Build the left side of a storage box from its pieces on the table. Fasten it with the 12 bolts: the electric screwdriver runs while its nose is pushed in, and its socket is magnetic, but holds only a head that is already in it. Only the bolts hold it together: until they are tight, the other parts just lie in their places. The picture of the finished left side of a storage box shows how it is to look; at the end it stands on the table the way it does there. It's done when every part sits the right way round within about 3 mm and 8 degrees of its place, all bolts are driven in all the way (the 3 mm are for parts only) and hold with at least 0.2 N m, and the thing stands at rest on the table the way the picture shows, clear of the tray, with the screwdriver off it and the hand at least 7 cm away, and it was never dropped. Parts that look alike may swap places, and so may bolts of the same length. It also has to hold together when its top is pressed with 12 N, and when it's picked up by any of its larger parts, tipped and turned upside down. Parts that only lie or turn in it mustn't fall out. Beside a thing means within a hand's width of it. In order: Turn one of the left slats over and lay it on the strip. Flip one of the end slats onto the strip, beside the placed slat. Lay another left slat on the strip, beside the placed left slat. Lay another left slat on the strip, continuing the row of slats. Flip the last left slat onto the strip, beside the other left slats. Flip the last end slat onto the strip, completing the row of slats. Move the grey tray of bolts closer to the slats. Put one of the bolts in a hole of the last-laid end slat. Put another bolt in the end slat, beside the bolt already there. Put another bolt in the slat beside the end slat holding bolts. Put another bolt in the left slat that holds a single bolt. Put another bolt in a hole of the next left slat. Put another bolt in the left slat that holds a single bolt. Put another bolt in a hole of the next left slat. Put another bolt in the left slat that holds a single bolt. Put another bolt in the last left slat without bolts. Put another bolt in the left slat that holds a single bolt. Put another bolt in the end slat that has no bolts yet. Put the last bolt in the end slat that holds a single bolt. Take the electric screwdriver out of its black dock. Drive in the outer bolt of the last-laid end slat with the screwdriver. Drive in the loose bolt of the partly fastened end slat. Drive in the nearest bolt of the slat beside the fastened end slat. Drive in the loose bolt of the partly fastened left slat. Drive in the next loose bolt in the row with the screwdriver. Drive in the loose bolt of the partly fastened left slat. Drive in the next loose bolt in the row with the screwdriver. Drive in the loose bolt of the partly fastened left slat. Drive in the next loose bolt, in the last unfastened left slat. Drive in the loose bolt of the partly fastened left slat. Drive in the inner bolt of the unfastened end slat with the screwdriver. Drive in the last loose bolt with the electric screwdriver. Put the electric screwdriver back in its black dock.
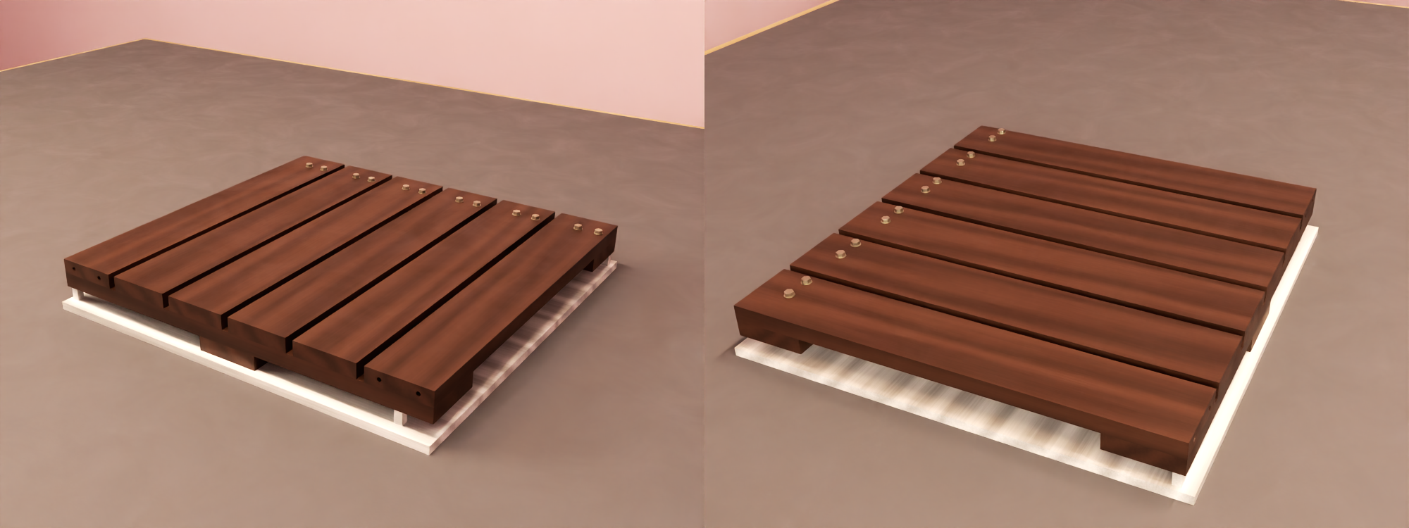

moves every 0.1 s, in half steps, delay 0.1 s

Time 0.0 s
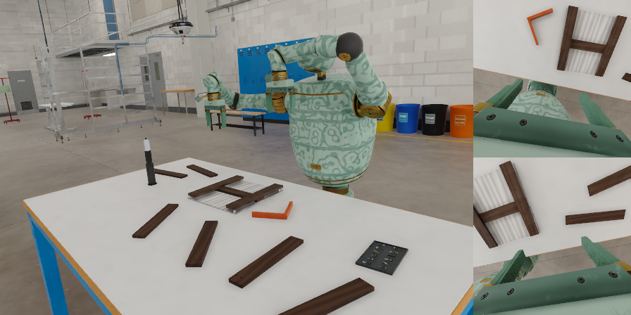C514 R473564671500600500434500575110e497539732 L544544599500600499434501575110e597486550

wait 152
R495506503501506502500
R486516508500512504462
R469534515499524507500
R453550522500536512500 L503498501
R441558526500544516500
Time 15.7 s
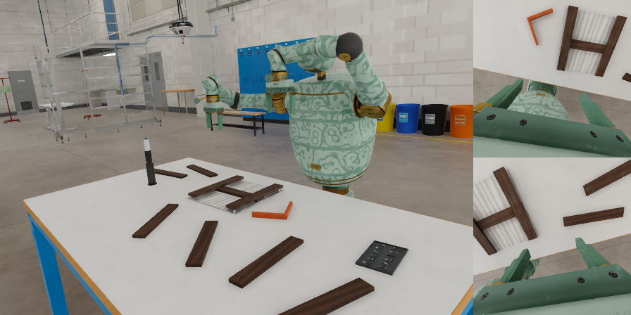C514 R469568673497600500442498581074e498539734 L544544599500600499434501575110e597486550

R436560529499546519500
R431566532500550521500
R425572534500552521500
R426572532499552519500
R429568528499552519500
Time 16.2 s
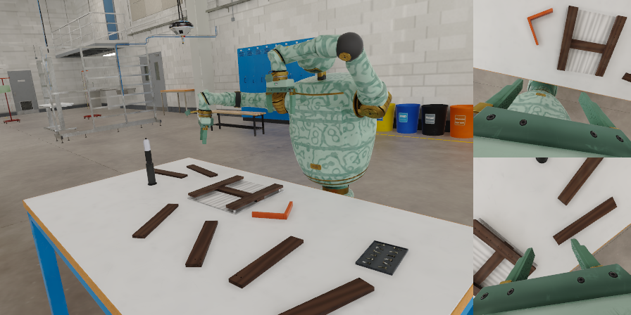C514 R451585680483598505483492598072e501538737 L545544599500600499434501575110e597486550

R429568528500552521500
R428570531500552521500
R428568531500552521500
R431566532500550521500
R436564529499546519500
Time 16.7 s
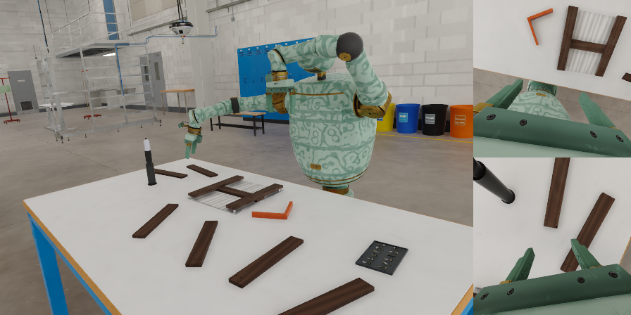C514 R431604688472595516532494595072e497546732 L545544599500600499434501575110e597486550

R442558527500542516500
R459544521501532513500
R475528514500520509500
R490512508500510504500
hold
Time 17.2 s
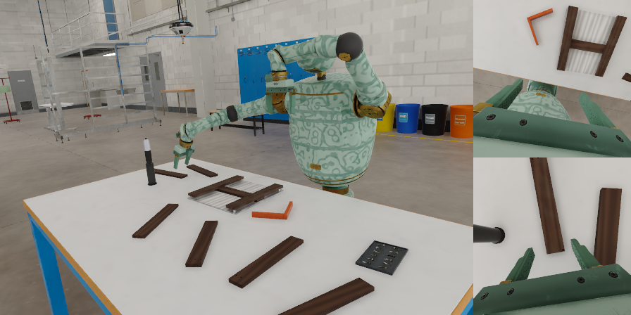C514 R418618694468591526561500579072e493556724 L544544599500600499434501575110e597486550

R502500499
hold
hold
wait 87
R501498502501500502496
R491500509502500504500
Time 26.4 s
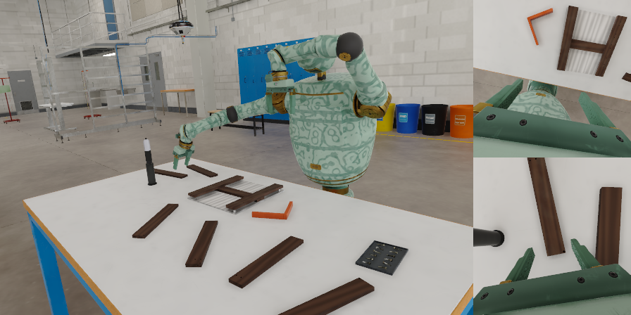C514 R418618694467591526562500578072e492556723 L545544599500600499434501575110e597486550

R480502518503500505500
R465504531507500508500
R449506544509500513500
R436506554511500517500
R427508559514500517500
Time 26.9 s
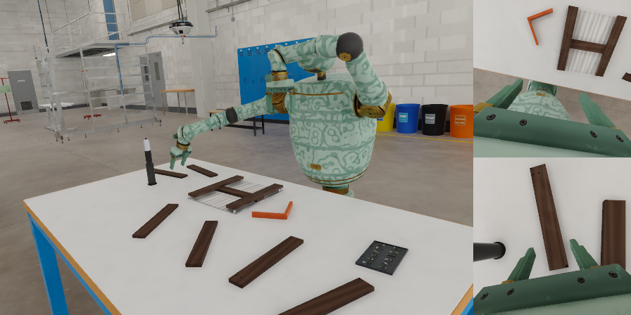C514 R410619701462587530563500578068e492558721 L545544599500600499434501575110e597486550

R431512557514500517500
R441514551514500517500
R461522537509500513500
R479530521505500509500
R491532509
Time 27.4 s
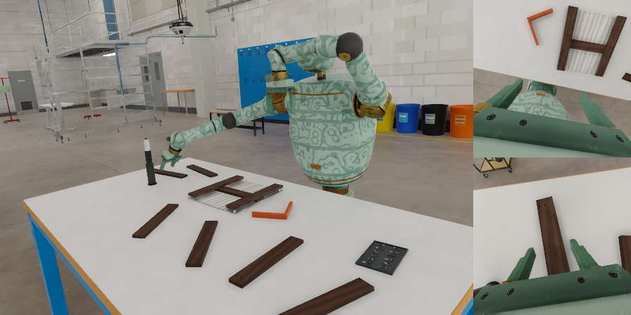C514 R394624714451578539563500578068e489564711 L545544599500600499434501575110e597486550

R496526505
R499518503
R501510502
R502504499
hold
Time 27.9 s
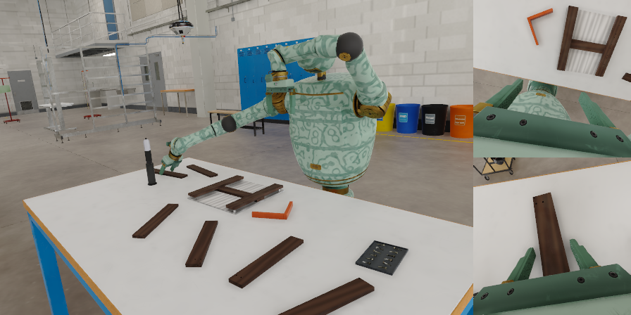C514 R393630715450577540563501578068e488567707 L545544599500600499434501575110e597486550

hold
R500498500500500500460
R500498500500500500460
R502500499500500500460
R503500501500500500490
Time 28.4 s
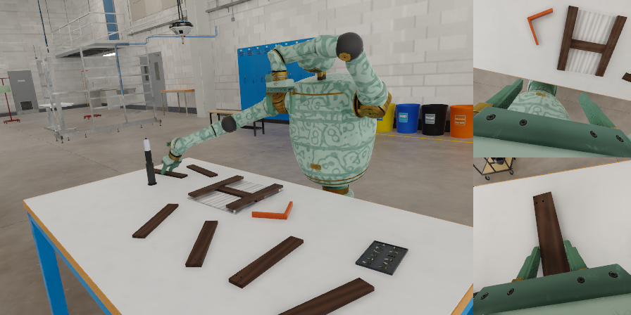C514 R393631715450577540563501578046e488567707 L545544599500600499434501575110e597486550

R503500501500500500490
R501500502500500500490
hold
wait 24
R500498500 L500500500
R500490500 L492500498502500504500
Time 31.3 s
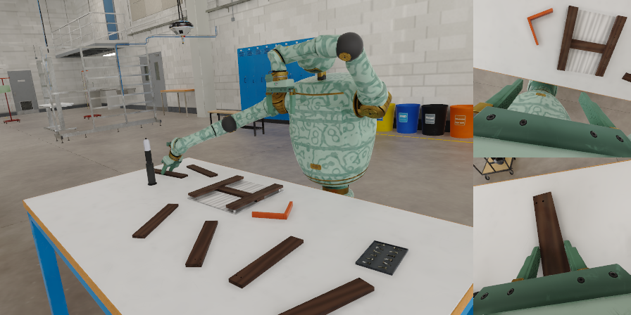C514 R393631715450577540563501578046e488567707 L545544599500600499434501575110e597486550

R500478500e498484513 L480502493507498508460
R501460502 L463504482514498517500
R501444502 L443508472521498525500
R506434499499498498500 L425510464529496532500
R513432495497496499500 L409512459536494540500
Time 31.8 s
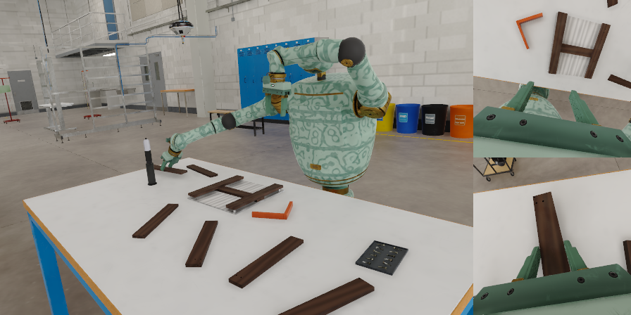C514 R393623715449576540563501578046e488563712 L536545596488599508434486574070e597492543

R527438483492494498500 L409512459538494543500
R543444470485490494500 L414514465539494545500
R559450458480484493500 L425518475539494545500
R571454447475480491500 L434522484540496544500
R579456440474476489500 L446524493541496546500
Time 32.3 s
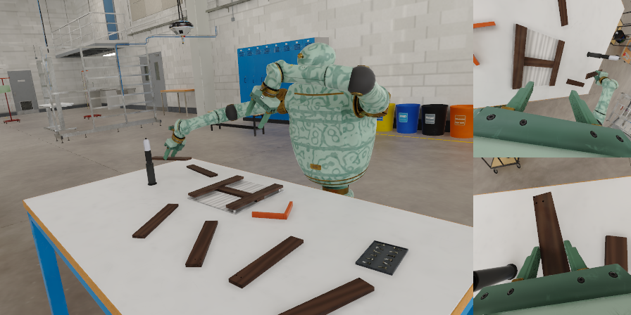C514 R402607709449581528556507583046e494552726 L513549586453580537445440558070e600516526

R581458435471476489500 L456528499543496545500
R580460433471476489500 L473530508542496543500
R580460430469476490500 L484536516543496545500
R578460427470474491500 L495540528546498546500
R577460425470474491500 L506544536547498547500
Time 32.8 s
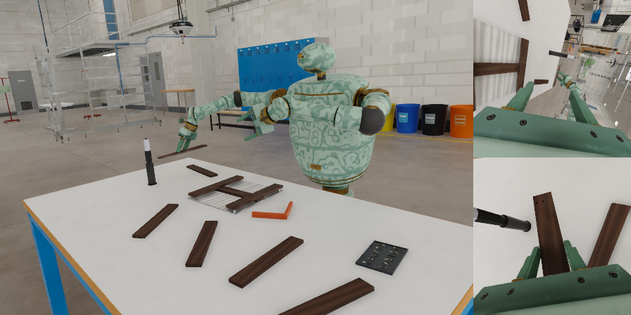C514 R423596692454589496538524589046e504535740 L503558587428537558474407528070e606548520

R574462423470476491500e529472520 L511544537542498543500
R570464425469476494500 L514540533536498537500
R568466424469476494500 L514530525529498527500
R569466418469476494500 L510522515520498519500
R567466410468474495500 L504510507510500510500
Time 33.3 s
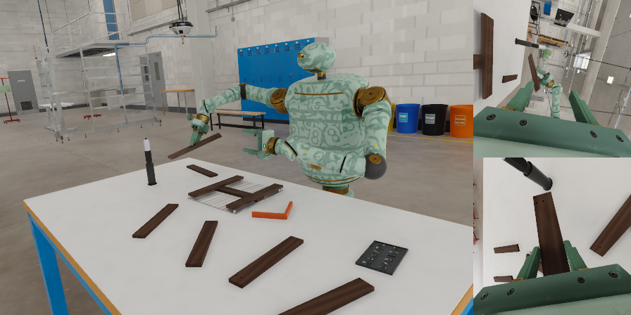C514 R443587673464586463521546587046e511527745 L505568595422490562509401494070e614590537

R565466407466474496500 L502502504
R561468404466474496500
R559468401466474496500
R556470398464476497500
R554472399465476499500
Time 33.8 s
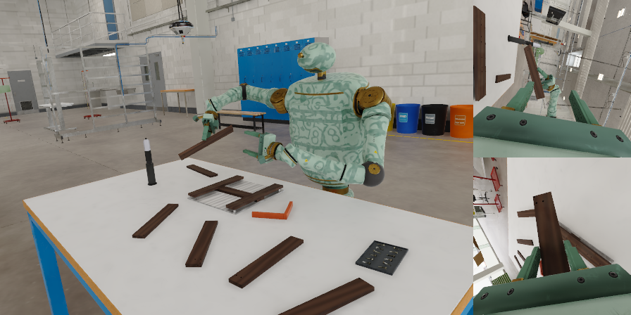C514 R460578649480572434504568573046e511529745 L506570596423483561513401490070e615597543

R550476399465476499500
R544478398465478499500
R541476397465478499500
R539474396465478499500
R535474398466480501500
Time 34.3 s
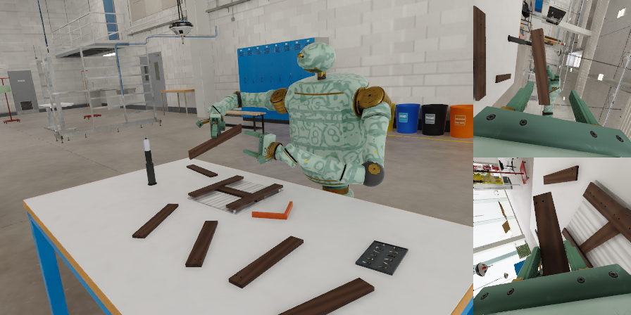C514 R474572622498548412493587548046e501539737 L506570596423483561513401490070e615597543

R532478400466482501500e456558437
R532484405468484500500
R531488412469484501500
R526492431475488500500
R518492454484492500500
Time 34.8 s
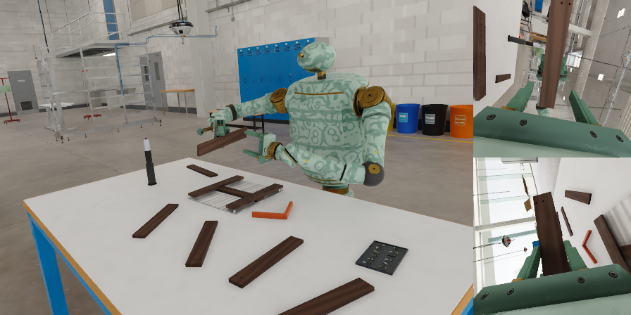C514 R483568596515521403487597519046e491556720 L506570596423483561513401490070e615597543

R510492476491496500500
hold
hold
hold
hold
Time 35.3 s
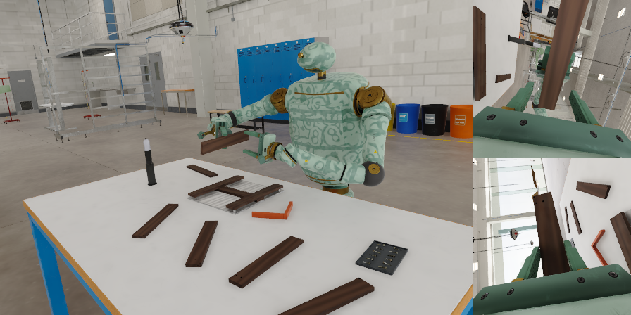C514 R485567590518513403487599511046e490562714 L506570596423483561513401490070e615597543

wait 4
L499498503500500500496
L494496506
L486494512
L481492520
L476490522498498501500
L472492524
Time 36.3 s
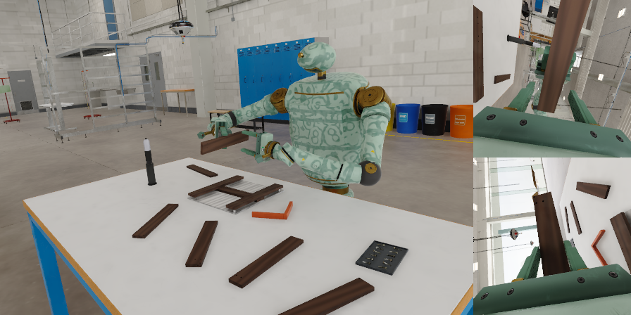C514 R485567590518513403487599511046e490562714 L503569599423483562513401489066e612596544

L474492523
L480494518
L488496511e482496501
L495498507
L497498504
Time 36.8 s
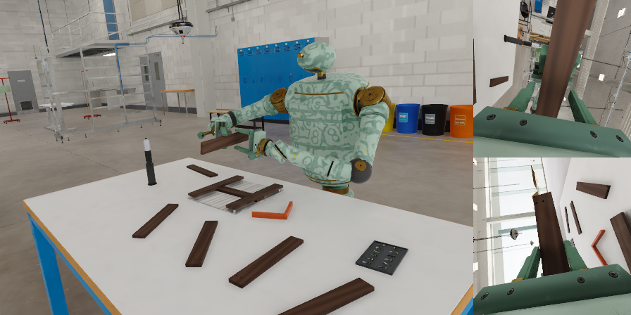C514 R485567590518513403487599511046e489562714 L496567603423484561513401491066e605594546

hold
hold
L503500501500500500460
L503500501500500500460
L501498502500500500460
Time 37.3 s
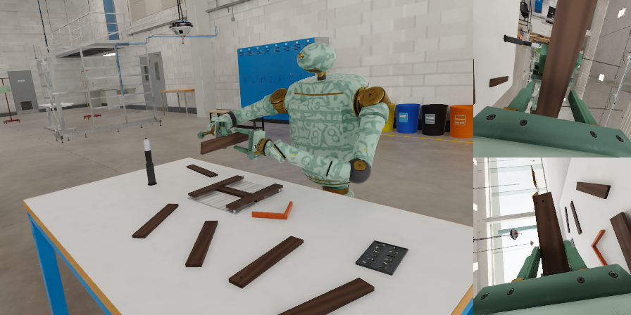C514 R485567590518513403487599511046e489562715 L496567604422484561513401490054e604594545

L500498500500500500490
L500500500500500500490
L500500500500500500490
hold
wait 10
R503498501500500500520
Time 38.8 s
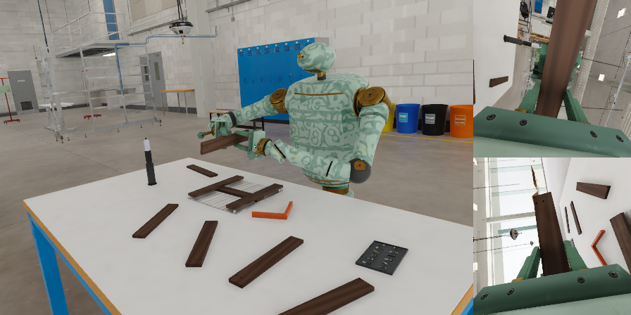C514 R485567590518513403487599511046e489562714 L496567604422484561514401491046e604594545

hold
hold
hold
hold
R498500508 L503498501
R494498517
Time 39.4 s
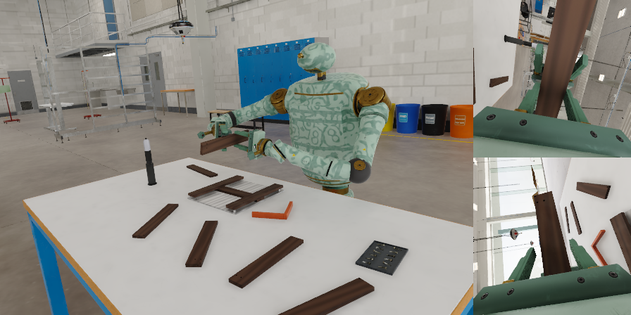C514 R485567590518513403487599511066e489562715 L496567604422484561513401490046e604594545

R484494529502500499500
R478492542504502500506
R471490550514506504500 L502500504496504502500
R467490552522510506500 L505506504489508501500
R468488545534512508500 L509514509479512500500
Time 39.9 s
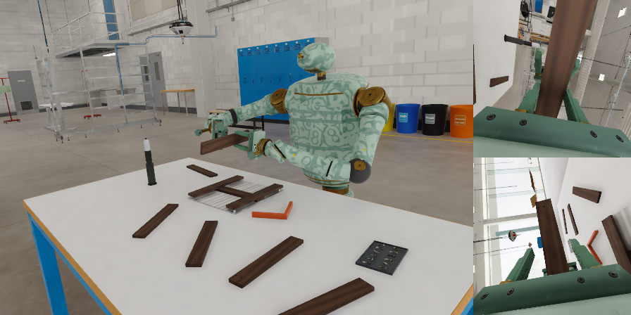C514 R480565599516518403486598516072e492558722 L496567604423484562513401491046e604594546

R469490540545516512500 L513522511470518499500
R467490539551520513500 L515526515463522500500
R466490542552522512500 L515530515461524499500
R466488542552524512500 L516532512460526497500
R468486541552524512500 L517534511458526498500
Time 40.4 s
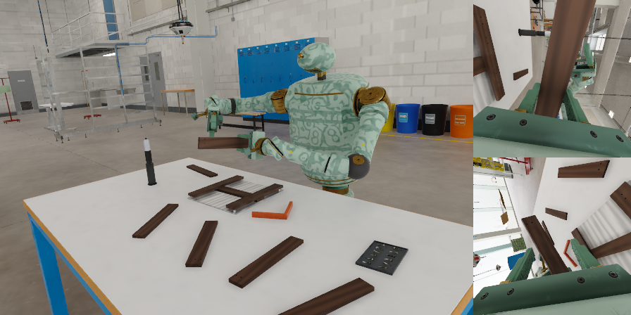C514 R471563610498555417482582555072e491545725 L499574607435504576513402516046e601587541

R469484542553522514500 L517534511456526499500
R469482547555522513500 L517534511456528499500
R472482545550520511500 L519534510458526498500
R477484538544518510500 L518532508459524500500
R486488528534512508500 L518532508459526500500
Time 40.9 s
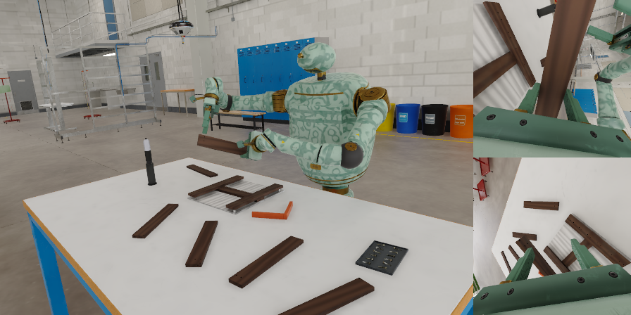C514 R462559622475585453489545588072e485539714 L504583610455536582519415549046e594576537

R492492518523508505500 L519534505456526499500e464446501
R496496509513504502500 L517534506456526499500
L517532506456526499500
L517532506456528499500
R503500501 L516532505456526499500
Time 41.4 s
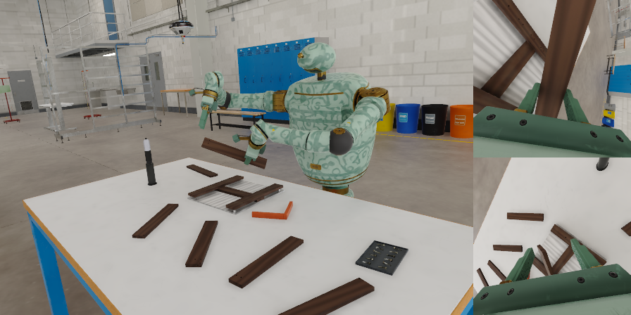C514 R459557626468590472494528596072e483535708 L508593612475568569533439572046e584563538

L515530503458526498500
L515530503458526498500
L514528501458526498500
L513526499459526500500
L513524499459526500500
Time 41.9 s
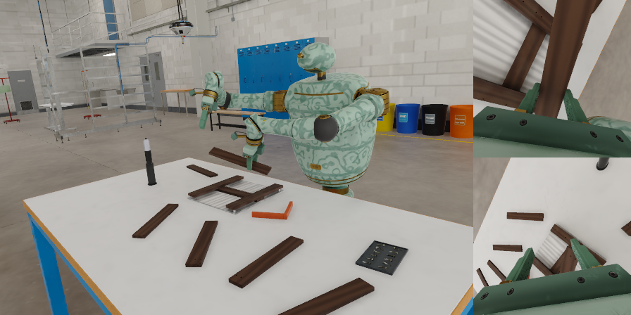C514 R459557626468590472494528596072e483535708 L512602613491591541551468580046e574552546

L513524499459526500500
L513526499461524499500
L512530500466520501500
L507532501475514500500
L504534500487510501500
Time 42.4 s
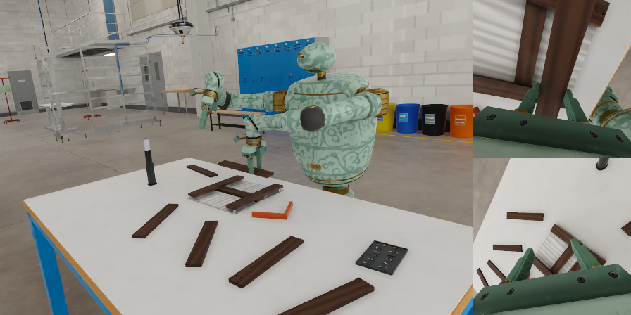C514 R459557626468590472494528596072e483535708 L516609612498600507568496573046e566545557

L503538501
L501540502498502501500
L501532502
L501520502
L503510501
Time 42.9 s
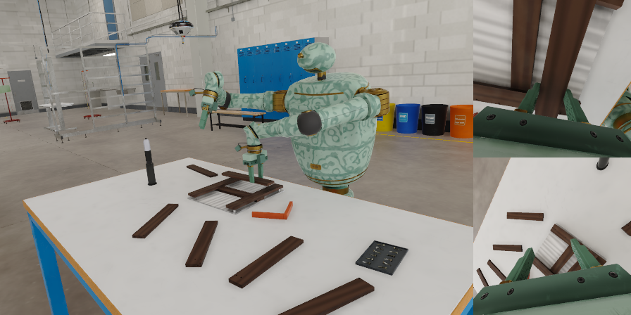C514 R459557626468590472494528596072e483535708 L516619612499600500572501570046e565550561

hold
hold
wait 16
L501500502
L502504504500498500500
L504506503
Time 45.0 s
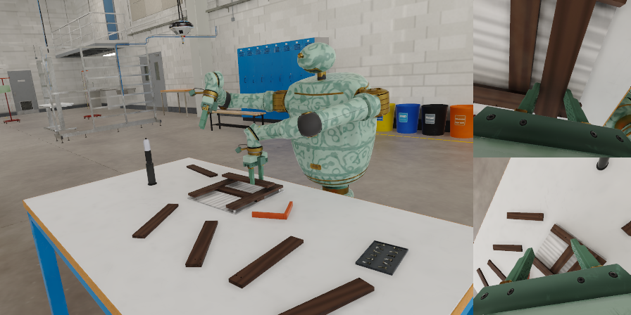C514 R459557626468590472493528596072e483535708 L516621612499600500572501570046e565551561

L503506501
L503506501
L501508502
L500508500
L500508500
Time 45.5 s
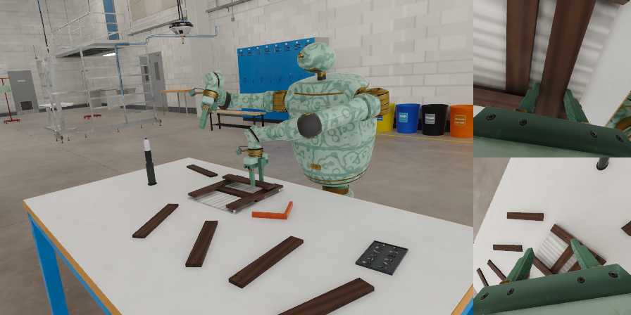C514 R459557626468590472493528596072e483535708 L517623613499600500571501570046e565553562

L502508499
L502508499
L500506500
L500508500
L500498500
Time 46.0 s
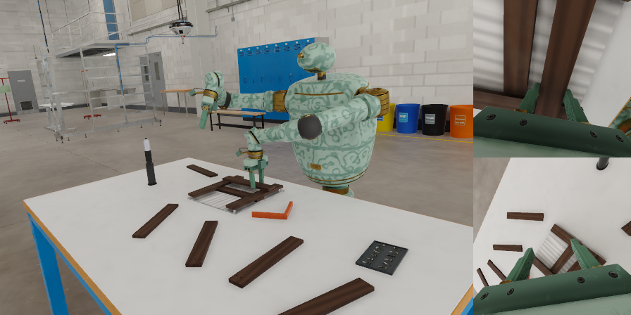C514 R459557626468590471493528596072e483535708 L517625613499600500571501570046e566554562

hold
hold
hold
hold
hold
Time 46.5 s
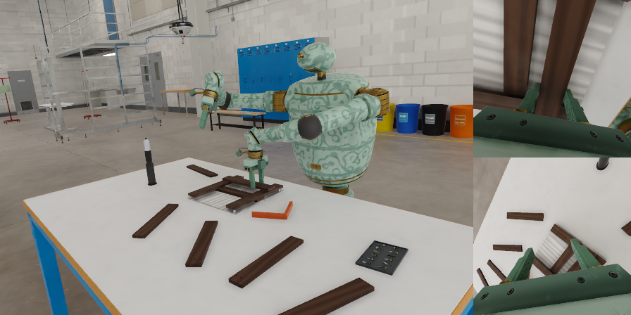C514 R459557626468590472493528596072e483535708 L517625613499600500571501570046e566554562

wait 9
L500500500500500500515
L500500500500500500505
hold
L503498501503500496500
L503496501504500495500
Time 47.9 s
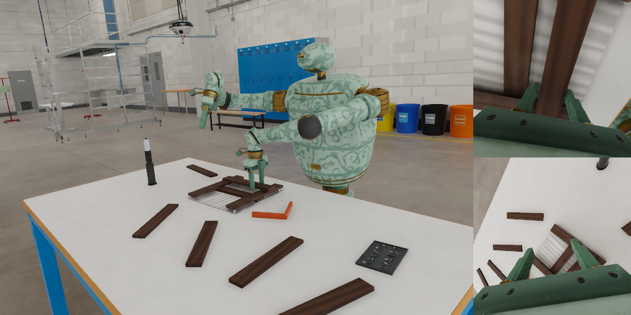C514 R459557626468590472493528596072e483535708 L516625613499600501571500570051e566554562

L500496500506500494500
L500496500506500494500
L503496501504498495500
hold
L504498503
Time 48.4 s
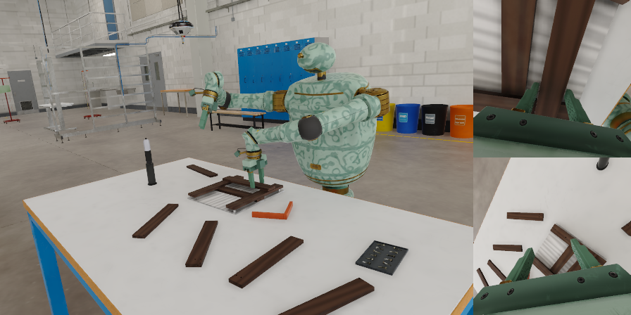C514 R459557626468590472494528596072e483535708 L517624613504600505571493570051e566555562

L505498504
L506498506
hold
L504500503
hold
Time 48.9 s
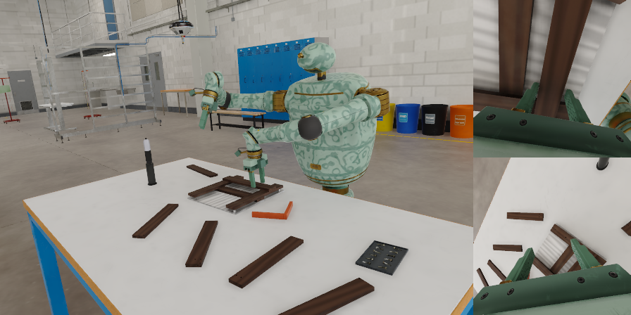C514 R459557626468590472494528596072e483535708 L518624614504600505571494570052e566554562

hold
L500496500
L499488498
L496480497498498501500
L499472498494498506500
L503468501491500509500
L504478500
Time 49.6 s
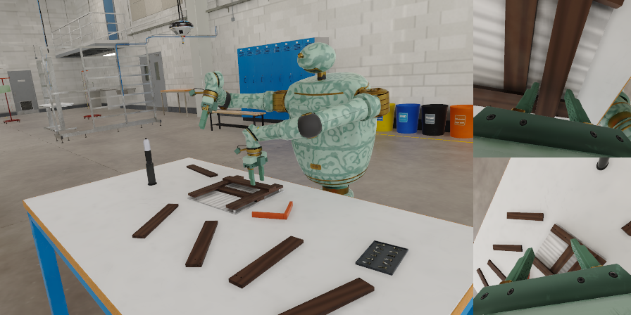C514 R459557626468590472494528596072e483535708 L517620613502600503570496571051e565551561

hold
hold
hold
hold
hold
hold
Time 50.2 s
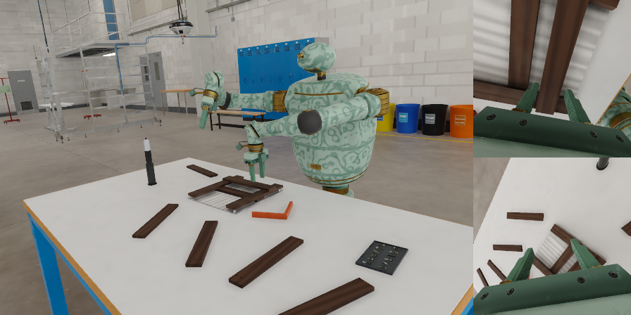C514 R459557626468590472493528596072e483535708 L517618613500600501570500571051e565549561

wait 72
L500498500499500503500
R503496501 L500496500
Re496508497 Le495502496
Re494516494 Le491508491
Re491520491 Le487512489
Re491518491 Le487512489
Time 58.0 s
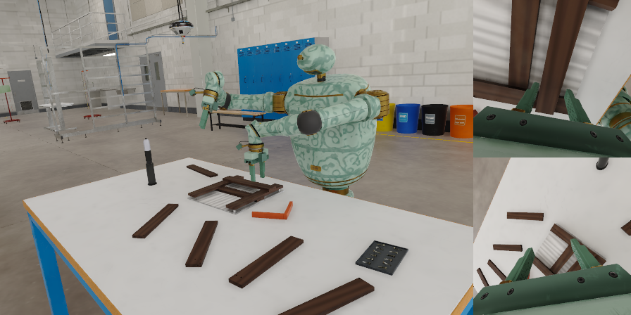C514 R459557626468590471493528596072e483537708 L518618613498600501570501571051e565550560

Re491518491
R501498502e492518490
R500500500 L500502500
R502500499 Le495506498
R503502501
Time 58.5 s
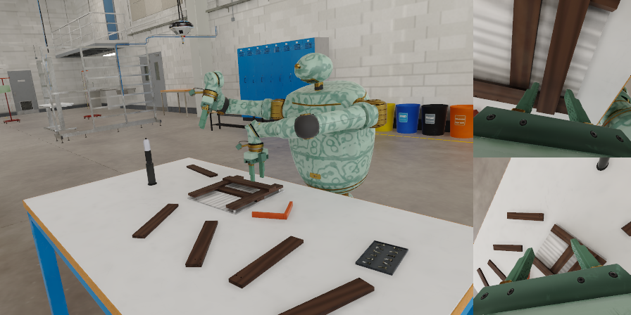C514 R459557626468590471493528596072e481541706 L517617613498600501570501571051e562552557

hold
R500496500
hold
hold
B500499500
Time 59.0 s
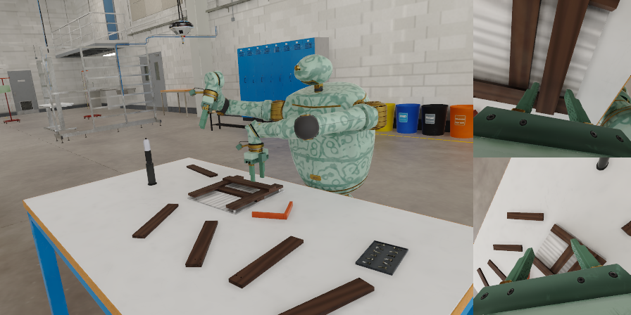C514 R459557626468590471494528596072e480542705 L517618613498600501570501571051e562553557

B503493500
B508482500
B513470501
B516461501
B519454501
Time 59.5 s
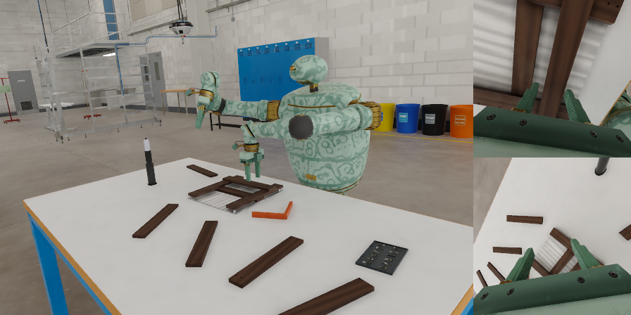C514 R452557629468590472493528596072e473543708 L510618616498600501570501571051e555553560

B520452501
B519454501
B517459500
B514466500
B510477500
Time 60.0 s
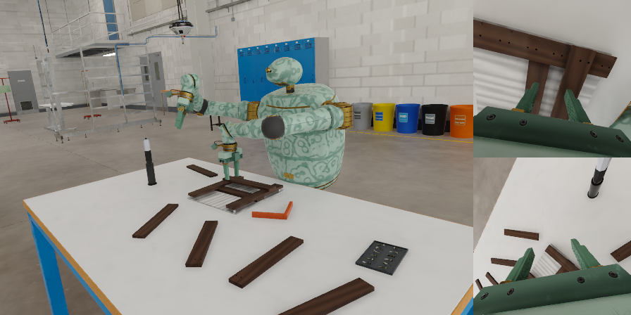C514 R429557641468590471493528596072e450543719 L487618628499600501570501571051e532553571

B505489500
hold
L504498500500500500500
hold
hold
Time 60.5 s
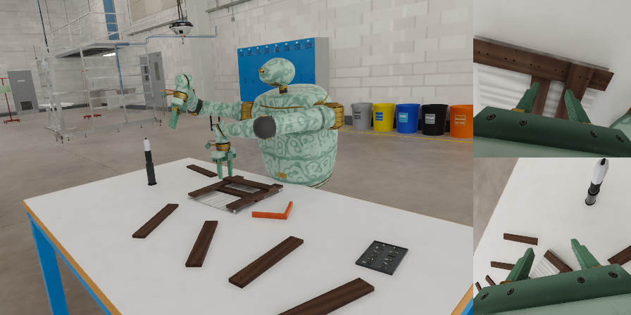C514 R423557643468590471493528596072e444543722 L481618630499600501570501571051e526553574

L502498499
hold
hold
hold
hold
hold
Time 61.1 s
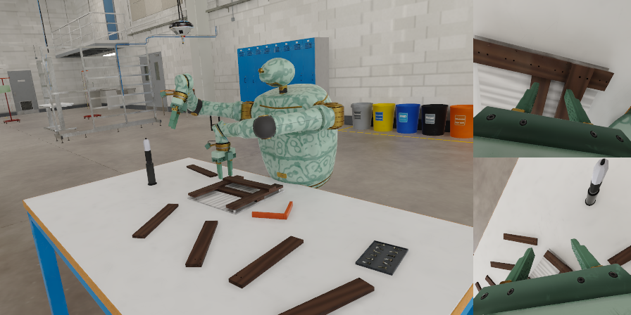C514 R423557643468590471493528596072e444543722 L481618630499600500570500571051e526553574

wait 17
R501502497500498500500
R500512488501492502500
R501528472502484504500
R500548454503474505500
R499562441505464509500
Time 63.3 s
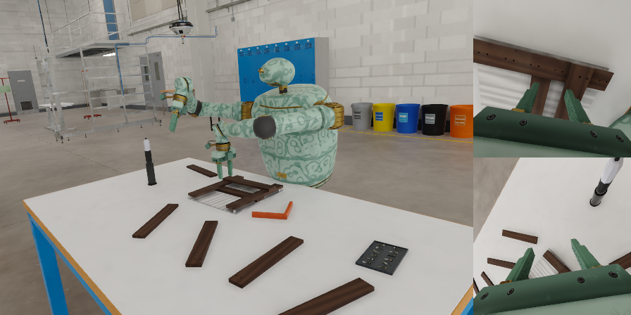C514 R423561639469590470485527595072e443544721 L481618631499600500570501571051e526553574

R500570429506458511500
R502572426506456511500
R503576423506454511500
R502574426505456509500
R503572427505456509500
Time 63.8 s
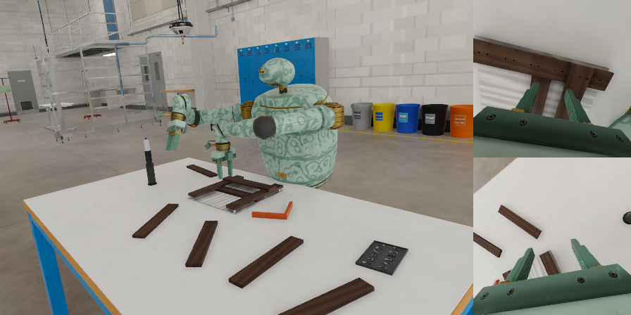C514 R423581620475590464447518583072e440556709 L481618630499600500570501571051e526553574

R503570427505458509500
R503572427504458511500
R503576427504456511500
R502580426506454511500
R502578426506456511500
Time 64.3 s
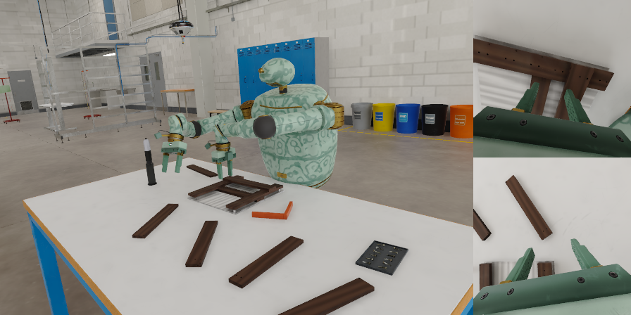C514 R424601601483590460417509555072e441569694 L481618630499600500570501571051e526553574

R502572430503458510500
R502560442503464510500
R500544459502474508500
R500524475500486504500
R500510491
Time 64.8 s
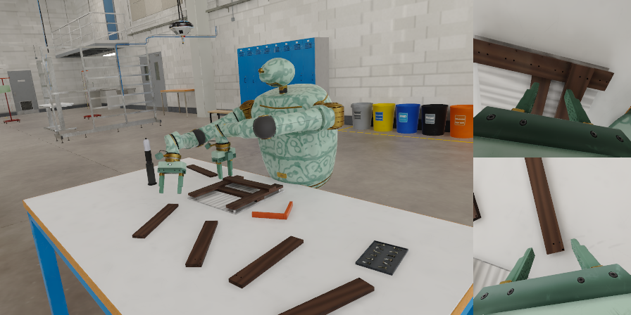C514 R425618585490591459404501527072e446578678 L481618630499600500570500571051e526553574

hold
R500498500500500500500
hold
hold
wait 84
R503498501500500500496
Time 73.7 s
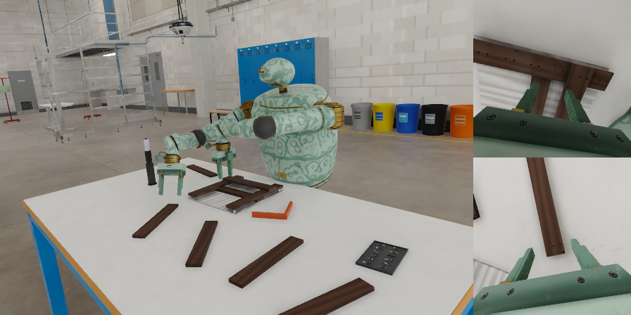C514 R424618585490591459403501526072e446578677 L481618630499600501570500571051e526553574

R499500489
R493504474
R485508451
R480514431
R481524433
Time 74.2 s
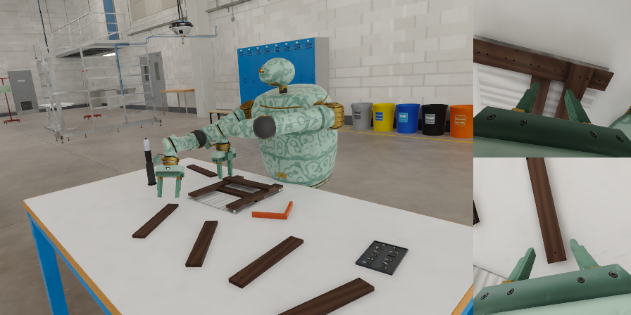C514 R423620579490591459403501526068e448578670 L481618631499600500570500571051e526553574

R485534449
R492540473499500503500
R499540489
R502530499
R500516500
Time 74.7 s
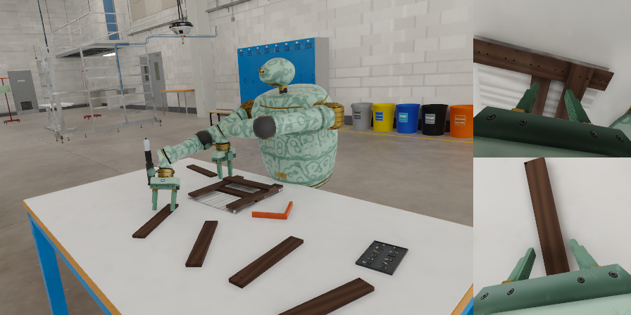C514 R420629568490591460403501525068e456577655 L481618630499600500570500571051e526553574

hold
hold
R502500499500500500460
R501500502500500500460
R501498502500500500460
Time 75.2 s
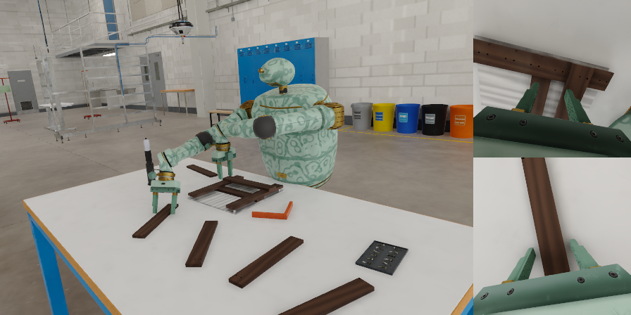C514 R420632567490591459403501525066e457578655 L481618630499600500570500571051e526553574

R503498501500500500490
R502498499500500500490
R500498500500500500490
hold
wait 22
R501490502 L502490499
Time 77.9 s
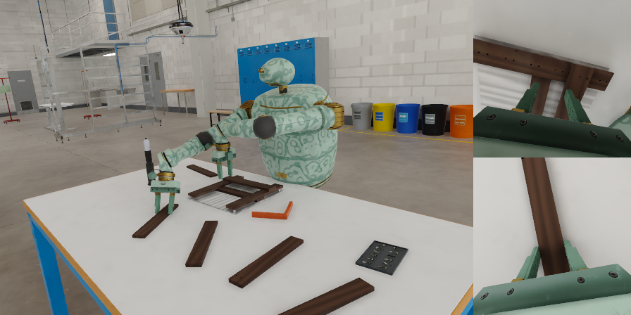C514 R420632567490591459403501525046e457578655 L481618630499600501570500571051e526553574

R500478500 L501478497499500503519
R502460499 L494466489499494510500
R503446501 L486458478497488520500
R504438503 L476460461498482533500
R509434504500502496500 L470466446496478543500
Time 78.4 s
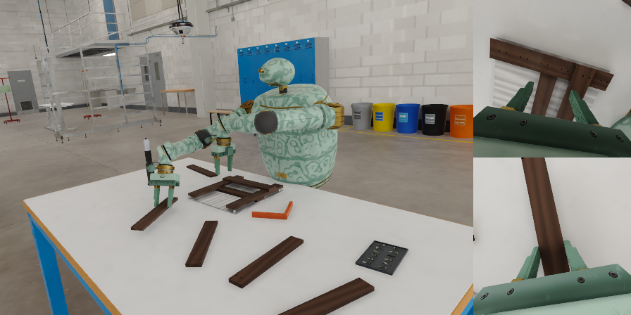C514 R420623568490591460403500525046e455576656 L479610627488599498565509575070e527548571

R521430509500508488500 L468468438497476552500
R532430517502512478500 L467468436498476558500
R546430525503518469500 L468468438498478558500
R558434530503522460500 L471468439499482556500e538520449
R560436533504524457500 L474466437499488556500
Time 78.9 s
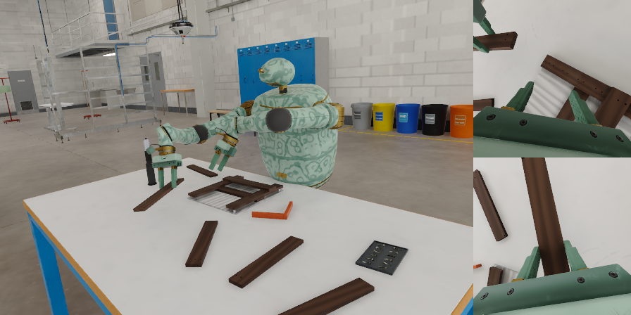C514 R428604572502592461408517536046e451570659 L470602610443581488536537586070e537544557

R561438532504524457500e481474527 L477464433499490560500
R562438530505524459500 L482462435497494561500
R562440530505522459500 L487462439495500557500
R565438530504524457500 L492462440495506557500
R569432533503526455500 L498460442493510557500e572542456
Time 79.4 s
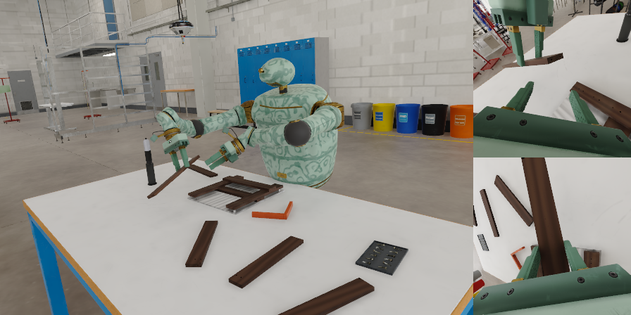C514 R444588580527588461431546556046e446564667 L465592593411541483507551586070e551555543

R570430532503526452500 L505458447489514554500
R568430531503524452500 L511460453485520552500e575522466
R562432530503524455500 L513462458482524546500
R559434529502524458500 L516466464481524540500
R555438529503522460500 L512476473484520529500
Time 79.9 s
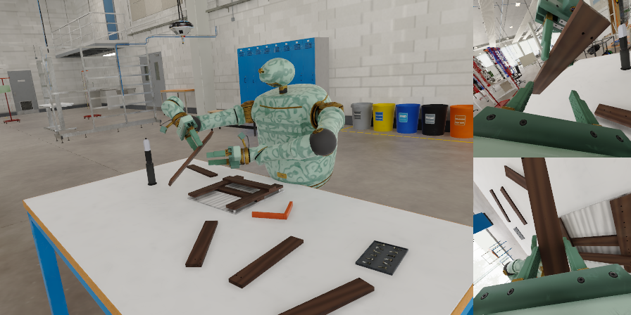C514 R461570588550574455469564570046e442560677 L467581580400496498496561579070e571562533

R547446527503518464500 L509486484488514516500
R537458521501514472500 L504492491493506508500
R526470513501510481500 L503496496
R513482507501506490500
hold
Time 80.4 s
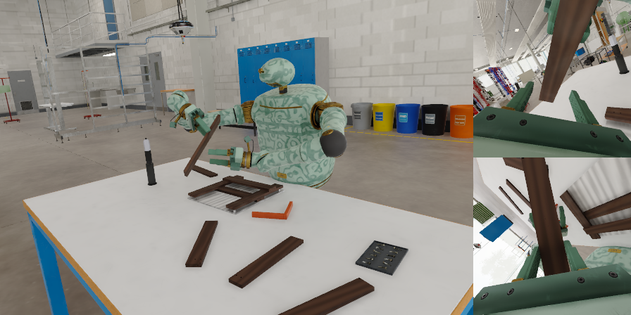C514 R470559594560562449495567574046e440560686 L469579577401485507495566575070e578564531

R501498502499500498500
hold
hold
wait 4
L499498503500500500496
L493496504
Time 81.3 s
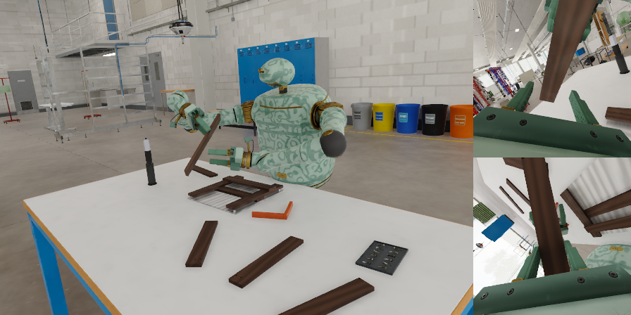C514 R470559594560561449496567574046e440560686 L469579576401485507495566575070e578564531

L484494504498500501500e482490505
L471492505
L461490508
L460492506
L465494503
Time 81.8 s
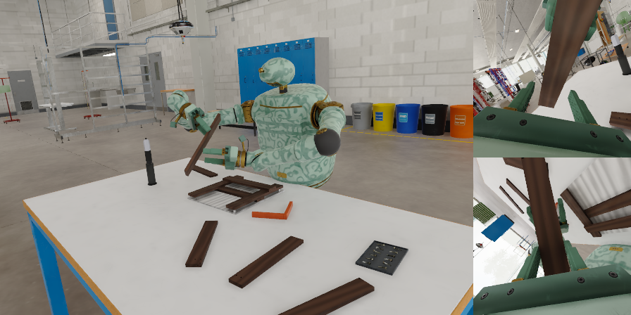C514 R470559594560561449496567574046e440559686 L463577577401484507495567574066e573563533

L477496504
L488496502
L494498501
hold
hold
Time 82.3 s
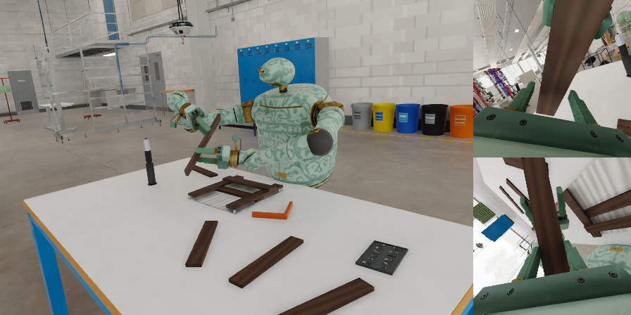C514 R470559594560561449496567574046e440559686 L457576578401484507495567574066e568563535

L503498501500500500460
L503498501500500500460
L503498501500500500460
L501498502500500500490
L501498502500500500490
L501498502500500500490
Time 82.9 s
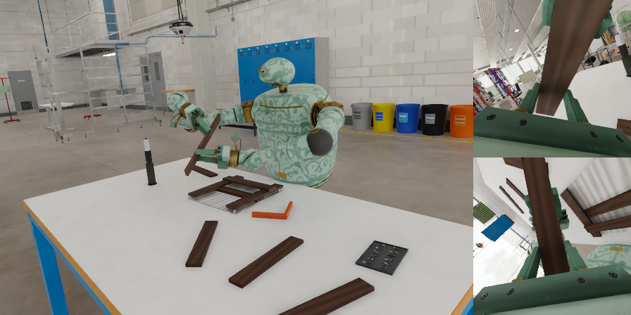C514 R470559594561561449496567574046e440559686 L457576578401485507495566574046e568563535

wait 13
R502500499500500500520
hold
hold
hold
R497496504
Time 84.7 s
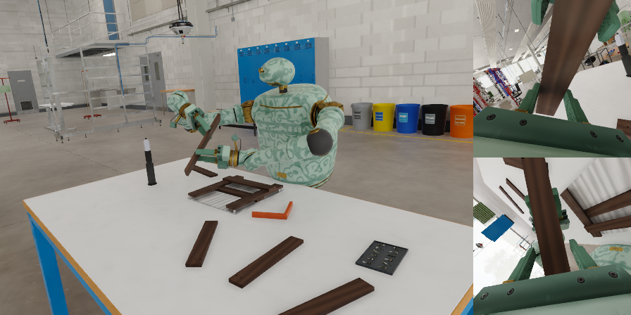C514 R470559594561561449496567574066e440559686 L457576578401485507495567574046e568563535

R491490509
R479484516501500502500
R465482524502498504500
R455494534505496509506 L503500496500498500500
R452516545511492519500 L504502491501492497500
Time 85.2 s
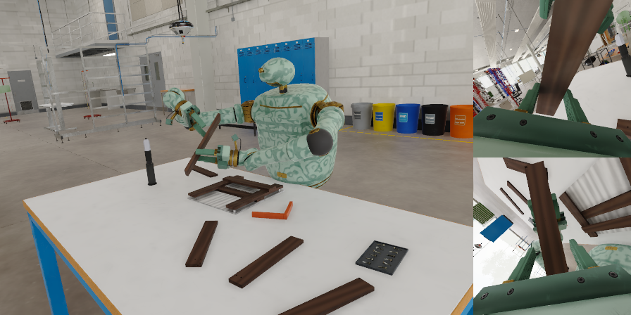C514 R464556598560563450494566575066e440557688 L457576578401485507495567574046e568563535

R452542554516486530500 L507504484503482494500e496494500
R456564556520482537500 L512508475507472487500
R455578559523480542500 L514514467505466481500
R455582564524478544500 L518520463505462477500
R454584566527476545500 L523520462503460473500e487498505
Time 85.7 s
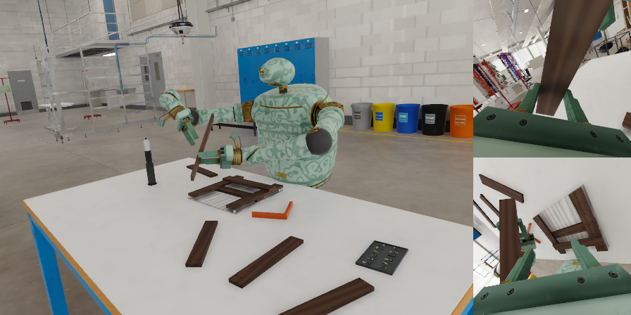C514 R451571612543585469465547581072e439554694 L459579571401496484485565575046e567562535

R450586567528476546500 L525520466502462471500
R450580562525478546500e502520520 L526520468501466470500
R457570554522480540500 L528522468503468464500
R464556543518484533500 L533522473503470460500
R474540531514490525500 L538522477501474456500e479482507
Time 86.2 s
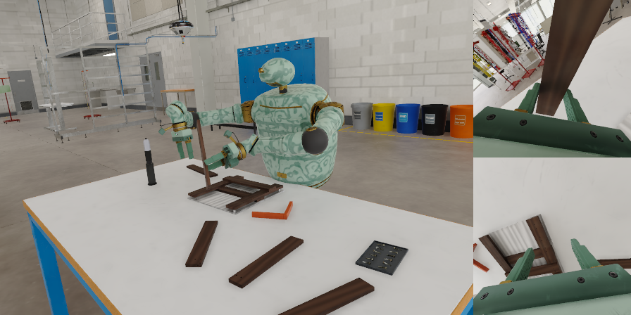C514 R438592628509599495437510577072e439557700 L467585562414524454482568571046e564561536

R486524519508494514500 L539522480501476456500
R496512509 L539520483503480455500
L539518488503484452500
L541518491505488451500e486464508
L542518493508492452500
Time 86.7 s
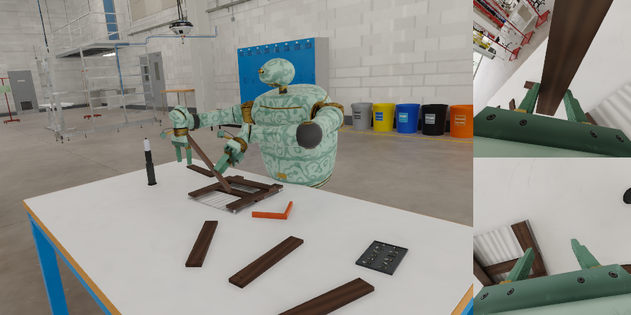C514 R435597631500600499434501575072e439560702 L477591558441557442499571571046e560556537

L542518493508494452500
L543518495510498451500
R500498500 L540516498510502451500
L539514501512506452500
L539512501513508454500
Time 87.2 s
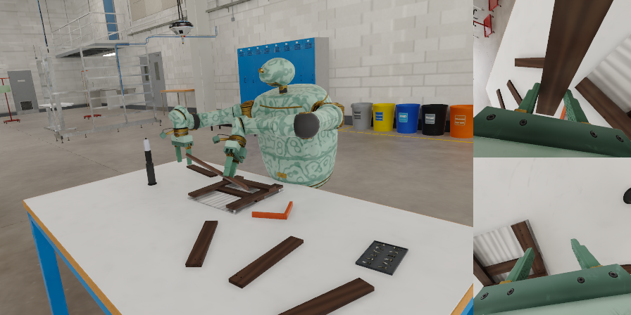C514 R435597631501600499434501575072e440560701 L488597557473581448528558576046e558548539

L540512503514510456500
L539512504516512459500
L537510505517514461500
L537510505518516463500
L536510507520518462500
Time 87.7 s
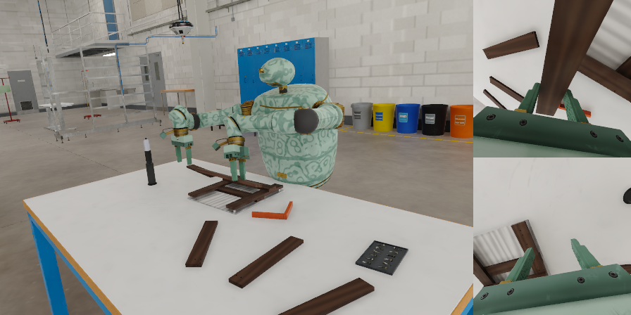C514 R435597631501600499434501575072e440560701 L498600557503593462555530578046e557544539

L533510507519520464500
L527508508519516471500
L519504505513512482500
L511500503508506489500
hold
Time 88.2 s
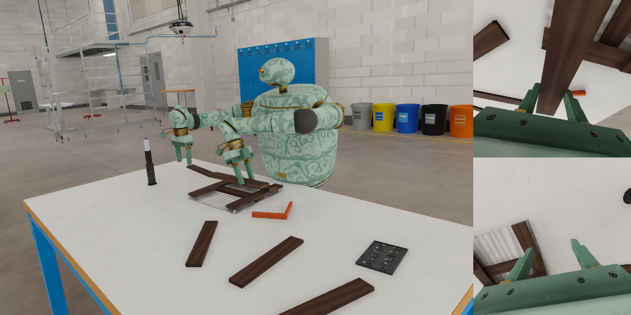C514 R435597631501600499434501575072e440560701 L505602559522594475570502571046e556544540

hold
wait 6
B500500499
B496503491
B487509475
B479515457
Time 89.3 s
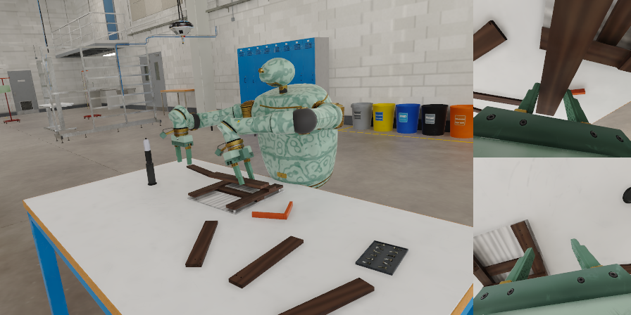C514 R435597632501600499435501576072e441560703 L505602560523594476571500570046e556544540

B474520444
B472521440
B473519444
L500500500 B478515454
B486510471
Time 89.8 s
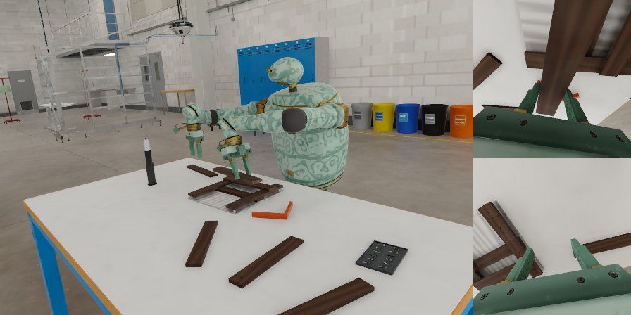C514 R447597661500600499450501587072e466560729 L502602576518594472583500555046e548544548

hold
hold
hold
hold
hold
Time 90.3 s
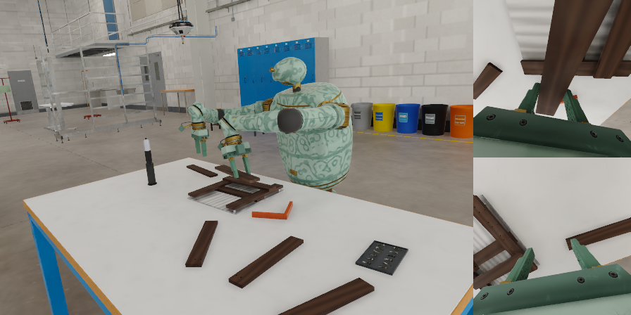C514 R451597668500600499455501589072e473560735 L501603581517594471586500551046e546544550

hold
hold
hold
hold
hold
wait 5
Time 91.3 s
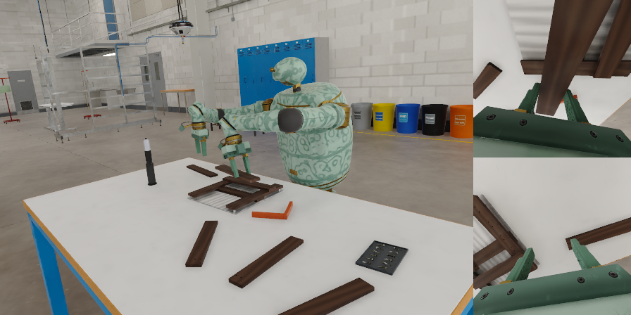C514 R451597668500600499455501589072e473560735 L501602581517594471586500551046e546544550

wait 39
L506500506
L510502515500498500500
L519504531
L532506549500496500500
L540506565501494502500
L549508576503494501500
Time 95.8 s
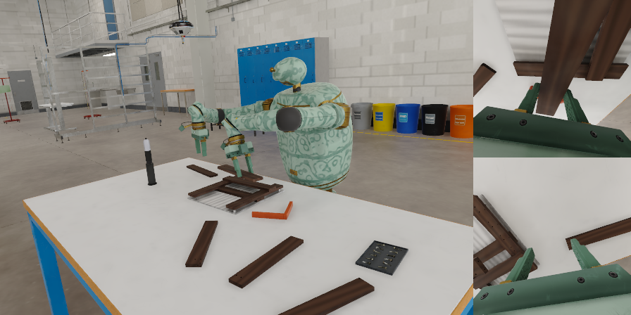C514 R451597668500600499455501589072e473560735 L505604587517594471585501553046e544543551

L553512583502494499500
L554512585502492499500e472498536
L554510585502492499500
L556512585503492501500
L552516578503492501500
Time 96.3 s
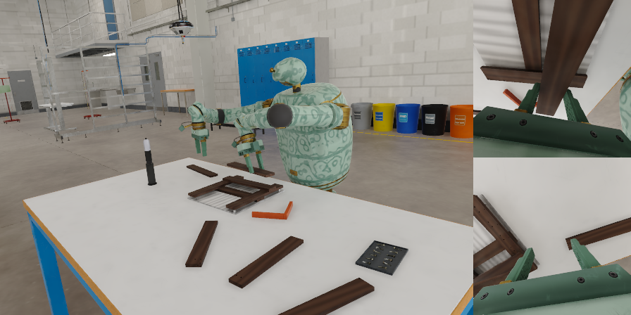C514 R451597668500600499455501589072e473560735 L518607609519594473581501558046e538541560

L541522566503494501500e476516543
L528528546
L515534528502498499500
L507536512
L502534504
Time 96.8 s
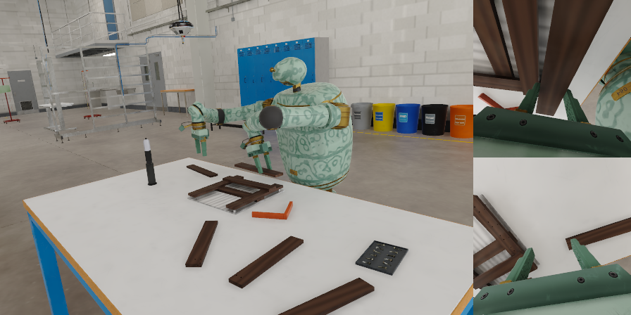C514 R451597668500600499455501589072e473560735 L528614624520595474579500562046e532545570

L502528499501500502500
L502518499
L502510499
hold
hold
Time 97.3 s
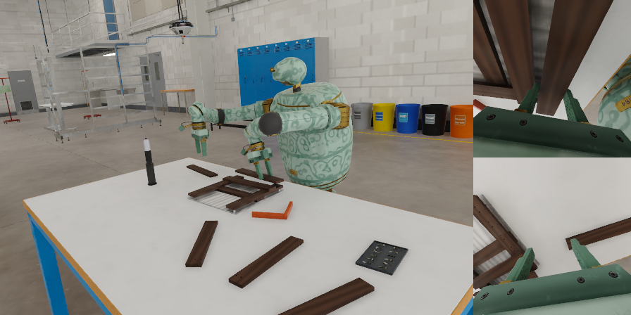C514 R451597668500600499455501589072e473560735 L528621624520595474578501562046e531550570

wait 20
L500500500
L498504501501500502500
L499506503e503516496
L501506502503500501500
L503506501
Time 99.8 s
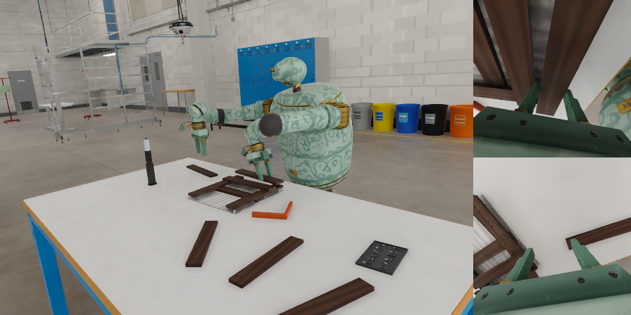C514 R451597668500600499455501589072e473560735 L528622625519595475578501562046e531551570

L503508501
L500508500
L500508500
L500508500
L501508502
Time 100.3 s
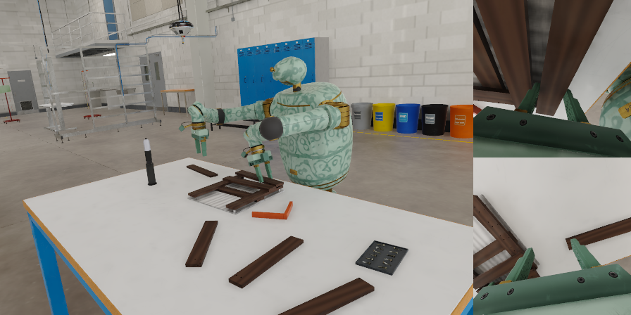C514 R451597668500600499455501589072e473560735 L528624625519595476578500562046e532554570

L501506502
L501504502
L501500502
hold
hold
hold
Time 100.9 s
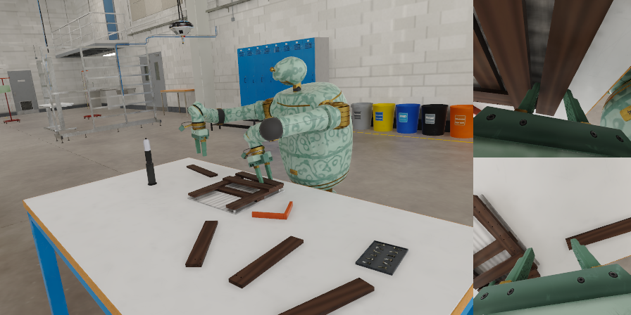C514 R451597668500600499455501589072e473560735 L528625625519595475578500562046e531555570

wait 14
L501500502501500502515
L501500502501500502505
hold
L497496499497500504500
L500492500493500508500
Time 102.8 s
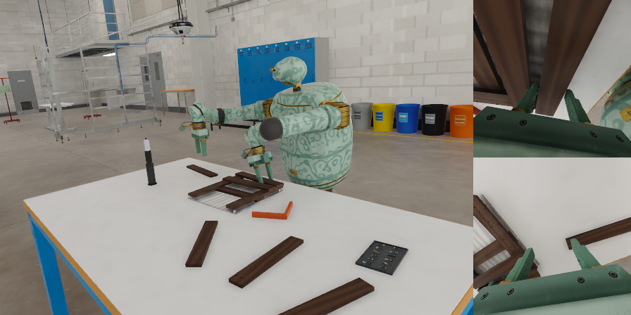C514 R451597668500600499455501589072e473560735 L528625625518595475578501562051e531555570

L501490502490500515500
L503490501487500518500
L495490512488500516500
L481492529491500509500
L471496543496500505500
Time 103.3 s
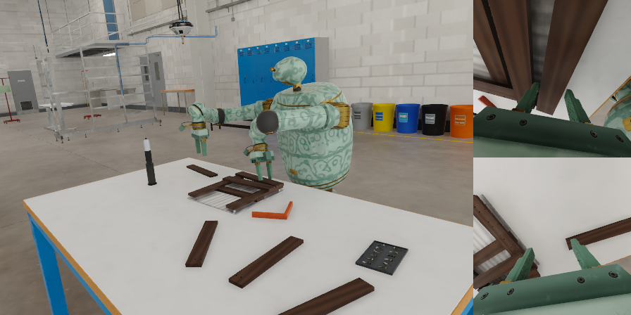C514 R451597668500600499455501589072e473560735 L527623627506594466577517561051e529549576

L465500552e485508552
L461500554
L465498552
L471498539501498502500
L480498518501496502500
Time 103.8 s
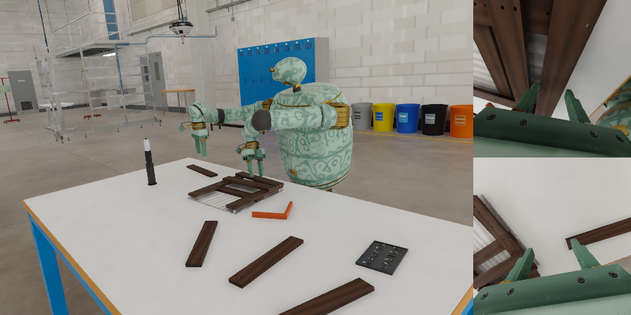C514 R451597668500600499455501589072e473560735 L517622640506593464577519561051e525549590

L485498502501494502500
L485500494500492500500
L486500492500490500500
L485500490500488500500
L488498491501490502500
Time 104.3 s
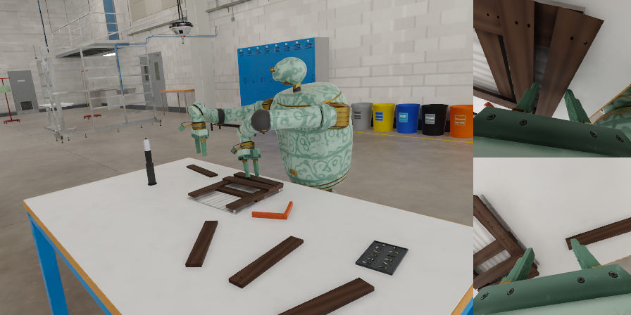C514 R451597668500600499455501589072e473560735 L512623640508593465572519567051e525549592

L492498493
L495498496500498500500
L498500496
L498500496e502508495
hold
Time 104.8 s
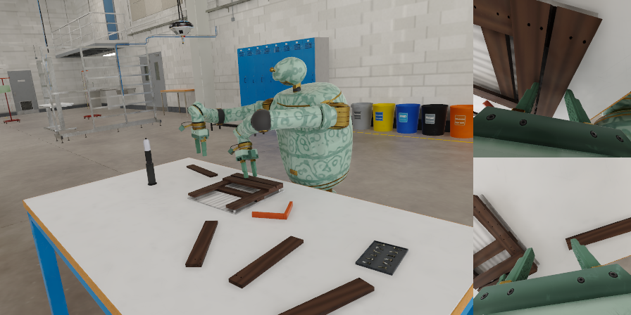C514 R451597668500600499455501589072e473560735 L510622638509593465569519569051e525549591

L503498501
L504498503
L510492501503500501500
L516482496505500502500
L526480477514502504500
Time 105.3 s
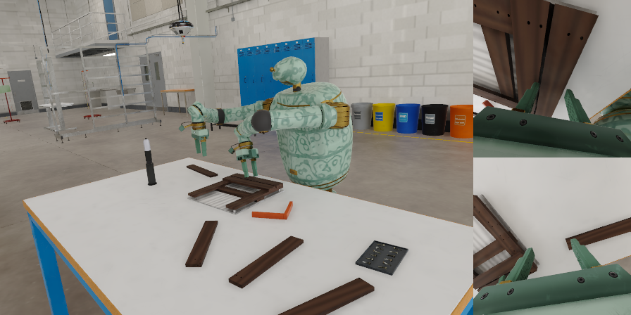C514 R451597668500600499455501589072e473560735 L512621638509594467569518570051e525549590

L539486458526502506500
L547492449533502509500
L547494449533502509500e553534377
L544496455529502507500
L538496461523502505500
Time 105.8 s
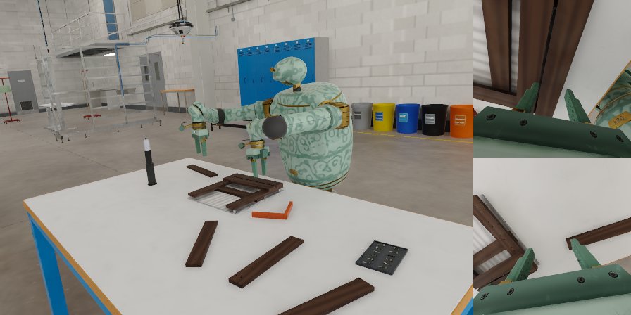C514 R451597668500600499455501589072e473560735 L522618627501600491570506571051e534552565

L525496475515502503500
L512500489507500501500
hold
hold
L500498500
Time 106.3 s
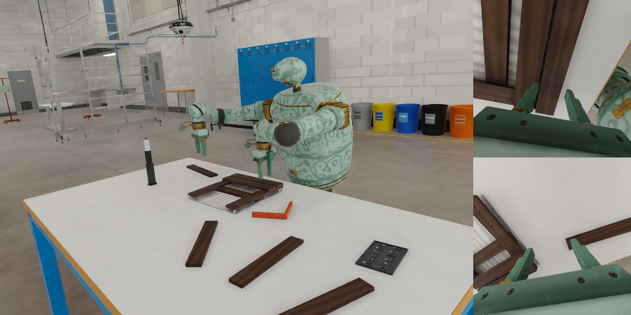C514 R451597668500600499455501589072e473560735 L527618622498600501570501571051e544557552

hold
hold
hold
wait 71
R497502511498494501500
R492506523496484502500
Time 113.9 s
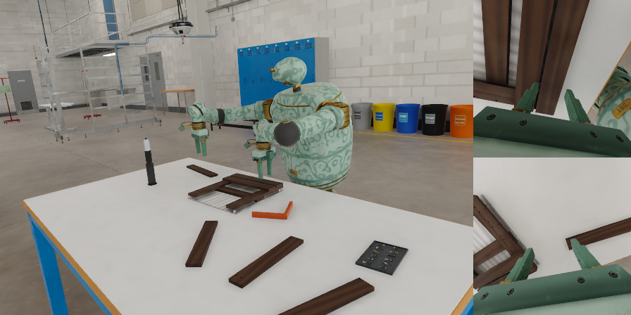C514 R451597668500600499454501589072e473560735 L527618622499600501570501571051e543557552

R484512545492470502500
R477520565488456502500
R473524579484448504500
R472526586485446506500
R471526589483442507500
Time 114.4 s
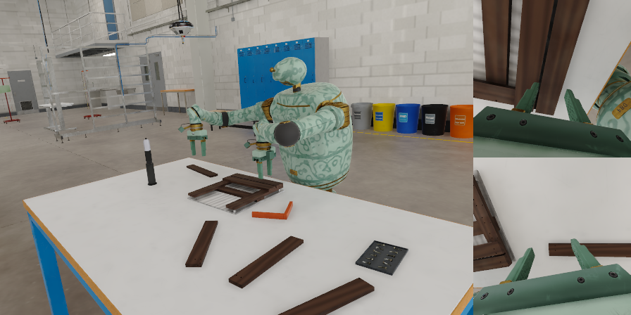C514 R445602683500599488426508567072e479566748 L527618622499600501570501571051e543557552

R471524592482440505500
R470526594482438505500
R471526596483436507500e536508537
R471526596483436507500
R472526593483438507500
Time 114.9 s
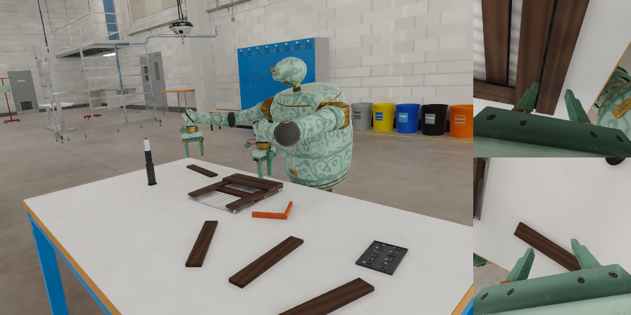C514 R437609709506596474402511515072e491569763 L527618622498600501570501571051e543557552

R471526592483440507500
R471524589485442506500
R472522586487444505500
R476520580487448505500
R482516563489458504500
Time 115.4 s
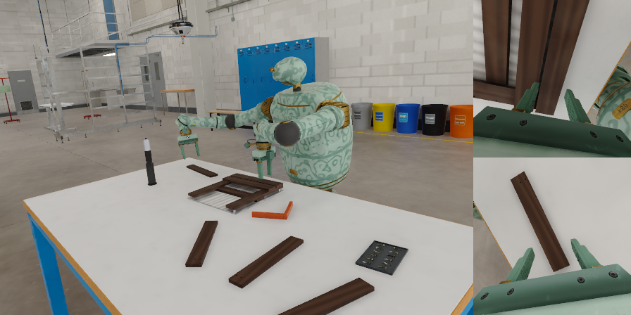C514 R429616733519592465408504461072e491572761 L527618622498600501570501571051e543557552

R488512541495470503500
R495506519499484503500
hold
R500498500
hold
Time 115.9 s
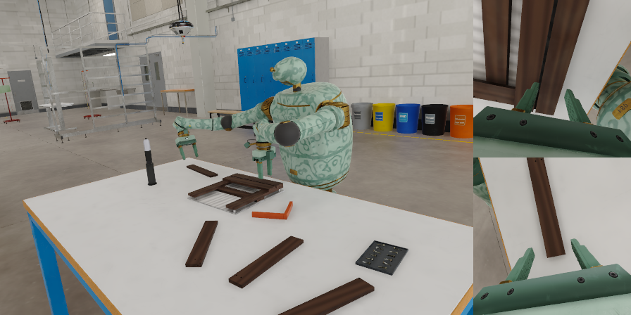C514 R426618741524590464417500445072e485572755 L527618622499600500570501571051e543557552

hold
hold
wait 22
R503500496503500501496
R508502489510500506500
R513506479518500513500
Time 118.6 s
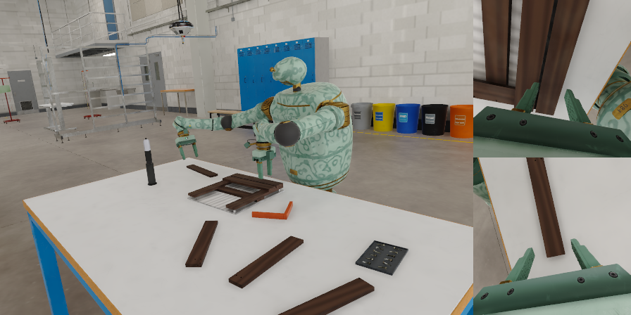C514 R426618740524591466417501445068e485572755 L527618622499600501570501571051e543557552

R523510467529500519500
R529516457535500522500
R529520454536500524500
R524524461529500520500
R516532475518500513500
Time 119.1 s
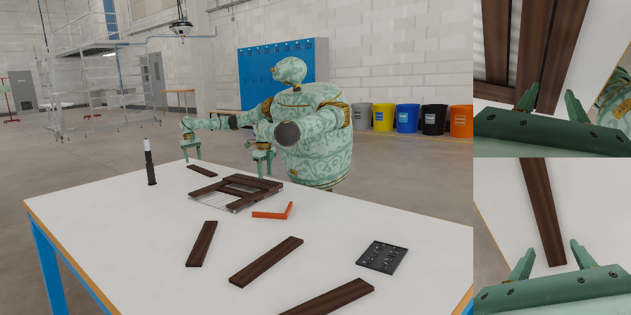C514 R432622731507599492416501445068e495574765 L527618622499600501570501571051e543557552

R507538487508500507500
R503534496
R502524499
R501514502
R501506502500500500460
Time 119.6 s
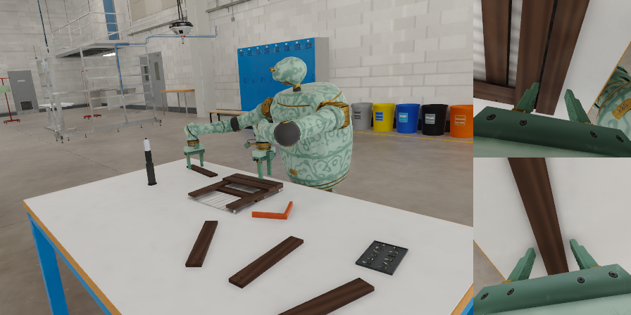C514 R434631728500600501416500445068e496577765 L527618622499600501570501571051e543557552

R501502502500500500460
R500500500500500500460
R500500500500500500490
R500500500500500500490
R500500500500500500490
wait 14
R500494500 L500492500
R500486500 L500480500
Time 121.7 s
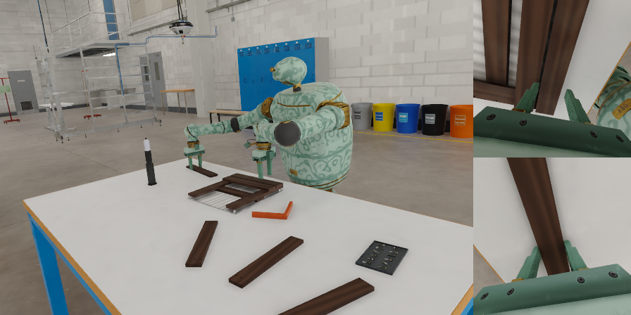C514 R434632728500600500416500445046e496578765 L527618622499600501570501571051e543557552

R503468501 L500466491500494500521
R503448501 L494456473500486500500
R503438496499498498500 L489456451500476500500e534468463
R501436490499496498500 L485468431500466500500
R502446474496488497500 L480476415500456500500
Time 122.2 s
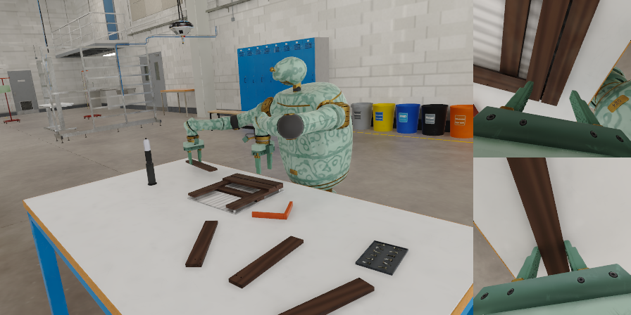C514 R434622728500600500417500445046e495573766 L525609617498600500563501578072e547549548

R503460452494476497500 L476480403499450498500
R506476433491466496500 L475482397499448498500
R509488417488458495500e472526458 L475484397500448500500
R514496410488454495500 L475482397498448501500
R515498407486452496500 L475478397497448499500
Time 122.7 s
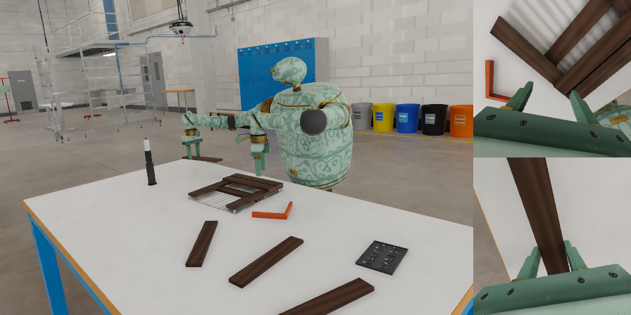C514 R435613714504600495433499426046e490574759 L519604591499600500522500597072e565545535

R515496407487454498500 L477480401499448498500
R518494408487452498500 L478486402500450500500
R523494410488452500500 L480488406498452501500
R524494411488454500500 L480486410497454499500
R525494413488454500500e483524441 L482486426498462501500
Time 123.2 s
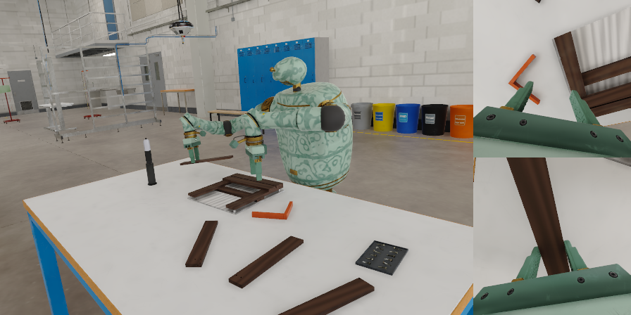C514 R440612689510599487472491404046e483580746 L514600564499600500475500597072e577542530

R527494417489454501500 L487492448498474501500
R530494417489452504500e484508450 L493496472498486501500
R531496419489452504500
R533496420490452503500 L500498500
R537496422490452503500e489504447 L500498500500500500500
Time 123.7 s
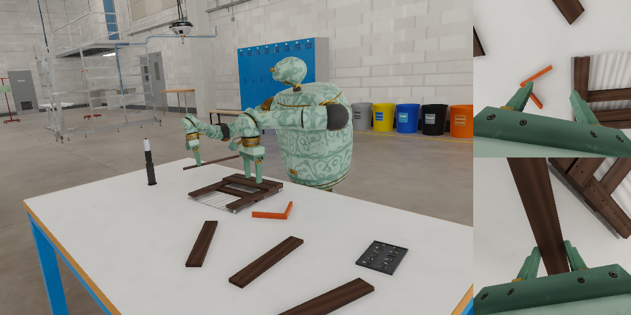C514 R448611666515597484516481403046e479584731 L511598552500600499455501589072e580541529

R538496424491452505500
R541496425491452505500
R542494427491454505500
R540496432492456507500e495498450
R541498438492456507500
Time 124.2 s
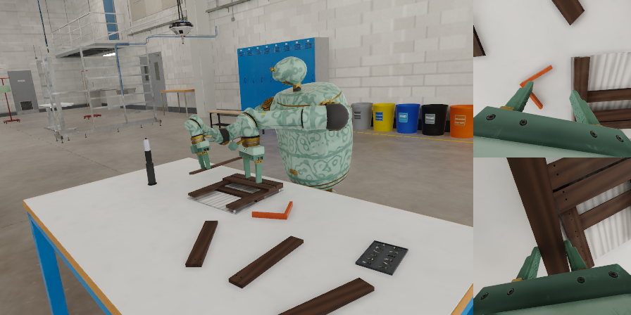C514 R458610646519597484558476422046e477585715 L511598552500600499455501589072e579541529

R544496439493452508500
R547494440495452507500e501496444
R548494439495452507500e500488447
R549496441495452507500
R550496445496450509500e504492450
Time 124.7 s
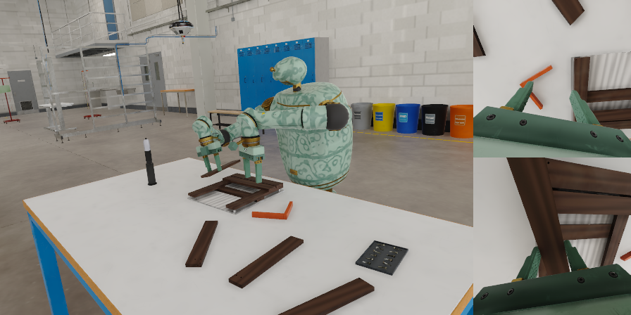C514 R470610629518597487587478456046e477584701 L511598552500600499455501589072e579541529

R550496450496450509500
R552496453497452511500
R553496455497452511500e510488451
R550496459499452510500
R550496463500452509500e511484453
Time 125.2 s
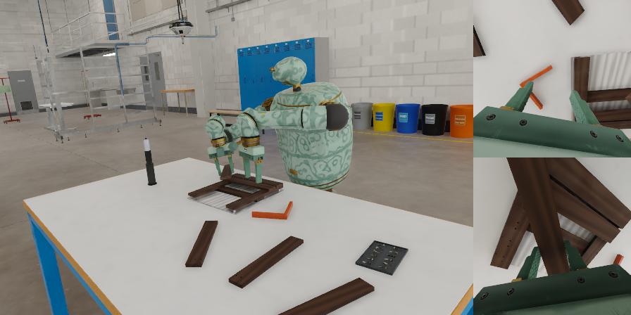C514 R484609615514599491599486501046e480582687 L511598552500600499455501589072e579541529

R551496465501452511500e510480456
R552496469501452513500
R551496472502452512500
R546500477504454511500
R540504478503458510500
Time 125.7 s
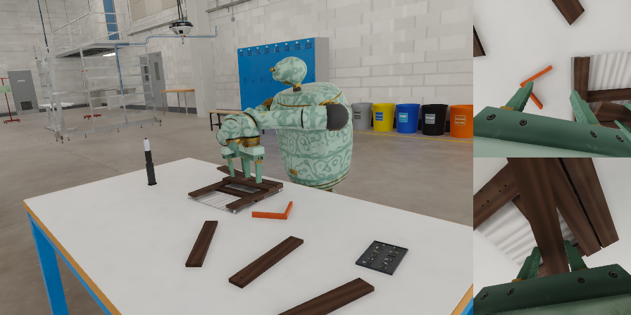C514 R498609606506600497589496545046e484579675 L511598552500600499455501589072e579541529

R532512483502468508500
R522524490501478506500
R511534496500488504500
R504538500
R501534502
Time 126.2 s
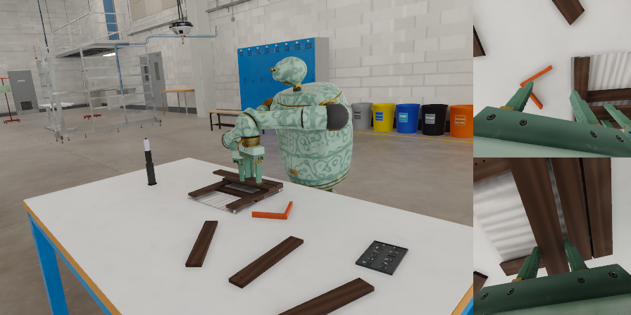C514 R505614602500600500574500568046e489582669 L511598552500600499455501589072e579541529

R501524502
R501512502
R500504500
hold
hold
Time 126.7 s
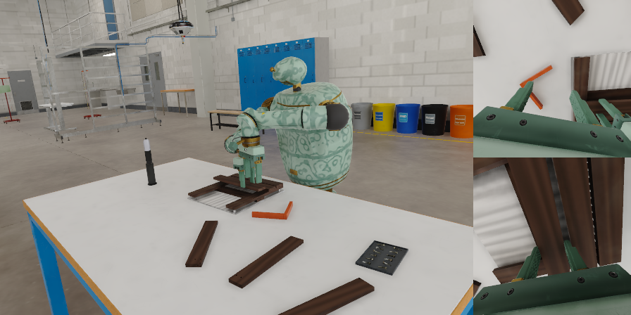C514 R505620602499600500574501568046e492588670 L511598552500600499455501589072e579541529

hold
hold
R501498502
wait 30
R501500502503498501500
R501502502
R503504501
R503506501
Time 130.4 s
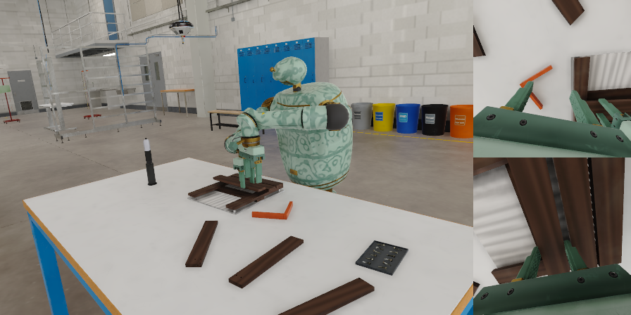C514 R505620602499600501573500568046e492587670 L511598552500600499455501589072e579541529

R501508502
R501508502
R500508500
R500508500
R501508502
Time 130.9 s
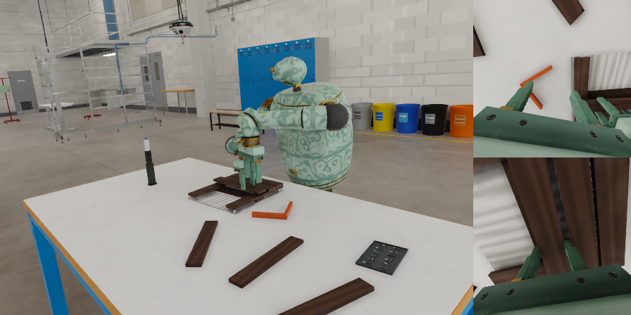C514 R506623602499600501573500568046e493589670 L511598552500600499455501589072e579541529

R501508502
R501506502
R501506502
R500498500
hold
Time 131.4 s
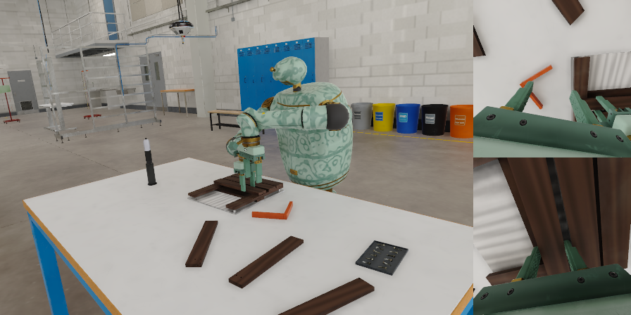C514 R506624602499600500573500568046e494591670 L511598552500600499455501589072e579541529

hold
hold
hold
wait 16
R503500501500500500515
R503500501500500500505
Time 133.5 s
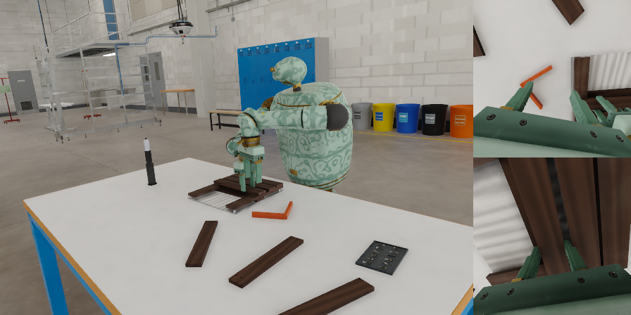C514 R506624602499600501573500568049e494590670 L511598552500600499455501589072e579541529

hold
hold
hold
R500498500504500498500
R500496500508500493500
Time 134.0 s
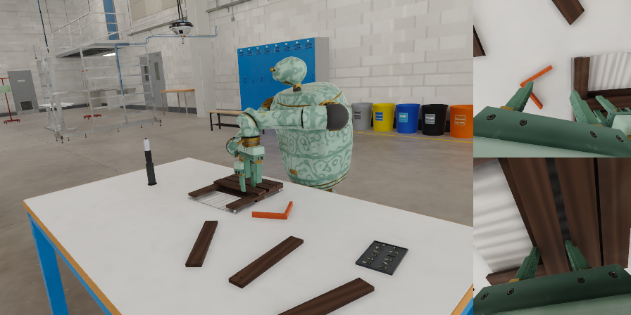C514 R506624602500600501573500568051e494591670 L511598552500600499455501589072e579541529

R500494500511500487500
R501494502515500482500
R501494502512500484500
R501496502509500491500
R503498505504498495500
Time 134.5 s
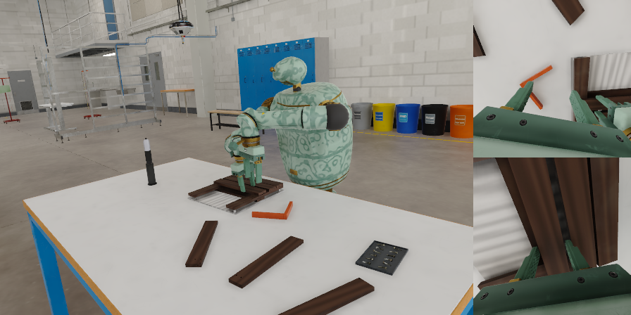C514 R506623602511599512572484567051e493585666 L511598552500600499455501589072e579541529

R507498505
R507498505500496500500
R507500505500496500500
R507500505500496500500
R506500506
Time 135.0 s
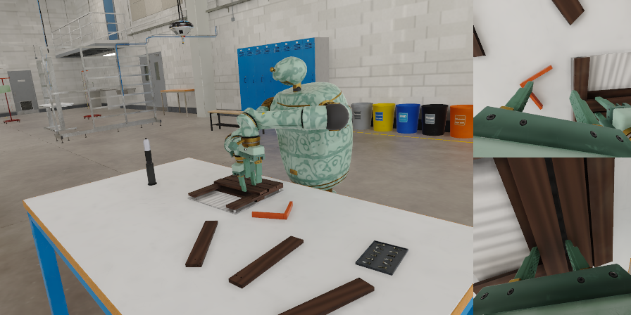C514 R507623603512598514570482569051e493585666 L511598552500600499455501589072e579541529

R505498504
R504498503
hold
hold
R500496500
R498494496
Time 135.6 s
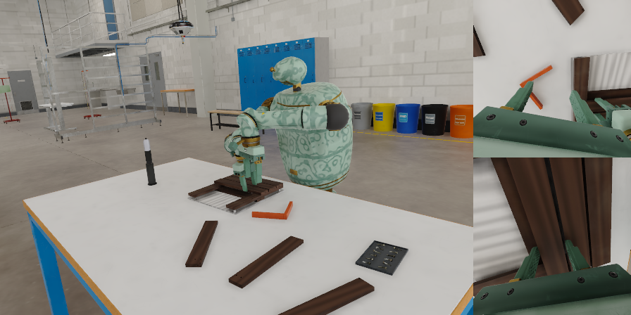C514 R508623604512598514569482570051e492585667 L511598552500600499455501589072e579541529

R498486496496500505500
R501476497488500511500
R502474499484500516500
R502480499482500517500
R503490501486500512500
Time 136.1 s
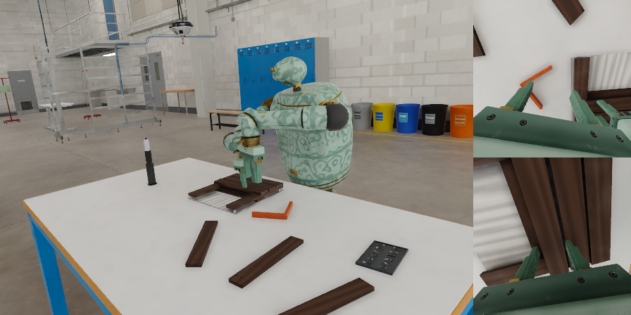C514 R508619603505600506570492571051e491584668 L511598552500600499455501589072e579541529

R503496501
hold
hold
hold
hold
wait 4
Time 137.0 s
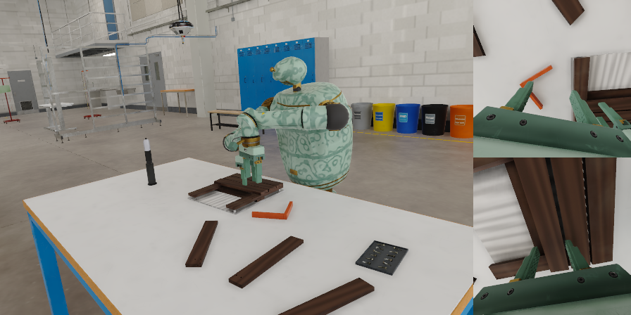C514 R508618603500600500571500571051e490585670 L511598552500600499455501589072e579541529

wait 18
R499500503500500500465
R491500509
R479500521
R462502539
R450502555e476512556
R439504568500498500500
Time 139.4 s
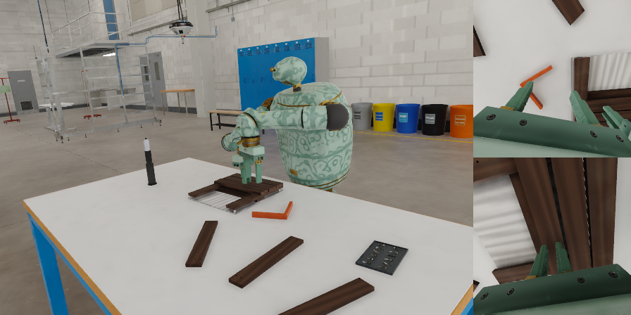C514 R503618608500600500571500571016e487585675 L511598552500600499455500589072e579541529

R431506574
R431508573
R436508565
R453510547
R471510530
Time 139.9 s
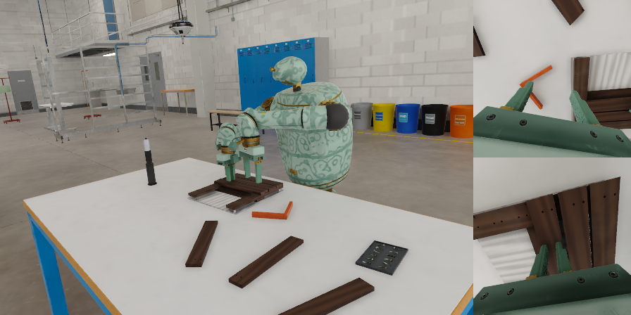C514 R485620626500600500570500571016e481589694 L511598552500600499455501589072e579541529

R487508514
R497506506
hold
R502500499
hold
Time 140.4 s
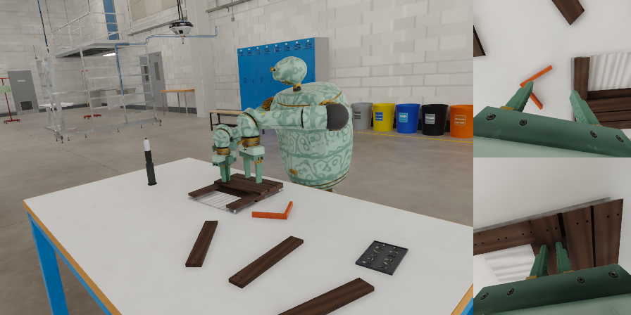C514 R481622630500600500570500571016e481591698 L511598552500600499455501589072e579541529

hold
hold
R501500502
R501502502
hold
R503502501e506512499
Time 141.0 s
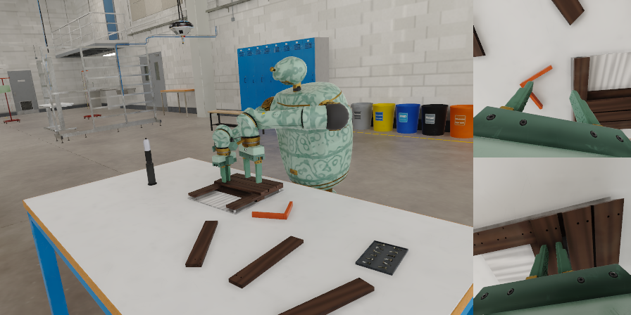C514 R481622630500600500570500571016e481591698 L511598552500600499455501589072e579541530

R503504501
R500506500
R500498500
hold
hold
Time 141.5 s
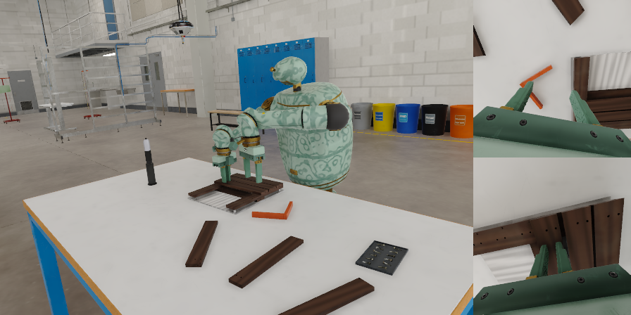C514 R481622630500600500570500571016e482592698 L511598552500600499455501589072e579541529

R501500502
hold
hold
hold
R500500500
R500502500
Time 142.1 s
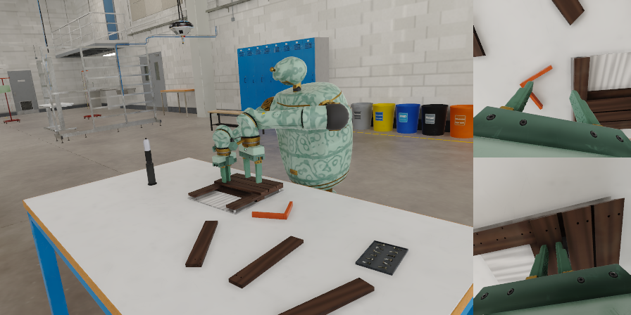C514 R481623630500600500570500571016e482592698 L511598552500600499455501589072e579541529

hold
R501504502
hold
R501502502
R504502503498502501500
hold
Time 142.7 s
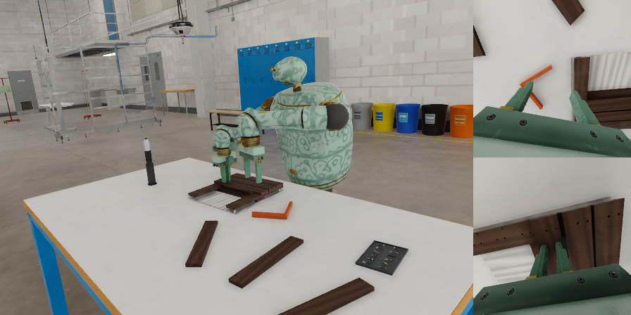C514 R481623630500600500570500571016e482592698 L511598552500600499455501589072e579541529

R504502503
hold
hold
R501500502
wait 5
R503490501
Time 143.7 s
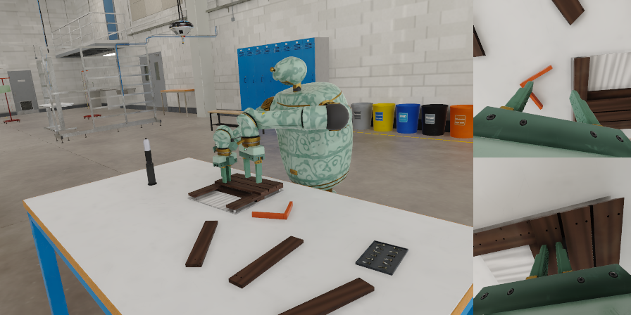C514 R482623630499600499571501571016e482593698 L511598552500600499455501589072e579541529

R507480496500500500535
R525478475
R545484452
R558490440
R563494436
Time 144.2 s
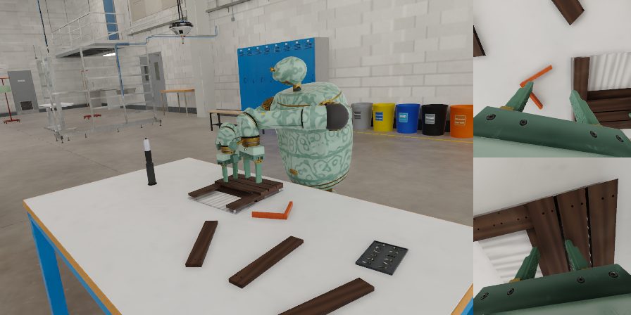C514 R488619623499600500571501571051e481589693 L511598552500600499455501589072e579541529

R565494432500500500500e526494426
R567494431
R562492438
R553494450
R530496472
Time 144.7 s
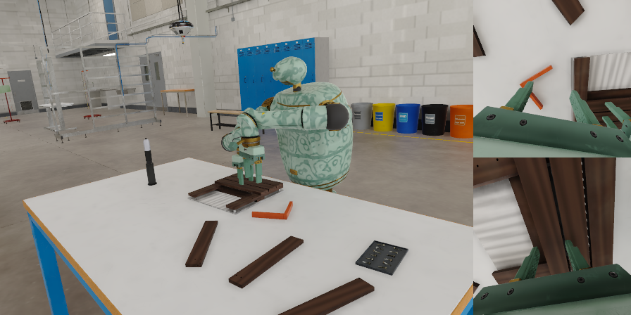C514 R505618606499600500571500571051e488586674 L511598552500600499455501589072e579541529

hold
hold
hold
hold
hold
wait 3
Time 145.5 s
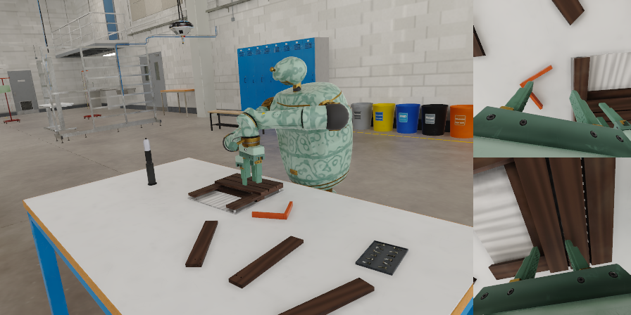C514 R508618604500600500571501571051e490585670 L511598552500600499455501589072e579541529

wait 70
L503502494
L507506484497498504500
L516512466495494507500
L524518448493490508500
L529524429491488512500
L534530413490486515500
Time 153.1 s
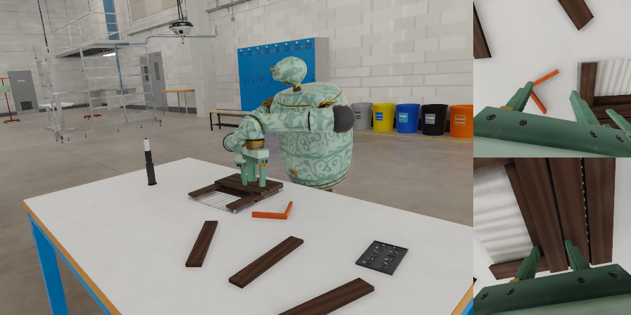C514 R508618604500600500571501571051e490585670 L514600545496600496451502587072e586543528

L538532408488484516500
L539530410488484516500
L539528414488486516500
L539526414488486516500
L540526411488484516500
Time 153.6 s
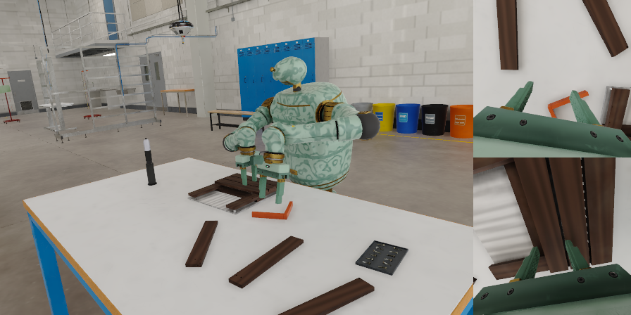C514 R508618604500600500571501571051e490585671 L524609521484597484439502580072e605550525

L541528409488484516500
L539526414488484516500
L535522423490486515500
L524518441492490511500
L514512460492494507500
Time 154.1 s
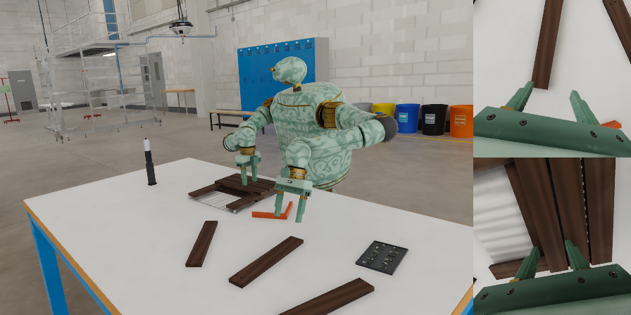C514 R508618604500600500571501571051e490585671 L534616498474592472429501570072e619553527

L507504480496496505500
L503500494
hold
hold
hold
hold
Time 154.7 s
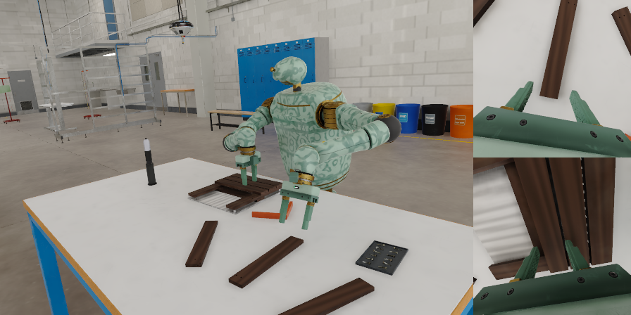C514 R508618604500600500571500571051e490585670 L537618493471590468426500568072e621554528

hold
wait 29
L494500494500500500496
L484504484
L468512467
L451518449e435504490
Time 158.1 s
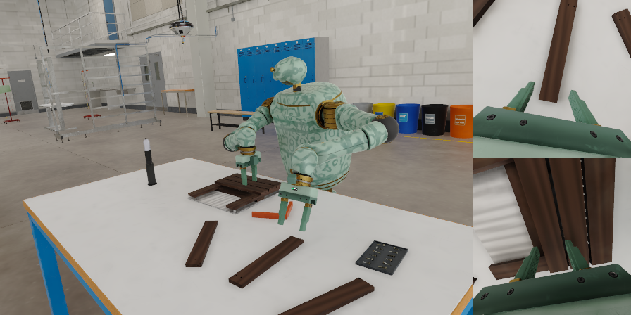C514 R508618604499600500571501571051e490585670 L534619490471590468426500568068e619554527

L448526447
L459532459
L478538478
L492538490
L499532498498502501500
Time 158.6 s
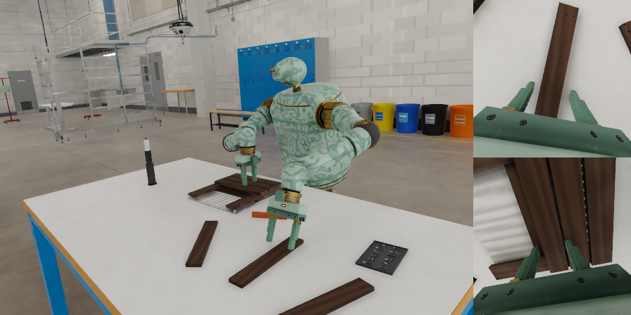C514 R508618604499600500571501571051e490585670 L524628480472591469426500568068e604557526

L501520502
L501508502498500501500
hold
hold
hold
L500498500500500500460
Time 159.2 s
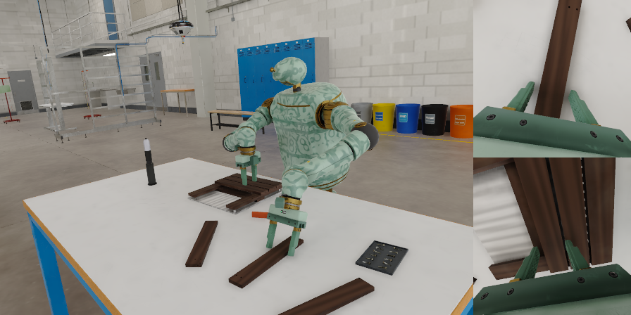C514 R508618604500600500571501571051e490585670 L524632480471590468427501568068e602559526

L500498500500500500460
L501498502500500500460
L501500502500500500490
L501500502500500500490
L501500502500500500490
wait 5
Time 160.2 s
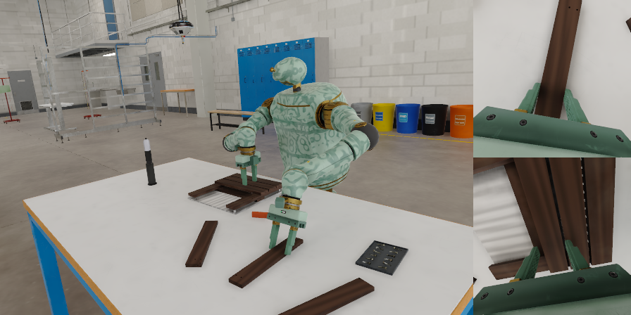C514 R508618604500600500571501571051e490585670 L524632480471590468427501568046e602559526

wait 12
R500492500 L500492500
R501480502500502500521 L500484500
R497466511500512500500 L500464500
R488456523500528500500 L500442500
R475458541500552500500e460452536 L499432503500502500500
R464470559500576500500 L498432513500504500500
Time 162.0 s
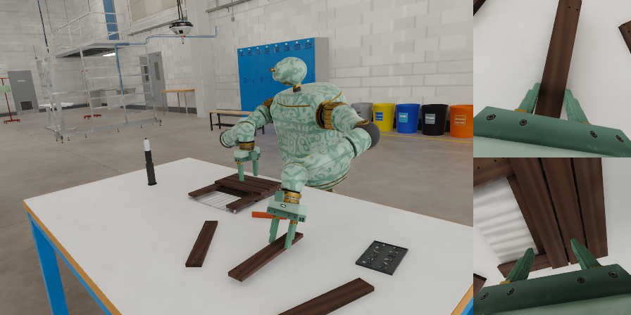C514 R507611606499600500577501563072e485579672 L524625480471590468427501568046e604557526

R456482570500592500500 L493444533500512500500
R452488575500600500500 L485460556498524501500
R452490575502602499500e466464583 L480478580500532500500
R454490574501604497500 L477492599500540500500
R454490574500602500500 L476496609500544500500
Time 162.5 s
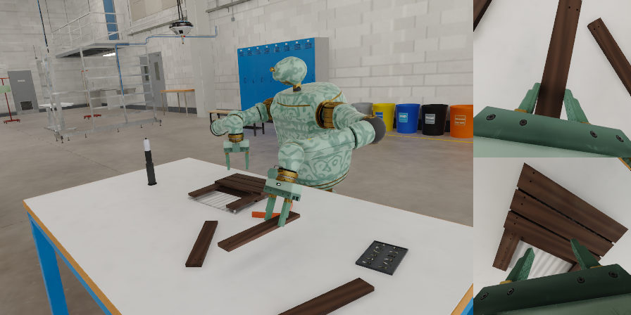C514 R495606624499600500599501485072e473567691 L521613491466590473439501579046e608553526

R453488576500602500500 L475494612502544499500
R455486575502600499500 L472492614502544499500
R456488573502596499500 L471494612500544500500e483494498
R454490574502596499500 L471496612501544502500
R450492575500598500500 L474498610503544501500
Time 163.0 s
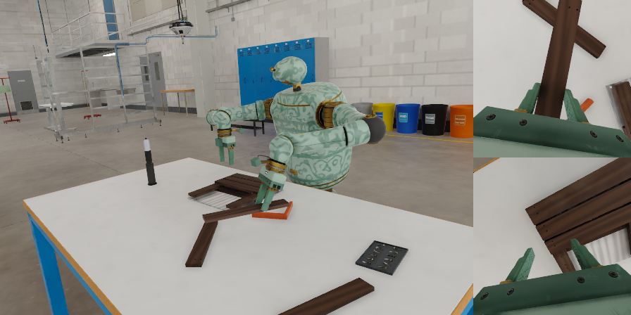C514 R482603643500600500546500411072e469557714 L513611520459590488475502597046e607553526

R449490576500600500500 L474496610502544499500
R450488575502600499500 L474496610500544500500
R452488575502600499500 L474496610500544500500
R457488574502602499500 L479494610501544502500
R458488576503602501500 L479492610501544502500e445496508
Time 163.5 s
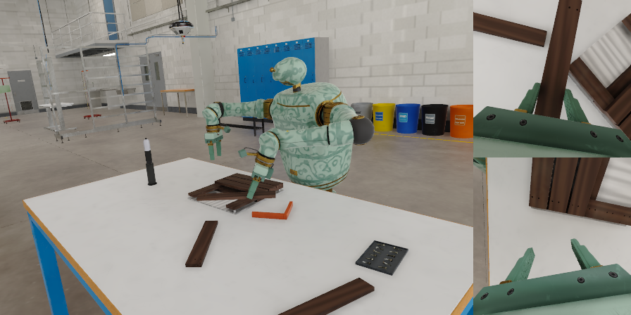C514 R468601663500600500455500410072e473549736 L505611550458591506516501599046e597553526

R456488577501602502500 L478494608500544500500
R454490574500596500500 L478496608500544500500
R455492568500590500500 L479498607502544499500
R466492553502572499500 L479498603503542501500
R478494535502548499500 L481500593501538502500
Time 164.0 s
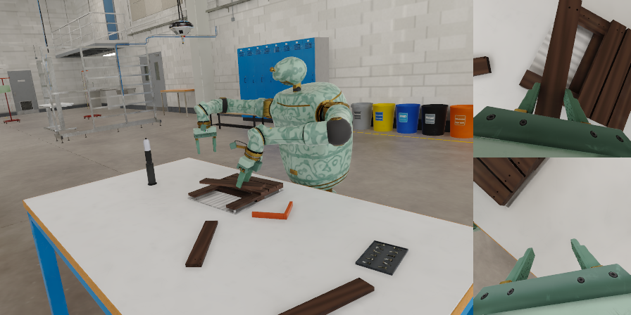C514 R456598683501600499402501481072e480545751 L499610579465591522555501584046e579553529

R490498519501526502500 L487510571501530502500
R498498508501510502500 L494524547500518500500
R501498502 L497534524500508500500
L498538508
L501532502
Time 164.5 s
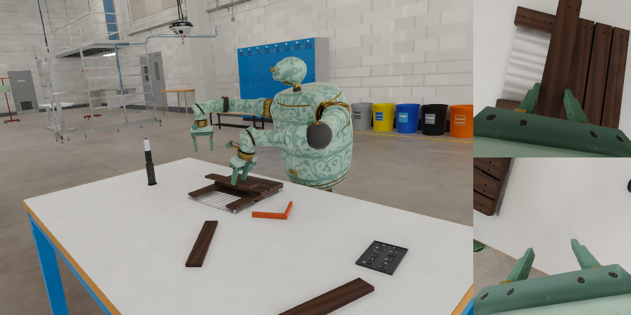C514 R453598688501600500400501506072e482545754 L495615595471591530573501569046e567557534

L502520499501500502500
L502510499
L501504497
hold
hold
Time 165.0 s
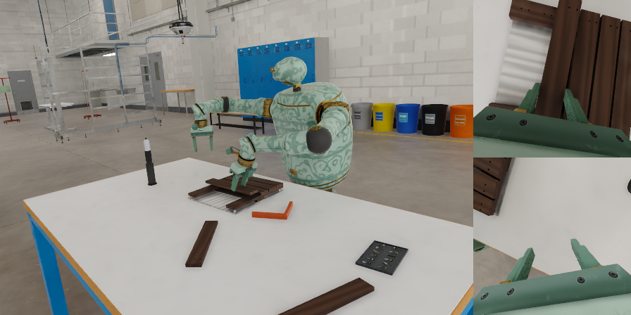C514 R452598688501600500400501505072e482545754 L495620596470590531573501568046e567561534

hold
L501498502
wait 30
L502502499
L502504499
L500504500501500502500
L501504502
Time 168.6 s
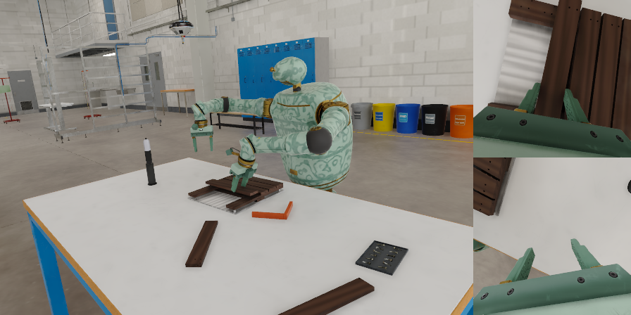C514 R452598688501600500400501505072e482545754 L495621595470590531573501568046e567561534

L501506502
L500508500
L498508501
L500508500
L503508501
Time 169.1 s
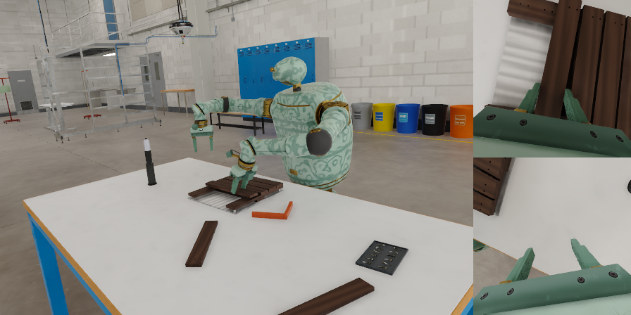C514 R452598688501600500400501505072e482545754 L495623596470590531573501568046e567563535

L502506499
L502506499
Le498496501
L500498500500500500500
hold
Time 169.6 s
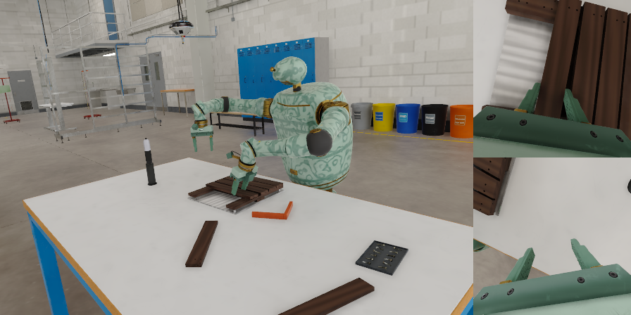C514 R453598688500600500400500505072e482545754 L495625596470590531573501568046e567563535

hold
hold
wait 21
L500500500500500500514
L500500500500500500505
hold
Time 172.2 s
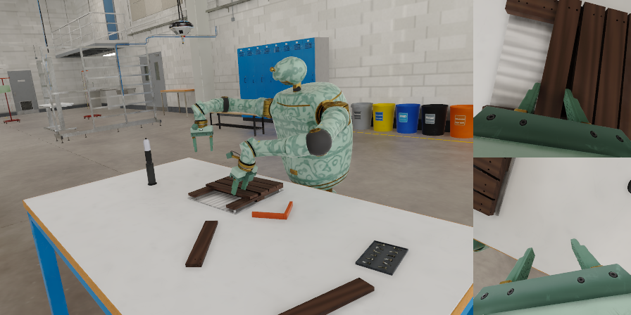C514 R453598688501600500400501505072e482545754 L495624595470590531573501568048e567563535

hold
L503498501
L502496499504500495500
L502494499510500490500
L499490498514500483500
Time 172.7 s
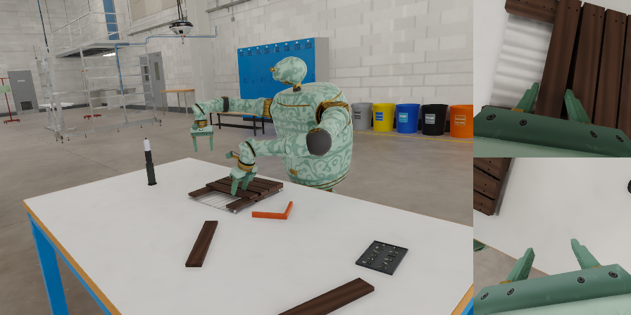C514 R453598688501600500400501505072e482545754 L495624595473590533573497568051e567563535

L500490500515500482500
L501492502511500487500
L504496503506498494500
L505496504504496498500
L507498505502496499500
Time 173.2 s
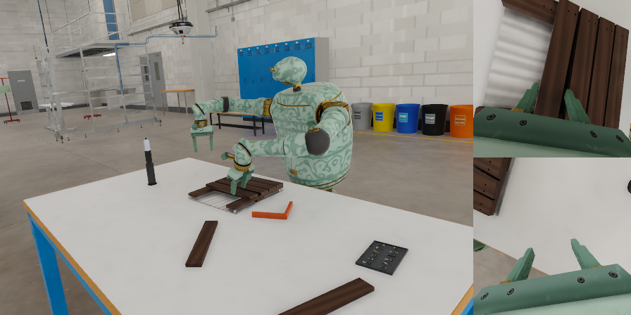C514 R452598688501600500400501505072e482545754 L495622596481589542571483568051e566562535

L508500507500496500500
L508500507
L507500505500498500500
hold
L504498503
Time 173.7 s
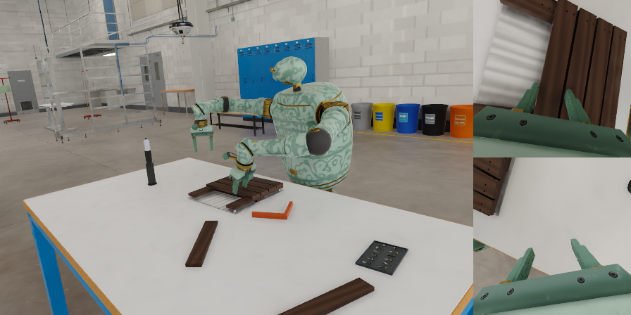C514 R453598688501600500400501505072e482545754 L497623597481589542570482570051e567562535

hold
hold
L501496502
L499490498
L498484496496500497500
L501484493483502494500
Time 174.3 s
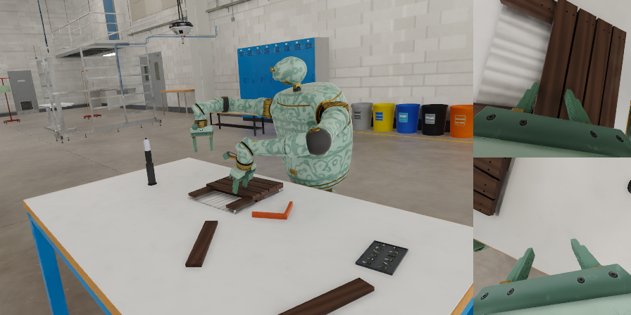C514 R452598688501600500400501505072e482545754 L497622597481589542570482570051e567562535

L505488493468504488500
L509490495459504484500
L511492494456504483500
L511492494459504484500
L509494495465502487500
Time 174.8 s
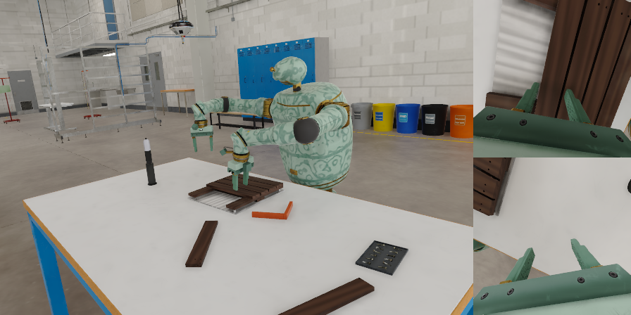C514 R452598688501600500400501505072e482545754 L498619595492598516570494571051e556551540

L505496497480502493500
hold
hold
hold
hold
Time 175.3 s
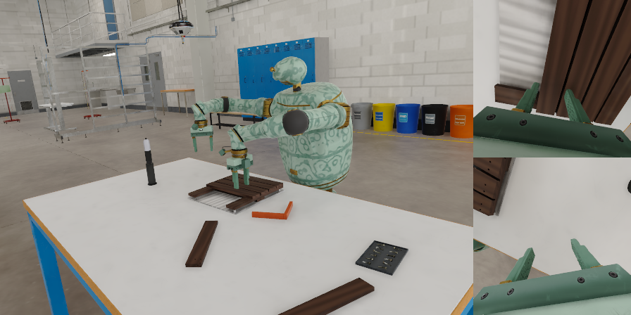C514 R452598688501600500400501505072e482545754 L499618595499600500571501570051e550546546

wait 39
B500501500
B500506503
B501516507
B501527511
B501537514
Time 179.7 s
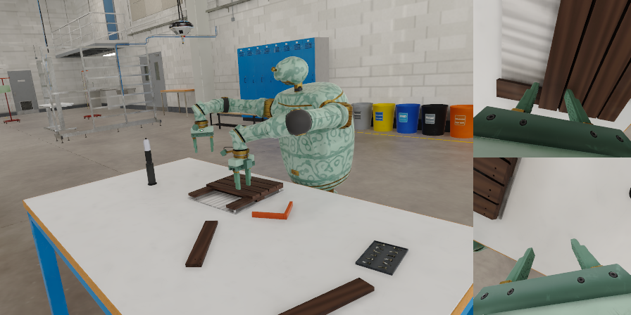C514 R454598682501600500400501504072e482545750 L502618589499600500570501571051e552546542

B502546518
B502553521
B502559524
B502564526
B502567527
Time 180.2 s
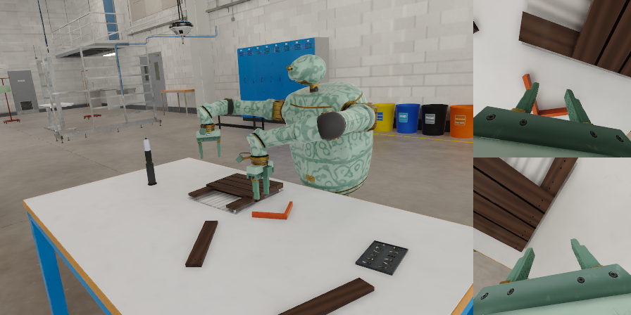C514 R466598646501600500400501496072e488545718 L521618557499600500564501577051e573546516

B502568527
B502567526
B502564525
B502559524
L501498502 B501552521
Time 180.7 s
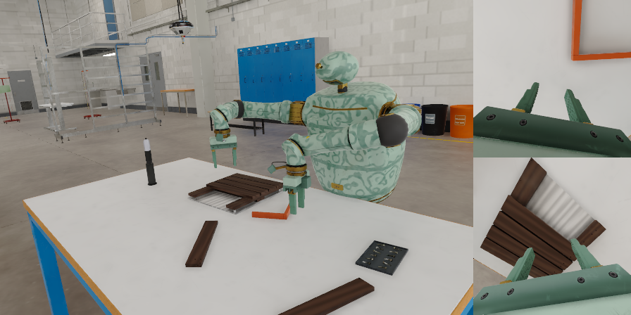C514 R485597601500600500401500486072e500545675 L548618518499600500556501583051e604546483

B501544518
B501535514
B501526510
B501514506
hold
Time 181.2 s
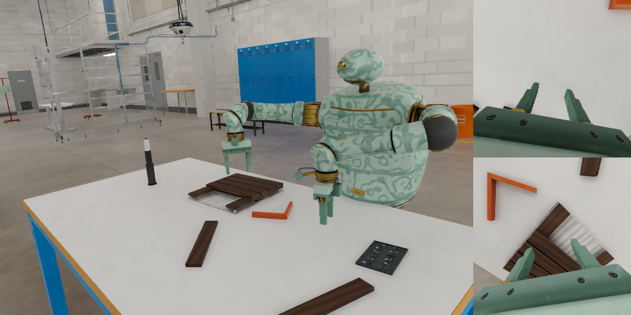C514 R498597577500600500402500481072e509545650 L565618498498600500552501585051e625546464

hold
hold
hold
hold
hold
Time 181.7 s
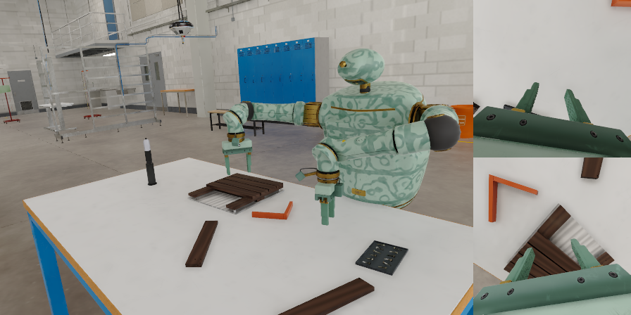C514 R498598577500600500402500481072e510545648 L565618498499600500552501586051e627546463

hold
hold
hold
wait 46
L501500493501496502500
L500500479500490504521
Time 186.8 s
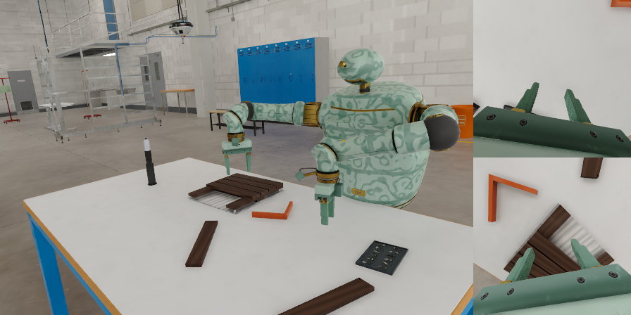C514 R497598577501600500402501481072e510545648 L565618498499600500552501586051e626546463

L500500459500482509500
L501500440501472513500
L502500421500464516500
L502498408501460518500
L500500402502458520500
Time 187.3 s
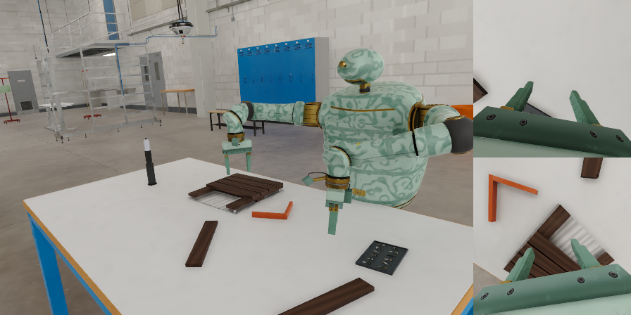C514 R497598577501600500402501481072e510545648 L565618482488599499529505596072e636547458

L500502402502458520500
L503502398500456521500
L504500395500454521500
L502500396500454521500
L500498402500456521500
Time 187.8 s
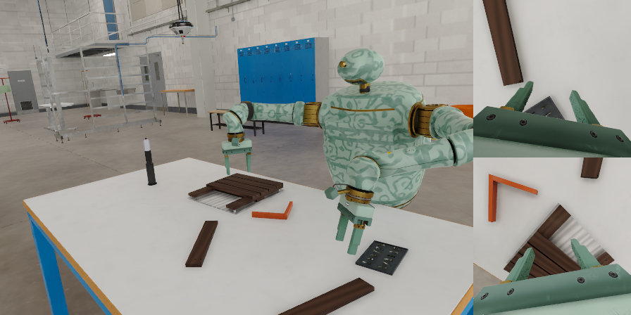C514 R497598577501600500402501481072e510545648 L566619455472596491487505599072e651551454

L501498410499460519500
L500496418500464516500
L502498437500472512500
L503498460499482507500
L501498481498492505500
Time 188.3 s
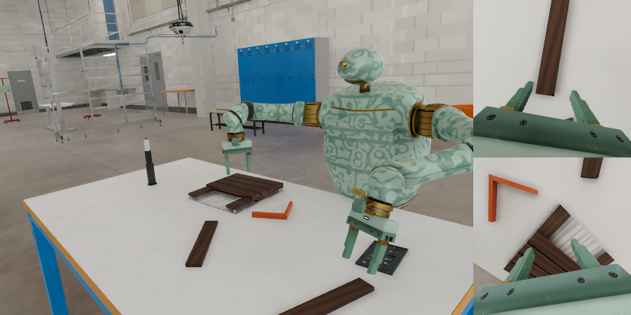C514 R497598577500600500402501481072e510545648 L567619434463591481456501590072e657554454

L500498496
hold
hold
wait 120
L499498498500500500496
L488500495499500503500
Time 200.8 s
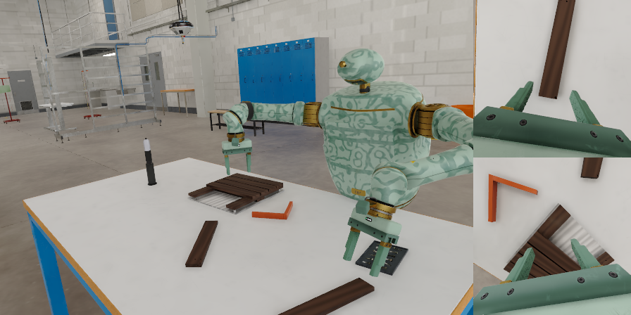C514 R497598577501600500402501481072e510545648 L567619432462590480454501589072e658554454

L475502488497500506500e480500502
L458502478494498510500
L439502468493498516500
L426506461490500519500
L419508458489500522500
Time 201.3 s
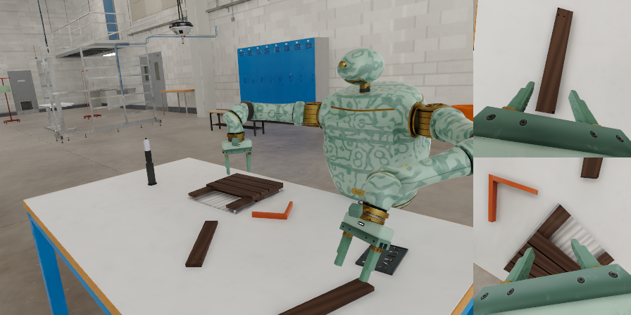C514 R497598577500600500402500481072e510545648 L558619427456587476453501588068e651556455

L423512460488498520500
L434518468491498516500
L454526480493500513500
L477534488
L492534493497500504500
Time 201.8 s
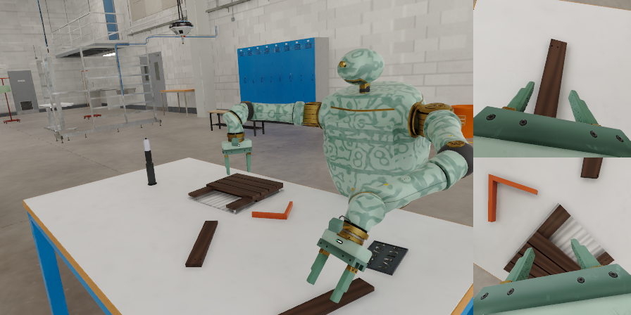C514 R497598577500600500402500481072e510545648 L540624418444577470453500588068e636564459

L498528496
L499518498
L500508500
hold
hold
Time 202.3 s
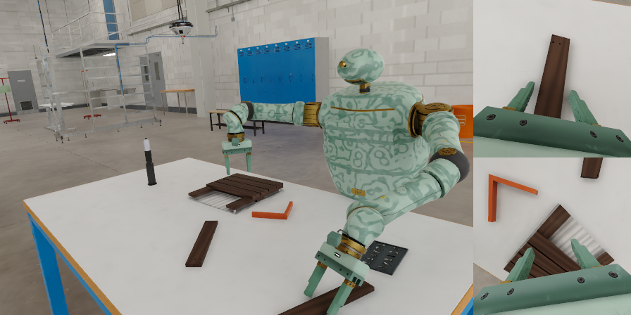C514 R497598577500600500402501481072e510545648 L538631417443576469453501588068e634568461

hold
L500498500500500500460
L500498500500500500460
L500500500500500500460
L501500502500500500490
L501500502500500500490
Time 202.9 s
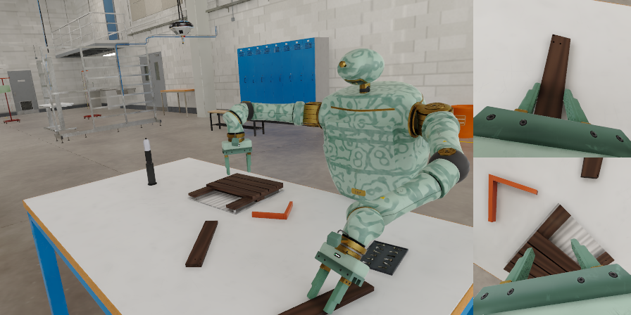C514 R497598577500600500402501481072e510545648 L538631417443576469453501588046e633569461

L501500502500500500490
hold
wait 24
R500498500500500500503
R506494499497506499500 L500492500
R513484499494516497495 L500484500e503486496
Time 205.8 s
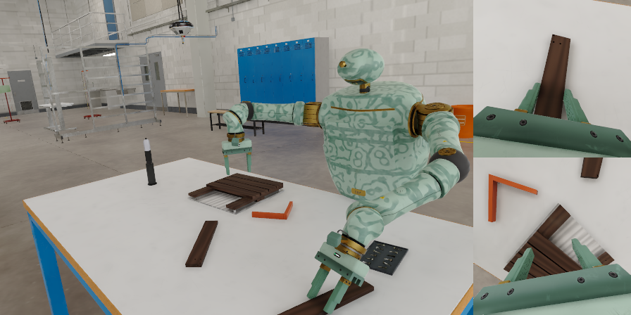C514 R497597577501600500402501481075e510545648 L538631417443576469453501588046e633568461

R527468499486530492500 L500466500
R538452499477546488500 L502452499
R547438499474560482505 L502440504503500501500
R554432495470568475500 L498432508503498501500
R553432489469570469500 L495436523511496499500
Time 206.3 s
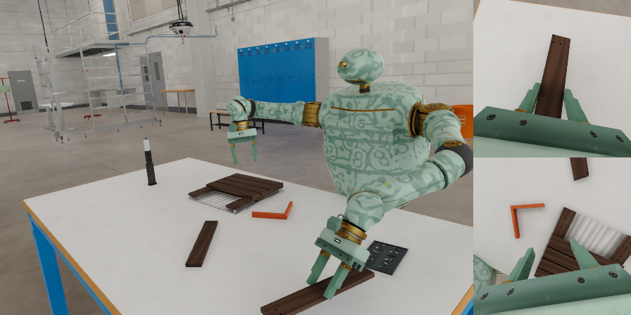C514 R507586576508598481403512520070e513543656 L538620417443576470453500588046e635563460

R550434486472568465500 L494446542519494497500
R544438480474566462500 L490458565529490495500
R541442475475566454500 L484464587540486494500e479468507
R535446472475564450500 L480466600546484493500
R526448469476560449500 L479464607548484492500
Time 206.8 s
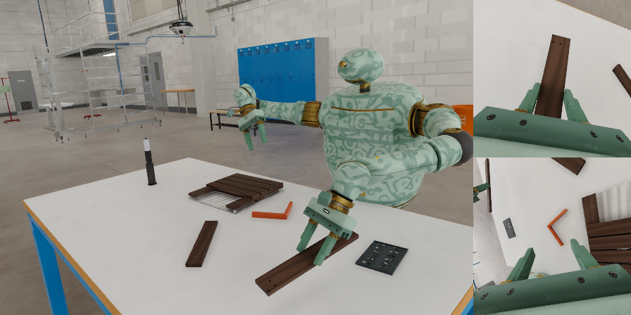C514 R519569571518584449443551565070e519543667 L535607433448584485444480581046e634555459

R518454463479556445500 L483466605547484490500
R512458452478554439500 L482464604547486490500
R504464450479550436500 L481464602546486493500
R499468448480544435500 L482462604546484493500
R494472444481540433500 L482462604548484492500e477486513
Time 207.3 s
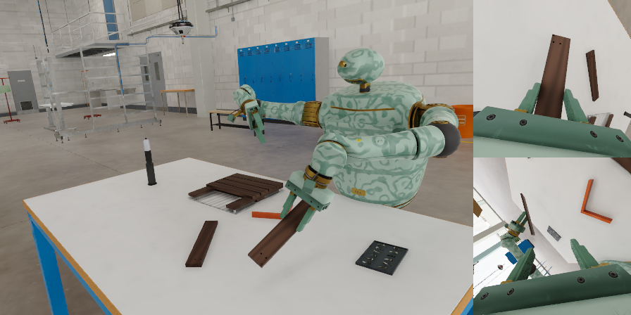C514 R522558560526560425514575565070e521545670 L530598461454588515432455557046e627550462

R489476440483538427500 L483464597546484493500
R485478440484534429500e486498478 L481464597546484493500
R484480442485528435500 L481462602548484492500
R486484455487520448500 L480458605549484493500
R489494467491512464500 L479460603549484493500
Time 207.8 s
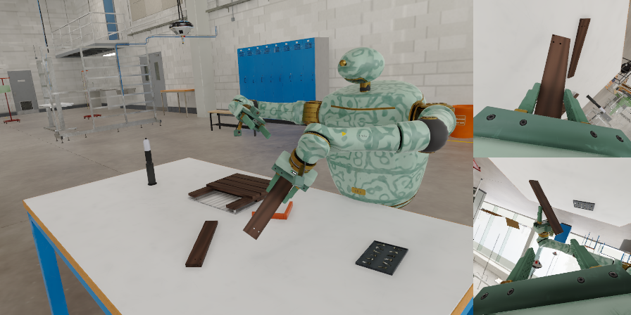C514 R519552544530531410573553543070e517545664 L524588487455578544422442523046e621548466

R492496482496508480500 L480458600546484493500e483520507
Re498498496 L483458597546484493500
L482456595544486494500e483532511
R503498501 L479452598546484493500
L481460593544484494500
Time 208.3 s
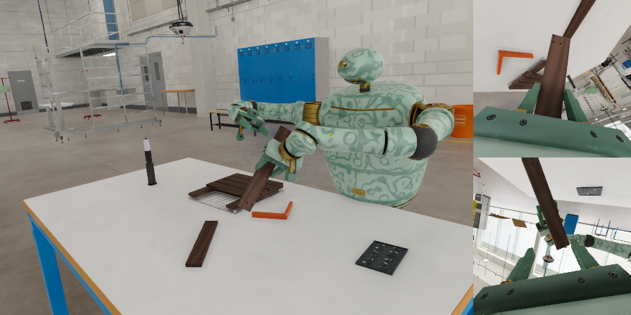C514 R518551541530525408582543538070e516545662 L518577513451557566417445486046e617552469

L482462583541486496500
L487468564532490496500
L490478544521492497500
L495488523512496498500
hold
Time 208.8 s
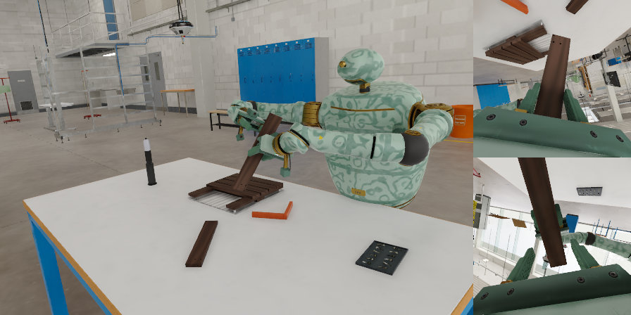C514 R518551541530525408582543538070e516546662 L513569531446538575418457463046e613557472

hold
L500498500
hold
hold
L502498499501498502500
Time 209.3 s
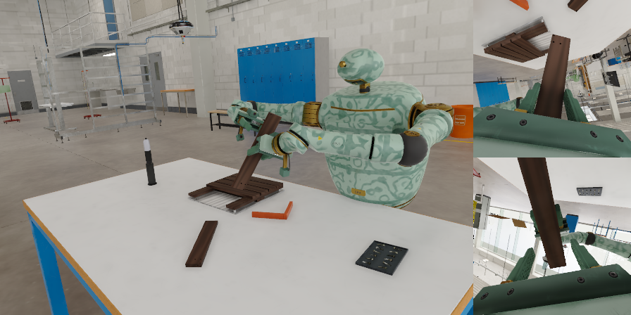C514 R518551541530525408582543538070e516546662 L513569531446538575418457463046e613558472

hold
L503498501500500500500
hold
hold
R503498496500500500496
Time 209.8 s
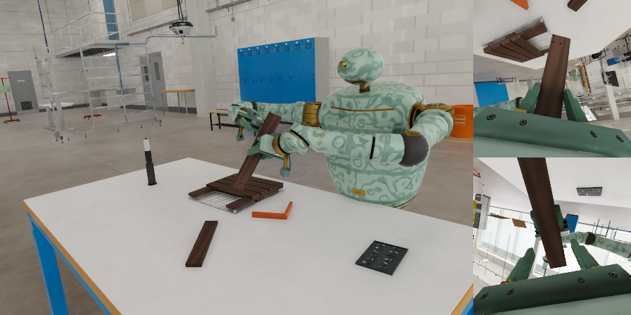C514 R518551541530525408582543538070e516546662 L513569531446537575418457462046e613558472

R504500491
R505504481499500498500
R510506469
R514506463
R514506463
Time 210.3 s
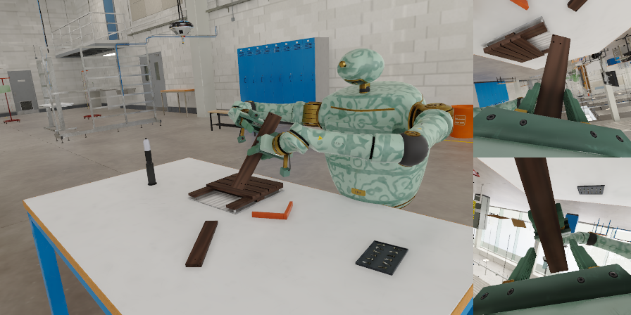C514 R519552536530524408582543538066e514545658 L513569531446538575418457462046e613558472

R509506470
R506504483
R505502493
hold
R502498499
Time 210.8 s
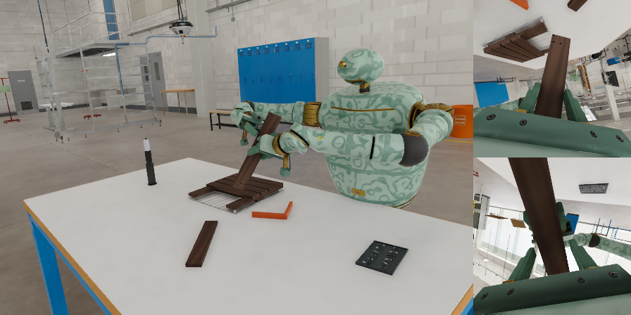C514 R521554530530524408582543538066e511544653 L513569531446537575418457462046e613558472

R500498500500500500460
R501498502500500500460
R501500502500500500460
R501498502500500500490
R500498500500500500490
R503498501500502500490
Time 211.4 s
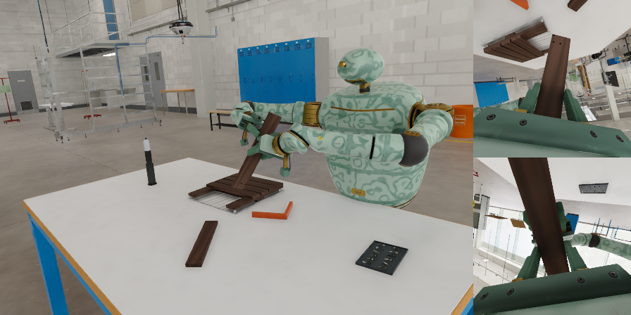C514 R521554530530524408582543538046e511544652 L513569531446537575418457462046e613558472

hold
R501498502500500500500
hold
hold
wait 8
L500500500500500500520
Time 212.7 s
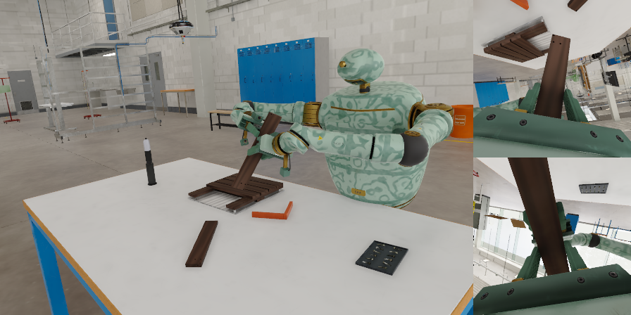C514 R521554530530524408582543538046e511544652 L513569531446537575418457462046e613558472

hold
hold
hold
L504498498
L508498489
L515498473
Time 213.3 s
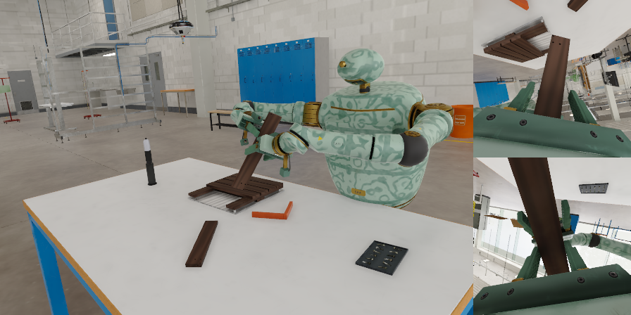C514 R521554530530524408582543538046e511544652 L513569531446538575418457462066e613558472

L526500456498502501500e524520482
R499504503503500501500 L538504440491506500506
R494512510508500502500 L554514432481512499500
R488524523515500506500 L565520432473520497500
R478540539525500509500 L574528436466526496500
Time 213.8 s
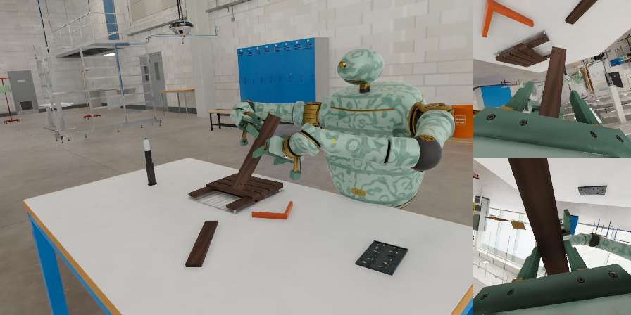C514 R520555531529527408582542539046e512544653 L521570518449543575416455469072e621560467

R469556551535500510500 L579534436460528494500
R460568561543500513500 L583538431458530494500
R457576567549500514500 L583538427456532495500
R458578573550500516500 L579538429456532495500
R458578576550500516500 L579534429458530494500
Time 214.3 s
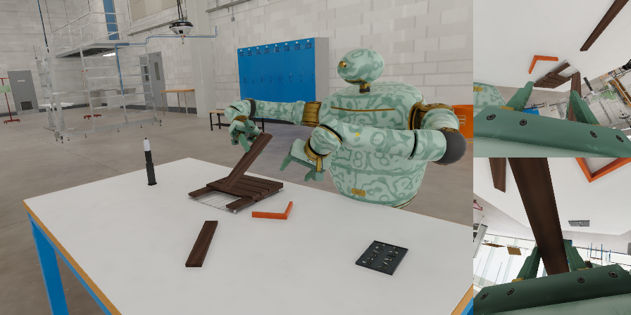C514 R511571544525558423578535552046e514542657 L542580500469569565411454507072e631554460

R458576576550500516500 L583532427457530492500
R458574573550500516500 L583532422455532493500
R459570571550500516500 L581532423456532495500
R459568571549500514500e493486483 L578532427458530494500
R459568575549500514500 L577534425455530493500
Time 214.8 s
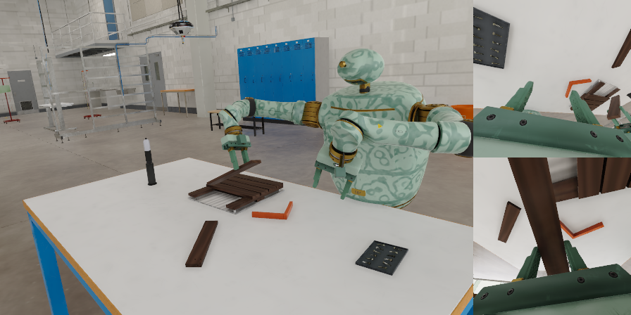C514 R500591564514589456574520564046e514541657 L564589481488591539417469546072e642549456

R459568575547500515500 L576532426456530495500
R461566570544500514500 L570528432460528494500
R469560556536500512500 L557520441468524495500
R479554537525500509500 L540514457477518495500
R490548519512500505500 L526508477485510497500
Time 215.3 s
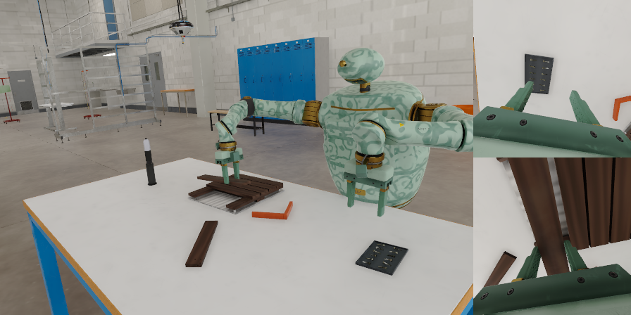C514 R489609582502600494573503568046e512540652 L583597463498600505431495572072e656549454

R498542508504500503500 L513504491
R500534504 L505500497
R501524502
R502514499
hold
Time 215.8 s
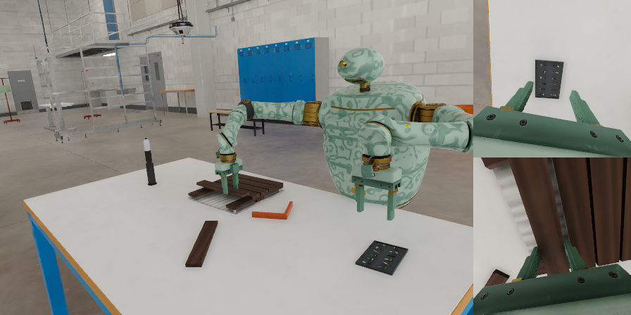C514 R487620584500600499573501568046e511544650 L586598459500600499434501575072e658549454

hold
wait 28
R501500502
R501502502503500501500
R500502500
R500504500
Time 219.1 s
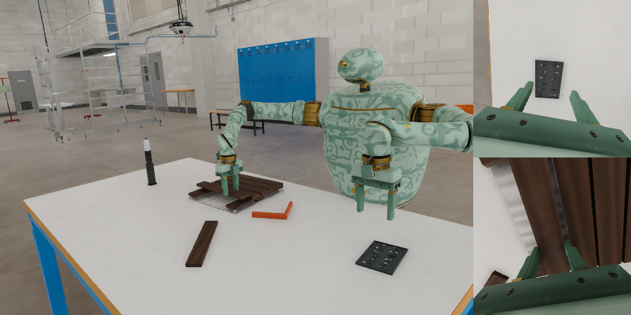C514 R488621584500600500573501568046e510544650 L586598460500600499434501575072e658549454

R500506500
R500506500
R502506499
R503506501
R501508502
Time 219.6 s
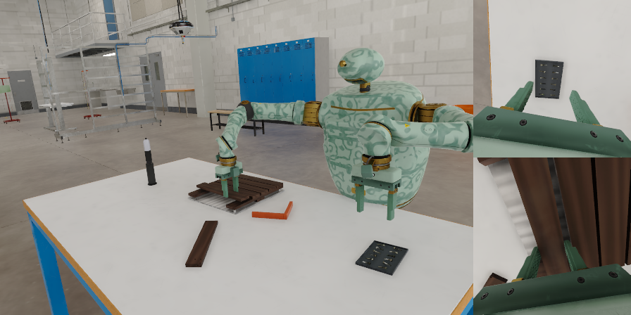C514 R487623584500600500573500568046e510544649 L586598459500600499434501575072e658549454

R501508502
R500506500
R500506500
hold
R500500500500500500500
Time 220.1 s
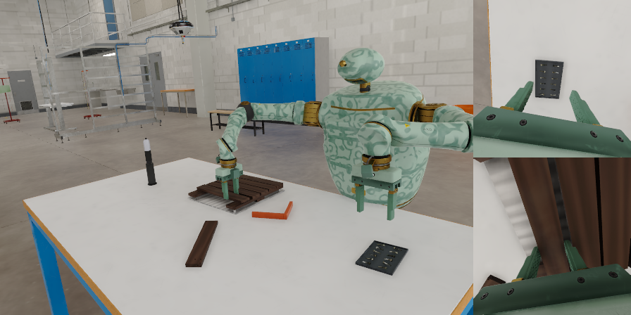C514 R487625584500600500573500569046e510545648 L586598460500600499434501575072e658549454

hold
hold
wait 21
R501498502501500502500
R501498502501500502515
R501500502501500502505
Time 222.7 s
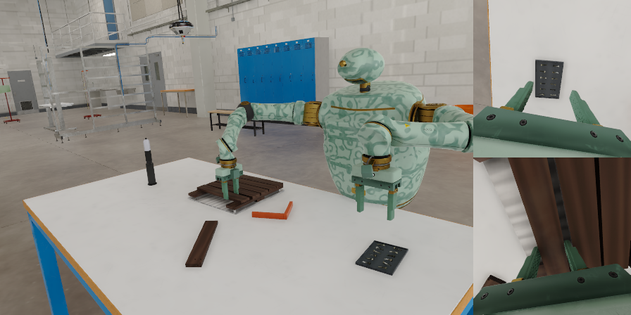C514 R487625584500600500573500568046e510545648 L586598459500600499434501575072e658549454

R503500501
R503498501504500495500
R500494500509500491500
R497492499511500487500
R499490498515500485500
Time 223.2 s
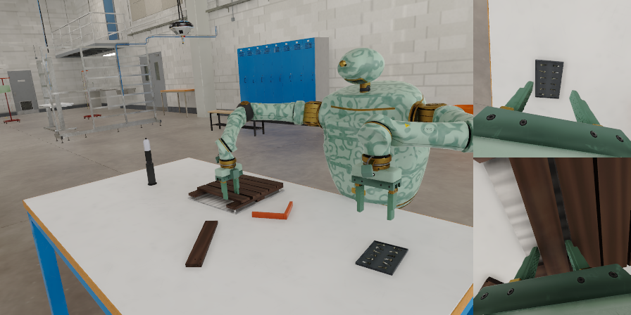C514 R487624584503600503573496568051e509545646 L586598460500600499434501575072e658549454

R503492501513500486500
R503494501509498491500
R505496504504496495500
R507498505
R508498507500496500500
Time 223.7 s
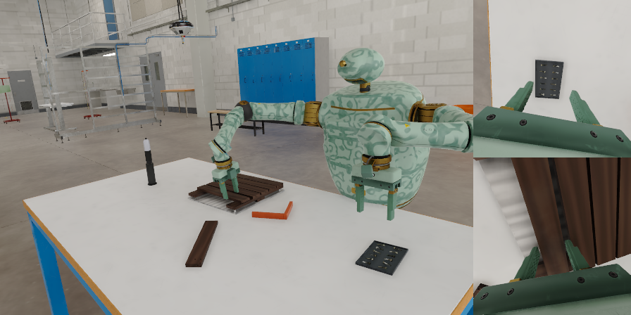C514 R488623584512598512571483568051e508544640 L586598459500600499434501575072e658549454

R508498507500496500500
hold
R505500504
hold
R504500503
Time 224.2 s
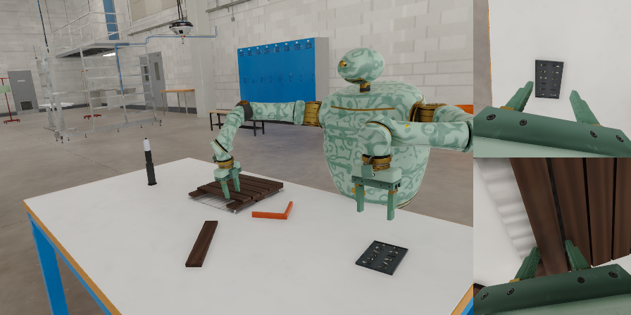C514 R489623585512598513569482570051e508544641 L586598459500600499434501575072e658549454

hold
R501498502
R499496498
R497492495
R498484496496500505500
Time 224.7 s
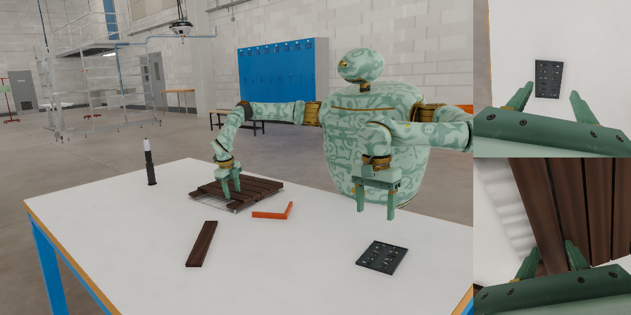C514 R490623585512598513570482570051e508543641 L586598460500600499434501575072e658549454

R499476498488500511500
R503476501484500516500
R504482503483500519500
R503490501489500513500
R503496501496500505500
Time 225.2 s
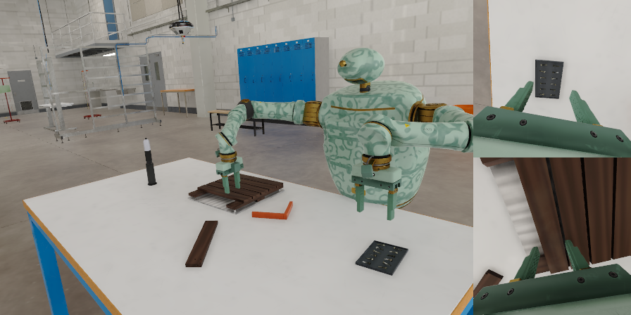C514 R489618585502600502570497571051e510543650 L586598460500600499434501575072e658549454

R500500500498500501500
R500500500
hold
hold
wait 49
R500498500500498500521
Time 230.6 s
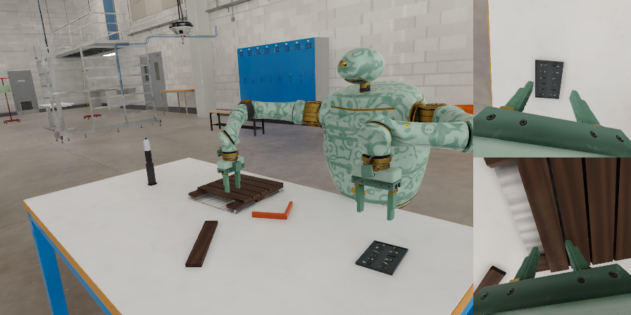C514 R489618585499600500570500571051e511543651 L586598459500600499434501575072e658549454

R496500493499488503500
R490500482498476505500
R480500463497454511500
R471500447495432516500
R467500436493418520500
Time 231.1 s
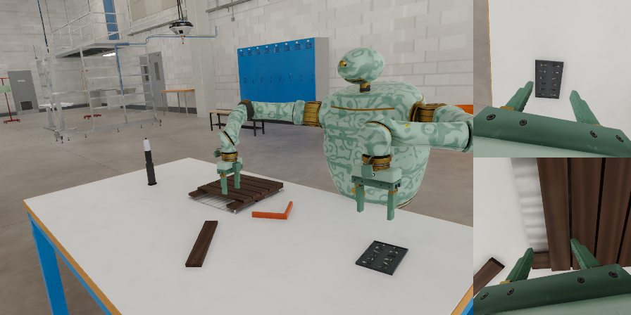C514 R487618581495600498556504583072e510544648 L586598460500600499434501575072e658549454

R467498432493414520500e491506466
R467498429492410523500
R466498425492406523500
R466500423492404523500
R468500422490404524500
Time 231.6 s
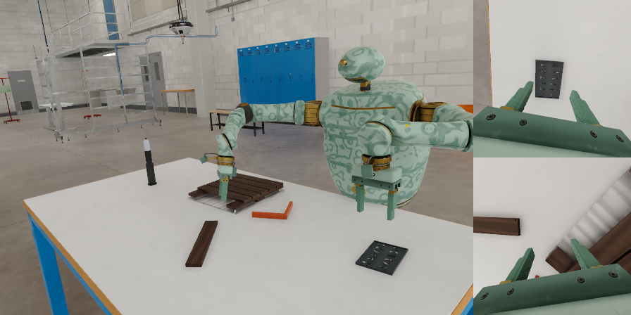C514 R479618562484597483476513596072e507547638 L586598460500600499434501575072e658549454

R470498425490406524500
R469498428491412521500e492520456
R473498430493416520500
R479498436493420520500
R486496453493436516500
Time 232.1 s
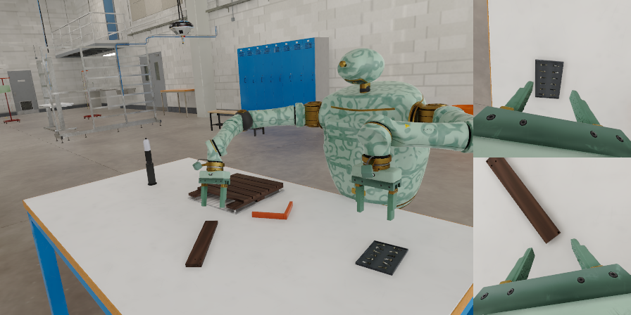C514 R471618542489593464411507545072e505553627 L586598460500600499434501575072e658549454

R492498473494460510500
R495498487497480506500
hold
R500498500
hold
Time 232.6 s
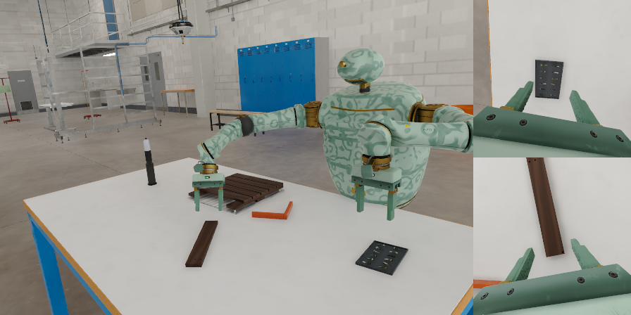C514 R469618535495591458401500511072e506557621 L586598459500600499434501575072e658549454

hold
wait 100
R500498500500500500496
R500500491498500501500
R498502476494500501500
R495506457489500501500
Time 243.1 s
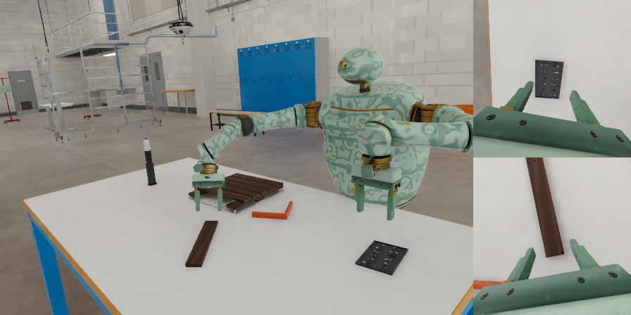C514 R469618534495590457401500512068e506557620 L586598460500600499434501575072e658549454

R490506437485500502500
R489508419481500503500
R490508407477500504500
R489510410477500504500
R489514419481502503500
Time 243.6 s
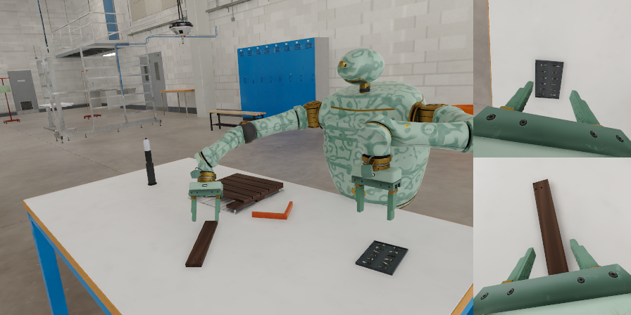C514 R467620516494583445401501511068e508563606 L586598459500600499434501575072e658549454

R493526442486502503500
R496536468
R498536488495500503500e519518471
R500526496
R502518499
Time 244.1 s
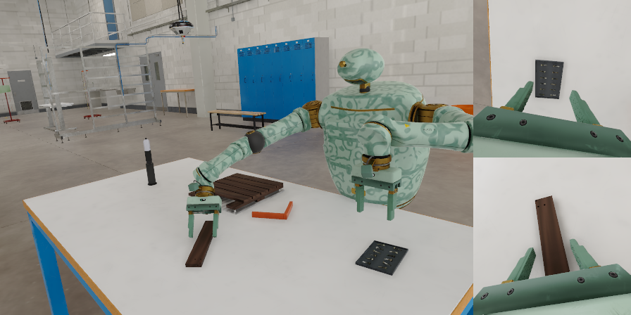C514 R465628503493577436401501511068e515571592 L586598459500600499434501575072e658549454

R500512500
hold
hold
R501498502500500500460
R501498502500500500460
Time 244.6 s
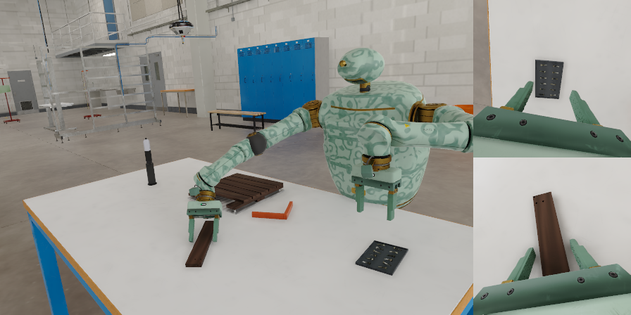C514 R465631502493576436401500511068e516572590 L586598459500600499434501575072e658549454

R501498502500500500460
R501498502500500500490
R501498502500500500490
R500498500500500500490
hold
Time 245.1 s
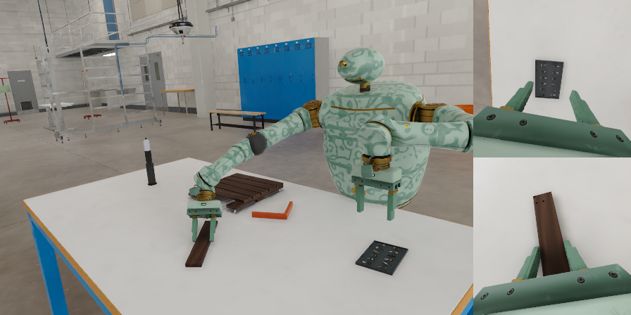C514 R465631503493576436401500511046e516572591 L586598459500600499434501575072e658549454

hold
hold
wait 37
R501496502 L498498501498504501503
R501488502 L494496501495514503500
R501472502 L483496502489530504495
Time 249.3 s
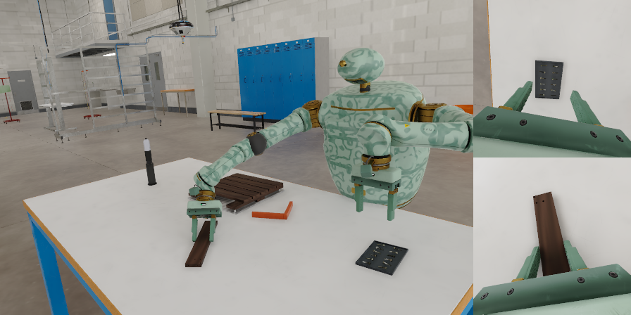C514 R465630502493576436401500511046e516572590 L586598459499600498436501577075e658549454

R501454502 L471496505481550506500
R499440503 L459494509473566508500
R500434504499502498500 L454490512468574508500
R498428513498504492500 L450490514464580506500
R497426524495506482500 L448490517462582505500
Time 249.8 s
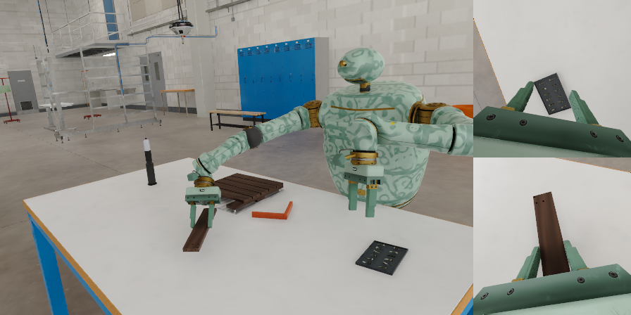C514 R465617503493576436401501513046e512566595 L576596461487597479485519597070e653552454

R495426537490508474500 L447490520459580504500
R493428545488512466500 L449488524458578503500
R493432550488514458500e488476536 L451488527457578501500
R499434551488514454500 L448488531454578500500
R508440548488514454500 L446490534454576500500
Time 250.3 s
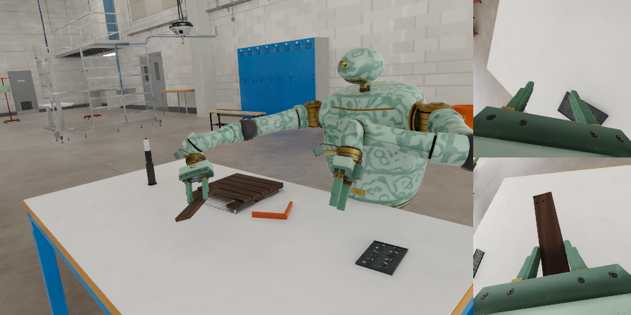C514 R463598514507571430408531522046e508559605 L562594466464585462551552568070e646559456

R518446545491512455500 L446488539452574499500
R528454539494512456500e496506539 L448488542447574500500
R542460534494510453500 L450488546443572500500
R555468529495510450500e500528546 L455488550441570501500
R566476525496508452500 L458490555442568502500
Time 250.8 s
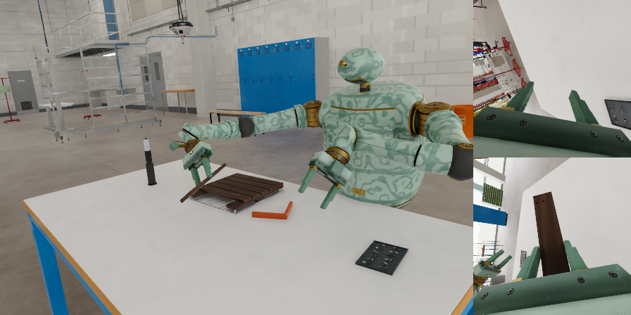C514 R470586524526559424432567529046e506558617 L547591477437566459575566491070e640565459

R578484521499508453500 L459488559440564503500
R590488514501506452500e508530552 L461486562437560505500
R596494513502504453500 L466486567435558506500
R599500509503502455500 L471488567433556507500
R598502508502502458500 L474488569431554511500
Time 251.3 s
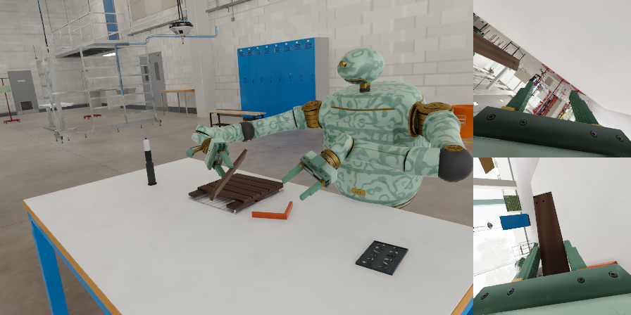C514 R492583529543546422468588534046e507566631 L536587493415543469548539421070e635566460

R594502505502502462500e514528533 L476488573430550514500
R580502504503500469500 L478488576428546515500
R554502502502500478500 L483486573427542517500
R530500500500500488500 L487486576427540520500e466472512
R513500499 L489486579427536525500
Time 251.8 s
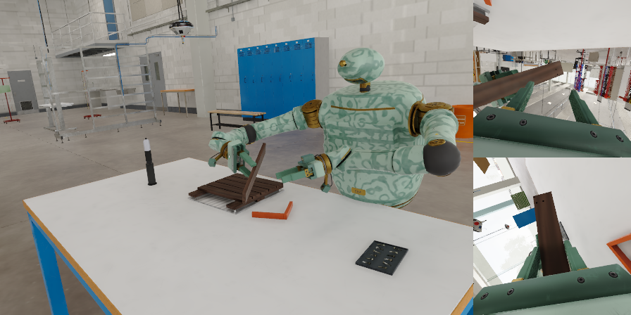C514 R511583530553535423493593537046e510571639 L529584513402518489507479403070e628563463

R504498500501500497500 L493486582424534528500
R501498502 L497484582423530531500
L502484579427526533500e455470530
L505486575432522533500
L506490561445516528500
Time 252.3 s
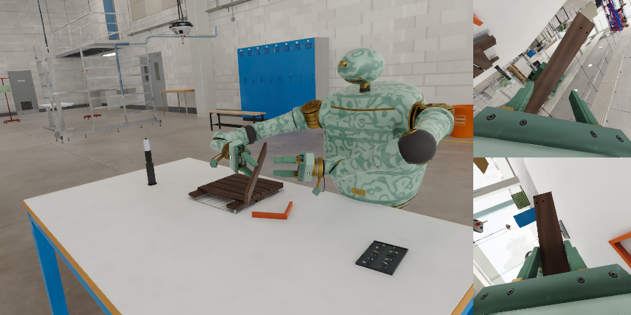C514 R512583530554535423495592538046e510571640 L528580535401492514498420440070e617556469

L507494542461512521500
L504496523477508513500
L503498510
L502498504
hold
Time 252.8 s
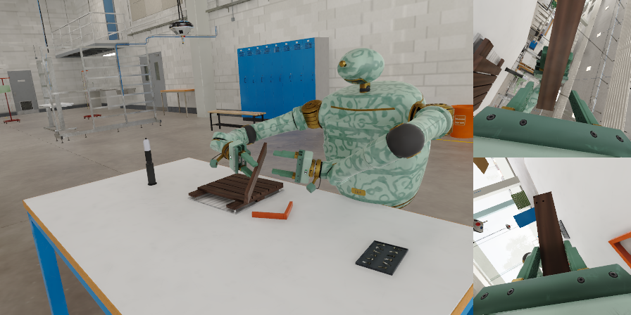C514 R512584530554535423495592538046e510571639 L528579543404484524506407463070e611552474

hold
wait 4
L502500499500500500496
L498498501
L493498504
L484496509
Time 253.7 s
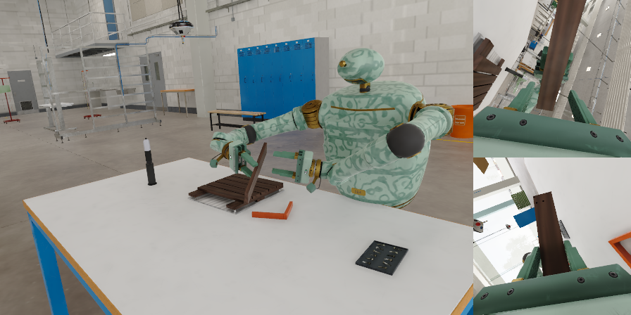C514 R512583530554535423495592538046e510571639 L528579543404484524505408462066e611552474

L476496511
L470494512
L467494511
L471494509
L477496508
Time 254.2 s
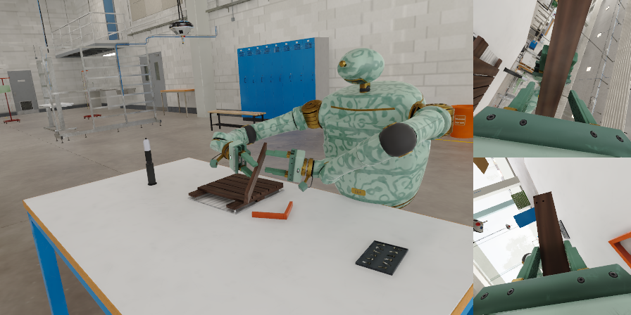C514 R512583530554535423495592538046e510571639 L521578545404484524506408462066e607552477

L485496506
L492496502
hold
hold
L501500502500500500460
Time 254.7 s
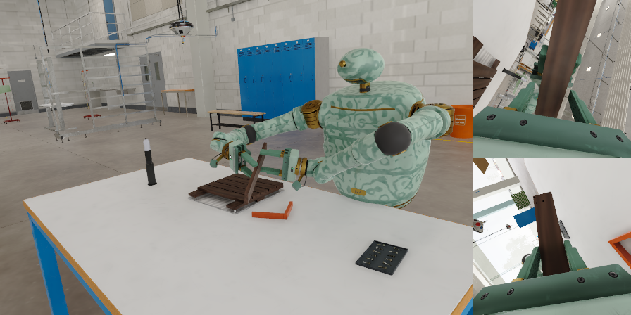C514 R512583530554535423495592538046e510571639 L517578546404484524505408462066e605552479

L500500500500500500460
L500498500500500500460
L503498501500500500490
L503498501500500500490
L501498502500500500490
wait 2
R502498499498500501500
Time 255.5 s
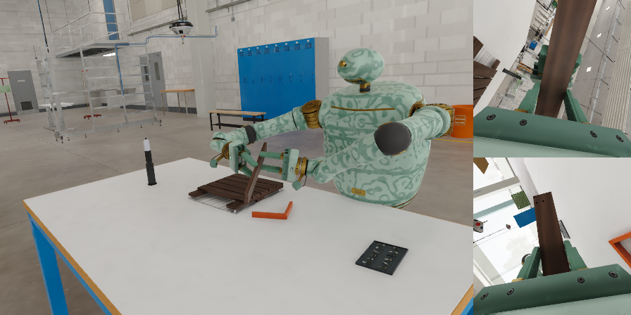C514 R512583530554534423495593538046e510571640 L517577546404484524505408462046e605552480

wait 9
R500500500500500500520
hold
L502500499
R503498501
R501498502
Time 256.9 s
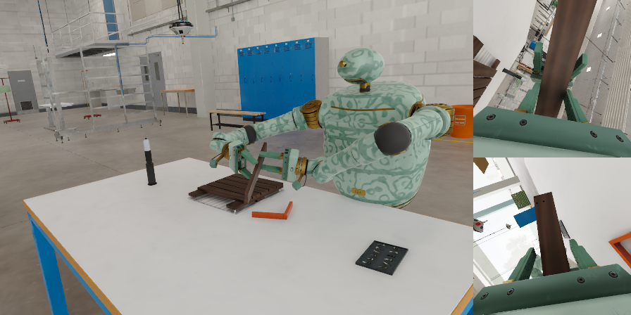C514 R512584530554534423495593537066e510571639 L517578546404485524505408462046e605552479

R490496508
R479492516
R468488529504500503500
R461490542508500507506
R462502555522502515500 L501496497505500497500e502490499
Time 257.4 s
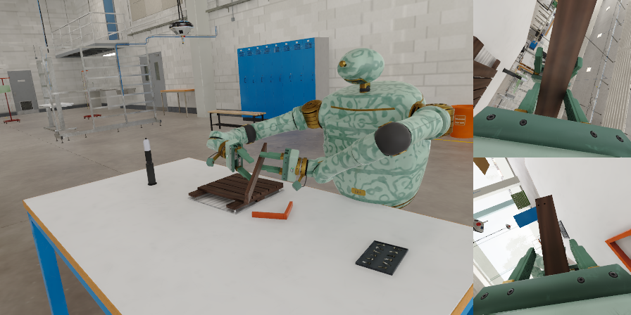C514 R508582534554535423494592538066e510570641 L517578546404485524505408462046e605552479

R471514564535502522500 L502494492511500491500
R482526571546502529500 L506492485519502485500
R491534574554502532500 L508492477525502479500
R493534575558504534500 L507492471531502474500
R496532575556504535500 L509488470535502469500
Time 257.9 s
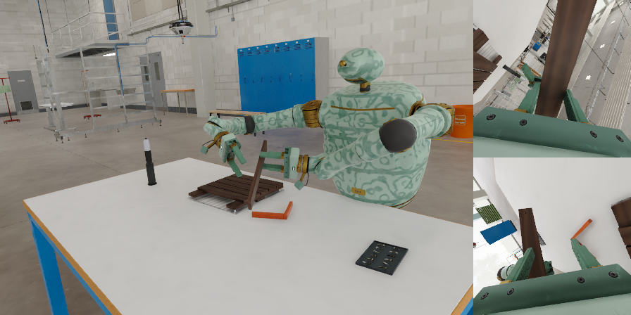C514 R501587551541569440477572566072e510560648 L518577543403492524495414449046e608549477

R494530576556504535500 L510488469537502468500
R494528576558502534500 L510486469535500469500
R493526570554502532500 L509490470535496472500
R494524563548502528500 L510490472535494472500
R496516546534502520500 L512492473535494472500e526464485
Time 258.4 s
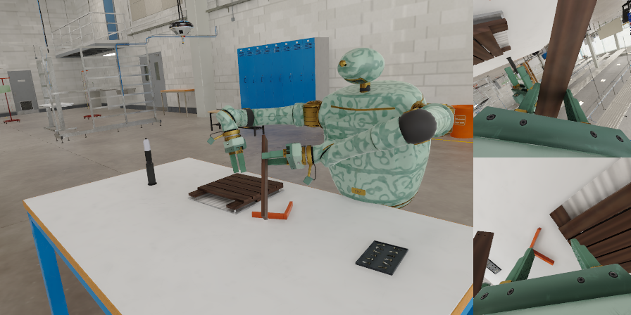C514 R498595570511598482465521591072e510552650 L520574534404511524474441423046e617542470

R498508529521500513500 L511492471535494469500
R499502514511500508500 L511494471534492470500
L512492473533490473500
L514494472534488470500
L514494472534486470500
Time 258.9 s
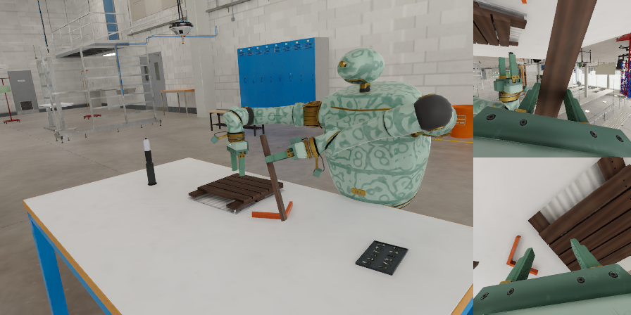C514 R497597577499600499464500593072e510551649 L523573527407528524469478407046e624533466

L514496472534484470500
L514498472533482468500
L515500473531482469500
L516502475530480472500
L517504472530478472500
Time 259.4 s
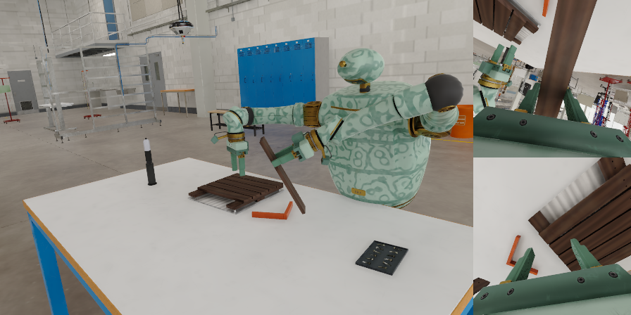C514 R497598577500600499464500593072e510551648 L527572519414546523483517403046e630521468

L519504471529476470500
L520504475529476470500
L520506478529474470500
L520508478526474469500e499428560
L520508478524474473500e496434564
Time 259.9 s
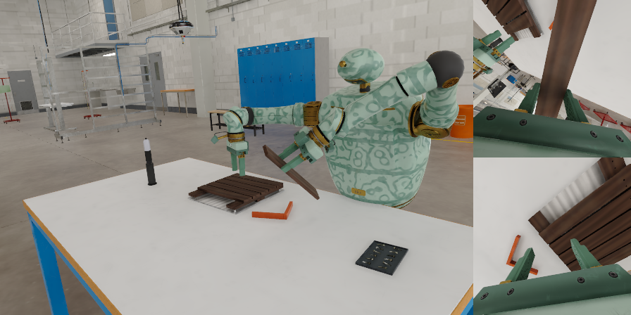C514 R497598577500600499464500593072e510551648 L532574512424561521512546412046e633506475

L518508479520474478500
L519510480518474479500e510512481
L523514483520474475500e515534457
L524512482522470474500e516540455
L526512481522468474500e514536463
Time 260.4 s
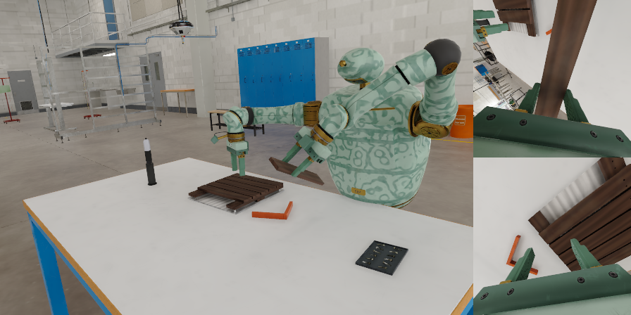C514 R497598577500600499464501593072e510551648 L537577506434573517543556429046e634501478

L525514479520468475500e510528472
L526516481520466475500e505520484
L526520481518464474500
L526522481518462474500e498506496
L527518483515462473500
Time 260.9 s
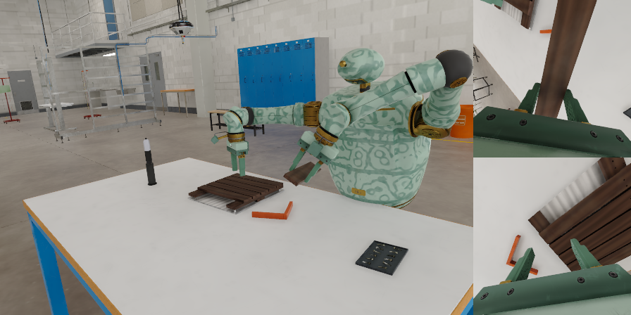C514 R497598577500600499464500593072e510551648 L544582501448584514574553460046e636507472

L530520484515462473500e496504497
L528522485512462477500e498514492
L527522483511460478500e499518489
L529522482510460476500
L532522483510460476500e495510496
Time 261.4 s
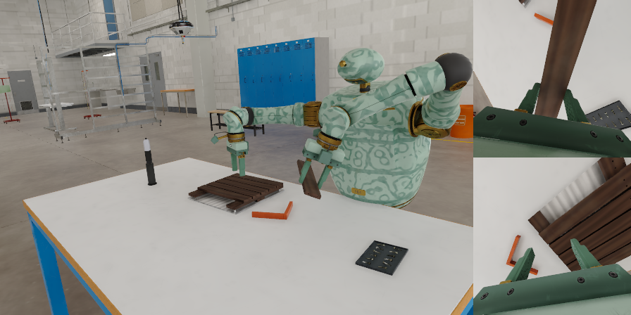C514 R497598577500600499464500593072e510551648 L552588496463592510593537497046e636510471

L531524485508460477500e496520489
L530526484506460478500e494520489
L530526484505458479500e493514495
L533528482502456478500e493516492
L534530483500456479500e492522490
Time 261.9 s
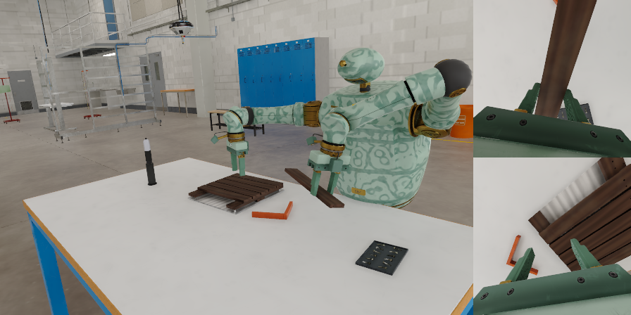C514 R497598577500600499464500593072e510551648 L560595492480598506592517536046e635513469

L532528484500458479500e495522491
L531526485499462482500e495522491
L521518488499470487500e496518493
R503496501500500500500 L518510495500478491500
L512508498501486493500e498512496
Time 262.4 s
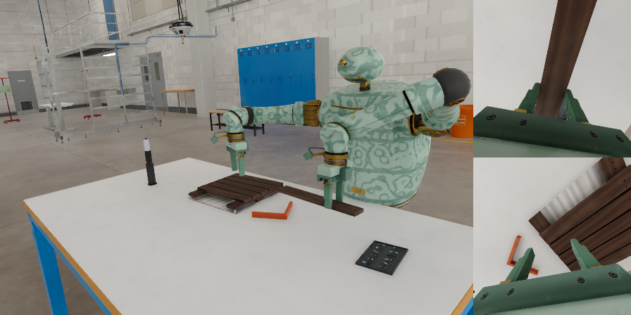C514 R497597577500600499464501593072e510550648 L568602488496600501574503567046e633519467

hold
L500500500
hold
hold
hold
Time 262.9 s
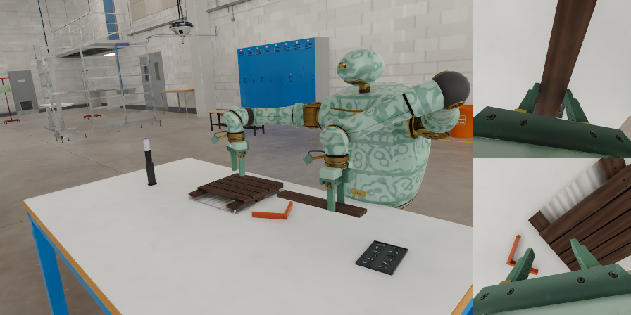C514 R497597577500600499464500593072e509551648 L569603487499600501570500571046e633520466

hold
B500500499
B500498491
B501495477
B501491461
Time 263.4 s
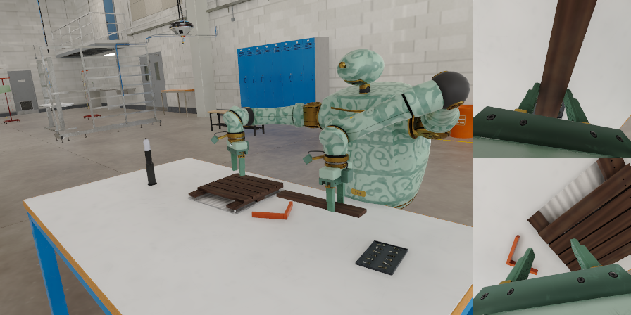C514 R497597579500600500465500594072e510552650 L568603488499600501571500571046e631520467

B502488447
B502486437
B502485432
B501486433
B501486437
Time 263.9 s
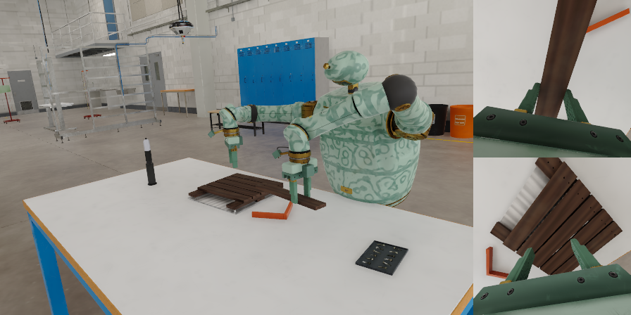C514 R492598613500600500484500599072e518552680 L543603510499600501583500555046e601520476

B501488447
B501491460
B501495475
B501498488
B502497486
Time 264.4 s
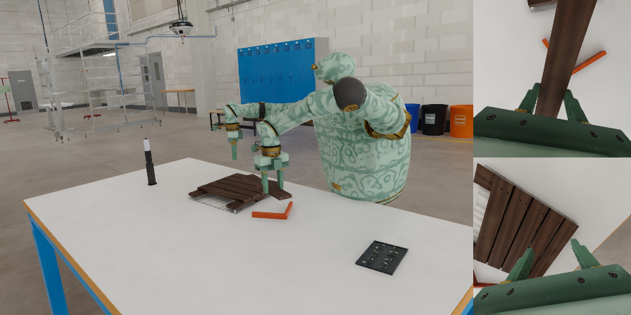C514 R493598643500600499502501600072e531552704 L526603533499600501592500540046e577520489

B503494472
B505492456
B506489443
B507488436
B507487433
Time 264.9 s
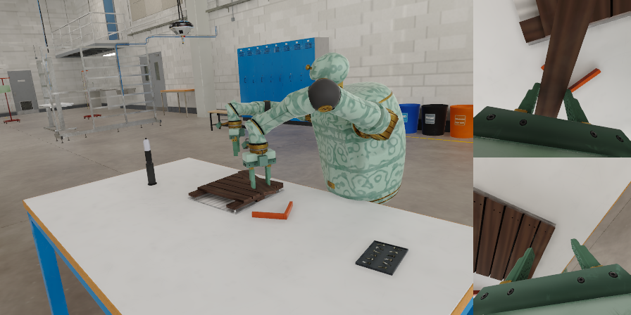C514 R496598663500600500515500599072e542551719 L515603550499600501596500528046e560520501

B507488434
B506489440
B505490450
B504493466
B502497482
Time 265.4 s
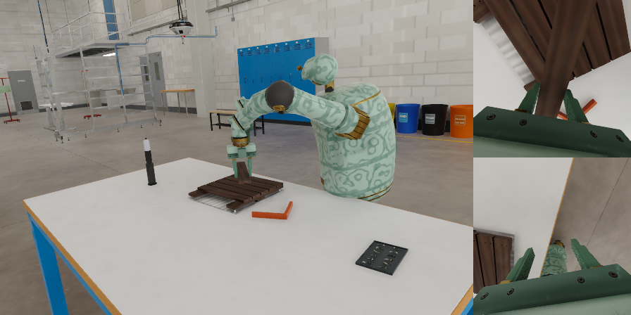C514 R508598699500600500537501593072e565552743 L501603584500600501600500505046e534520525

hold
L503498496503500501500
hold
hold
hold
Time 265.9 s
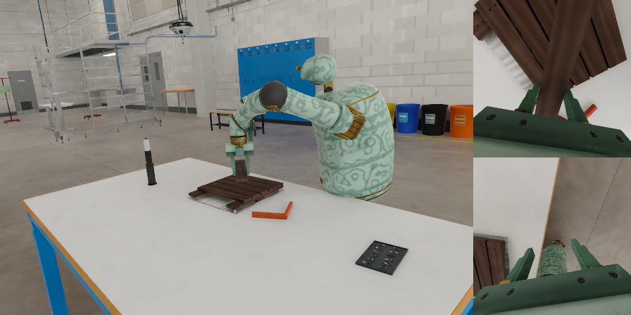C514 R511598703500600500540500592072e569552745 L500603588499600502600501502046e531520529

hold
hold
hold
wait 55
L498500496500496500500
L492502493500490500500
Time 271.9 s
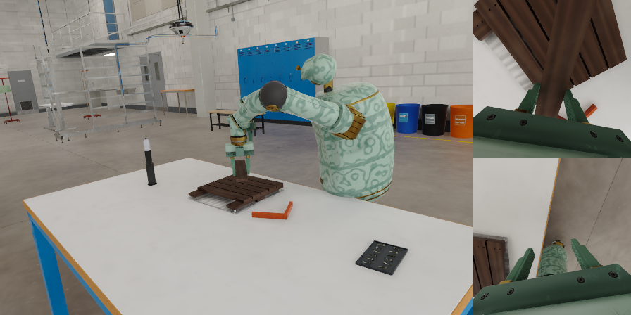C514 R511598703500600500540500592072e569552745 L500603588500600502600500502046e531520529

L482504487500480500500
L471508481500470500500e496520489
L461510476500462500500
L454514471501454502500e492532486
Re502492499 L452510472501452502500
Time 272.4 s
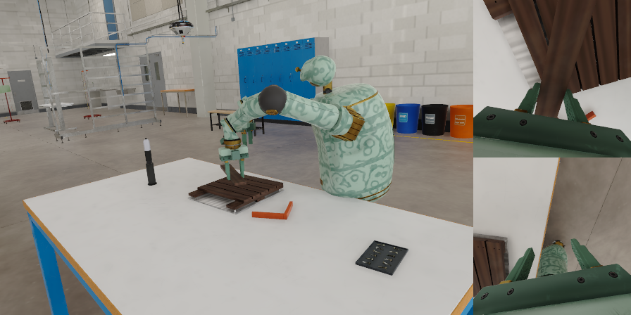C514 R510598703500600500540500592072e569552746 L492606583499600501596500528046e530524527

L454514471500454500500e492522498
Re502494499 L456512474499458503500e492526498
L463524475500462500500e490536494
L469524481501470502500
L484538488500480500500
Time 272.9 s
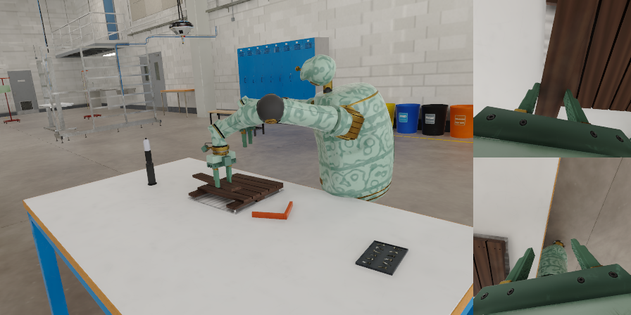C514 R511598703500600500540500592072e569551745 L481610576499600501577500564046e528530526

L493538495
L498538496501498502500
L501532497
L502520499
L501510502500500500500
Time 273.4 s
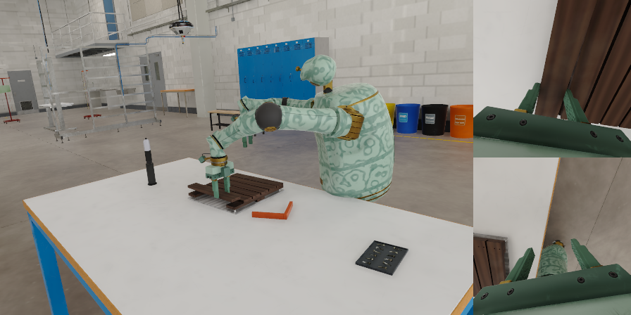C514 R511598703500600500540500592072e569552745 L479620575499600501573500568046e526537527

hold
hold
hold
hold
hold
L502498499
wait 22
L500500500
L500502500501500502500
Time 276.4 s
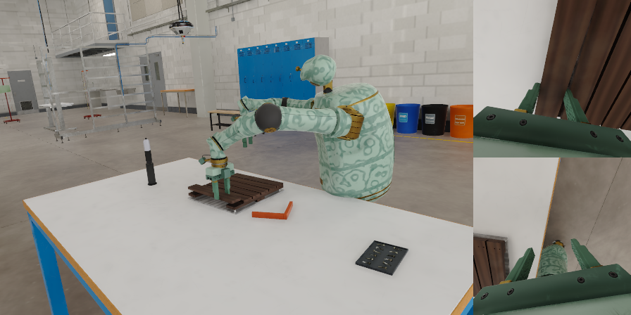C514 R511598703500600500540500592072e569552745 L479621575499600501573500568046e526538527

L500504500
L500506500
L501506502
L503506501501500502500
L502508499
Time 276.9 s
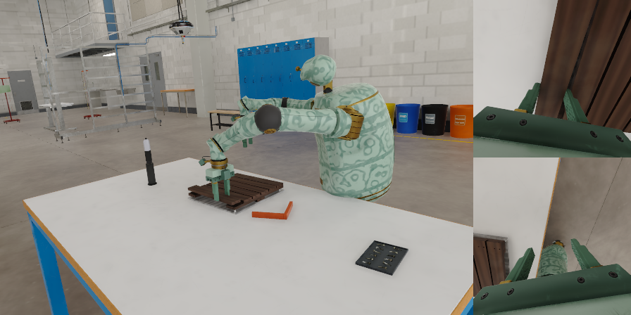C514 R511598703500600500540500592072e569552745 L479623575498600501573501568046e525539527

L499508498
L500508500
L502506499
L503506501
L503506501
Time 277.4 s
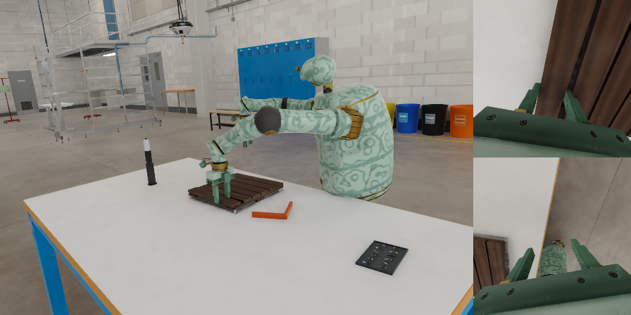C514 R511598703500600500540500592072e569552745 L479625575498600501573501568046e525540527

L500498500
hold
hold
hold
hold
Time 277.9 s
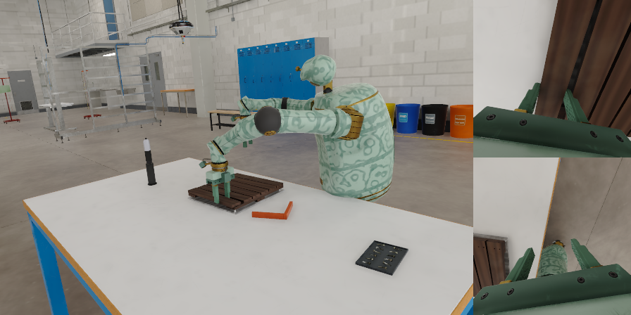C514 R511598703500600500540500592072e569552745 L479625575498600501573501568046e525540527

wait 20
L502500499500500500515
L502500499500500500505
L504500503
hold
L503498501502500499500
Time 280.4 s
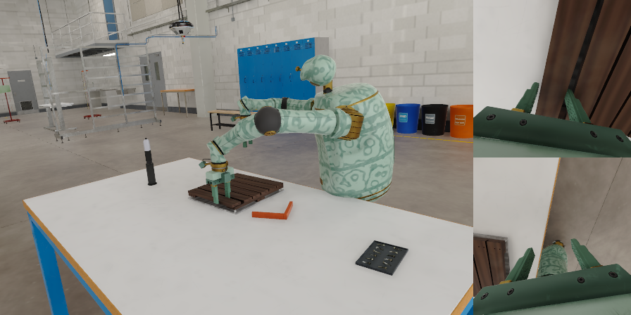C514 R511598703500600500540500592072e569552745 L479625575498600501573501568051e525540527

L502496499506500494500
L501494497510500490500
L500494500513500486500
L501492502515500485500
L501492502511498487500
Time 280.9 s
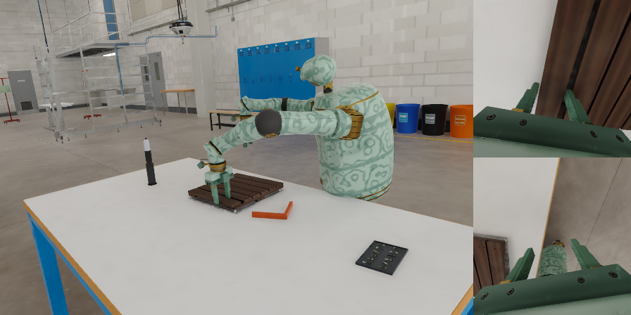C514 R511598703500600500540500592072e569552745 L479624575505600508573491568051e525542526

L503494501507498492500
L505496504503498496500
L506498503500496500500
L507500505500496500500
L507498505500496500500
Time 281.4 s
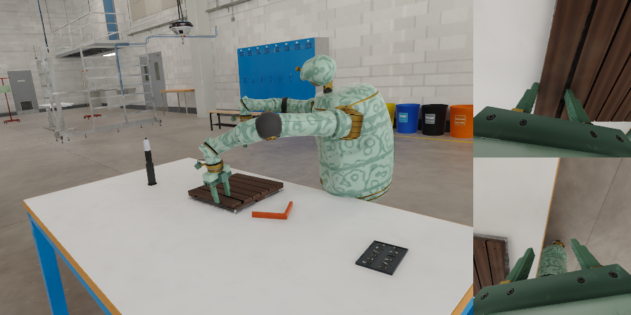C514 R511598703500600500540500592072e569552745 L480623576511598514570483569051e525544525

L506498503
L505498502
L505500502
L504500503
hold
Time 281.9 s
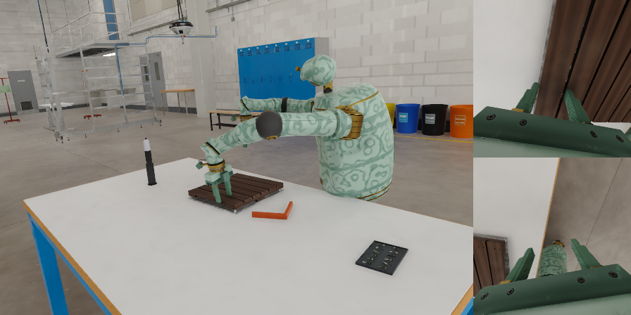C514 R511598703500600500540500592072e569552745 L481623576511598514569483570051e526543525

L501498502
L499494498
L496488497499500503500
L498478496493500508500
L503474496484500513500
L504478498482500517500
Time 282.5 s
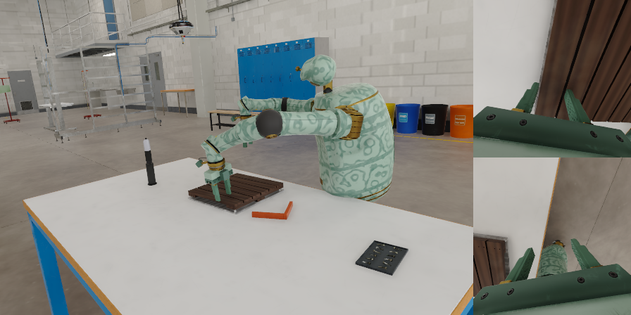C514 R511598703500600500540500592072e569552745 L480621576508599512570486570051e526541524

L504488498484500516500
L503494496
hold
hold
hold
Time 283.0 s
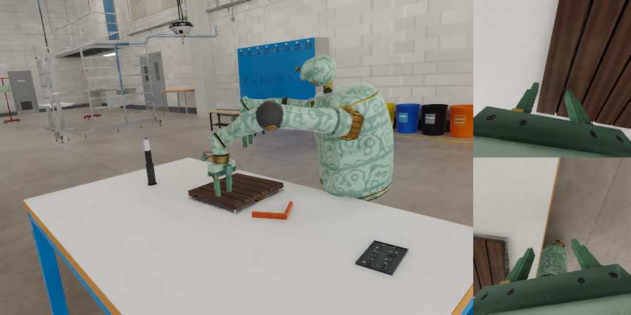C514 R511598703500600500540500592072e569552745 L481618575498600501570501571051e527536526

hold
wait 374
B500500502
B499501507
B498503515
B497504523
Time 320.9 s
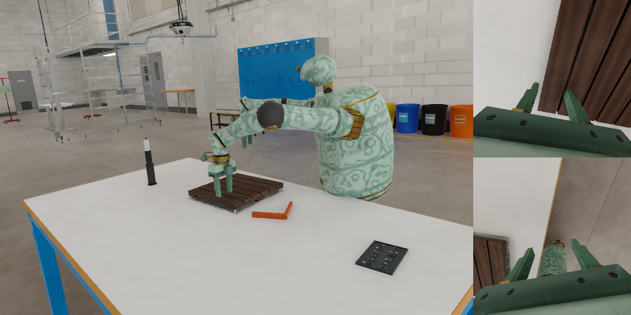C514 R510598701500600500538500592072e568552745 L482618573499600501569501572051e527536525

B496506530
B495507538
B495508545
B494509552
B492510558
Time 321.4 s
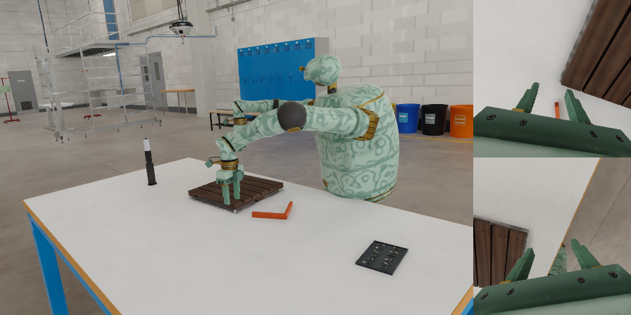C514 R501598680500600500525500597072e554552733 L491618550498600501559501581051e541536510

B491511564
B491512569
B491513573
B490514577
B490514579
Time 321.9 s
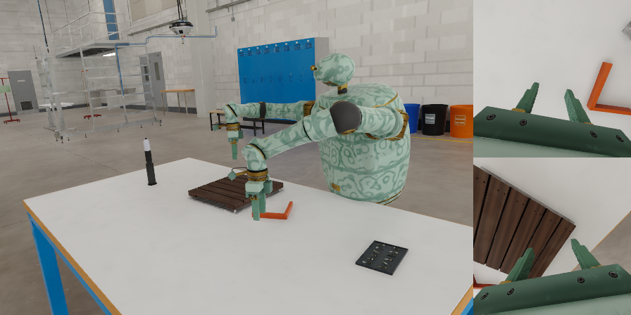C514 R493598640500600500500500600072e532552705 L516618511498600500536500593051e574536485

B489514583
B489515584
B489515584
B489515583
B488514584
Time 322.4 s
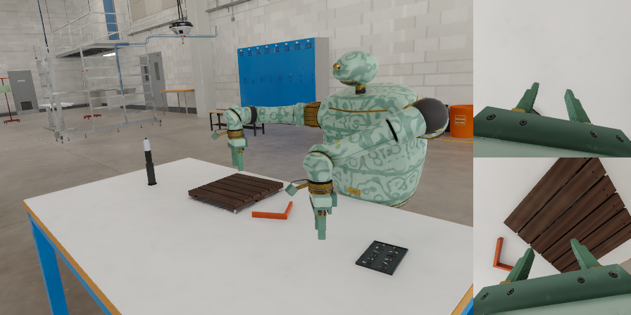C514 R498598589500600500469500595072e515552664 L559618474498600500506500600051e621536467

B489514582
L501498502 B490514579
B490513575
L501500502499500498500 B490513572
B491512567
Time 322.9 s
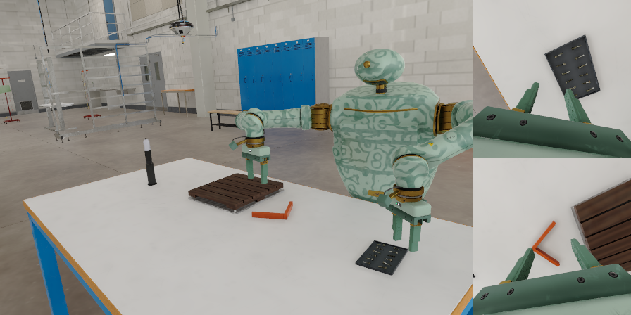C514 R516598545500600500443500582072e511552621 L609618452498600499477500597051e671536465

B492511562
B493510556
L498498501 B494509550
B495508543
B496506535
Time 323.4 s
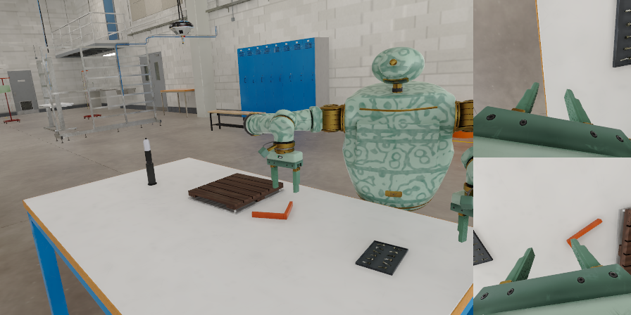C514 R538597517500600500427500568072e516552589 L648618447499600499456501590051e707536472

B496505528
B497504521
B498502513
hold
hold
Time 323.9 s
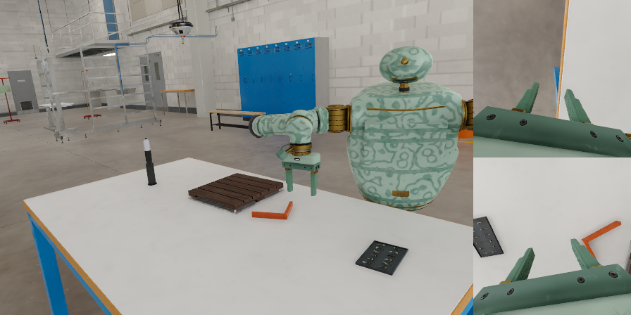C514 R547597508500600500421500562072e521552576 L663618447499600499449501586051e722536478

hold
hold
hold
hold
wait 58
R506502494
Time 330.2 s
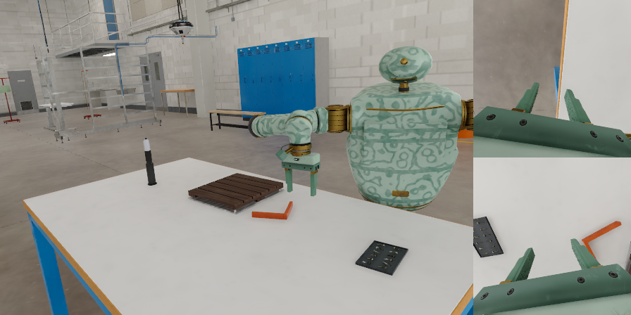C514 R547598508500600500421500562072e521552575 L662618447500600499449501586051e722536478

R513506486500500500538
R530512467
R544518448500502500500
R554524436
R558526431500502500500
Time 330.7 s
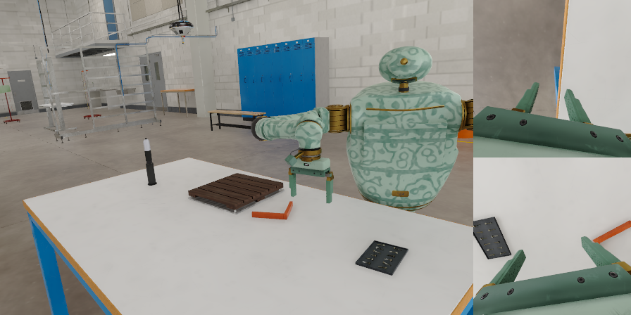C514 R554601500500600500422500562110e523553567 L662618447500600499449501586051e722536478

R564526426
R569526423498502501500
R568528424
R561530428497502499500
R558528431497502499500
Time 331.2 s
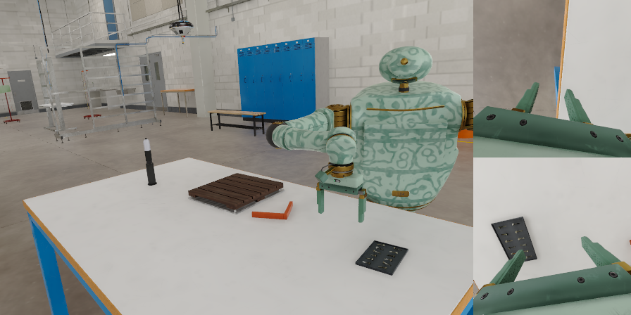C514 R572609480500600501423500564110e535556545 L662618447500600499449501586051e722536478

R560526430497502499500
R560526430498502501500
R555526435498502501500
R542520452
R527510471
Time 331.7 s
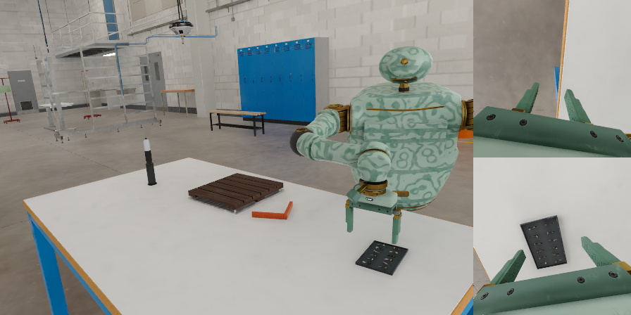C514 R587616462500600501424499565110e553560528 L663618447500600499449501586051e722536478

R515504485
hold
hold
hold
hold
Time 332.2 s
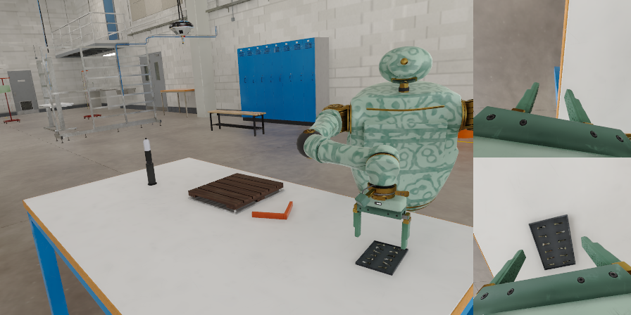C514 R590617459500600500424500565110e558561524 L662618447500600499449501586051e722536478

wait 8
R501500502
R504506507
R510514515
R516528521
R517538523
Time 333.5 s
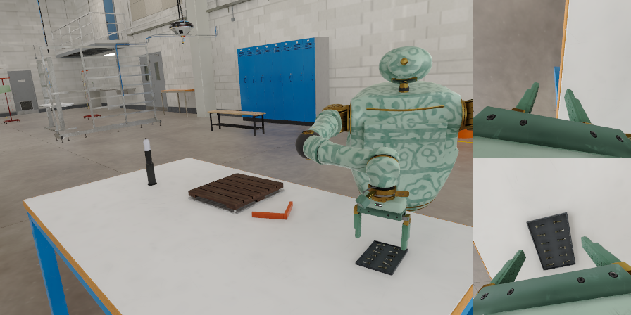C514 R591620461500600500424500565110e557562525 L662618447500600499449501586051e722536478

R515540519
R509538513
R506528506
R503518501
R500508500
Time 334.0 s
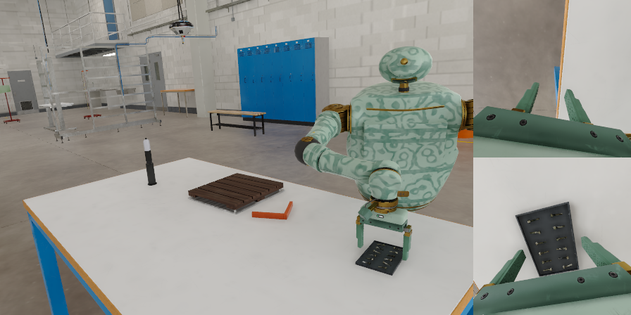C514 R594629465500600500424500565110e557568526 L662618447500600499449501586051e722536478

hold
hold
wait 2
R500502500
R500506500
R501508502
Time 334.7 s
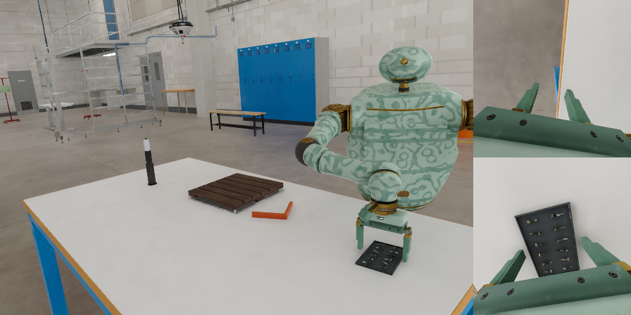C514 R594630464500600500424500565110e557568526 L662618447500600499449501586051e722536478

R501508502
R501508502
R503506501
R503504501
hold
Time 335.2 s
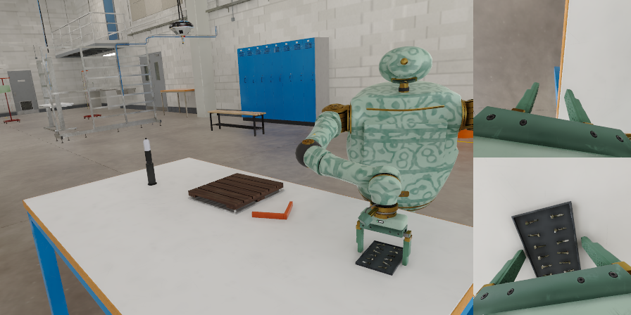C514 R594633464500600500424500565110e558570527 L662618447500600499449501586051e722536478

R501498502
hold
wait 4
R500498500500500500460
R500498500500500500460
R500498500500500500460
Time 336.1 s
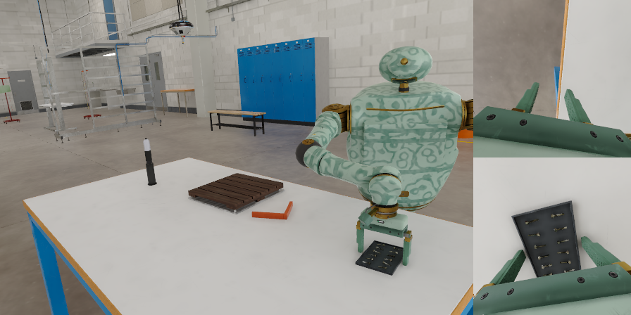C514 R594633465500600500424500565101e558570526 L662618447500600499449501586051e722536478

R500498500499500498490
R500498500500500500490
R500498500500500500490
hold
hold
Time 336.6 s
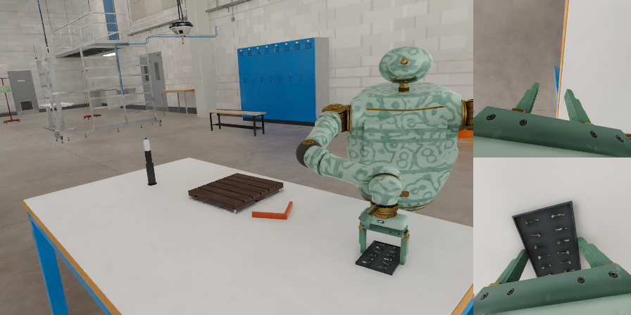C514 R594633464500600500424500565096e558570526 L662618447500600499449501586051e722536478

hold
hold
hold
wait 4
R500494500
R500490500
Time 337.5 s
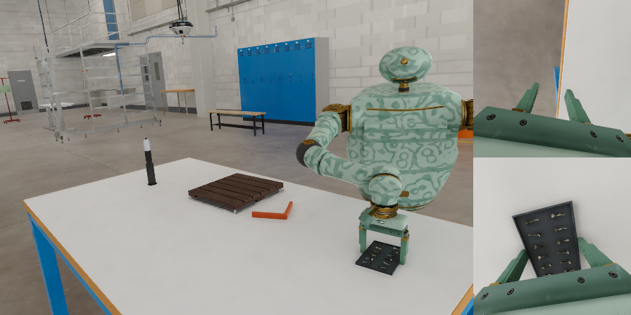C514 R594633464500600500424500565096e558570526 L662618447500600499449501586051e722536478

R500480500
R500468500
R502454499
R503450501
R500452500
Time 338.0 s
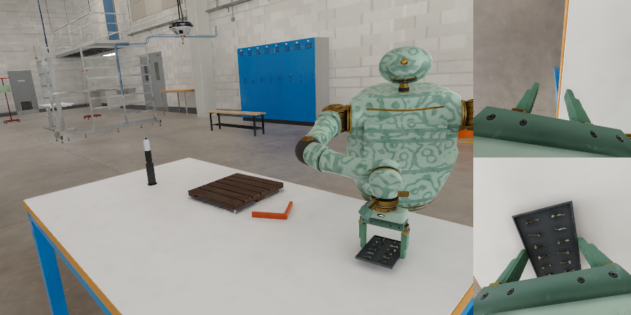C514 R594627464500600500424500565096e557567526 L662618447500600499449501586051e722536478

R498460501
R501466502
R502472504
R501478502
R501484502
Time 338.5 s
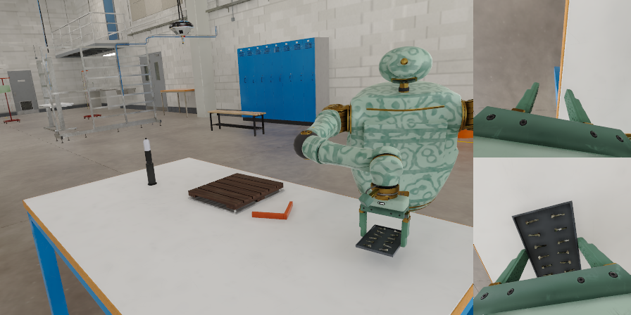C514 R594619464500600500424500565096e556562526 L662618447500600499449501586051e722536478

R501488502
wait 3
R501494502
hold
hold
B498498500
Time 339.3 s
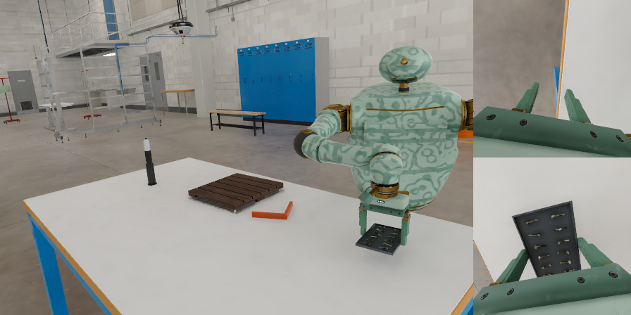C514 R594618464500600500424500565096e556561526 L662618447500600499449501586051e722536478

B496495500
B494492500
B492488500
B489485500
B487482500
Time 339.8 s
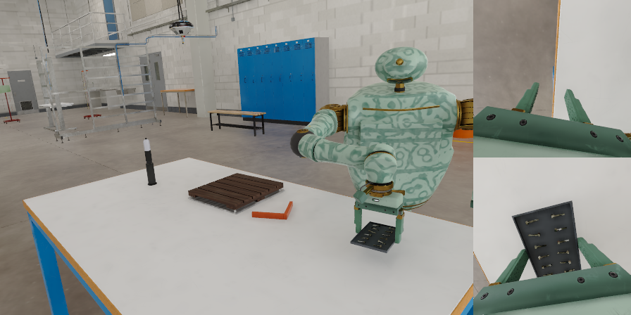C514 R591618468500600500424500565096e554561529 L659618451499600499449501586051e719536482

B485479500
B482476500
B480474500
B478471500
B476468500
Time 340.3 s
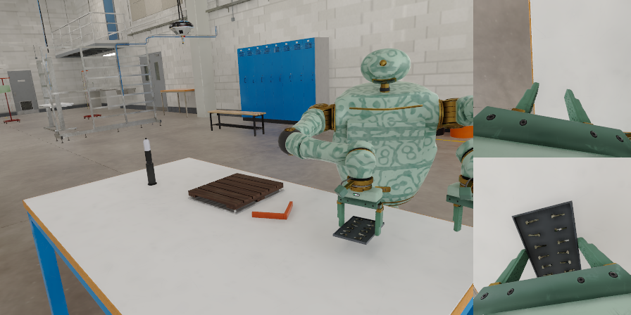C514 R582618481500600500424500565096e545561541 L650618464500600499449501586051e711536493

B475465500
B473463499
B471461499
B469459500
B468457500
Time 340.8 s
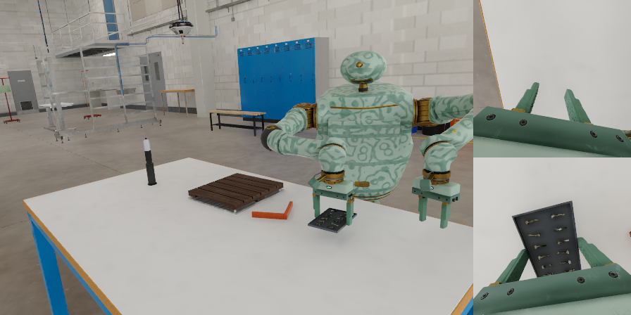C514 R568618501500600500424500565096e531561561 L636618483500600499449501586051e697536513

B467455500
B465453500
B464452500
B463451500
B463449500
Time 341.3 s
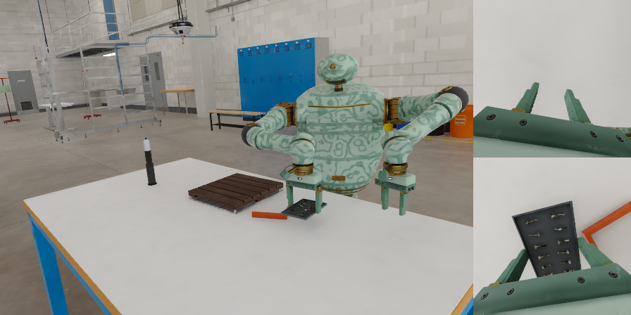C514 R550618526500600500424500565096e514561586 L618618509499600499449501586051e679536538

B463449499
B462448499
B461448500
B460447500
B461447500
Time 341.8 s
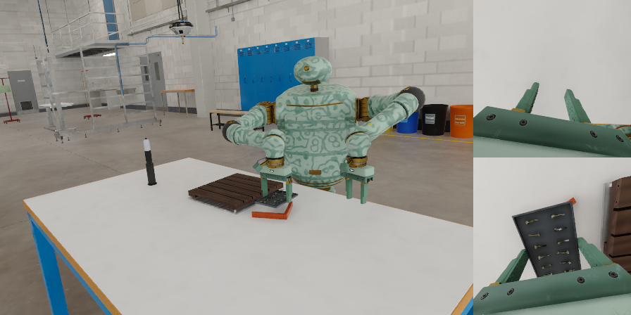C514 R530618555500600500424500565096e494561614 L598618537500600499449501586051e659536566

B461447500
B462448500
B462448499
B462449499
B462450500
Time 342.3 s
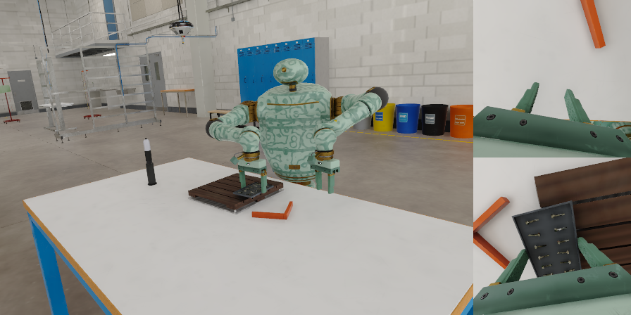C514 R509618584500600500425500566096e473561643 L577618566500600499450501586051e639536594

B463451500
B465453500
B466453500
B468456500
B468457500
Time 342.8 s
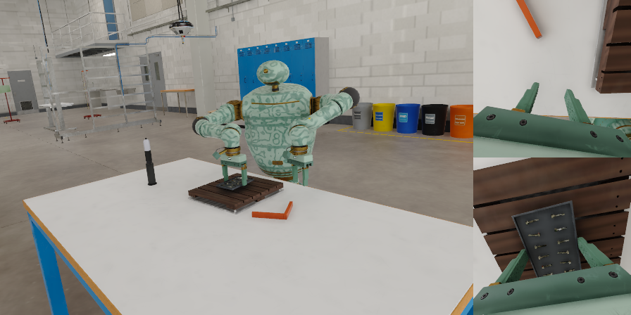C514 R490618610500600500425500566096e454561669 L559618592500600499450501586051e620536621

B470459499
B471462500
B473464500
B475466500
B477468500
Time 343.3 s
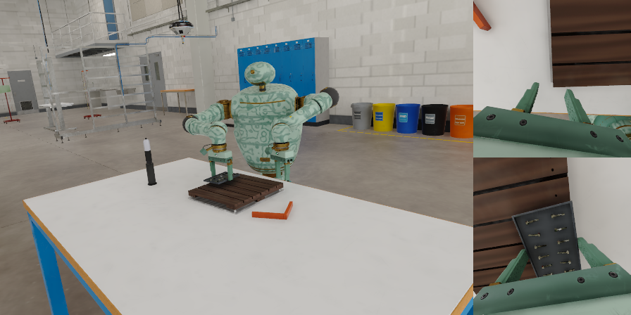C514 R476618631500600500425500566096e439561691 L544618614500600499450501586051e604536643

B479472500
B481475500
B483477500
B486480500
B488483499
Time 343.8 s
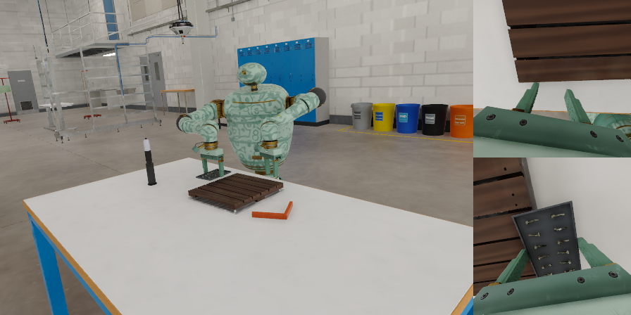C514 R465618646500600500425500566096e428561707 L533618628500600499450501586051e594536658

B490486499
B492490500
B494493500
B497496500
hold
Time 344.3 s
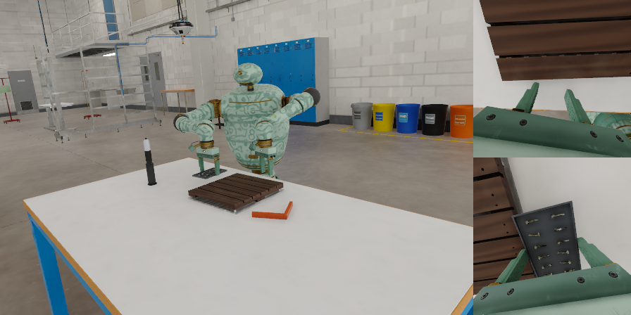C514 R461618652500600500425500566096e423561714 L529618634500600499450501586051e589536665

hold
hold
hold
hold
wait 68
R501492506500498500500
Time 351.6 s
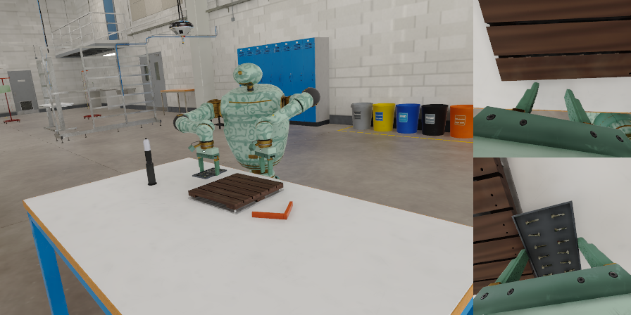C514 R461618652500600500425500566096e423561714 L529618634500600499450501586051e588536665

R500492512500496500500
R496490523500492500500
R496492534500488500500
R496492543500486500500
R498492549500482500500
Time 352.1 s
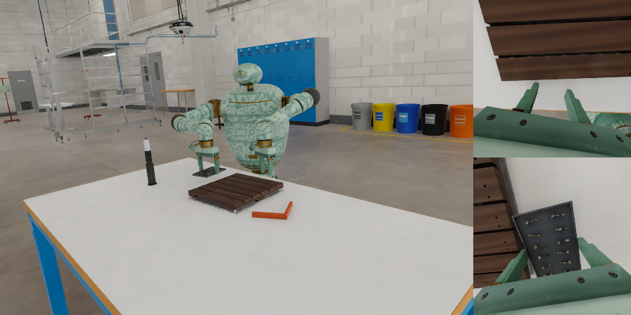C514 R460618657500600500420500560096e419561716 L529618634500600499450501586051e588536665

R495490562500478500500
R494492576500474500500
R493496582502472499500
R492500577502472499500
R494506567501476502500
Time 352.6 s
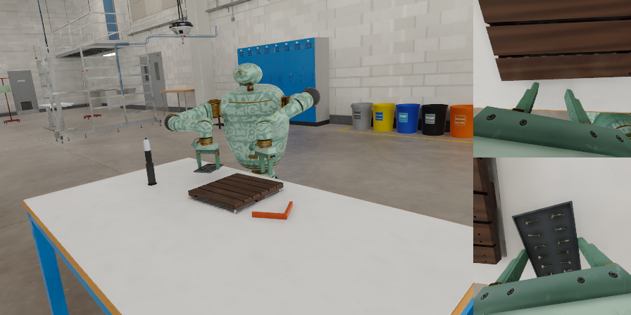C514 R458618675501600500409501541096e408562726 L529618634500600499450501586051e589536665

R495512557501480502500
R497518545502484499500
R497522531502488499500
R499524519
R500522509500498500500
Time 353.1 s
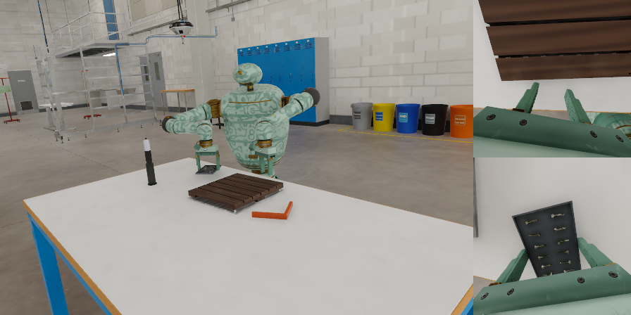C514 R456624687500600500403500526096e402565735 L529618634500600499450501586051e589536665

R502520504
R501516502
R500508500
R500500500
hold
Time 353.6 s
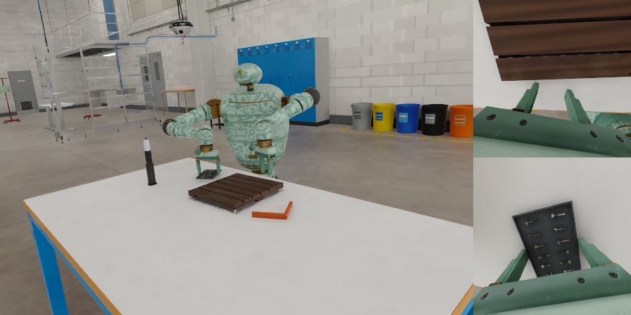C514 R456630687500600500403500526096e402569736 L529618634500600499450501586051e588536665

R501494502
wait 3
R501494502
R501496502
R501498502
R500500500
R500500500
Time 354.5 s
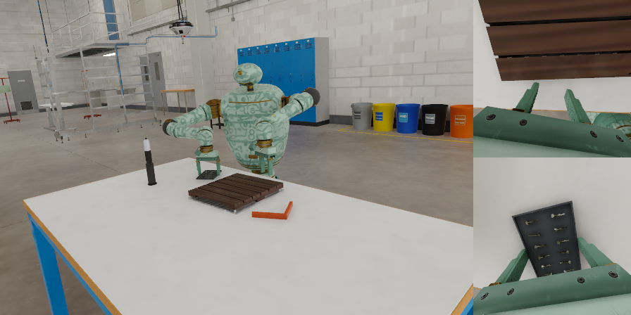C514 R456631688500600500403500526096e403570736 L529618634500600499450501586051e588536665

R501500502
R501500502
R501500502
R501492502
hold
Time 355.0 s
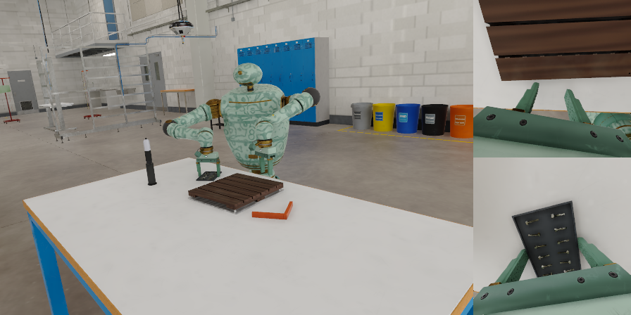C514 R456633687500600500403500526096e403571736 L529618634500600499450501586051e588536665

hold
hold
hold
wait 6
R500498500500500500514
hold
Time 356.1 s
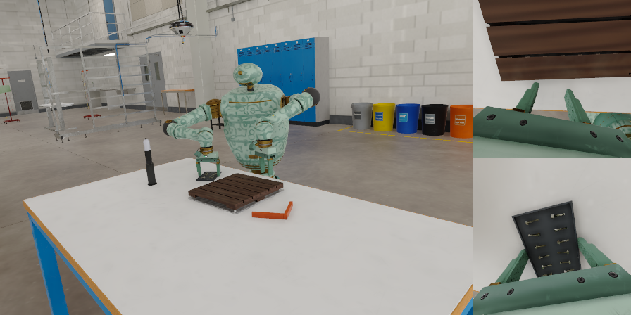C514 R456633687500600500403500526097e403571736 L529618634500600499450501586051e588536665

hold
hold
hold
R501492502 L501488502
R499480503 L504474503500502500521
R497466504501506497500 L515456506500512500500
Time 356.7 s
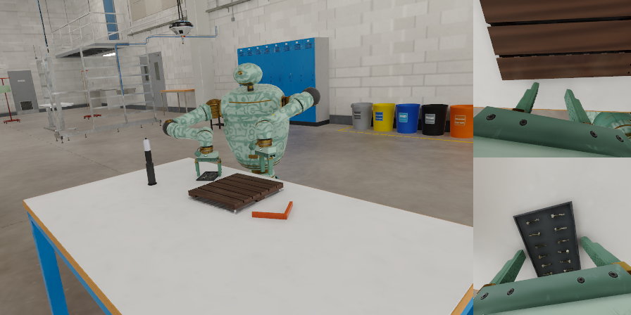C514 R456631687501600500403500526110e403571736 L529617634500600499450501587051e589535665

R493458504503516494460 L528444510500526500500
R486460508508534486460 L551442513500544500500
R477468513512552477460 L566448516500558500500
R472476515518566470460 L574452518502564499500
R468482516518574467460 L572458519502562499500
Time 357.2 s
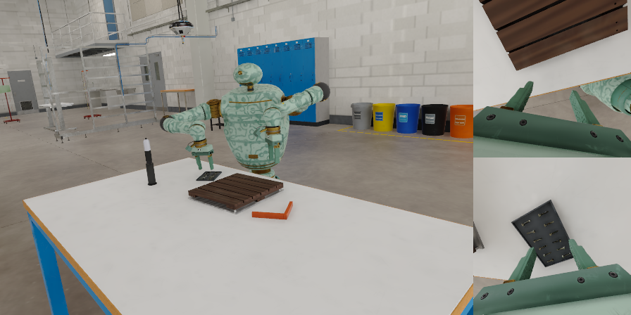C514 R452622689514599505416509554049e398565740 L541603637499600499484501599072e601531669

R467484514519578464477 L554470516502548499500
R466484512519578464500 L533482509501528497500
R464484509519578464500 L515492503501514497500
R464482509519578464500 L504496500500504500500
R465482508518574467500
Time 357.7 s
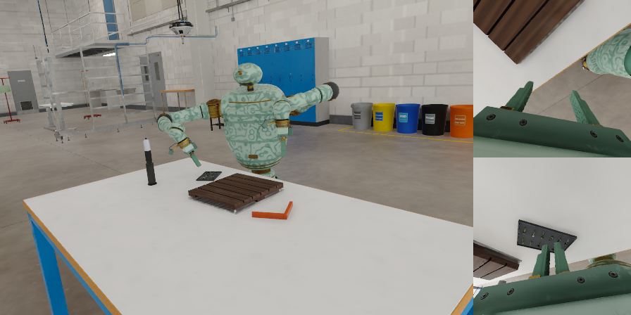C514 R443618692548588499478513597011e391564757 L551598640499600500515500599072e614531674

R469484506516566471500
R477488504512548477500
R486492503508530486500
R494496501503516494500
R498498501
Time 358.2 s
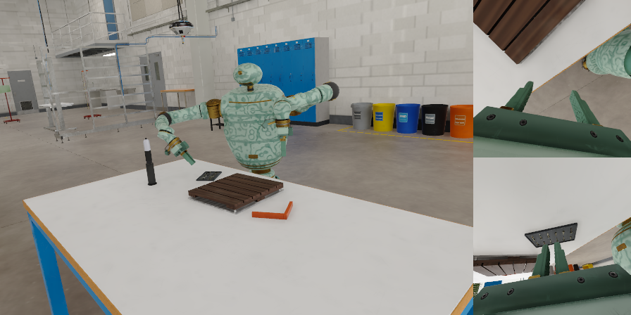C514 R436615693561577483526500597011e388562772 L551598640499600500515501599072e614531674

hold
hold
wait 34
R505500502499502498500
R515504503498504496500
R527514503498508492500
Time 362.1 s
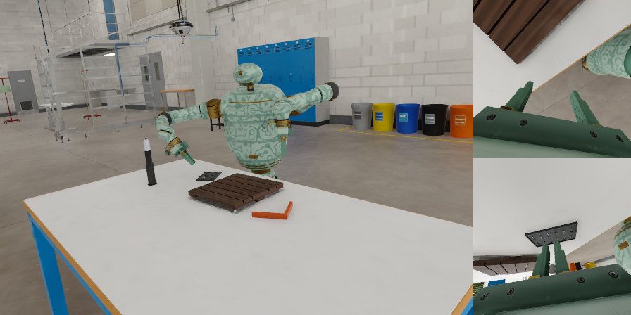C514 R437615693562576482527501596011e388562773 L551597640499600500515501599072e614531674

R537526505497510490500
R539532504497510490500
R528534501496508493500
R518532499498504496500
R511524499
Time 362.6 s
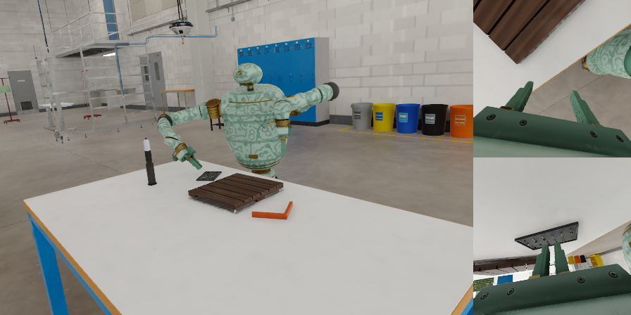C514 R445623693566571476534500594011e388566774 L551597640499600500515501599072e614531674

R506516499
hold
hold
R500498500
hold
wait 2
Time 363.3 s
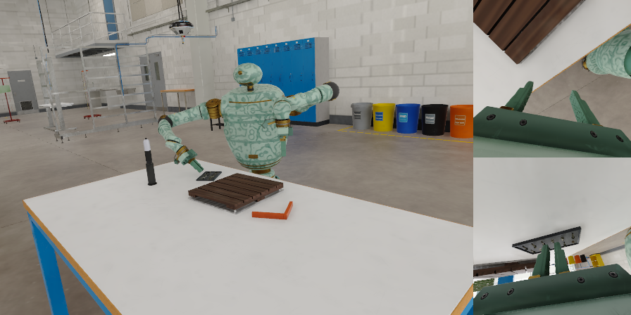C514 R446626693566571476535500594011e388568773 L551597640499600500515501599072e614531674

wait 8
R503500501
R504502500
R509504500500502500500
R509504500
R509504500
R508504498
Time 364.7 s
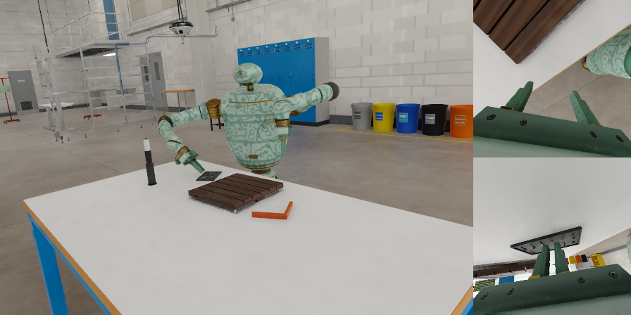C514 R448627693566571475535500594011e389568772 L551597640499600500515501599072e614531674

R510504497500502500500
R510504497
R511504499
R509504500
R508504498500502500500
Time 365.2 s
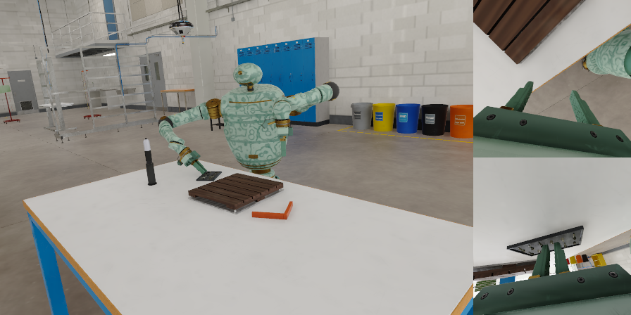C514 R450628692566571474536500593011e389569771 L551597640499600500515501599072e614531674

R506506499
R504506500
R504506500
R502504499
R500504500
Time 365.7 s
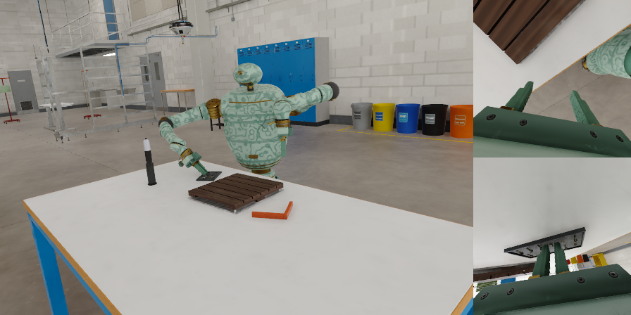C514 R452630692565571474537500593011e389570770 L551597640499600500515501599072e614531674

R500504500
R500498500
hold
hold
R501500502
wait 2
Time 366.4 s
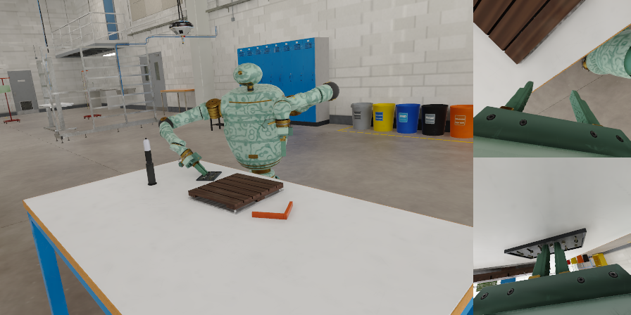C514 R452630691565571474537500593011e389570770 L551597640499600500515501599072e614531674

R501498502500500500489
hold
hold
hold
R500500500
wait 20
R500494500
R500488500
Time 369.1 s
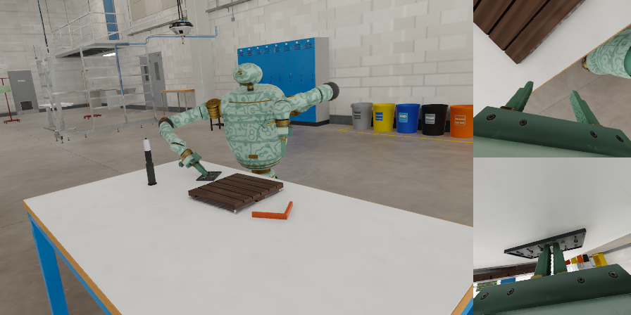C514 R452630691565571474537500593006e389570770 L551597640499600500515501599072e614531674

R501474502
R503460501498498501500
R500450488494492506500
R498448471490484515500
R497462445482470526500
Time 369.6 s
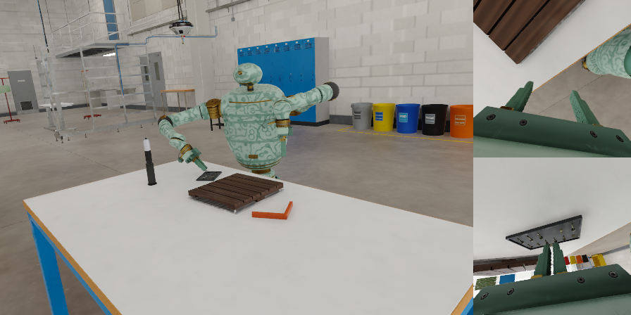C514 R452622690565572474535503594006e389567770 L551597640499600500515501599072e614531674

R496476422473456538500
R493488405467448548500
R493494396463444553500
R491492393461442554500
R487488390461442554500
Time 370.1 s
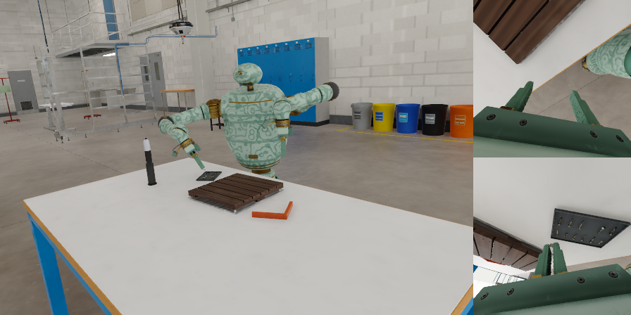C514 R451616669547585477489532594006e395566748 L551597640499600500515501599072e614531674

R487488390461442554500
R489490389461442554500
R492488386459442555500e554494432
R494484387459444555500
R494484387459442555500
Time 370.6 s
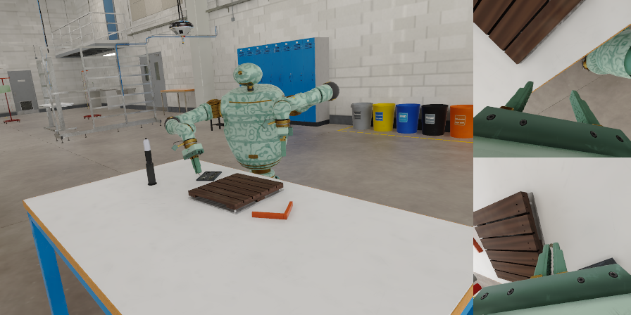C514 R449614640520591463427539557006e409565726 L551598640499600500515501599072e614531674

R494486389460442552500
R494496403466450546500
R496506422472462536500
R498518451481476524500
R498530476489488513500
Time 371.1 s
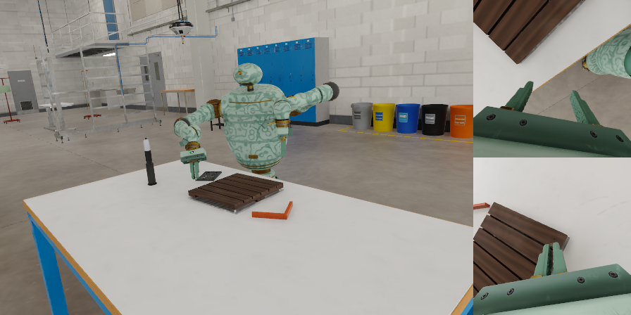C514 R448612613506581442401511505006e424567714 L551598640499600500515501599072e614531674

R498530492
R499522498
R501510502
hold
hold
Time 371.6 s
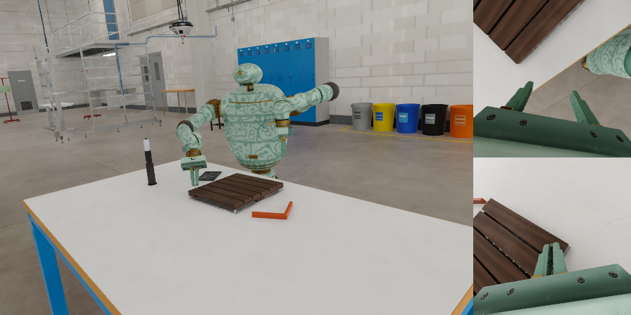C514 R448618609505578438400506500006e427570713 L551598640499600500515501599072e614531674

hold
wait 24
R500502500
R500504500
R501506502
R501506502
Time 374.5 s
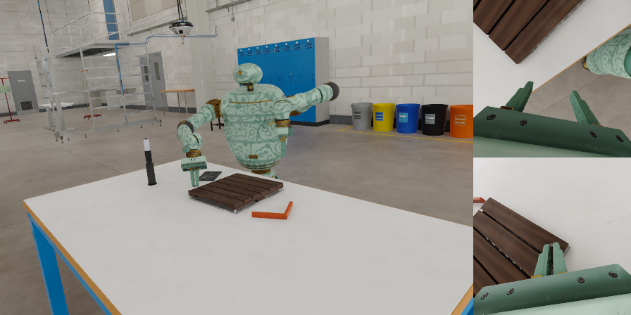C514 R448619609505578438400506500006e427571713 L551598640499600500515501599072e614531674

R500506500
R500506500
R501506502
R501504502
hold
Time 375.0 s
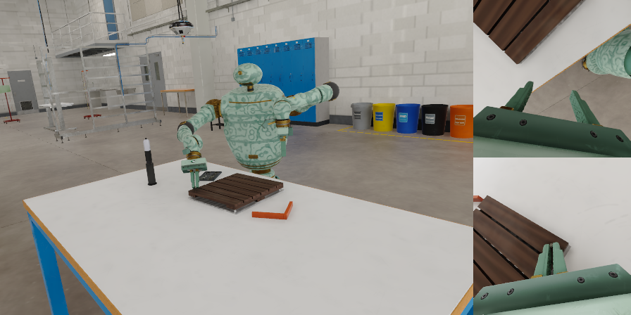C514 R448621609505578438400506500006e428572713 L551598640499600500515501599072e614531674

hold
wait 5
R501500502500498500514
R501500502500498500509
R498498501
hold
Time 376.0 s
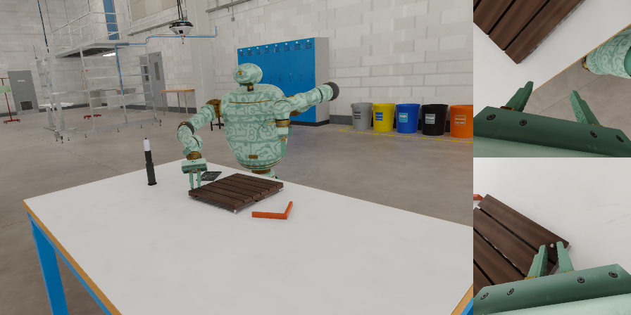C514 R448621609505578438400506499015e428572713 L551598640499600500515501599072e614531674

R500496500
R501492502
R501480502
R500464500
R502454508504496503496e490468499
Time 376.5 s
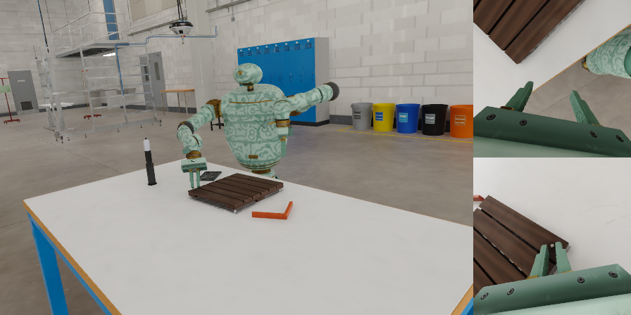C514 R448619609505578438400506499015e427571713 L551598640499600500515501599072e614531674

R505452525512490509500
R507466546524482519500
R513490568537472530500
R515508585546464538500
R516516599553460542500
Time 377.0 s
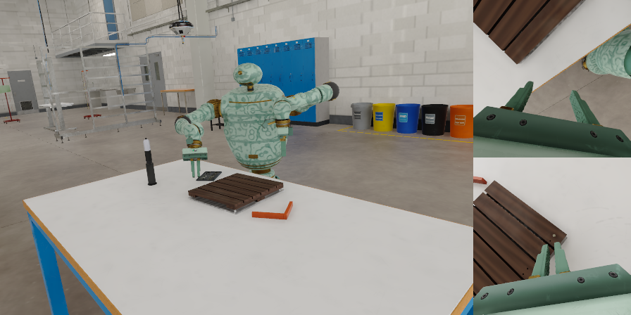C514 R449611618501588452401493486011e425563713 L551598640499600500515501599072e614531674

R513518602554458543500
R511518603556458544500
R510516602556458544500
R514512600556460544500
R512512601556460544500e540474478
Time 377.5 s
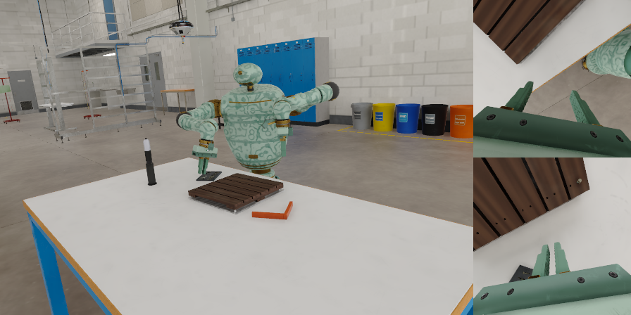C514 R452615645474596491423474443011e428557711 L551598640499600500515500599072e614531674

R512510596556458544500
R509512591553462542500
R504518578544468535500
R498524558531478524500
R495532537519488514500
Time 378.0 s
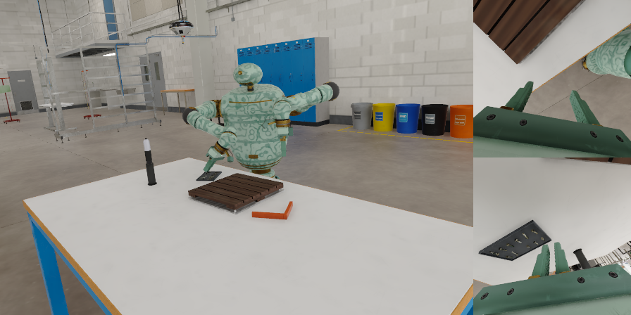C514 R454619669437576516458484410011e438552706 L551598640499600500515501599072e614531674

R495532519508494507500
R496524509504498503500
R496514505
hold
hold
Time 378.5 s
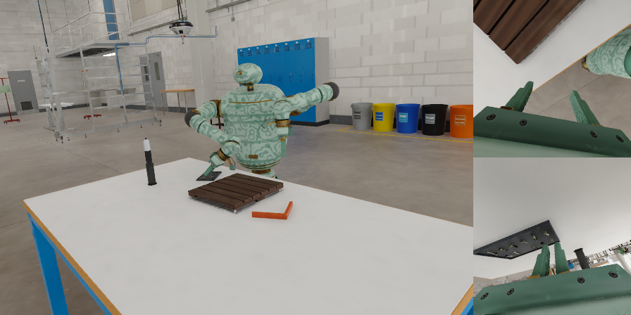C514 R453626674431570518465490407011e440556705 L551597640499600500515501599072e614531674

hold
hold
hold
hold
hold
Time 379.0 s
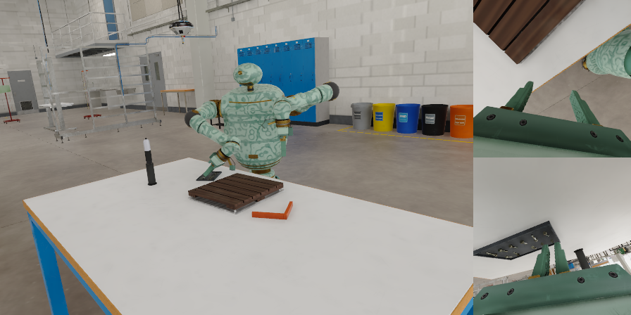C514 R453626674431570518465490407011e440556705 L551597640499600500515501599072e614531674

hold
hold
hold
hold
hold
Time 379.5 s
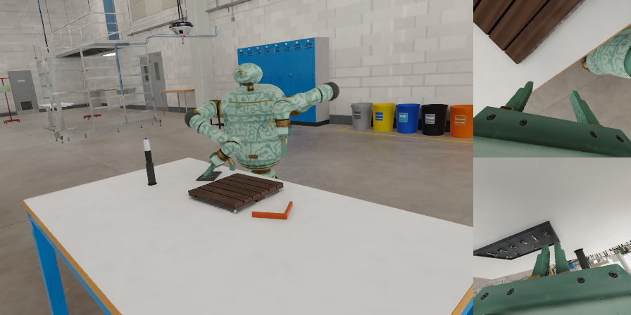C514 R453626674431570518465490407011e440556705 L551598640499600500515501599072e614531674

hold
hold
hold
hold
hold
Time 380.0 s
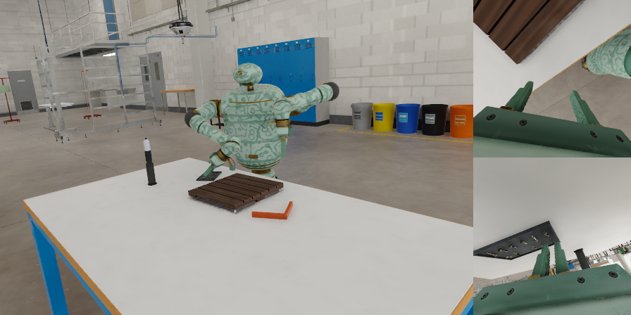C514 R453626674431570518465490407011e440556705 L551598640499600500515501599072e614531674

hold
hold
hold
hold
hold
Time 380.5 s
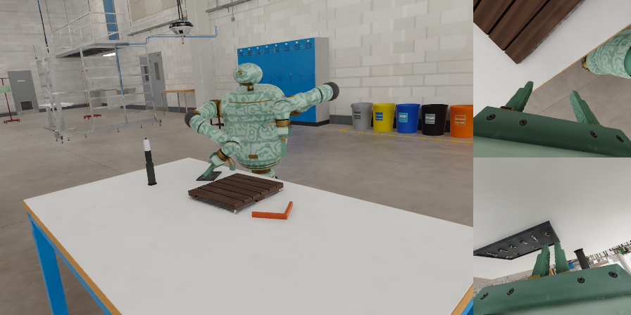C514 R453626674431570518465490407011e440556705 L551598640499600500515501599072e614531674

hold
hold
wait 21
R496498502
R493500504
R491502505
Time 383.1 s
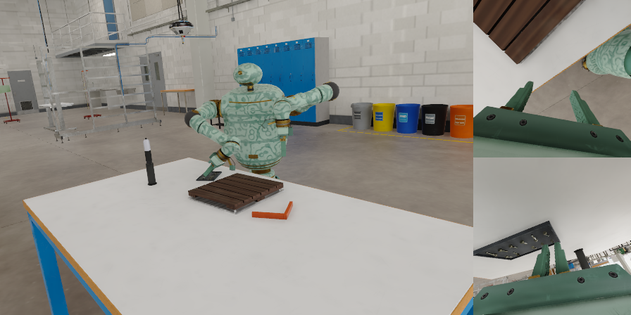C514 R453626674431570518465490407011e440556705 L551598640499600500515501599072e614531674

R491502505
R490502503500498500500
R490502503
R490504503
R490504503
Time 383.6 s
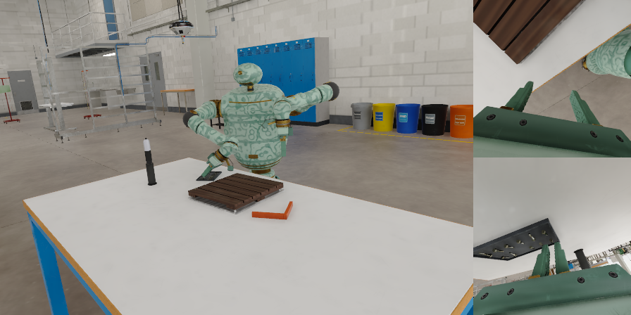C514 R450627674431570518466490407011e437557706 L551598640499600500515501599072e614531674

R491504505
R493506504
R495508503
R495508503
R496506502
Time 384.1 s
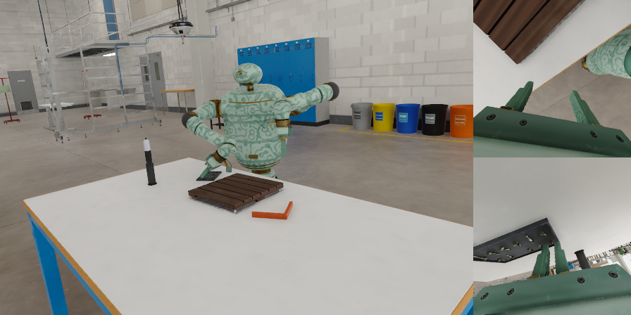C514 R448628675431570518466490407011e436558707 L551597640499600500515501599072e614531674

R499504503
R501504502
R501506502
R500498500
hold
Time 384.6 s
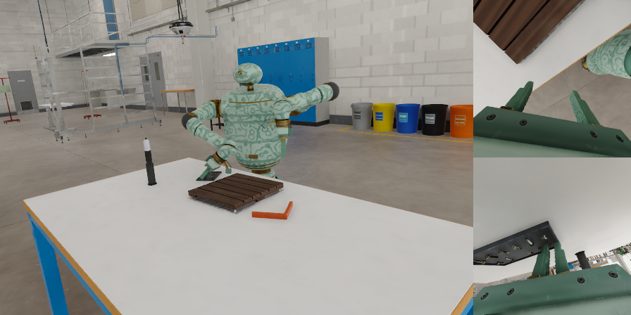C514 R448630675431570518466490407011e435559707 L551597640499600500515501599072e614531674

hold
R501500502
hold
hold
R501498502500500500489
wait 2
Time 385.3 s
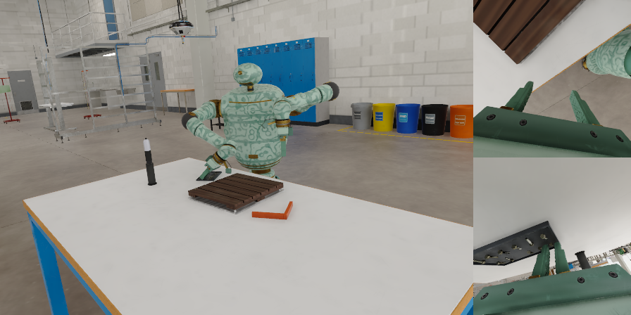C514 R448630675431570517466489407010e435559707 L551598640499600500515501599072e614531674

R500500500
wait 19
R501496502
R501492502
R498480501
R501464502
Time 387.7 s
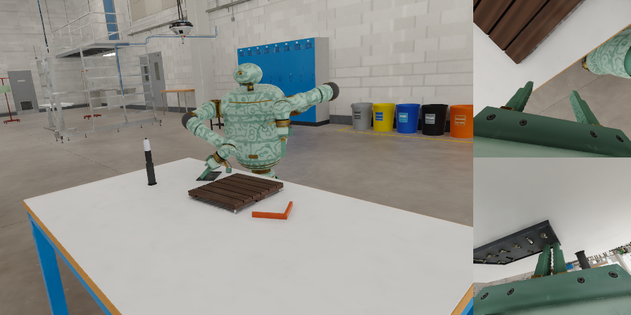C514 R448629675431570517466490407006e435558707 L551598640499600500515501599072e614531674

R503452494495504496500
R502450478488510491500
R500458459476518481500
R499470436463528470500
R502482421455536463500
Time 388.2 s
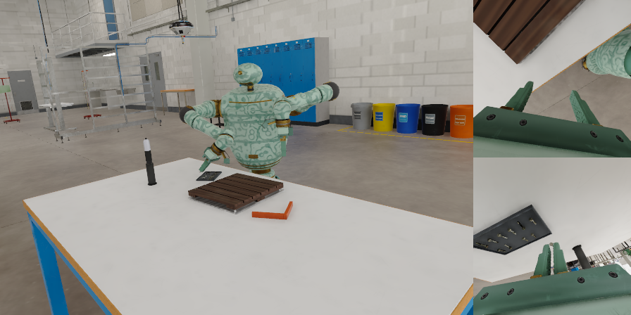C514 R448618670438577515458484411007e432550708 L551597640499600500515501599072e614531674

R505490410448540460500
R507492405445542458500
R506490403442542457500
R505488401442542457500
R503486398442542457500
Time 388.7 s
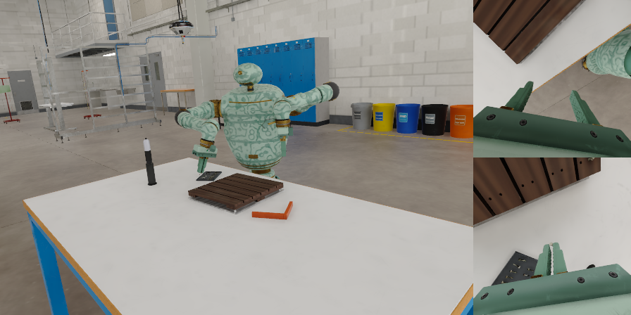C514 R450615647473596492421473444006e426555712 L551598640499600500515501599072e614531674

R501484399442542457500
R499484400442540457500
R500488409448536460500
R500498425457530467500
R501512449468522479500
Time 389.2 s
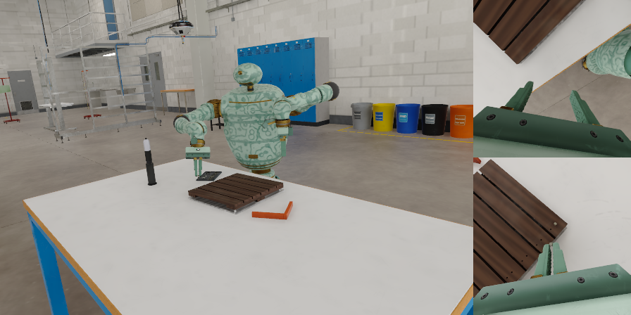C514 R451611620500587451401493488006e423563714 L551597640499600500515501599072e614531674

R502528474483512489500
R502532492493506495500
R502526499
R500514500
hold
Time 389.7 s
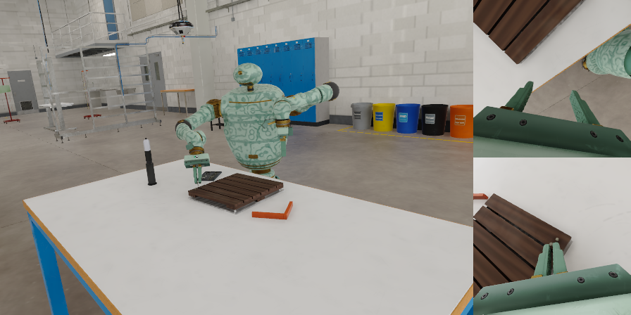C514 R451617613503579438400503500006e425570715 L551598640499600500515501599072e614531674

hold
hold
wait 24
R501502502
R501504502
R502506499
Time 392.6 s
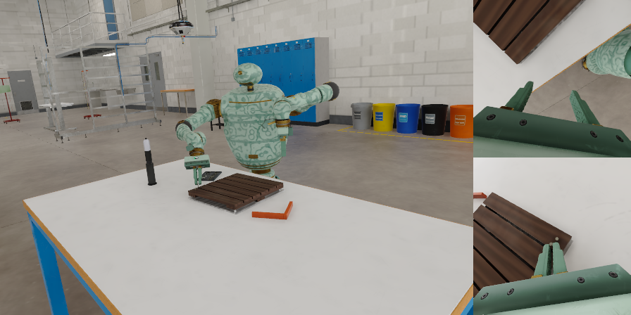C514 R451618613503579438400503500006e425570715 L551597640499600500515501599072e614531674

R500508500
R500508500
R500506500
R500504500
R501504502
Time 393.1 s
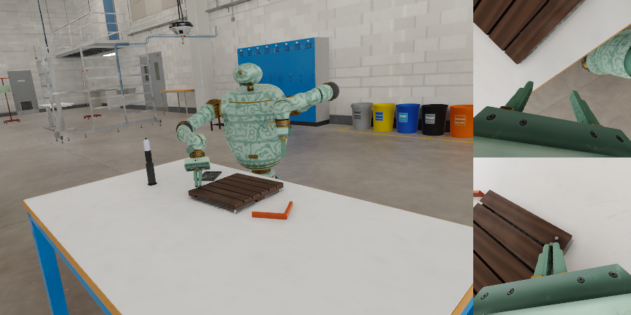C514 R451620613503579439400503500006e426571715 L551597640499600500515501599072e614531674

hold
R500500500
hold
hold
hold
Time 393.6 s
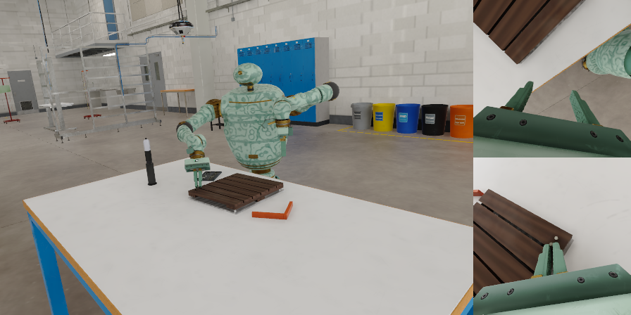C514 R451621613503579439400503500006e426572715 L551597640499600500515501599072e614531674

hold
hold
R501498502498500501514
R501498502498500501510
hold
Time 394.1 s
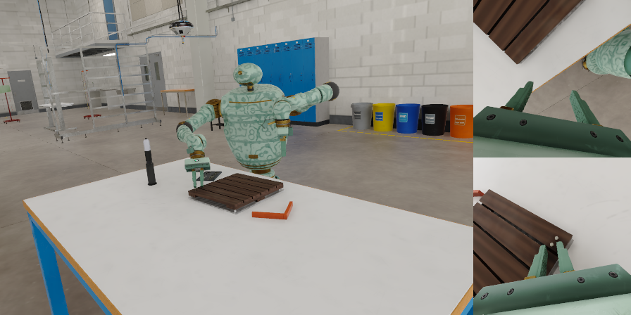C514 R451621613502579438400503500020e426572715 L551598640499600500515501599072e614531674

hold
R500498500
R500494500
R501486502
R501472502
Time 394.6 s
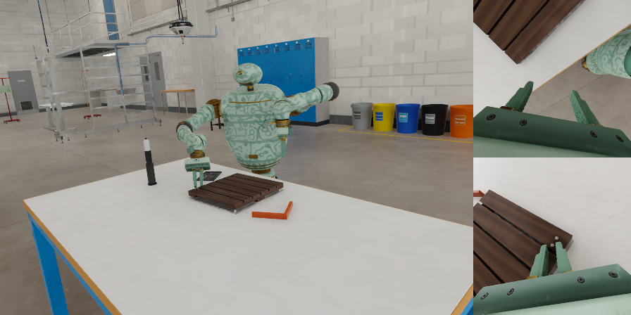C514 R451620613502579438400503500016e426572715 L551598640499600500515501599072e614531674

R503460505503498501500
R504452516507492505500
R506458531515486510495
R507474551527478519500
R510496568538470527500
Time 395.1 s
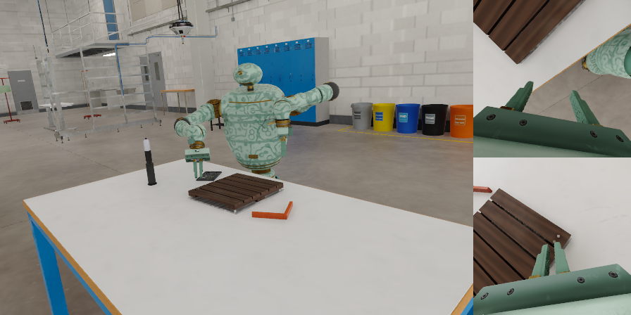C514 R452610617502583444400497492011e423566715 L551597640499600500515501599072e614531674

R512510580545464532500
R514516591550460536500
R512518601554456539500e516470487
R511518606556456540500
R509514603555456538500
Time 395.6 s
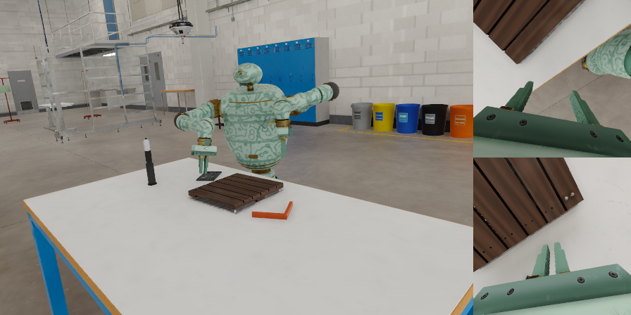C514 R454614641485597481415478452011e424559713 L551597640499600500515501599072e614531674

R509512595553458537500
R510510593553460537500
R510508593553460537500
R509506591553460537500
R508508580546464534500
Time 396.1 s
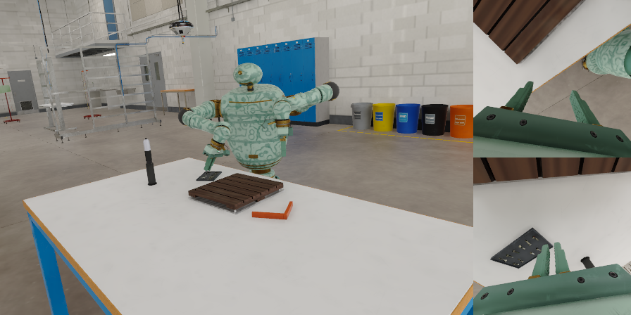C514 R457617666453587513448485416011e431553709 L551598640499600500515501599072e614531674

R504514564538470527500
R498524549529478520500
R494534531518488513500
R491534516508494507500
R492526507
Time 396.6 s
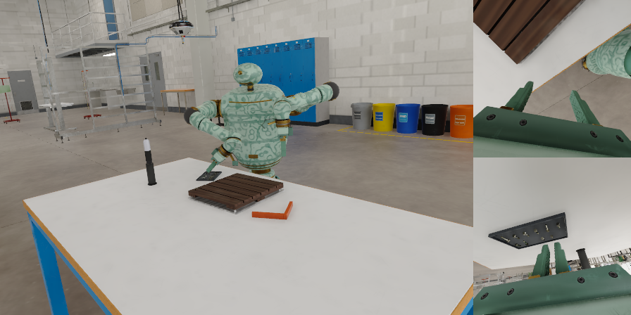C514 R456623679433571522469500405011e440552706 L551598640499600500515501599072e614531674

R495516503
hold
hold
hold
hold
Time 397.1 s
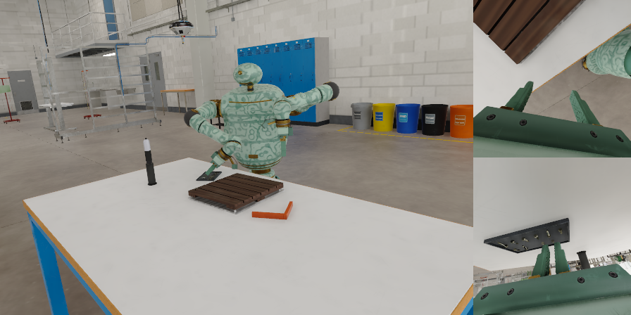C514 R455626679433571521470500405011e439555706 L551598640499600500515501599072e614531674

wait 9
R499500503
R495502503
R492504502
R490504503
R491504505500498500500
R491504505
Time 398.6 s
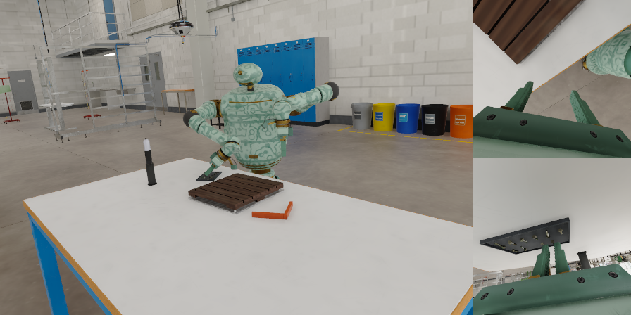C514 R453627680433571521470500405011e438556706 L551598640499600500515501599072e614531674

R490504503500498500500
R490502503
R490502503500498500500
R490504503
R492506502
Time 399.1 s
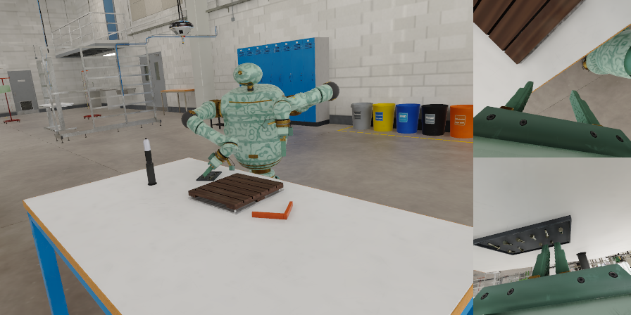C514 R451628680432571520472500404011e436557707 L551597640499600500515501599072e614531674

R494506501
R495506503
R497506504
R497506504
R498504501
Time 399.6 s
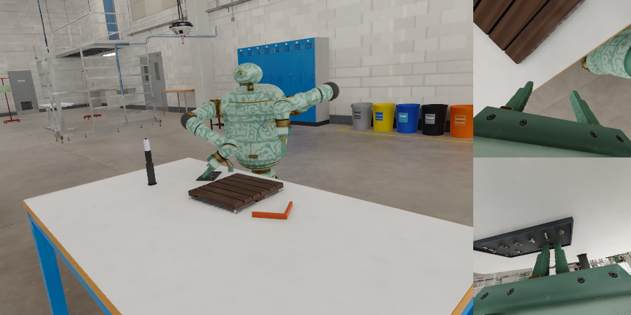C514 R449630681432571520472500404011e434559708 L551597640499600500515501599072e614531674

R500504500
R500498500
hold
hold
hold
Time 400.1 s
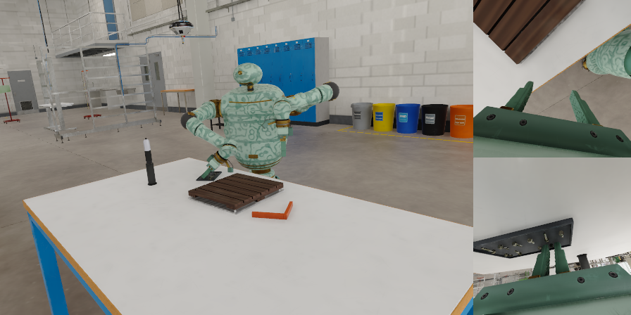C514 R449630680432571520472500404011e434559708 L551598640499600500515501599072e614531674

hold
R501500502
R501500502500500500489
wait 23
R500496500
R500490500
R498476501
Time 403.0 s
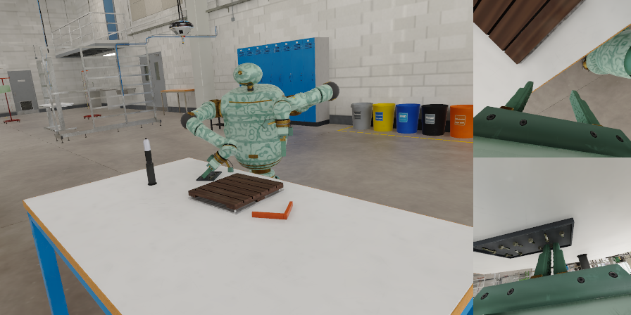C514 R449630681432571520472500404006e434559708 L551598640499600500515501599072e614531674

R499460503
R502452495495506498500
R505452484486516496500
R509462463471530493500
R512472443455544488500
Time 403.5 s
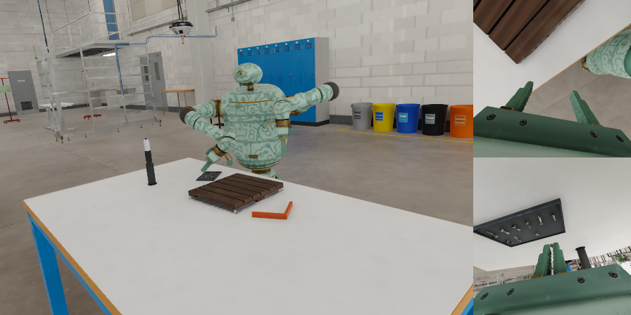C514 R450620679434573520467496406006e433550708 L551597640499600500515501599072e614531674

R512482427442556486500
R513490420435564486500e495506503
R514492417434564484500
R512492418437560485500
R511490416435560486500
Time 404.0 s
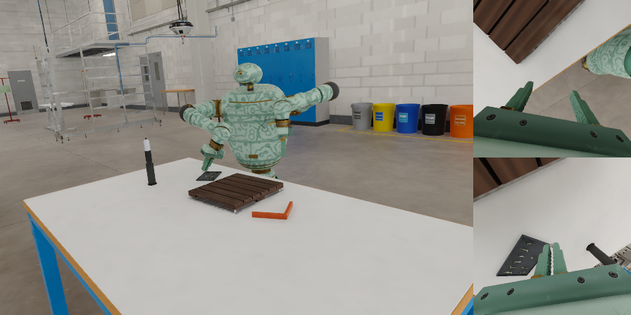C514 R454616660453588508424464446006e433548708 L551597640499600500515501599072e614531674

R512488414432564485500
R511486412430566484500
R510484410430566484500
R508486411431564483500
R507486414432562485500
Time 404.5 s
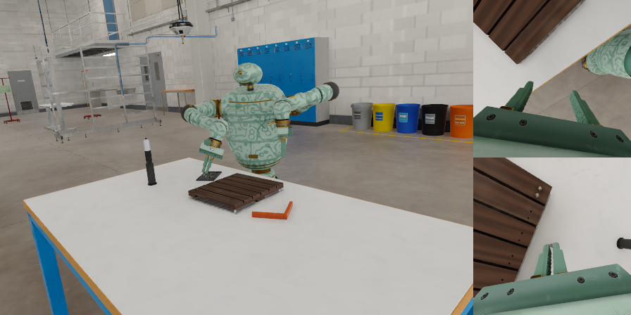C514 R457612636462590478408467523006e437549707 L551597640499600500515501599072e614531674

R505496426440554487500
R505506443453542489500
R503520464469526494500
R502528483485512497500
R502528495493504499500
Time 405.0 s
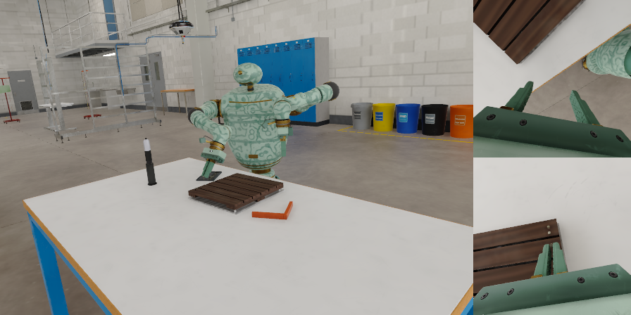C514 R458613619457579457427498569006e446554704 L551598640499600500515501599072e614531674

R501522502
R499512503
hold
R501500502
hold
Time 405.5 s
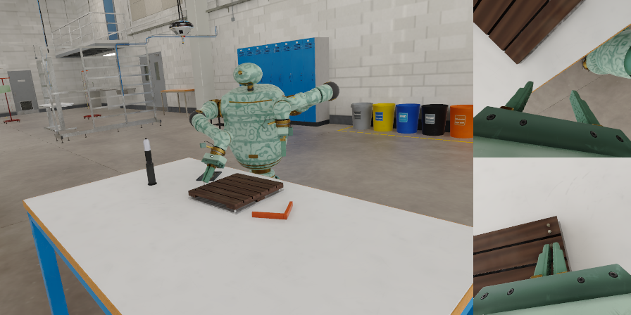C514 R458618618457578455429501570006e446557704 L551597640499600500515501599072e614531674

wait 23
R501502502
R499506503
R499506503
R500506500
R500506500
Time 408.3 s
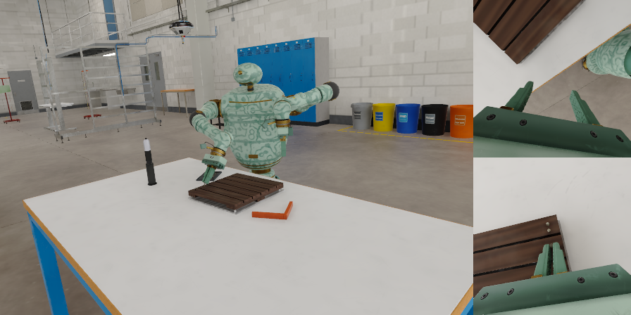C514 R458619618457578455429501570006e446557704 L551598640499600500515501599072e614531674

R500504500
R501504502
R501504502
hold
hold
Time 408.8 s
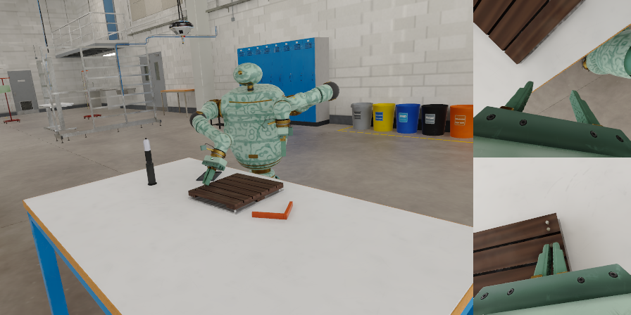C514 R458621618457578455429501570006e447559704 L551597640499600500515501599072e614531674

hold
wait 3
R500498500500500500514
R500498500500500500509
R501498502
hold
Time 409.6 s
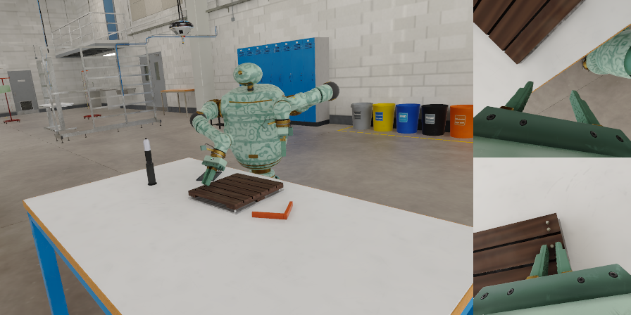C514 R458621618457578455429501570015e447559704 L551598640499600500515501599072e614531674

hold
R500494500
R500486500
R501470502
R500458504501502497496
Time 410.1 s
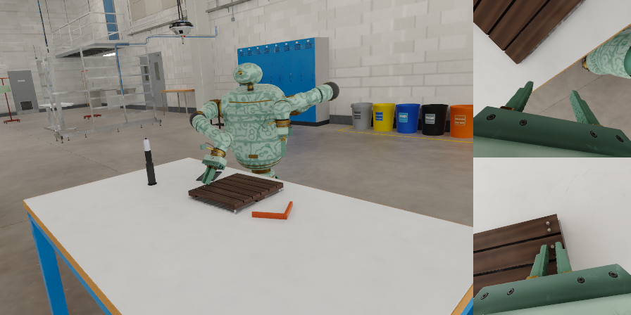C514 R458619618457578455428500570015e447558704 L551598640499600500515501599072e614531674

R499454519502508487500e478464505
R497460536505516477500
R495480562508524461500
R495504583511532446500
R494516592514540438500
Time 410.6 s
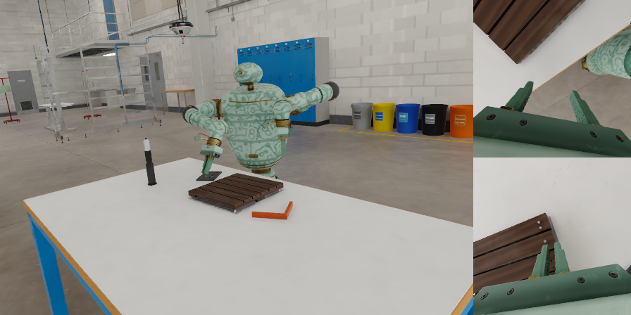C514 R457610628470588464440512579011e437550707 L551598640499600500515501599072e614531674

R494520597513542433500
R495520599515542432500
R496518600514542430500e402524584
R495516599514542430500
R494512597516542430500
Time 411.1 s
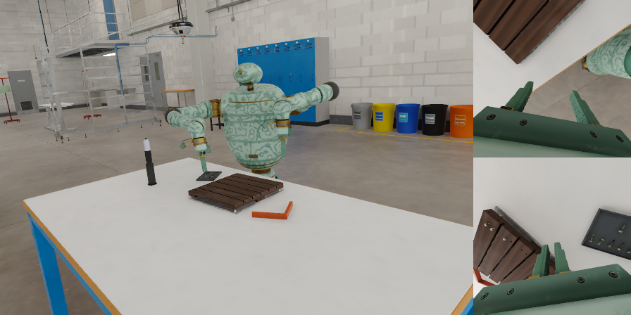C514 R455615653517596478486524596011e410553724 L551598640499600500515500599072e614531674

R493510595517542431500
R493510591516540434500
R493516579513536440500
R494522560509528454500
R501530536507518471500
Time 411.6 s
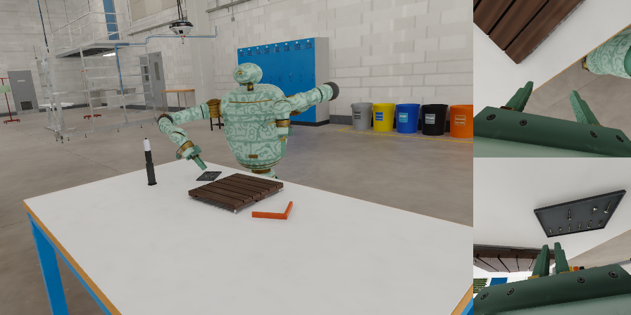C514 R453619676560576476531506595011e392564752 L551597640499600500515501599072e614531674

R506536515503508485500
R507530505
R506518503
R504508503
hold
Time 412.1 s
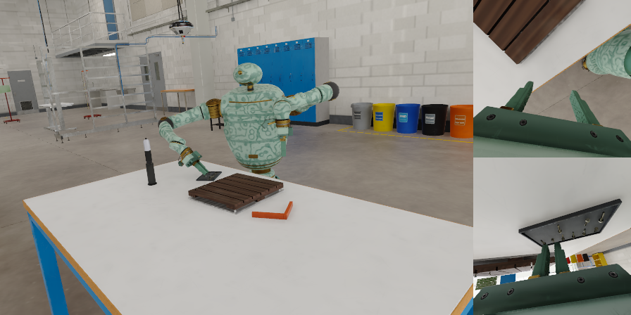C514 R454626679566571474536501593011e391569759 L551597640499600500515501599072e614531674

R500500500
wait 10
R503500501
R506500499
R508502498
R510502497
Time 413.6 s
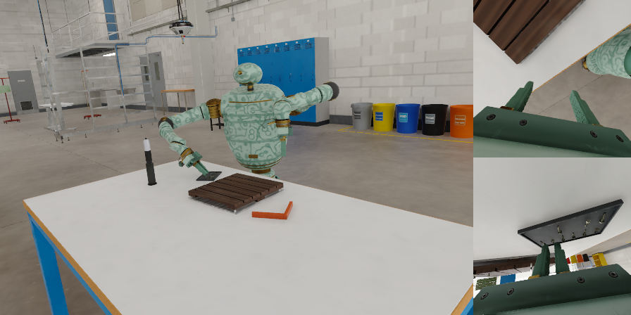C514 R455626679566571474536501593011e392569758 L551597640499600500515501599072e614531674

R511504499502500499500
R509504500
R509504500
R509504500
R508504498
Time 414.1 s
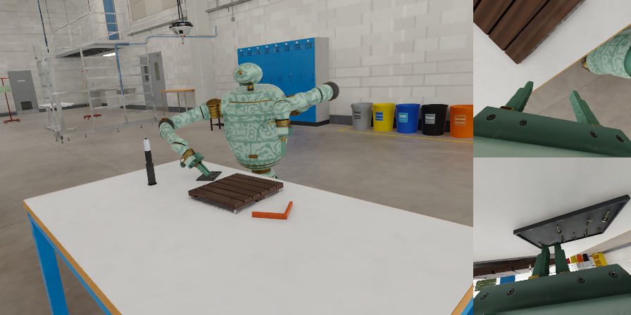C514 R457627678566571474536500593011e392570756 L551597640499600500515501599072e614531674

R506506499
R506508499
R506508499
R504506500
R503504501
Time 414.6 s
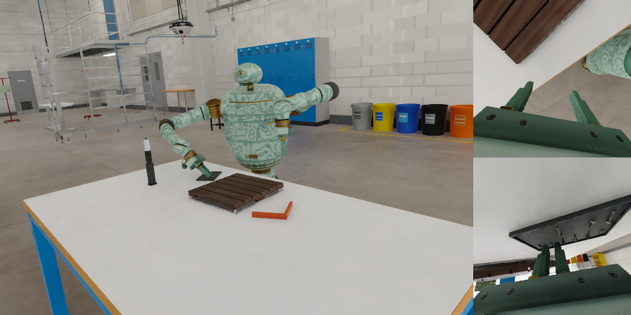C514 R459629678566571474536500593011e393571755 L551597640499600500515501599072e614531674

R501504502
R501506502
R501506502
R501498502
hold
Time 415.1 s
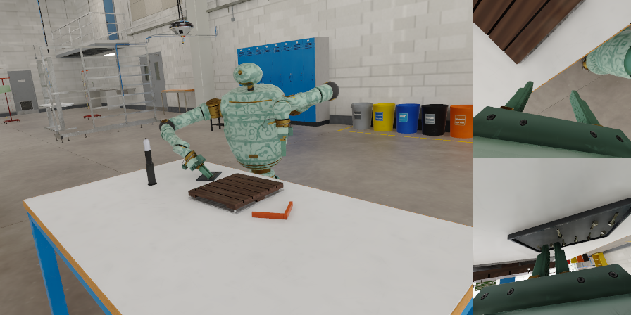C514 R459630678566570474536500593011e393572755 L551597640499600500515501599072e614531674

R500500500
hold
hold
hold
R501500502500500500489
hold
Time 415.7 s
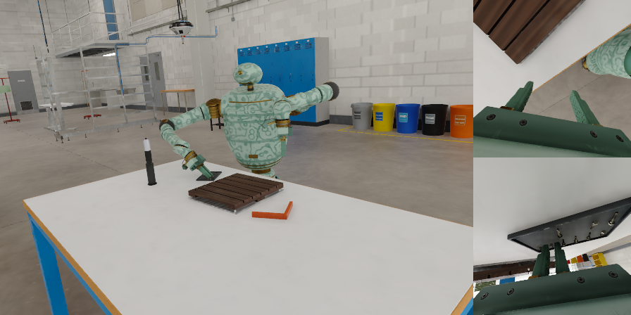C514 R459630678566571474536500593011e393572755 L551597640499600500515501599072e614531674

hold
hold
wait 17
R500496500
R498494501
R500482500
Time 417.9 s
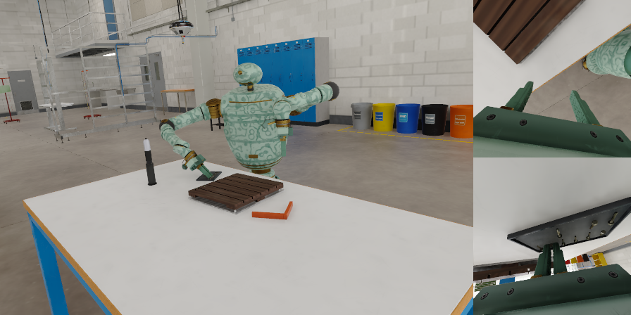C514 R459630678566571474536500593006e393572755 L551598640499600500515501599072e614531674

R500466500
R500454496497496504500
R500448488494490510500
R501454472488478523500
R502468453480464538500
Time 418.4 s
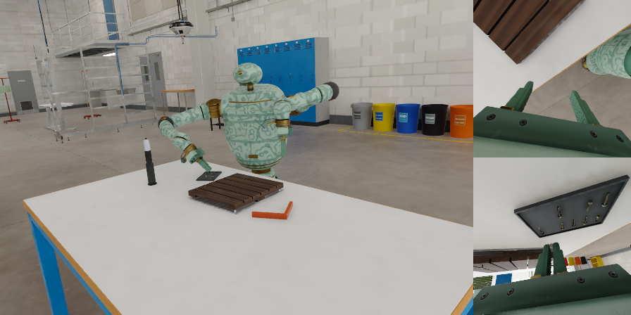C514 R459620676563573475531505595006e393568754 L551597640499600500515501599072e614531674

R500480438477454549500
R498488430473450554500
R497490429471450555500
R496490427470450558500
R496490422468448559500
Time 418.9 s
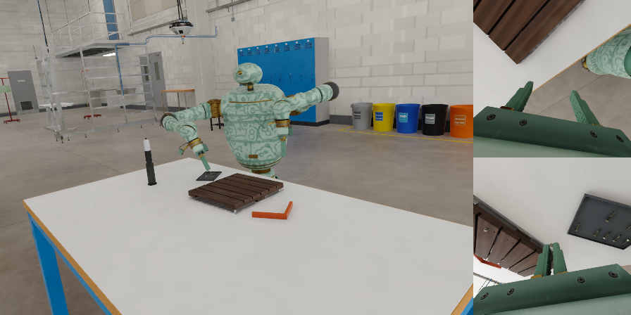C514 R459615658535591477480531593006e401561735 L551597640499600500515501599072e614531674

R498490419469446560500
R499488416469446560500
R500486418468446559500
R500484418467446557500e547490460
R503484418467446557500
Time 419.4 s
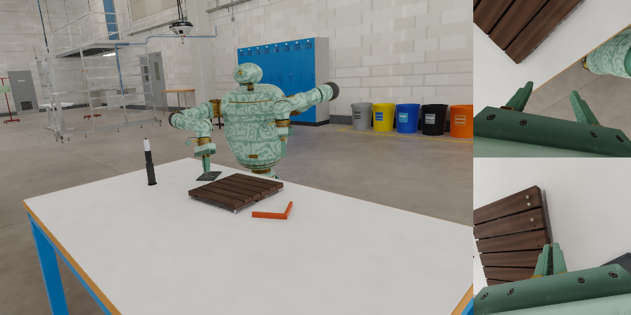C514 R459612636501591460423526558006e416557719 L551598640499600500515501599072e614531674

R501490428473454551500
R502502446478466539500
R502518467486476524500
R501532486492488511500
R503534496496496505500
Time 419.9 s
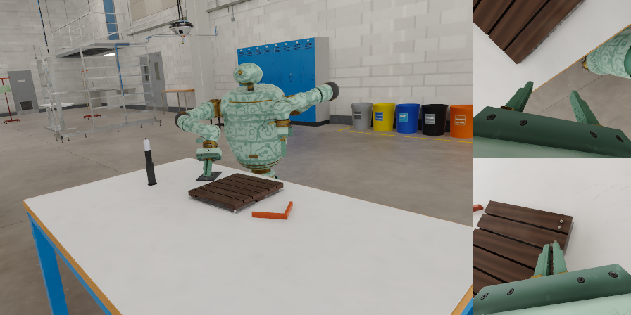C514 R460613622487580441404503526006e425558713 L551598640499600500515501599072e614531674

R500524500
R501512502
hold
hold
hold
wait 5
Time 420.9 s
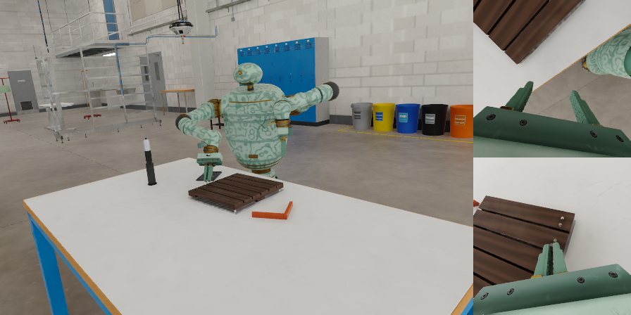C514 R460618621486579440403503525006e426562712 L551598640499600500515501599072e614531674

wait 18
R501500502
R501504502
R501508502
R501508502
R501508502
R501506502
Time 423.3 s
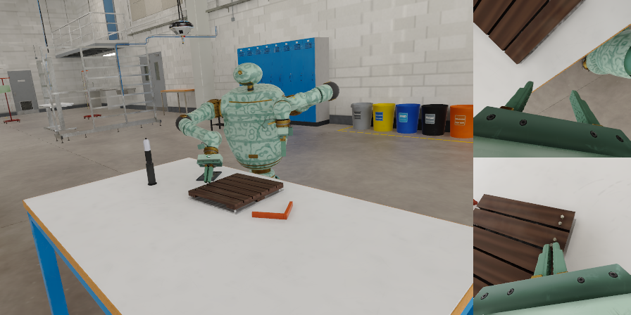C514 R460619622486579440403503525006e426562712 L551598640499600500515501599072e614531674

R501506502
R502504499
R502502499
hold
hold
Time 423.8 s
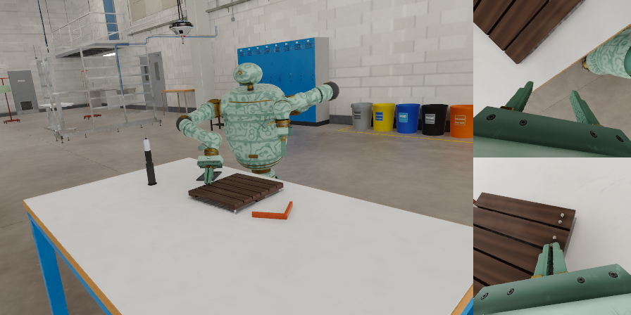C514 R460621621486579440403502525006e427563712 L551597640499600500515501599072e614531674

hold
hold
hold
hold
R501498502500500500514
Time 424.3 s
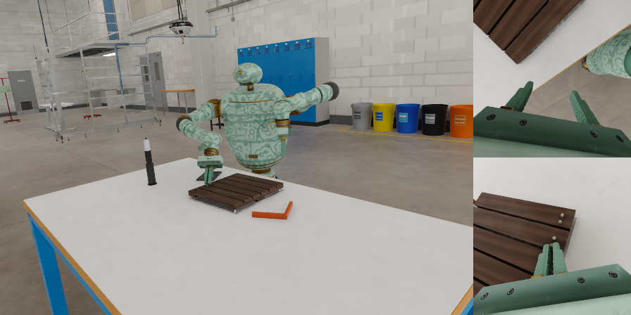C514 R460621621486579440403502525006e427563712 L551597640499600500515501599072e614531674

R501498502500500500509
hold
hold
hold
R498494501
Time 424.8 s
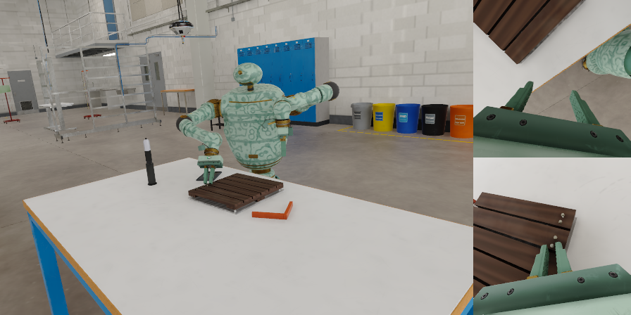C514 R461621621486579440403502525015e427563712 L551597640499600500515501599072e614531674

R498482501
R501464502
R501456506503496501500
R500456516509492504500
R501466534520482512496e490460503
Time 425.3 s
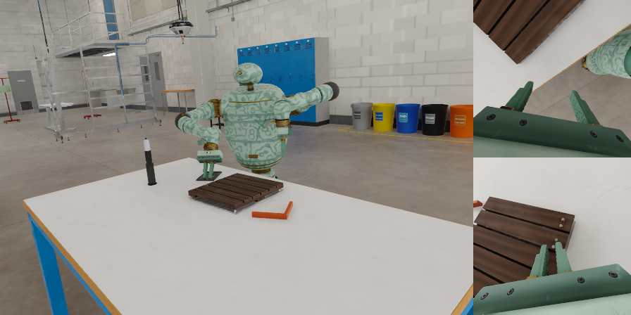C514 R460614622487579441403501523015e426560713 L551598640499600500515501599072e614531674

R503484555536468519500
R502500574546460525500
R502512586552454528506
R501516589555452529500
R500516587556452531500
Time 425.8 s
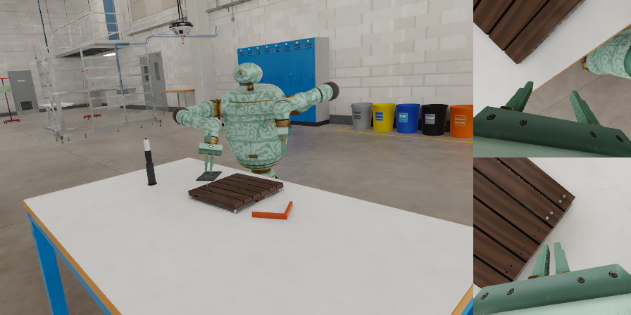C514 R461612640484593467403479486011e424552713 L551598640499600500515501599072e614531674

R499514590557452533500
R499512594560448533500
R498512595560448533500
R497514591559450532500
R496512584557452533500
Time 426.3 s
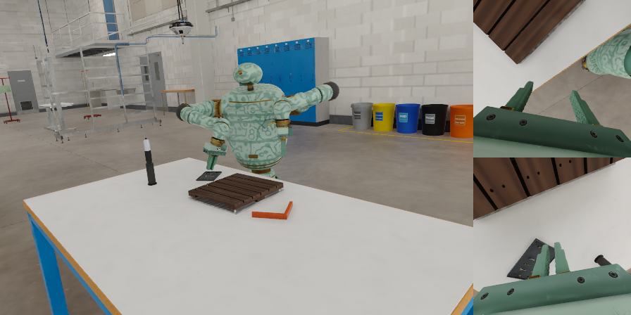C514 R460616664462592503431474433011e429547710 L551597640499600500515501599072e614531674

R496508584557450533500
R495510578553454530500
R492516564543464524500
R490526544529478516500
R489534526516488509500
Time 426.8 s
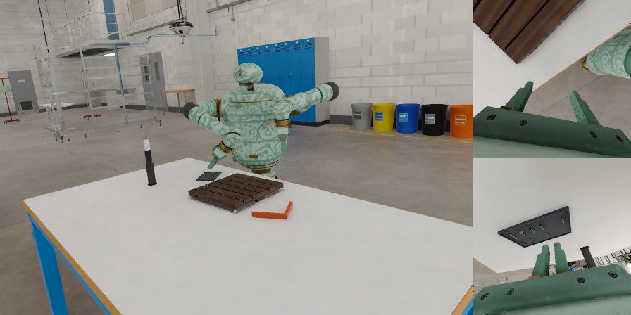C514 R458620683435573519468496405011e438546706 L551597640499600500515501599072e614531674

R492534514
R496524505
R497512504
hold
hold
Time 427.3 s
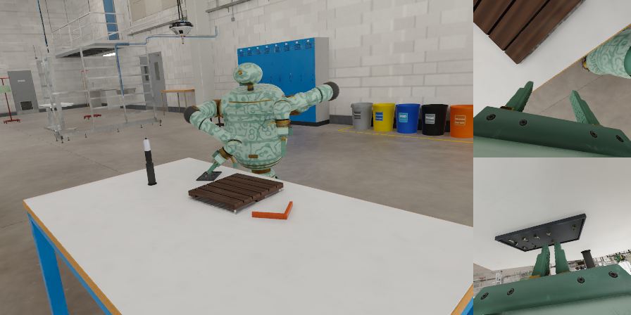C514 R456626685432571521471500404011e440551706 L551597640499600500515501599072e614531674

hold
hold
hold
hold
hold
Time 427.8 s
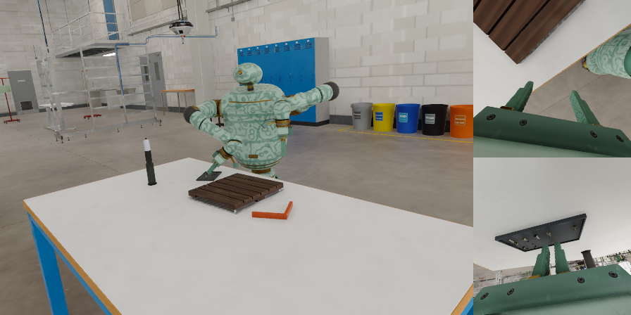C514 R456626685432571521471500404011e439551706 L551598640499600500515501599072e614531674

hold
hold
hold
hold
hold
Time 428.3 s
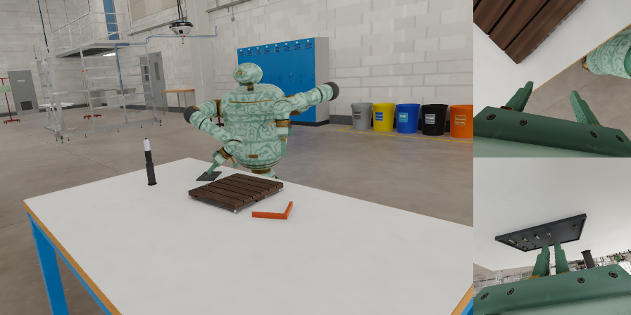C514 R456626685432571521471500404011e439551706 L551598640499600500515501599072e614531674

hold
R498500501
R496500500
R494502501
R492502502
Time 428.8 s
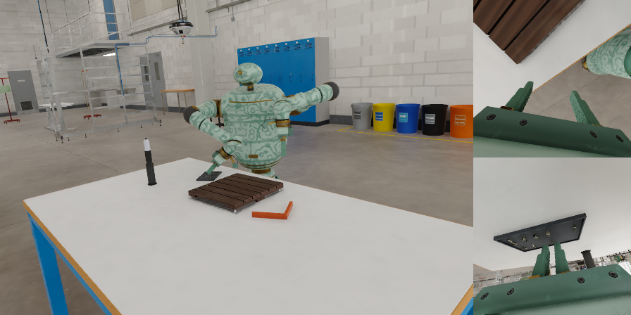C514 R456626685432571521471500404011e439551706 L551598640499600500515501599072e614531674

R491502505
R490502503
R490502503
R490502503
R492502502
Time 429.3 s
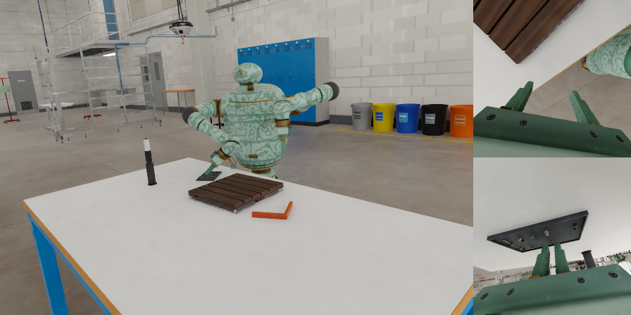C514 R453627686432571521471500404011e437551707 L551598640499600500515501599072e614531674

R492504502
R493504504
R495506503
R495508503
R496506502
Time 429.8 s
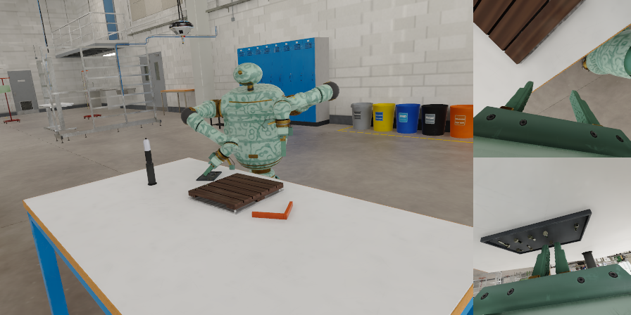C514 R451629686432571521471500404011e435552707 L551597640499600500515501599072e614531674

R496506502
hold
R501504502
R501504502
R501506502
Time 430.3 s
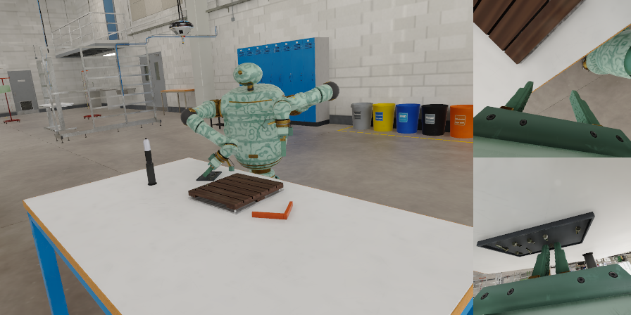C514 R451630686432571521471500404011e435554707 L551597640499600500515501599072e614531674

R500498500
hold
hold
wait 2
R501500502
R501500502500500500489
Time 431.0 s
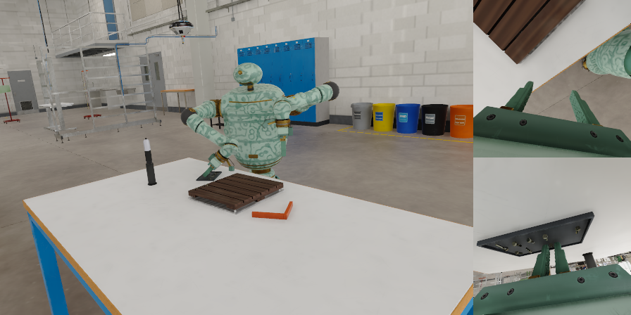C514 R451630686432571521471500404011e435554707 L551597640499600500515501599072e614531674

hold
hold
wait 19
R500496500
R500490500
R501476502
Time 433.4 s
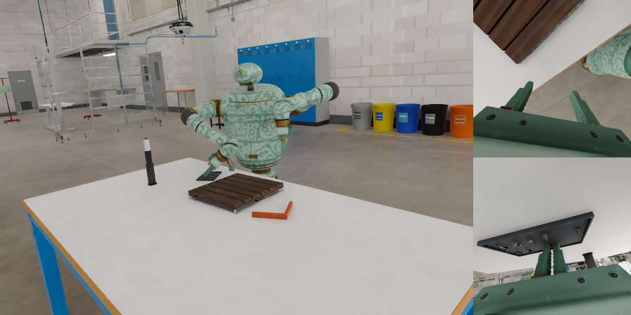C514 R451630686432571521471500404006e435554707 L551598640499600500515501599072e614531674

R501462502
R503454494496506497500
R507452484490512494500
R512458468474522487500
R515470448461534478500
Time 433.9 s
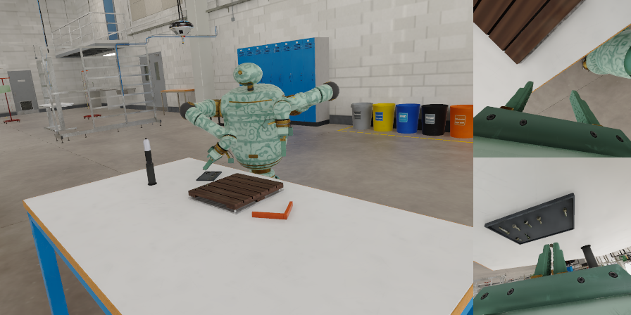C514 R452619684436574520465496406006e434545708 L551598640499600500515501599072e614531674

R518482433451544474500
R519492428448546472500
R522494424445546471500e469518515
R521490422442548470500
R522488419441550468500
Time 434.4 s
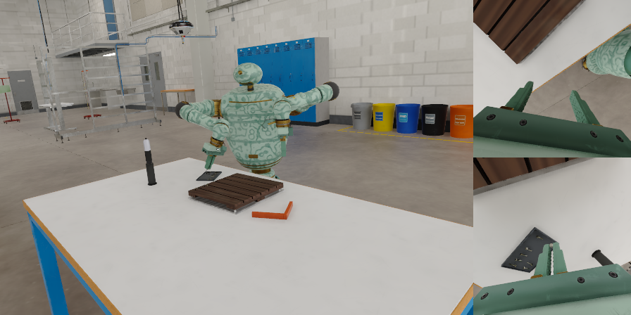C514 R458615665463593502427473437006e428544711 L551598640499600500515501599072e614531674

R524488416440550469500
R523488414440550469500
R521488413441550468500
R517486415442548470500
R516486418442548470500
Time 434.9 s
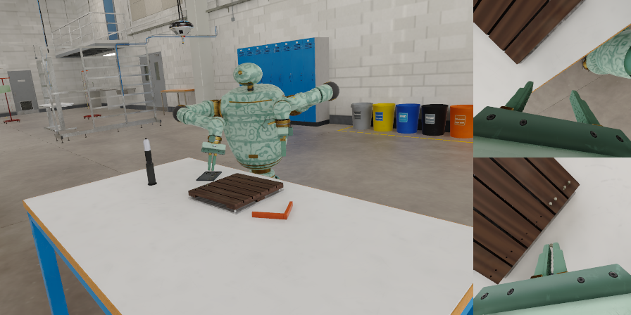C514 R463612642483592465403479493006e424549713 L551597640499600500515501599072e614531674

R515494432450540475500
R512508452462530480500
R509522470477518488500
R504532486488508495500
R503530496
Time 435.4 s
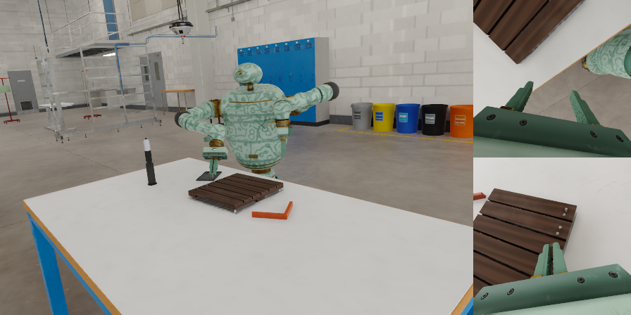C514 R466614628485579441403500525006e425556712 L551597640499600500515501599072e614531674

R502520499
R501510502
hold
hold
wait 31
R500502500
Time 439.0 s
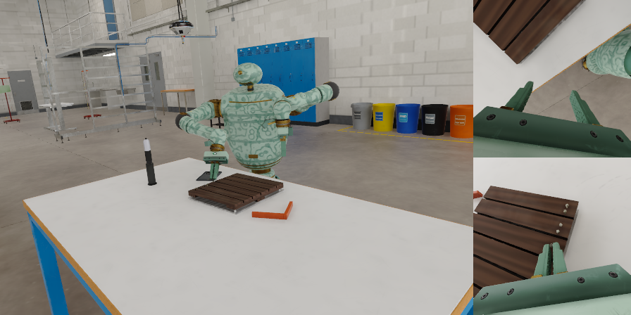C514 R467618628485578440403500525006e426559712 L551598640499600500515501599072e614531674

R500504500
R498506501
R498508501
R498506501
R501506502
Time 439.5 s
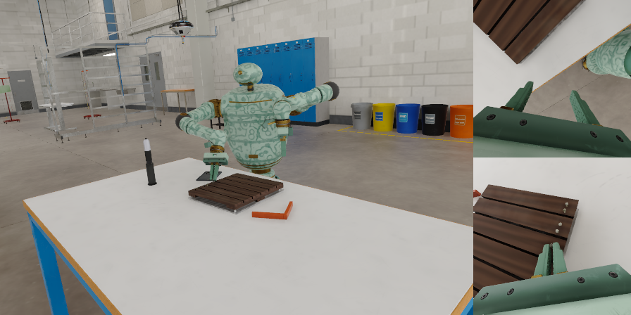C514 R466620628485579440403500525006e426560712 L551597640499600500515501599072e614531674

R501506502
R501508502
R501498502
hold
hold
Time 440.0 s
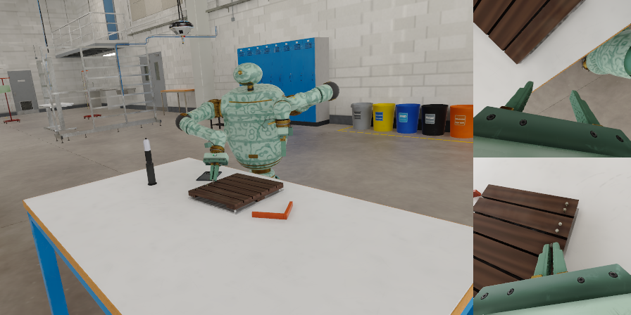C514 R466620628485578440403500525006e426561712 L551598640499600500515501599072e614531674

hold
hold
R500500500
hold
R502500504
hold
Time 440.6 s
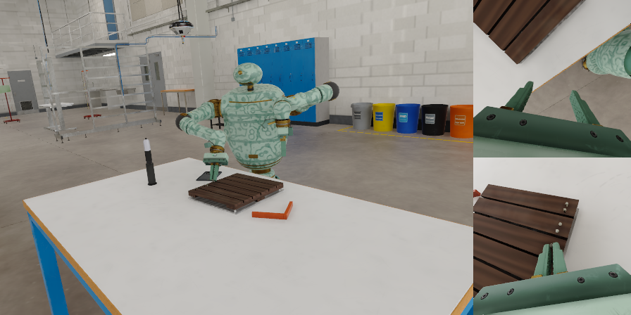C514 R466620628485578440403500525006e426561712 L551597640499600500515501599072e614531674

R501502502
R498500501
R498500501
R498500501
R497502499
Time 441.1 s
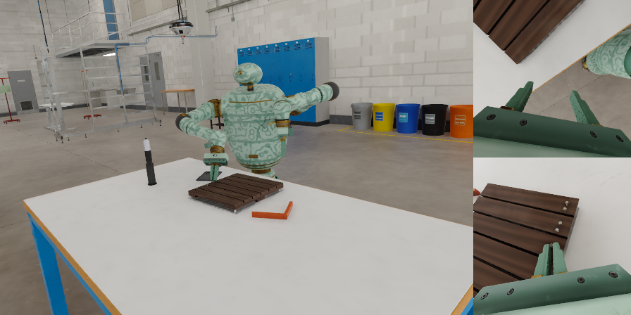C514 R467620628485578440403500525006e426561712 L551597640499600500515501599072e614531674

R499502498
hold
R502500499
R500500500
hold
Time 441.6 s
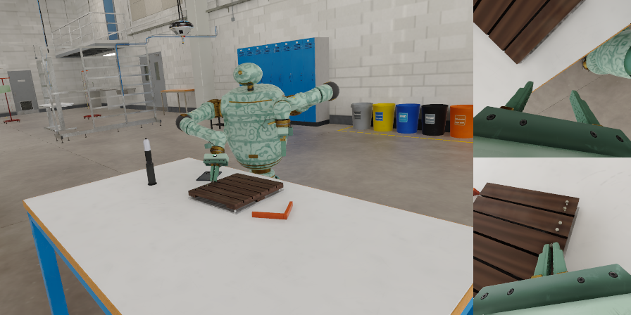C514 R467621628485579440403500525006e427561712 L551597640499600500515501599072e614531674

hold
hold
hold
hold
Re498572517
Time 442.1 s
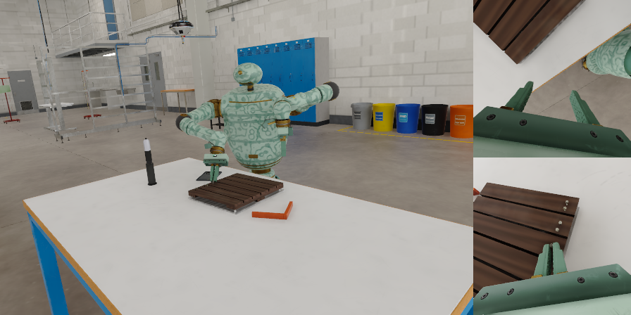C514 R467621628485579440403500525006e426561712 L551597640499600500515501599072e614531674

hold
R496502500499500498514
R498498501498500501509
hold
hold
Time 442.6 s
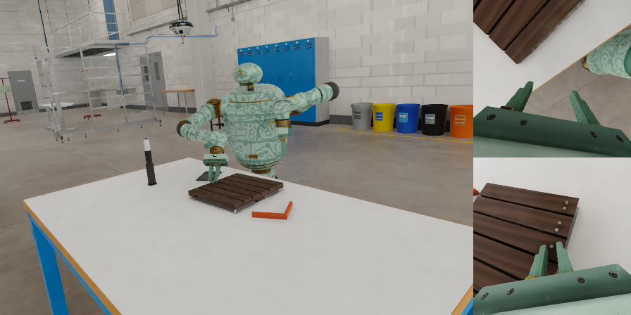C514 R466621628485578440403500525015e426570714 L551597640499600500515501599072e614531674

hold
R501494502
R501488502
R500472500
R500458500503498501496
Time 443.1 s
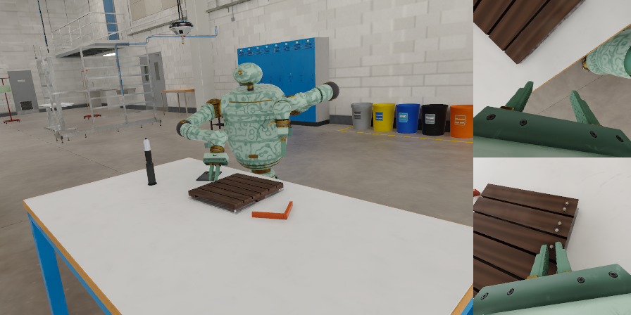C514 R466619628485578440403500525015e426570714 L551598640499600500515501599072e614531674

R501452511510492506500
R504458523518482513500
R506478540532470521500
R506498556546458529500
R505512566554450536500
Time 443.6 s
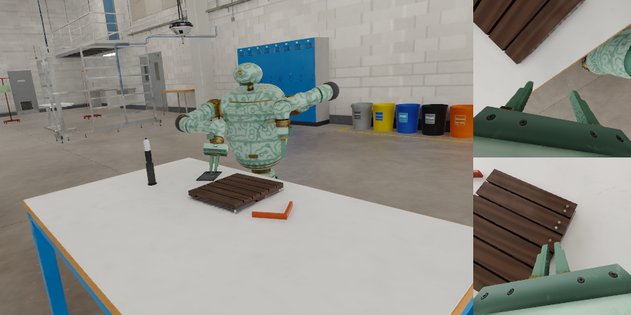C514 R467611634484586452401485507011e425562713 L551597640499600500515501599072e614531674

R503516571558448539500
R501516572562446541500
R500514571562446541500
R498512570561446540500
R497510568561446540500
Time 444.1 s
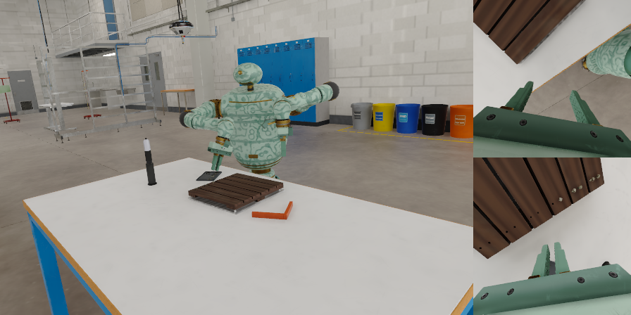C514 R467614653465593488423464447011e433556708 L551598640499600500515501599072e614531674

R497510568561446540500
R497510565559448541500
R497514557552454535500
R494520547542464530500
R492528532526478518500
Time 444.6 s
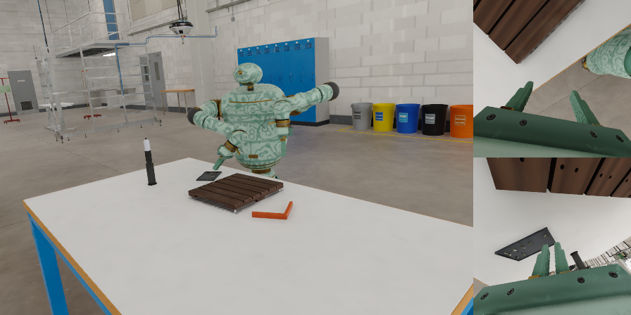C514 R466618669435576507469482407011e444553704 L551598640499600500515501599072e614531674

R489534517514488508500
R490530508
R495520503
R498510501500500500500
hold
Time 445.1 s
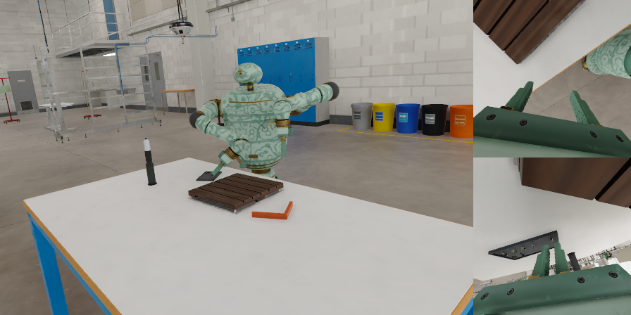C514 R464625672430570509477490403011e447558704 L551597640499600500515501599072e614531674

hold
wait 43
R496500502
R494502501
R492504502
R492504502
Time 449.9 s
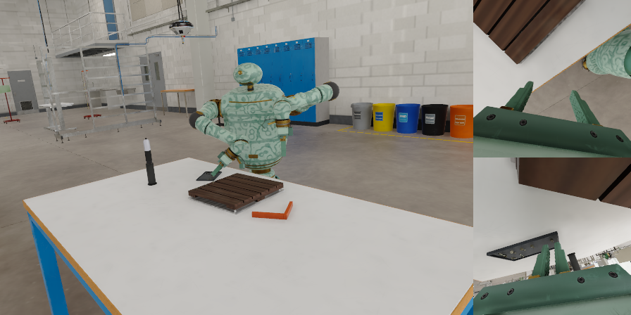C514 R463626672430570509478490403011e446558704 L551597640499600500515501599072e614531674

R490502503
R489502501
R489502501
R492504502
R493504504500502500500
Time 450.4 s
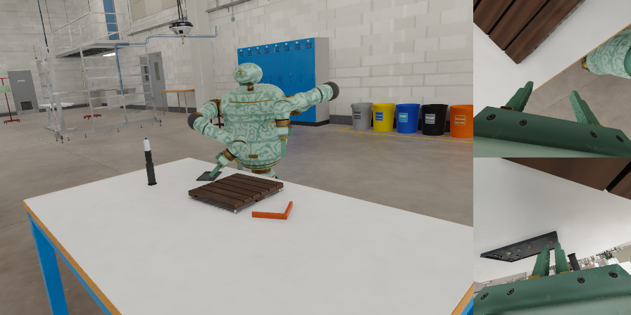C514 R460627672430570509478490403011e444559705 L551598640499600500515501599072e614531674

R492504502
R492506502
R493508504
R495508503
R496506502
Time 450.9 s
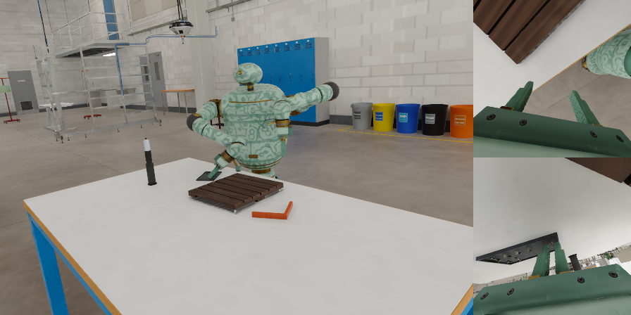C514 R458629673430571510477490403011e442561705 L551598640499600500515501599072e614531674

R498504501
R501502502
R500504500
R500504500
R501498502
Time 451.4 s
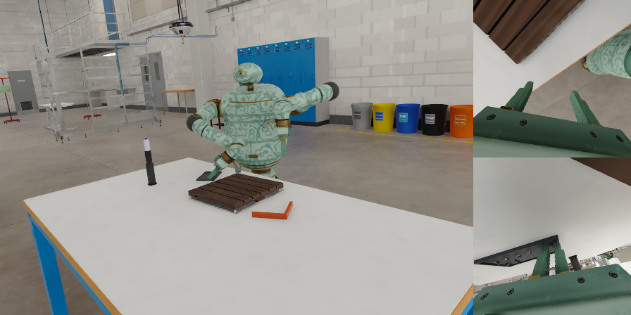C514 R458630673430570509477490403011e442562705 L551597640499600500515501599072e614531674

R500498500
hold
hold
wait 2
R500498500500500500489
hold
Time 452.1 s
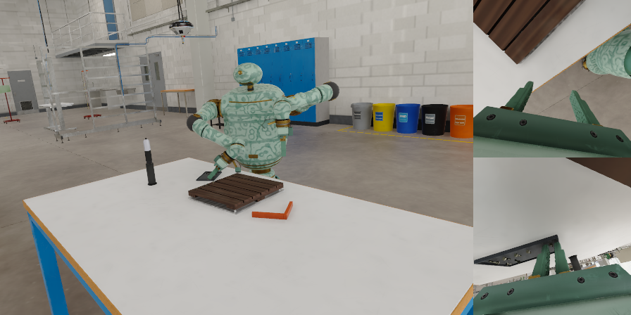C514 R458630672430570510477490403011e442562705 L551597640499600500515501599072e614531674

R501500502
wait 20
R500496500
R501492502
R501478502
R501462502
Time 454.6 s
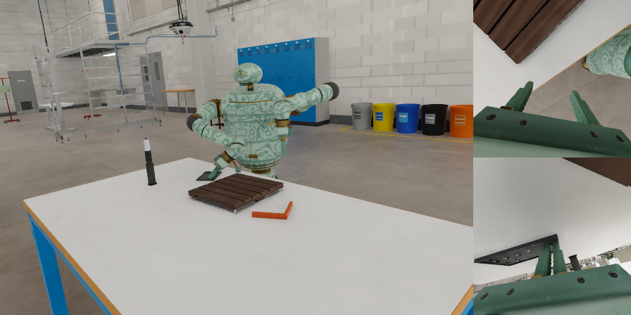C514 R458629672430571510477490403006e442561705 L551598640499600500515501599072e614531674

R504452495494504497500
R504450486487512489500
R508458473474524478500
R511472457461534467500
R516486446453540460500e456518520
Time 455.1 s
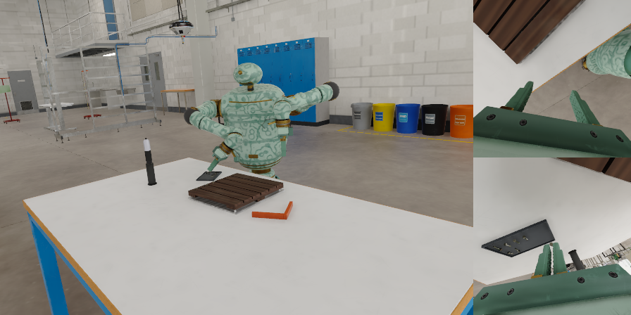C514 R459618669437577508467482407006e439552706 L551597640499600500515501599072e614531674

R518492437448542456500
R516492434447544454500
R516488434447544454500
R516486434445544455500
R518486433444546453500
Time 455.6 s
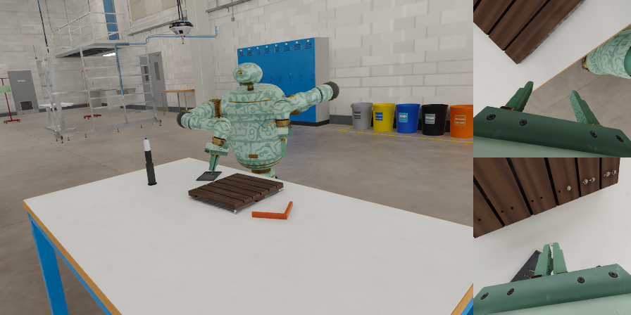C514 R464615653472595487425470441006e428557711 L551598640499600500515501599072e614531674

R516484434445544455500
R517482436445544455500
R514490442451540461500
R509502454461532467500
R505518472474520478500
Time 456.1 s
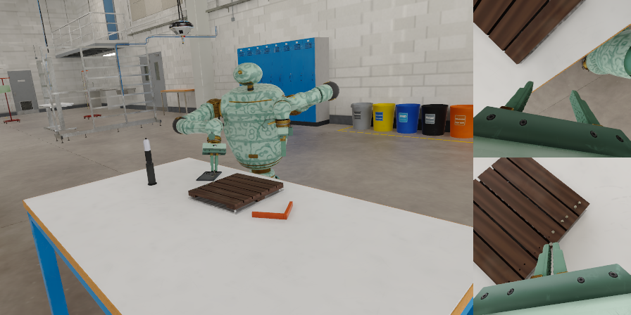C514 R468611636497586449401490489006e421566717 L551597640499600500515501599072e614531674

R502532487485510490500
R501532497
R501524502497500499500
R501514502
hold
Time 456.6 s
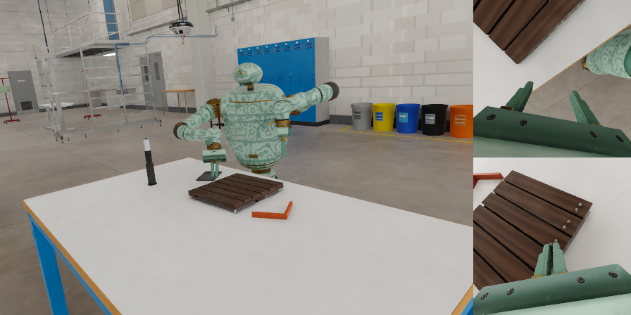C514 R469617631500579438400500499006e420574719 L551597640499600500515501599072e614531674

hold
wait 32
R501500502
R501502502
R502504504
R502504504
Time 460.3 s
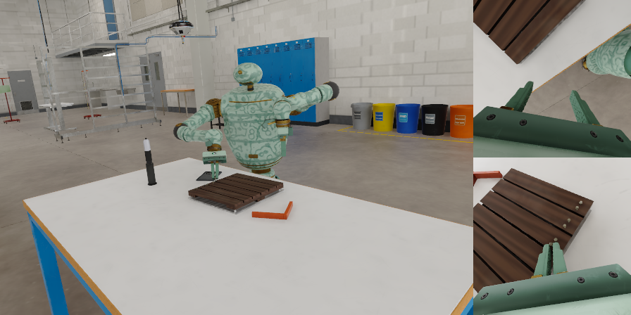C514 R469619631500579438400500499006e421575719 L551597640499600500515501599072e614531674

R501504502
R500504500
R501504502
R501506502
hold
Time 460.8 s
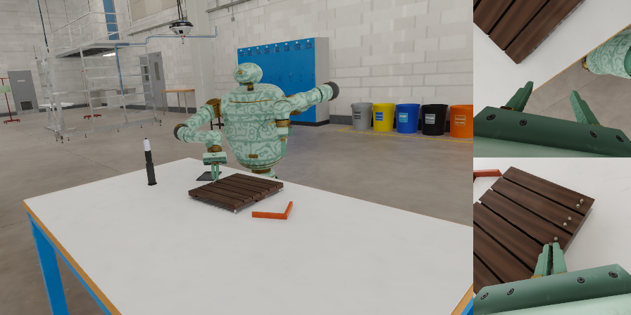C514 R469620632500578438400500499006e421575720 L551597640499600500515501599072e614531674

hold
hold
hold
hold
hold
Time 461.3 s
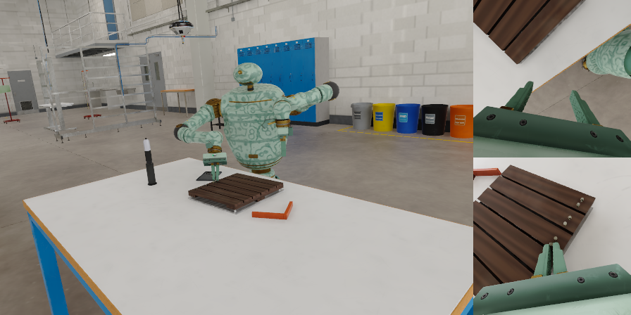C514 R469621632500579438400500499006e421576720 L551598640499600500515501599072e614531674

hold
R501498502500500500514
R501498502500500500509
hold
hold
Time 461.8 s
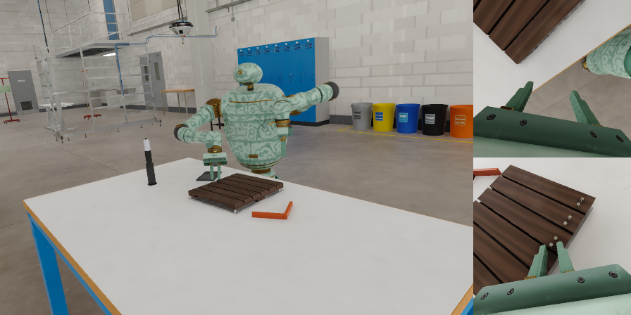C514 R469621632500579438400500499015e421576720 L551597640499600500515501599072e614531674

hold
R500494500
R500488500
R500474500
R500464504503498501500
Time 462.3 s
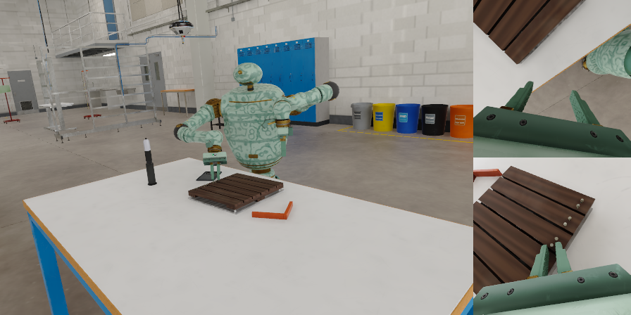C514 R469620632500579438400500499015e421575720 L551598640499600500515501599072e614531674

R501454513507494505500
R502456524515488510496
R504474541524480519500
R506494556535470526500
R506508570543462533500
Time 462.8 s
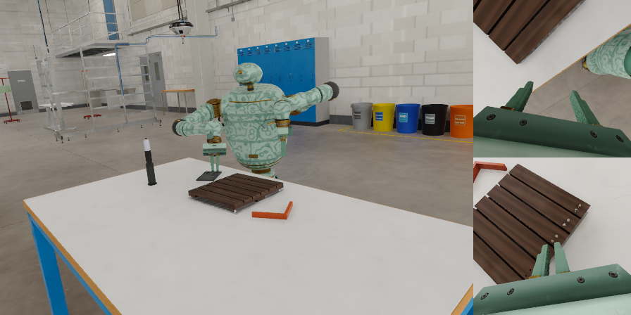C514 R470610637499584446401492490011e420568718 L551597640499600500515501599072e614531674

R506514577550458536500
R506516586555456541500
R504516587555456541500
R504516587555456541500
R502514581554458539500
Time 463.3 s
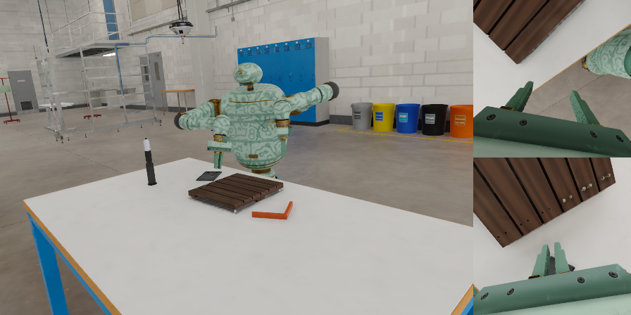C514 R471614657481597483419474447011e425558713 L551598640499600500515501599072e614531674

R502510579553458537500
R501508577553458537500
R500508575551460538500
R499510569547462536500
R495516557539468529500
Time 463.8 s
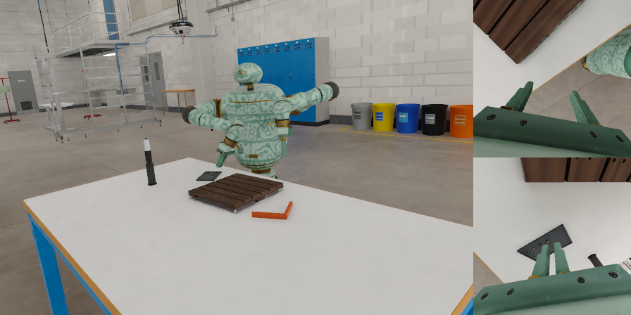C514 R471617678448585512455485412011e439550706 L551598640499600500515501599072e614531674

R493524545530476522500
R492532527518488513500
R492534514508494507500
R492524507
R496514505
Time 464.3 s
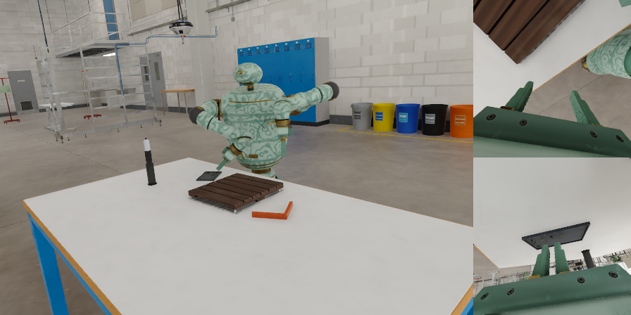C514 R469624687432571518474500403011e447553704 L551598640499600500515501599072e614531674

R499506503
hold
hold
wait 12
R498500501
R495500503
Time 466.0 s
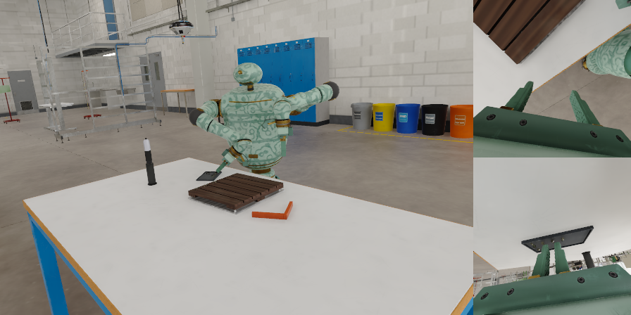C514 R468626688431570518475500403011e447554704 L551598640499600500515501599072e614531674

R493500504
R492502502
R490504503
R490504503500502500500
R490502503e486510503
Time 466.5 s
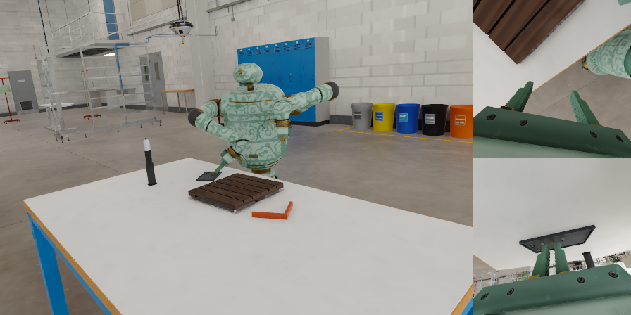C514 R466627688431570518474500403011e445555704 L551598640499600500515501599072e614531674

R490502503
R490504503
R490502503
R493504504
R495506503
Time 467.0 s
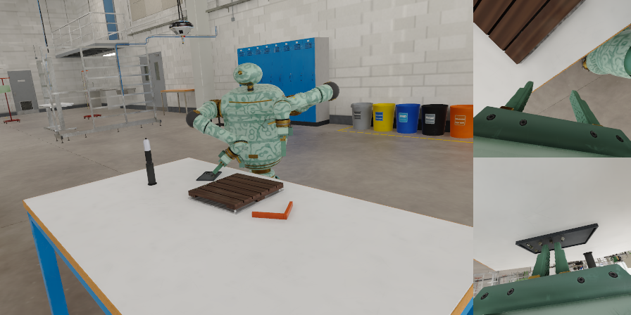C514 R463628689432570519474500404011e442556705 L551597640499600500515501599072e614531674

R495508503
R496506502
R497506504
R499506503
R499506503
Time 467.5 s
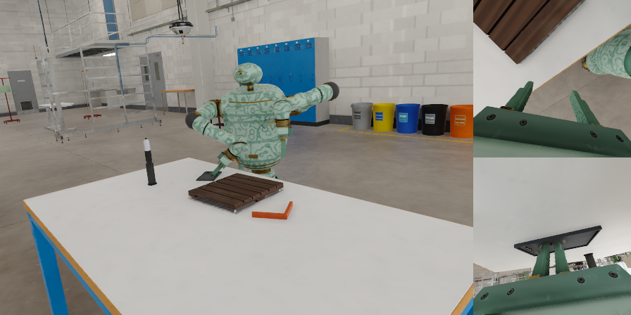C514 R462630689431570519474500403011e441558705 L551597640499600500515501599072e614531674

R501506502
R501498502
hold
R500500500
hold
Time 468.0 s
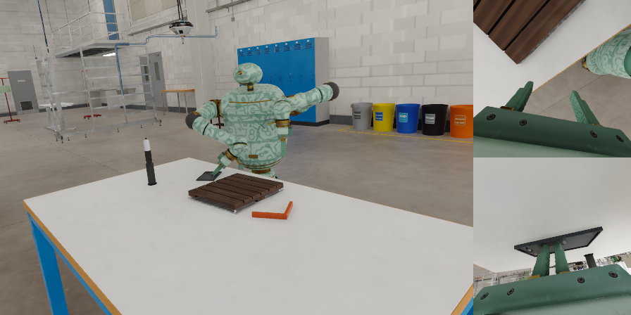C514 R462630689431570519474500403011e441558705 L551598640499600500515500599072e614531674

hold
hold
R501500502500500500489
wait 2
R498500501499500498500
hold
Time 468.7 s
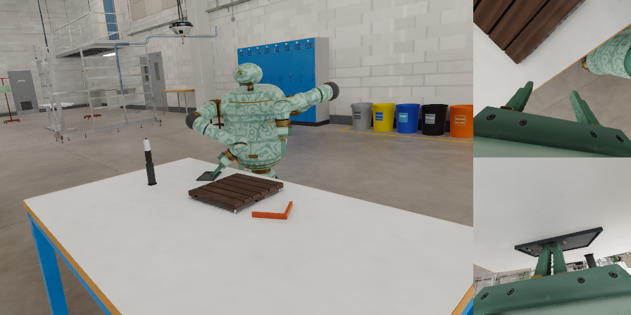C514 R462630689431570519474500403006e441558705 L551597640499600500515501599072e614531674

hold
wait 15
R501498502
R501496502
R500490500
R500476500
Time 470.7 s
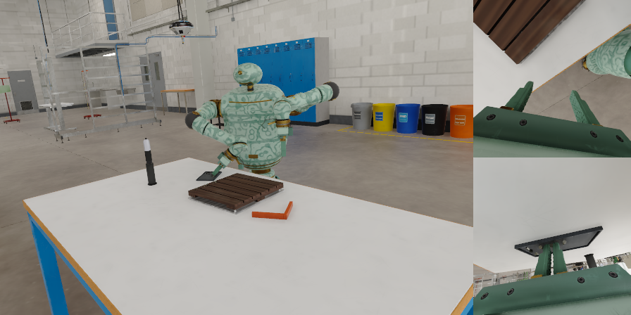C514 R462630690432571519474500403006e441558705 L551598640499600500515501599072e614531674

R499462498500502500500
R500452491495506496500
R504450482488512491500
R508460466476522481500
R512474452464532472500e456502520
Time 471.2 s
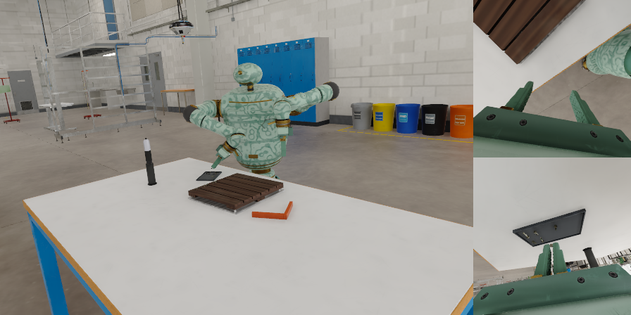C514 R463619686437576518468496406006e439549706 L551597640499600500515501599072e614531674

R517484440456538465500
R519492435453542464500
R520494432452542463500
R520492429451542461500
R521490427448544460500
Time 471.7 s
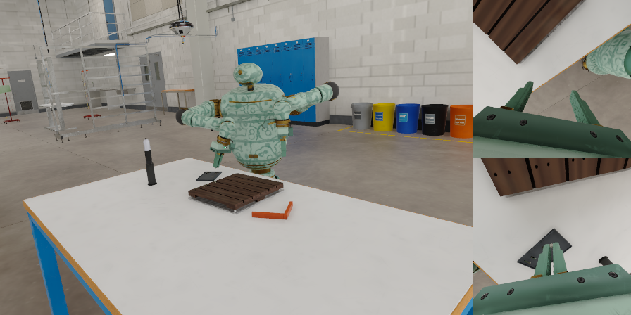C514 R468615669470595501432479430006e428553711 L551598640499600500515501599072e614531674

R518486426446544461500
R518484426446544461500e468546525
R515484428448544460500
R512484427448544460500
R513484429449542462500
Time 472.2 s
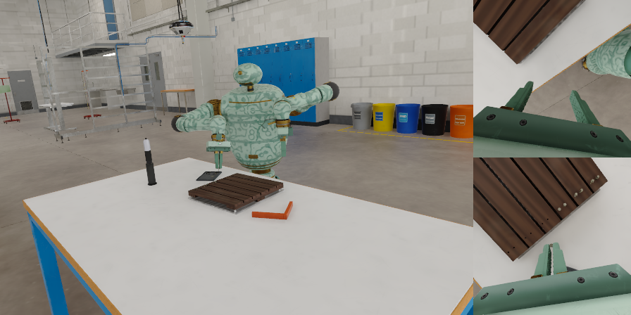C514 R473612650497593463404487474006e420563717 L551598640499600500515501599072e614531674

R512496443458534470500
R510508460470524478500
R508524477482514487500
R506532490490506494500
R505528497496502497500
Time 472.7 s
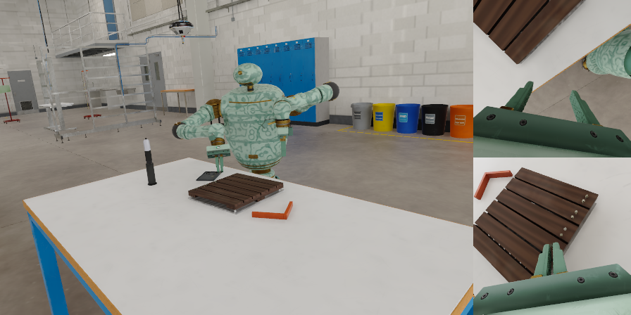C514 R475614638504579439400505499006e419573720 L551597640499600500515501599072e614531674

R503518501
R501508502
hold
hold
hold
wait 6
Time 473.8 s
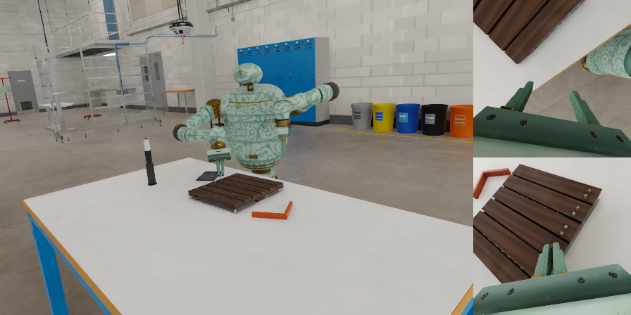C514 R475617638504578438400505500006e419576720 L551597640499600500515501599072e614531674

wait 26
R500500500
R500504500
R500506500
R500506500
R503506501
R501508502
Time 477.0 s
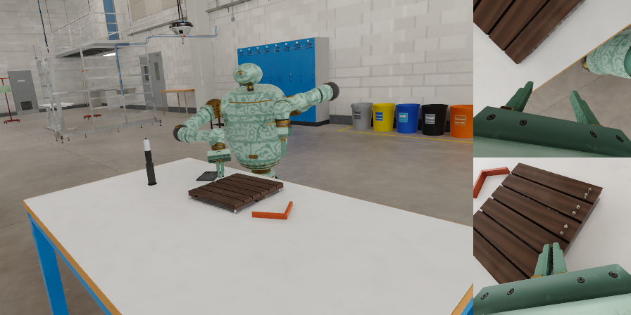C514 R475619637504578438400505500006e420577720 L551597640499600500515501599072e614531674

R500506500
R500506500
R500504500
R500504500
hold
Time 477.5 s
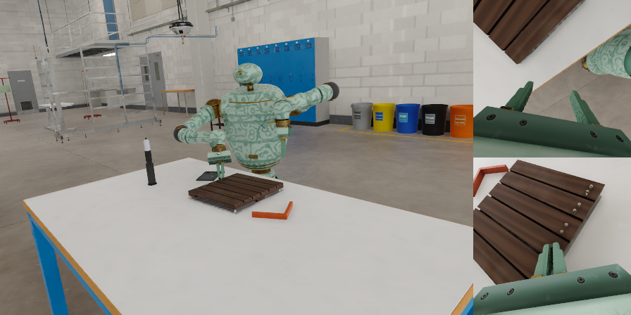C514 R476621637504578438400505500006e420578721 L551597640499600500515501599072e614531674

hold
hold
hold
hold
hold
hold
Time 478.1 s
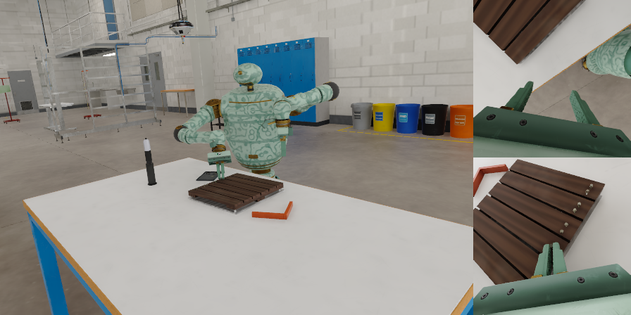C514 R476621637504579438400505500006e420578721 L551597640499600500515501599072e614531674

R500500500498500501514
R500500500500500500510
hold
hold
R501498502
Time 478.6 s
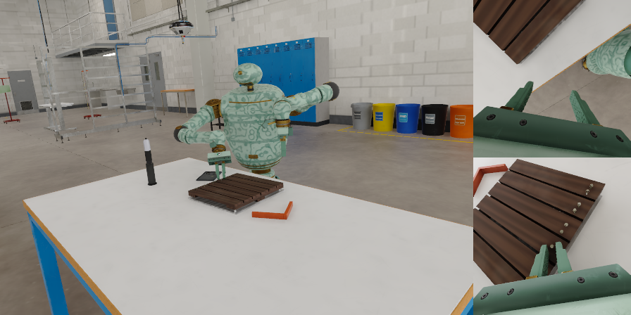C514 R475621637504579438400505500016e420578721 L551598640499600500515501599072e614531674

R501496502
R501490502
R501478502
R501466502498500501495
R498458508503504496500
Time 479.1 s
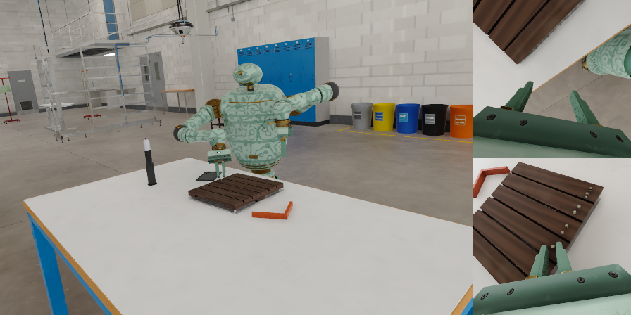C514 R476618637504578438400505499016e420577720 L551598640499600500515501599072e614531674

R493456520510512490500
R489466538519524480500
R485484559527536471500e474474515
R479502578536546462500
R472514591544554455500
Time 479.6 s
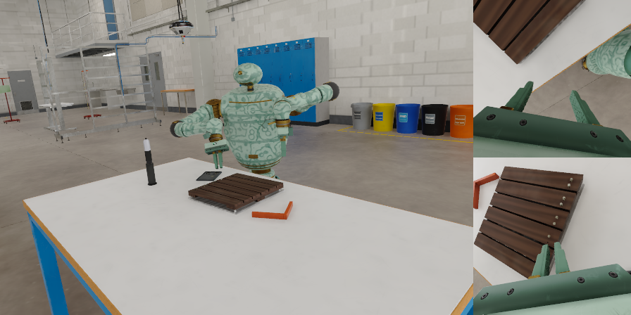C514 R473610647507586450405520522011e416571721 L551597640499600500515501599072e614531674

R473518595548558451500
R476516593548560451500
R480514591548558451500
R482512588547554453500
R479512587547556453500
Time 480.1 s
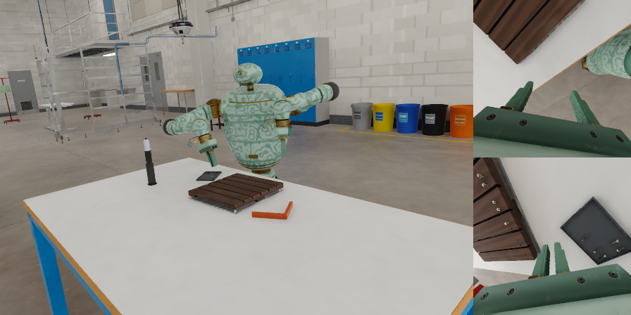C514 R466614671529594480445533576011e403569734 L551598640499600500515501599072e614531674

R476512589546558452500
R477510590546558452500
R480508584545554452500
R485514572540548457500
R490520560535540465500
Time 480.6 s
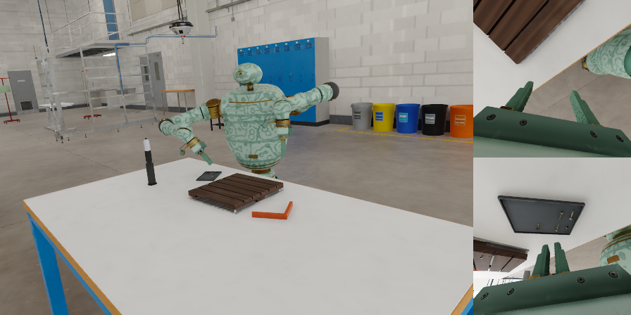C514 R459617693560579494501507600011e392571757 L551597640499600500515501599072e614531674

R497528540523528476500
R504532520514516488500
R507528508
R506522503
R504514503
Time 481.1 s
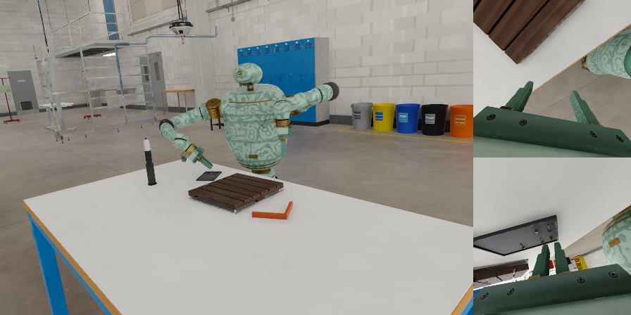C514 R459624700570571494519490598011e390573768 L551598640499600500515501599072e614531674

hold
hold
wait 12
R504502500499502498500
R509504500
R511502499
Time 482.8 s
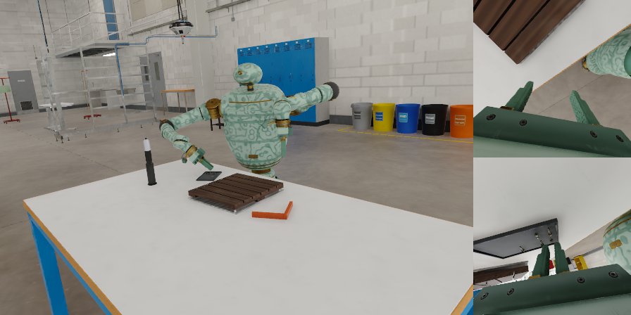C514 R460626700571570493519490598011e391574768 L551597640499600500515501599072e614531674

R511502499
R509504500500502500500
R510504501
R512504500
R511504499
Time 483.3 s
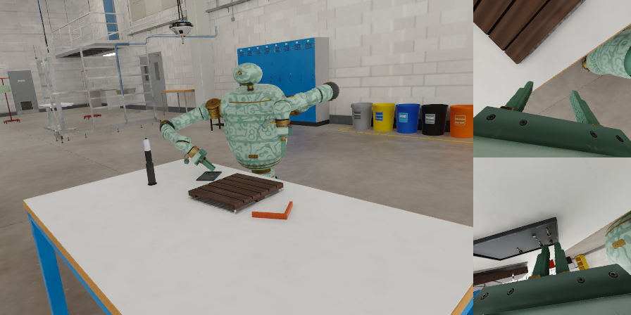C514 R463627700571570493520490597011e391575767 L551597640499600500515501599072e614531674

R509506500
R507506501
R504508500
R503508501
R503506501
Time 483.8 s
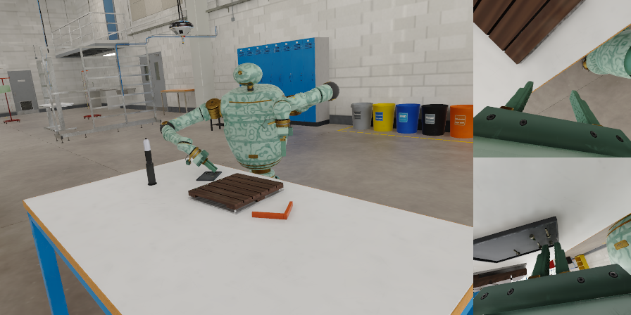C514 R465629700571570493520490598011e392576766 L551597640499600500515501599072e614531674

R500504500
R500504500
R500498500
R500498500
hold
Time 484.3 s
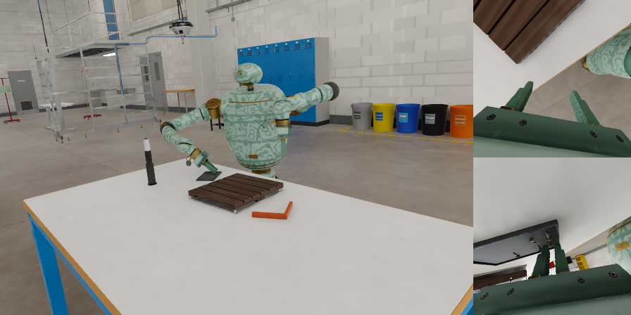C514 R465630700571570493520490597011e392577766 L551597640499600500515501599072e614531674

hold
hold
hold
R500500500500500500489
hold
R500500500
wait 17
R501496502
R501488502
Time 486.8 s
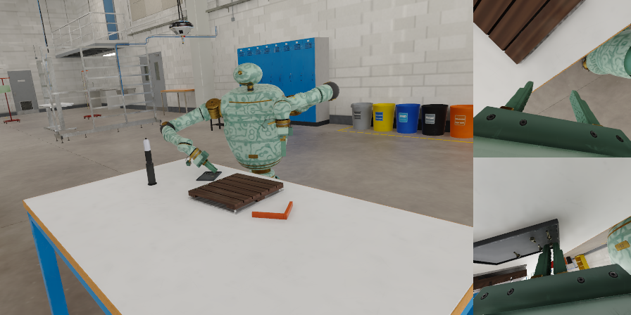C514 R465630700571570493520490597006e392577766 L551597640499600500515501599072e614531674

R500474500
R502460499
R504452491495494507500
R505452479489484513500
R508462461479470523500
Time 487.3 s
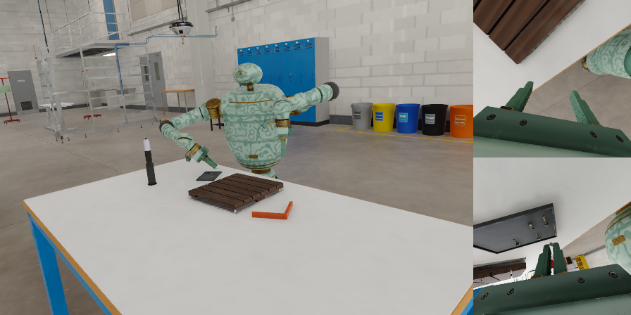C514 R465622699570571492519492598006e391574765 L551597640499600500515501599072e614531674

R510476444469456535500
R512486431461448545500
R514490422456442549500
R514492422456442549500
R515492423457444547500
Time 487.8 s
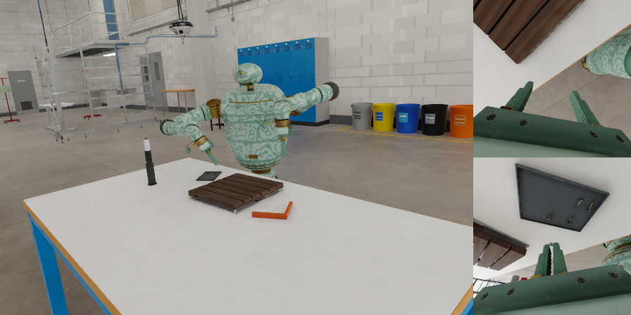C514 R468616683546589493475521595006e398571744 L551597640499600500515501599072e614531674

R515488419457444547500
R514486414454442548500
R514486414455440550500
R514488414455440550500
R518488417454440548500
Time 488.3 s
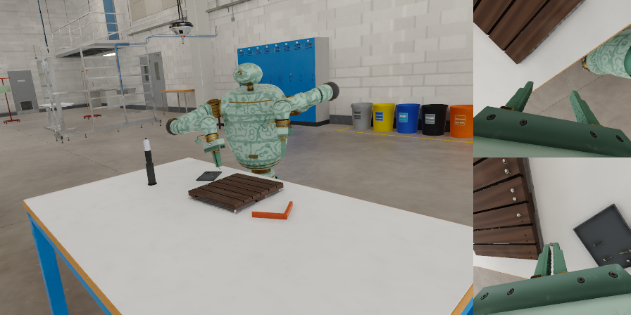C514 R473613661514595471421529554006e411568725 L551597640499600500515501599072e614531674

R520488420455442548500
R521496434462452539500
R518510449471462530500
R510524472481476520500
R504532491490490508500
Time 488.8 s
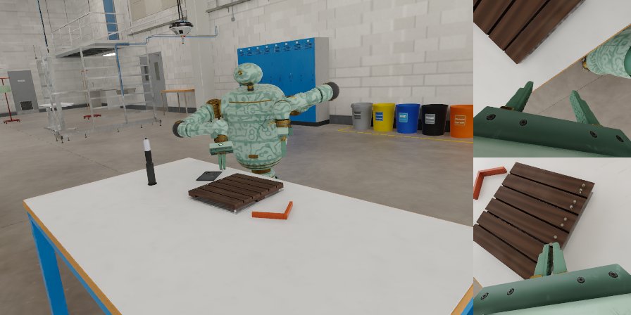C514 R478612642501581442400504504006e420572718 L551597640499600500515501599072e614531674

R500530500496496502500
R498522501
R499512503
R501504502
hold
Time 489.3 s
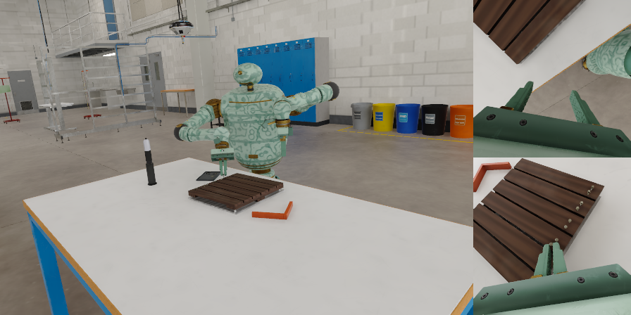C514 R478618641501579438400500499006e421576719 L551598640499600500515501599072e614531674

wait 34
R500500500
R500504500
R498506501
R499508503
R499508503
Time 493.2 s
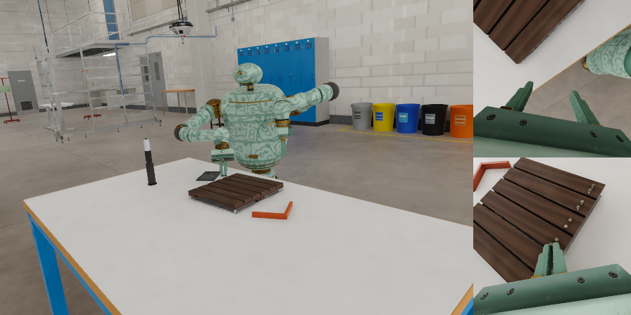C514 R478619641501579439400500499006e421576719 L551598640499600500515501599072e614531674

R501506502
R500506500
R500506500
R500502500
hold
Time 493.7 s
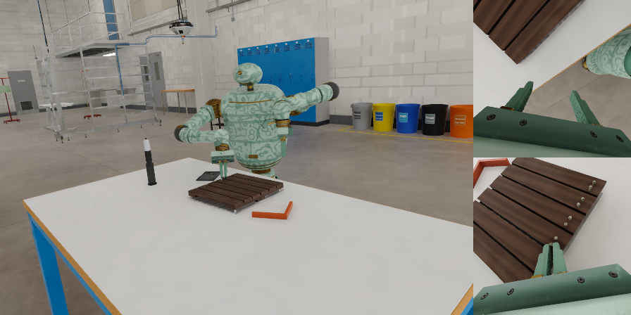C514 R478621641501579439400500499006e421577720 L551597640499600500515501599072e614531674

hold
hold
hold
hold
hold
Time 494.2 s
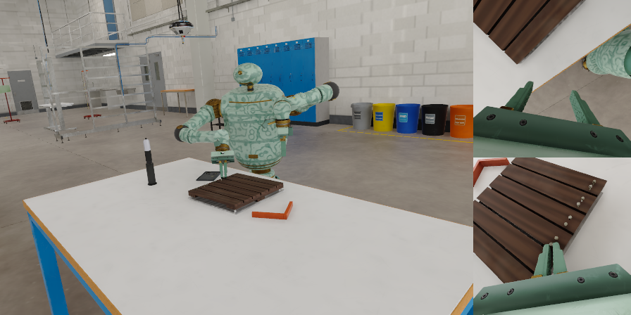C514 R478621641501579439400500499006e421578720 L551597640499600500515501599072e614531674

R500498500500500500514
R500498500500500500509
hold
hold
hold
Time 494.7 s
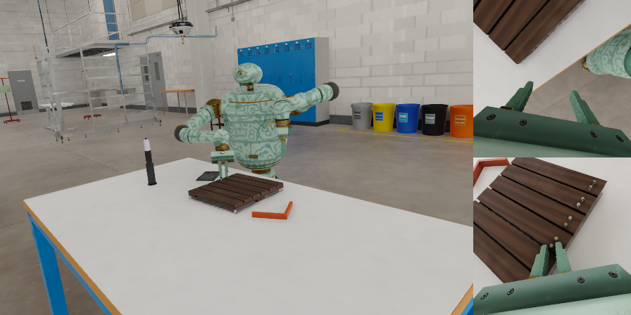C514 R478621641501579439400500499015e421577720 L551598640499600500515501599072e614531674

R501496502
R500492500
R500480500
R498468501
R499458510504498503500
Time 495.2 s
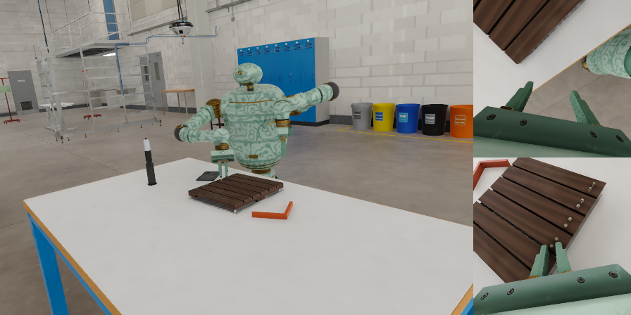C514 R478619641501579439400500499015e421577719 L551598640499600500515501599072e614531674

R501454518511492508496
R500466532522482515500
R501484547531474524500
R497502561542468530506
R498512570548462533500
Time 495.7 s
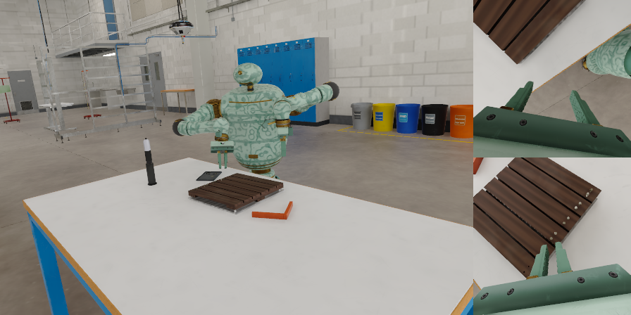C514 R478611647499587450401490486015e420567717 L551598640499600500515501599072e614531674

R494516576554458536500
R492516580555458538500
R492514580555458538500
R491512578553458537500
R489510575553460537500
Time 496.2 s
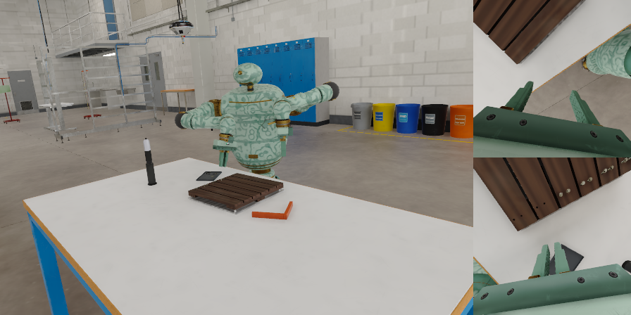C514 R476614667478597489421476444011e427557711 L551598640499600500515501599072e614531674

R490510572553460537500
R490510569552462535500
R489508568549462535500
R487512560542466531500
R488518548534474525500
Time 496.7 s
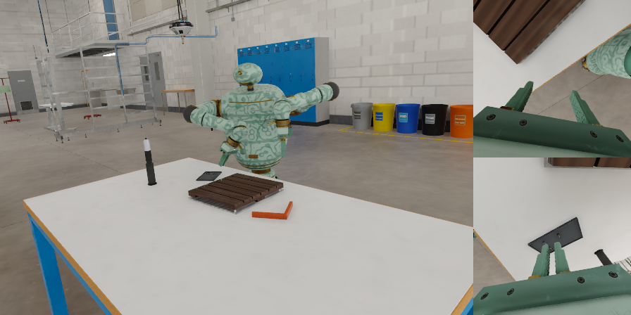C514 R473617685446582517455488412011e440549705 L551598640499600500515501599072e614531674

R488526532522484515500e529504491
R490534519513492507500
R491530509
R494518506501500502500
R496508502
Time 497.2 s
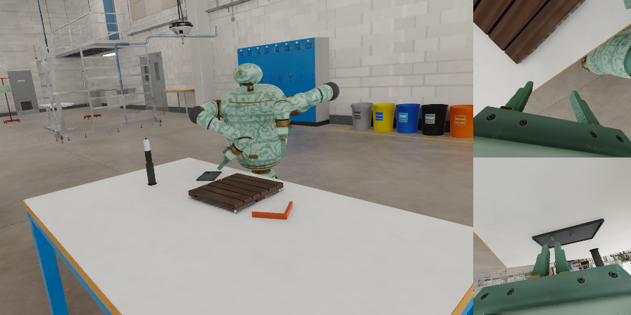C514 R470624693433571523468500405011e446552703 L551598640499600500515501599072e614531674

hold
hold
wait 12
R499500503
R496500502
R495502503
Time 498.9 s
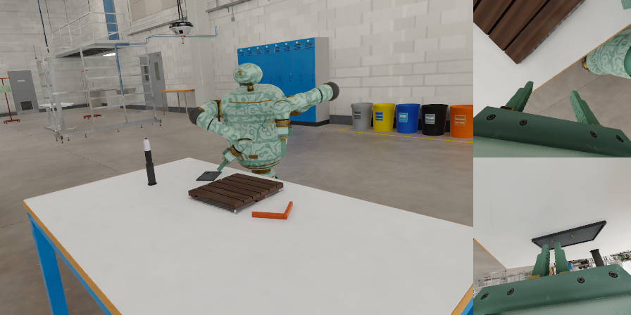C514 R469626693433571523468500405011e446553703 L551597640499600500515501599072e614531674

R493502504
R493504504500498500500
R492504502
R490502503
R490502503
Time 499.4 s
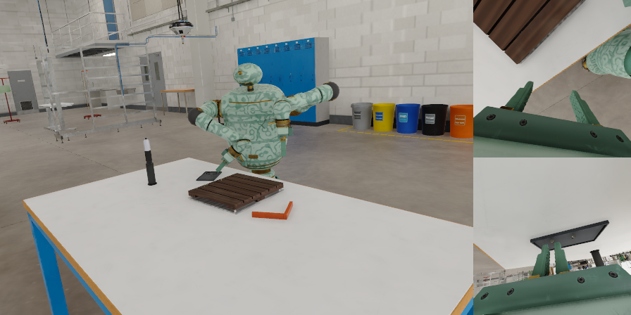C514 R468627694433571522469500405011e445553704 L551597640499600500515501599072e614531674

R490504503
R490504503
R490504503
R493506504
R495508503
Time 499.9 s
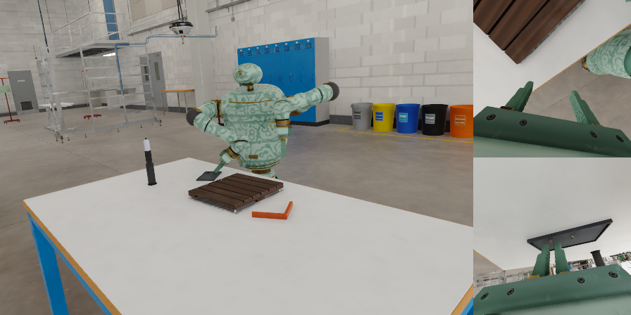C514 R465628694433571522469500405011e442554705 L551598640499600500515501599072e614531674

R496506502
R496506502
R499506503
R499504503
R501504502
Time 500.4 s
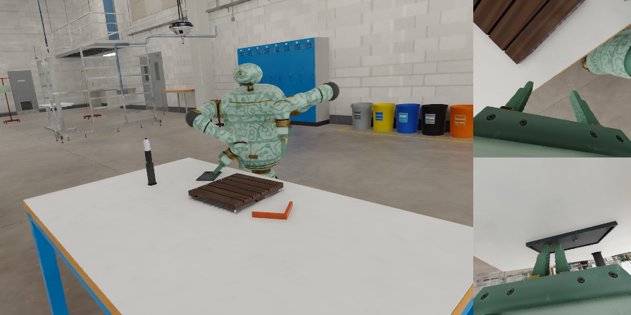C514 R464630695433571522469500405011e442556705 L551597640499600500515501599072e614531674

R501504502
R500500500
hold
hold
hold
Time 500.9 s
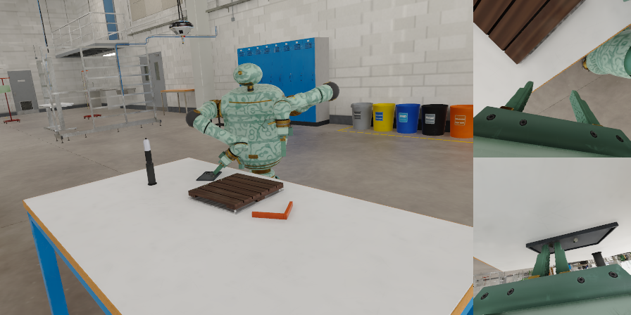C514 R464630695433570522469500405011e442556705 L551597640499600500515501599072e614531674

hold
hold
R501500502500500500489
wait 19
R500498500
R500494500
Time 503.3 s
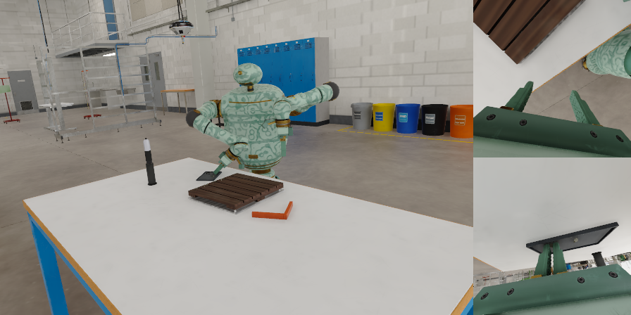C514 R464630695432570522469500405006e442556705 L551597640499600500515501599072e614531674

R500482500
R501466502
R504456498496502497500
R505452493492506493500
R510458481483514486500
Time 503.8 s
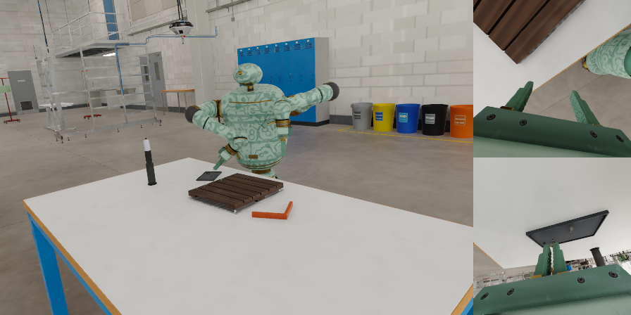C514 R464623694434572521468499405006e441550705 L551597640499600500515501599072e614531674

R517470465471524480500
R525482450460532474500e459504516
R528486439452540467500
R529490433447542463500
R530490431447542463500
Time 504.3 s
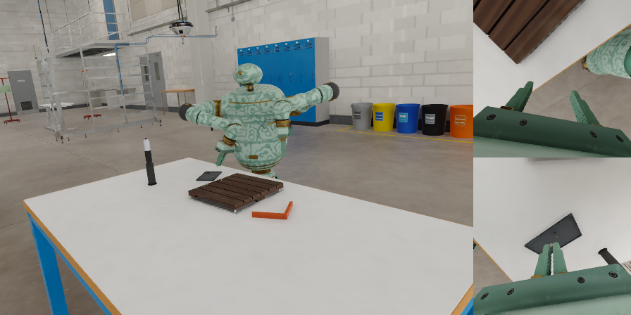C514 R470616682458590509441481422006e433547708 L551598640499600500515501599072e614532674

R530490431447540463500
R528490432448538465500
R528488432447540463500
R528486427445542462500
R527482425445542462500
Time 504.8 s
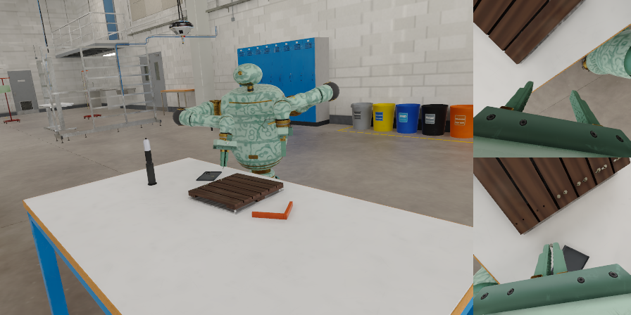C514 R478613663488596475410479461006e423553713 L551597640499600500515501599072e614531674

R525482429448540465500e489546513
R522490440455534468500
R517502456464526476500
R512516473475516484500
R507528487486508492500
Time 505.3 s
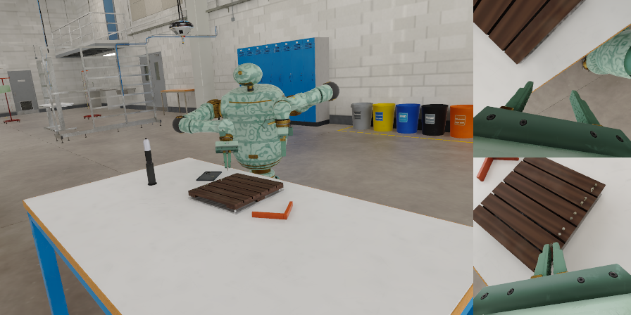C514 R484611647500581442400497496006e421564716 L551598640499600500515501599072e614531674

R501532497494504497500
R501524502
R501514502
R501506502
hold
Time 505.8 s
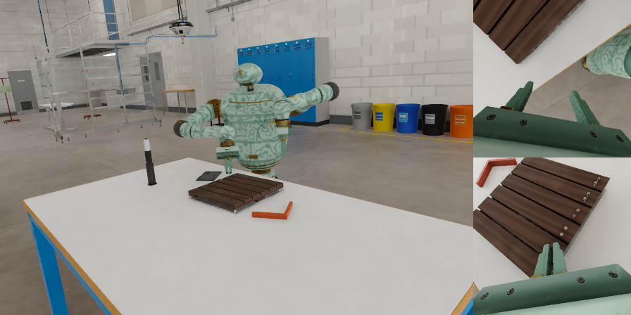C514 R484618646501579438400500499006e422570717 L551597640499600500515501599072e614531674

hold
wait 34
R499502503
R500506504
R502506504
R501506502
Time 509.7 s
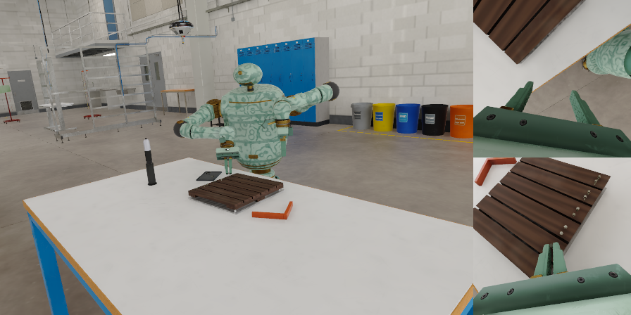C514 R484619647501579438400500499006e422571717 L551597640499600500515501599072e614531674

R501508502
R501508502
R501506502
R500498500500500500500
hold
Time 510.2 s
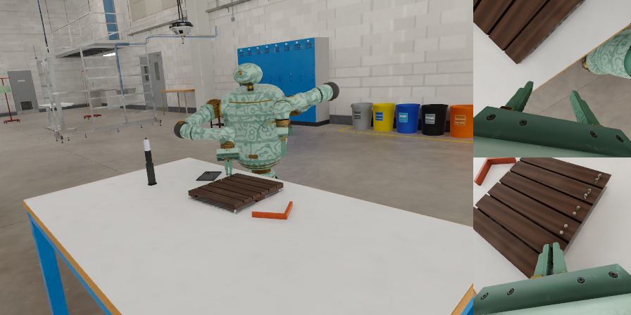C514 R485620647500578438400500499006e422572717 L551597640499600500515501599072e614531674

hold
R501500502
hold
hold
hold
R501500502502500499500
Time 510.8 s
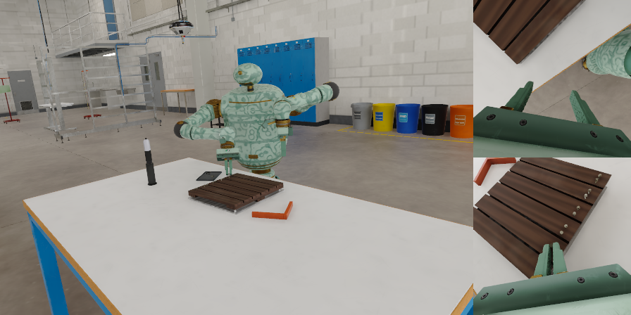C514 R485620647500578438400500499006e422572717 L551597640499600500515501599072e614531674

R502500504
hold
hold
R499500503
hold
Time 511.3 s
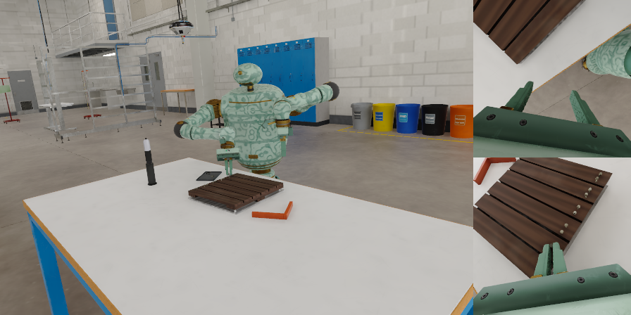C514 R485620647501579438400500499006e422572717 L551598640499600500515501599072e614531674

R498502501
R497502499
R499500498
hold
R502498499
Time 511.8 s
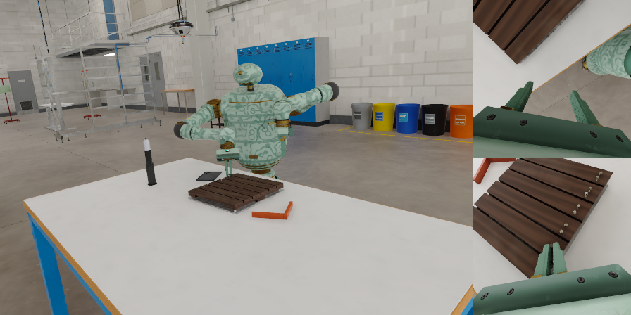C514 R485620647501579439400500499006e422572717 L551598640499600500515501599072e614531674

R501500502
hold
hold
hold
hold
hold
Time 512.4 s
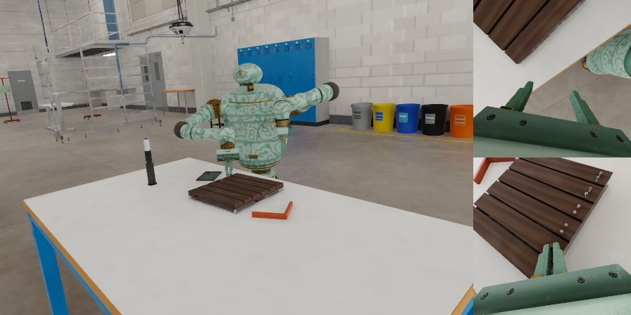C514 R485620647501579438400500499006e422572717 L551597640499600500515501599072e614531674

Re509558516
R500500500500500500515
R498502501500500500509
hold
hold
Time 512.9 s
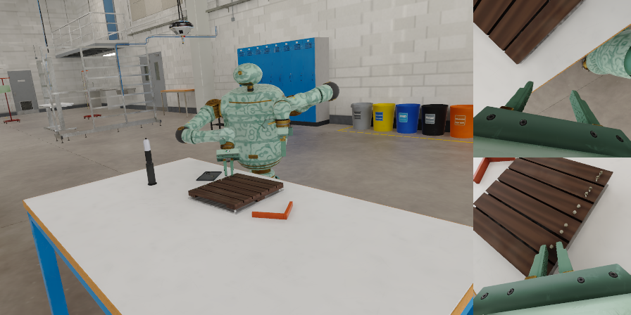C514 R485621647501579439400500499015e423579719 L551598640499600500515501599072e614531674

hold
R501496502
R501490502
R501476502
R501460502500500500496
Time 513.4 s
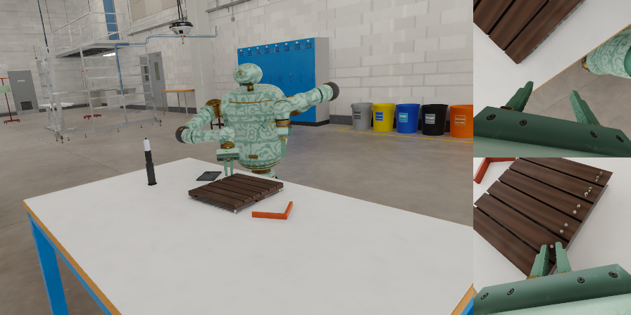C514 R485620647501579439400500499015e423579719 L551598640499600500515501599072e614531674

R498454505505496504500
R496456514515488510500
R490474528529478519500
R485496543541470528500
R480510550551462534500
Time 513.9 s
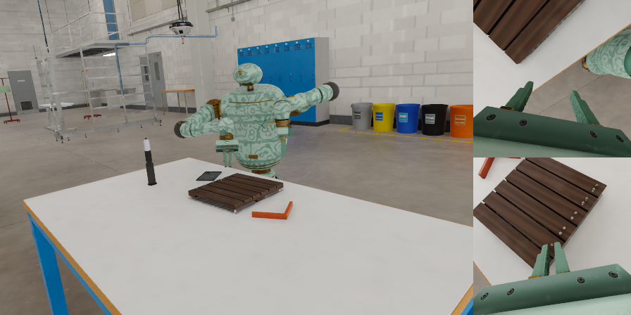C514 R484610650500585447401493490011e422570716 L551597640499600500515501599072e614531674

R477516554557458537500
R476520556558458539500
R475520555558458539500
R475518555560456538500
R475514555560456538500
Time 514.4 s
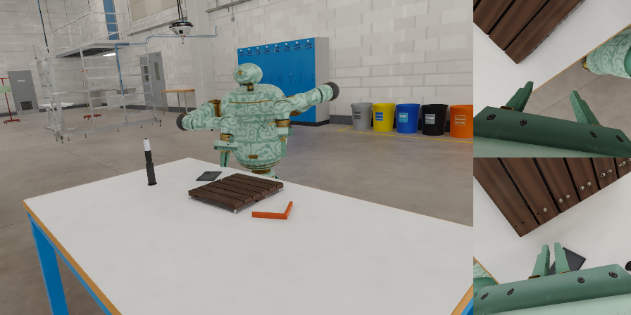C514 R477614664479597489418477447011e429559710 L551598640499600500515501599072e614531674

R474512553558458539500
R473510551558458539500
R475512546552462535500e564476479
R477516538543468529500
R480524529529478520500e537494489
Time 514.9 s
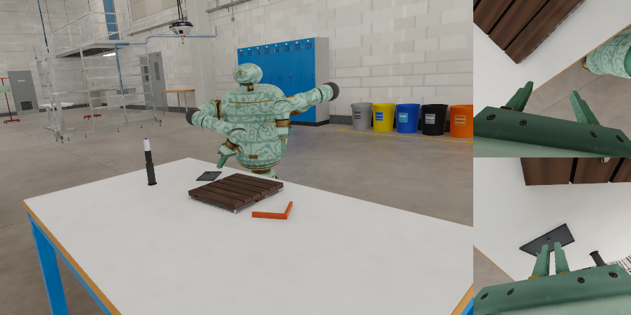C514 R470618677445581522453491412011e443552704 L551598640499600500515501599072e614531674

R481532520516488512500
R485528510506494506500
R492520507
R497512506500500500500
hold
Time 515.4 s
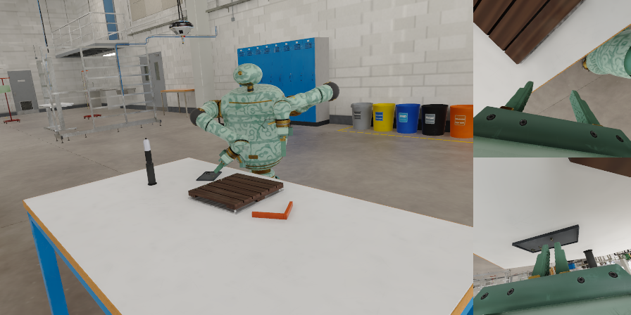C514 R466625682434571526464500407011e448554703 L551597640499600500515501599072e614531674

hold
hold
hold
hold
hold
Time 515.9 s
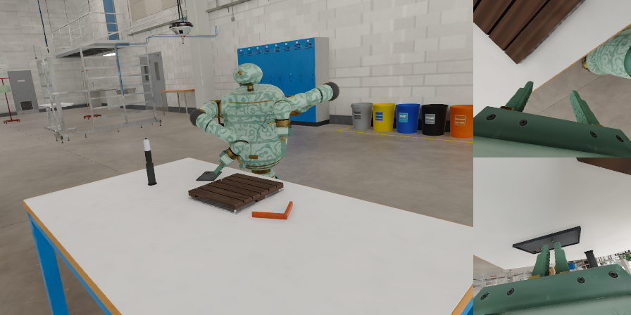C514 R466626682434571526464500407011e448555703 L551597640499600500515501599072e614531674

hold
hold
hold
hold
hold
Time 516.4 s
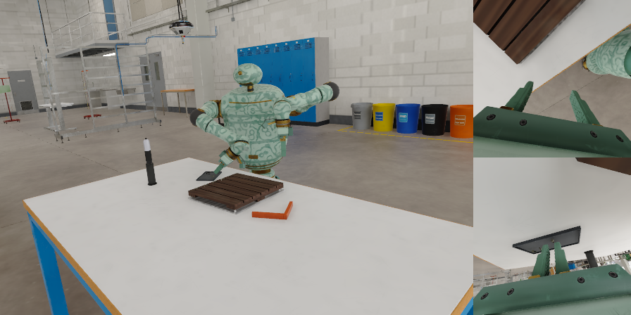C514 R466626682434571526464500407011e447555703 L551598640499600500515501599072e614531674

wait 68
R498500501
R495502503
R493504504
R490504503
R490502503
R491502505500502500500
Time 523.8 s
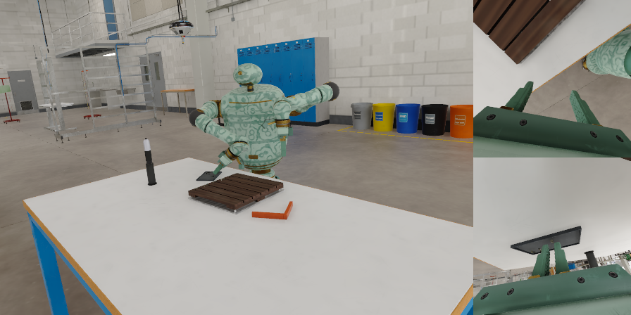C514 R464627682434571526464500407011e446555703 L551598640499600500515501599072e614531674

R491502505
R491504505
R493504504
R493506504
R495508503
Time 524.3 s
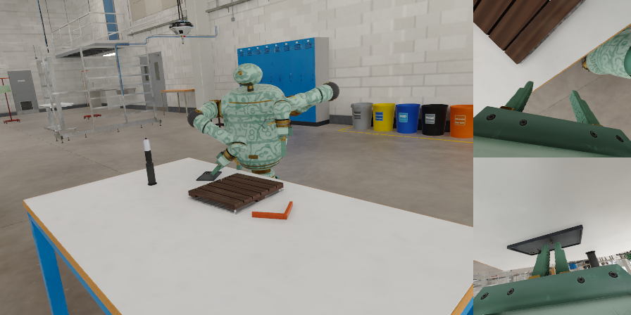C514 R462628683434571526463500407011e444556704 L551598640499600500515501599072e614531674

R496508502
R497504504
R497504504
R498504501
R500504500
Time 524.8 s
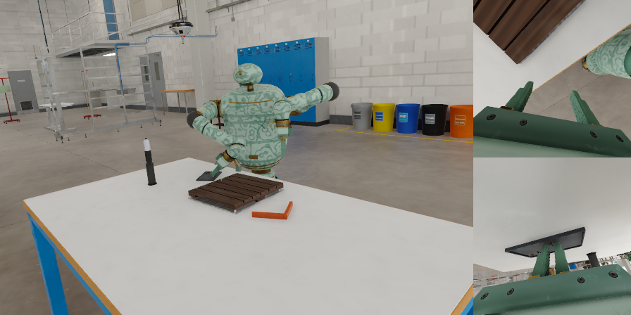C514 R461630684434571526463500407011e443558704 L551597640499600500515501599072e614531674

R500504500
R501504502
R501498502
hold
hold
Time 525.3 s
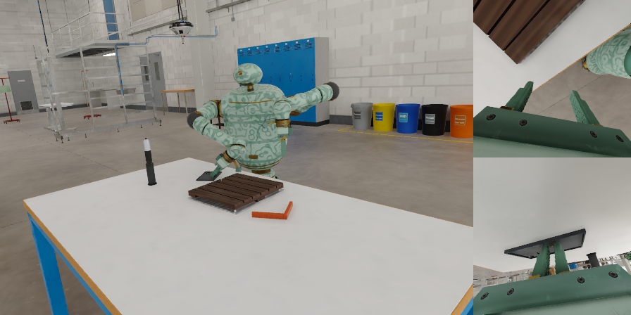C514 R461630684434570527463500407011e443558704 L551598640499600500515501599072e614531674

hold
hold
R500500500
R500500500500500500489
hold
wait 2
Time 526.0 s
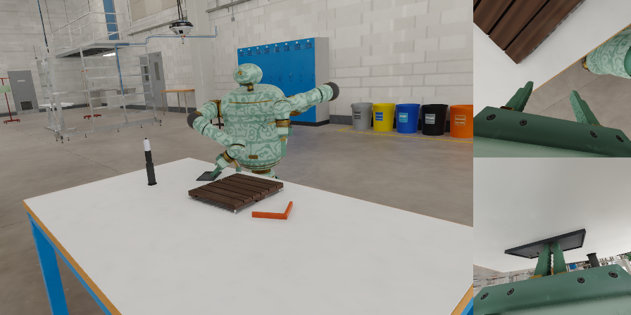C514 R461630683434571527463500407006e443558704 L551597640499600500515501599072e614531674

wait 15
R498496501
R499492503
R501480502
R500464500
R503452496496504497500
R507448492490508494500
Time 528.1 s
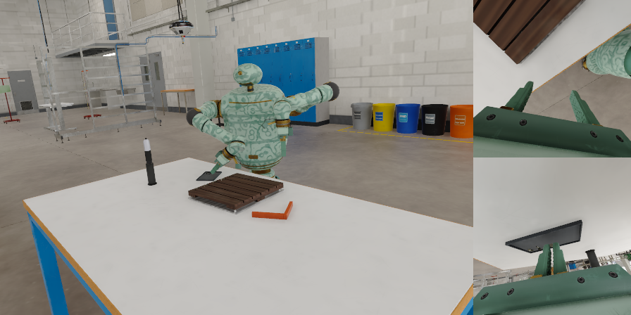C514 R461625683435571526463500407006e443554704 L551598640499600500515501599072e614531674

R516458484481516486500
R526472477470524478500
R533484465459532472500e459502516
R539488455449540466500
R539490451446542464500
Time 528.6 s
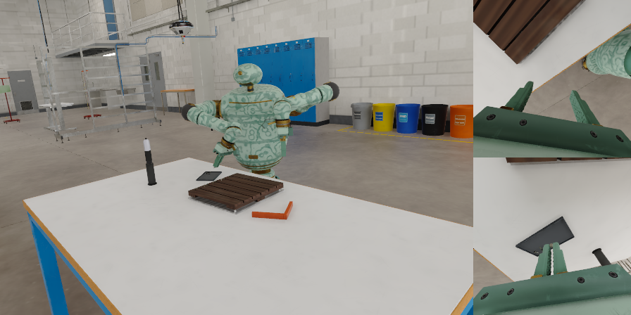C514 R467616677454587517442486420006e437547707 L551598640499600500515501599072e614532674

R537490452446540464500
R538492454448538465500
R538490454449538466500
R540488453447540463500
R541486450445540462500
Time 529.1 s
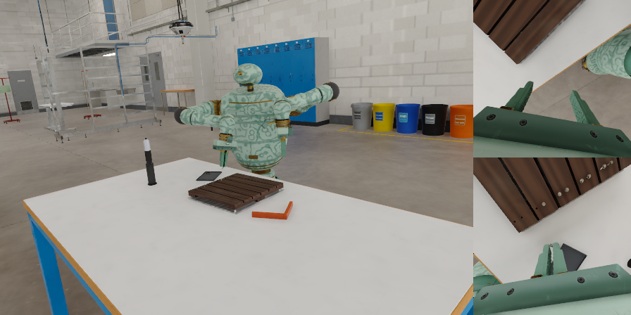C514 R478614664486597483412479457006e426551711 L551598640499600500515501599072e614532674

R538484449446540464500e479542516
R535484451449538466500
R529494461457530471500
R519508473467522477500
R512522484478516485500
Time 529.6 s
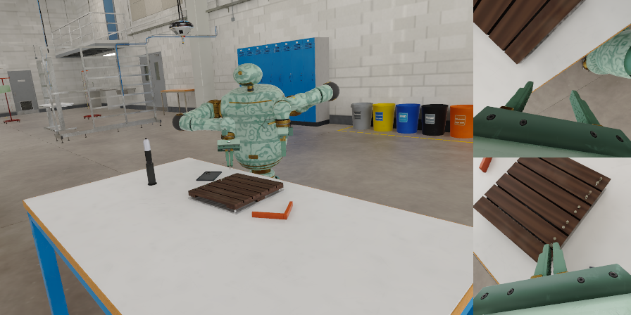C514 R487611652502583444400498494006e421561715 L551598640499600500515501599072e614531674

R505532493489508492500
R502530499
R498520501498500501500
R499512503
hold
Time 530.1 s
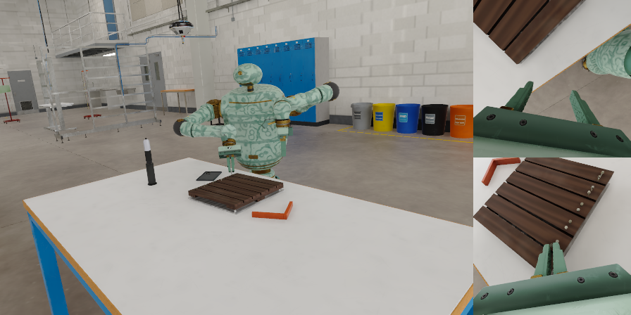C514 R488617650503579438400503499006e422568716 L551597640499600500515501599072e614531674

hold
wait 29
R500500500
R500504500
R500506500
R500506500
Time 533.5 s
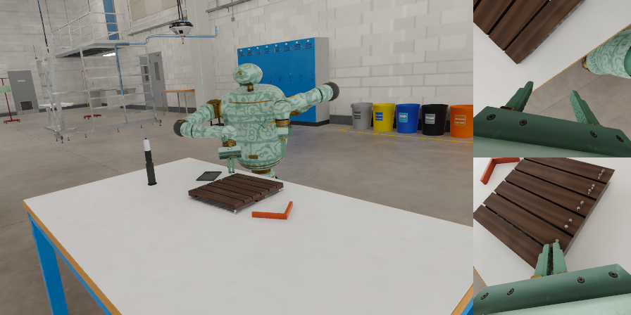C514 R488618650503579438400503499006e422569716 L551597640499600500515501599072e614531674

R498506501
R498508501
R498506501
R501498502
hold
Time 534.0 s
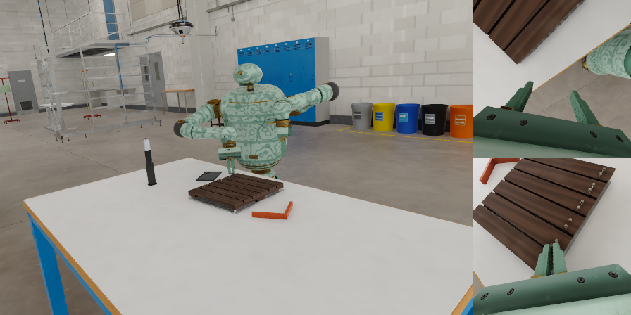C514 R487619650503578438400503499006e422570716 L551597640499600500515501599072e614531674

hold
hold
hold
R500500500
hold
R501500502
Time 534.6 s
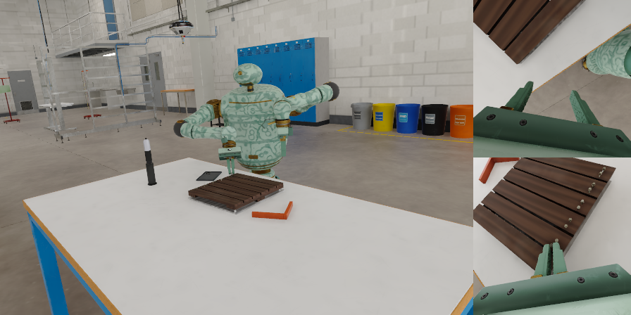C514 R488619650503579438400503499006e422570716 L551597640499600500515501599072e614531674

R502500504
hold
R499500503
R498500501
R498500501
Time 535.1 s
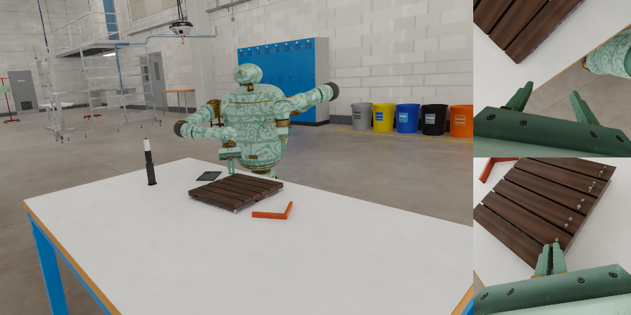C514 R488620650503579438400503499006e422570716 L551598640499600500515501599072e614531674

R497502499
hold
R499500498
R502500499
hold
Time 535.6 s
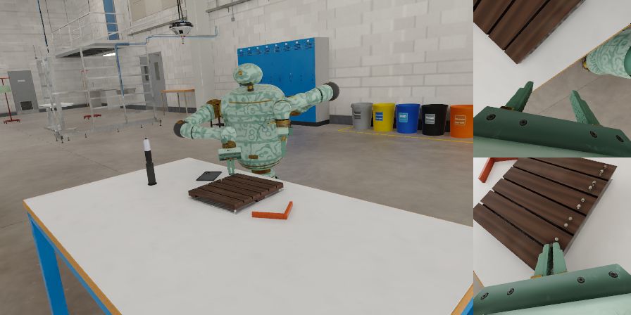C514 R488620650503579438400503499006e422571717 L551597640499600500515501599072e614531674

R501502502
hold
hold
hold
hold
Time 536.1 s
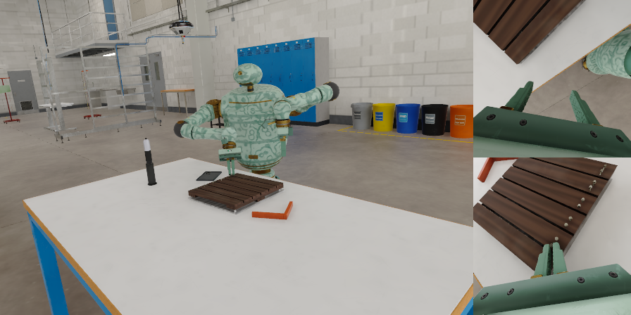C514 R488621650503579438400503499006e422571716 L551598640499600500515501599072e614531674

R498498501e505560518
hold
R498500501500500500514
R500498500498500501509
hold
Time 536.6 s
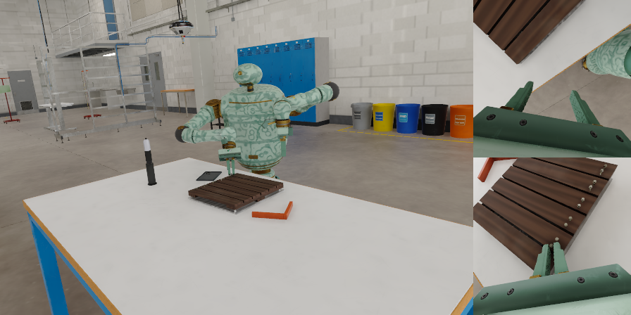C514 R487621650503579439400503499020e423578719 L551597640499600500515501599072e614531674

hold
R501498502
R501492502
R501482502
R502470504
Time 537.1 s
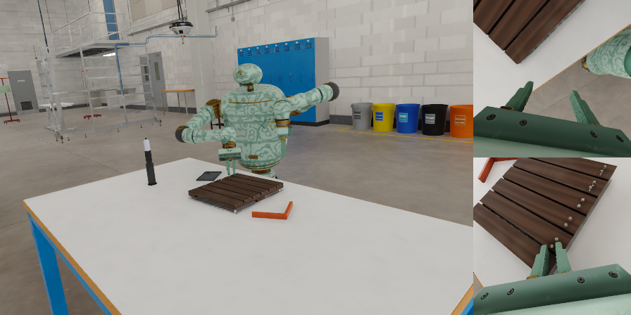C514 R488620650503578438400503499015e423578719 L551598640499600500515501599072e614531674

R501462506503498501500
R498456513507494505500
R491464525518484513496
R483482544532472521500
R477498561542462530500
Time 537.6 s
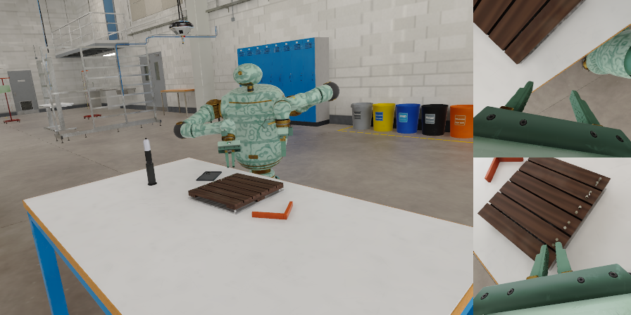C514 R487611653502582443400498493011e421571717 L551597640499600500515501599072e614531674

R473510572549456535500
R471516576554454536500
R467516573553454534500
R466514571551456534500
R468514570552456535500
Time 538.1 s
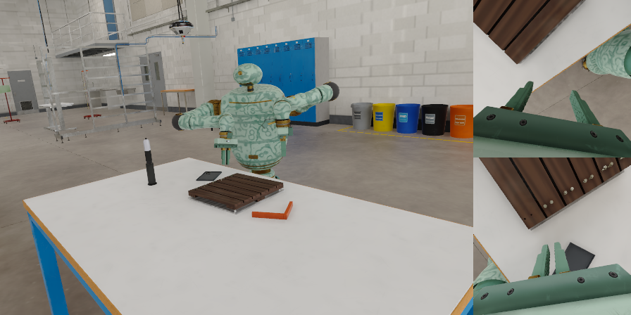C514 R479613670489598481415481451011e421560715 L551598640499600500515501599072e614531674

R466512571552456535500
R465510572553454537500
R461508574554452539500
R462506571555452538500
R465510565551456534500
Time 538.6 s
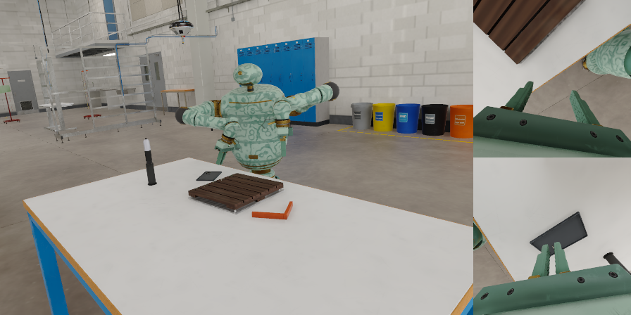C514 R469616689458589514450490414011e428551710 L551597640499600500515501599072e614531674

R471516550539466529500e542486481
R475522537527478519500
R480528522516488512500
R486530512507494505500
R491524505
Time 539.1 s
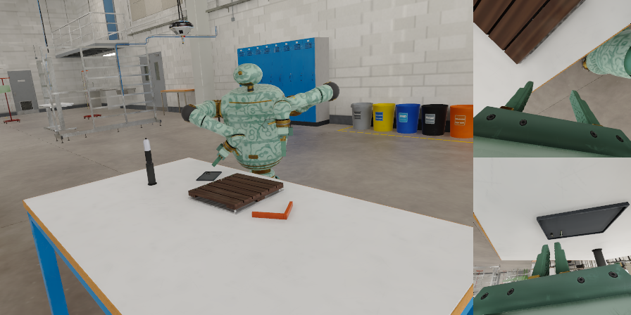C514 R462621701434571524475510404011e436549707 L551597640499600500515501599072e614531674

R495516503
hold
hold
hold
hold
hold
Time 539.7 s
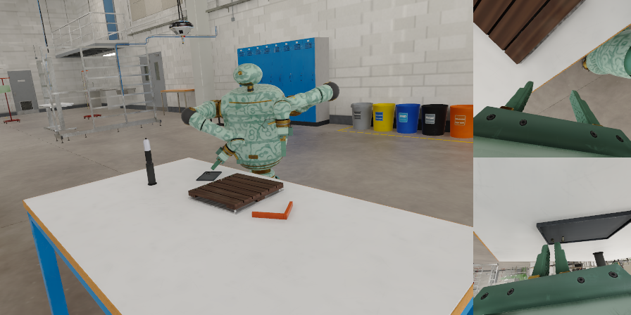C514 R460625701433570524476511403011e436553707 L551597640499600500515501599072e614531674

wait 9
R496500502
R495502503
R493502504
R491502505
R490502503500502500500
R490504503
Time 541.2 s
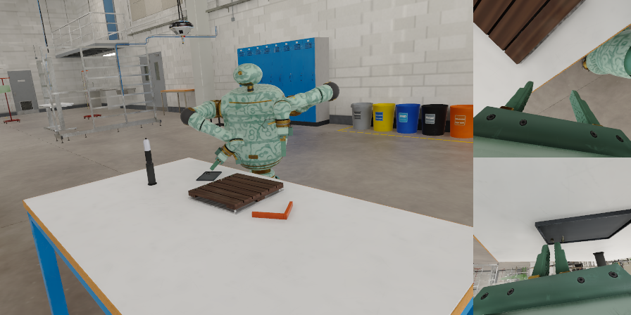C514 R459626702433570524476511403011e434553707 L551598640499600500515501599072e614531674

R490504503
R491504505
R493504504
R492504502
R492506502500502500500
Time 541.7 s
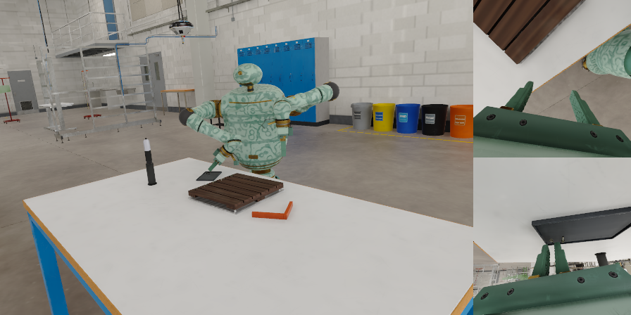C514 R456627702433570525475511404011e432554708 L551597640499600500515501599072e614531674

R495506503
R497506504
R499506503
R498506501
R500506500
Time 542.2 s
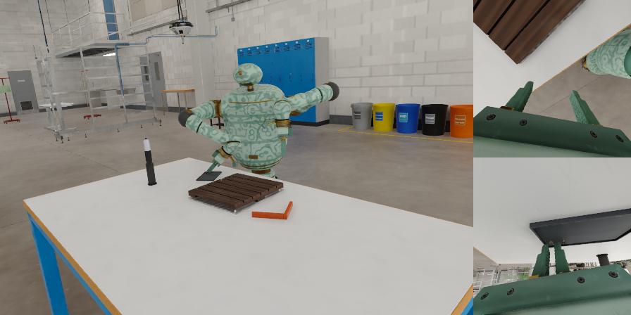C514 R455629703434570525474511404011e431555709 L551597640499600500515501599072e614531674

R500506500
R501506502
R501498502
hold
hold
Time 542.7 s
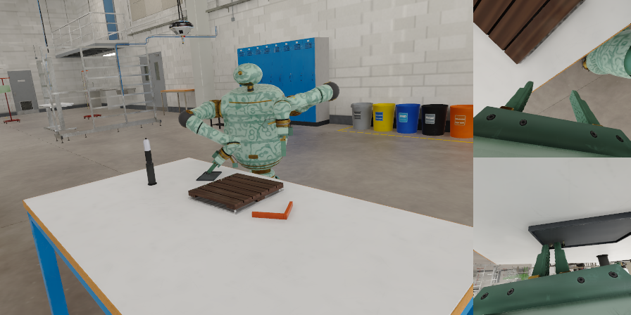C514 R455630703433570525474511404011e431556709 L551598640499600500515501599072e614531674

hold
hold
hold
R501498502500500500489
hold
hold
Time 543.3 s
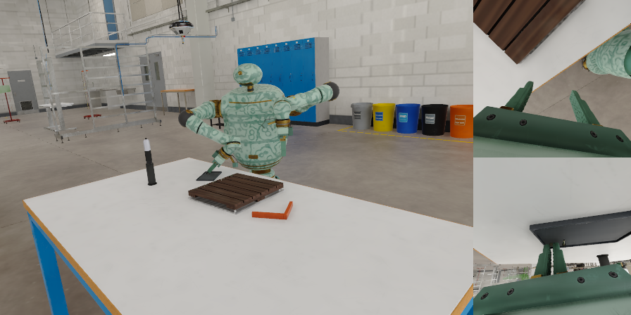C514 R455630703434570525475511404006e431556709 L551597640499600500515501599072e614531674

R500500500
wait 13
R498494501
R498488501
R500474500
R504460498
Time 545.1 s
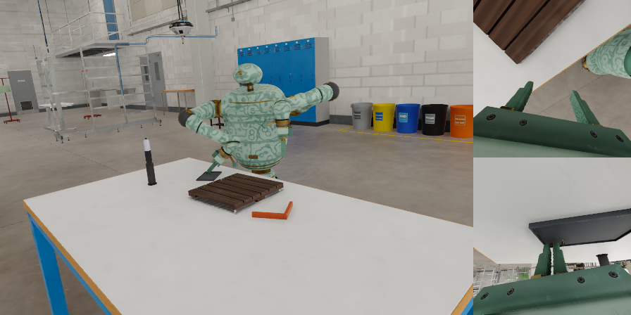C514 R455629703434570525475511404006e431555709 L551598640499600500515501599072e614531674

R510450492494508497500
R516448484484518491500
R526462472471530484500
R538478461461538478500e477494513
R548488451453546473500
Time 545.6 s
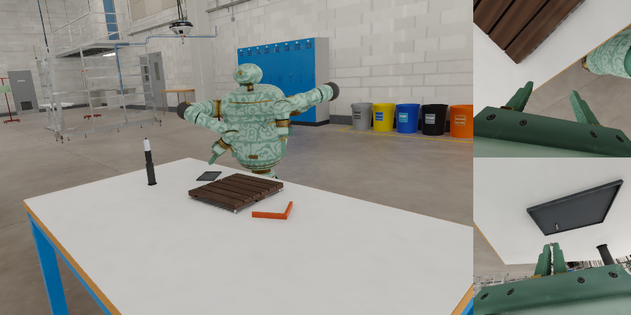C514 R459617699442578524463501407006e429544710 L551597640499600500515501599072e614531674

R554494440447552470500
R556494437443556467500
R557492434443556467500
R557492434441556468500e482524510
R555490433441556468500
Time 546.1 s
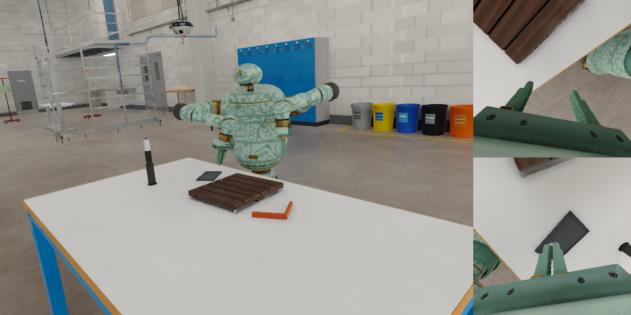C514 R473615684473596502422480441006e424546713 L551597640499600500515501599072e614532674

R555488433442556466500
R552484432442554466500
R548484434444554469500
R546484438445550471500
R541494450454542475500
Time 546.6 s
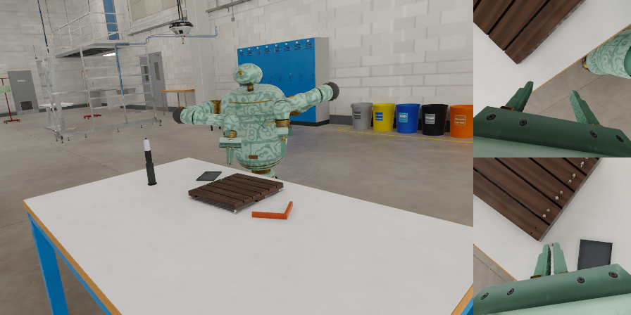C514 R487611665493592461400491498007e424551713 L551598640499600500515501599072e614531674

R532508459463534479500
R519522473474522487500
R508532489485512494500
R502530499
R501520502
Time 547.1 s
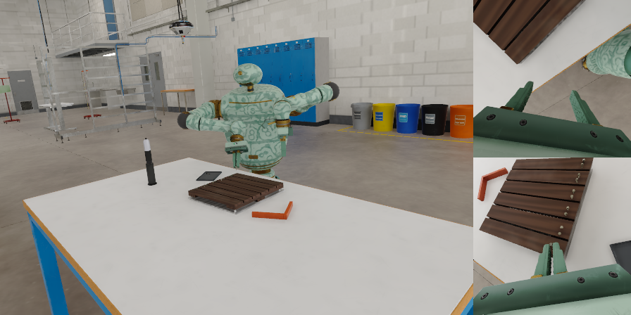C514 R494615656492578438404510525006e430559710 L551598640499600500515501599072e614531674

R501510502
hold
hold
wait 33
R499500503
R499504503
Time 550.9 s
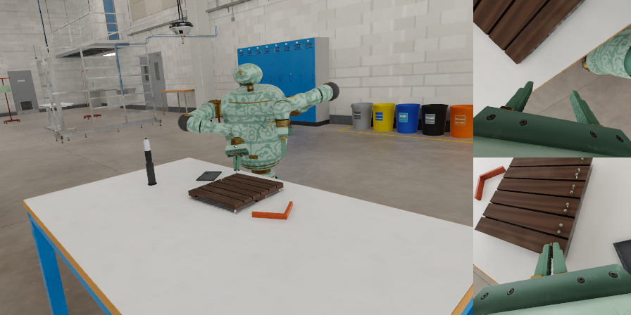C514 R494617656492578438404510525006e430561710 L551597640499600500515501599072e614531674

R501508502
R501508502
R502508504
R502506504
R502506504
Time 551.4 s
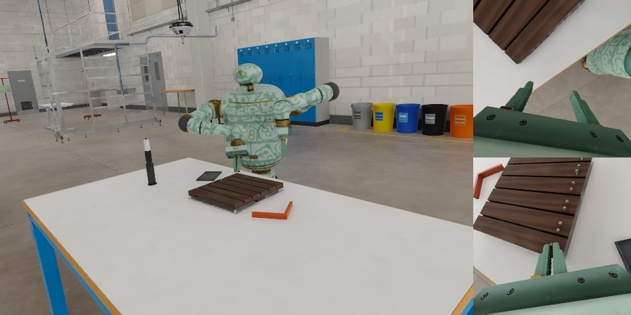C514 R494620657492578438404510525006e430562710 L551597640499600500515501599072e614531674

R501506502
R500498500
R501498502
hold
hold
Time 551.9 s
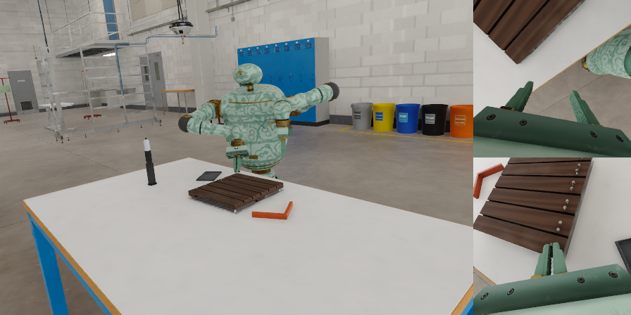C514 R494620657492578438404510525006e430563710 L551598640499600500515500599072e614532674

hold
R500500500
hold
hold
R498500501
hold
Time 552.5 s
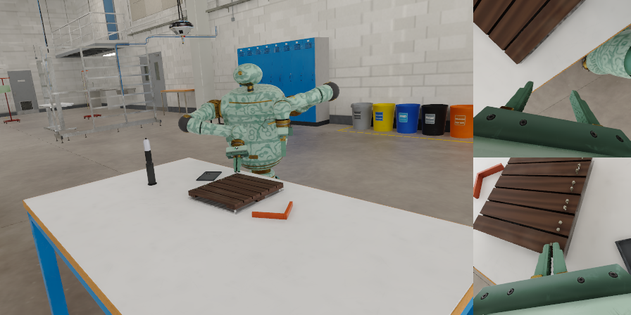C514 R494620657492578438404510525006e430563710 L551597640499600500515501599072e614531674

R500500500
hold
R501502502
hold
hold
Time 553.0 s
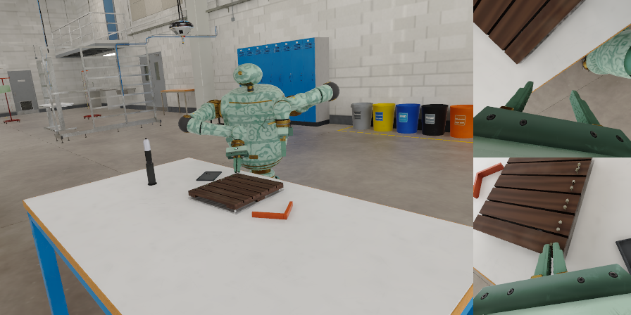C514 R494620656492578438404510525006e430563710 L551598640499600500515501599072e614531674

R499500503
hold
hold
R498502501
hold
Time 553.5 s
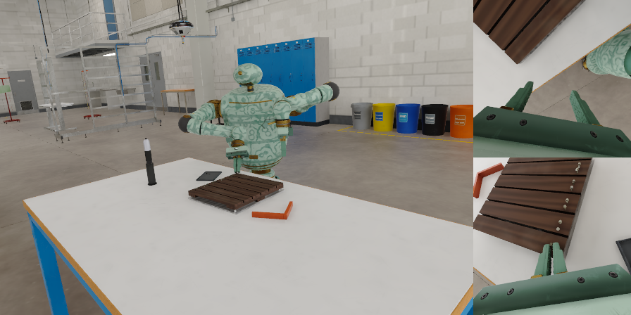C514 R494620657492578438404510525006e430563710 L551597640499600500515501599072e614531674

hold
hold
hold
hold
hold
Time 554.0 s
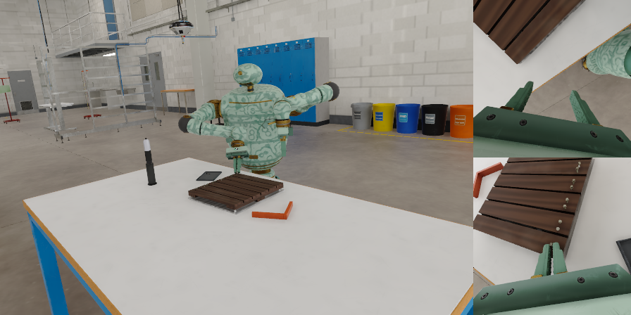C514 R494621657492578438404510525006e430563710 L551598640499600500515501599072e614531674

R500498500500500500514
R500498500500500500510
hold
R501500502
R501498502
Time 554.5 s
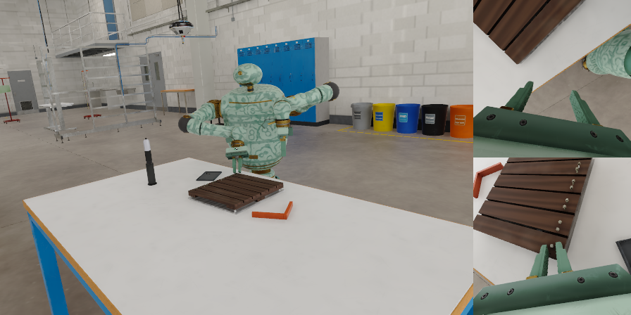C514 R494621656492578438404511525016e430563710 L551597640499600500515501599072e614531674

R501494502
R500484500
R499468503
R496456505501502497495
R487456514506510490500
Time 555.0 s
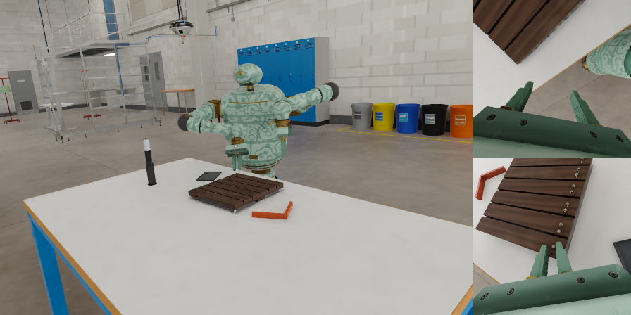C514 R494616657493578438404511525015e430561710 L551598640499600500515501599072e614531674

R475462525513520479500
R455484543522532465500
R439502559528544452500
R429514566534552442500
R426516568537554438500
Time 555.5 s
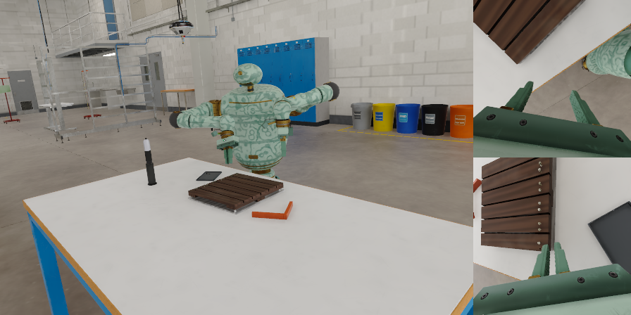C514 R483611667503589454421530553011e417557718 L551598640499600500515501599072e614532674

R427518570537556438500
R430516571538554440500
R429514569540554439500
R428512567537556438500
R427512566537556438500
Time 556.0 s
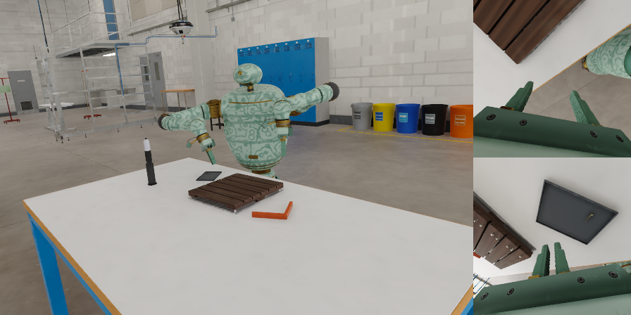C514 R463615685537590477479533592011e395563747 L551598640499600500515501599072e614532674

R429512562536552441500
R441518551531546449500
R458526539525538459500
R479532523516522475500
R497534511508510489500
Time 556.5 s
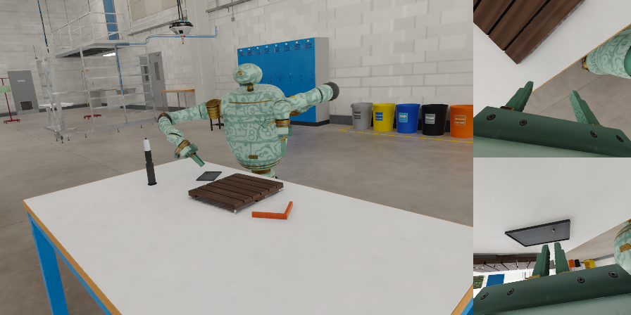C514 R447620698565572478529503596011e388564775 L551597640499600500515501599072e614532674

R505530504503504496500
R505520502
hold
hold
hold
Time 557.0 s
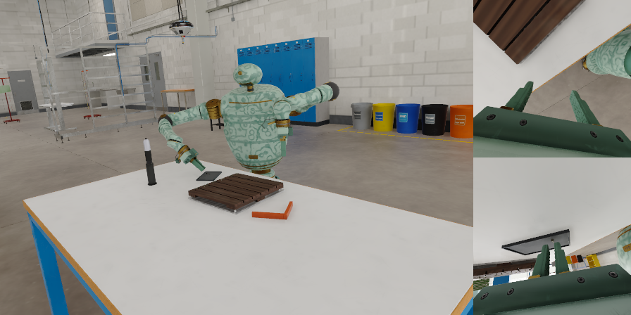C514 R448626698567571477531501595011e388567776 L551597640499600500515501599072e614531674

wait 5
R500500500
hold
hold
hold
hold
R503500501
R504500500
R506502499
R507502501500502500500
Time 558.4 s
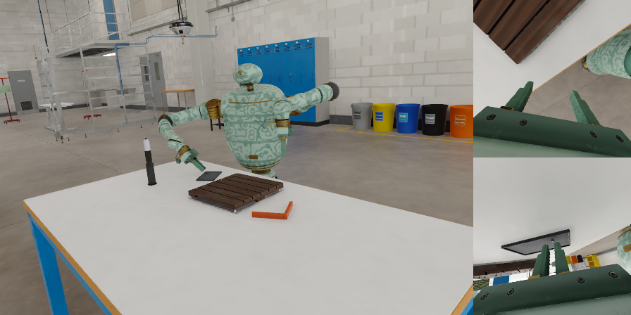C514 R449626698567571477531501595011e388567776 L551597640499600500515501599072e614531674

R509504500
R509506500500502500500
R511506499500502500500
R511504499500502500500
R511504499
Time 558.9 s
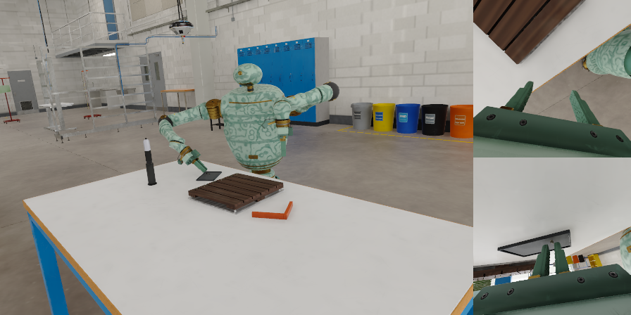C514 R451628698567571476533500594011e388568775 L551597640499600500515501599072e614531674

R509504500
R506506499
R506506499
R504506500
R501506502
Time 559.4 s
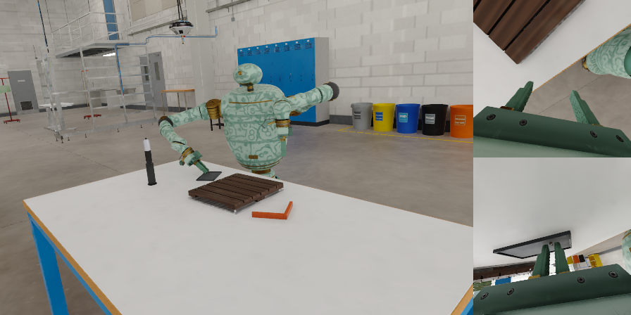C514 R453629697567571476533500594011e388569774 L551597640499600500515501599072e614531674

R498506501
R500506500
R500506500
R500500500
hold
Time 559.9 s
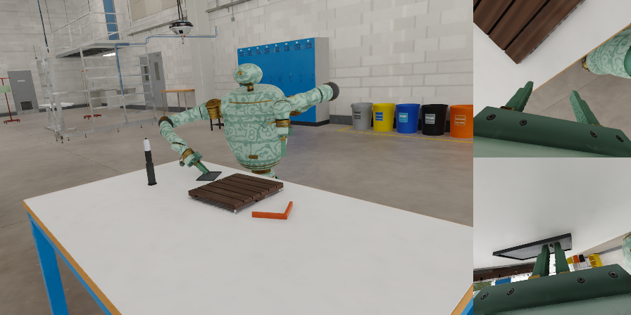C514 R453630697567570476533500594011e389569773 L551597640499600500515501599072e614531674

hold
hold
hold
hold
R501500502500500500489
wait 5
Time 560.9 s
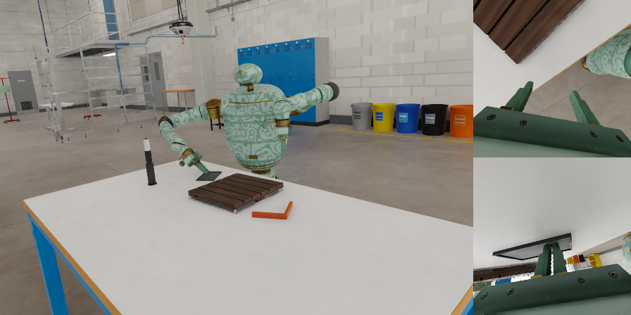C514 R453630697567571476533500594006e389569773 L551597640499600500515501599072e614531674

R500500500
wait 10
R500496500
R500490500
R501476502
R501464502
R506454494497494506500
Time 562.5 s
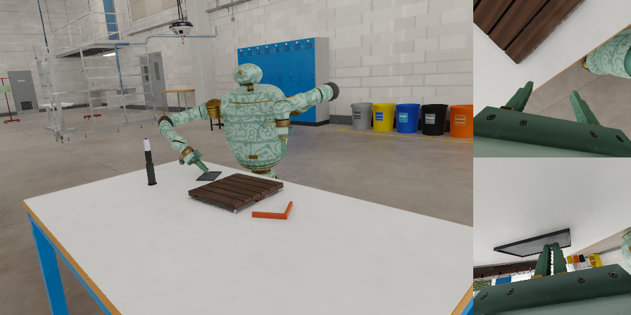C514 R453627697567571476533500594006e388568774 L551597640499600500515501599072e614531674

R515450485492486514500
R529458477482472526500
R542472468474460535500
R552484458468448545500
R557490450463442553500
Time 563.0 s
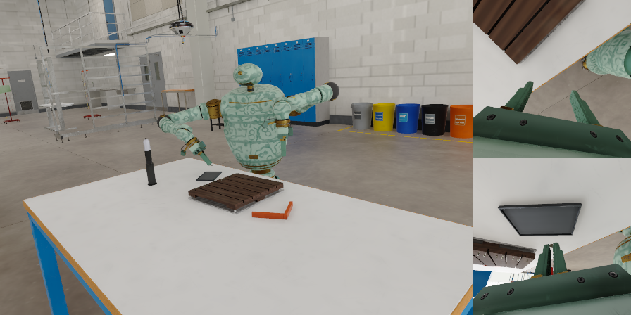C514 R460617691556580479507520598006e389566765 L551597640499600500515501599072e614531674

R558490447460438556500
R558486447460438556500
R556486448461440554500
R556488448463442553500
R557488446463442553500
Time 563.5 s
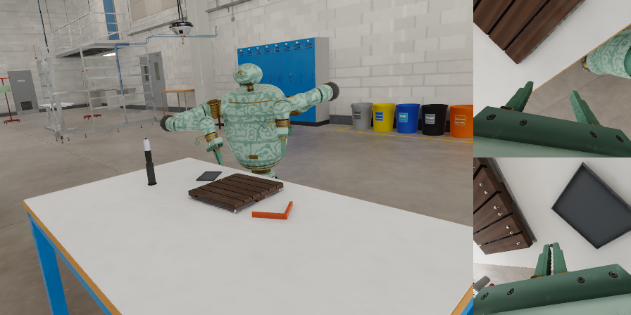C514 R476614677525592470440539570006e400564737 L551597640499600500515501599072e614531674

R559484445461440554500
R560482446461440554500
R557484450464444550500
R549494457469452542500
R540510464475462534500
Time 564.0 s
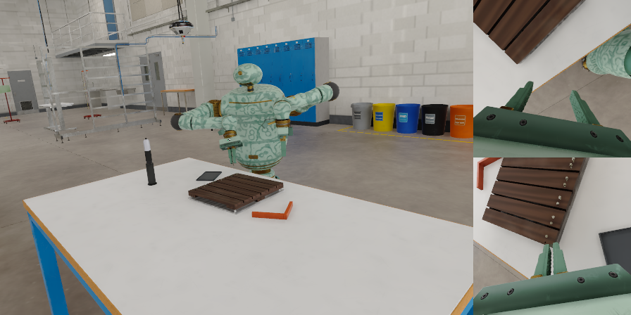C514 R492610663504584446402515516006e419560716 L551597640499600500515501599072e614531674

R525524479484476520500e527512483
R511532491493488508500
R502528499
R499522503
R499512503
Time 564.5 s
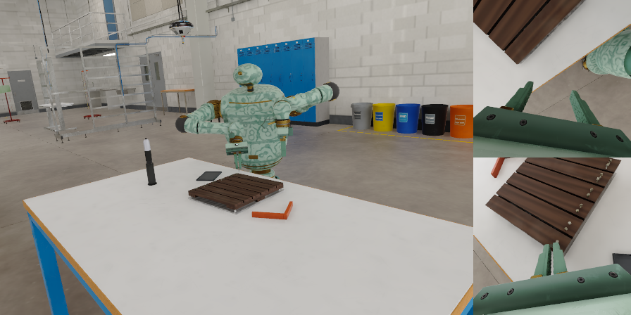C514 R497616659503579438400503499006e426563712 L551597640499600500515501599072e614532674

hold
R498500501
hold
hold
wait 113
R501502502
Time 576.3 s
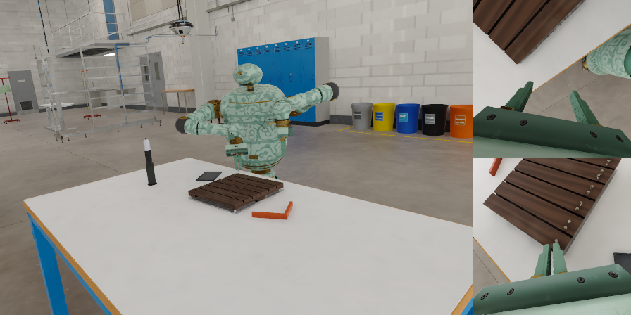C514 R496618659503579439400503499006e426565712 L551597640499600500515501599072e614532674

R503504501
R503506501
R501506502
R501506502
R500506500
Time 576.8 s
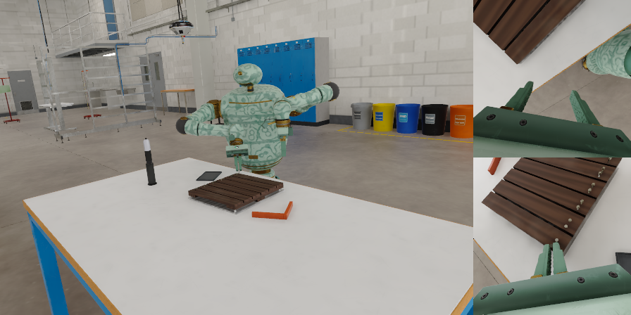C514 R497619659503579439400503499006e426566712 L551597640499600500515501599072e614532674

R500506500
R501504502
R501502502
hold
hold
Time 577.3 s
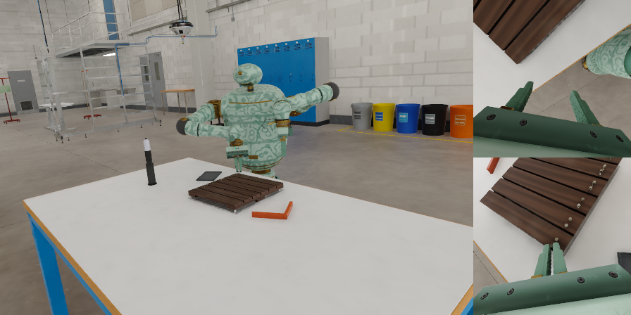C514 R497620659503579439400503499006e426567712 L551597640499600500515501599072e614532674

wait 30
R500498500498500501514
R500498500498500501509
R501500502500500500500
hold
R501498502
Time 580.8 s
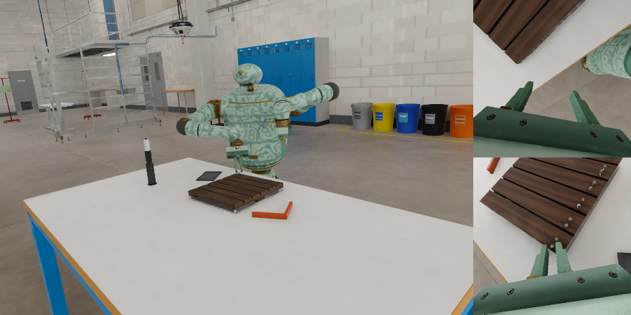C514 R497620659502579438400503499015e426567712 L551597640499600500515501599072e614532674

R501494502
R501486502
R501474502
R499462503503500501500
R498448501507500501500
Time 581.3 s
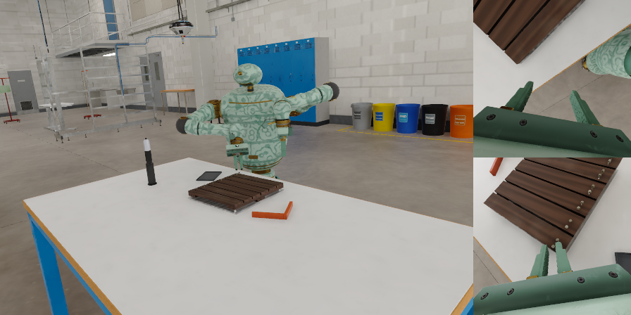C514 R497617659503579438400503499015e426565712 L551598640499600500515501599072e614532674

R499442503513500499540
R500448504523500501540
R499456507533500502531
R501458511545500503500
R501458513553500500500
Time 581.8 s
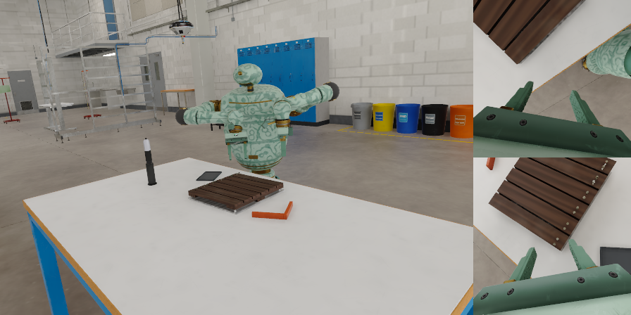C514 R497603661502590456400502500064e428553710 L551598640499600500515501599072e614532674

R502460515550500500500
R502464512544500501500
R500474509532500500500
R501486506519500501500
R500494504
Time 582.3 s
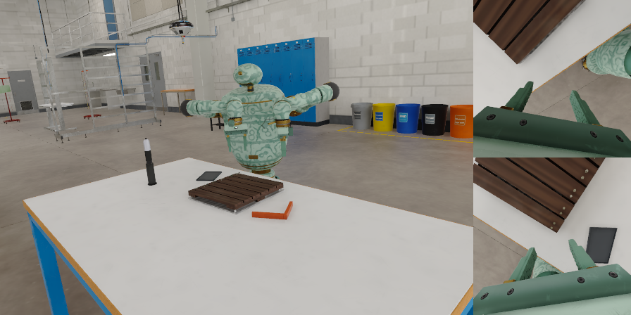C514 R497595663501600493400501500064e436542707 L551598640499600500515501599072e614532674

hold
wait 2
R498498501 L501496502
R498486501e501476506 L501486502e503502501
R499468503e508448514 L499468503498500501500
R502452504e513432520 L502452504e502484508
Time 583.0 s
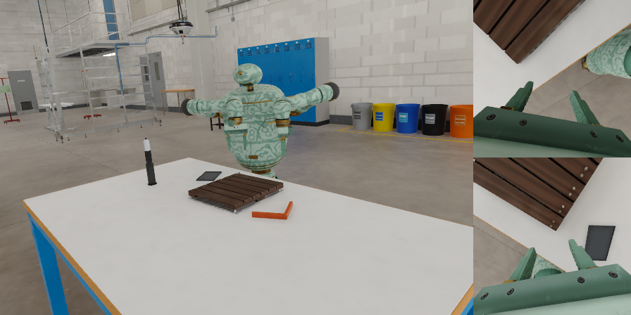C514 R497593663500600495400500500064e437539708 L551596640499600500515500599072e614532674

R502444504e516428521 L500444504
R501444502e516430521 L501444502
R500444500e515436519 L500444500e496470509
R498452501e513448516 L500452500
R500464500 L500466500e496488505
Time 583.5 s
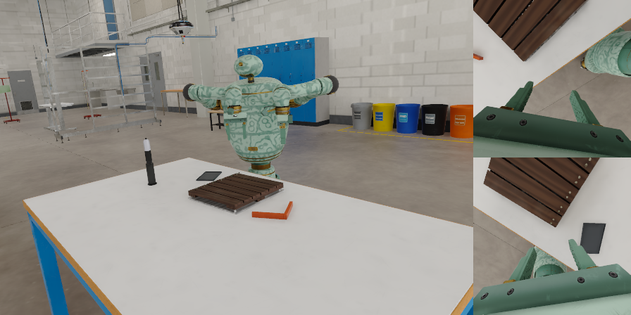C514 R497579664500600495400500500064e441520713 L551582640498600499515501599072e614524677

R499482498 L499482498
R499498498 L500498500502500499500e497512499
hold
hold
hold
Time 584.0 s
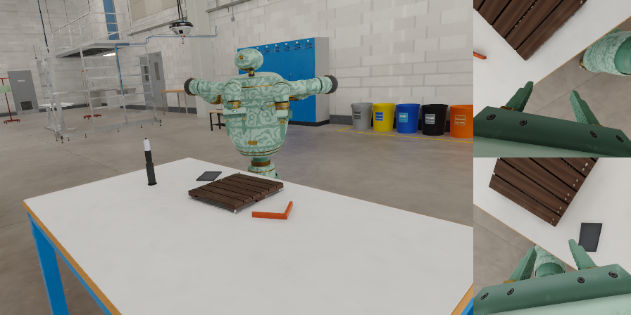C514 R497575663500600495400500500064e443515714 L551578640499600500515500599072e613523677

hold
hold
B502502499
B504504497
B506505495
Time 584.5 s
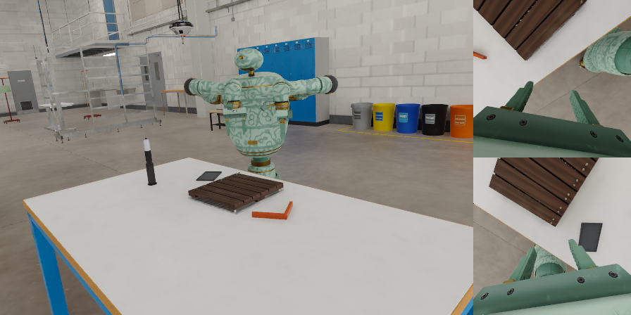C514 R497575663500600495400500500064e443515714 L551577640499600500515500599072e613523677

B509507494
B511509492
B513511490
B515513489
B517514488
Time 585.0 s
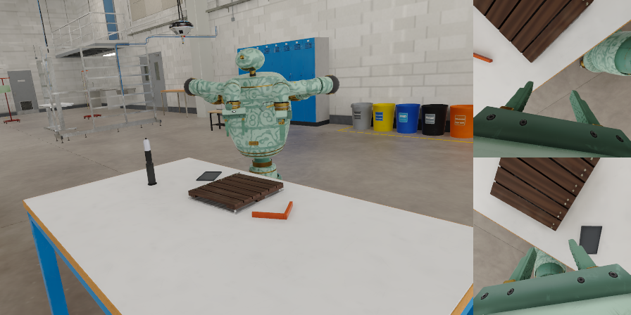C514 R496575658500600495400500503064e443515710 L549578633499600500517500598072e612523668

B519516487
B520517486
B521518485
B522519485
B523519484
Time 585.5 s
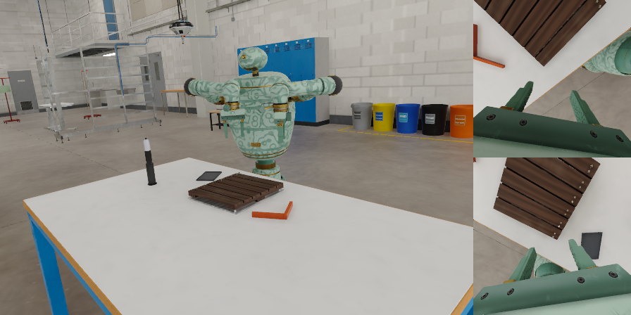C514 R494575647500600495400500508064e444515702 L547578620499600500522500597072e611523652

B524519483
B524520483
B524520483
B524520483
B524520483
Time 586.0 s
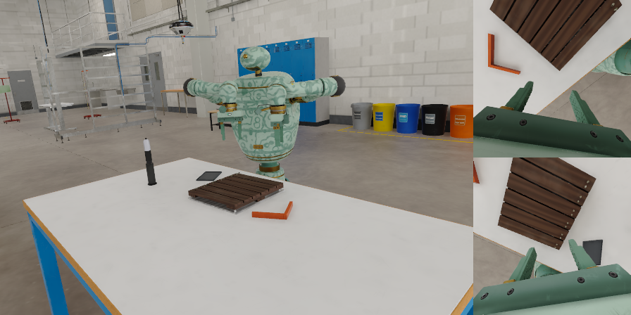C514 R491575634499600495401500514064e445515692 L542578604499600500528500596072e608523632

B523519484
B522518485
B521518485
B519516486
B518515487
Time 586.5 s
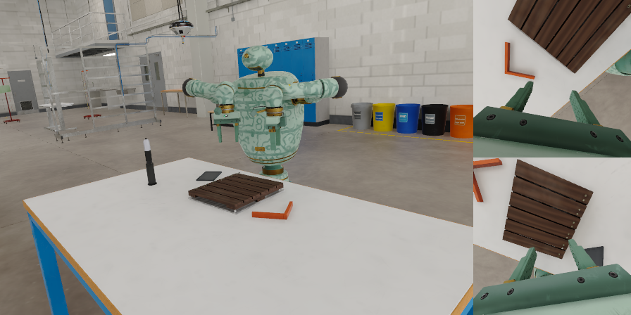C514 R488575622499600495402500520064e445515683 L536578588499600500534500594072e605523612

B517514488
B515513489
B513511491
B511509493
B508507494
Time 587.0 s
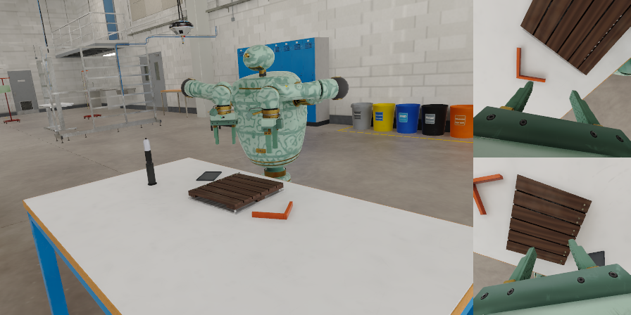C514 R485575613499600495403500524064e445515676 L532578578499600500538500592072e601523599

B506505495
B504503497
hold
hold
hold
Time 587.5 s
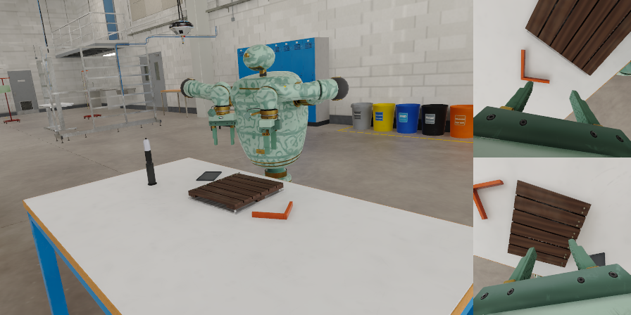C514 R484575611499600495403500525064e444515674 L530578574499600500539500592072e600523594

hold
hold
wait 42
R496498505
R485496510
R469494522500502500500
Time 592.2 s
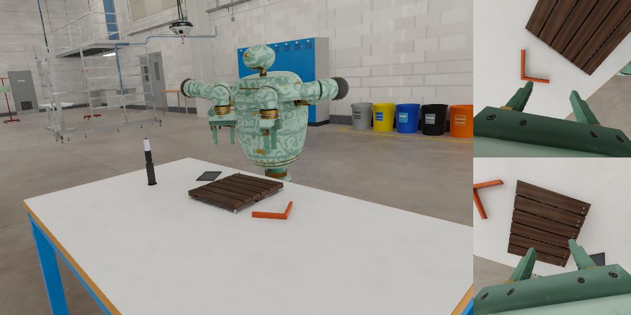C514 R483575611499600495403500525064e444515674 L530578574499600500539500592072e600523594

R447492536
R430488548502504499500
R418486554502504499500
R413486557502504499500
R409484559503504501500
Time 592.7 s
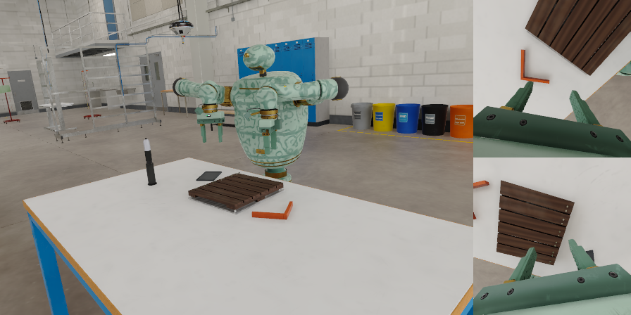C514 R468572621499600495404501528064e432513685 L530578574499600500539500592072e600523594

R408482560503504501500
R407480558503504501500
R404480558503504501500
R405480559504504498500
R408482560504504498500
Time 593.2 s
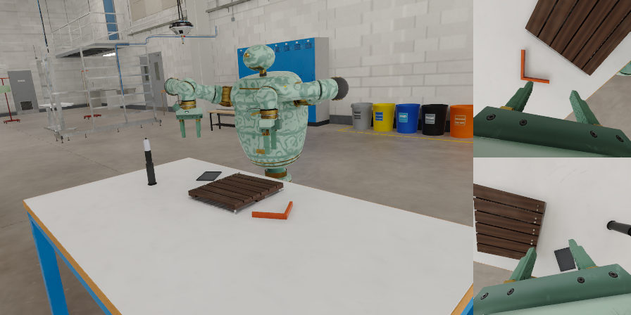C514 R443568635499600496405500531064e418513705 L530578574499600500539500592072e600523594

R411484558503504501500
R414486555503504501500
R410486557503504501500
R406486557503504501500
R406484557503504501500
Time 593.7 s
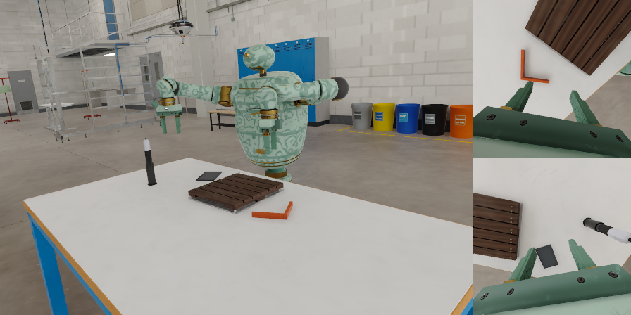C514 R419564650500600498406501534064e412514723 L530578574499600500539500592072e600523594

R407484556502504499500
R410484557500504500500
R414486555501504502500
R418490550503504501500
R430498543503504501500
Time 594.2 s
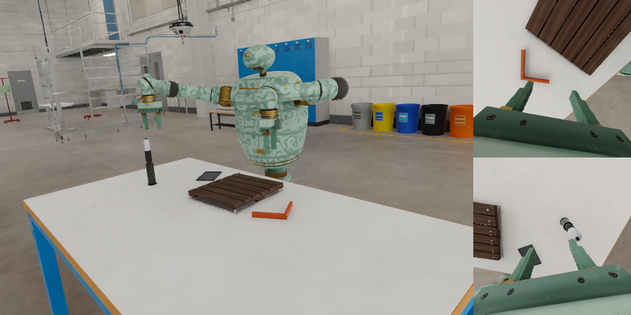C514 R394560665501600499407501538064e410517735 L530578574499600500539500592072e600523594

R449514533
R469522519
R489520509
R498514501
R500506500
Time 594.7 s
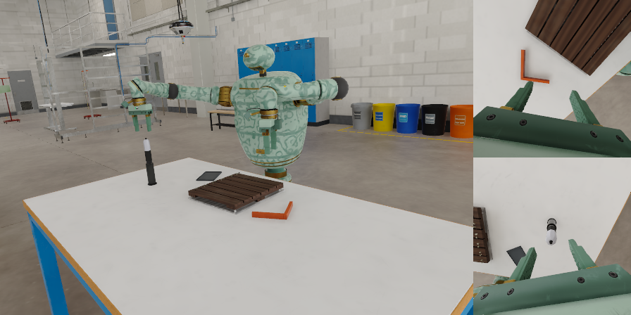C514 R382563672501600500408501539064e409520738 L530578574499600500539500592072e600523594

hold
R503500501
hold
hold
hold
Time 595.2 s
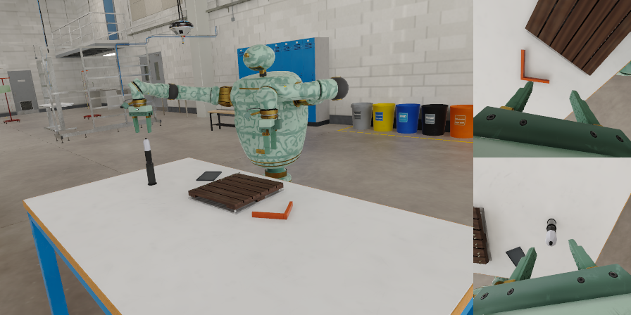C514 R382565672500600500408501539064e409520738 L530578574499600500539500592072e600523594

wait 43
R500498500500500500492
R501502502500496500500
R501506502500492500500
R504514503500482500500
R506522503500474500500
R506528503500472500500
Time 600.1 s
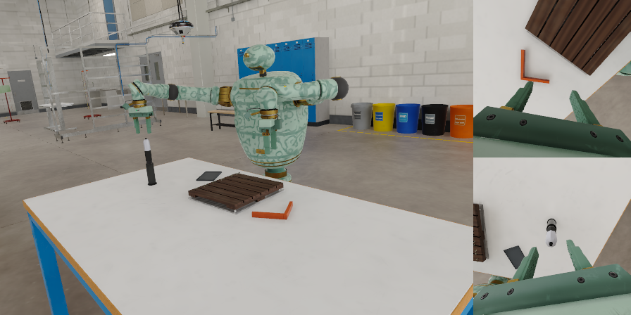C514 R382566672501600500406501533056e409521738 L530578574499600500539500592072e600523594

R505532502500474500500
R504542503500480500500
R504554503500488500500
R501562502500494500500
R501564502
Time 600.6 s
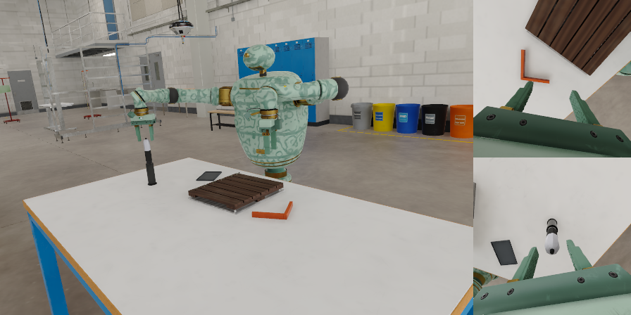C514 R383577672501600500401501513056e409526740 L530578574499600500539500592072e600523594

R501558502
R501548502498500501500
R501532502
R501518502
hold
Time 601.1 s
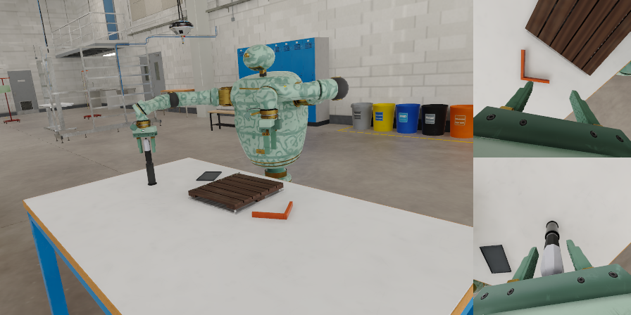C514 R383591672501600500401500512056e408532740 L530578574499600500539500592072e600523594

hold
R501498502500500500460
R500500500500500500460
R500500500500500500460
R500500500500500500490
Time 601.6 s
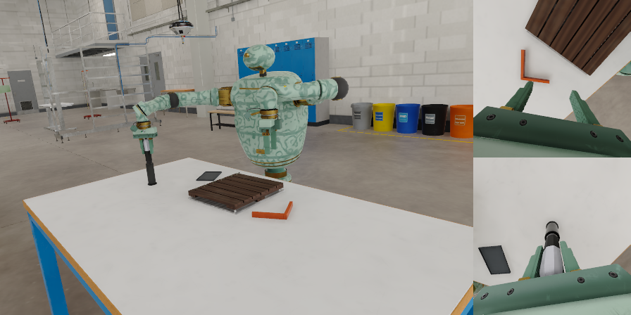C514 R383592672501600500401501512029e408532740 L530578574499600500539500592072e600523594

R500500500500500500490
R500500500500500500490
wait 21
R500498500
R500488500
R502472499
R502448499
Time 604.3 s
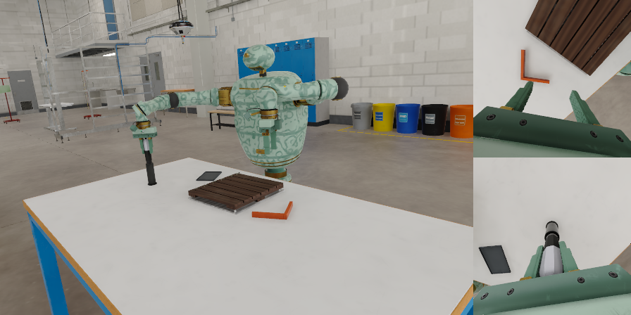C514 R383591672501600500401501512029e408532740 L530578574499600500539500592072e600523594

R501428502
R501418502
R500414500
R499412498
R503416496e505460488
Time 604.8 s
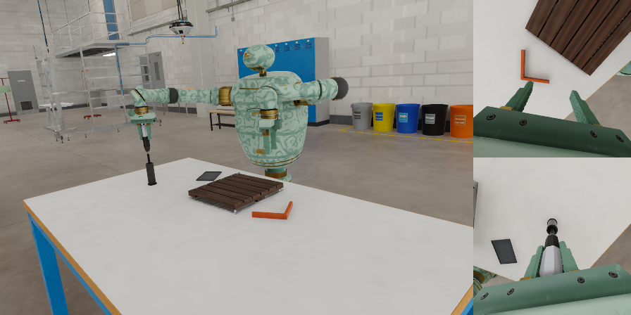C514 R383572672501600500401501512029e409526740 L530578574499600500539500592072e600523594

R513428486500494500500
R527444474500488500500
R546470454500480500500
R559490438500474500500
R569502430500470500500
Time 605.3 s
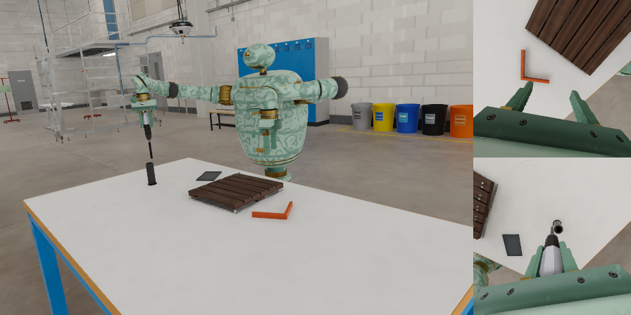C514 R390558665501600500400501501029e410518734 L530578574499600500539500592072e600522595

R574506427498468501500
R576510426498466501500
R576510423500466500500
R576510423500468500500
R575510424500468500500
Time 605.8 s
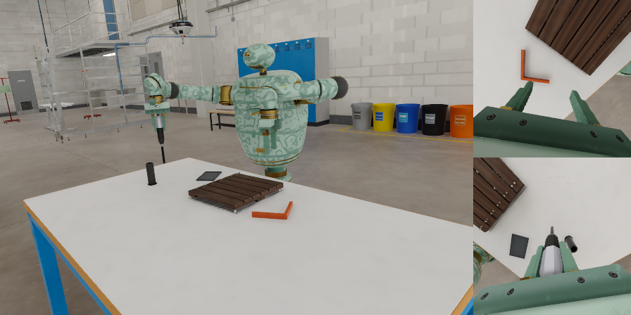C514 R410561645500600501404500470029e412518718 L530578574499600500539500592072e600522595

R575510424499466498500
R576510423497468499500
R576510426498470501500
R573508430498470501500
R571510431498468501500
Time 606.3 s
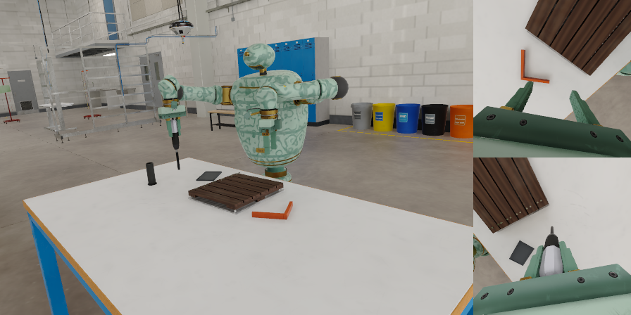C514 R431564625500600501417501444029e421520698 L530578574499600500539500592072e600522595

R568514433500468500500
R559516442500474500500
R547516456498480501500
R525514475498488501500
R510510490
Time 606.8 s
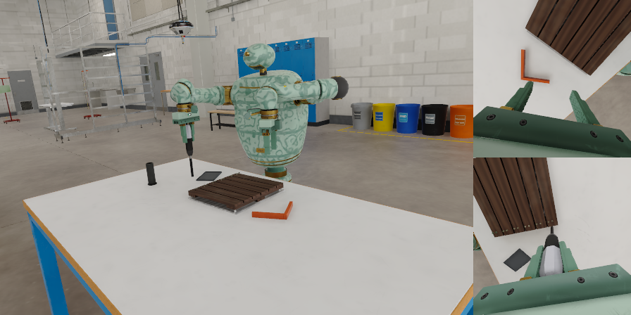C514 R447569610500600501433501426029e434523681 L530578574499600500539500592072e600522595

hold
hold
hold
hold
hold
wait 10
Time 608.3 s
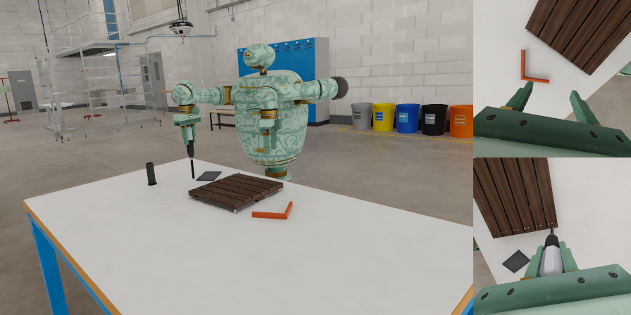C514 R447570609500600501434501425029e435524680 L530578574499600500539500592072e600522595

R501498502
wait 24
R500504500
R502516499
R502530499
R502540499
R501538497
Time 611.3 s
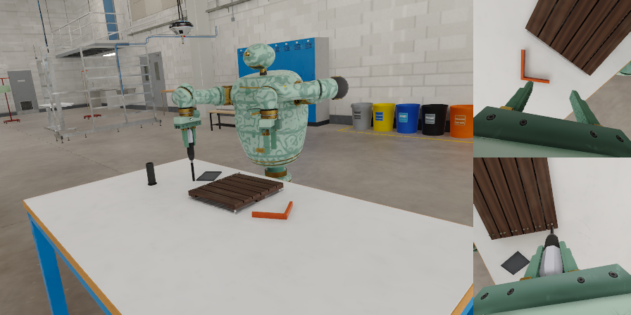C514 R447574609500600501434501425029e435527679 L530578574499600500539500592072e600522595

R504530498
R502520499
R501516502
R501514502
R500516500
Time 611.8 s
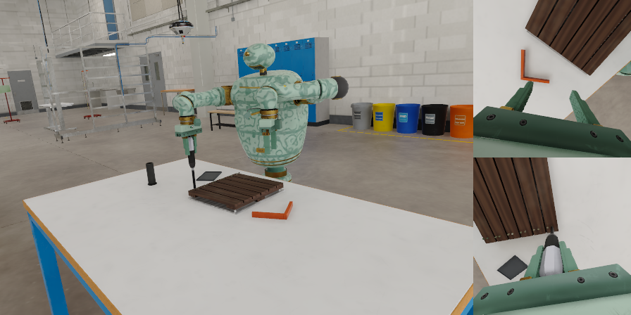C514 R448582608500600501434501425029e435532679 L530577574499600500539500592072e600522595

hold
R500514500
R497514499498500501500
hold
hold
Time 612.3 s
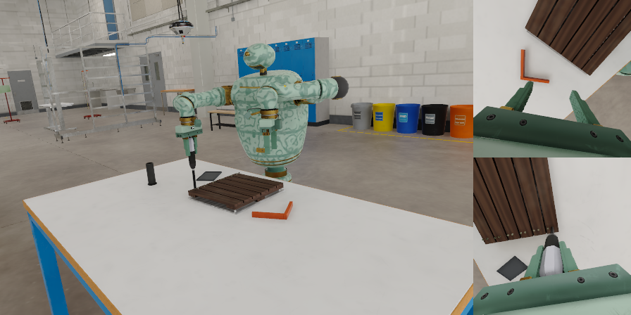C514 R448583608500600501434500425029e435532679 L530578575499600500539500592072e600522595

R498510501
hold
hold
hold
hold
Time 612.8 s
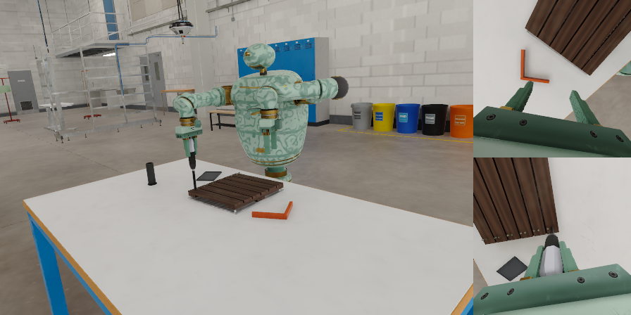C514 R448583608501600501434501425029e435532679 L530578575499600500539500592072e600522595

R498510501
hold
hold
R499510503
hold
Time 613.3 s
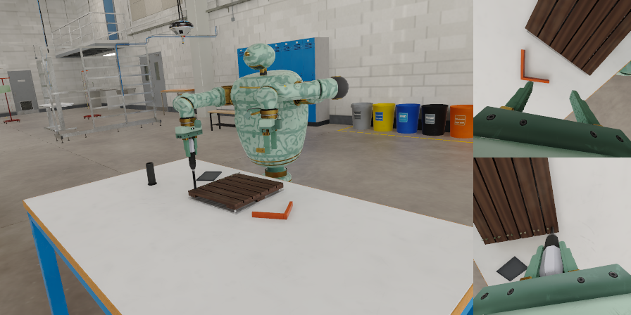C514 R448583608501600501434501425029e435532679 L530577575499600500539500592072e600522595

R498510501
hold
hold
hold
R498510501
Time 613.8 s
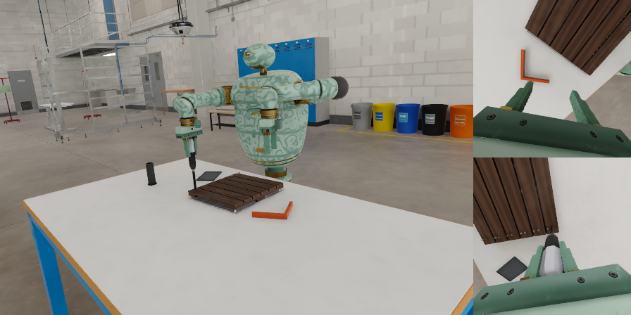C514 R448583608501600501434501425029e435533679 L530578575499600500539500592072e600522595

hold
hold
hold
hold
R498510501
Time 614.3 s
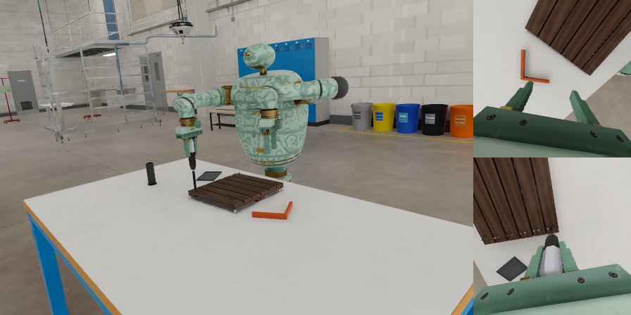C514 R448584608501600501434501425029e435533679 L530577575499600500539500592072e600522595

hold
hold
hold
R498510501
hold
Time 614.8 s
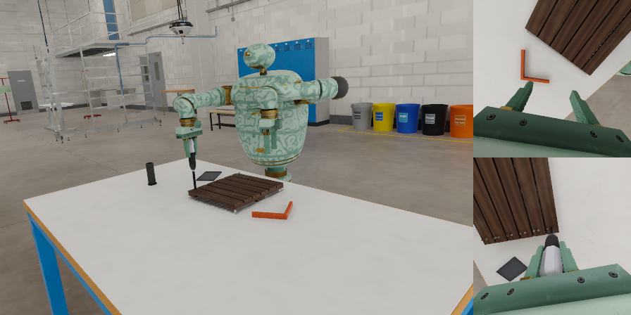C514 R448584608501600501434501425029e435533679 L530577575499600500539500592072e600522595

hold
hold
hold
R498510501
hold
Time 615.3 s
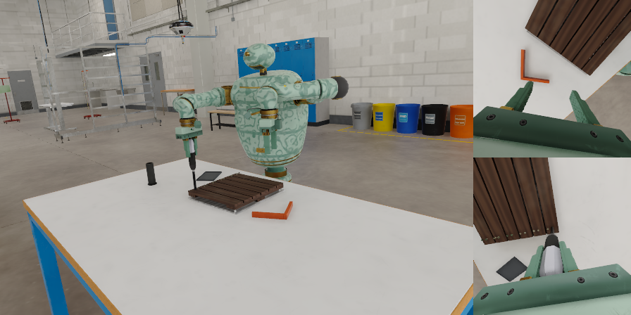C514 R448584608501600501434501425029e435533679 L530577575499600500539500592072e600522595

hold
R498510501
hold
hold
hold
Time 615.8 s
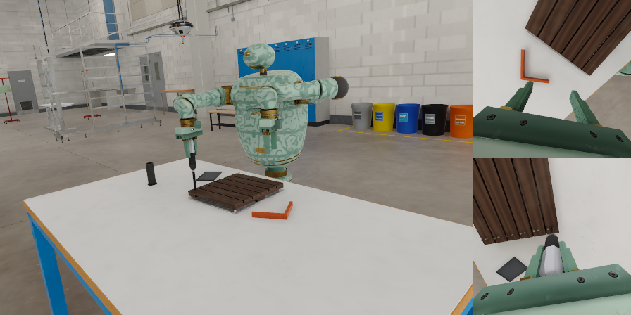C514 R448584608501600501434501425029e435533679 L530577575499600500539500592072e600522595

R498510501
hold
hold
hold
R498510501
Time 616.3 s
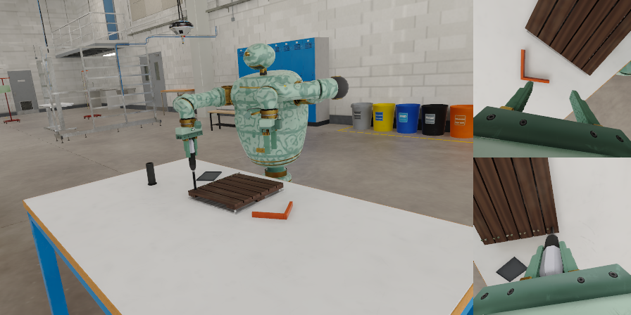C514 R448584608501600501434501425029e435533679 L530577575499600500539500592072e600522595

hold
hold
hold
hold
hold
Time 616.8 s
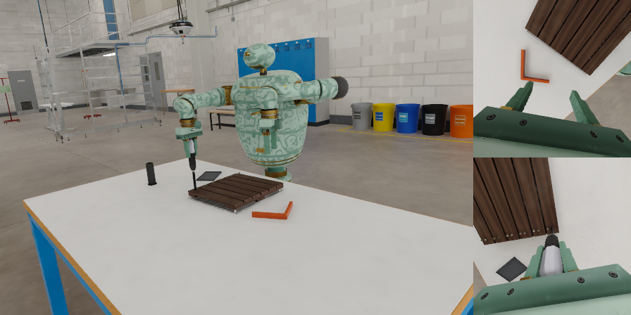C514 R448584608501600501434501425029e435533679 L530577575499600500539500592072e600522595

hold
hold
hold
hold
hold
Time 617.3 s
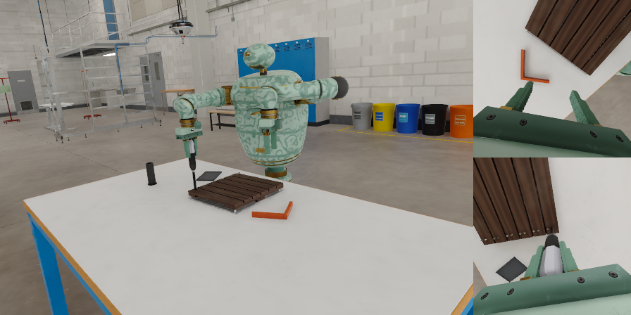C514 R448585608501600501434501425029e435533679 L530577575499600500539500592072e600522595

hold
hold
hold
hold
R498510501
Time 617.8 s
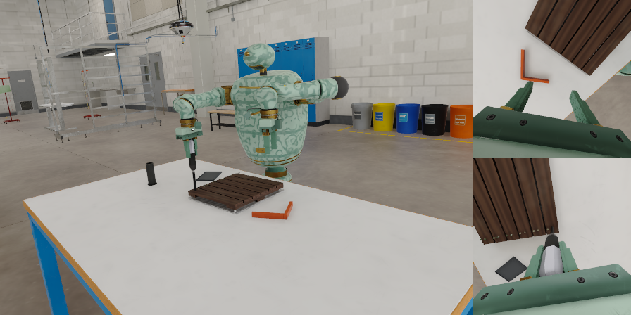C514 R448585608501600501434501425029e435533679 L530577575499600500539500592072e600522595

R499512503
hold
R498512501
hold
hold
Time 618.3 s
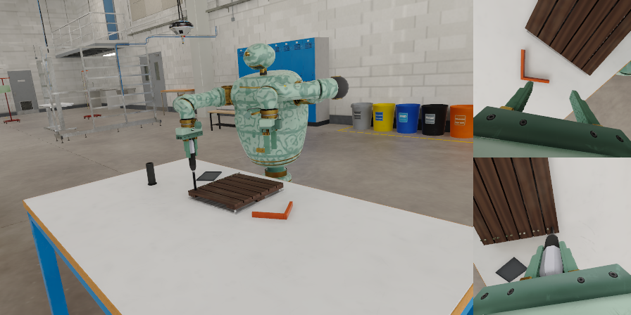C514 R448585608500600500434501425029e435533679 L530577575499600500539500592072e600522595

hold
hold
hold
hold
R498514501
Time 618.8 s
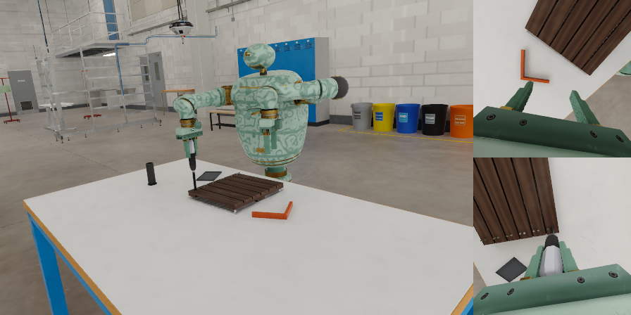C514 R448585608500600500434501425029e435533679 L530577575499600500539500592072e600522595

R498512501
hold
hold
hold
hold
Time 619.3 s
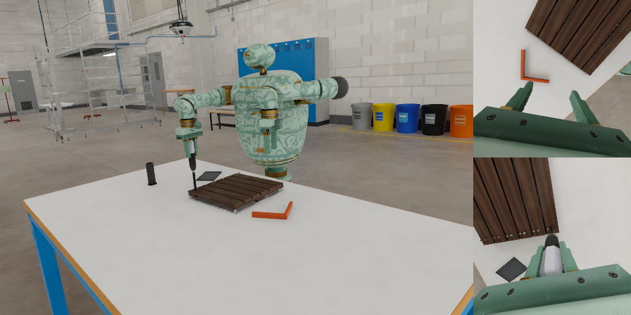C514 R448585608500600500434501425029e435533679 L530577575499600500539500592072e600522595

hold
hold
hold
hold
hold
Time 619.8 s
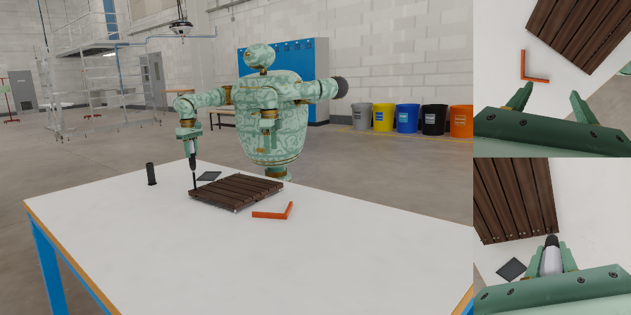C514 R448585608500600500434501425029e435533679 L530577575499600500539500592072e600522595

hold
hold
hold
hold
hold
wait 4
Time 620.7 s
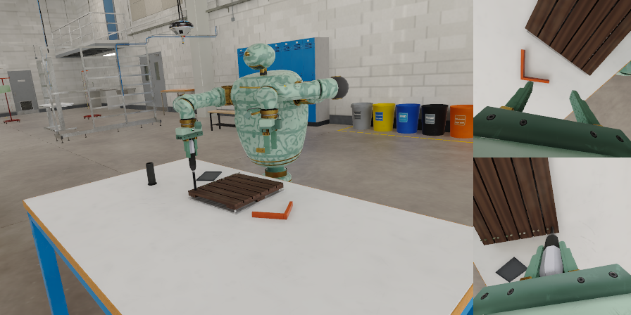C514 R448585608500600500434501425029e435533679 L530577575499600500539500592072e600522595

hold
hold
hold
hold
hold
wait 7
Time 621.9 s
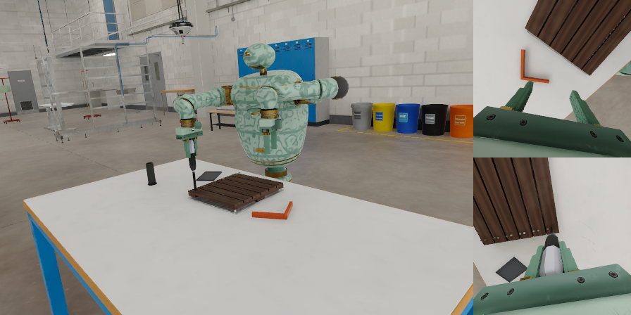C514 R448585608500600500434501425029e435533679 L530577575499600500539500592072e600522595

hold
hold
hold
hold
hold
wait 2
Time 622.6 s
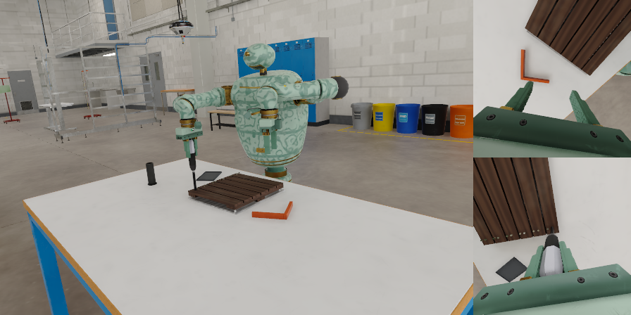C514 R448585608500600500434501425029e435533679 L530577575499600500539500592072e600522595

R498510501
R498504501
R498494501
R498482501
R502474504
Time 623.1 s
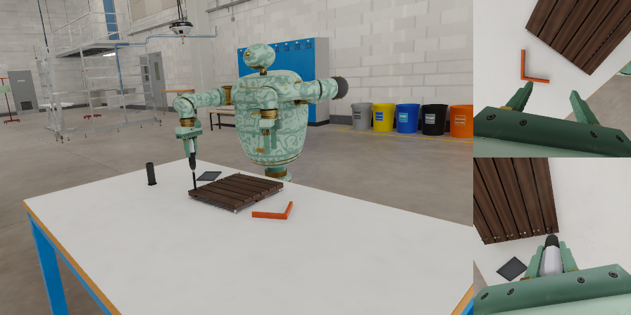C514 R448584608501600501434501425029e435533679 L530578574499600500539500592072e600522595

R513472511
R521486518
R515502515
R507512508
R502516504
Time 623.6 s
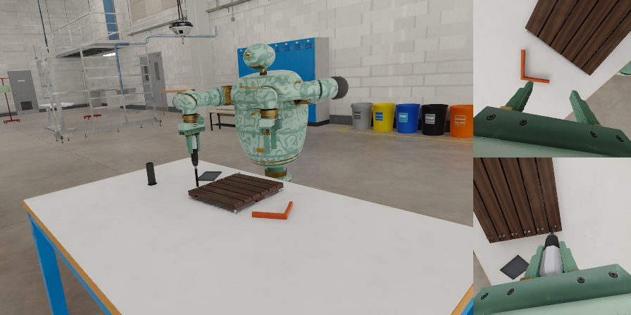C514 R451581611500600500434500425029e433531681 L530577574499600500539500592072e600522595

R501512502
R501514502
R500514500
R500512500
hold
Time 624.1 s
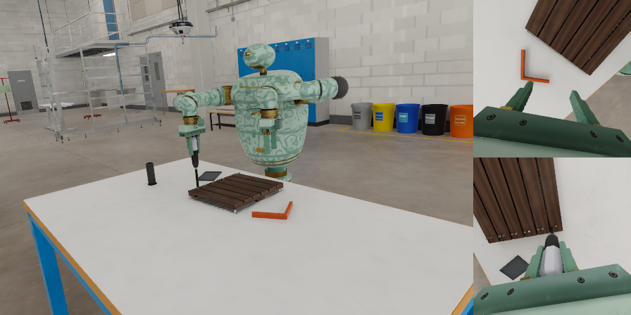C514 R451582611500600501434501425029e433532681 L530577575499600500539500592072e600522595

R500514500
hold
hold
hold
hold
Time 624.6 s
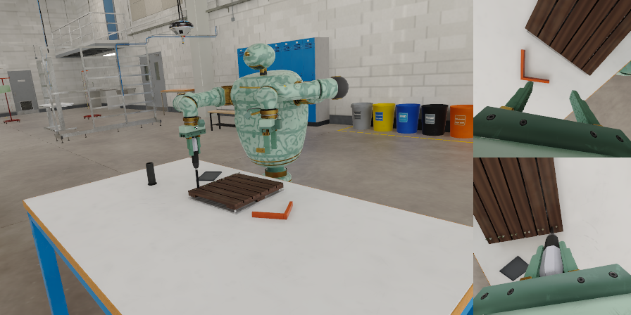C514 R451583611500600501434500425029e433532681 L530577575499600500539500592072e600522595

hold
hold
hold
hold
R500510500
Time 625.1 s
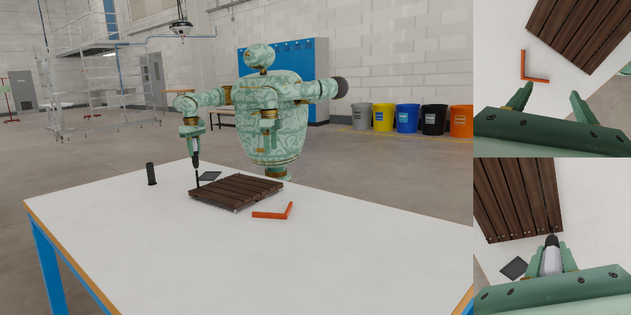C514 R451583611500600501434501425029e433532681 L530577575499600500539500592072e600522595

hold
hold
hold
R498510501
hold
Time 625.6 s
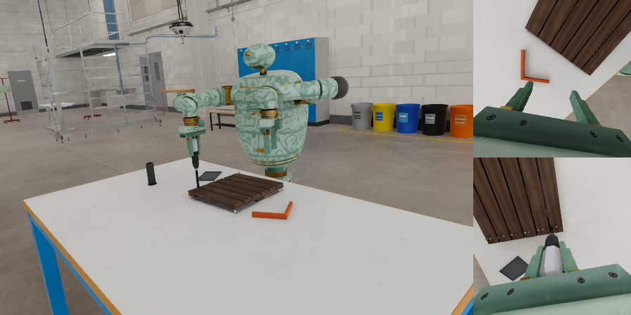C514 R451583611500600501434501425029e433532681 L530577575499600500539500592072e600522595

hold
hold
hold
R501510502
hold
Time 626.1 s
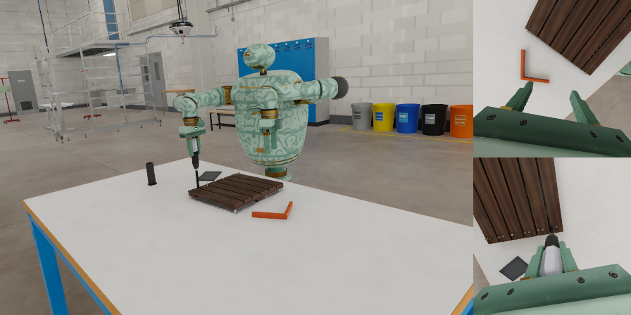C514 R451584611500600501434501425029e433533681 L530577575499600500539500592072e600522595

hold
hold
hold
R500510500
hold
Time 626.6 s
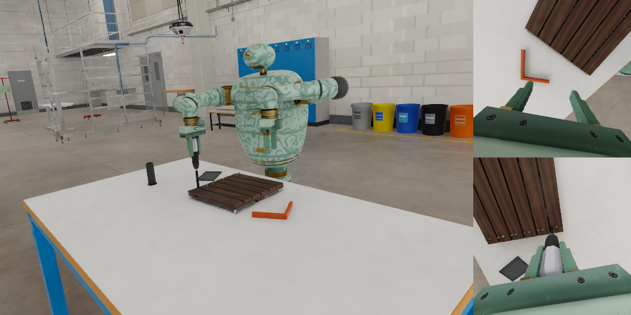C514 R451584611500600500434500425029e433533681 L530577575499600500539500592072e600522595

hold
hold
hold
hold
R498510501
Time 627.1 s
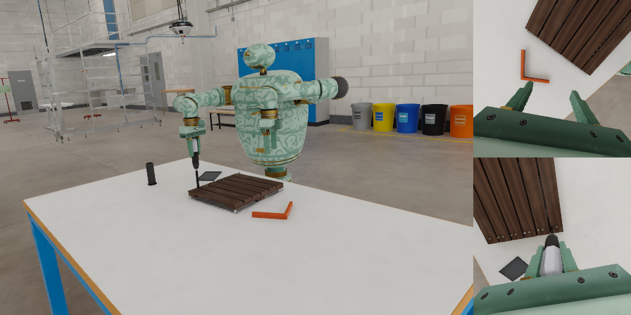C514 R451584611500600500434500425029e433533681 L530577575499600500539500592072e600522595

hold
hold
hold
R500510500
hold
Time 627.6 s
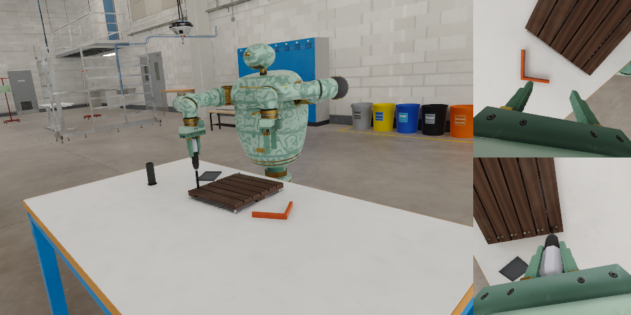C514 R451584611500600500434501425029e433533681 L530577575499600500539500592072e600522595

hold
hold
hold
hold
hold
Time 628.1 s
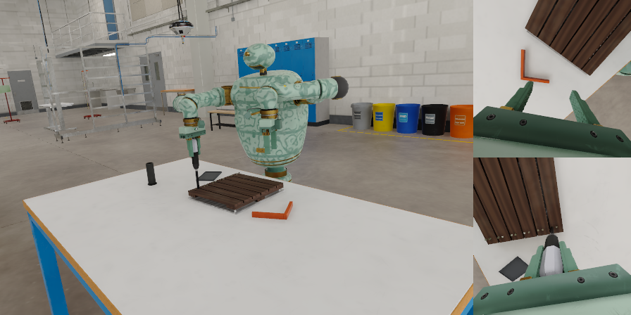C514 R451584611500600501434501425029e433533681 L530577575499600500539500592072e600522595

hold
hold
hold
R501510502
hold
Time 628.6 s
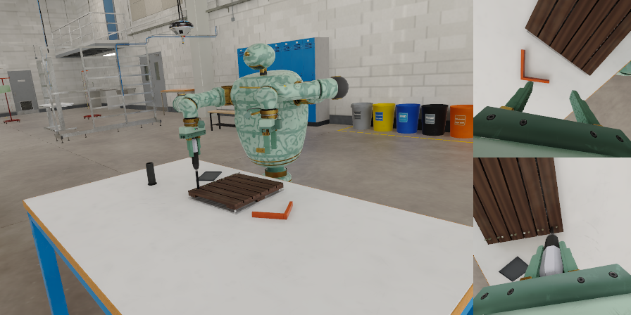C514 R451584611500600501434501425029e433533681 L530577575499600500539500592072e600522595

hold
R500508500
hold
hold
hold
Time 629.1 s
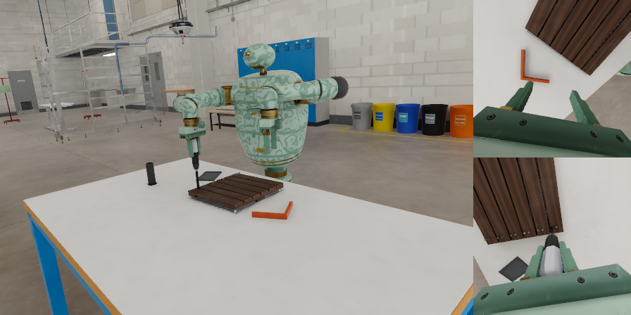C514 R451585611500600501434500425029e433533681 L530577575499600500539500592072e600522595

hold
hold
hold
hold
hold
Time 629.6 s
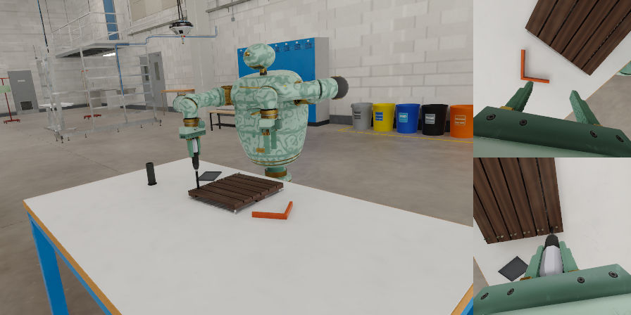C514 R451585611500600500434500425029e433533681 L530577575499600500539500592072e600522595

hold
hold
hold
hold
hold
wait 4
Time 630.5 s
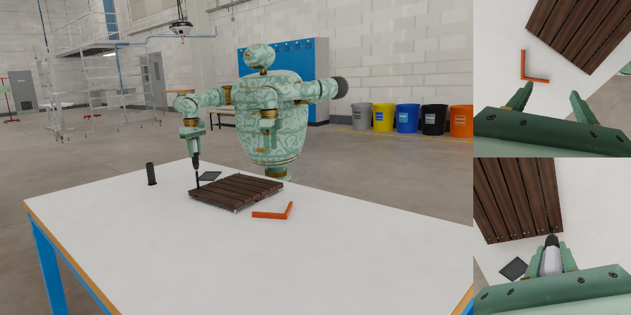C514 R451585611500600500434500425029e433533681 L530577575499600500539500592072e600522595

hold
hold
hold
hold
hold
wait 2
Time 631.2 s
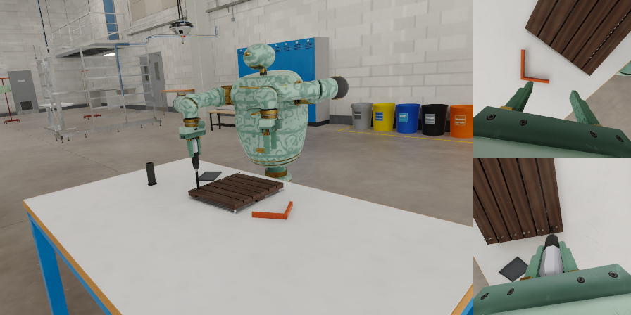C514 R451585611500600500434500425029e433533681 L530577575499600500539500592072e600522595

hold
hold
hold
hold
hold
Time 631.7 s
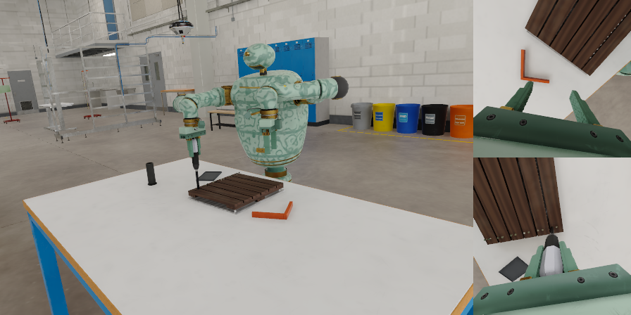C514 R451585611500600500434500425029e433533681 L530577575499600500539500592072e600522595

hold
hold
hold
hold
hold
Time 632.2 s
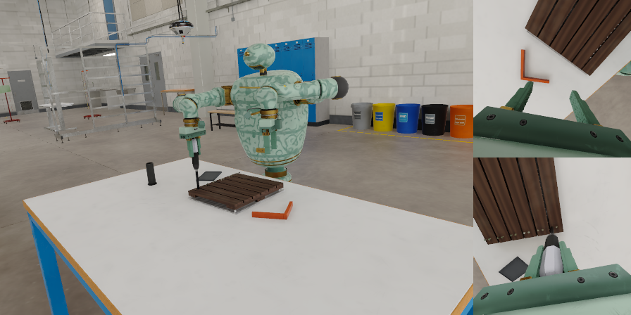C514 R451585611500600500434500425029e433533681 L530577575499600500539500592072e600522595

hold
hold
hold
hold
hold
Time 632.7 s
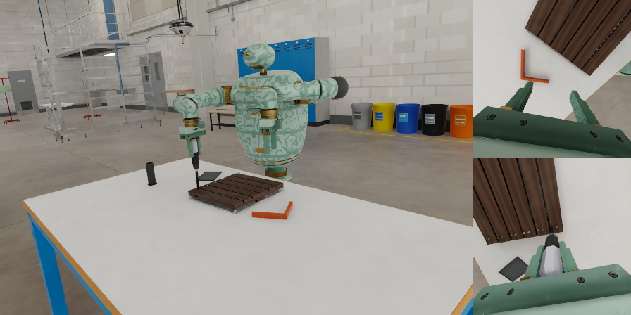C514 R451585611500600500434500425029e433533681 L530577575499600500539500592072e600522595

hold
hold
hold
hold
hold
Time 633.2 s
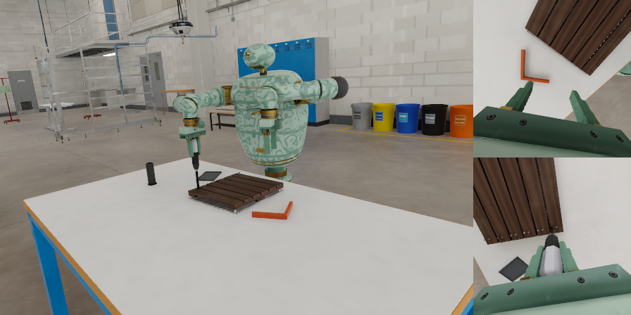C514 R451585611500600500434500425029e433533681 L530577575499600500539500592072e600522595

hold
hold
hold
hold
hold
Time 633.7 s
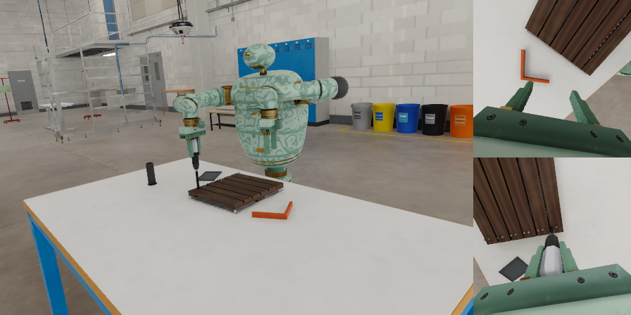C514 R451585611500600500434500425029e433533681 L530577575499600500539500592072e600522595

hold
hold
hold
hold
hold
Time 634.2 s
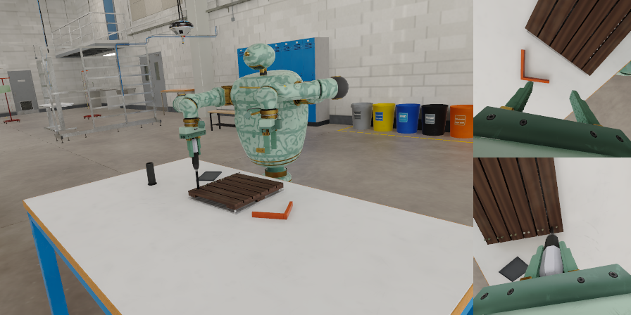C514 R451585611500600500434500425029e433533681 L530577575499600500539500592072e600522595

hold
hold
hold
hold
hold
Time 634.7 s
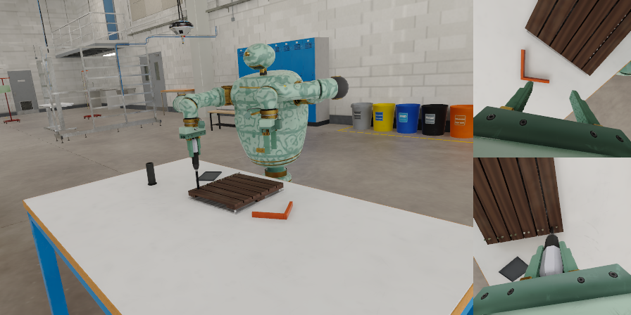C514 R451585611500600500434500425029e433533681 L530577575499600500539500592072e600522595

hold
hold
hold
hold
hold
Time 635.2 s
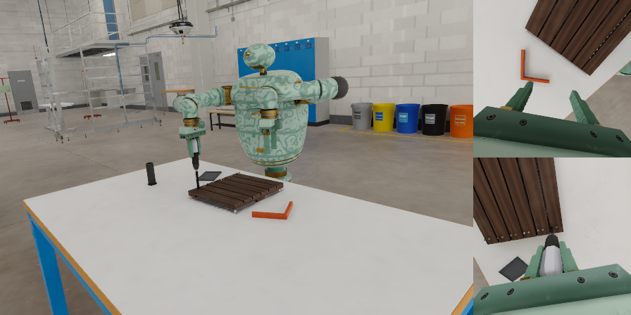C514 R451585611500600500434500425029e433533681 L530577575499600500539500592072e600522595

hold
hold
hold
hold
hold
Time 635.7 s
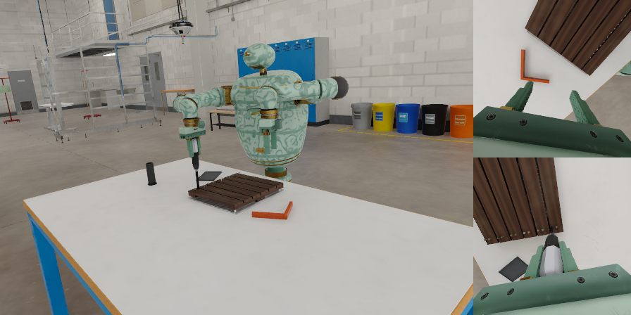C514 R451585611500600500434500425029e433533681 L530577575499600500539500592072e600522595

hold
hold
hold
hold
hold
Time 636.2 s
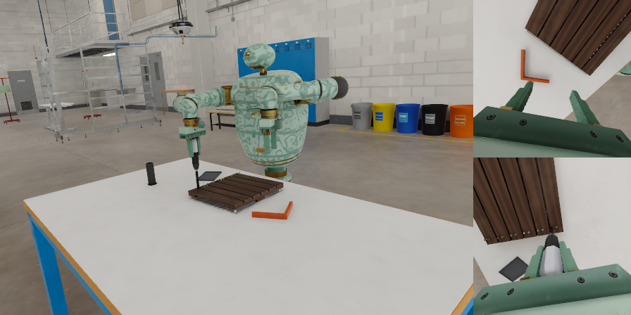C514 R451585611500600500434500425029e433533681 L530577575499600500539500592072e600522595

hold
hold
hold
hold
hold
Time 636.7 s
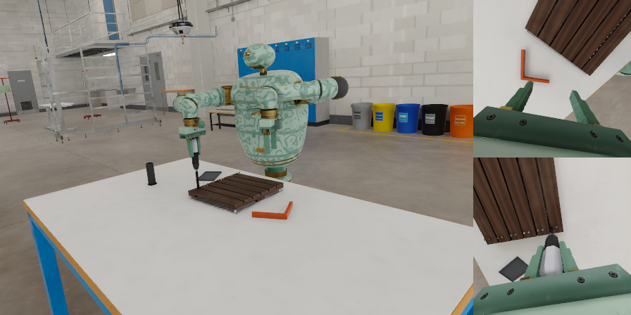C514 R451585611500600500434500425029e433533681 L530577575499600500539500592072e600522595

hold
hold
hold
hold
hold
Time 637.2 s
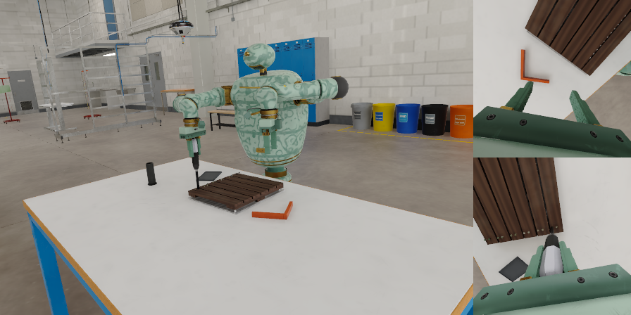C514 R451585611500600500434500425029e433533681 L530577575499600500539500592072e600522595

hold
hold
hold
hold
hold
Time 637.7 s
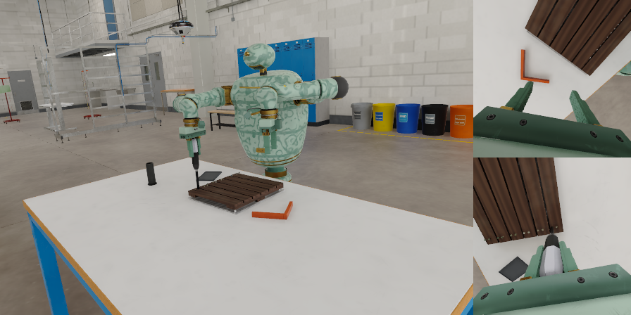C514 R451585611500600500434500425029e433533681 L530577575499600500539500592072e600522595

hold
hold
hold
hold
hold
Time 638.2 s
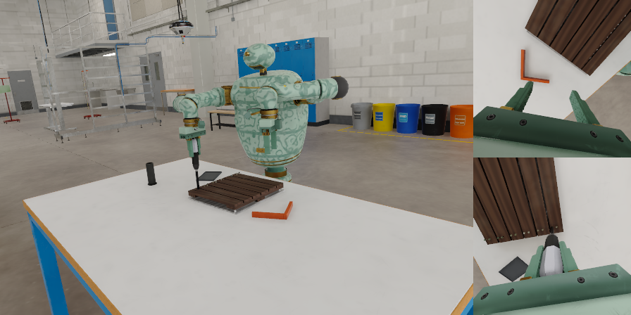C514 R451585611500600500434500425029e433533681 L530577575499600500539500592072e600522595

hold
hold
hold
hold
hold
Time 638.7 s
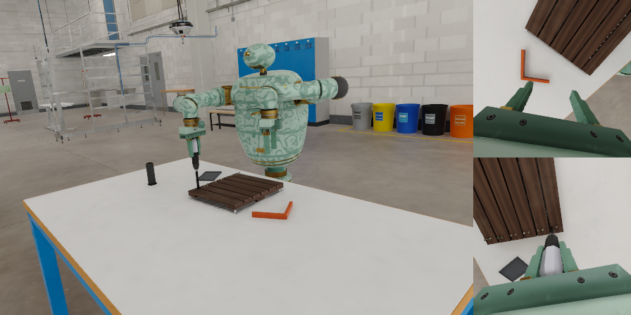C514 R451585611500600500434500425029e433533681 L530577575499600500539500592072e600522595

hold
hold
hold
hold
hold
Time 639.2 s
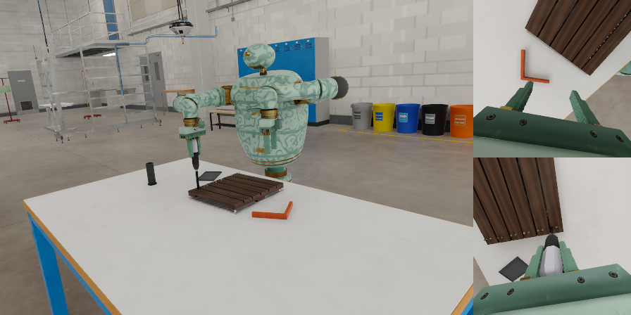C514 R451585611500600500434500425029e433533681 L530577575499600500539500592072e600522595

hold
hold
hold
hold
hold
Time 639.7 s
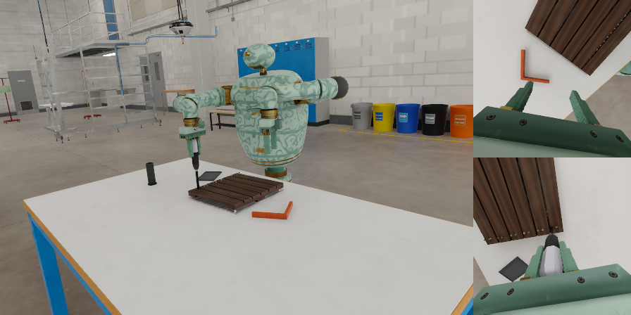C514 R451585611500600500434500425029e433533681 L530577575499600500539500592072e600522595

R500500500
R500492500
R501480502
R503470505
R512466514
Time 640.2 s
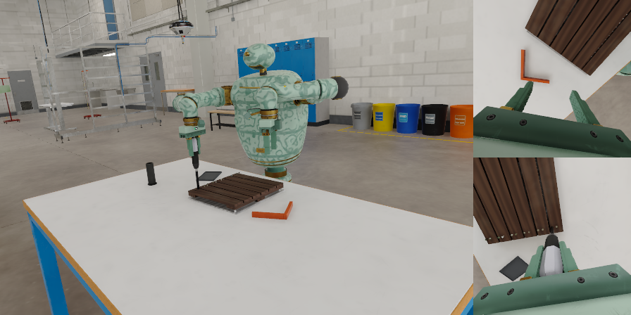C514 R451583611500600501434501425029e433532681 L530578574499600500539500592072e600522595

R524480523
R529494527
R526502527
R517508518
R508514510
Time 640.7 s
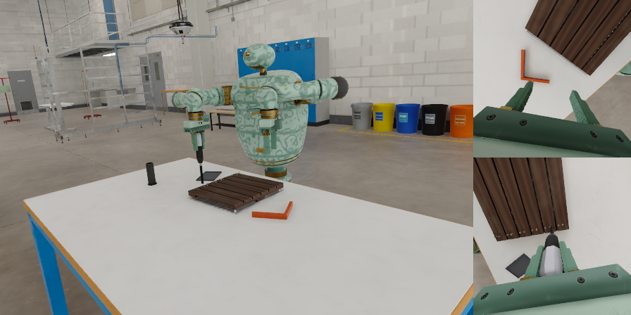C514 R456579616500600500434500425029e430529684 L530578574499600500539500592072e600522595

R502516504
R501514502
R501514502
R503514501
R502514499
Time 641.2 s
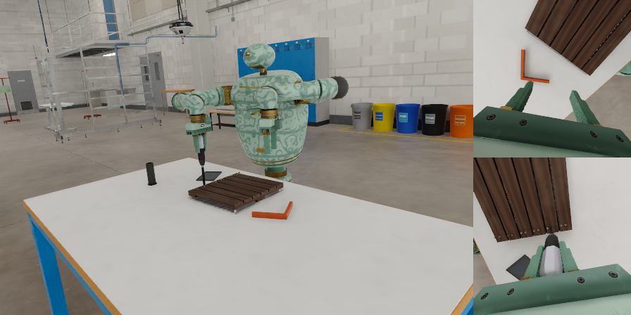C514 R457582618500600500434500425029e430531684 L530577575499600500539500592072e600522595

R500512500
hold
hold
hold
R500508500
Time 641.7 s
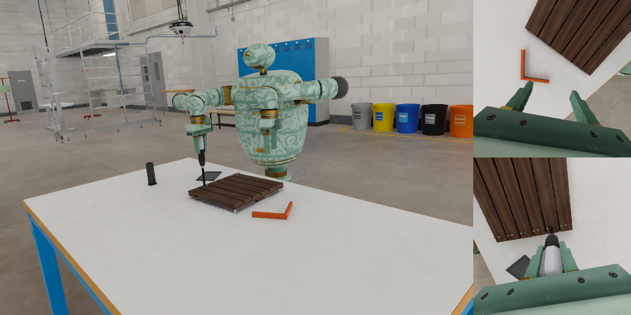C514 R457583617500600501434500425029e430531684 L530578575499600500539500592072e600522595

hold
hold
R500508500
hold
hold
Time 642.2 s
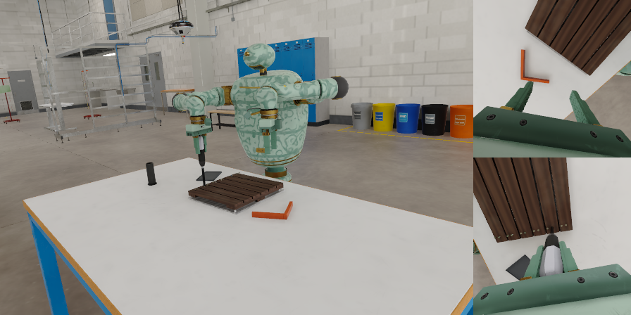C514 R457583617500600501434501425029e430532684 L530578575499600500539500592072e600522595

R500508500
hold
hold
R501510502
hold
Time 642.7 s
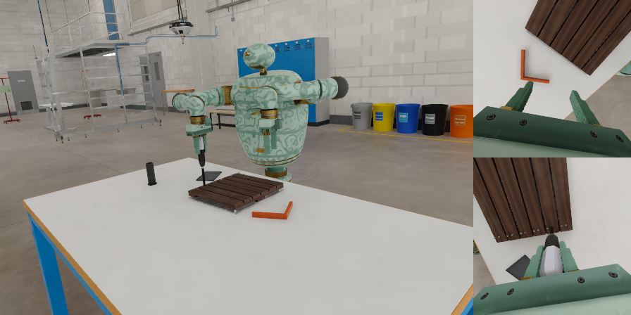C514 R457583617500600501434501425029e430532684 L530577575499600500539500592072e600522595

hold
hold
hold
hold
hold
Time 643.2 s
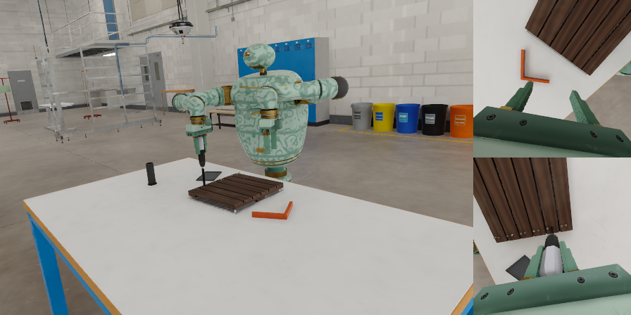C514 R457584618500600500434500425029e430532684 L530578575499600500539500592072e600522595

hold
R500508500
hold
hold
R500508500
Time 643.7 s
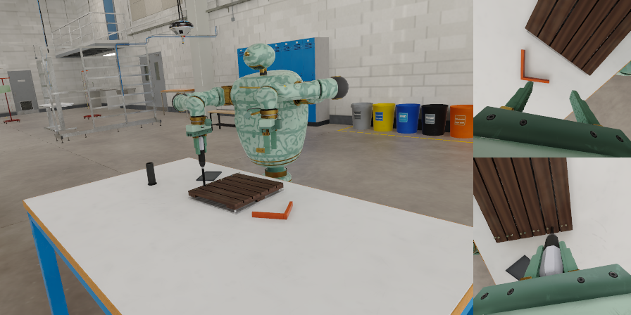C514 R457584617500600501434500425029e430532684 L530577575499600500539500592072e600522595

hold
hold
R500508500
hold
hold
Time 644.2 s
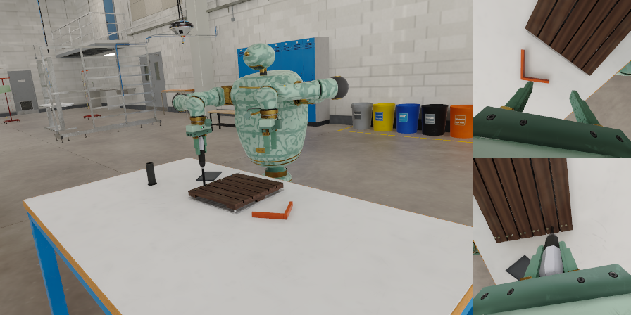C514 R457584617500600501434501425029e430532684 L530577575499600500539500592072e600522595

hold
hold
R500508500
hold
R500508500
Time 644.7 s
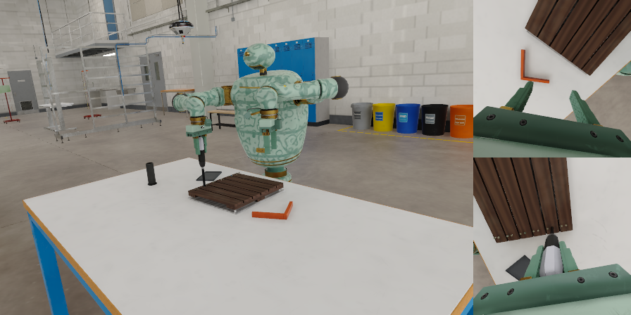C514 R457584617500600501434501425029e430532684 L530577575499600500539500592072e600522595

hold
R501508502
hold
hold
R500508500
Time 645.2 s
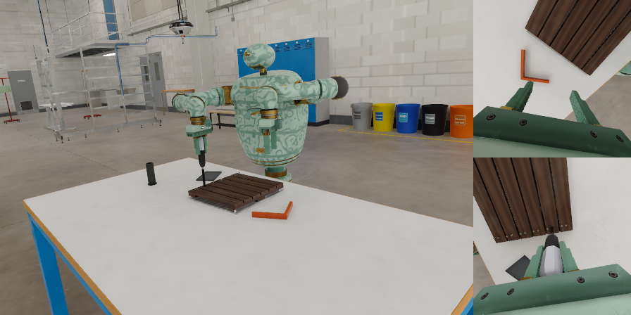C514 R457584618500600500434500425029e430532684 L530577575499600500539500592072e600522595

hold
R500508500
hold
hold
hold
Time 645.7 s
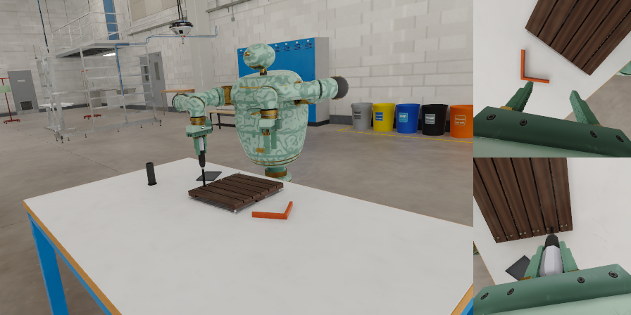C514 R457584617500600501434500425029e430532684 L530577575499600500539500592072e600522595

hold
R500508500
hold
hold
hold
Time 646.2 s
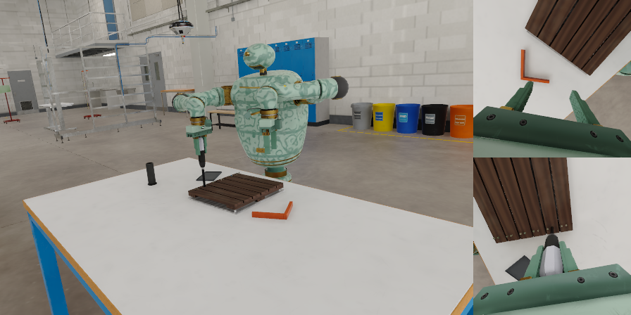C514 R457585617500600501434500425029e430532684 L530577575499600500539500592072e600522595

hold
hold
hold
hold
hold
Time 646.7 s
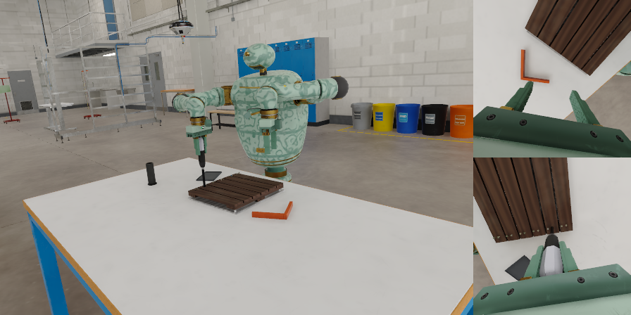C514 R457585617500600501434500425029e430532684 L530577575499600500539500592072e600522595

hold
hold
hold
hold
hold
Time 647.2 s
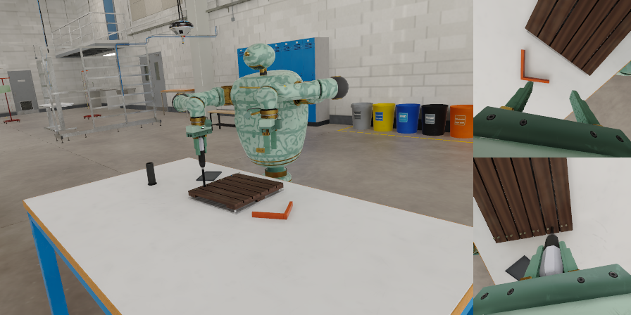C514 R457585617500600501434500425029e430532684 L530577575499600500539500592072e600522595

hold
hold
hold
hold
hold
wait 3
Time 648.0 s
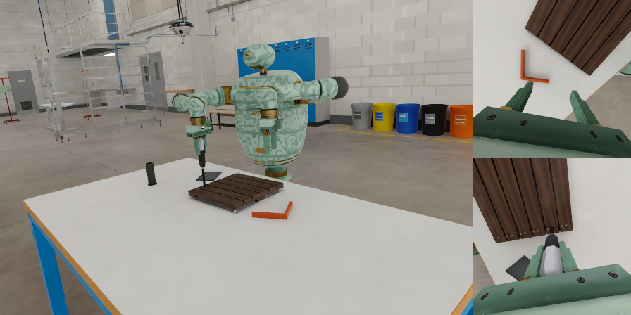C514 R457585617500600501434500425029e430532684 L530577575499600500539500592072e600522595

hold
hold
hold
hold
hold
hold
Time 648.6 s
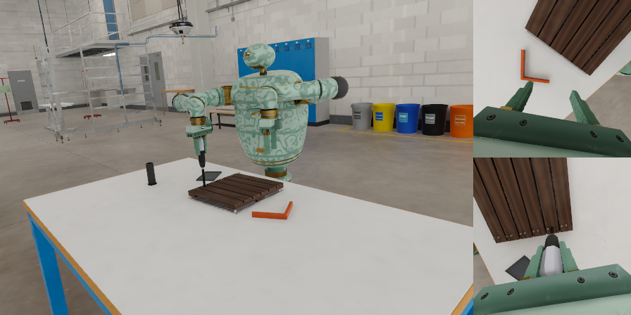C514 R457585617500600501434500425029e430532684 L530577575499600500539500592072e600522595

hold
hold
R500500500
R500492500
R501482502
R503472505
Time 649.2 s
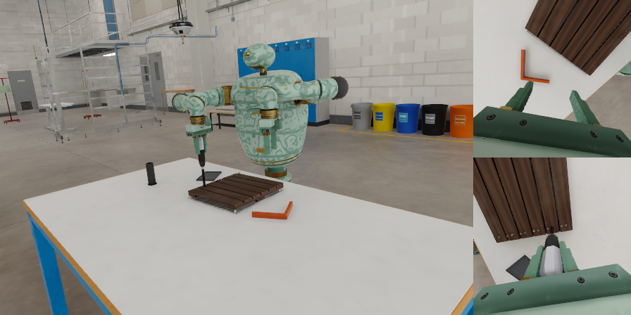C514 R457584617500600501434501425029e430532684 L530578574499600500539500592072e600522595

R511470512
R517486518
R515502515
R509512509
R502516504
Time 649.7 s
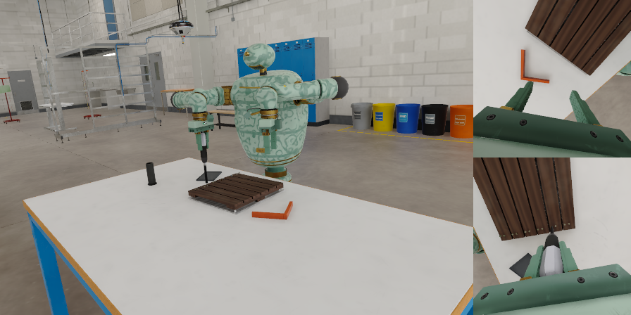C514 R460581620500600500434500425029e429529685 L530578574499600500539500592072e600522595

R501514502
R501512502
R501512502
R500510500
hold
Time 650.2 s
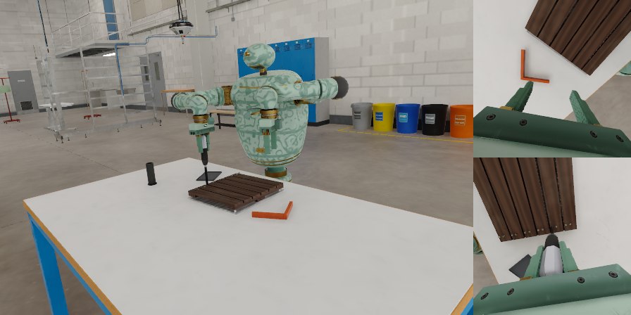C514 R460583621500600500434500425029e429531686 L530577575499600500539500592072e600522595

hold
hold
R500508500
hold
hold
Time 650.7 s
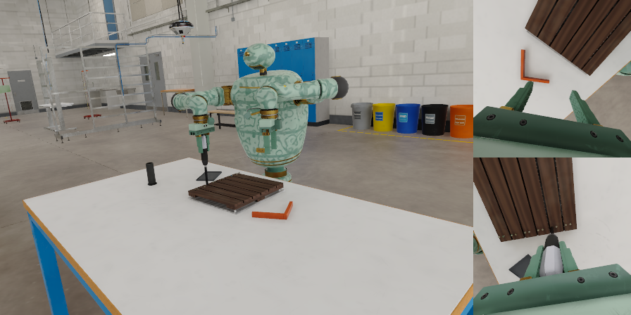C514 R460583620500600501434501425029e429531685 L530578575499600500539500592072e600522595

R498508501
hold
hold
R501508502
hold
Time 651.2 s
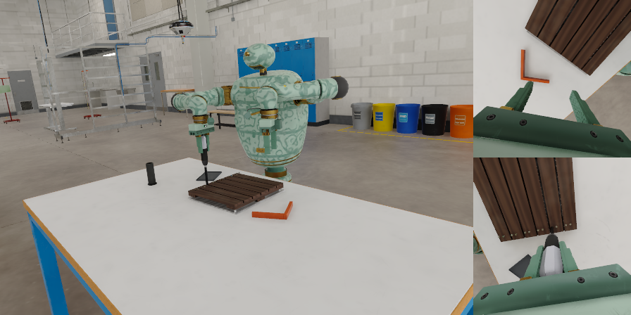C514 R460583620500600501434501425029e429531685 L530578575499600500539500592072e600522595

R500508500
hold
hold
R501508502
hold
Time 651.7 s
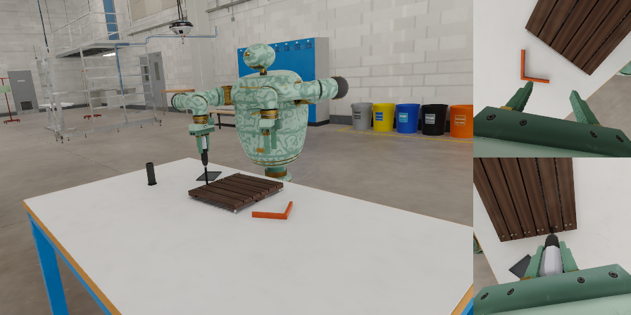C514 R460583620500600501434501425029e429531685 L530578575499600500539500592072e600522595

R498510501
hold
R500508500
R501508502
hold
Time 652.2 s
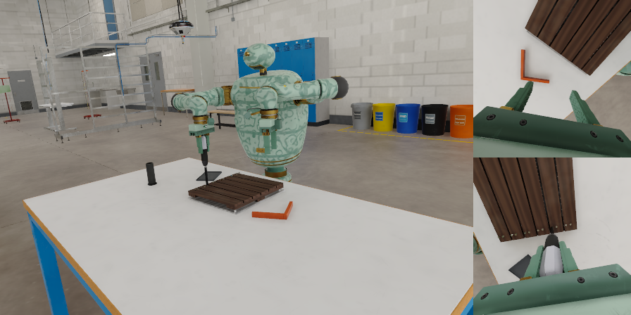C514 R460584620500600501434501425029e429531685 L530577575499600500539500592072e600522595

hold
hold
R500508500
hold
hold
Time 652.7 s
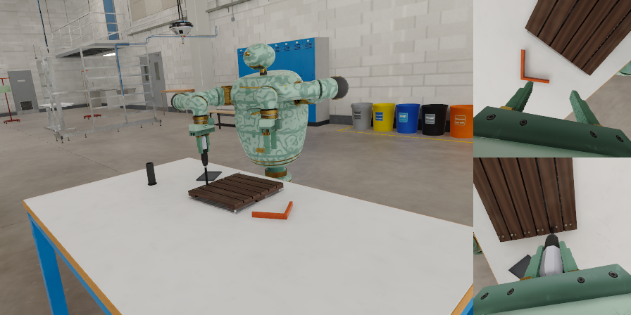C514 R460584620500600501434500425029e429531685 L530577575499600500539500592072e600522595

R498508501
hold
R498510501
hold
hold
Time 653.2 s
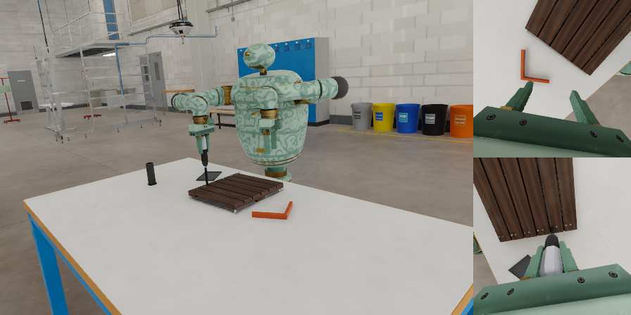C514 R460584620500600500434501425029e429532686 L530577575499600500539500592072e600522595

hold
hold
R501508502
R500510500
R500510500
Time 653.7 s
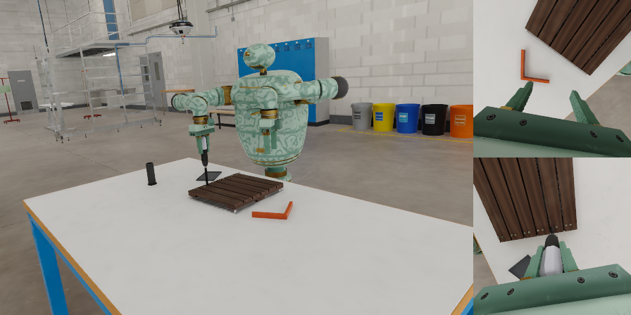C514 R460584621500600500434500425029e429532686 L530577575499600500539500592072e600522595

hold
hold
hold
hold
hold
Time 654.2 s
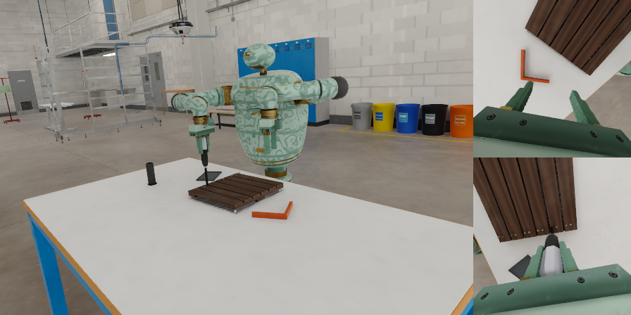C514 R460584620500600501434501425029e429532685 L530577575499600500539500592072e600522595

hold
R502508499
hold
R500508500
hold
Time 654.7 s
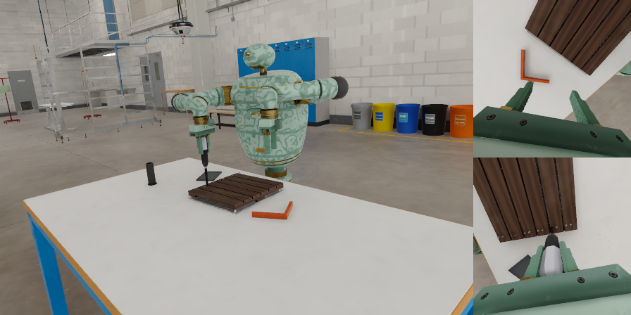C514 R460584620500600501434501425029e429532685 L530577575499600500539500592072e600522595

hold
hold
hold
hold
hold
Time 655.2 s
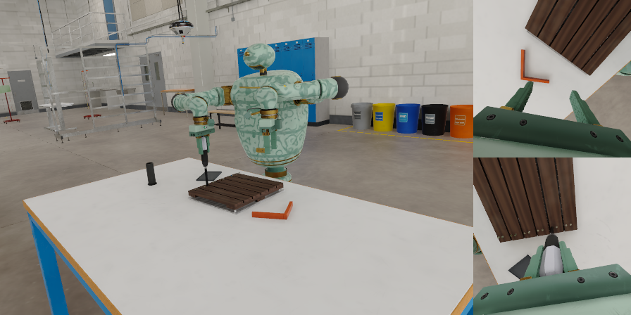C514 R460585620500600501434501425029e429532685 L530577575499600500539500592072e600522595

hold
hold
hold
hold
hold
hold
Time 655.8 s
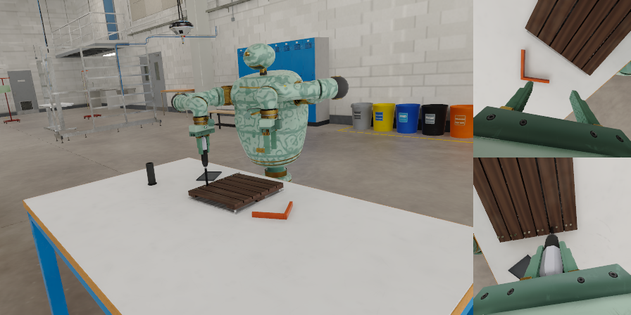C514 R460585620500600501434501425029e429532685 L530577575499600500539500592072e600522595

hold
hold
hold
hold
hold
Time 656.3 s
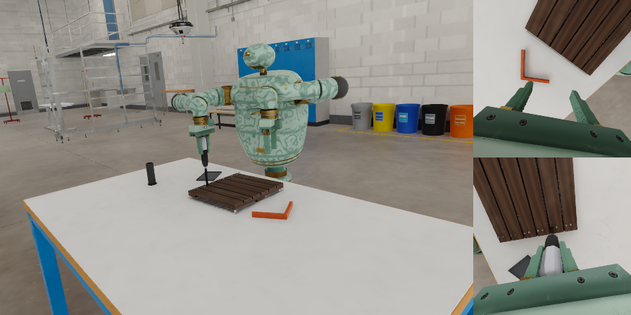C514 R460585620500600501434501425029e429532685 L530577575499600500539500592072e600522595

hold
hold
hold
hold
hold
hold
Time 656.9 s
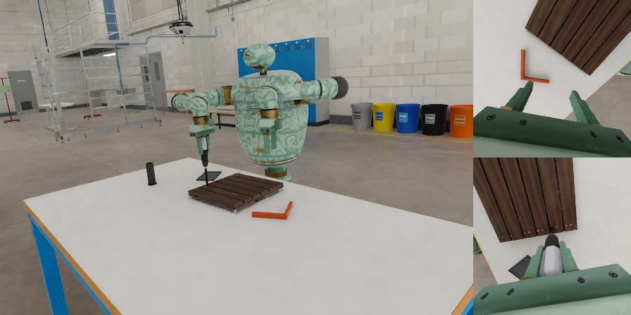C514 R460585620500600501434501425029e429532685 L530577575499600500539500592072e600522595

hold
hold
hold
hold
hold
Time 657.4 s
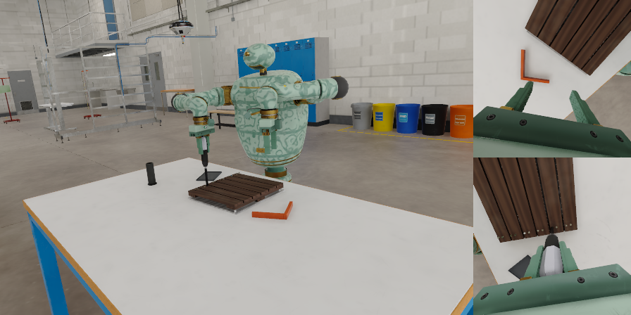C514 R460585620500600501434501425029e429532685 L530577575499600500539500592072e600522595

hold
hold
hold
hold
hold
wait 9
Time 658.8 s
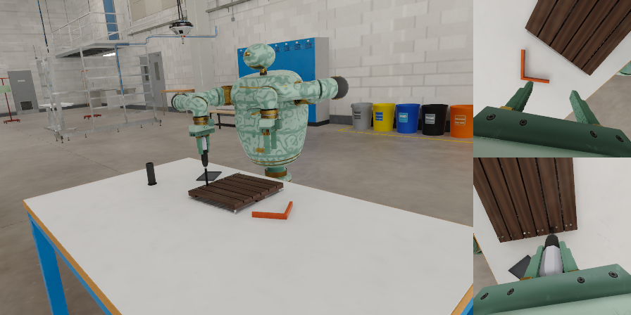C514 R460585620500600501434501425029e429532685 L530577575499600500539500592072e600522595

hold
R500502500
R500492500
R501482502
R503472505
R512466514
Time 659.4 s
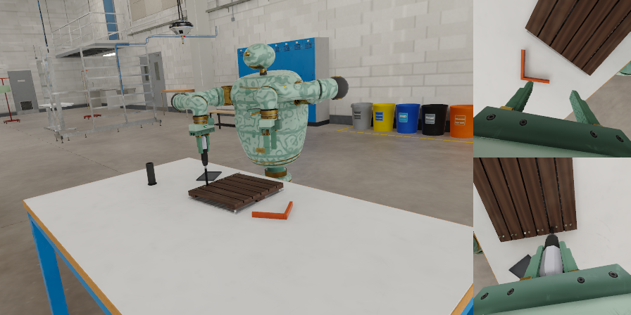C514 R460583620500600501434501425029e429531685 L530578574499600500539500592072e600522595

R524478523
R528494526
R526502527
R520508519
R509514509
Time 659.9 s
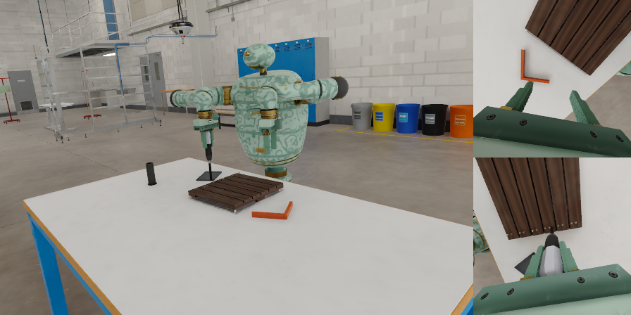C514 R465579626500600500434500425029e427527687 L530578574499600500539500592072e600522595

R504516503
R501514502
R501514502
R501514502
R499514503
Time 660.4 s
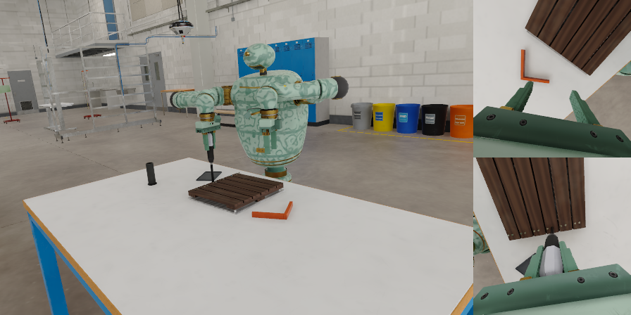C514 R467582627500600500434500425029e427529687 L530577575499600500539500592072e600522595

hold
hold
hold
R498514496
hold
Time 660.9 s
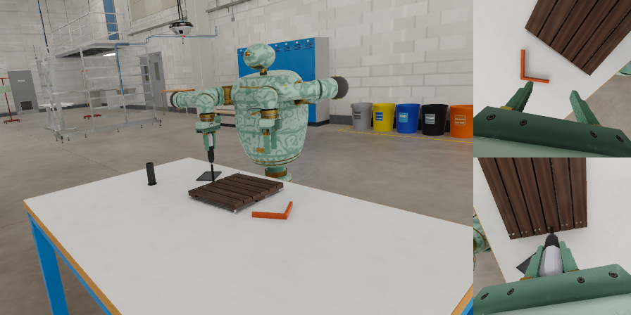C514 R467582627501600501434501425029e427529687 L530578575499600500539500592072e600522595

hold
hold
R500510500
hold
hold
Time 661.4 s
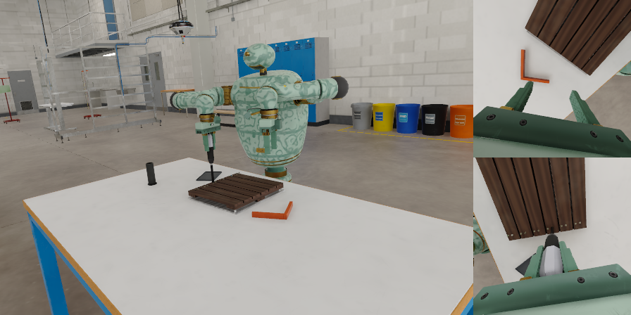C514 R467583627500600501434501425029e427530687 L530577575499600500539500592072e600522595

hold
hold
hold
hold
hold
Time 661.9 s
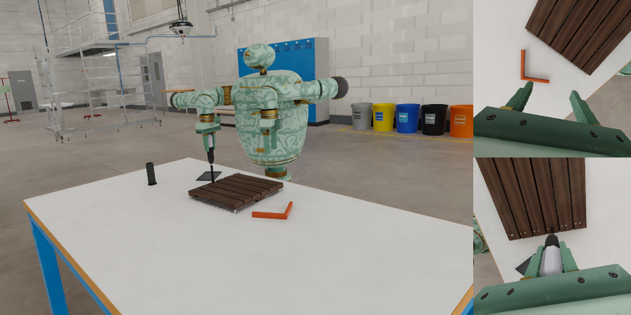C514 R467583627500600501434501425029e427530687 L530577575499600500539500592072e600522595

hold
hold
R500508500
hold
R500510500
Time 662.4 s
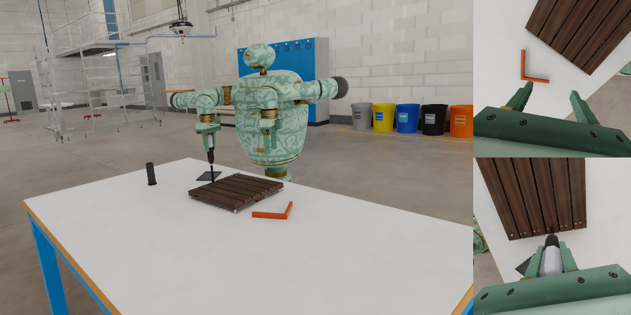C514 R467584627500600501434501425029e427530687 L530577575499600500539500592072e600522595

hold
hold
hold
R499510503
hold
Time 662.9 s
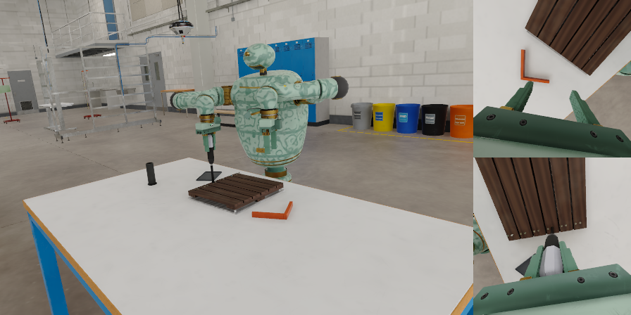C514 R467584627500600501434501425029e427530687 L530577575499600500539500592072e600522595

hold
hold
R500510500
hold
hold
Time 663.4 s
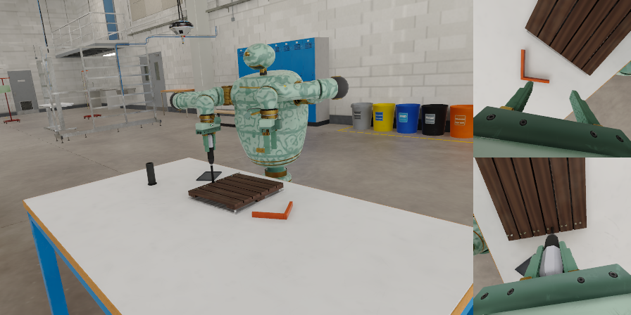C514 R467584627500600500434500425029e427530687 L530577575499600500539500592072e600522595

hold
hold
hold
hold
hold
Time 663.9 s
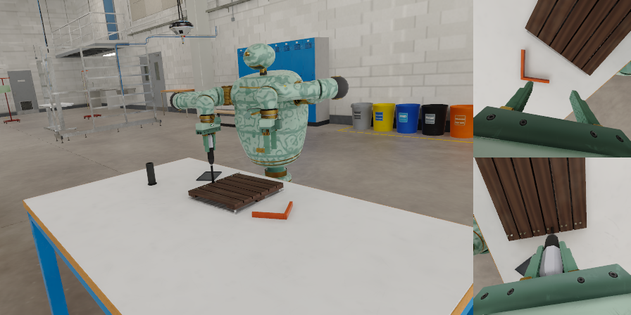C514 R467584627500600500434500425029e427530687 L530577575499600500539500592072e600522595

R498510501
hold
hold
hold
R500510500
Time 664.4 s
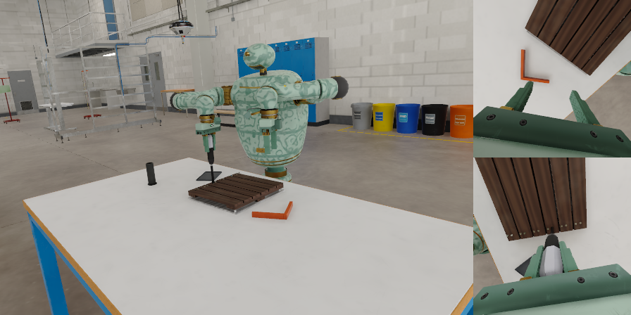C514 R467584627500600500434500425029e427530687 L530577575499600500539500592072e600522595

hold
hold
hold
hold
hold
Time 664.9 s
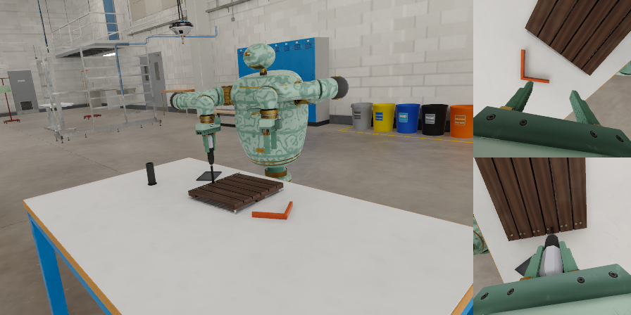C514 R467584627500600501434500425029e427530687 L530577575499600500539500592072e600522595

hold
hold
hold
hold
hold
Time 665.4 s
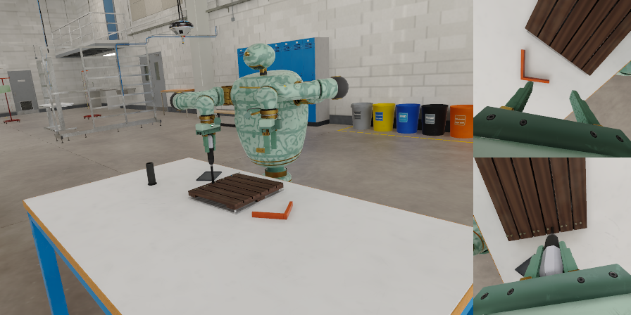C514 R467584627500600501434500425029e427530687 L530577575499600500539500592072e600522595

hold
hold
hold
hold
hold
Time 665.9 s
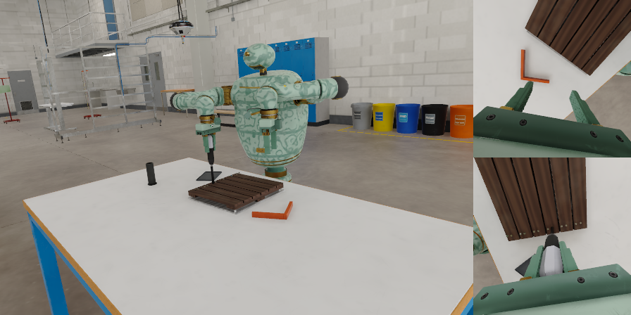C514 R467585627500600501434500425029e427531687 L530577575499600500539500592072e600522595

hold
hold
hold
R500510500
hold
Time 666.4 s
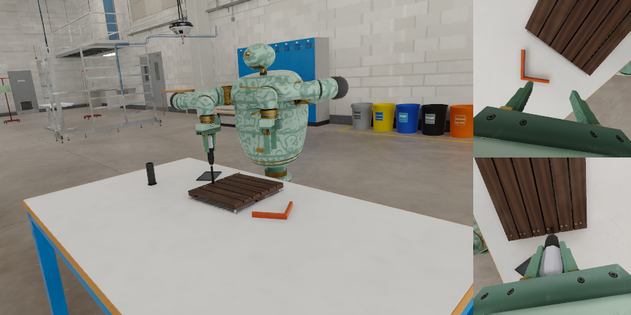C514 R467585627500600501434500425029e427531687 L530577575499600500539500592072e600522595

R500510500
hold
R500512500
hold
hold
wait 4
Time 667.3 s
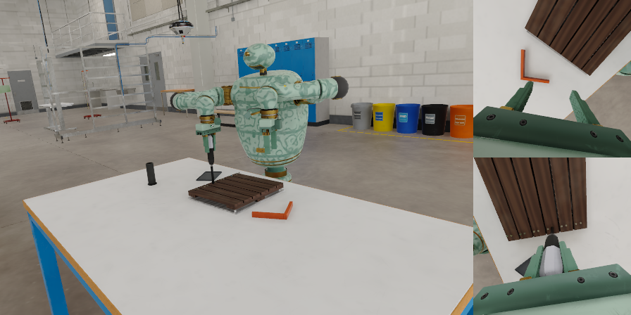C514 R467585627500600501434500425029e427531687 L530577575499600500539500592072e600522595

hold
hold
hold
hold
hold
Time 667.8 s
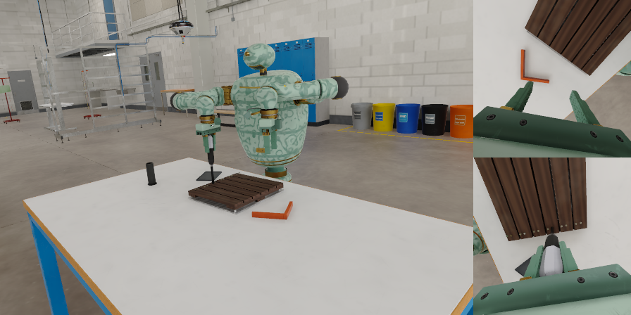C514 R467585627500600501434500425029e427531687 L530577575499600500539500592072e600522595

hold
hold
hold
hold
hold
hold
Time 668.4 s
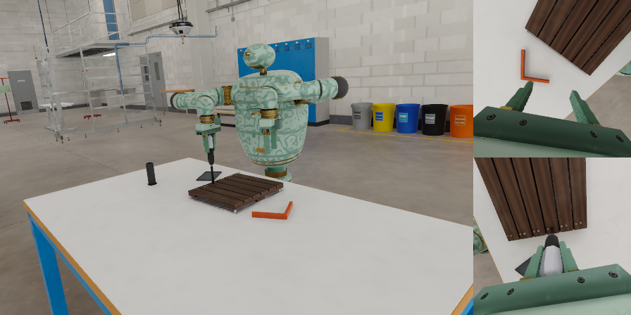C514 R467585627500600501434500425029e427531687 L530577575499600500539500592072e600522595

hold
hold
hold
hold
hold
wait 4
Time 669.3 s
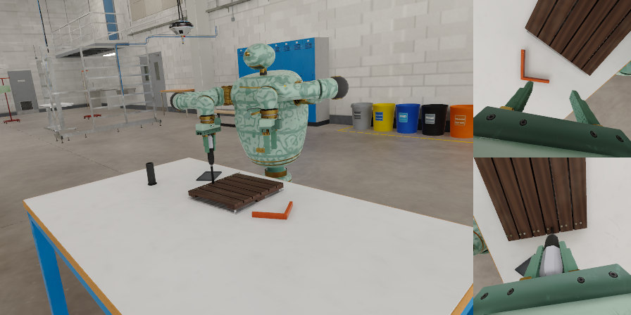C514 R467585627500600501434500425029e427531687 L530577575499600500539500592072e600522595

hold
hold
hold
hold
hold
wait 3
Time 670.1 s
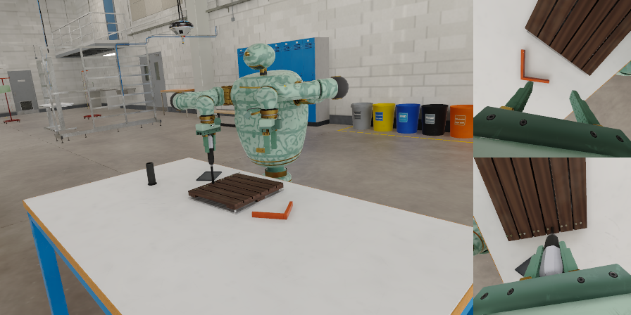C514 R467585627500600501434500425029e427531687 L530577575499600500539500592072e600522595

hold
hold
hold
hold
hold
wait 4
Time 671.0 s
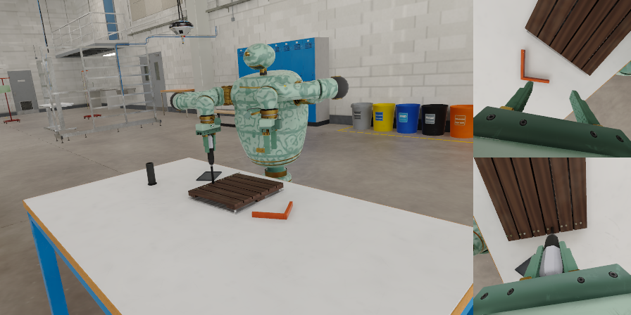C514 R467585627500600501434500425029e427531687 L530577575499600500539500592072e600522595

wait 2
R500510500
R500502500
R501492502
R502478504
R506472506
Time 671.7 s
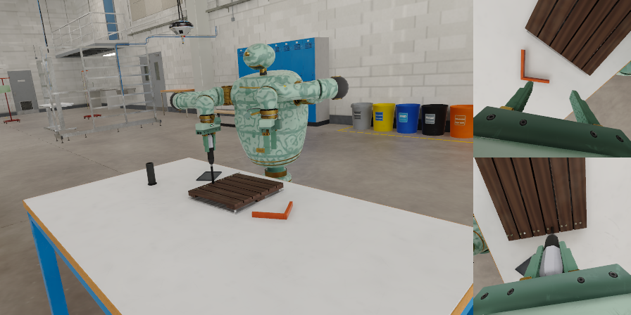C514 R467584627500600501434501425029e427530687 L530578574499600500539500592072e600522595

R514476513
R516492516
R511506512
R506514506
R504516503
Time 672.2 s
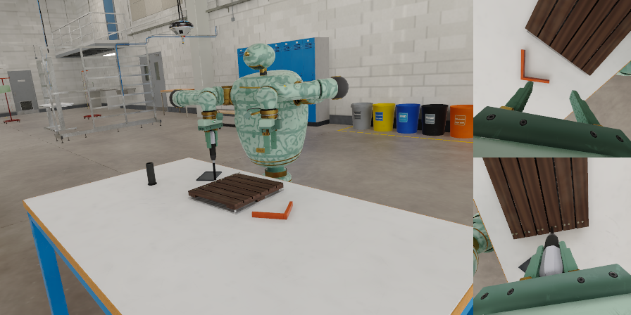C514 R469581629500600500434500425029e427527688 L530577574499600500539500592072e600522595

R502514504
R501516502
R499514503
hold
R500514500
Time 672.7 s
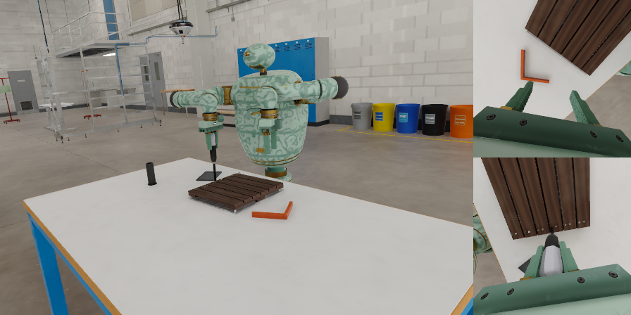C514 R469582630499600501434500425029e427528688 L530577575499600500539500592072e600522595

hold
hold
hold
hold
R500510500
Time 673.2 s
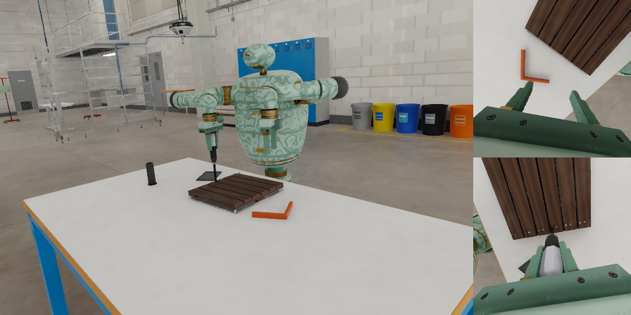C514 R470583630500600501434500425029e427529688 L530578575499600500539500592072e600522595

hold
hold
hold
hold
hold
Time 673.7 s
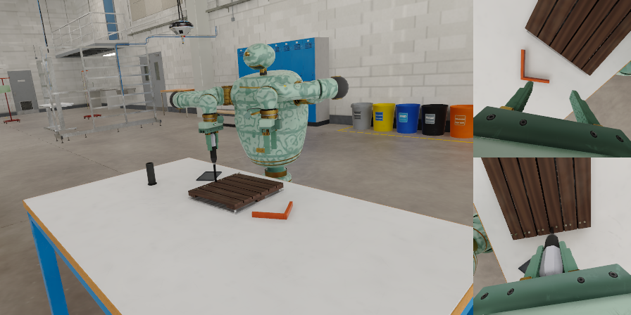C514 R470583630500600501434501425029e427529688 L530577575499600500539500592072e600522595

hold
hold
hold
R500510500
hold
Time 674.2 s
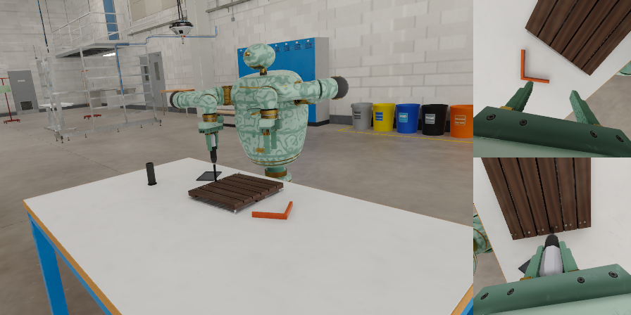C514 R470584630500600501434501425029e427529688 L530577575499600500539500592072e600522595

hold
hold
R498510501
hold
hold
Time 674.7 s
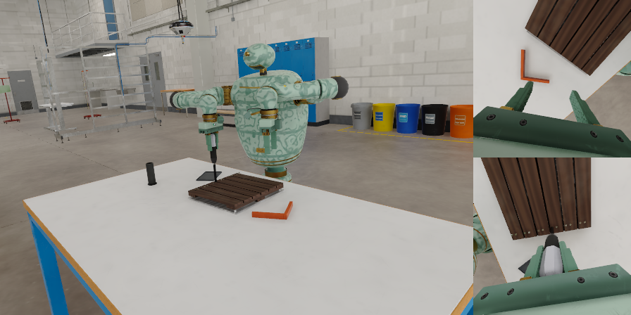C514 R470584630500600501434501425029e427529688 L530577575499600500539500592072e600522595

hold
hold
hold
hold
hold
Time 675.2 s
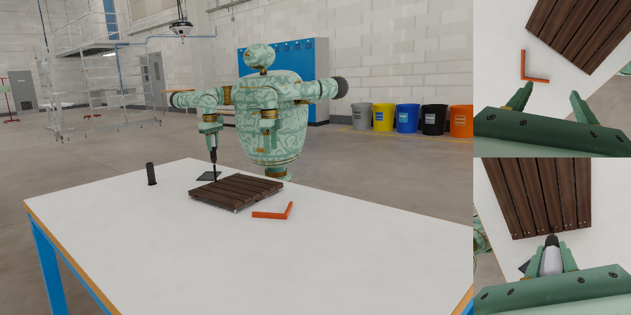C514 R469584630500600501434501425029e427529688 L530577575499600500539500592072e600522595

hold
R500510500
hold
hold
hold
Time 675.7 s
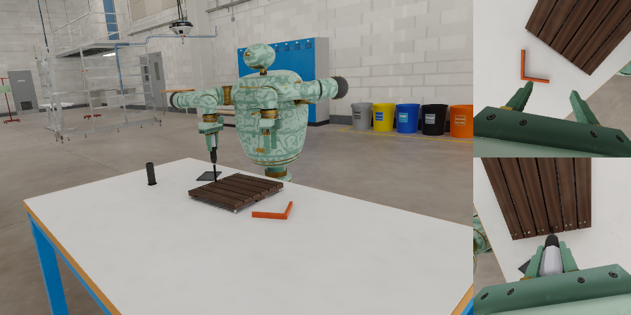C514 R470584630500600501434501425029e427529688 L530577575499600500539500592072e600522595

hold
R499510503
hold
R500510500
hold
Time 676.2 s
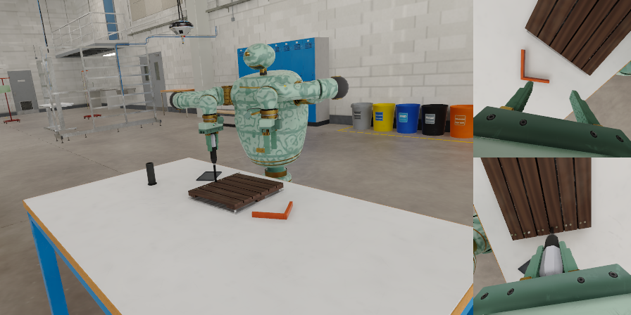C514 R470584630500600500434500425029e426530688 L530577575499600500539500592072e600522595

hold
hold
hold
hold
hold
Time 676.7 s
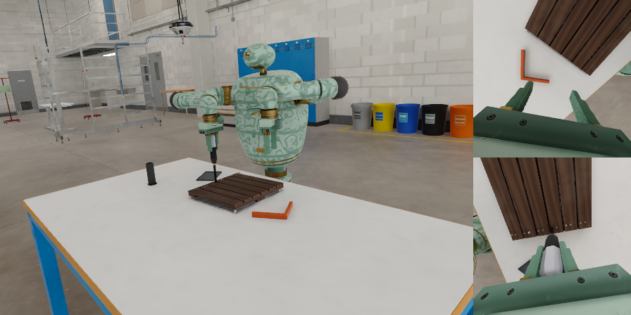C514 R470584630500600501434500425029e427530688 L530577575499600500539500592072e600522595

hold
hold
R498508501
hold
R498510501
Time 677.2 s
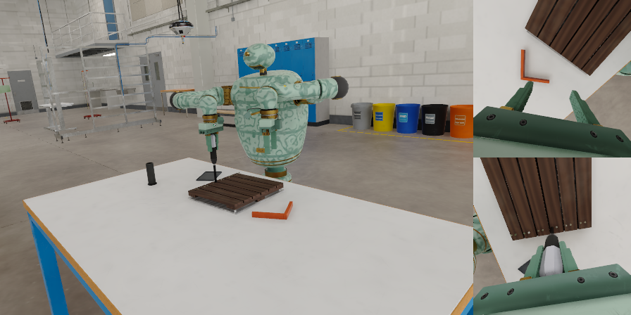C514 R470584630500600501434501425029e427530688 L530577575499600500539500592072e600522595

hold
hold
hold
hold
hold
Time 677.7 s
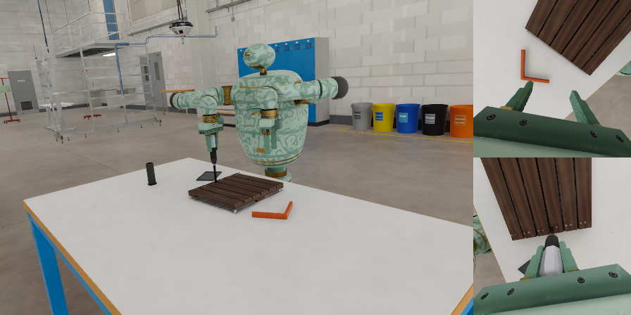C514 R469585630500600501434501425029e427530688 L530577575499600500539500592072e600522595

hold
hold
hold
hold
hold
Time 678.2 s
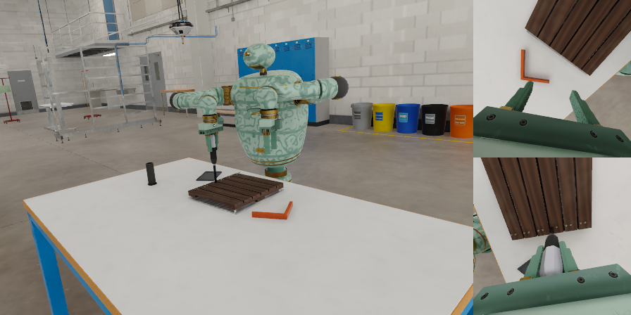C514 R469585630500600501434501425029e427530688 L530577575499600500539500592072e600522595

hold
hold
hold
hold
hold
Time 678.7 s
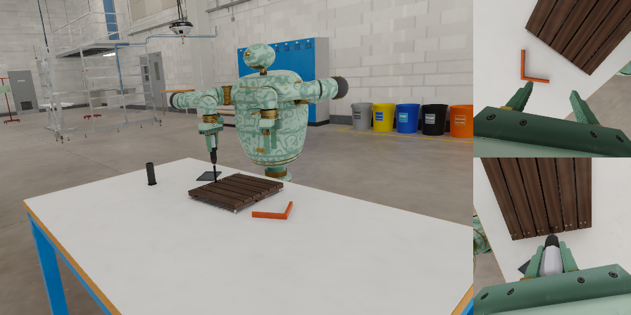C514 R469585630500600501434501425029e427530688 L530577575499600500539500592072e600522595

hold
hold
hold
hold
hold
hold
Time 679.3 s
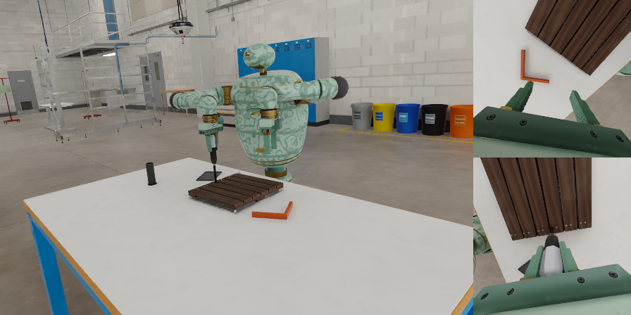C514 R469585630500600501434501425029e427530688 L530577575499600500539500592072e600522595

hold
hold
hold
hold
hold
hold
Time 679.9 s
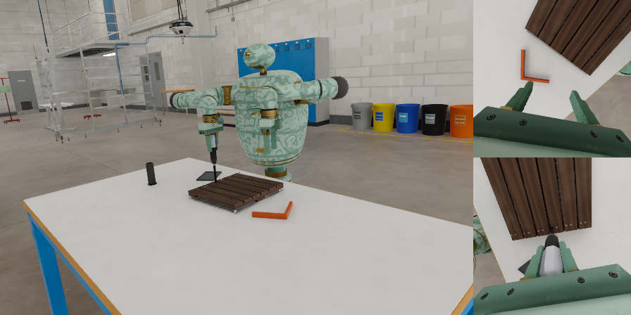C514 R469585630500600501434501425029e427530688 L530577575499600500539500592072e600522595

hold
hold
hold
hold
hold
hold
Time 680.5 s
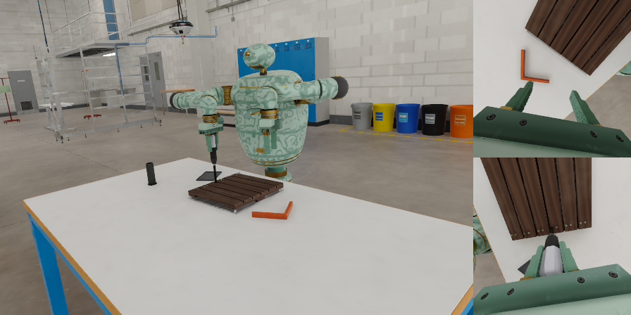C514 R469585630500600500434501425029e427530688 L530577575499600500539500592072e600522595

hold
hold
hold
hold
hold
hold
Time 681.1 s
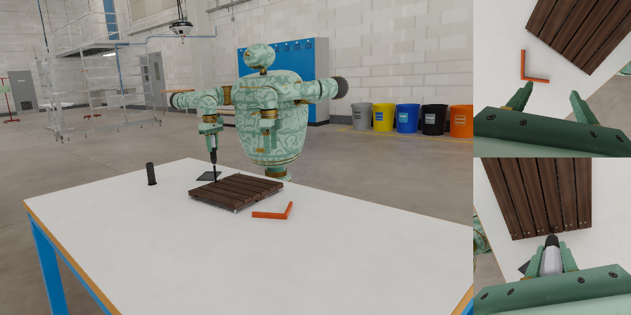C514 R469585630501600500434501425029e426530688 L530577575499600500539500592072e600522595

hold
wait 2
R498506501
R498500501
R498492501
R499480503
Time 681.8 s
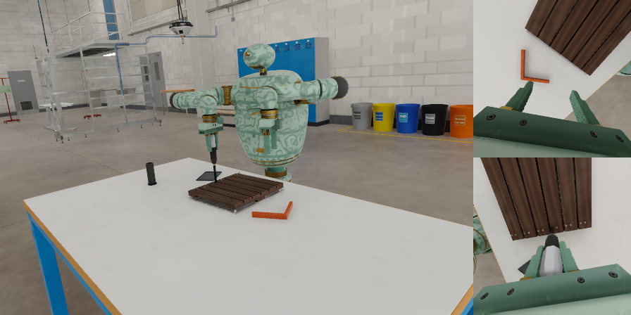C514 R469584630501600500434501425029e426530688 L530578574499600500539500592072e600522595

R503470505
R513468516
R525482525
R529496527
R527502524
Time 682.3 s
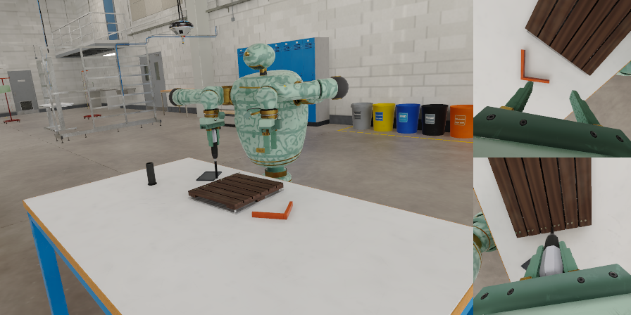C514 R472579633500600500434500425029e426525689 L530577574499600500539500592072e600522595

R520510516
R511516508
R504518503
R499514503
R499514503
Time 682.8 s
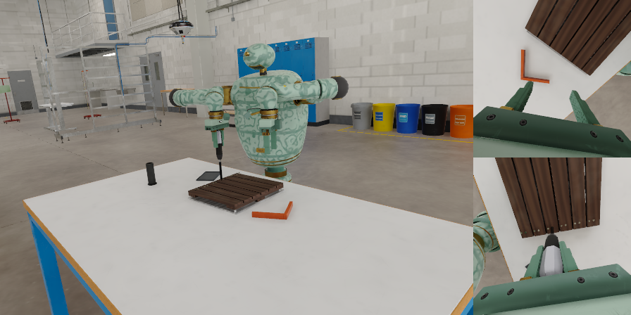C514 R476582636500600500434500425029e426526689 L530577574499600500539500592072e600522595

R501514502
hold
hold
hold
R498508501
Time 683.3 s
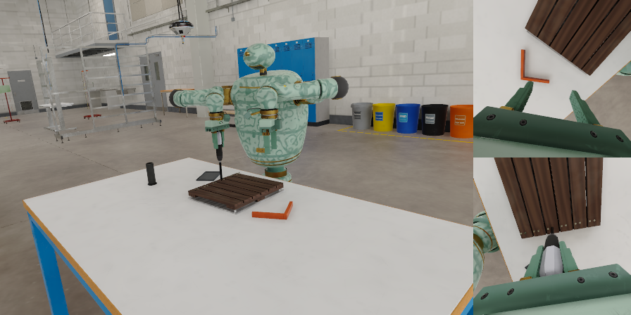C514 R476583636500600500434500425029e426527689 L530578575499600500539500592072e600522595

hold
hold
hold
hold
hold
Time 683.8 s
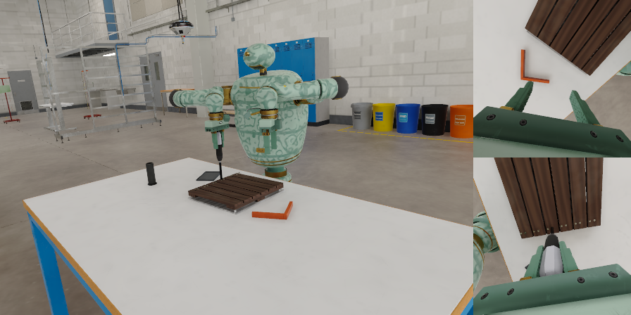C514 R476583636500600500434500425029e426527689 L530578575499600500539500592072e600522595

R499510503
R501510502
hold
hold
hold
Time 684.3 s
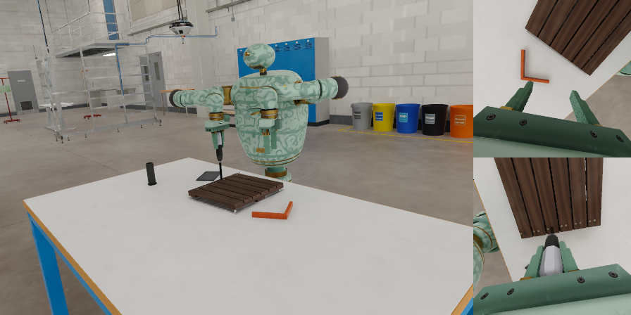C514 R476583636500600500434500425029e426527689 L530577575499600500539500592072e600522595

R498508501
hold
hold
R500508500
hold
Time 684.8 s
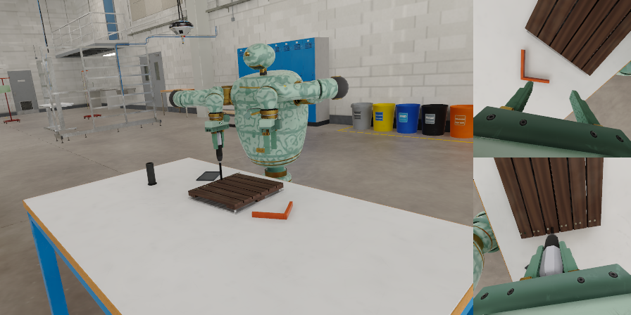C514 R476584636500600500434500425029e426527689 L530578575499600500539500592072e600522595

hold
hold
hold
R498508501
hold
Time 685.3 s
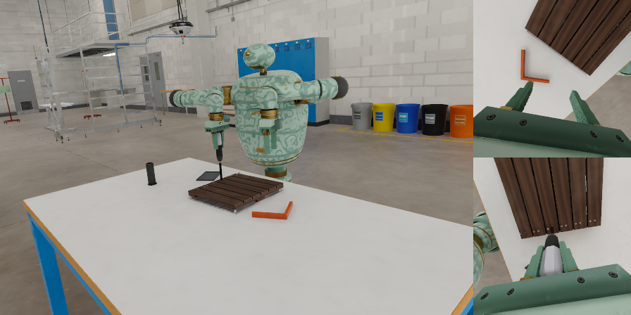C514 R476584636500600500434500425029e426527688 L530577575499600500539500592072e600522595

hold
R500508500
hold
R500508500
hold
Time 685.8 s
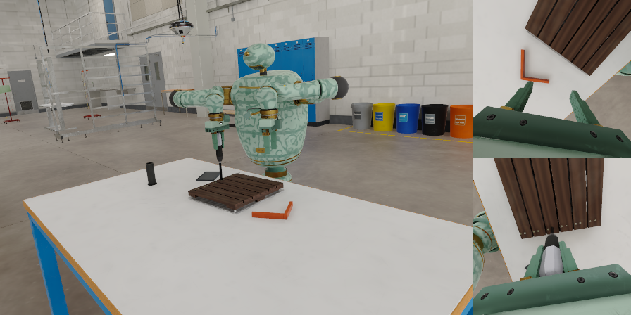C514 R476584636500600500434500425029e426527688 L530577575499600500539500592072e600522595

hold
R500508500
hold
R498510501
hold
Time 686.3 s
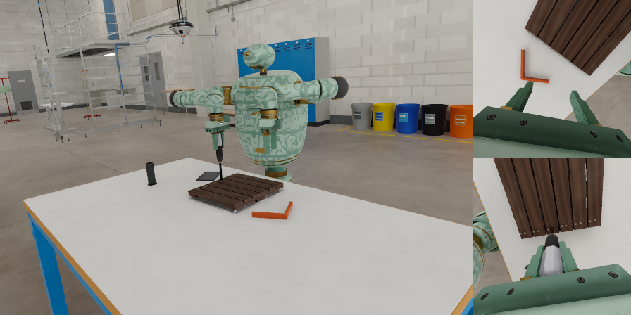C514 R476584636500600501434500425029e426528688 L530577575499600500539500592072e600522595

hold
hold
hold
R499510503
hold
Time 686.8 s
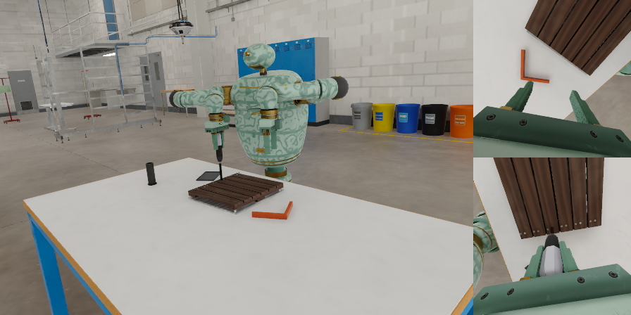C514 R476584636500600500434500425029e426528689 L530578575499600500539500592072e600522595

hold
hold
R498510501
hold
R500510500
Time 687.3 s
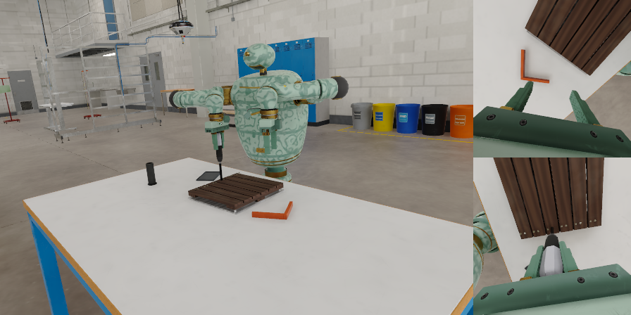C514 R476584636500600500434500425029e426528689 L530577575499600500539500592072e600522595

hold
hold
hold
hold
hold
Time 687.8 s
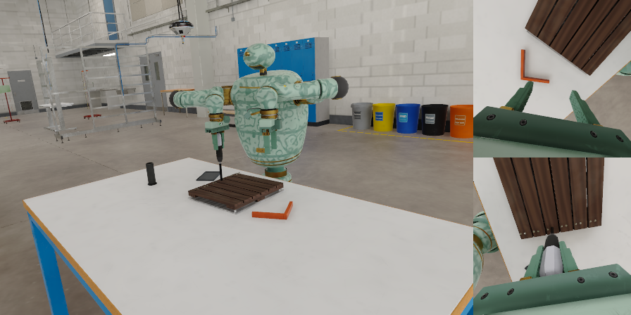C514 R476585636500600500434500425029e426528689 L530577575499600500539500592072e600522595

hold
hold
hold
hold
hold
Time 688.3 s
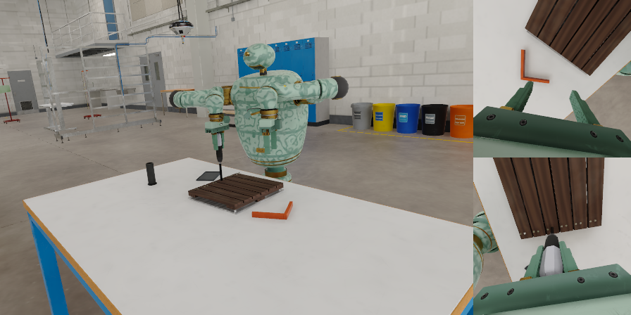C514 R476585636500600500434500425029e426528689 L530577575499600500539500592072e600522595

hold
hold
hold
hold
hold
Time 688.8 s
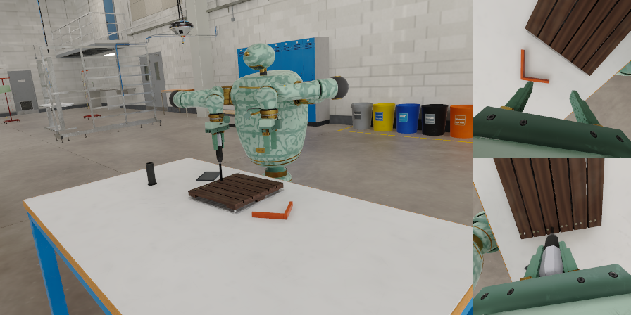C514 R476585636500600500434500425029e426528689 L530577575499600500539500592072e600522595

hold
hold
hold
hold
hold
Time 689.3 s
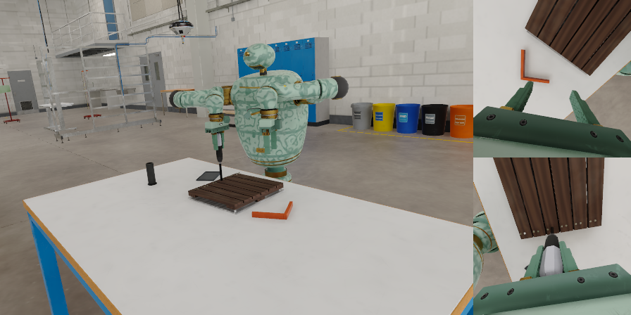C514 R476585636500600500434500425029e426528689 L530577575499600500539500592072e600522595

hold
hold
hold
hold
hold
hold
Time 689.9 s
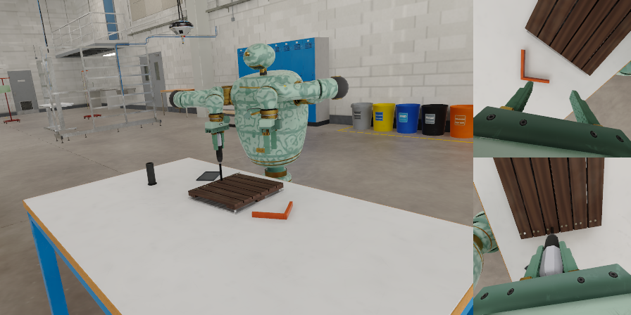C514 R476585636500600500434500425029e426528689 L530577575499600500539500592072e600522595

hold
hold
hold
hold
hold
hold
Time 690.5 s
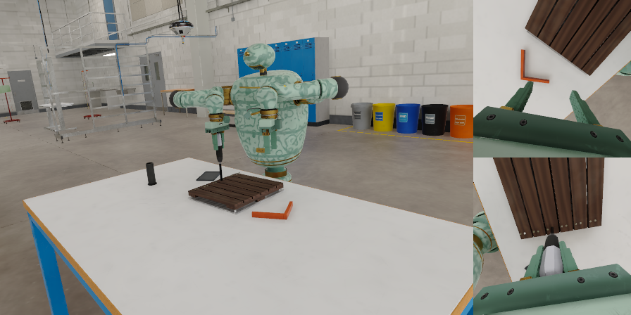C514 R476585636500600500434500425029e426528689 L530577575499600500539500592072e600522595

hold
hold
hold
hold
hold
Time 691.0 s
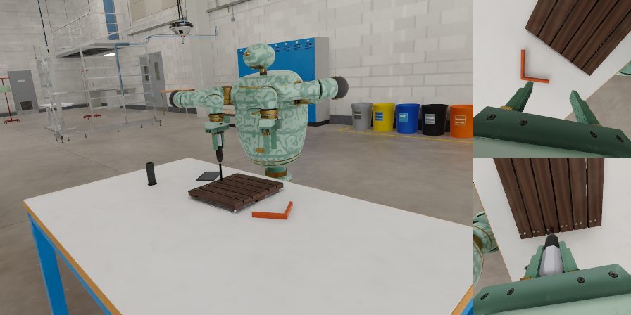C514 R476585636500600500434500425029e426528689 L530577575499600500539500592072e600522595

hold
hold
hold
hold
hold
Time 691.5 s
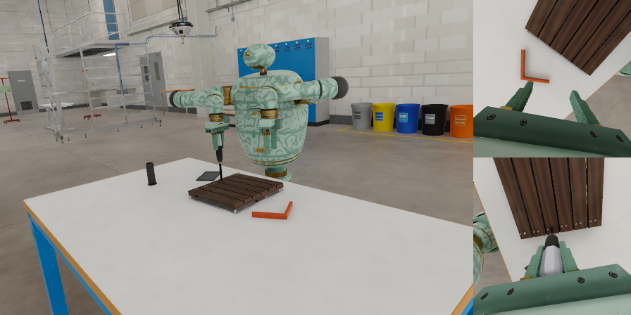C514 R476585636500600500434500425029e426528689 L530577575499600500539500592072e600522595

hold
hold
hold
hold
hold
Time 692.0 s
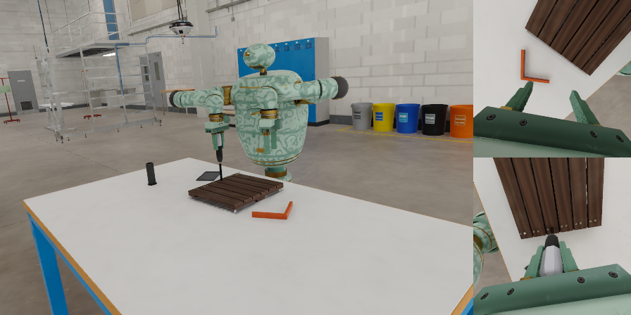C514 R476585636500600500434500425029e426528689 L530577575499600500539500592072e600522595

hold
hold
hold
hold
hold
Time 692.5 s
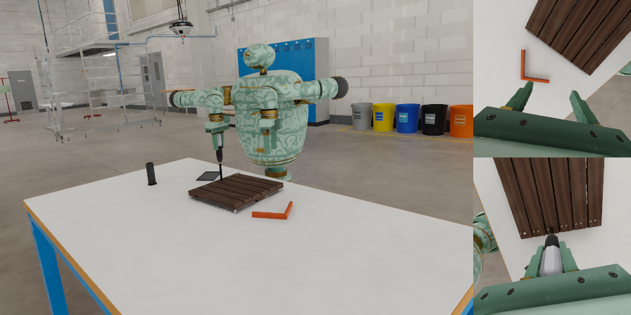C514 R476585636500600500434500425028e426528689 L530577575499600500539500592072e600522595

hold
hold
hold
hold
hold
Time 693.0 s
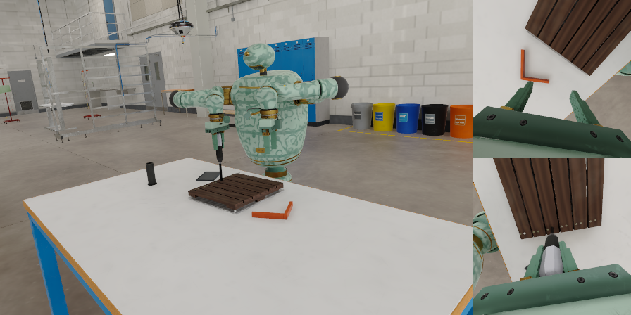C514 R476585636500600500434500425029e426528689 L530577575499600500539500592072e600522595

hold
hold
hold
hold
hold
hold
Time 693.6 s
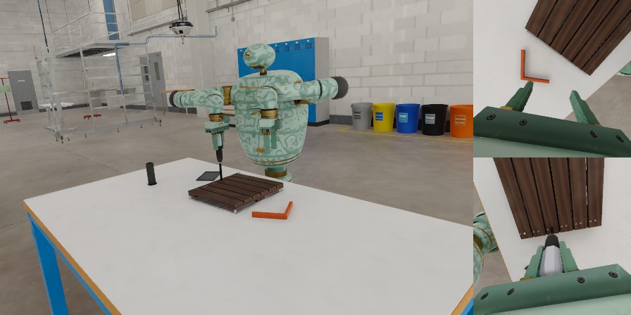C514 R476585636500600500434500425029e426528689 L530577575499600500539500592072e600522595

hold
hold
hold
hold
hold
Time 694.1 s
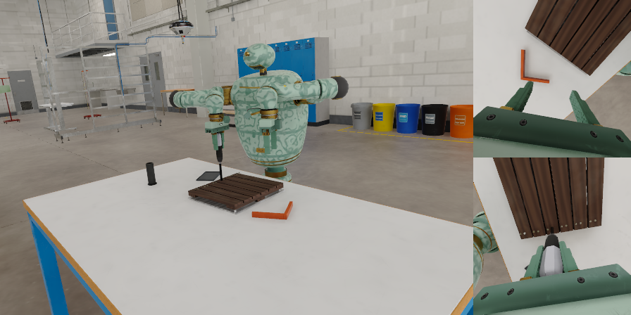C514 R476585636500600500434500425029e426528689 L530577575499600500539500592072e600522595

hold
hold
hold
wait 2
R498500501
R498490501e499504503
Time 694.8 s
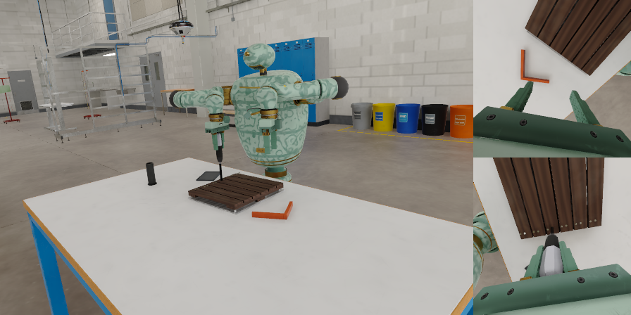C514 R476585636500600500434500425029e426528689 L530577575499600500539500592072e600522595

R501480502
R505472504
R511476512
R517490518
R513504516
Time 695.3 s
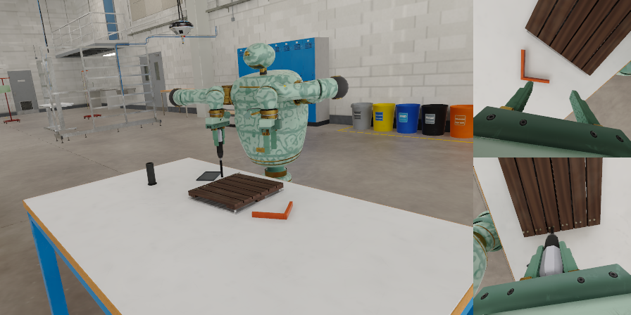C514 R477580638500600500434500425029e426526689 L530577574499600500539500592072e600522595

R507512508
R504514503
R503514501
R501516502
hold
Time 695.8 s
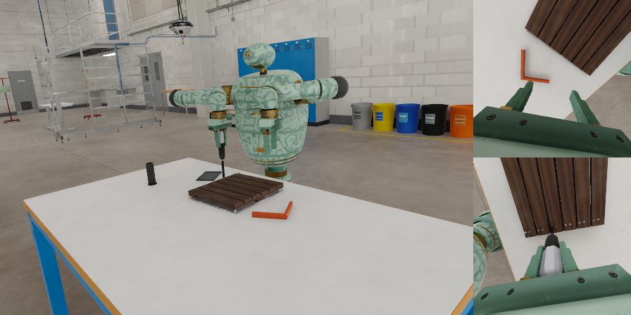C514 R479582639500600500434500425029e426527689 L530577575499600500539500592072e600522595

R500512500
R500514500
hold
hold
R498514501
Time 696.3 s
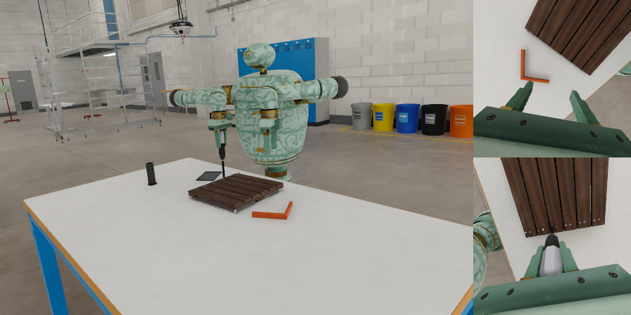C514 R479583639500600500434500425029e426527689 L530577575499600500539500592072e600522595

hold
R500514500
hold
R497514499
hold
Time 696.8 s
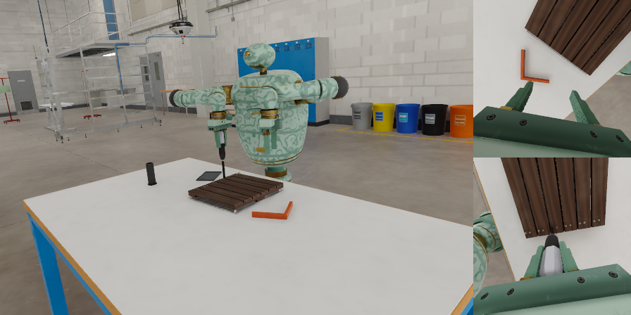C514 R479583639500600500434500425029e426527689 L530578575499600500539500592072e600522595

R500514504
hold
hold
R497516499
hold
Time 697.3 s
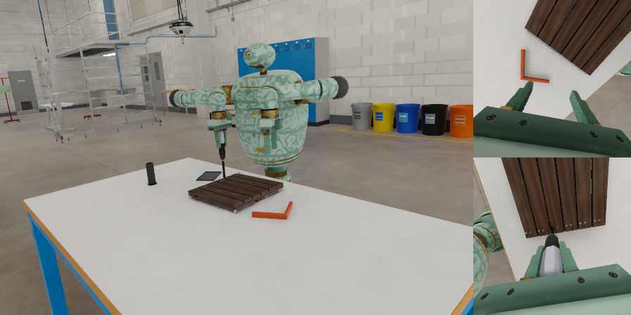C514 R479583639501600500434500425029e426527689 L530578575499600500539500592072e600522595

R499516503
hold
hold
hold
hold
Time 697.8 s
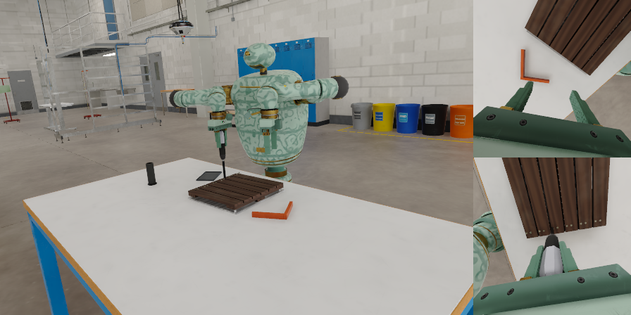C514 R479583639501600500434501425029e426528689 L530578574499600500539500592072e600522595

hold
hold
hold
R496516497
hold
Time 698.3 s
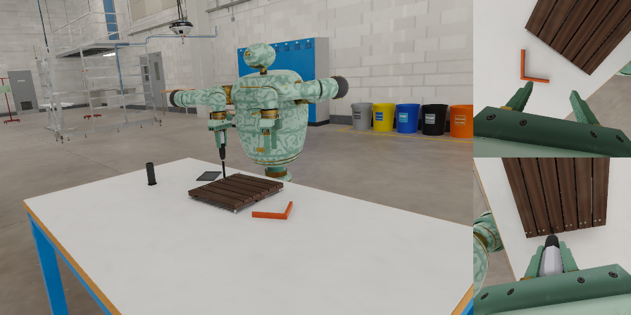C514 R479583639501600500434501425029e426527689 L530577575499600500539500592072e600522595

hold
R502518504
hold
hold
hold
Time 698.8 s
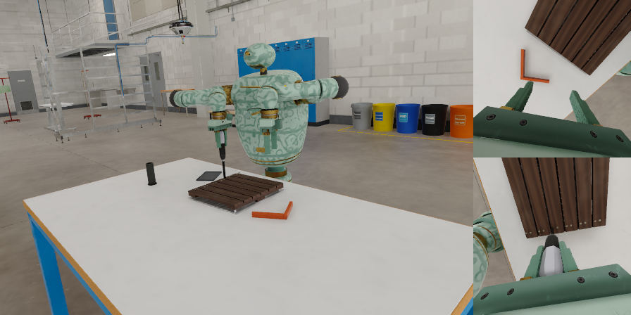C514 R479583639501600499434500425029e426528689 L531577575499600500539500592072e600522595

hold
hold
R498520496
hold
hold
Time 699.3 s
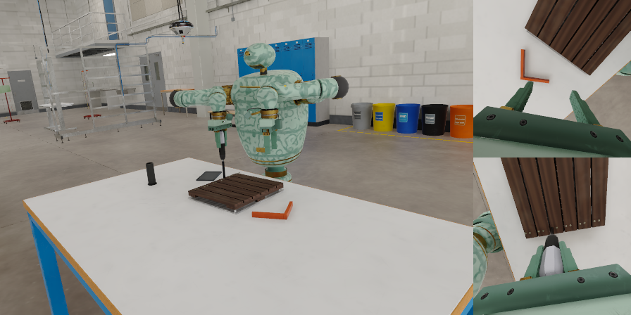C514 R479583639500600499434500425029e426528689 L530577575499600500539500592072e600522595

hold
hold
hold
hold
R497520504
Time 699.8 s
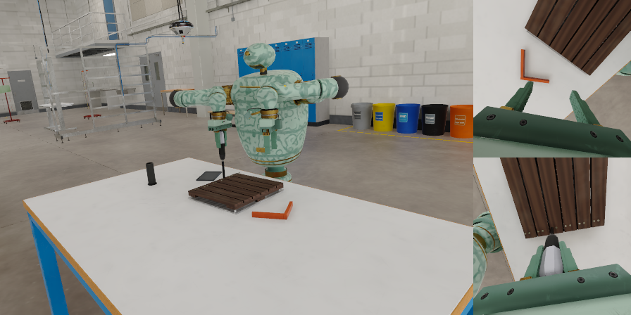C514 R479583639500600499434499425029e426528689 L530577575499600500539500592072e600522595

hold
hold
R496522500
hold
hold
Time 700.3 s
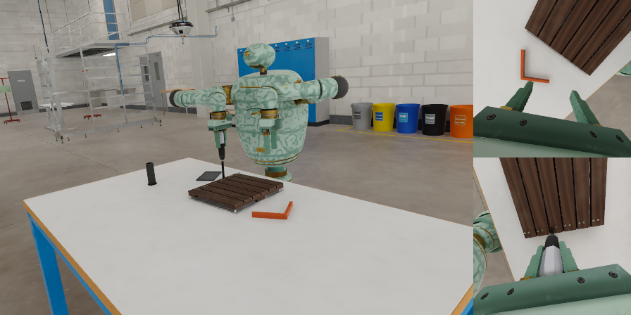C514 R479583639499600500434500425029e426527689 L530577575499600500539500592072e600522595

hold
hold
hold
hold
hold
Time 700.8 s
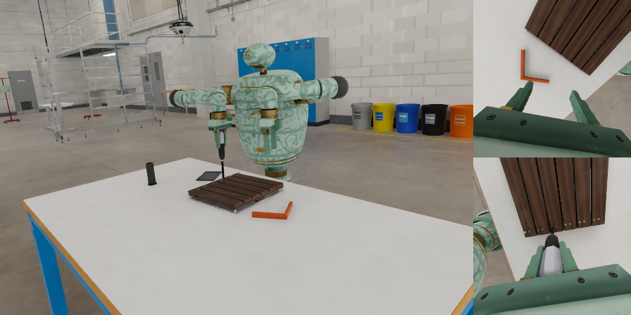C514 R479583640500600501434501425029e426527689 L530577575499600500539501592072e600522595

hold
hold
hold
hold
hold
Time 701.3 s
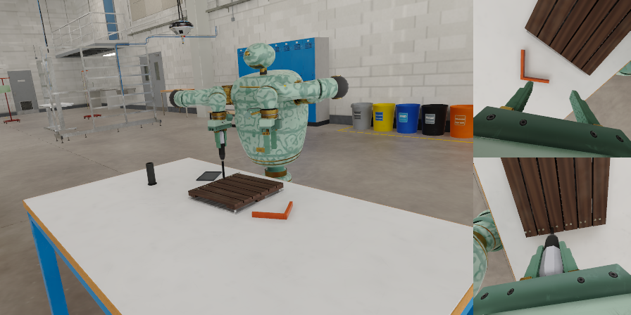C514 R479583639501600501434501425029e426527689 L530577575499600500539501592072e599522595

hold
hold
hold
hold
hold
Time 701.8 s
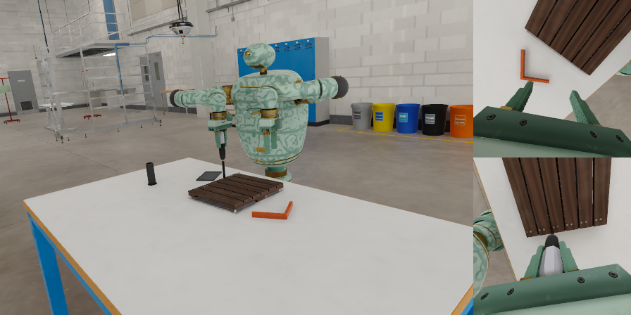C514 R479583639501600501434502425029e426527689 L531577575499600500539501592072e600522595

hold
R497514504
R502508504
R501496497
R496484497
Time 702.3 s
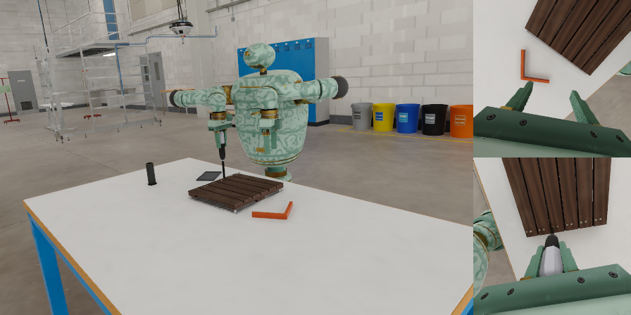C514 R479583639501600501434502425029e426527689 L530578574499600500539500592072e600522595

R497480499
R502480499
R502484499
hold
hold
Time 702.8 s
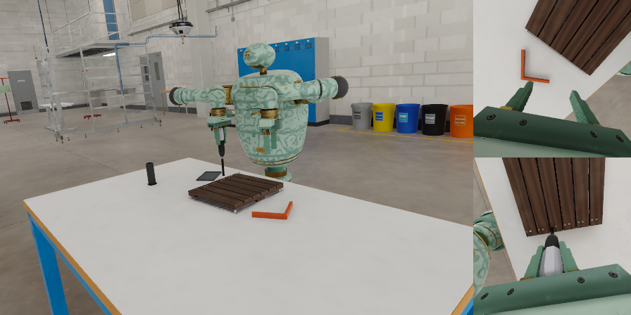C514 R479579639500600500434500425029e426524689 L530577574499600500539500592072e600522595

hold
hold
hold
hold
hold
R501498502
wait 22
R501498502
R501504502
R501510502
R501514502
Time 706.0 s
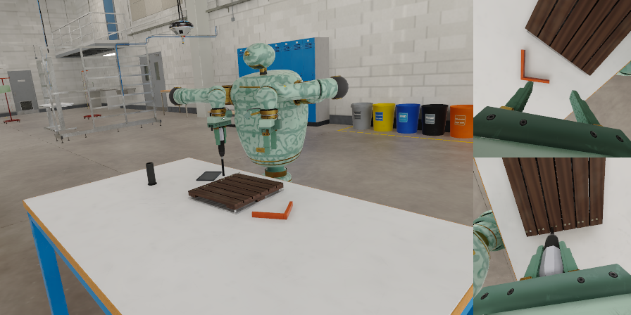C514 R479580639500600500434500425029e426525689 L530578574499600500539500592072e600522595

R501514502
R499514503
R499512503
R499512503
R498510501
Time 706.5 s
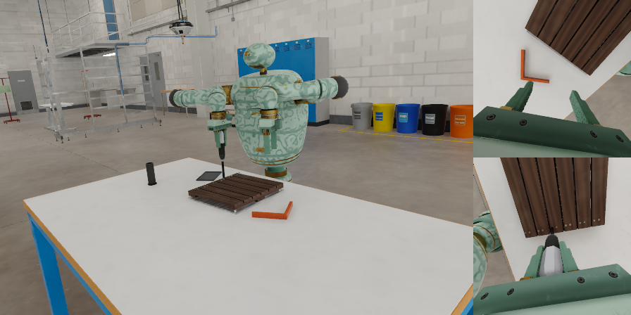C514 R479583639500600500434500425028e426527689 L530577575499600500539500592072e600522595

R499508503
hold
hold
hold
hold
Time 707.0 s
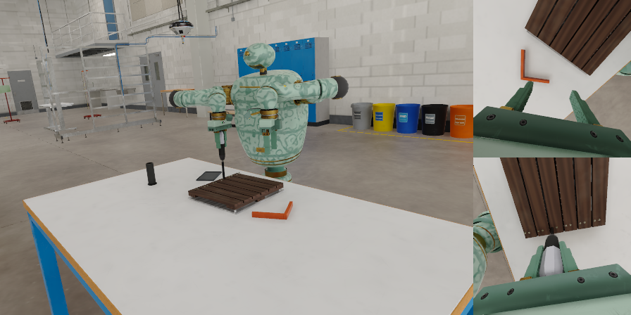C514 R479584639500600500434500425029e426527689 L530578574499600500539500592072e600522595

R499506503
hold
hold
hold
hold
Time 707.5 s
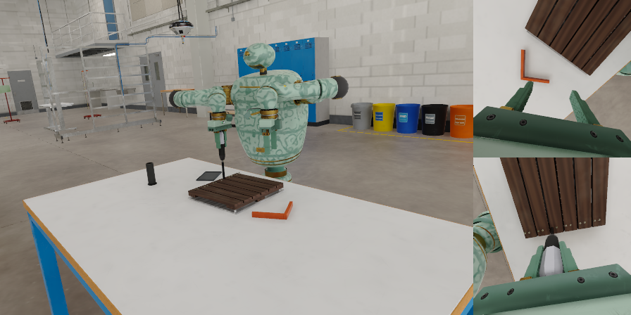C514 R479584639500600500434500425029e426528689 L530578574499600500539500592072e600522595

hold
R500506500
hold
R499506503
R499506503
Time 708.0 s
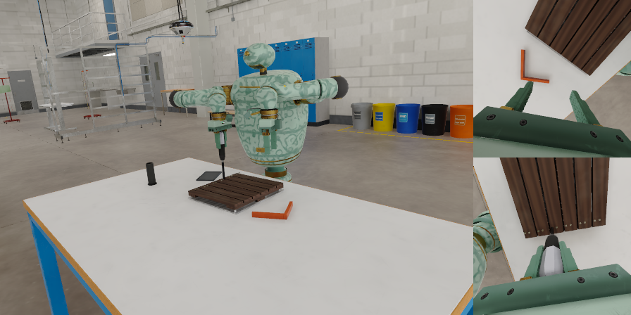C514 R479584639500600500434500425029e426528689 L530578574499600500539500592072e600522595

R499508503
hold
hold
hold
hold
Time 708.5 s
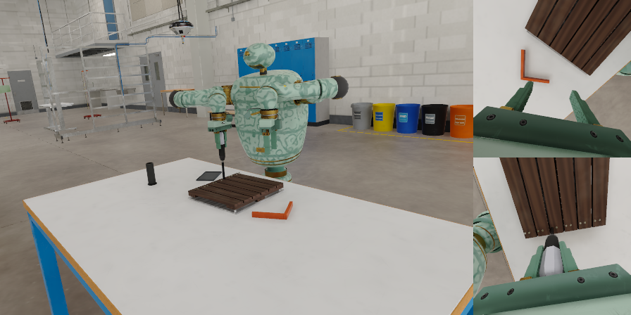C514 R479584639500600500434500425029e426528689 L530578574499600500539500592072e600522595

hold
R498506501
R498508501
hold
hold
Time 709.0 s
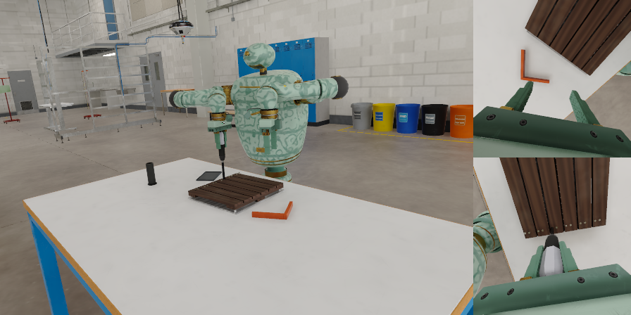C514 R479584639500600500434500425029e426528689 L530578574499600500539500592072e600522595

hold
hold
hold
hold
hold
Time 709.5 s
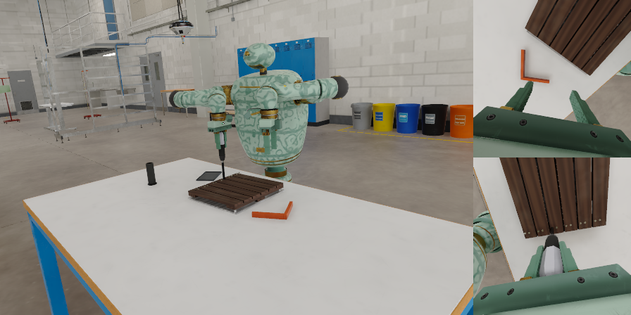C514 R479584639501600500434500425029e426528689 L530578574499600500539500592072e600522595

hold
hold
hold
R499508503
hold
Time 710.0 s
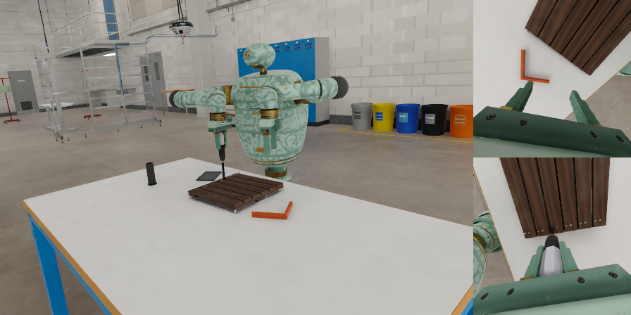C514 R479585639501600500434500425029e426528689 L530578574499600500539500592072e600522595

hold
hold
hold
hold
hold
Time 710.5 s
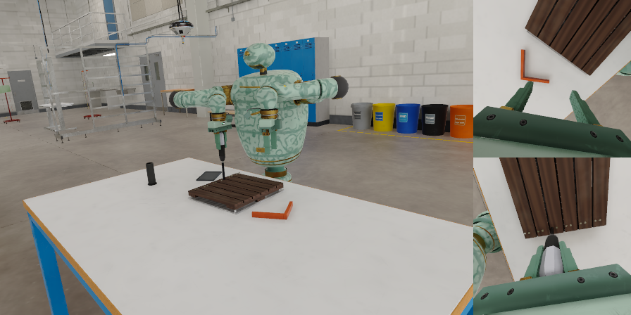C514 R479585639500600500434500425029e426528689 L530578574499600500539500592072e600522595

hold
R501506502
hold
hold
R499508503
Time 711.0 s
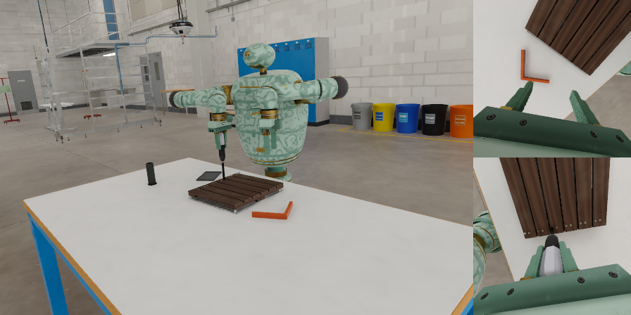C514 R479585639500600500434500425029e426528689 L530578574499600500539500592072e600522595

hold
hold
hold
hold
hold
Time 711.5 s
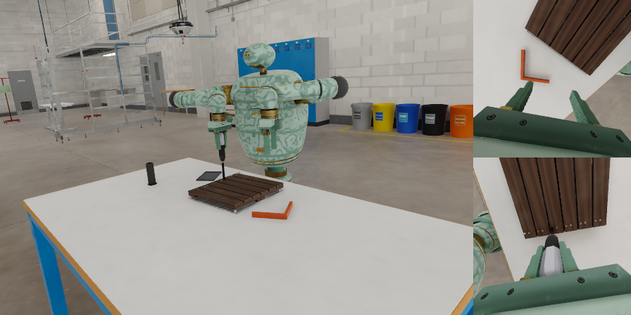C514 R479585639500600500434500425029e426528689 L530578574499600500539500592072e600522595

hold
hold
hold
hold
hold
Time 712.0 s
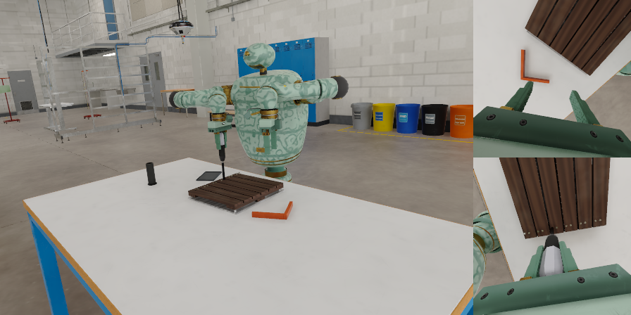C514 R479585639500600500434500425029e426528689 L530578574499600500539500592072e600522595

hold
hold
hold
hold
hold
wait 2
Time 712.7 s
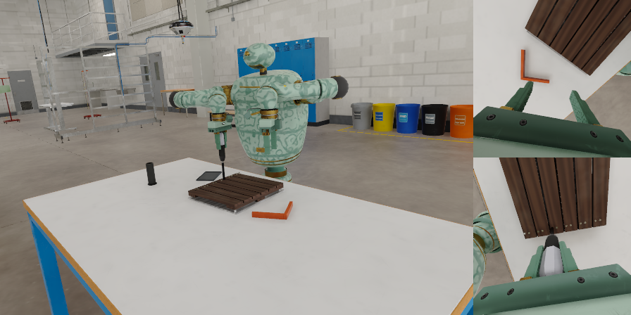C514 R479585639500600500434500425029e426528689 L530578574499600500539500592072e600522595

hold
hold
hold
hold
hold
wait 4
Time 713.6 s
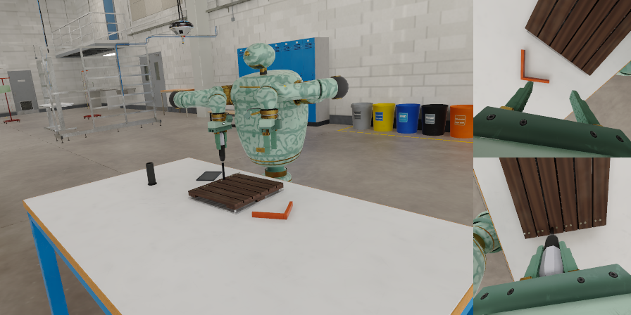C514 R479585639500600500434500425029e426528689 L530578574499600500539500592072e600522595

hold
hold
hold
hold
hold
hold
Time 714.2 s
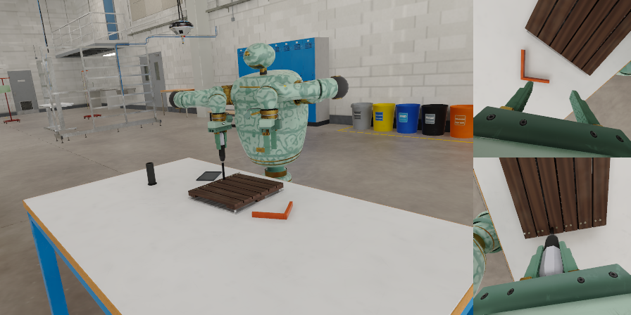C514 R479585639500600500434500425029e426528689 L530578574499600500539500592072e600522595

hold
hold
hold
hold
hold
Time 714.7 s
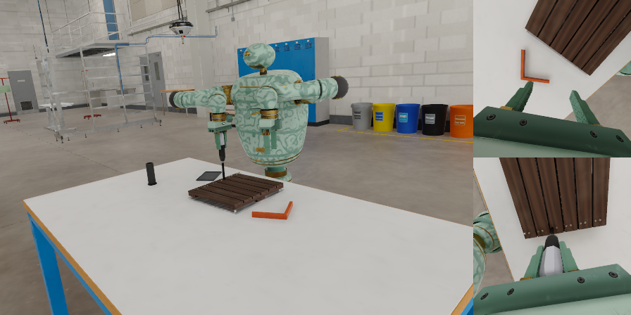C514 R479585639500600500434500425029e426528689 L530578574499600500539500592072e600522595

hold
hold
hold
hold
R501504502
R501496502
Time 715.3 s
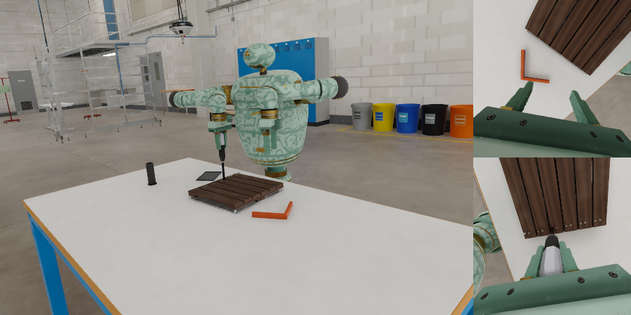C514 R479585639500600500434500425029e426528689 L530578574499600500539500592072e600522595

R499486503
R500474504
R508466510
R519474517
R527488524
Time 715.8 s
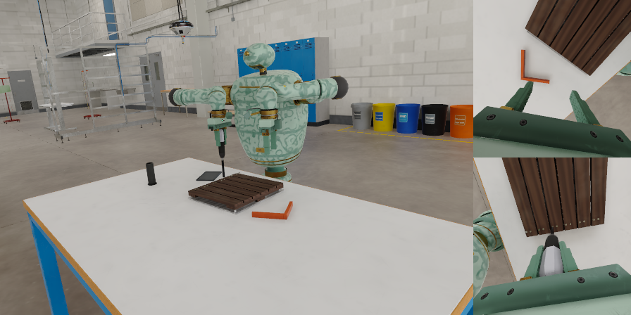C514 R479580640500600500434500425029e426524689 L530578574499600500539500592072e600522595

R526500527
R522506522
R512512514
R506514506
R503514501
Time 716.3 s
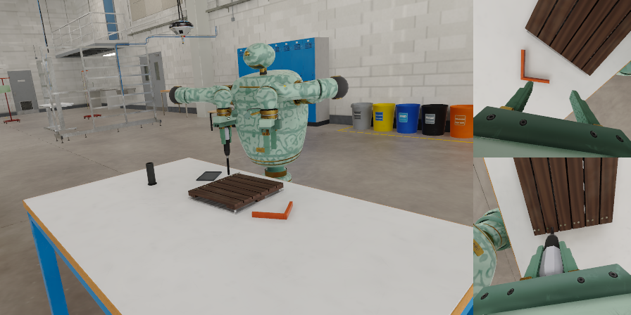C514 R485581645500600500434500425029e427523689 L530577574499600500539500592072e600522595

R503512501
R500514500
R500512500e496520500
hold
R498508501
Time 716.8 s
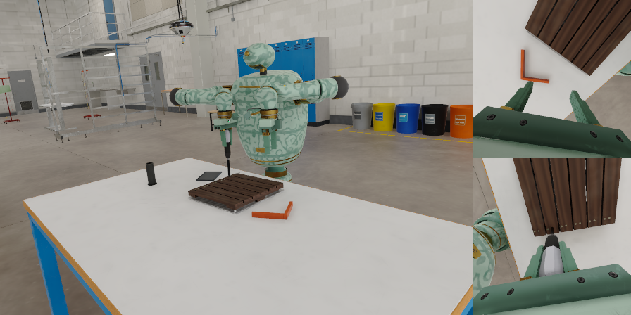C514 R485583645500600500434500425029e427526688 L530578575499600500539500592072e600522595

hold
hold
R500508500
hold
hold
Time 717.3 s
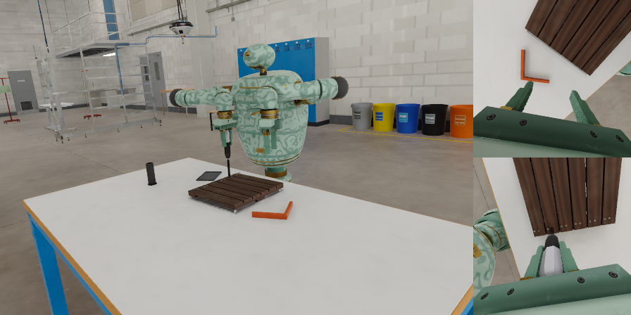C514 R485583645500600500434500425029e427526688 L530577575499600500539500592072e600523595

hold
R498508501
hold
hold
hold
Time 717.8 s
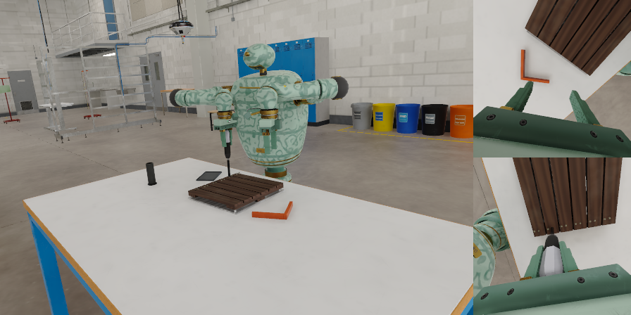C514 R485584645500600500434500425029e427526688 L530578575499600500539500592072e600523595

R501508502
hold
R499508503
hold
hold
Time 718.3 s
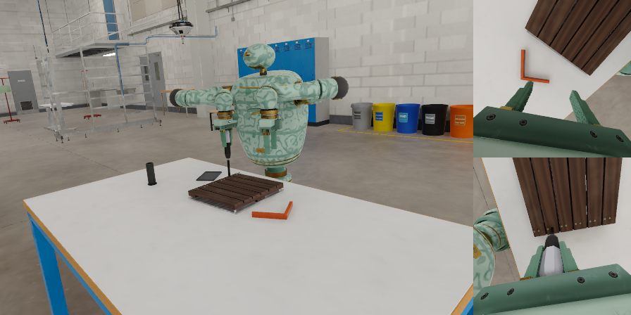C514 R485584646500600500434500425029e427526688 L530578574499600500539500592072e600523595

hold
hold
R500510500
hold
hold
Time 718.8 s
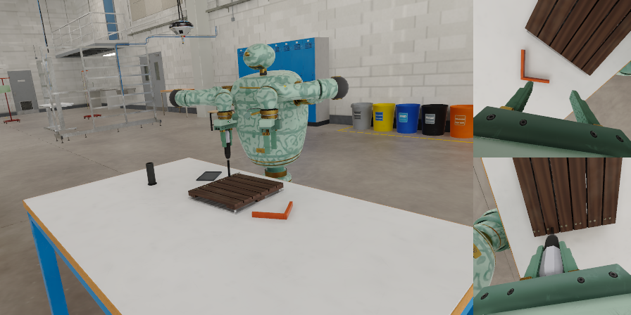C514 R485584645500600500434500425029e427527688 L530577575499600500539500592072e600522595

hold
hold
hold
hold
hold
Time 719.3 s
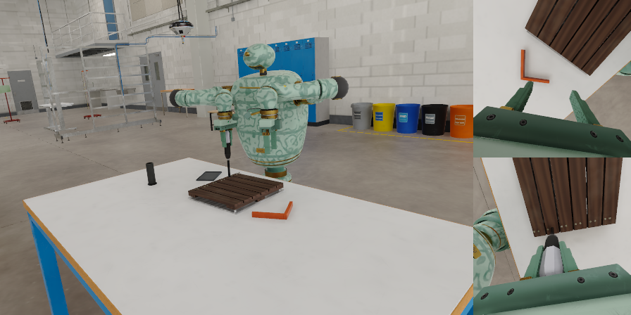C514 R485584645500600500434500425029e427527688 L530578575499600500539500592072e600523595

hold
hold
hold
hold
R498508501
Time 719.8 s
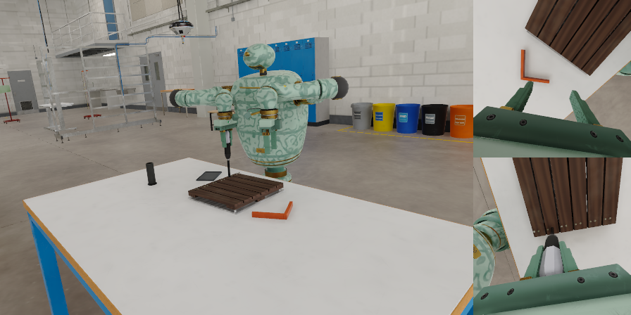C514 R485584645500600500434500425029e427527688 L530578574499600500539500592072e600523595

hold
hold
hold
hold
R500508500
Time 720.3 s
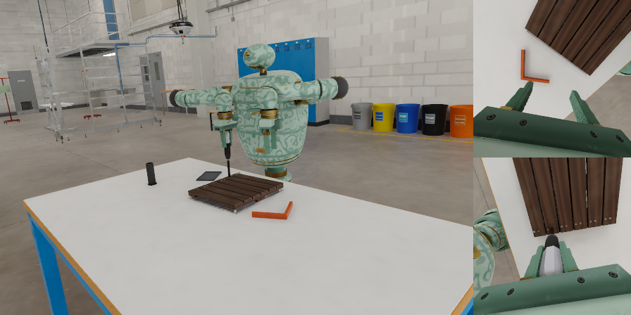C514 R485584645500600500434500425029e427527688 L530578574499600500539500592072e600523595

hold
R499508503
R499510503
hold
hold
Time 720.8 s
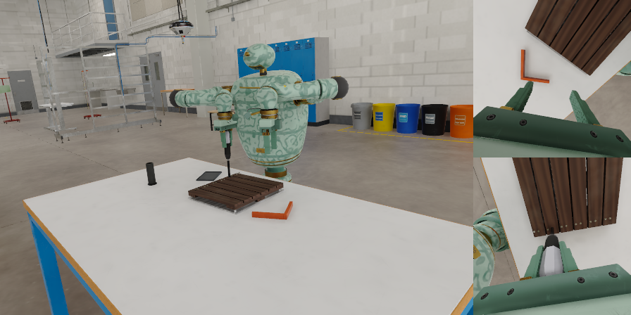C514 R485585646500600500434500425029e427527688 L530577575499600500539500592072e600522595

hold
hold
hold
hold
hold
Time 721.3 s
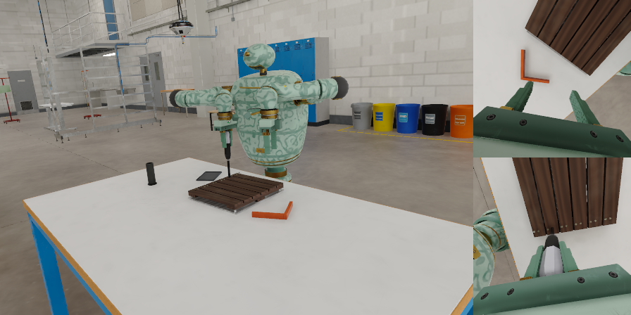C514 R485585645500600500434500425029e427527688 L530578575499600500539500592072e600523595

hold
R498508501
hold
hold
hold
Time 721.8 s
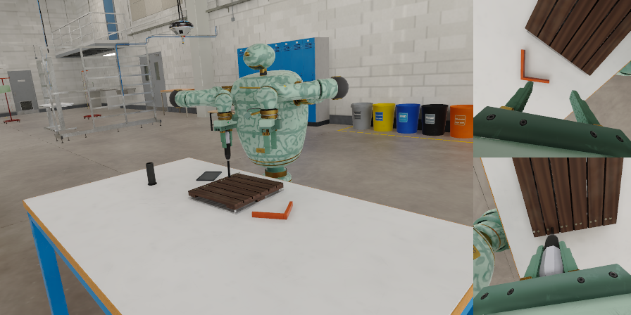C514 R485585645500600500434500425029e427527688 L530577575499600500539500592072e600523595

hold
hold
hold
hold
hold
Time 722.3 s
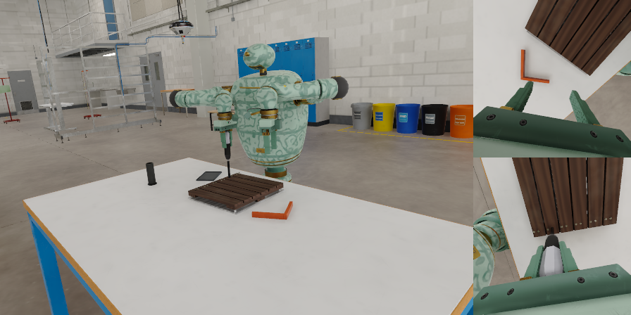C514 R485585645500600500434500425029e427527688 L530577574499600500539500592072e600522595

hold
hold
hold
hold
hold
hold
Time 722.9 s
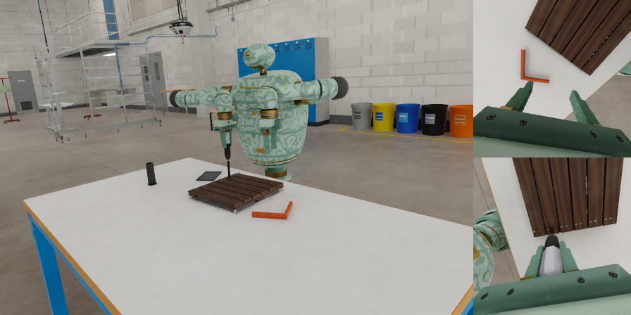C514 R485585645500600500434500425029e426527688 L530577574499600500539500592072e600523595

hold
hold
hold
hold
hold
hold
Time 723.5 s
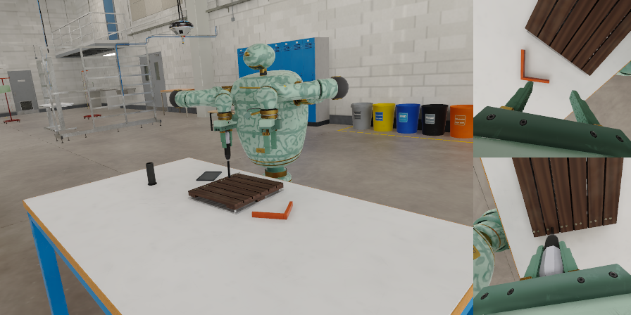C514 R485585645500600500434500425029e426527688 L530578574499600500539500592072e600523595

hold
hold
hold
hold
hold
hold
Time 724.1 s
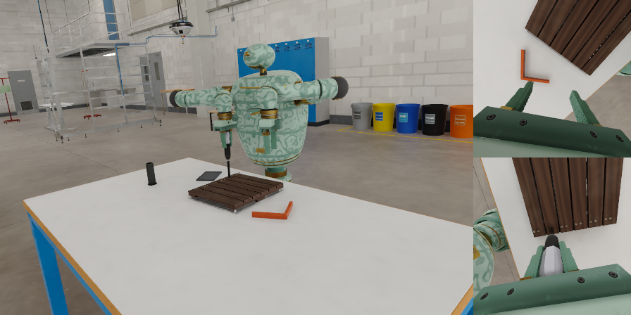C514 R485585645500600500434500425029e427527688 L530578574499600500539500592072e600523595

hold
hold
hold
hold
hold
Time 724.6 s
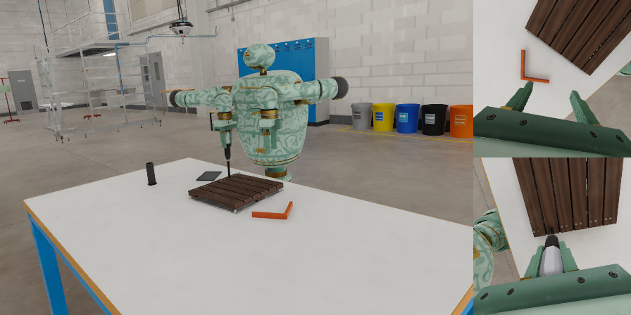C514 R485585645500600500434500425029e427527688 L530578574499600500539500592072e600523595

hold
hold
hold
hold
hold
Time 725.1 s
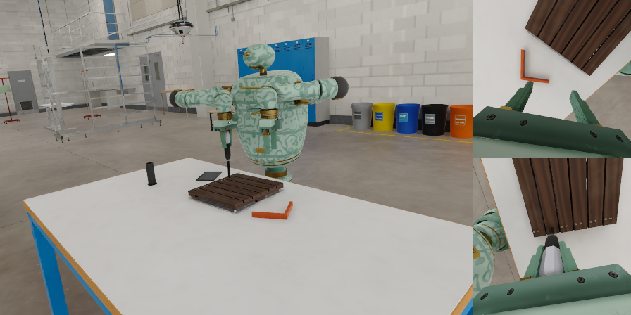C514 R485585645500600500434500425029e427527688 L530578574499600500539500592072e600523595

hold
hold
hold
R499500503
R499492503
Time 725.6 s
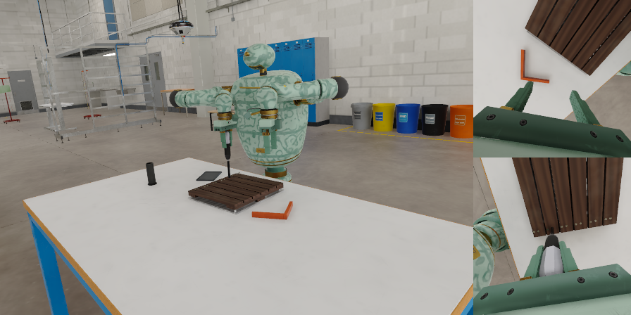C514 R485585645500600500434500425029e427527688 L530578574499600500539500592072e600523595

R502482504
R503472505
R511472512
R518488515
R514504513
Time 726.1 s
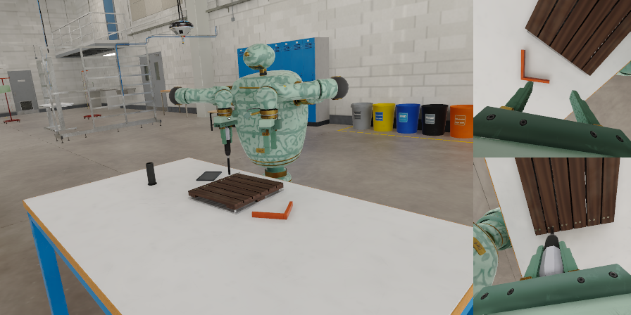C514 R486580647500600500434500425029e427523688 L530577574499600500539500592072e600522595

R508512507
R504514503
R501514502
R500514500
R500512500
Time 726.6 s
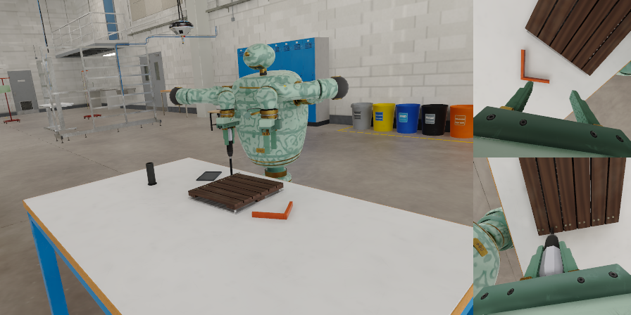C514 R488583648500600500434500425029e427524687 L530577575499600500539500592072e600522595

R500512500
hold
hold
R498508501
hold
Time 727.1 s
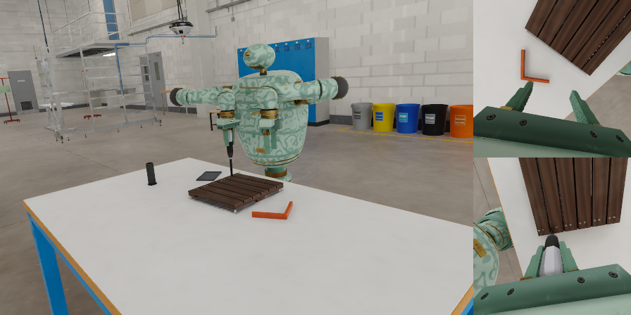C514 R488584648500600500434500425029e427525687 L530578575499600500539500592072e600523595

hold
R500508500
hold
hold
hold
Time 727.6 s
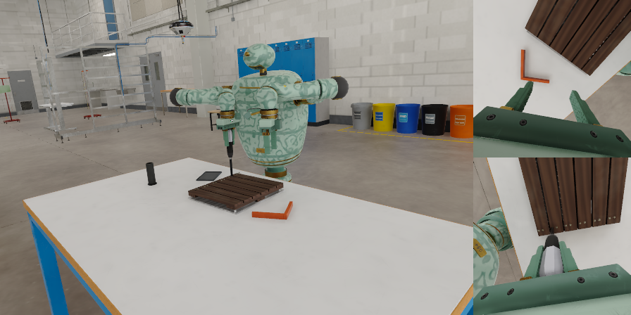C514 R488584648500600500434500425029e427525687 L530578575499600500539500592072e600523595

hold
hold
R499508503
R501508502
hold
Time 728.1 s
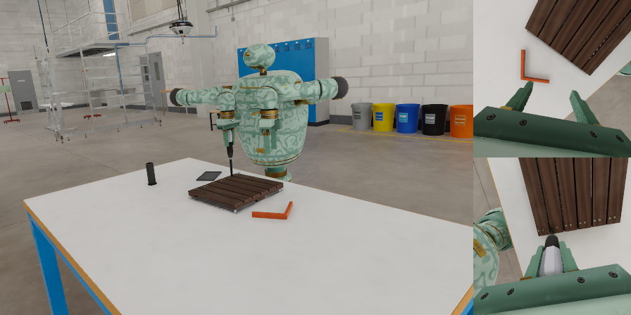C514 R488584648500600500434500425029e427525687 L530578574499600500539500592072e600523595

hold
hold
hold
hold
R500508500
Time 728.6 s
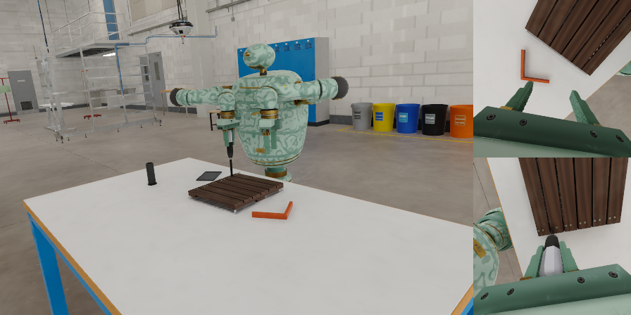C514 R488584648500600500434500425029e427525687 L530578575499600500539500592072e600523595

hold
hold
R499508503
hold
R500510500
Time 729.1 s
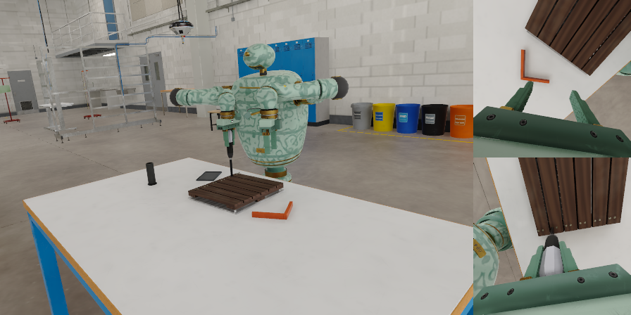C514 R488584648500600500434500425029e427525687 L530578574499600500539500592072e600523595

hold
hold
hold
hold
hold
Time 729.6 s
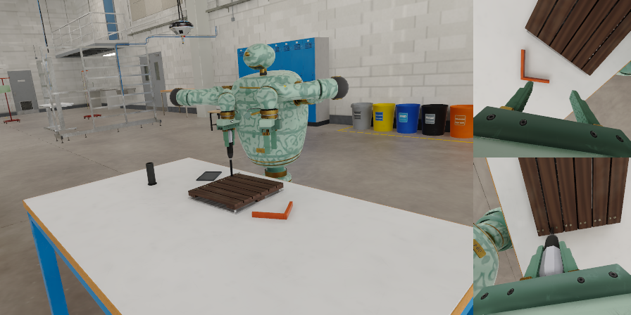C514 R488584648500600500434500425029e427526687 L530578575499600500539500592072e600523595

R498510501
hold
hold
hold
hold
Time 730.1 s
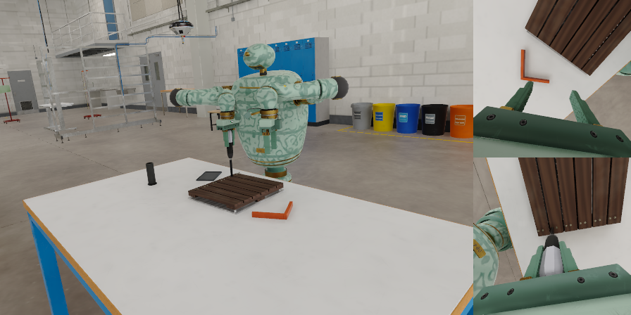C514 R488584648500600500434500425029e427526687 L530577575499600500539500592072e600523595

R500510500
hold
hold
hold
hold
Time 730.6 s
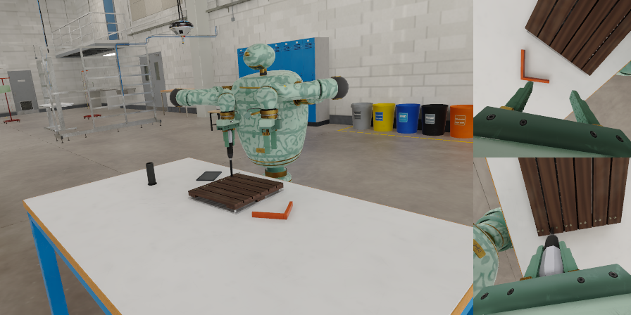C514 R488585648500600500434500425029e427526687 L530577575499600500539500592072e600523595

hold
hold
hold
hold
hold
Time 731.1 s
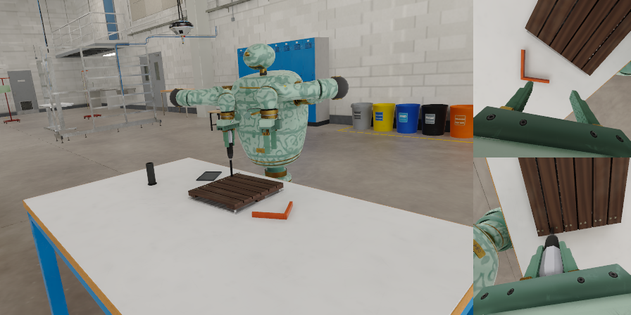C514 R488585648500600500434500425029e427526687 L530577575499600500539500592072e600523595

hold
hold
hold
R500508500
hold
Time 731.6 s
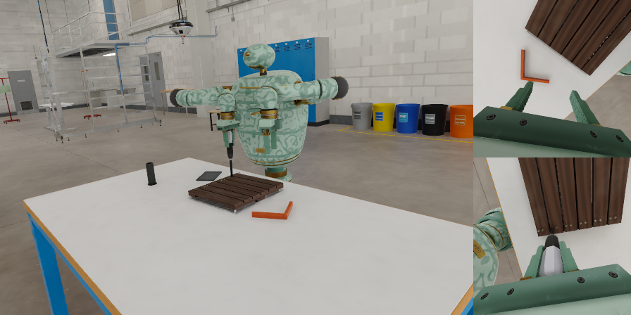C514 R488585648500600500434500425029e427526687 L530577575499600500539500592072e600523595

hold
hold
hold
hold
hold
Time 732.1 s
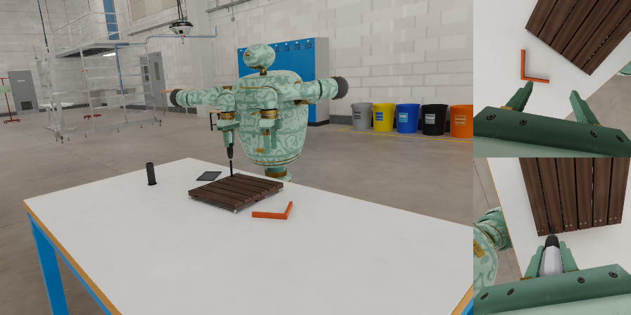C514 R488585648500600501434500425029e427526687 L530577575499600500539500592072e600522595

hold
hold
hold
hold
hold
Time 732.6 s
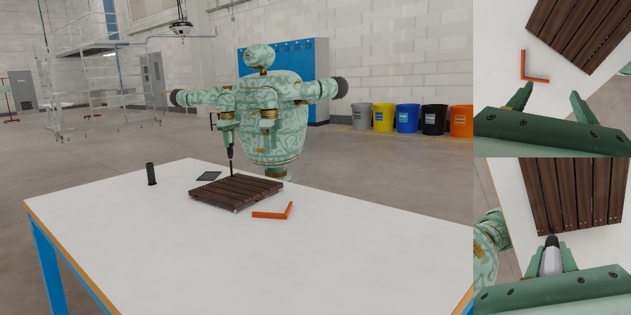C514 R488585648500600501434500425029e427526687 L530577575499600500539500592072e600523595

hold
hold
hold
hold
hold
hold
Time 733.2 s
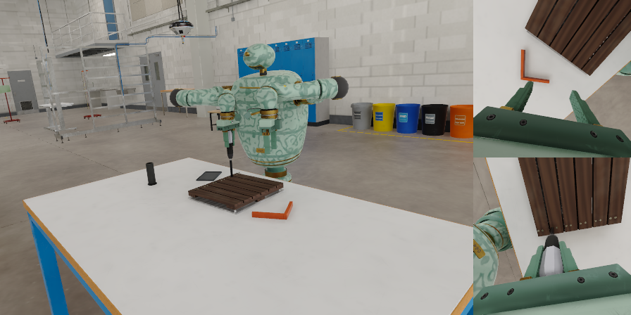C514 R488585648500600501434500425029e427526687 L530577575499600500539500592072e600523595

hold
hold
hold
hold
hold
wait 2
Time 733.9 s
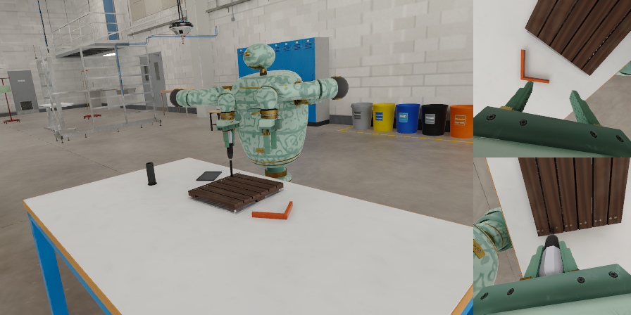C514 R488585648500600501434500425029e427526687 L530577575499600500539500592072e600523595

hold
hold
hold
hold
hold
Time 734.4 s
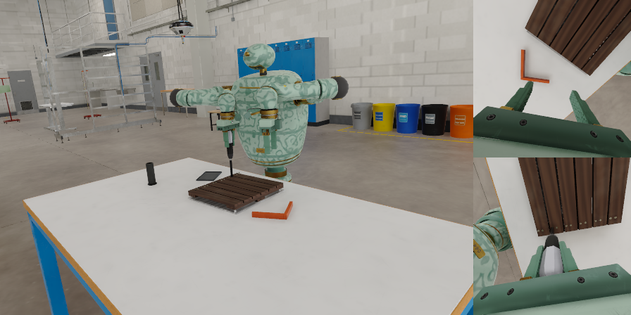C514 R488585648500600501434500425029e427526687 L530577575499600500539500592072e600523595

hold
hold
hold
hold
hold
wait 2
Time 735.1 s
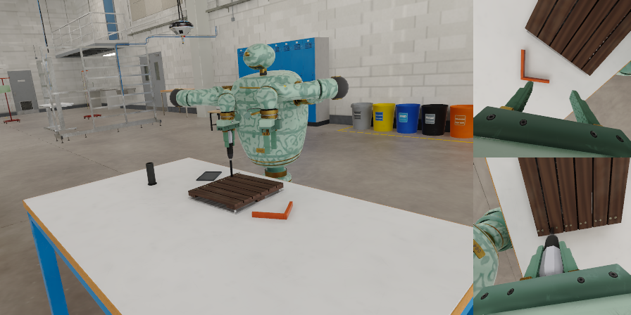C514 R488585648500600501434500425029e427526687 L530577575499600500539500592072e600523595

hold
hold
R500506500
R500498500
R501488502
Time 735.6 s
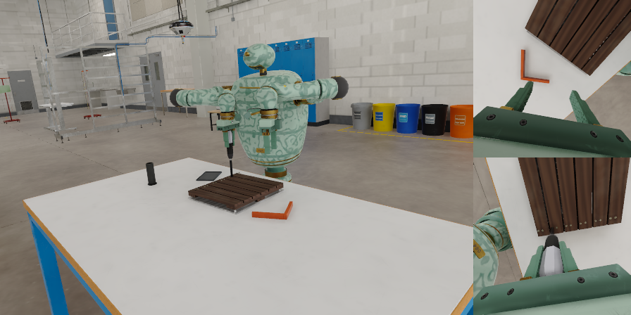C514 R488585648500600501434500425029e427526687 L530577575499600500539500592072e600523595

R502478504
R506468506
R515470515
R524484523
R528496526
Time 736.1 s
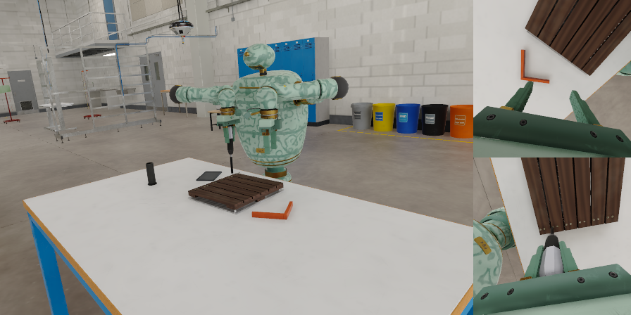C514 R490580650500600500434500425029e428521687 L530577574499600500539500592072e600522595

R525504525
R516510516
R507516508
R501516502e497524499
R501514502
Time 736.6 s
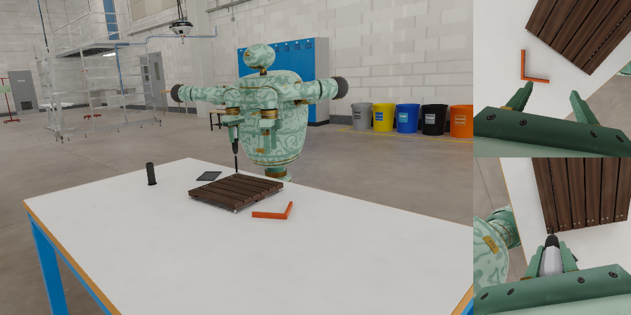C514 R494582655500600500434500425029e429521686 L530577574499600500539500592072e600522595

R501514502
R500514500
hold
R498508501
hold
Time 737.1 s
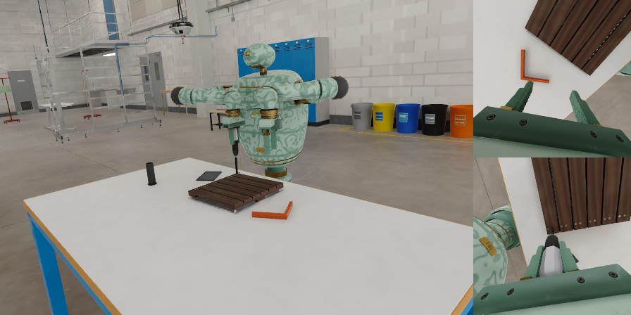C514 R495583655500600501434500425029e429524685 L530578574499600500539500592072e600522595

hold
R500508500
hold
hold
hold
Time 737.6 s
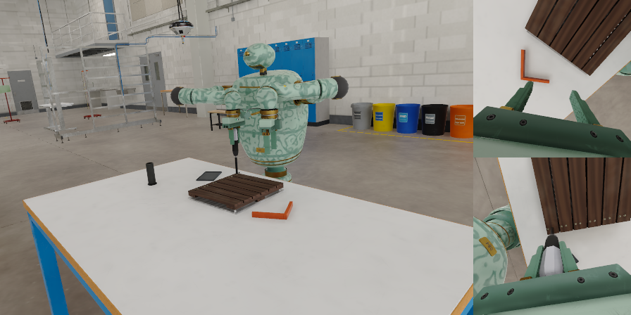C514 R495584655500600500434500425029e429524685 L530578574499600500539500592072e600522595

hold
R500508500
hold
hold
R499508503
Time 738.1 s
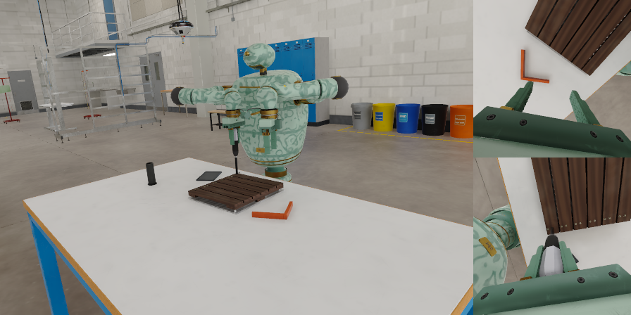C514 R495584655500600501434500425029e429524685 L530577575499600500539500592072e600522595

hold
R500508500
hold
R500508500
R501508502
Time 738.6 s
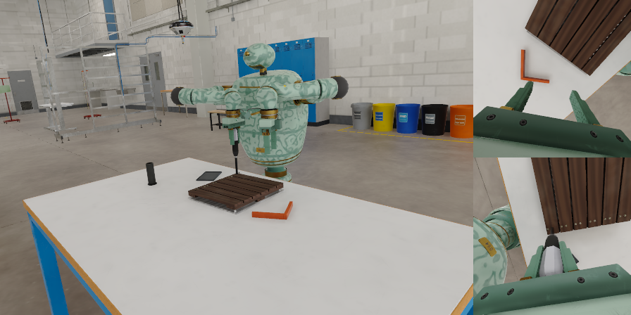C514 R495584655500600500434500425029e429524685 L530578575499600500539500592072e600522595

hold
R500510500
hold
hold
hold
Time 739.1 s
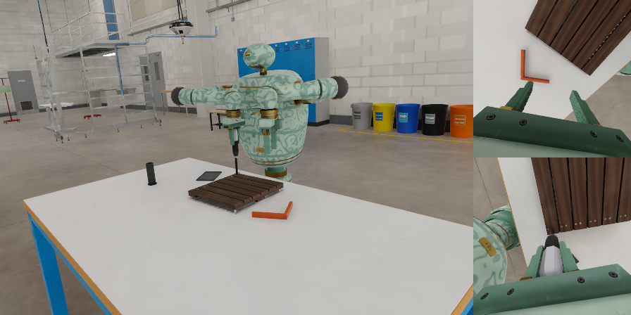C514 R495584655500600500434500425029e429524685 L530577575499600500539500592072e600522595

hold
hold
hold
hold
R499510503
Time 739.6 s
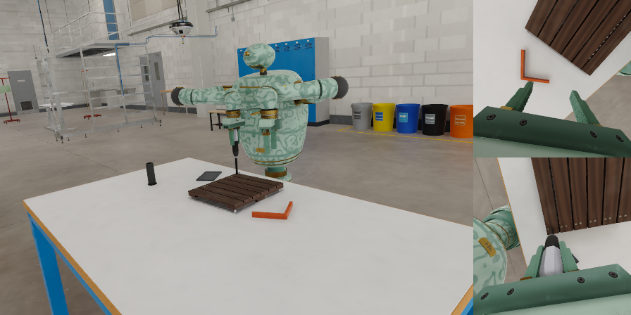C514 R495584655500600500434500425029e429524685 L530578575499600500539500592072e600522595

hold
hold
hold
hold
hold
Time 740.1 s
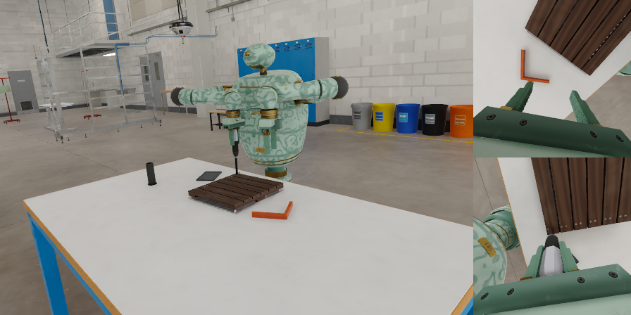C514 R495584655500600500434500425029e429524685 L530578574499600500539500592072e600522595

R498510501
hold
hold
hold
hold
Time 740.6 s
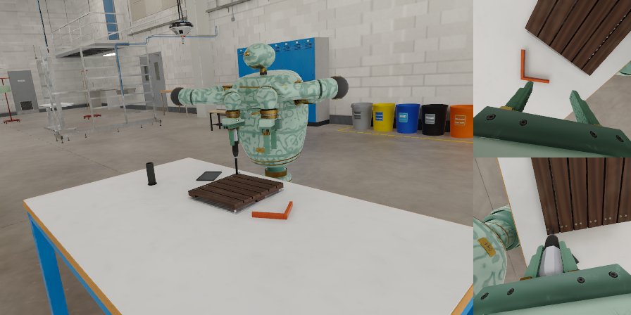C514 R494585655500600500434500425029e429525686 L530577575499600500539500592072e600522595

hold
hold
hold
hold
hold
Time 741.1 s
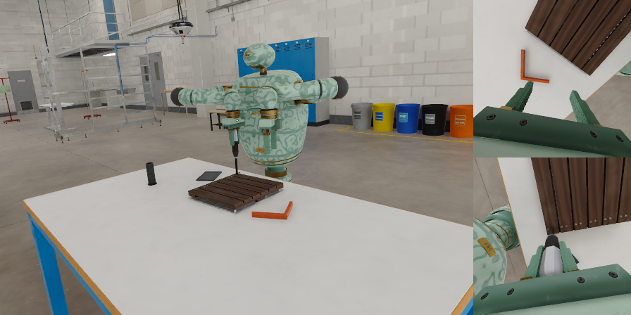C514 R494585655500600500434500425029e429525686 L530578574499600500539500592072e600522595

hold
R500508500
hold
hold
hold
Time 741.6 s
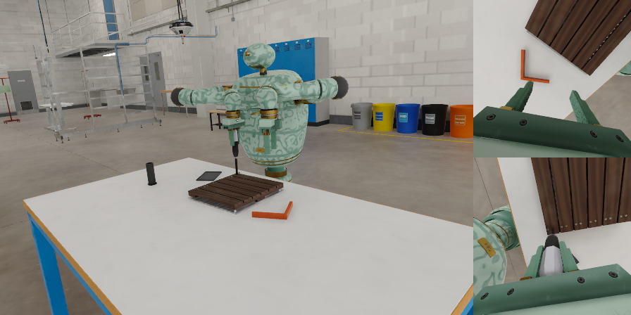C514 R495585655500600500434500425029e429525685 L530577575499600500539500592072e600522595

R498508501
hold
hold
hold
R500508500
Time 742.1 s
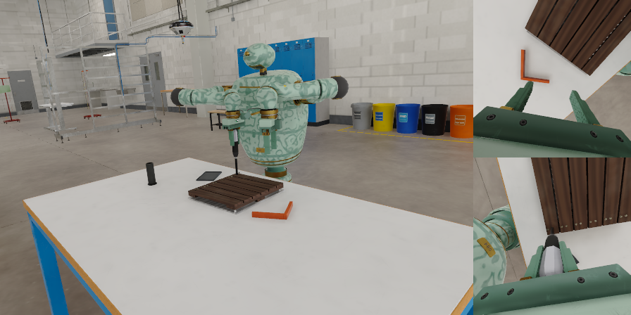C514 R494585655500600500434500425029e429525686 L530577575499600500539500592072e600522595

hold
hold
hold
hold
hold
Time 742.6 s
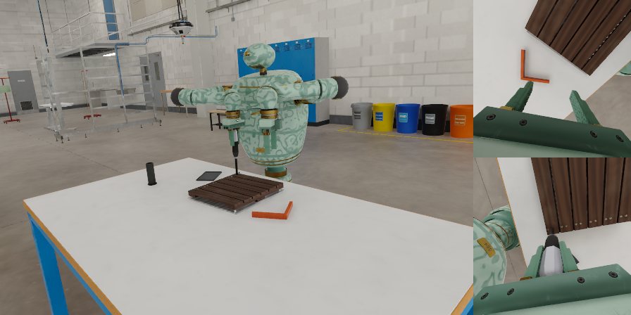C514 R495585655500600500434500425029e429525685 L530577575499600500539500592072e600522595

hold
hold
hold
hold
hold
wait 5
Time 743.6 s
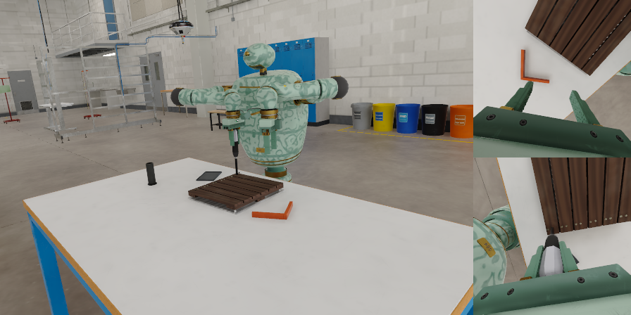C514 R495585655500600500434500425029e429525685 L530577575499600500539500592072e600522595

hold
hold
hold
hold
hold
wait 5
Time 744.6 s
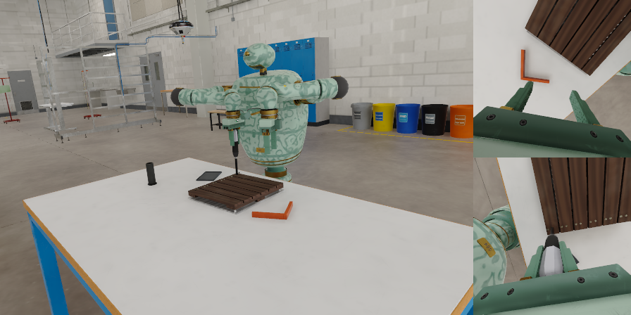C514 R495585655500600500434500425029e429525685 L530577575499600500539500592072e600522595

hold
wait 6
R500506500
R500498500
R498490501
R500480504
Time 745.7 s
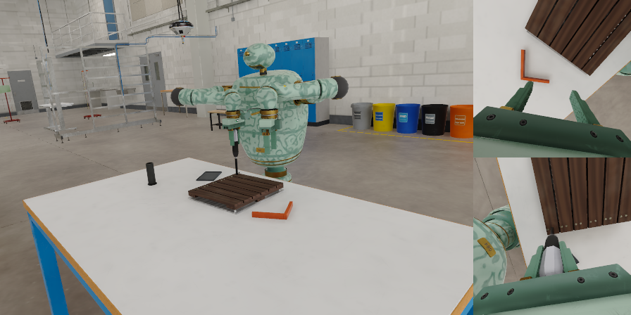C514 R495584655500600500434500425029e429524685 L530578574499600500539500592072e600522595

R504472507
R512476514
R519492517
R513506511
R506512506
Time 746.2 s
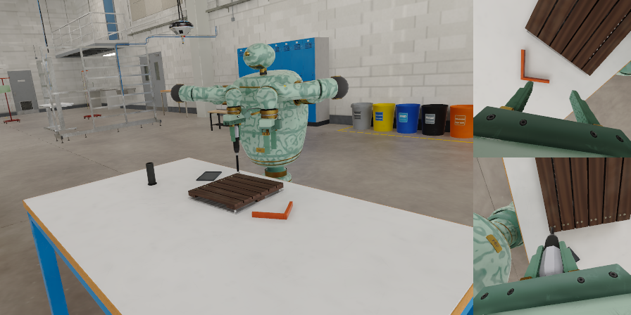C514 R497581657500600500434500425029e430520685 L530577574499600500539500592072e600522595

R502514504
R501514502
R501512502
R501512502
hold
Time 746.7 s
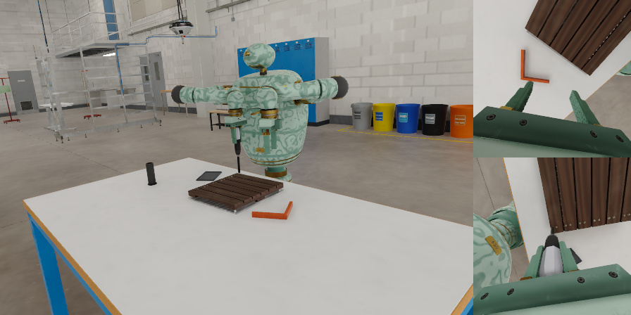C514 R497583658500600500434500425029e430522685 L530577575499600500539500592072e600522595

hold
R498510501
hold
hold
hold
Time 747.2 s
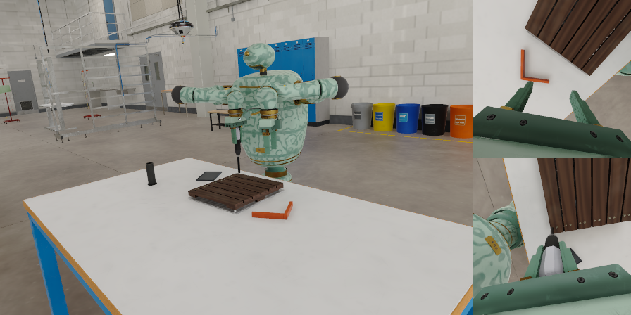C514 R497584658500600500434500425029e430522684 L530578575499600500539500592072e600522595

hold
R501508502
hold
hold
hold
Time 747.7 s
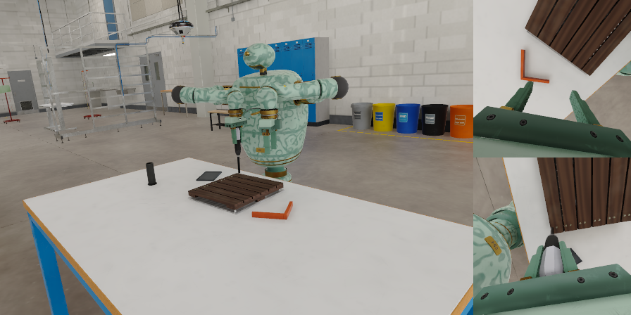C514 R498584658500600500434500425029e431522684 L530578574499600500539500592072e600522595

R500508500
hold
hold
R499508503
hold
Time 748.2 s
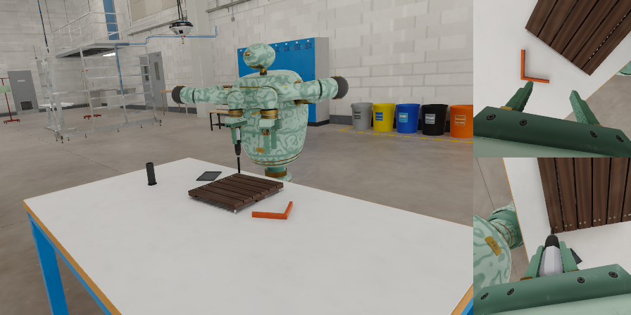C514 R498584658500600500434500425029e431523684 L530578574499600500539500592072e600522595

hold
R500508500
hold
hold
R501510502
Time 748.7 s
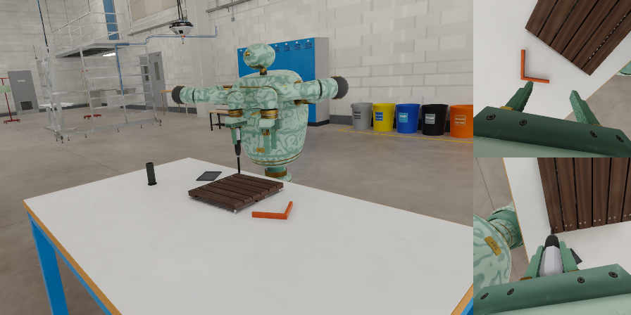C514 R498584658500600500434500425029e431523684 L530578574499600500539500592072e600522595

hold
hold
R498510501
hold
hold
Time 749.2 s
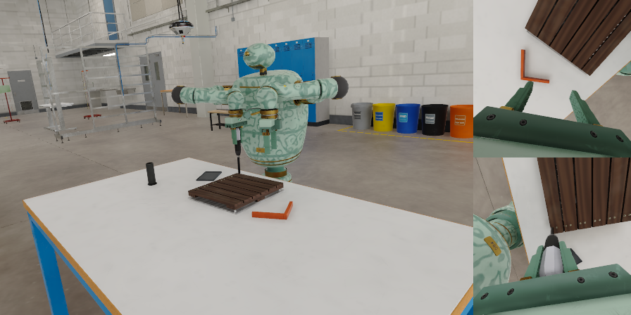C514 R498584658500600500434500425029e431523684 L530578574499600500539500592072e600522595

hold
hold
hold
R501510502
hold
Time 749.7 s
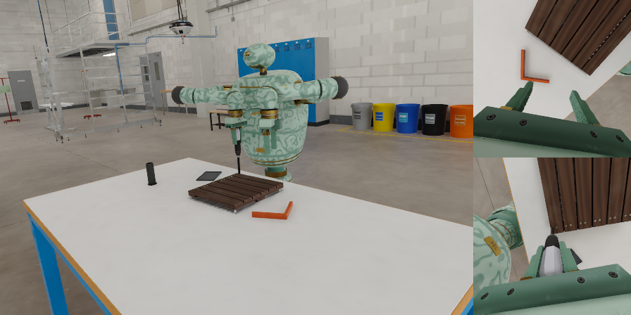C514 R497584658500600500434500425029e430523684 L530578575499600500539500592072e600522595

hold
hold
hold
hold
R499508503
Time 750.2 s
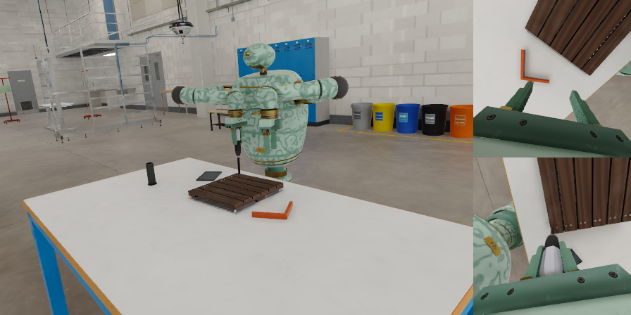C514 R498585658500600500434500425029e431523684 L530578575499600500539500592072e600522595

hold
R498508501
hold
hold
hold
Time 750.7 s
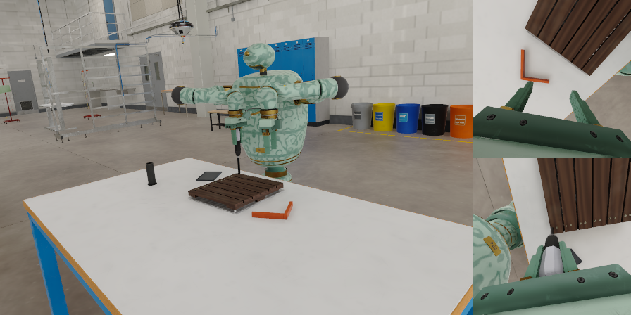C514 R497585658500600500434500425029e430523684 L530577574499600500539500592072e600522595

R499508503
R499510503
hold
hold
hold
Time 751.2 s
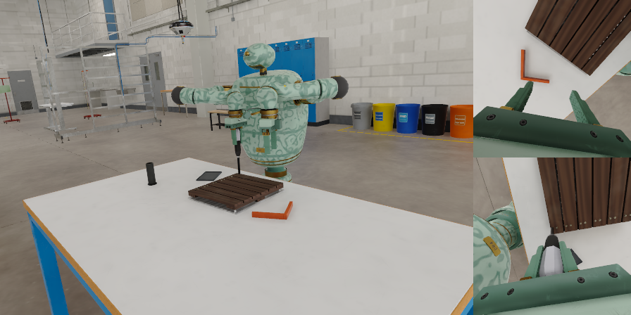C514 R497585658500600500434500425029e430523685 L530577575499600500539500592072e600522595

hold
hold
hold
hold
hold
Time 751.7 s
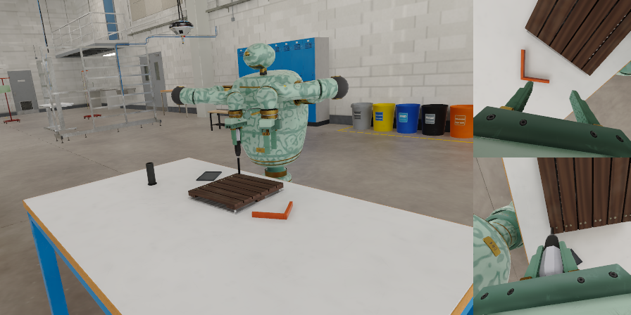C514 R497585658500600500434500425029e430524685 L530578574499600500539500592072e600522595

hold
R500508500
hold
hold
hold
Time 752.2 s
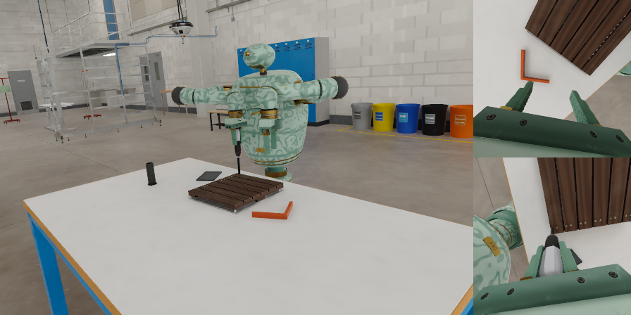C514 R497585658500600500434500425029e430523684 L530577575499600500539500592072e600522595

hold
hold
hold
hold
hold
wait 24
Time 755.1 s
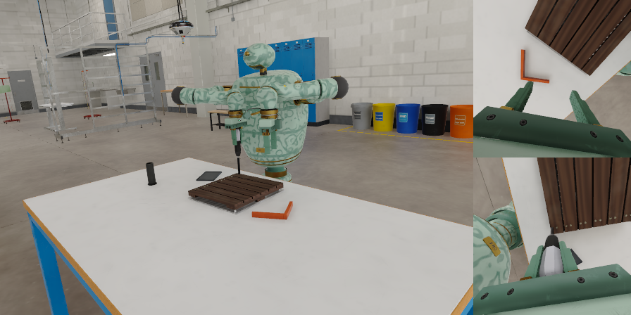C514 R497585658500600500434500425029e430523684 L530577575499600500539500592072e600522595

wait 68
R499504503
R498500501
R500492500
R500482500
R500466500
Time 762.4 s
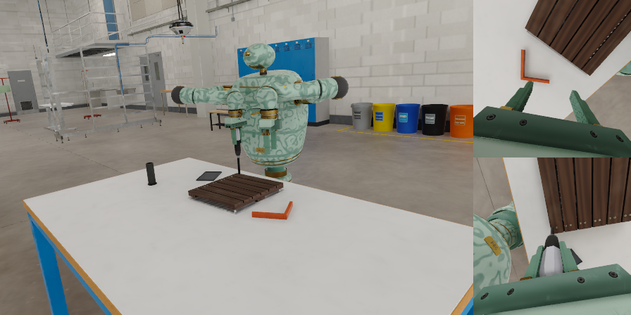C514 R497584658500600500434500425029e430523685 L530578574499600500539500592072e600522595

R500448500
R498436501
R497428504e501454513
R484430504500504500500
R464440506500508500500
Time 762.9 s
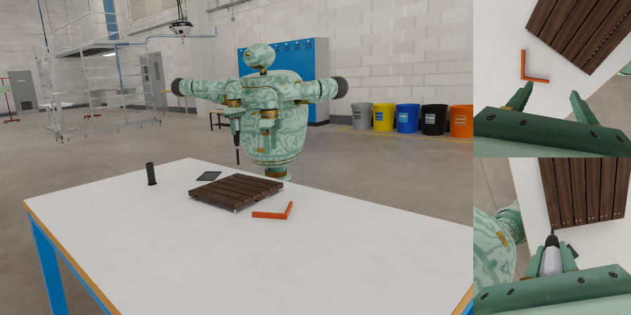C514 R497570658500600500434500425029e430512687 L530578574499600500539500592072e600522595

R439456509500512500500
R416474514500516500500
R406486516500520500500
R405490514501522502500
R402490513501522502500
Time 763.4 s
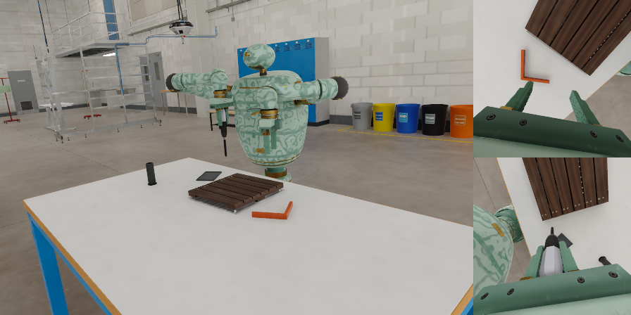C514 R480560660501600500425501434029e421508703 L530578574499600500539500592072e600523595

R398490513501522502500
R394492515500522500500
R391494514498524501500
R393496513501522502500
R396494514501520502500
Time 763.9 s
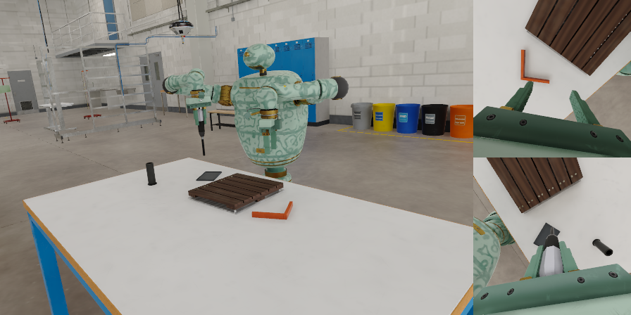C514 R452559663501600500413501451029e412512724 L530578574499600500539500592072e600523595

R395492517501522502500
R392490519501524502500
R391488517501524502500
R392486516499522503500
R397488516499522503500
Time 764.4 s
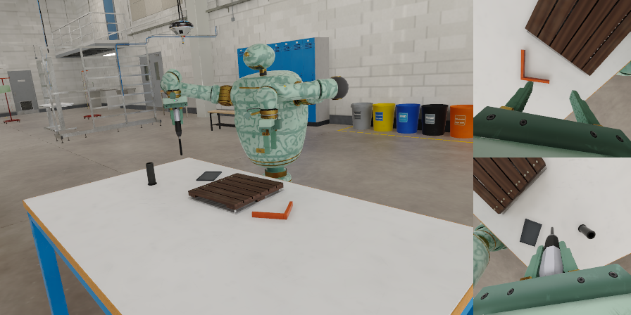C514 R423557667501600500405501469029e410515737 L530578574499600500539500592072e600523595

R401490518501522502500
R401492518501522502500
R397494516499522503500
R405496514499520503500
R422496511501516502500
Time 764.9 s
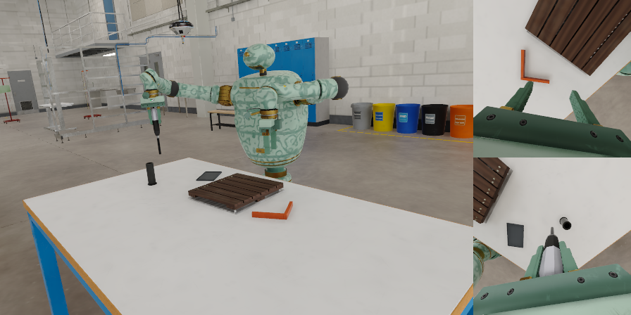C514 R396554670501600500401501489029e410517739 L530578574499600500539500592072e600523595

R446498509501512502500
R467500507
R484500504501504502500
hold
hold
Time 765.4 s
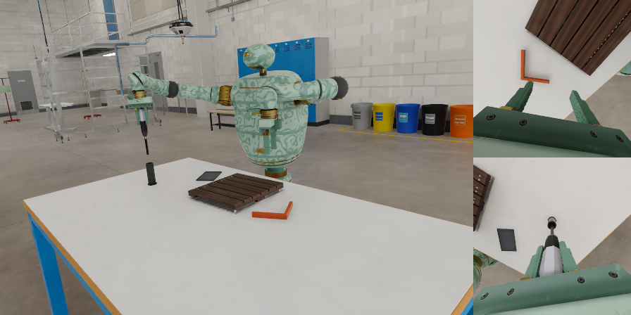C514 R383555672501600500400501499029e410517737 L530578574499600500539500592072e600523595

hold
hold
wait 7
R503502501
R503508501498500501500
R502518499
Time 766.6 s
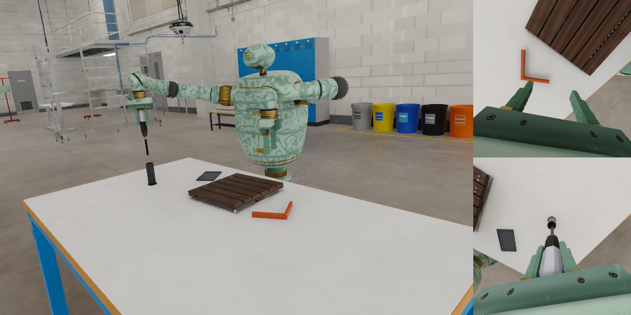C514 R383555672500600500400500499029e410517737 L530578574499600500539500592072e600523595

R502528499
R502542499
R503556501
R503562501
R503564501
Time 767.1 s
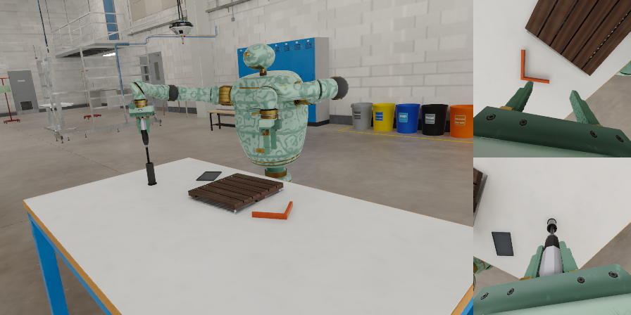C514 R383567672500600500400500499029e409522738 L530578574499600500539500592072e600523595

R501560502
R502556504
R502550504
R502544504
R502536504
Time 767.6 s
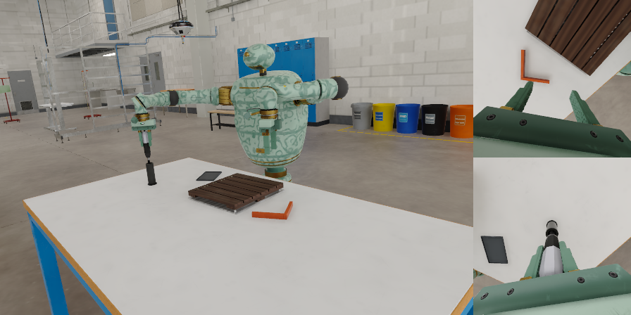C514 R383583672500600500400500499029e409529740 L530578574499600500539500592072e600523595

R501524502
R500512500
hold
hold
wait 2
R501498502
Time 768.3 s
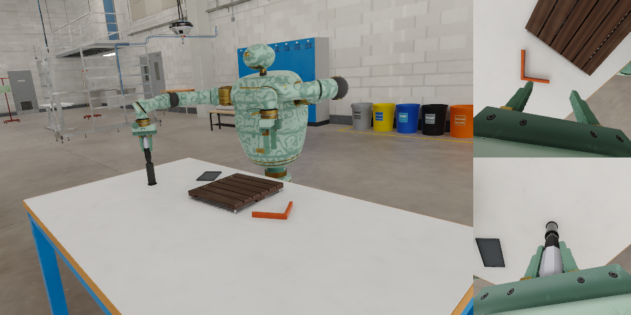C514 R383589672500600500400500499029e409531740 L530578574499600500539500592072e600523595

R501502502
R501504502
R500504500
R500506500
R503506501
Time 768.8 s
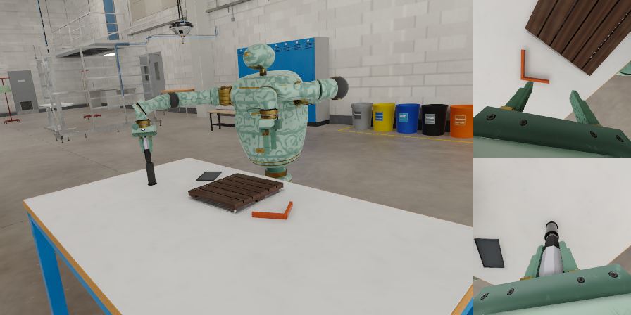C514 R383590672500600500400500499029e409532740 L530578574499600500539500592072e600523595

R503506501
R500506500
R500504500
hold
R500496500
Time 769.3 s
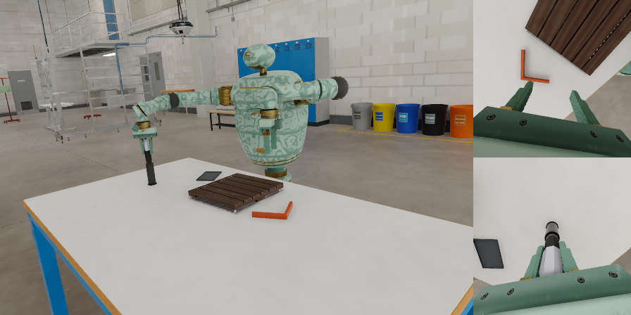C514 R383592672500600500400500499029e409533740 L530578575499600500539500592072e600523595

hold
hold
hold
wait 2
R499498498500500500527
hold
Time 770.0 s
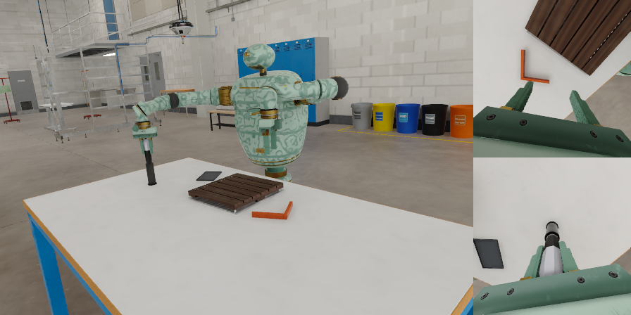C514 R383592672500600500400500499034e409533740 L530578574499600500539500592072e600523595

hold
hold
R501494502
R501484502
R501464502
R503444501
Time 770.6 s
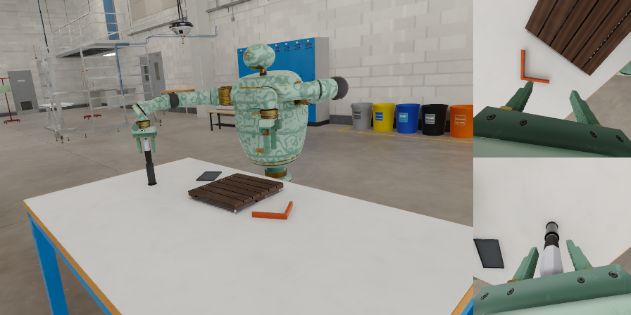C514 R383590672500600500400500499056e409532739 L530578574499600500539500592072e600523595

R503430501
R503426501
R502426499500500500500
R501428497
R502438499
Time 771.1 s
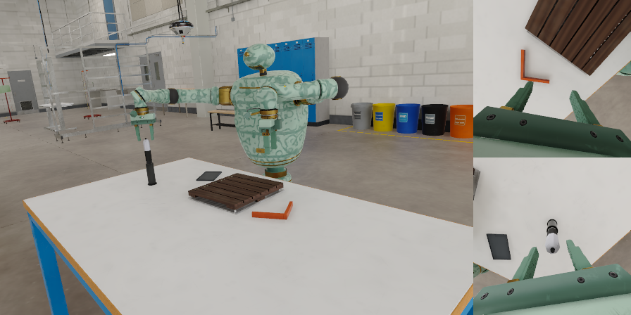C514 R383573672500600500400500499056e409526739 L530578574499600500539500592072e600523595

R500454500
R499474503
hold
hold
hold
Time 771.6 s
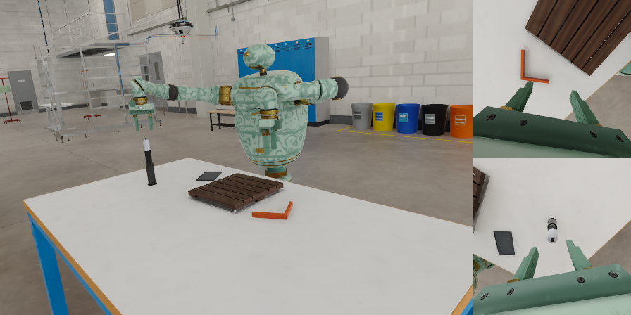C514 R383562672500600500400500499056e409522738 L530578574499600500539500592072e600523595

hold
hold
hold
hold
hold
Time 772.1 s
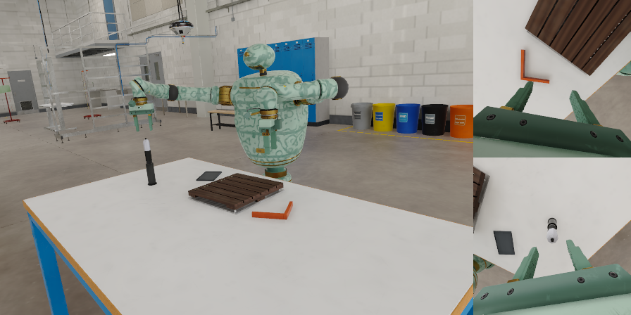C514 R383563672500600500400500499056e409522738 L530578574499600500539500592072e600523595

hold
hold
hold
hold
hold
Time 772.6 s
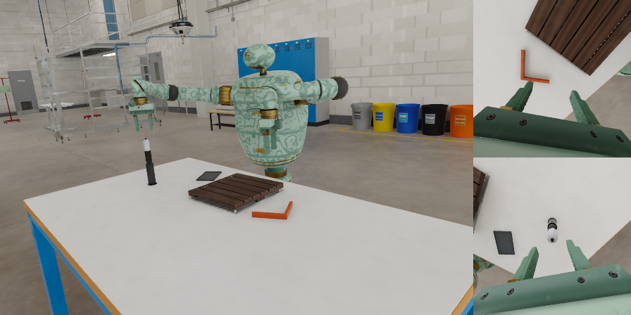C514 R383563672500600500400500499056e409522738 L530578574499600500539500592072e600523595

done
